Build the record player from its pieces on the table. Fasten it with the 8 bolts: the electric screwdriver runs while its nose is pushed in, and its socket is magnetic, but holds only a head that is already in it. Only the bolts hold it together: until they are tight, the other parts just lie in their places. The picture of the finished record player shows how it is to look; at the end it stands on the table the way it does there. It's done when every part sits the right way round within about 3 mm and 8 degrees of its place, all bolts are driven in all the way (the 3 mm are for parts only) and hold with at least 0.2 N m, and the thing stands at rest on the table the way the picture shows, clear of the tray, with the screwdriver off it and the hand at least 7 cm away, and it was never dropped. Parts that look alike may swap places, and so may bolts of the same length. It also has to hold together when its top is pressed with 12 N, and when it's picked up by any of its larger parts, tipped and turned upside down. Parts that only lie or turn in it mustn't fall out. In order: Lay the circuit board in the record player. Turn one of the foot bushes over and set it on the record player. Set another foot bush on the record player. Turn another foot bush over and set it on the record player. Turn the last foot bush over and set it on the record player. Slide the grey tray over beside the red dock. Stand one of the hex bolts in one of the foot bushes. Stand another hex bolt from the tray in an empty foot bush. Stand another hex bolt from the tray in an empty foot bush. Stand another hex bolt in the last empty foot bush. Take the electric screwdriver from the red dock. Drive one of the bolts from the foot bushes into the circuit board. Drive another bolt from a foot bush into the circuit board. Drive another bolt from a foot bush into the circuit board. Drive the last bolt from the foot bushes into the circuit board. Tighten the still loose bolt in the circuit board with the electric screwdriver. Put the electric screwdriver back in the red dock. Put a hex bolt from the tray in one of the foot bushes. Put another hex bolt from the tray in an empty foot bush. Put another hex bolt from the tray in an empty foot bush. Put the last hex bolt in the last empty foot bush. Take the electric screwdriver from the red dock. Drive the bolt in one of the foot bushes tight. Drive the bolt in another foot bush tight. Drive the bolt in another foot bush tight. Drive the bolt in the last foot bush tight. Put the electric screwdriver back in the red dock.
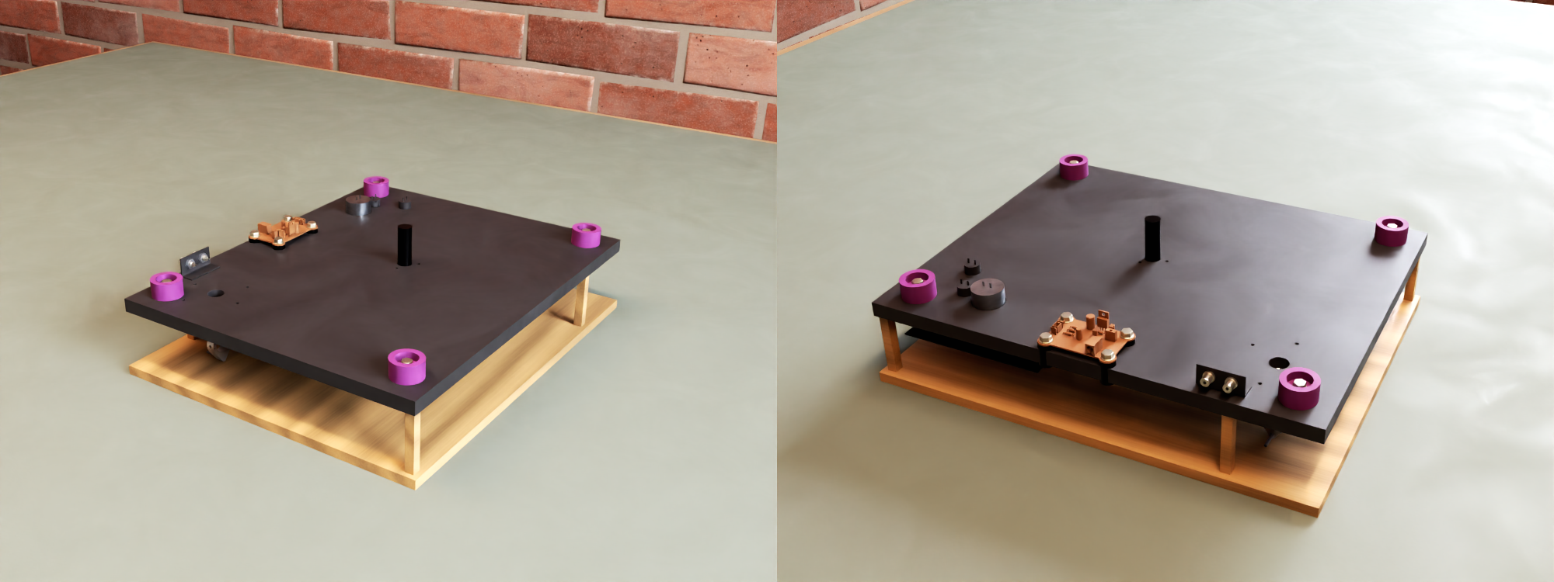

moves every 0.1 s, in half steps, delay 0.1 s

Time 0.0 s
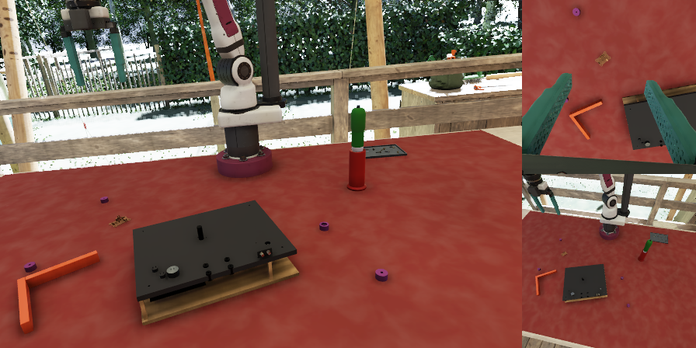C522 R412520445499600500600501506080

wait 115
R500502500
R499506496500504500500
R497514492500508500462
R495528487500516500500
R496546482500522500500
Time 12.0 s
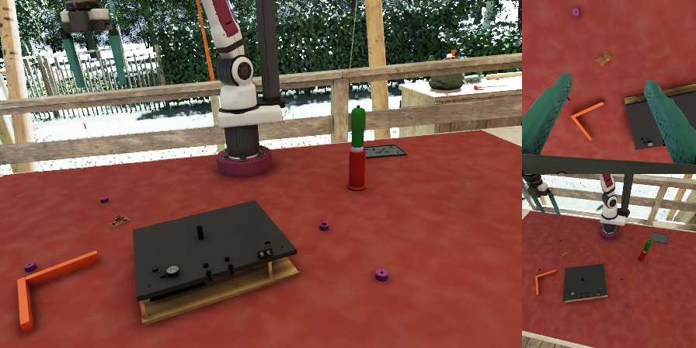C522 R412521444499600501600501503080

R494566479500528500500
R493582475500534500500
R492592473498536501500
R492598471498534501500
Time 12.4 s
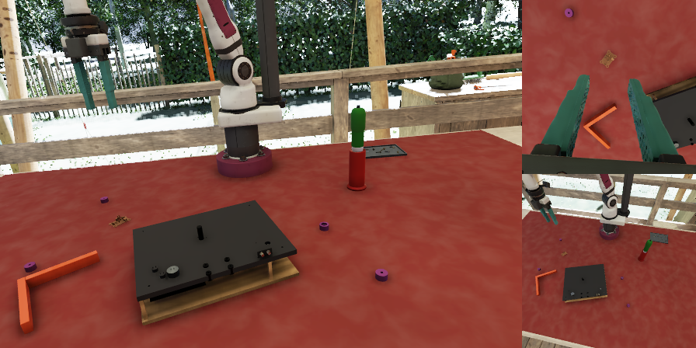C522 R410535440500600501598500482042

R492602473498532501500
R493604475499530503500
R493602475499530503500
R493600475498528501500
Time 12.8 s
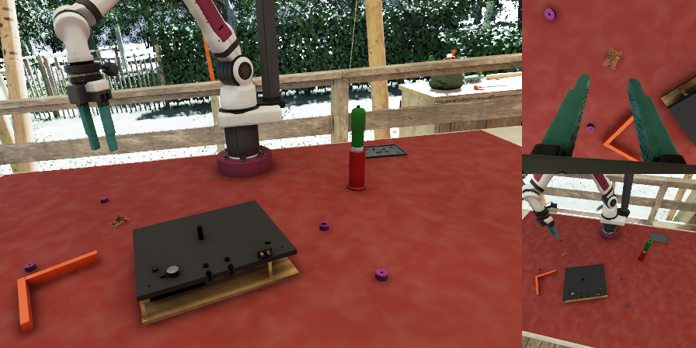C522 R409557434500600501591501459042

R492598477498526501500
R493594481498524501500
R496584484499518503500
R499568490499514503500
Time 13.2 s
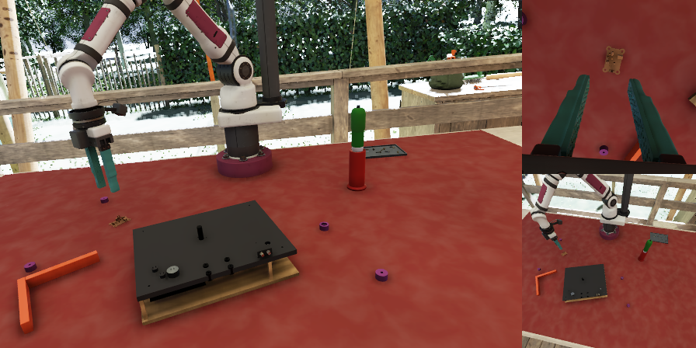C522 R407580429501600501580500441042

R500546494498510501500
R499528496498506501500
R499514498
R500504500
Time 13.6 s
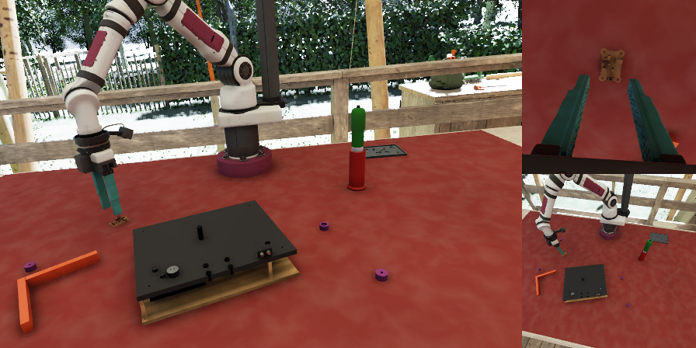C522 R407589428500600501577501436042

hold
hold
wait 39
R501504502
R503510503
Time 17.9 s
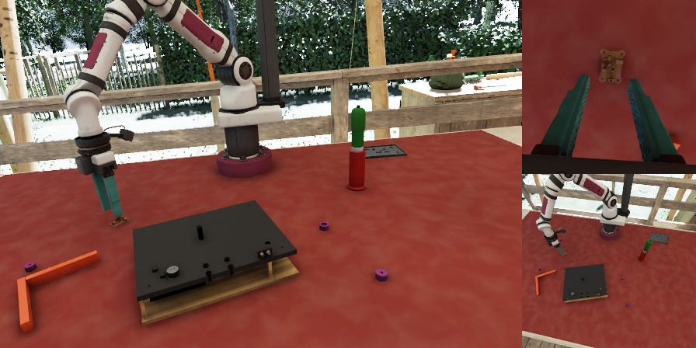C522 R407590428500600501577501436042

R505518502
R508524504
R506526504
R503524503
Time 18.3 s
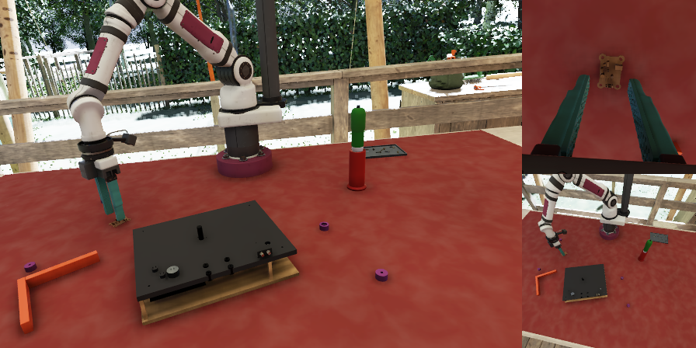C522 R408593429500600501577501436042

R503518501
R502510499
R500504500498498501500
R500502500498498501481
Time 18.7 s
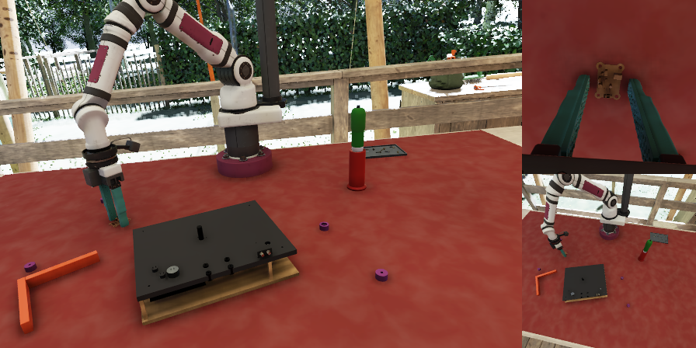C522 R409597429500600501577501436041

R500502500500500500500
hold
hold
R499502503500500500496
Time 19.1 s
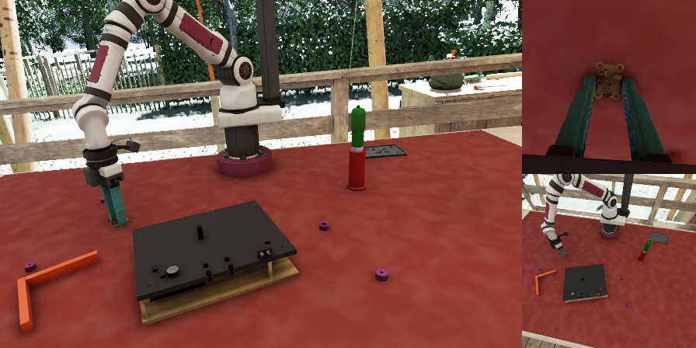C522 R409597429500600500577500436025

hold
hold
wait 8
R500498500
R500494500
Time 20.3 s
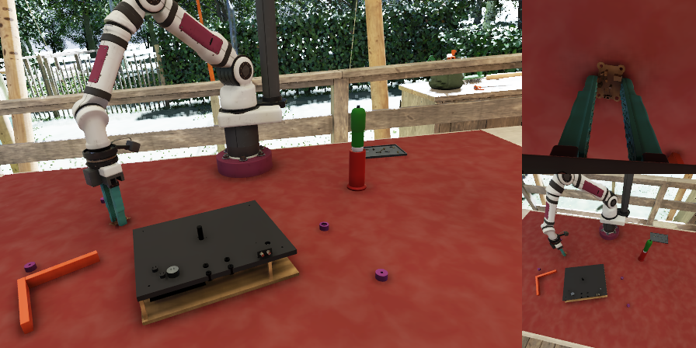C522 R409597429500600500577500436024

R500486500
R501480497
R507470491500502500500
R517462483500504500500
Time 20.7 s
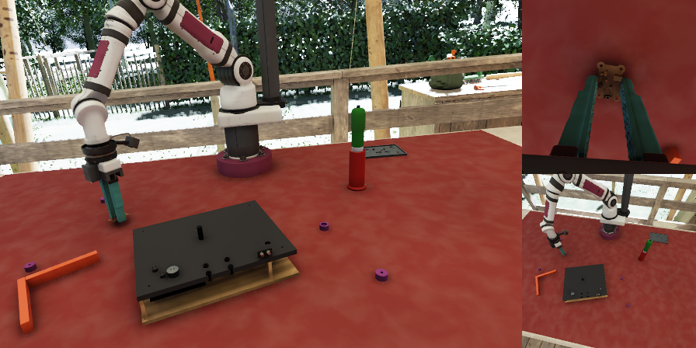C522 R409594429500600500577500436024

R530456472500506500500
R542452457502508499500
R549452446499512498500
R557454441499514498500
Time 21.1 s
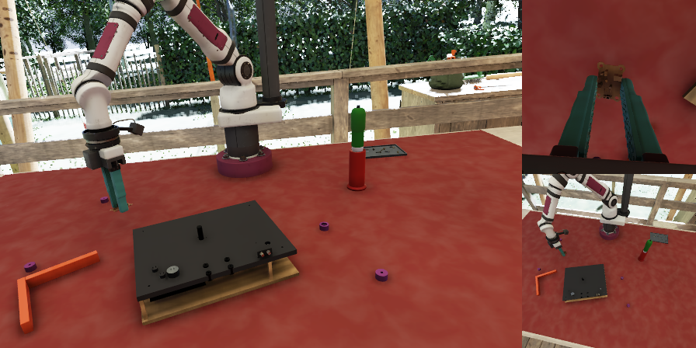C522 R416584421499600501573501432024

R562456437499514498500
R568462435499514498500
R573468431499514498500
R574476429497516499500
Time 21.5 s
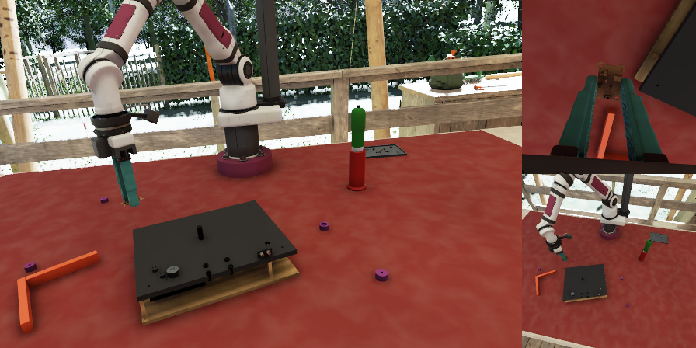C522 R430575408499600501566501425024

R574482427497516499500
R572486428499516498500
R571490426499516498500
R571494426497516499500
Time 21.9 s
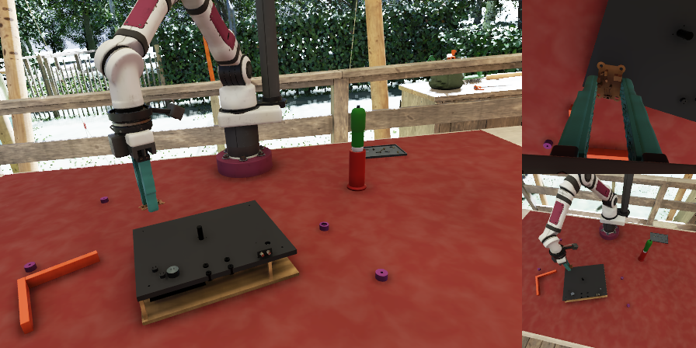C522 R445571393499600501556502417024

R571502426497516499500
R574510427497516497500
R572516429497514499500
R569522433497514499500
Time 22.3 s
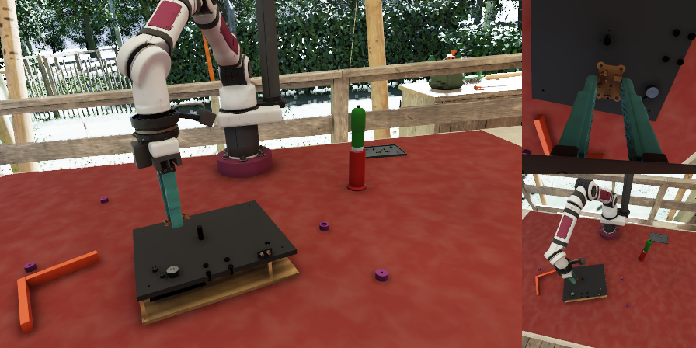C522 R461572377499600501546501411024

R561526440497514499500
R549524448496512499500
R535522462496508499500
R523518475497504499500
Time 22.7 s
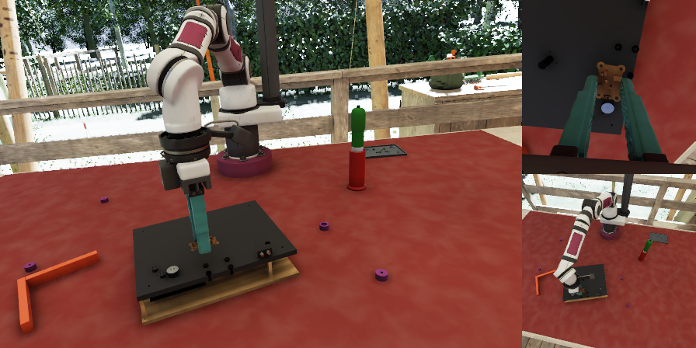C522 R473576366499600501537501407024

R514512485499502498500
hold
hold
hold
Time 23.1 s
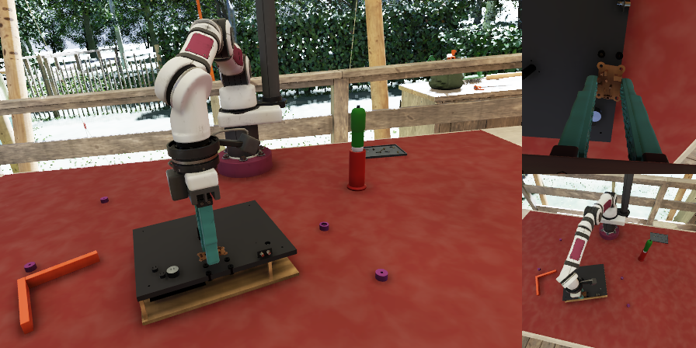C522 R475578363500600500536500407024

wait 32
R500502500
R501504502
R503508501503500501500
R505514502505500502500
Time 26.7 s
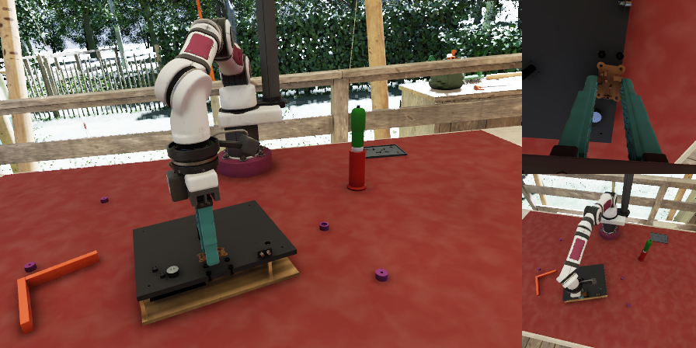C522 R475579363499600501536501407024

R505518502505500502500
R505518502504498501500
R503516503504498501500
R503512501
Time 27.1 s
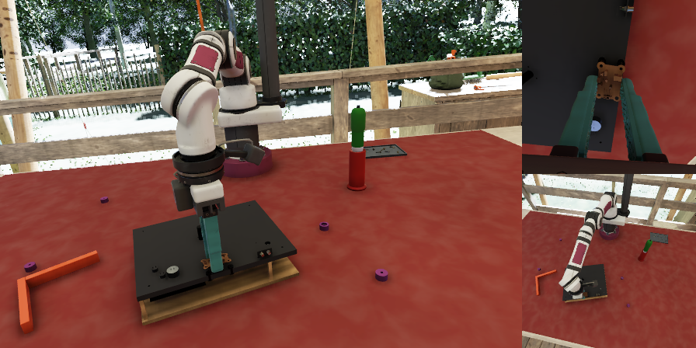C522 R476583364498600505537505407024

R502508499
R502506499
R500504500
hold
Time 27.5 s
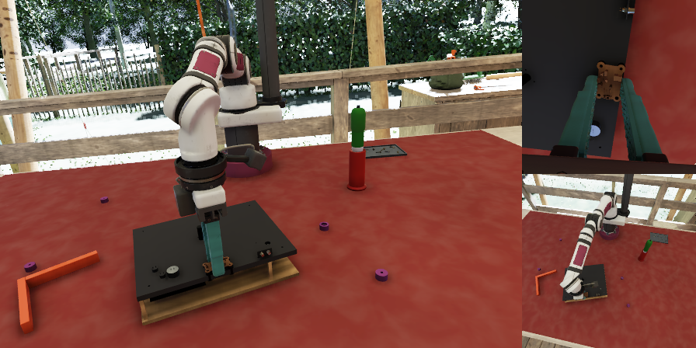C522 R476584364498600505537505407024

hold
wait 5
R500502500500500500515
R500502500500500500509
hold
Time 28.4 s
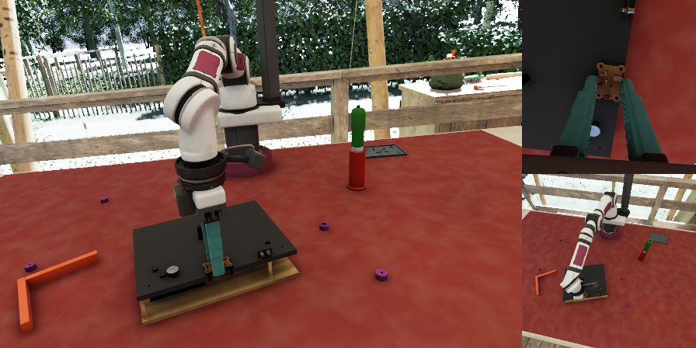C522 R476584364498600505537505407033

hold
hold
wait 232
R500498500
R501494502
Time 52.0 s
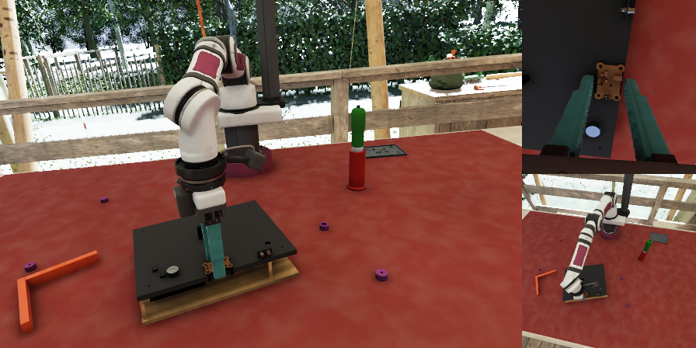C522 R476584364498600505537505407033

R501490502
R503484501
R506476500499498503500
R520470501497496503500
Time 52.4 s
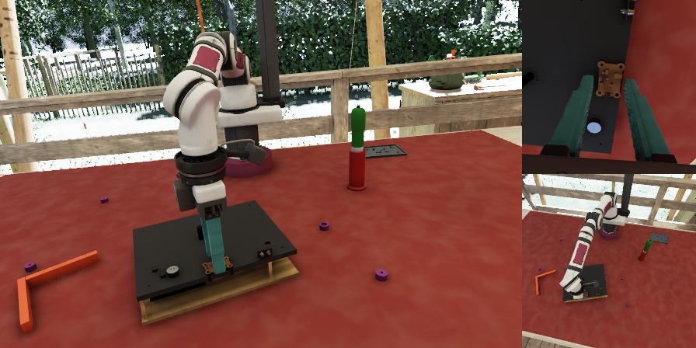C522 R477581364498600505537505407033

R536464504494492506500
R554462504491486510500
R573466501490482512500
R587474501486478515500
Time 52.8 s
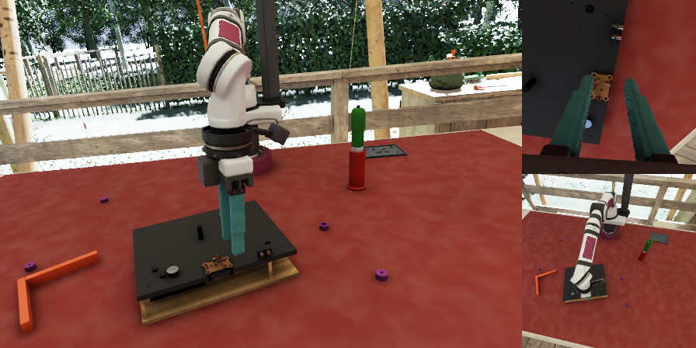C522 R488573364491600497545502411033

R597482503485476516500
R599494505485476516500
R601506504485476516500
R602518506485476516500
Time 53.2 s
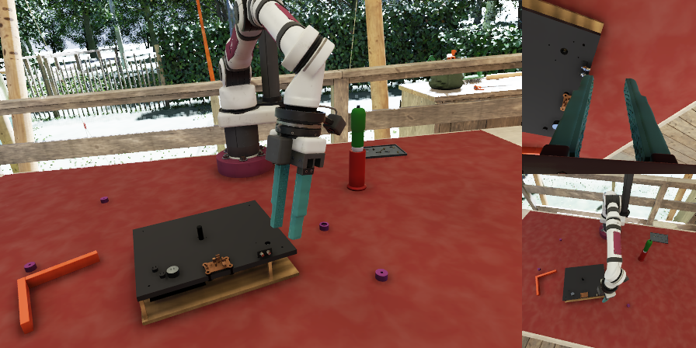C522 R510571365480596483561499421033

R602528506485474516500
R596540506485476516500
R588550502486478514500
R577552502487482511500
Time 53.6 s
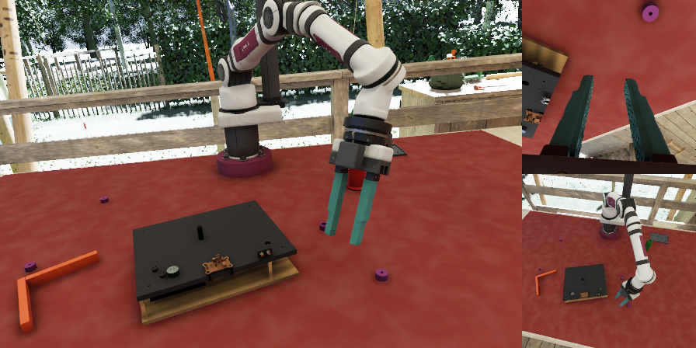C522 R528578366473591470572499431033

R562546501491484510500
R544538503492488507500
R529526503495492504500
R515514501
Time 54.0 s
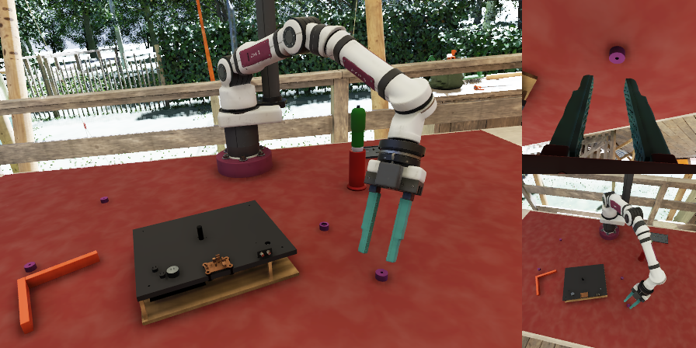C522 R541587366470587461579501439033

hold
hold
R499500498
hold
hold
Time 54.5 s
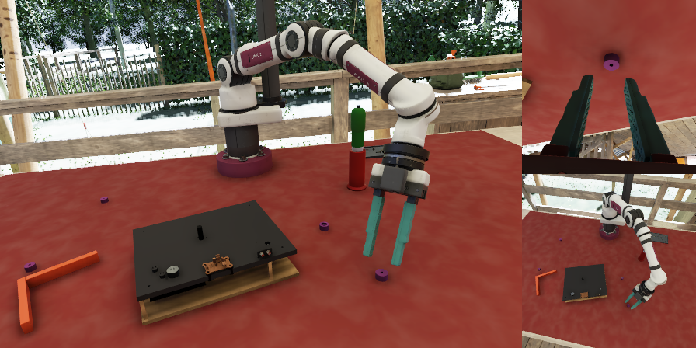C522 R541588366470587461580500440033

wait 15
R500504500
R501508502
R503516501
R502524499
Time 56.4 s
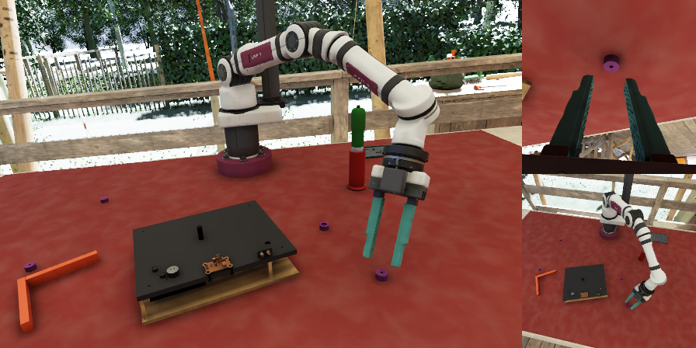C522 R541589366470587461580500440033

R502526499
R502524499
R500520500
R500512500
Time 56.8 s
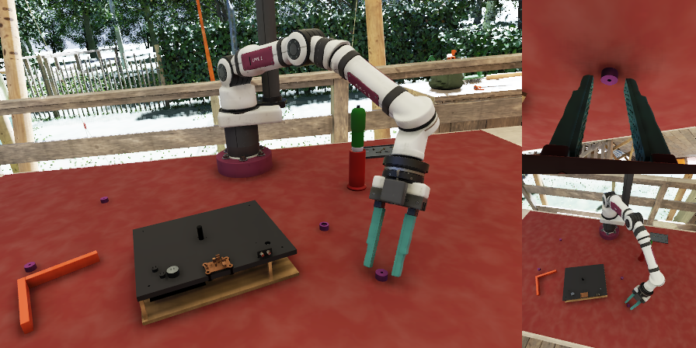C522 R542595366470587461580500440033

R500506500
R500502500498498501481
hold
R500500500500500500500
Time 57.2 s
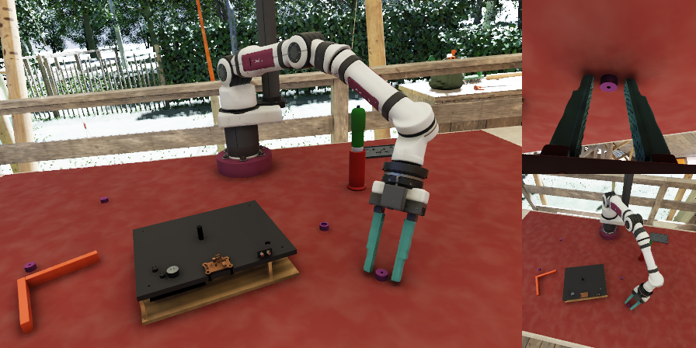C522 R542596366470587460580500440033

hold
R500500500500500500493
hold
hold
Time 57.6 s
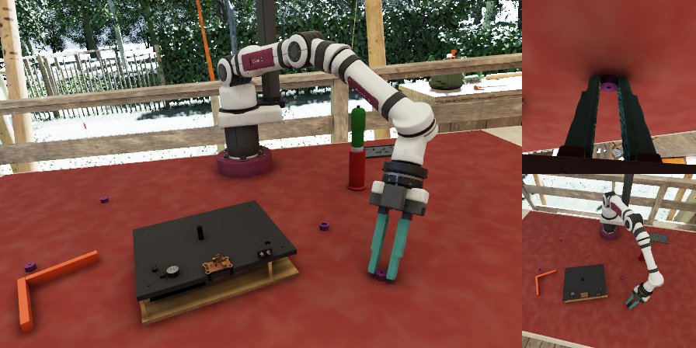C522 R542596366470587460580500440018

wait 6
R500498500
hold
R500494500
R501490502
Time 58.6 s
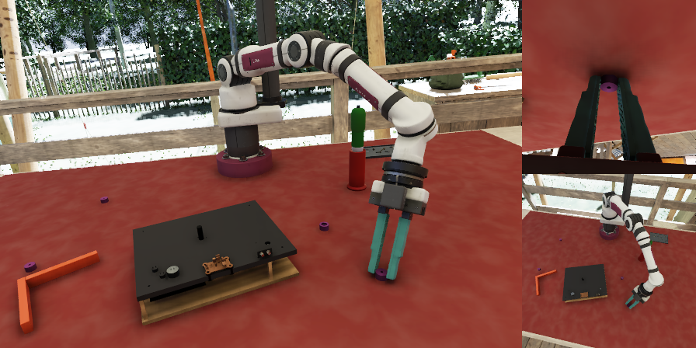C522 R542596366470587460580500440018

R501486504501500497500
R505484507505502496500
R509482514508502493500
R516480522513502489500
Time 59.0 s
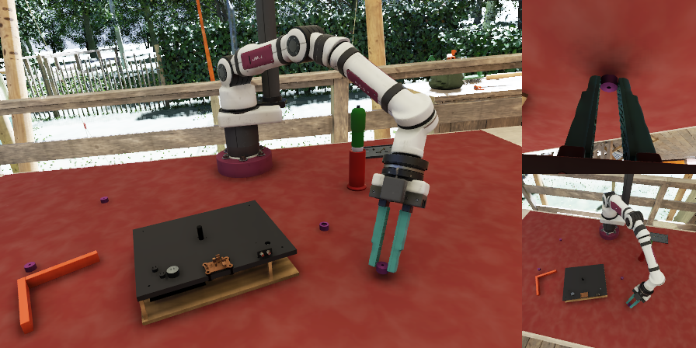C522 R543593367472588462580500440018

R522482532519502482500
R529484540524502479500
R533488545528502477500
R537490549529504475500
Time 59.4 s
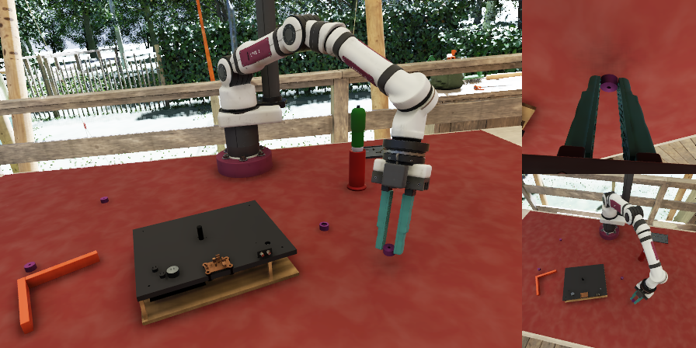C522 R549588376485596478579498438018

R537490549531504474500
R537492549531504474500
R537494550530502472500
R537496550528502473500
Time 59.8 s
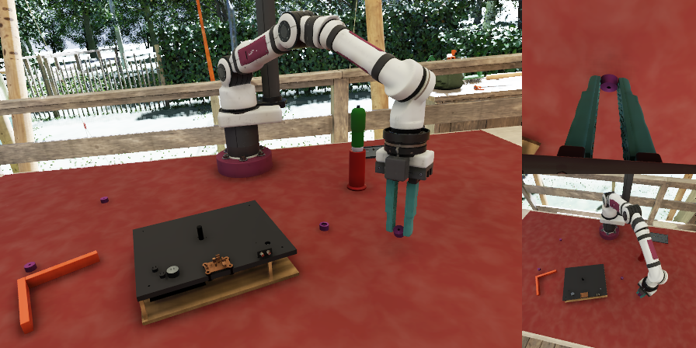C522 R556587385501600496576497436018

R537498549529504475500
R537500549531504474500
R537500550530504472500
R537500549530504472500
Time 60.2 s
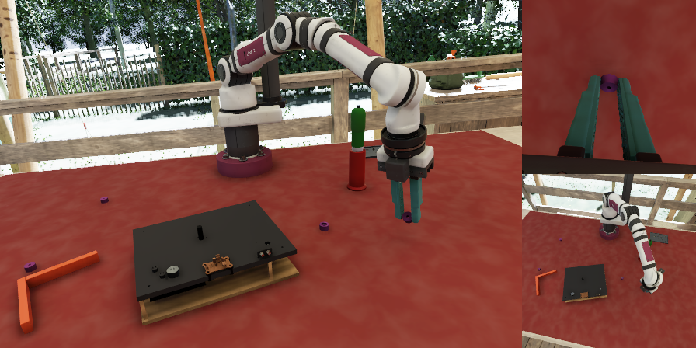C522 R565587397522596519574496433018

R537502549528502473500
R537504549528502473500
R536506547531504474500
R536508547531504474500
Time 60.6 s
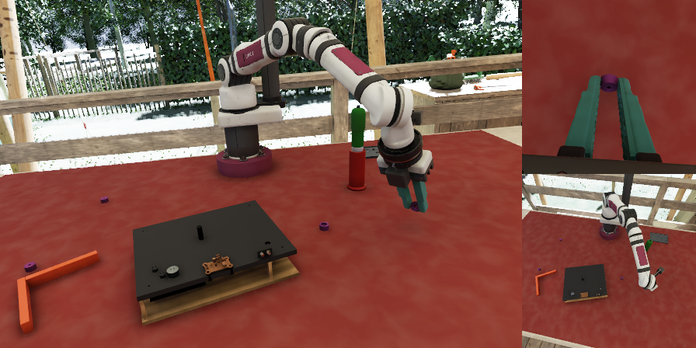C522 R573587407540584537571497430018

R536508547528504473500
R533510545528504473500
R533512545529504475500
R530514542527502475500
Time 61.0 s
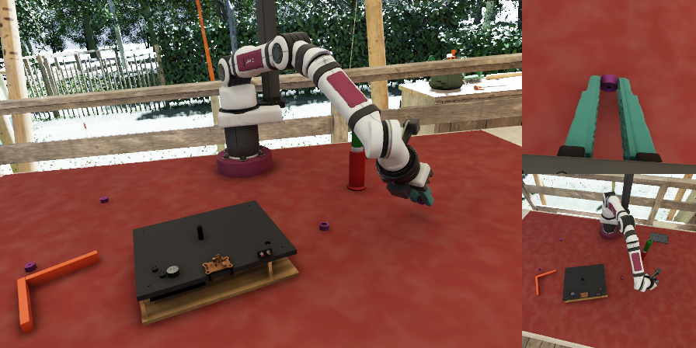C522 R580589417555566552569499428018

R525514534522502479500
R517516524516502486500
R512516517511502490500
R508516510
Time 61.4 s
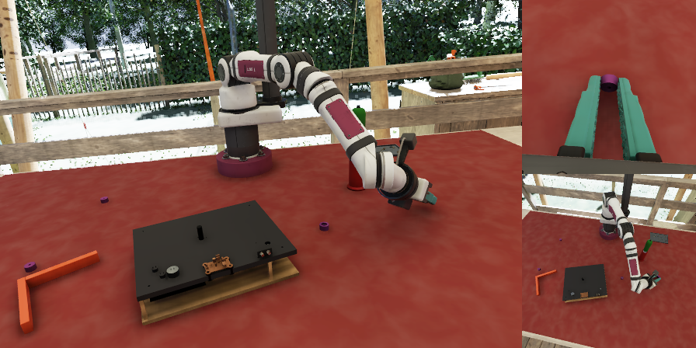C522 R584592423562553558568500427018

R503514503
R502510499
R501508497
hold
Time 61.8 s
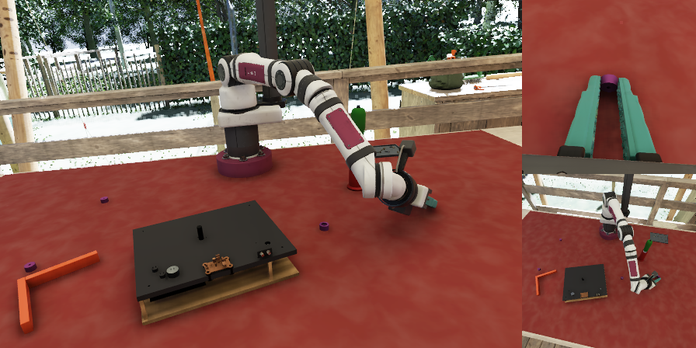C522 R585595423563551559568500427018

hold
R500500500500500500514
R500500500500500500511
hold
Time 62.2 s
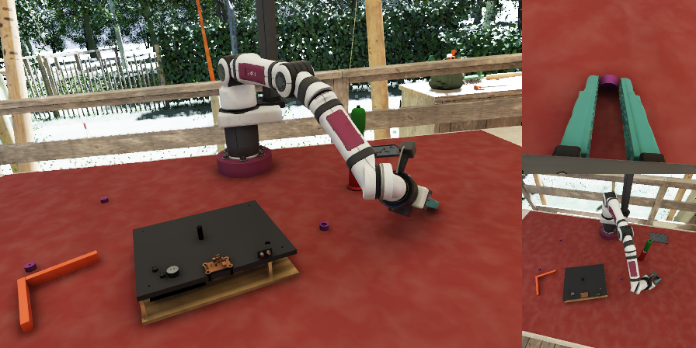C522 R585595423563551559568500427029

hold
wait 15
R500500500498500501500
R500500500495500504500
R500500500491500510500
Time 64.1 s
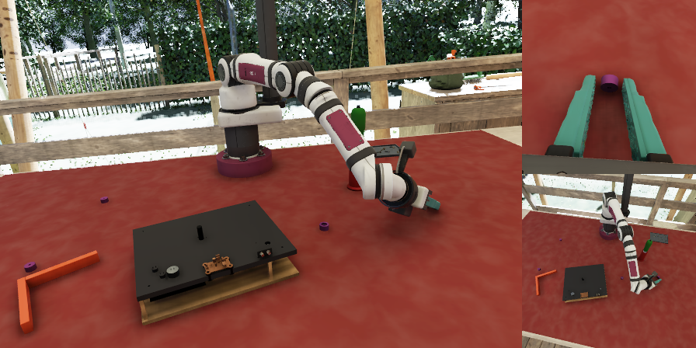C522 R585595423563552558568499427029

R500500500487500517500
R500500500480500522500
R500500500477500525500
R498498501475500526500
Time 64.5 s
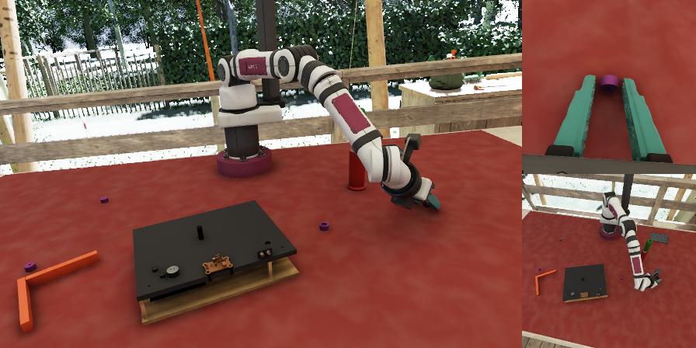C522 R585595423555566551568500427029

R501498502475498526500
R501500502478498527500
R501500502478500527500
R501500502475500526500
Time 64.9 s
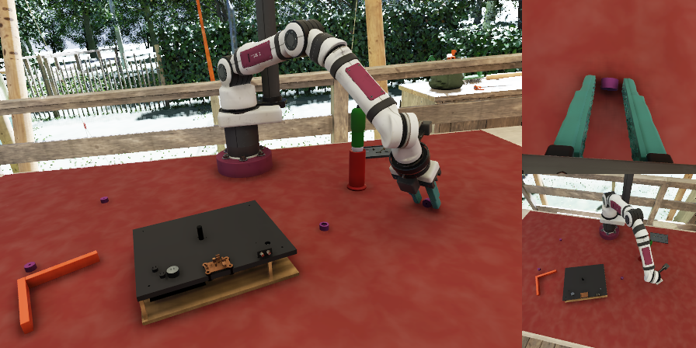C522 R585595423541583538568500427029

R503500501475500526500
R500500500475500526500
R500500500475500526500
R500500500477500525500
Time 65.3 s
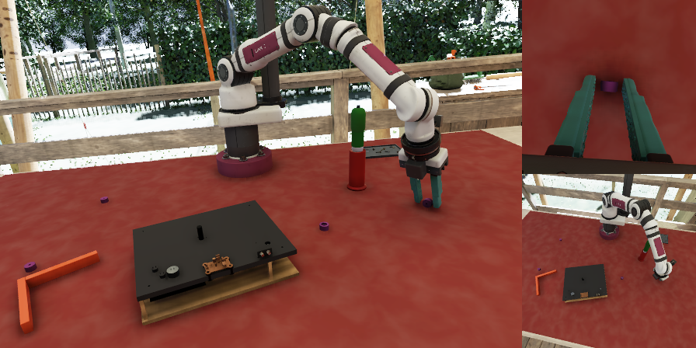C522 R585595423524595522568500427029

R501500502477500525500
R501502502475500526500
R501502502475500526500
R500502500475500526500
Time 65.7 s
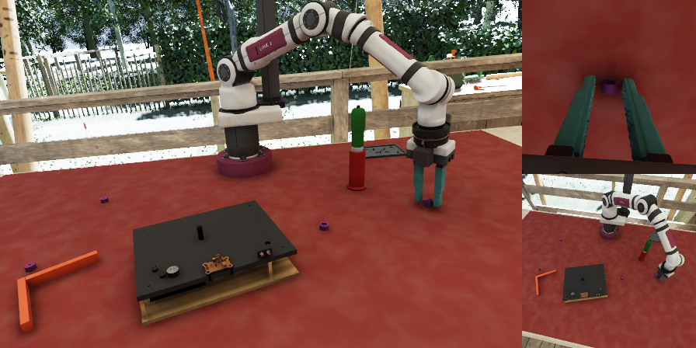C522 R585595423508599507568500427029

R500500500475500526500
R500502500477500525500
R500502500477500525500
R500502500475500526500
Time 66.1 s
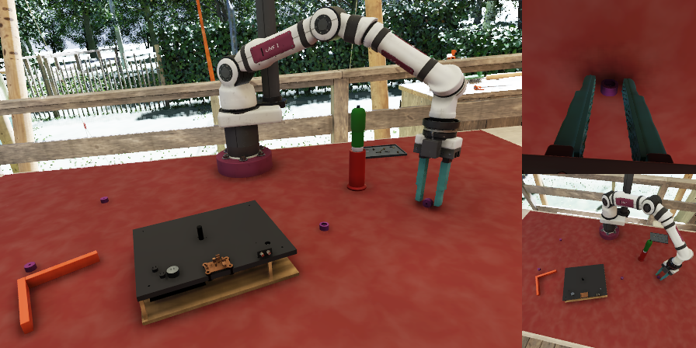C522 R585595423489599490568500427029

R500502500475498526500
R500502500479500525500
R501502502481500519500
R501502502484500514500
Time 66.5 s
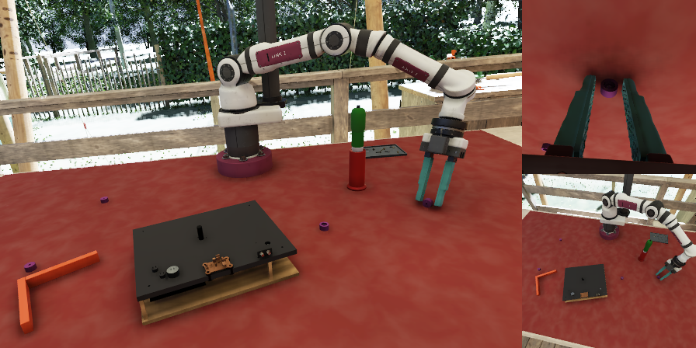C522 R585595423469591472568501427029

R500502500489500510500
hold
hold
hold
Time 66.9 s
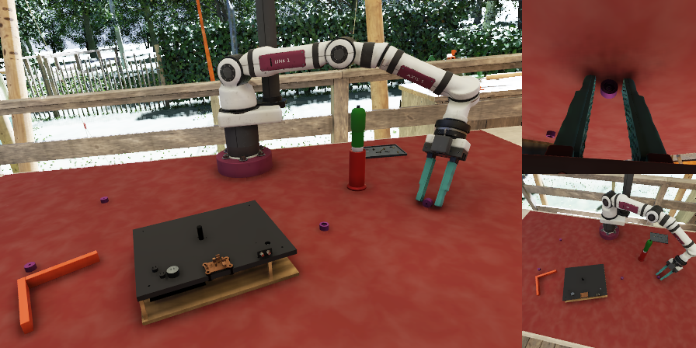C522 R585596423464587466568500427029

R500500500500500500485
hold
hold
hold
R500500500500500500493
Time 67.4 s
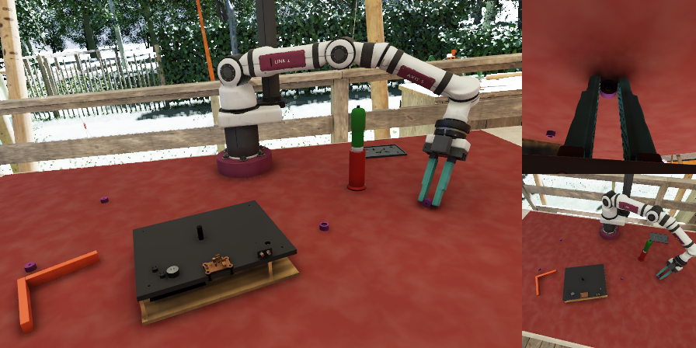C522 R585596423464587466568500427018

hold
R500500500500500500504
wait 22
R500496500
R500490500
R498484501501498502500
R495480498501496504500
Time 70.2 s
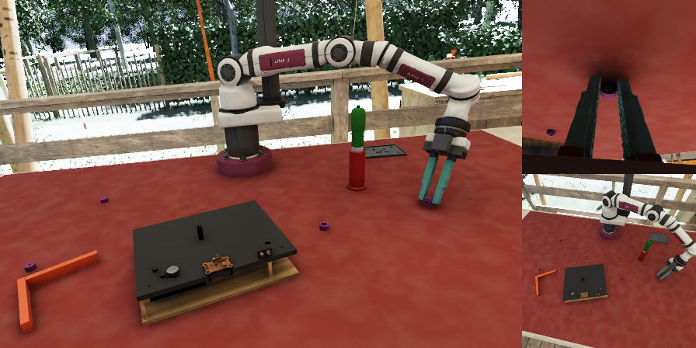C522 R585594423464587466569500427018

R491476493504494505500
R485474486505488509500
R477472478507482513500
R469474473509478518500
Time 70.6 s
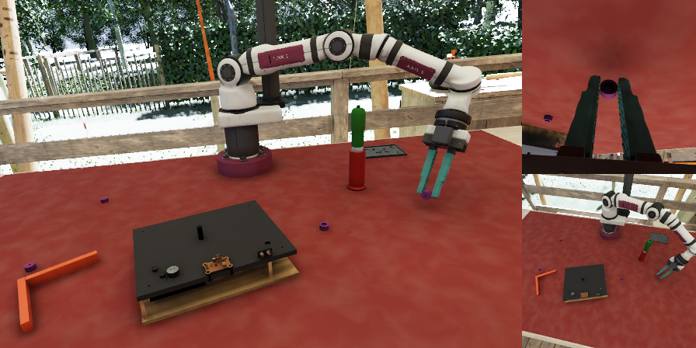C522 R583589421462586466573506432018

R464478470511474519500
R461482469514472521500
R463482469514472521500
R463482469514472521500
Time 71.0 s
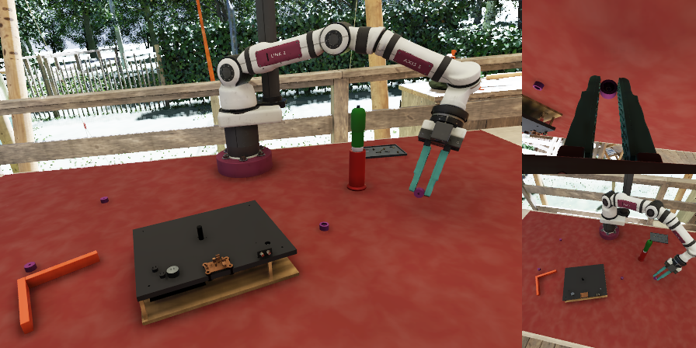C522 R574584414457583466584524452018

R463484467514472522500
R463484469514472522500
R462484471516474522500
R461486474516474522500
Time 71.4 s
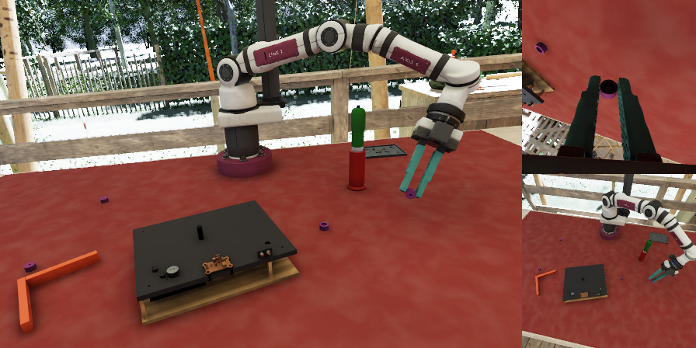C522 R566580407451580466587542474018

R459486474516474522500
R461486474518474521500
R461488474521474522500
R461490476521474522500
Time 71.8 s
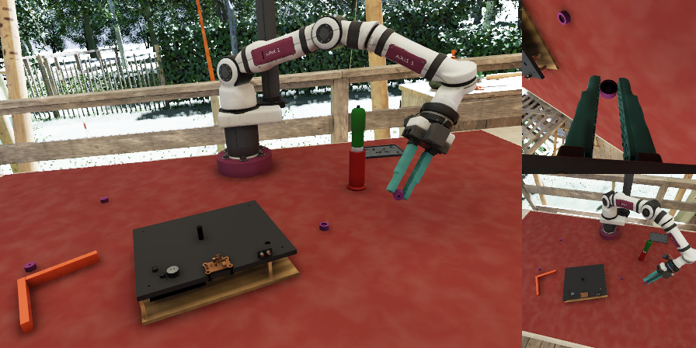C522 R558578402446577466583556494018

R461490476518476521500
R461490476520476520500
R461492476520476520500
R461492476520476520500
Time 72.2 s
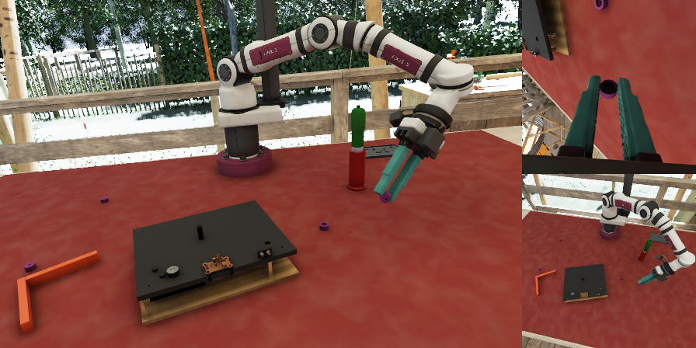C522 R550576396440573467572567519018

R462492477523478522500
R462492477525478521500
R462494477524478519500
R460496478524478519500
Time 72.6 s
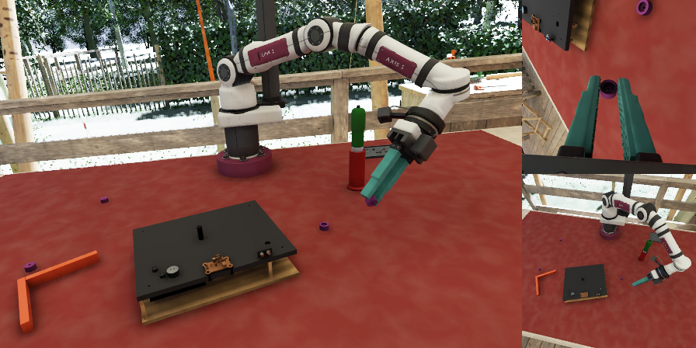C522 R541574390435569469554571545018

R461496480524478519500
R461496480524480519500
R461496480525480521500
R461496480526480520500
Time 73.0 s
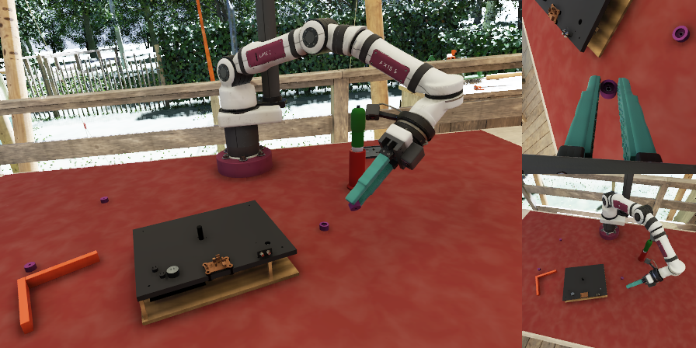C522 R533573387430566471538568563018

R460498483526480518500
R460500483528480518500
R460502483528480518500
R460502483528482518500
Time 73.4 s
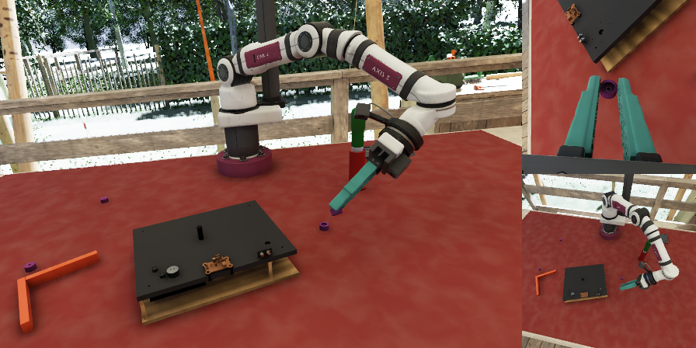C522 R525573383426561474518557580018

R460500483528482518500
R462500484529482517500
R462502484529484517500
R460502484529484517500
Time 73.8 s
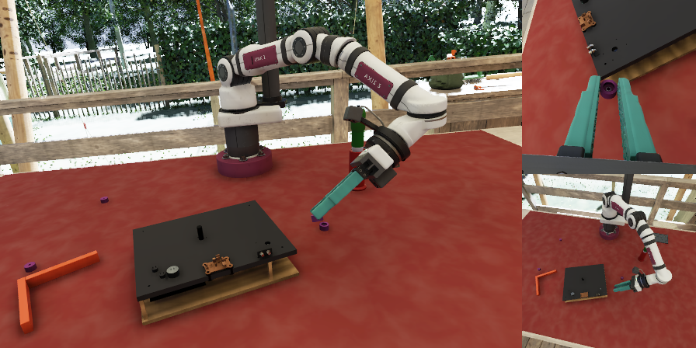C522 R516573379421557476501539592018

R459504485531484514500
R460508484531484514500
R463510486529486515500
R466512487526486514500
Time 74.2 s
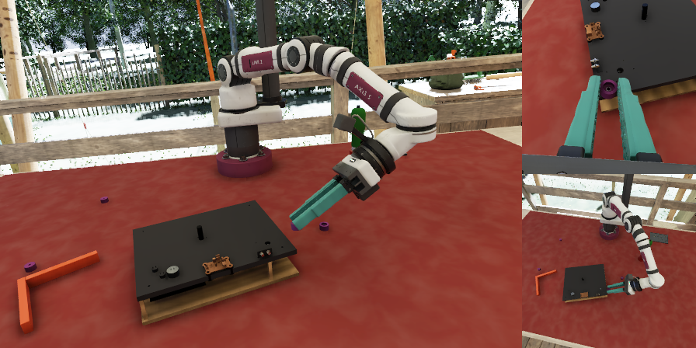C522 R507575376418553480487516598018

R473516490520490510500
R480514492515492507500
R490512495510496505500
R496508495505498502500
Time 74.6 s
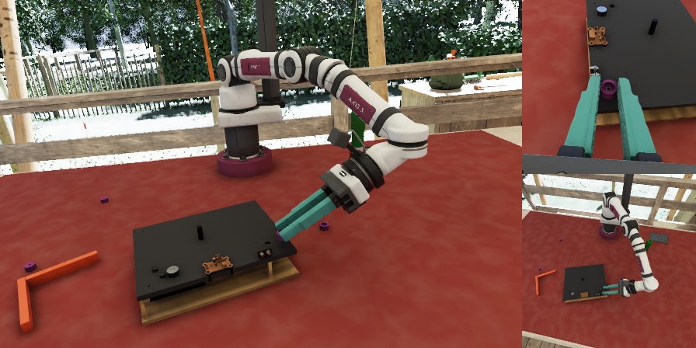C522 R502578374415550482479501598018

hold
hold
hold
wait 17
R498502501
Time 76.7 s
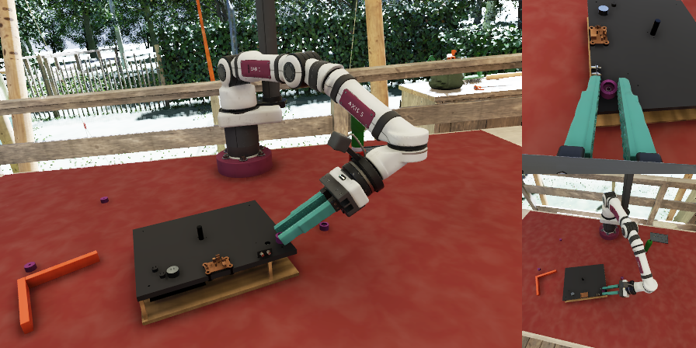C522 R502579374415549482479499598018

R498504501
R500506500
R502510499
R500514500
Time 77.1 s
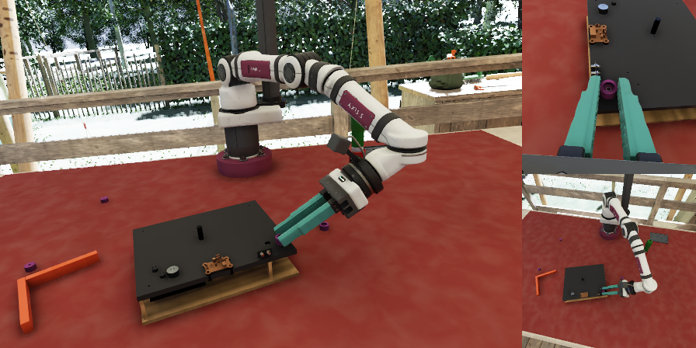C522 R502580374415549482479499598018

R500512500
R499508498
hold
R500504500
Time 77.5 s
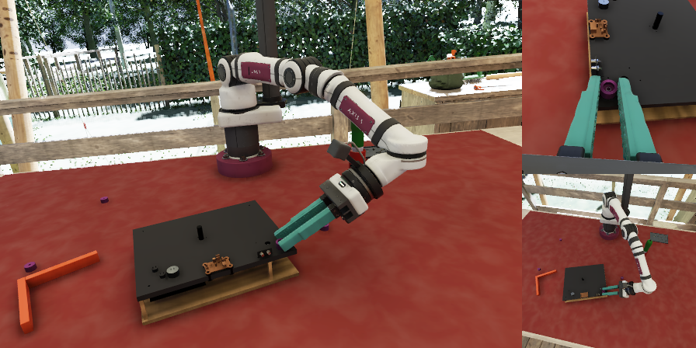C522 R502582374415549482479499598018

hold
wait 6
R500504500501500497515
R500504500501500497510
hold
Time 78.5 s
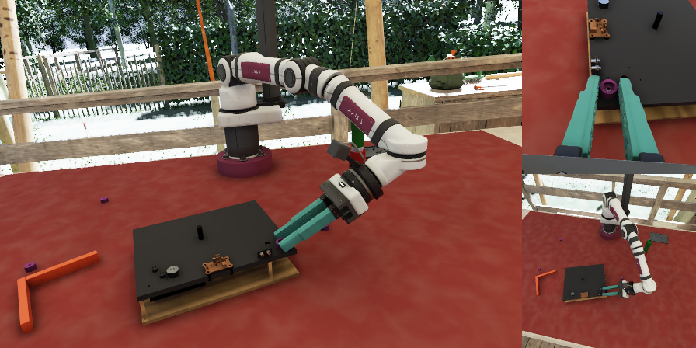C522 R502582374415550482479499598033

R500500500
hold
hold
hold
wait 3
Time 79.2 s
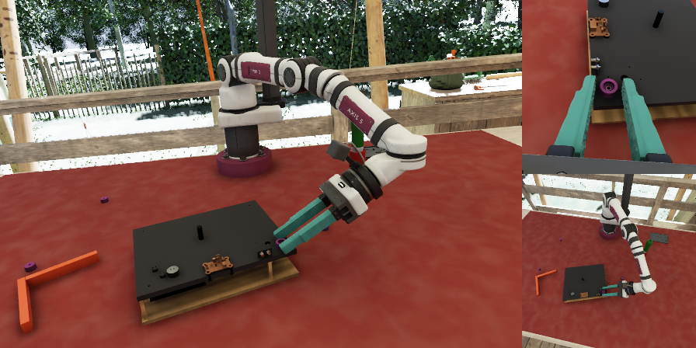C522 R502582374415550482479499598028

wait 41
R500498500
hold
R500494500
R500490500
R501486504
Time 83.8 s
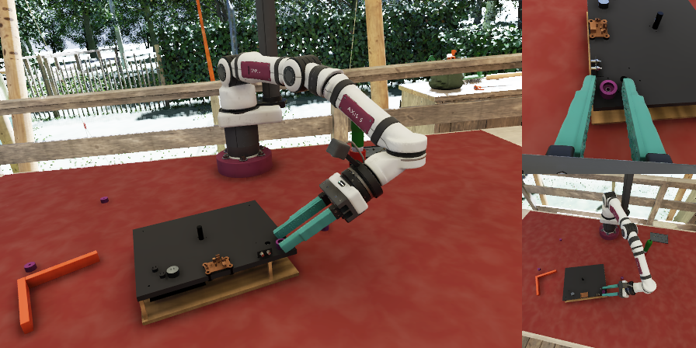C522 R502581374415550482479499598028

R505484509499500498505
R513484519502500493500
R522486531503502486500
R531492546503504480500
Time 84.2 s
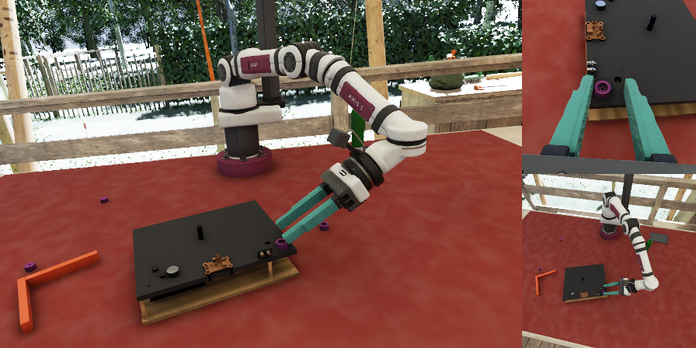C522 R504578376417553482479500598033

R541502560504504475500
R550514569506504470500
R557524575507504468500
R555534576507506468500
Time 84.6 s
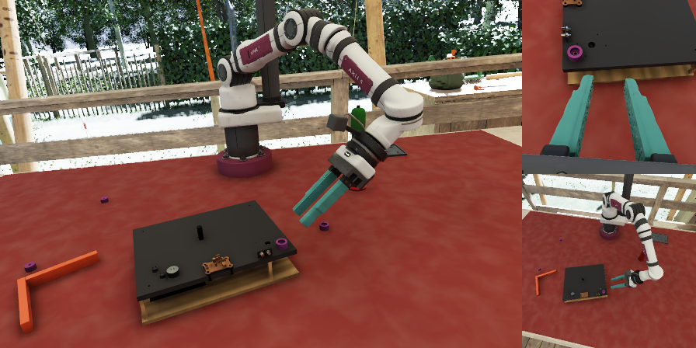C522 R513579389429568485480501598033

R548540570508506469500
R538536559508504474500
R531530544505502479500
R521522529503502486500
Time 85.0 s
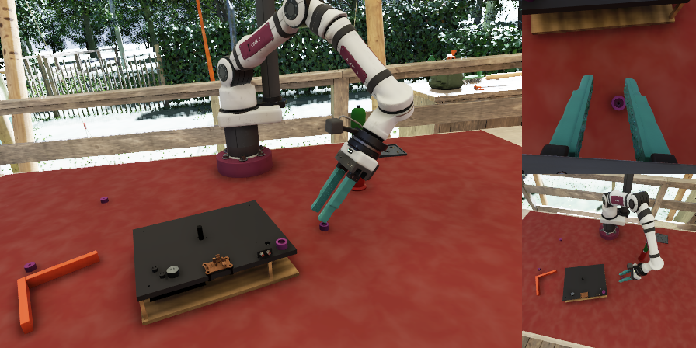C522 R523587403443582490483500599033

R512514517504502492500
hold
R501502504
hold
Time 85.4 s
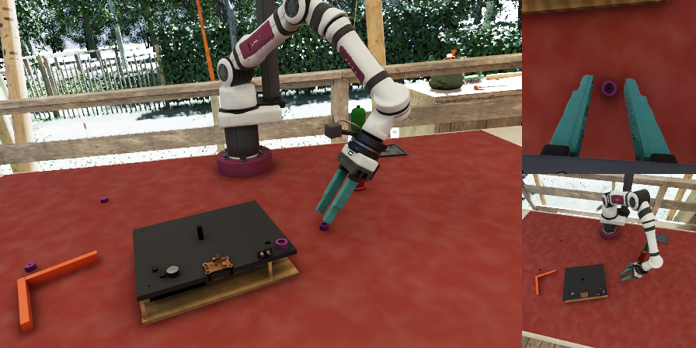C522 R525590406447584492484500599033

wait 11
R500502500
R500506500
R500510500
R500516500499500498500
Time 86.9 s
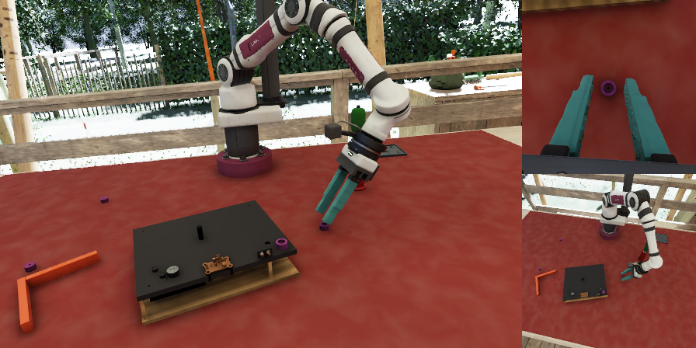C522 R525590406447584492484499599033

R500518500
R500520500
R501518502
R502512499
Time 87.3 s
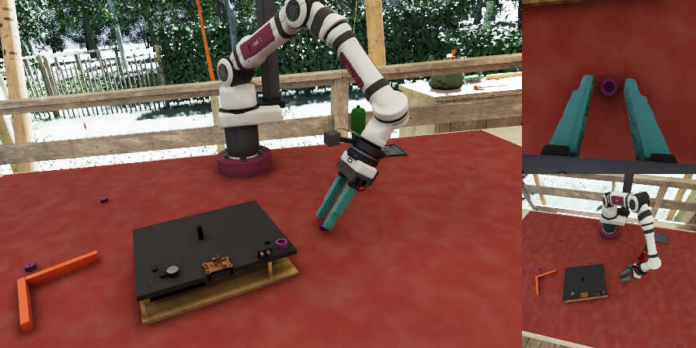C522 R525594406448585492484500599033

R502506499
R500502500
R500500500500500500482
hold
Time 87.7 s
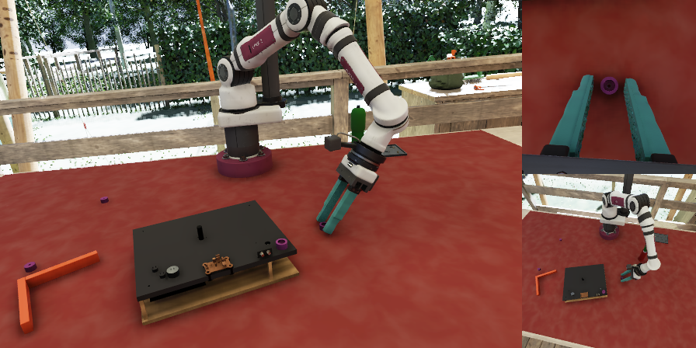C522 R525596406448585492484500599033

hold
R500500500500500500495
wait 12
R500498500
R500494500
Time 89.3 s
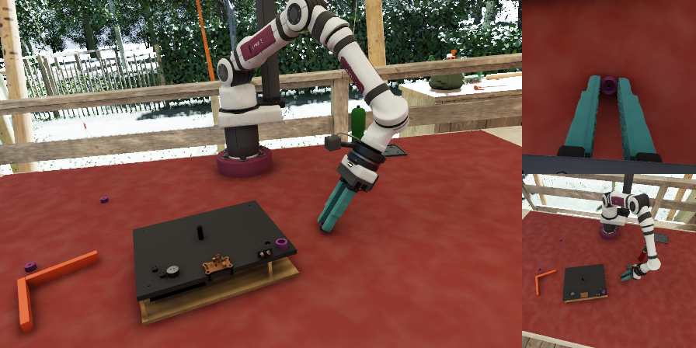C522 R525596406448585492484500599018

R498490501
R496484499
R492476494
R482466485
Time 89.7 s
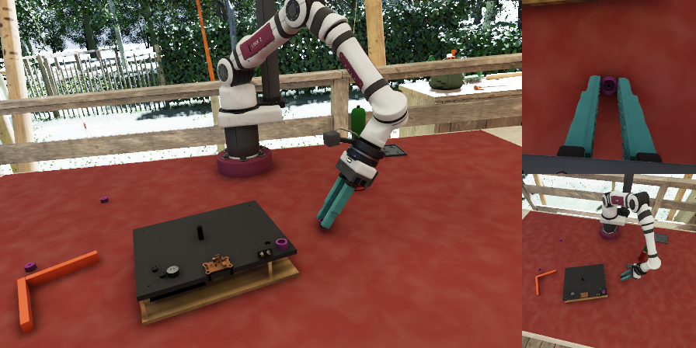C522 R524593406448585491484500599018

R470458477
R454452468
R440450458
R432452452
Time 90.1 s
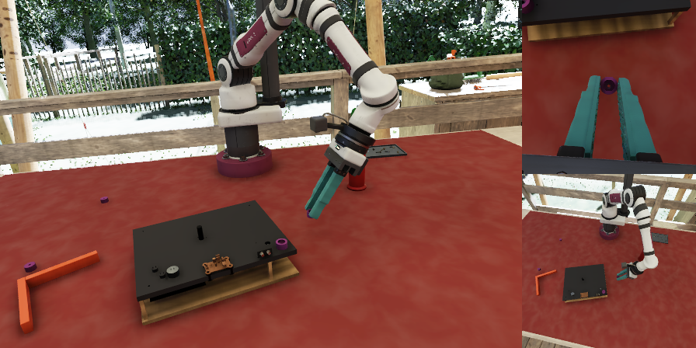C522 R515582399448585492484500599018

R427456450499498503500
R423460445
R422466443498498501500
R421472439498496501500
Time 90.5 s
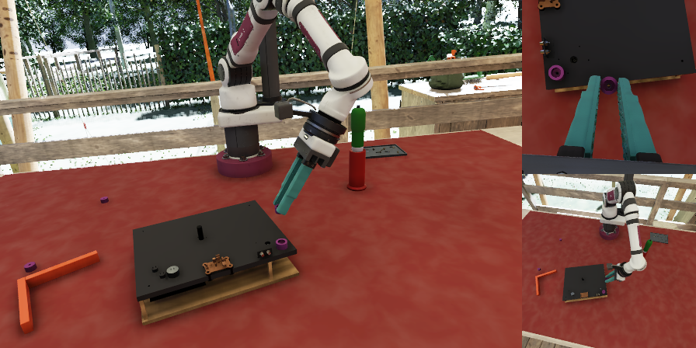C522 R499574388448585491483500599018

R420478437
R417484441
R415488441498498501500
R414498439
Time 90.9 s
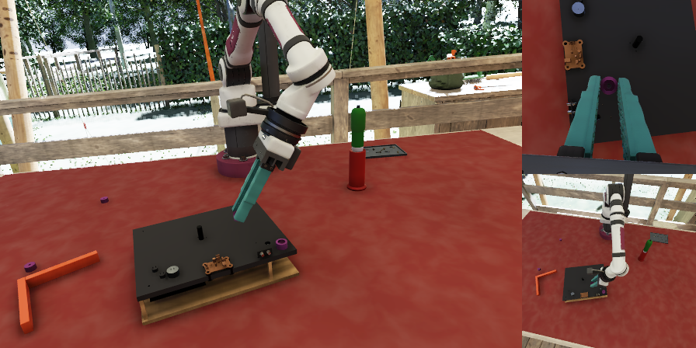C522 R483570377449585491482500598018

R416508439
R417518441499496503500
R418524442
R425528446498496501500
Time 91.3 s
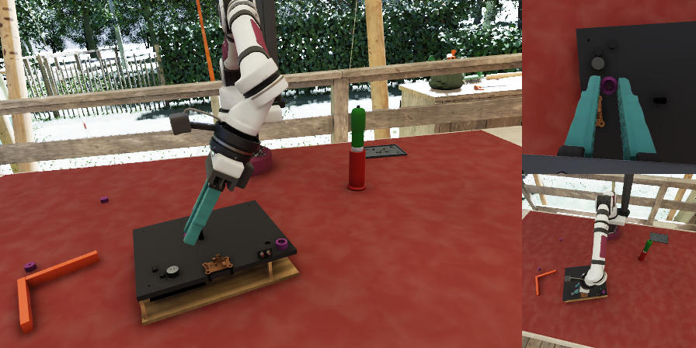C522 R465572364448585491481499598018

R438530452
R455528463
R470526475
R486518484
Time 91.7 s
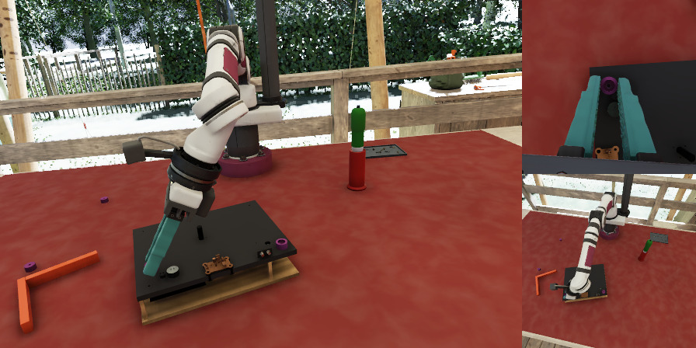C522 R453578356449585490480499598018

R495510493
R499504498
hold
hold
hold
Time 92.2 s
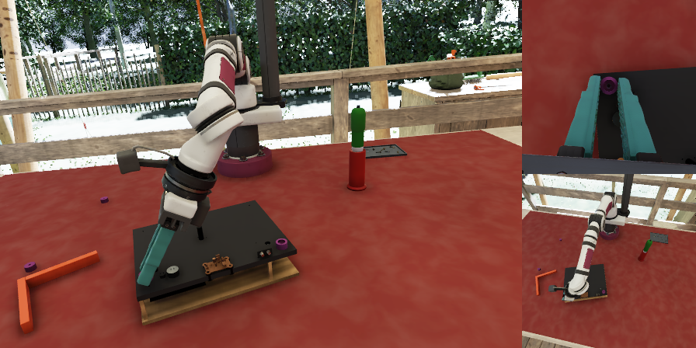C522 R452580354448585489479500598018

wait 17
R500502500
R500506500
R500510500
R500512500
R500510500
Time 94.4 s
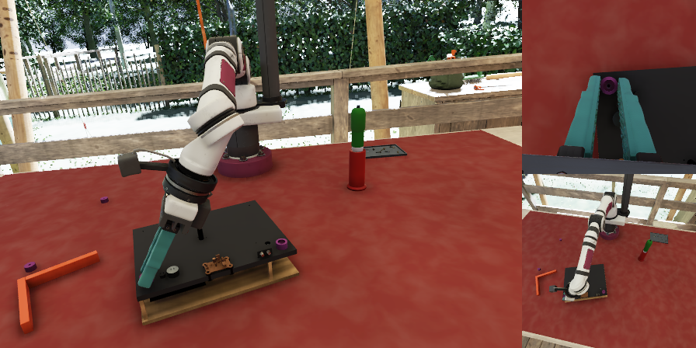C522 R452581354448585489479500598018

R500508500
R500506500
R500504500
hold
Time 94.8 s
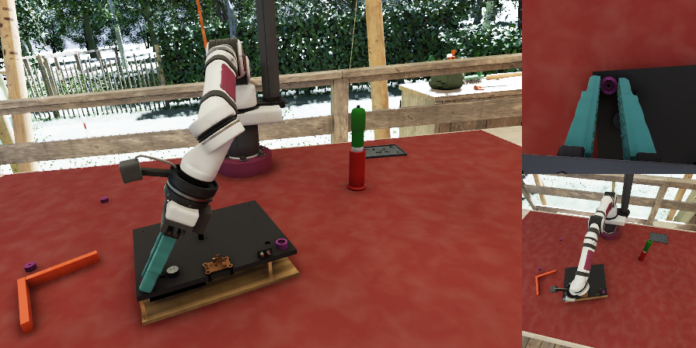C522 R452583354448585489479500598018

hold
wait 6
R500502500500500500514
R500502500500500500510
hold
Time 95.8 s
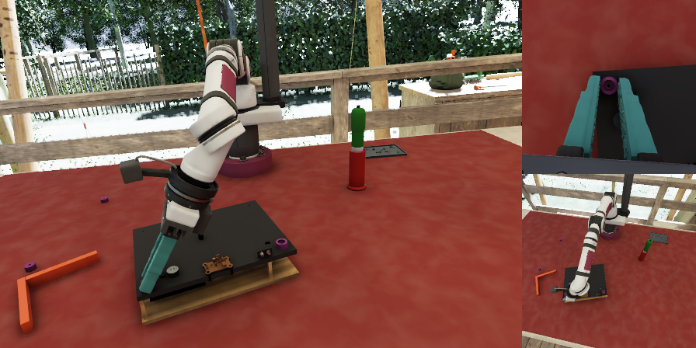C522 R452583354448585489479500598027

hold
hold
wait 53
R500498500
R500496500
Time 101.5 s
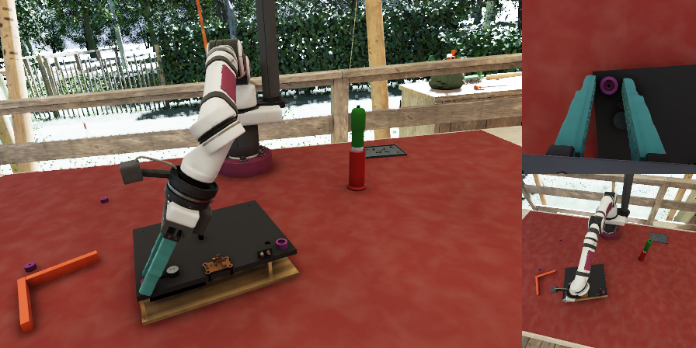C522 R452583354448585489479500598028

R500492500
R500488500499500498500
R499482503499502498506
R491480505499504496500
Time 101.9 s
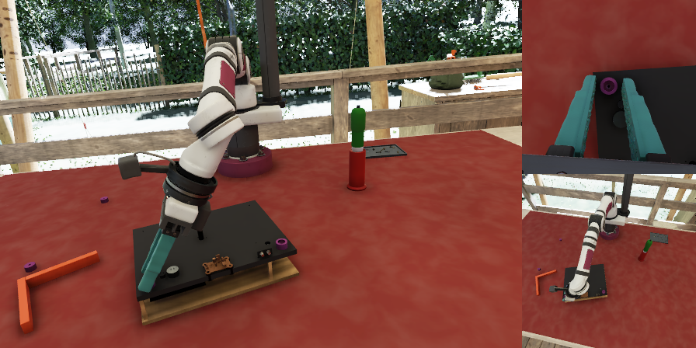C522 R452580355449585489480500598029

R483478511495508493500
R474478516493514487500
R462480520492520484500
R455484523491524480500
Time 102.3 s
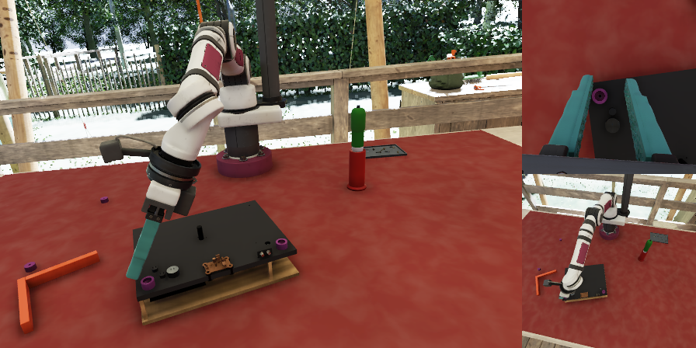C522 R447576357454588489487505599034

R449488525490526478500
R447494525490526478500
R450498526490528478500
R450500526490528478500
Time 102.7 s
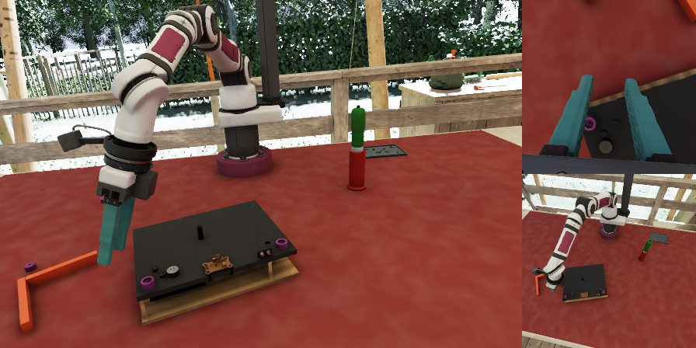C522 R435575363468594490511515598034

R448500527487528477500
R447502525487526477500
R447506525490526478500
R447506525490528478500
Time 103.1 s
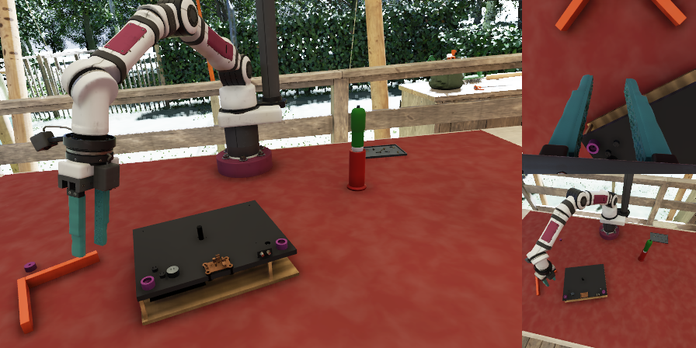C522 R425575368481597486530519593034

R448506527488528479500
R446506526488526479500
R446508526489526476500
R446510526489526476500
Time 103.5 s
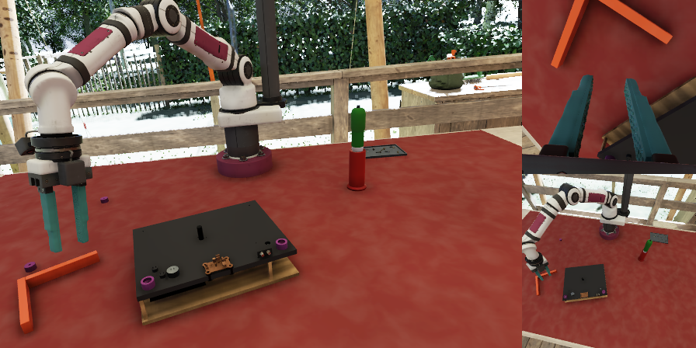C522 R414576374494598481552520583034

R446510526488528479500
R447512523488528479500
R447516523488528479500
R447518523488526479500
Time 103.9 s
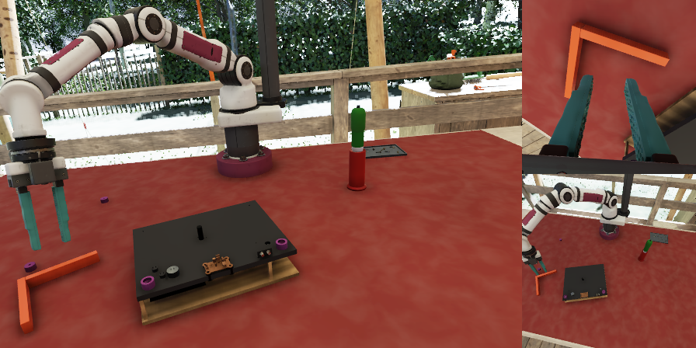C522 R402579379505596472571516569034

R447518523487526477500
R447522523488526479500
R447526523490526478500
R452526521491524480500
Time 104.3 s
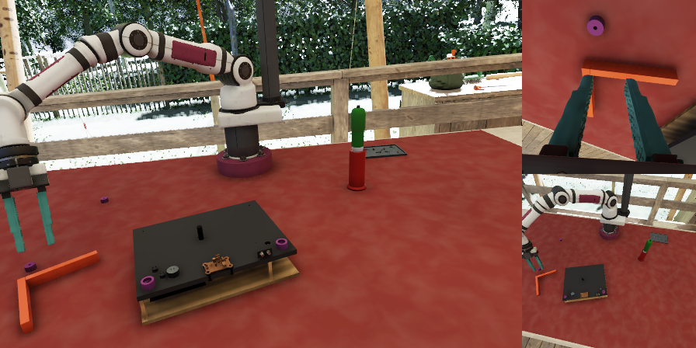C522 R389584385516591461586506550034

R459522517490520484500
R471516513492514490500
R480512509496510495500
R489508504499506496500
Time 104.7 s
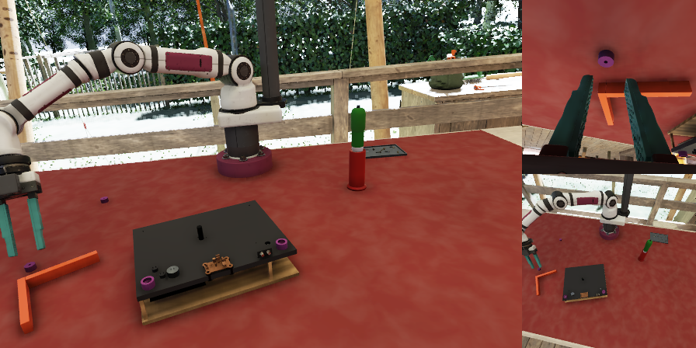C522 R383588388519587455592501540034

hold
hold
hold
hold
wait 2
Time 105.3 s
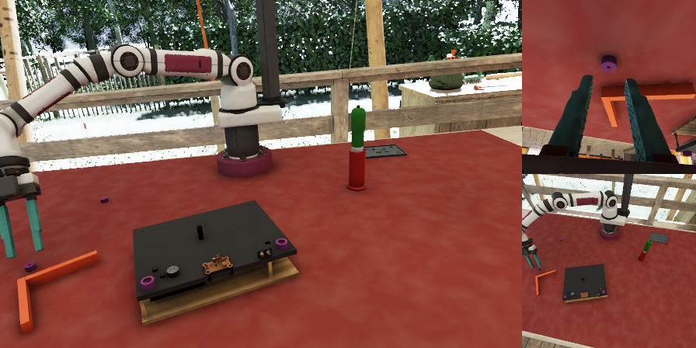C522 R382588388519587454592500539034

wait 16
R500506500
R500510500
R499518498
R499524498
R499526498
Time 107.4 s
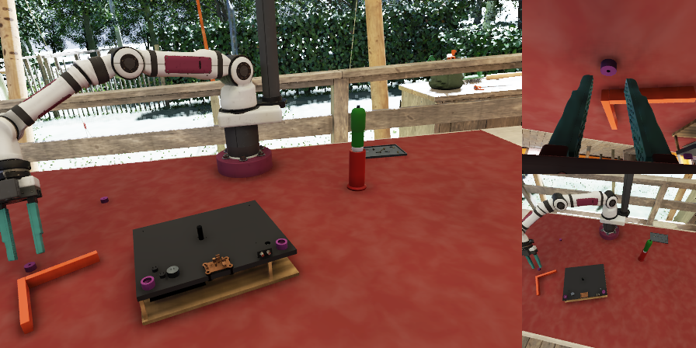C522 R382591388519587454592500539034

R499522498
R499514498
R500510500501500502500
hold
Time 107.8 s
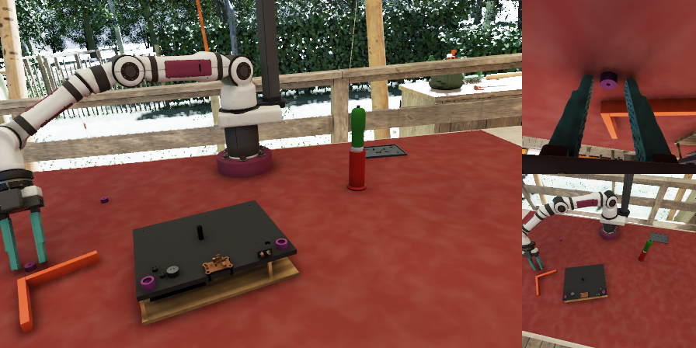C522 R382595388519587454592500539034

R500502500500500500480
hold
hold
hold
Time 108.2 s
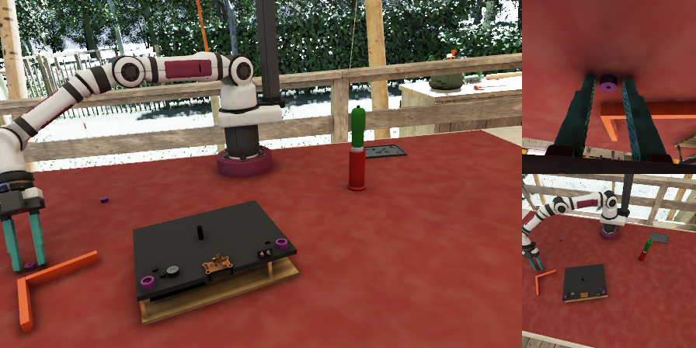C522 R382596388519587454592500539021

R500500500500500500493
hold
hold
R500500500500500500504
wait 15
R500496500
R499492498
R500490500
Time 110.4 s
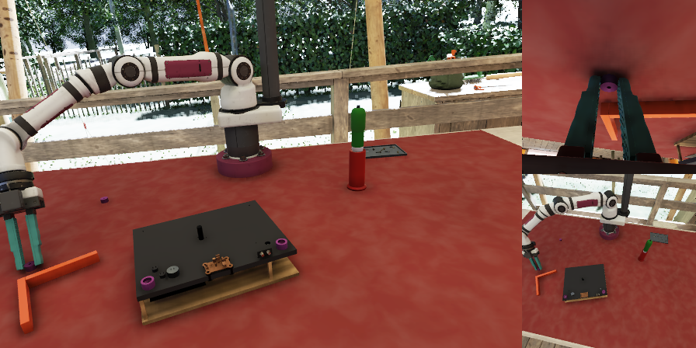C522 R382595388519587454592500539018

R501486502500502500500
R504484505501504496500
R507482508503508490500
R508484512506514487500
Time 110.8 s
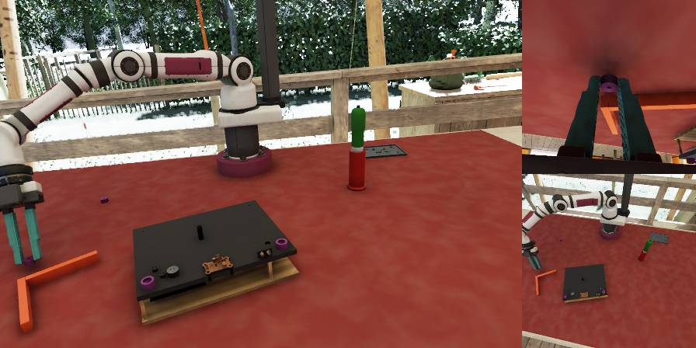C522 R382592388520587454593498537018

R512486517508518482500
R516490520511522477500
R516492522512524474500
R518494521512524474500
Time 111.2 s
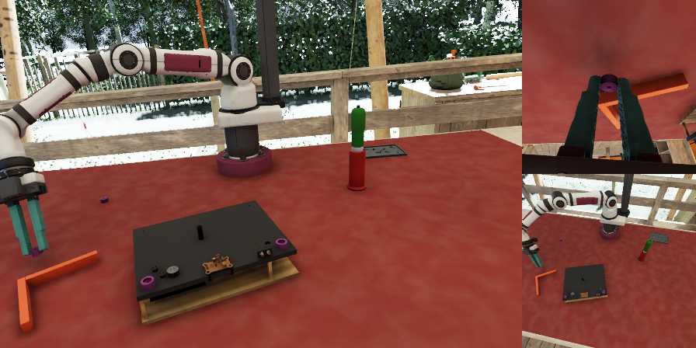C522 R385590392525586456596483522018

R518496521513524476500
R516496522513524476500
R516496522515524476500
R516496520515524476500
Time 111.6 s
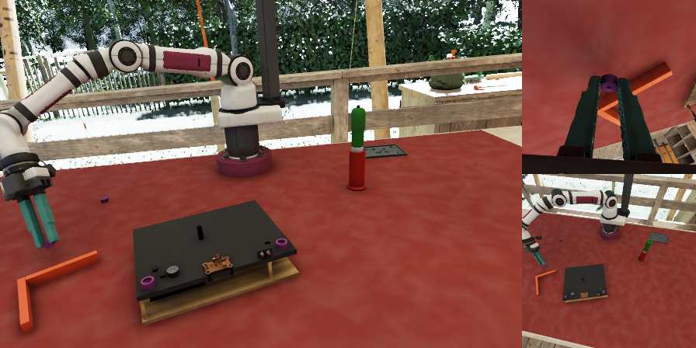C522 R389589397532585458594465502018

R516496520515524476500
R516496520515526476500
R518498519515524476500
R517498517515524476500
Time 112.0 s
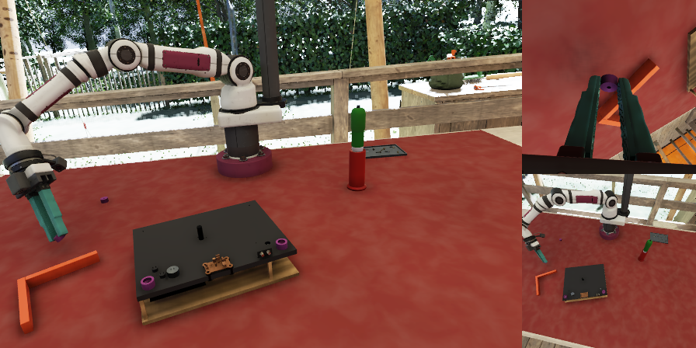C522 R393588401541582461583448477018

R515498518517524477500
R515498518517524477500
R515498518517524477500
R514498516517524477500
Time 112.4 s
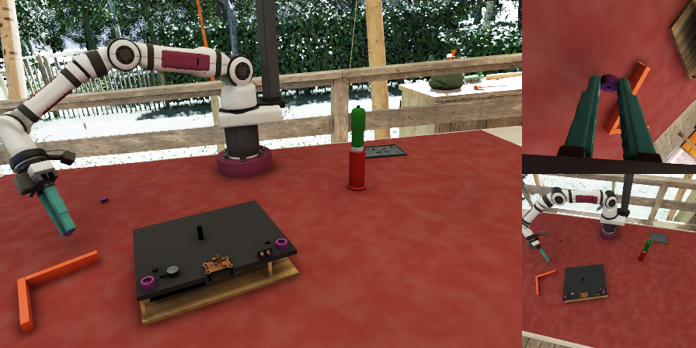C522 R395588405547580462569440459018

R512500517517524475500
R512502517517522475500
R514502514517522477500
R515500514520522478500
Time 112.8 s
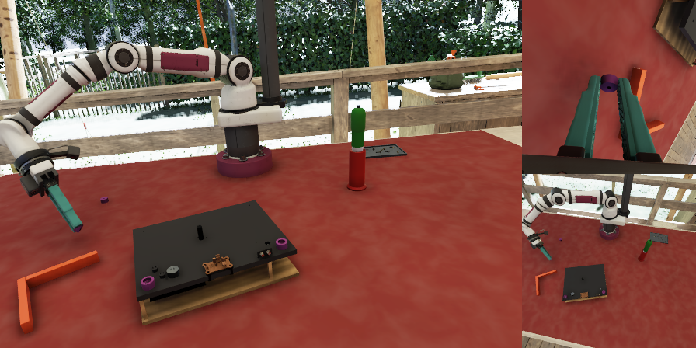C522 R398588409554576463549436440018

R514500514520522478500
R511502513519522476500
R511502513519522476500
R513502512520522478500
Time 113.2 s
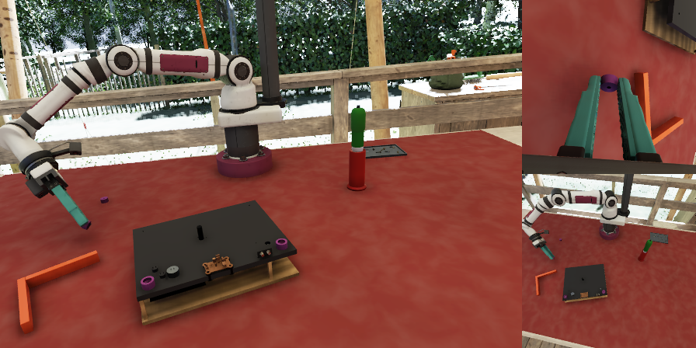C522 R401588411560571464526440425018

R511502513520522478500
R511502513519522476500
R511502513521520475500
R510504511522520477500
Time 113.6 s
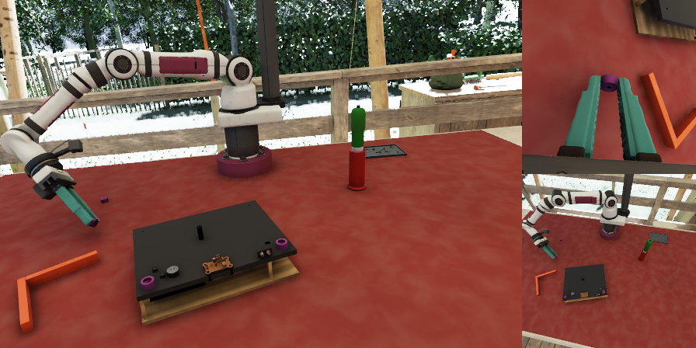C522 R404588414566566463503449414018

R510506511522520477500
R510504511522520477500
R510504511522520477500
R510504511522520477500
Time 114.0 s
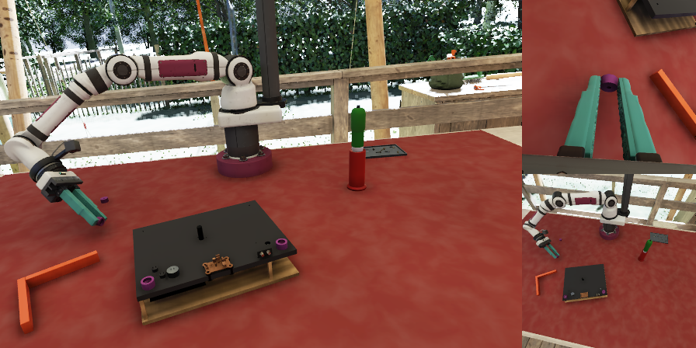C522 R407589417571559463479467408018

R510506511522520477500
R510508511522518477500
R510508509522516477500
R507508508519514481500
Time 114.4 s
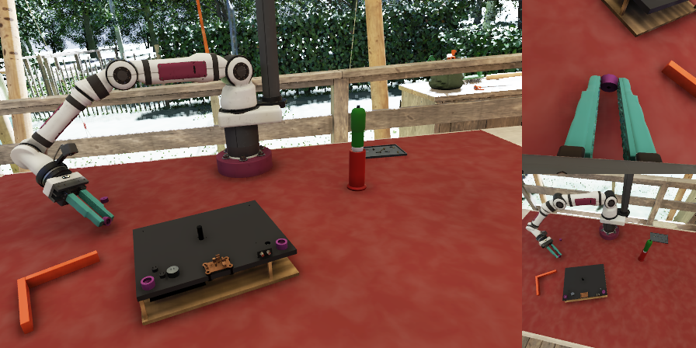C522 R409591419575554462464485408018

R506510506515512484500
R503512503511510490500
R503512501506506494500
R501512502503504497500
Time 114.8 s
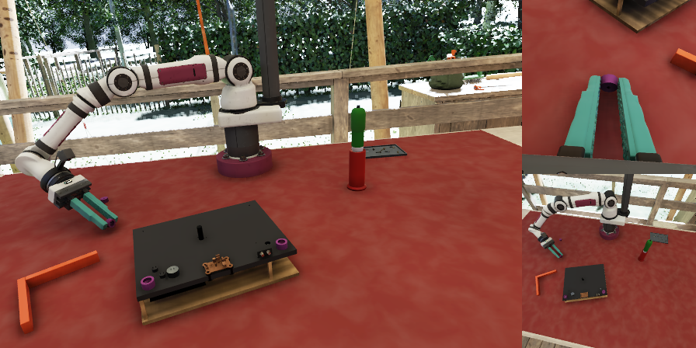C522 R410593420577550461456498410018

R500510500
R500508500
R500506500
hold
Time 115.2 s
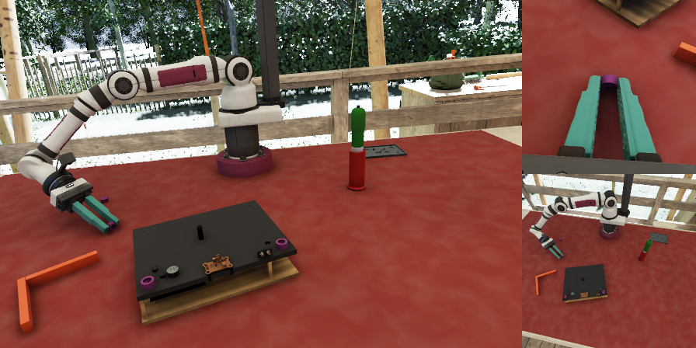C522 R410595420577549460455500411018

hold
R500500500500500500515
R500500500500500500511
hold
hold
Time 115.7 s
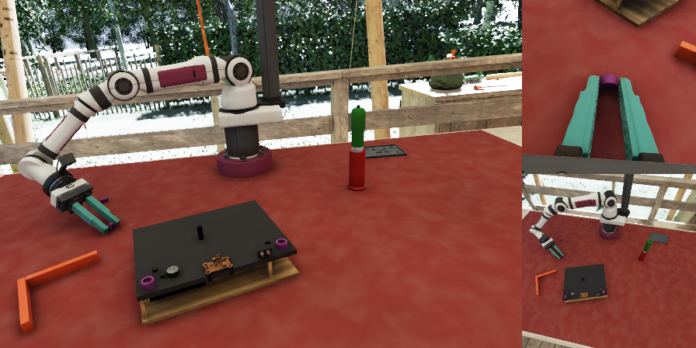C522 R410595420577549460455500411028

hold
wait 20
R500500500503500503500
R500500500505500509500
R501500502508500516500
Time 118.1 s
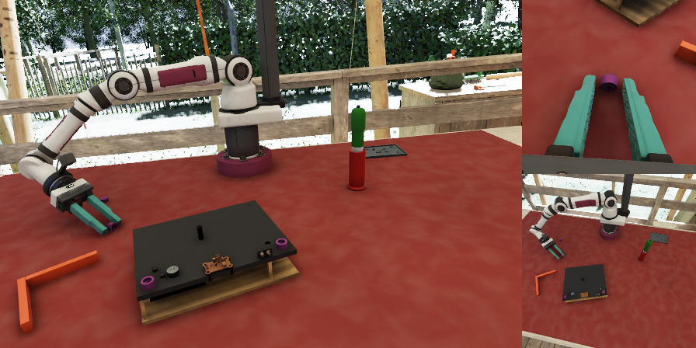C522 R410595420576551461455500411029

R501500502512500521500
R500500500514500527500
R500498500515498531500
R502498499517498530500
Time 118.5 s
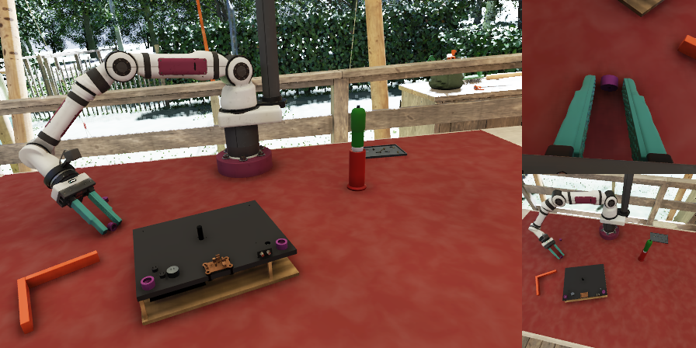C522 R410595421568564465454500411029

R501500502517500530500
R500500500515500531500
R500498500516500533500
R500498500518500532500
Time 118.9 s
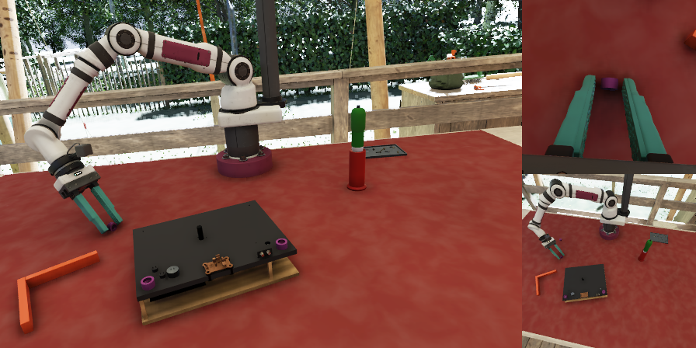C522 R410595421551582474455500411029

R502500499518500532500
R503502501517500530500
R501500502517500530500
R501500502517498530500
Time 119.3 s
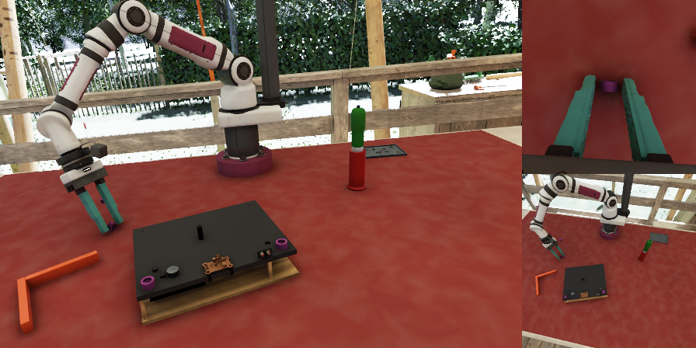C522 R410595421528595486454500411029

R500502500516498533500
R502502499516500533500
R502500499517500530500
R501502502517500530500
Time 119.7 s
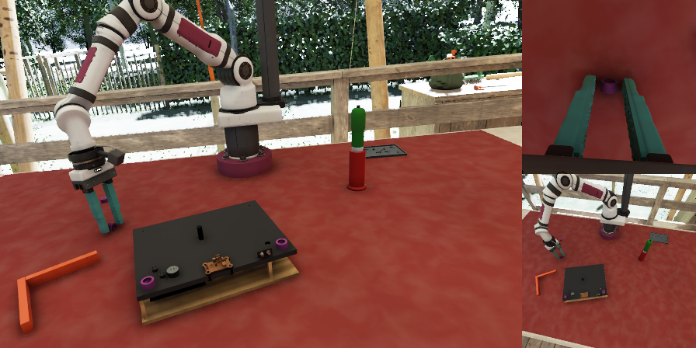C522 R410595421507600496455500411029

R501502502516500533500
R500500500516502533500
R500500500517502530500
R500502500517500530500
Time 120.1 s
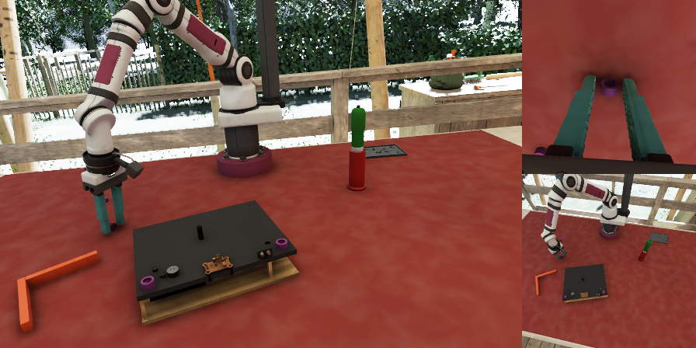C522 R410595421485598508455500411029

R500502500515500531500
R500500500513500529500
R500500500511500526500
R500500500509500518500
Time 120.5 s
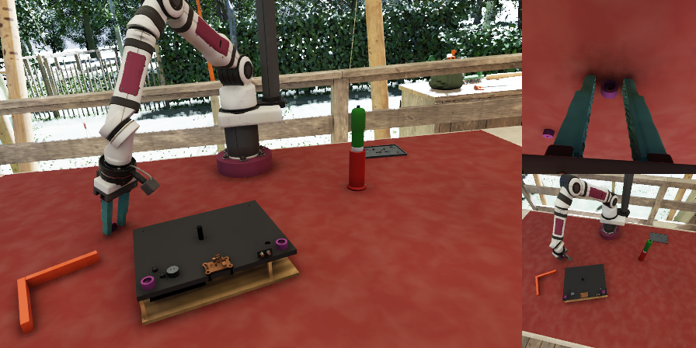C522 R410596421462590520455500411029

R500502500506500511500
hold
R500500500
R500500500500500500485
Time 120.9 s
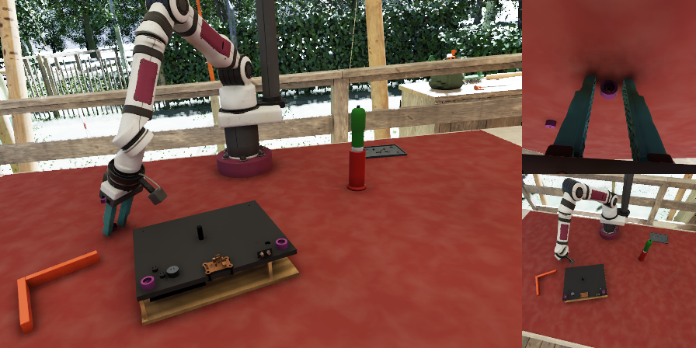C522 R410596420456587523455500411029

hold
hold
hold
R500500500500500500493
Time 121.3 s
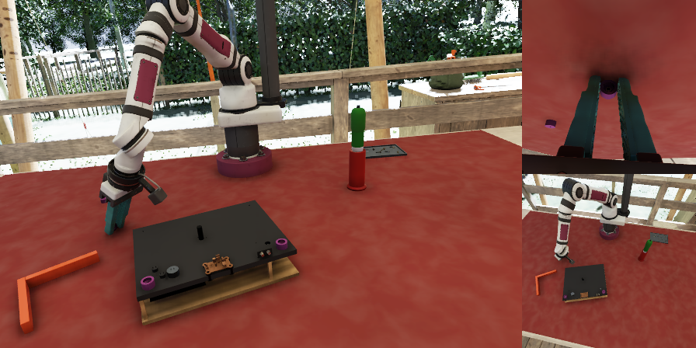C522 R410596420456587523455500411018

hold
hold
R500500500500500500504
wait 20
R500498500
R500496500
R500492500
R500488500499500498500
R502480499499500496500
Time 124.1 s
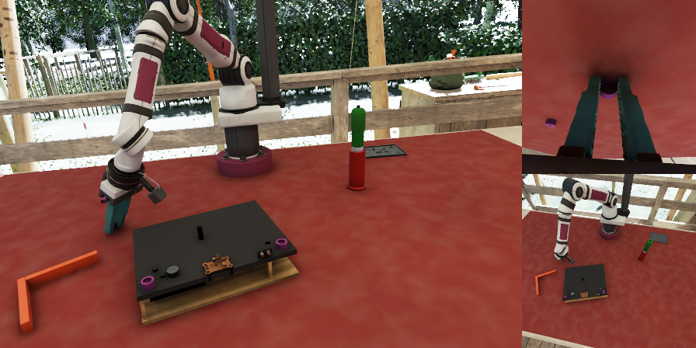C522 R410595420456587523455500411018

R505474496498500494500
R510470492495500487500
R513468489491500482500
R518468485489500474500
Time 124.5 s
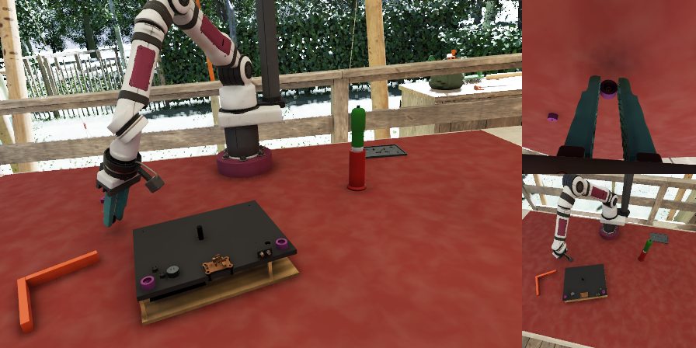C522 R411590420460589521455501411018

R521470482487500469500
R522472477483500466500
R524476477483500464500
R524478477483498464500
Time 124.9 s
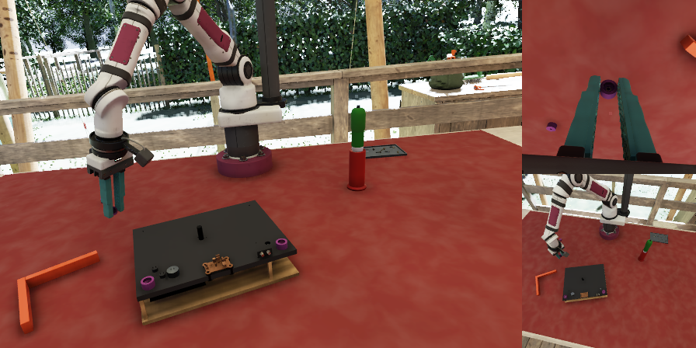C522 R415583416480597511455501411018

R526480478483498464500
R526482478483498464500
R525486476483498464500
R525488476483500464500
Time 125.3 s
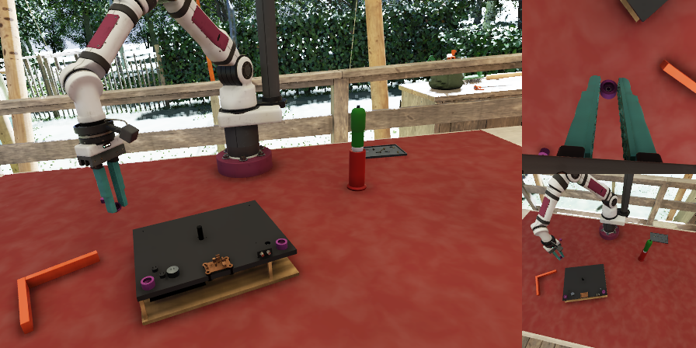C522 R421579411505600499456501410018

R526488478483500464500
R526490478483500464500
R524490479483500464500
R524492479483498464500
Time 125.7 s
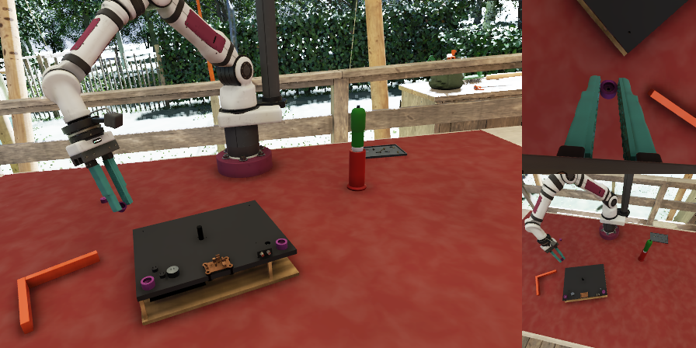C522 R427576405534593486457502410018

R524492479483498464500
R524494477483500464500
R524498477483500464500
R524500479481500464500
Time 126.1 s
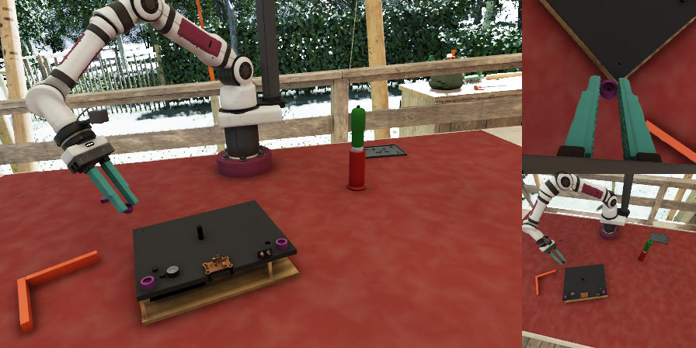C522 R432574401554581477459502409018

R525502480482500466500
R522508484485500469500
R516514486488500472500
R512514487490500478500
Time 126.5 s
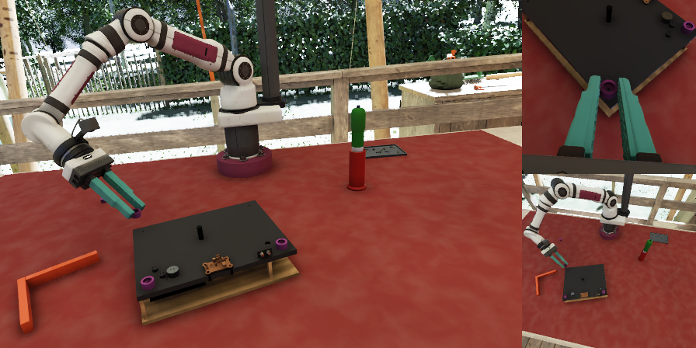C522 R437575397572561468459501409018

R507512491493500486500
R505510496495500493500
R502508499
R500504500499500498500
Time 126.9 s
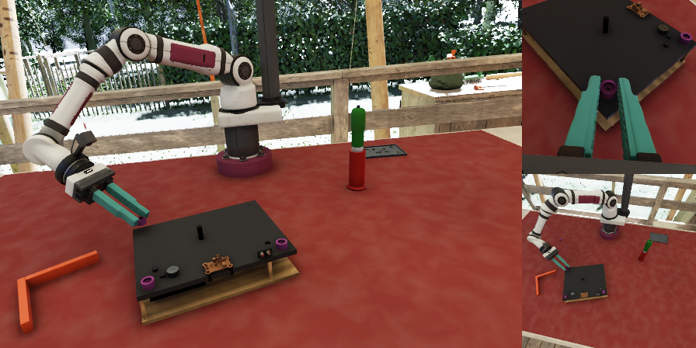C522 R439578395579550465460500408018

hold
hold
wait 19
R500502500
R500506500
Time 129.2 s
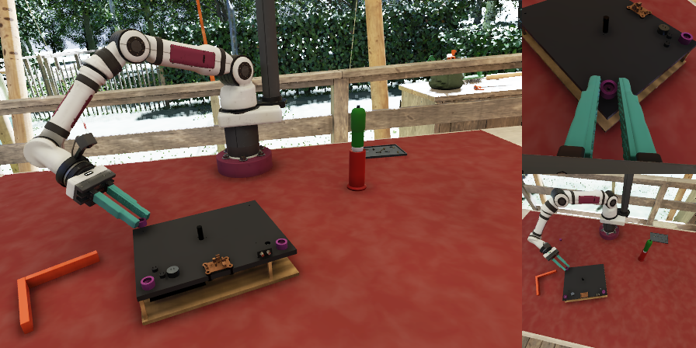C522 R439578395579550465460500408018

R499512498
R499514498
R500512500
R500508500
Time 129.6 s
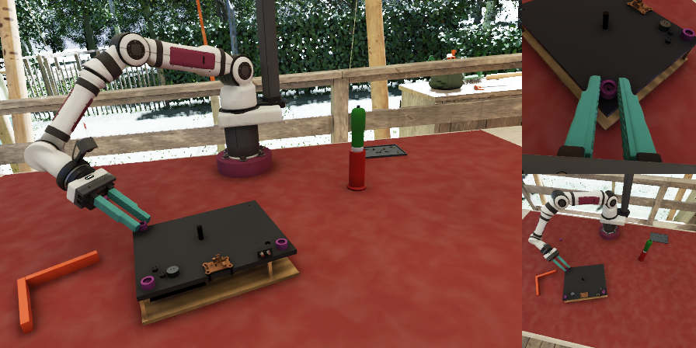C522 R439580395580550465460500408018

R500506500
hold
R500502500
hold
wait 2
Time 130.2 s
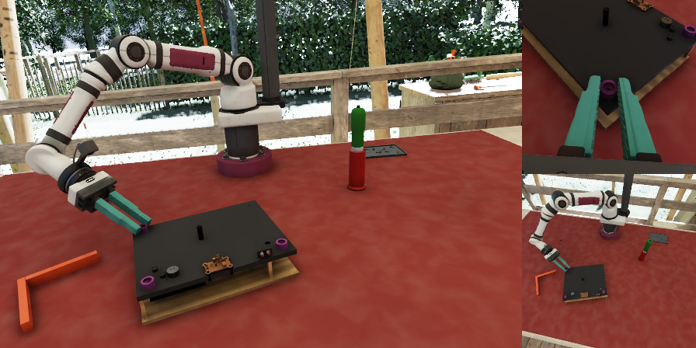C522 R439582395580550465460500408018

hold
hold
hold
R500502500501500502514
R500502500501500502510
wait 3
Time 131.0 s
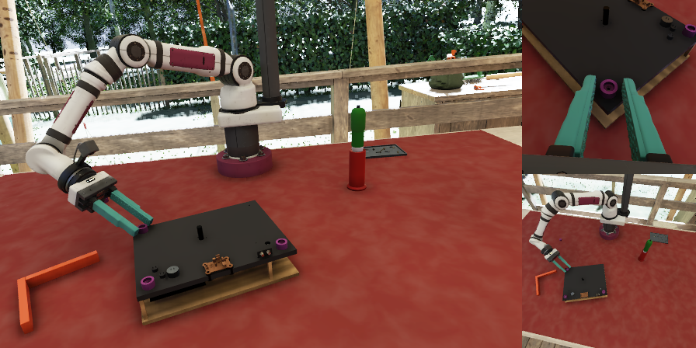C522 R439582395579550465460500408028

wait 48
R500496500
R500494500
R499490503
R497484503
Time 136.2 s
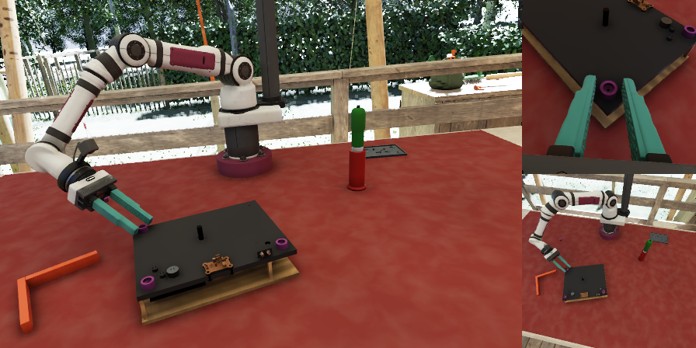C522 R439581395579550465460500408028

R494480506503502503506
R490478512507504508500
R484478521511504513500
R477482532514506516500
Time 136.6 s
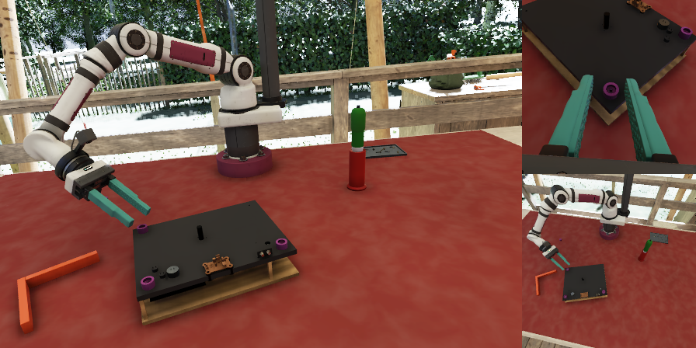C522 R437576398575556466457502410034

R471488538518508521500
R466492542521508524500
R461496546524508525500
R460498548525508527500
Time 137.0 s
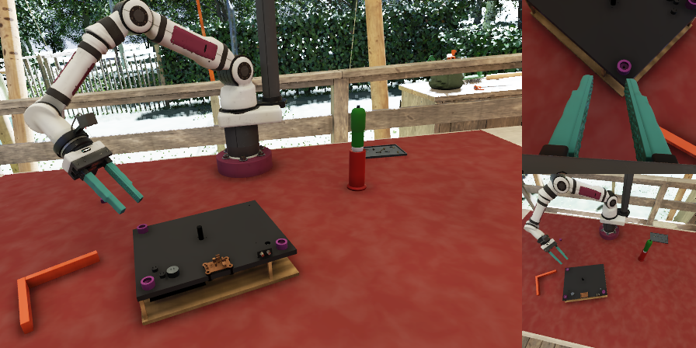C522 R429574407562573470450507413034

R463500550525510527500
R463502550525510527500
R463504550525508527500
R463506550525508527500
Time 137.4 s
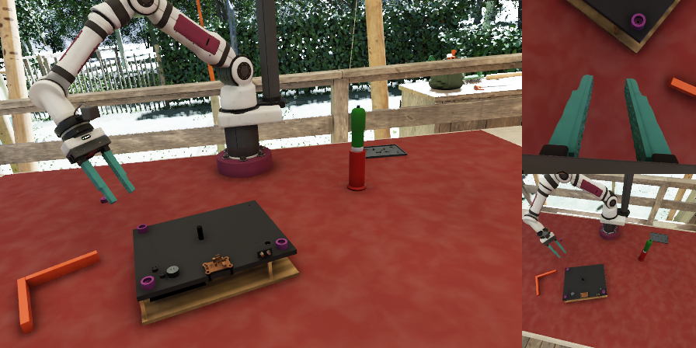C522 R422574416547586479443510418034

R461508552525510529500
R461510552525510529500
R459510551525508527500
R459510551525508527500
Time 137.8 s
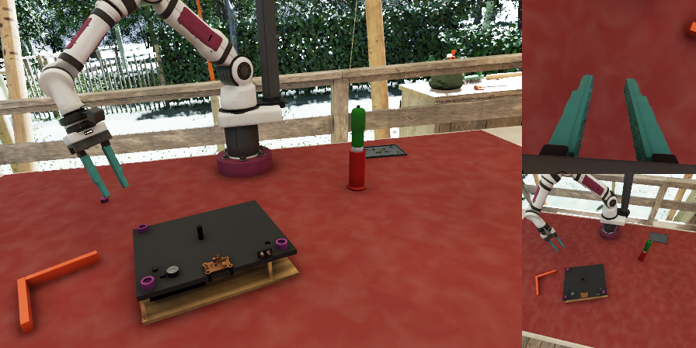C522 R414576427527596492435512425034

R459512553525510527500
R461514552525510529500
R461514550525510529500
R460516548525510529500
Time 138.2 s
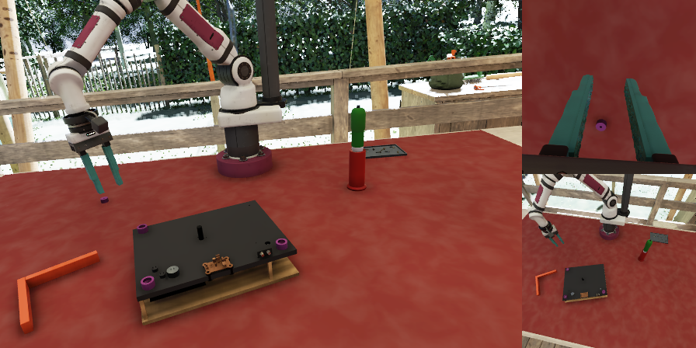C522 R405578438508599507428510432034

R460518548525510527500
R461520550525510527500
R461522552525508527500
R465524551525508527500
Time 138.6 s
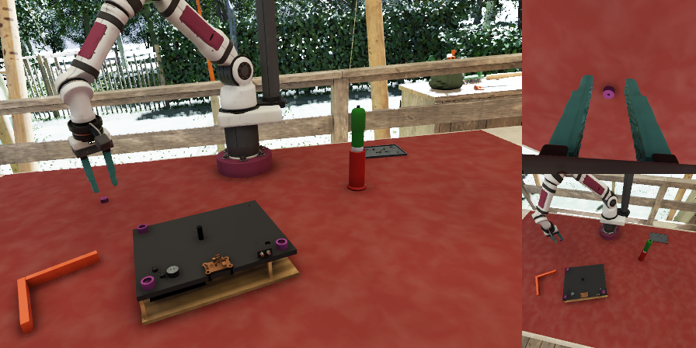C522 R396583450488596526421506440034

R468524546522508526500
R471522538519508523500
R479518529515506518500
R485512518508504512500
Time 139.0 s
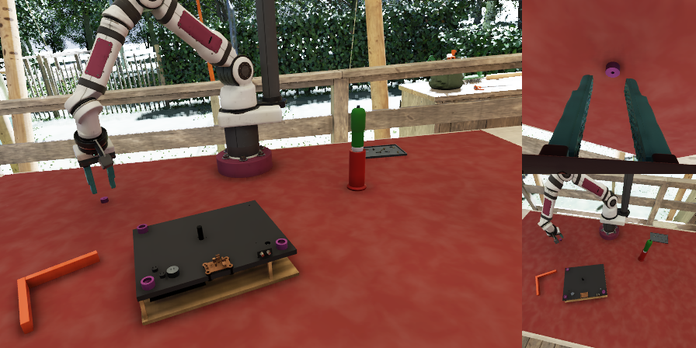C522 R390588459475589539417501445034

R489508510505502507500
R494504506503500503500
hold
hold
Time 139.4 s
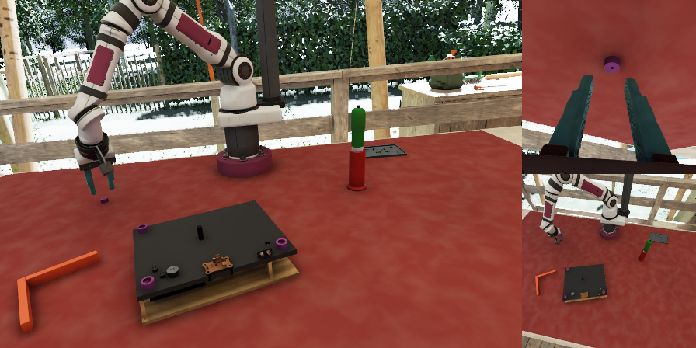C522 R389589460473587542416500445034

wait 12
R499504498
R499510498
R497518499
R496524499
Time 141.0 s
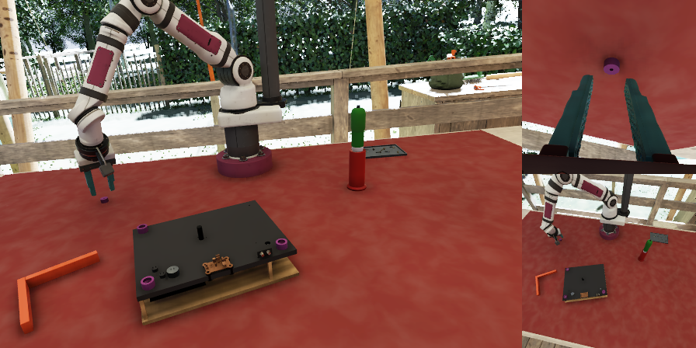C522 R388590460473587542416500445034

R498526501
R498522501
R500514500
R500508500
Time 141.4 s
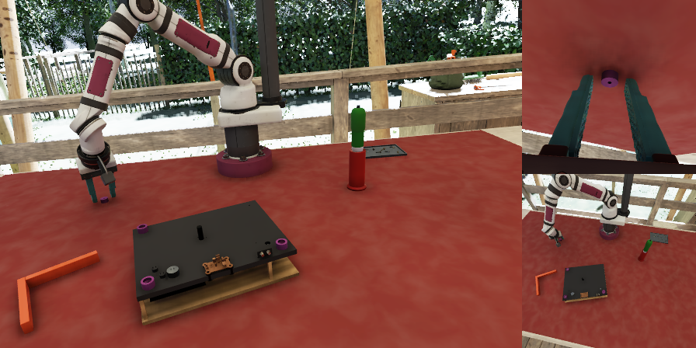C522 R388595460473587542416500446034

R500504500
R500502500500500500480
hold
hold
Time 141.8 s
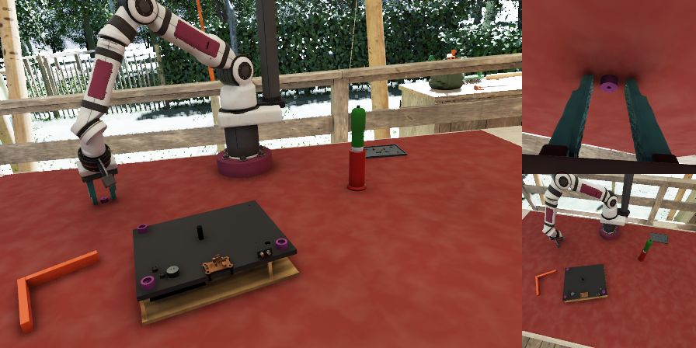C522 R388596460473587542416500445034

hold
hold
R500500500500500500493
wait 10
R500498500
R499496498
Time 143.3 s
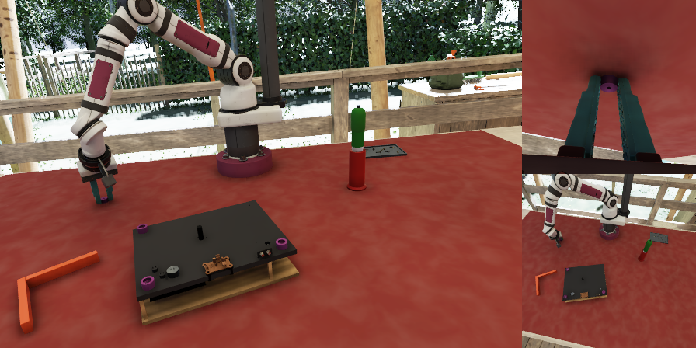C522 R388596460473587542416500445018

R499492498
R499488498
R501484497497500499500
R502480493494500496500
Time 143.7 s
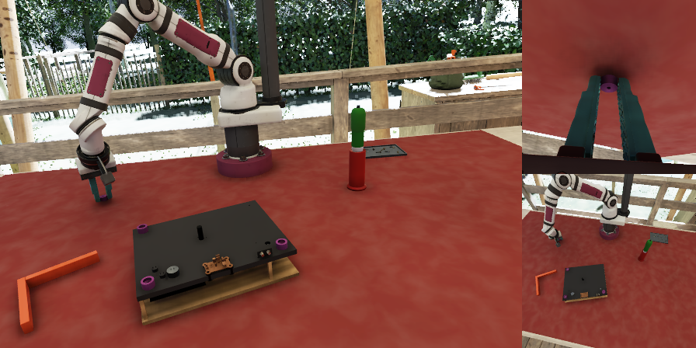C522 R388594460473587541416500445018

R500478487488498491500
R500478481482498485500
R499480475478498480500
R500480470474498480500
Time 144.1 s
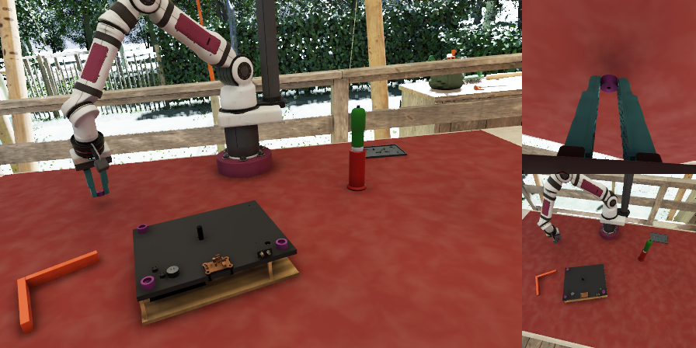C522 R388589456482594530417502444018

R502484465471498479500
R504488464470496477500
R502490465470496477500
R500490464468496477500
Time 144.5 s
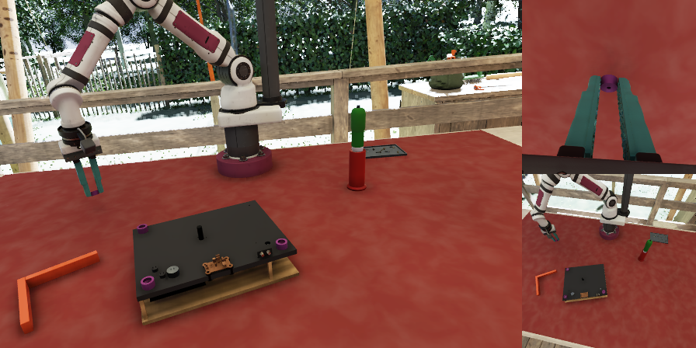C522 R388586449495599512419503442018

R500492464468496477500
R502496465470498475500
R504500464470498475500
R502500465468496477500
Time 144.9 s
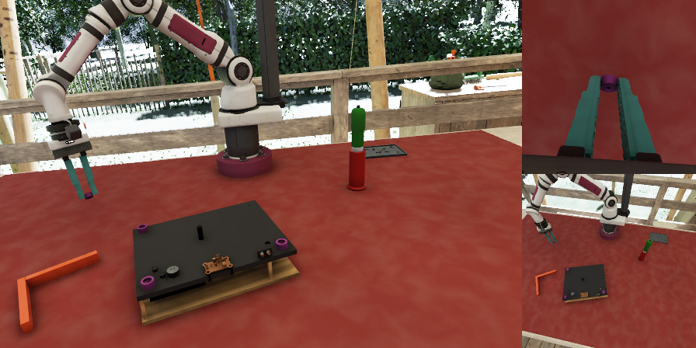C522 R389585441514598488421504439018

R502500465468496477500
R503502467470498477500
R503504467470498475500
R503506467470498475500
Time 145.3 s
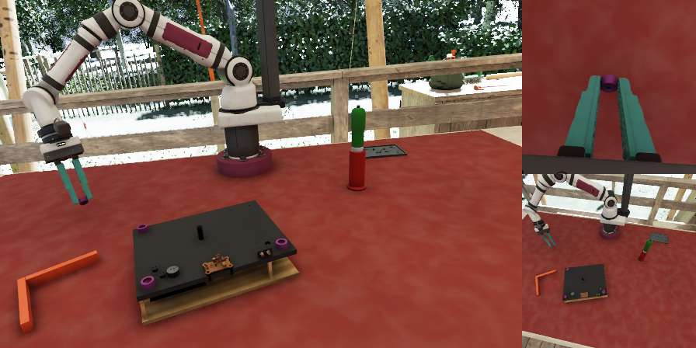C522 R389585434529591470423504437018

R503508467470498477500
R503510467468498477500
R503512467468498477500
R501516468470498477500
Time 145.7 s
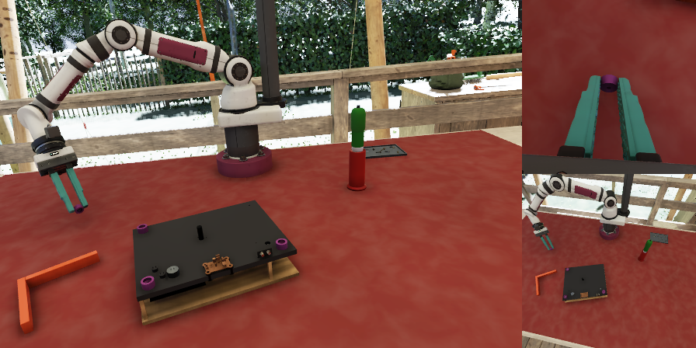C522 R390586426546573450425502434018

R501520468470498477500
R501522472474498480500
R501522478479498484500
R501522485485500488500
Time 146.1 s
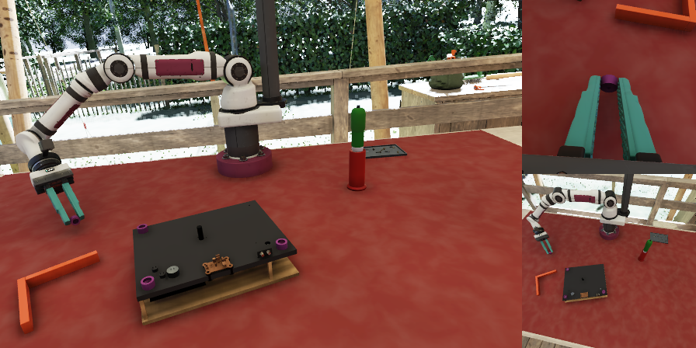C522 R390590420557555439427501432018

R501522491491500493500
R501518496494500496500
R501514496
R499510498
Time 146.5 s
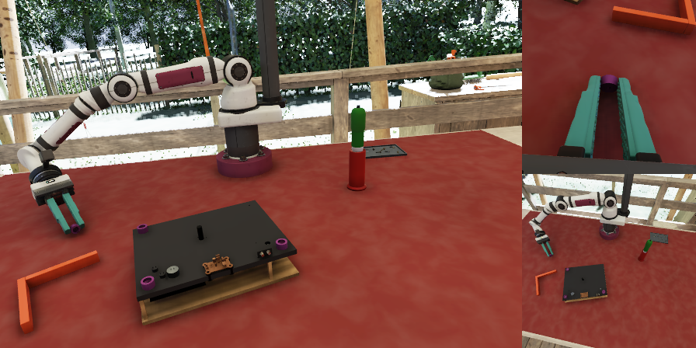C522 R390594418559550437427500432018

R500506500
hold
R500502500
R500502500500500500515
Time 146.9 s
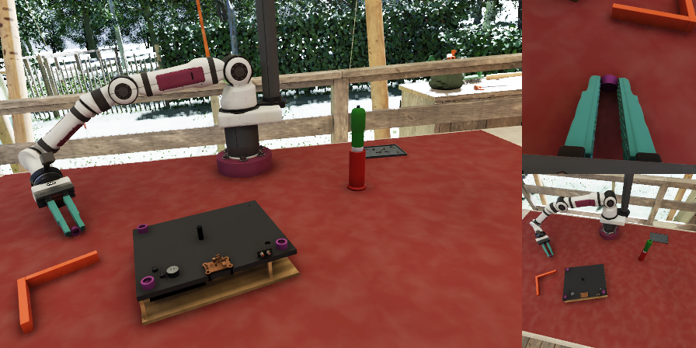C522 R390595418559550436427500432018

R500502500500500500511
hold
hold
hold
hold
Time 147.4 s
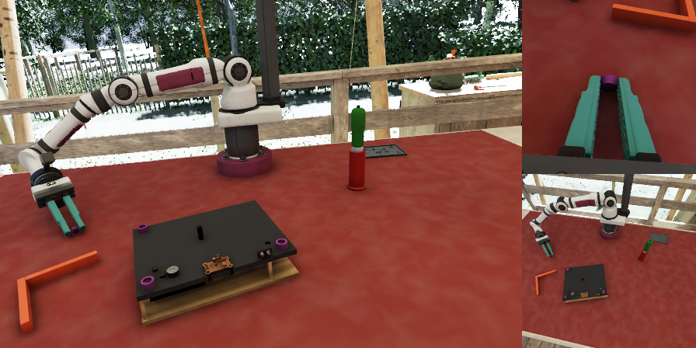C522 R390595418559549436427500432018

hold
hold
hold
hold
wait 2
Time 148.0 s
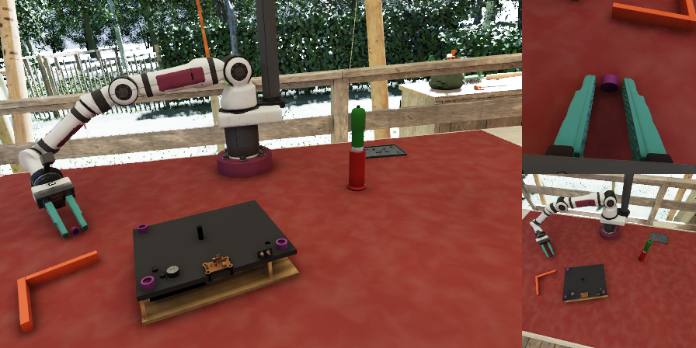C522 R390595418559550436427500432029

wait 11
R500500500503500501500
R501500502506500504500
R500498500510500509500
R500498500515500514500
R500498500520500520500
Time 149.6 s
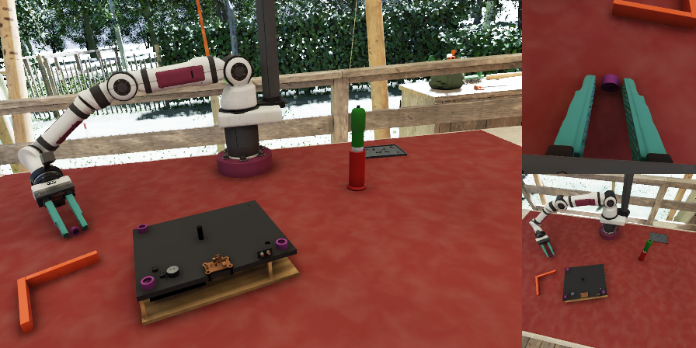C522 R390595418557554438427500432029

R500500500523500524500
R500500500525500523500
R500500500528498524500
R500500500528498524500
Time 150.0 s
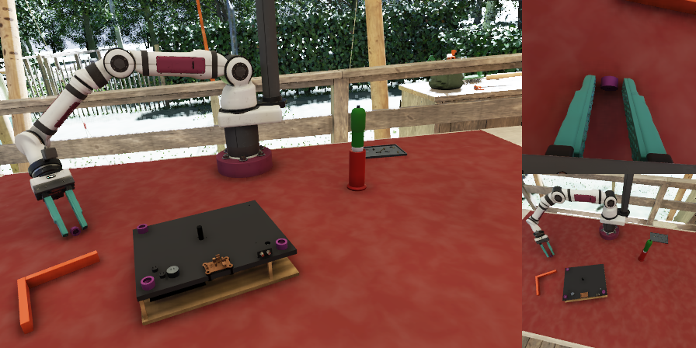C522 R390595418547571448427499432029

R502500499528500524500
R502500499526500525500
R502500499526500525500
R502500499527500522500
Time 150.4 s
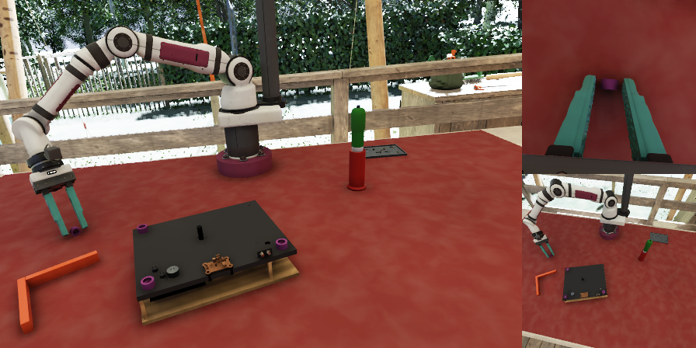C522 R390595418531589466427500432029

R500500500527500522500
R500500500526500525500
R502500499526500525500
R502500499526500525500
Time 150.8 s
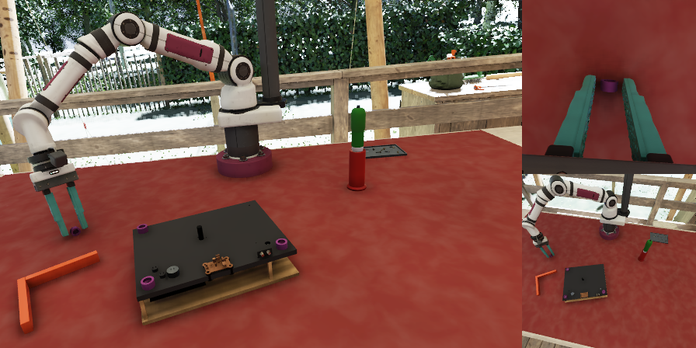C522 R390595418514598485427500432029

R501502502525500523500
R500502500525500523500
R500500500528500524500
R500500500528500524500
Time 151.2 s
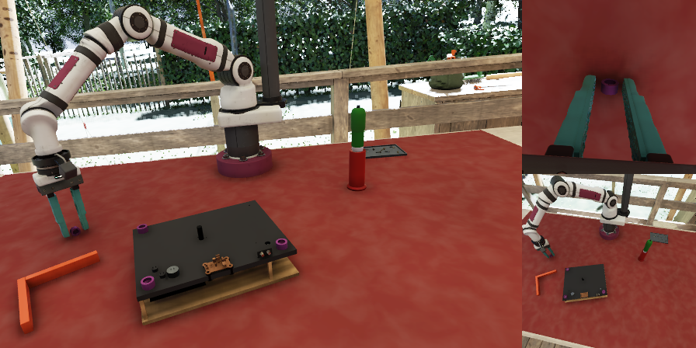C522 R390595418499600501427500432029

R500502500526500525500
R500504500526500525500
R500502500526500525500
R500500500523500524500
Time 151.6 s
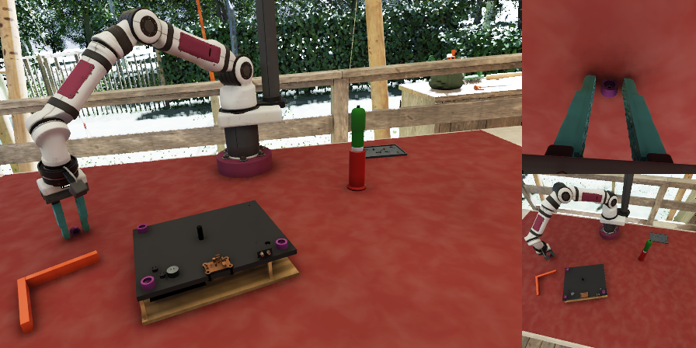C522 R390596418480595523427500432029

R502500499520500520500
R502502499516500515500
R500500500512500509500
R500498500506500504500
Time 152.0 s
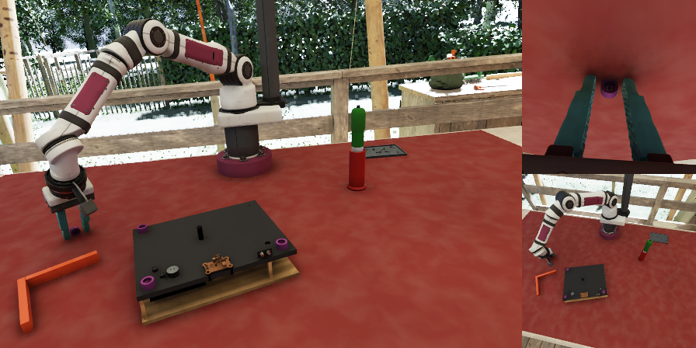C522 R390596418468588534427500432029

hold
hold
R500500500500500500485
hold
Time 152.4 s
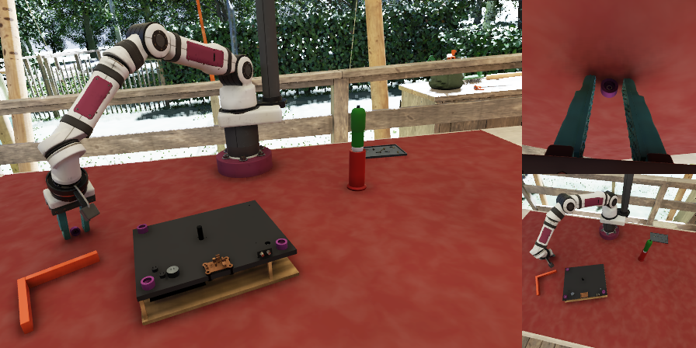C522 R390595418466587537427500432029

hold
R500500500500500500493
hold
hold
R500500500500500500504
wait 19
R501498502
R501494502
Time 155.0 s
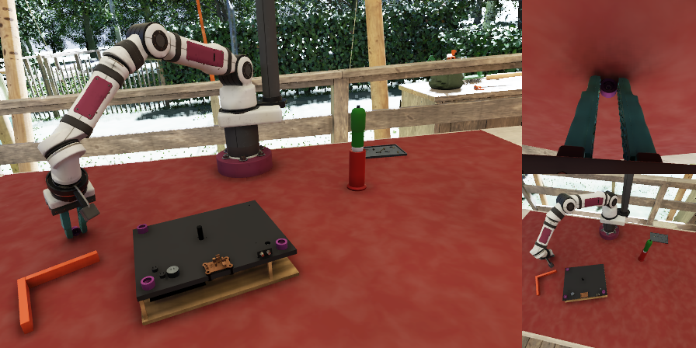C522 R390595418466587537427500432018

R500488500
R504482501499498498500
R513476500496498495500
R525472499494498489500
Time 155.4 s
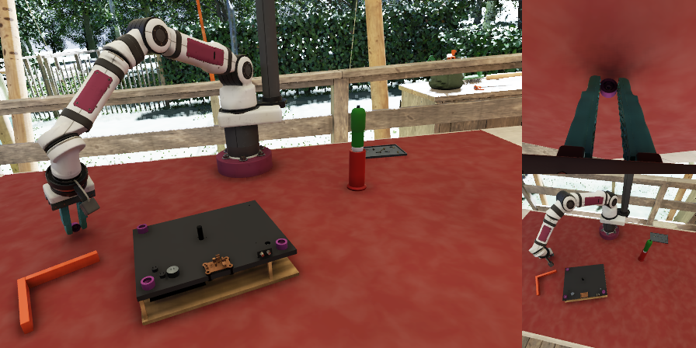C522 R391592418467587536427500431018

R540470498492496484500
R554470496487492477500
R566470495484492472500
R575474496482492468500
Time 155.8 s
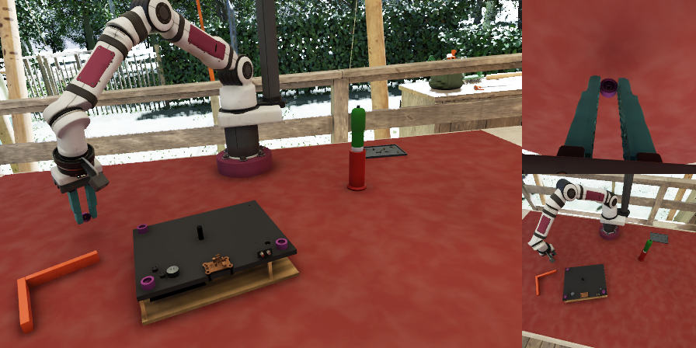C522 R400586418477593527431503428018

R579478495482490466500
R580480492482490466500
R580482492482490466500
R582482496481490464500
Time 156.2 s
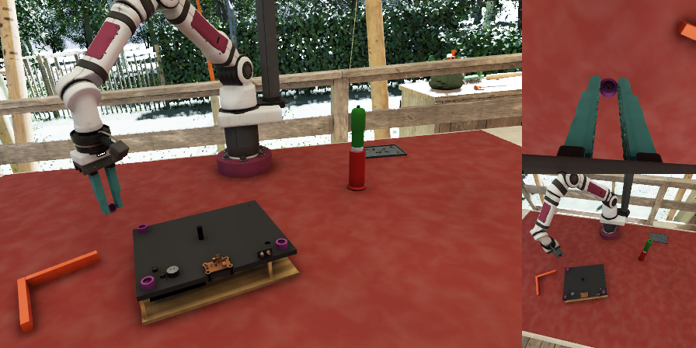C522 R417581416497599513438508422018

R582482496481490464500
R582486496482490466500
R582490496482490466500
R582490496481490464500
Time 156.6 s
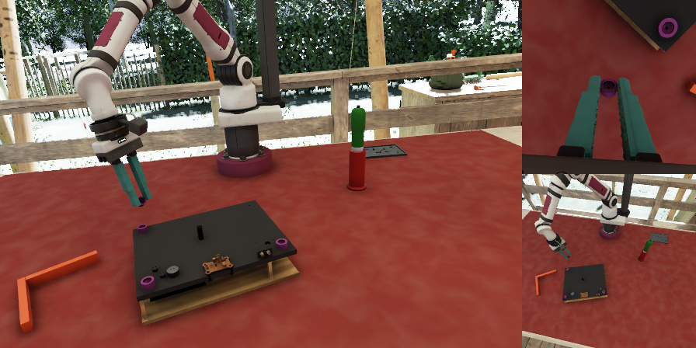C522 R434578415519598500446510416018

R581486494481490464500
R581486494481490464500
R580488497482490466500
R580490497480490467500
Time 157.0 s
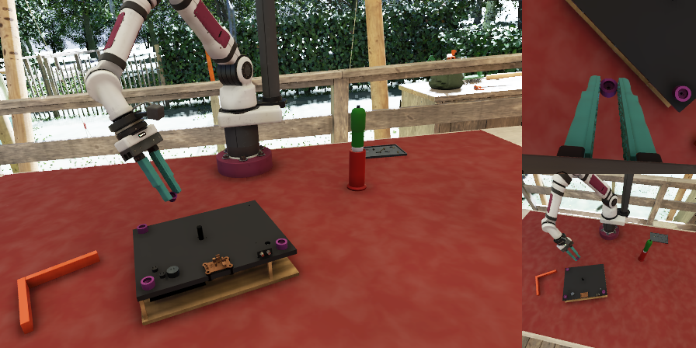C522 R451576415542590489455511411018

R578494498479490465500
R578496498481490464500
R578498498482490466500
R578500499480490467500
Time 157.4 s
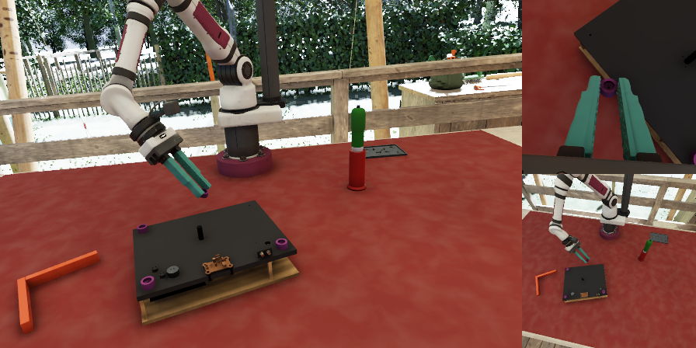C522 R470575414565573481465507407018

R575502501480490469500
R570508498483490470500
R559512498485492476500
R542514500489496481500
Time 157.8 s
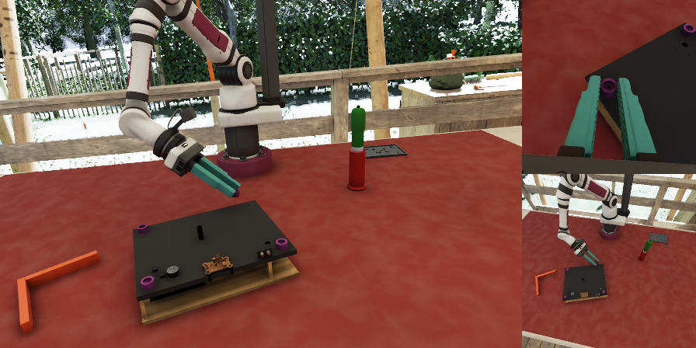C522 R484576414579557478472502404018

R526512501493496487500
R513510502
R504506501497500499500
hold
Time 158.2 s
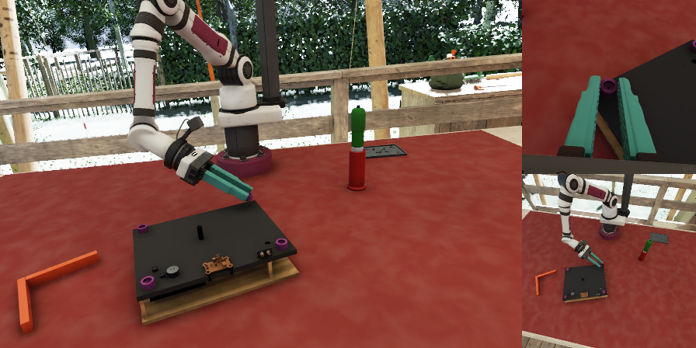C522 R489578414583550478474500403018

R500502500
hold
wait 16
R500502500
R500506500
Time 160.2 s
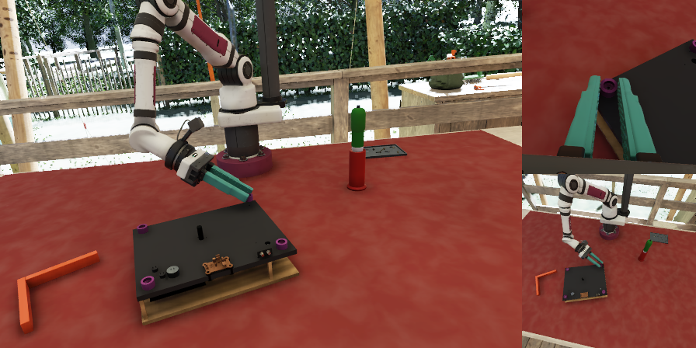C522 R489578414583550477474499403018

R500510500
R500512500
R500512500
R500510500
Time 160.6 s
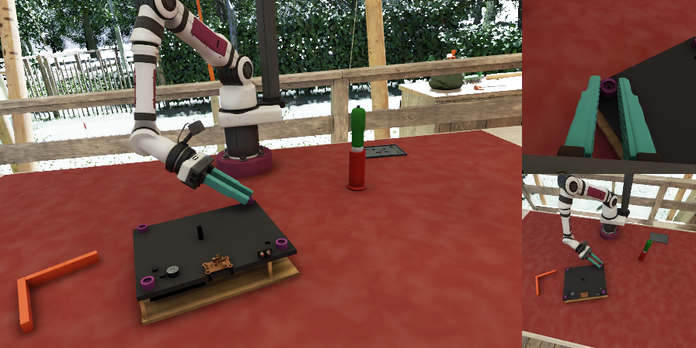C522 R489580414584550477474499403018

hold
R500502500
R500502500
hold
hold
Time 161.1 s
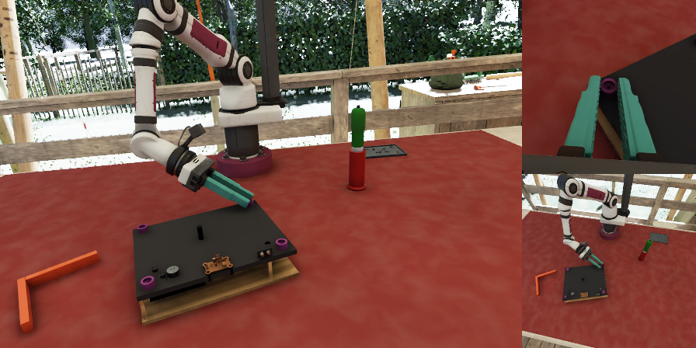C522 R489582414584550477474499403018

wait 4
R500502500500500500515
R500502500500500500510
hold
hold
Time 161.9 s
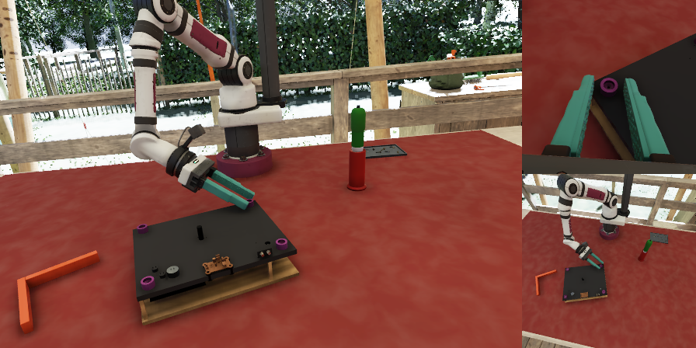C522 R489582414584550477474500403033

hold
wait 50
R500498500
hold
R500496500
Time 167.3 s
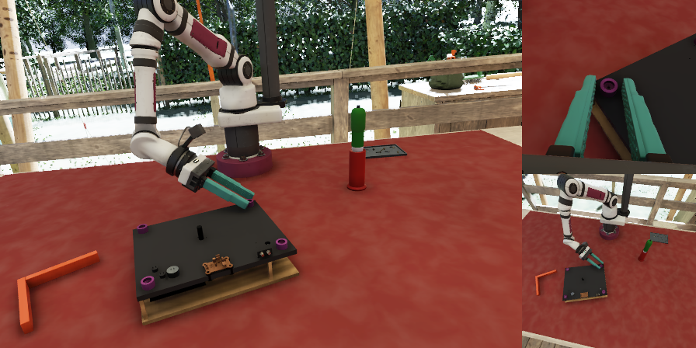C522 R489582414584550477474499403028

R500492500
R501486497500498500500
R505482496500498500528
R516474490501494502500
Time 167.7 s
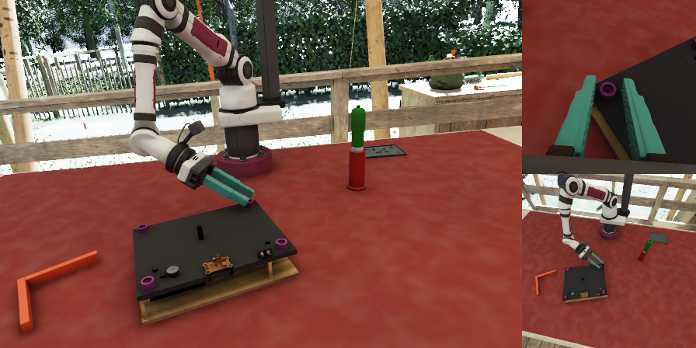C522 R489580414584550478475499403028

R526468482501490502500
R542466474501484502500
R558464473501478504500
R573462474502474506500
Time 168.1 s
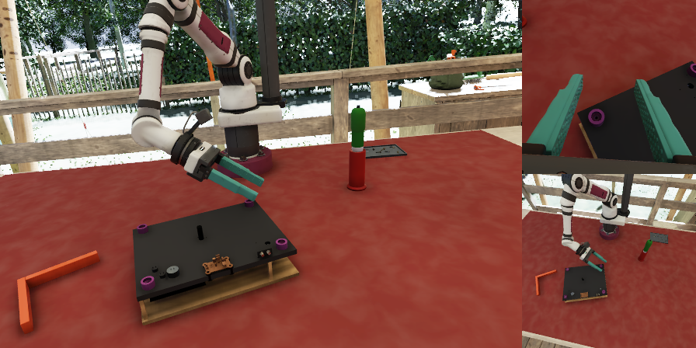C522 R498572409584553488486500401056

R587464475502470506500
R593468481502468506500
R597470491500468506500
R598474501498468507500
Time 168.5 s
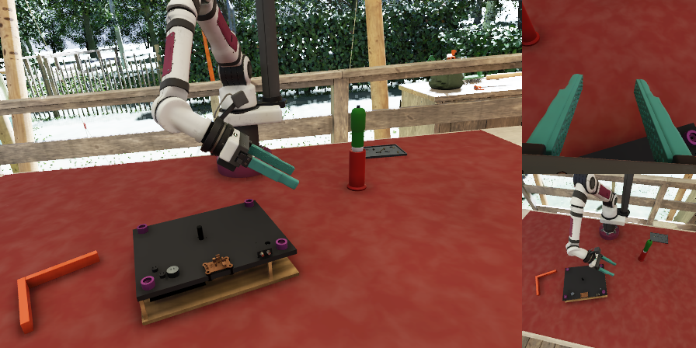C522 R517565405581558509510501400056

R596478508498468507500
R596482514498468507500
R599484520498466507500
R597488527498466507500
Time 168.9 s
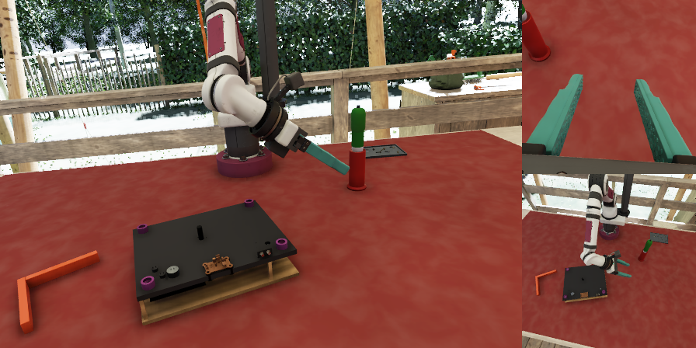C522 R538561408572563527534502406056

R594492536498468507500
R591494546496468508500
R589494553494468508500
R585494559494468506500
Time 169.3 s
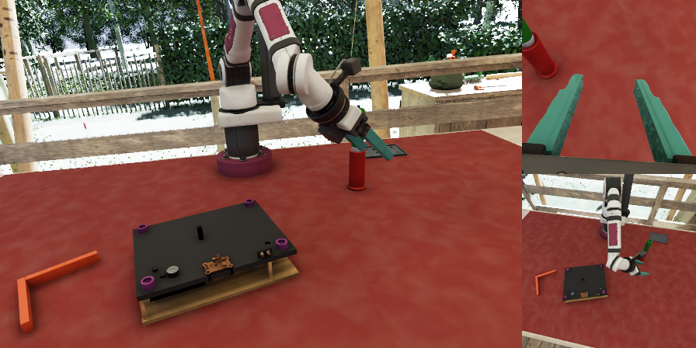C522 R555559415561568541553503415056

R581498565494468506500
R574502571494468506500
R568506576494468506500
R560508578494468506500
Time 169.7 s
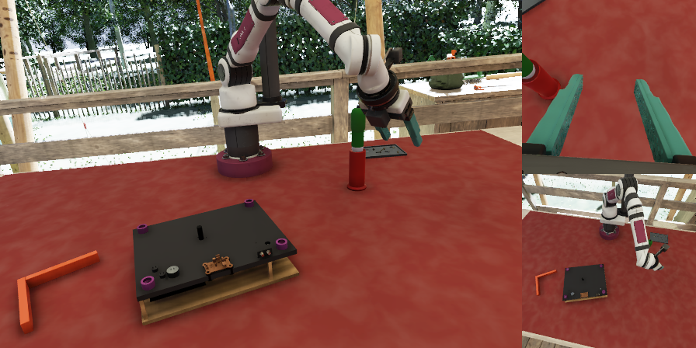C522 R574559431544574551574503432056

R555508582493468505500
R550510586493468505500
R544514588491470503500
R539516590491470503500
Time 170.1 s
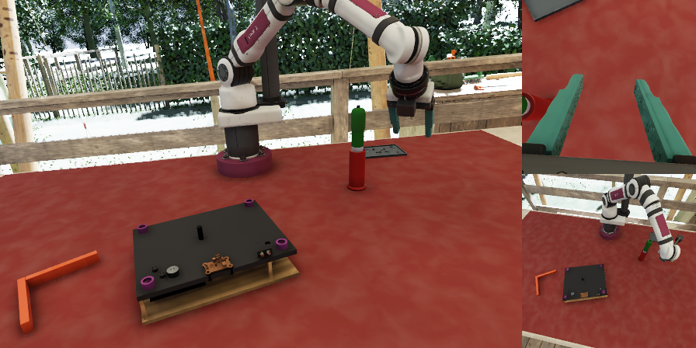C522 R585562450528579554587503451056

R532516590491470503500
R525520593491470503500
R516524598490470501500
R506528600490470501500
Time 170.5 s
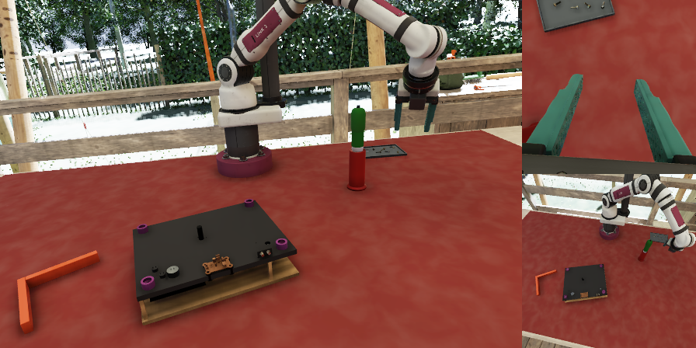C522 R590565467515583553595502469056

R498528601492472501500
R490530597491472499500
R483536589491474499500
R480534575491478499500
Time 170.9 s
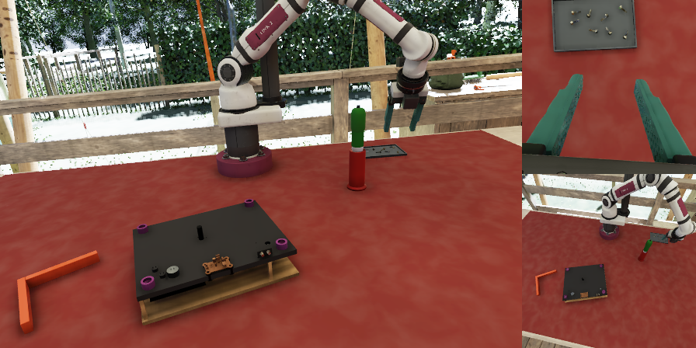C522 R589573490503588548600501492056

R479528559493482498500
R483522540497488499500
R488514526498492501500
R492508513
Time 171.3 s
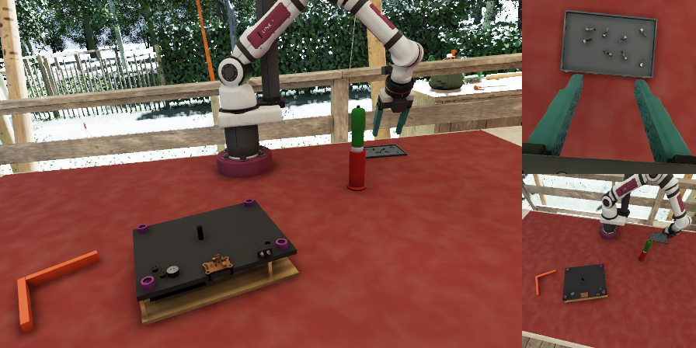C522 R585578500499590544600500502056

hold
hold
hold
hold
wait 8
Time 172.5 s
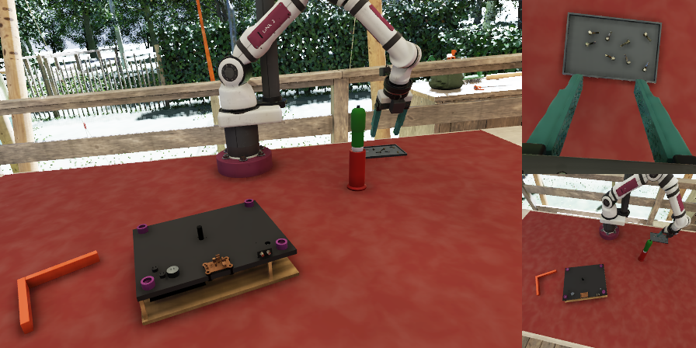C522 R585578500498590544600500503056

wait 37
R501502502
R499508504
R501518508
R501530515
R502538518
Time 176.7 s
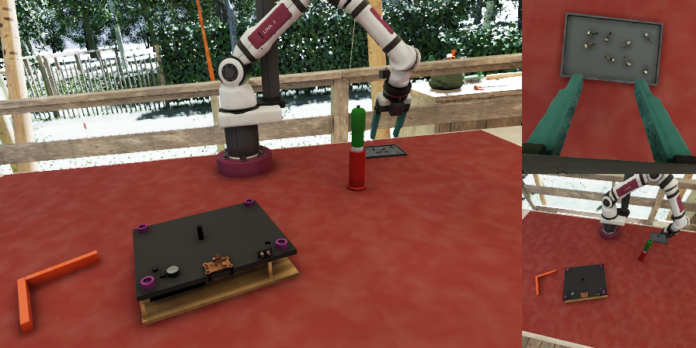C522 R585581502498590544600500503056

R503540520
R502540518499502498500
R500534513
R500528506
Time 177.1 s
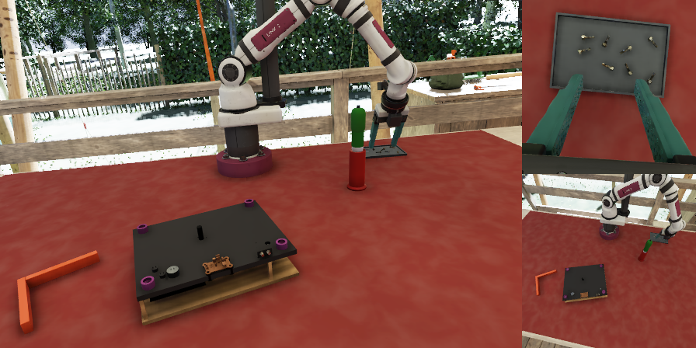C522 R585590506499590544600500502056

R501522502
R501518502
R500514500
R500510500
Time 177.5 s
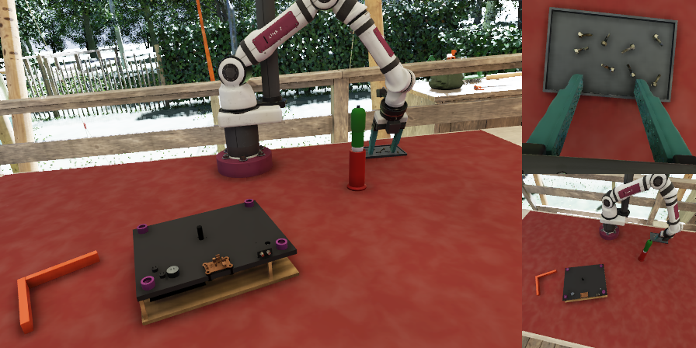C522 R585594506499590544600500502056

R500506500
R500504500
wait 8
R499500498
R499498498
R500498494
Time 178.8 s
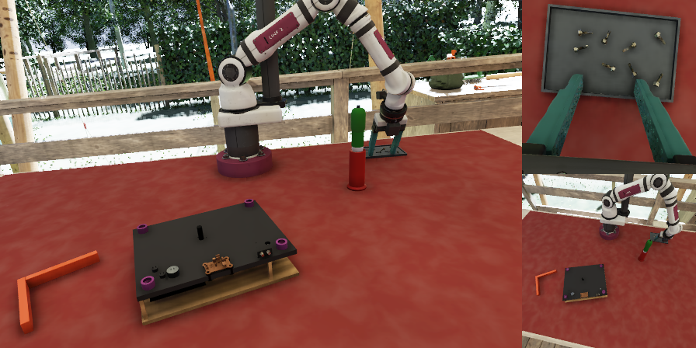C522 R585595506499590544600500502056

R501500491
R501500491
R500500489500500500500
R500500500
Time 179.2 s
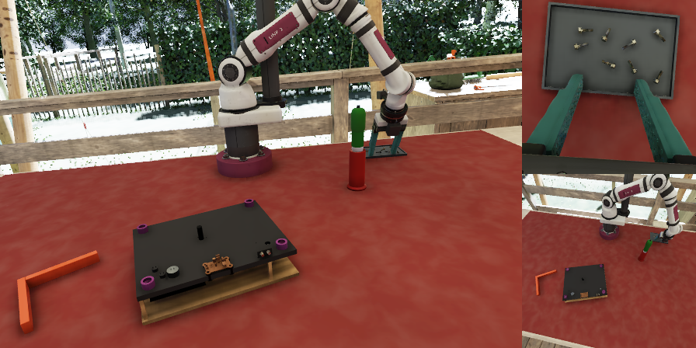C522 R585595505499589545600500502056

hold
hold
R500500500
hold
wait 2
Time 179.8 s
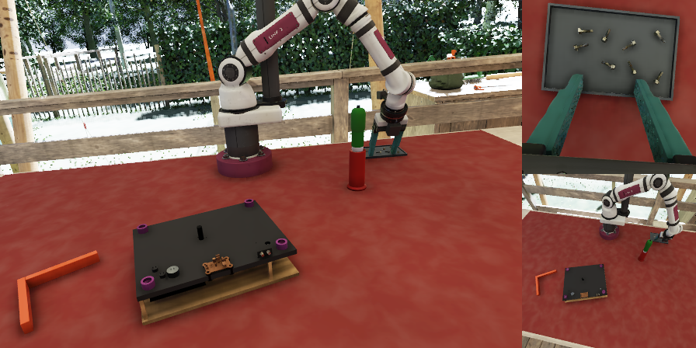C522 R585595505499590544600500502056

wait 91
R501500496
R501500491
R500500489
R499500485
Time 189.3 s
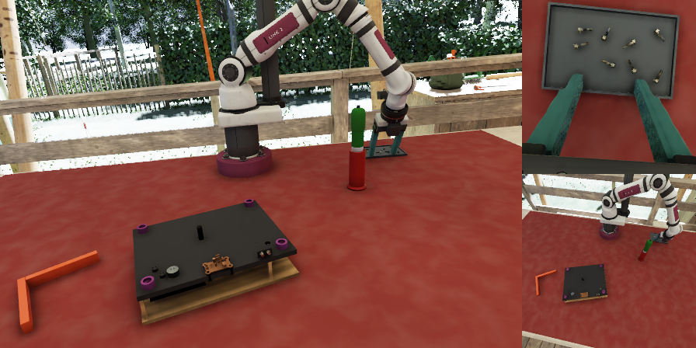C522 R586595505499589545600500502056

R500502483
R500502483
R500504481
R500504481
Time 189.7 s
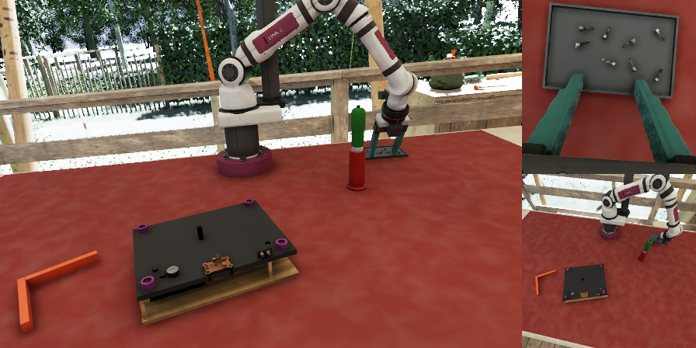C522 R585595503499589546600500501056

R501504480
R501502485
hold
R501504491
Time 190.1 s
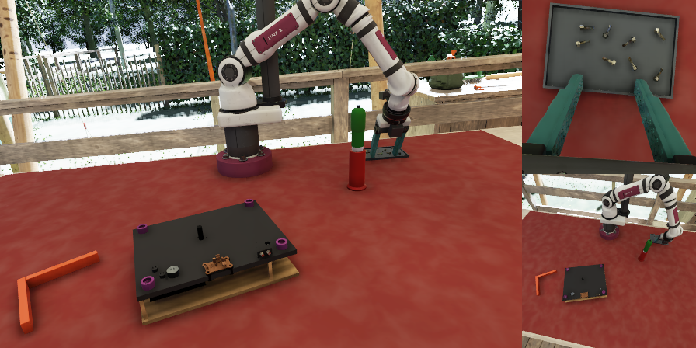C522 R585595501499589546600500501056

hold
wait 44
R500504494491498499500
R501504497480498499500
R502504499476500498500
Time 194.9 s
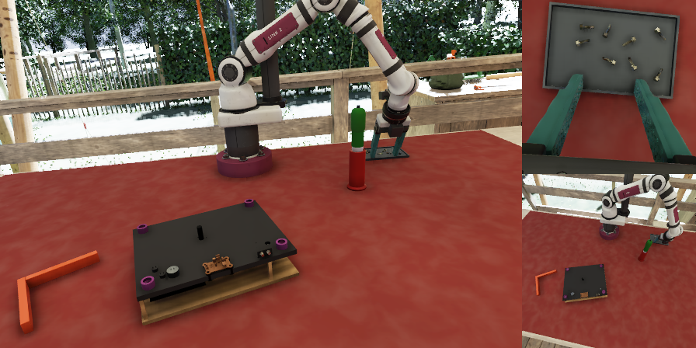C522 R585595501499591541600500502056

R502506499
R502506499
R501506497
R500506494
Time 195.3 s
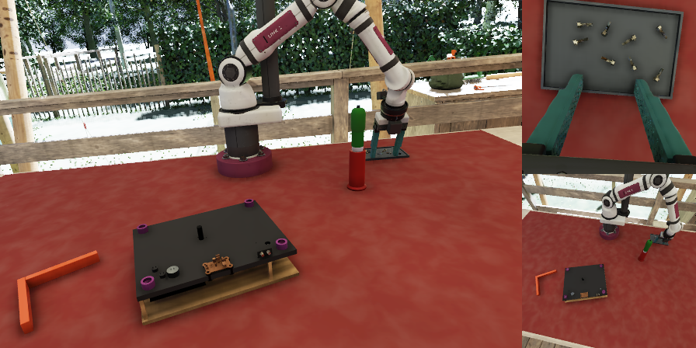C522 R586595501500594535600500501056

R501504485496498499500
R500504477494498500500
R499506475491498499500
R499504479491498499500
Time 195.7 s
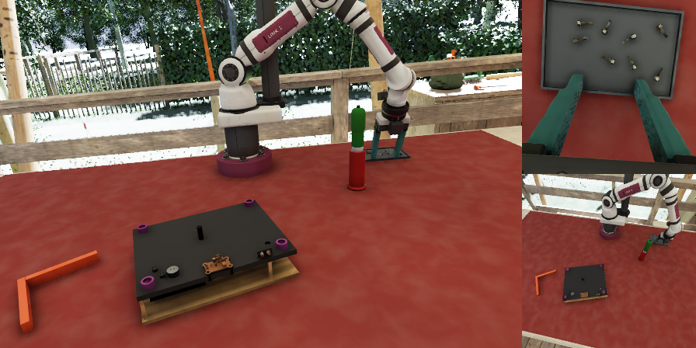C522 R586596499499594534600500502056

R498504477489498500500
R499504473487498498500
R500504470485496499500
R500504466483496500500
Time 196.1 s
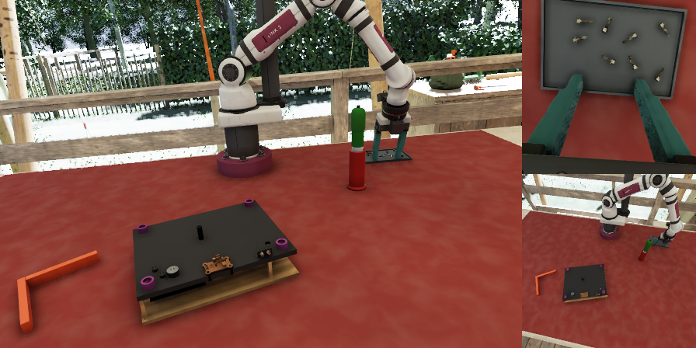C522 R585596494499597526600500504056

R502504463480496499500
R501504461480494499500
R500504460480494499500
R500504460480494499500
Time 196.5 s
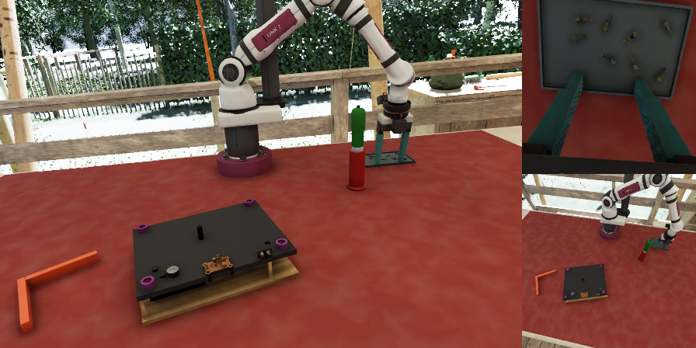C522 R586596487499599514600500507056

R503504461482492498500
R504504463489492498500
R505504462493492498500
R505504460497492499500
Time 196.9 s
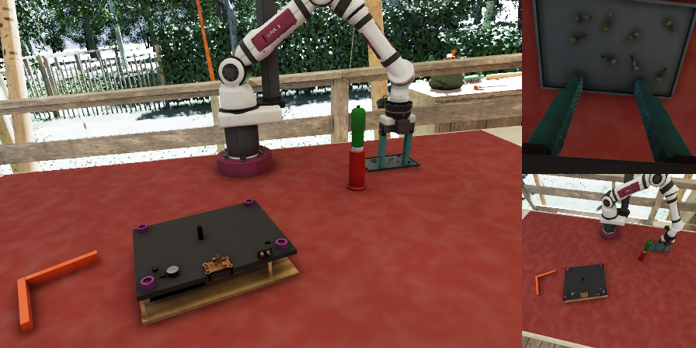C522 R586596479499600504599500513056

R507504459499492498500
R507504459497490499500
R509504459497490499500
R510504458500490500500
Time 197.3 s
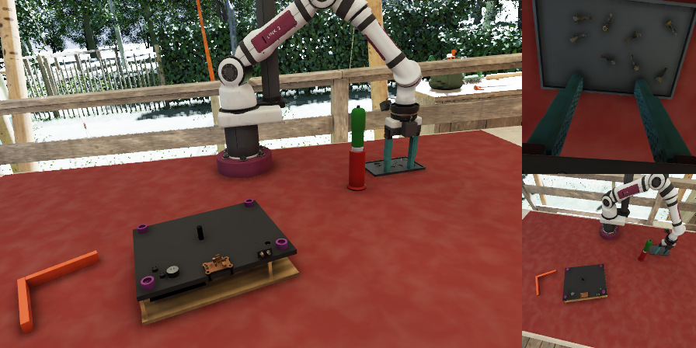C522 R587596471499600504598500519056

R510504458499492498500
R509504461497492499500
R509504461497490499500
R511502460497488499500
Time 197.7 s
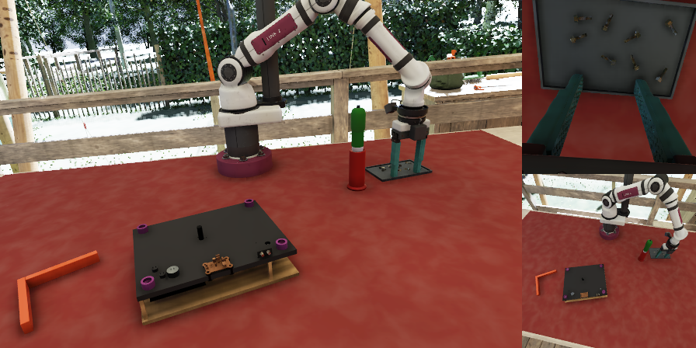C522 R589596464499600505597500525056

R511502460497488499500
R513504459497490499500
R514504461497490499500
R516504460497488499500
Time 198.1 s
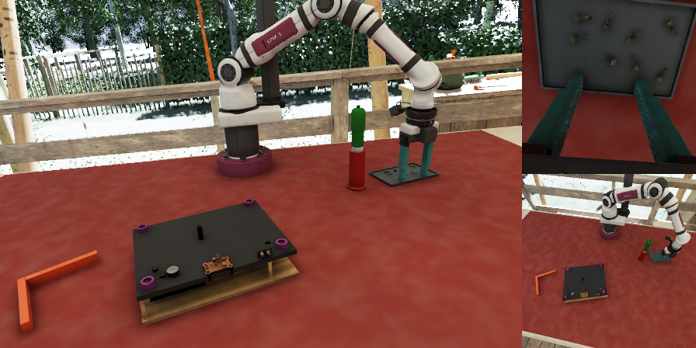C522 R591596457498600504594500533056

R516504462499488498500
R516504460499488498500
R517502460497488499500
R519502464497488499500
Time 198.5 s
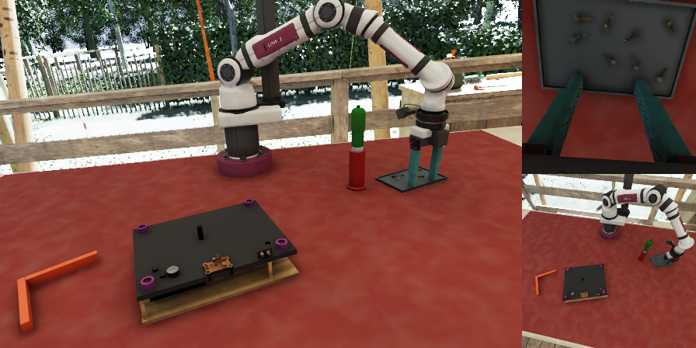C522 R594596450498600505591500541056

R519502464497488497500
R519502464497488497500
R516502473497490499500
R513502478497492499500
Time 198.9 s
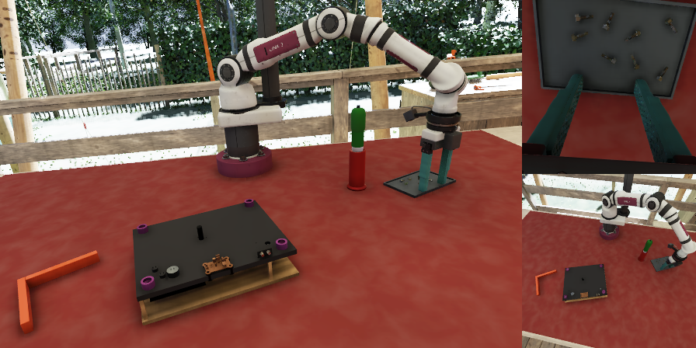C522 R598596443497600504587500549056

R511502483499494498500
R509502484
R507502489
hold
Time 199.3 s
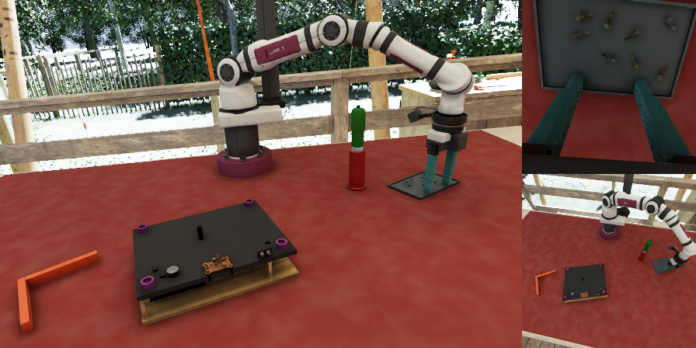C522 R599596441497600505586500551056

hold
R504502494497498499500
hold
hold
hold
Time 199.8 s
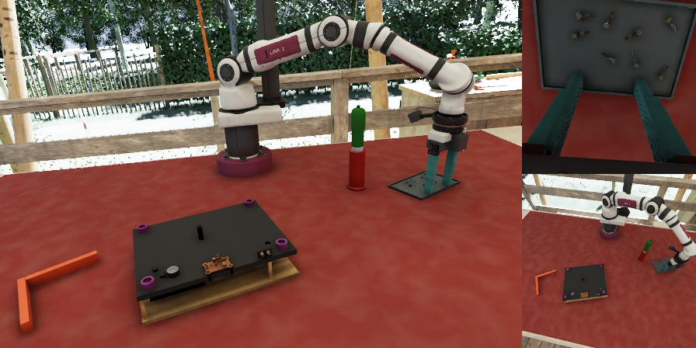C522 R599596441497600505586500552056

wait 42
R503502497
R500500500
R498496505
R496490508
R498484505
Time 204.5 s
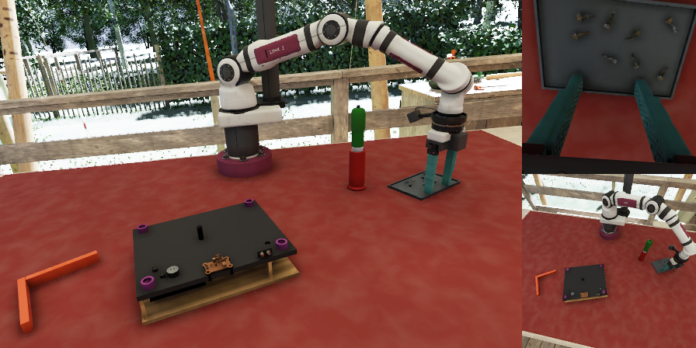C522 R598596442498600504585500552056

R499478503
R498474501
R498478501
R498486501
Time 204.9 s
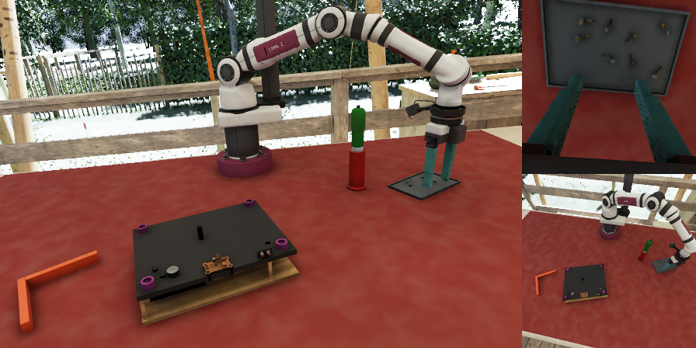C522 R598591442498600504585500552056

hold
R500498500
hold
hold
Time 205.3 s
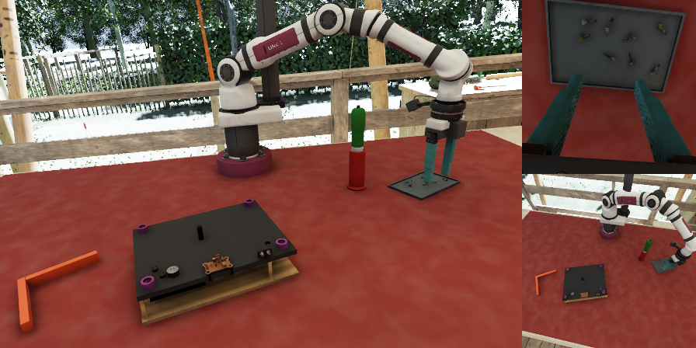C522 R598590442498600504585500552056

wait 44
R501500502500504500500
R499498504497508499460
R499498509497512499460
R500496511497518499462
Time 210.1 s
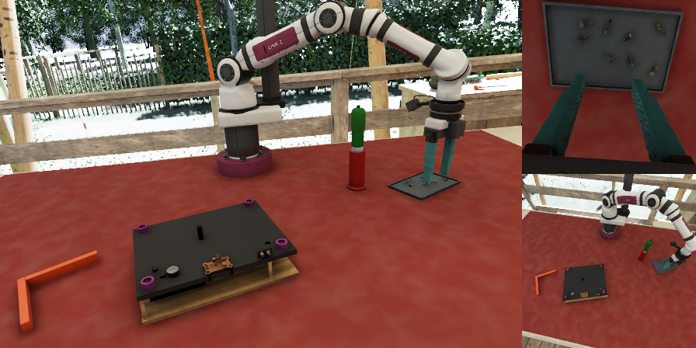C522 R598589443498600503587500549043

R500498513496526501500
R499498515496530501500
R500498517496532499500
R500500519496534499500
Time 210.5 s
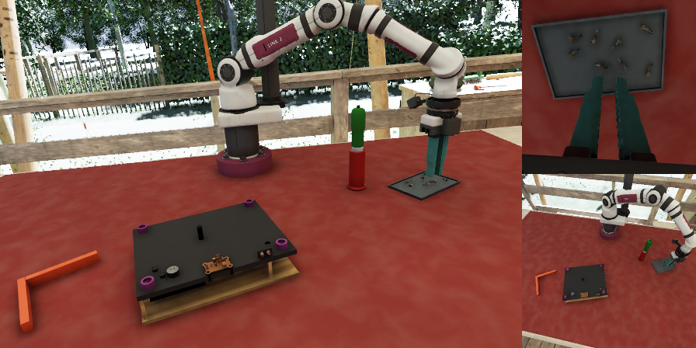C522 R598589446499600500595501531013

R499502520496534499500
R498502518496534499500
R499502520496534501500
R499504520496536501500
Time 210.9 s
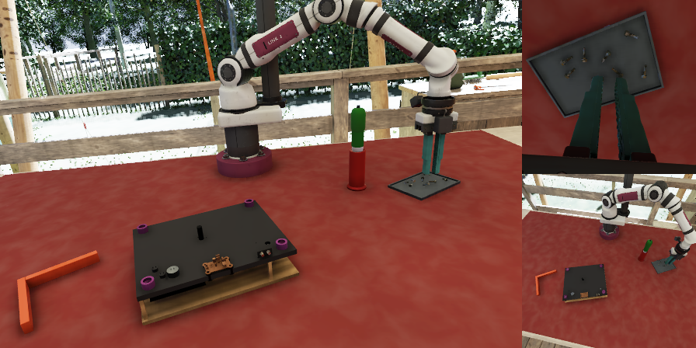C522 R597589451498600497600502502013

R500506519496536499500
R499508520496534499500
R498508518496532499500
R497508516496530499500
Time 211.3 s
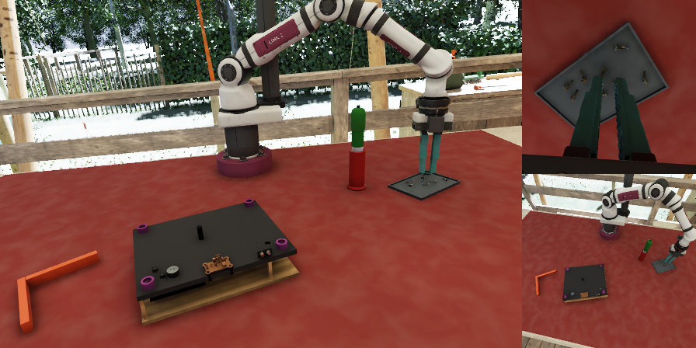C522 R597591455498600494597501476013

R497508516496526501500
R500506511498520501500
R500504506498512501500
R499502504500506500500
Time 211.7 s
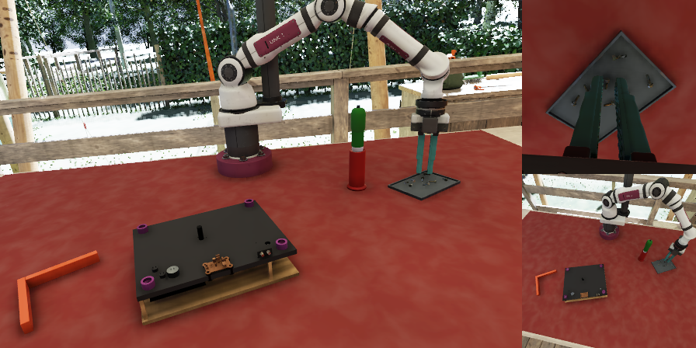C522 R597592457496600492592500462013

hold
R500500500500502500500
hold
hold
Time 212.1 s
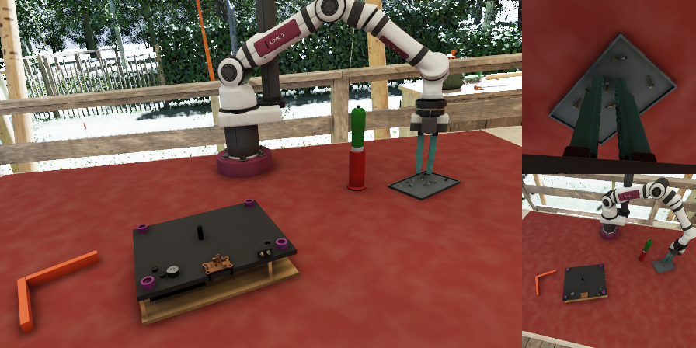C522 R597592457496600492592500460013

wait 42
R500502500
R500504500500498500500
R498508501
R498512501
R500514500499498498500
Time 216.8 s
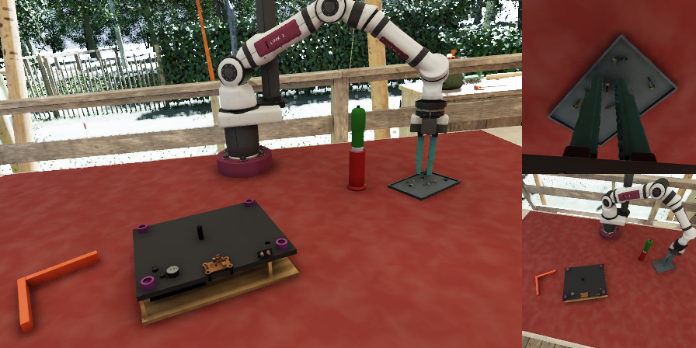C522 R597594458496600492592501461013

R500514500
R498512501
hold
R500504500
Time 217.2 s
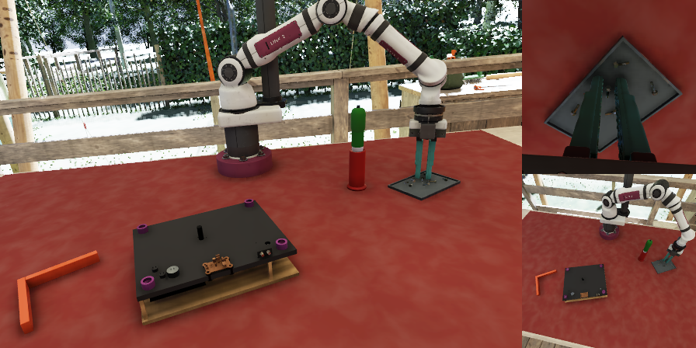C522 R597596458497600492592500462012

hold
R500504500500500500494
hold
hold
R500504500500500500500
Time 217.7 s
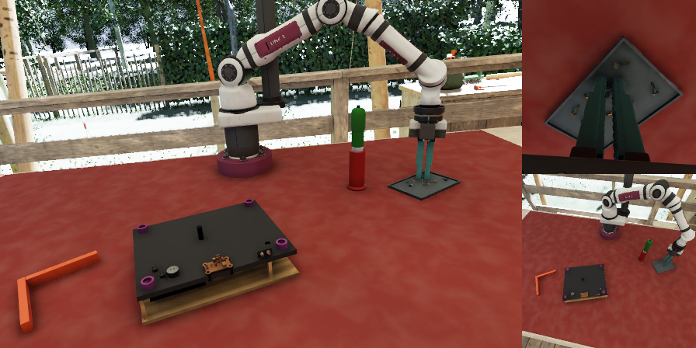C522 R597596458497600492592500462006

R500504500500500500497
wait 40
R500502500
R500500500
R500496500
R499488496502502499500
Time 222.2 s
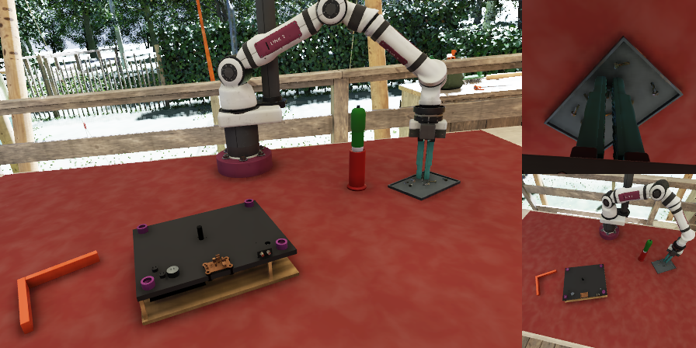C522 R597596458497600492592500462006

R495482491503504501500
R486476479504508501500
R477470466508514499500
R466466453512522498500
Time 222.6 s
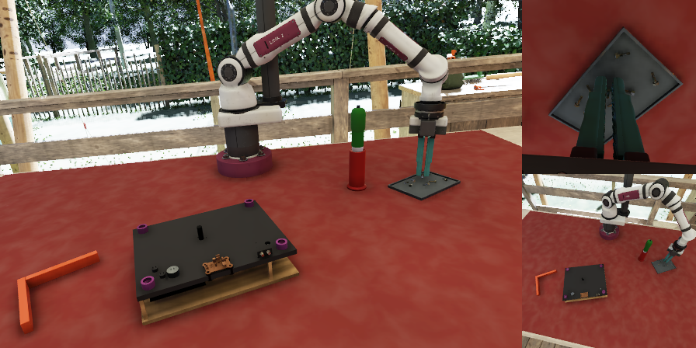C522 R595593455497600494591501459006

R458466443516528498500
R454468438518530498500
R453470434519530495500
R450474433519532493500
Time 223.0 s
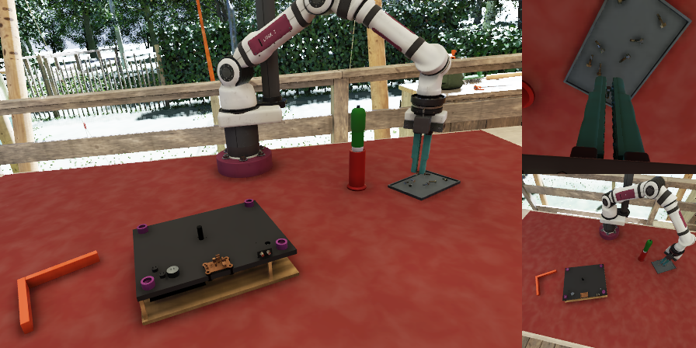C522 R585585442500600508580505440006

R450474433519532493500
R450476433518532491500
R451478435517532489500
R449480435515532488500
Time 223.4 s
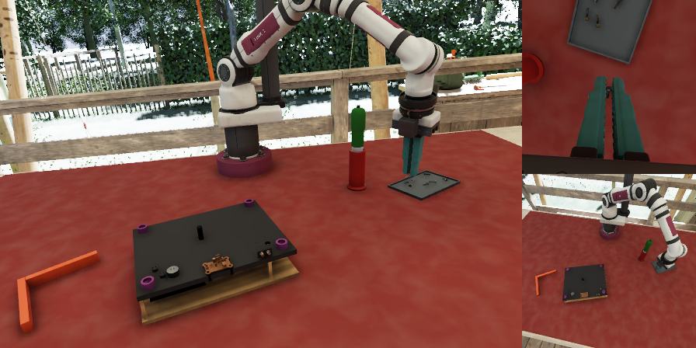C522 R576580429508598520567509426006

R446482432514530486500
R444482433514530485500
R443482436512532485500
R443484436509532484500
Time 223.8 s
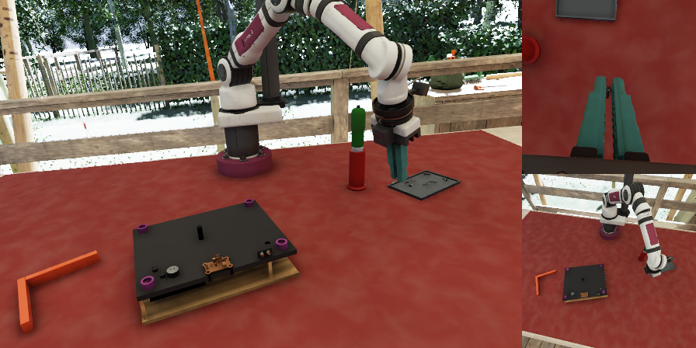C522 R564575415524593527549512414006

R442488434508530482500
R440488432508530480500
R436488434505532479500
R432488435503532480500
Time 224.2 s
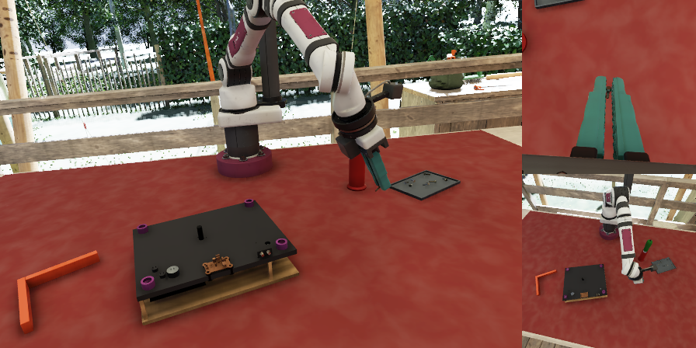C522 R552572401543586526529514405006

R428490435503532480500
R424494436501532478500
R420496437499530479500
R416498439497530480500
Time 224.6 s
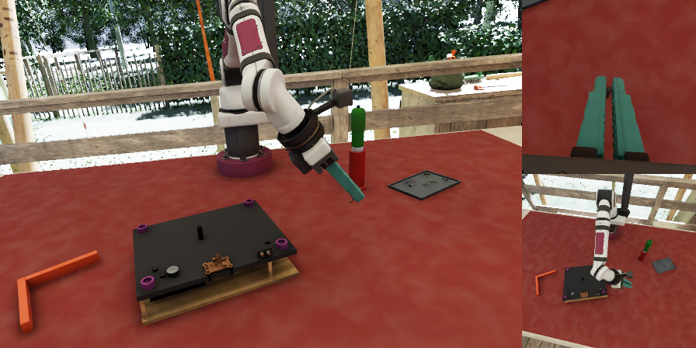C522 R536570387562577515508513401006

R414498439494530479500
R409498443493530479500
R408496444493530481500
R407498448491530482500
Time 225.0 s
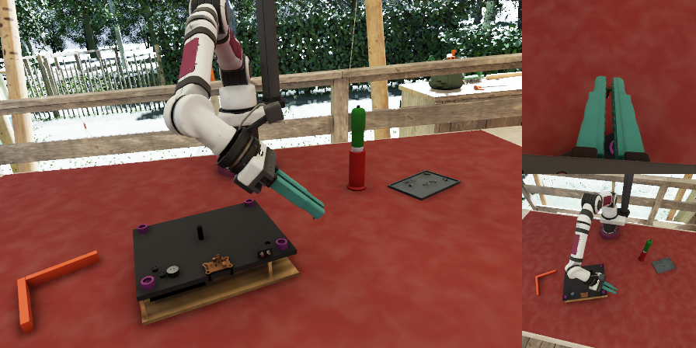C522 R518569375575566498488511401006

R406502451490530484500
R400506453490530484500
R395504457488528485500
R393504462486528486500
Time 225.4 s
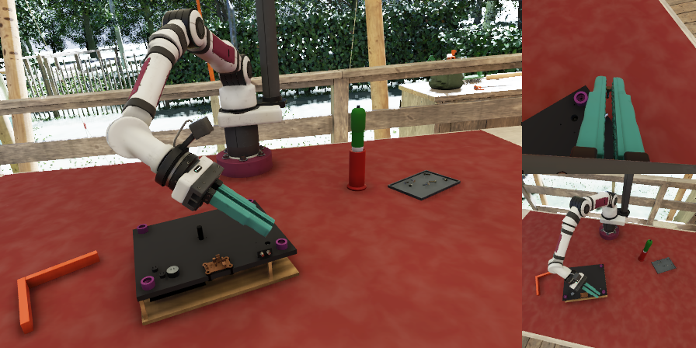C522 R497570364580555478468508405006

R392506466486528486500
R392510471487528488500
R394514476488526490500
R407516483488524491500
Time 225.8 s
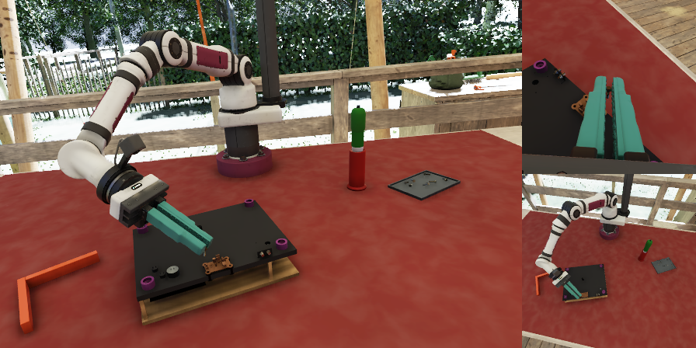C522 R473571357579544457451503413006

R423516487489520493500
R444516492492514496500
R464516494495510498500
R482512496
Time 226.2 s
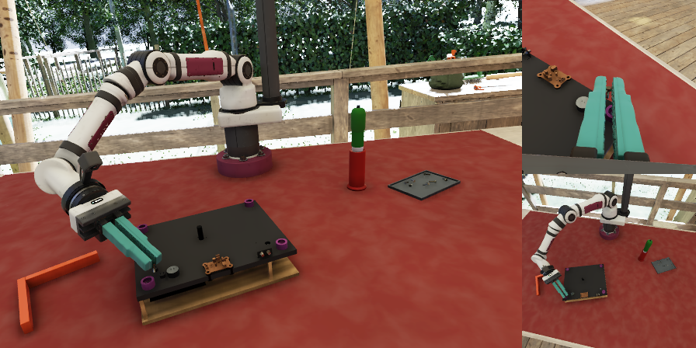C522 R455574354574535443439500421006

R493508498
R500504500500502500500
hold
hold
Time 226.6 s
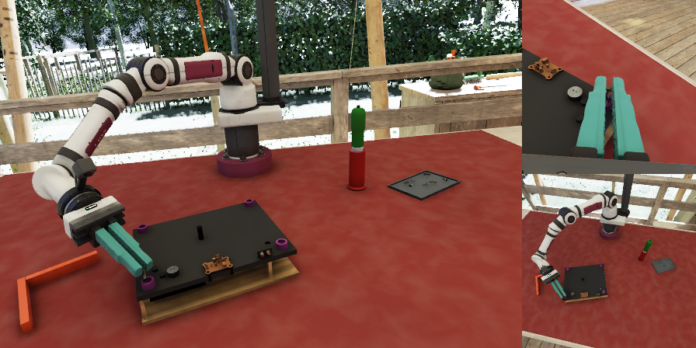C522 R454576354573534441437500422006

hold
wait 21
R502504499
R502508499
R500508500
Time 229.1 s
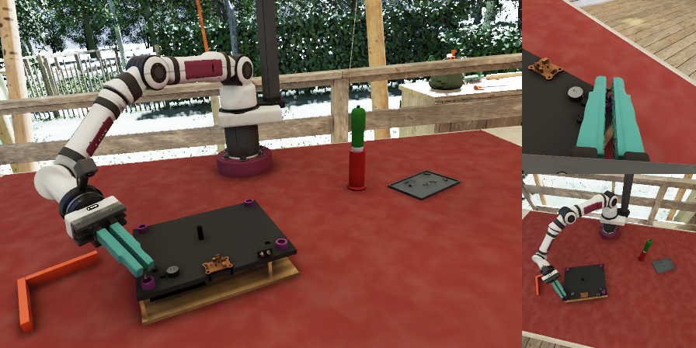C522 R454576354573535441437500422006

R500508500
R500506500
R500504500
hold
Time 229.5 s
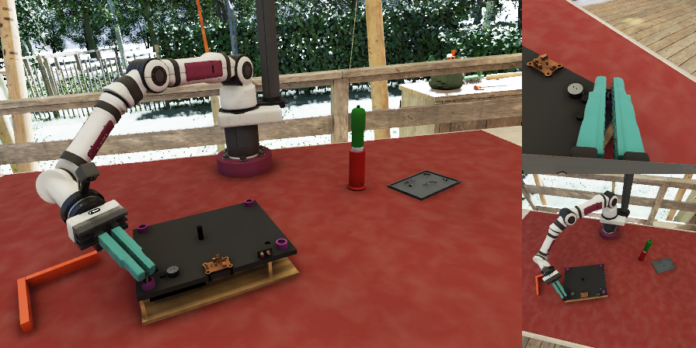C522 R454578354573535441437500422006

R500502500
R500502500
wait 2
R501502502
R499504503
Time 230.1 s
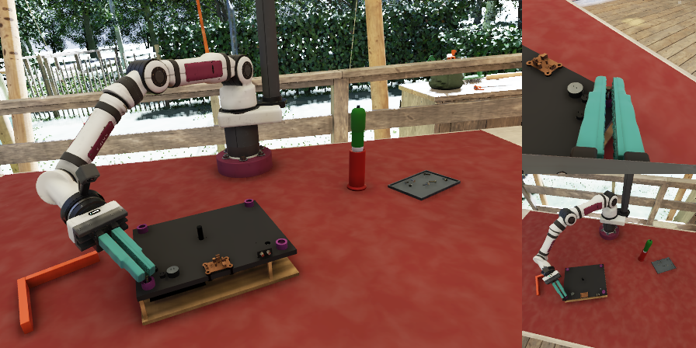C522 R454578354573534441437500423006

R498504501
hold
R500504500
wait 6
R500502500
R500498500
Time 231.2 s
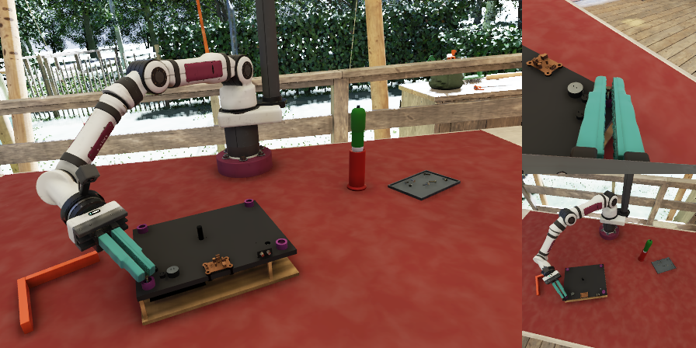C522 R454578354573534441437500422006

hold
R500496500
hold
hold
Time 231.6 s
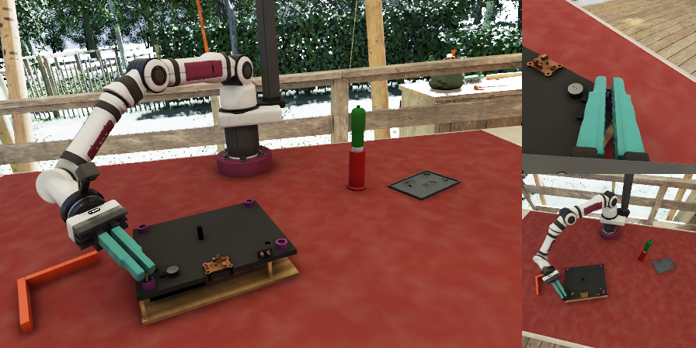C522 R454577354573535441437500422006

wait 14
R500502500
R501504502
hold
R500502500
hold
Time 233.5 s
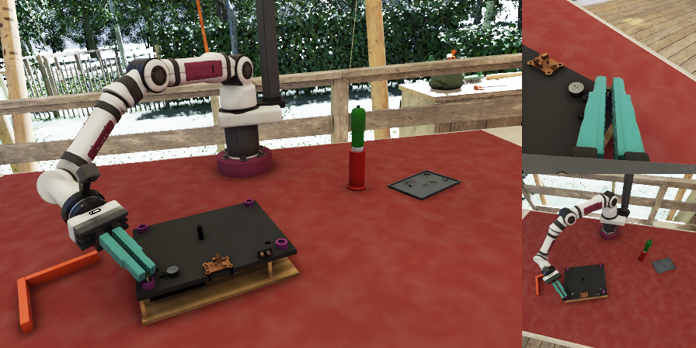C522 R454578354573534441437500423006

hold
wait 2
R498502501
hold
R500500500
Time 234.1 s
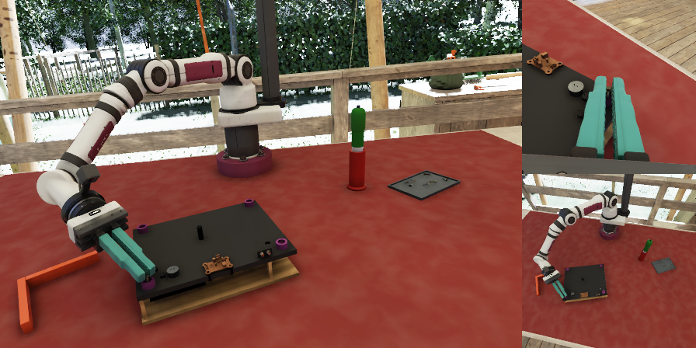C522 R454578354573535441437500422006

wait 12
R500502500
hold
hold
hold
hold
hold
hold
hold
hold
hold
hold
R500502500
hold
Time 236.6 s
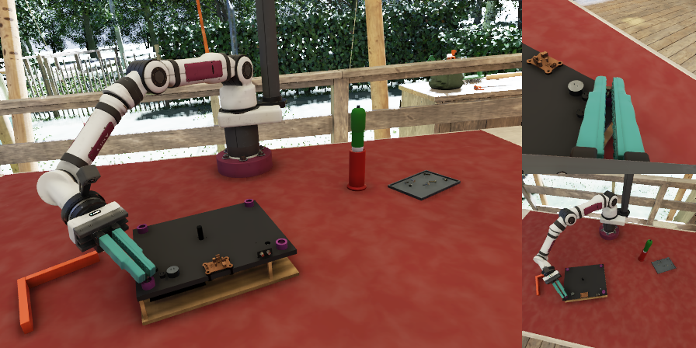C522 R454579354573535441437500422006

R502502499500500500505
hold
hold
hold
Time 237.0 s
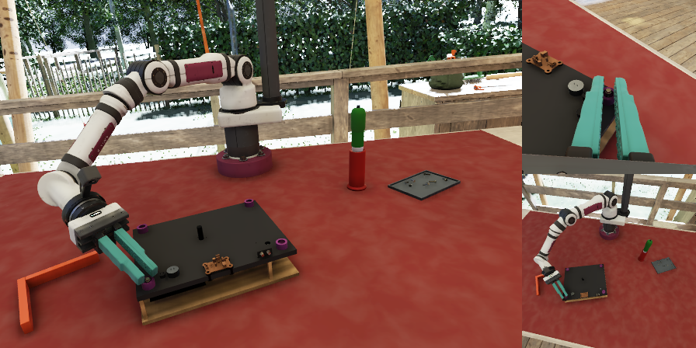C522 R454579354573535441437500422011

hold
hold
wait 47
R500496500
R500492500
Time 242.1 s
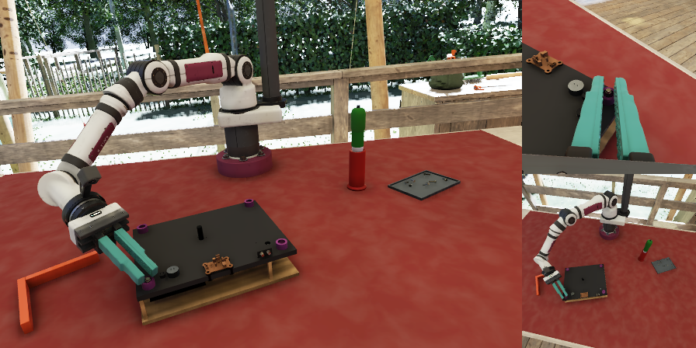C522 R454579354573535441437500422011

R502486499
R507484502502498499500
R518482504504496501505
R536480504508492499500
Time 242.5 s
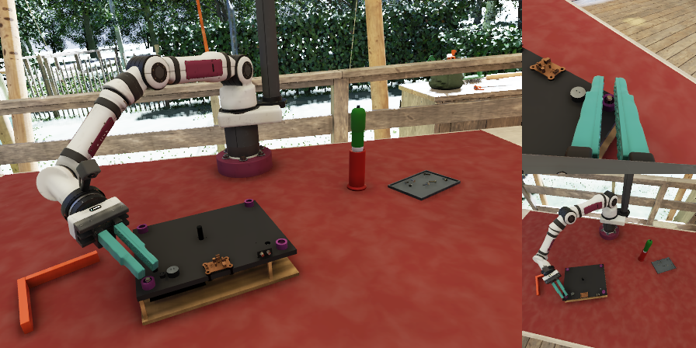C522 R455576354573535442437501422011

R558482507515488499500
R582486509519486500497
R596492512522482501500
R604496518526480501500
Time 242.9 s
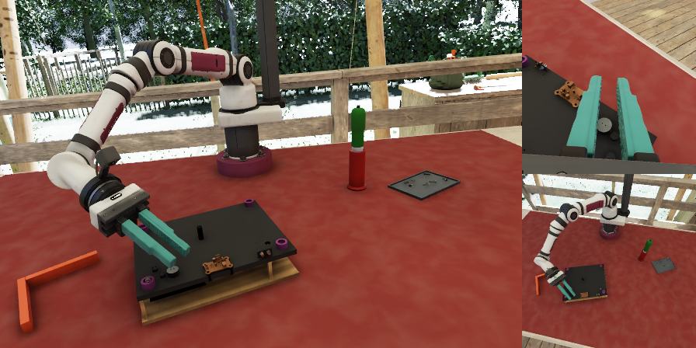C522 R470573356578541452444510418016

R606498524529480503500
R608498527527480503500
R606498530527480505500
R603498531526482508500
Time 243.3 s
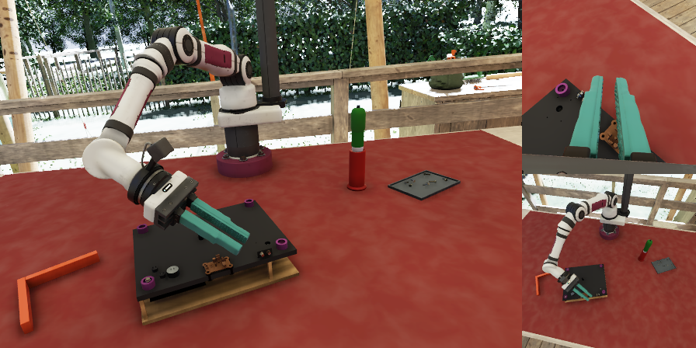C522 R495572361582551475457527414013

R602498536527482510500
R600498541527482511500
R597500544526484514500
R596504548525484517500
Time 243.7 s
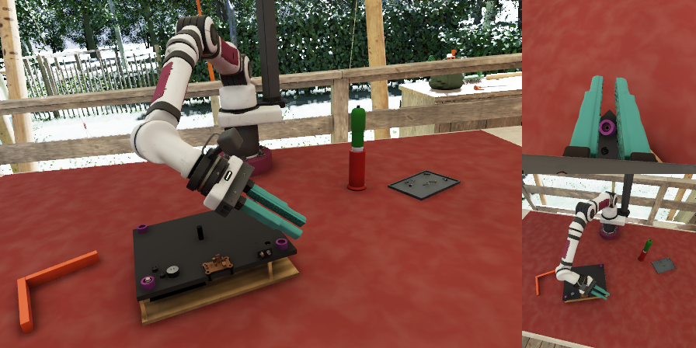C522 R517572370579561496464541416013

R594506554524484519500
R591506559522486520500
R590506561521486522500
R588508562519486523500
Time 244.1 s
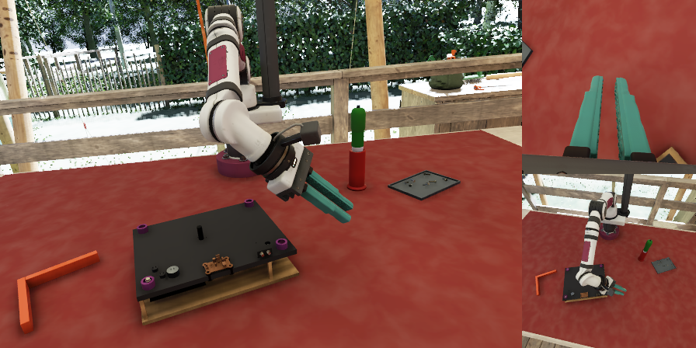C522 R534573380570571513466548419013

R586510563518488526500
R582512564516490526500
R577512566512490528500
R573514567508490529500
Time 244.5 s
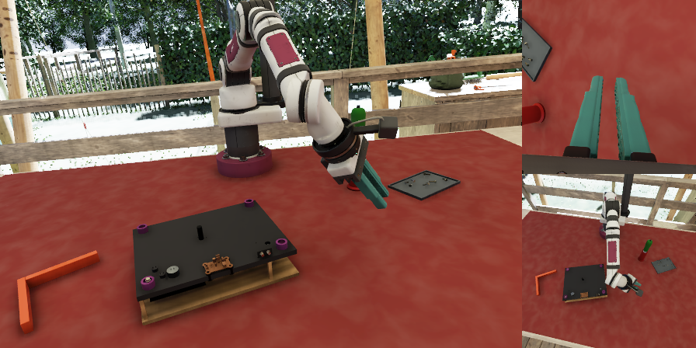C522 R554576396551581528462551423013

R574514569506492530500
R573516574504492530500
R571516574500494530500
R569516573496494529500
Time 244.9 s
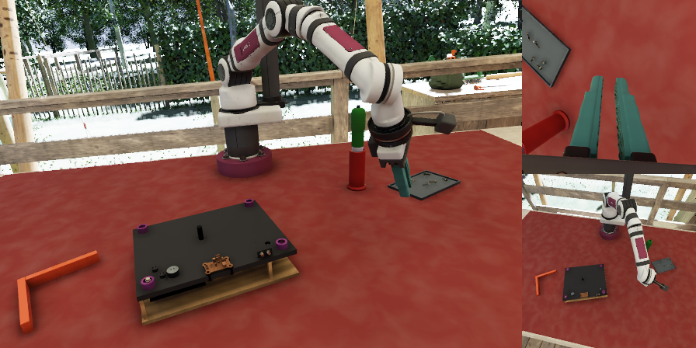C522 R570579411529590533455543421013

R567518574493496528500
R568524576490496527500
R568526576485498524500
R561524574482498521500
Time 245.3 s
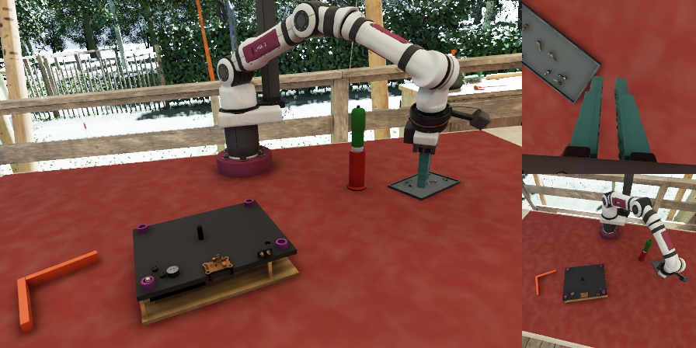C522 R583583425511595528451530418013

R556524573481498519500
R558526573480500516500
R556526567481500511500
R548524557484500508500
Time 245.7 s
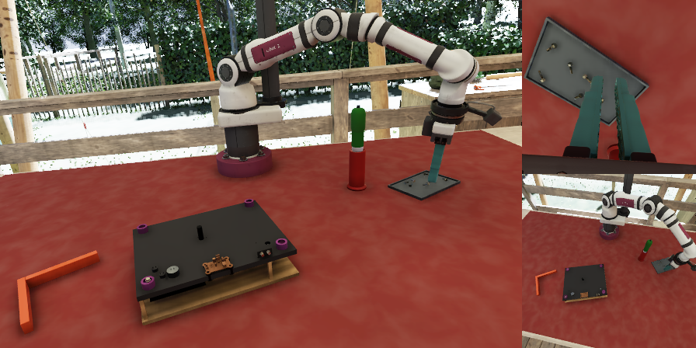C522 R596589441497599513449510415013

R536518542487500507500
R523512530491500503500
R513506519
hold
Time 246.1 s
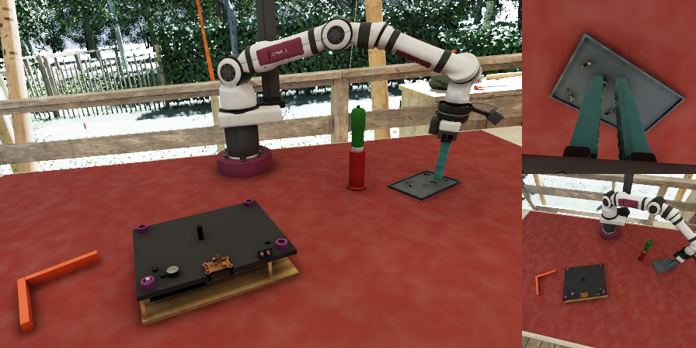C522 R602592449492600505449500414013

hold
hold
hold
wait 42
R500504500
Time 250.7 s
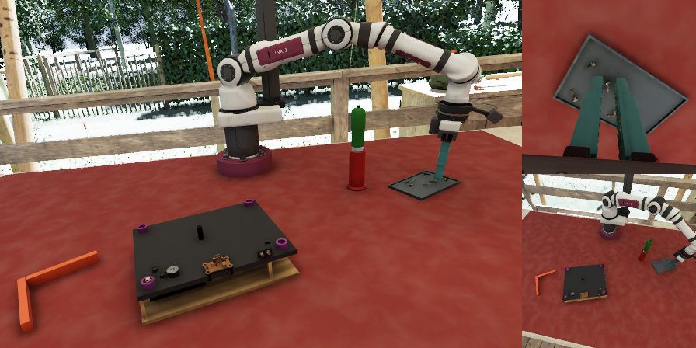C522 R603592450493600505449501414013

R500506500
R500510500
R500512500498498501500
R500514500
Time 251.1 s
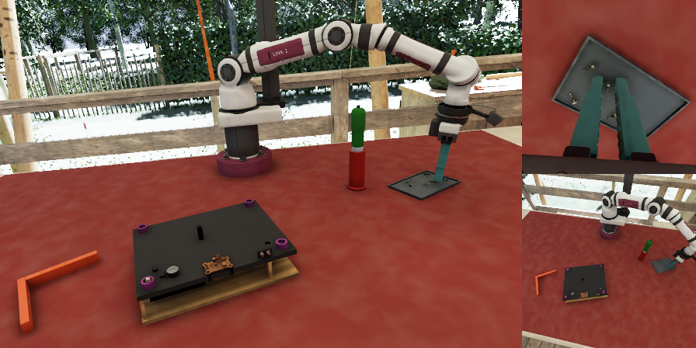C522 R603594450493600505449500414013

R500512500
R500510500
R500506500
hold
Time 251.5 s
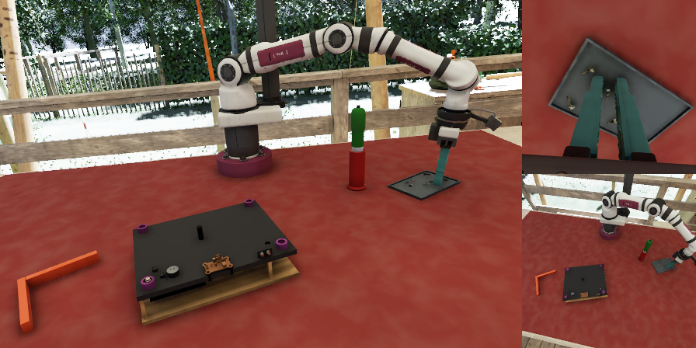C522 R603596450493600504449500414013

R500502500500500500494
hold
hold
R500502500500500500497
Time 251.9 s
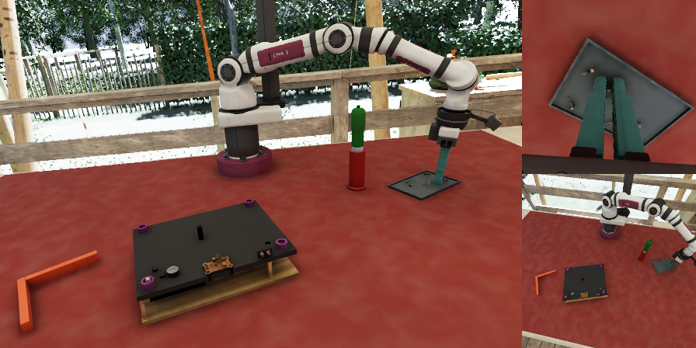C522 R603596450493600504449500414006

hold
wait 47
R499498498
R499494498
R497486497
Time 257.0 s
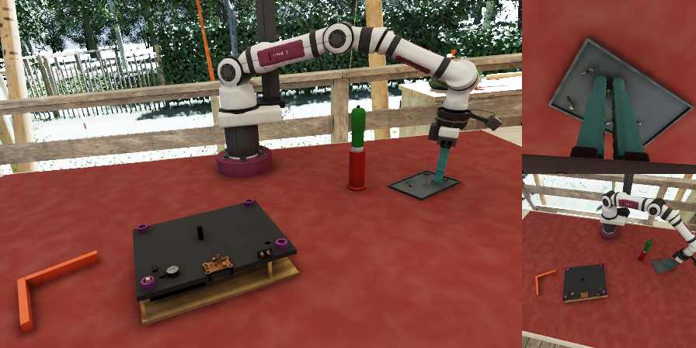C522 R603596449493600504449500414006

R491482493503500501500
R479478484506500500500
R466474472508500499500
R451472458513500500500
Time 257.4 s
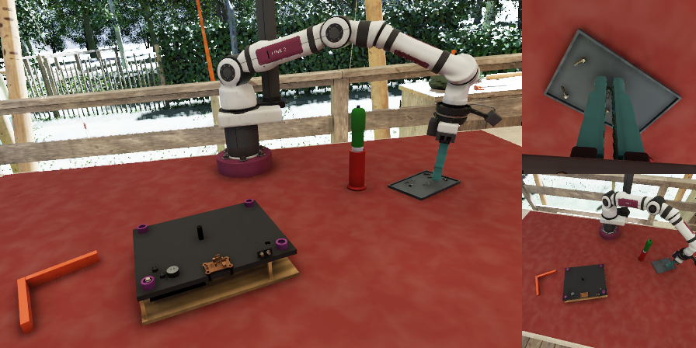C522 R599591446493599508449503414006

R441470447516498498500
R434466441518498496500
R428468436518498496500
R425472438519500493500
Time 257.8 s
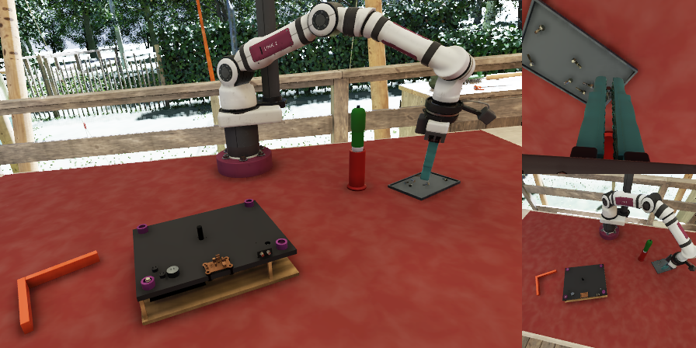C522 R587585435496598518451514414006

R421476441520500491500
R420476442519500487500
R418476444518500485500
R415478448517500481500
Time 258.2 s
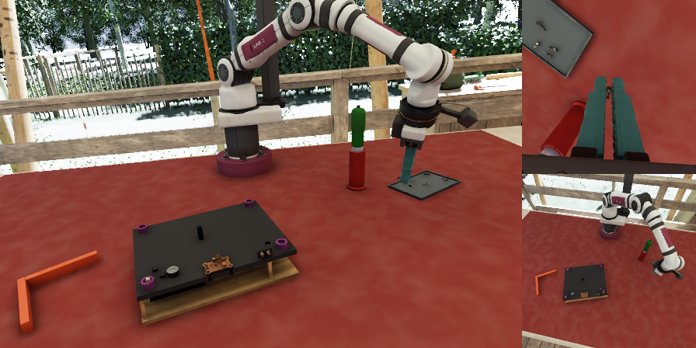C522 R570579423505595532453530417006

R416478449514500480500
R413480453511502477500
R411480453510504475500
R411482453508504474500
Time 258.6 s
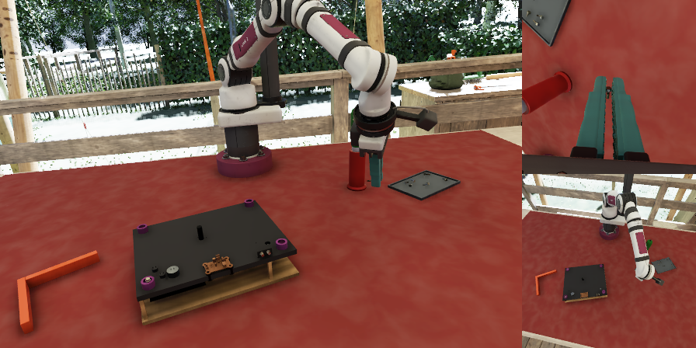C522 R551575412521589540458545421006

R409486454504504471500
R407490459502506470500
R408490463497506469500
R409490465493508469500
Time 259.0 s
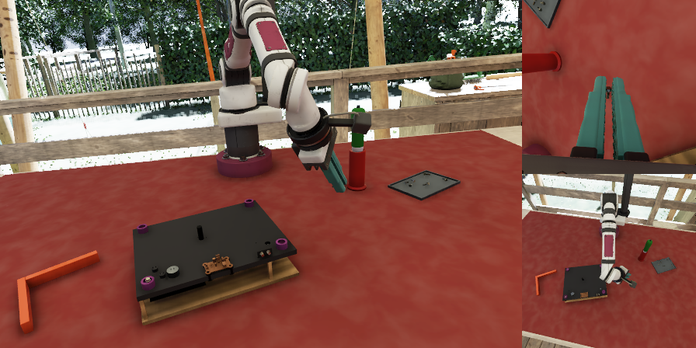C522 R529571402545580541468557424006

R408492467491510469500
R407494472487510471500
R408494474483512470500
R406494476481512471500
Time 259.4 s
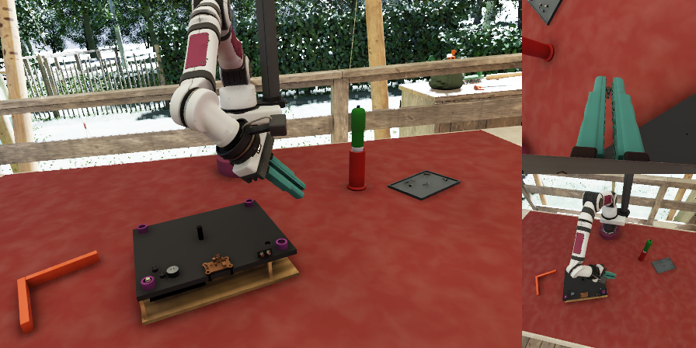C522 R512570396563571531474557422006

R406496481480512473500
R409496484477514476500
R410496486475516479500
R409500490474516482500
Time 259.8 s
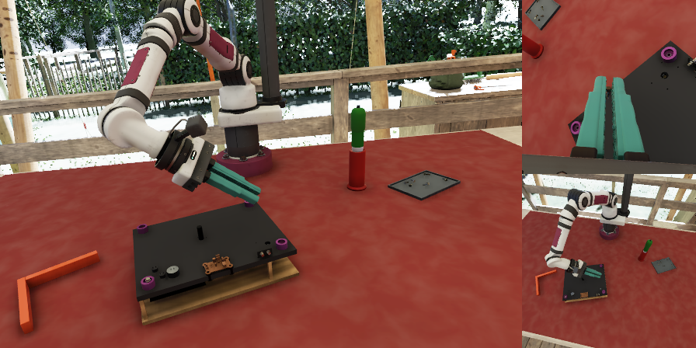C522 R492569392579560512477548415006

R409502495473516484500
R409506496472518487500
R409508496471518489500
R411508500469518492500
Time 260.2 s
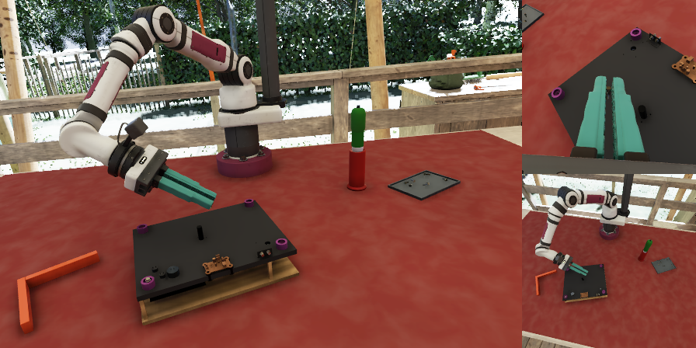C522 R472569391586551490470533410006

R412510504469520492500
R411510506470520494500
R414510508471520497500
R424512508474518499500
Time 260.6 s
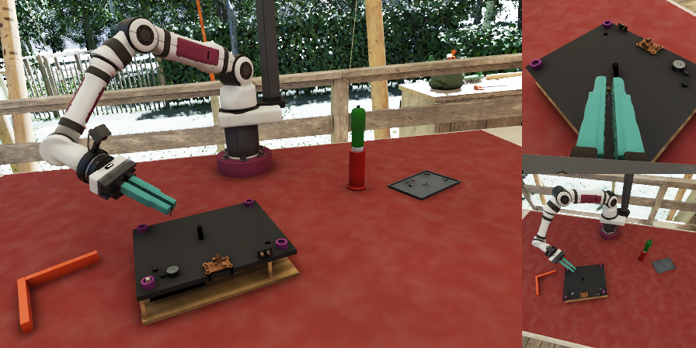C522 R450571392585540464457512411006

R439516507480516499500
R455516505485512501500
R470514506490508501500
R484510504
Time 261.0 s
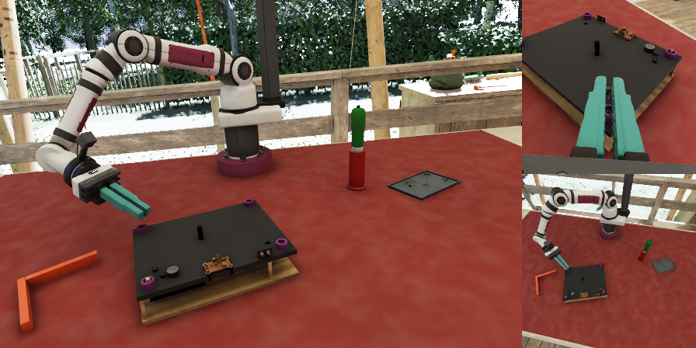C522 R441574394581535453449502414006

R494508502
hold
hold
hold
hold
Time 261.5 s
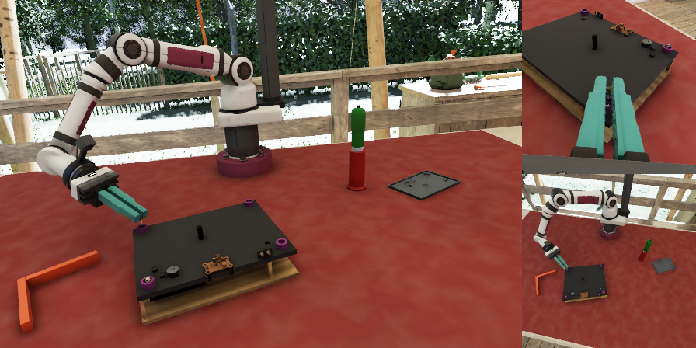C522 R439576394581534452449501414006

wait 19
R500502500
R500506500
R500508500
R498508501
R498508501
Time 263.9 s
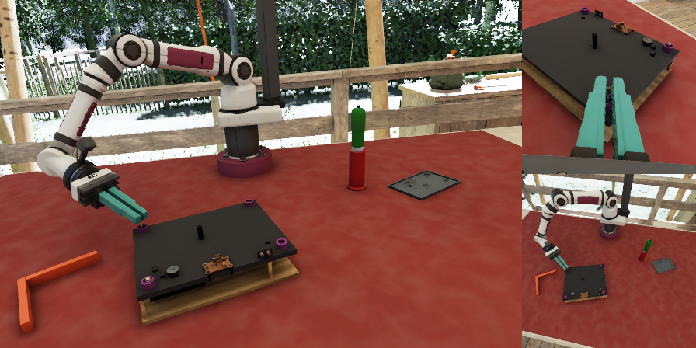C522 R439577394581534452449501414006

R501506502
R500504500
R500502500
R500502500
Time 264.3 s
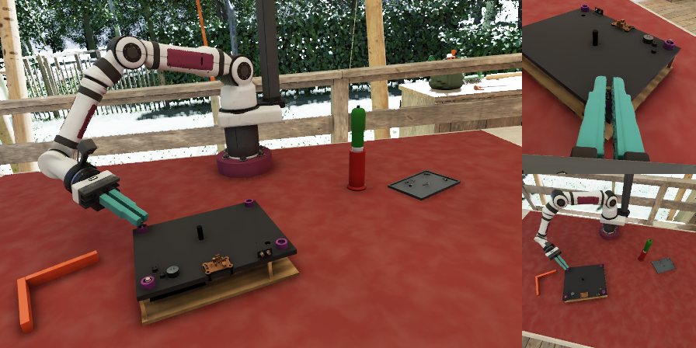C522 R439578394581534452449501414006

hold
hold
R500502500
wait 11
R500498500
R500496500
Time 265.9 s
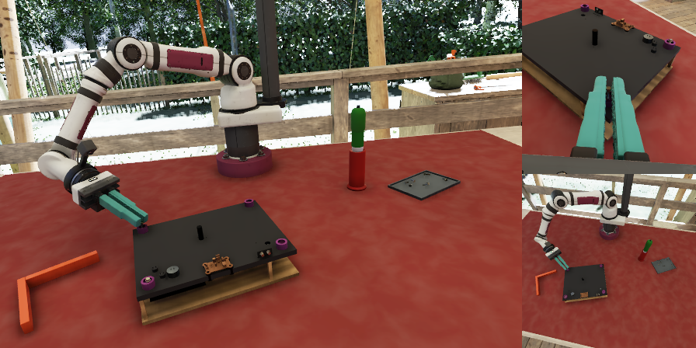C522 R439578394581534452449501414006

R500496500
R500498500
R500498500
hold
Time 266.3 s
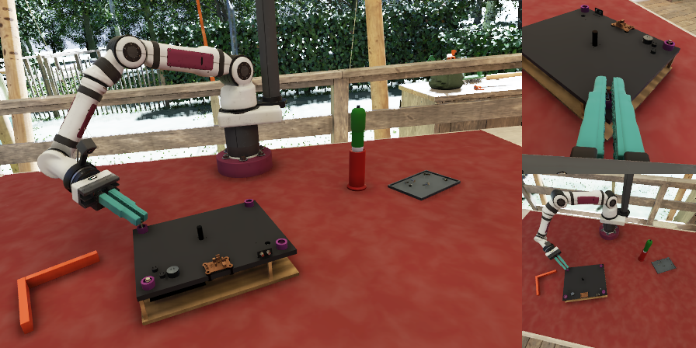C522 R439577394581534452449501414006

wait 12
R500502500
R501504502
R501504502
R500504500
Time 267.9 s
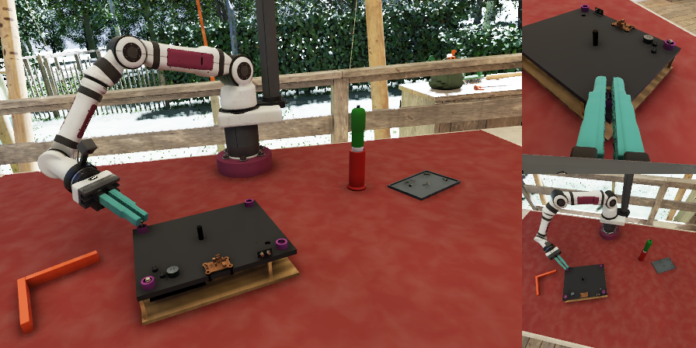C522 R439578395581534452449501414006

hold
hold
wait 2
R500502500
hold
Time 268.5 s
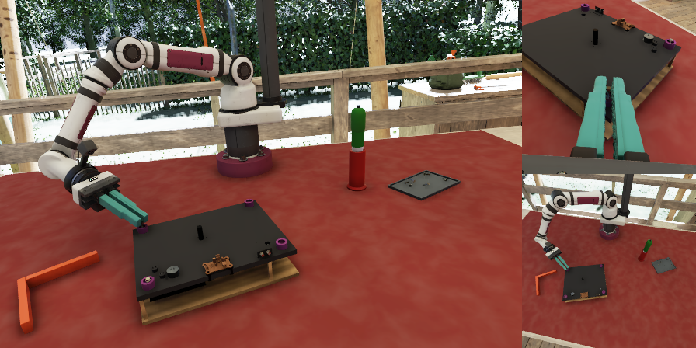C522 R439578395581534452449501414006

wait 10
R500502500
hold
R500504500
R500502500500500500505
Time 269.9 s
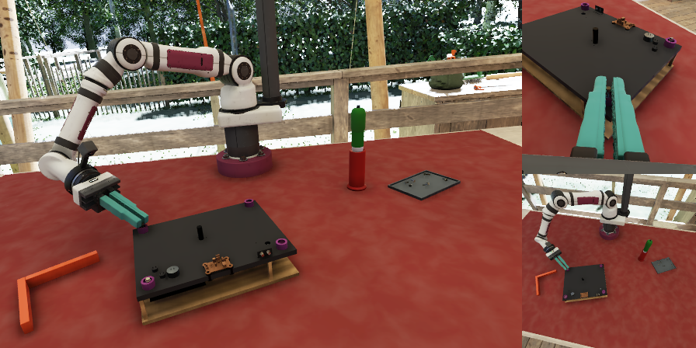C522 R439579395581534452449501414006

hold
hold
hold
hold
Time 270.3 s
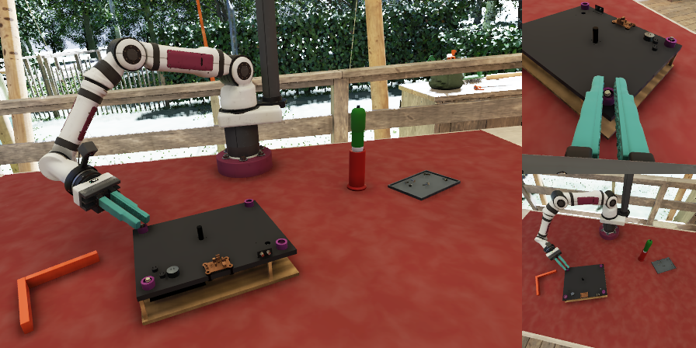C522 R439579395581534452449501414011

hold
hold
hold
hold
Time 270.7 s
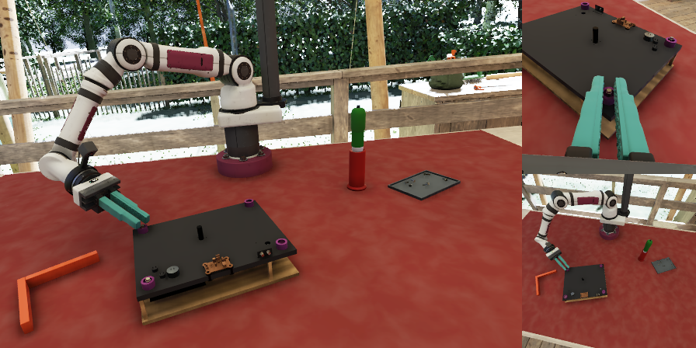C522 R439579395581534452449501414011

hold
hold
hold
hold
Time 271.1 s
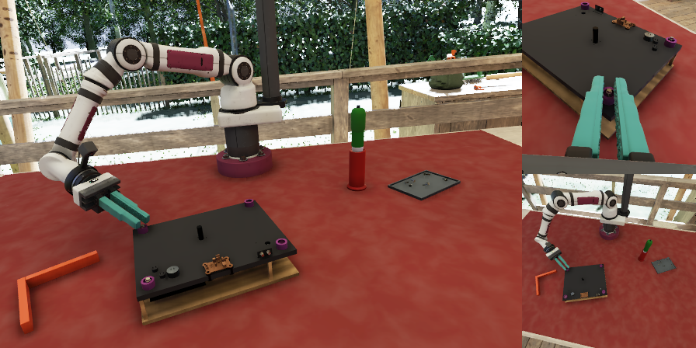C522 R439579395581534452449501414011

hold
hold
hold
hold
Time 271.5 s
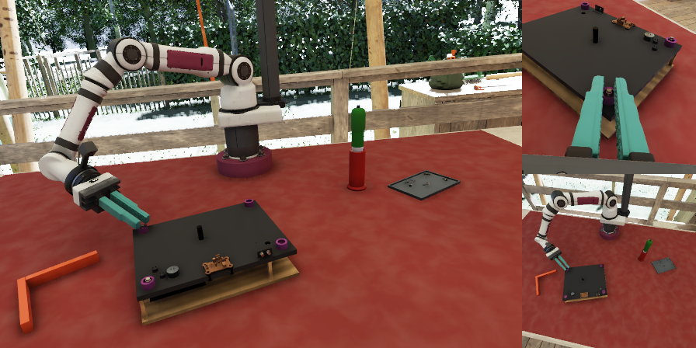C522 R439579395581534452449501414011

hold
hold
hold
hold
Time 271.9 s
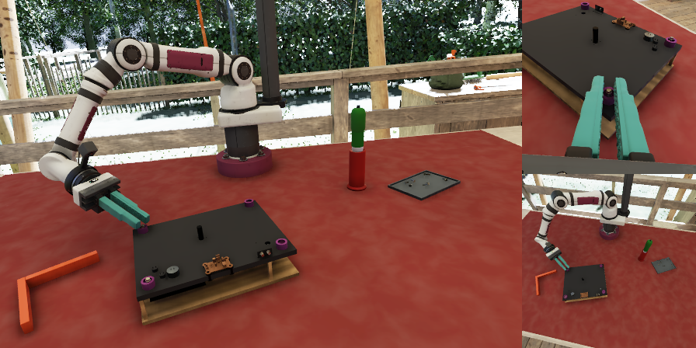C522 R439579395581534452449501414011

hold
hold
hold
hold
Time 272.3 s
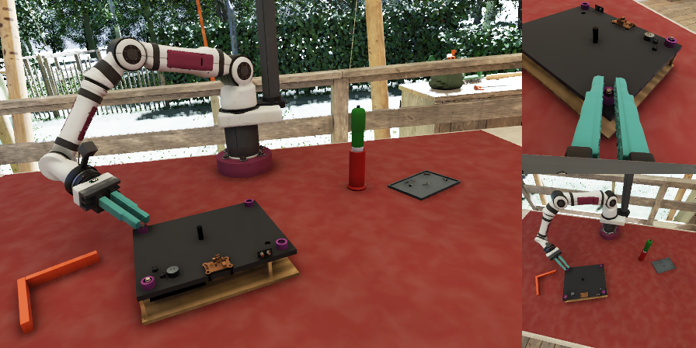C522 R439579395581534452449501414011

hold
hold
hold
hold
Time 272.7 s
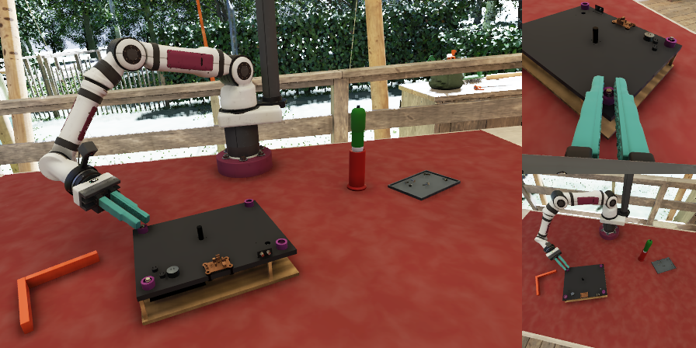C522 R439579395581534452449501414011

hold
hold
hold
hold
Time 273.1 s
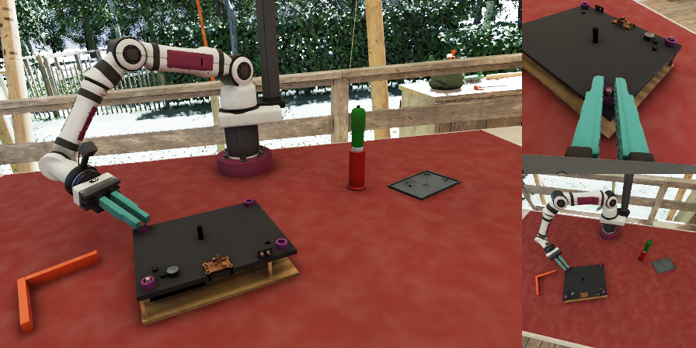C522 R439579395581534452449501414011

hold
hold
hold
hold
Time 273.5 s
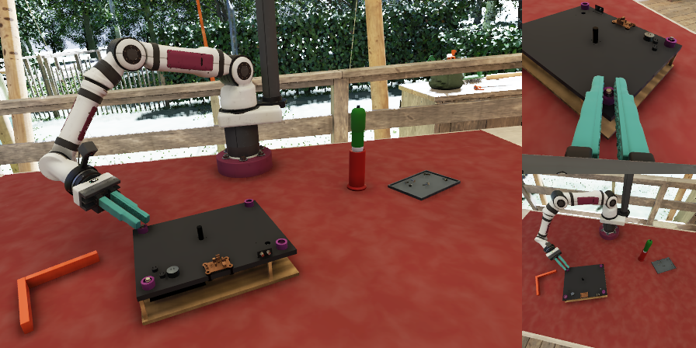C522 R439579395581534452449501414011

hold
hold
hold
hold
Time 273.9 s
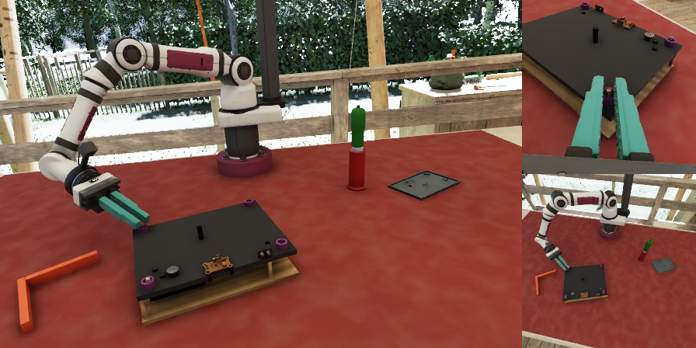C522 R439579395581534452449501414011

hold
hold
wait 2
R499498498
R499494498
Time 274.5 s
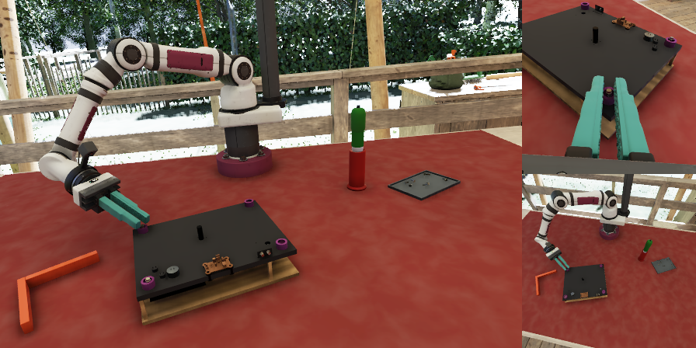C522 R439579394581534452449501414011

R500490500
R504484501
R512478498503496501505
R530476496509492501500
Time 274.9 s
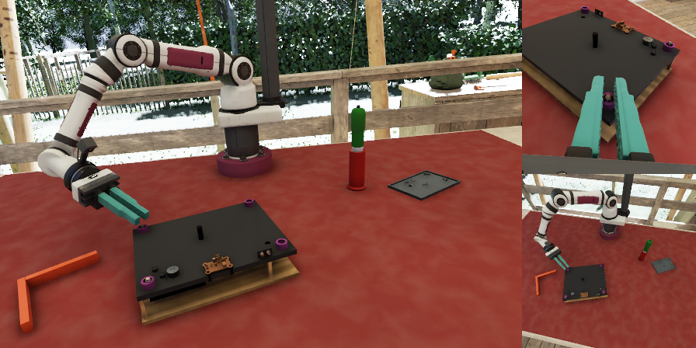C522 R440575394581535453449501414011

R549476493513488502500
R568478495518482504500
R581482494521476505497
R589488494524474506500
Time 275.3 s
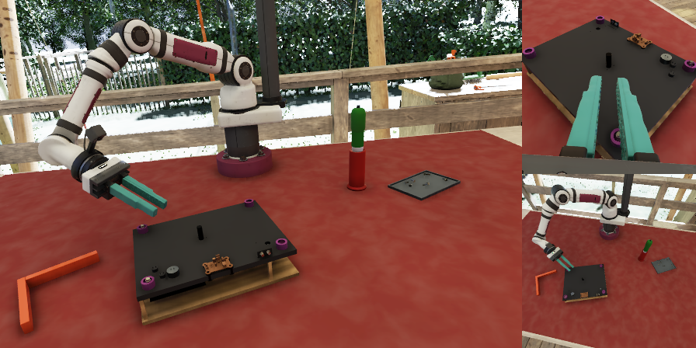C522 R454571393585543468460511409016

R593492494526474508500
R597494499526474512500
R598494505524474515500
R594494509524474515500
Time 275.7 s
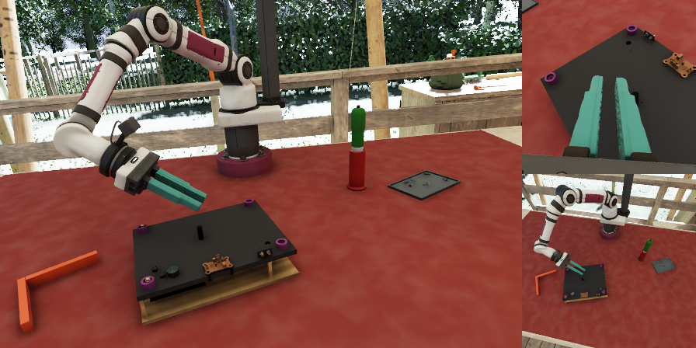C522 R472570392585553491474524406013

R595496510523474517500
R596500512520476520500
R597502516519478523500
R596504519517478524500
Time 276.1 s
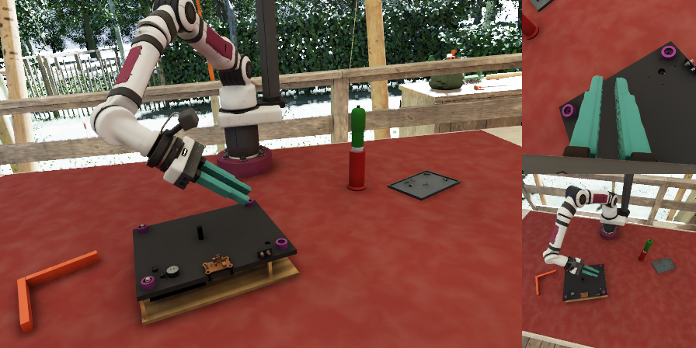C522 R492569395575564515487537408013

R595504523515478524500
R592504526512478528500
R590506527508478529500
R590510531506478530500
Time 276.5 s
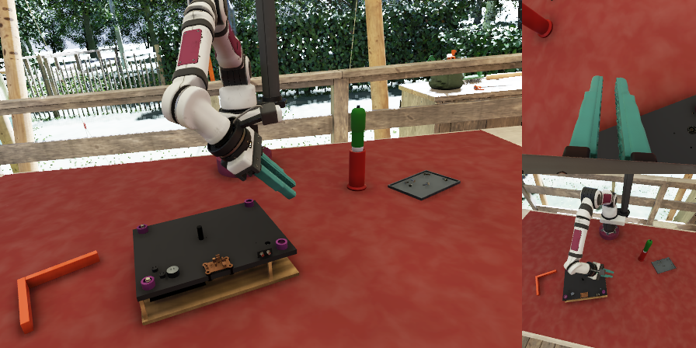C522 R513570400557575533494545411013

R591512535504480530500
R592512537500482530500
R593512539496482529500
R591514540490482527500
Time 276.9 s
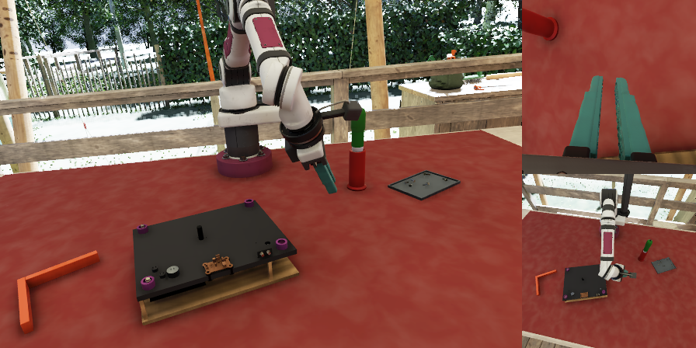C522 R535573408529586542497545411013

R591516542488484526500
R588518543487486524500
R586522545486486520500
R586524550483486517500
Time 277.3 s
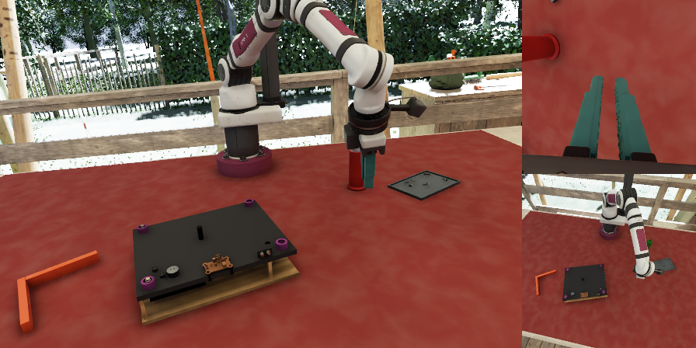C522 R552577416510593537500537407013

R587526552482486515500
R585524552481488511500
R584522555478488510500
R580524556479488507500
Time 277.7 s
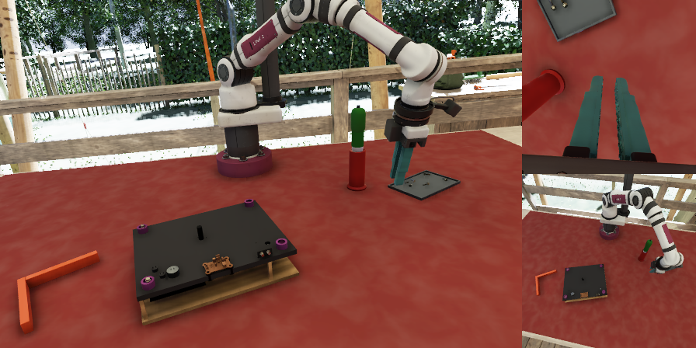C522 R572582429494598521507522403013

R578526557480490503500
R577528560479490501500
R576530558480490499500
R566528548484492497500
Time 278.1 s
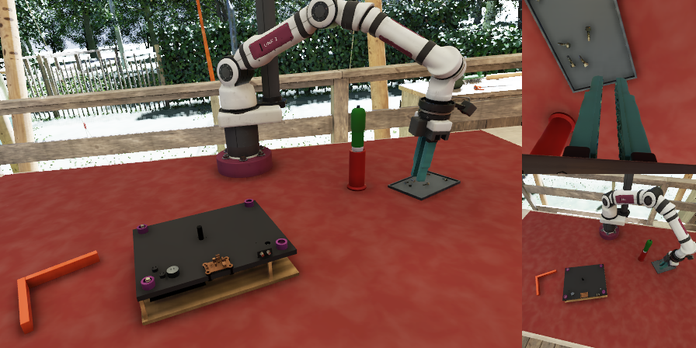C522 R587587440490599507514509401013

R550524539489494498500
R533518526492496496500
R519510517495498498500
R509506507
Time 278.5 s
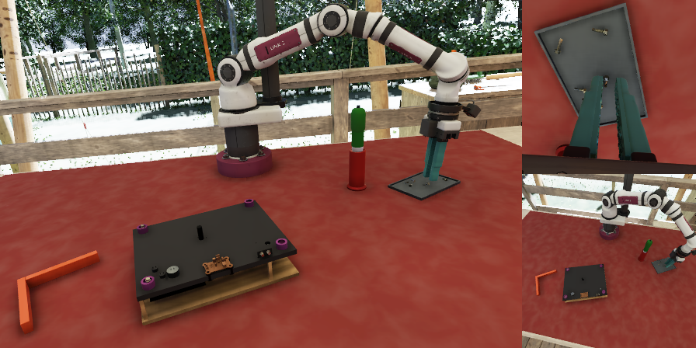C522 R597592448491600498518500402013

hold
hold
hold
hold
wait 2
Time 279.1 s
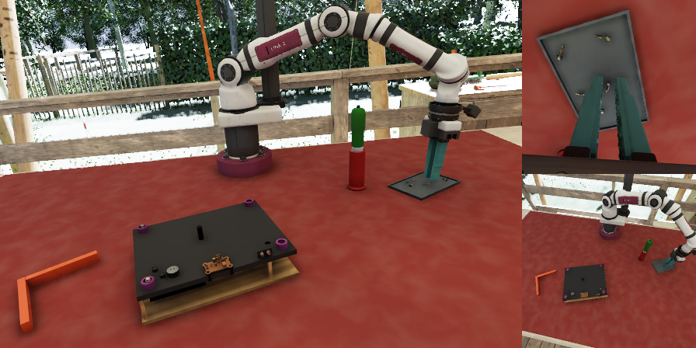C522 R597592448491600498518500402013

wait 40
R498502501
R498506501
R498512501502500499500
R498514501
R500512500
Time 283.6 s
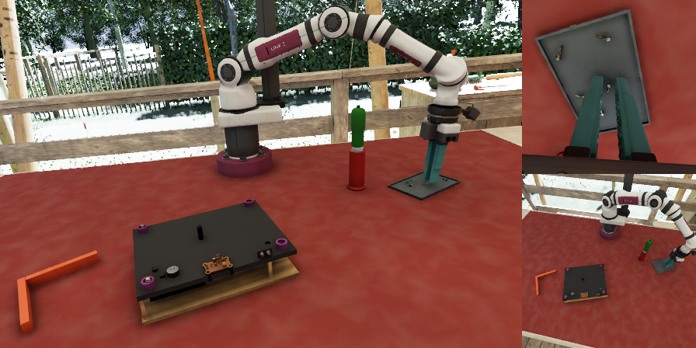C522 R597595448492600499518500402013

R500510500
R500508500
R500506500
hold
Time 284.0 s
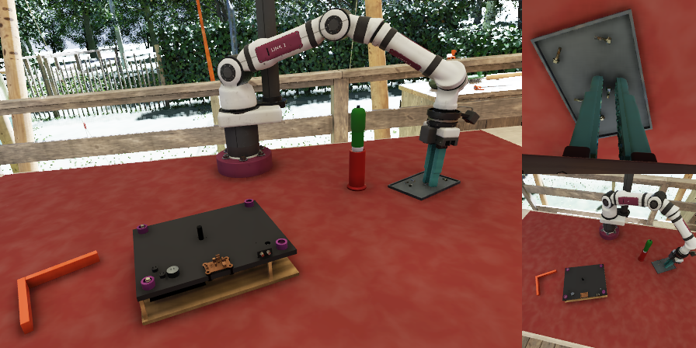C522 R597596448492600499518500402013

R500502500500498500494
hold
hold
R498502501500500500497
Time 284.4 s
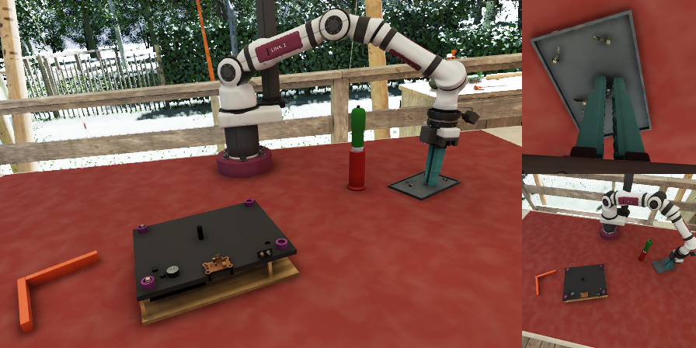C522 R597596448492600499519500402006

hold
hold
hold
hold
hold
hold
R500502500
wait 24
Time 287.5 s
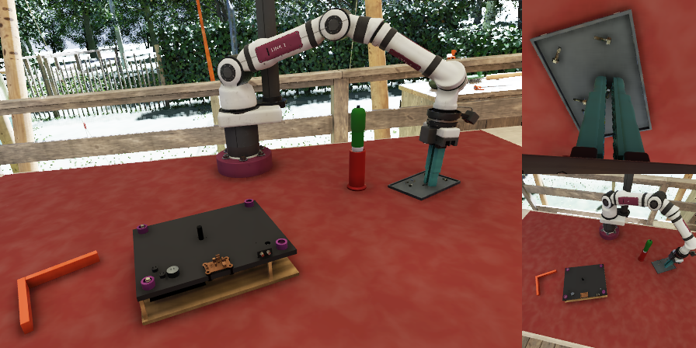C522 R597596448492600499518500402006

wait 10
R500500500
R499498503
R498494501
R497488499
R494482494504502501500
R482476485508502499500
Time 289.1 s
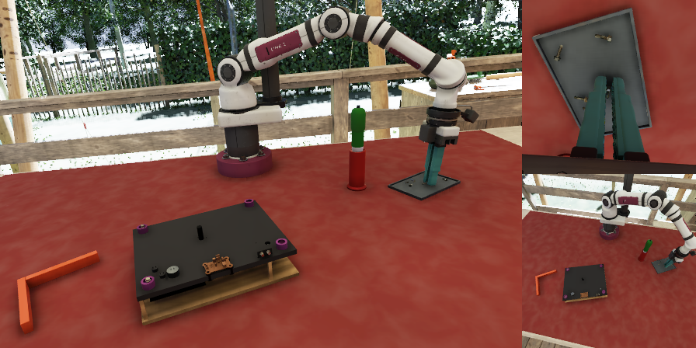C522 R597595448492600499518500402006

R467470474512502498500
R453468464518504498500
R442466457524506496500
R438466452529506492500
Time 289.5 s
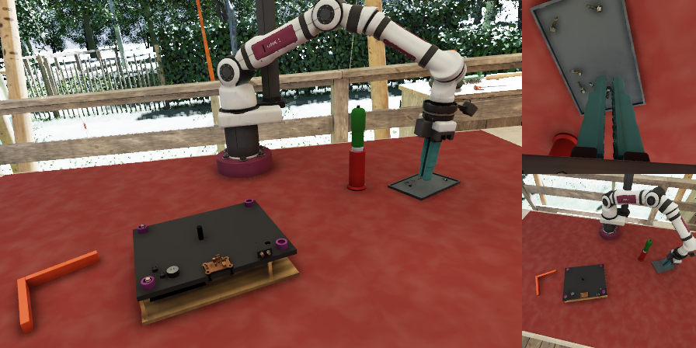C522 R589588442494599510516511402006

R437468448530506489500
R438472446530506483500
R439474443527508480500
R440476445524510477500
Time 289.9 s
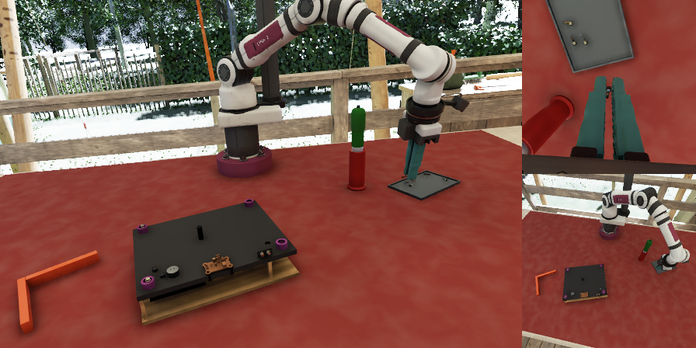C522 R575581431506595531514530406006

R441478449520510474500
R443480448517510471500
R445482447514510469500
R445486447510510469500
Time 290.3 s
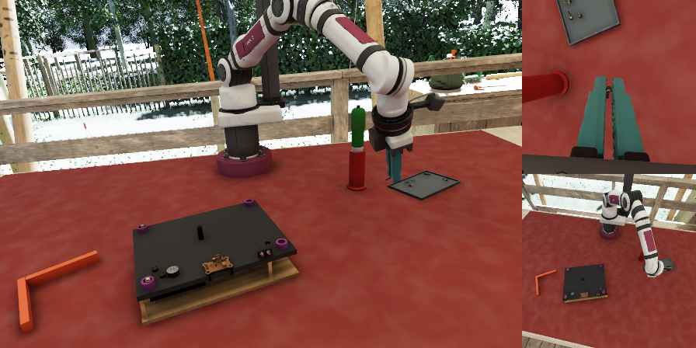C522 R563576419528586543514541410006

R445486447506512468500
R444486450501514468500
R444488450499514467500
R446490449495514468500
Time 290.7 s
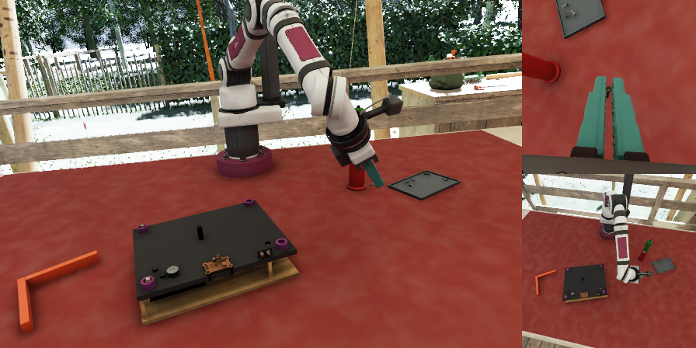C522 R551573409552574542516540410006

R445492447493516469500
R442494444489516470500
R439496443488516472500
R437498444486518473500
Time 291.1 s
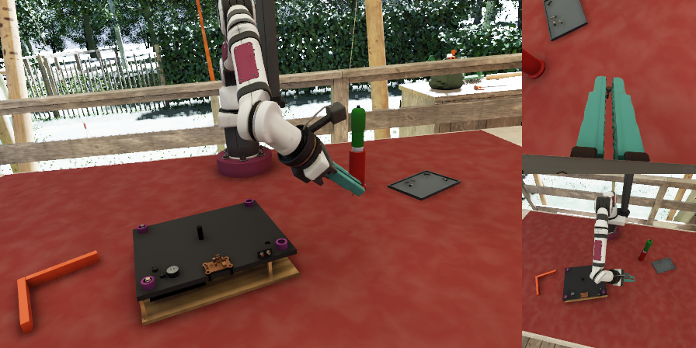C522 R540572399570563533515532406006

R434500447484520474500
R433498450480520475500
R432500452479520478500
R426504454480522480500
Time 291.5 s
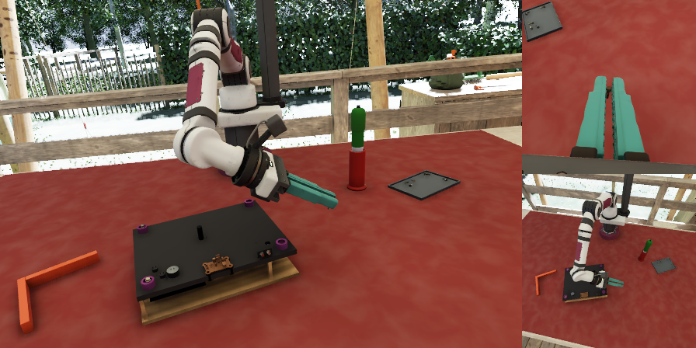C522 R526571387585550515507519402006

R427508456479520482500
R435510462480518486500
R448512468485516488500
R464514477489512493500
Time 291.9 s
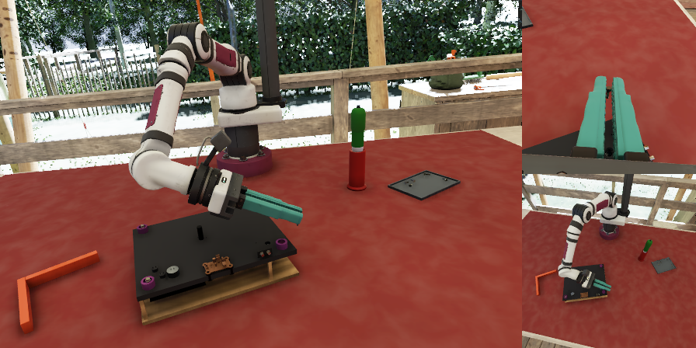C522 R511573378592539496494503400006

R478512487492508496500
R489508493
R495506498
R500504500500500500500
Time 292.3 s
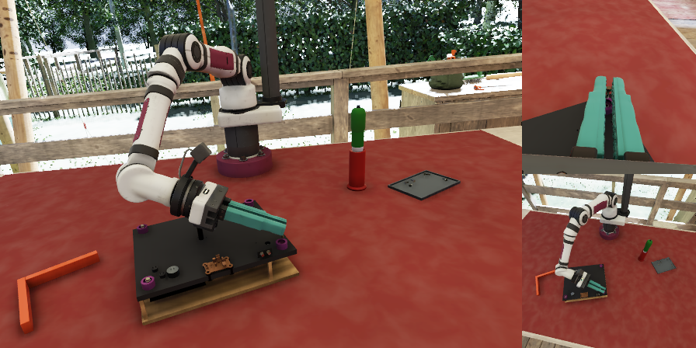C522 R505575374593535488488498401006

hold
R500500500
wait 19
R500502500
R501506502
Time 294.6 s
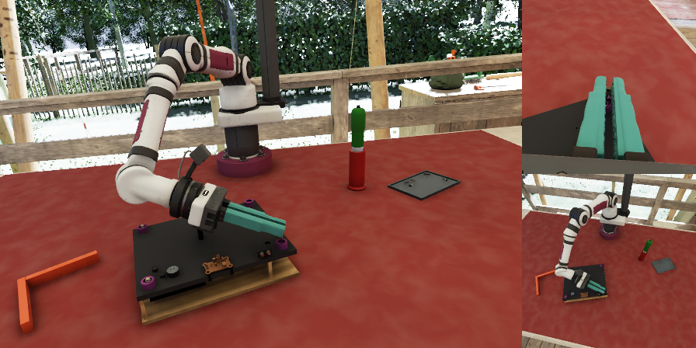C522 R505575374593534488488498401006

R501508502
R500508500
R500508500
R498506501
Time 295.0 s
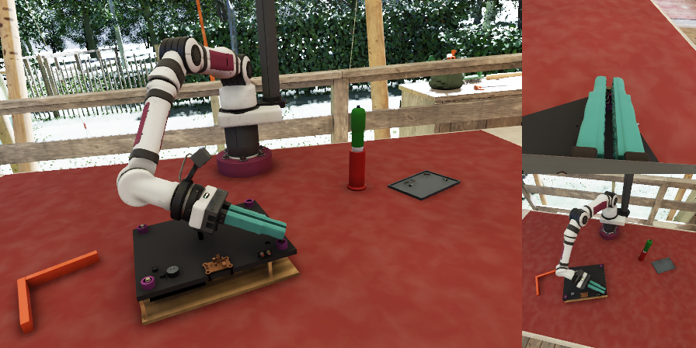C522 R505577374593534488488498401006

R498504501
R500504500
hold
R499502498
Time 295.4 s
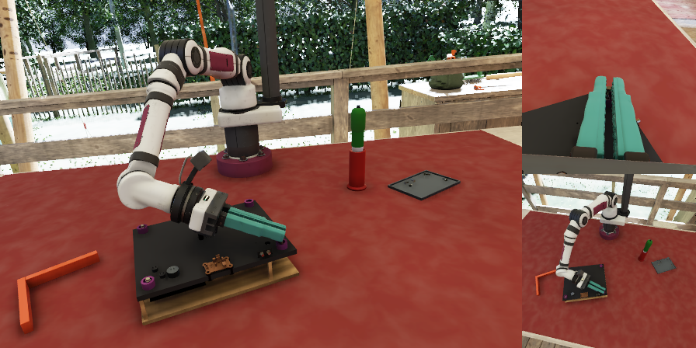C522 R505578375593534488488498401006

hold
R500500500
R501500502
hold
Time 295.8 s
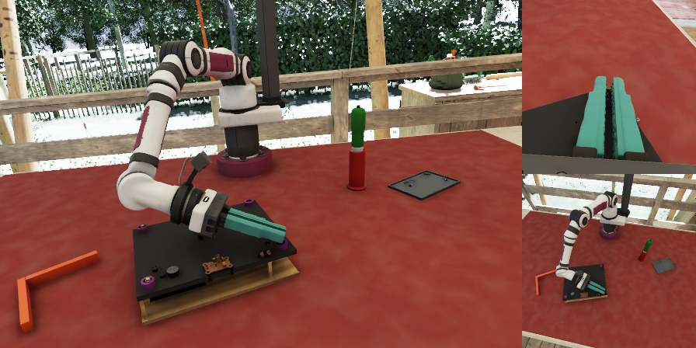C522 R505578374593534488488498401006

hold
hold
hold
hold
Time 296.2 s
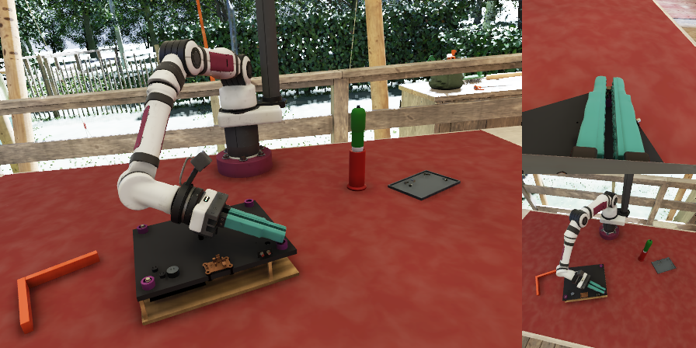C522 R505578375593534488488498401006

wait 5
R499500498
hold
R500502500
R501502502
hold
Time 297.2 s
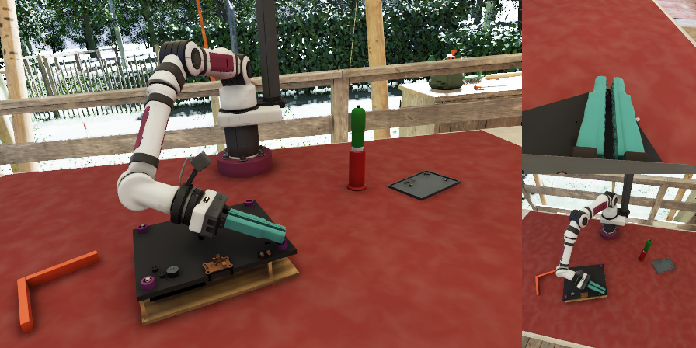C522 R505578374593534488488498401006

R498500501
hold
R500500500
hold
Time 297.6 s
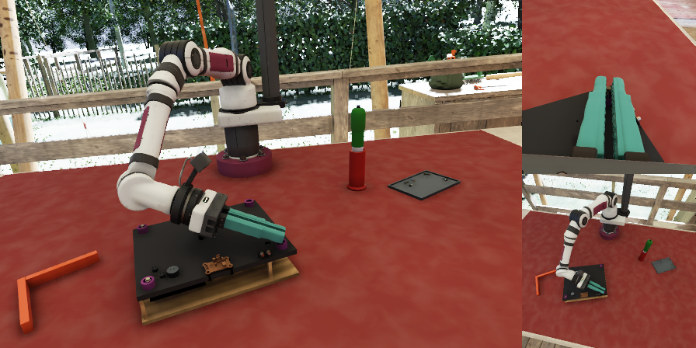C522 R505579375593534488488498401006

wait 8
R502502499
hold
R502502499
R502502499500500500505
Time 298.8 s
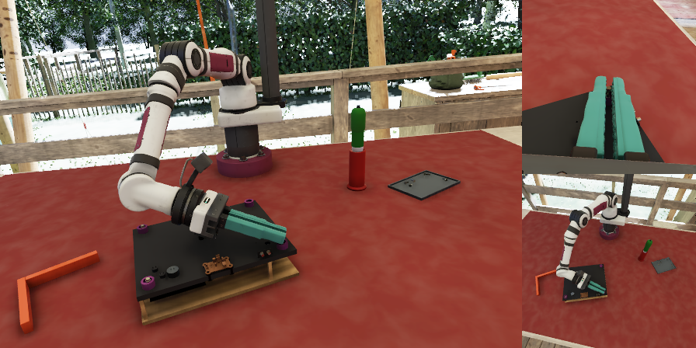C522 R505579374593534488488498401006

hold
hold
hold
hold
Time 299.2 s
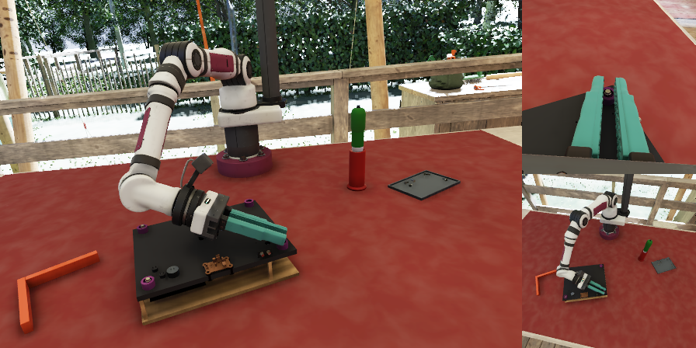C522 R505579374593534488488498401011

hold
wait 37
R500498500
R500496500
R500492500
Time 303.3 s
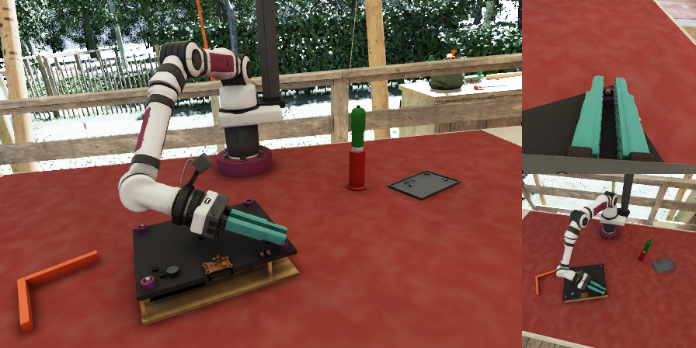C522 R505579374593534488488498401011

R500488500
R503482501498498501500
R510480505494494502505
R519480510493490505500
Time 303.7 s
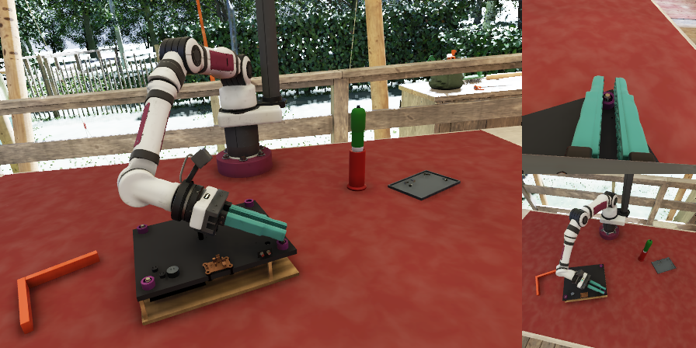C522 R506576375593535488489497401011

R527484516490484508500
R537486521484480510497
R544492527481476511500
R545494531479472512500
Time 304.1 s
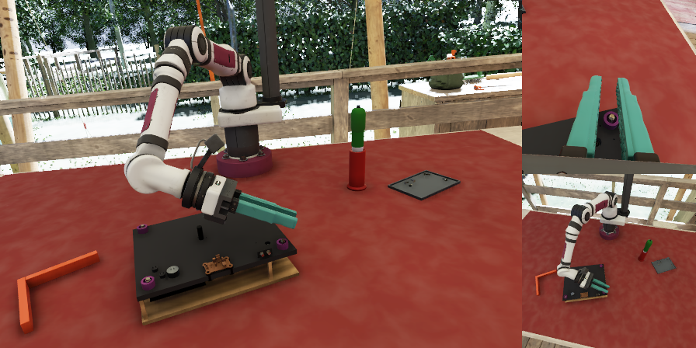C522 R512573378592540496502487401013

R545496531477470513500
R542498529477470513500
R540498528478470510500
R535498528478470510500
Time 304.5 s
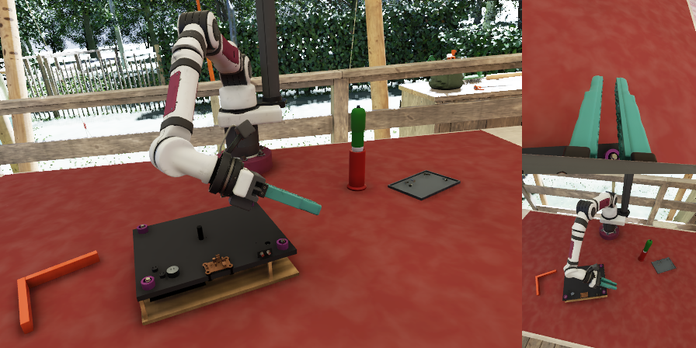C522 R521572384588548507522473406013

R534500530477470508500
R535502532479470507500
R536502530479470507500
R536500530479470507500
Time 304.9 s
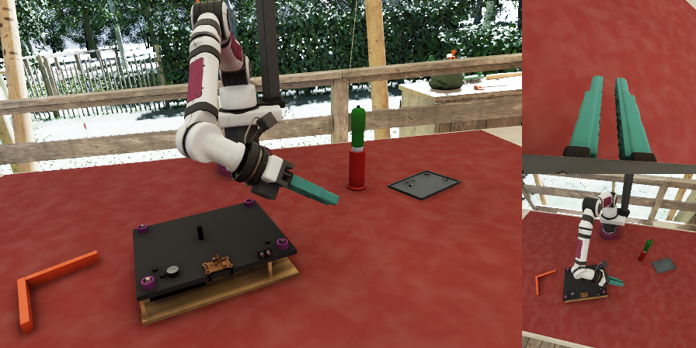C522 R528572390582555517543461419013

R534500528479468506500
R532502529479468506500
R529504528479468506500
R527504528481468505500
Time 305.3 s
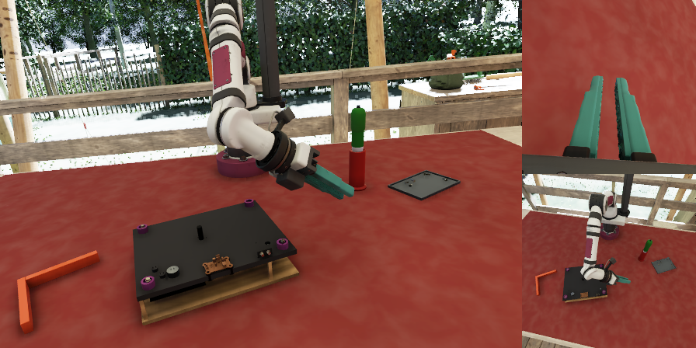C522 R536573397572564526564451441013

R527502527480468503500
R525502527480468503500
R522504526480468503500
R524504525482468502500
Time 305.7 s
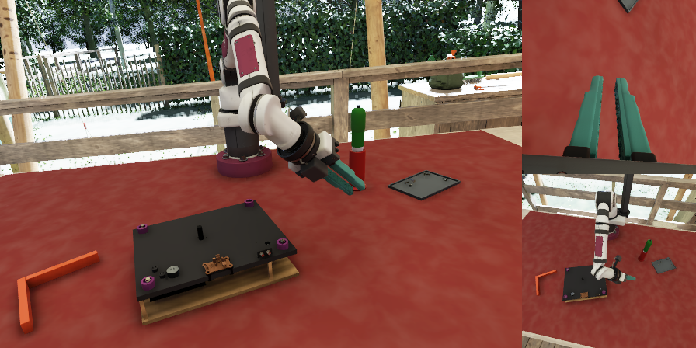C522 R541573402565569532576446463013

R524504525481468500500
R524504525481468500500
R522504526481468500500
R521504524481466500500
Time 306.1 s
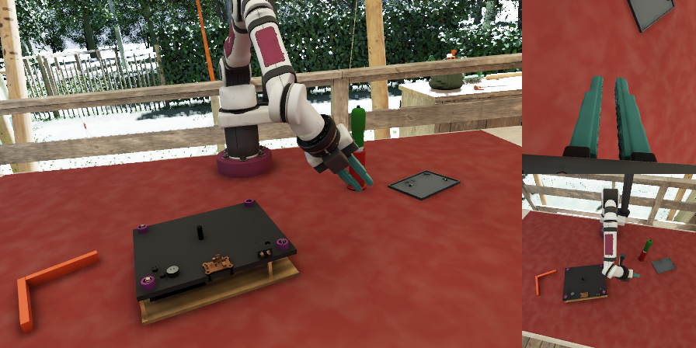C522 R546574407556575536582444490013

R521506522481466500500
R521506522483466500500
R519504523483466500500
R519504523483466500500
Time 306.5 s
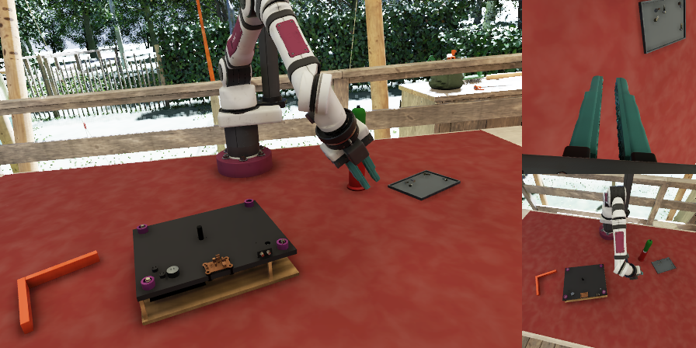C522 R551575412546580538581445519013

R519506523483466500500
R520506520483466500500
R520506520484466497500
R520508520484466497500
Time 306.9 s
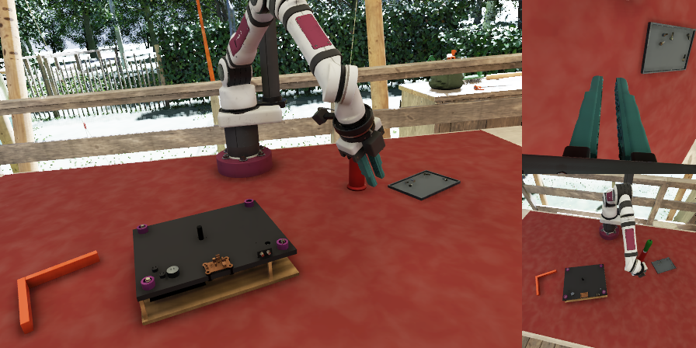C522 R555576417536585538572449546013

R518510521484466497500
R518510521484466497500
R519510519487466498500
R519508519487464498500
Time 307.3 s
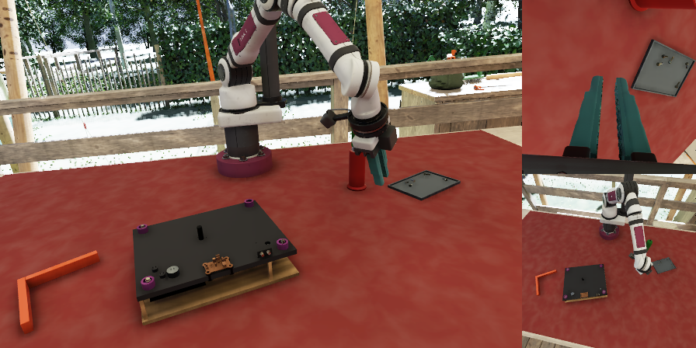C522 R559578421528589536557454569013

R518508521486464497500
R518508521486466497500
R518508521486466497500
R518506519486464497500
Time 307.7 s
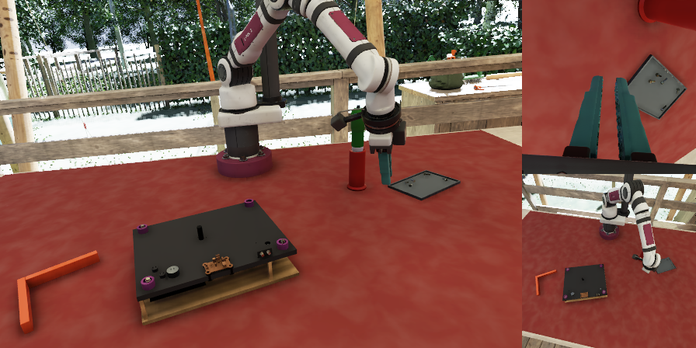C522 R564580426521592533535462585013

R519506519486464497500
R519508519486466497500
R518510519489466498500
R519510519489464498500
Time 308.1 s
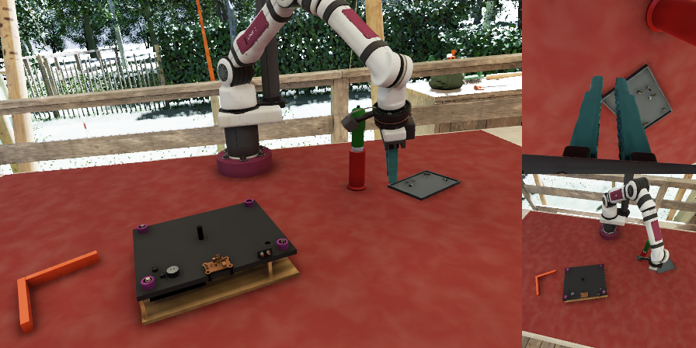C522 R568582430515595528510471595013

R519510519488464496500
R519512519488464496500
R520512520488464496500
R520512520489464498500
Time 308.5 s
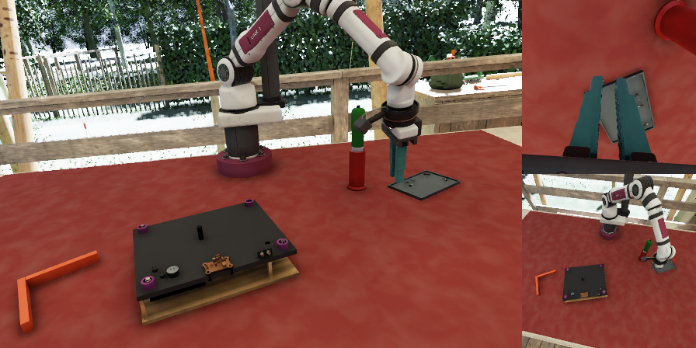C522 R573585434509597522480480596013

R522512520489464498500
R522512520490464495500
R522512520490464495500
R521512522490464495500
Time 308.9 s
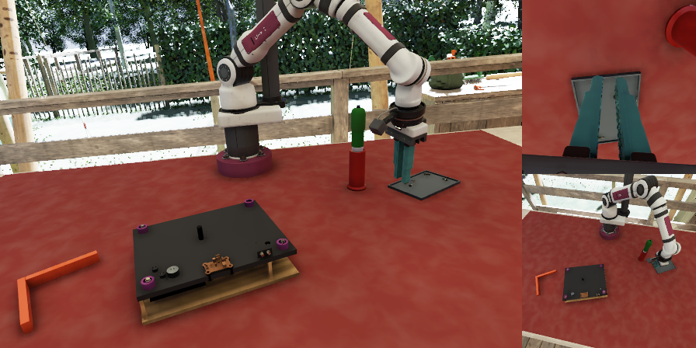C522 R577587439507599516454489588013

R520514520490464497500
R521518518489464498500
R521518518490468497500
R517514517492474496500
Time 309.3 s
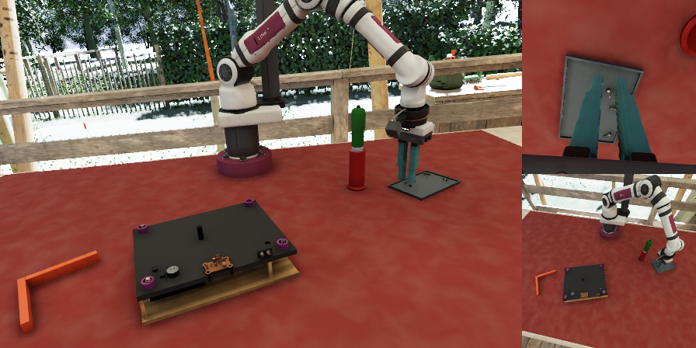C522 R582591443505599509432496573013

R510510511495480498500
R507506508497486499500
R503502503497494499500
hold
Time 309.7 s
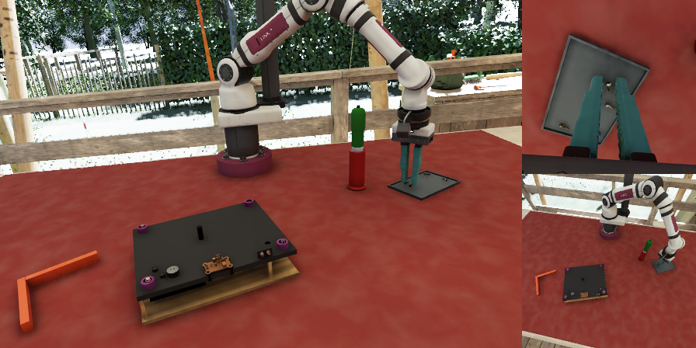C522 R584593445505600507423499563013

R500500500
R500500500500500500500
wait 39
R500502500
R502504499500498500500
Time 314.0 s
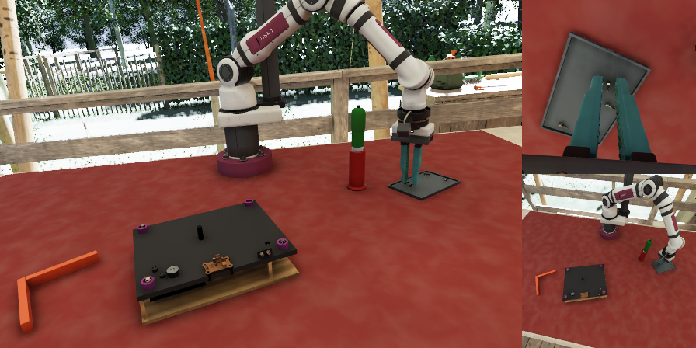C522 R584593445505600506423500563013

R503508501
R501512502
R500514500
R500512500
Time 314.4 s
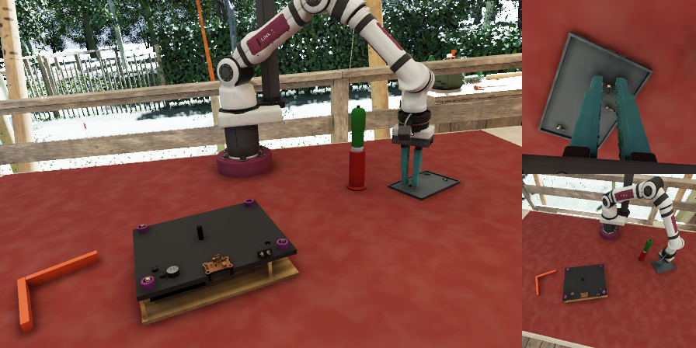C522 R585595446505600506422500563013

R500508500
R500506500500498500500
hold
R500502500500500500494
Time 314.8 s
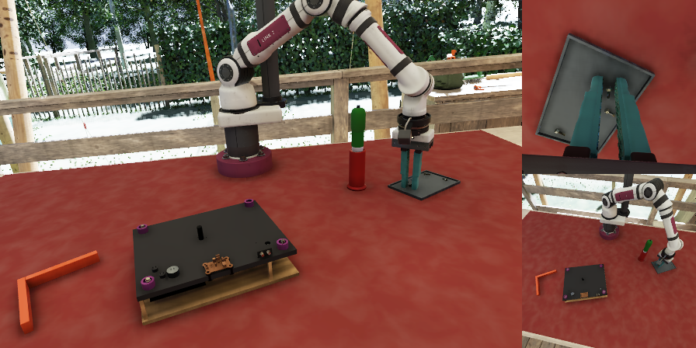C522 R585596446505600506422500562013

hold
hold
hold
R498502501500500500497
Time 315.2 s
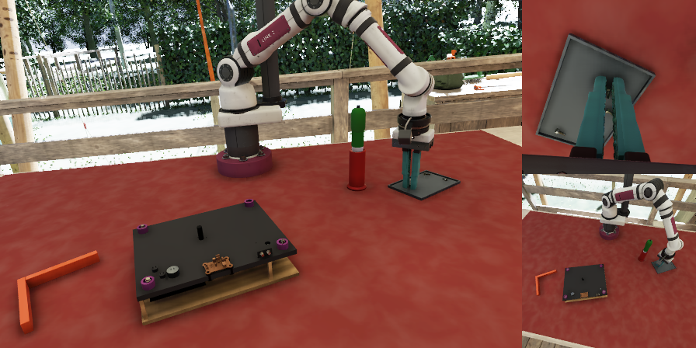C522 R585596445505600506422500562006

hold
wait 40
R500500500
R501498502
R500494500
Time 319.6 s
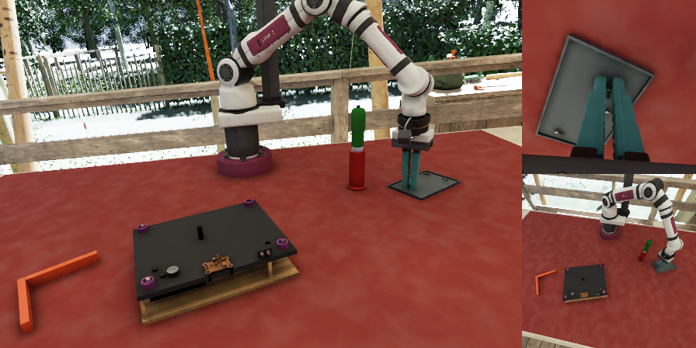C522 R585596445505600506422500562006

R499486498
R495480493501502504500
R486474486499504509500
R475470477498506513500
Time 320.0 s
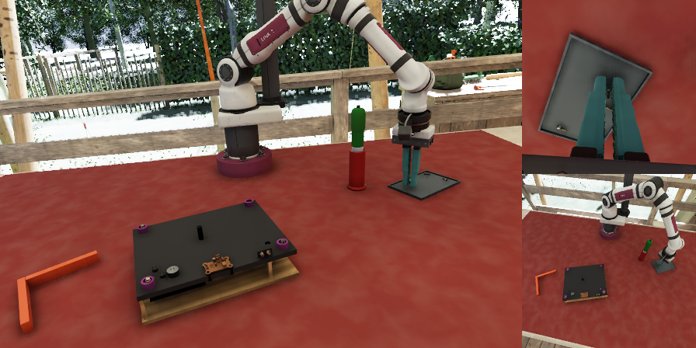C522 R584593445504600507422499563006

R461466467499510520500
R450464461497512527500
R437464455494514532500
R427466452493516534500
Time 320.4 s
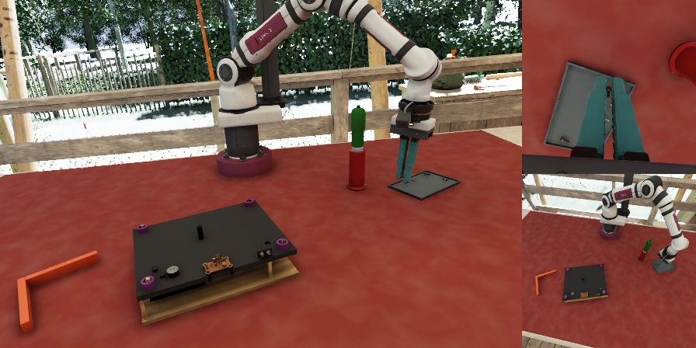C522 R576586439491599505427490568006

R421470452493516534500
R415472454491514533500
R410474456489514534500
R408476457487514534500
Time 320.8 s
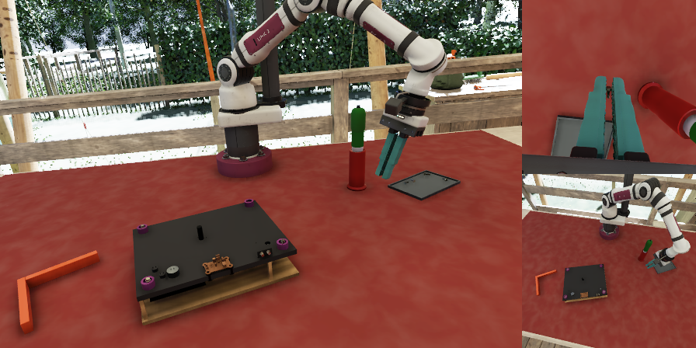C522 R557579427466594502441477577006

R407478461485514535500
R406480464484514533500
R405482466482512534500
R404484469482512532500
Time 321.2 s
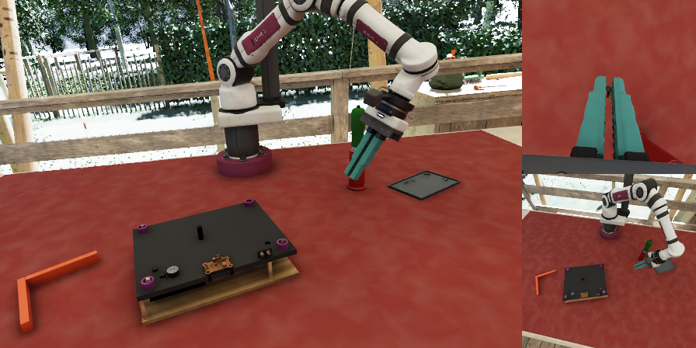C522 R537574419446584498455473586006

R403486473479510531500
R404490475479510531500
R407492478477510532500
R410494481475508530500
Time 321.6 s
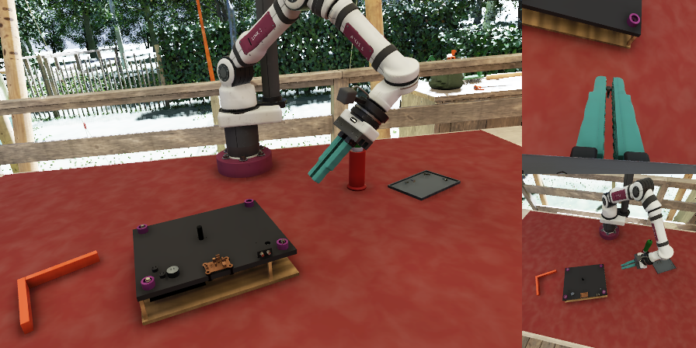C522 R519572414431572492466477591006

R418496485474506528500
R425500491474506528500
R427504499473504527500
R431508503475502524500
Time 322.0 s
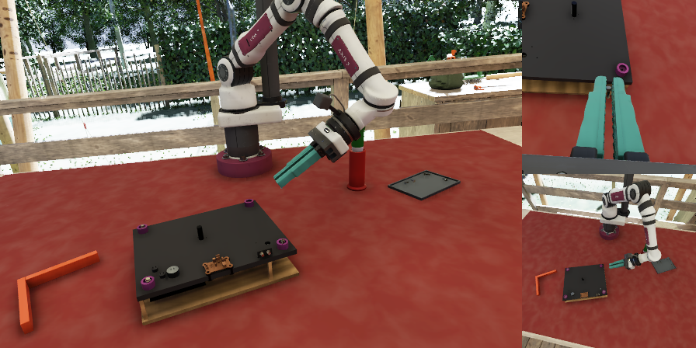C522 R501571410417554485476489596006

R442512510477500519500
R456516514482500515500
R471516513487500511500
R483514511490500508500
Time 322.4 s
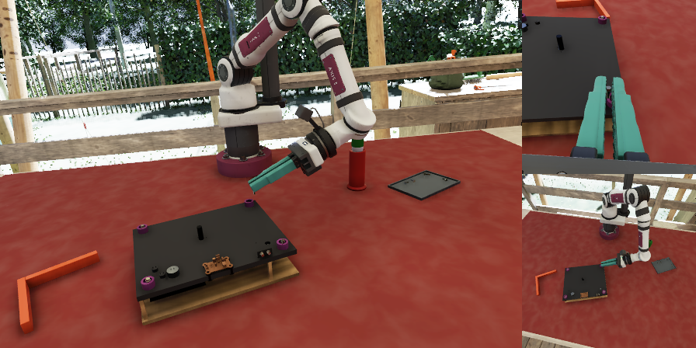C522 R488574412410538478477503597006

R492510507
R496506501
R500502500
hold
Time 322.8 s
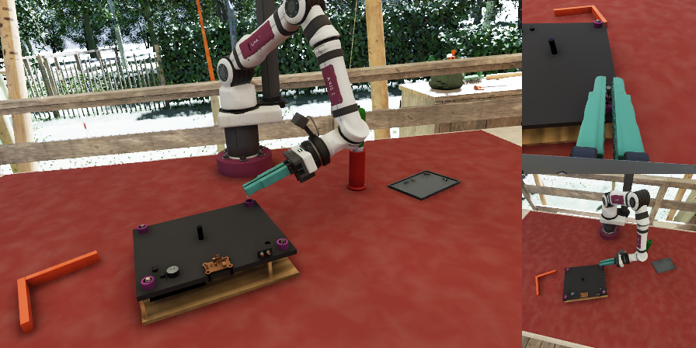C522 R486575414409535477477505597006

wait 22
R500502500
R500506500
R500508500
R500508500
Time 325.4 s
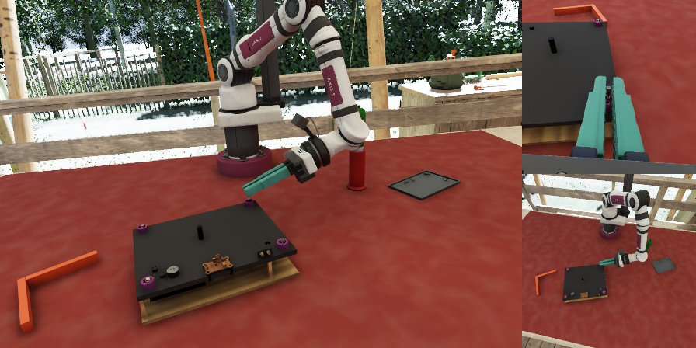C522 R486576414409535477477505597006

R500508500
R500506500
R500506500
hold
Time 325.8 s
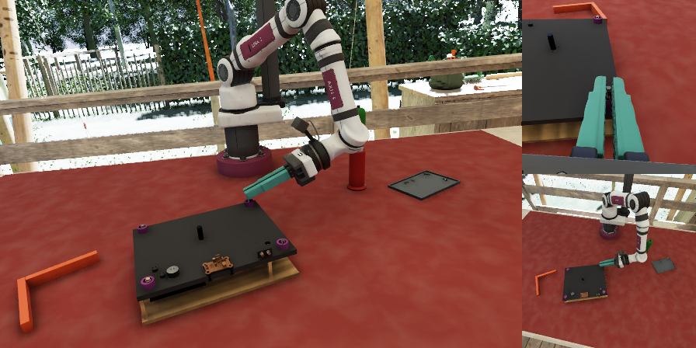C522 R486578414409535477477505597006

R500502500
R500502500
hold
R500502500
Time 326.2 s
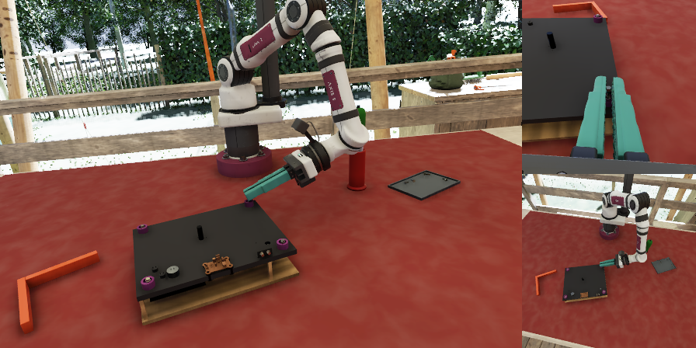C522 R486578414409535477477505597006

hold
hold
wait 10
R500502500
hold
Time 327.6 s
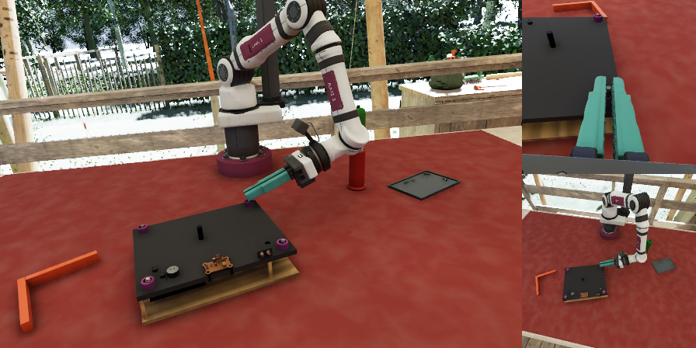C522 R486579413409535477477505597006

R500502500
R500502500500500500505
hold
hold
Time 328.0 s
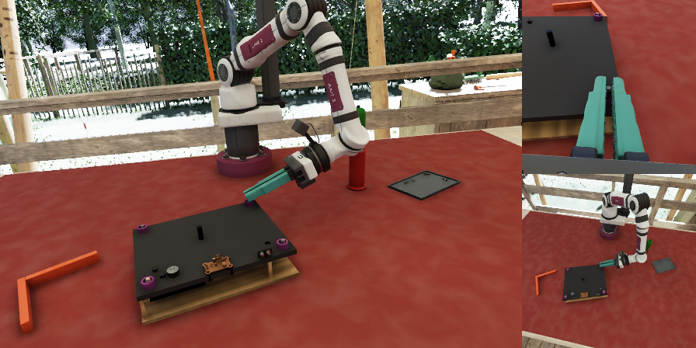C522 R486579413409535477477505597006

hold
hold
hold
hold
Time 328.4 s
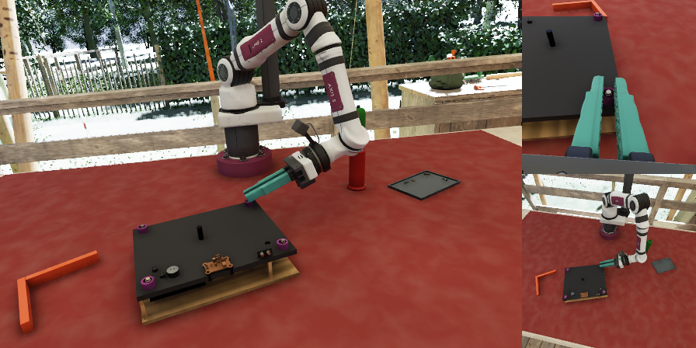C522 R486579413409535477477505597011

hold
hold
hold
hold
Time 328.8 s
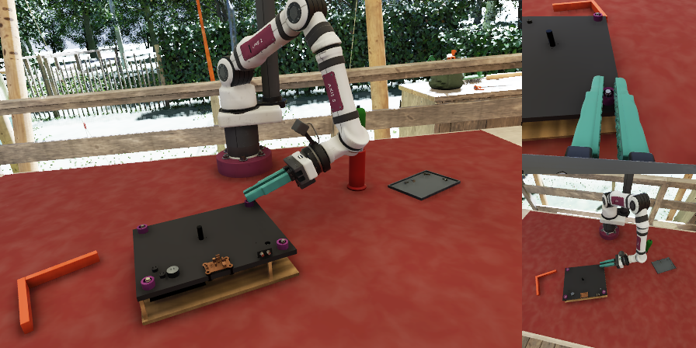C522 R486579413409535477477505597011

hold
hold
hold
hold
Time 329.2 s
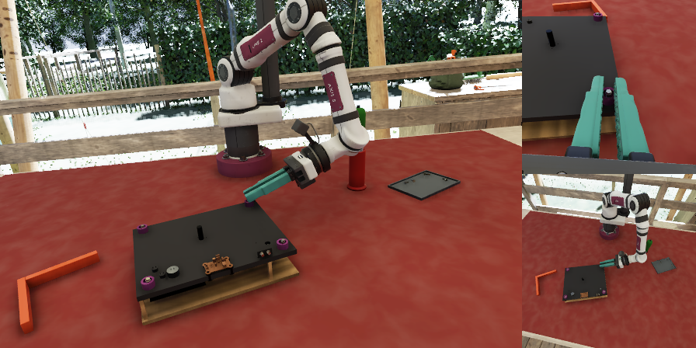C522 R486579413409535477477505597011

hold
hold
hold
hold
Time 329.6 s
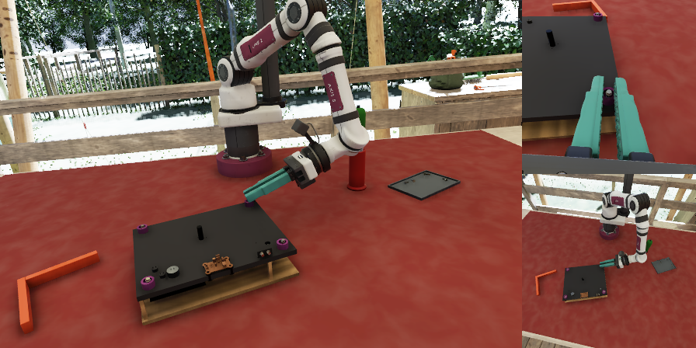C522 R486579413409535477477505597011

hold
hold
hold
hold
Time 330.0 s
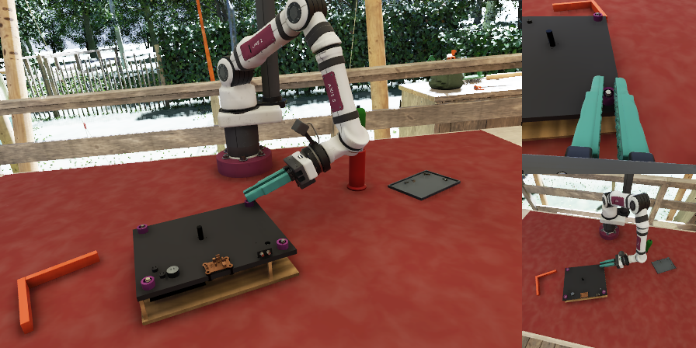C522 R486579413409535477477505597011

hold
hold
hold
hold
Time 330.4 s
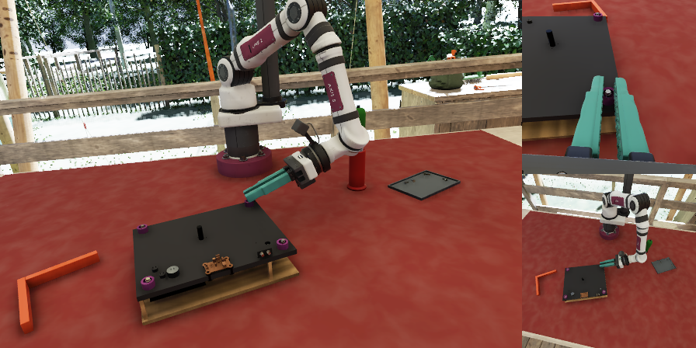C522 R486579413409535477477505597011

hold
hold
hold
hold
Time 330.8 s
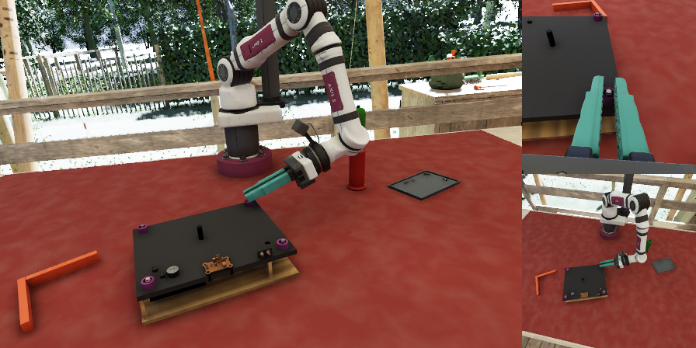C522 R486579413409535477477505597011

hold
hold
hold
hold
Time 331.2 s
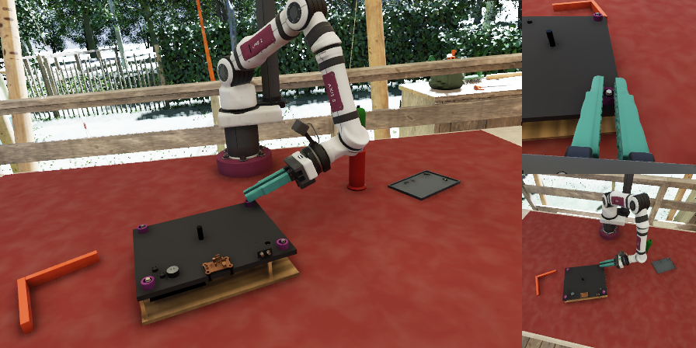C522 R486579413409535477477505597011

hold
hold
hold
hold
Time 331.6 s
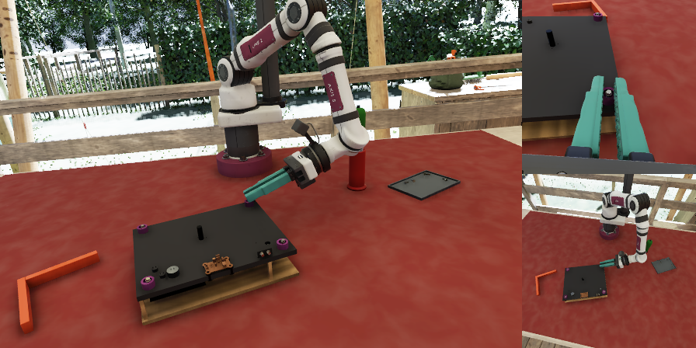C522 R486579413409535477477505597011

hold
hold
hold
hold
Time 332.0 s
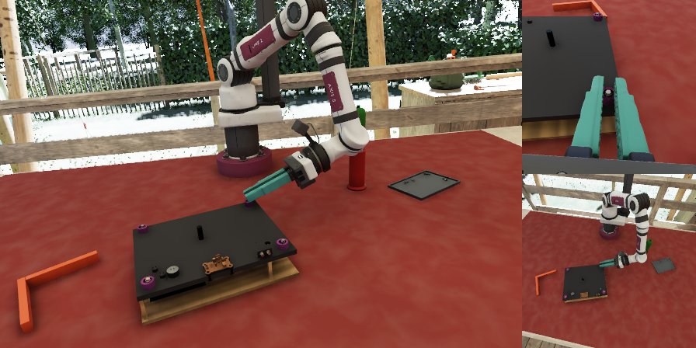C522 R486579413409535477477505597011

hold
hold
hold
hold
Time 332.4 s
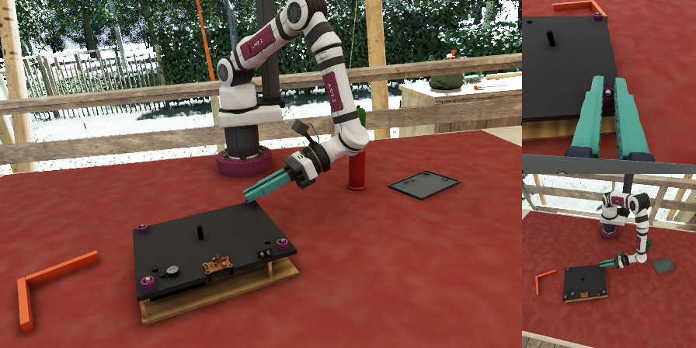C522 R486579413409535477477505597011

hold
hold
hold
hold
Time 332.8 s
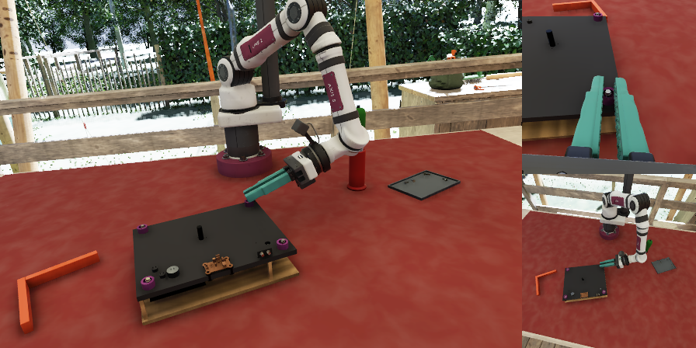C522 R486579413409535477477505597011

hold
hold
R500498500
R500496500
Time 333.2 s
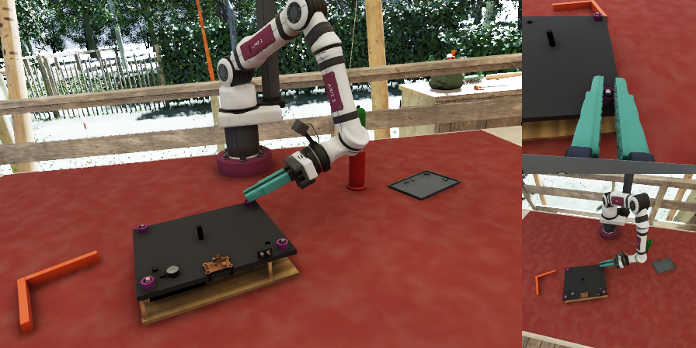C522 R486579413409535477477505597011

R500492500
R499486503500502500500
R498482505500504500500
R494480513499508498539
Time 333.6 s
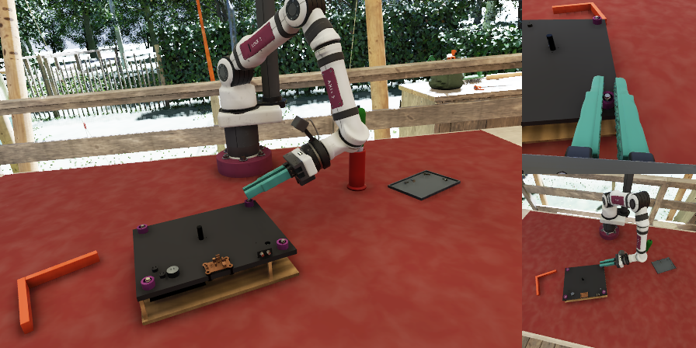C522 R486576414409535478478505597011

R488476521499514496500
R486476531499522496500
R483478540498530494500
R483482548497534492500
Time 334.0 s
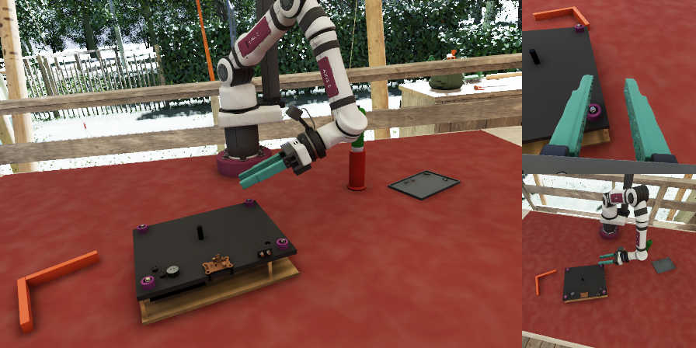C522 R483572419408537488490507599041

R483484553497536492500
R486486556497538492500
R491488557498538494500
R496488554498538494500
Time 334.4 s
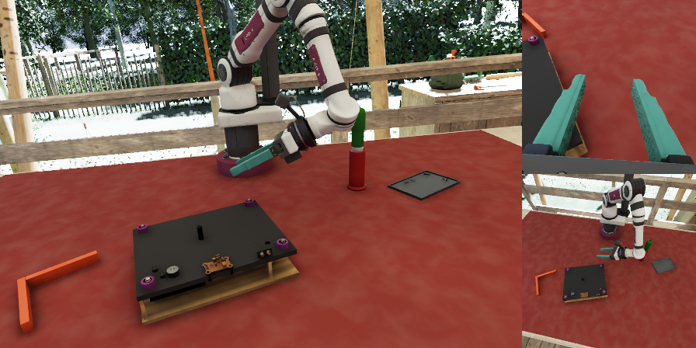C522 R480568432411543514520509598050

R500486553498538494500
R504486552498538494500
R508488552498538494500
R512490551498538494500
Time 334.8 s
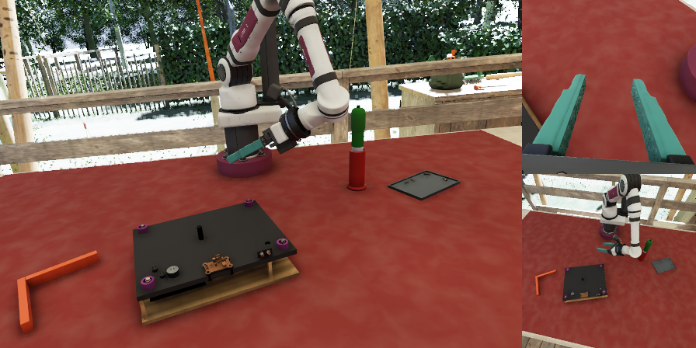C522 R481565444420548536546510588050

R515490548499538496500
R518490545499538496500
R524490542499538496500
R527492539499538496500
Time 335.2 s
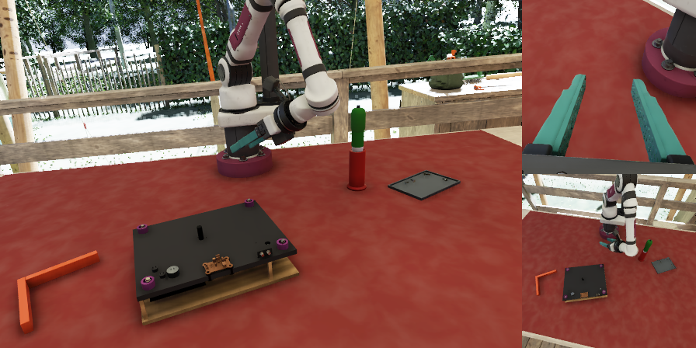C522 R484563452433551553566509575050

R528492537499540496500
R531492533501538496500
R535492532501538496500
R537492527501538496500
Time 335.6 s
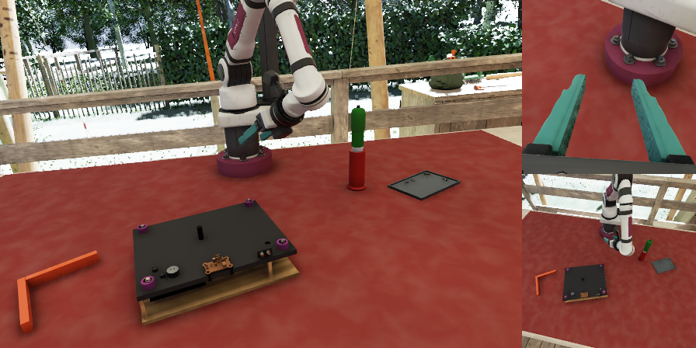C522 R490562460451553569584508553050

R540492522501538496500
R540494517501538497500
R541494515501538497500
R544494510503538497500
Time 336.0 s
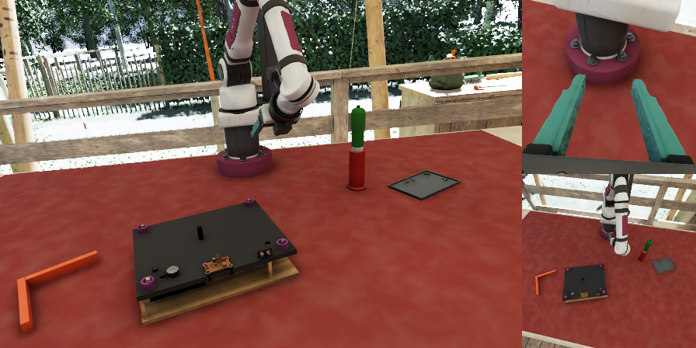C522 R499560465474554580596506528050

R545494507503538497500
R544494503503538497500
R543492502502538495500
R543492495502538495500
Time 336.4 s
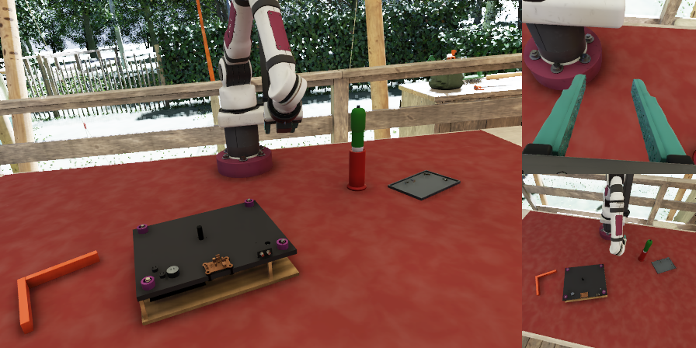C522 R509559466498553585600503500050

R545494490503538497500
R544496486503538497500
R543496483503538497500
R543496478505538496500
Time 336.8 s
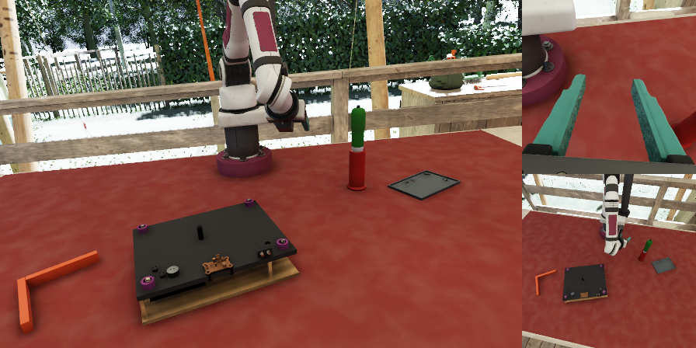C522 R518558464523551583596501473050

R542498474504538494500
R539498471504538494500
R539498467504536494500
R538498463506536494500
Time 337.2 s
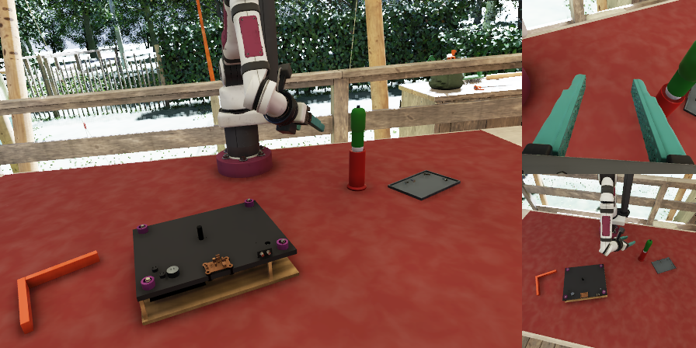C522 R528557458549546574583499445050

R536498459506538494500
R532500459506538494500
R531502461506536494500
R531506468505530496500
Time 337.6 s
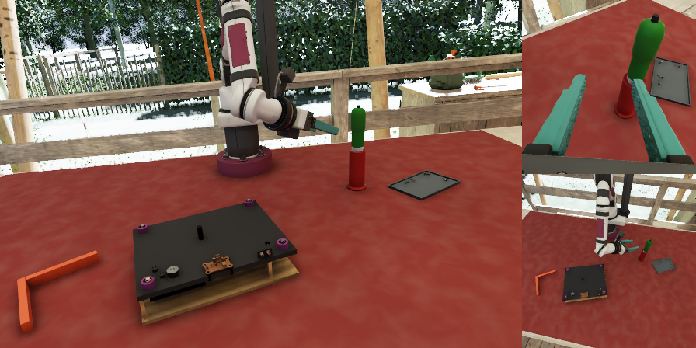C522 R536557449569540560566499425050

R532508478503524497500
R533512492503518497500
R531514504501510497500
R525512510499506498500
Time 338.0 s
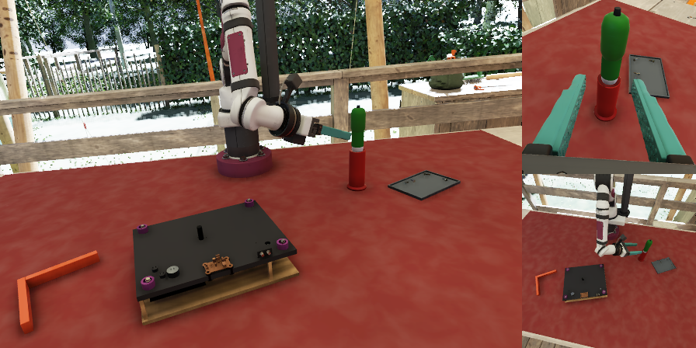C522 R542559446577537552556500417050

R519508510
R511506507
hold
hold
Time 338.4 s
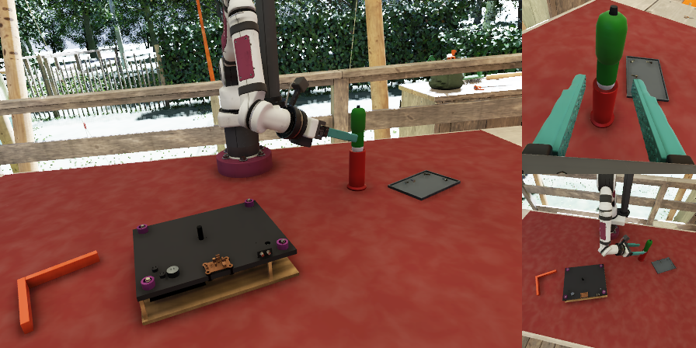C522 R546561448578537550554500416050

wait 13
R503502503
R511504507
R521508516
R532512523
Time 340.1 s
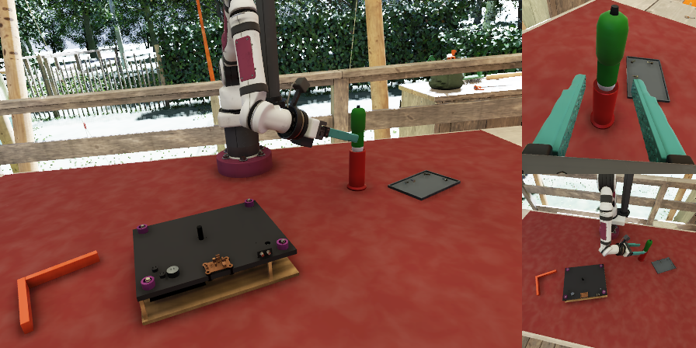C522 R547561449578537550554500416050

R537516525
R536516523
R531514521500500500500
R526512518
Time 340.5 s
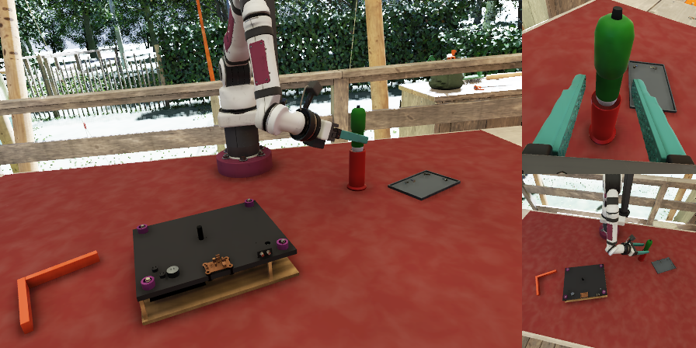C522 R554564454578537550554500416050

R519510512
R512506509500500500460
R506502504500500500460
R503500501500500500460
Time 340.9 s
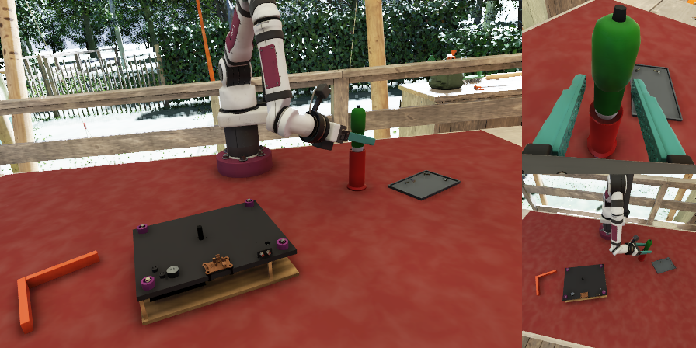C522 R558566457578537551555500416044

R500500500500500500463
hold
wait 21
R500500500
R500496500
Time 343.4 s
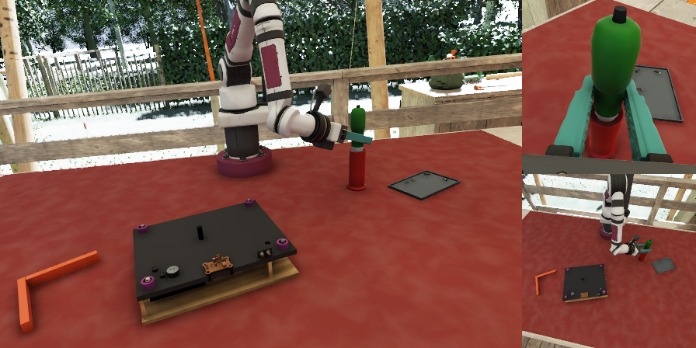C522 R559566457578537551555500416029

R500492500
R500484500
R500476500
R500466500
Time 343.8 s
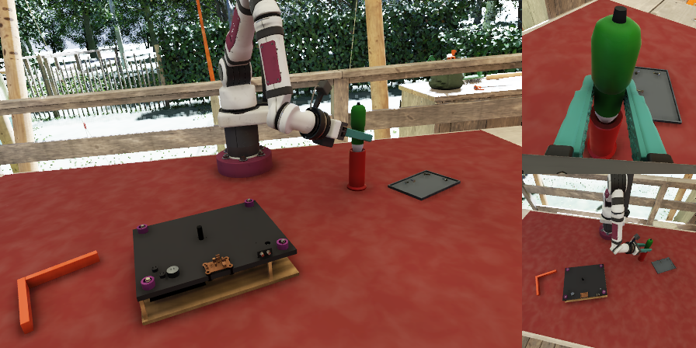C522 R559563457578537550554500416029

R498456501
R500446500
R499436498
R500426500
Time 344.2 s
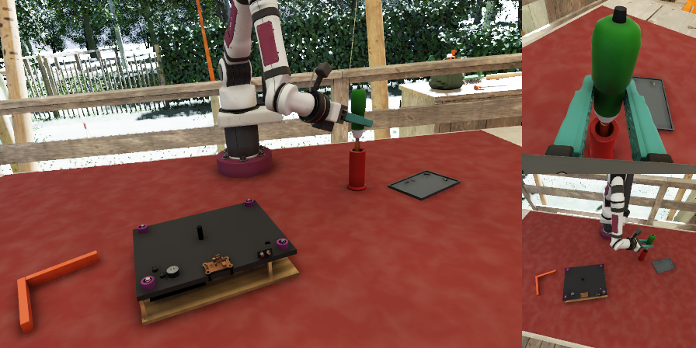C522 R559554457578538550554500416029

R500416500
R499410498
R494412494501502497500
R483424487502508499500
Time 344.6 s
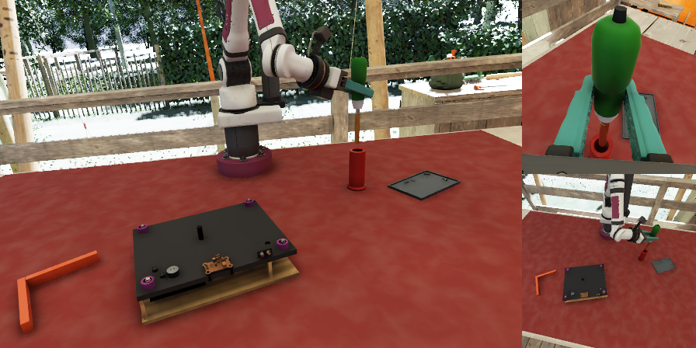C522 R558534456578538549553500415029

R471440479502514499500
R459458468501522497500
R447474459501528497500
R439490454500534500500
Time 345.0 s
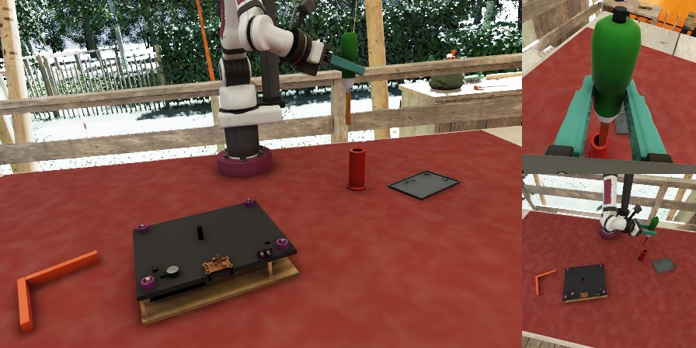C522 R549524450586537537539500408029

R433504450500536500500
R428512447500536500500
R426518448501536502500
R425522446501538502500
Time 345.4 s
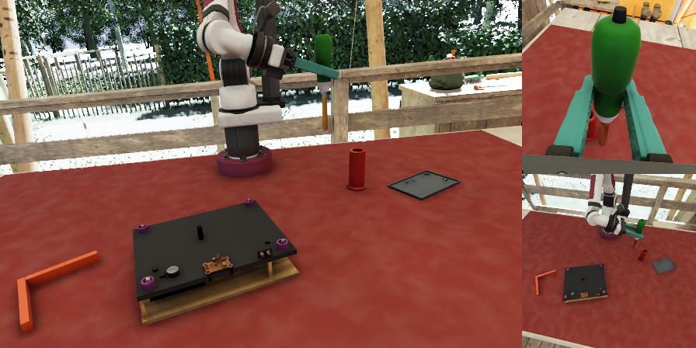C522 R534525439592536513513500401029

R425526444499538503500
R424530442499538503500
R424534442501538502500
R425540444501538502500
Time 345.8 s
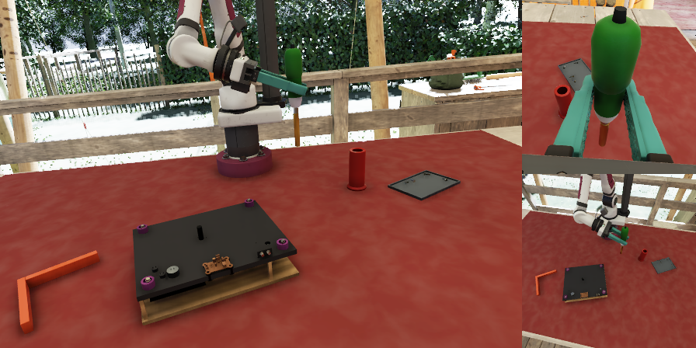C522 R520530429593536490489500401029

R425544446501538502500
R425546446499536503500
R429548449499534503500
R438546457501530502500
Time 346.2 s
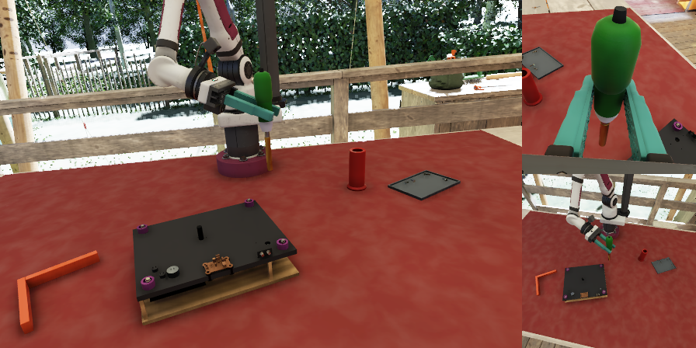C522 R504539417587536466464500407029

R452540466501526502500
R468528477501518502500
R481518488501510502500
hold
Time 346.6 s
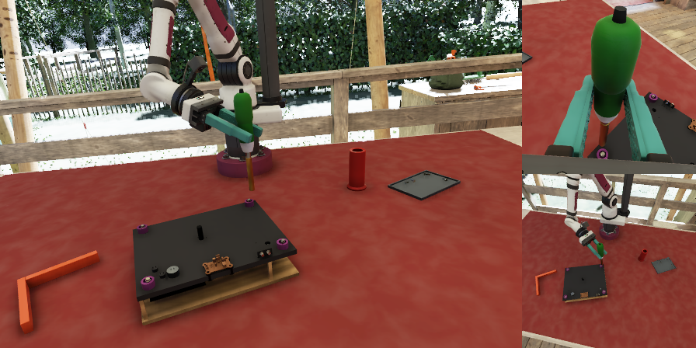C522 R495546411581537454450500413029

hold
R500500500500502500500
hold
hold
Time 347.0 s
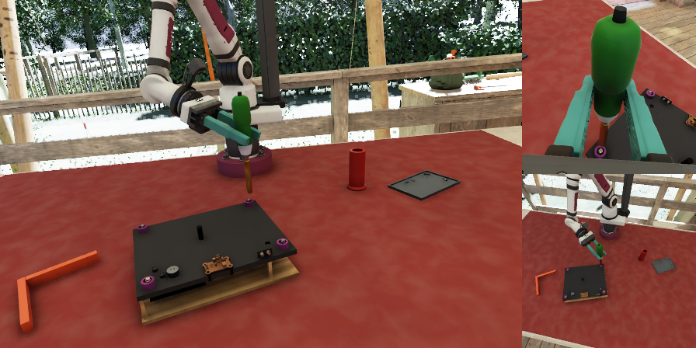C522 R494547410580537452448500414029

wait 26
R500500500
R495508504
R491516505
R493516505
R499512503
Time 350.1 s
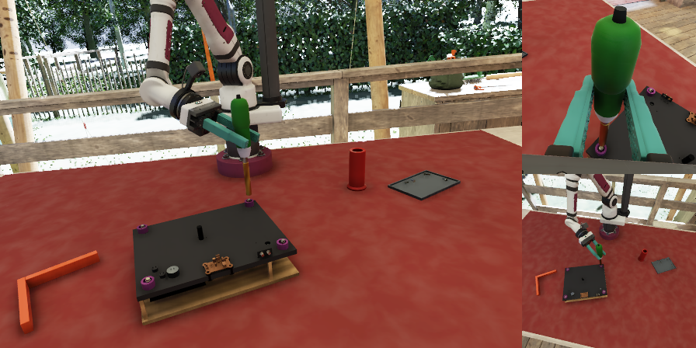C522 R493549411580537452448500414029

R500508500
R500506500
R500504500
R500504500500498500500
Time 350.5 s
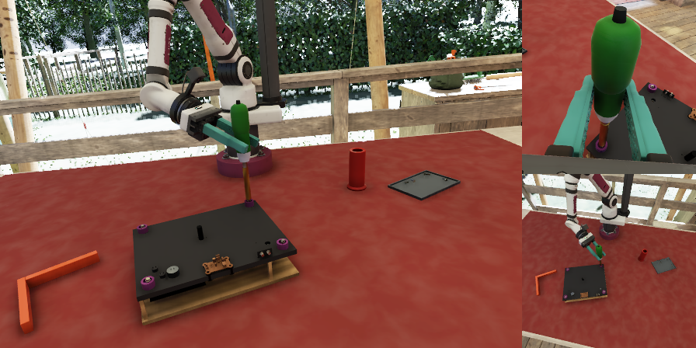C522 R493551411580537452449500414029

R501504504498484501500
R503504508498470501500
R503504508500464500500
R503504508501462502500
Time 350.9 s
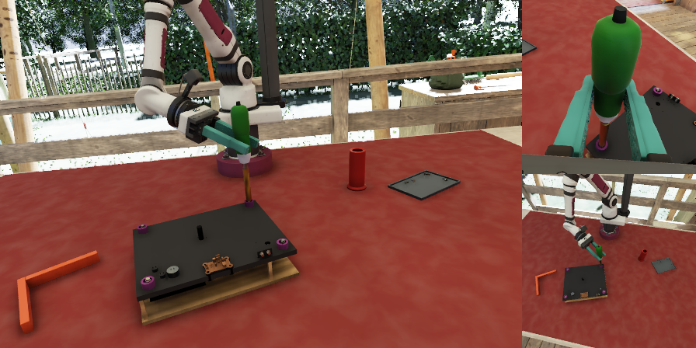C522 R493552412585536461459499409029

R503504508501462502500
R501504508501464502500
R501502508500464500500
R502502506498464501500
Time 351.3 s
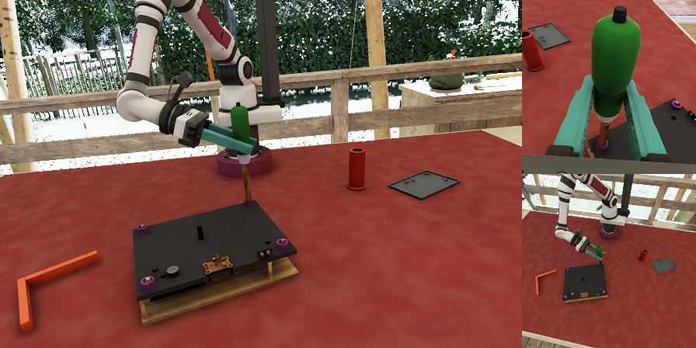C522 R494552414592537490489500401029

R502502506498464501500
R500500506500462500500
R498500507499462498500
R500502506498464501500
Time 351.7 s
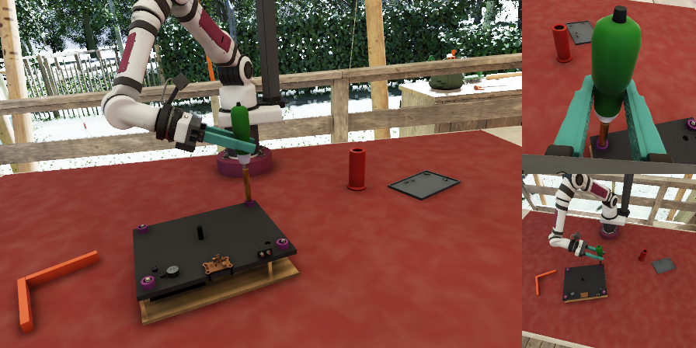C522 R494552416592537516517500401029

R500502506498464501500
R498500507500464500500
R498500507499464498500
R498500505499466498500
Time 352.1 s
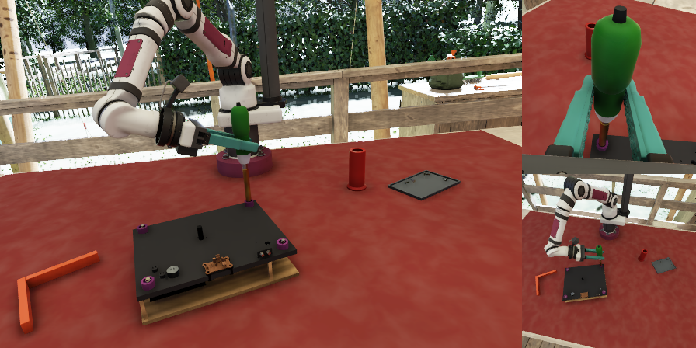C522 R493552417585537537540500408029

R499500503500478500500
R501496502
R500490500
R502484499
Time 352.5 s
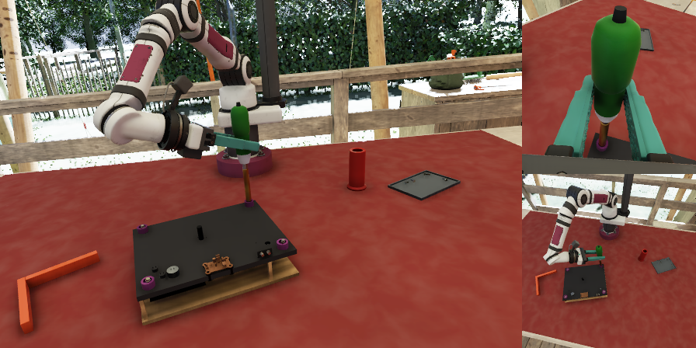C522 R493552418578537551555500416029

R505478502
R508476506
R506484504
hold
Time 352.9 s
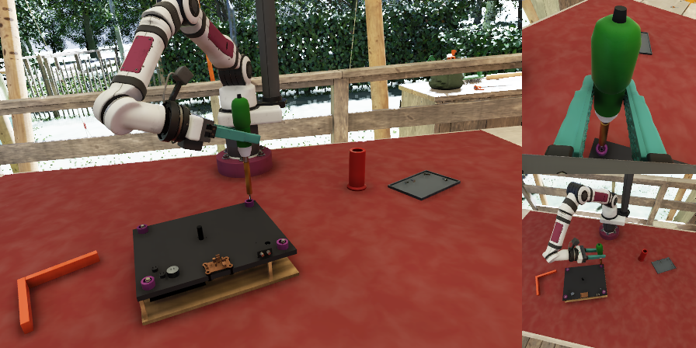C522 R494548418578537550554500416029

hold
hold
hold
hold
hold
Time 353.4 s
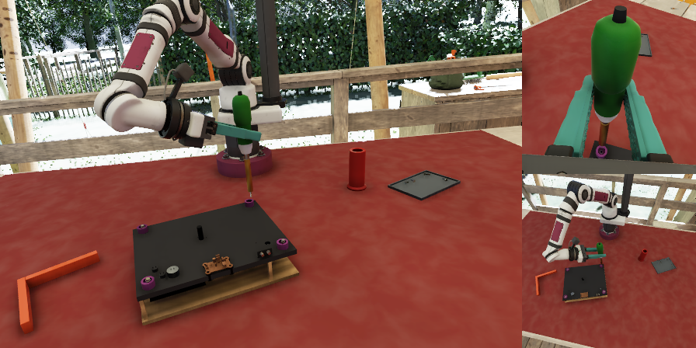C522 R494547419578537550554500416029

hold
hold
hold
hold
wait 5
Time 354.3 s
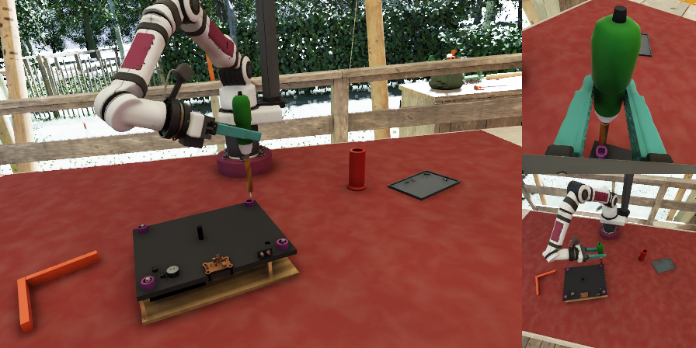C522 R494547419578537550554500416029

hold
hold
hold
hold
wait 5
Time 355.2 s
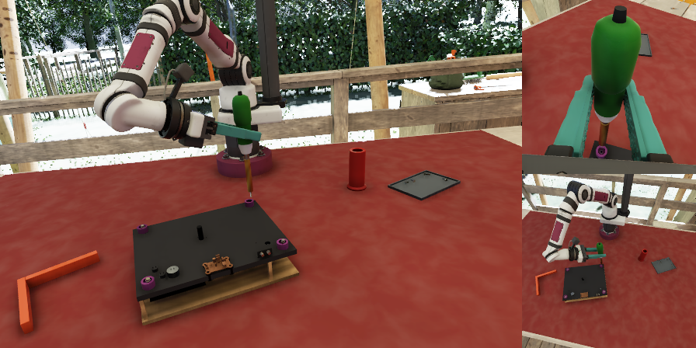C522 R494547419578537550554500416029

hold
hold
hold
hold
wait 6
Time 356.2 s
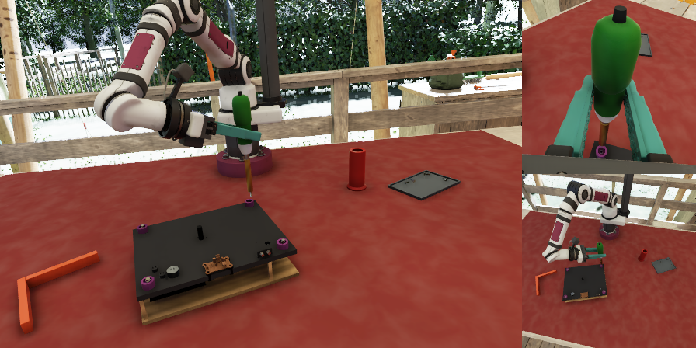C522 R494547419578537550554500416029

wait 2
R500498500
hold
R500496500
R500494500
R499490498500502500500
R498488494500504500500
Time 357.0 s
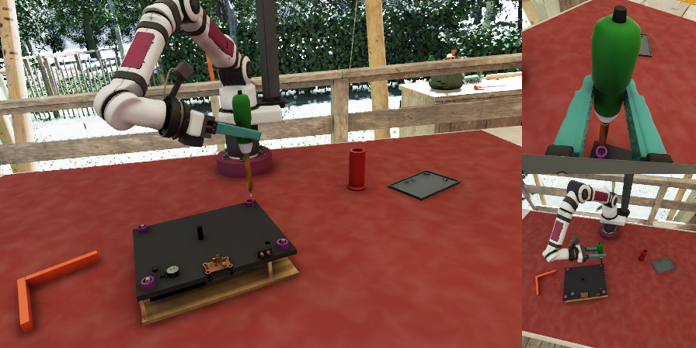C522 R494546419578537550554500416029

R496486484500510500500
R495482474500518500500
R492482460500526500500
R491484450500532500500
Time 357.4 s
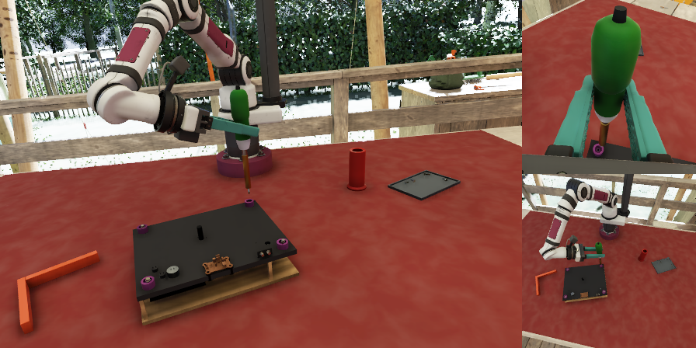C522 R493544415582537544548500412029

R489486445499536498500
R485488442499538498500
R483492440500540500500
R483494442501540502500
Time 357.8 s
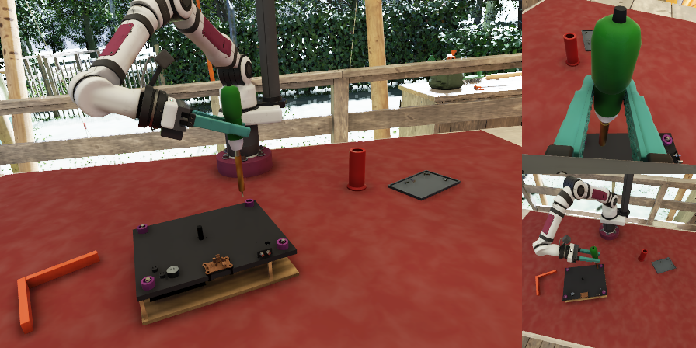C522 R491541404590536523525500403029

R483496442500540500500
R485496440498540501500
R485500442498540501500
R483502442500540500500
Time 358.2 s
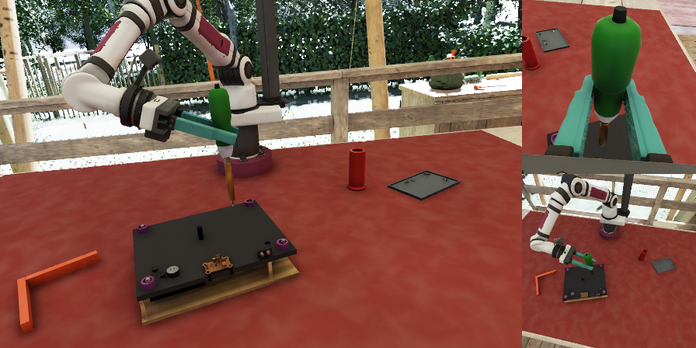C522 R487540389593537493493500400029

R482506443500540500500
R481508441500540500500
R480510444501540502500
R480512444501540502500
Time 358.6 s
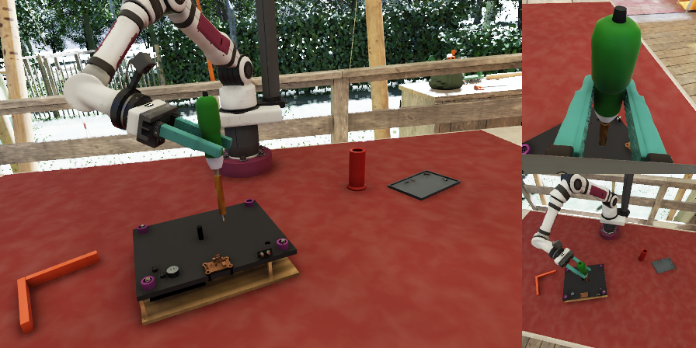C522 R484541377587536468465500406029

R482514443500538500500
R483516447500536500500
R484516455501532502500
R485514463499528503500
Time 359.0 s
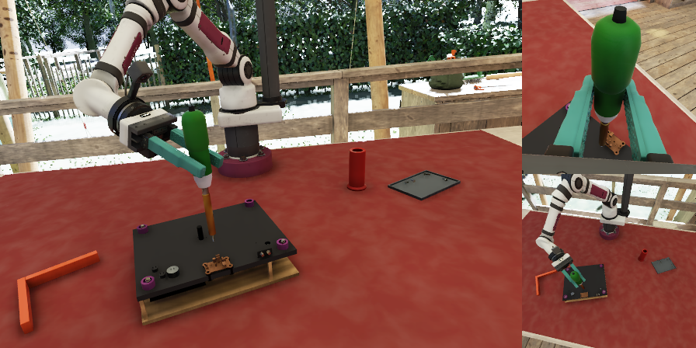C522 R480545365576537446442500419029

R489510474499520503500
R495508485500512500500
R497504492
hold
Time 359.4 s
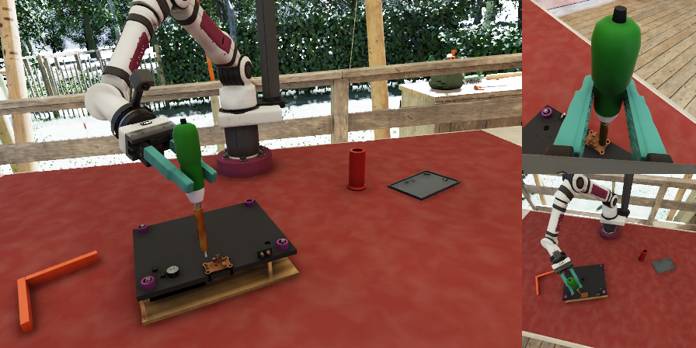C522 R478547360568537437433500426029

hold
hold
hold
hold
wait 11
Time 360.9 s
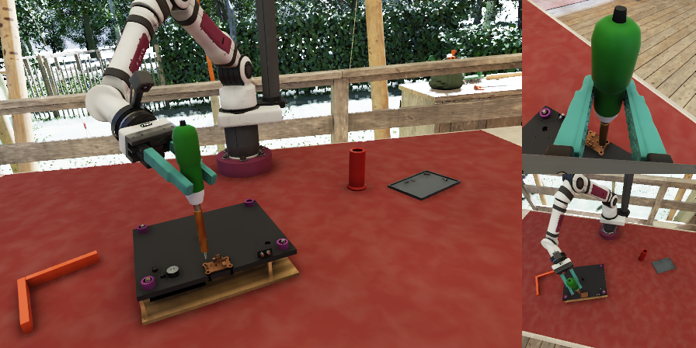C522 R478547360568537437432500427029

hold
hold
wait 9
R498500501
R495506504
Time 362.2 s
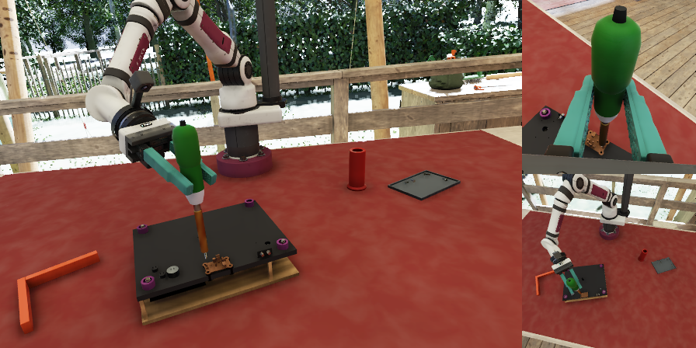C522 R478547360568537437432500427029

R494512506
R496512506
R499510503
R500508500
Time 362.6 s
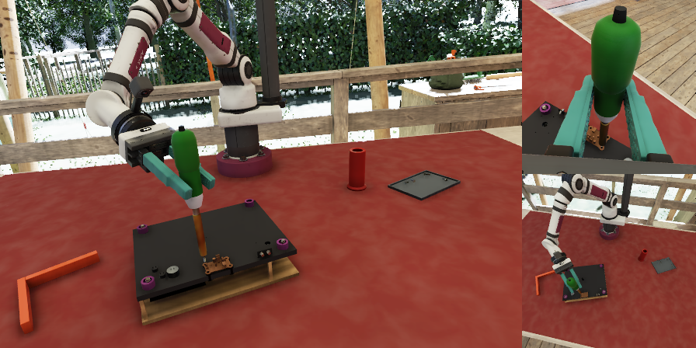C522 R477549361568537437432500427029

R500506500
R500504500
hold
hold
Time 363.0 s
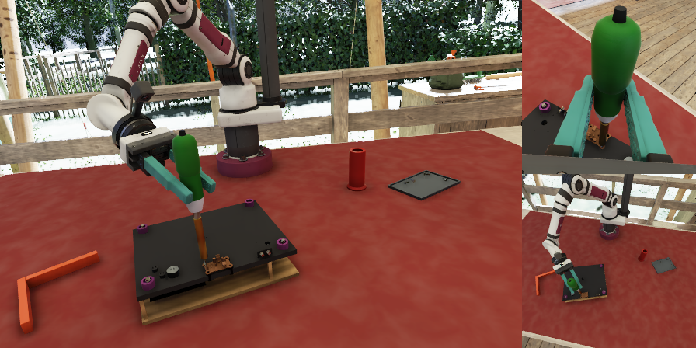C522 R477551361568537437432500427029

R500500500
hold
hold
R498500501
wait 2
R500500500
R502500499
hold
R502500499
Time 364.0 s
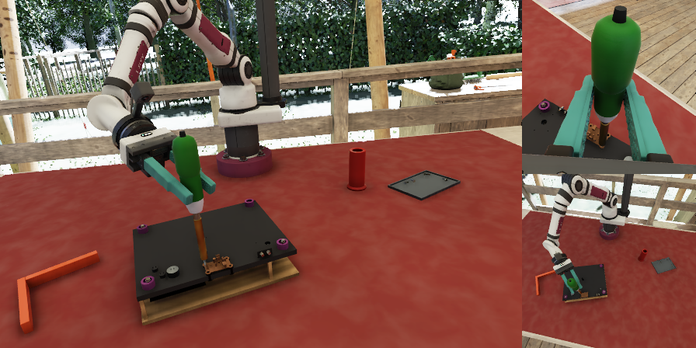C522 R477551361568537437432500427029

R500502500
hold
hold
hold
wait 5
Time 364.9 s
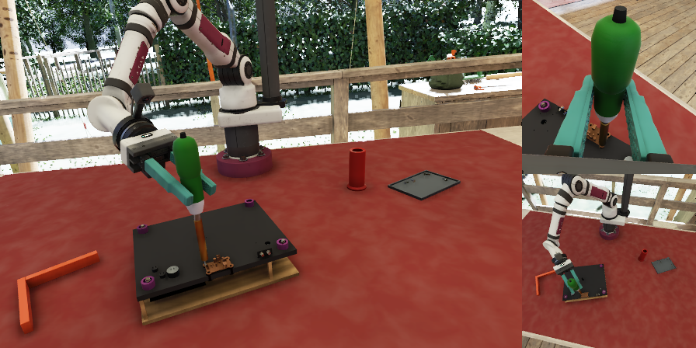C522 R477551361568537437432500427029

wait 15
R500500500
R500502500
R500506500
R500508500
R500508500
R501508502
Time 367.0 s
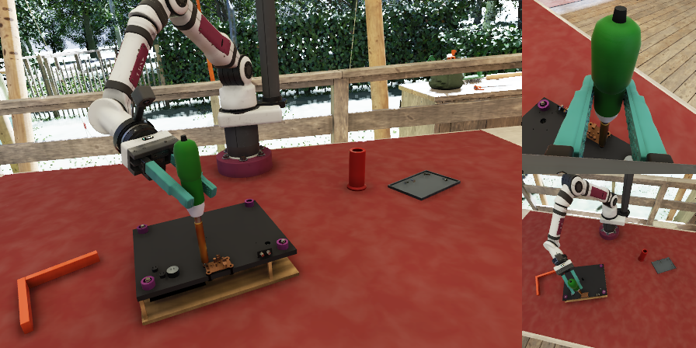C522 R477553361568537437432500427029

hold
R500506500
hold
R502506499
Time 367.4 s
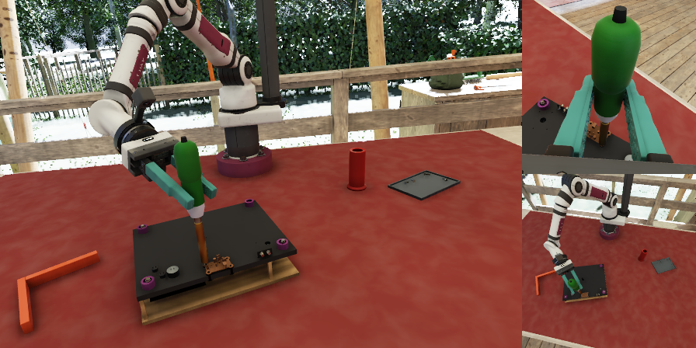C522 R477553361568537437432500427029

hold
R501506502
hold
R500506500
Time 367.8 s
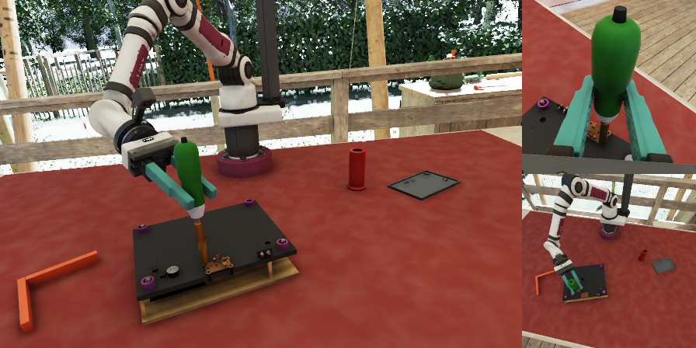C522 R477553361568537437432500427029

hold
hold
R502506499
hold
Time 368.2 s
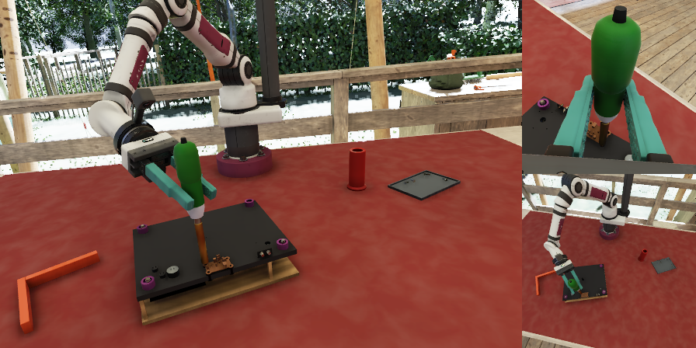C522 R477553361568537437432500427029

hold
R500506500
hold
hold
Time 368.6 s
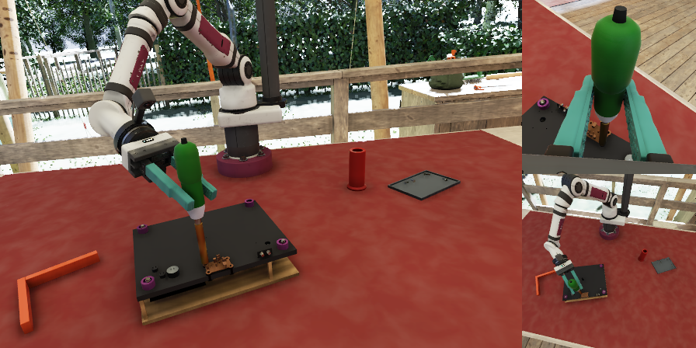C522 R477554361568537437432500427029

hold
hold
hold
hold
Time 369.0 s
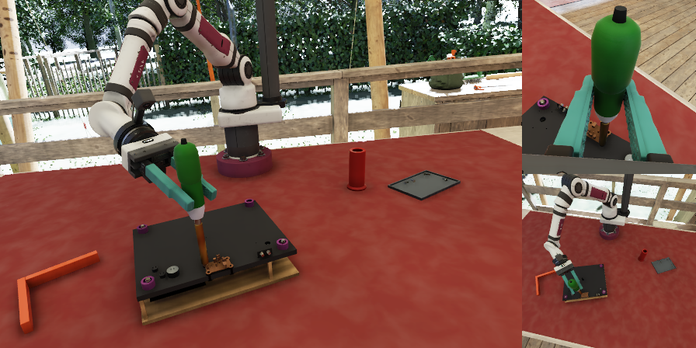C522 R477554361568537437432500427029

hold
hold
hold
hold
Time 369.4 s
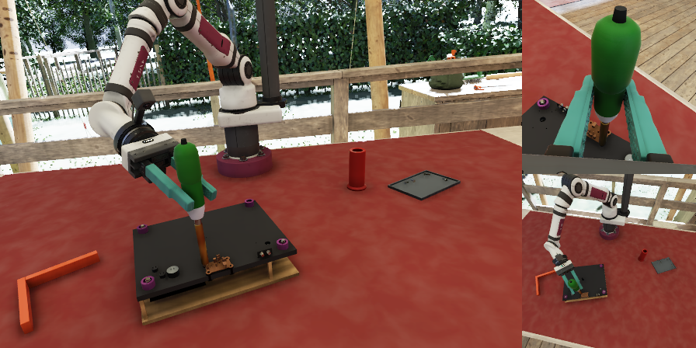C522 R477554361568537437432500427029

hold
R503500501500496500500
R503496501500492500500
R503496501500494500500
R500494500
R500490500
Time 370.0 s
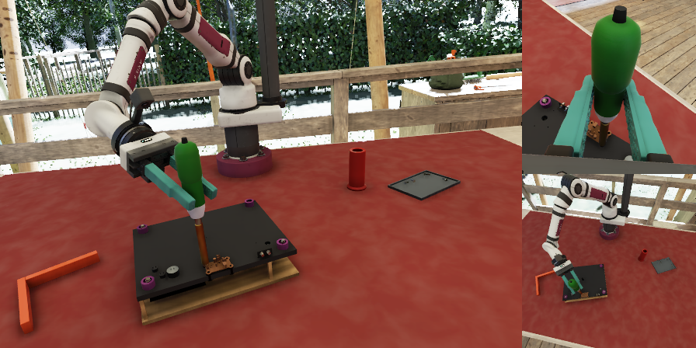C522 R477553361570537440435500424029

R500488500
R500492500
hold
hold
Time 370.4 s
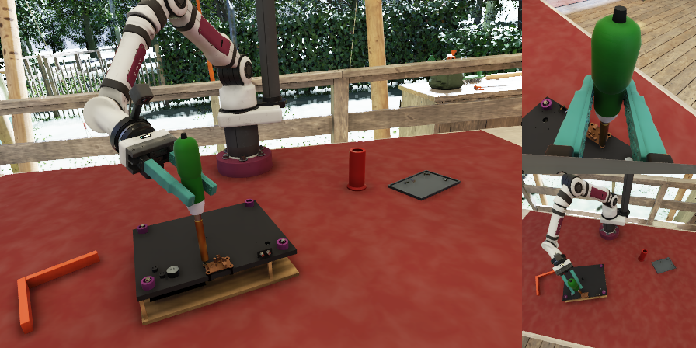C522 R477552361570537440435500424029

hold
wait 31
R500496500
R500494500
R500490500
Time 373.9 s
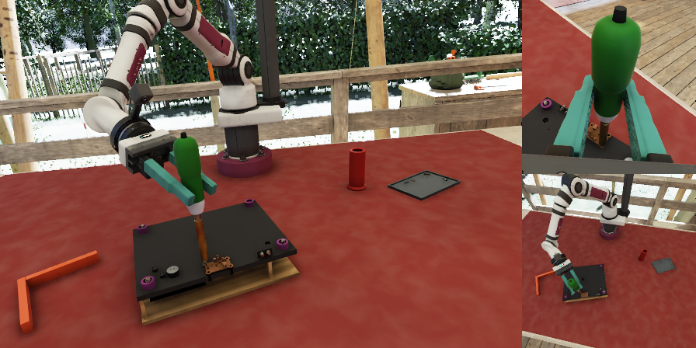C522 R477551361570537440435500424029

R504486501
R512480504500504500500
R524476506500510500500
R539476509500516500500
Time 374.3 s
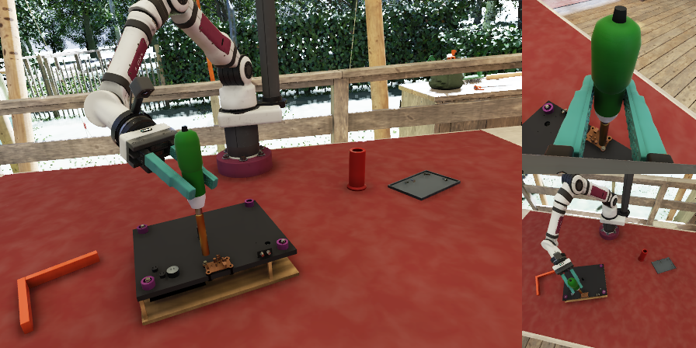C522 R478548361570537438434500425029

R555478512500524500500
R569484514500530500500
R576492515500534500500
R576500517500534500500
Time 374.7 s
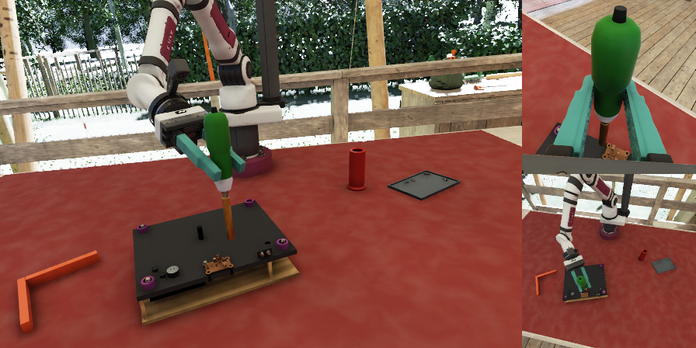C522 R490544363558537427422499438029

R567508516502530499500
R553512513501524497500
R535510509499516498500
R519506506500508500500
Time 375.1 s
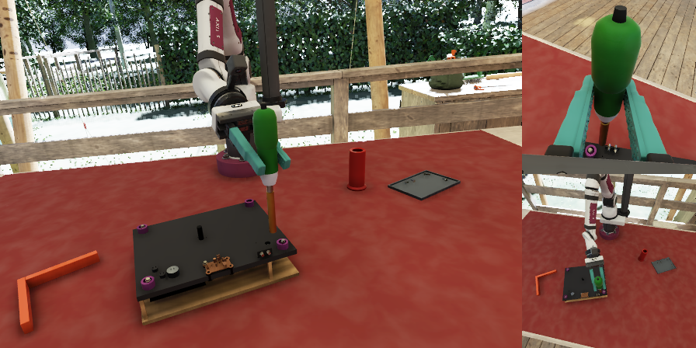C522 R504546366540537416410500457029

R508502504500504500500
R503500501
hold
hold
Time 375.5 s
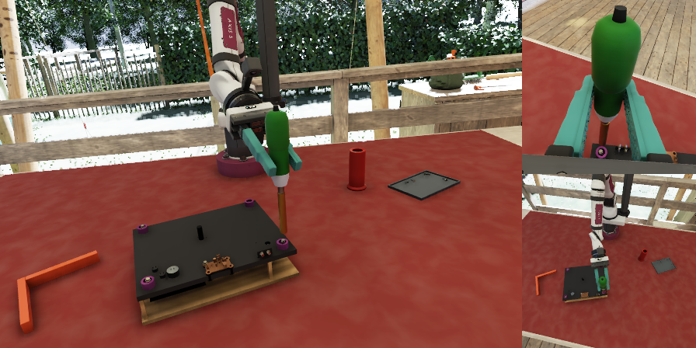C522 R507547367537537415408500460029

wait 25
R499506504
R498516511
R498518511
R499516504
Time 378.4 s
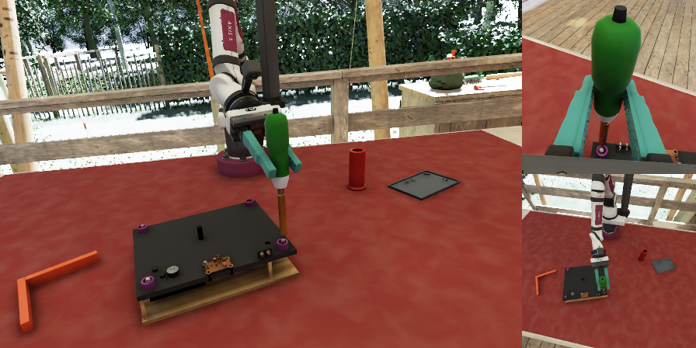C522 R507548368537537415408500460029

R500512500
R500506500
hold
R500504500
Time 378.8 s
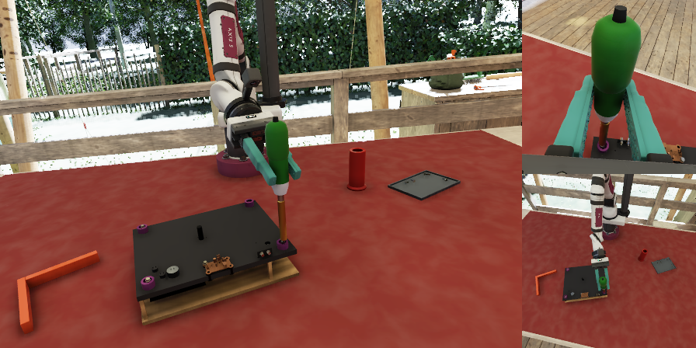C522 R507551369537537415408500460029

R498504501
hold
R498502501
R497502499
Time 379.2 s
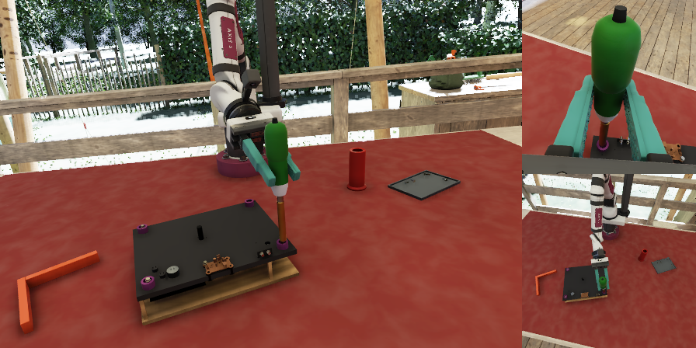C522 R506551369537537415408500460029

R500504500500492500500
R504504501500476500500
R507504502500464500500
R505502502498462501500
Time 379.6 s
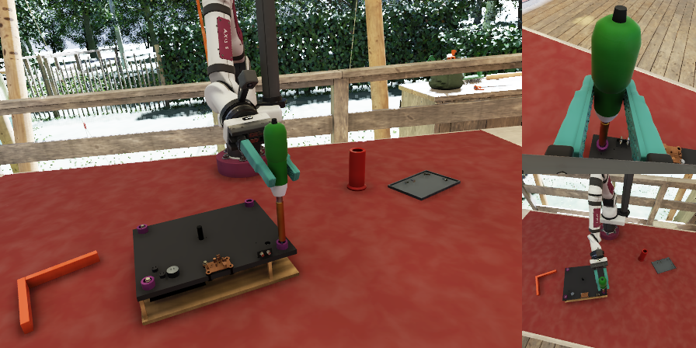C522 R507552369546538420413500450029

R506502504498462501500
R506504504500462500500
R506502504499462498500
R506502504497462499500
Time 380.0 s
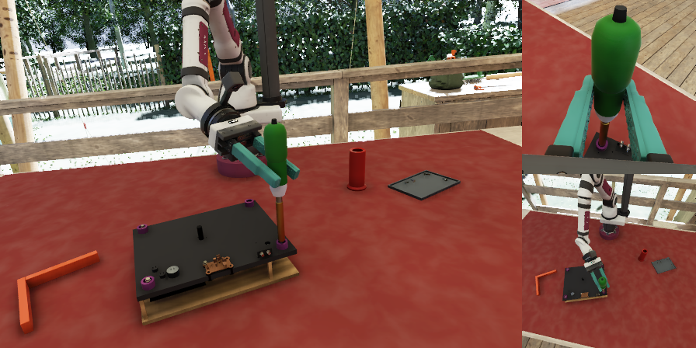C522 R508552370564538433428500431029

R504502505497462499500
R504502505497462499500
R505504507498462501500
R504504505498462501500
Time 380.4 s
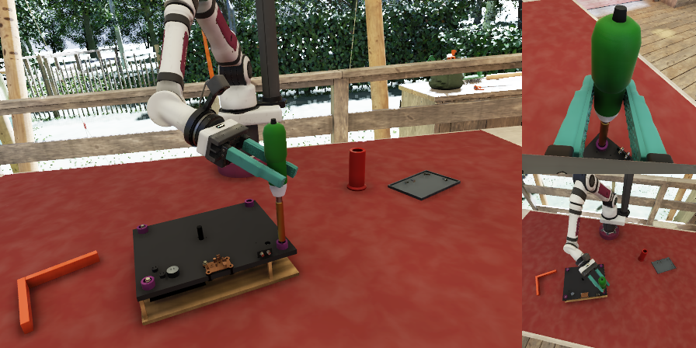C522 R509552372582537456453500412029

R502502506498464501500
R502502506498464501500
R502504506497462499500
R502504506497462499500
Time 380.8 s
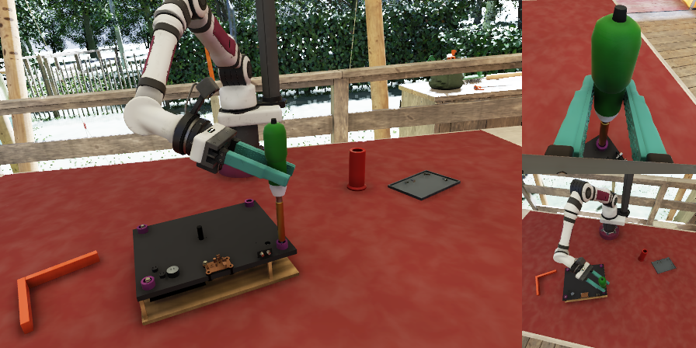C522 R509552373590538477475500403029

R501502504498472501500
R501500502
R500494500
R500490500
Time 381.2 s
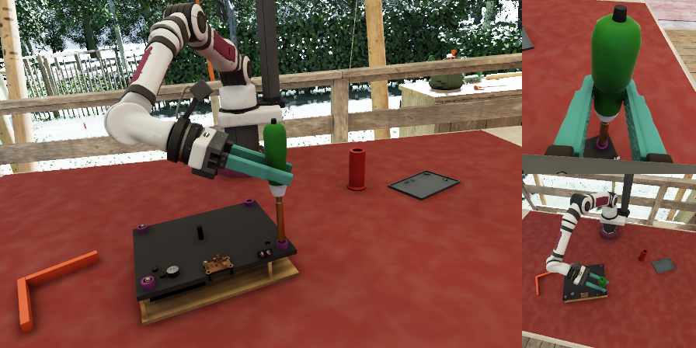C522 R509552374593538495495500400029

R504482499
R510474499
R511478500
hold
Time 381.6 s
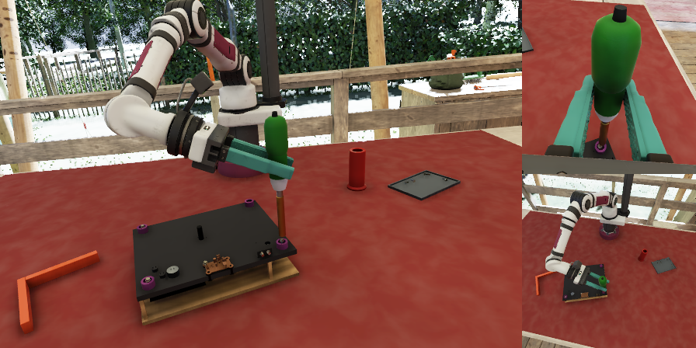C522 R510548374592538495495499400029

R500496500
hold
hold
hold
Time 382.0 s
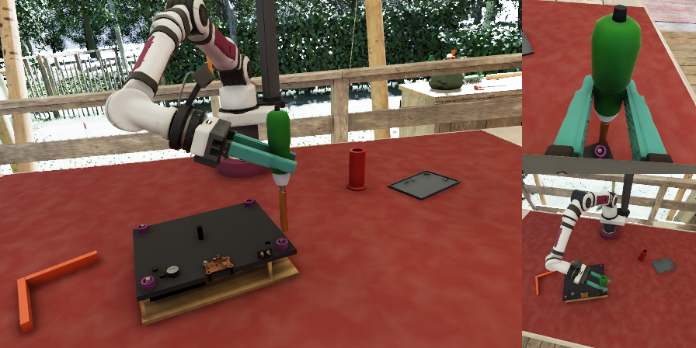C522 R510547374593538495495500400029

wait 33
R500498500
R500496500
R500494500
R500494500500502500500
R499494498500506500500
R499494498500512500500
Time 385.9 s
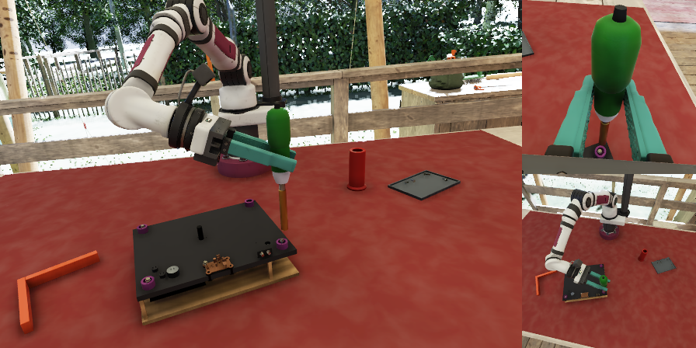C522 R511546374592538495494500400029

R499496496500518500500
R500496494500526500500
R499498492500532500500
R497498492500536500500
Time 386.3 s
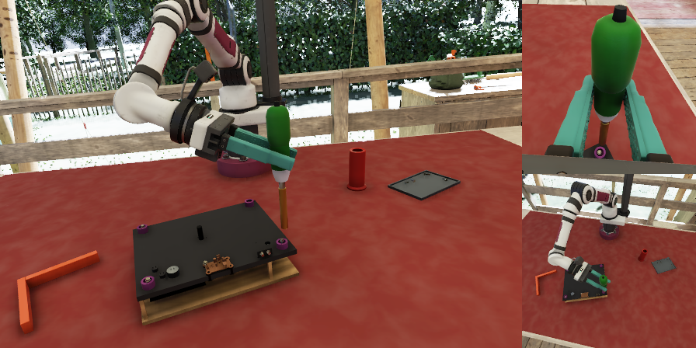C522 R511545373591537482481499402029

R495500493500536500500
R495502493502536499500
R497502492502538499500
R495500491500538500500
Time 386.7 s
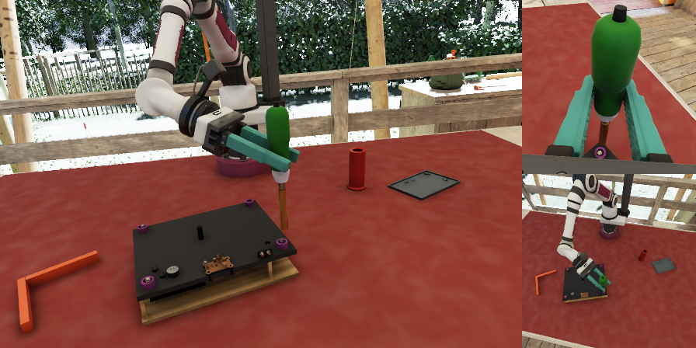C522 R510546371581537455452500412029

R495500491500538500500
R495500493500538500500
R494500494500538500500
R492502494500538500500
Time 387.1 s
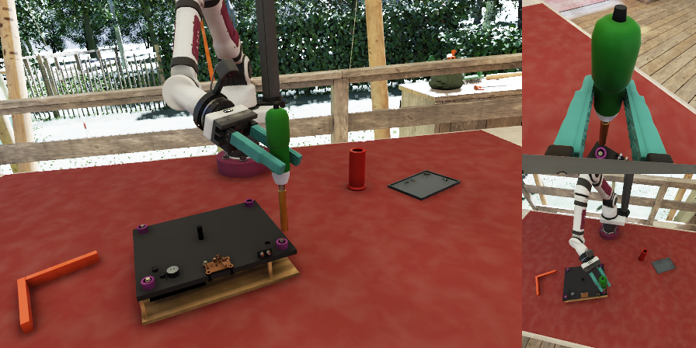C522 R509546369568537436431500427029

R492502496500536500500
R495502498500530500500
R497500497500524500500
R497500497500516500500
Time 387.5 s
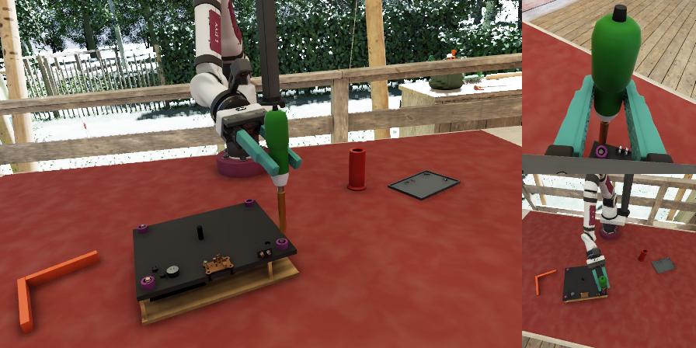C522 R507547369549537421415500447029

R497500499500510500500
hold
hold
hold
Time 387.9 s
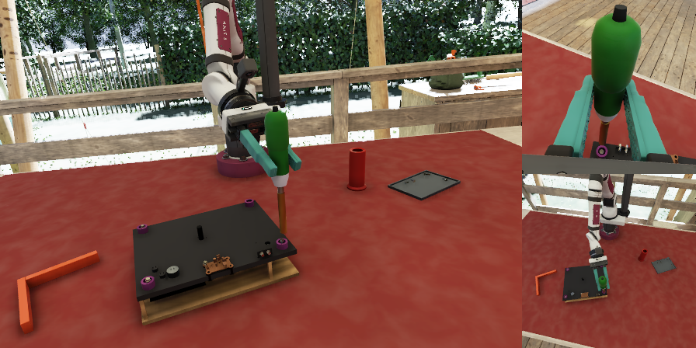C522 R507547368542537417411500455029

hold
hold
hold
R500500500
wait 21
R496506506
R493516511
R495518510
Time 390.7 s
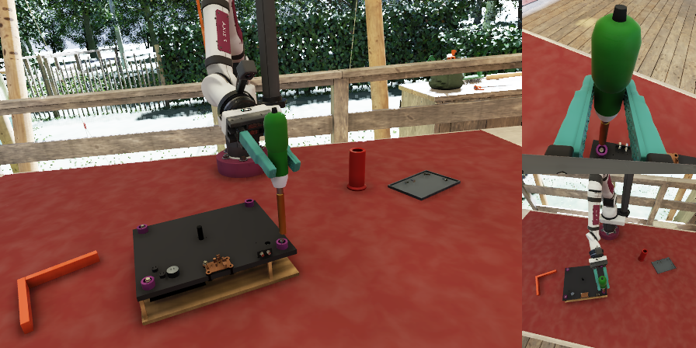C522 R506549369542537417411500455029

R498514505
R498510501
R500506500
R500504500
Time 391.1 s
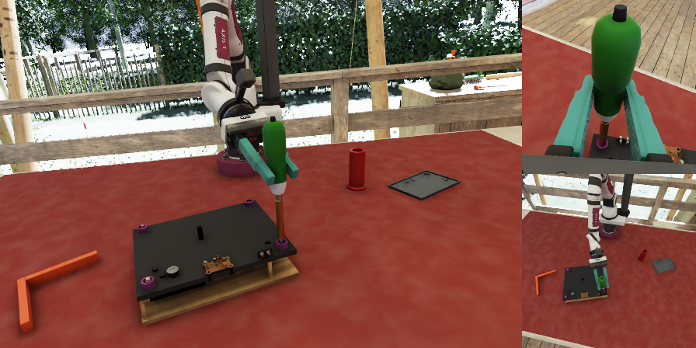C522 R506551370542537417411500455029

hold
R500502500
R499502498
R501500497
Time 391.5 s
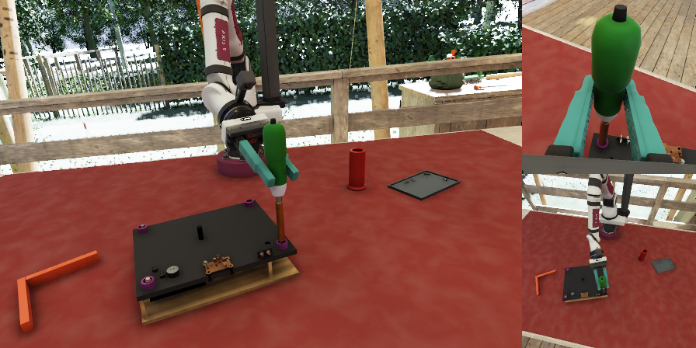C522 R506552370542537417411500455029

R501500497
R502500499500488500500
R504500501500472500500
R505500502500464500500
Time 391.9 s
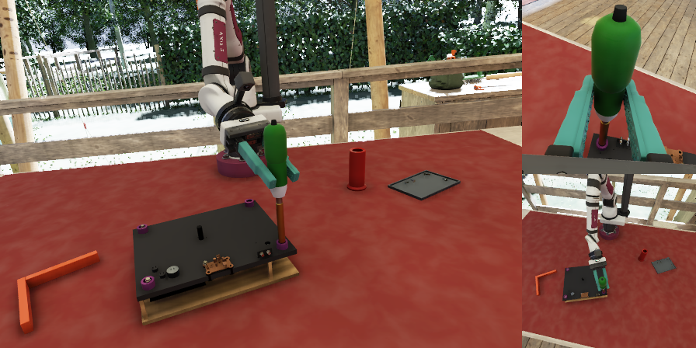C522 R506552369547537420414500449029

R504502505500464500500
R504500505500462500500
R506500504498462501500
R504500505498462501500
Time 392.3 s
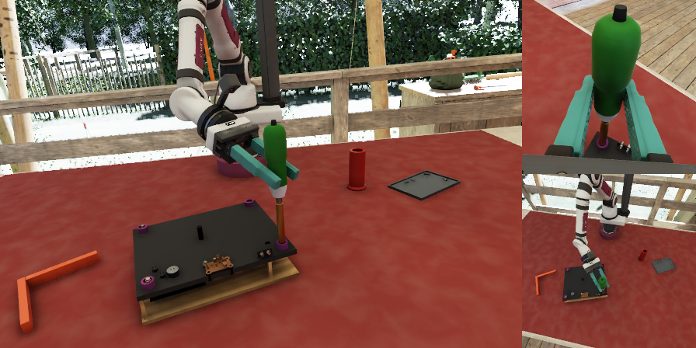C522 R508552371570538439434500425029

R505500507499464498500
R502500506499464498500
R502500506498464501500
R504500505500462500500
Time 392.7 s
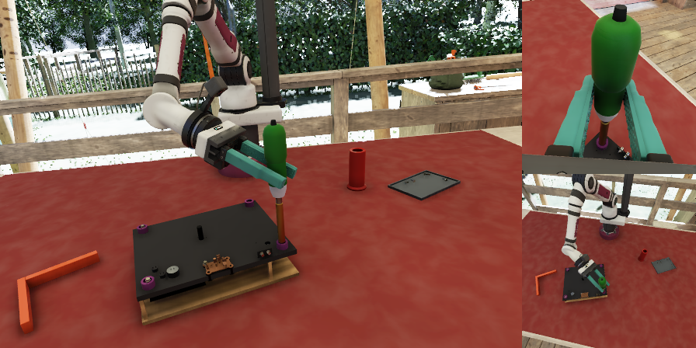C522 R508552372584537460457500410029

R504500505500462500500
R502500506497464499500
R500500506497466499500
R500500506499464498500
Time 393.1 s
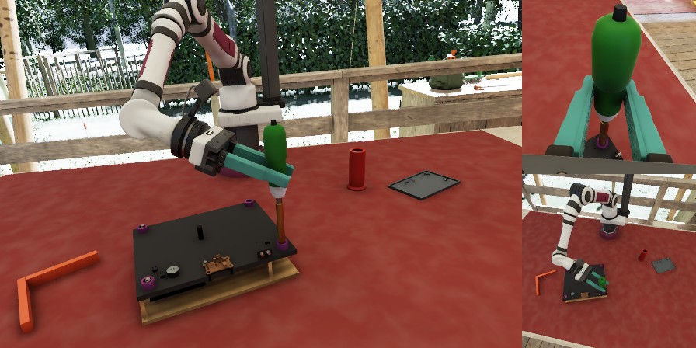C522 R509552373591537482481500402029

R502500506500464500500
R501500504498476501500
R501498502
R500492500
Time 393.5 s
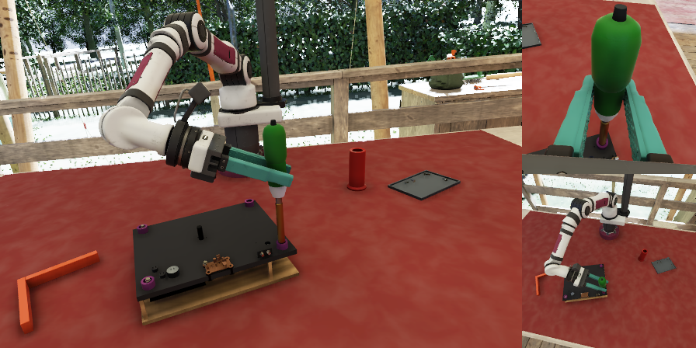C522 R509552375593537502502500400029

R500484500500500500500
R504478501
R511474500
R510482499
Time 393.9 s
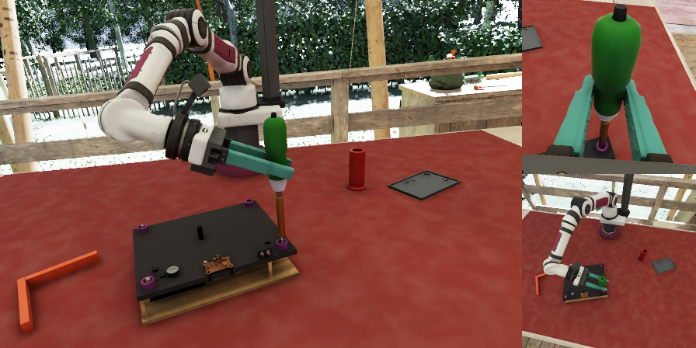C522 R510548375593538502502500400029

R504492499
hold
hold
hold
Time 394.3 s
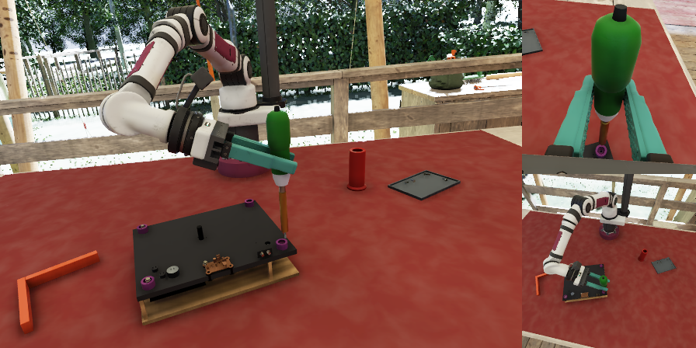C522 R510547375593537502502500400029

hold
hold
hold
hold
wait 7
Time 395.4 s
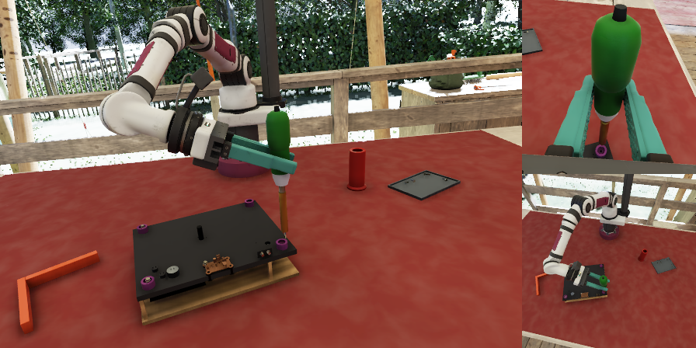C522 R510547375593537502502500400029

hold
hold
hold
hold
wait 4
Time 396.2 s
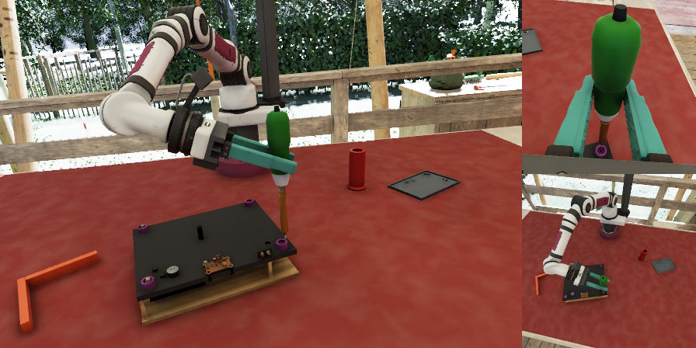C522 R510547375593537502502500400029

hold
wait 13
R500498500
R500496500
R500494500
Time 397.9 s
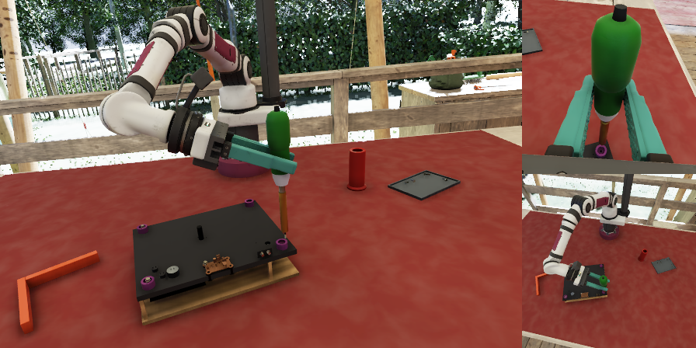C522 R510547375593537502502500400029

R500494500
R497492497500504500500
R492490494500510500500
R486488490500516500500
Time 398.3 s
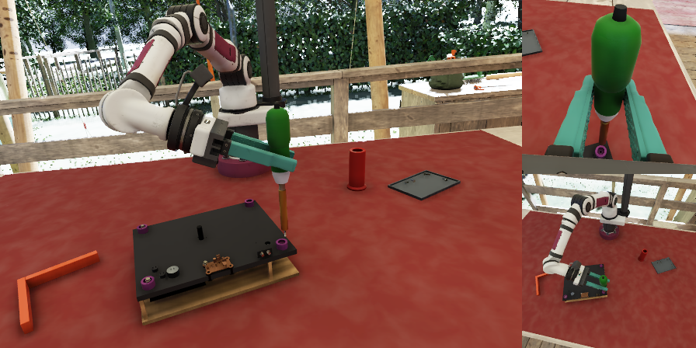C522 R510546374593537499500500400029

R479488484500520500500
R474490480500526500500
R468492477500532500500
R466494476500534500500
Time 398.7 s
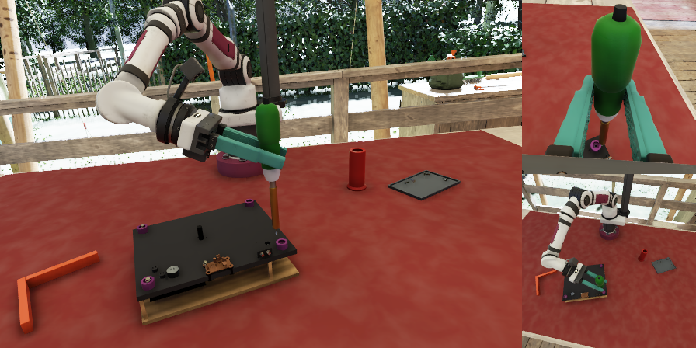C522 R505544370591537483482500402029

R465496474500534500500
R465500474500534500500
R466504476500534500500
R466506476501534502500
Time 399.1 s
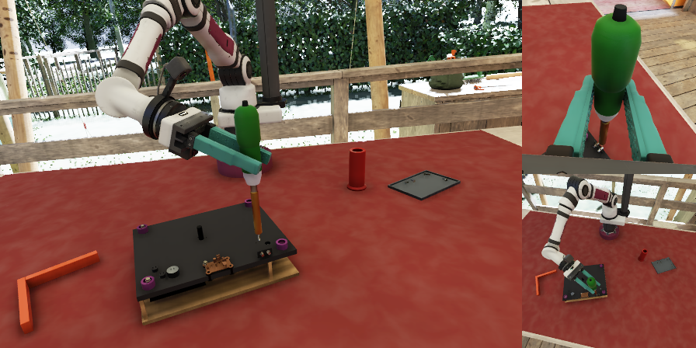C522 R499543366586537464461500408029

R465508474501534502500
R467510478500530500500
R472510482500524500500
R479510488502518499500
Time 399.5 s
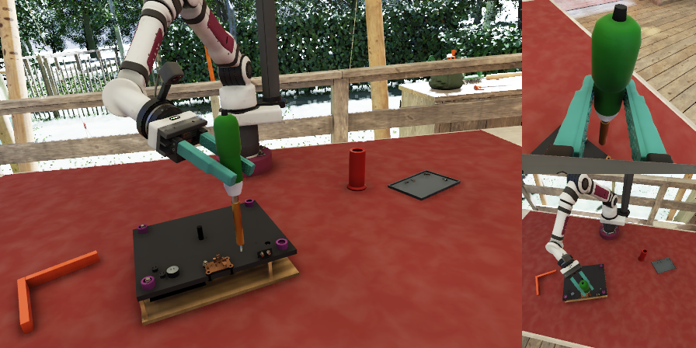C522 R491545360574537444440500420029

R487506492500514500500
R492504496500508500500
hold
hold
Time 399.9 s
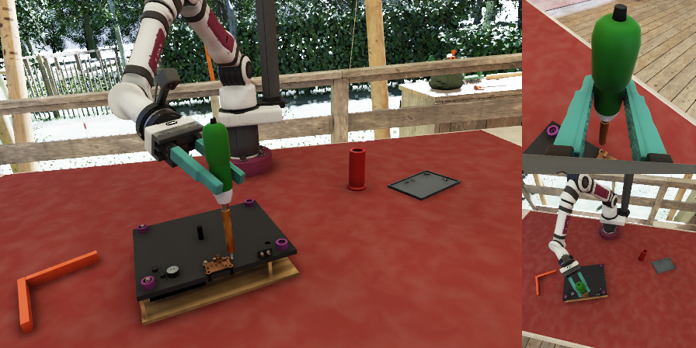C522 R488547358568537437432500427029

hold
hold
hold
hold
hold
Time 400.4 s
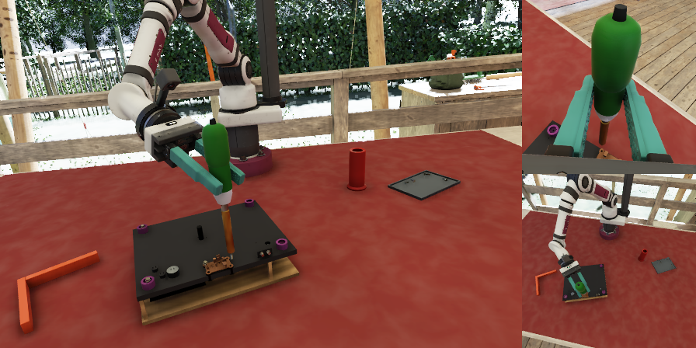C522 R488547358568537437432500427029

hold
hold
hold
hold
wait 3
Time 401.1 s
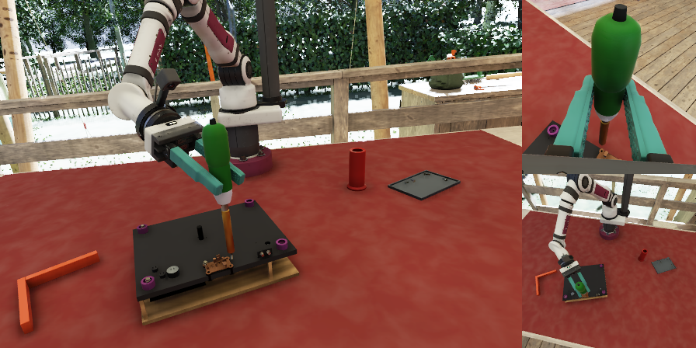C522 R488547358568537437432500427029

hold
hold
hold
hold
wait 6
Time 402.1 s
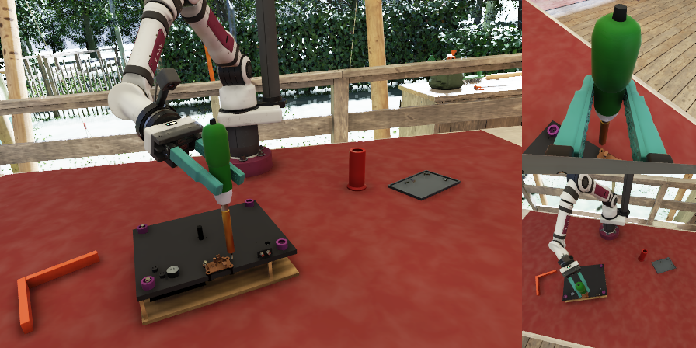C522 R488547358568537437432500427029

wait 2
R498502501
R495508504
R493512505
R495512504
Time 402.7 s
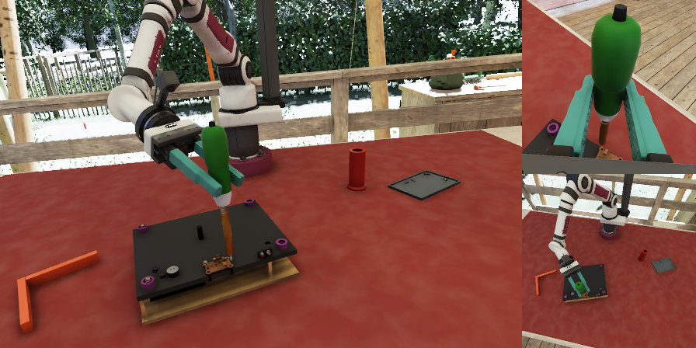C522 R487549359568537437432500427029

R498510501
R500508500
R500504500
R498502501
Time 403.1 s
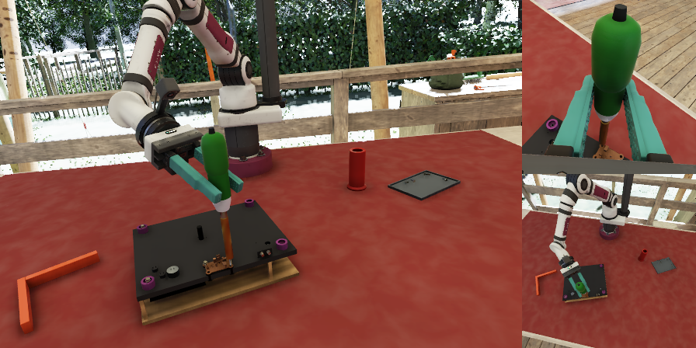C522 R487551359568537437432500427029

R498502501
hold
hold
hold
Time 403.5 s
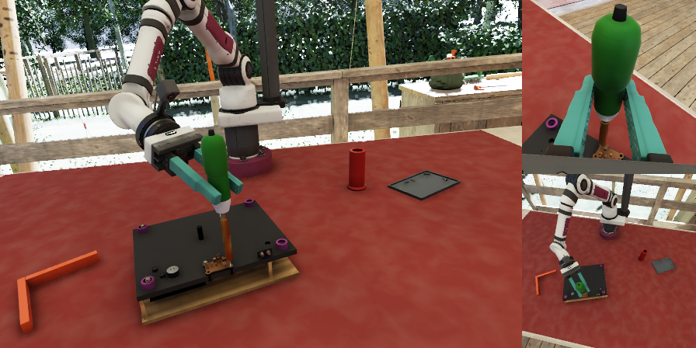C522 R487551359568537437432500427029

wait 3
R500500500
hold
R500502500
R499502498
hold
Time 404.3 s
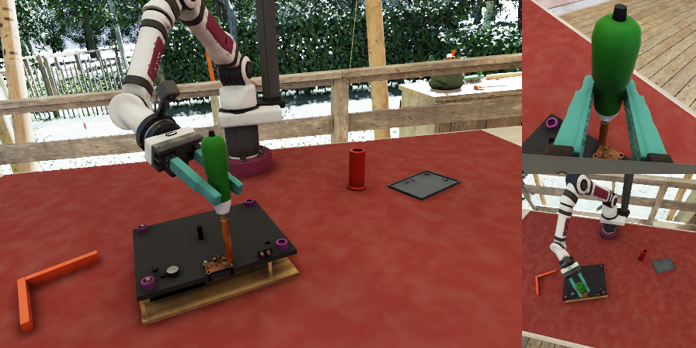C522 R487551359568537437432500427029

R500500500
hold
hold
hold
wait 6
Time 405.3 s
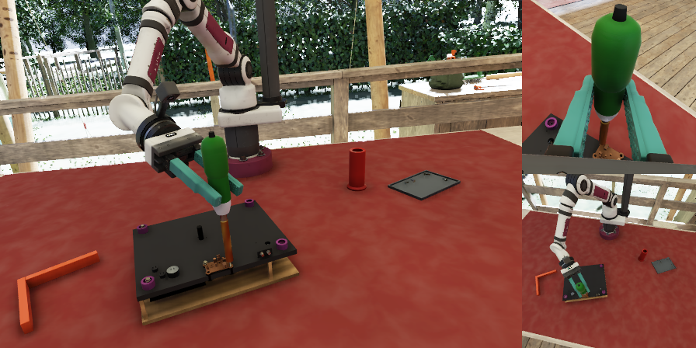C522 R487552359568537437432500427029

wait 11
R500502500
R500506500
R500508500
R500508500
R499508503
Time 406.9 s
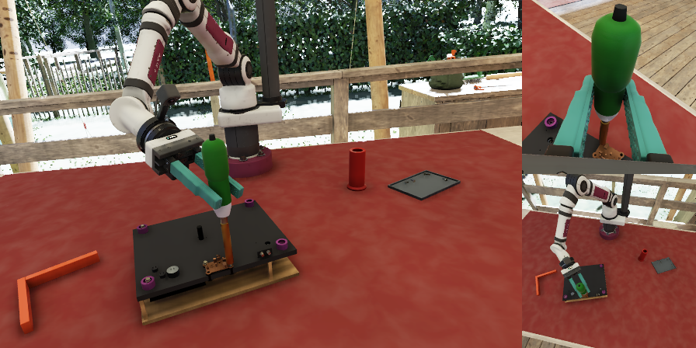C522 R487553359568537437432500427029

R501508502
R500508500
hold
hold
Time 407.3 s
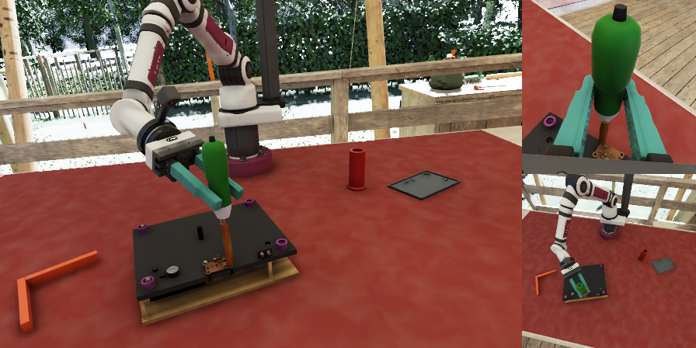C522 R487553359568537437432500427029

R501508504
hold
hold
hold
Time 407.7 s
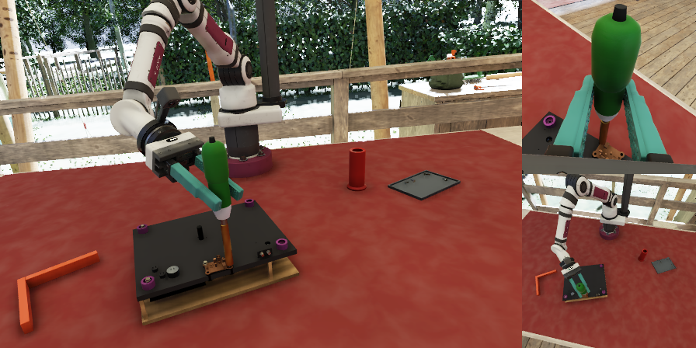C522 R487554359568537437432500427029

hold
R500506500
hold
hold
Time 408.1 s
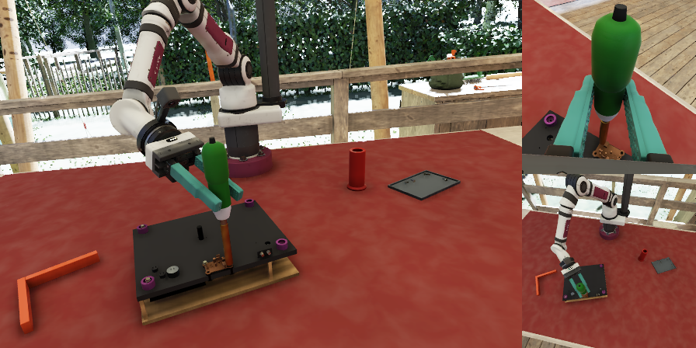C522 R487554359568538437432501427029

hold
hold
hold
hold
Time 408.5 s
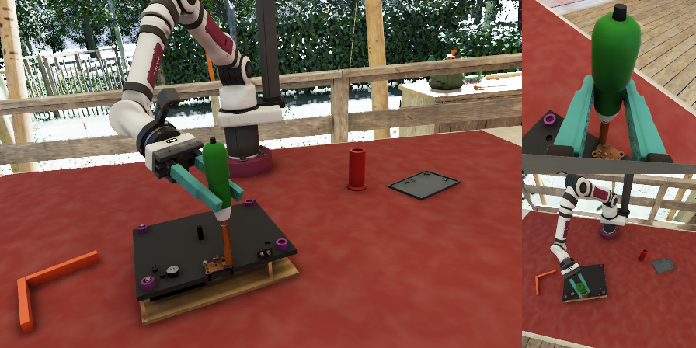C522 R487554359569537438433499426029

hold
hold
hold
hold
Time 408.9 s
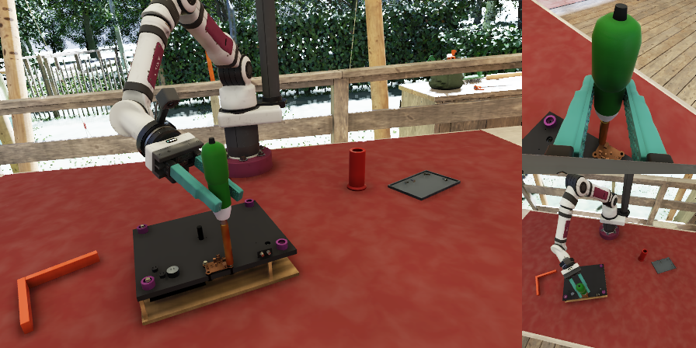C522 R487554359568537437432500427029

hold
hold
hold
hold
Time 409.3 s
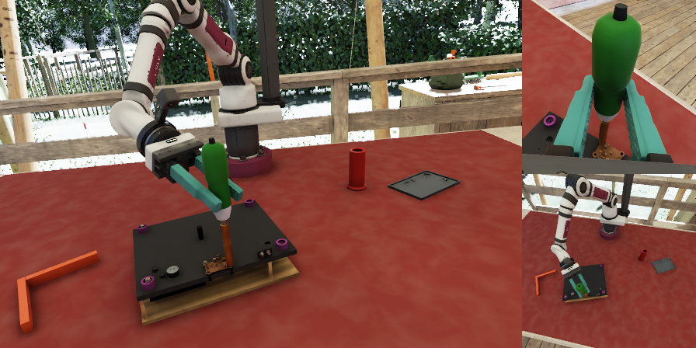C522 R487554359568537437432500427029

hold
hold
hold
R501504502
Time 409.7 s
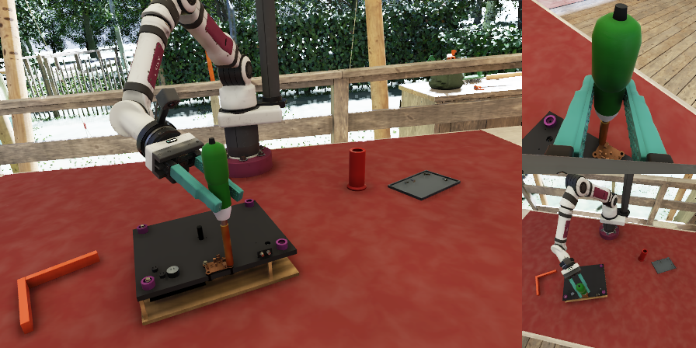C522 R487554359568537437432500427029

hold
hold
hold
hold
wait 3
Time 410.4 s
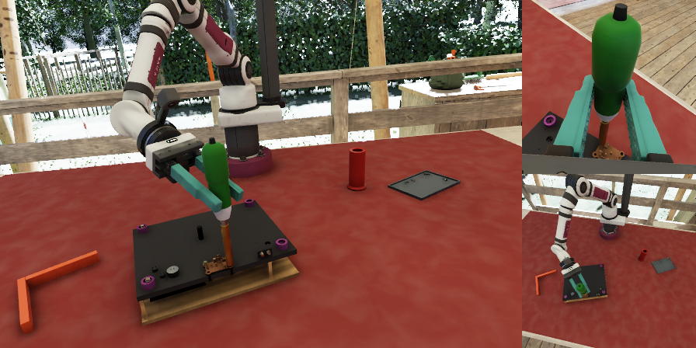C522 R487554359568537437432500427029

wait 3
R500506500
R500508500
hold
R501506502
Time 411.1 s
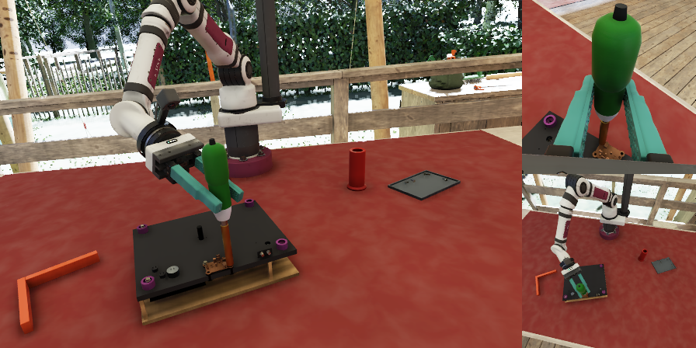C522 R487554359568537437432500427029

hold
hold
hold
hold
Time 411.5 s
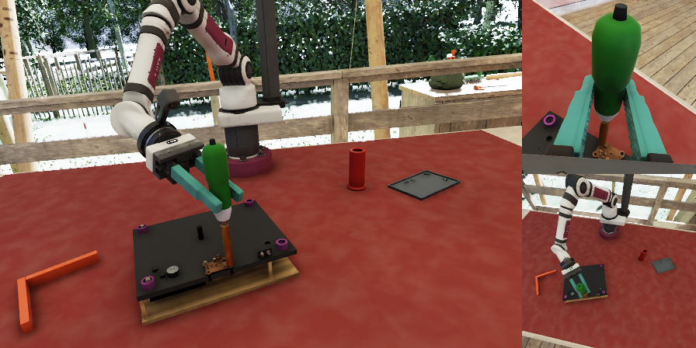C522 R487554359568537437432500427029

R500506500
R500508500
hold
R501506502
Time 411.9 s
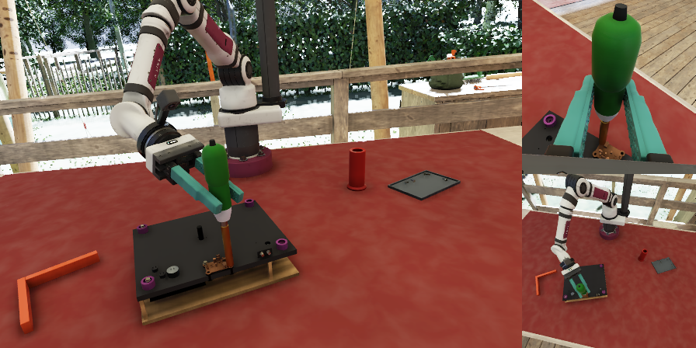C522 R487554359568537437432501427029

hold
hold
hold
hold
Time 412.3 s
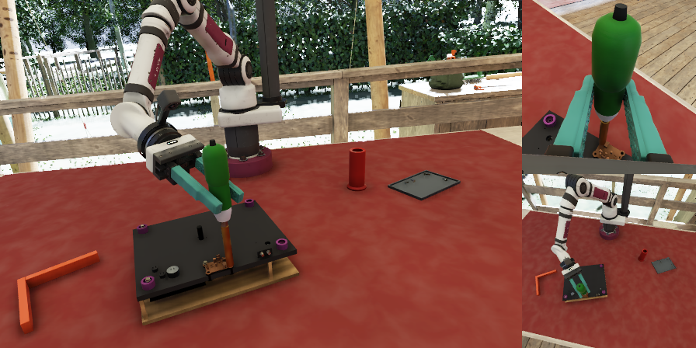C522 R487554359568537437432500427029

hold
R500508500
hold
hold
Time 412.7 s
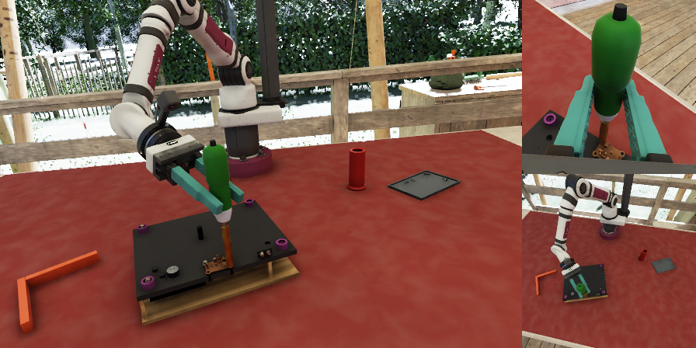C522 R487555359569537438433500426029

hold
hold
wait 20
R501504502
R501500502501496502500
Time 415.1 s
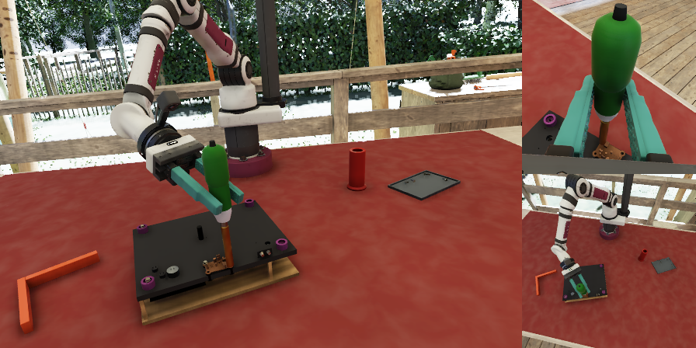C522 R487555359568537437432500427029

R501496502501492502500
R501496502
R501494502500498500500
R500490500
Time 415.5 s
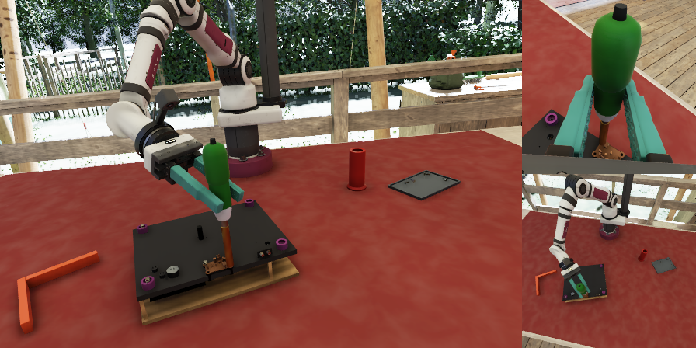C522 R487554359570537439435500424029

R498488501
hold
R500496500
hold
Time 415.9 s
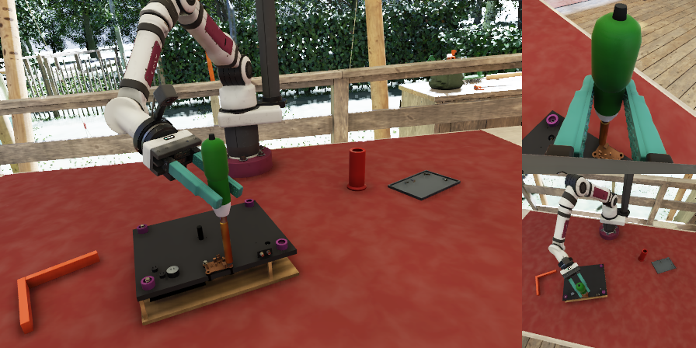C522 R487552359570537440435500424029

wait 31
R500496500
R500494500
R500492500
R496488501
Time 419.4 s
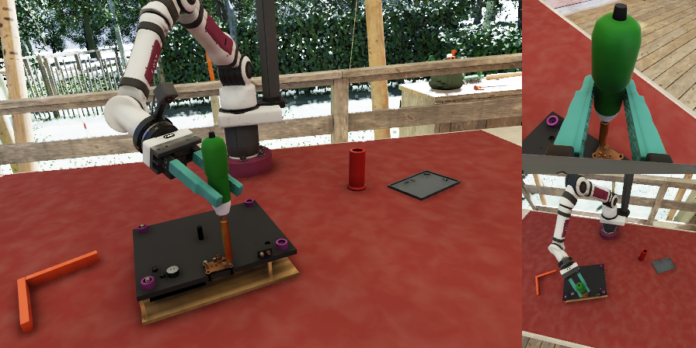C522 R487552359570537440435500424029

R491482505500504500500
R481478511500510500500
R468474518500514500500
R454474527500520500500
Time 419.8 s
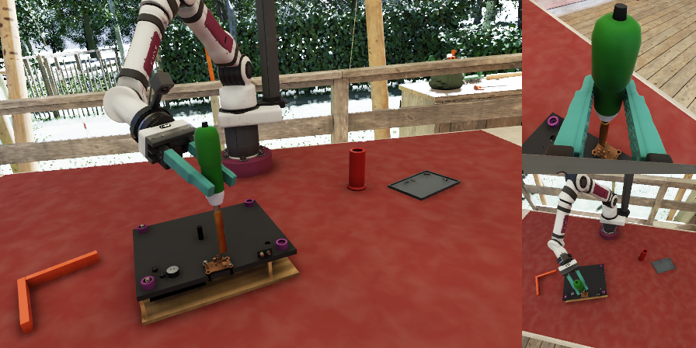C522 R484548361567537436431500428029

R444476533500528500500
R435478538500532500500
R429484540500534500500
R428490541500534500500
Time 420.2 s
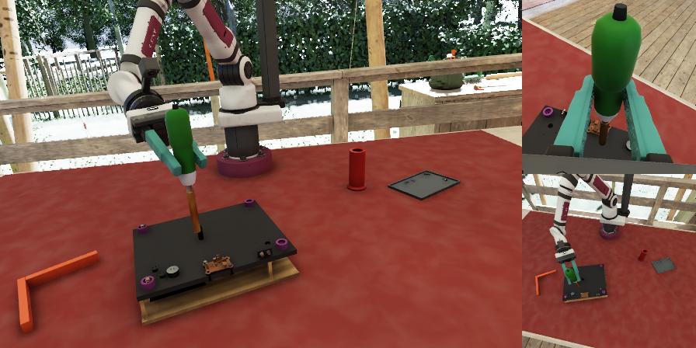C522 R469542370550537421416500447029

R428496541500536500500
R426502542500536500500
R426506542501536502500
R428510543503534501500
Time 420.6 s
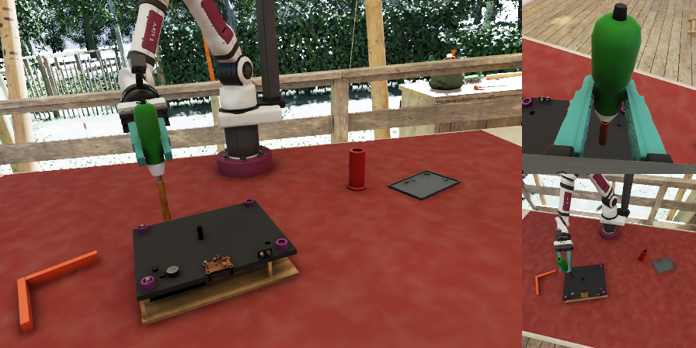C522 R456542377531536412406500467029

R432516541502532499500
R440516534500528500500
R452516526501524502500
R468514518501516502500
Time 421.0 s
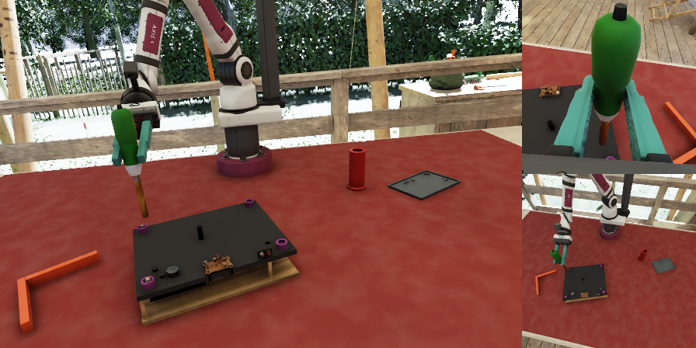C522 R441546386509537408400500490029

R481510511500510500500
R491504505
R496500501500502500500
hold
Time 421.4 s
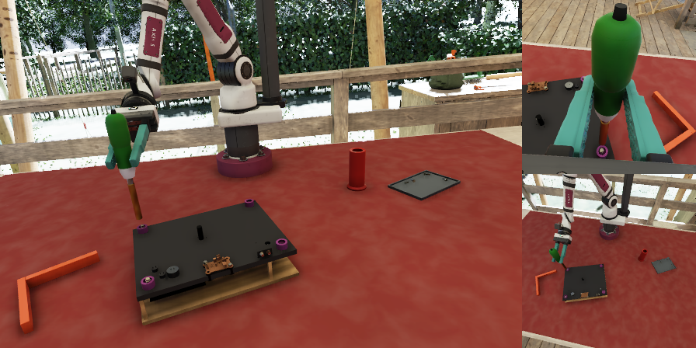C522 R438547388505537407400500495029

hold
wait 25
R501504504
R501514508
R501518508
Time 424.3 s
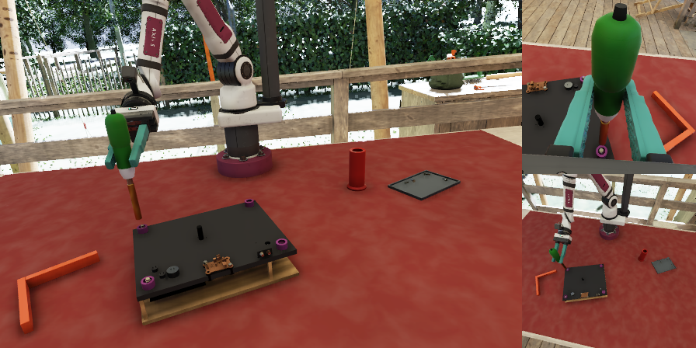C522 R439548388505537407400500495029

R500516506
R501510502
R500506500
R500504500
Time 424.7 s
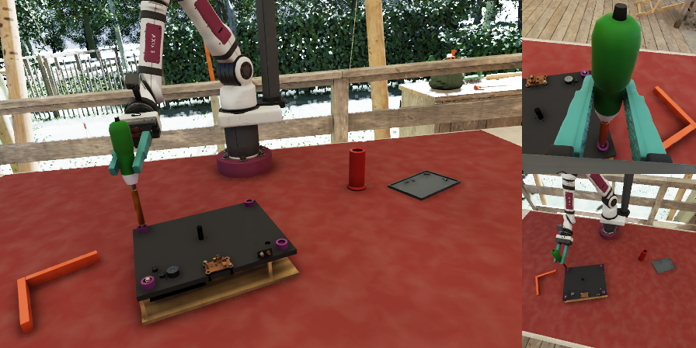C522 R439551389505537407400500495029

R500504500
R500504500
R499502503
R499504503
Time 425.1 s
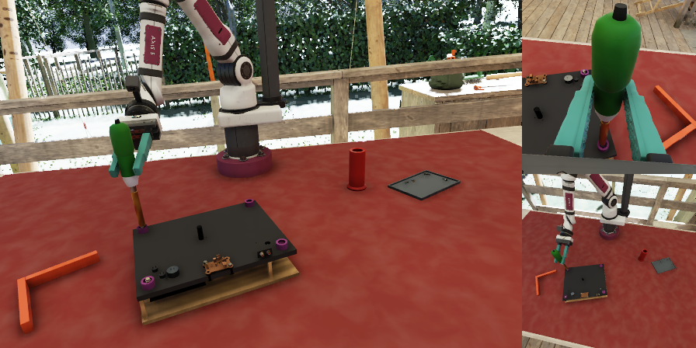C522 R438552389505537407400500495029

hold
R500504500500494500500
R503504501500478500500
R504504501500466500500
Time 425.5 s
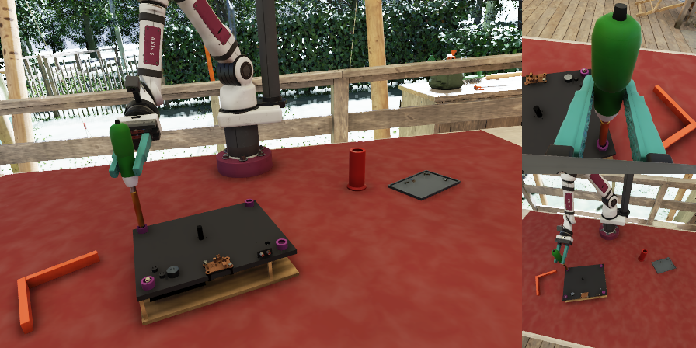C522 R438552389506537407400499493029

R507504502500462500500
R507502502500462500500
R508504504500462500500
R506504504501462502500
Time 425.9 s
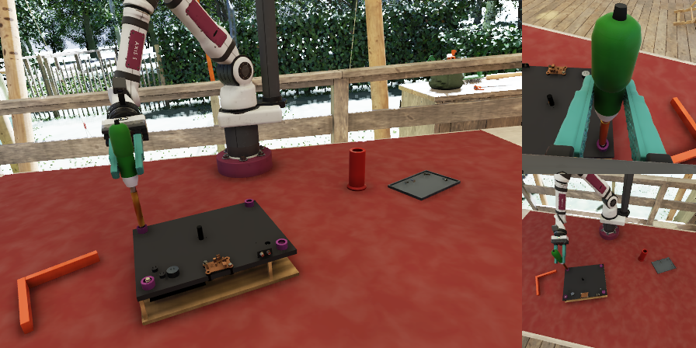C522 R440552390530537412405500468029

R506504504501464502500
R506504504500464500500
R506504504500462500500
R506504504498462501500
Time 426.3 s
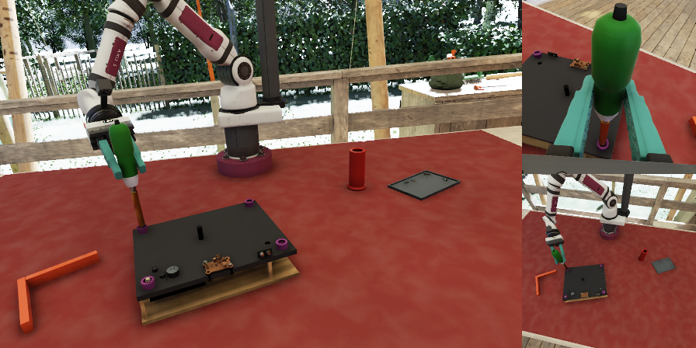C522 R441552391556537426420500440029

R504504505498464501500
R504502505500464500500
R504504505500462500500
R504504505498462501500
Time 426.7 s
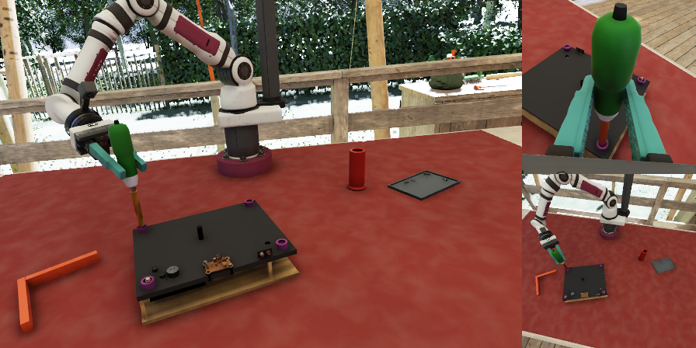C522 R442552392574537444440500420029

R505504507498464501500
R504502505500470500500
R503500501500484500500
R500498500
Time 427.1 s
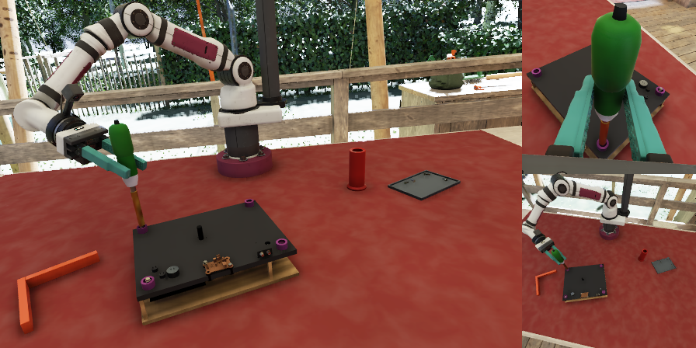C522 R443552393585537462459500409029

R500492500
R502482499
R508476497
R509478497
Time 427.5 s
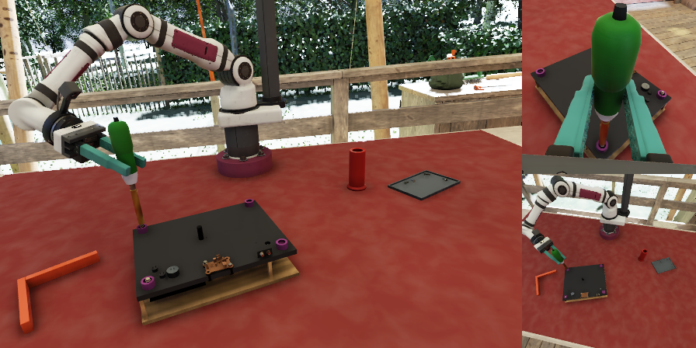C522 R443549393585537463461500408029

R506488498
hold
hold
hold
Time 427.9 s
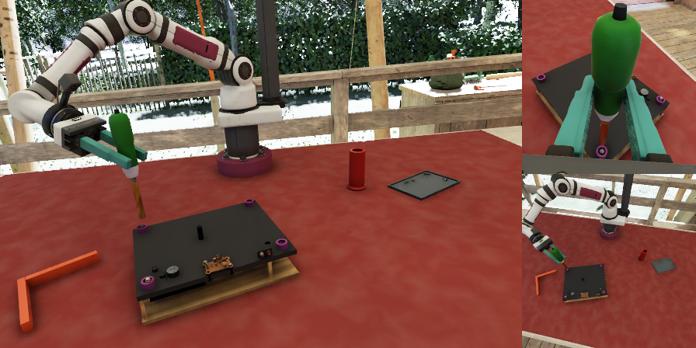C522 R444547393585537463461500408029

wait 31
R500498500
hold
R500496500
hold
R500494500500502500500
R499492498500504500500
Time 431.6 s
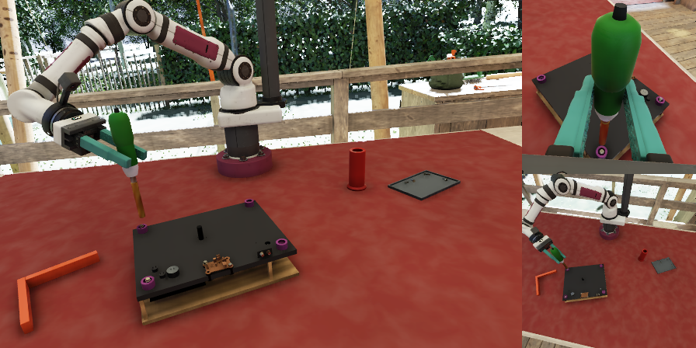C522 R444547393585537463460500408029

R499492498500510500500
R497494497500516500500
R496496495500524500500
R496498495500528500500
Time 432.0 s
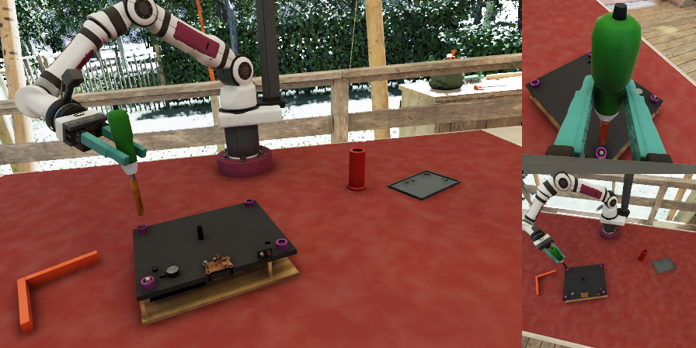C522 R444546392582537455452500412029

R495500493500532500500
R494500494500534500500
R494502494500536500500
R494502494500536500500
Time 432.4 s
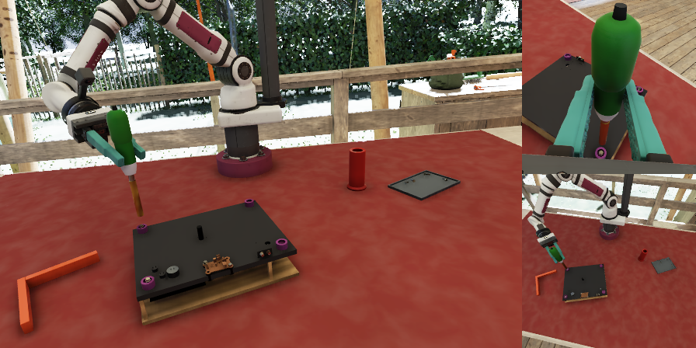C522 R443546390566536434429499429029

R492500496500536500500
R492500496502536499500
R492500496502536499500
R494500496500534500500
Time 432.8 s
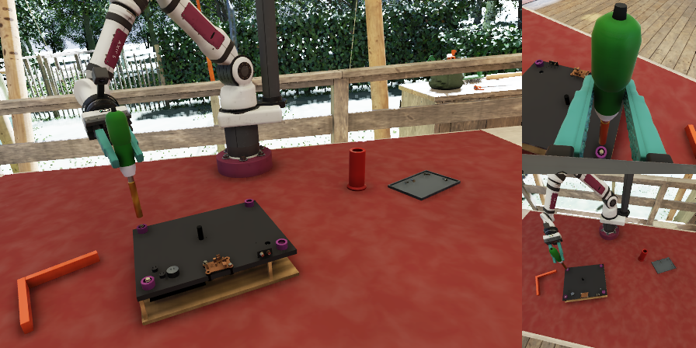C522 R441546389545537419413500451029

R494502496500534500500
R493502498500534500500
R494502500500528500500
R494502500500522500500
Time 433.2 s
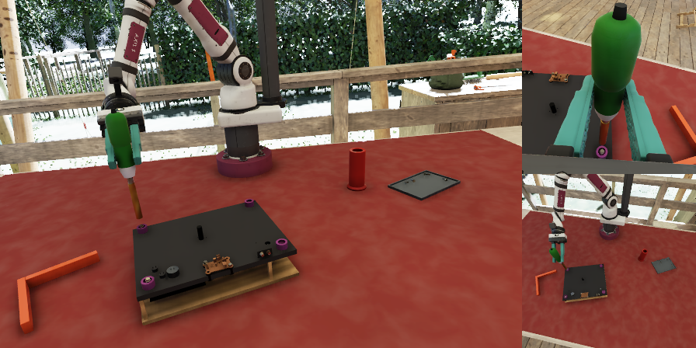C522 R440547388525537410404500473029

R496500499500514500500
R497500499500508500500
R498500501500504500500
hold
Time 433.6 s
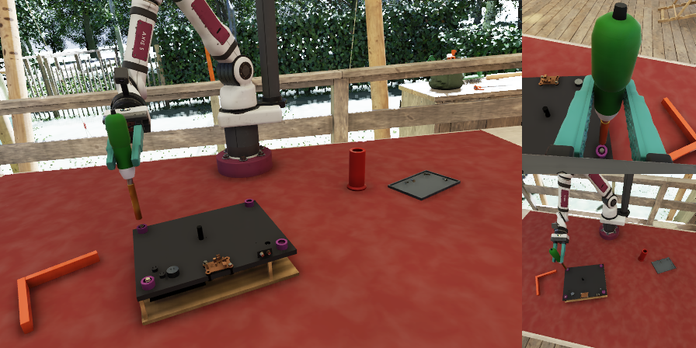C522 R439547388518537409402500480029

hold
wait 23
R498502501
R498510507
R497516510
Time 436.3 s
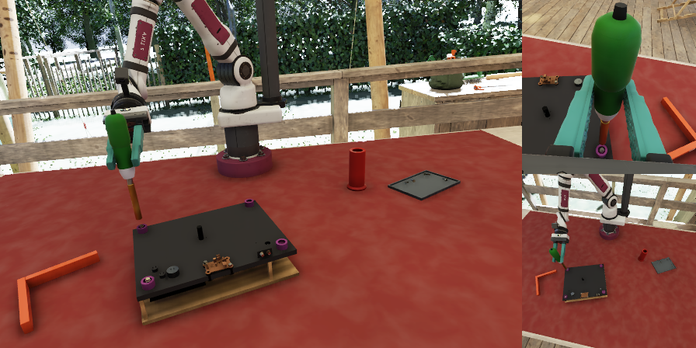C522 R439548388518537409402500481029

R498516507
R501512502
R500506500
R500504500
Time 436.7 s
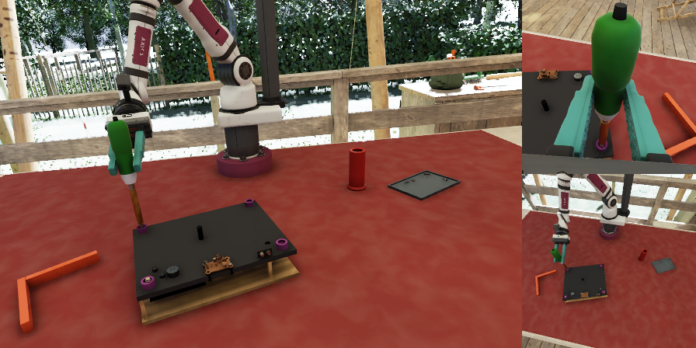C522 R439551390518537409402500481029

R500504500
hold
R502502499
R502502499500496500500
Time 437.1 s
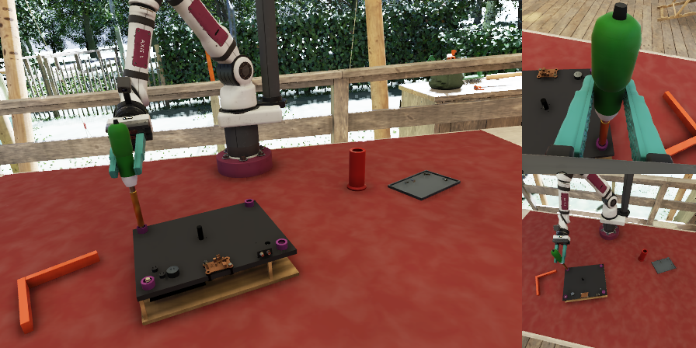C522 R439552390518537409402500481029

R504502501500480500500
R506504500500468500500
R507504502498464501500
R507502502498464501500
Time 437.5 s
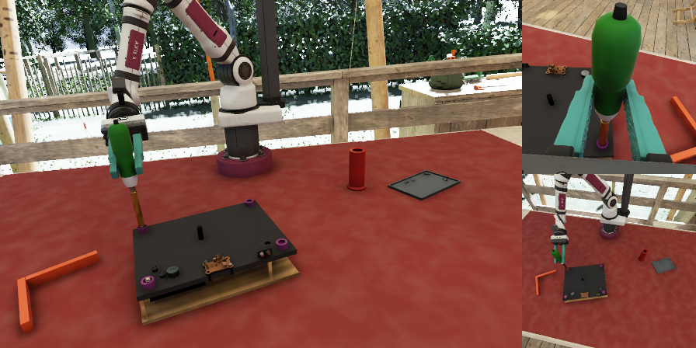C522 R440552390533537413406500465029

R505500502500462500500
R506500504500462500500
R506500504498464501500
R504500505498464501500
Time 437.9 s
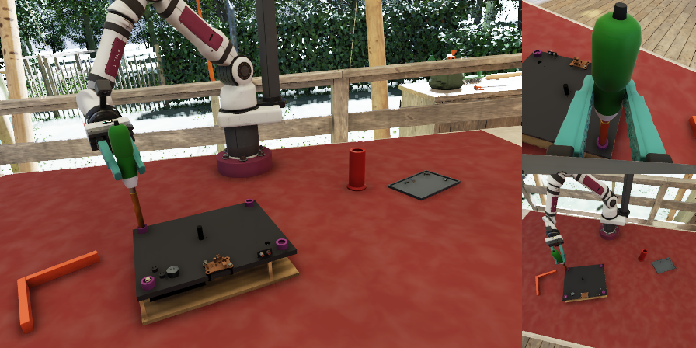C522 R441552391553537424418500443029

R503500503499464498500
R503500503499464498500
R506500504500464500500
R506500504498464501500
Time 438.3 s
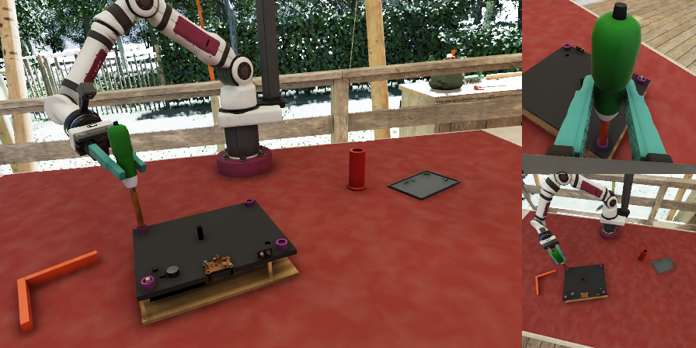C522 R442552392574537444440500420029

R504500505498464501500
R504500505500464500500
R504500505500464500500
R501500504497470499500
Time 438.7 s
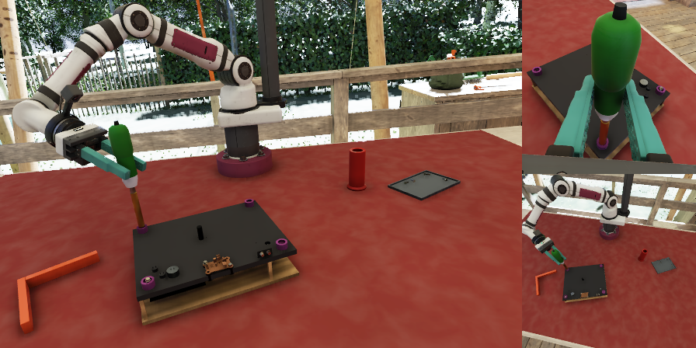C522 R443552393587537467464500407029

R501498502497484499500
R500494500
R499488498
R502482499
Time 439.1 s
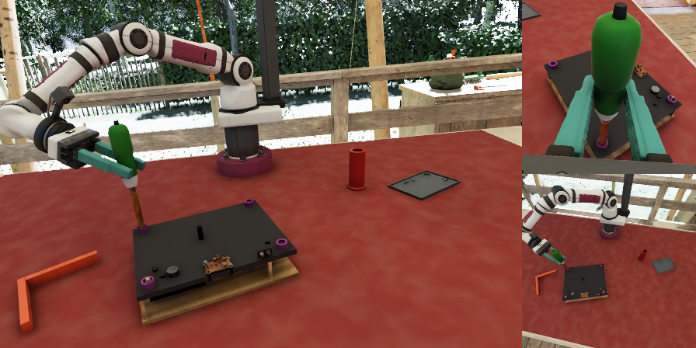C522 R443552394590537476474500403029

R508476499
R509476497
R506486498
hold
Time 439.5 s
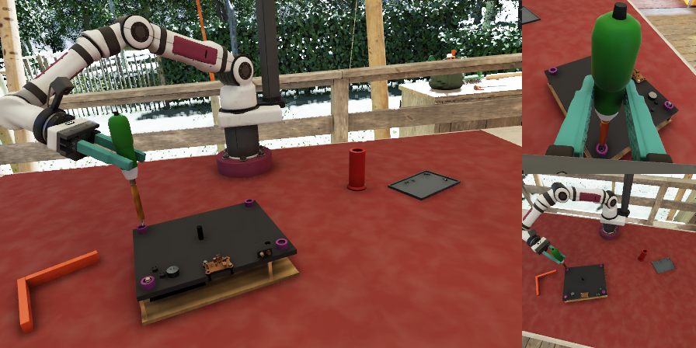C522 R444548394590537476474499403029

hold
hold
hold
hold
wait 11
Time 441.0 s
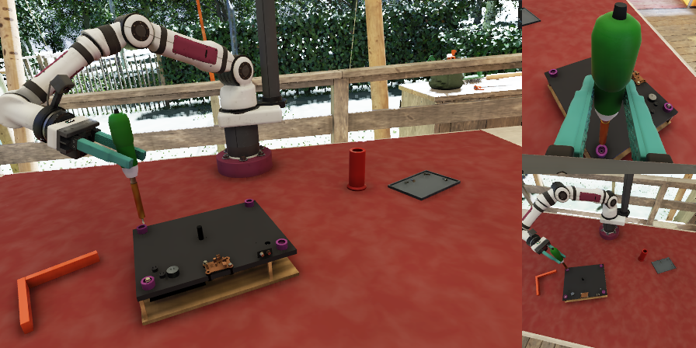C522 R444547393590537476474499403029

hold
hold
hold
hold
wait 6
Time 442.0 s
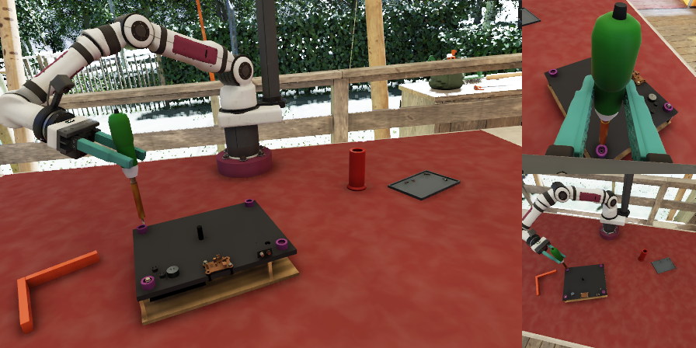C522 R444547393590537476474499403029

hold
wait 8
R500498500
R500496500
R502494499
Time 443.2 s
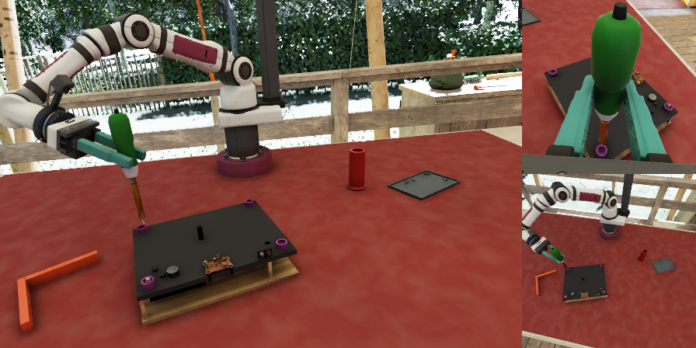C522 R444547393590537476474499403029

R502494499
R505490496502502499500
R517484488502508499500
R531480478500514500500
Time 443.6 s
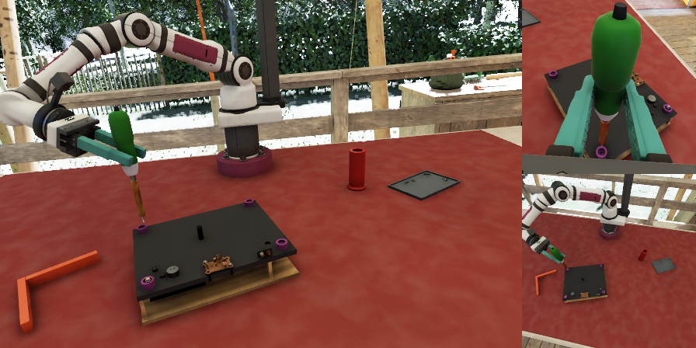C522 R445546393590537475473500404029

R544478467500520500500
R555478459500524500500
R567484450500528500500
R575488443500532500500
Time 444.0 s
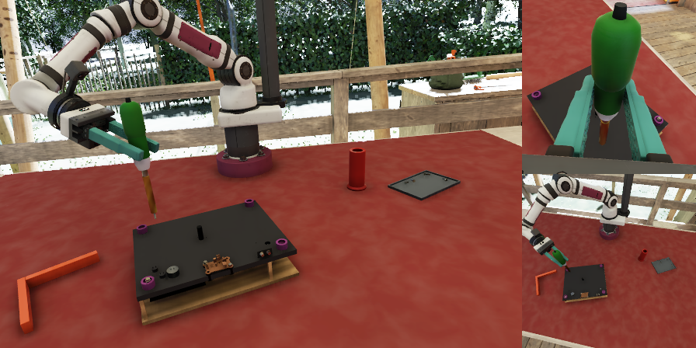C522 R454542386585537463460500408029

R581496441500536500500
R580504444500536500500
R575512448500534500500
R567518450500532500500
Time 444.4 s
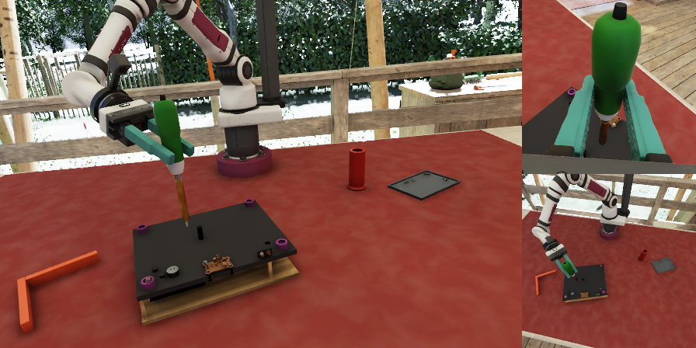C522 R471541373574537443439500421028

R555520459500528500500
R542520468501520502500
R529516479501514502500
R517510488500508500500
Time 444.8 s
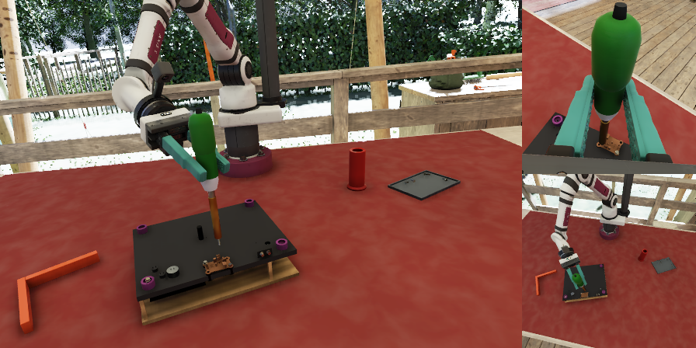C522 R483545364561537430425500434029

R509504495500504500500
hold
hold
hold
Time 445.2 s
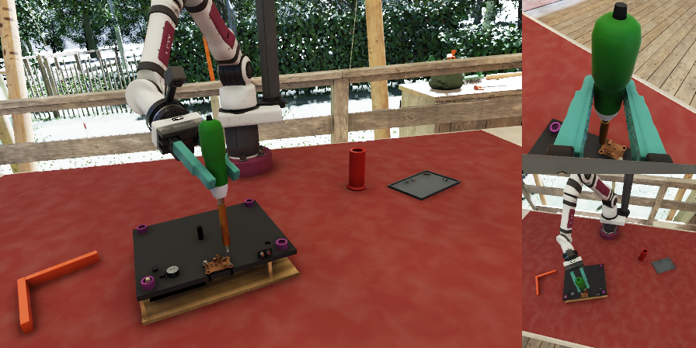C522 R485547362558537428422500437029

hold
hold
hold
hold
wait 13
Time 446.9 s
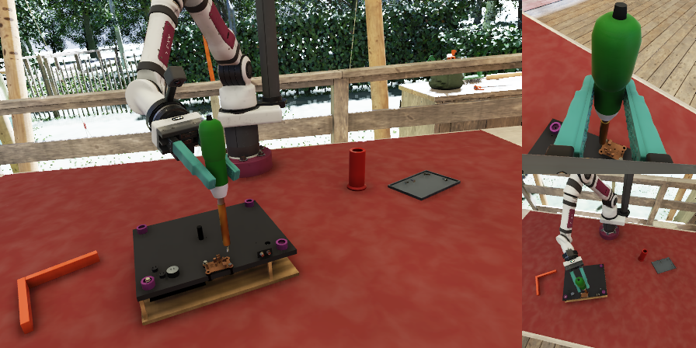C522 R485547362558537428422500437029

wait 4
R498500501
R495508504
R494514508
R496514506
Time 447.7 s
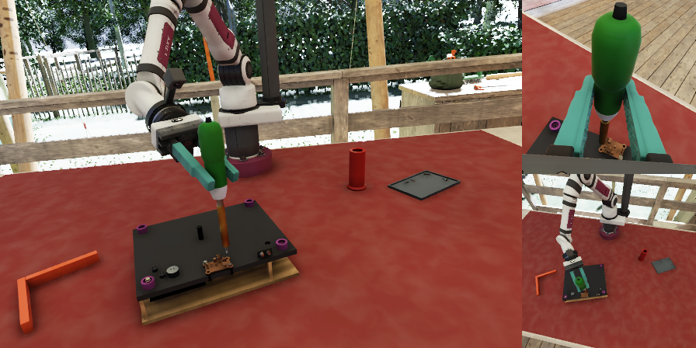C522 R485548363558537428422500437029

R497512503
R498508501
R500506500
R500504500
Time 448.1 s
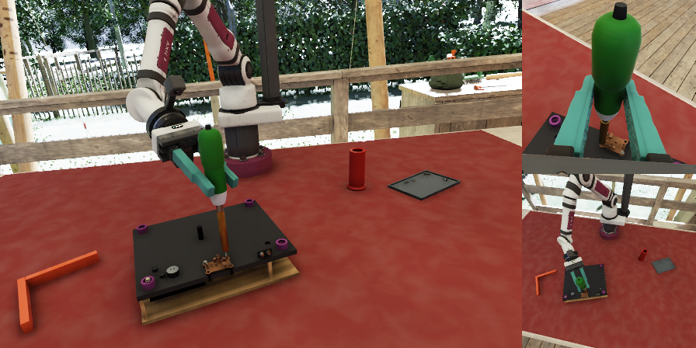C522 R484551364558537428422500437029

hold
R500500500
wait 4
R498500501
hold
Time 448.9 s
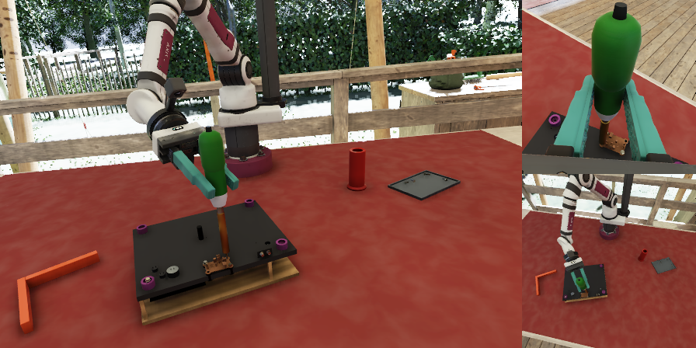C522 R484551364558537428422500437029

R500500500
R500500500
R500502500
hold
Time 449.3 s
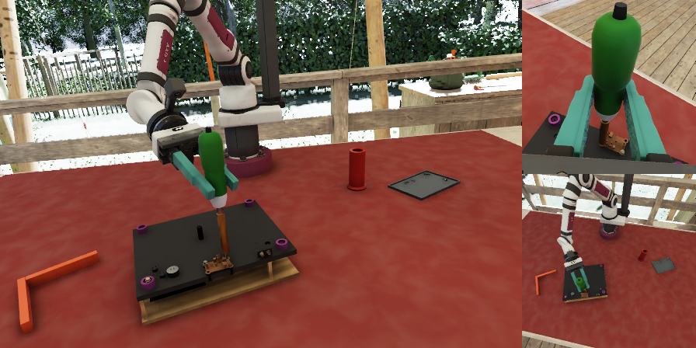C522 R484551364558537428422500437029

hold
hold
hold
hold
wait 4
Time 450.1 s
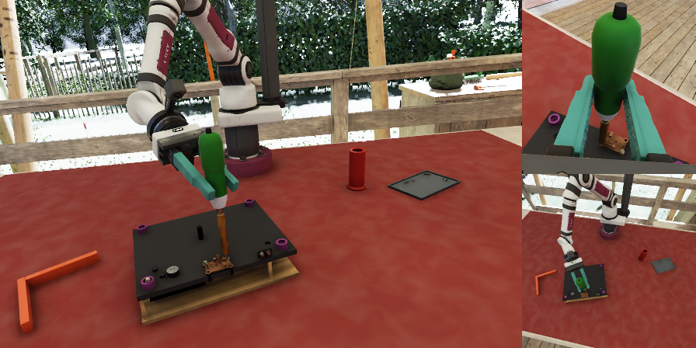C522 R484552364558537428422500437029

hold
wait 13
R500502500
R500506500
R500508500
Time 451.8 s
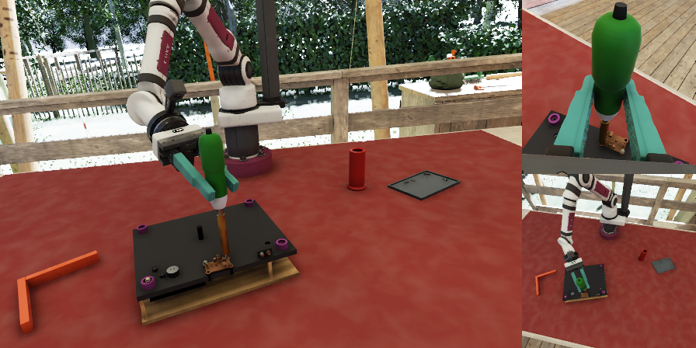C522 R484552364558537428422500437029

R500508500
R500506500
R500508500
R500508500
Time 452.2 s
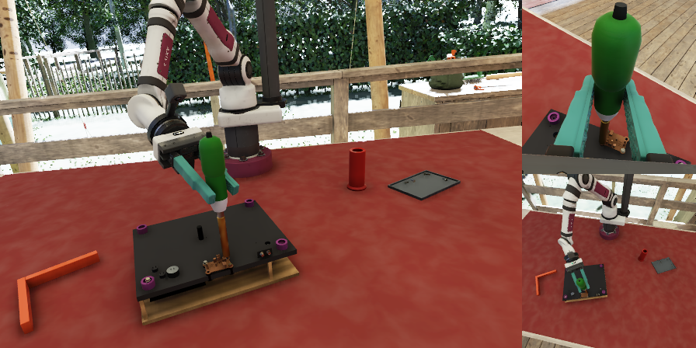C522 R484553364558537428422500437029

hold
hold
hold
R501506502
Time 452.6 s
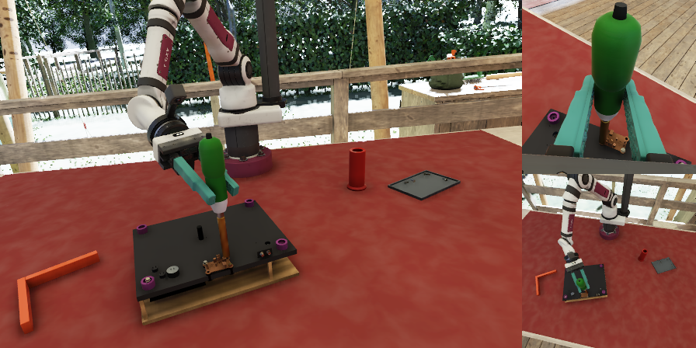C522 R484554364558537428422500437029

hold
hold
R500506500
hold
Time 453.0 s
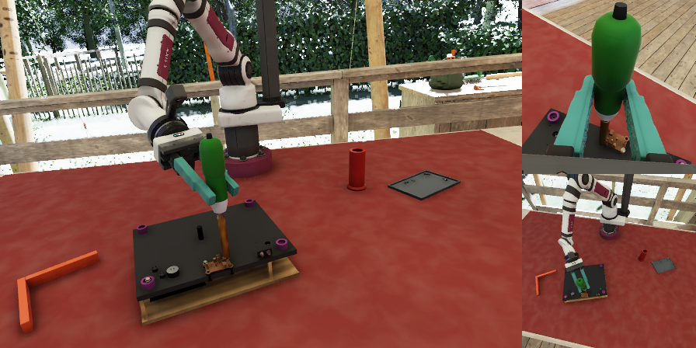C522 R484554364558537428422500437029

hold
hold
hold
hold
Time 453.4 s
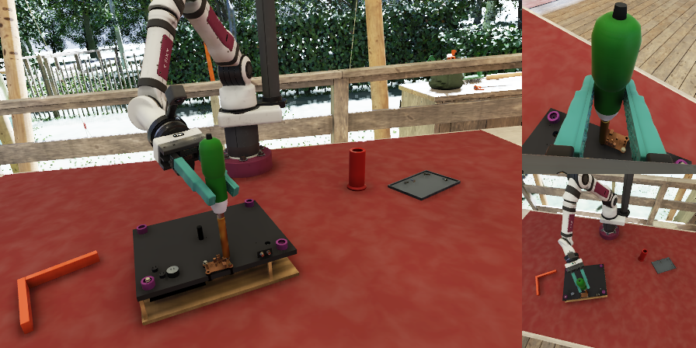C522 R484554364558537428422500437029

hold
hold
hold
hold
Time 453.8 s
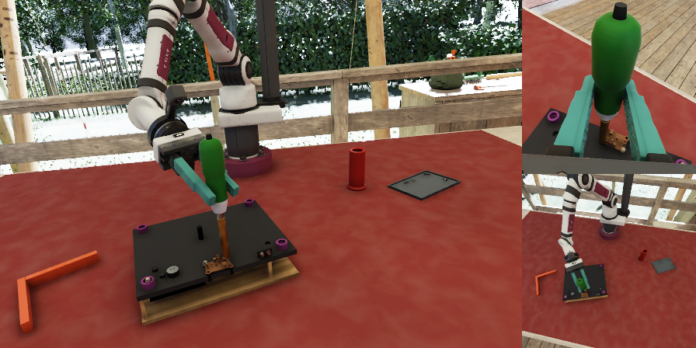C522 R484554364558537428422500437029

hold
hold
hold
hold
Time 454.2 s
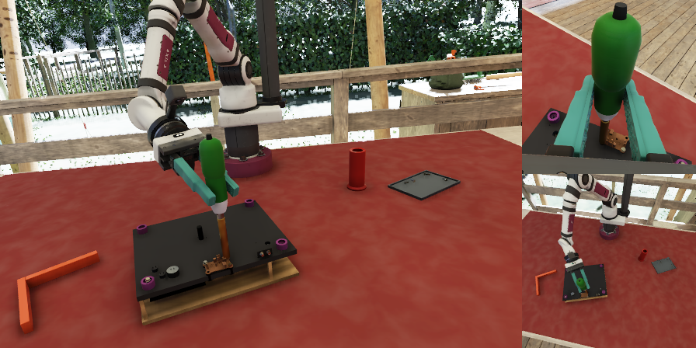C522 R484554364558537428422500437029

hold
hold
hold
R500506500
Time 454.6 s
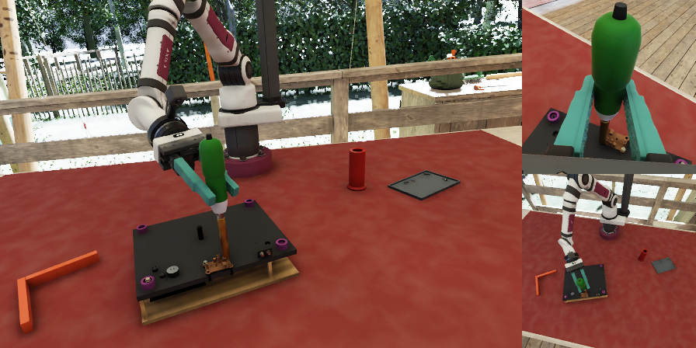C522 R484554364558537428422500437029

hold
R500506500
hold
hold
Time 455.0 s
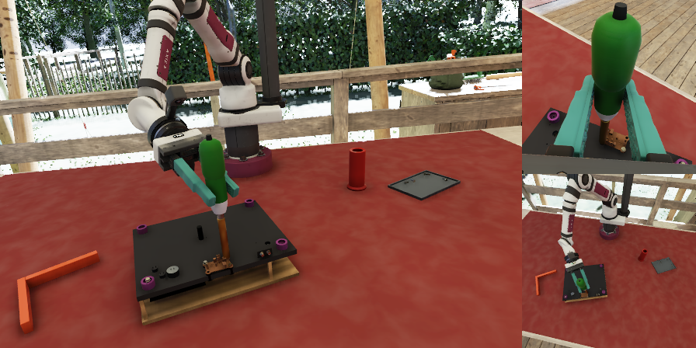C522 R484554364558537428422500437029

R502506499
hold
hold
R500506500
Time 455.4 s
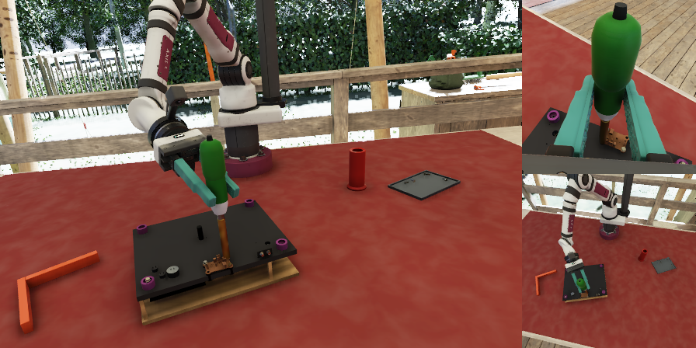C522 R484554364558537428422500437029

hold
hold
hold
hold
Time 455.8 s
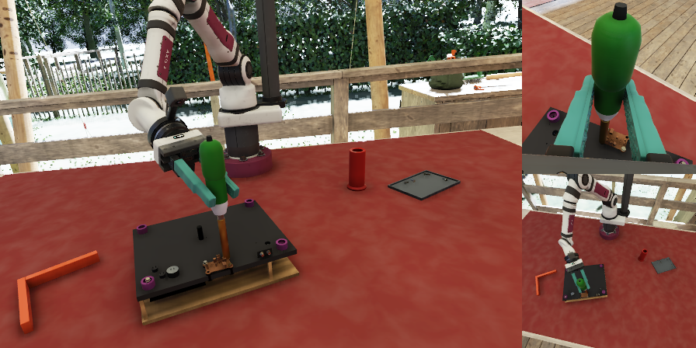C522 R484555364558537428422500437029

R500506500
hold
R502506499
hold
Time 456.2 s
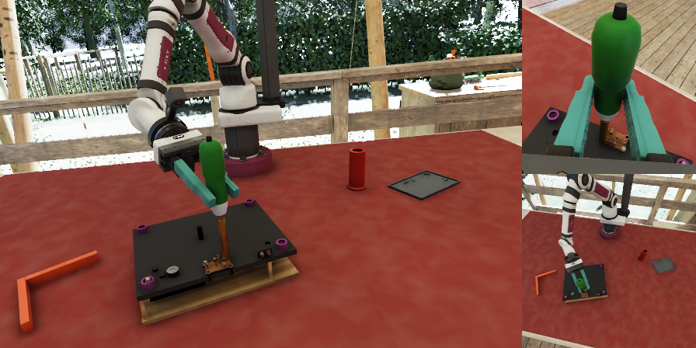C522 R484555364558537428422500437029

hold
R500506500
hold
hold
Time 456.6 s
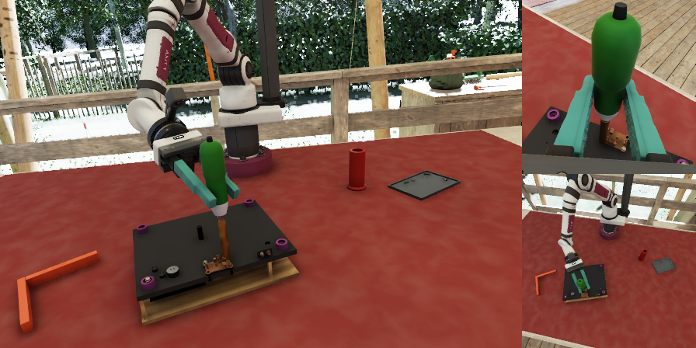C522 R484555364558537428422500437029

hold
hold
hold
hold
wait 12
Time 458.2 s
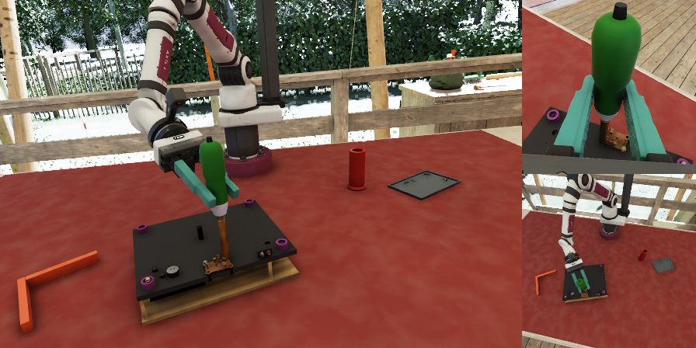C522 R484555364558537428422500437029

hold
hold
hold
hold
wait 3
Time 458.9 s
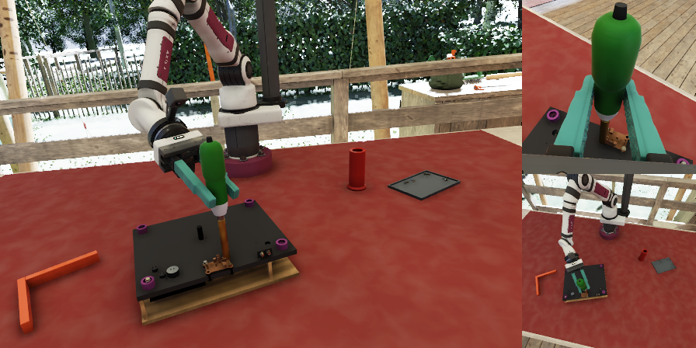C522 R484555364558537428422500437029

hold
R500502500500496500500
R503496501500492500500
R503496501500492500500
R500496500
R500492500
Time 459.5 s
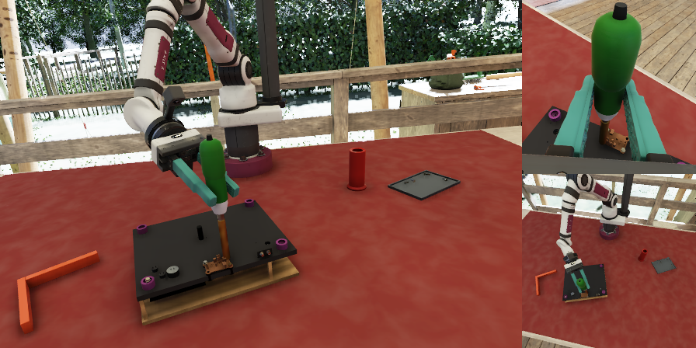C522 R484554364561538430425500434029

R500488500
R500490500
hold
hold
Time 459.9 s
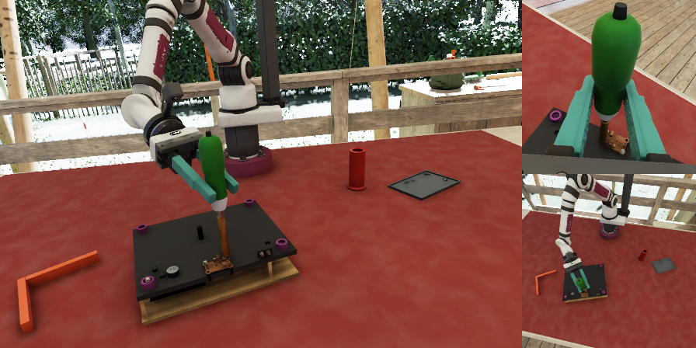C522 R484553364562537431425500434029

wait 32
R500498500
R498494501
R498492501
R498488501500502500500
R497484499
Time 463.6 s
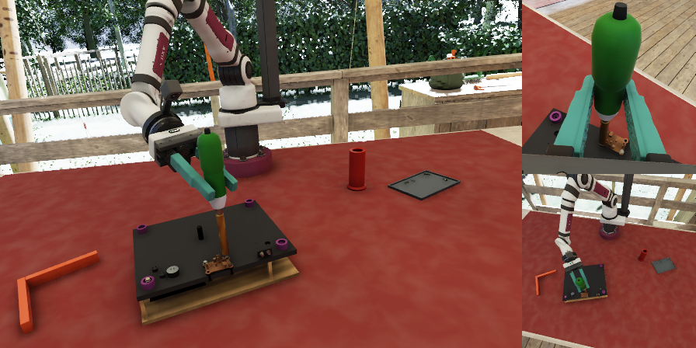C522 R484552364561537430425500434029

R492482496500506500500
R486482490498512501500
R475482483500520500500
R465482481500526500500
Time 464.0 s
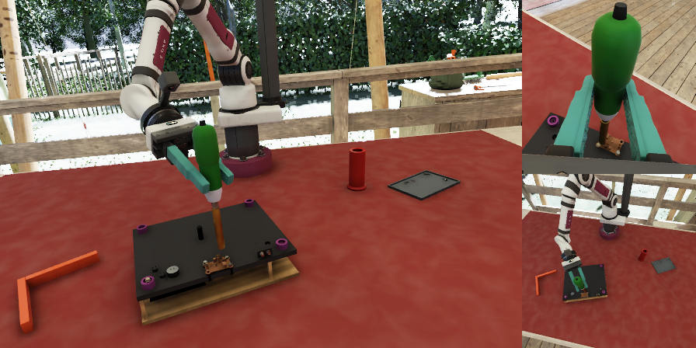C522 R482548363558537427422500438029

R458482477500532500500
R454486474500534500500
R451490475500536500500
R450494478500538500500
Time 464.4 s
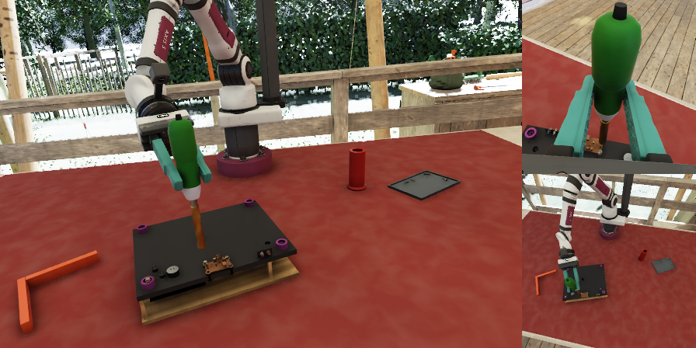C522 R473545357539537416409500458029

R450500480501538502500
R450502478499536503500
R450504478498536501500
R450506480500536500500
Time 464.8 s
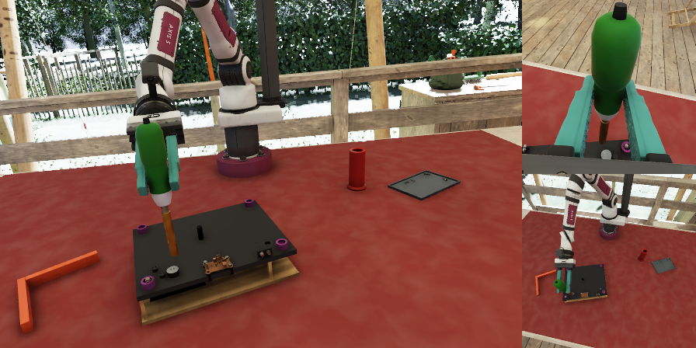C522 R463545353518537409402500480029

R458508483500532500500
R466508487500526500500
R478508491500518500500
R485506495501512502500
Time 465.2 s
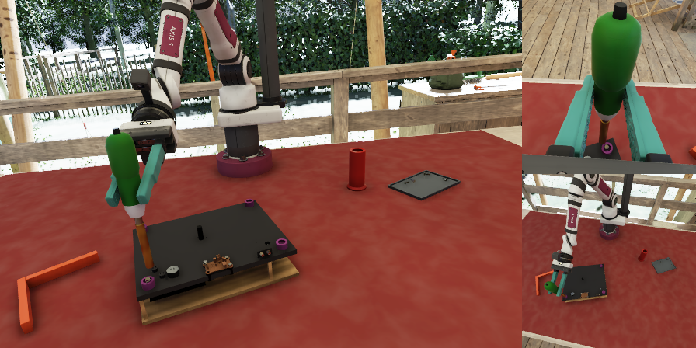C522 R454546349497537407400500503029

R492502496
R497500499500502500500
hold
hold
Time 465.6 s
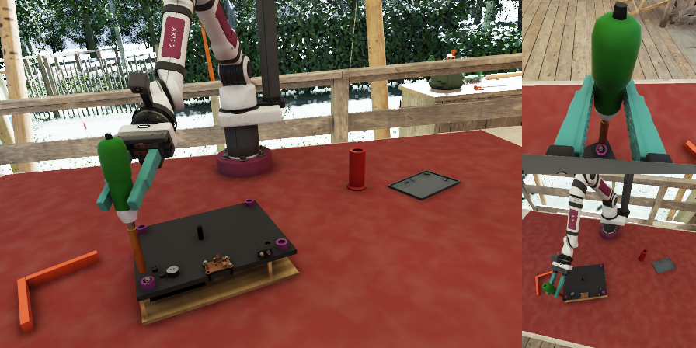C522 R452547348492538408400500508029

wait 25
R501504502
R503514508
R503518508
R501514504
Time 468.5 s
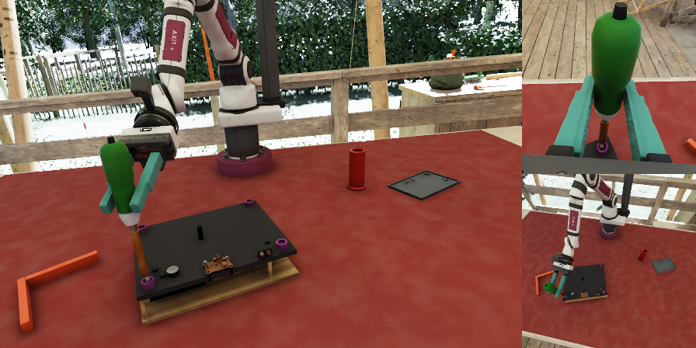C522 R453550349492537408400500508029

R500508500
R500506500
R500504500
R500504500
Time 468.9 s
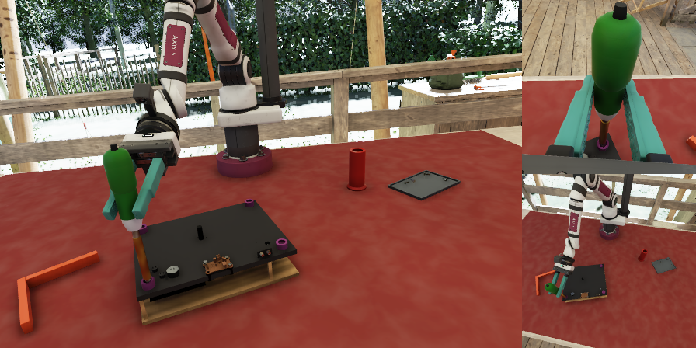C522 R453551349492537408400500508029

R499504503
hold
R501500502500490500500
R504500499500476500500
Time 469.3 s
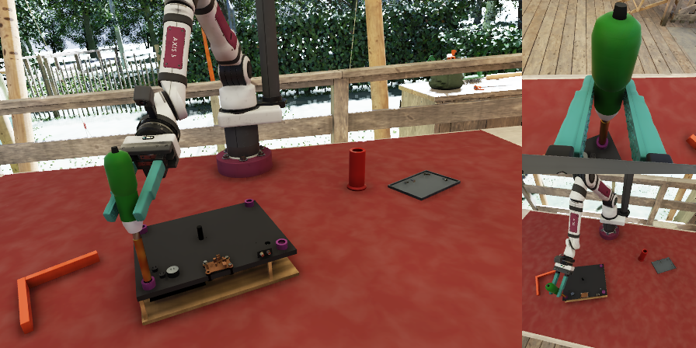C522 R453552349493537408400500507029

R504500501500466500500
R507500502500462500500
R507500502500462500500
R505500502500462500500
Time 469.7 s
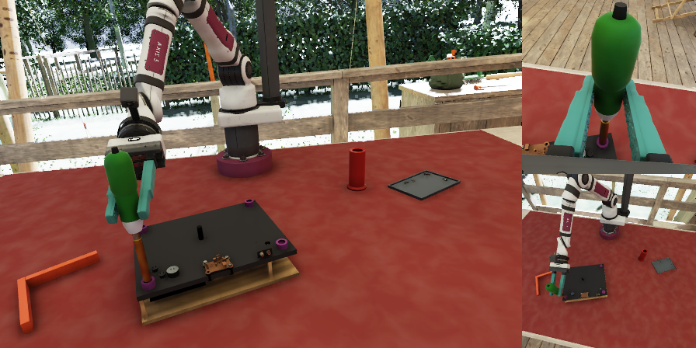C522 R454552350516538409401500483029

R505500502500462500500
R505500502500462500500
R506502504498462501500
R506500504498462501500
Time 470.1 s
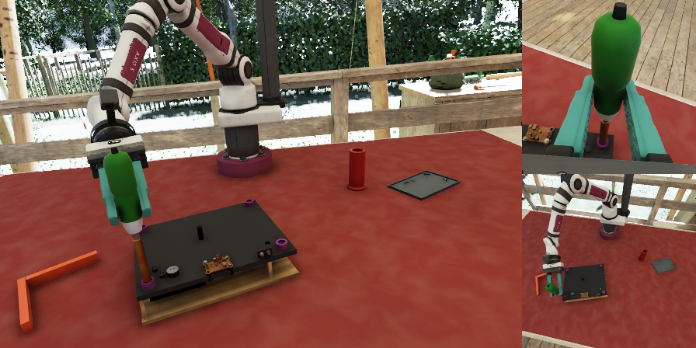C522 R455552350543538418412500453029

R506500504500464500500
R503500503500464500500
R504500505499464498500
R504500505500464500500
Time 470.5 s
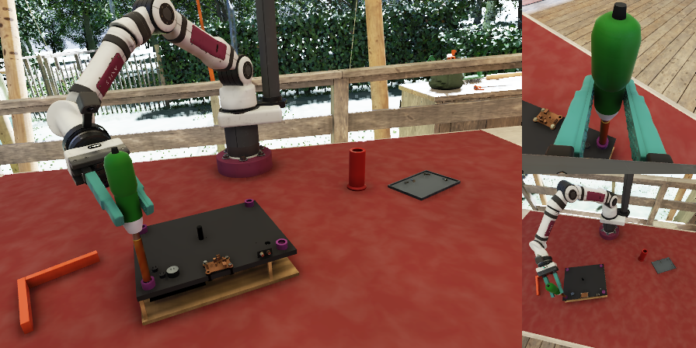C522 R456552351562538431426500433029

R501500504498472501500
R501498502
R500492500
R500486500
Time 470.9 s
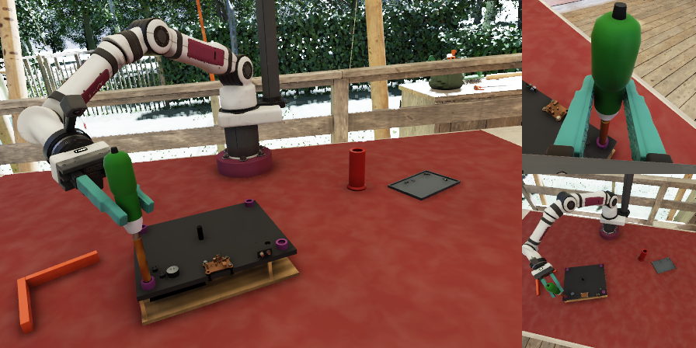C522 R457552352572537442437500422029

R503480497
R508476493
R508478493
R503488497500500500500
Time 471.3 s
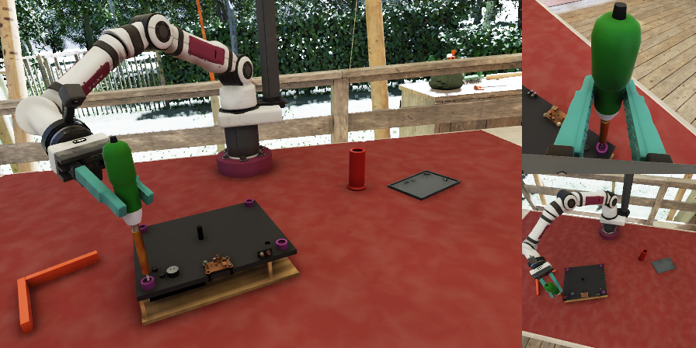C522 R458548351572538442437500422029

hold
hold
hold
hold
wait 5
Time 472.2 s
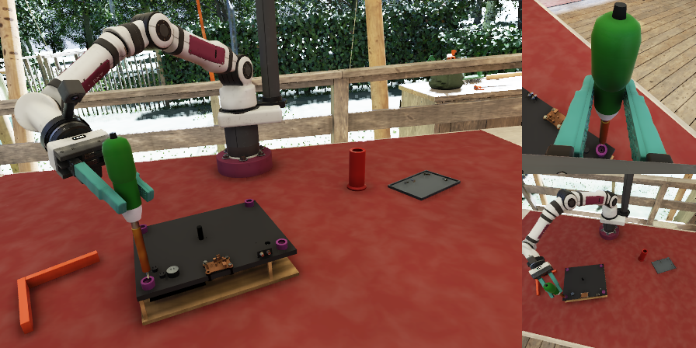C522 R458547351572538442437500422029

hold
hold
hold
hold
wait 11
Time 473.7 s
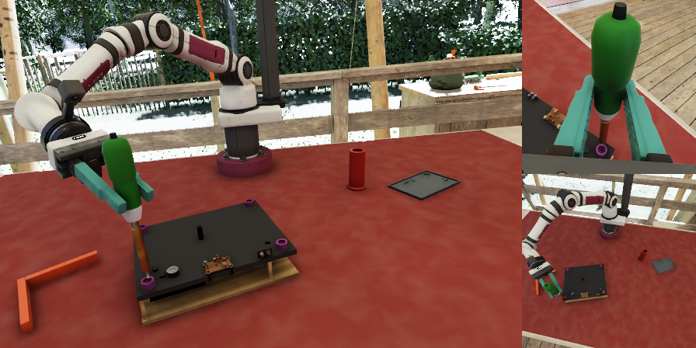C522 R458547351572538442437500422029

hold
hold
hold
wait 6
R500496500
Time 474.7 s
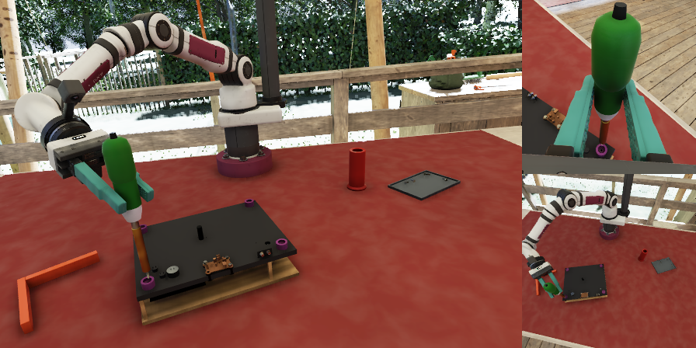C522 R458547351572538442437500422029

hold
R503494501
R505492502
R514488503500498500500
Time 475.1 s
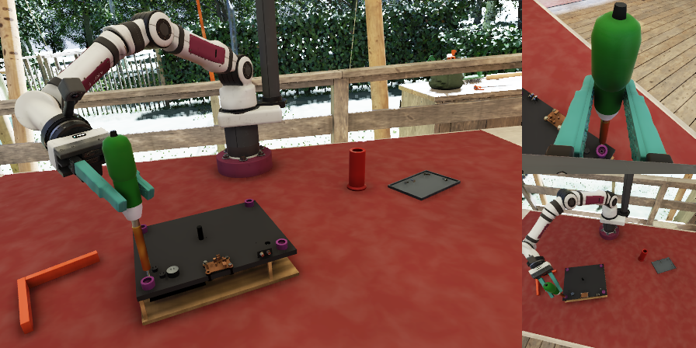C522 R459546351572538442437500422029

R530486506500496500500
R546490509500496500500
R562496514500494500500
R567502516502492499500
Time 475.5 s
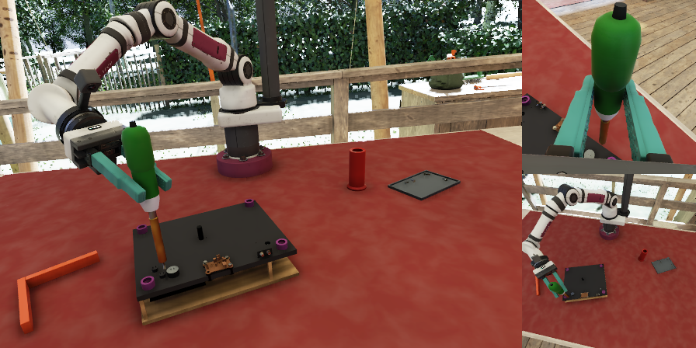C522 R466545352573538443439499421029

R565508515502492499500
R552510513
R533510509
R519506506500498500500
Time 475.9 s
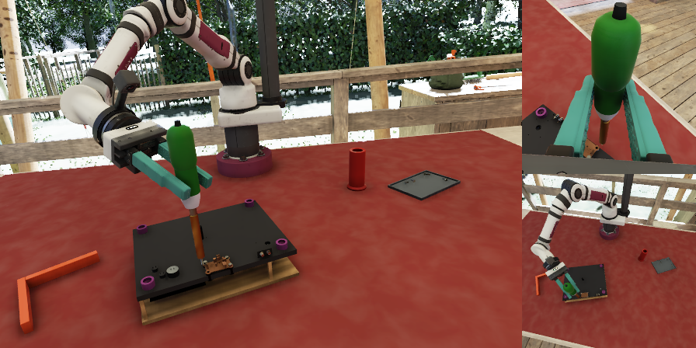C522 R479547356575538446442500419029

hold
R503500501500498500500
R500500500
hold
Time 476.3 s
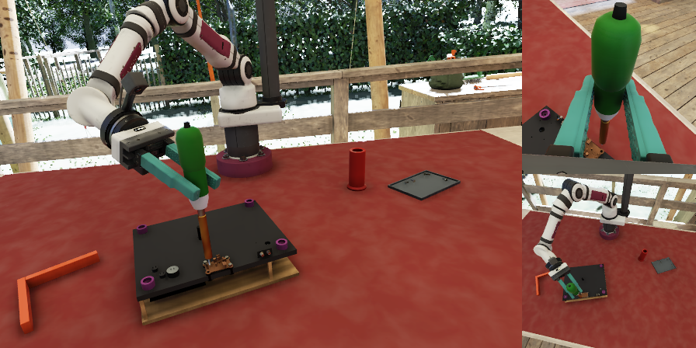C522 R480547356576538447443500418029

hold
hold
hold
hold
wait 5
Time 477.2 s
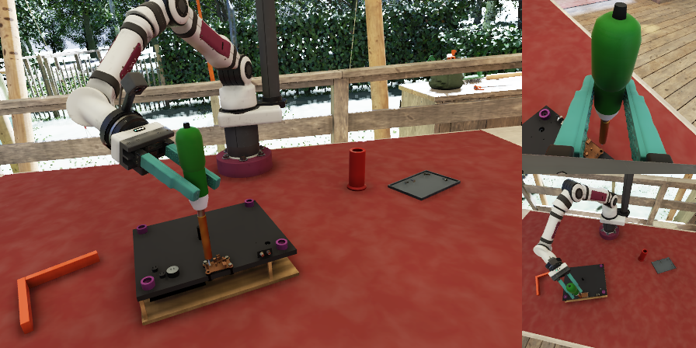C522 R480547356576538447443500418029

hold
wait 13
R497502503
R492510507
R491514505
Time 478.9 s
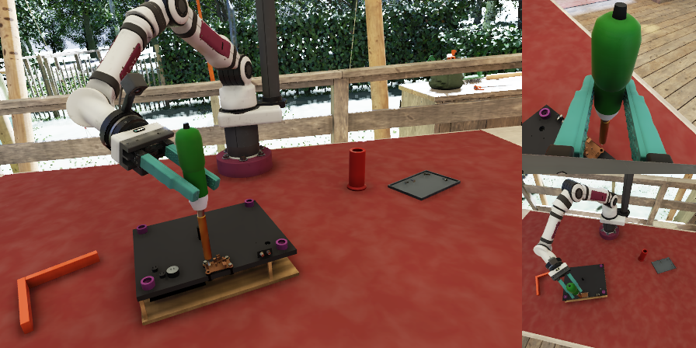C522 R479548357576538447443500418029

R494512502
R498508501
R500506500
R500506500
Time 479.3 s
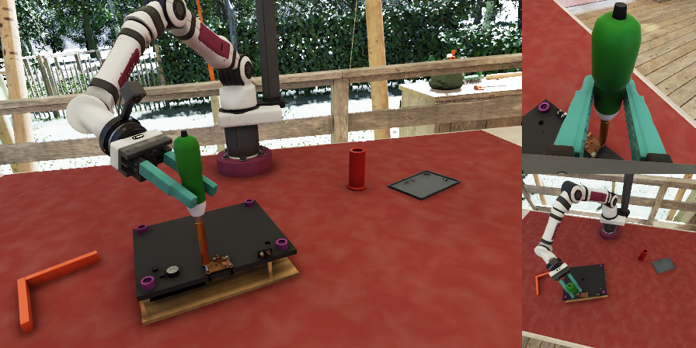C522 R479550357576538447443500418029

R500504500
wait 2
R500500500
R503500501
R501500502
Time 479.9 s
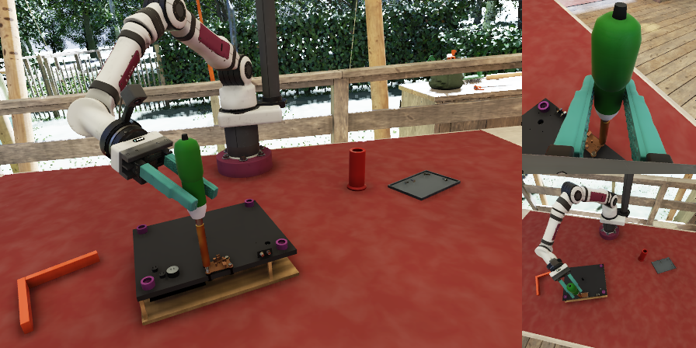C522 R479551357576538447443500418029

hold
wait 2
R500500500
R500502500
hold
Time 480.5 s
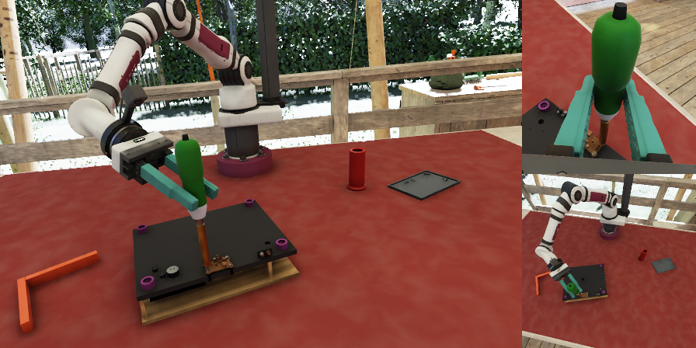C522 R479551357576538447443500418029

hold
R500500500
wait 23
R499502498
R499506498
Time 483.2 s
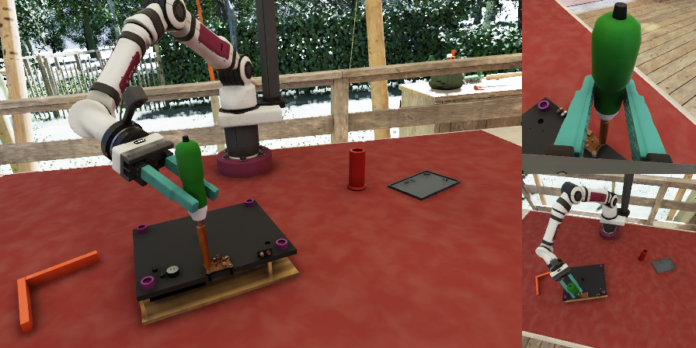C522 R479552357576538447443500418029

R500508500
R500508500
R500506500
R500508500
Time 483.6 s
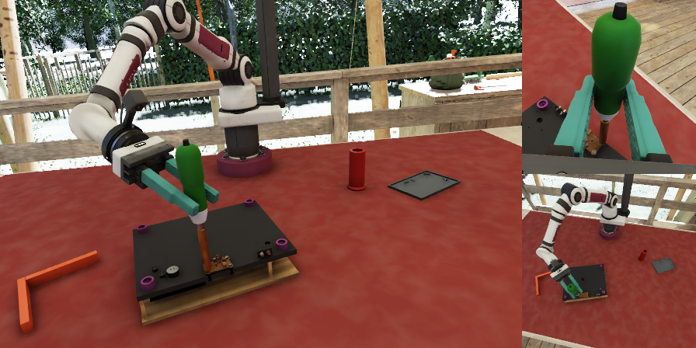C522 R479553357576538447443500418029

hold
R502506499
hold
R503506501
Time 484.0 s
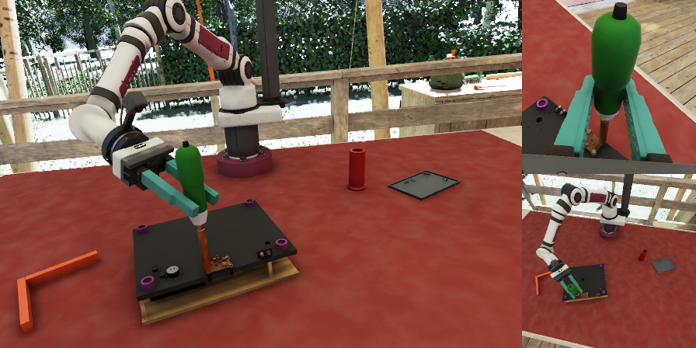C522 R479554357576538447443500418029

hold
R501506502
R500506500
hold
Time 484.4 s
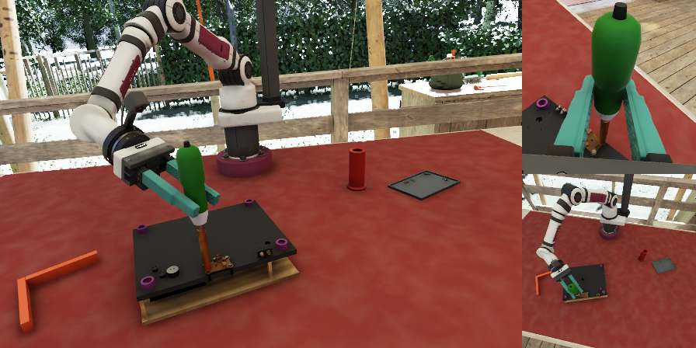C522 R479554357576538447443500418029

hold
hold
hold
hold
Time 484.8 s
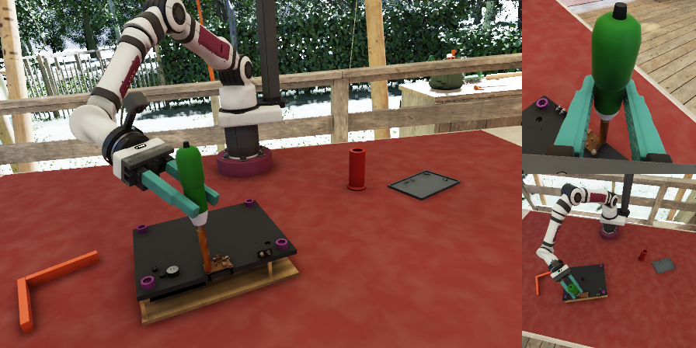C522 R479554357576538447443500418029

hold
hold
hold
hold
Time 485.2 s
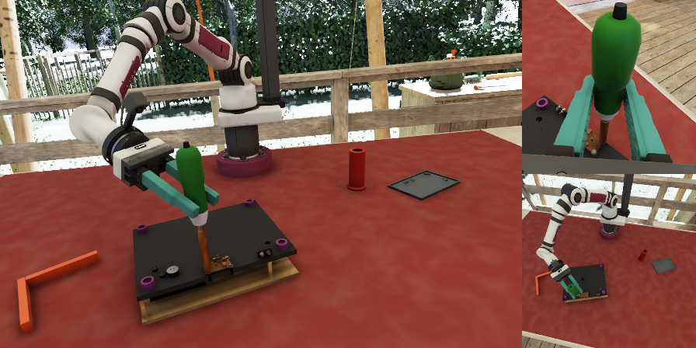C522 R479554357576538447443500418029

hold
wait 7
R500506500
hold
hold
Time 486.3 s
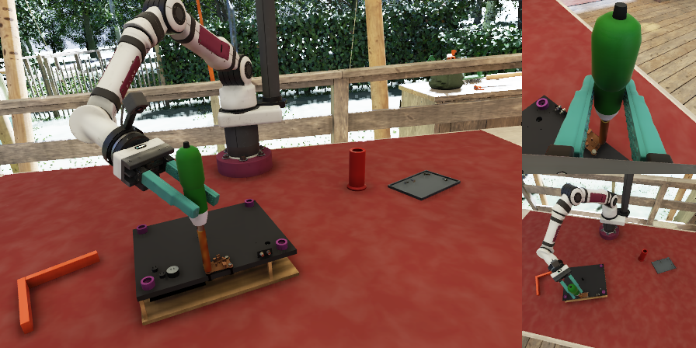C522 R479554357576538447443500418029

R502506499
hold
R500506500
hold
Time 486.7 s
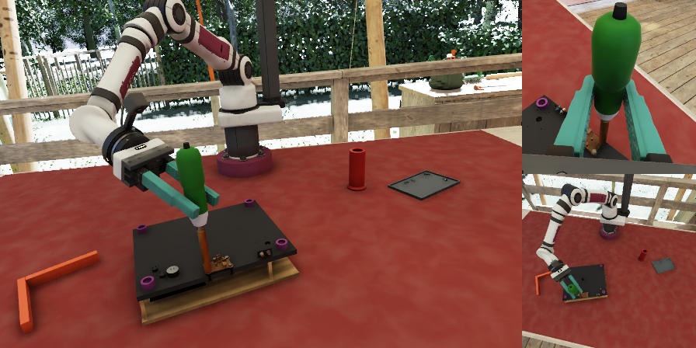C522 R479554357576538447443500418029

R500508500
hold
hold
hold
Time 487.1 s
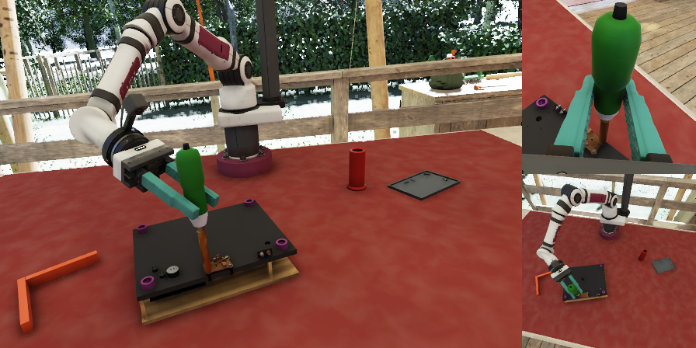C522 R479554357576538447443500418029

hold
hold
hold
R503508501
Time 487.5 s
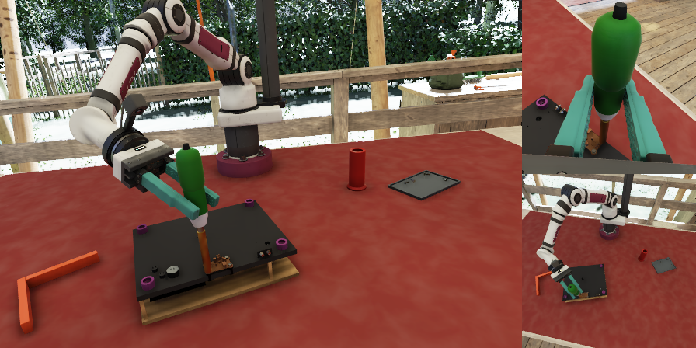C522 R479554357576538447443500418029

hold
hold
R500506500
hold
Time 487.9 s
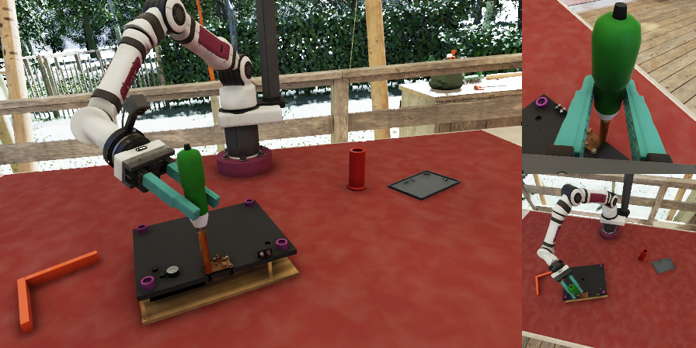C522 R479555357576538447443500418029

hold
hold
hold
hold
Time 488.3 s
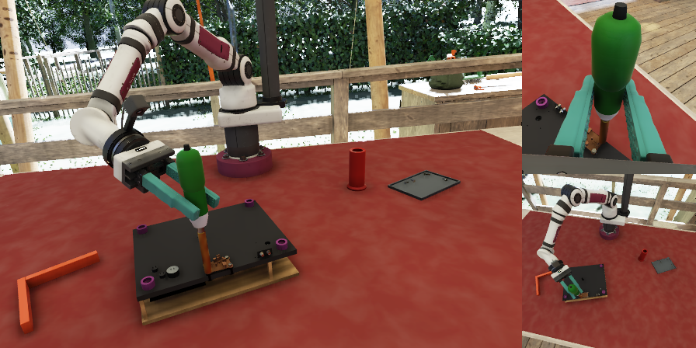C522 R479555357576538447443500418029

hold
R500508500
hold
hold
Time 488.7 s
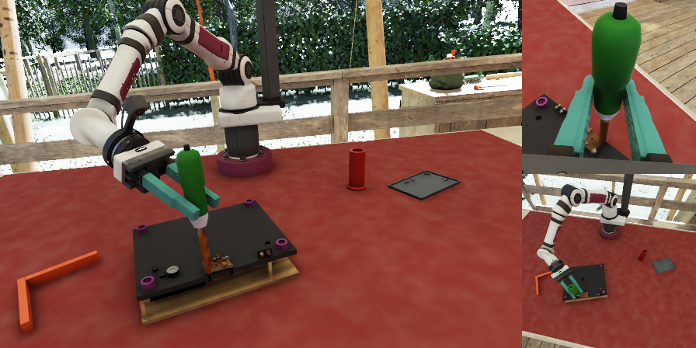C522 R479555357576538447443500418029

hold
hold
hold
hold
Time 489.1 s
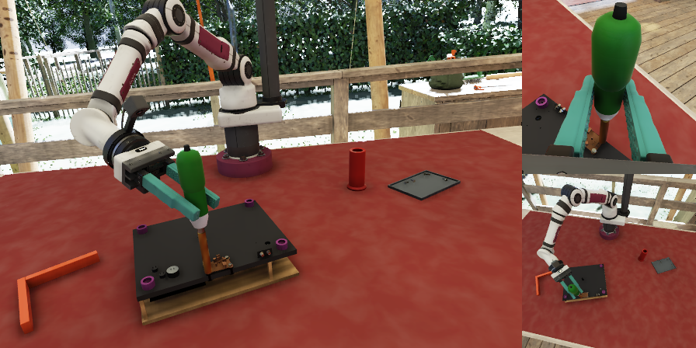C522 R479555357576538447443500418029

hold
hold
hold
hold
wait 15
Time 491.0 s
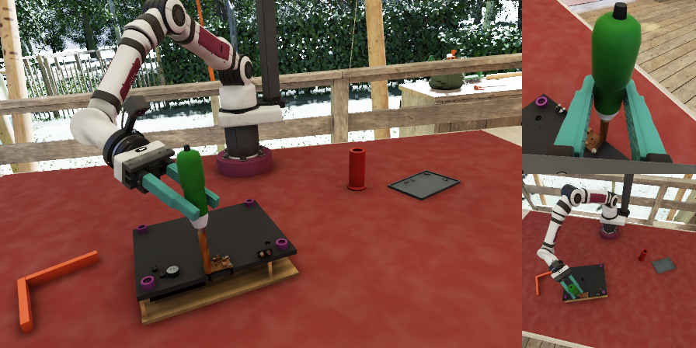C522 R479555357576538447443500418029

hold
R500500500500496500500
R501496502500492500500
R501496502500494500500
R500496500
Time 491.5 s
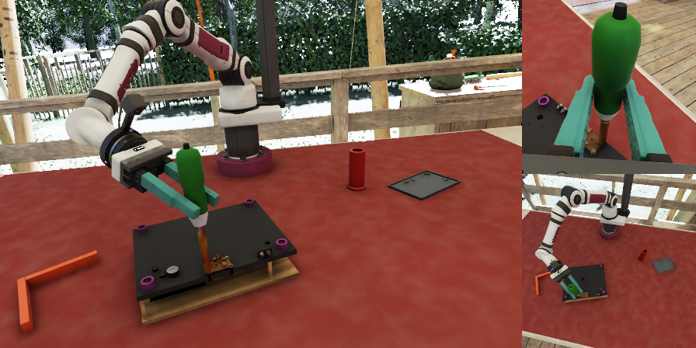C522 R479554357578538450446500416029

R500492500
R500486500
hold
hold
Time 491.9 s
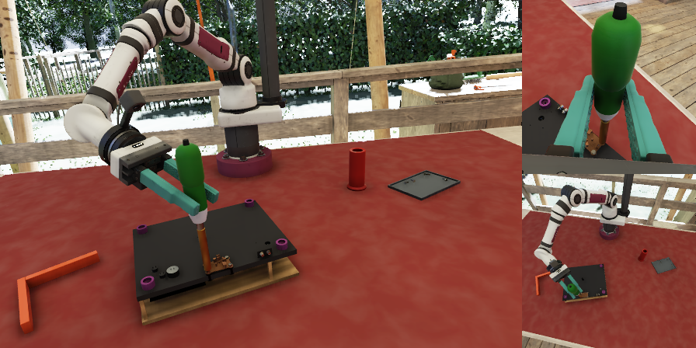C522 R479553357578538450446500416029

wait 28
R500498500
hold
R500496500
R500494500
R500490500
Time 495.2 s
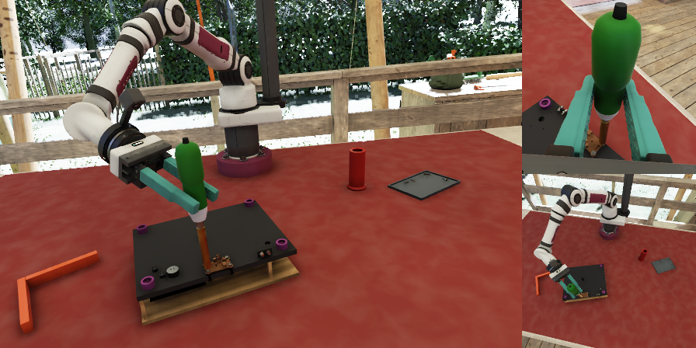C522 R479552357578538450446500416029

R501488502500498500500
R500486506500496500500
R500484511500494500500
R498484513500492500500
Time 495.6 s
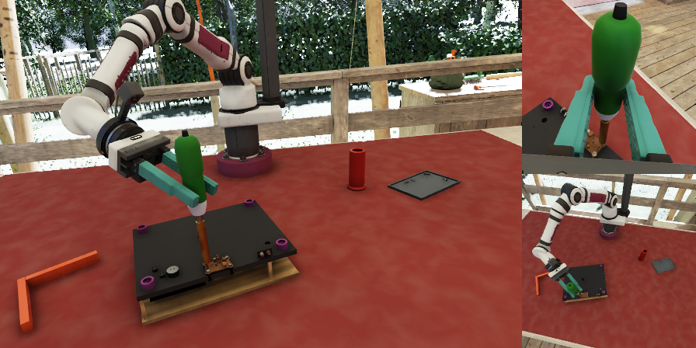C522 R479549358579538452448500415029

R499486515500490500500
R498490513499490498500
R498496511499492498500
R499498509
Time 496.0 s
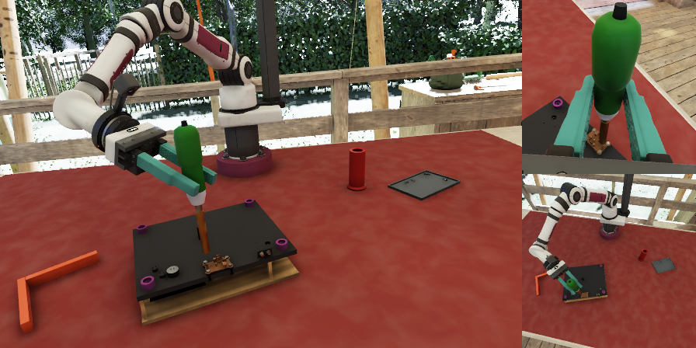C522 R479547361582537457454500411029

R499498504498498501500
hold
R500500500
hold
hold
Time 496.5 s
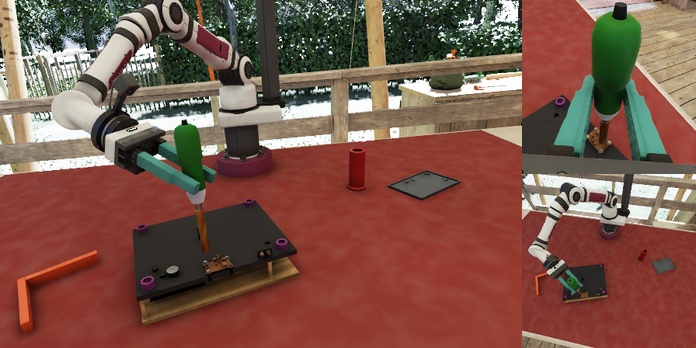C522 R479547362583537458455499411029

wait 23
R498504501
R493514505
R489522506
R493520505
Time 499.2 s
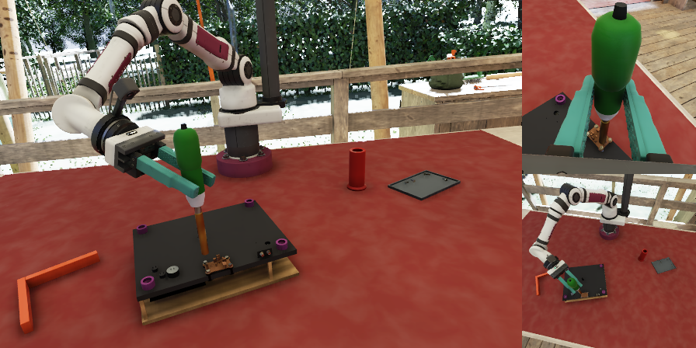C522 R478550362583537458455499411029

R498516501
R500510500
R500506500
R500506500
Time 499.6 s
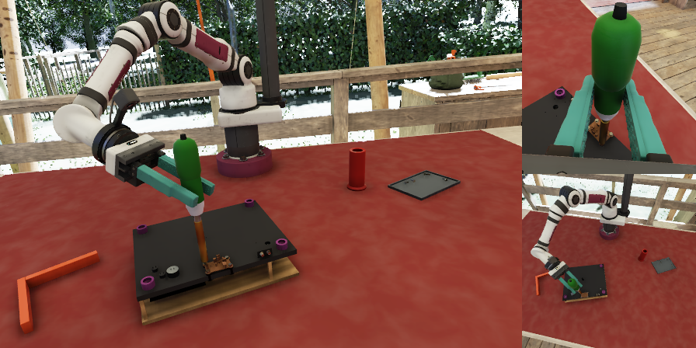C522 R477553363583537458455499411029

R500508500
R500508500
R500508500
hold
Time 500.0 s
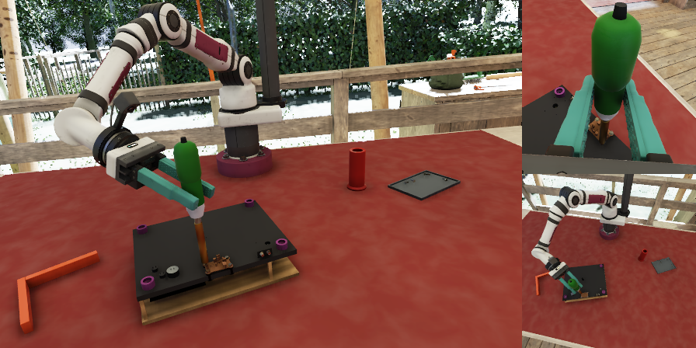C522 R477554363583537458455500411029

hold
hold
hold
R500504500
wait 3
R500506500
hold
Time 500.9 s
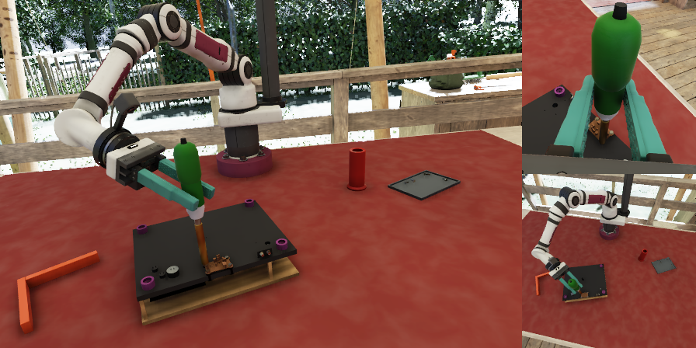C522 R477554363583537458455500411029

hold
hold
hold
hold
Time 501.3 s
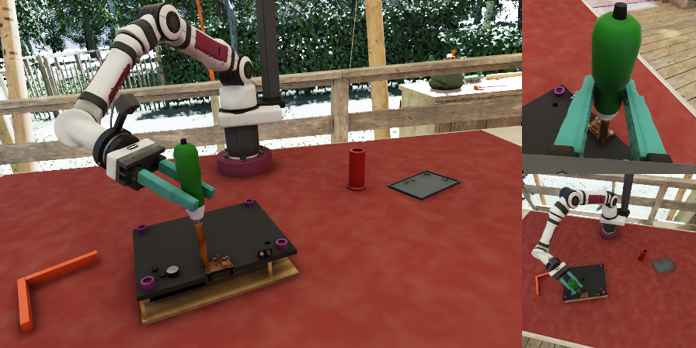C522 R477554363583537458455500411029

hold
hold
hold
hold
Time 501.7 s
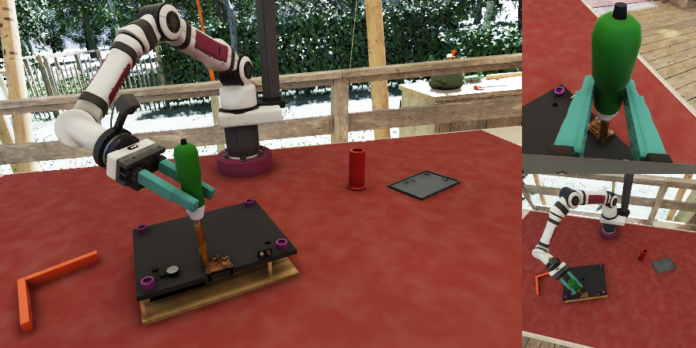C522 R477554363583537458455500411029

hold
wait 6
R500506500
hold
R500506500
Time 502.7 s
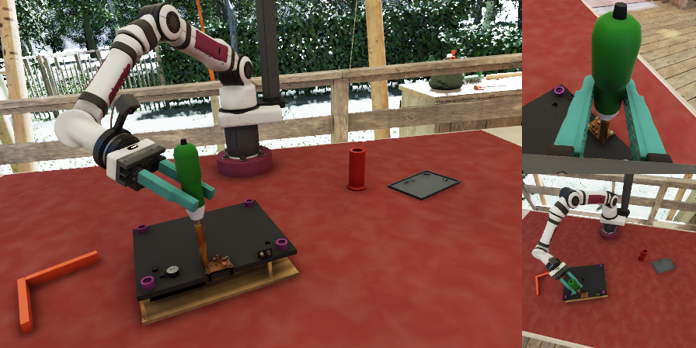C522 R477554363583537458455500411029

hold
R500506500
hold
R500506500
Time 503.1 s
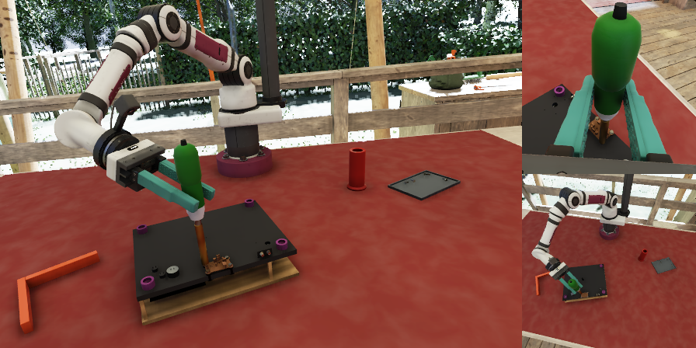C522 R477555363583537458455500411029

hold
R500506500
hold
hold
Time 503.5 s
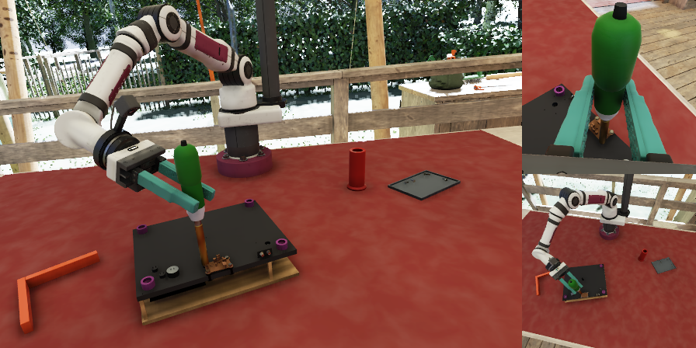C522 R477555363583537458455500411029

hold
hold
hold
hold
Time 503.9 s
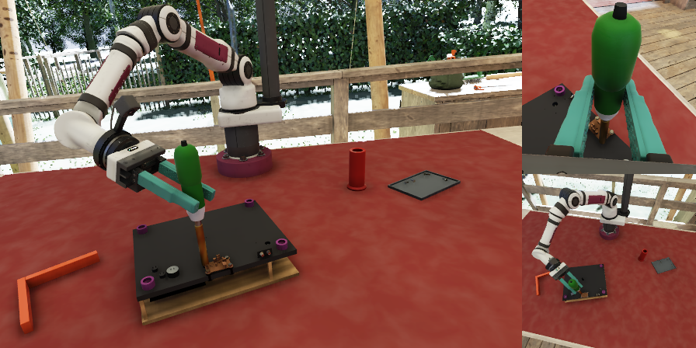C522 R477555363583537458455500410029

R500506500
hold
hold
hold
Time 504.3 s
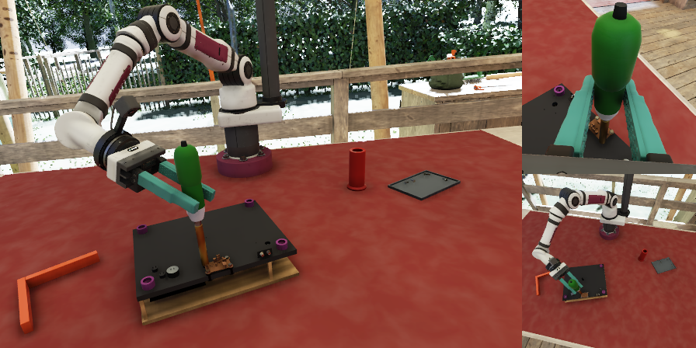C522 R477555363583537458455500411029

hold
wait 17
R500502500501498502500
R501498502501494502500
R501496502500492500500
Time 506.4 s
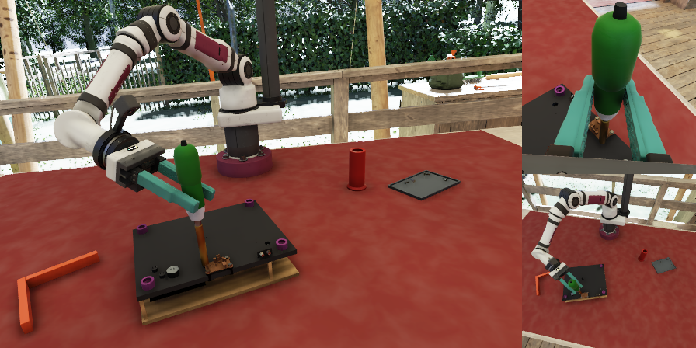C522 R477554363584537460457500410029

R500496500
R500492500
R500488500
R500488500
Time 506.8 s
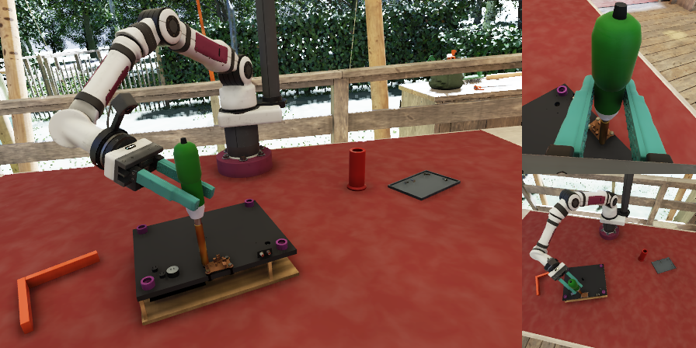C522 R477553363584537461458500409029

hold
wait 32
R500498500
R500494500
R500492500
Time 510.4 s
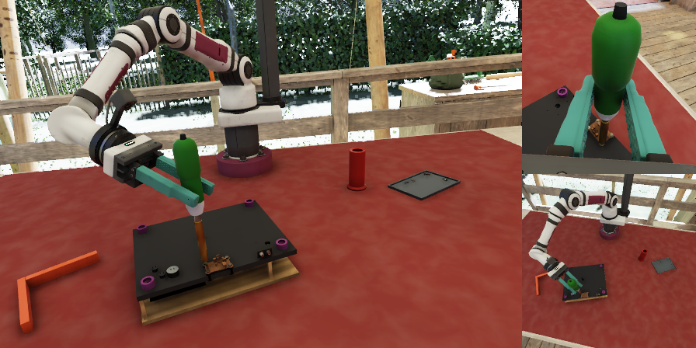C522 R477552363584537461458500409029

R504486505
R508480510500498500500
R518474521500494500500
R531468533500490500500
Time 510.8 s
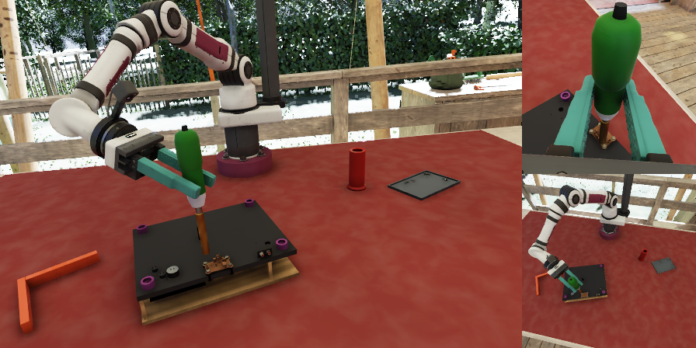C522 R479549364585537462459500409029

R545466550500488500500
R555466565500484500500
R566468576502480499500
R574472582502478499500
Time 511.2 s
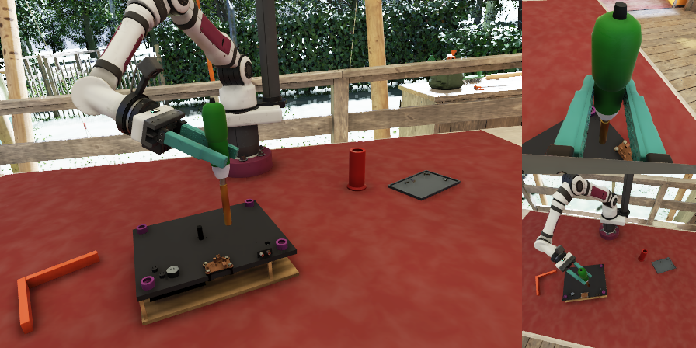C522 R489542376587537469467499406029

R575474584502478499500
R573476584502478499500
R573478584502478499500
R573478586501478497500
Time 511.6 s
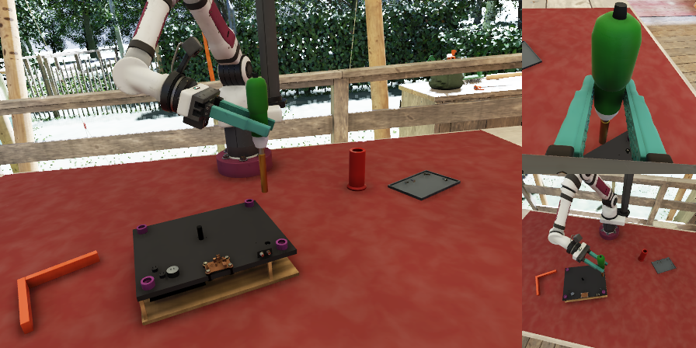C522 R507536396591538483482500402029

R573480586499478498500
R573484586500478500500
R573488586502478499500
R573490586502478499500
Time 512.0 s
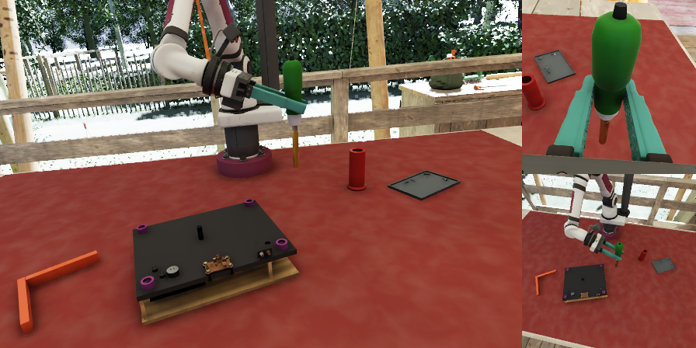C522 R521533411592538495495499400029

R573494586502480499500
R573496584501480497500
R570500583501478497500
R568502584502478499500
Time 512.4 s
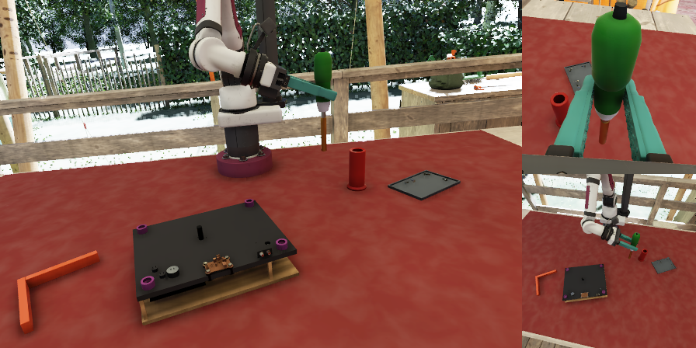C522 R537532430592538508509500400029

R568504584500480500500
R568506582500482500500
R560510572500482500500
R549512561501484497500
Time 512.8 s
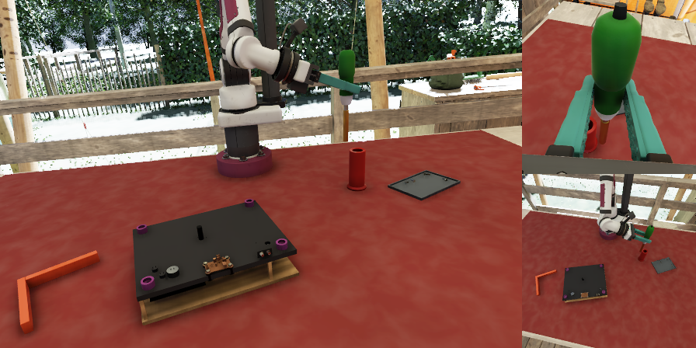C522 R551534447590538520522500403029

R535508545501490497500
R523504528500494500500
R512502515
hold
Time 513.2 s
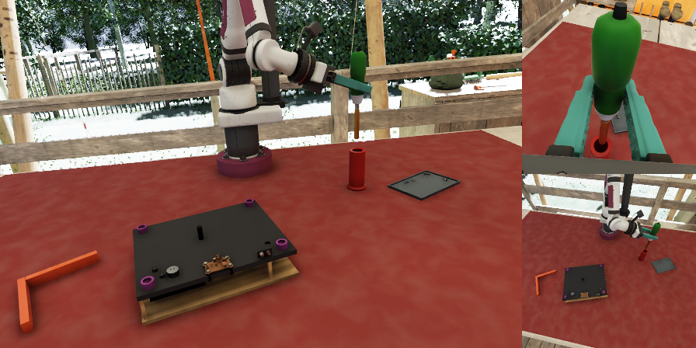C522 R558536455589538527529500404029

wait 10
R500500500
R500508500
R502516499
R502530499
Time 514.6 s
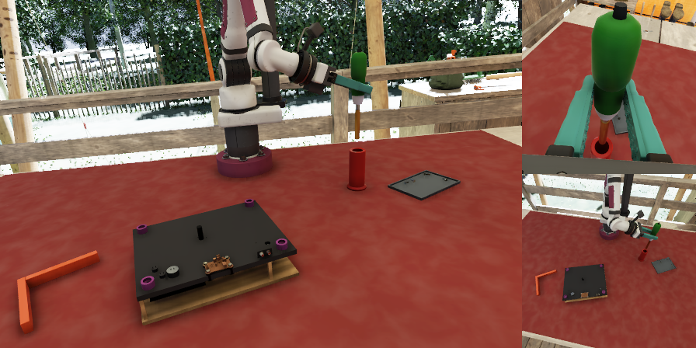C522 R559537455589538527529500404029

R499542498
R499552498
R500560500
R500566500
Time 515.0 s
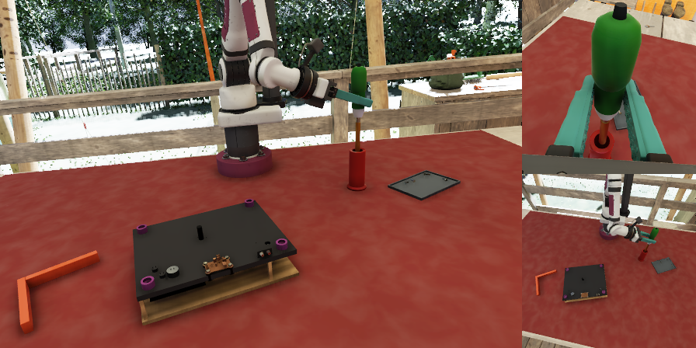C522 R559545455589537527529500404029

R500570500
R499564498
R497554499
R498540501
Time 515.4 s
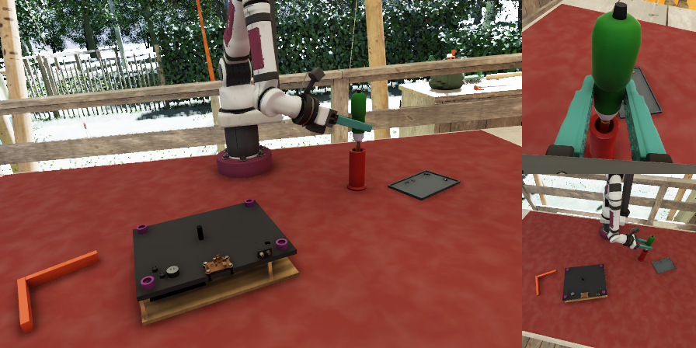C522 R559561455589537527530500404029

R500526500
R500514500
R500506500
R500502500
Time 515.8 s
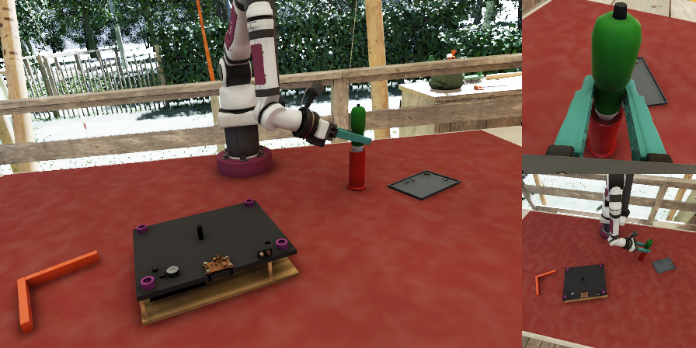C522 R559566455589537527529500404029

hold
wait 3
R500500500500500500519
hold
hold
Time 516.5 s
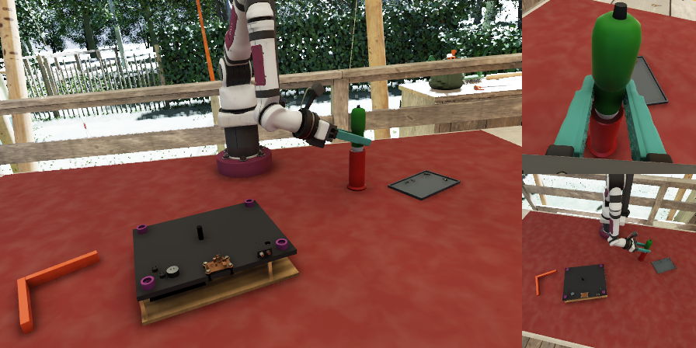C522 R559567455589538527529500404030

hold
hold
hold
hold
R495498498
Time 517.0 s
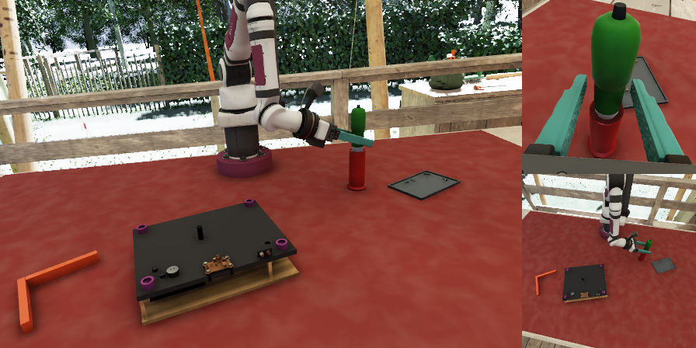C522 R559567455589538527529500404048

R492496496
R485494495
R476490494
R464484489
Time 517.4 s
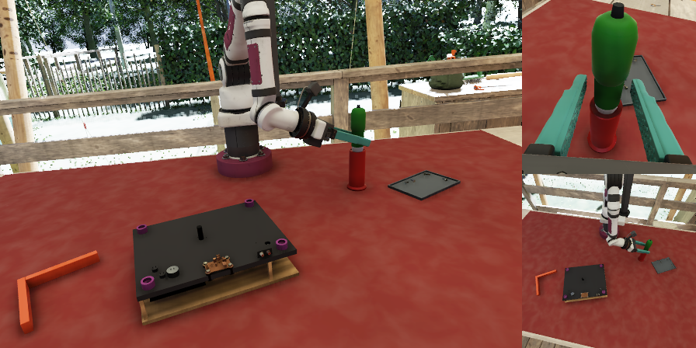C522 R556566454589538527529500404048

R457480486
R452480485
R453482487
R464484489
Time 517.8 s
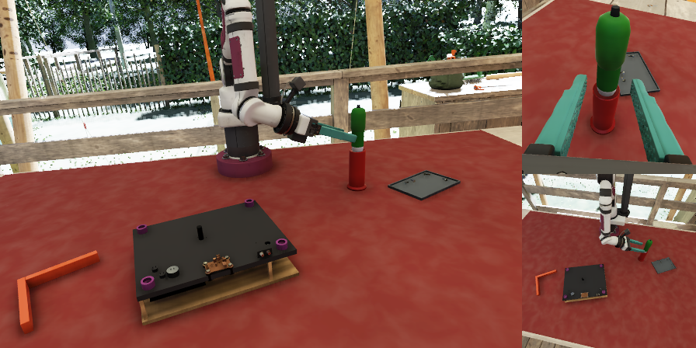C522 R547561452589538527529500404048

R478490493
R489496498
R496498499
hold
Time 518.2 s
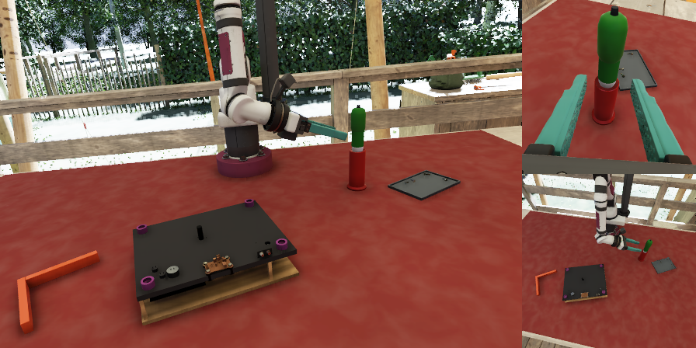C522 R542560450589538527529500404048

hold
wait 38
R501500497497498499500
R501500496495496498462
R500500494490490497500
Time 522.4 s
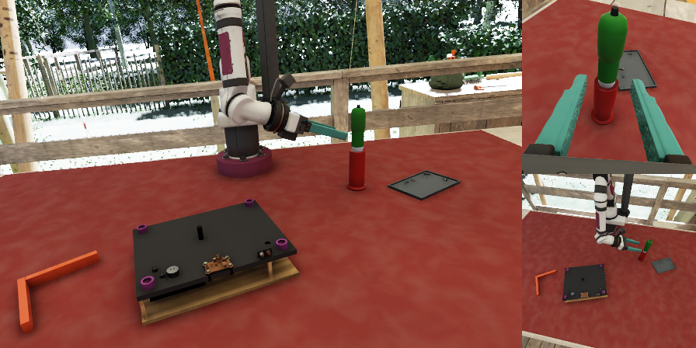C522 R543559450589537528530498405048

R501498491486486497500
R500498487481482494500
R499500485478478491500
R498500484475476490500
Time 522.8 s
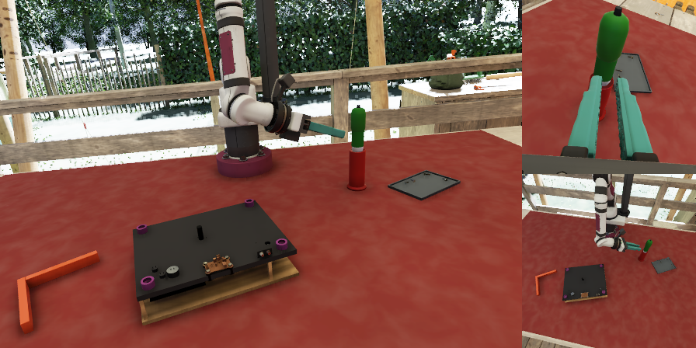C522 R542559448586538533541486410010

R498500482473476490500
R495500481472476493500
R495500481472476493500
R496502482473474490500
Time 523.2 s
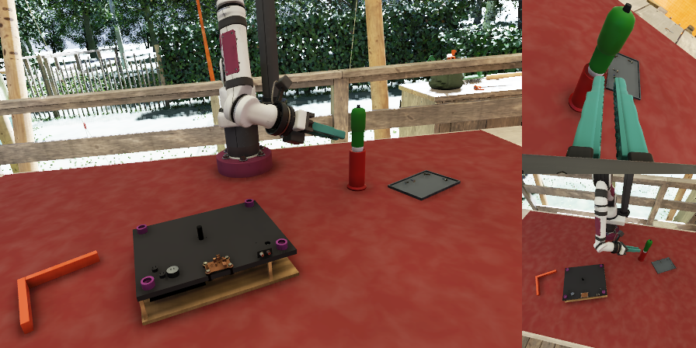C522 R542559444582540542555467424010

R496502482473474490500
R493502481474474492500
R493502479474474492500
R493504479474474492500
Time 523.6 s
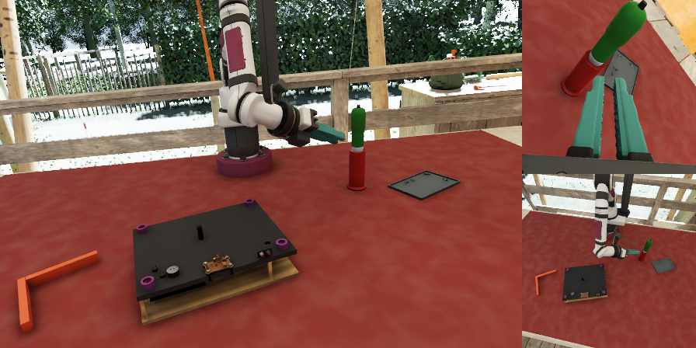C522 R540560440575544549566450444010

R491506480476474492500
R491506480476474494500
R493504479475474494500
R498502482475472494500
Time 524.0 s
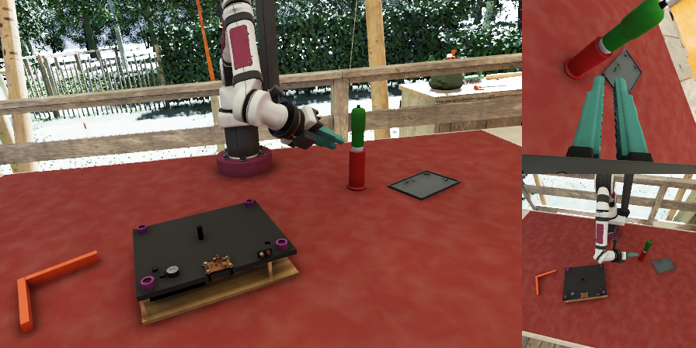C522 R538561434566550556572436472010

R505500485476472494500
R517496494478472493500
R528492501478470493500
R537490508479470495500
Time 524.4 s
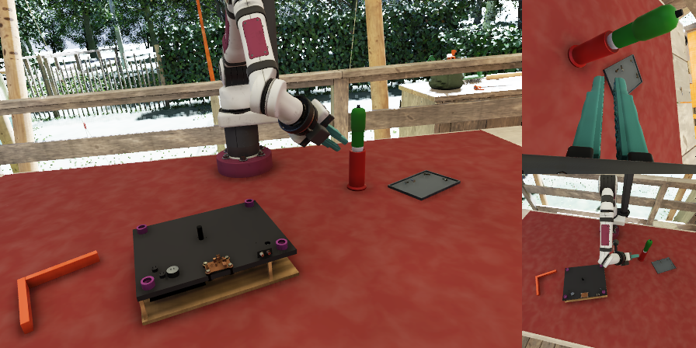C522 R540561432557556560572431496010

R546488515479470495500
R551486518480470492500
R552486520480470492500
R551486524480470492500
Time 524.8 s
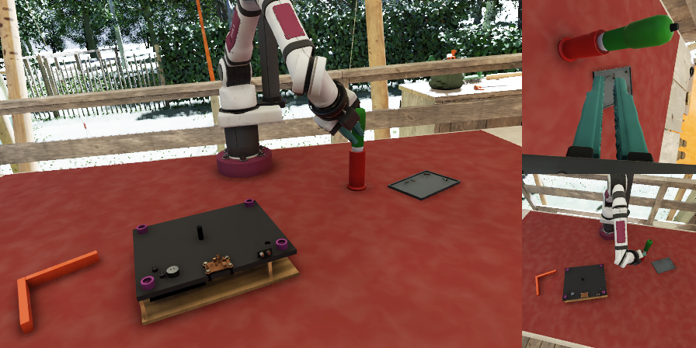C522 R550558435545564562567429523010

R553486528482468492500
R551484529482468492500
R551482530481470490500
R554484532483470489500
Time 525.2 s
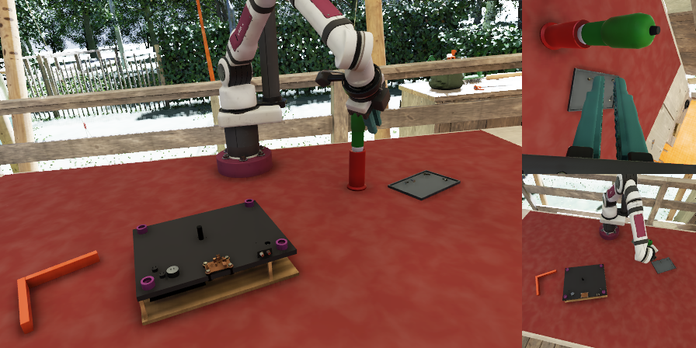C522 R562555441534571562554431548010

R555486534483468489500
R551488537483468489500
R547488536483470489500
R539496533483470489500
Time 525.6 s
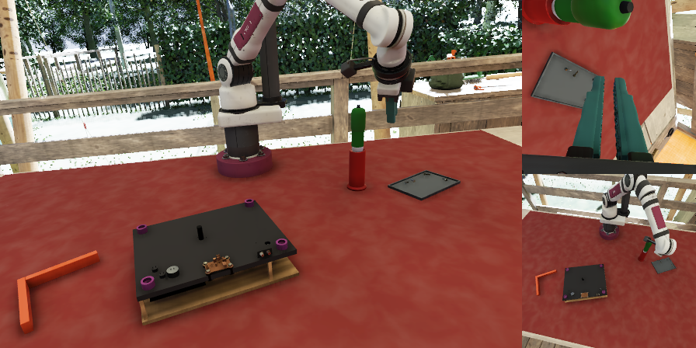C522 R574552450523577559533436570010

R533506526481470490500
R523520517478472493500
R512532510476472494500
R504544501477472495500
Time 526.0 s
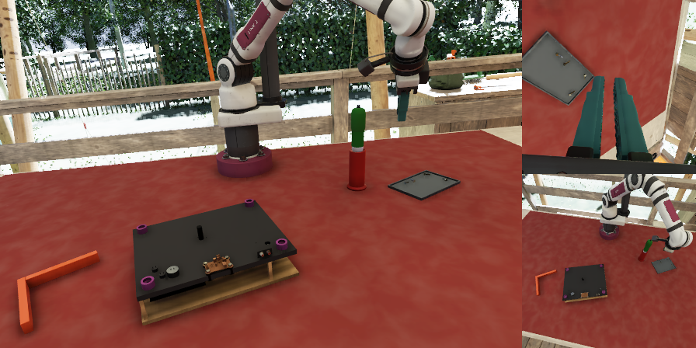C522 R580555454515585551512447584010

R500550494475472496500
R497552491475472494500
R497550491476472494500
R499550492477472495500
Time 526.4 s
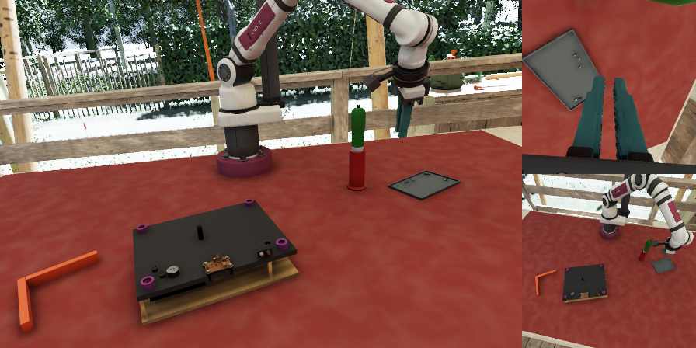C522 R579566452509592538491463592010

R501550491477470495500
R502550493477470495500
R502548495476470494500
R505548496478468493500
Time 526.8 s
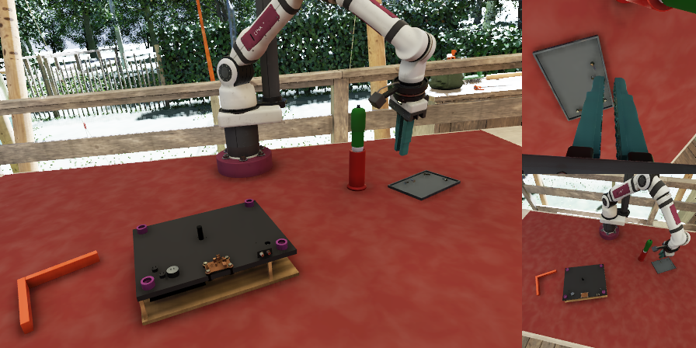C522 R580576451505596526472476593010

R504546494479468495500
R505544496481470494500
R508542497483470493500
R510538499483474495500
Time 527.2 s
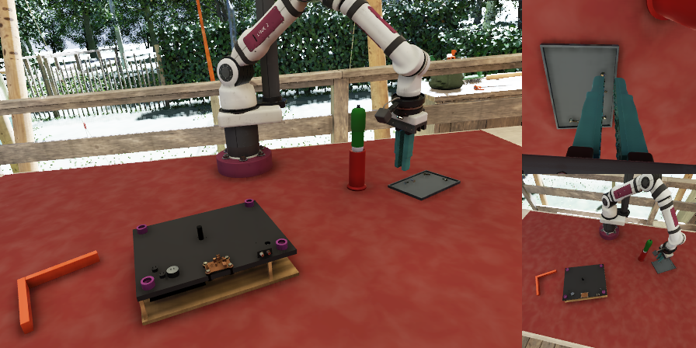C522 R581587450505599512447492585010

R508532497485478495500
R506522498490484495500
R504512501495490498500
R502506499
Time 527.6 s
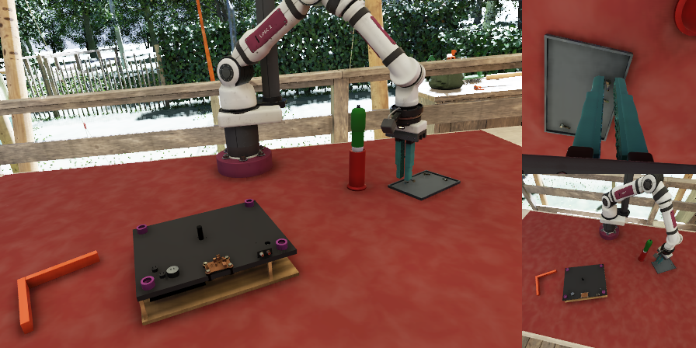C522 R583592450506600505437500578010

hold
hold
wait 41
R500502500
R501506502500498500500
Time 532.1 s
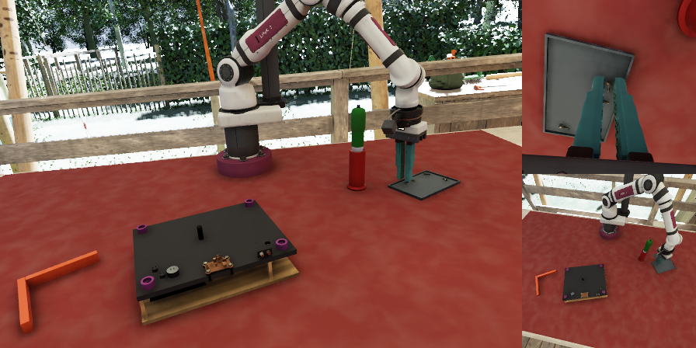C522 R583592450506600505437500577010

R503510501
R503512501500496500500
R500512500
R500512500
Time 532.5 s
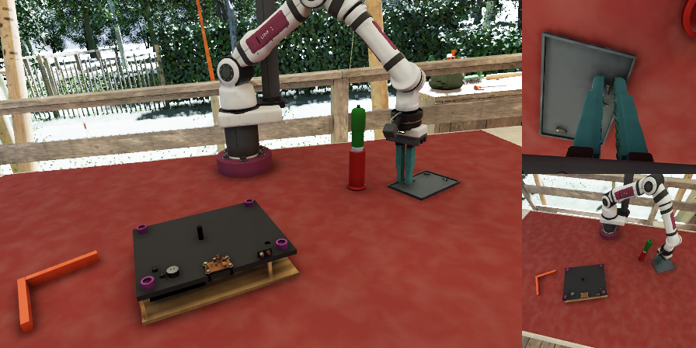C522 R583595450506600505435500576010

R500510500
R500506500
hold
R500502500500500500497
hold
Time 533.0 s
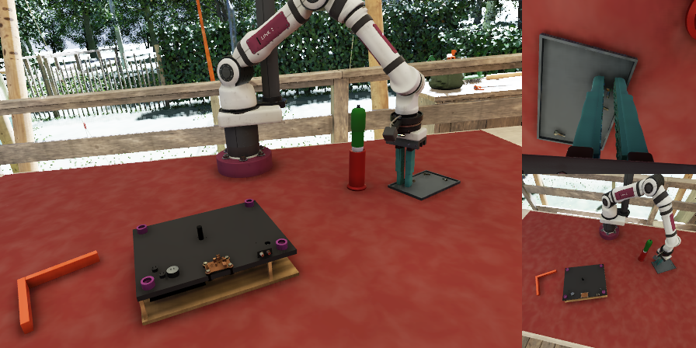C522 R583596450506600505435500576010

hold
R500502500500500500497
hold
hold
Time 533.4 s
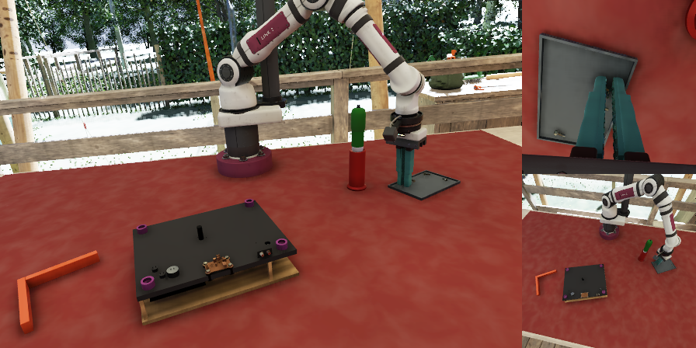C522 R583596450506600505435500576006

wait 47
R501500502
R499496503
R500492500
R501486496
R500480489498500501500
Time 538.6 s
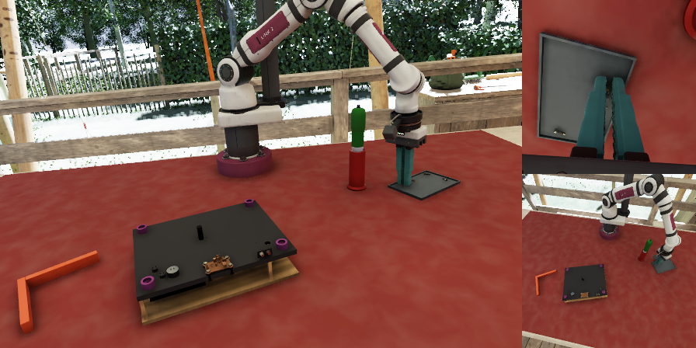C522 R583595450506600505435500576006

R499472473497500503500
R496464455496502508500
R491460433493502511500
R485460418490500514500
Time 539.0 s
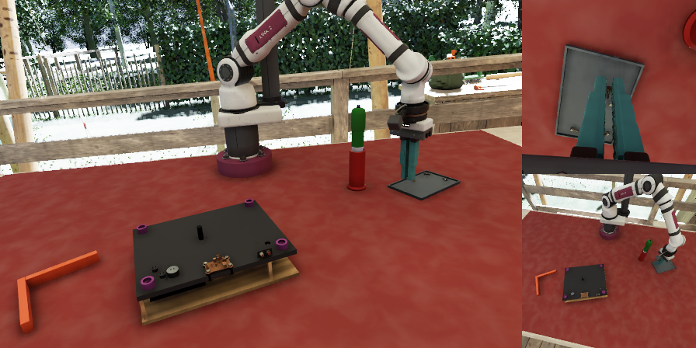C522 R582588443503600503435500576006

R478460408489500517500
R469462403489502517500
R460466402489504517500
R452468402487502517500
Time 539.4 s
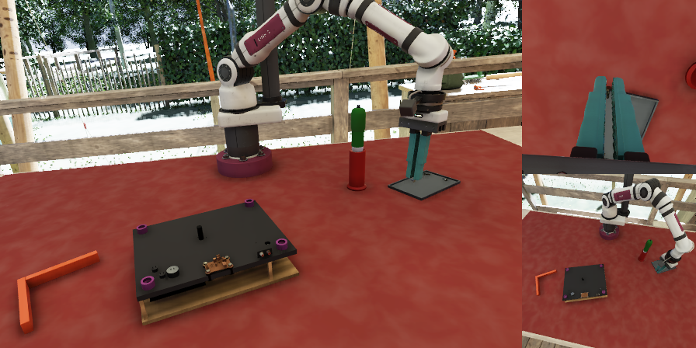C522 R577580423491600496436497577006

R445472405487502517500
R440474409488504519500
R432476412486504520500
R429476415485502518500
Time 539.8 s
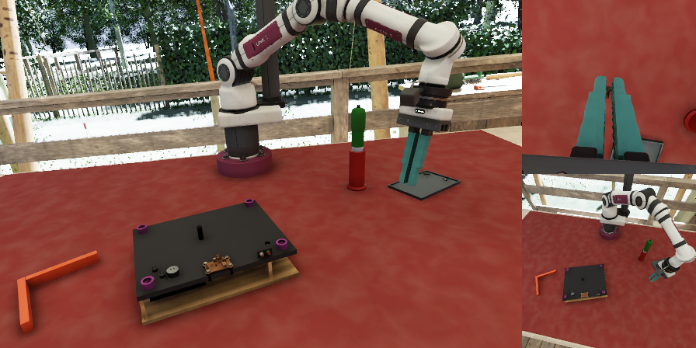C522 R564574403478597489439496579006

R426478418487502517500
R422482420488502519500
R418486421486502520500
R415488424486502520500
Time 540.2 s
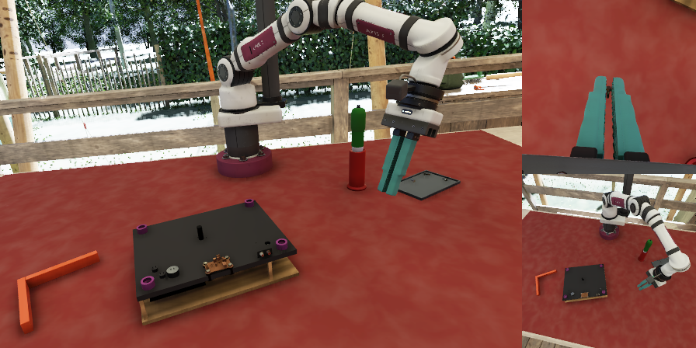C522 R546569383465591480441495581006

R411488430486504520500
R408488433486504520500
R405490436486502520500
R404490441486502520500
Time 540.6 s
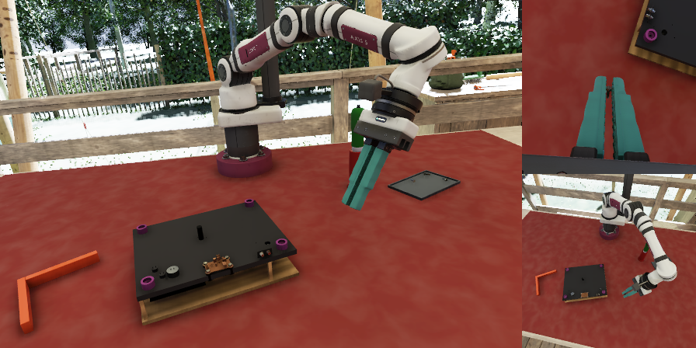C522 R526566369452583473444494583006

R400490447485502522500
R397490450485504522500
R396492454485504522500
R395496461485502522500
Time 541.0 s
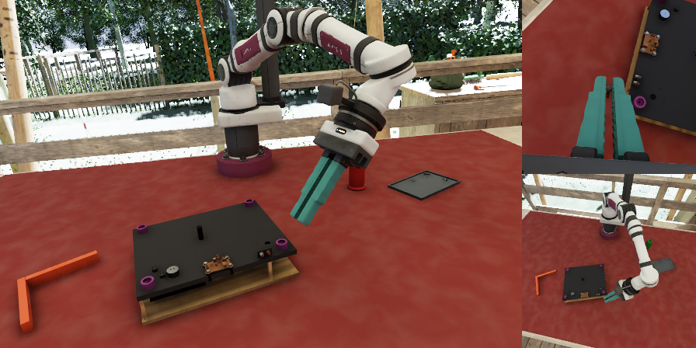C522 R504564358439572467448495585006

R393500468483502523500
R395506474483502523500
R393510481482502526500
R392512488482502526500
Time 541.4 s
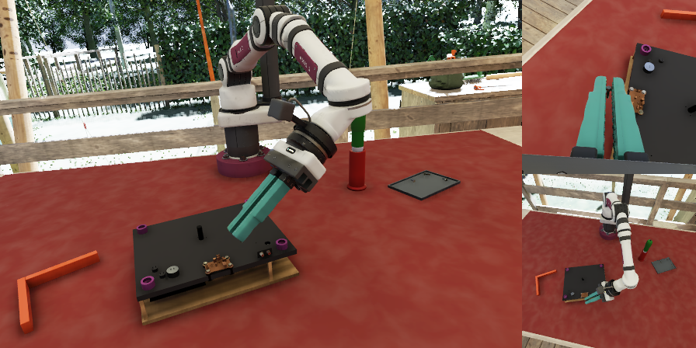C522 R481565353427556460450497587006

R395518491482500526500
R401526495483500525500
R413532501485500522500
R428534507486500520500
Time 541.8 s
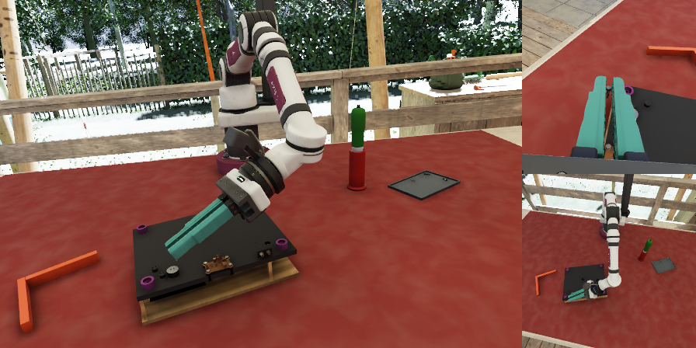C522 R460570352419538455451499587006

R448532510488500515500
R466528512493500509500
R484518510498500505500
R495510504
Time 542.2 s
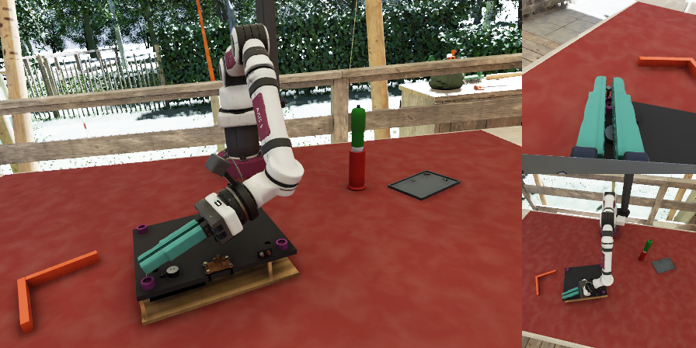C522 R451575354416529453451500587006

hold
R500502500
hold
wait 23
R500504500
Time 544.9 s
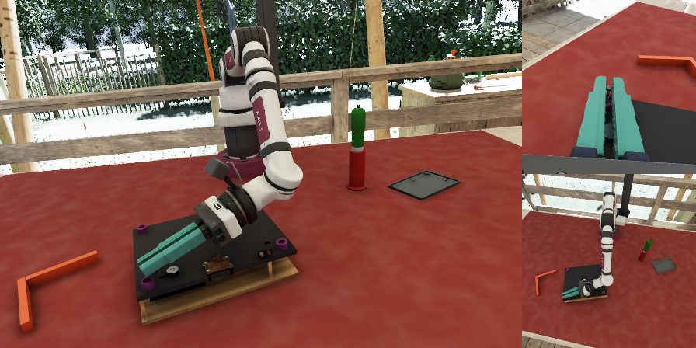C522 R451576354416529453451500587006

R498508501
R498508501
R500508500
hold
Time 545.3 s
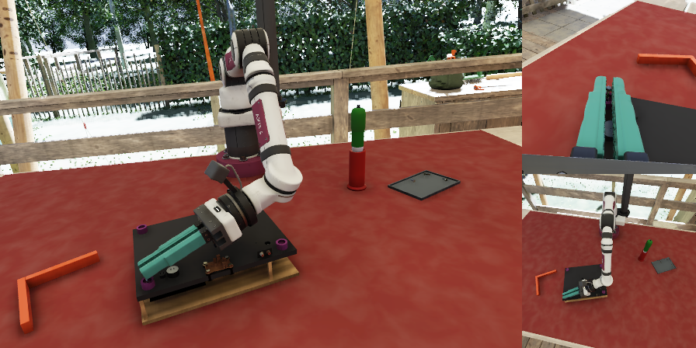C522 R451577354416529453451500587006

R500504500
R500504500
hold
hold
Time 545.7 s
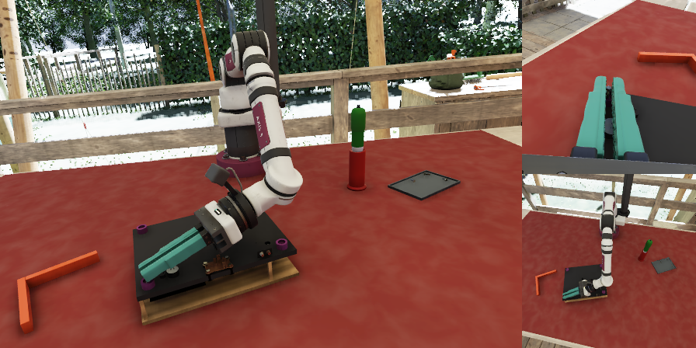C522 R451578354416529453451500587006

R500502500
hold
R501502502
hold
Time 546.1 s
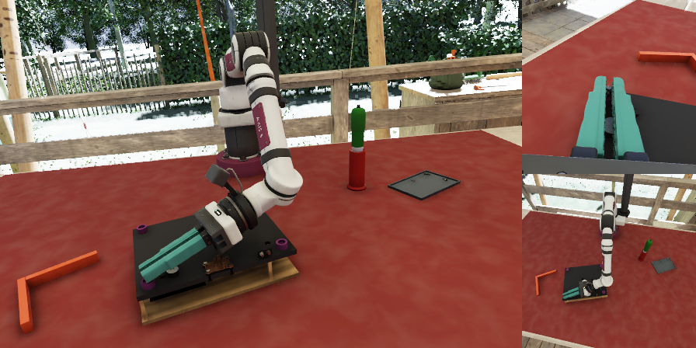C522 R451578354416529453451500587006

R500500500
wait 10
R500502500
hold
R500502500500500500505
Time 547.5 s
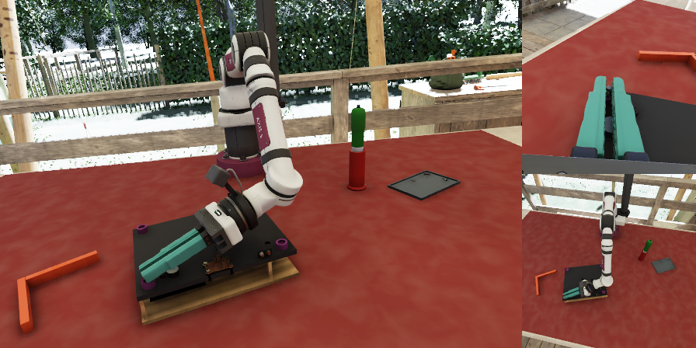C522 R451579354416529453451500587006

hold
hold
hold
hold
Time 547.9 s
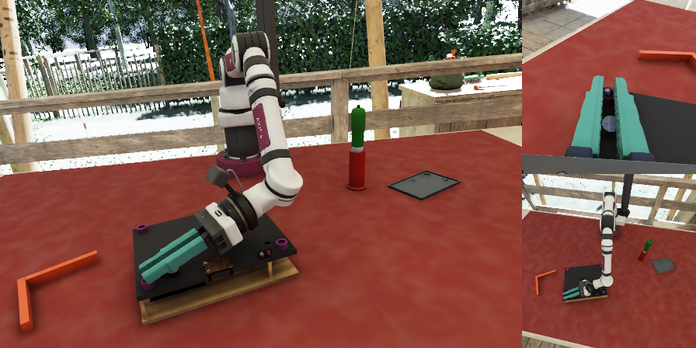C522 R451579354416529453451500587011

hold
hold
hold
hold
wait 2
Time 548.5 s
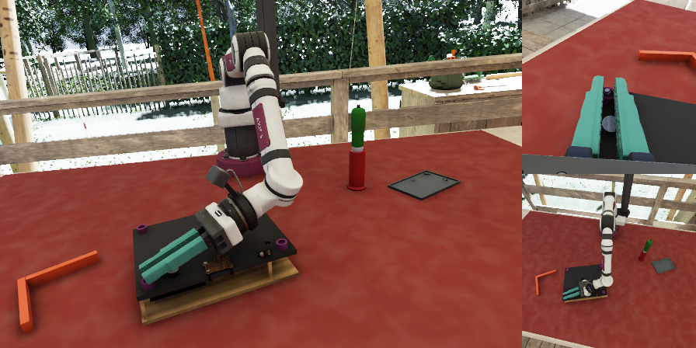C522 R451579354416529453451500587011

hold
hold
hold
hold
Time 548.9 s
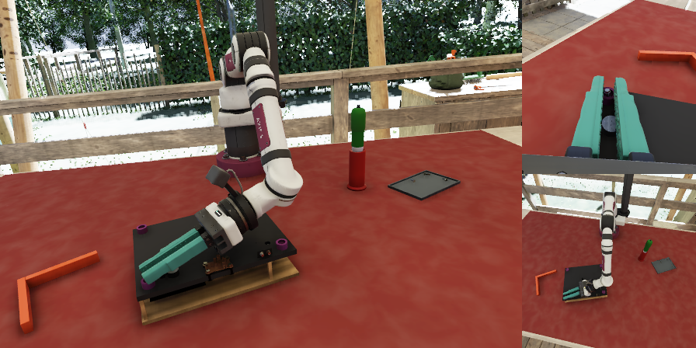C522 R451579354416529453451500587011

hold
hold
hold
hold
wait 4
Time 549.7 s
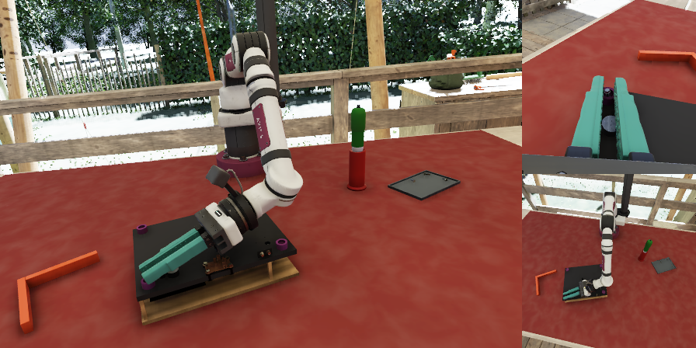C522 R451579354416529453451500587011

hold
hold
hold
hold
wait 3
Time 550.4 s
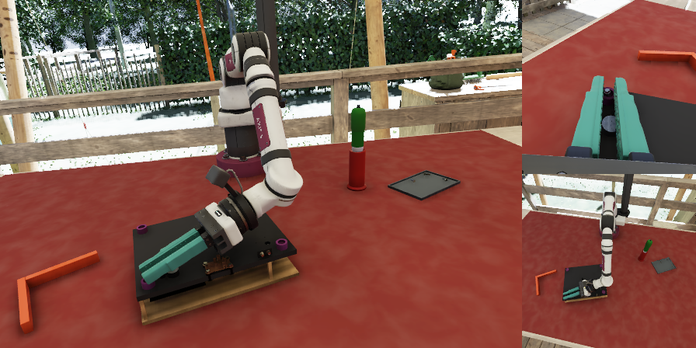C522 R451579354416529453451500587011

hold
hold
hold
hold
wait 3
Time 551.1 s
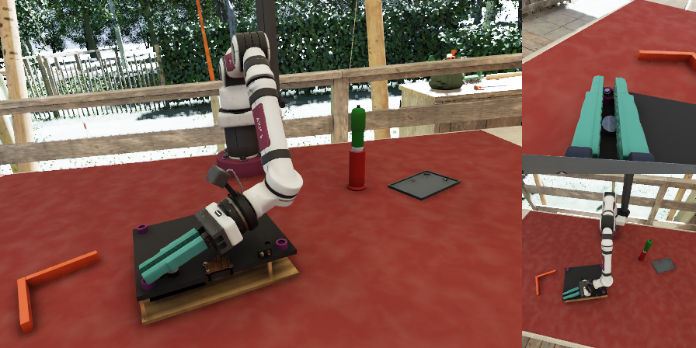C522 R451579354416529453451500587011

hold
hold
hold
hold
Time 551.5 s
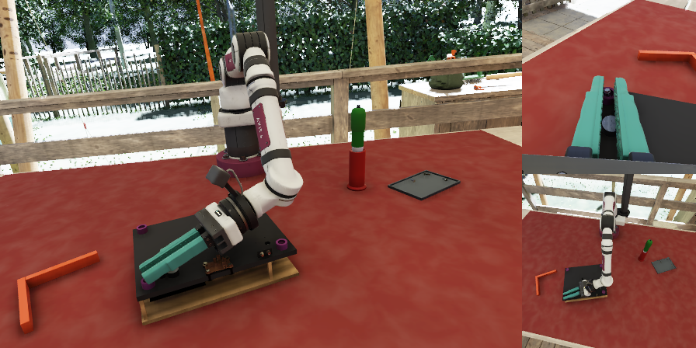C522 R451579354416529453451500587011

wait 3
R499498498
R500494500
R500488500
R505482502
R513478506504500499505
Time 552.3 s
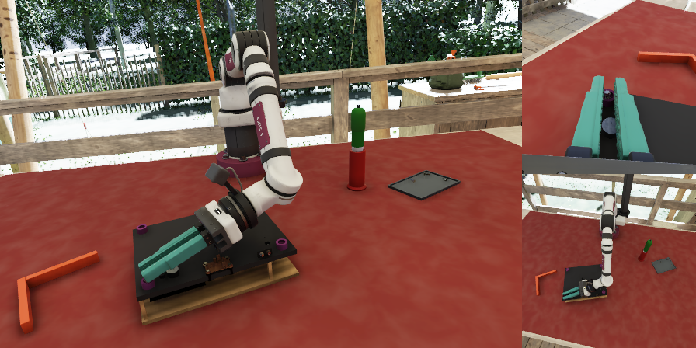C522 R451578354416529453451500587011

R527476511509498497500
R545474518514498493500
R566476529520498491497
R584478538524496489500
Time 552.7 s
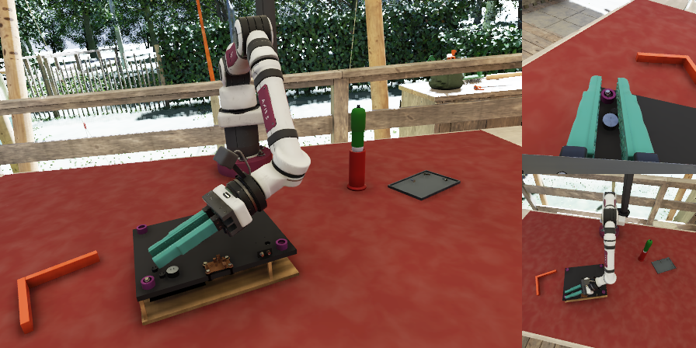C522 R457572356418534454450496586016

R594484543528492488500
R598490548531490487500
R601496551533490486500
R601500551531490485500
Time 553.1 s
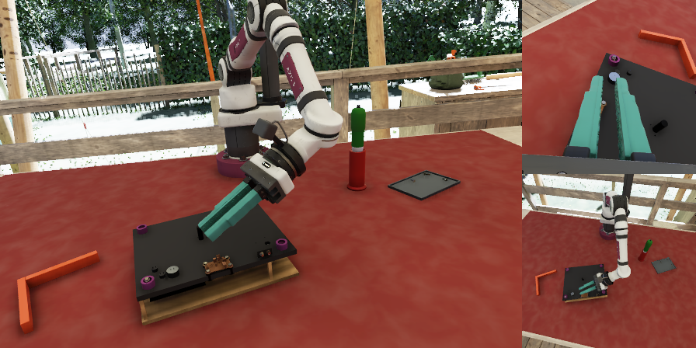C522 R477569365424549457444484581013

R600504553531488485500
R598508554531486485500
R596508555530486483500
R596510555530484483500
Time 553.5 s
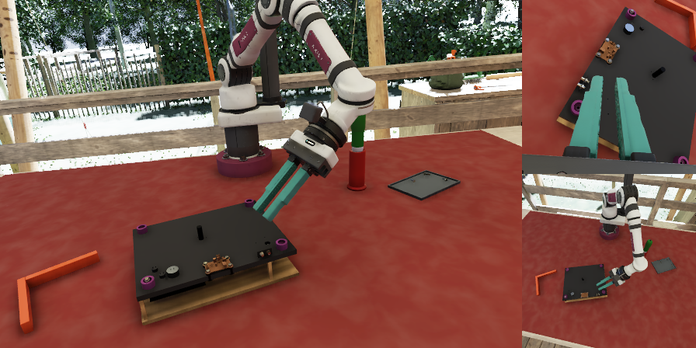C522 R498569377434565463435474571013

R599512558528484484500
R601512562528484484500
R599512562526482482500
R596514561526480482500
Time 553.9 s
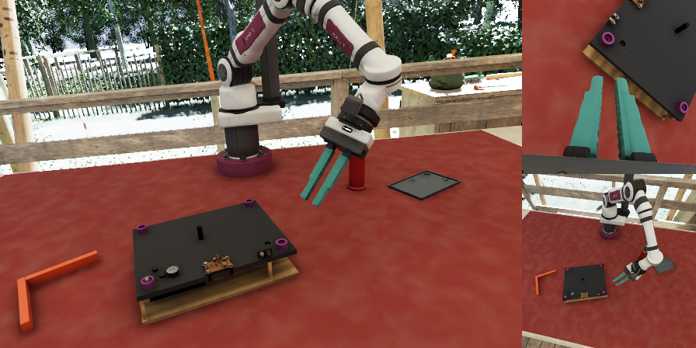C522 R522572391447580471422469554013

R594518562526480482500
R593518564526480482500
R591520569524480483500
R588524575523480481500
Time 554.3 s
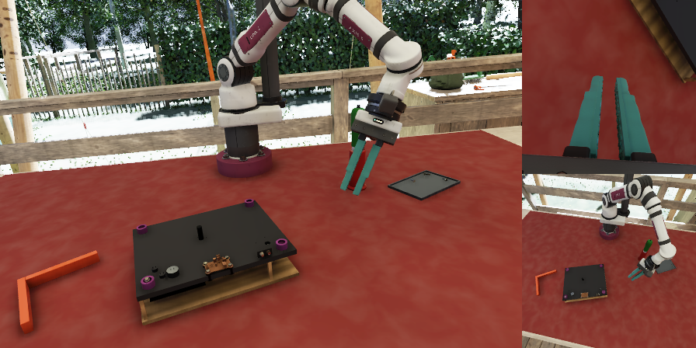C522 R542575404461589478412470537013

R585526576523480481500
R584524574523480481500
R582524575521480482500
R581524577521480482500
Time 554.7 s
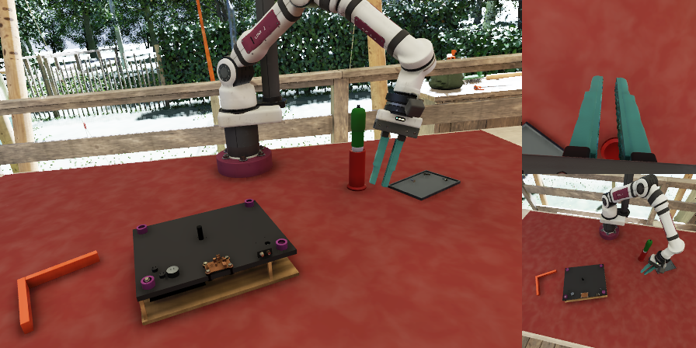C522 R558580418473595487405476521013

R580526580520480480500
R578530580519478481500
R572532582519480481500
R568532578519482481500
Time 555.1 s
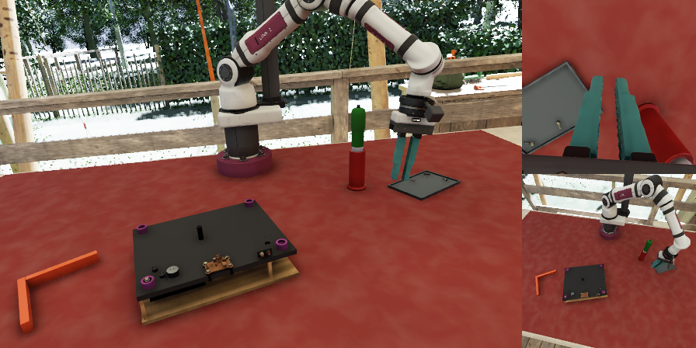C522 R575585435486599496401486503013

R558530566515484484500
R546526551512486487500
R534516535507490491500
R521510522506496494500
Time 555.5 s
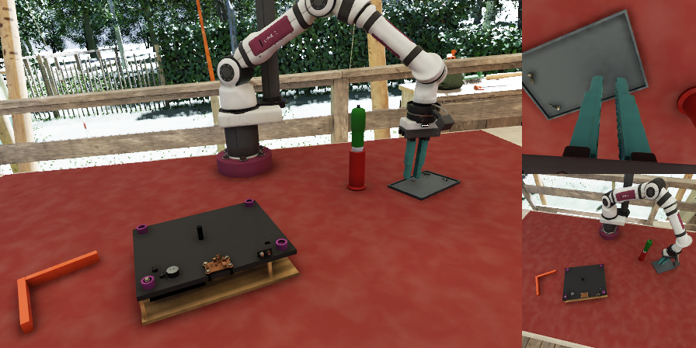C522 R588592450497600506401498489013

R510506511
hold
hold
hold
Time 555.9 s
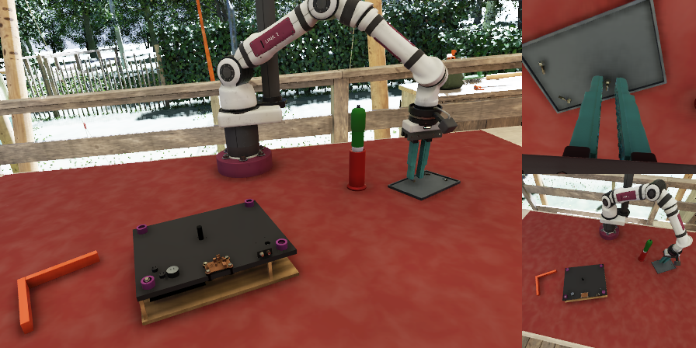C522 R590593452499600508401500488013

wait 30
R500502500500498500500
R502506499
R501510497
R501512497500498500500
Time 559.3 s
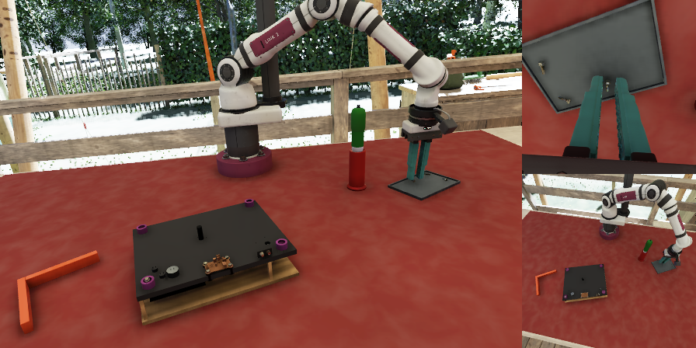C522 R590593452499600508401500488013

R500512500
R500510500
R500508500
hold
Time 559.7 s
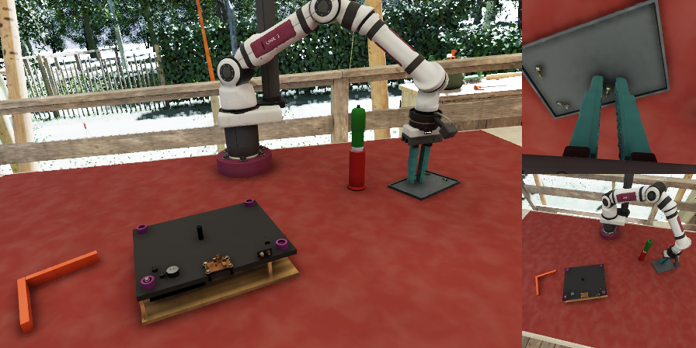C522 R590596452499600509401500487013

R500502500
R500502500500500500494
hold
hold
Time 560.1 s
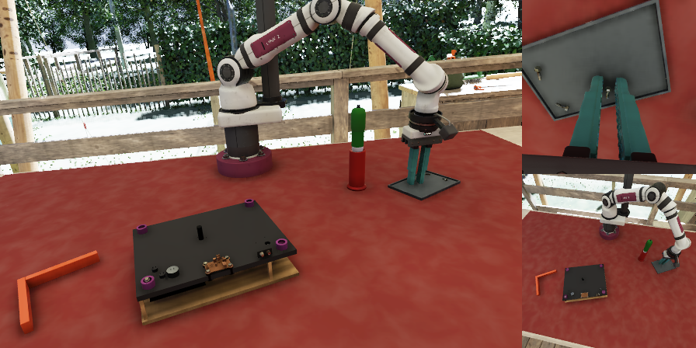C522 R590596452499600508401500487012

R500502500500500500497
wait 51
R500500500
R500498500
R500496500
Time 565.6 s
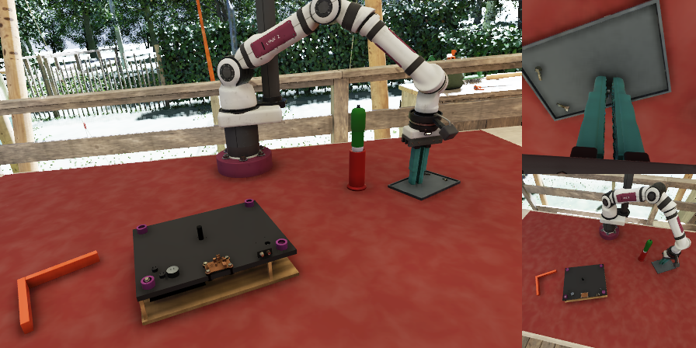C522 R590596452499600508401500487006

R497490499
R496484495498502501500
R495478485498504505500
R489472470497508510500
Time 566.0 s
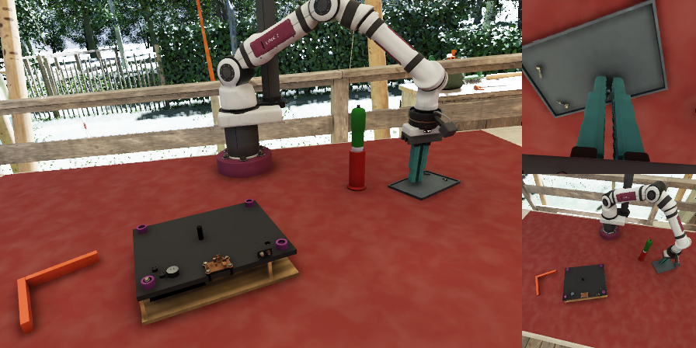C522 R590594451499600508401500487006

R479466452494512513500
R466462436491516516500
R454460425490520520500
R443462418489522523500
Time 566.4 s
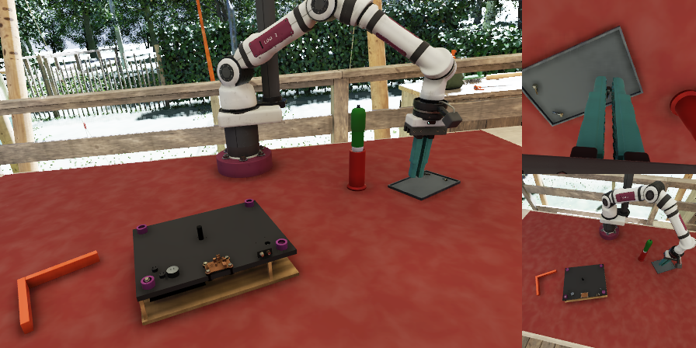C522 R585587442491600504400491496006

R436464417487522524500
R432466418485522522500
R429468421485522522500
R427474420485522524500
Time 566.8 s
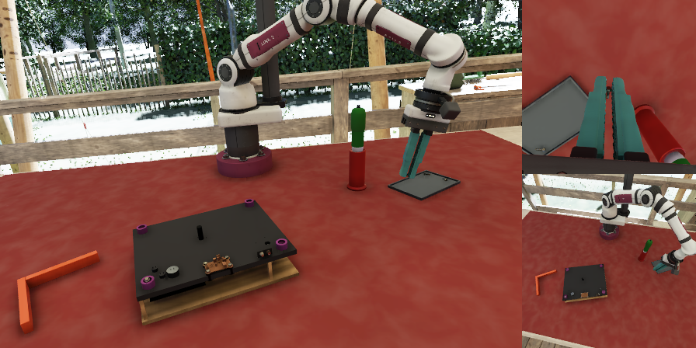C522 R572579424476597499404476513006

R423478421483522525500
R417478428483520523500
R410478432484518521500
R407478438484518521500
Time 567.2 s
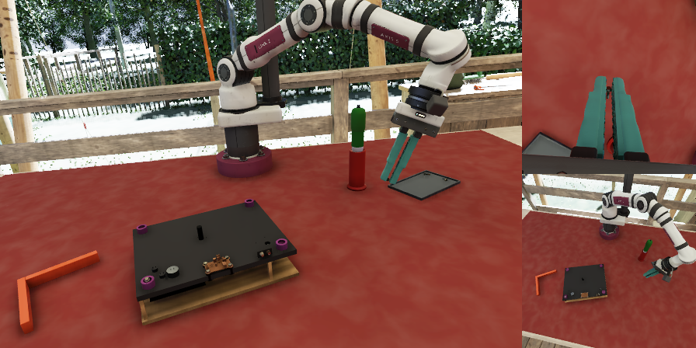C522 R553573406459591493413463534006

R404480441482518521500
R403482443482518521500
R403482448482516521500
R401484450482516521500
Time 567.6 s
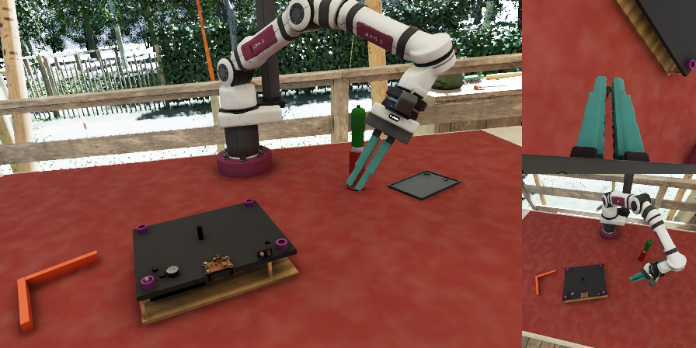C522 R533569393445583490425456550006

R401484455480516522500
R398484458480516520500
R395486463480514520500
R392488466480514520500
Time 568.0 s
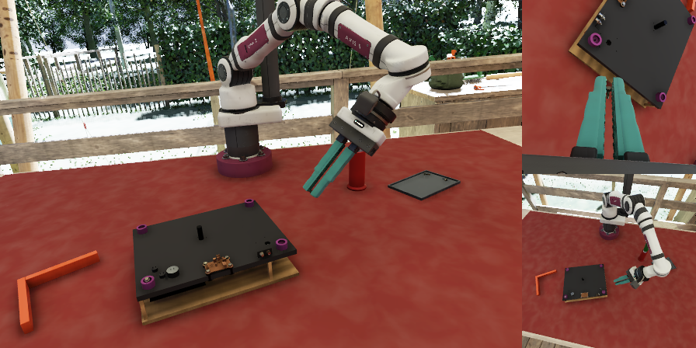C522 R514566385434574487436455562006

R392492473477512519500
R394494478477512519500
R395494485475512520500
R392494488475510520500
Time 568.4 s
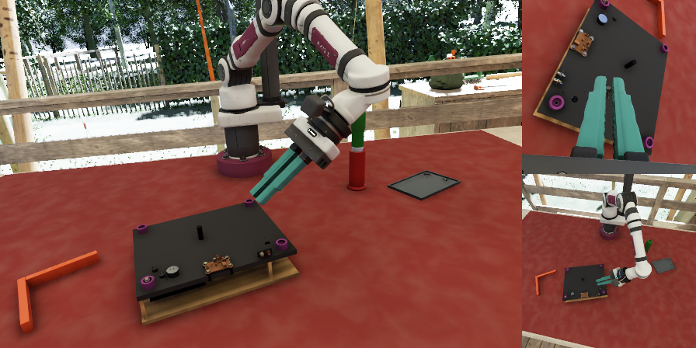C522 R491564379424563483449458575006

R389496493473508518500
R392500501473508518500
R395506508470508517500
R398510518469506515500
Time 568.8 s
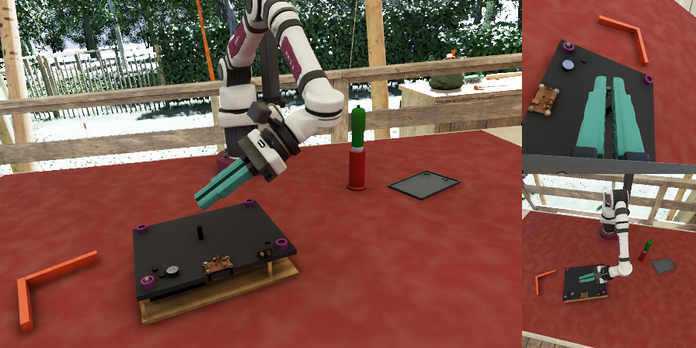C522 R465563378414546477461470587006

R402514529467504514500
R412522540466502512500
R426530548470500511500
R444536550473498508500
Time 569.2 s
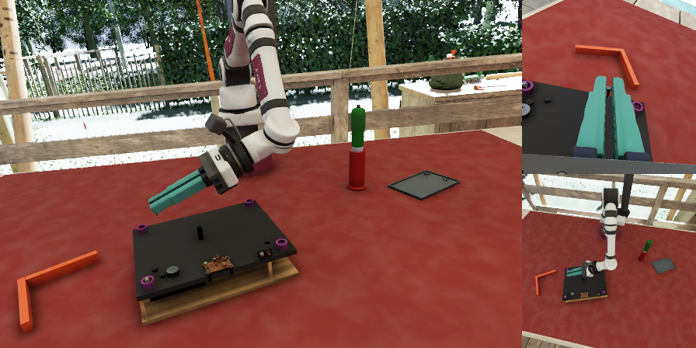C522 R447566383410534471465486592006

R459534546479498506500
R472530535486500503500
R483524523492500501500
R493516511
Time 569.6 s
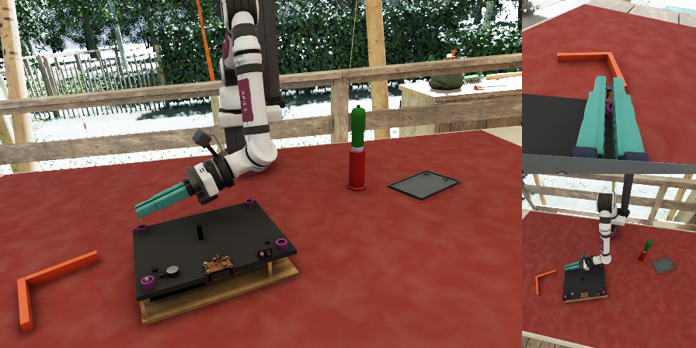C522 R437573392410525465464499593006

R498508505500502500500
hold
hold
hold
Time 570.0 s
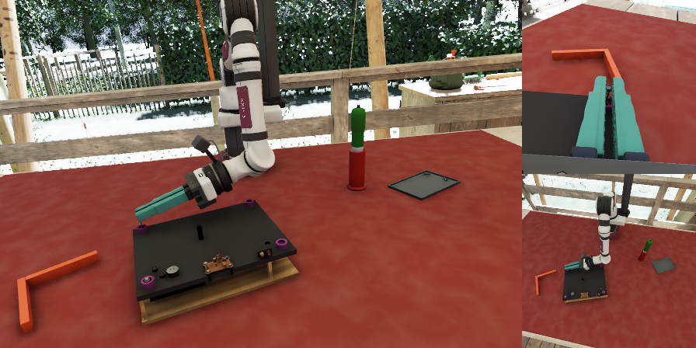C522 R436575394409524465464501593006

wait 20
R500504500
R499508498
R499508498
R500508500
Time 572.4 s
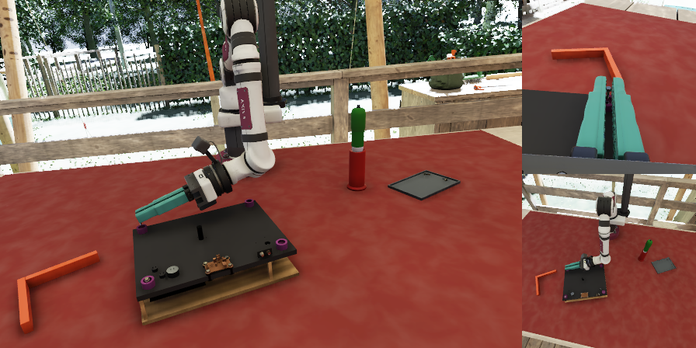C522 R436576394409524465464501593006

R502508499
R502506499
R500504500
hold
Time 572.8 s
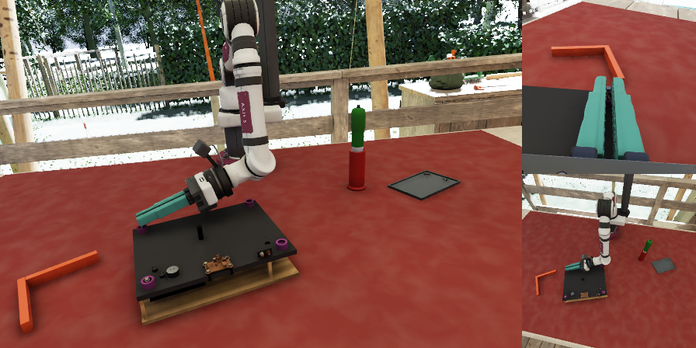C522 R436578394409524465464501593006

R500502500
hold
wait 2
R500502500
hold
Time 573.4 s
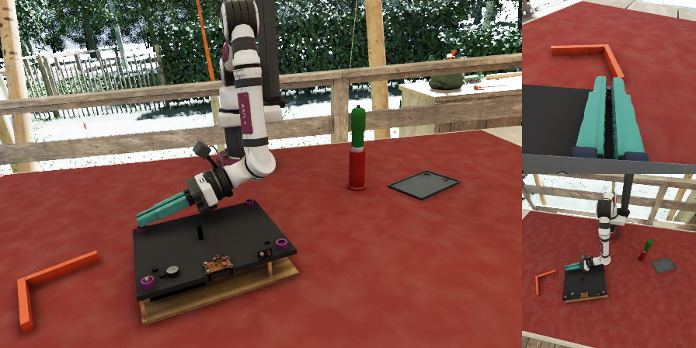C522 R436578394409524465464501593006

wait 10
R500502500
R501504502
R501504502500500500505
hold
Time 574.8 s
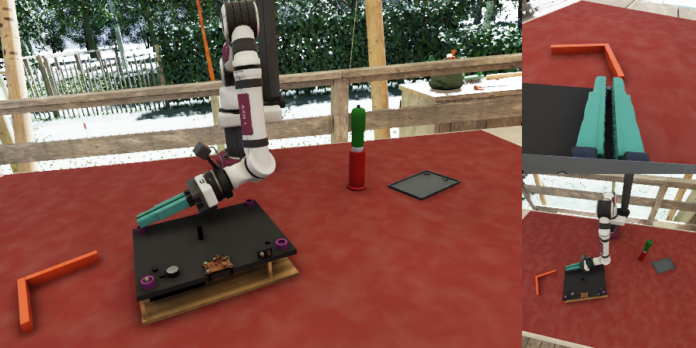C522 R436579394409524465464501593006

hold
hold
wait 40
R500498500
R500494500
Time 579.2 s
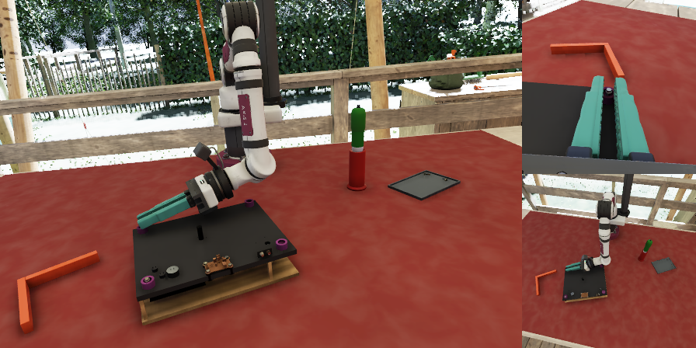C522 R436579394409524465464501593011

R500490500
R503484501
R510478499502500499503
R524474496506502500500
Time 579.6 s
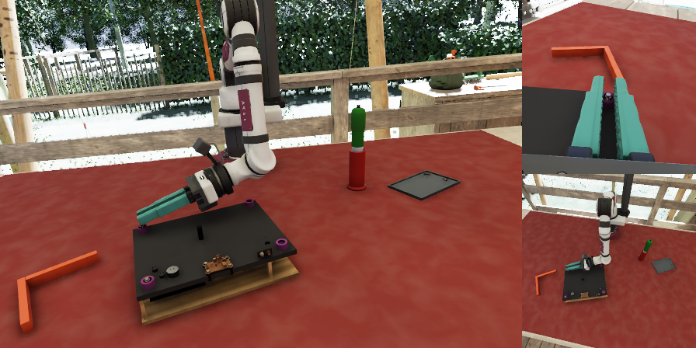C522 R437575394410525465464500593013

R540470492511504500496
R562472488514504497500
R580476486519504495500
R592482490523502492500
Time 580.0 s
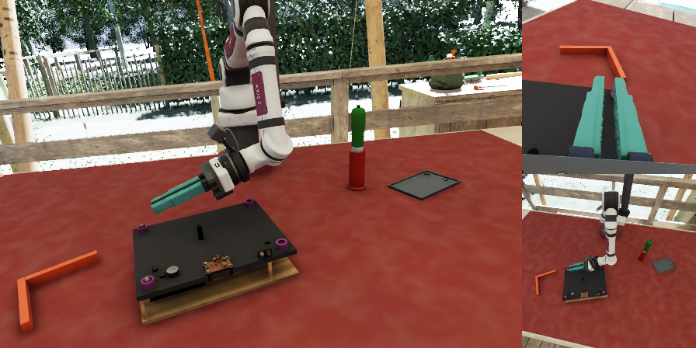C522 R450569392409530470466491594009

R600490494524500489500
R604496494523498487500
R607500498524498485500
R608502504524496483500
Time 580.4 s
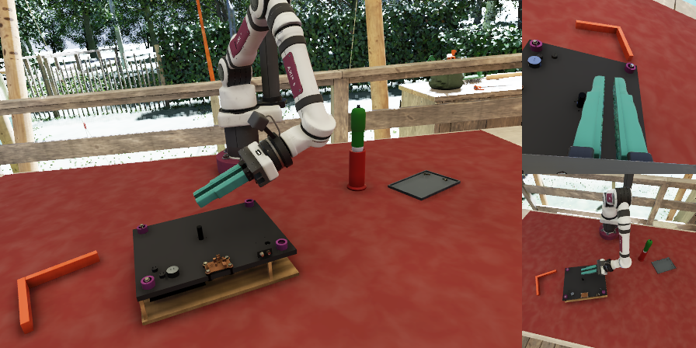C522 R469568391412540475465479591009

R605504509524494483500
R605506513525492480500
R605510515525490480500
R606512517522488479500
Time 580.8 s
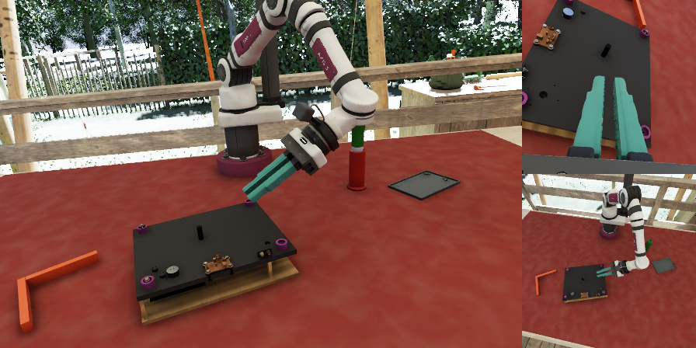C522 R492569393419555480457469585009

R606514522522486479500
R605514526522486479500
R604516529522484477500
R603518531522484477500
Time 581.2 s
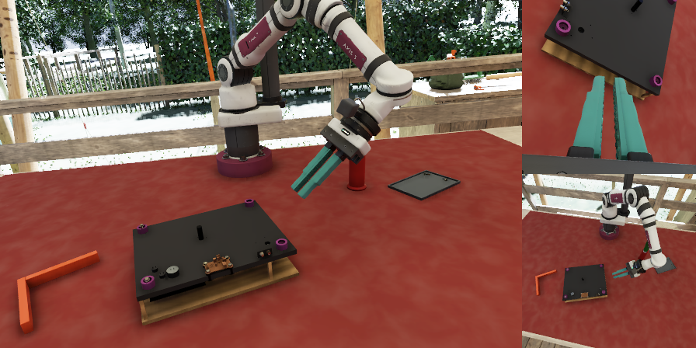C522 R518572399431571482442462572009

R603518533522482477500
R605518537522482477500
R603518539520480478500
R602518542520480478500
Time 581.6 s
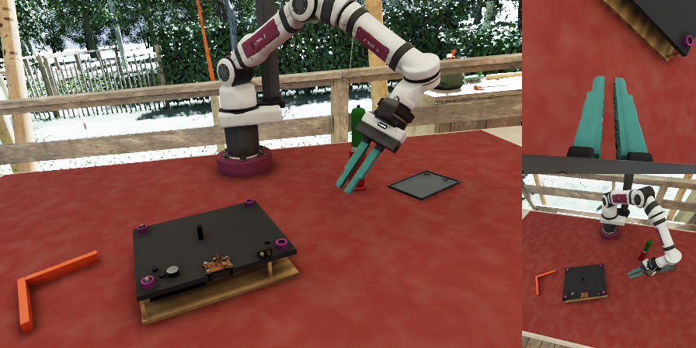C522 R537575405444581485429462560009

R602518546520480478500
R600520547519478476500
R597522550519478476500
R595520553517478477500
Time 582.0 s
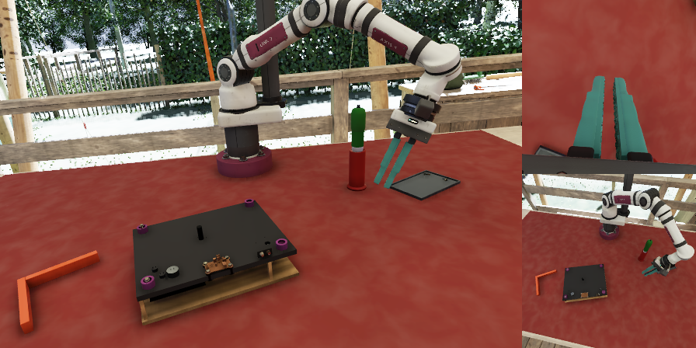C522 R562579417461591490414468540009

R597518557517476477500
R596520559517476477500
R594522560517476477500
R592524561517476477500
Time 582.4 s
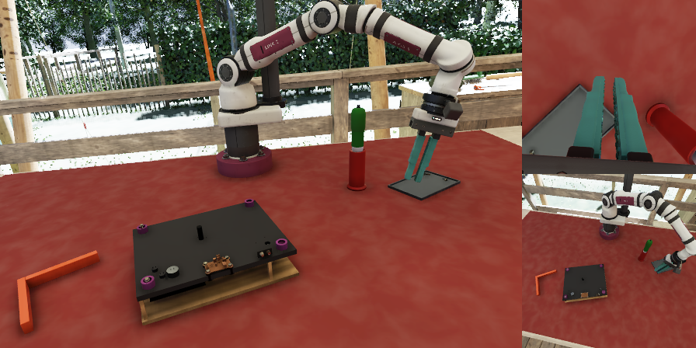C522 R580583428475597495406476523009

R590526561515476478500
R585526559515476478500
R579526559513476478500
R568524552512480481500
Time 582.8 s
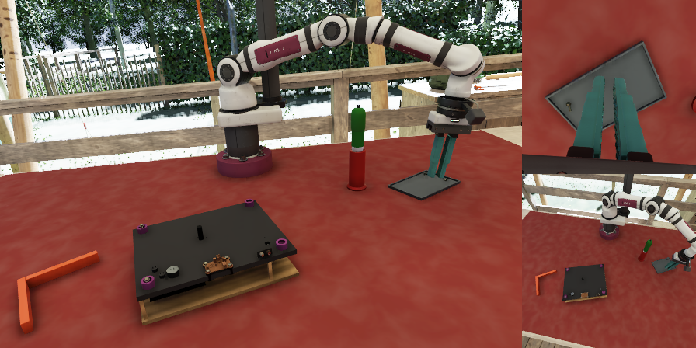C522 R598588441489599503401489503009

R555522540509484484500
R537516527506490487500
R521510516504494492500
R509506507
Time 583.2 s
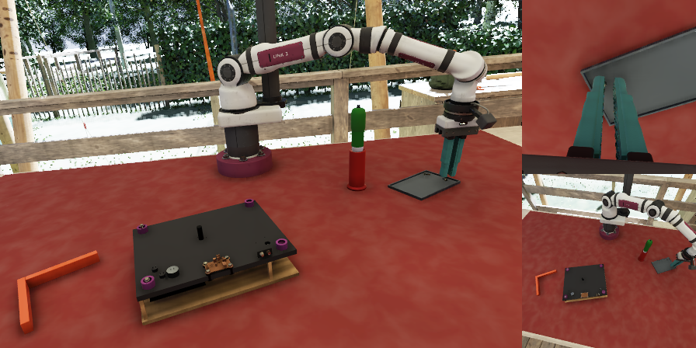C522 R609592449499600508400499492009

hold
hold
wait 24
R500502500
R500506500
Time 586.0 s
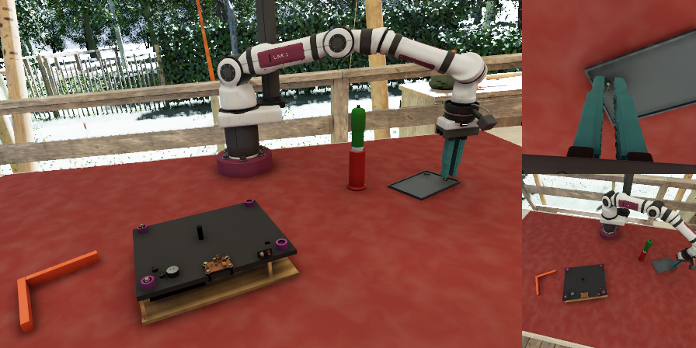C522 R609592450499600508400500491009

R500510500
R500514500502502499500
R501514502
R499514503500500500500
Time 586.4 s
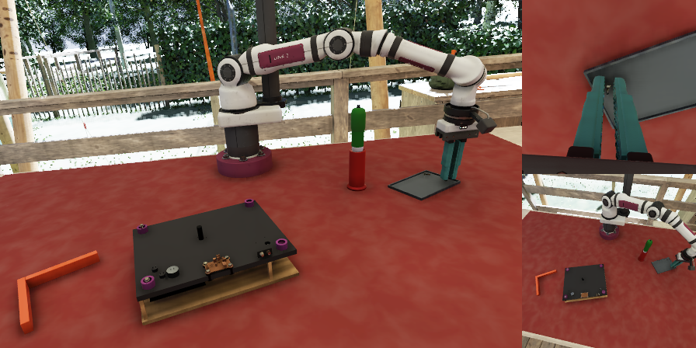C522 R609594450500600509400500492009

R498510501
R499506498
hold
R500502500500500500503
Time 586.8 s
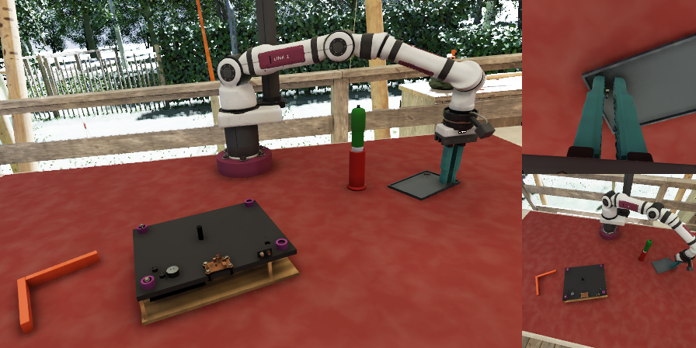C522 R609596450499600508400500492009

R500502500500500500503
R500502500500500500503
R500502500500500500503
R500502500500500500495
hold
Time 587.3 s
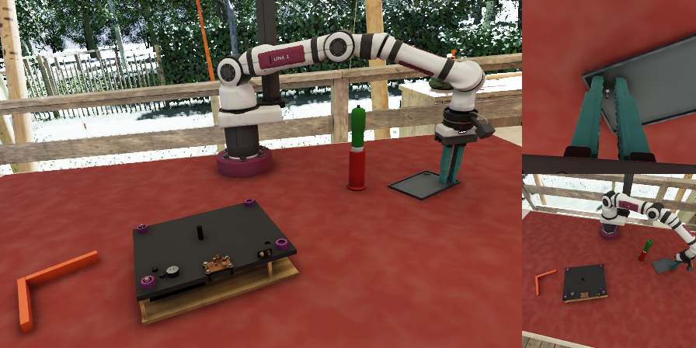C522 R609596450500600508400500492012

hold
R500502500500500500497
hold
hold
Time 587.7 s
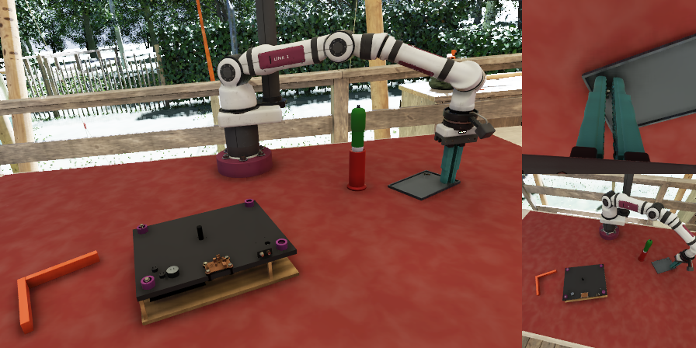C522 R609596450500600509400500492006

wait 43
R500498500
R500494500
R497488497
R492484494499502503500
R479480484496506506500
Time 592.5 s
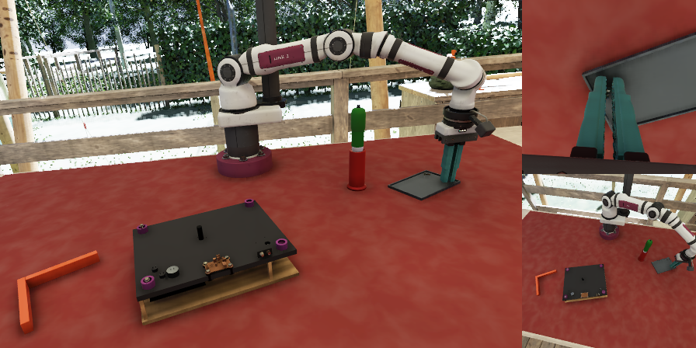C522 R608594449499600508400500492006

R466476472491510510500
R452476460488514515500
R437474448485518518500
R424474442482522521500
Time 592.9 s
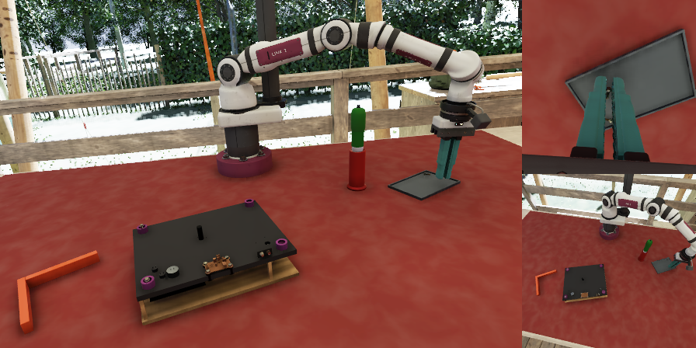C522 R602590444494600503400494499006

R417474441479522525500
R415476441479522525500
R414480439477522525500
R414482439476522523500
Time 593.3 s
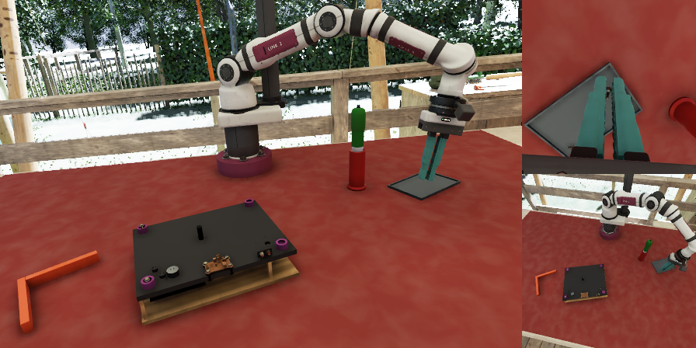C522 R583584429476597490404478519006

R414478439475522524500
R417478441475520524500
R417478441472520523500
R418480442471518521500
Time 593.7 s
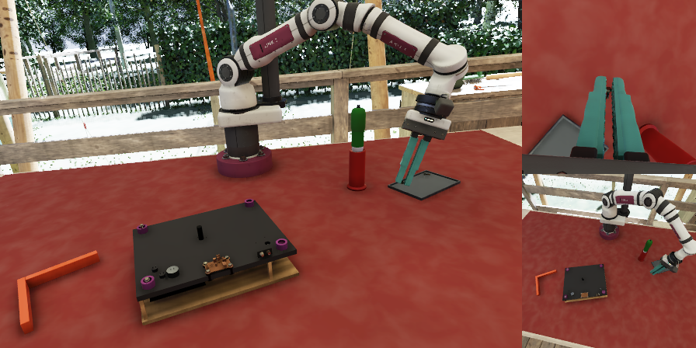C522 R567581418461590480412470536006

R416478443471516521500
R416478443469516522500
R416480443468514522500
R415484446467512520500
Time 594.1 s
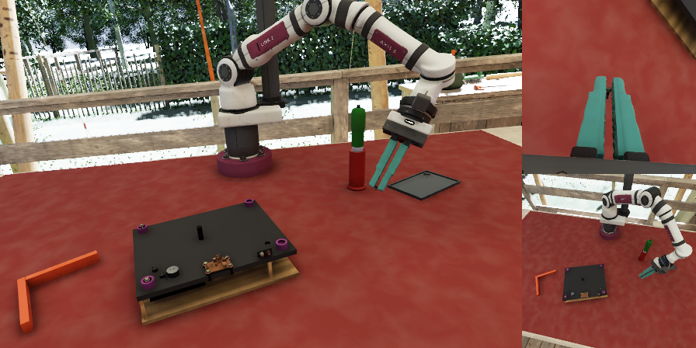C522 R547576404444576467423468555006

R413486446466512518500
R413486446466510517500
R417486447466506517500
R422488447463504515500
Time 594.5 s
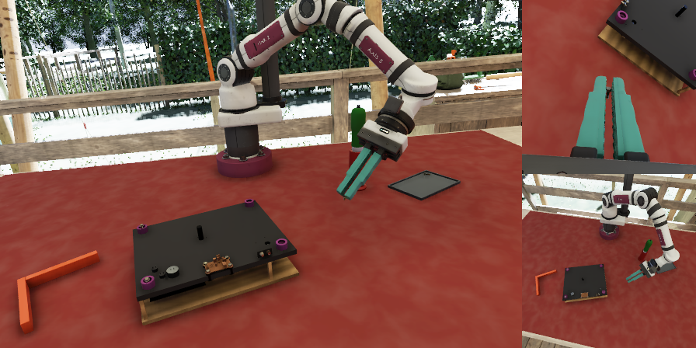C522 R528572392433560456431474568006

R425492446462502514500
R428496447464498511500
R430500448463494509500
R441506453467492508500
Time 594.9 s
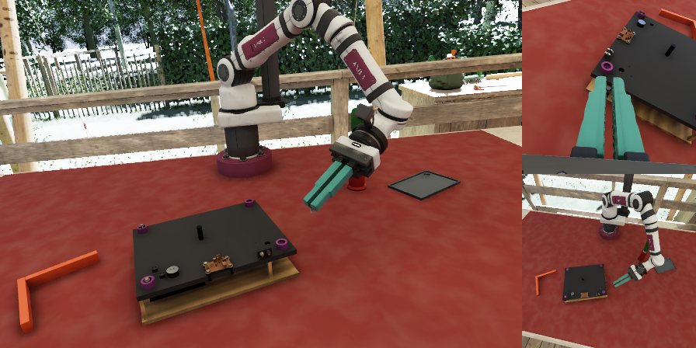C522 R514571383429543445434485573006

R452512462470492506500
R466514472478492504500
R480516480485494501500
R490514489492496501500
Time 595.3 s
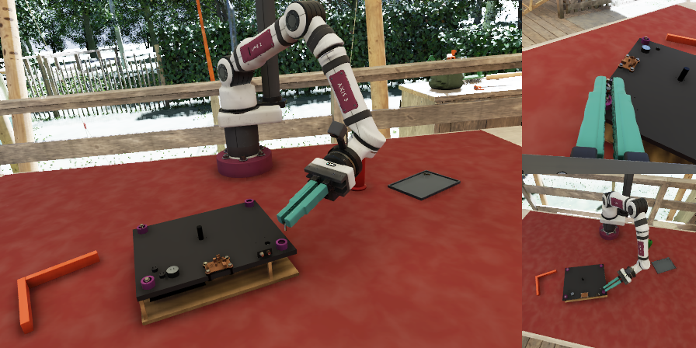C522 R503573374431527433430498571006

R496510495
hold
hold
R500500500
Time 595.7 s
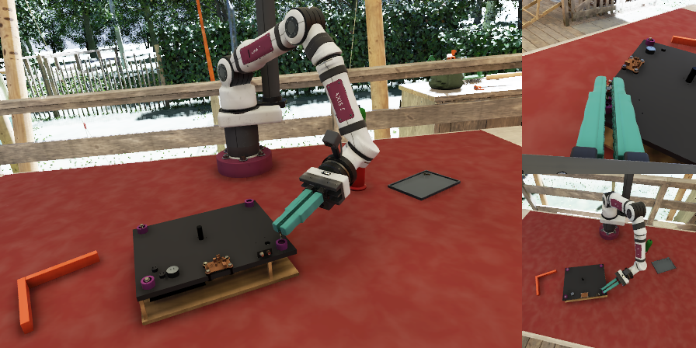C522 R502575373432525431429499570006

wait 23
R500502500
R501506502
R501510502
R500510500
R500508500
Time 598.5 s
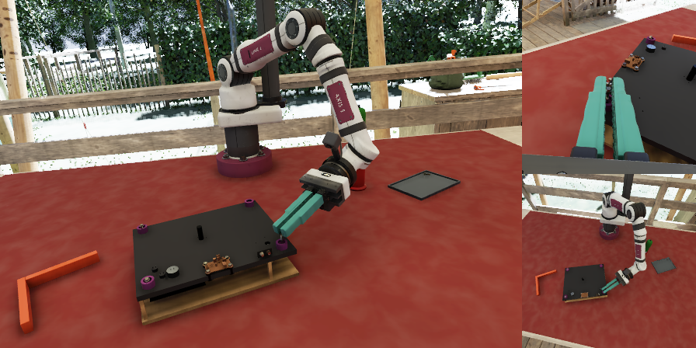C522 R502576373432525431429499570006

R500504500
R500502500
R500502500
R500502500
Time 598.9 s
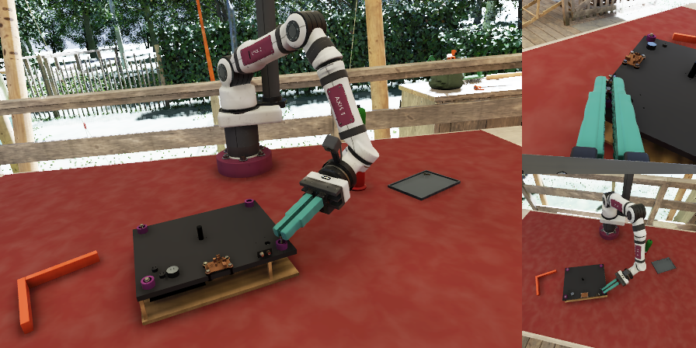C522 R502577373432525431429499570006

R499502498
hold
R501502502
hold
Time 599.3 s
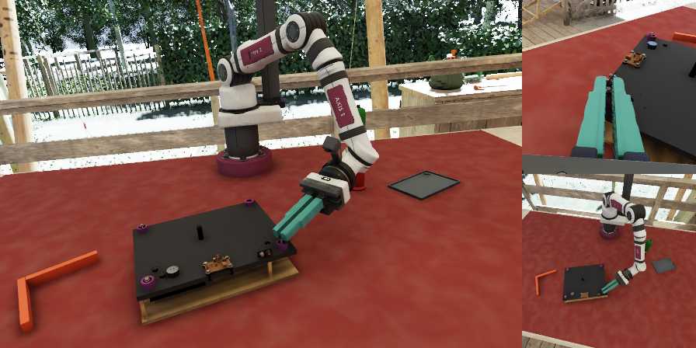C522 R502578373432525431429499570006

hold
hold
R499500498
hold
R500500500
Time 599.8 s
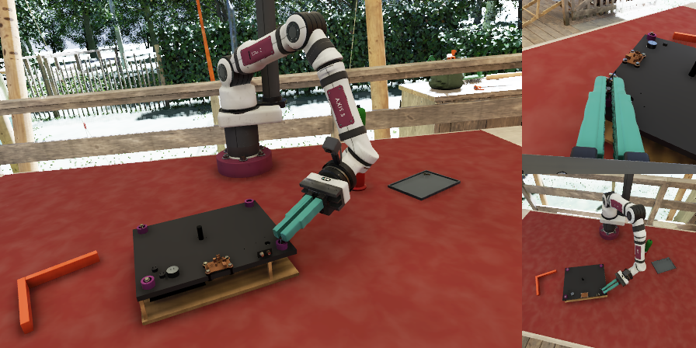C522 R502578373432525431429499570006

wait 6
R500502500
R500504500
R500504500
R500502500500500500505
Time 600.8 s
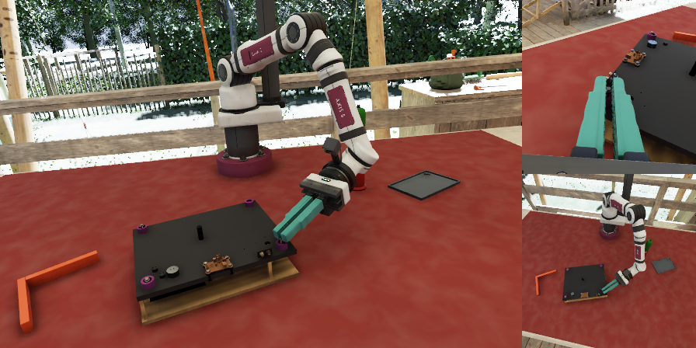C522 R502579373432525431429499570006

hold
hold
hold
hold
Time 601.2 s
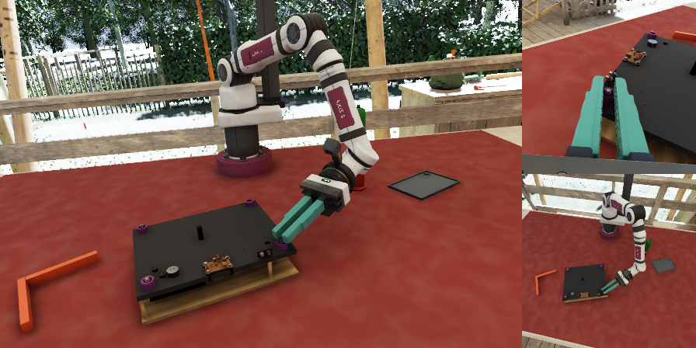C522 R502579373432525431429499570011

hold
hold
hold
hold
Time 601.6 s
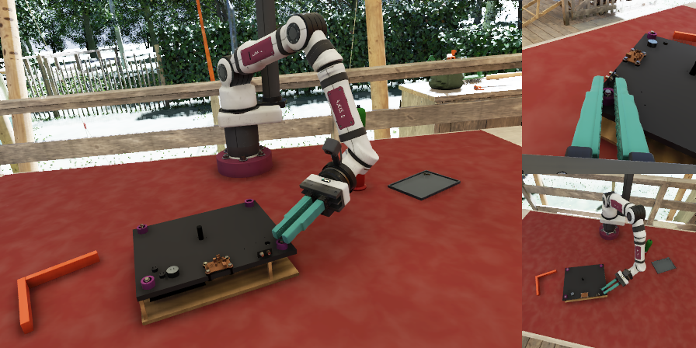C522 R502579373432525431429499570011

hold
hold
hold
hold
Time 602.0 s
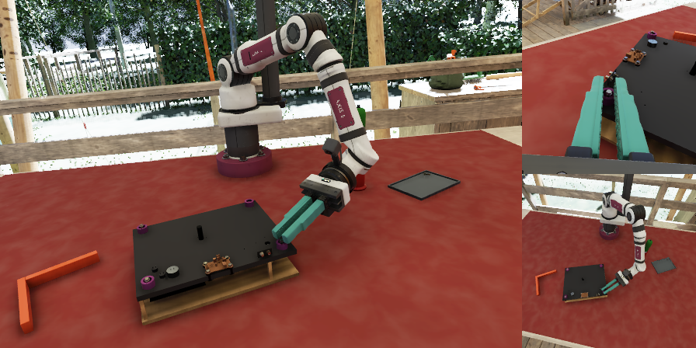C522 R502579373432525431429499570011

hold
hold
hold
hold
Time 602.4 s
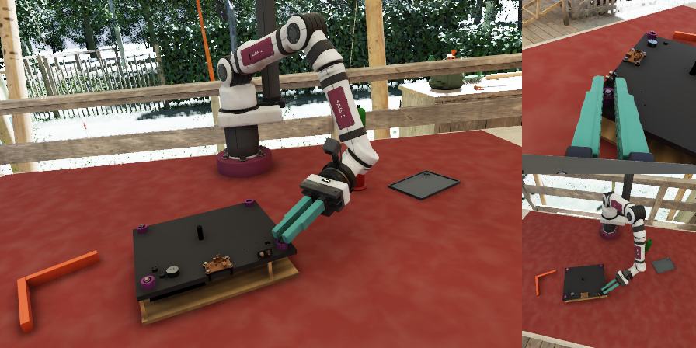C522 R502579373432525431429499570011

hold
hold
hold
hold
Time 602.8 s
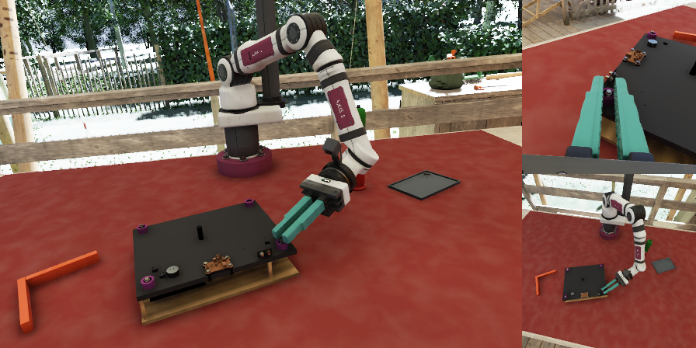C522 R502579373432525431429499570011

hold
hold
hold
hold
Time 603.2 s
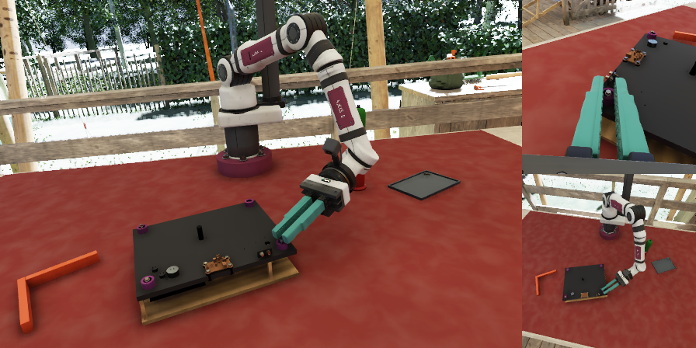C522 R502579373432525431429499570011

hold
hold
hold
hold
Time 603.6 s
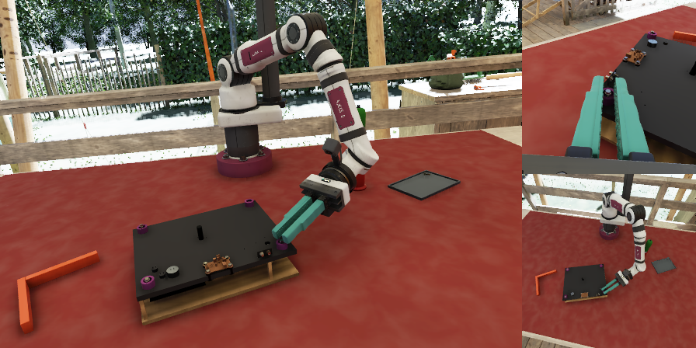C522 R502579373432525431429499570011

hold
hold
hold
hold
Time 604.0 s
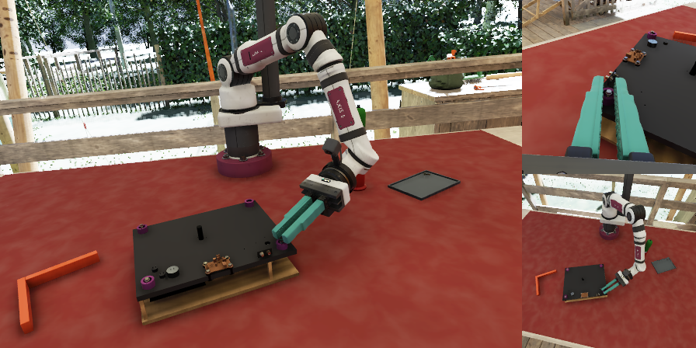C522 R502579373432525431429499570011

hold
R501498502
R501496502
R500492500
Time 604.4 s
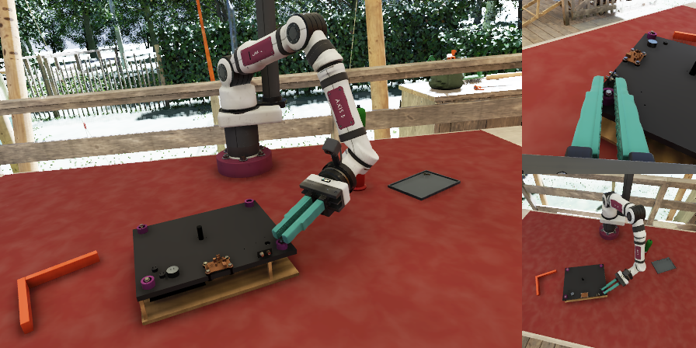C522 R502578373432525431429499570011

R503486501
R506480504499502498503
R515476514500504494500
R526474525502508489500
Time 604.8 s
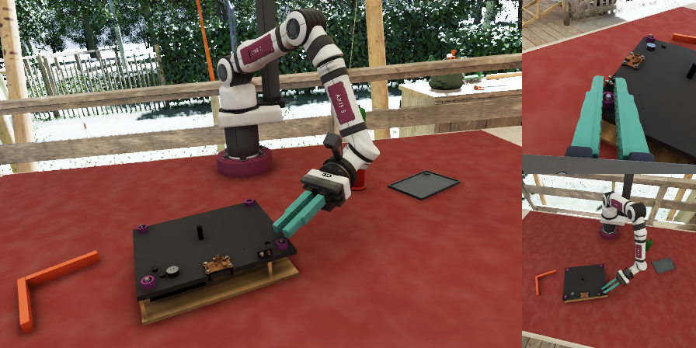C522 R503575374432525432429500571014

R539474539505512483496
R552476549507516478500
R561480559508518474500
R570486566509520471500
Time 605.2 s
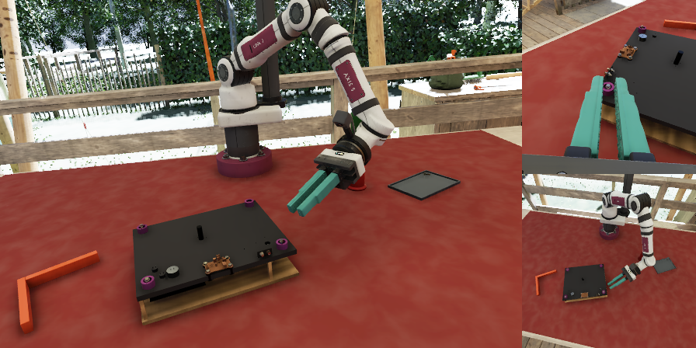C522 R511570381430535438435506576010

R574490569508522469500
R576494568508522469500
R577502568508522469500
R576508570510522469500
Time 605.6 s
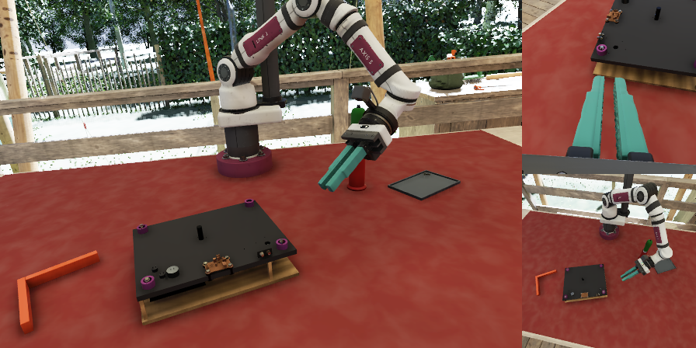C522 R526568395431553450449514585010

R576510570510520469500
R576510570510520469500
R578514570510522469500
R578516570510522469500
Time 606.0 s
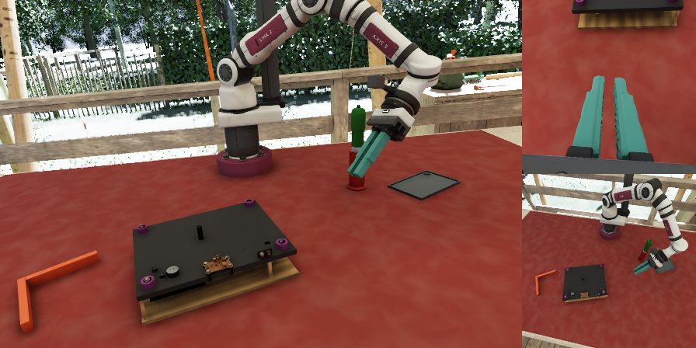C522 R545570412440572465468519593010

R579520572510522469500
R579522572508522469500
R579524572508520469500
R579524572509520467500
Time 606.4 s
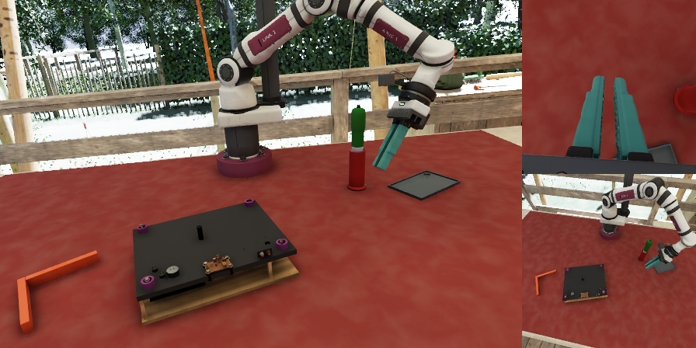C522 R562574427452585478487518597010

R580526569509522467500
R580530569509520467500
R580534569510520469500
R581536566510520469500
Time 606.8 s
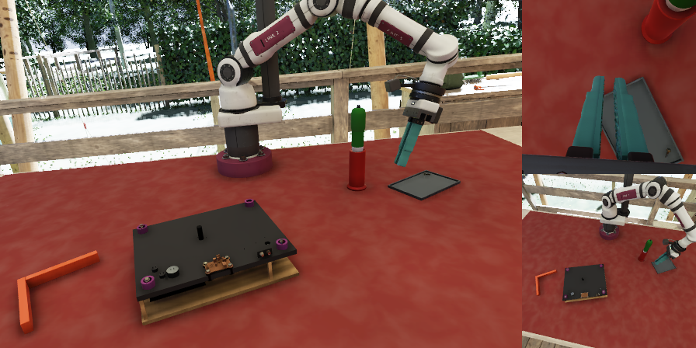C522 R576579440468594487503514599010

R579538565510520469500
R575540562508520469500
R566538553508516474500
R553534542507512478500
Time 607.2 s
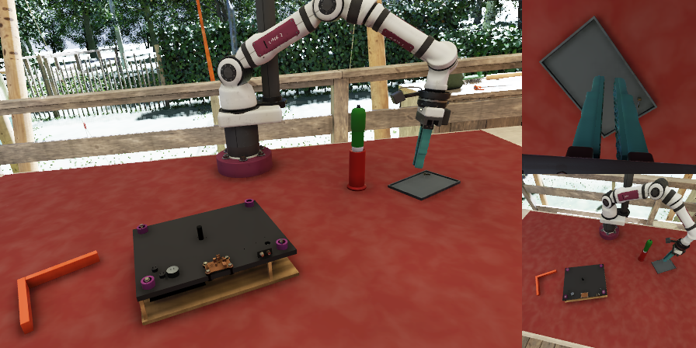C522 R595588456489599497521505598010

R537524531505508483500
R524516519502506489500
R512508509
hold
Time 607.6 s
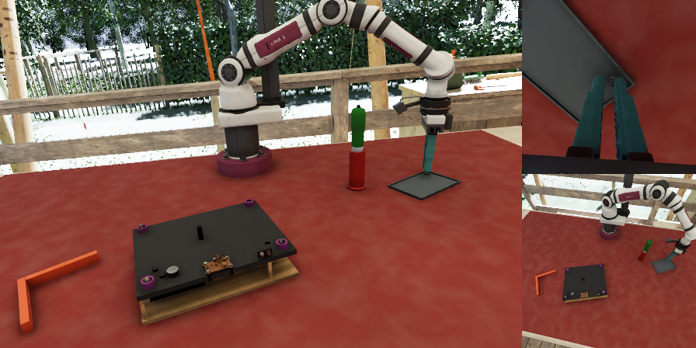C522 R602593462499600500527501596010

hold
hold
hold
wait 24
R502504499
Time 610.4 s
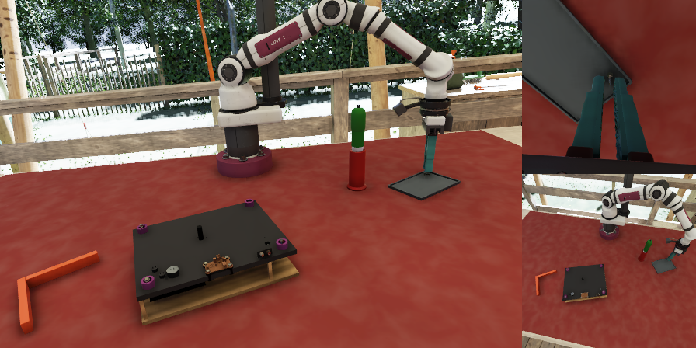C522 R602593462499600500527500596010

R502508499
R500510500
R500512500
R500514500
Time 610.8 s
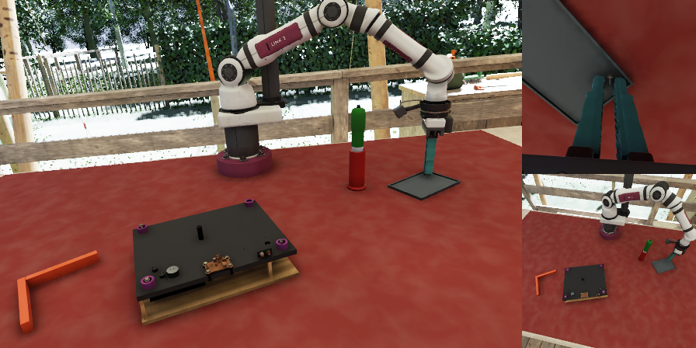C522 R602594462499600500527500596010

R500512500
R500508500
hold
hold
R500502500500500500497
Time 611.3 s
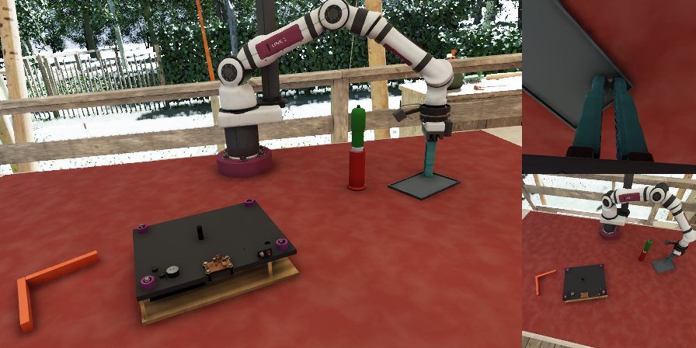C522 R602596461499600500527500596010

hold
hold
R500502500500500500497
hold
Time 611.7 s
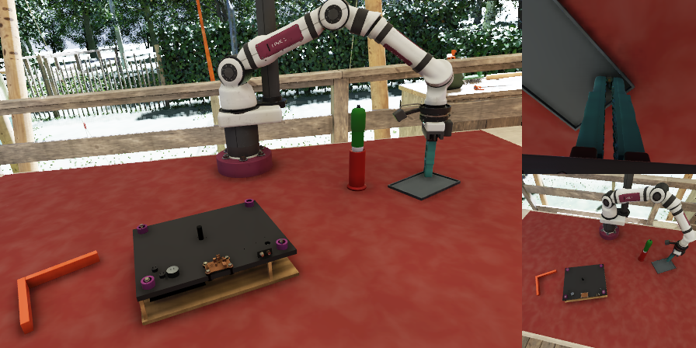C522 R602596461499600500527500596006

hold
hold
R500502500500500500506
hold
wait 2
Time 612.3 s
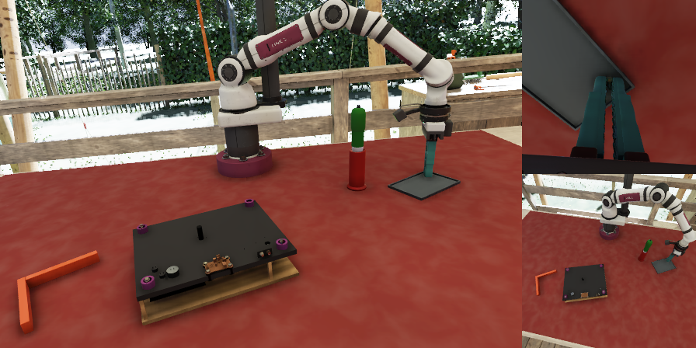C522 R602596461499600500527500596006

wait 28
R500500500
R500496500
R499492498
R500490494
R501490491
R500492487
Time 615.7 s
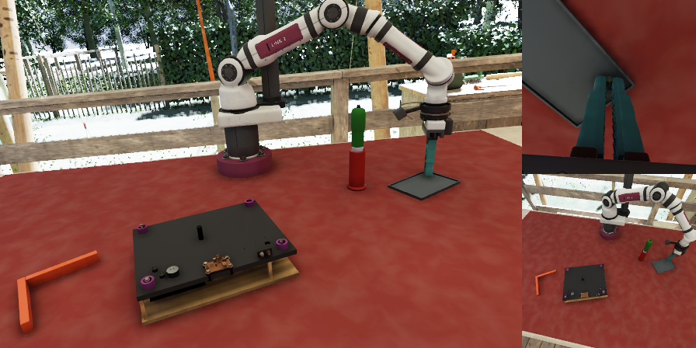C522 R602595461500600500527500596006

R499498485
R501504485
R502510489
R502510493
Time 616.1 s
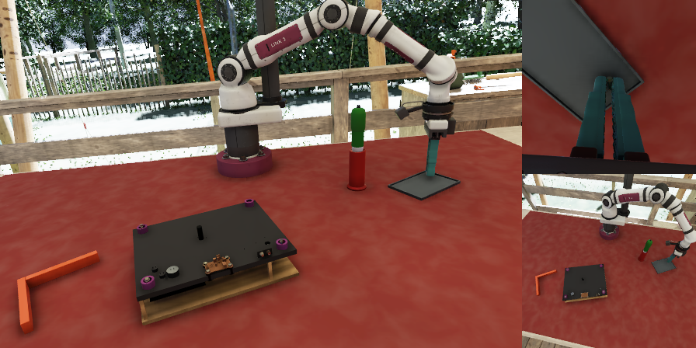C522 R602595458499600500527500596006

R501508497
R500506500
R500504500
hold
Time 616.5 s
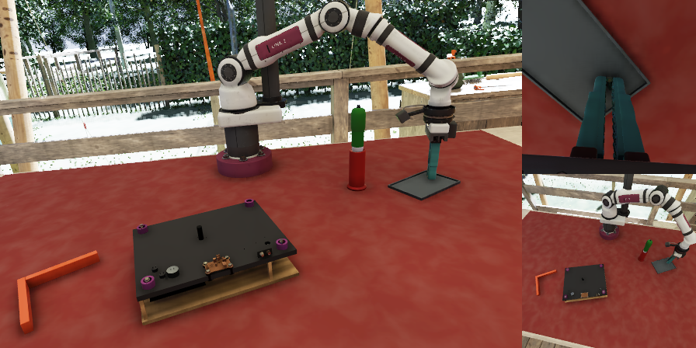C522 R602596457499600500527500596006

R500502500500500500514
R500502500500500500506
hold
hold
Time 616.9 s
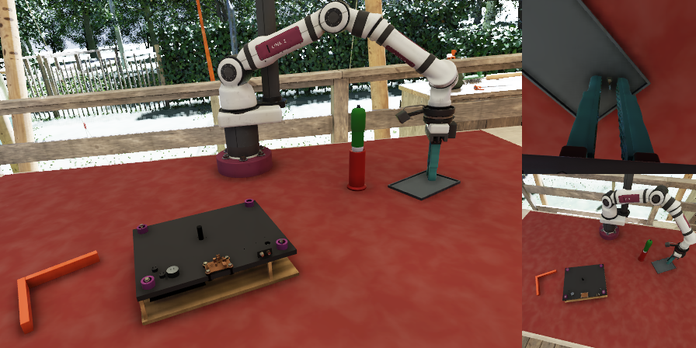C522 R602596457499600500527500596012

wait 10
R500500500
hold
R500496500
R500492500
R500490500
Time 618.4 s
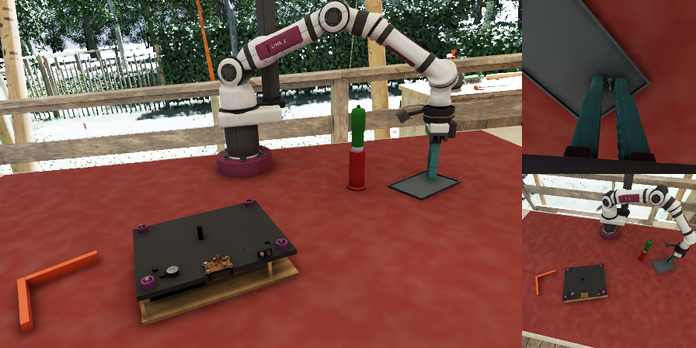C522 R602596457500600500527500596012

R496490499501496497500
R492490501500494494500
R492490501497492492500
R490490501497492492500
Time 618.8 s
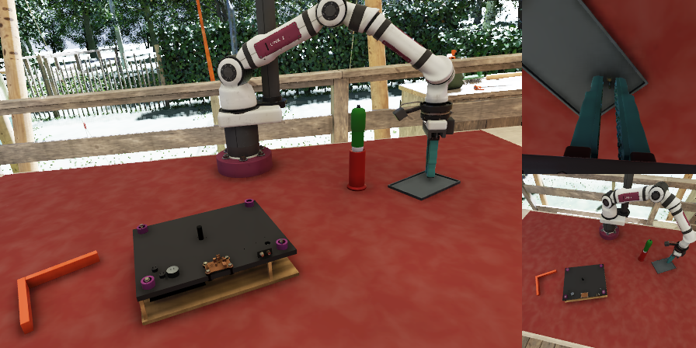C522 R601594457503600500524500597012

R490492501499492492500
R492496501500494494500
R496498499499496496500
hold
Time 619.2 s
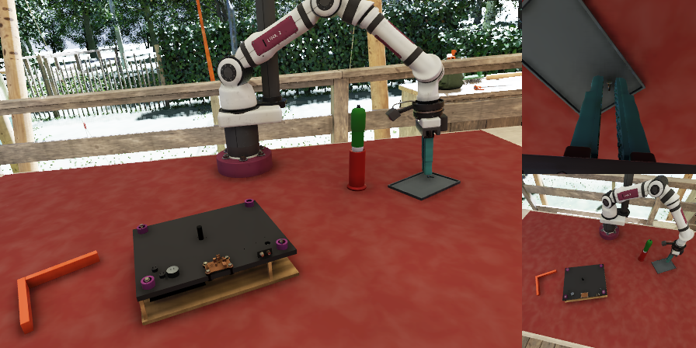C522 R600592457508600499519500598012

hold
hold
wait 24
R500502500500498500500
R500506500500496500500
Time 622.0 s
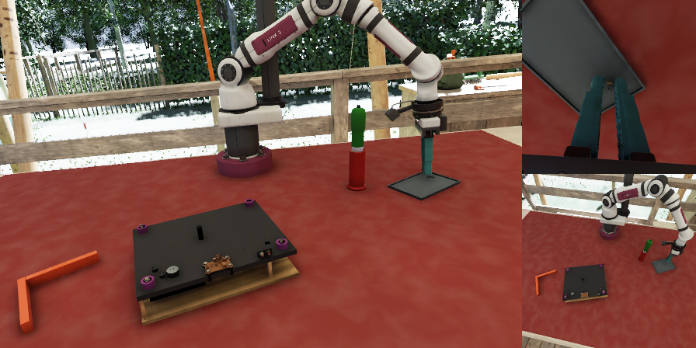C522 R599592457508600499518500598012

R501510502500496500500
R501512502500496500500
R501514502500496500500
R500512500
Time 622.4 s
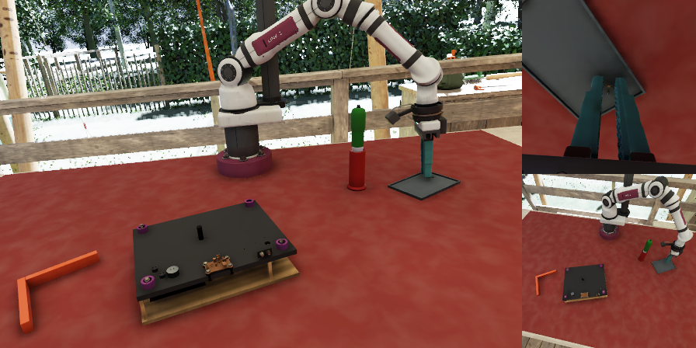C522 R600595458508600499515500599012

R500508500500498500500
R500506500
hold
R500502500500500500495
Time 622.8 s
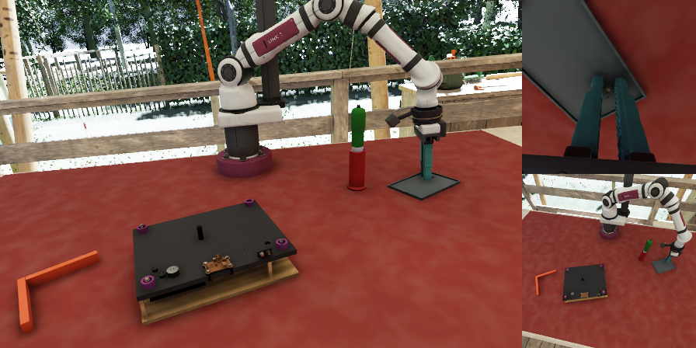C522 R600596458508600499514500599012

hold
hold
R501502502500500500497
hold
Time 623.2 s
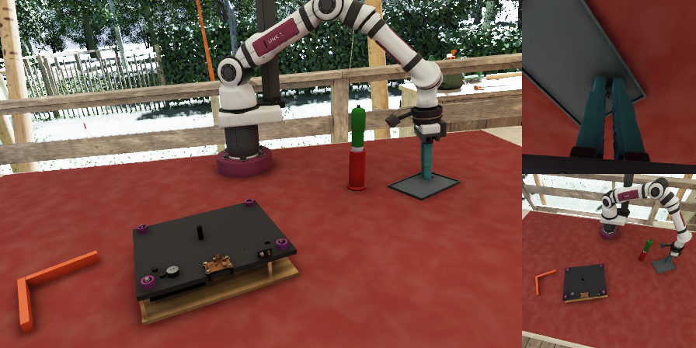C522 R600596458508600499514500599006

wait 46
R498500501
R498498501
R500496500
R499492498
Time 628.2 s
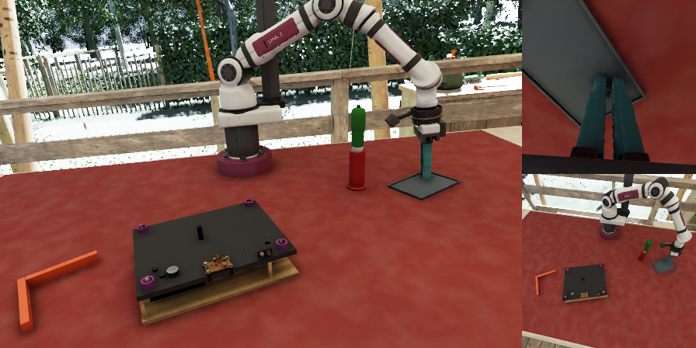C522 R599596458508600499514500599006

R498486494
R492478488499500504500
R481472477498498511500
R467468461496494518500
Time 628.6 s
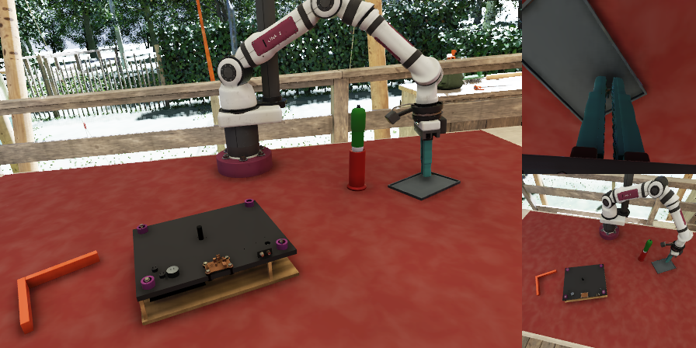C522 R599593457507600499514500599006

R453464447496494525500
R439466437498494530500
R429470432497492533500
R421472428496492536500
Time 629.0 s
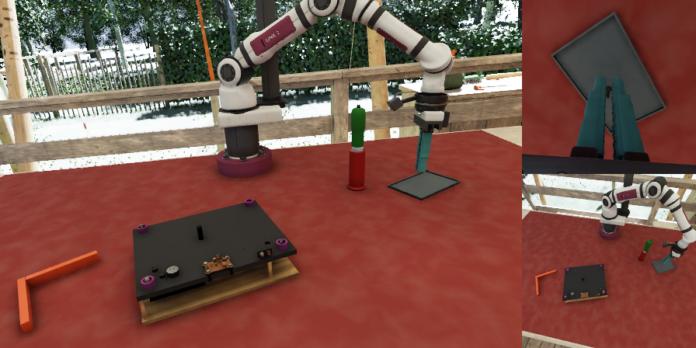C522 R589586446491600497509504599006

R417474430496494536500
R416476432496494536500
R412478438498494535500
R407478442498494535500
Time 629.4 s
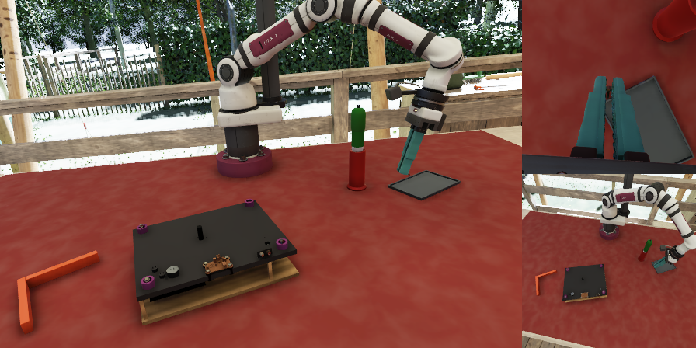C522 R572580431467594494503507600006

R404478445498496535500
R401480450498496535500
R399484456500496534500
R397486461500496534500
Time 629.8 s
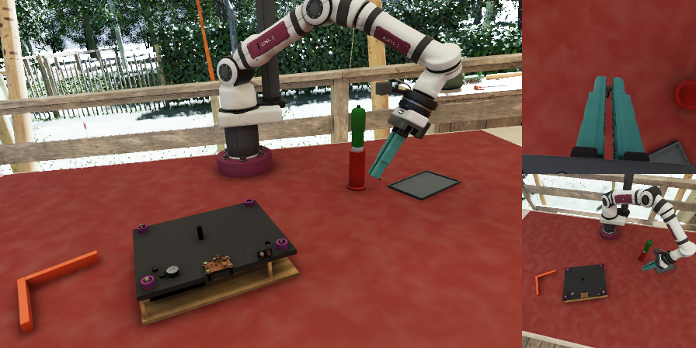C522 R549575419444582492497508600006

R396488465498498535500
R396488469498498537500
R394488472500498536500
R394490476500498536500
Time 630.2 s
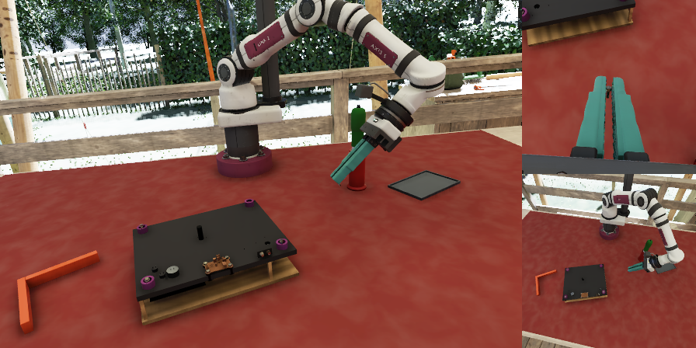C522 R526572411426566491494507600006

R395492485501498538500
R398496494501498538500
R400502504501500538500
R406506510501500533500
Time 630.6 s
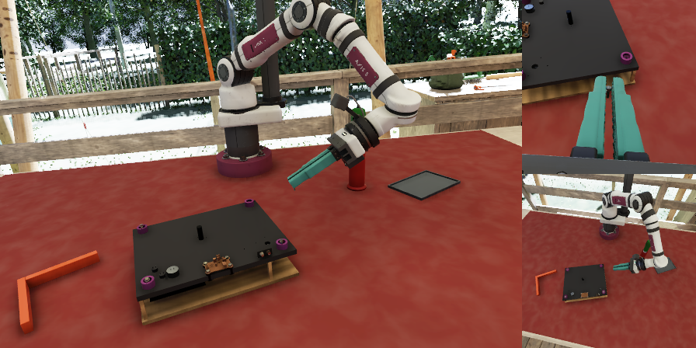C522 R507571409413548490492504600006

R423510515500500530500
R441514519500500523500
R459516517502500516500
R476514511501500510500
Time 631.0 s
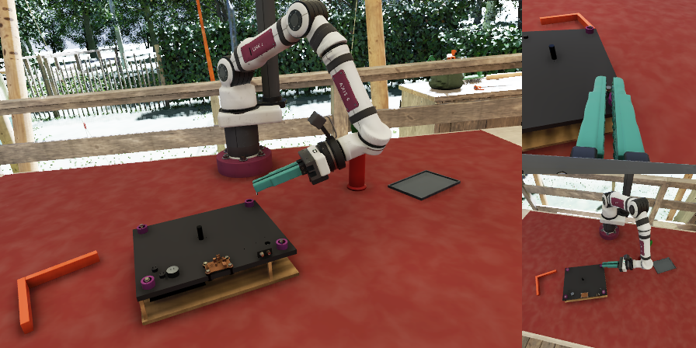C522 R490573412405529491491502600006

R492510507
R499506503
hold
hold
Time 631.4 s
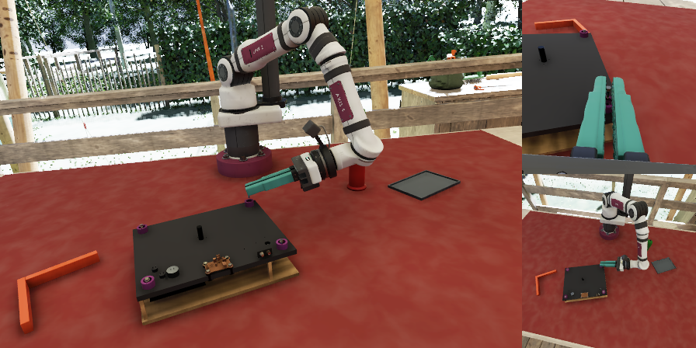C522 R487575414403524491491501600006

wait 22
R501502502
R501508502
R501510502
R500510500
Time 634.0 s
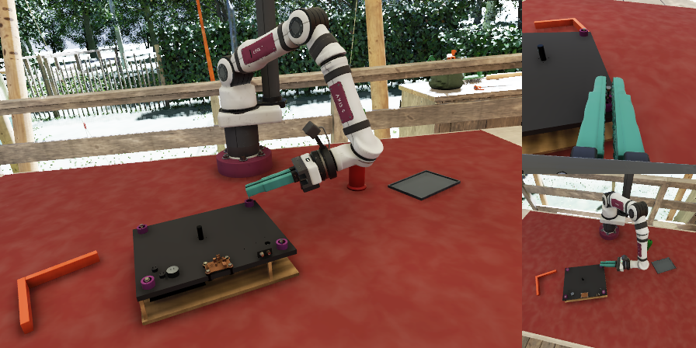C522 R487576414403524491491501600006

R500508500
hold
R500504500
hold
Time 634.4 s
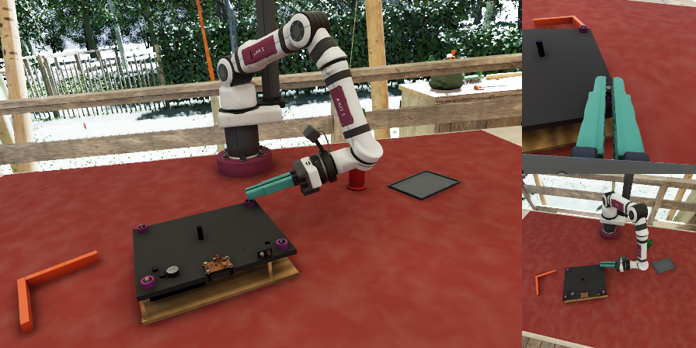C522 R487578414403524491491501600006

hold
R499502498
hold
R500502500
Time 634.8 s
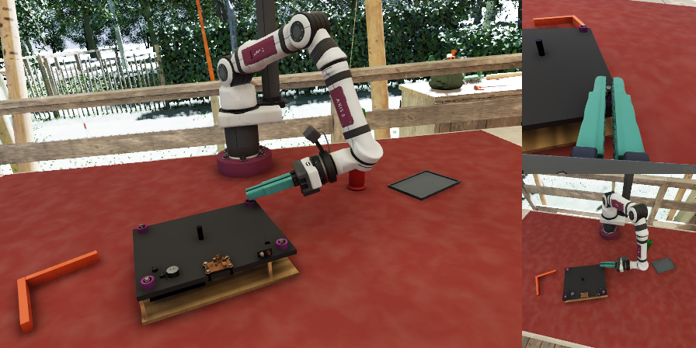C522 R487578414403524491491501600006

hold
R498504501
hold
hold
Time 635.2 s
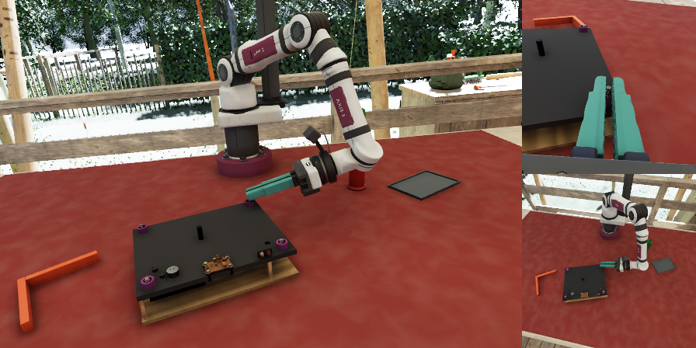C522 R487578414403524491491501600006

hold
hold
hold
hold
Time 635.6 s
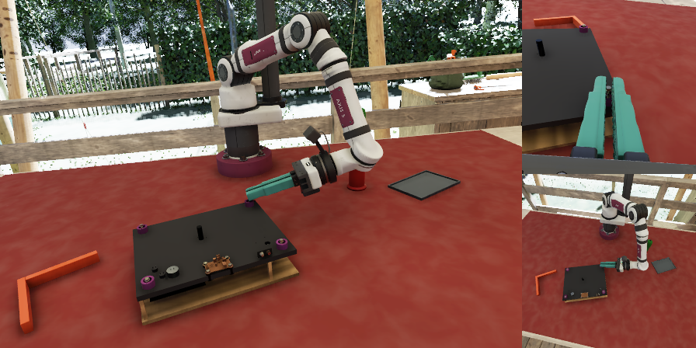C522 R487578414403524491491501600006

hold
hold
R500502500
R500500500
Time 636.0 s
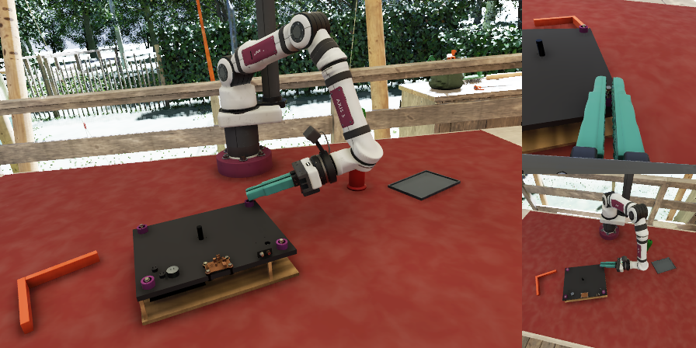C522 R487578414403524491491501600006

R500498500
R500496500
R500496500
hold
hold
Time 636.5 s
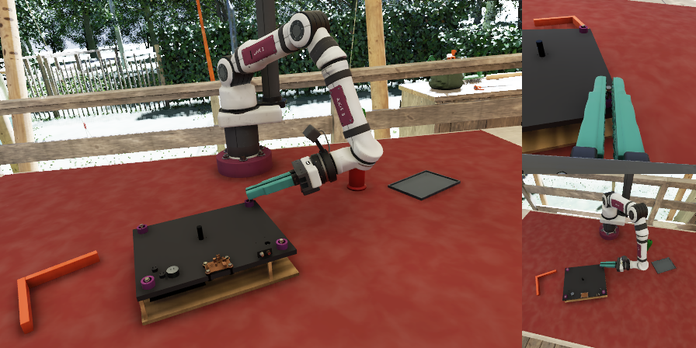C522 R487577414403524491491501600006

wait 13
R497502499
R497504499
R500504500
R500504500
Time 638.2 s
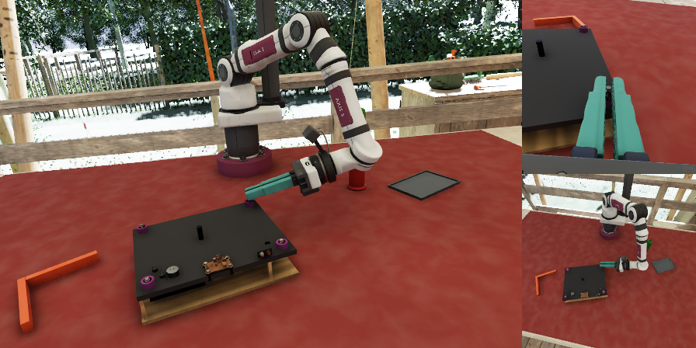C522 R487578414403524491491501600006

hold
hold
hold
hold
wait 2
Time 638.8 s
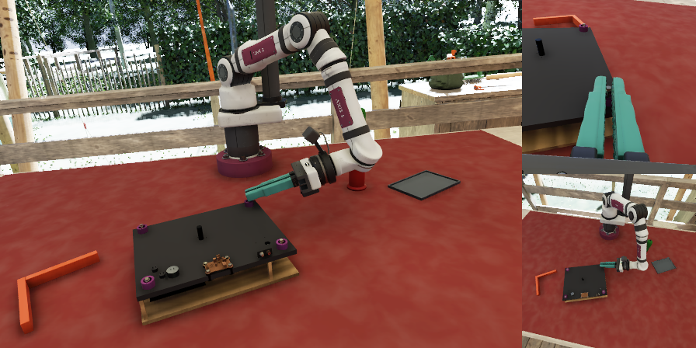C522 R486578414403524491491501600006

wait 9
R502502499
hold
hold
R498500501
hold
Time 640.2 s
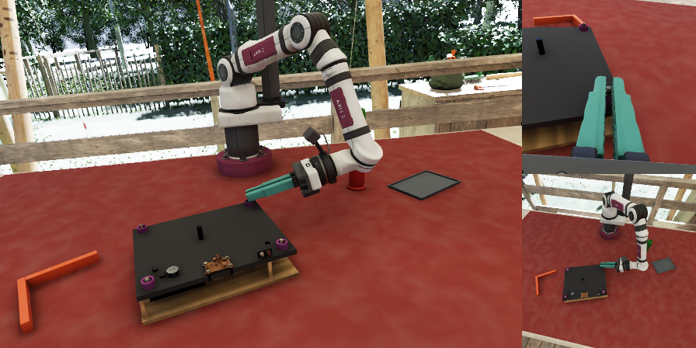C522 R487578414403524491491501600006

hold
hold
hold
hold
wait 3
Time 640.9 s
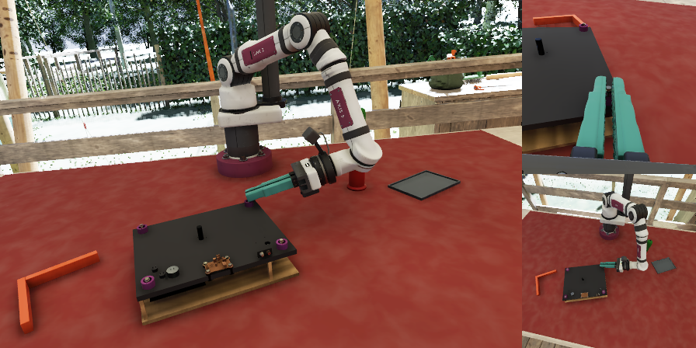C522 R486578414403524491491501600006

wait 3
R500502500
hold
R500502500498500501505
hold
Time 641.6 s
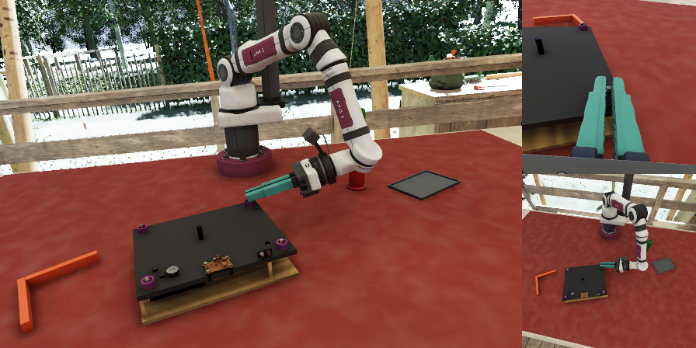C522 R486579414403524491491501600006

hold
hold
hold
hold
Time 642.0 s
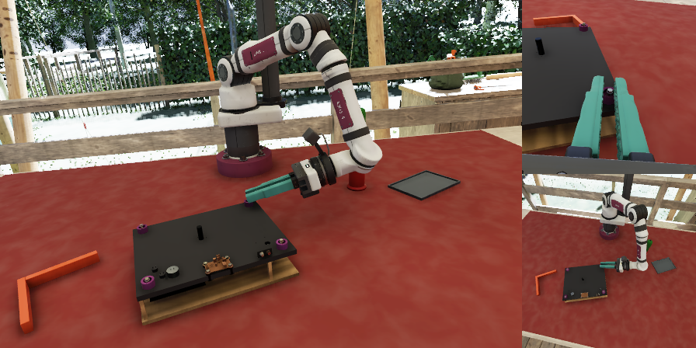C522 R486579414403524491491502600011

hold
hold
hold
hold
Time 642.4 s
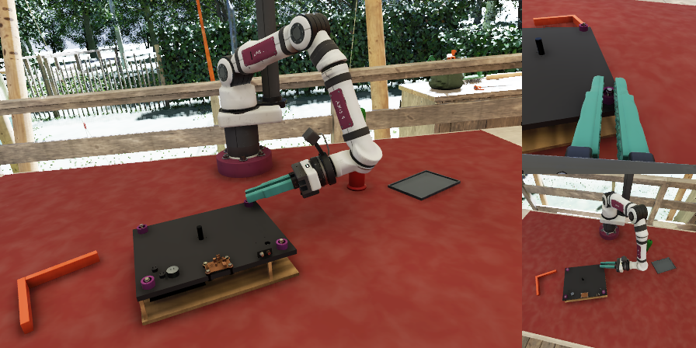C522 R486579414403524491491502600011

hold
hold
hold
hold
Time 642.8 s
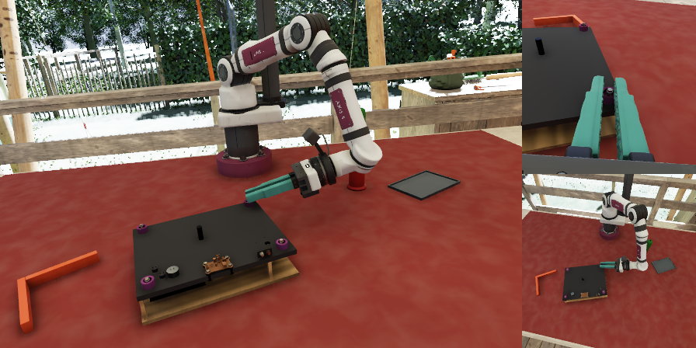C522 R486579414403524491491502600011

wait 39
R500498500
R500494500
R500490500
R499484503502502499500
R496480508501506497539
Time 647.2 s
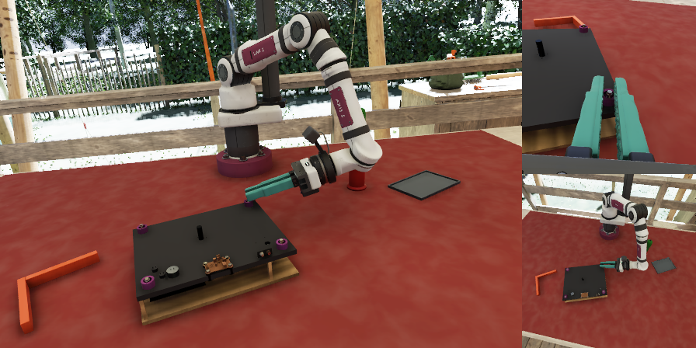C522 R486578414403524491491502600011

R492478520501510496500
R488476532501516496500
R484478544502524493500
R484480555501530491500
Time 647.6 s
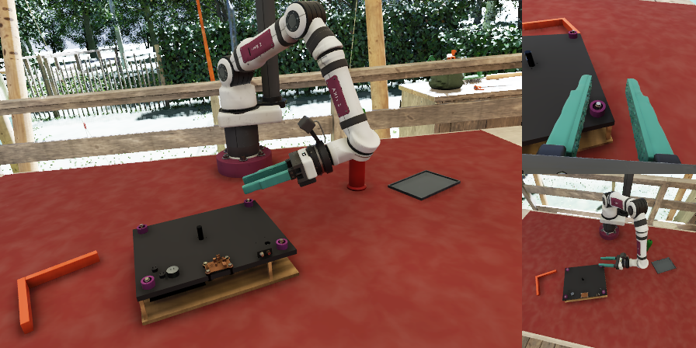C522 R485573418404527498498501600044

R484482561501534491500
R487482564501536491500
R491484565501538491500
R496486565501540491500
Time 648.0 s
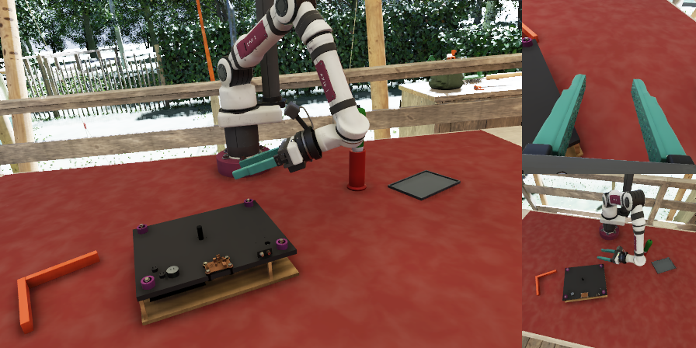C522 R481569432409535523524500597050

R500488566501540491500
R504488564501538491500
R509488561502538493500
R514490557502540493500
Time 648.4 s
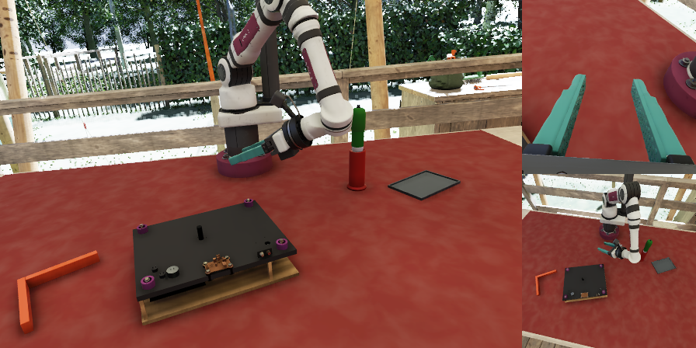C522 R481566446421540546549497587050

R520490555500540494500
R523488553500538494500
R526486550500538494500
R530488547501540496500
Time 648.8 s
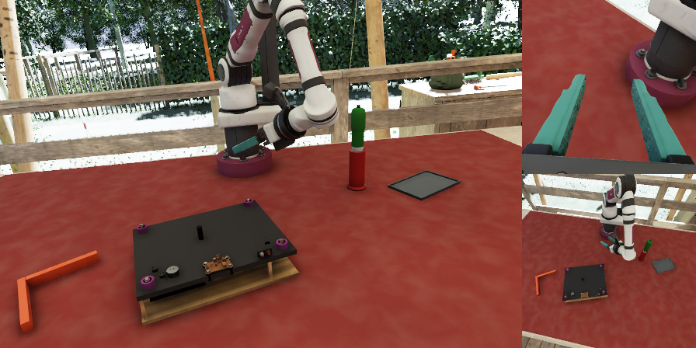C522 R486564458439544565571494570050

R532490542501540496500
R535490538501540496500
R536490534501540496500
R537492531501538497500
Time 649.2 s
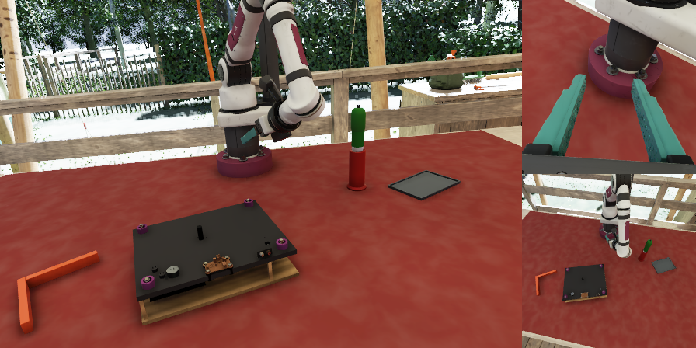C522 R492561467461546580588492547050

R540494528501538497500
R540494524501540497500
R541492519501540497500
R542492517501540497500
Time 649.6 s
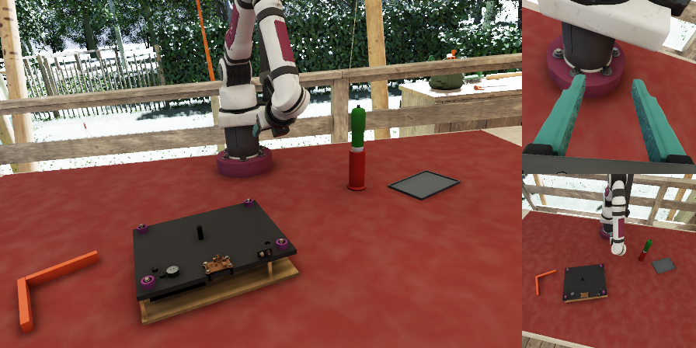C522 R501560472486546587597490521050

R545492512501538497500
R546494505501538497500
R547494500502538499500
R544494499504538499500
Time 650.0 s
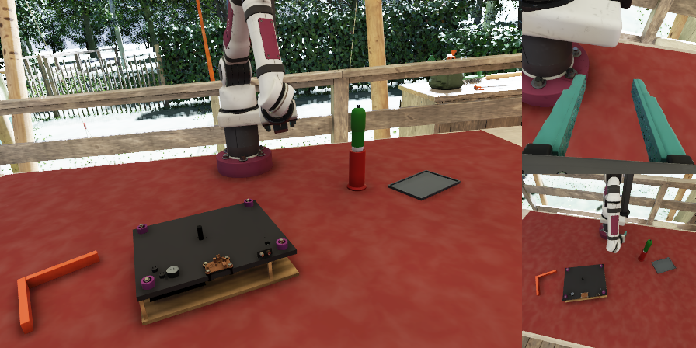C522 R511559475511546588599489493050

R540494494504538499500
R541494490502540499500
R540496486503538501500
R539496484504538501500
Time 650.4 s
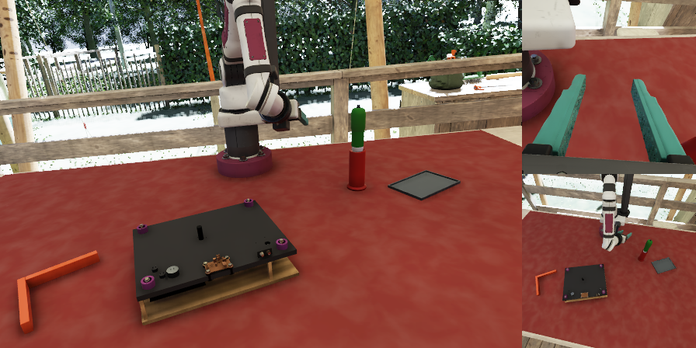C522 R519557474533544584594489469050

R537496478504538499500
R535496475504538499500
R534496471504538501500
R531498468504538501500
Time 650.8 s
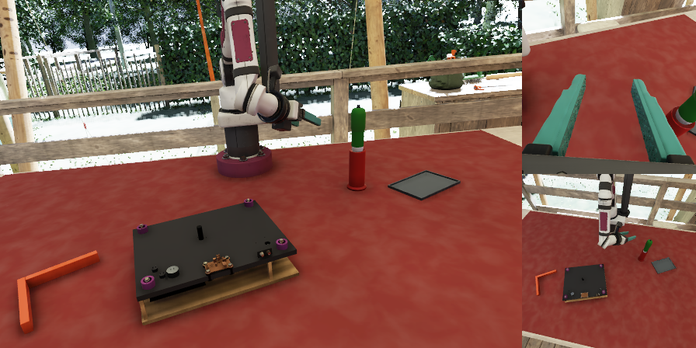C522 R527557469554542573582491444050

R526498465504538501500
R523498464506538500500
R521500463506538500500
R518500462506538500500
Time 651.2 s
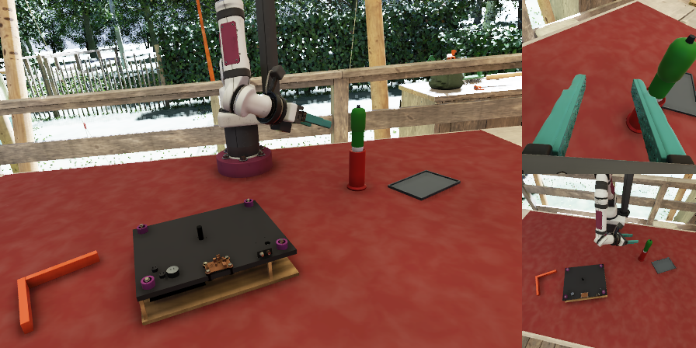C522 R534556461574539554561495421050

R515502459504536501500
R516504460504534501500
R521508469504528501500
R527512480504522501500
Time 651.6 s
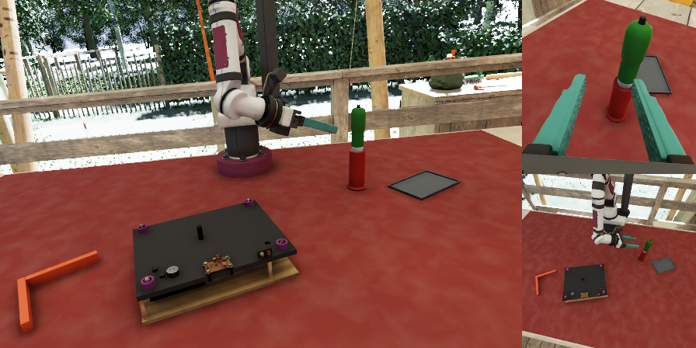C522 R537557453585538537541498409050

R530514489502516499500
R531514497500510500500
R525510504500504500500
R517506505
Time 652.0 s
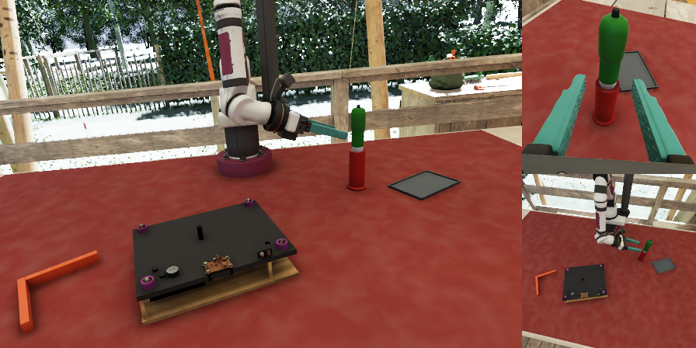C522 R543560451589537527530500404050

R508504504
R503502501
hold
hold
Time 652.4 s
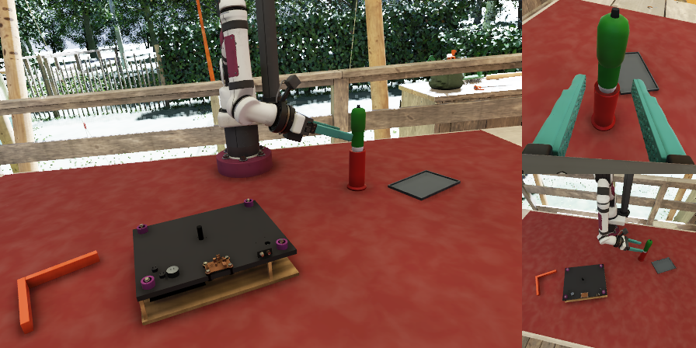C522 R546561451589537527529500404050

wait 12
R503502501
R510504503
R519508506
R531512510
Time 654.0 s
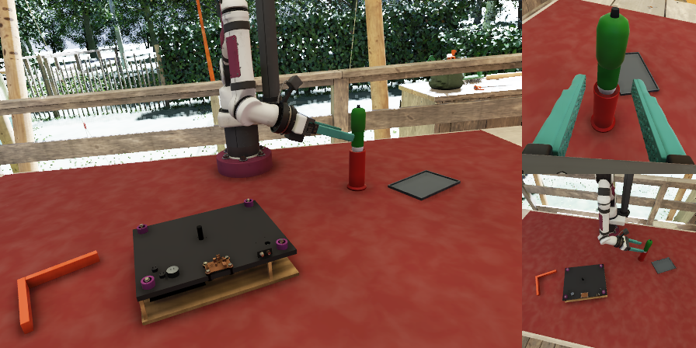C522 R547561452589537527529500404050

R538516512
R538516512
R534514511
R529512511
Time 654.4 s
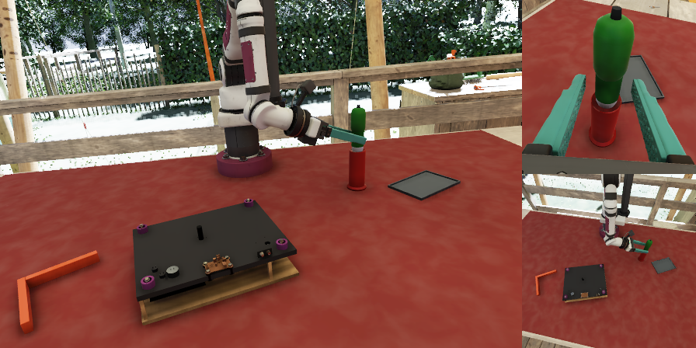C522 R555564454589537528530500404050

R522510507
R514506503
R507504502500502500460
R503502501500500500460
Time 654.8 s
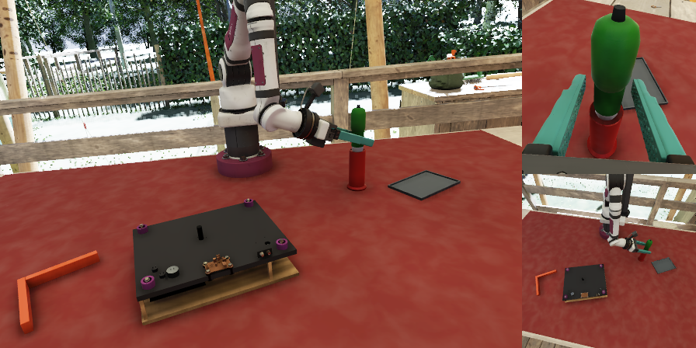C522 R559566455589537527529500404050

R503500501500500500460
R500498500500500500468
hold
hold
R500500500
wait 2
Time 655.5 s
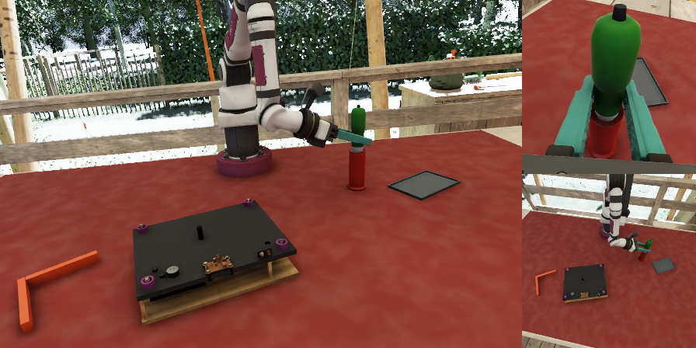C522 R559566456589537527529500404029

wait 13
R500498500
R500494500
R500490500
R500482500
R500474500
R500466500
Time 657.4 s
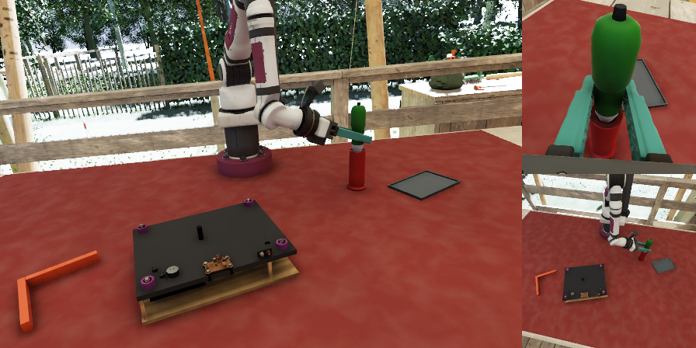C522 R559564456589537527529500404029

R501456502
R501444502
R501432502
R498422501
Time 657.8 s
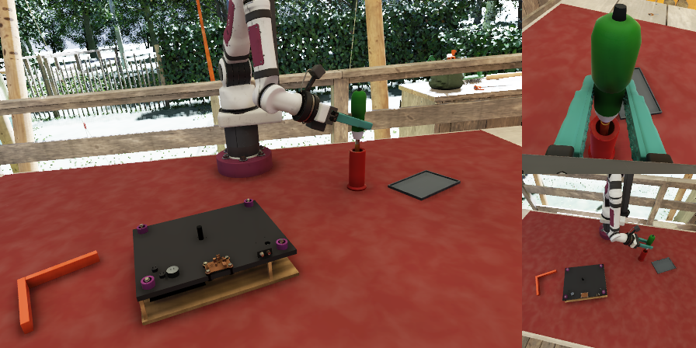C522 R559555456589538527529500404029

R497414499
R497410497
R495412491501504497500
R491424480501510497500
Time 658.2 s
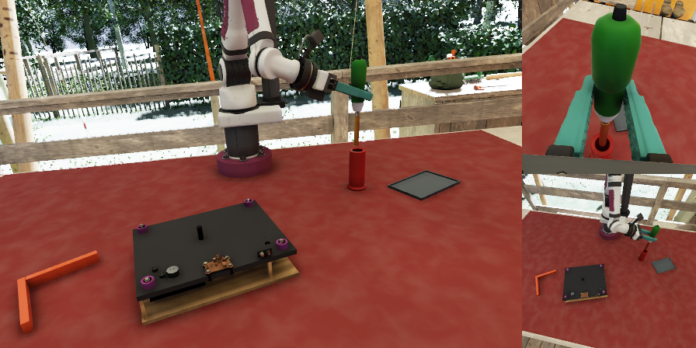C522 R559535455589538526528500404029

R483442466501516497500
R476462451499524498500
R470478441500530500500
R465490432500534500500
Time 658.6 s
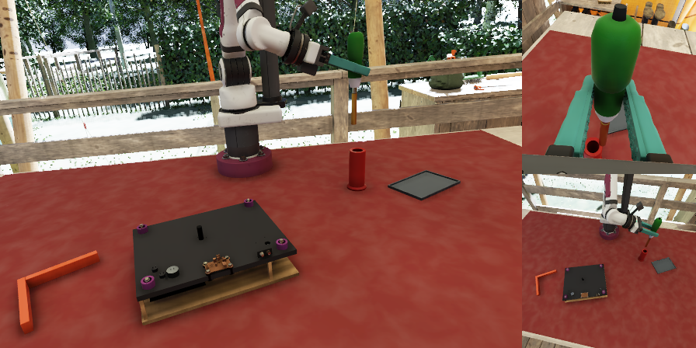C522 R555525448591537516517500401029

R463500426500538500500
R460506425500538500500
R458510426500538500500
R458512424498540501500
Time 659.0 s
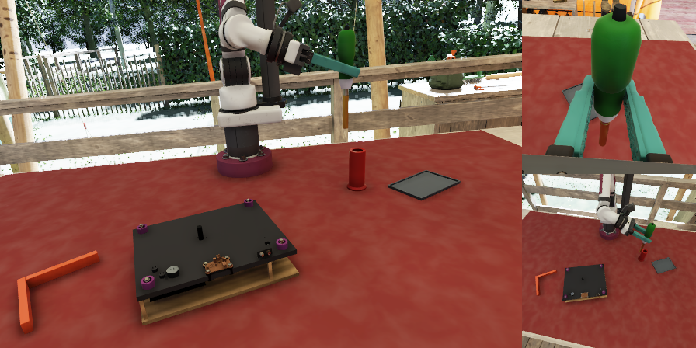C522 R547524433593537492492501400029

R457512422498540501500
R455512423500538500500
R455514423501538502500
R453518423501540502500
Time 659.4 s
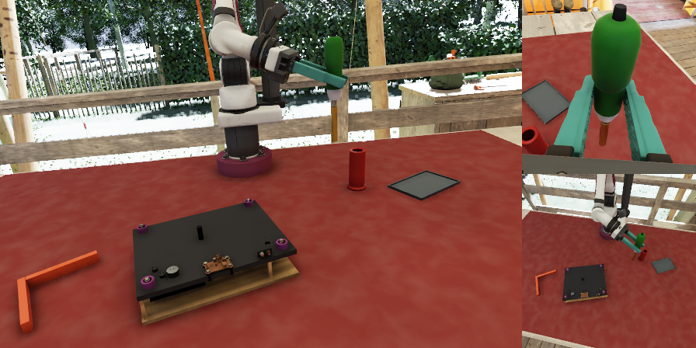C522 R538526417587536468465501406029

R454520425499540503500
R452524426498540501500
R448528427500540500500
R449530429501540502500
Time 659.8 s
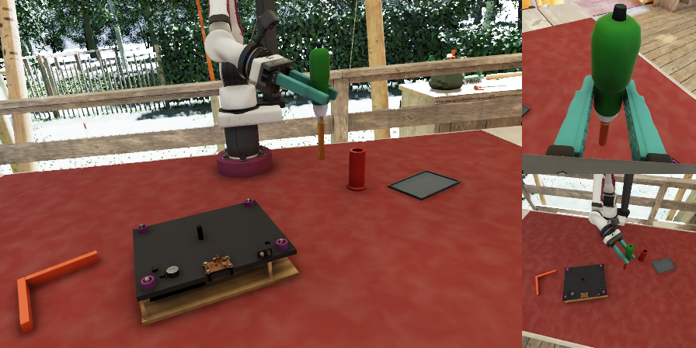C522 R529530401575536445441500420029

R451532428501540502500
R448534427501540502500
R448536427499538503500
R451536428499538503500
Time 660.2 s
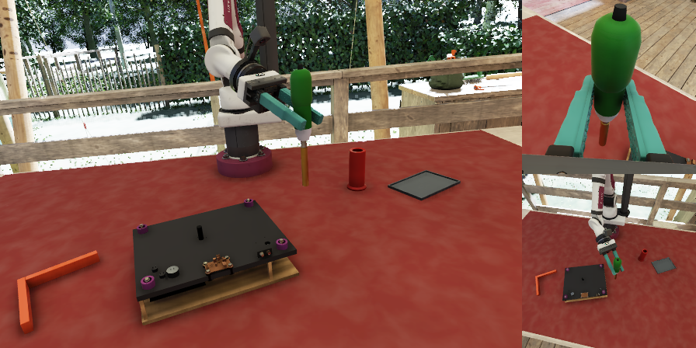C522 R518536385557537426421501439029

R455536435501536502500
R462536448501530502500
R469532460501524502500
R480524473501516502500
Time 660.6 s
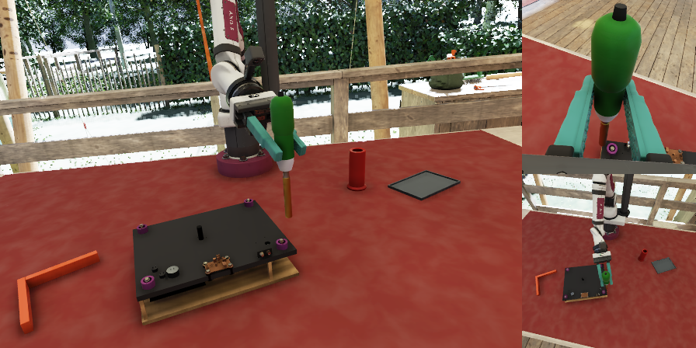C522 R509544371538537415408501460029

R489516487501510502500
R494508496
hold
hold
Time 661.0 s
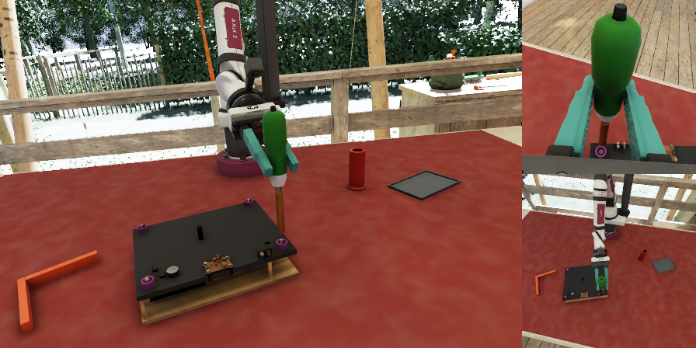C522 R505547367530537412405500468029

R500500500
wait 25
R499504503
R499512509
R500516511
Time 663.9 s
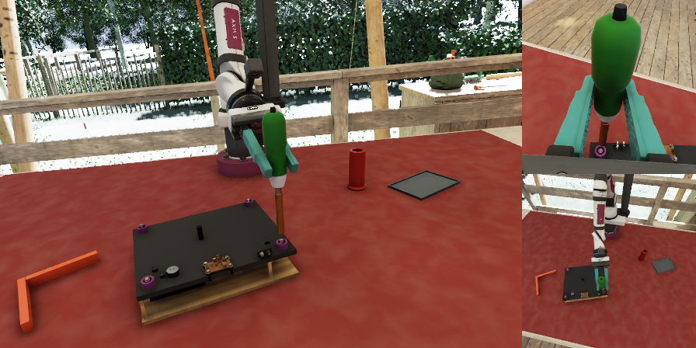C522 R505548368530537412405500468029

R500514506
R501510502
R500508500
R500504500
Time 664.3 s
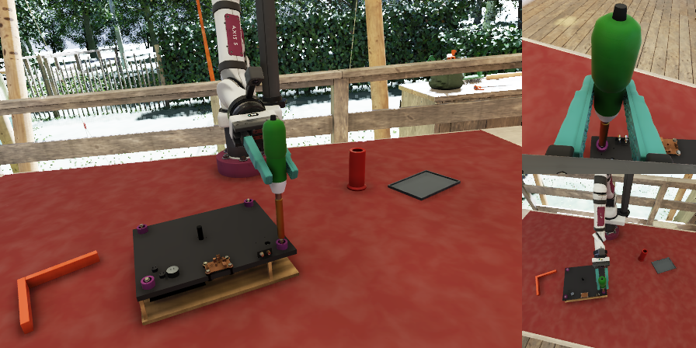C522 R505551369530537412405500467029

R500502500
R500502500
R499502498
R502502499499494498500
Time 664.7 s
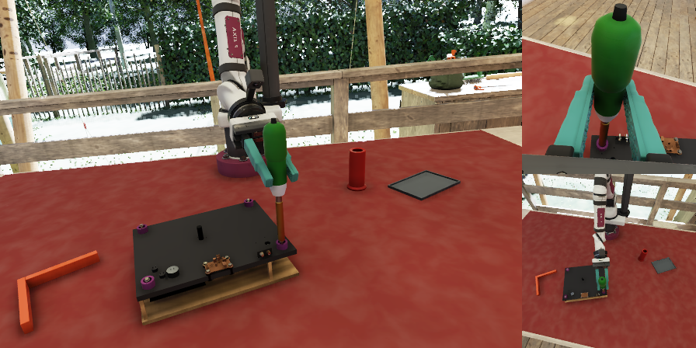C522 R505552369530537412405500467029

R504502501499478498500
R507504502500466500500
R505504502501462502500
R506502504499462503500
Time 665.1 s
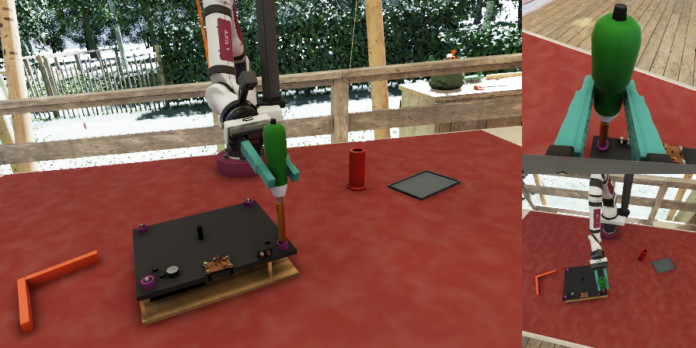C522 R506552369543537417411501455029

R504502505499462503500
R504500505500464500500
R504500505500464500500
R506500506500462500500
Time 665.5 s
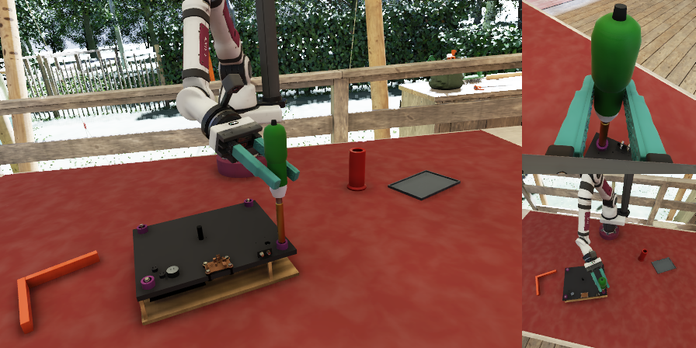C522 R508552370566537434429501429029

R505500507498462501500
R502500506500462500500
R504500505499464498500
R502500506500464500500
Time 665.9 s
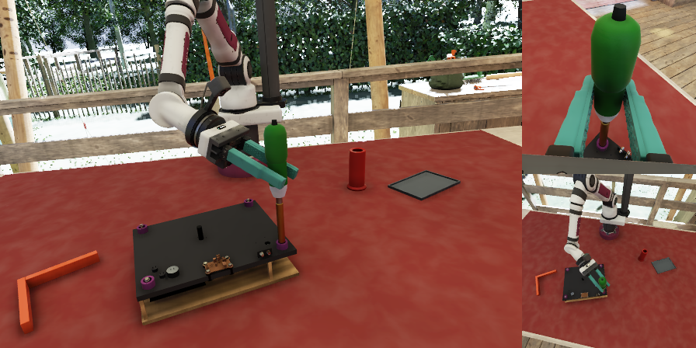C522 R508552372582537456452501412029

R503500508498464501500
R503500508497464499500
R502500506500464500500
R501500504500470500500
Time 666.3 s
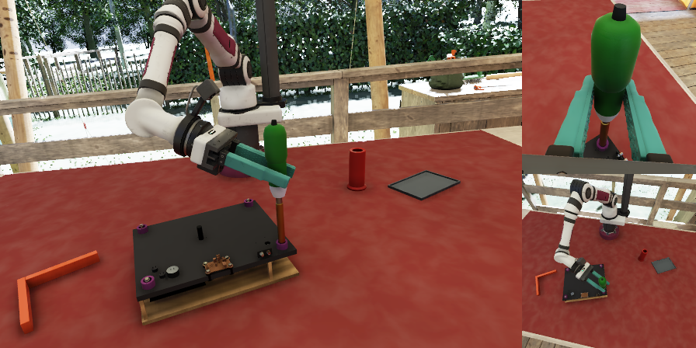C522 R509552373590537476474500403029

hold
R501500502
R500500500498500501500
R500500500
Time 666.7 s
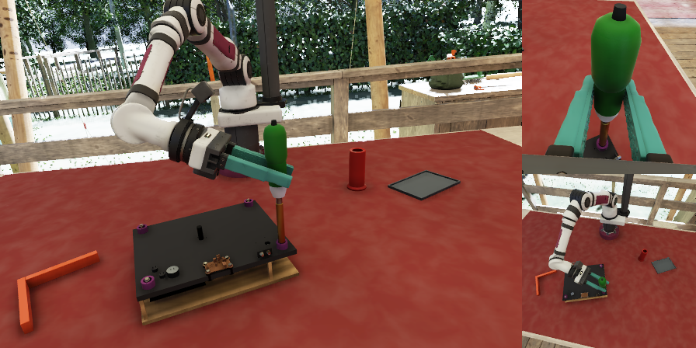C522 R509552374592537488487500401029

hold
hold
hold
hold
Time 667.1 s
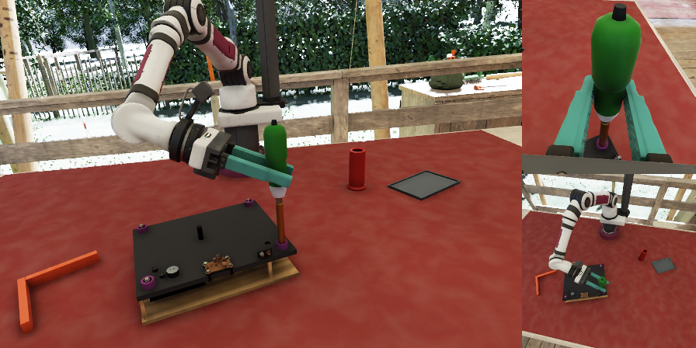C522 R509552374592537489488500401029

hold
hold
hold
hold
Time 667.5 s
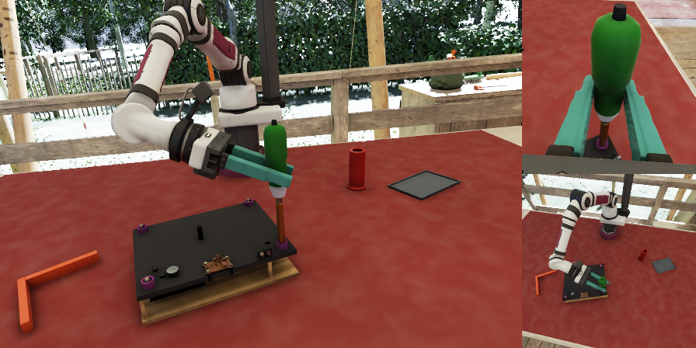C522 R509552374592537488488500401029

hold
hold
hold
hold
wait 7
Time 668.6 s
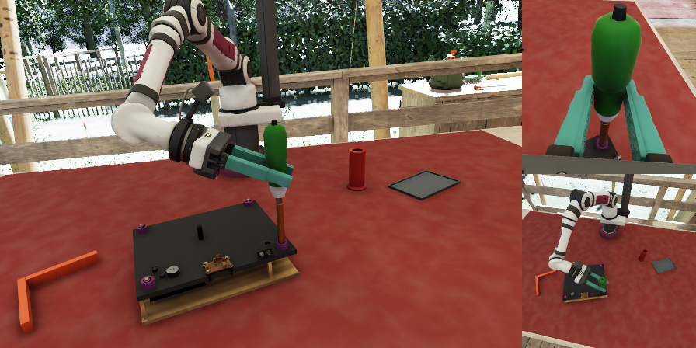C522 R509552374592537488488500401029

hold
R500502500
R500504500
R500506500
R500508500
hold
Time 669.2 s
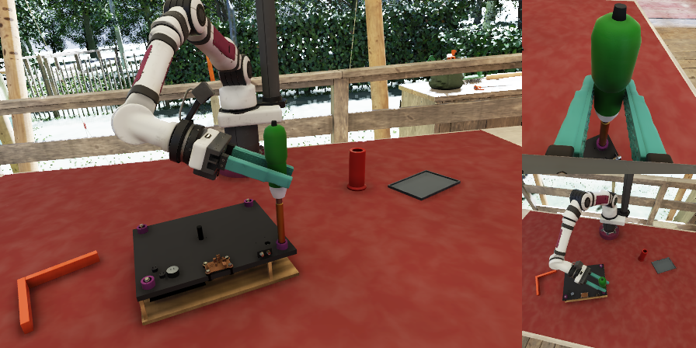C522 R509553374592537488488500401029

hold
hold
hold
hold
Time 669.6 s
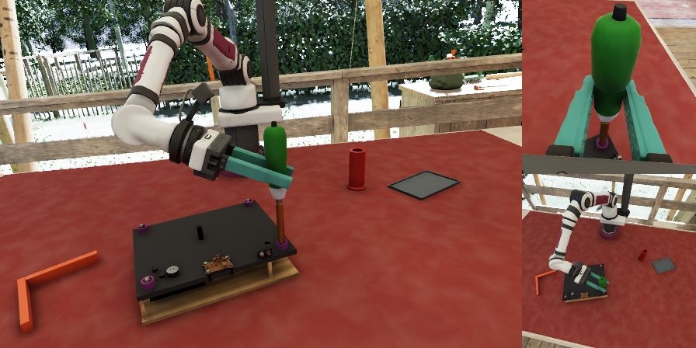C522 R509553374592537488488500401029

R501506502
R498506501
hold
hold
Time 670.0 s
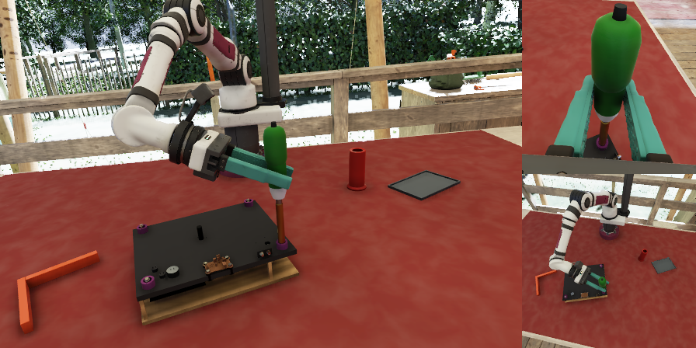C522 R509553374592537488488500401029

R500506500
hold
hold
hold
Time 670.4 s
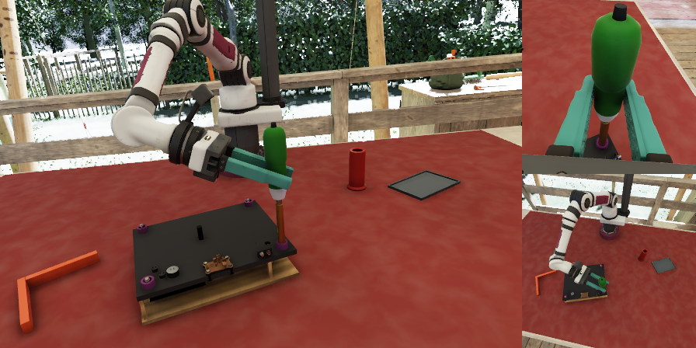C522 R509553374592537488488500401029

hold
hold
hold
hold
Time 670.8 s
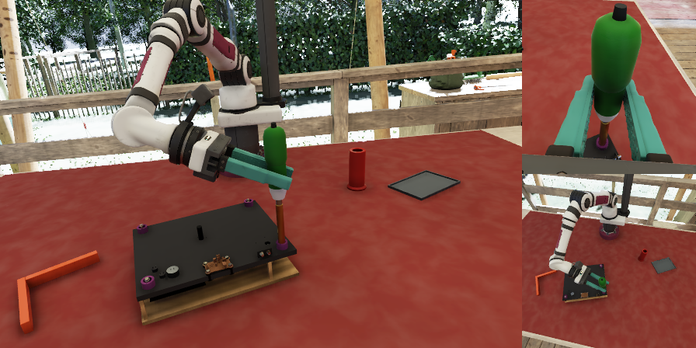C522 R509553374592537488488500401029

hold
hold
hold
hold
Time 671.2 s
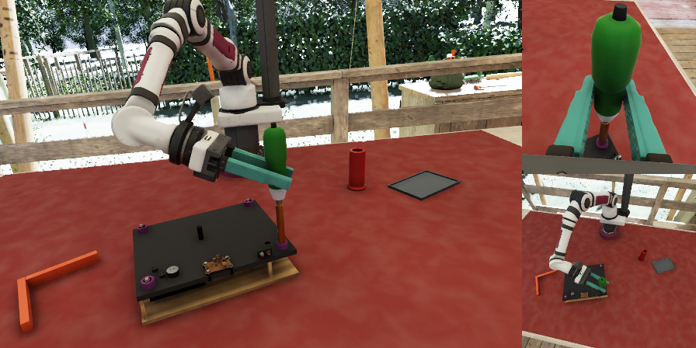C522 R509553374592537488488500401029

hold
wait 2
R500506500
hold
R500506500
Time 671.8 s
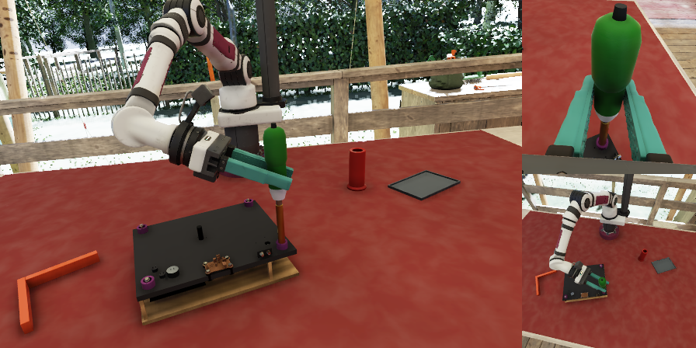C522 R509553374592537488488500401029

hold
R500506500
hold
R500506500
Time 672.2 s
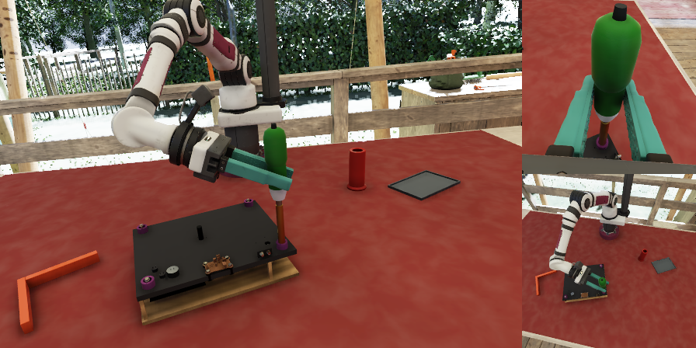C522 R509554374592537488488500401029

hold
R501506502
hold
R500506500
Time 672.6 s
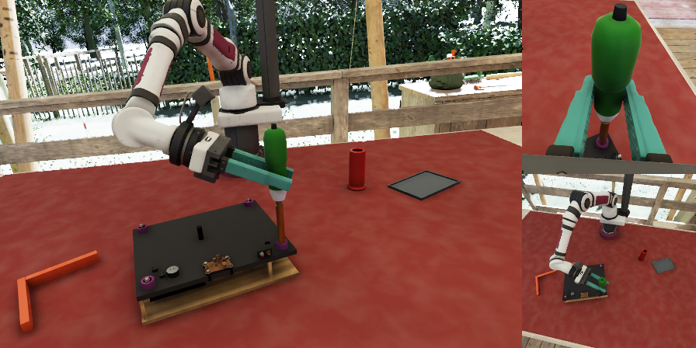C522 R509554374592537488487500401029

R500506500
hold
R500506500
R500506500
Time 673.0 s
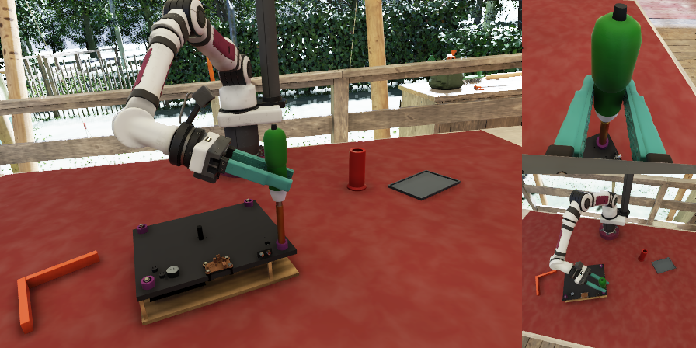C522 R509554374592537488488500401029

hold
hold
R500506500
hold
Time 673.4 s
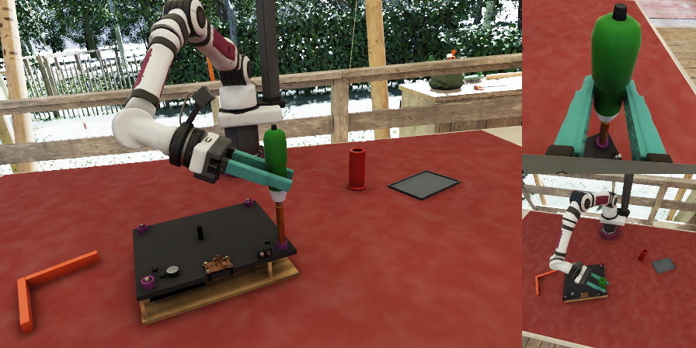C522 R509554374592537488488500401029

hold
hold
hold
hold
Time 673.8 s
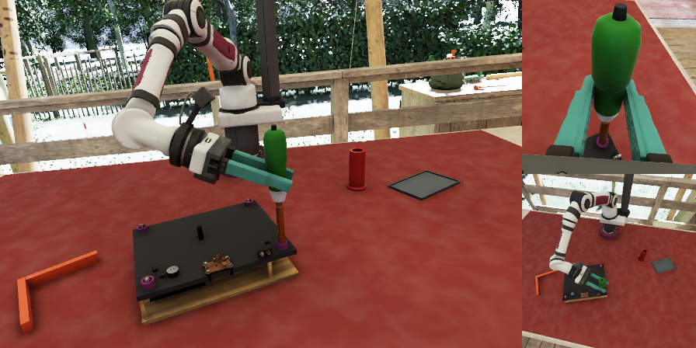C522 R509554374592537488488500401029

hold
hold
hold
hold
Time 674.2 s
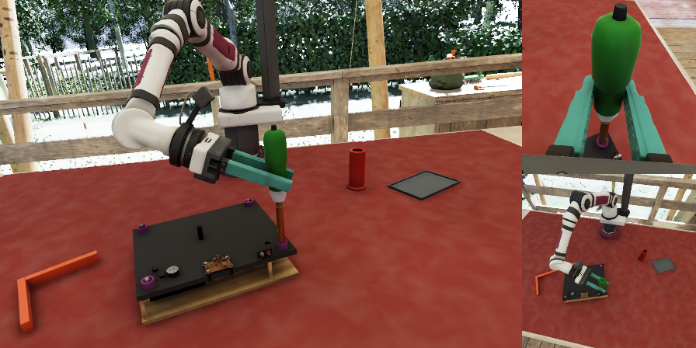C522 R509554374592537488488500401028

hold
hold
hold
hold
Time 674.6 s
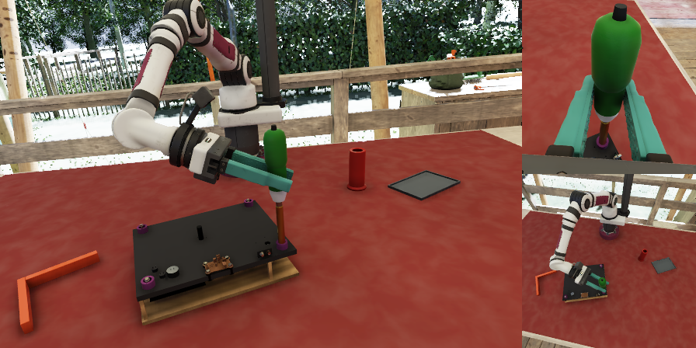C522 R509554374592537488488500401029

hold
hold
hold
hold
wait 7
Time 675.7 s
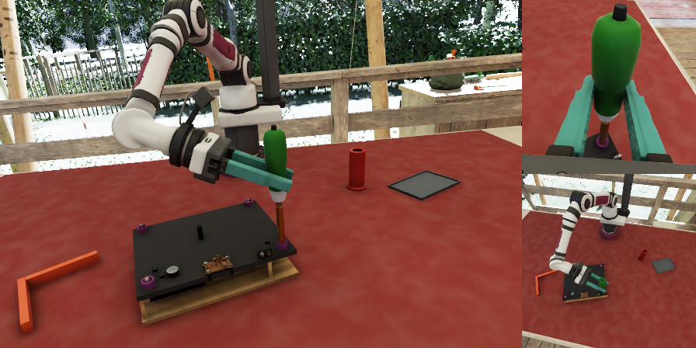C522 R509554374592537488488500401029

R501504502500498500500
R501500502500494500500
R501496502500492500500
R501496502
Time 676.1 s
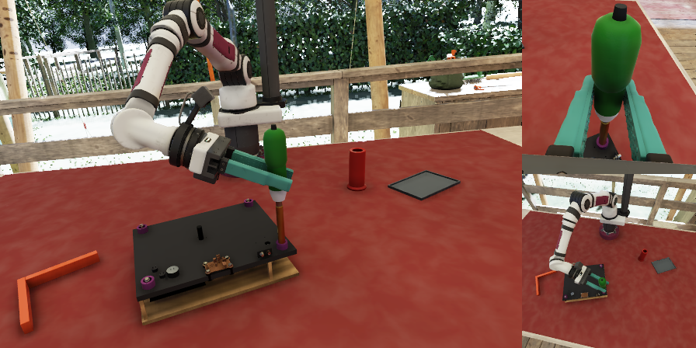C522 R509554374592537490490500401029

R501494502500498500500
R500490500
R500486500
hold
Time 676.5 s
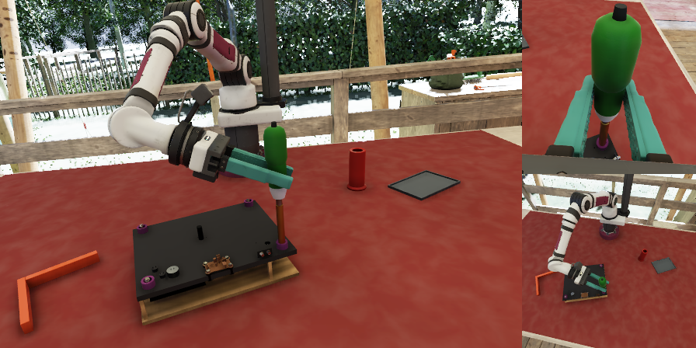C522 R509553374593537493492500400029

hold
hold
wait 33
R500496500
R500494500
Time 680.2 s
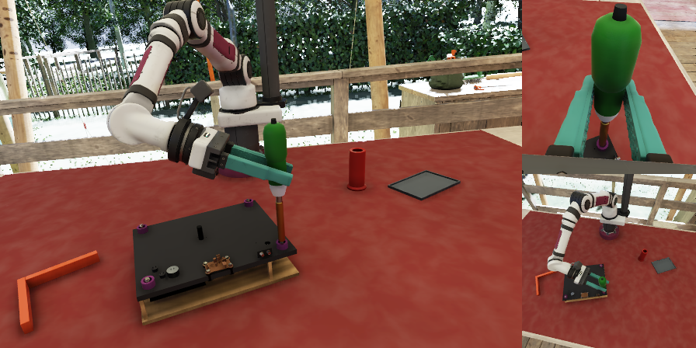C522 R509552374593537493492500400029

R500492500
R497488499500502500500
R497482497500504500500
R489480493500508500500
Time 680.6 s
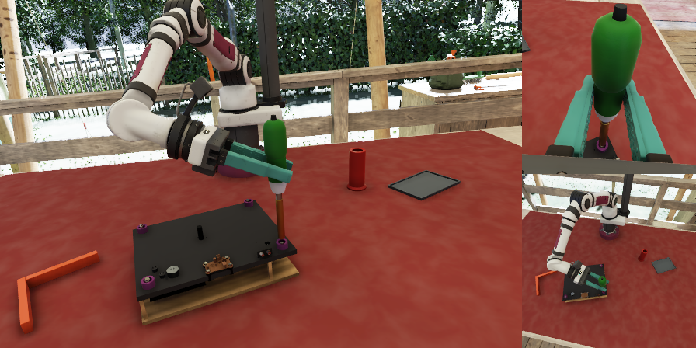C522 R509550374592537492491500400029

R481478488500514500500
R473480484502524499500
R466480482500530500500
R461482480500534500500
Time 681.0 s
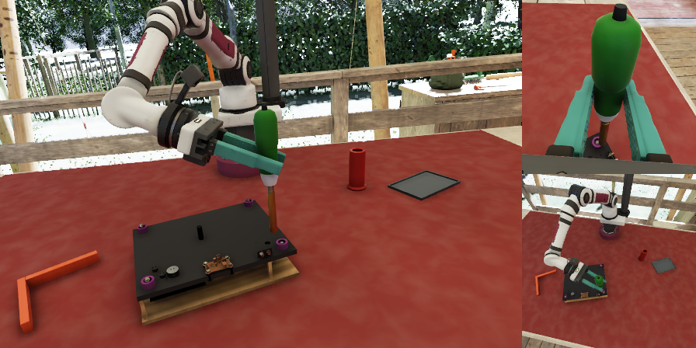C522 R504545371591537479477500403029

R458484477500536500500
R458486477500536500500
R456488478500538500500
R456490478500538500500
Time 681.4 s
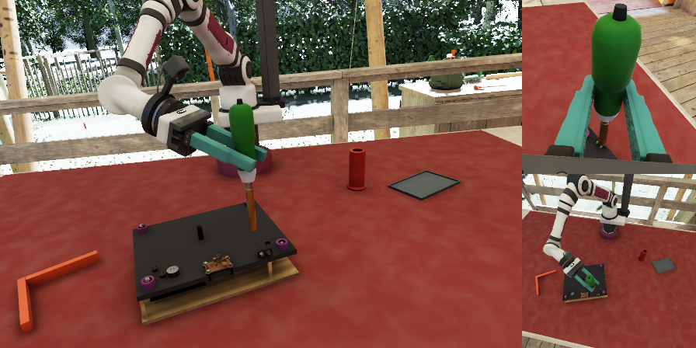C522 R496543367583537459456500410029

R455494476500538500500
R453496476500538500500
R454496478501538502500
R454498478501538502500
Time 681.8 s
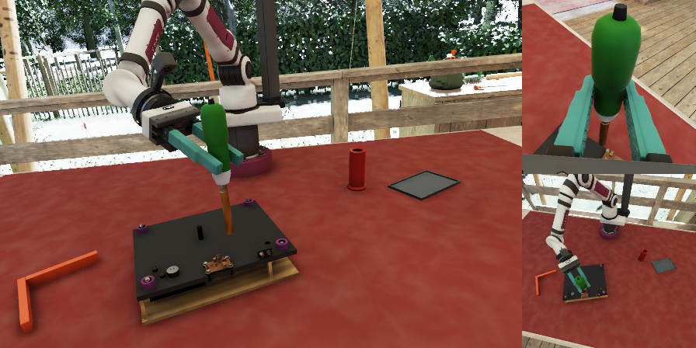C522 R487541362569536437432501426029

R454500478500536500500
R454502478498536501500
R452500479498538501500
R452502479500538500500
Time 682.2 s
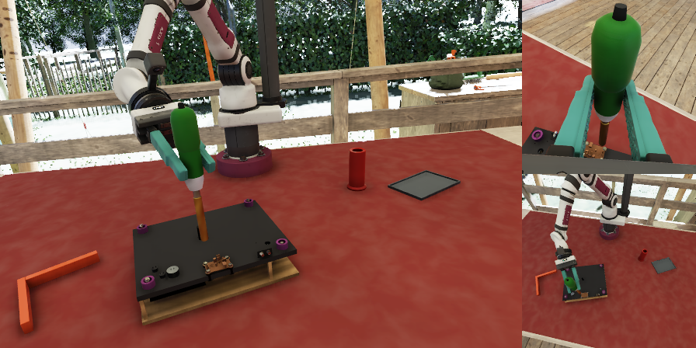C522 R475542357546536419413500450029

R452504479500538500500
R452506479500538500500
R450508480500538500500
R453510481501538502500
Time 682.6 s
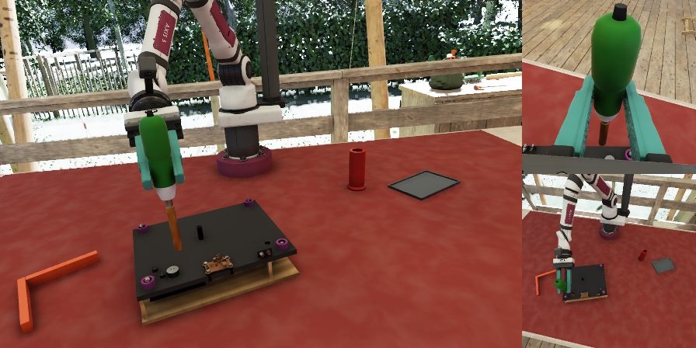C522 R466543353526537411404501473029

R453514483501538502500
R460514484500532500500
R466514489498526501500
R476508494498518501500
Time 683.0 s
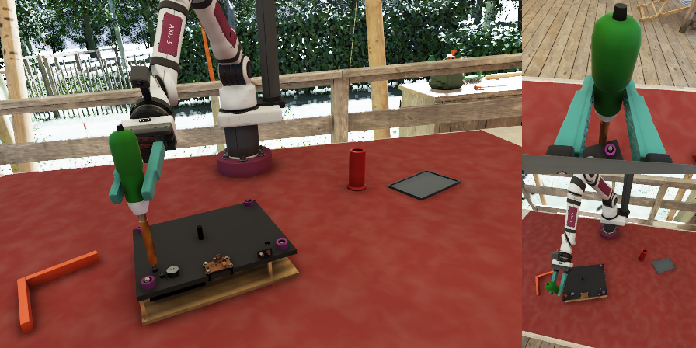C522 R455546349500537407400501501028

R485504495498512501500
hold
R499498498501502502500
R500498500
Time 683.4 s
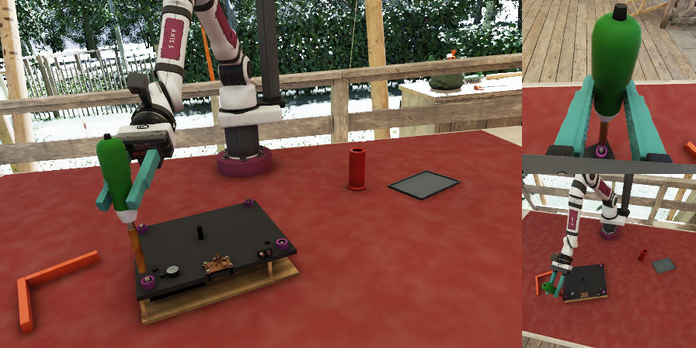C522 R452547348493536407400501508029

hold
hold
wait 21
R501504502
R502512506
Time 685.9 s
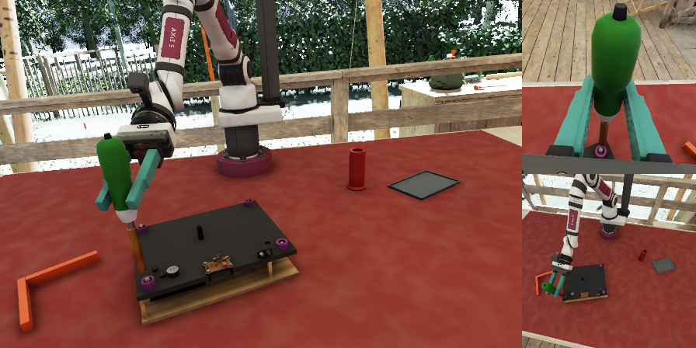C522 R452547348492537407400500508029

R502518506
R501516504
R501510502
R500506500
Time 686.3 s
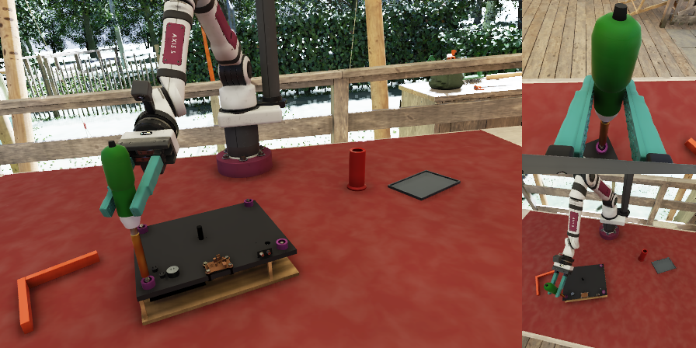C522 R452550349492537407400500508029

R500504500
R500504500
hold
R500502500
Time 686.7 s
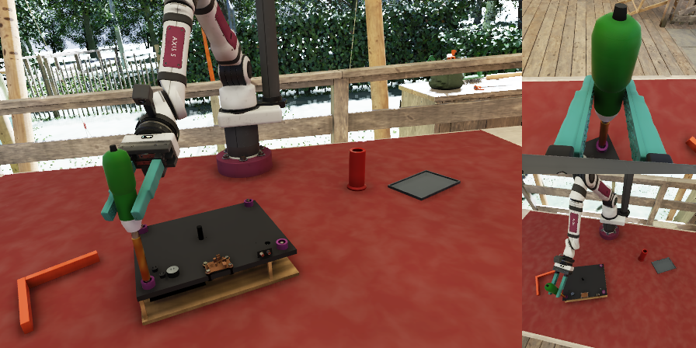C522 R452552349492537408400500508029

R501502502
hold
R503502501500492500500
R504504501500478500500
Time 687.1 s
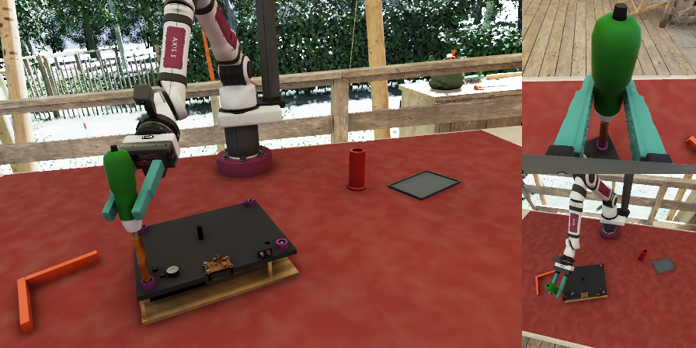C522 R453552349493537407400500508029

R504500501499466498500
R507500502499462498500
R507500502500462500500
R507500502500462500500
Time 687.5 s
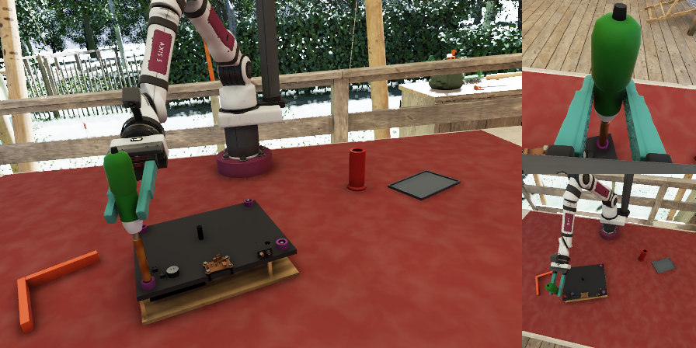C522 R454552349512537408401501487029

R507500502498462501500
R506500504498462501500
R506500504500462500500
R505500502500462500500
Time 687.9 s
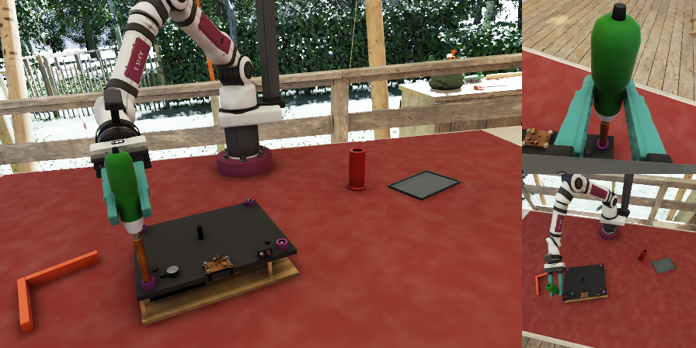C522 R455552350537537415408500460028

R505500502500464500500
R506500504498464501500
R504500505497464499500
R504500505500462500500
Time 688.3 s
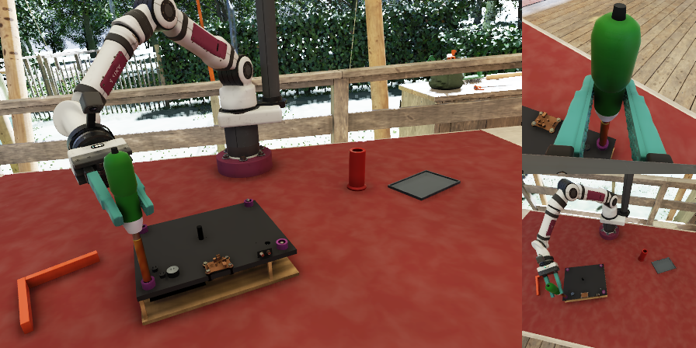C522 R457552351562537431425500434029

R503500503500472500500
R501500502498488501500
hold
R500500500
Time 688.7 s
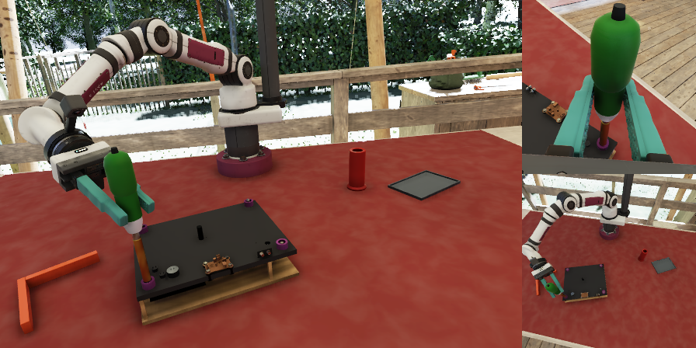C522 R457552352572537442437501422029

R500500500500500500500
hold
hold
hold
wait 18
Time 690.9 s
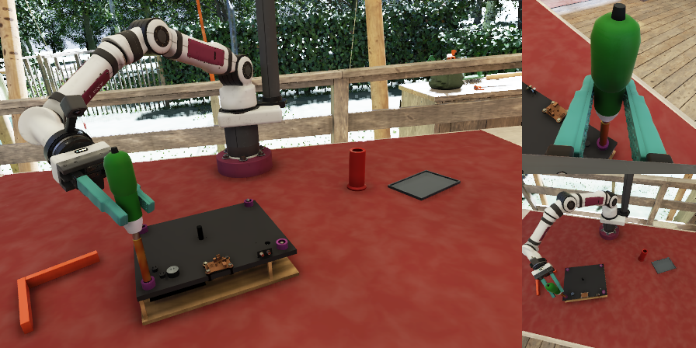C522 R457552352572536441437500422029

hold
hold
hold
hold
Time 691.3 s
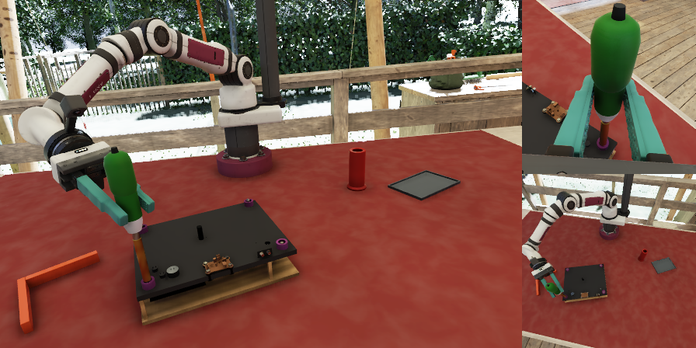C522 R457552352572536441437500422029

R500502500
R500504500
R500506500
R502508499
hold
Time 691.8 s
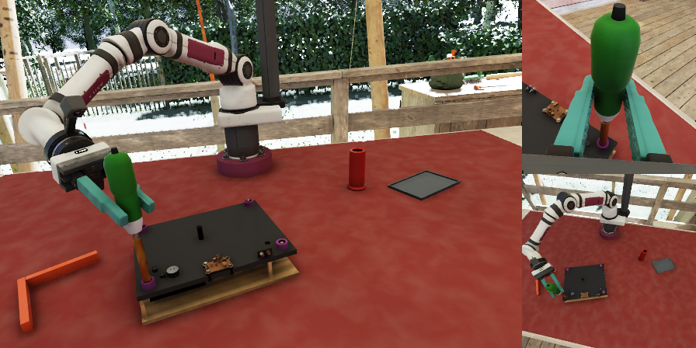C522 R457553352572536441437500422029

hold
hold
hold
hold
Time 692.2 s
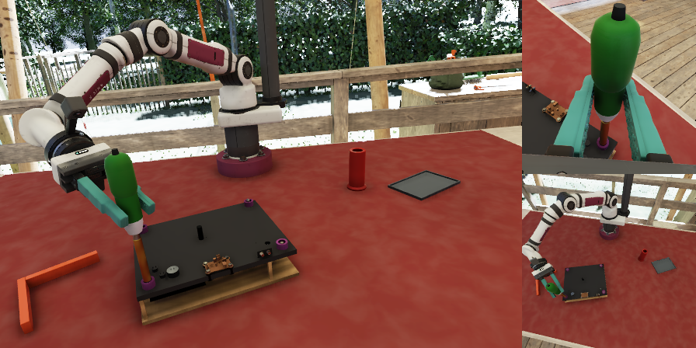C522 R457553352572537441437500422029

R500506500
hold
hold
hold
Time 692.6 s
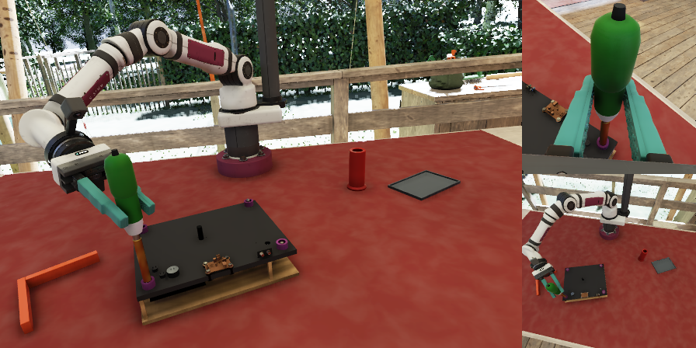C522 R457553352572536441437500422029

hold
hold
hold
hold
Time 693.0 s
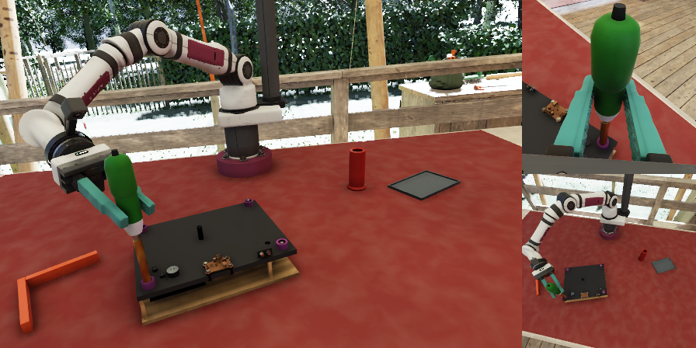C522 R457553352572536441437500422029

hold
hold
hold
hold
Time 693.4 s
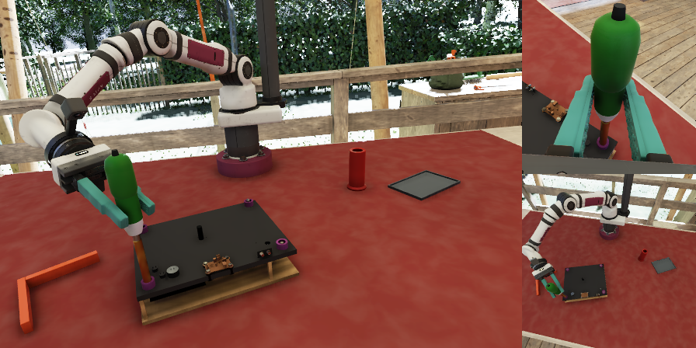C522 R457553352572536441437500422029

hold
hold
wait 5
R500506500
hold
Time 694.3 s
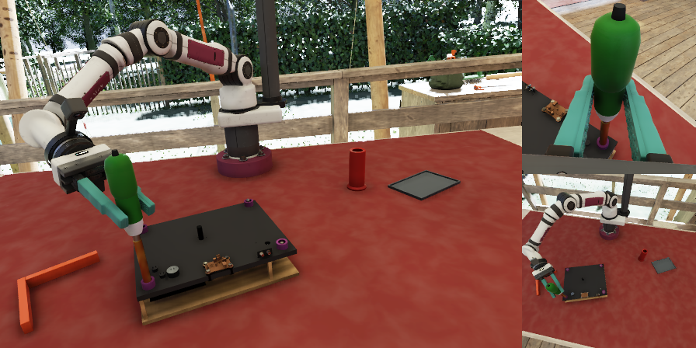C522 R457553352572536441437500422029

hold
hold
R502506499
hold
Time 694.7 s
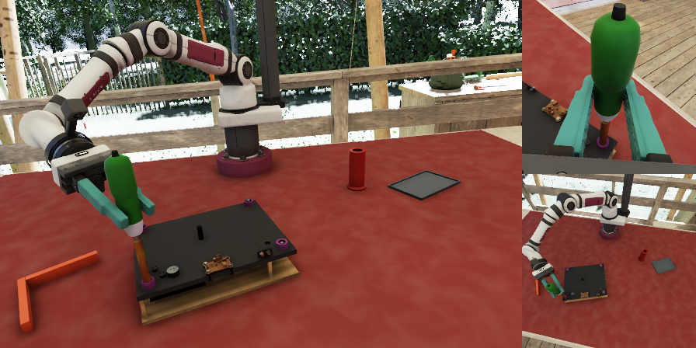C522 R457553352572536441437500422029

hold
hold
R500506500
hold
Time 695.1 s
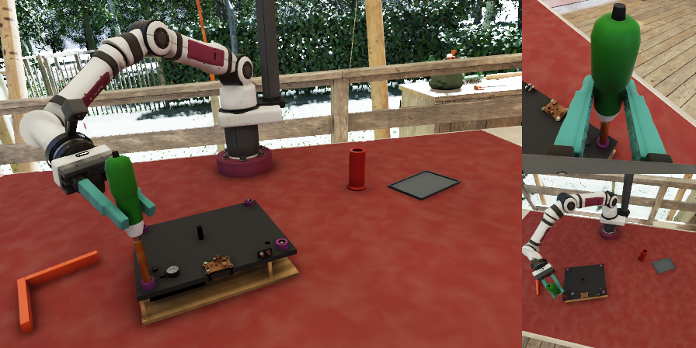C522 R457554352572537441437500422029

hold
hold
hold
hold
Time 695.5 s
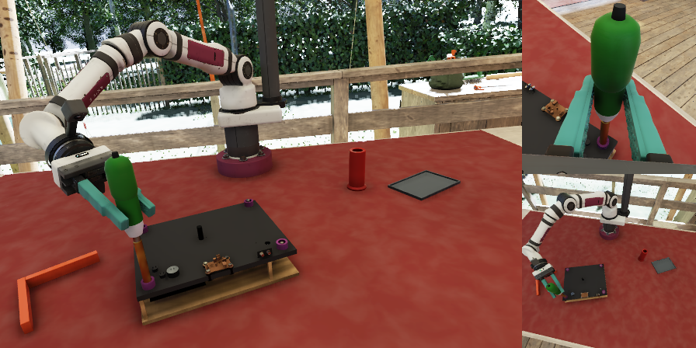C522 R457554352572536441437500422029

R502506499
hold
hold
R500506500
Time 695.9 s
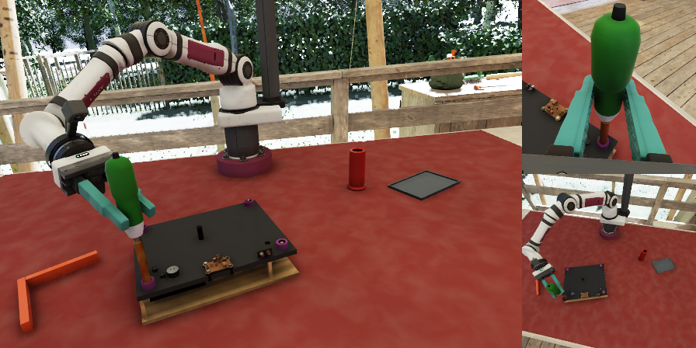C522 R457554352572537441437500422029

hold
hold
hold
hold
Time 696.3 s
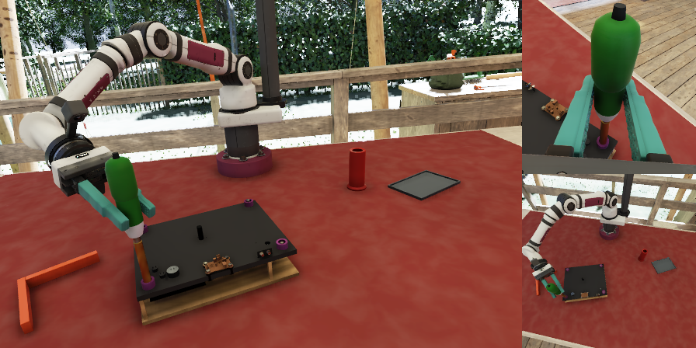C522 R457554352573536442438500422029

hold
hold
hold
hold
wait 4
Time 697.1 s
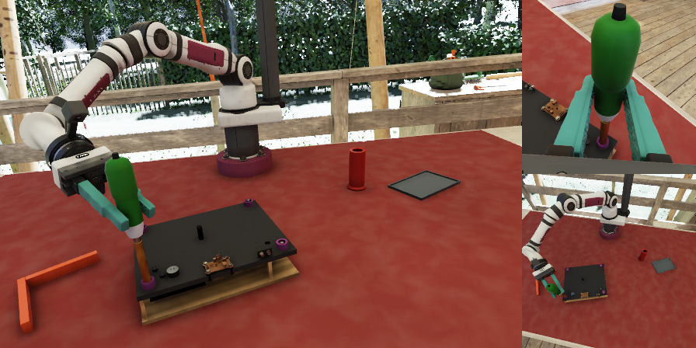C522 R457554352572536441437500422029

hold
hold
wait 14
R502504499500498500500
R503500501500494500500
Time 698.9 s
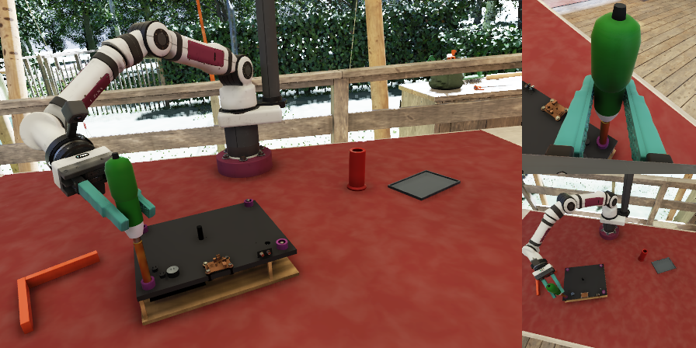C522 R457554352572536441437500422029

R503496501500492500500
R503494501500494500500
R503494501
R500490500
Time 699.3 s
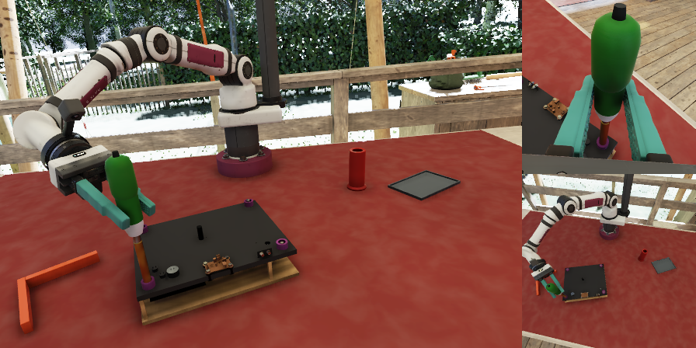C522 R457554352575537445441500420029

R500486500
hold
hold
hold
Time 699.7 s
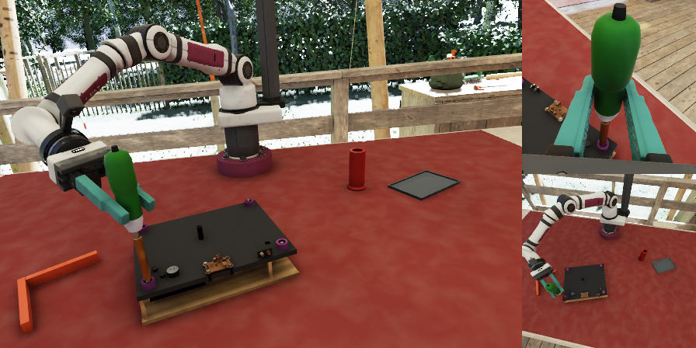C522 R458552352575537445441500420029

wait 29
R500498500
R500496500
R500494500
R500494500
R499490503500502500500
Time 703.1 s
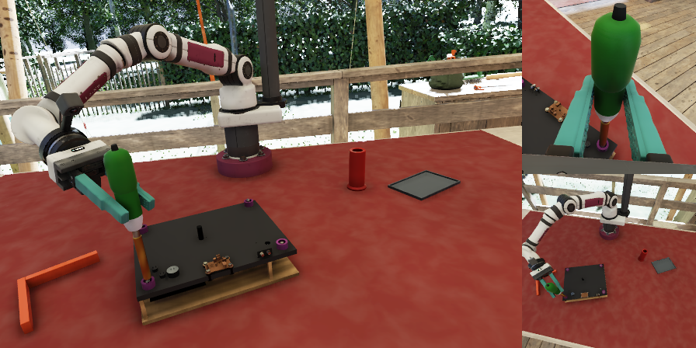C522 R458551352575537445441500419029

R498486505
R494480513500506500500
R489474523500514500500
R482474534500522500500
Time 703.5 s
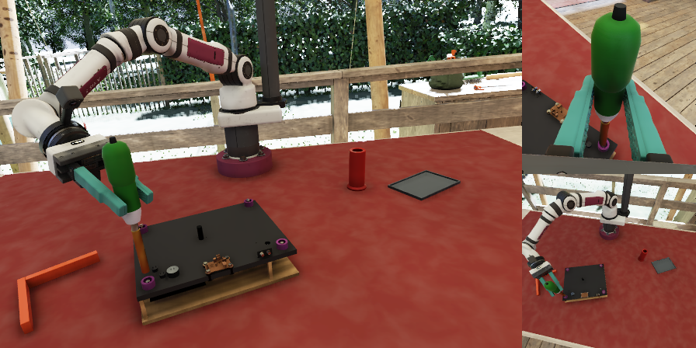C522 R457548353573537443439500421029

R477478542502526499500
R472482553502530499500
R470488560502534499500
R467494563500536500500
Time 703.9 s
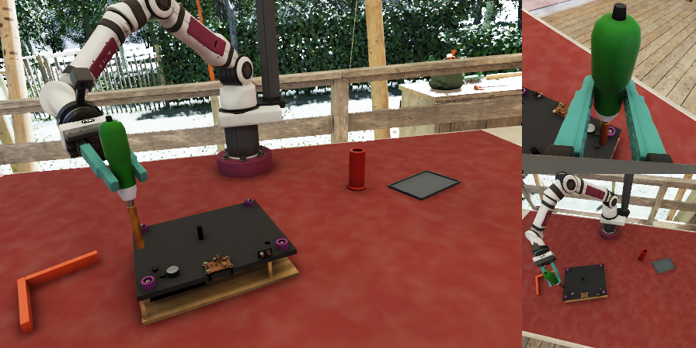C522 R452544362561536429424500435029

R467502563500536500500
R467508563502536499500
R467512563502536499500
R471514555502532499500
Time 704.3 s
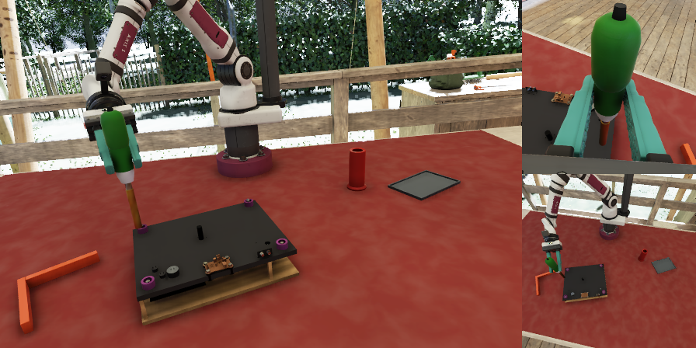C522 R444544377536536414408500462029

R476516547502526499500
R482512534500520500500
R487508524500514500500
R494506513
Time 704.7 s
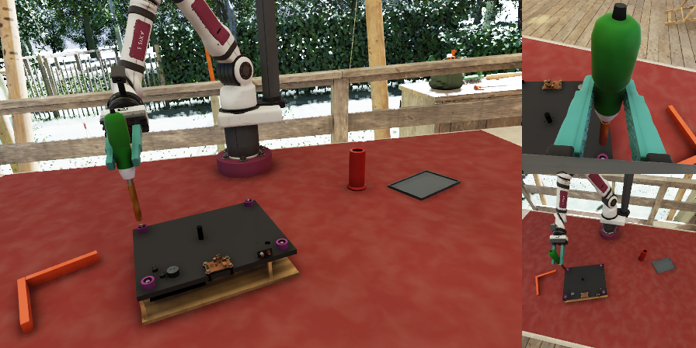C522 R440547386521536409403500478029

R498502505500502500500
hold
hold
hold
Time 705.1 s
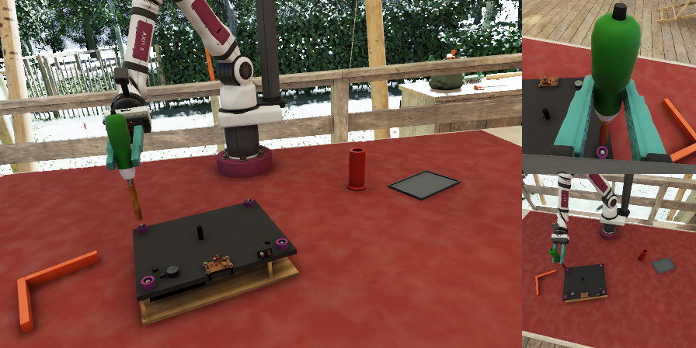C522 R439547388518536409402500481029

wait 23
R499502503
R495512510
R495518515
R495514510
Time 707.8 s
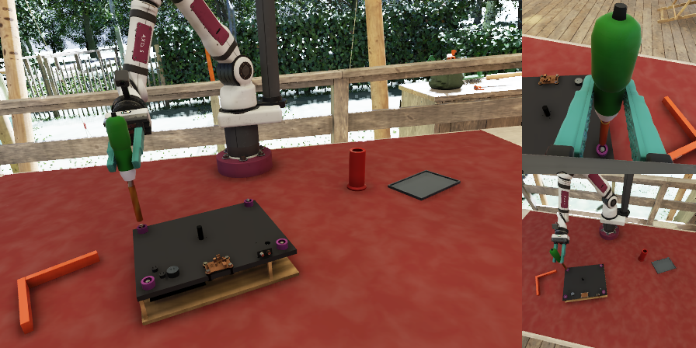C522 R439549389518536409402501481029

R499510503
R500508500
R500506500
hold
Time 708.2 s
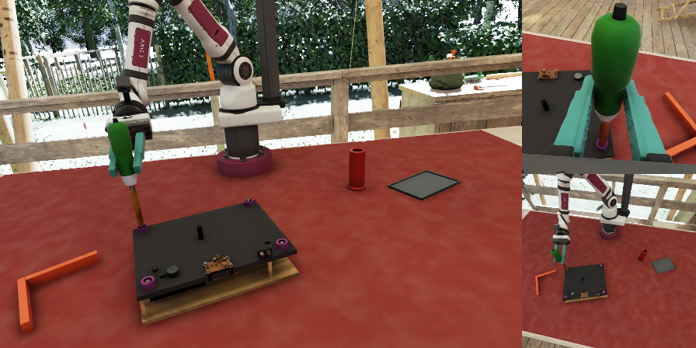C522 R438552390518536409402501481029

R500502500
R502502499
R504502499500494500500
R506502498500480500500
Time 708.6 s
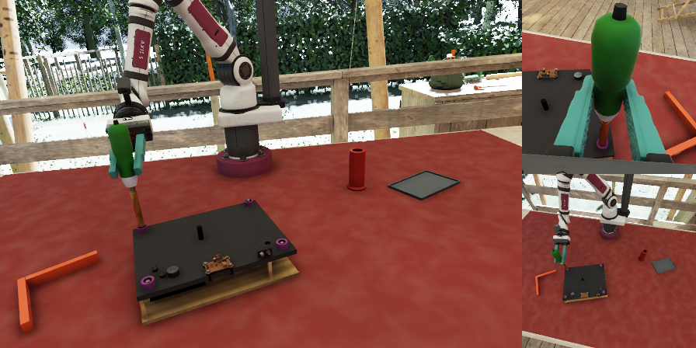C522 R439552390520536409402501479029

R506502500500468500500
R505502502500464500500
R506502504500464500500
R506502504500464500500
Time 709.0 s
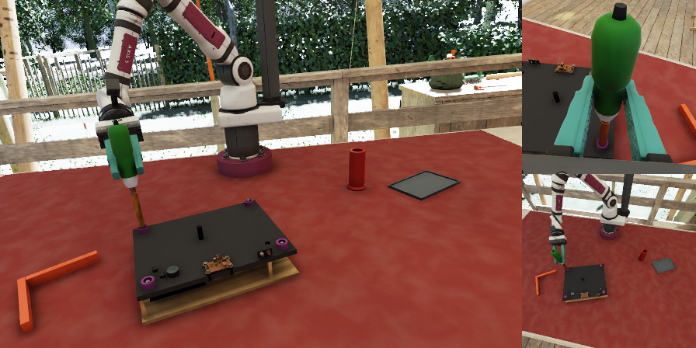C522 R440552390542536417411501455029

R506502504500462500500
R505502502501462502500
R505502502499464503500
R506502504498464501500
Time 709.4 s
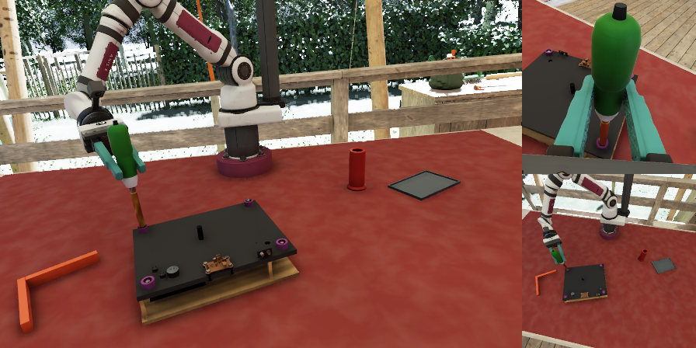C522 R441552391563537432426501432029

R504502505498462501500
R504502505500462500500
R504502505500464500500
R504502505498464501500
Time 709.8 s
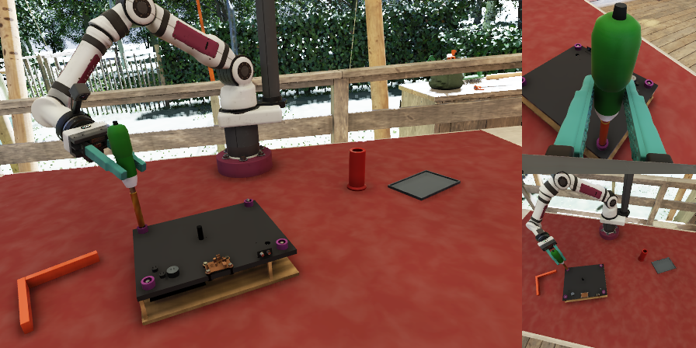C522 R442552392578537450445501416029

R504502505498464501500
R504502505498462501500
R503500503499470498500
R503500501499484498500
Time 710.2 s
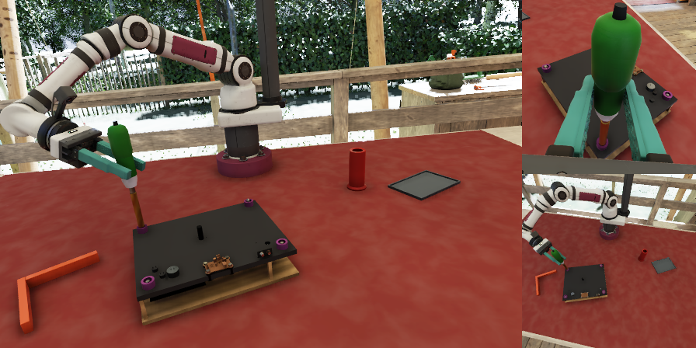C522 R443552394589537473470501405029

hold
hold
hold
hold
hold
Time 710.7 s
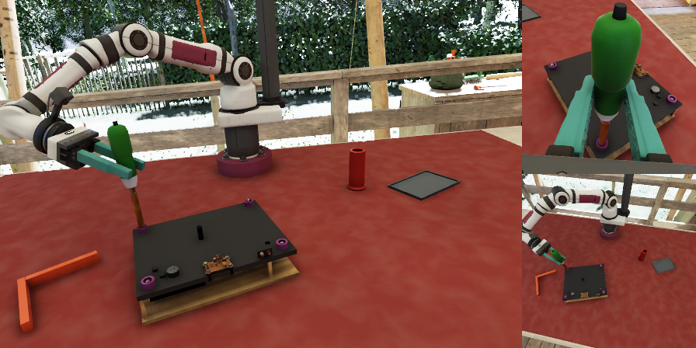C522 R443552394590537476474501403029

hold
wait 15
R500504500
R500506500
R500506500
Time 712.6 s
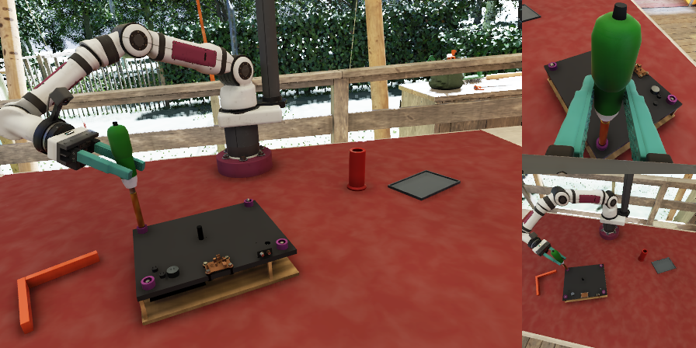C522 R442553394590536476474501403029

R502506499
R502506499
hold
hold
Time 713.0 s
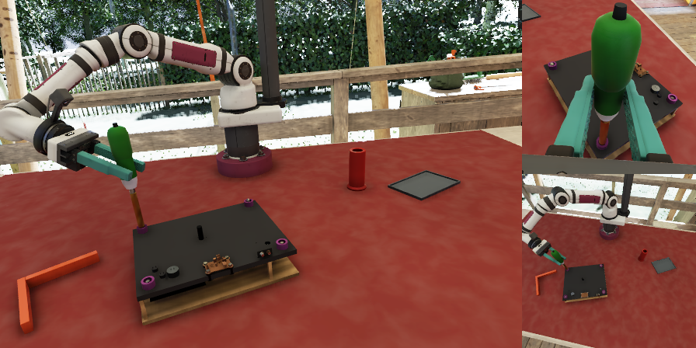C522 R442553394590536476474501403029

hold
hold
R500506500
hold
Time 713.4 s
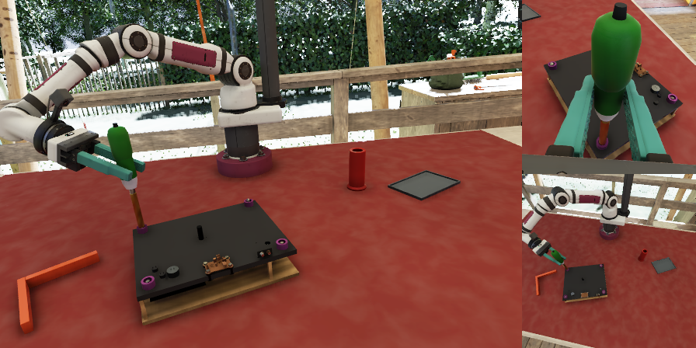C522 R442553394590536476474501403029

hold
hold
hold
hold
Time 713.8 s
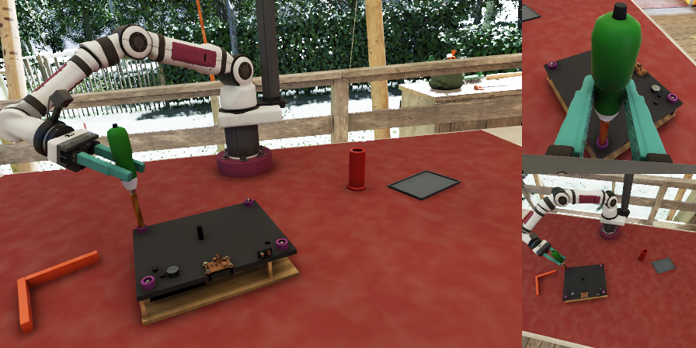C522 R442553394590536476474501403029

hold
hold
hold
R502504499
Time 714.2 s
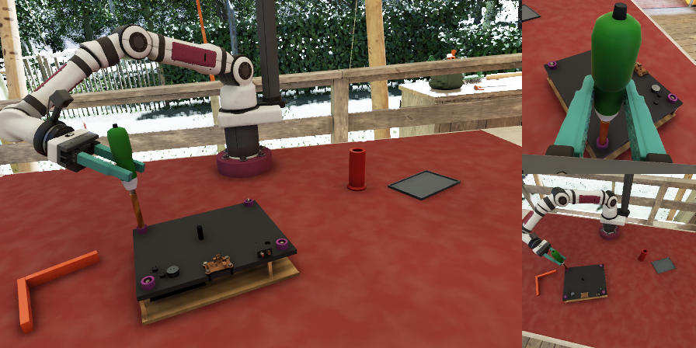C522 R442553394590536476474501403029

hold
hold
hold
hold
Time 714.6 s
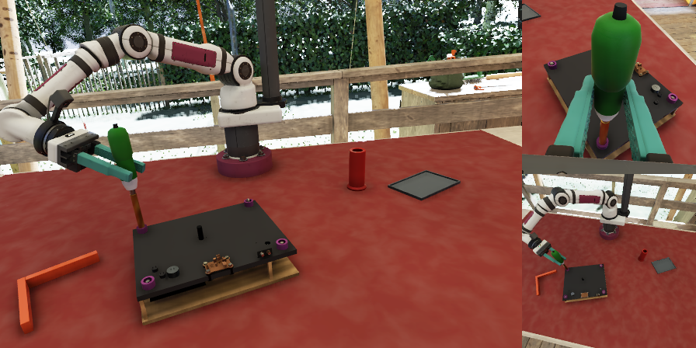C522 R442553394590536476474501403029

hold
hold
hold
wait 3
R500506500
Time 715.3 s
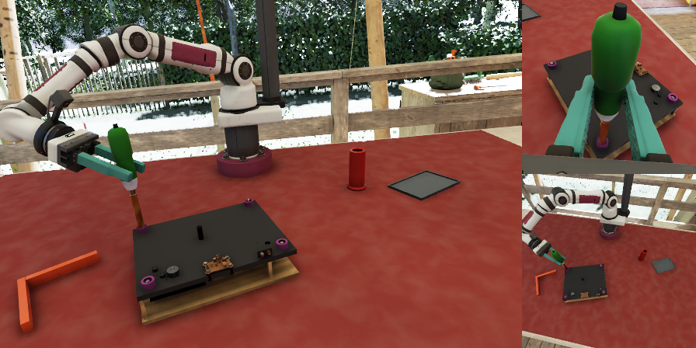C522 R442553394590536476474501403029

hold
R502506499
hold
hold
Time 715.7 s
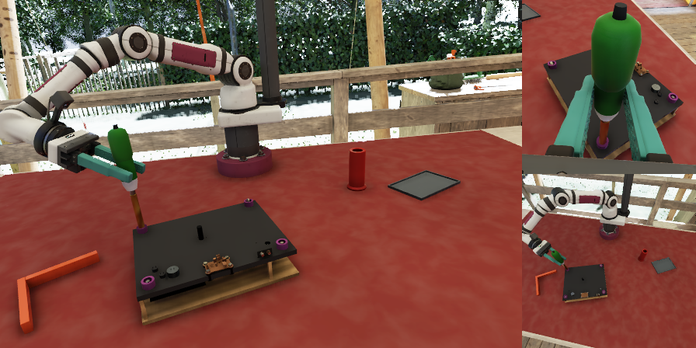C522 R442554394590536476474501403029

hold
hold
R500506500
hold
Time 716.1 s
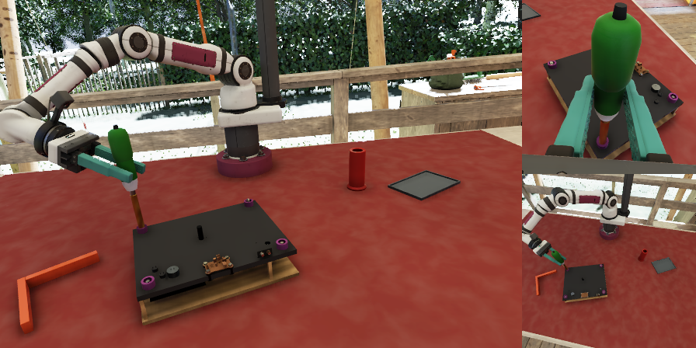C522 R442554394590536476474501403029

hold
hold
R502506499
hold
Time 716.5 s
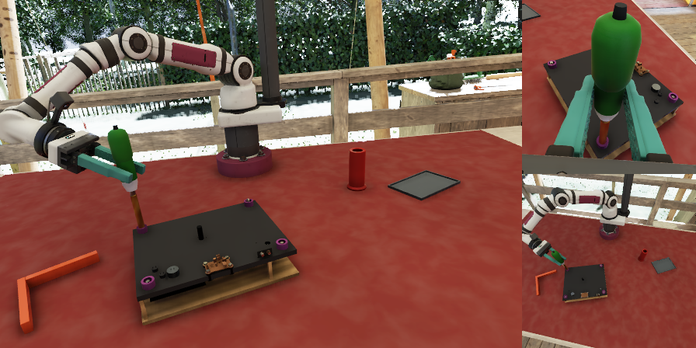C522 R442554394590536476474501403029

hold
hold
hold
hold
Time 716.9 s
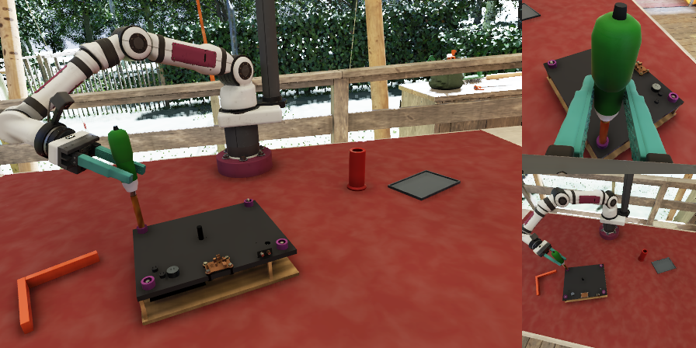C522 R442554394590536476474501403029

hold
hold
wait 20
R501500502498496501500
R501496502498492501500
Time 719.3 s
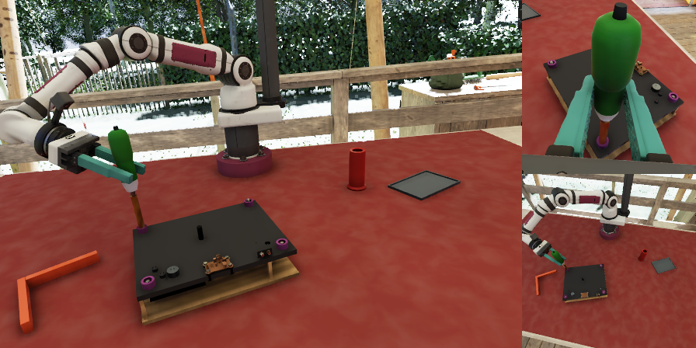C522 R442554394590536476474501403029

R501496502500494500500
R500496500
R500492500
R500486500
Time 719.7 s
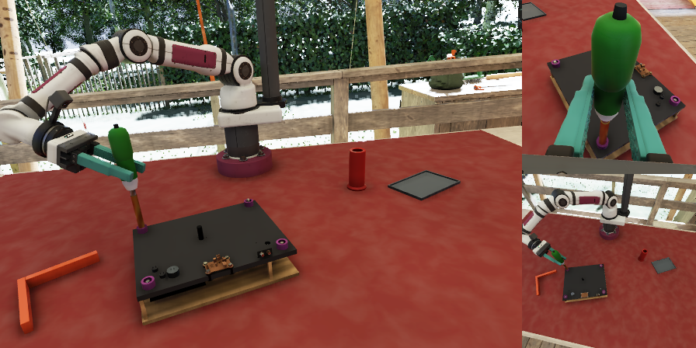C522 R443553394591536479478501403029

R500490500500498500500
hold
R500498500
hold
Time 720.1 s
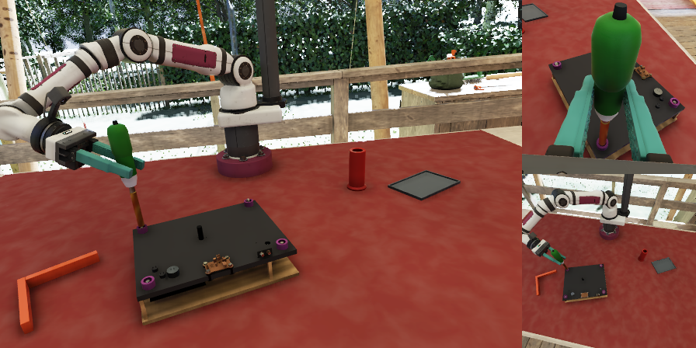C522 R443552394591536480479501402029

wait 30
R500498500
hold
R500494500
R500492500
R503486501
R505480502500502500500
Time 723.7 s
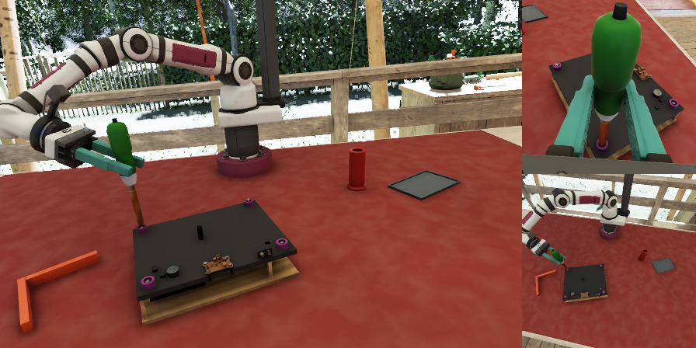C522 R443551394591536480479501402029

R517470507500504500500
R534462513500506500500
R554456519500508500500
R568454522500510500500
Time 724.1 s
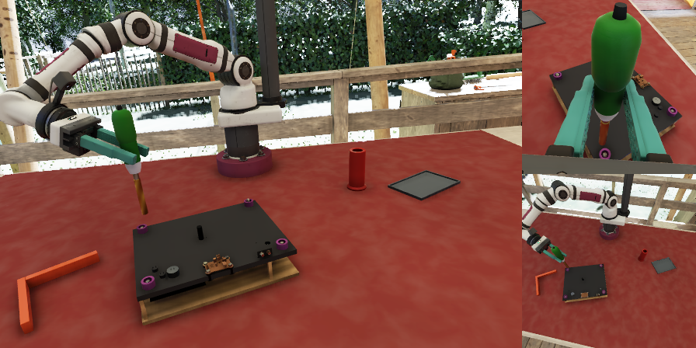C522 R447545395590537477475500403029

R582462528502512499500
R592474533502514499500
R596488536500516500500
R596500536500516500500
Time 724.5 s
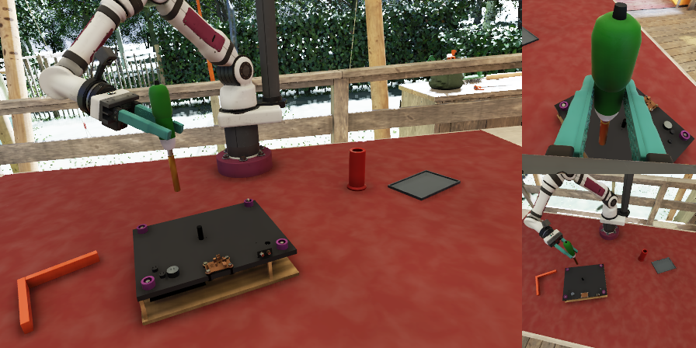C522 R464538401587537467465500406029

R593514535501514497500
R589528536502514499500
R577534530502512499500
R559536523500510500500
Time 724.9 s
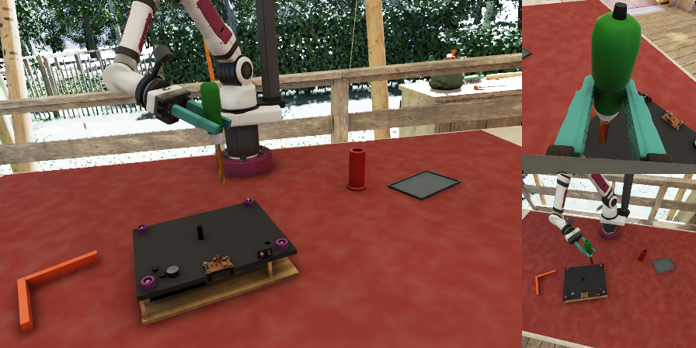C522 R486541409582537455452500412029

R541530515500506500500
R526520508
R512510504
R505504502500502500500
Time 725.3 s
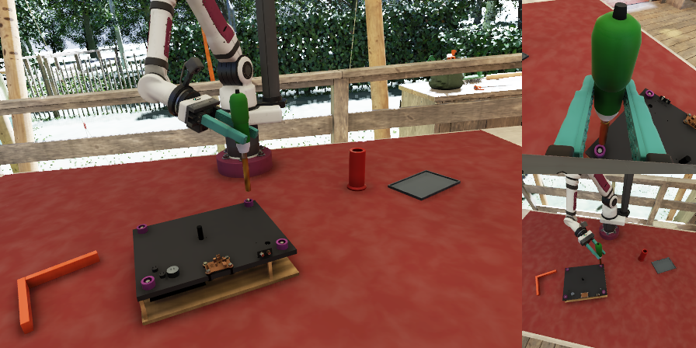C522 R494547411580537452449500414029

hold
hold
hold
hold
hold
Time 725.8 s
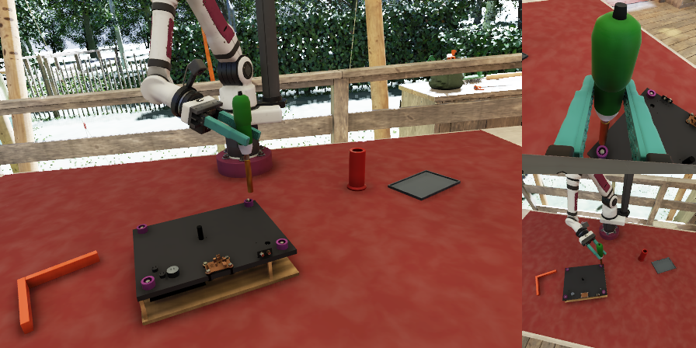C522 R494547411580537452448500415029

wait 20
R494504502
R487512505
R487518505
R494516502
R498510501
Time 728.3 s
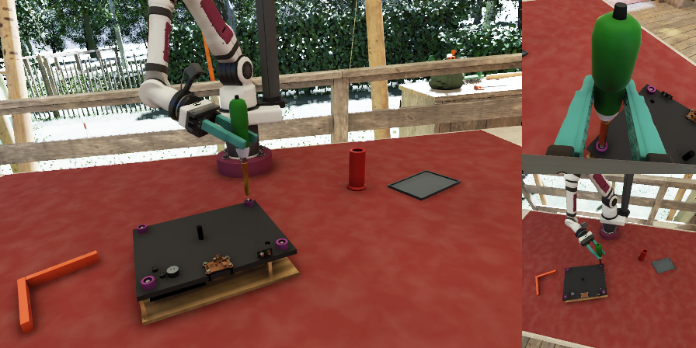C522 R492550412580536452448500414029

R500506500
R500504500
R500504500
hold
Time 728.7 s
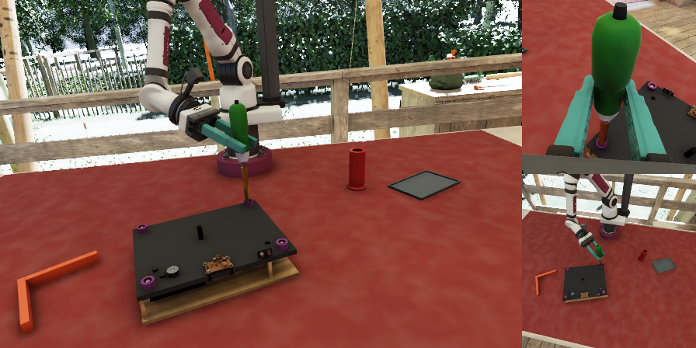C522 R492552412580537452448500415029

R502502499
hold
hold
R504502501500490500500
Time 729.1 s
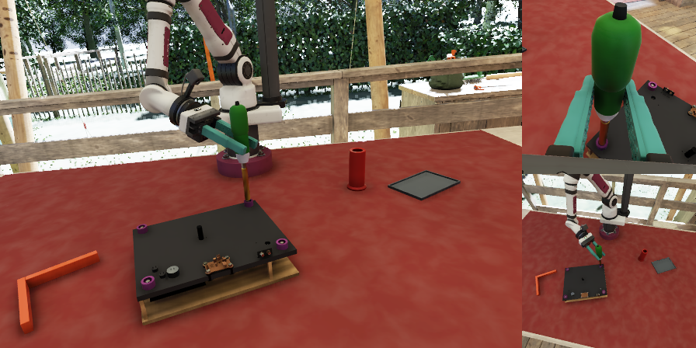C522 R492552412579537452448500415029

R505502502500476500500
R504502505500466500500
R504502505499464498500
R504504505497464499500
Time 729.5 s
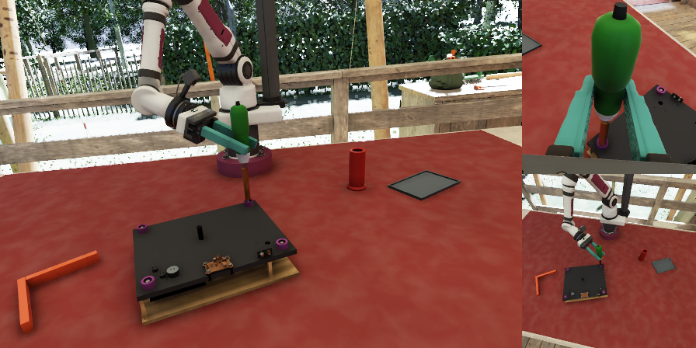C522 R493552413586537465462500408029

R504502505497464499500
R502502506497462499500
R502502506498462501500
R502502506498464501500
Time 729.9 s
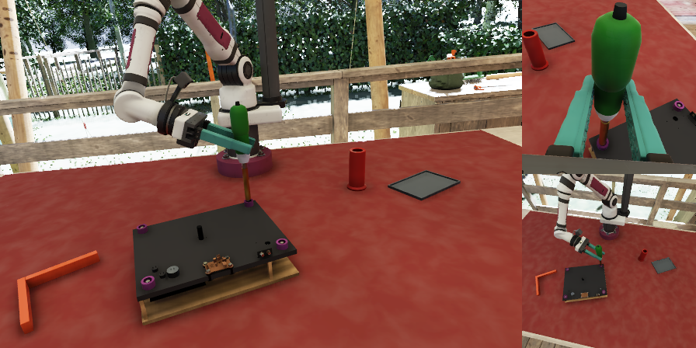C522 R493552414592537490489501401029

R502502506497464499500
R500502506497462499500
R500502506497462499500
R500500506500464500500
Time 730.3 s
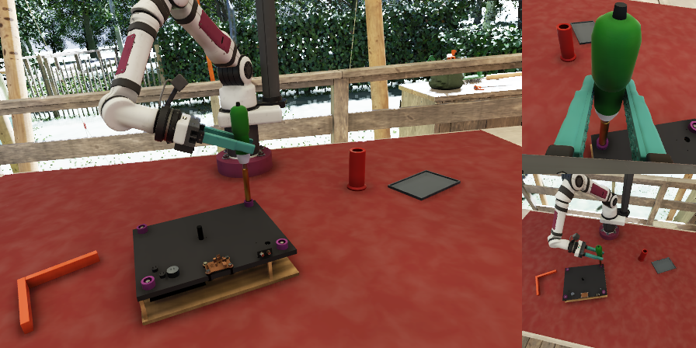C522 R493552416591537519520500402029

R499500504500464500500
R498500505500464500500
R498500505500464500500
R499500504500472500500
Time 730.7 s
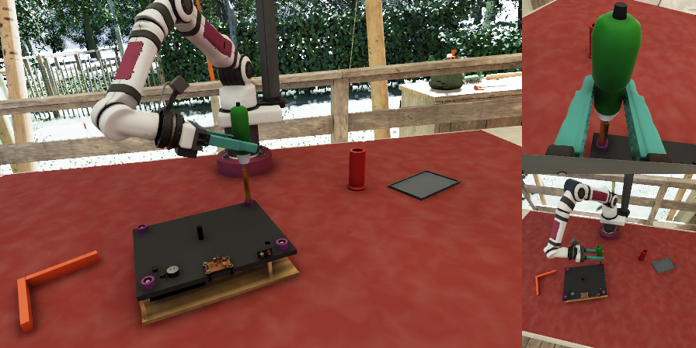C522 R492552417582537543546500411029

hold
hold
hold
hold
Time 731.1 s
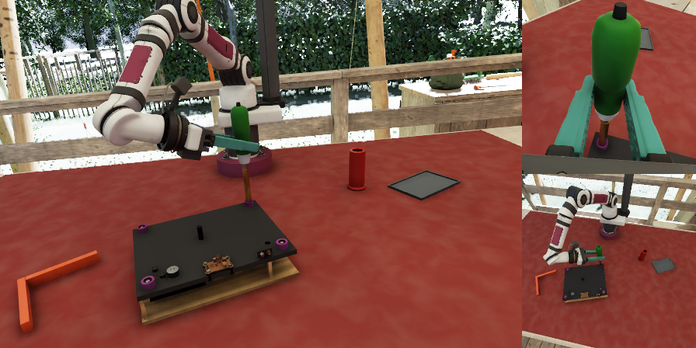C522 R492552418578537550554500416029

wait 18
R500502500
hold
R500506500
R500508500
hold
hold
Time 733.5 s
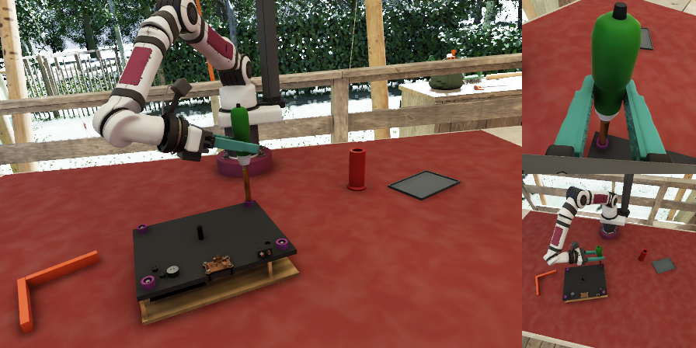C522 R492553417578537550554500416029

hold
hold
R501504502
hold
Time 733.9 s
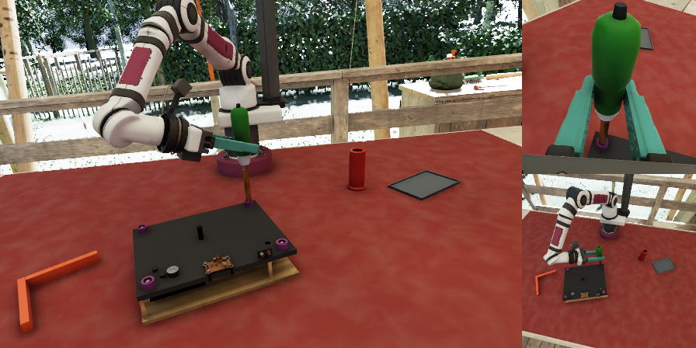C522 R492553417578537550554500416029

R498504501
hold
hold
R500506500
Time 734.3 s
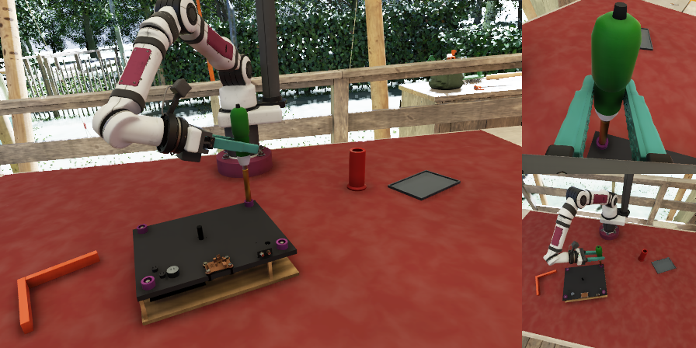C522 R492553417578536550554500416029

hold
hold
hold
hold
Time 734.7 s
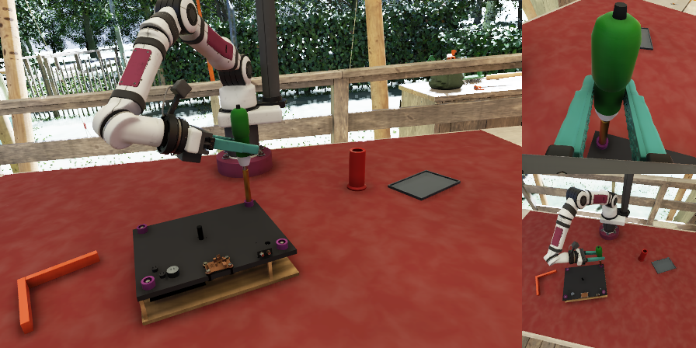C522 R492553417578536550554500416029

hold
hold
hold
hold
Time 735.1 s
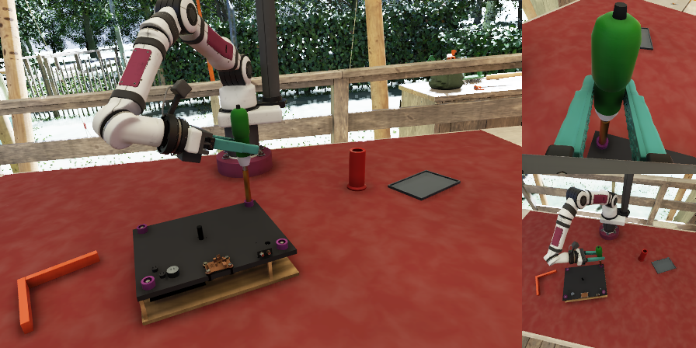C522 R492553417578536550554500416029

hold
hold
hold
hold
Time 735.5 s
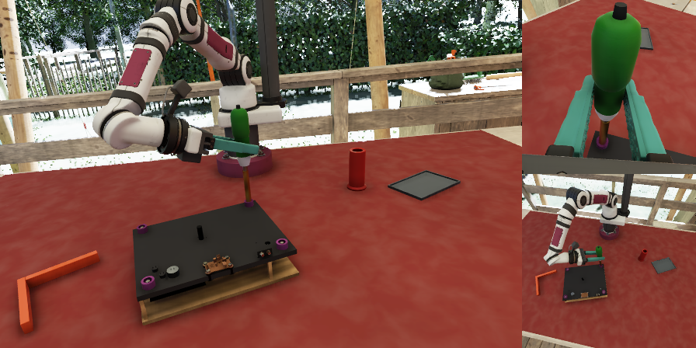C522 R492553417578536550554500416029

hold
hold
hold
R501504502
hold
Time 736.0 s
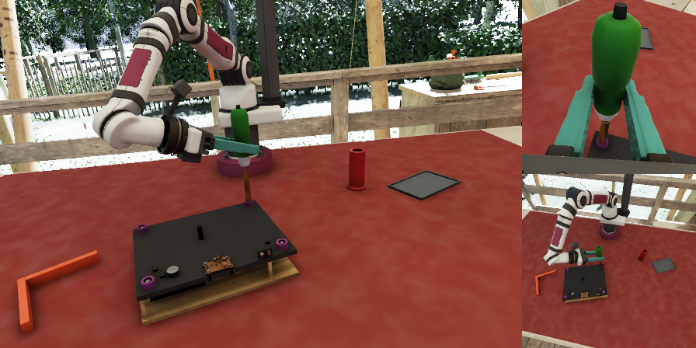C522 R492554417578536550554500416029

R500504500
hold
hold
R501506502
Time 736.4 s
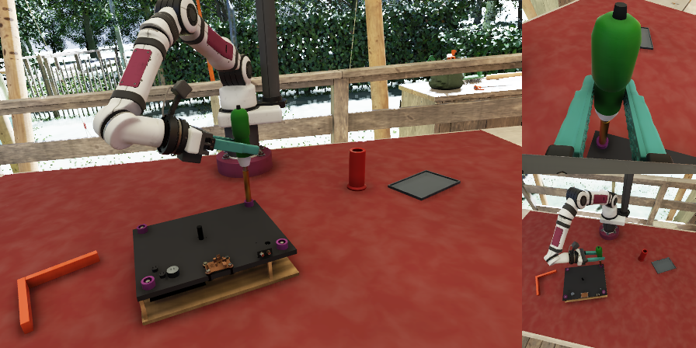C522 R492554417578537550554500416029

hold
hold
hold
R500504500
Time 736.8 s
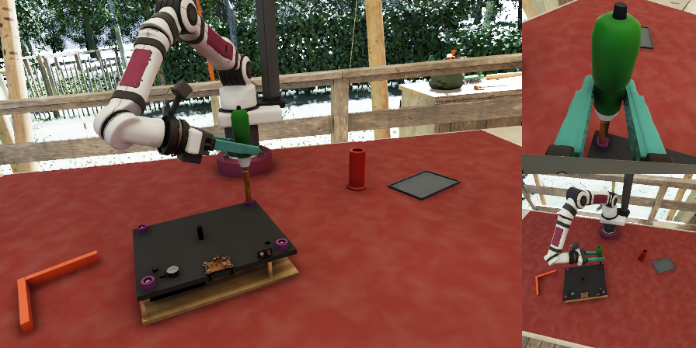C522 R492554418578537550554500416029

hold
hold
hold
hold
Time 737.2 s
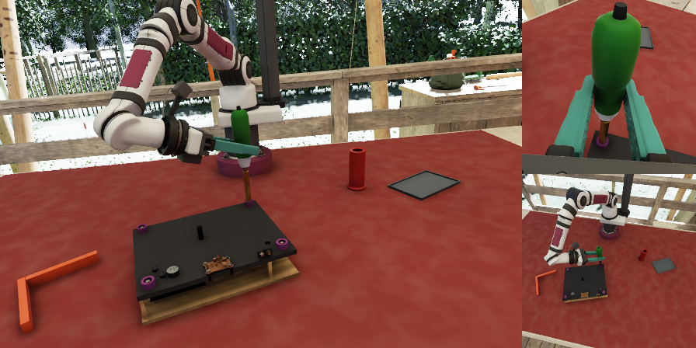C522 R492554417578537550554500416029

hold
R500504500
R500504500
hold
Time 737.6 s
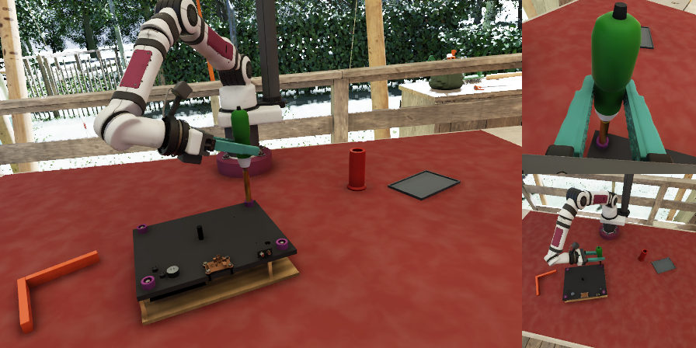C522 R492554417578537550554500416029

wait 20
R498500501500496500500
R499496503500490500500
R499494503
R498494501
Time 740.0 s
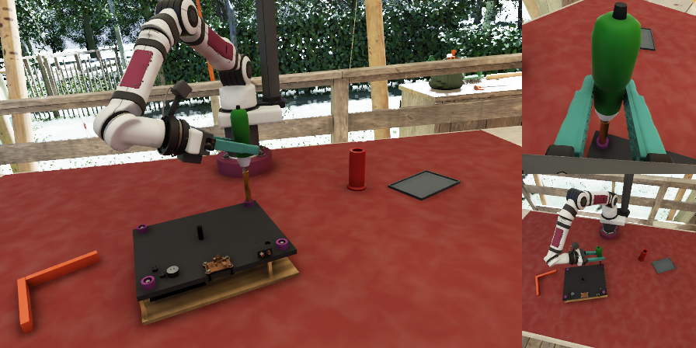C522 R492554418576537553558500418029

R500490500
R500490500
R500492500
hold
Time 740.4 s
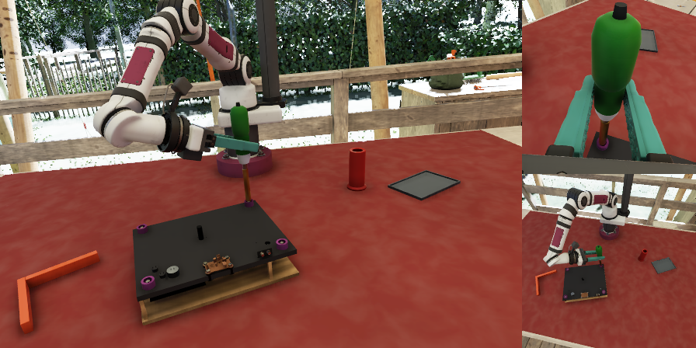C522 R492552418576537554558500418029

hold
R500498500
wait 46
R500498500
R500494500
R500492500
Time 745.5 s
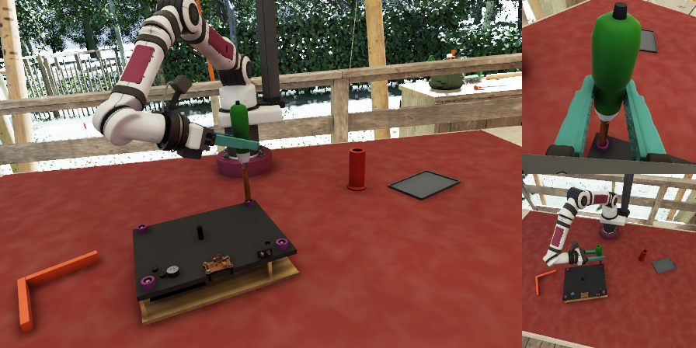C522 R492551418576537554558500418029

R501488502
R503484503500498500500
R514476510
R528470518
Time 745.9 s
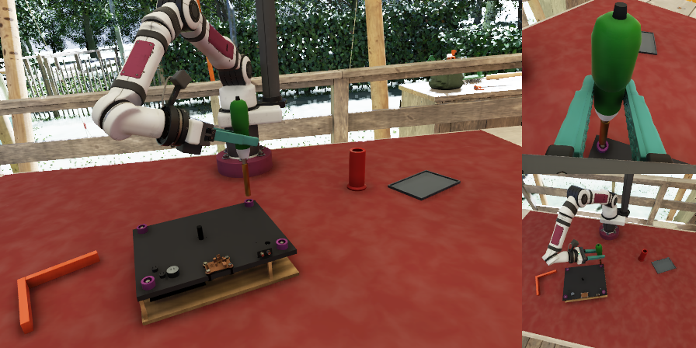C522 R493549418576537554558500419029

R544464529500498500500
R560460536
R571460543502496499500
R579464548501496497500
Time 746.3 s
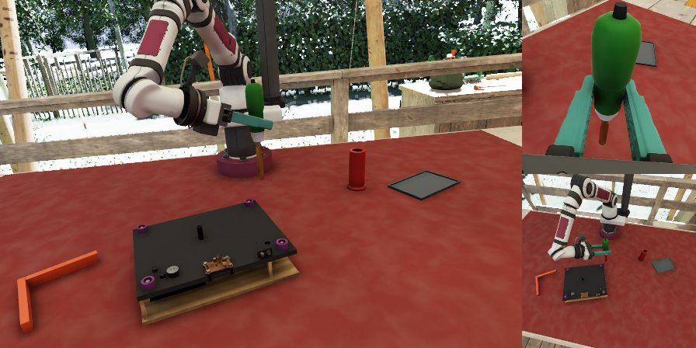C522 R501542424575538554559500419029

R584468551499496498500
R587470554500496500500
R587474554502496499500
R587480552502496499500
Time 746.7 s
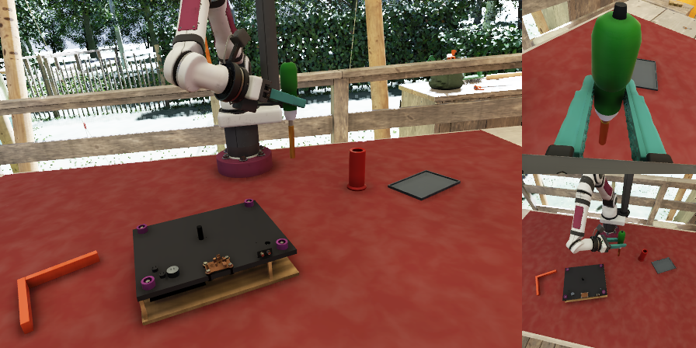C522 R522535436573538557561500421029

R587486552502496499500
R587494552500496500500
R587500552499496498500
R584506551
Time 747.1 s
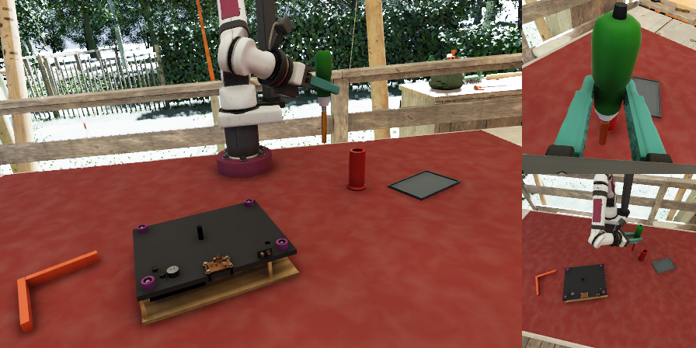C522 R541533447571538560564500423029

R571510545502498499500
R558510537
R541508526
R524506515
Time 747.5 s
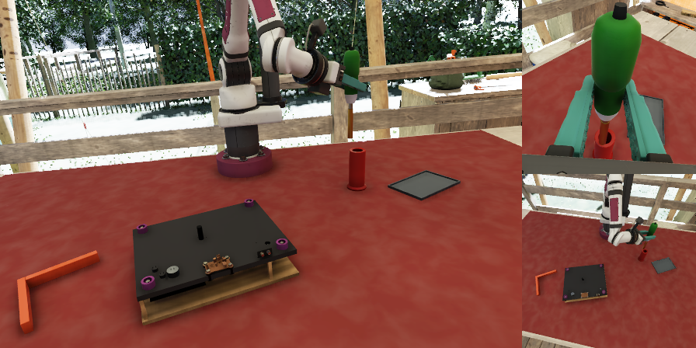C522 R554535455570537561566500425029

R513504506
hold
hold
hold
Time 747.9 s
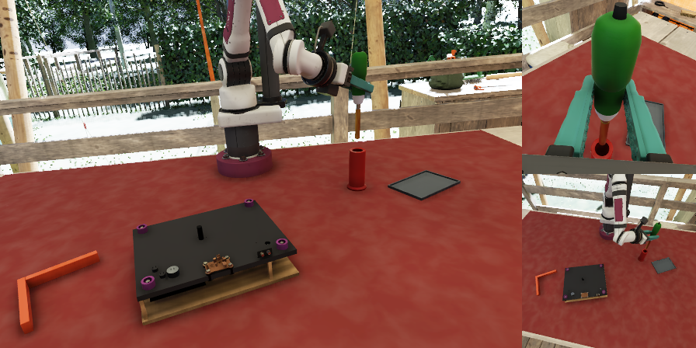C522 R558536457570537561565500424029

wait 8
R500502500
R500508500
R500520500
R500534500
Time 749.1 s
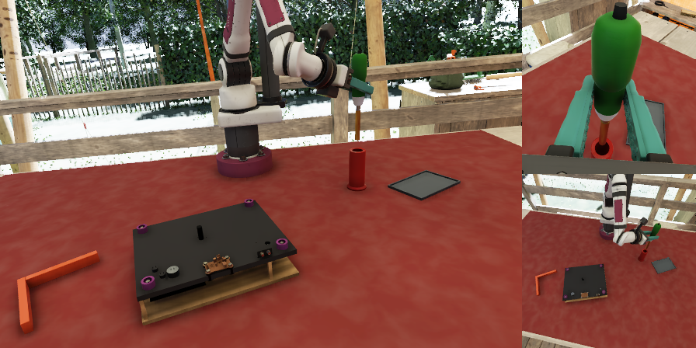C522 R558537457570537561565500424029

R500546500498498501500
R500554500
R500562500
R500568500
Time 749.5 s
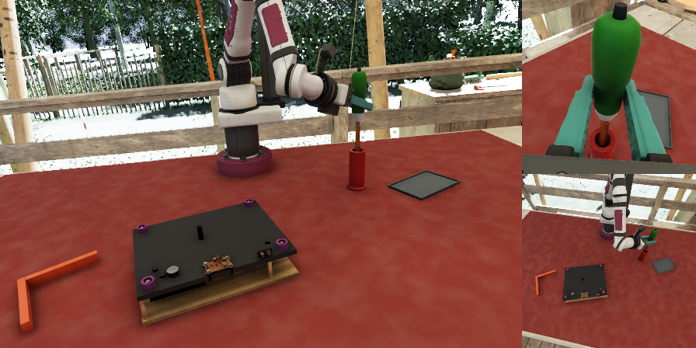C522 R558550458570537562566500425029

R499568498
R499562498
R499550498
R500534500
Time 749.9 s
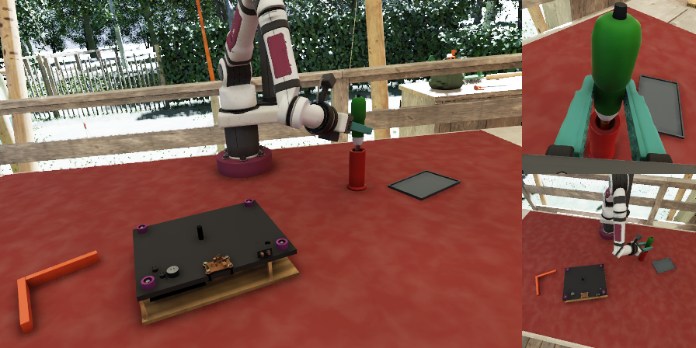C522 R558562457570537562566500425029

R500520500
R500512500
R500506500
hold
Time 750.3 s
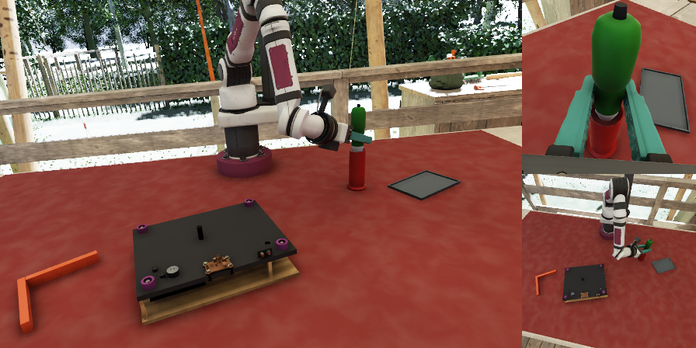C522 R558566458570537561566500425029

hold
hold
hold
hold
R500500500500500500519
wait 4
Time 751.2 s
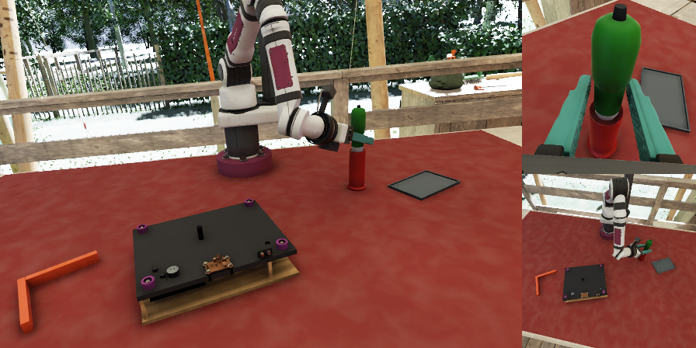C522 R558566457570537561566500425048

hold
R497500499
R495498498
R491496493
R485492488
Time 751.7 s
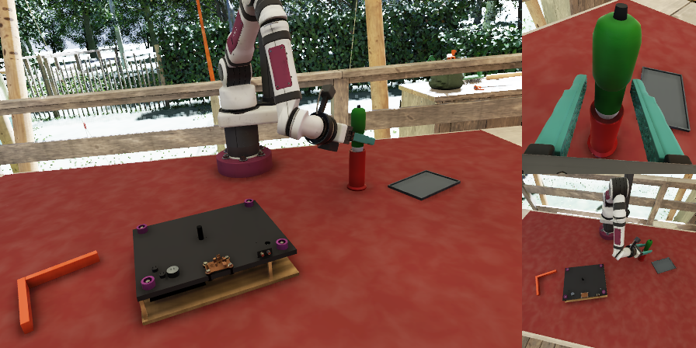C522 R557566457570537561566500425048

R478486480
R468482471
R463480467
R463480467
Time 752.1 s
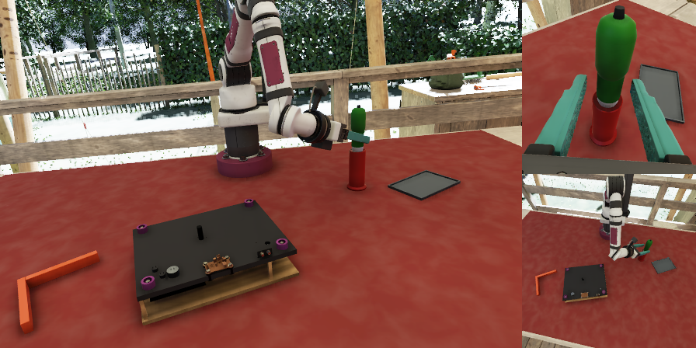C522 R553564453570537561566500425048

R468482471
R477488478
R487492488
hold
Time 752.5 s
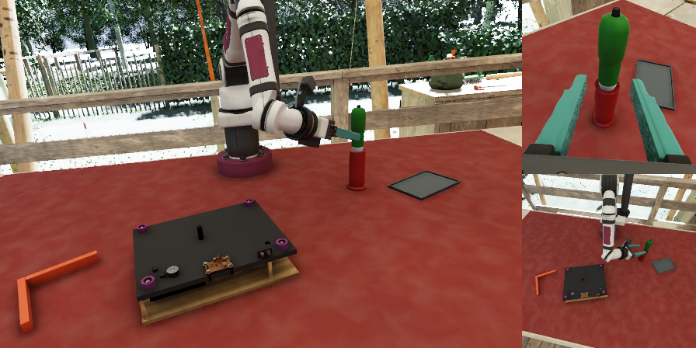C522 R545560447570538561566500425048

R499500498
R500500500
hold
hold
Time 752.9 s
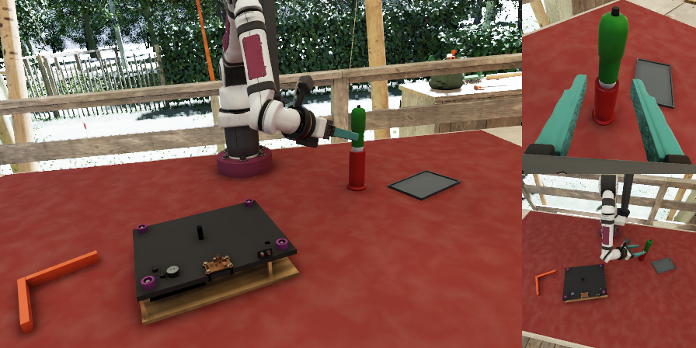C522 R545559446570537561566500425048

hold
hold
hold
hold
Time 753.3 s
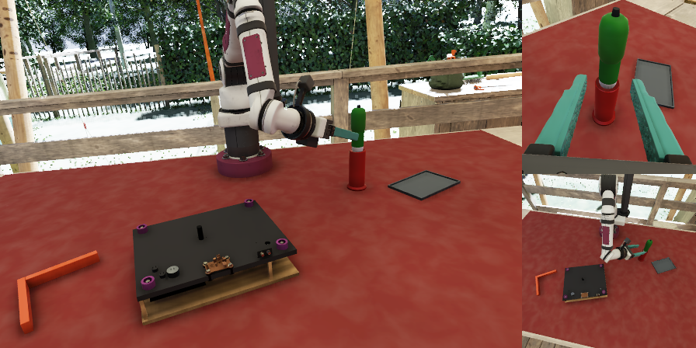C522 R545559446570537561566500425048

hold
hold
hold
hold
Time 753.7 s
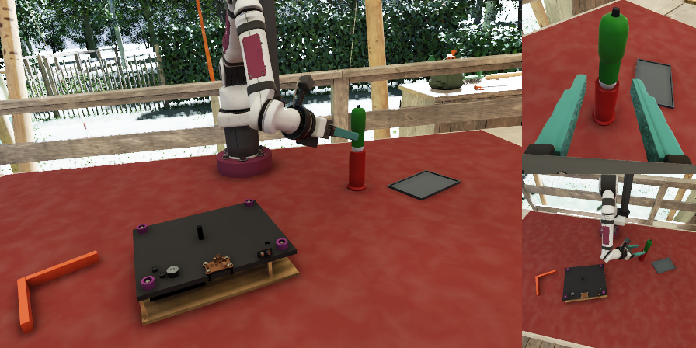C522 R545559446570537561566500425048

done
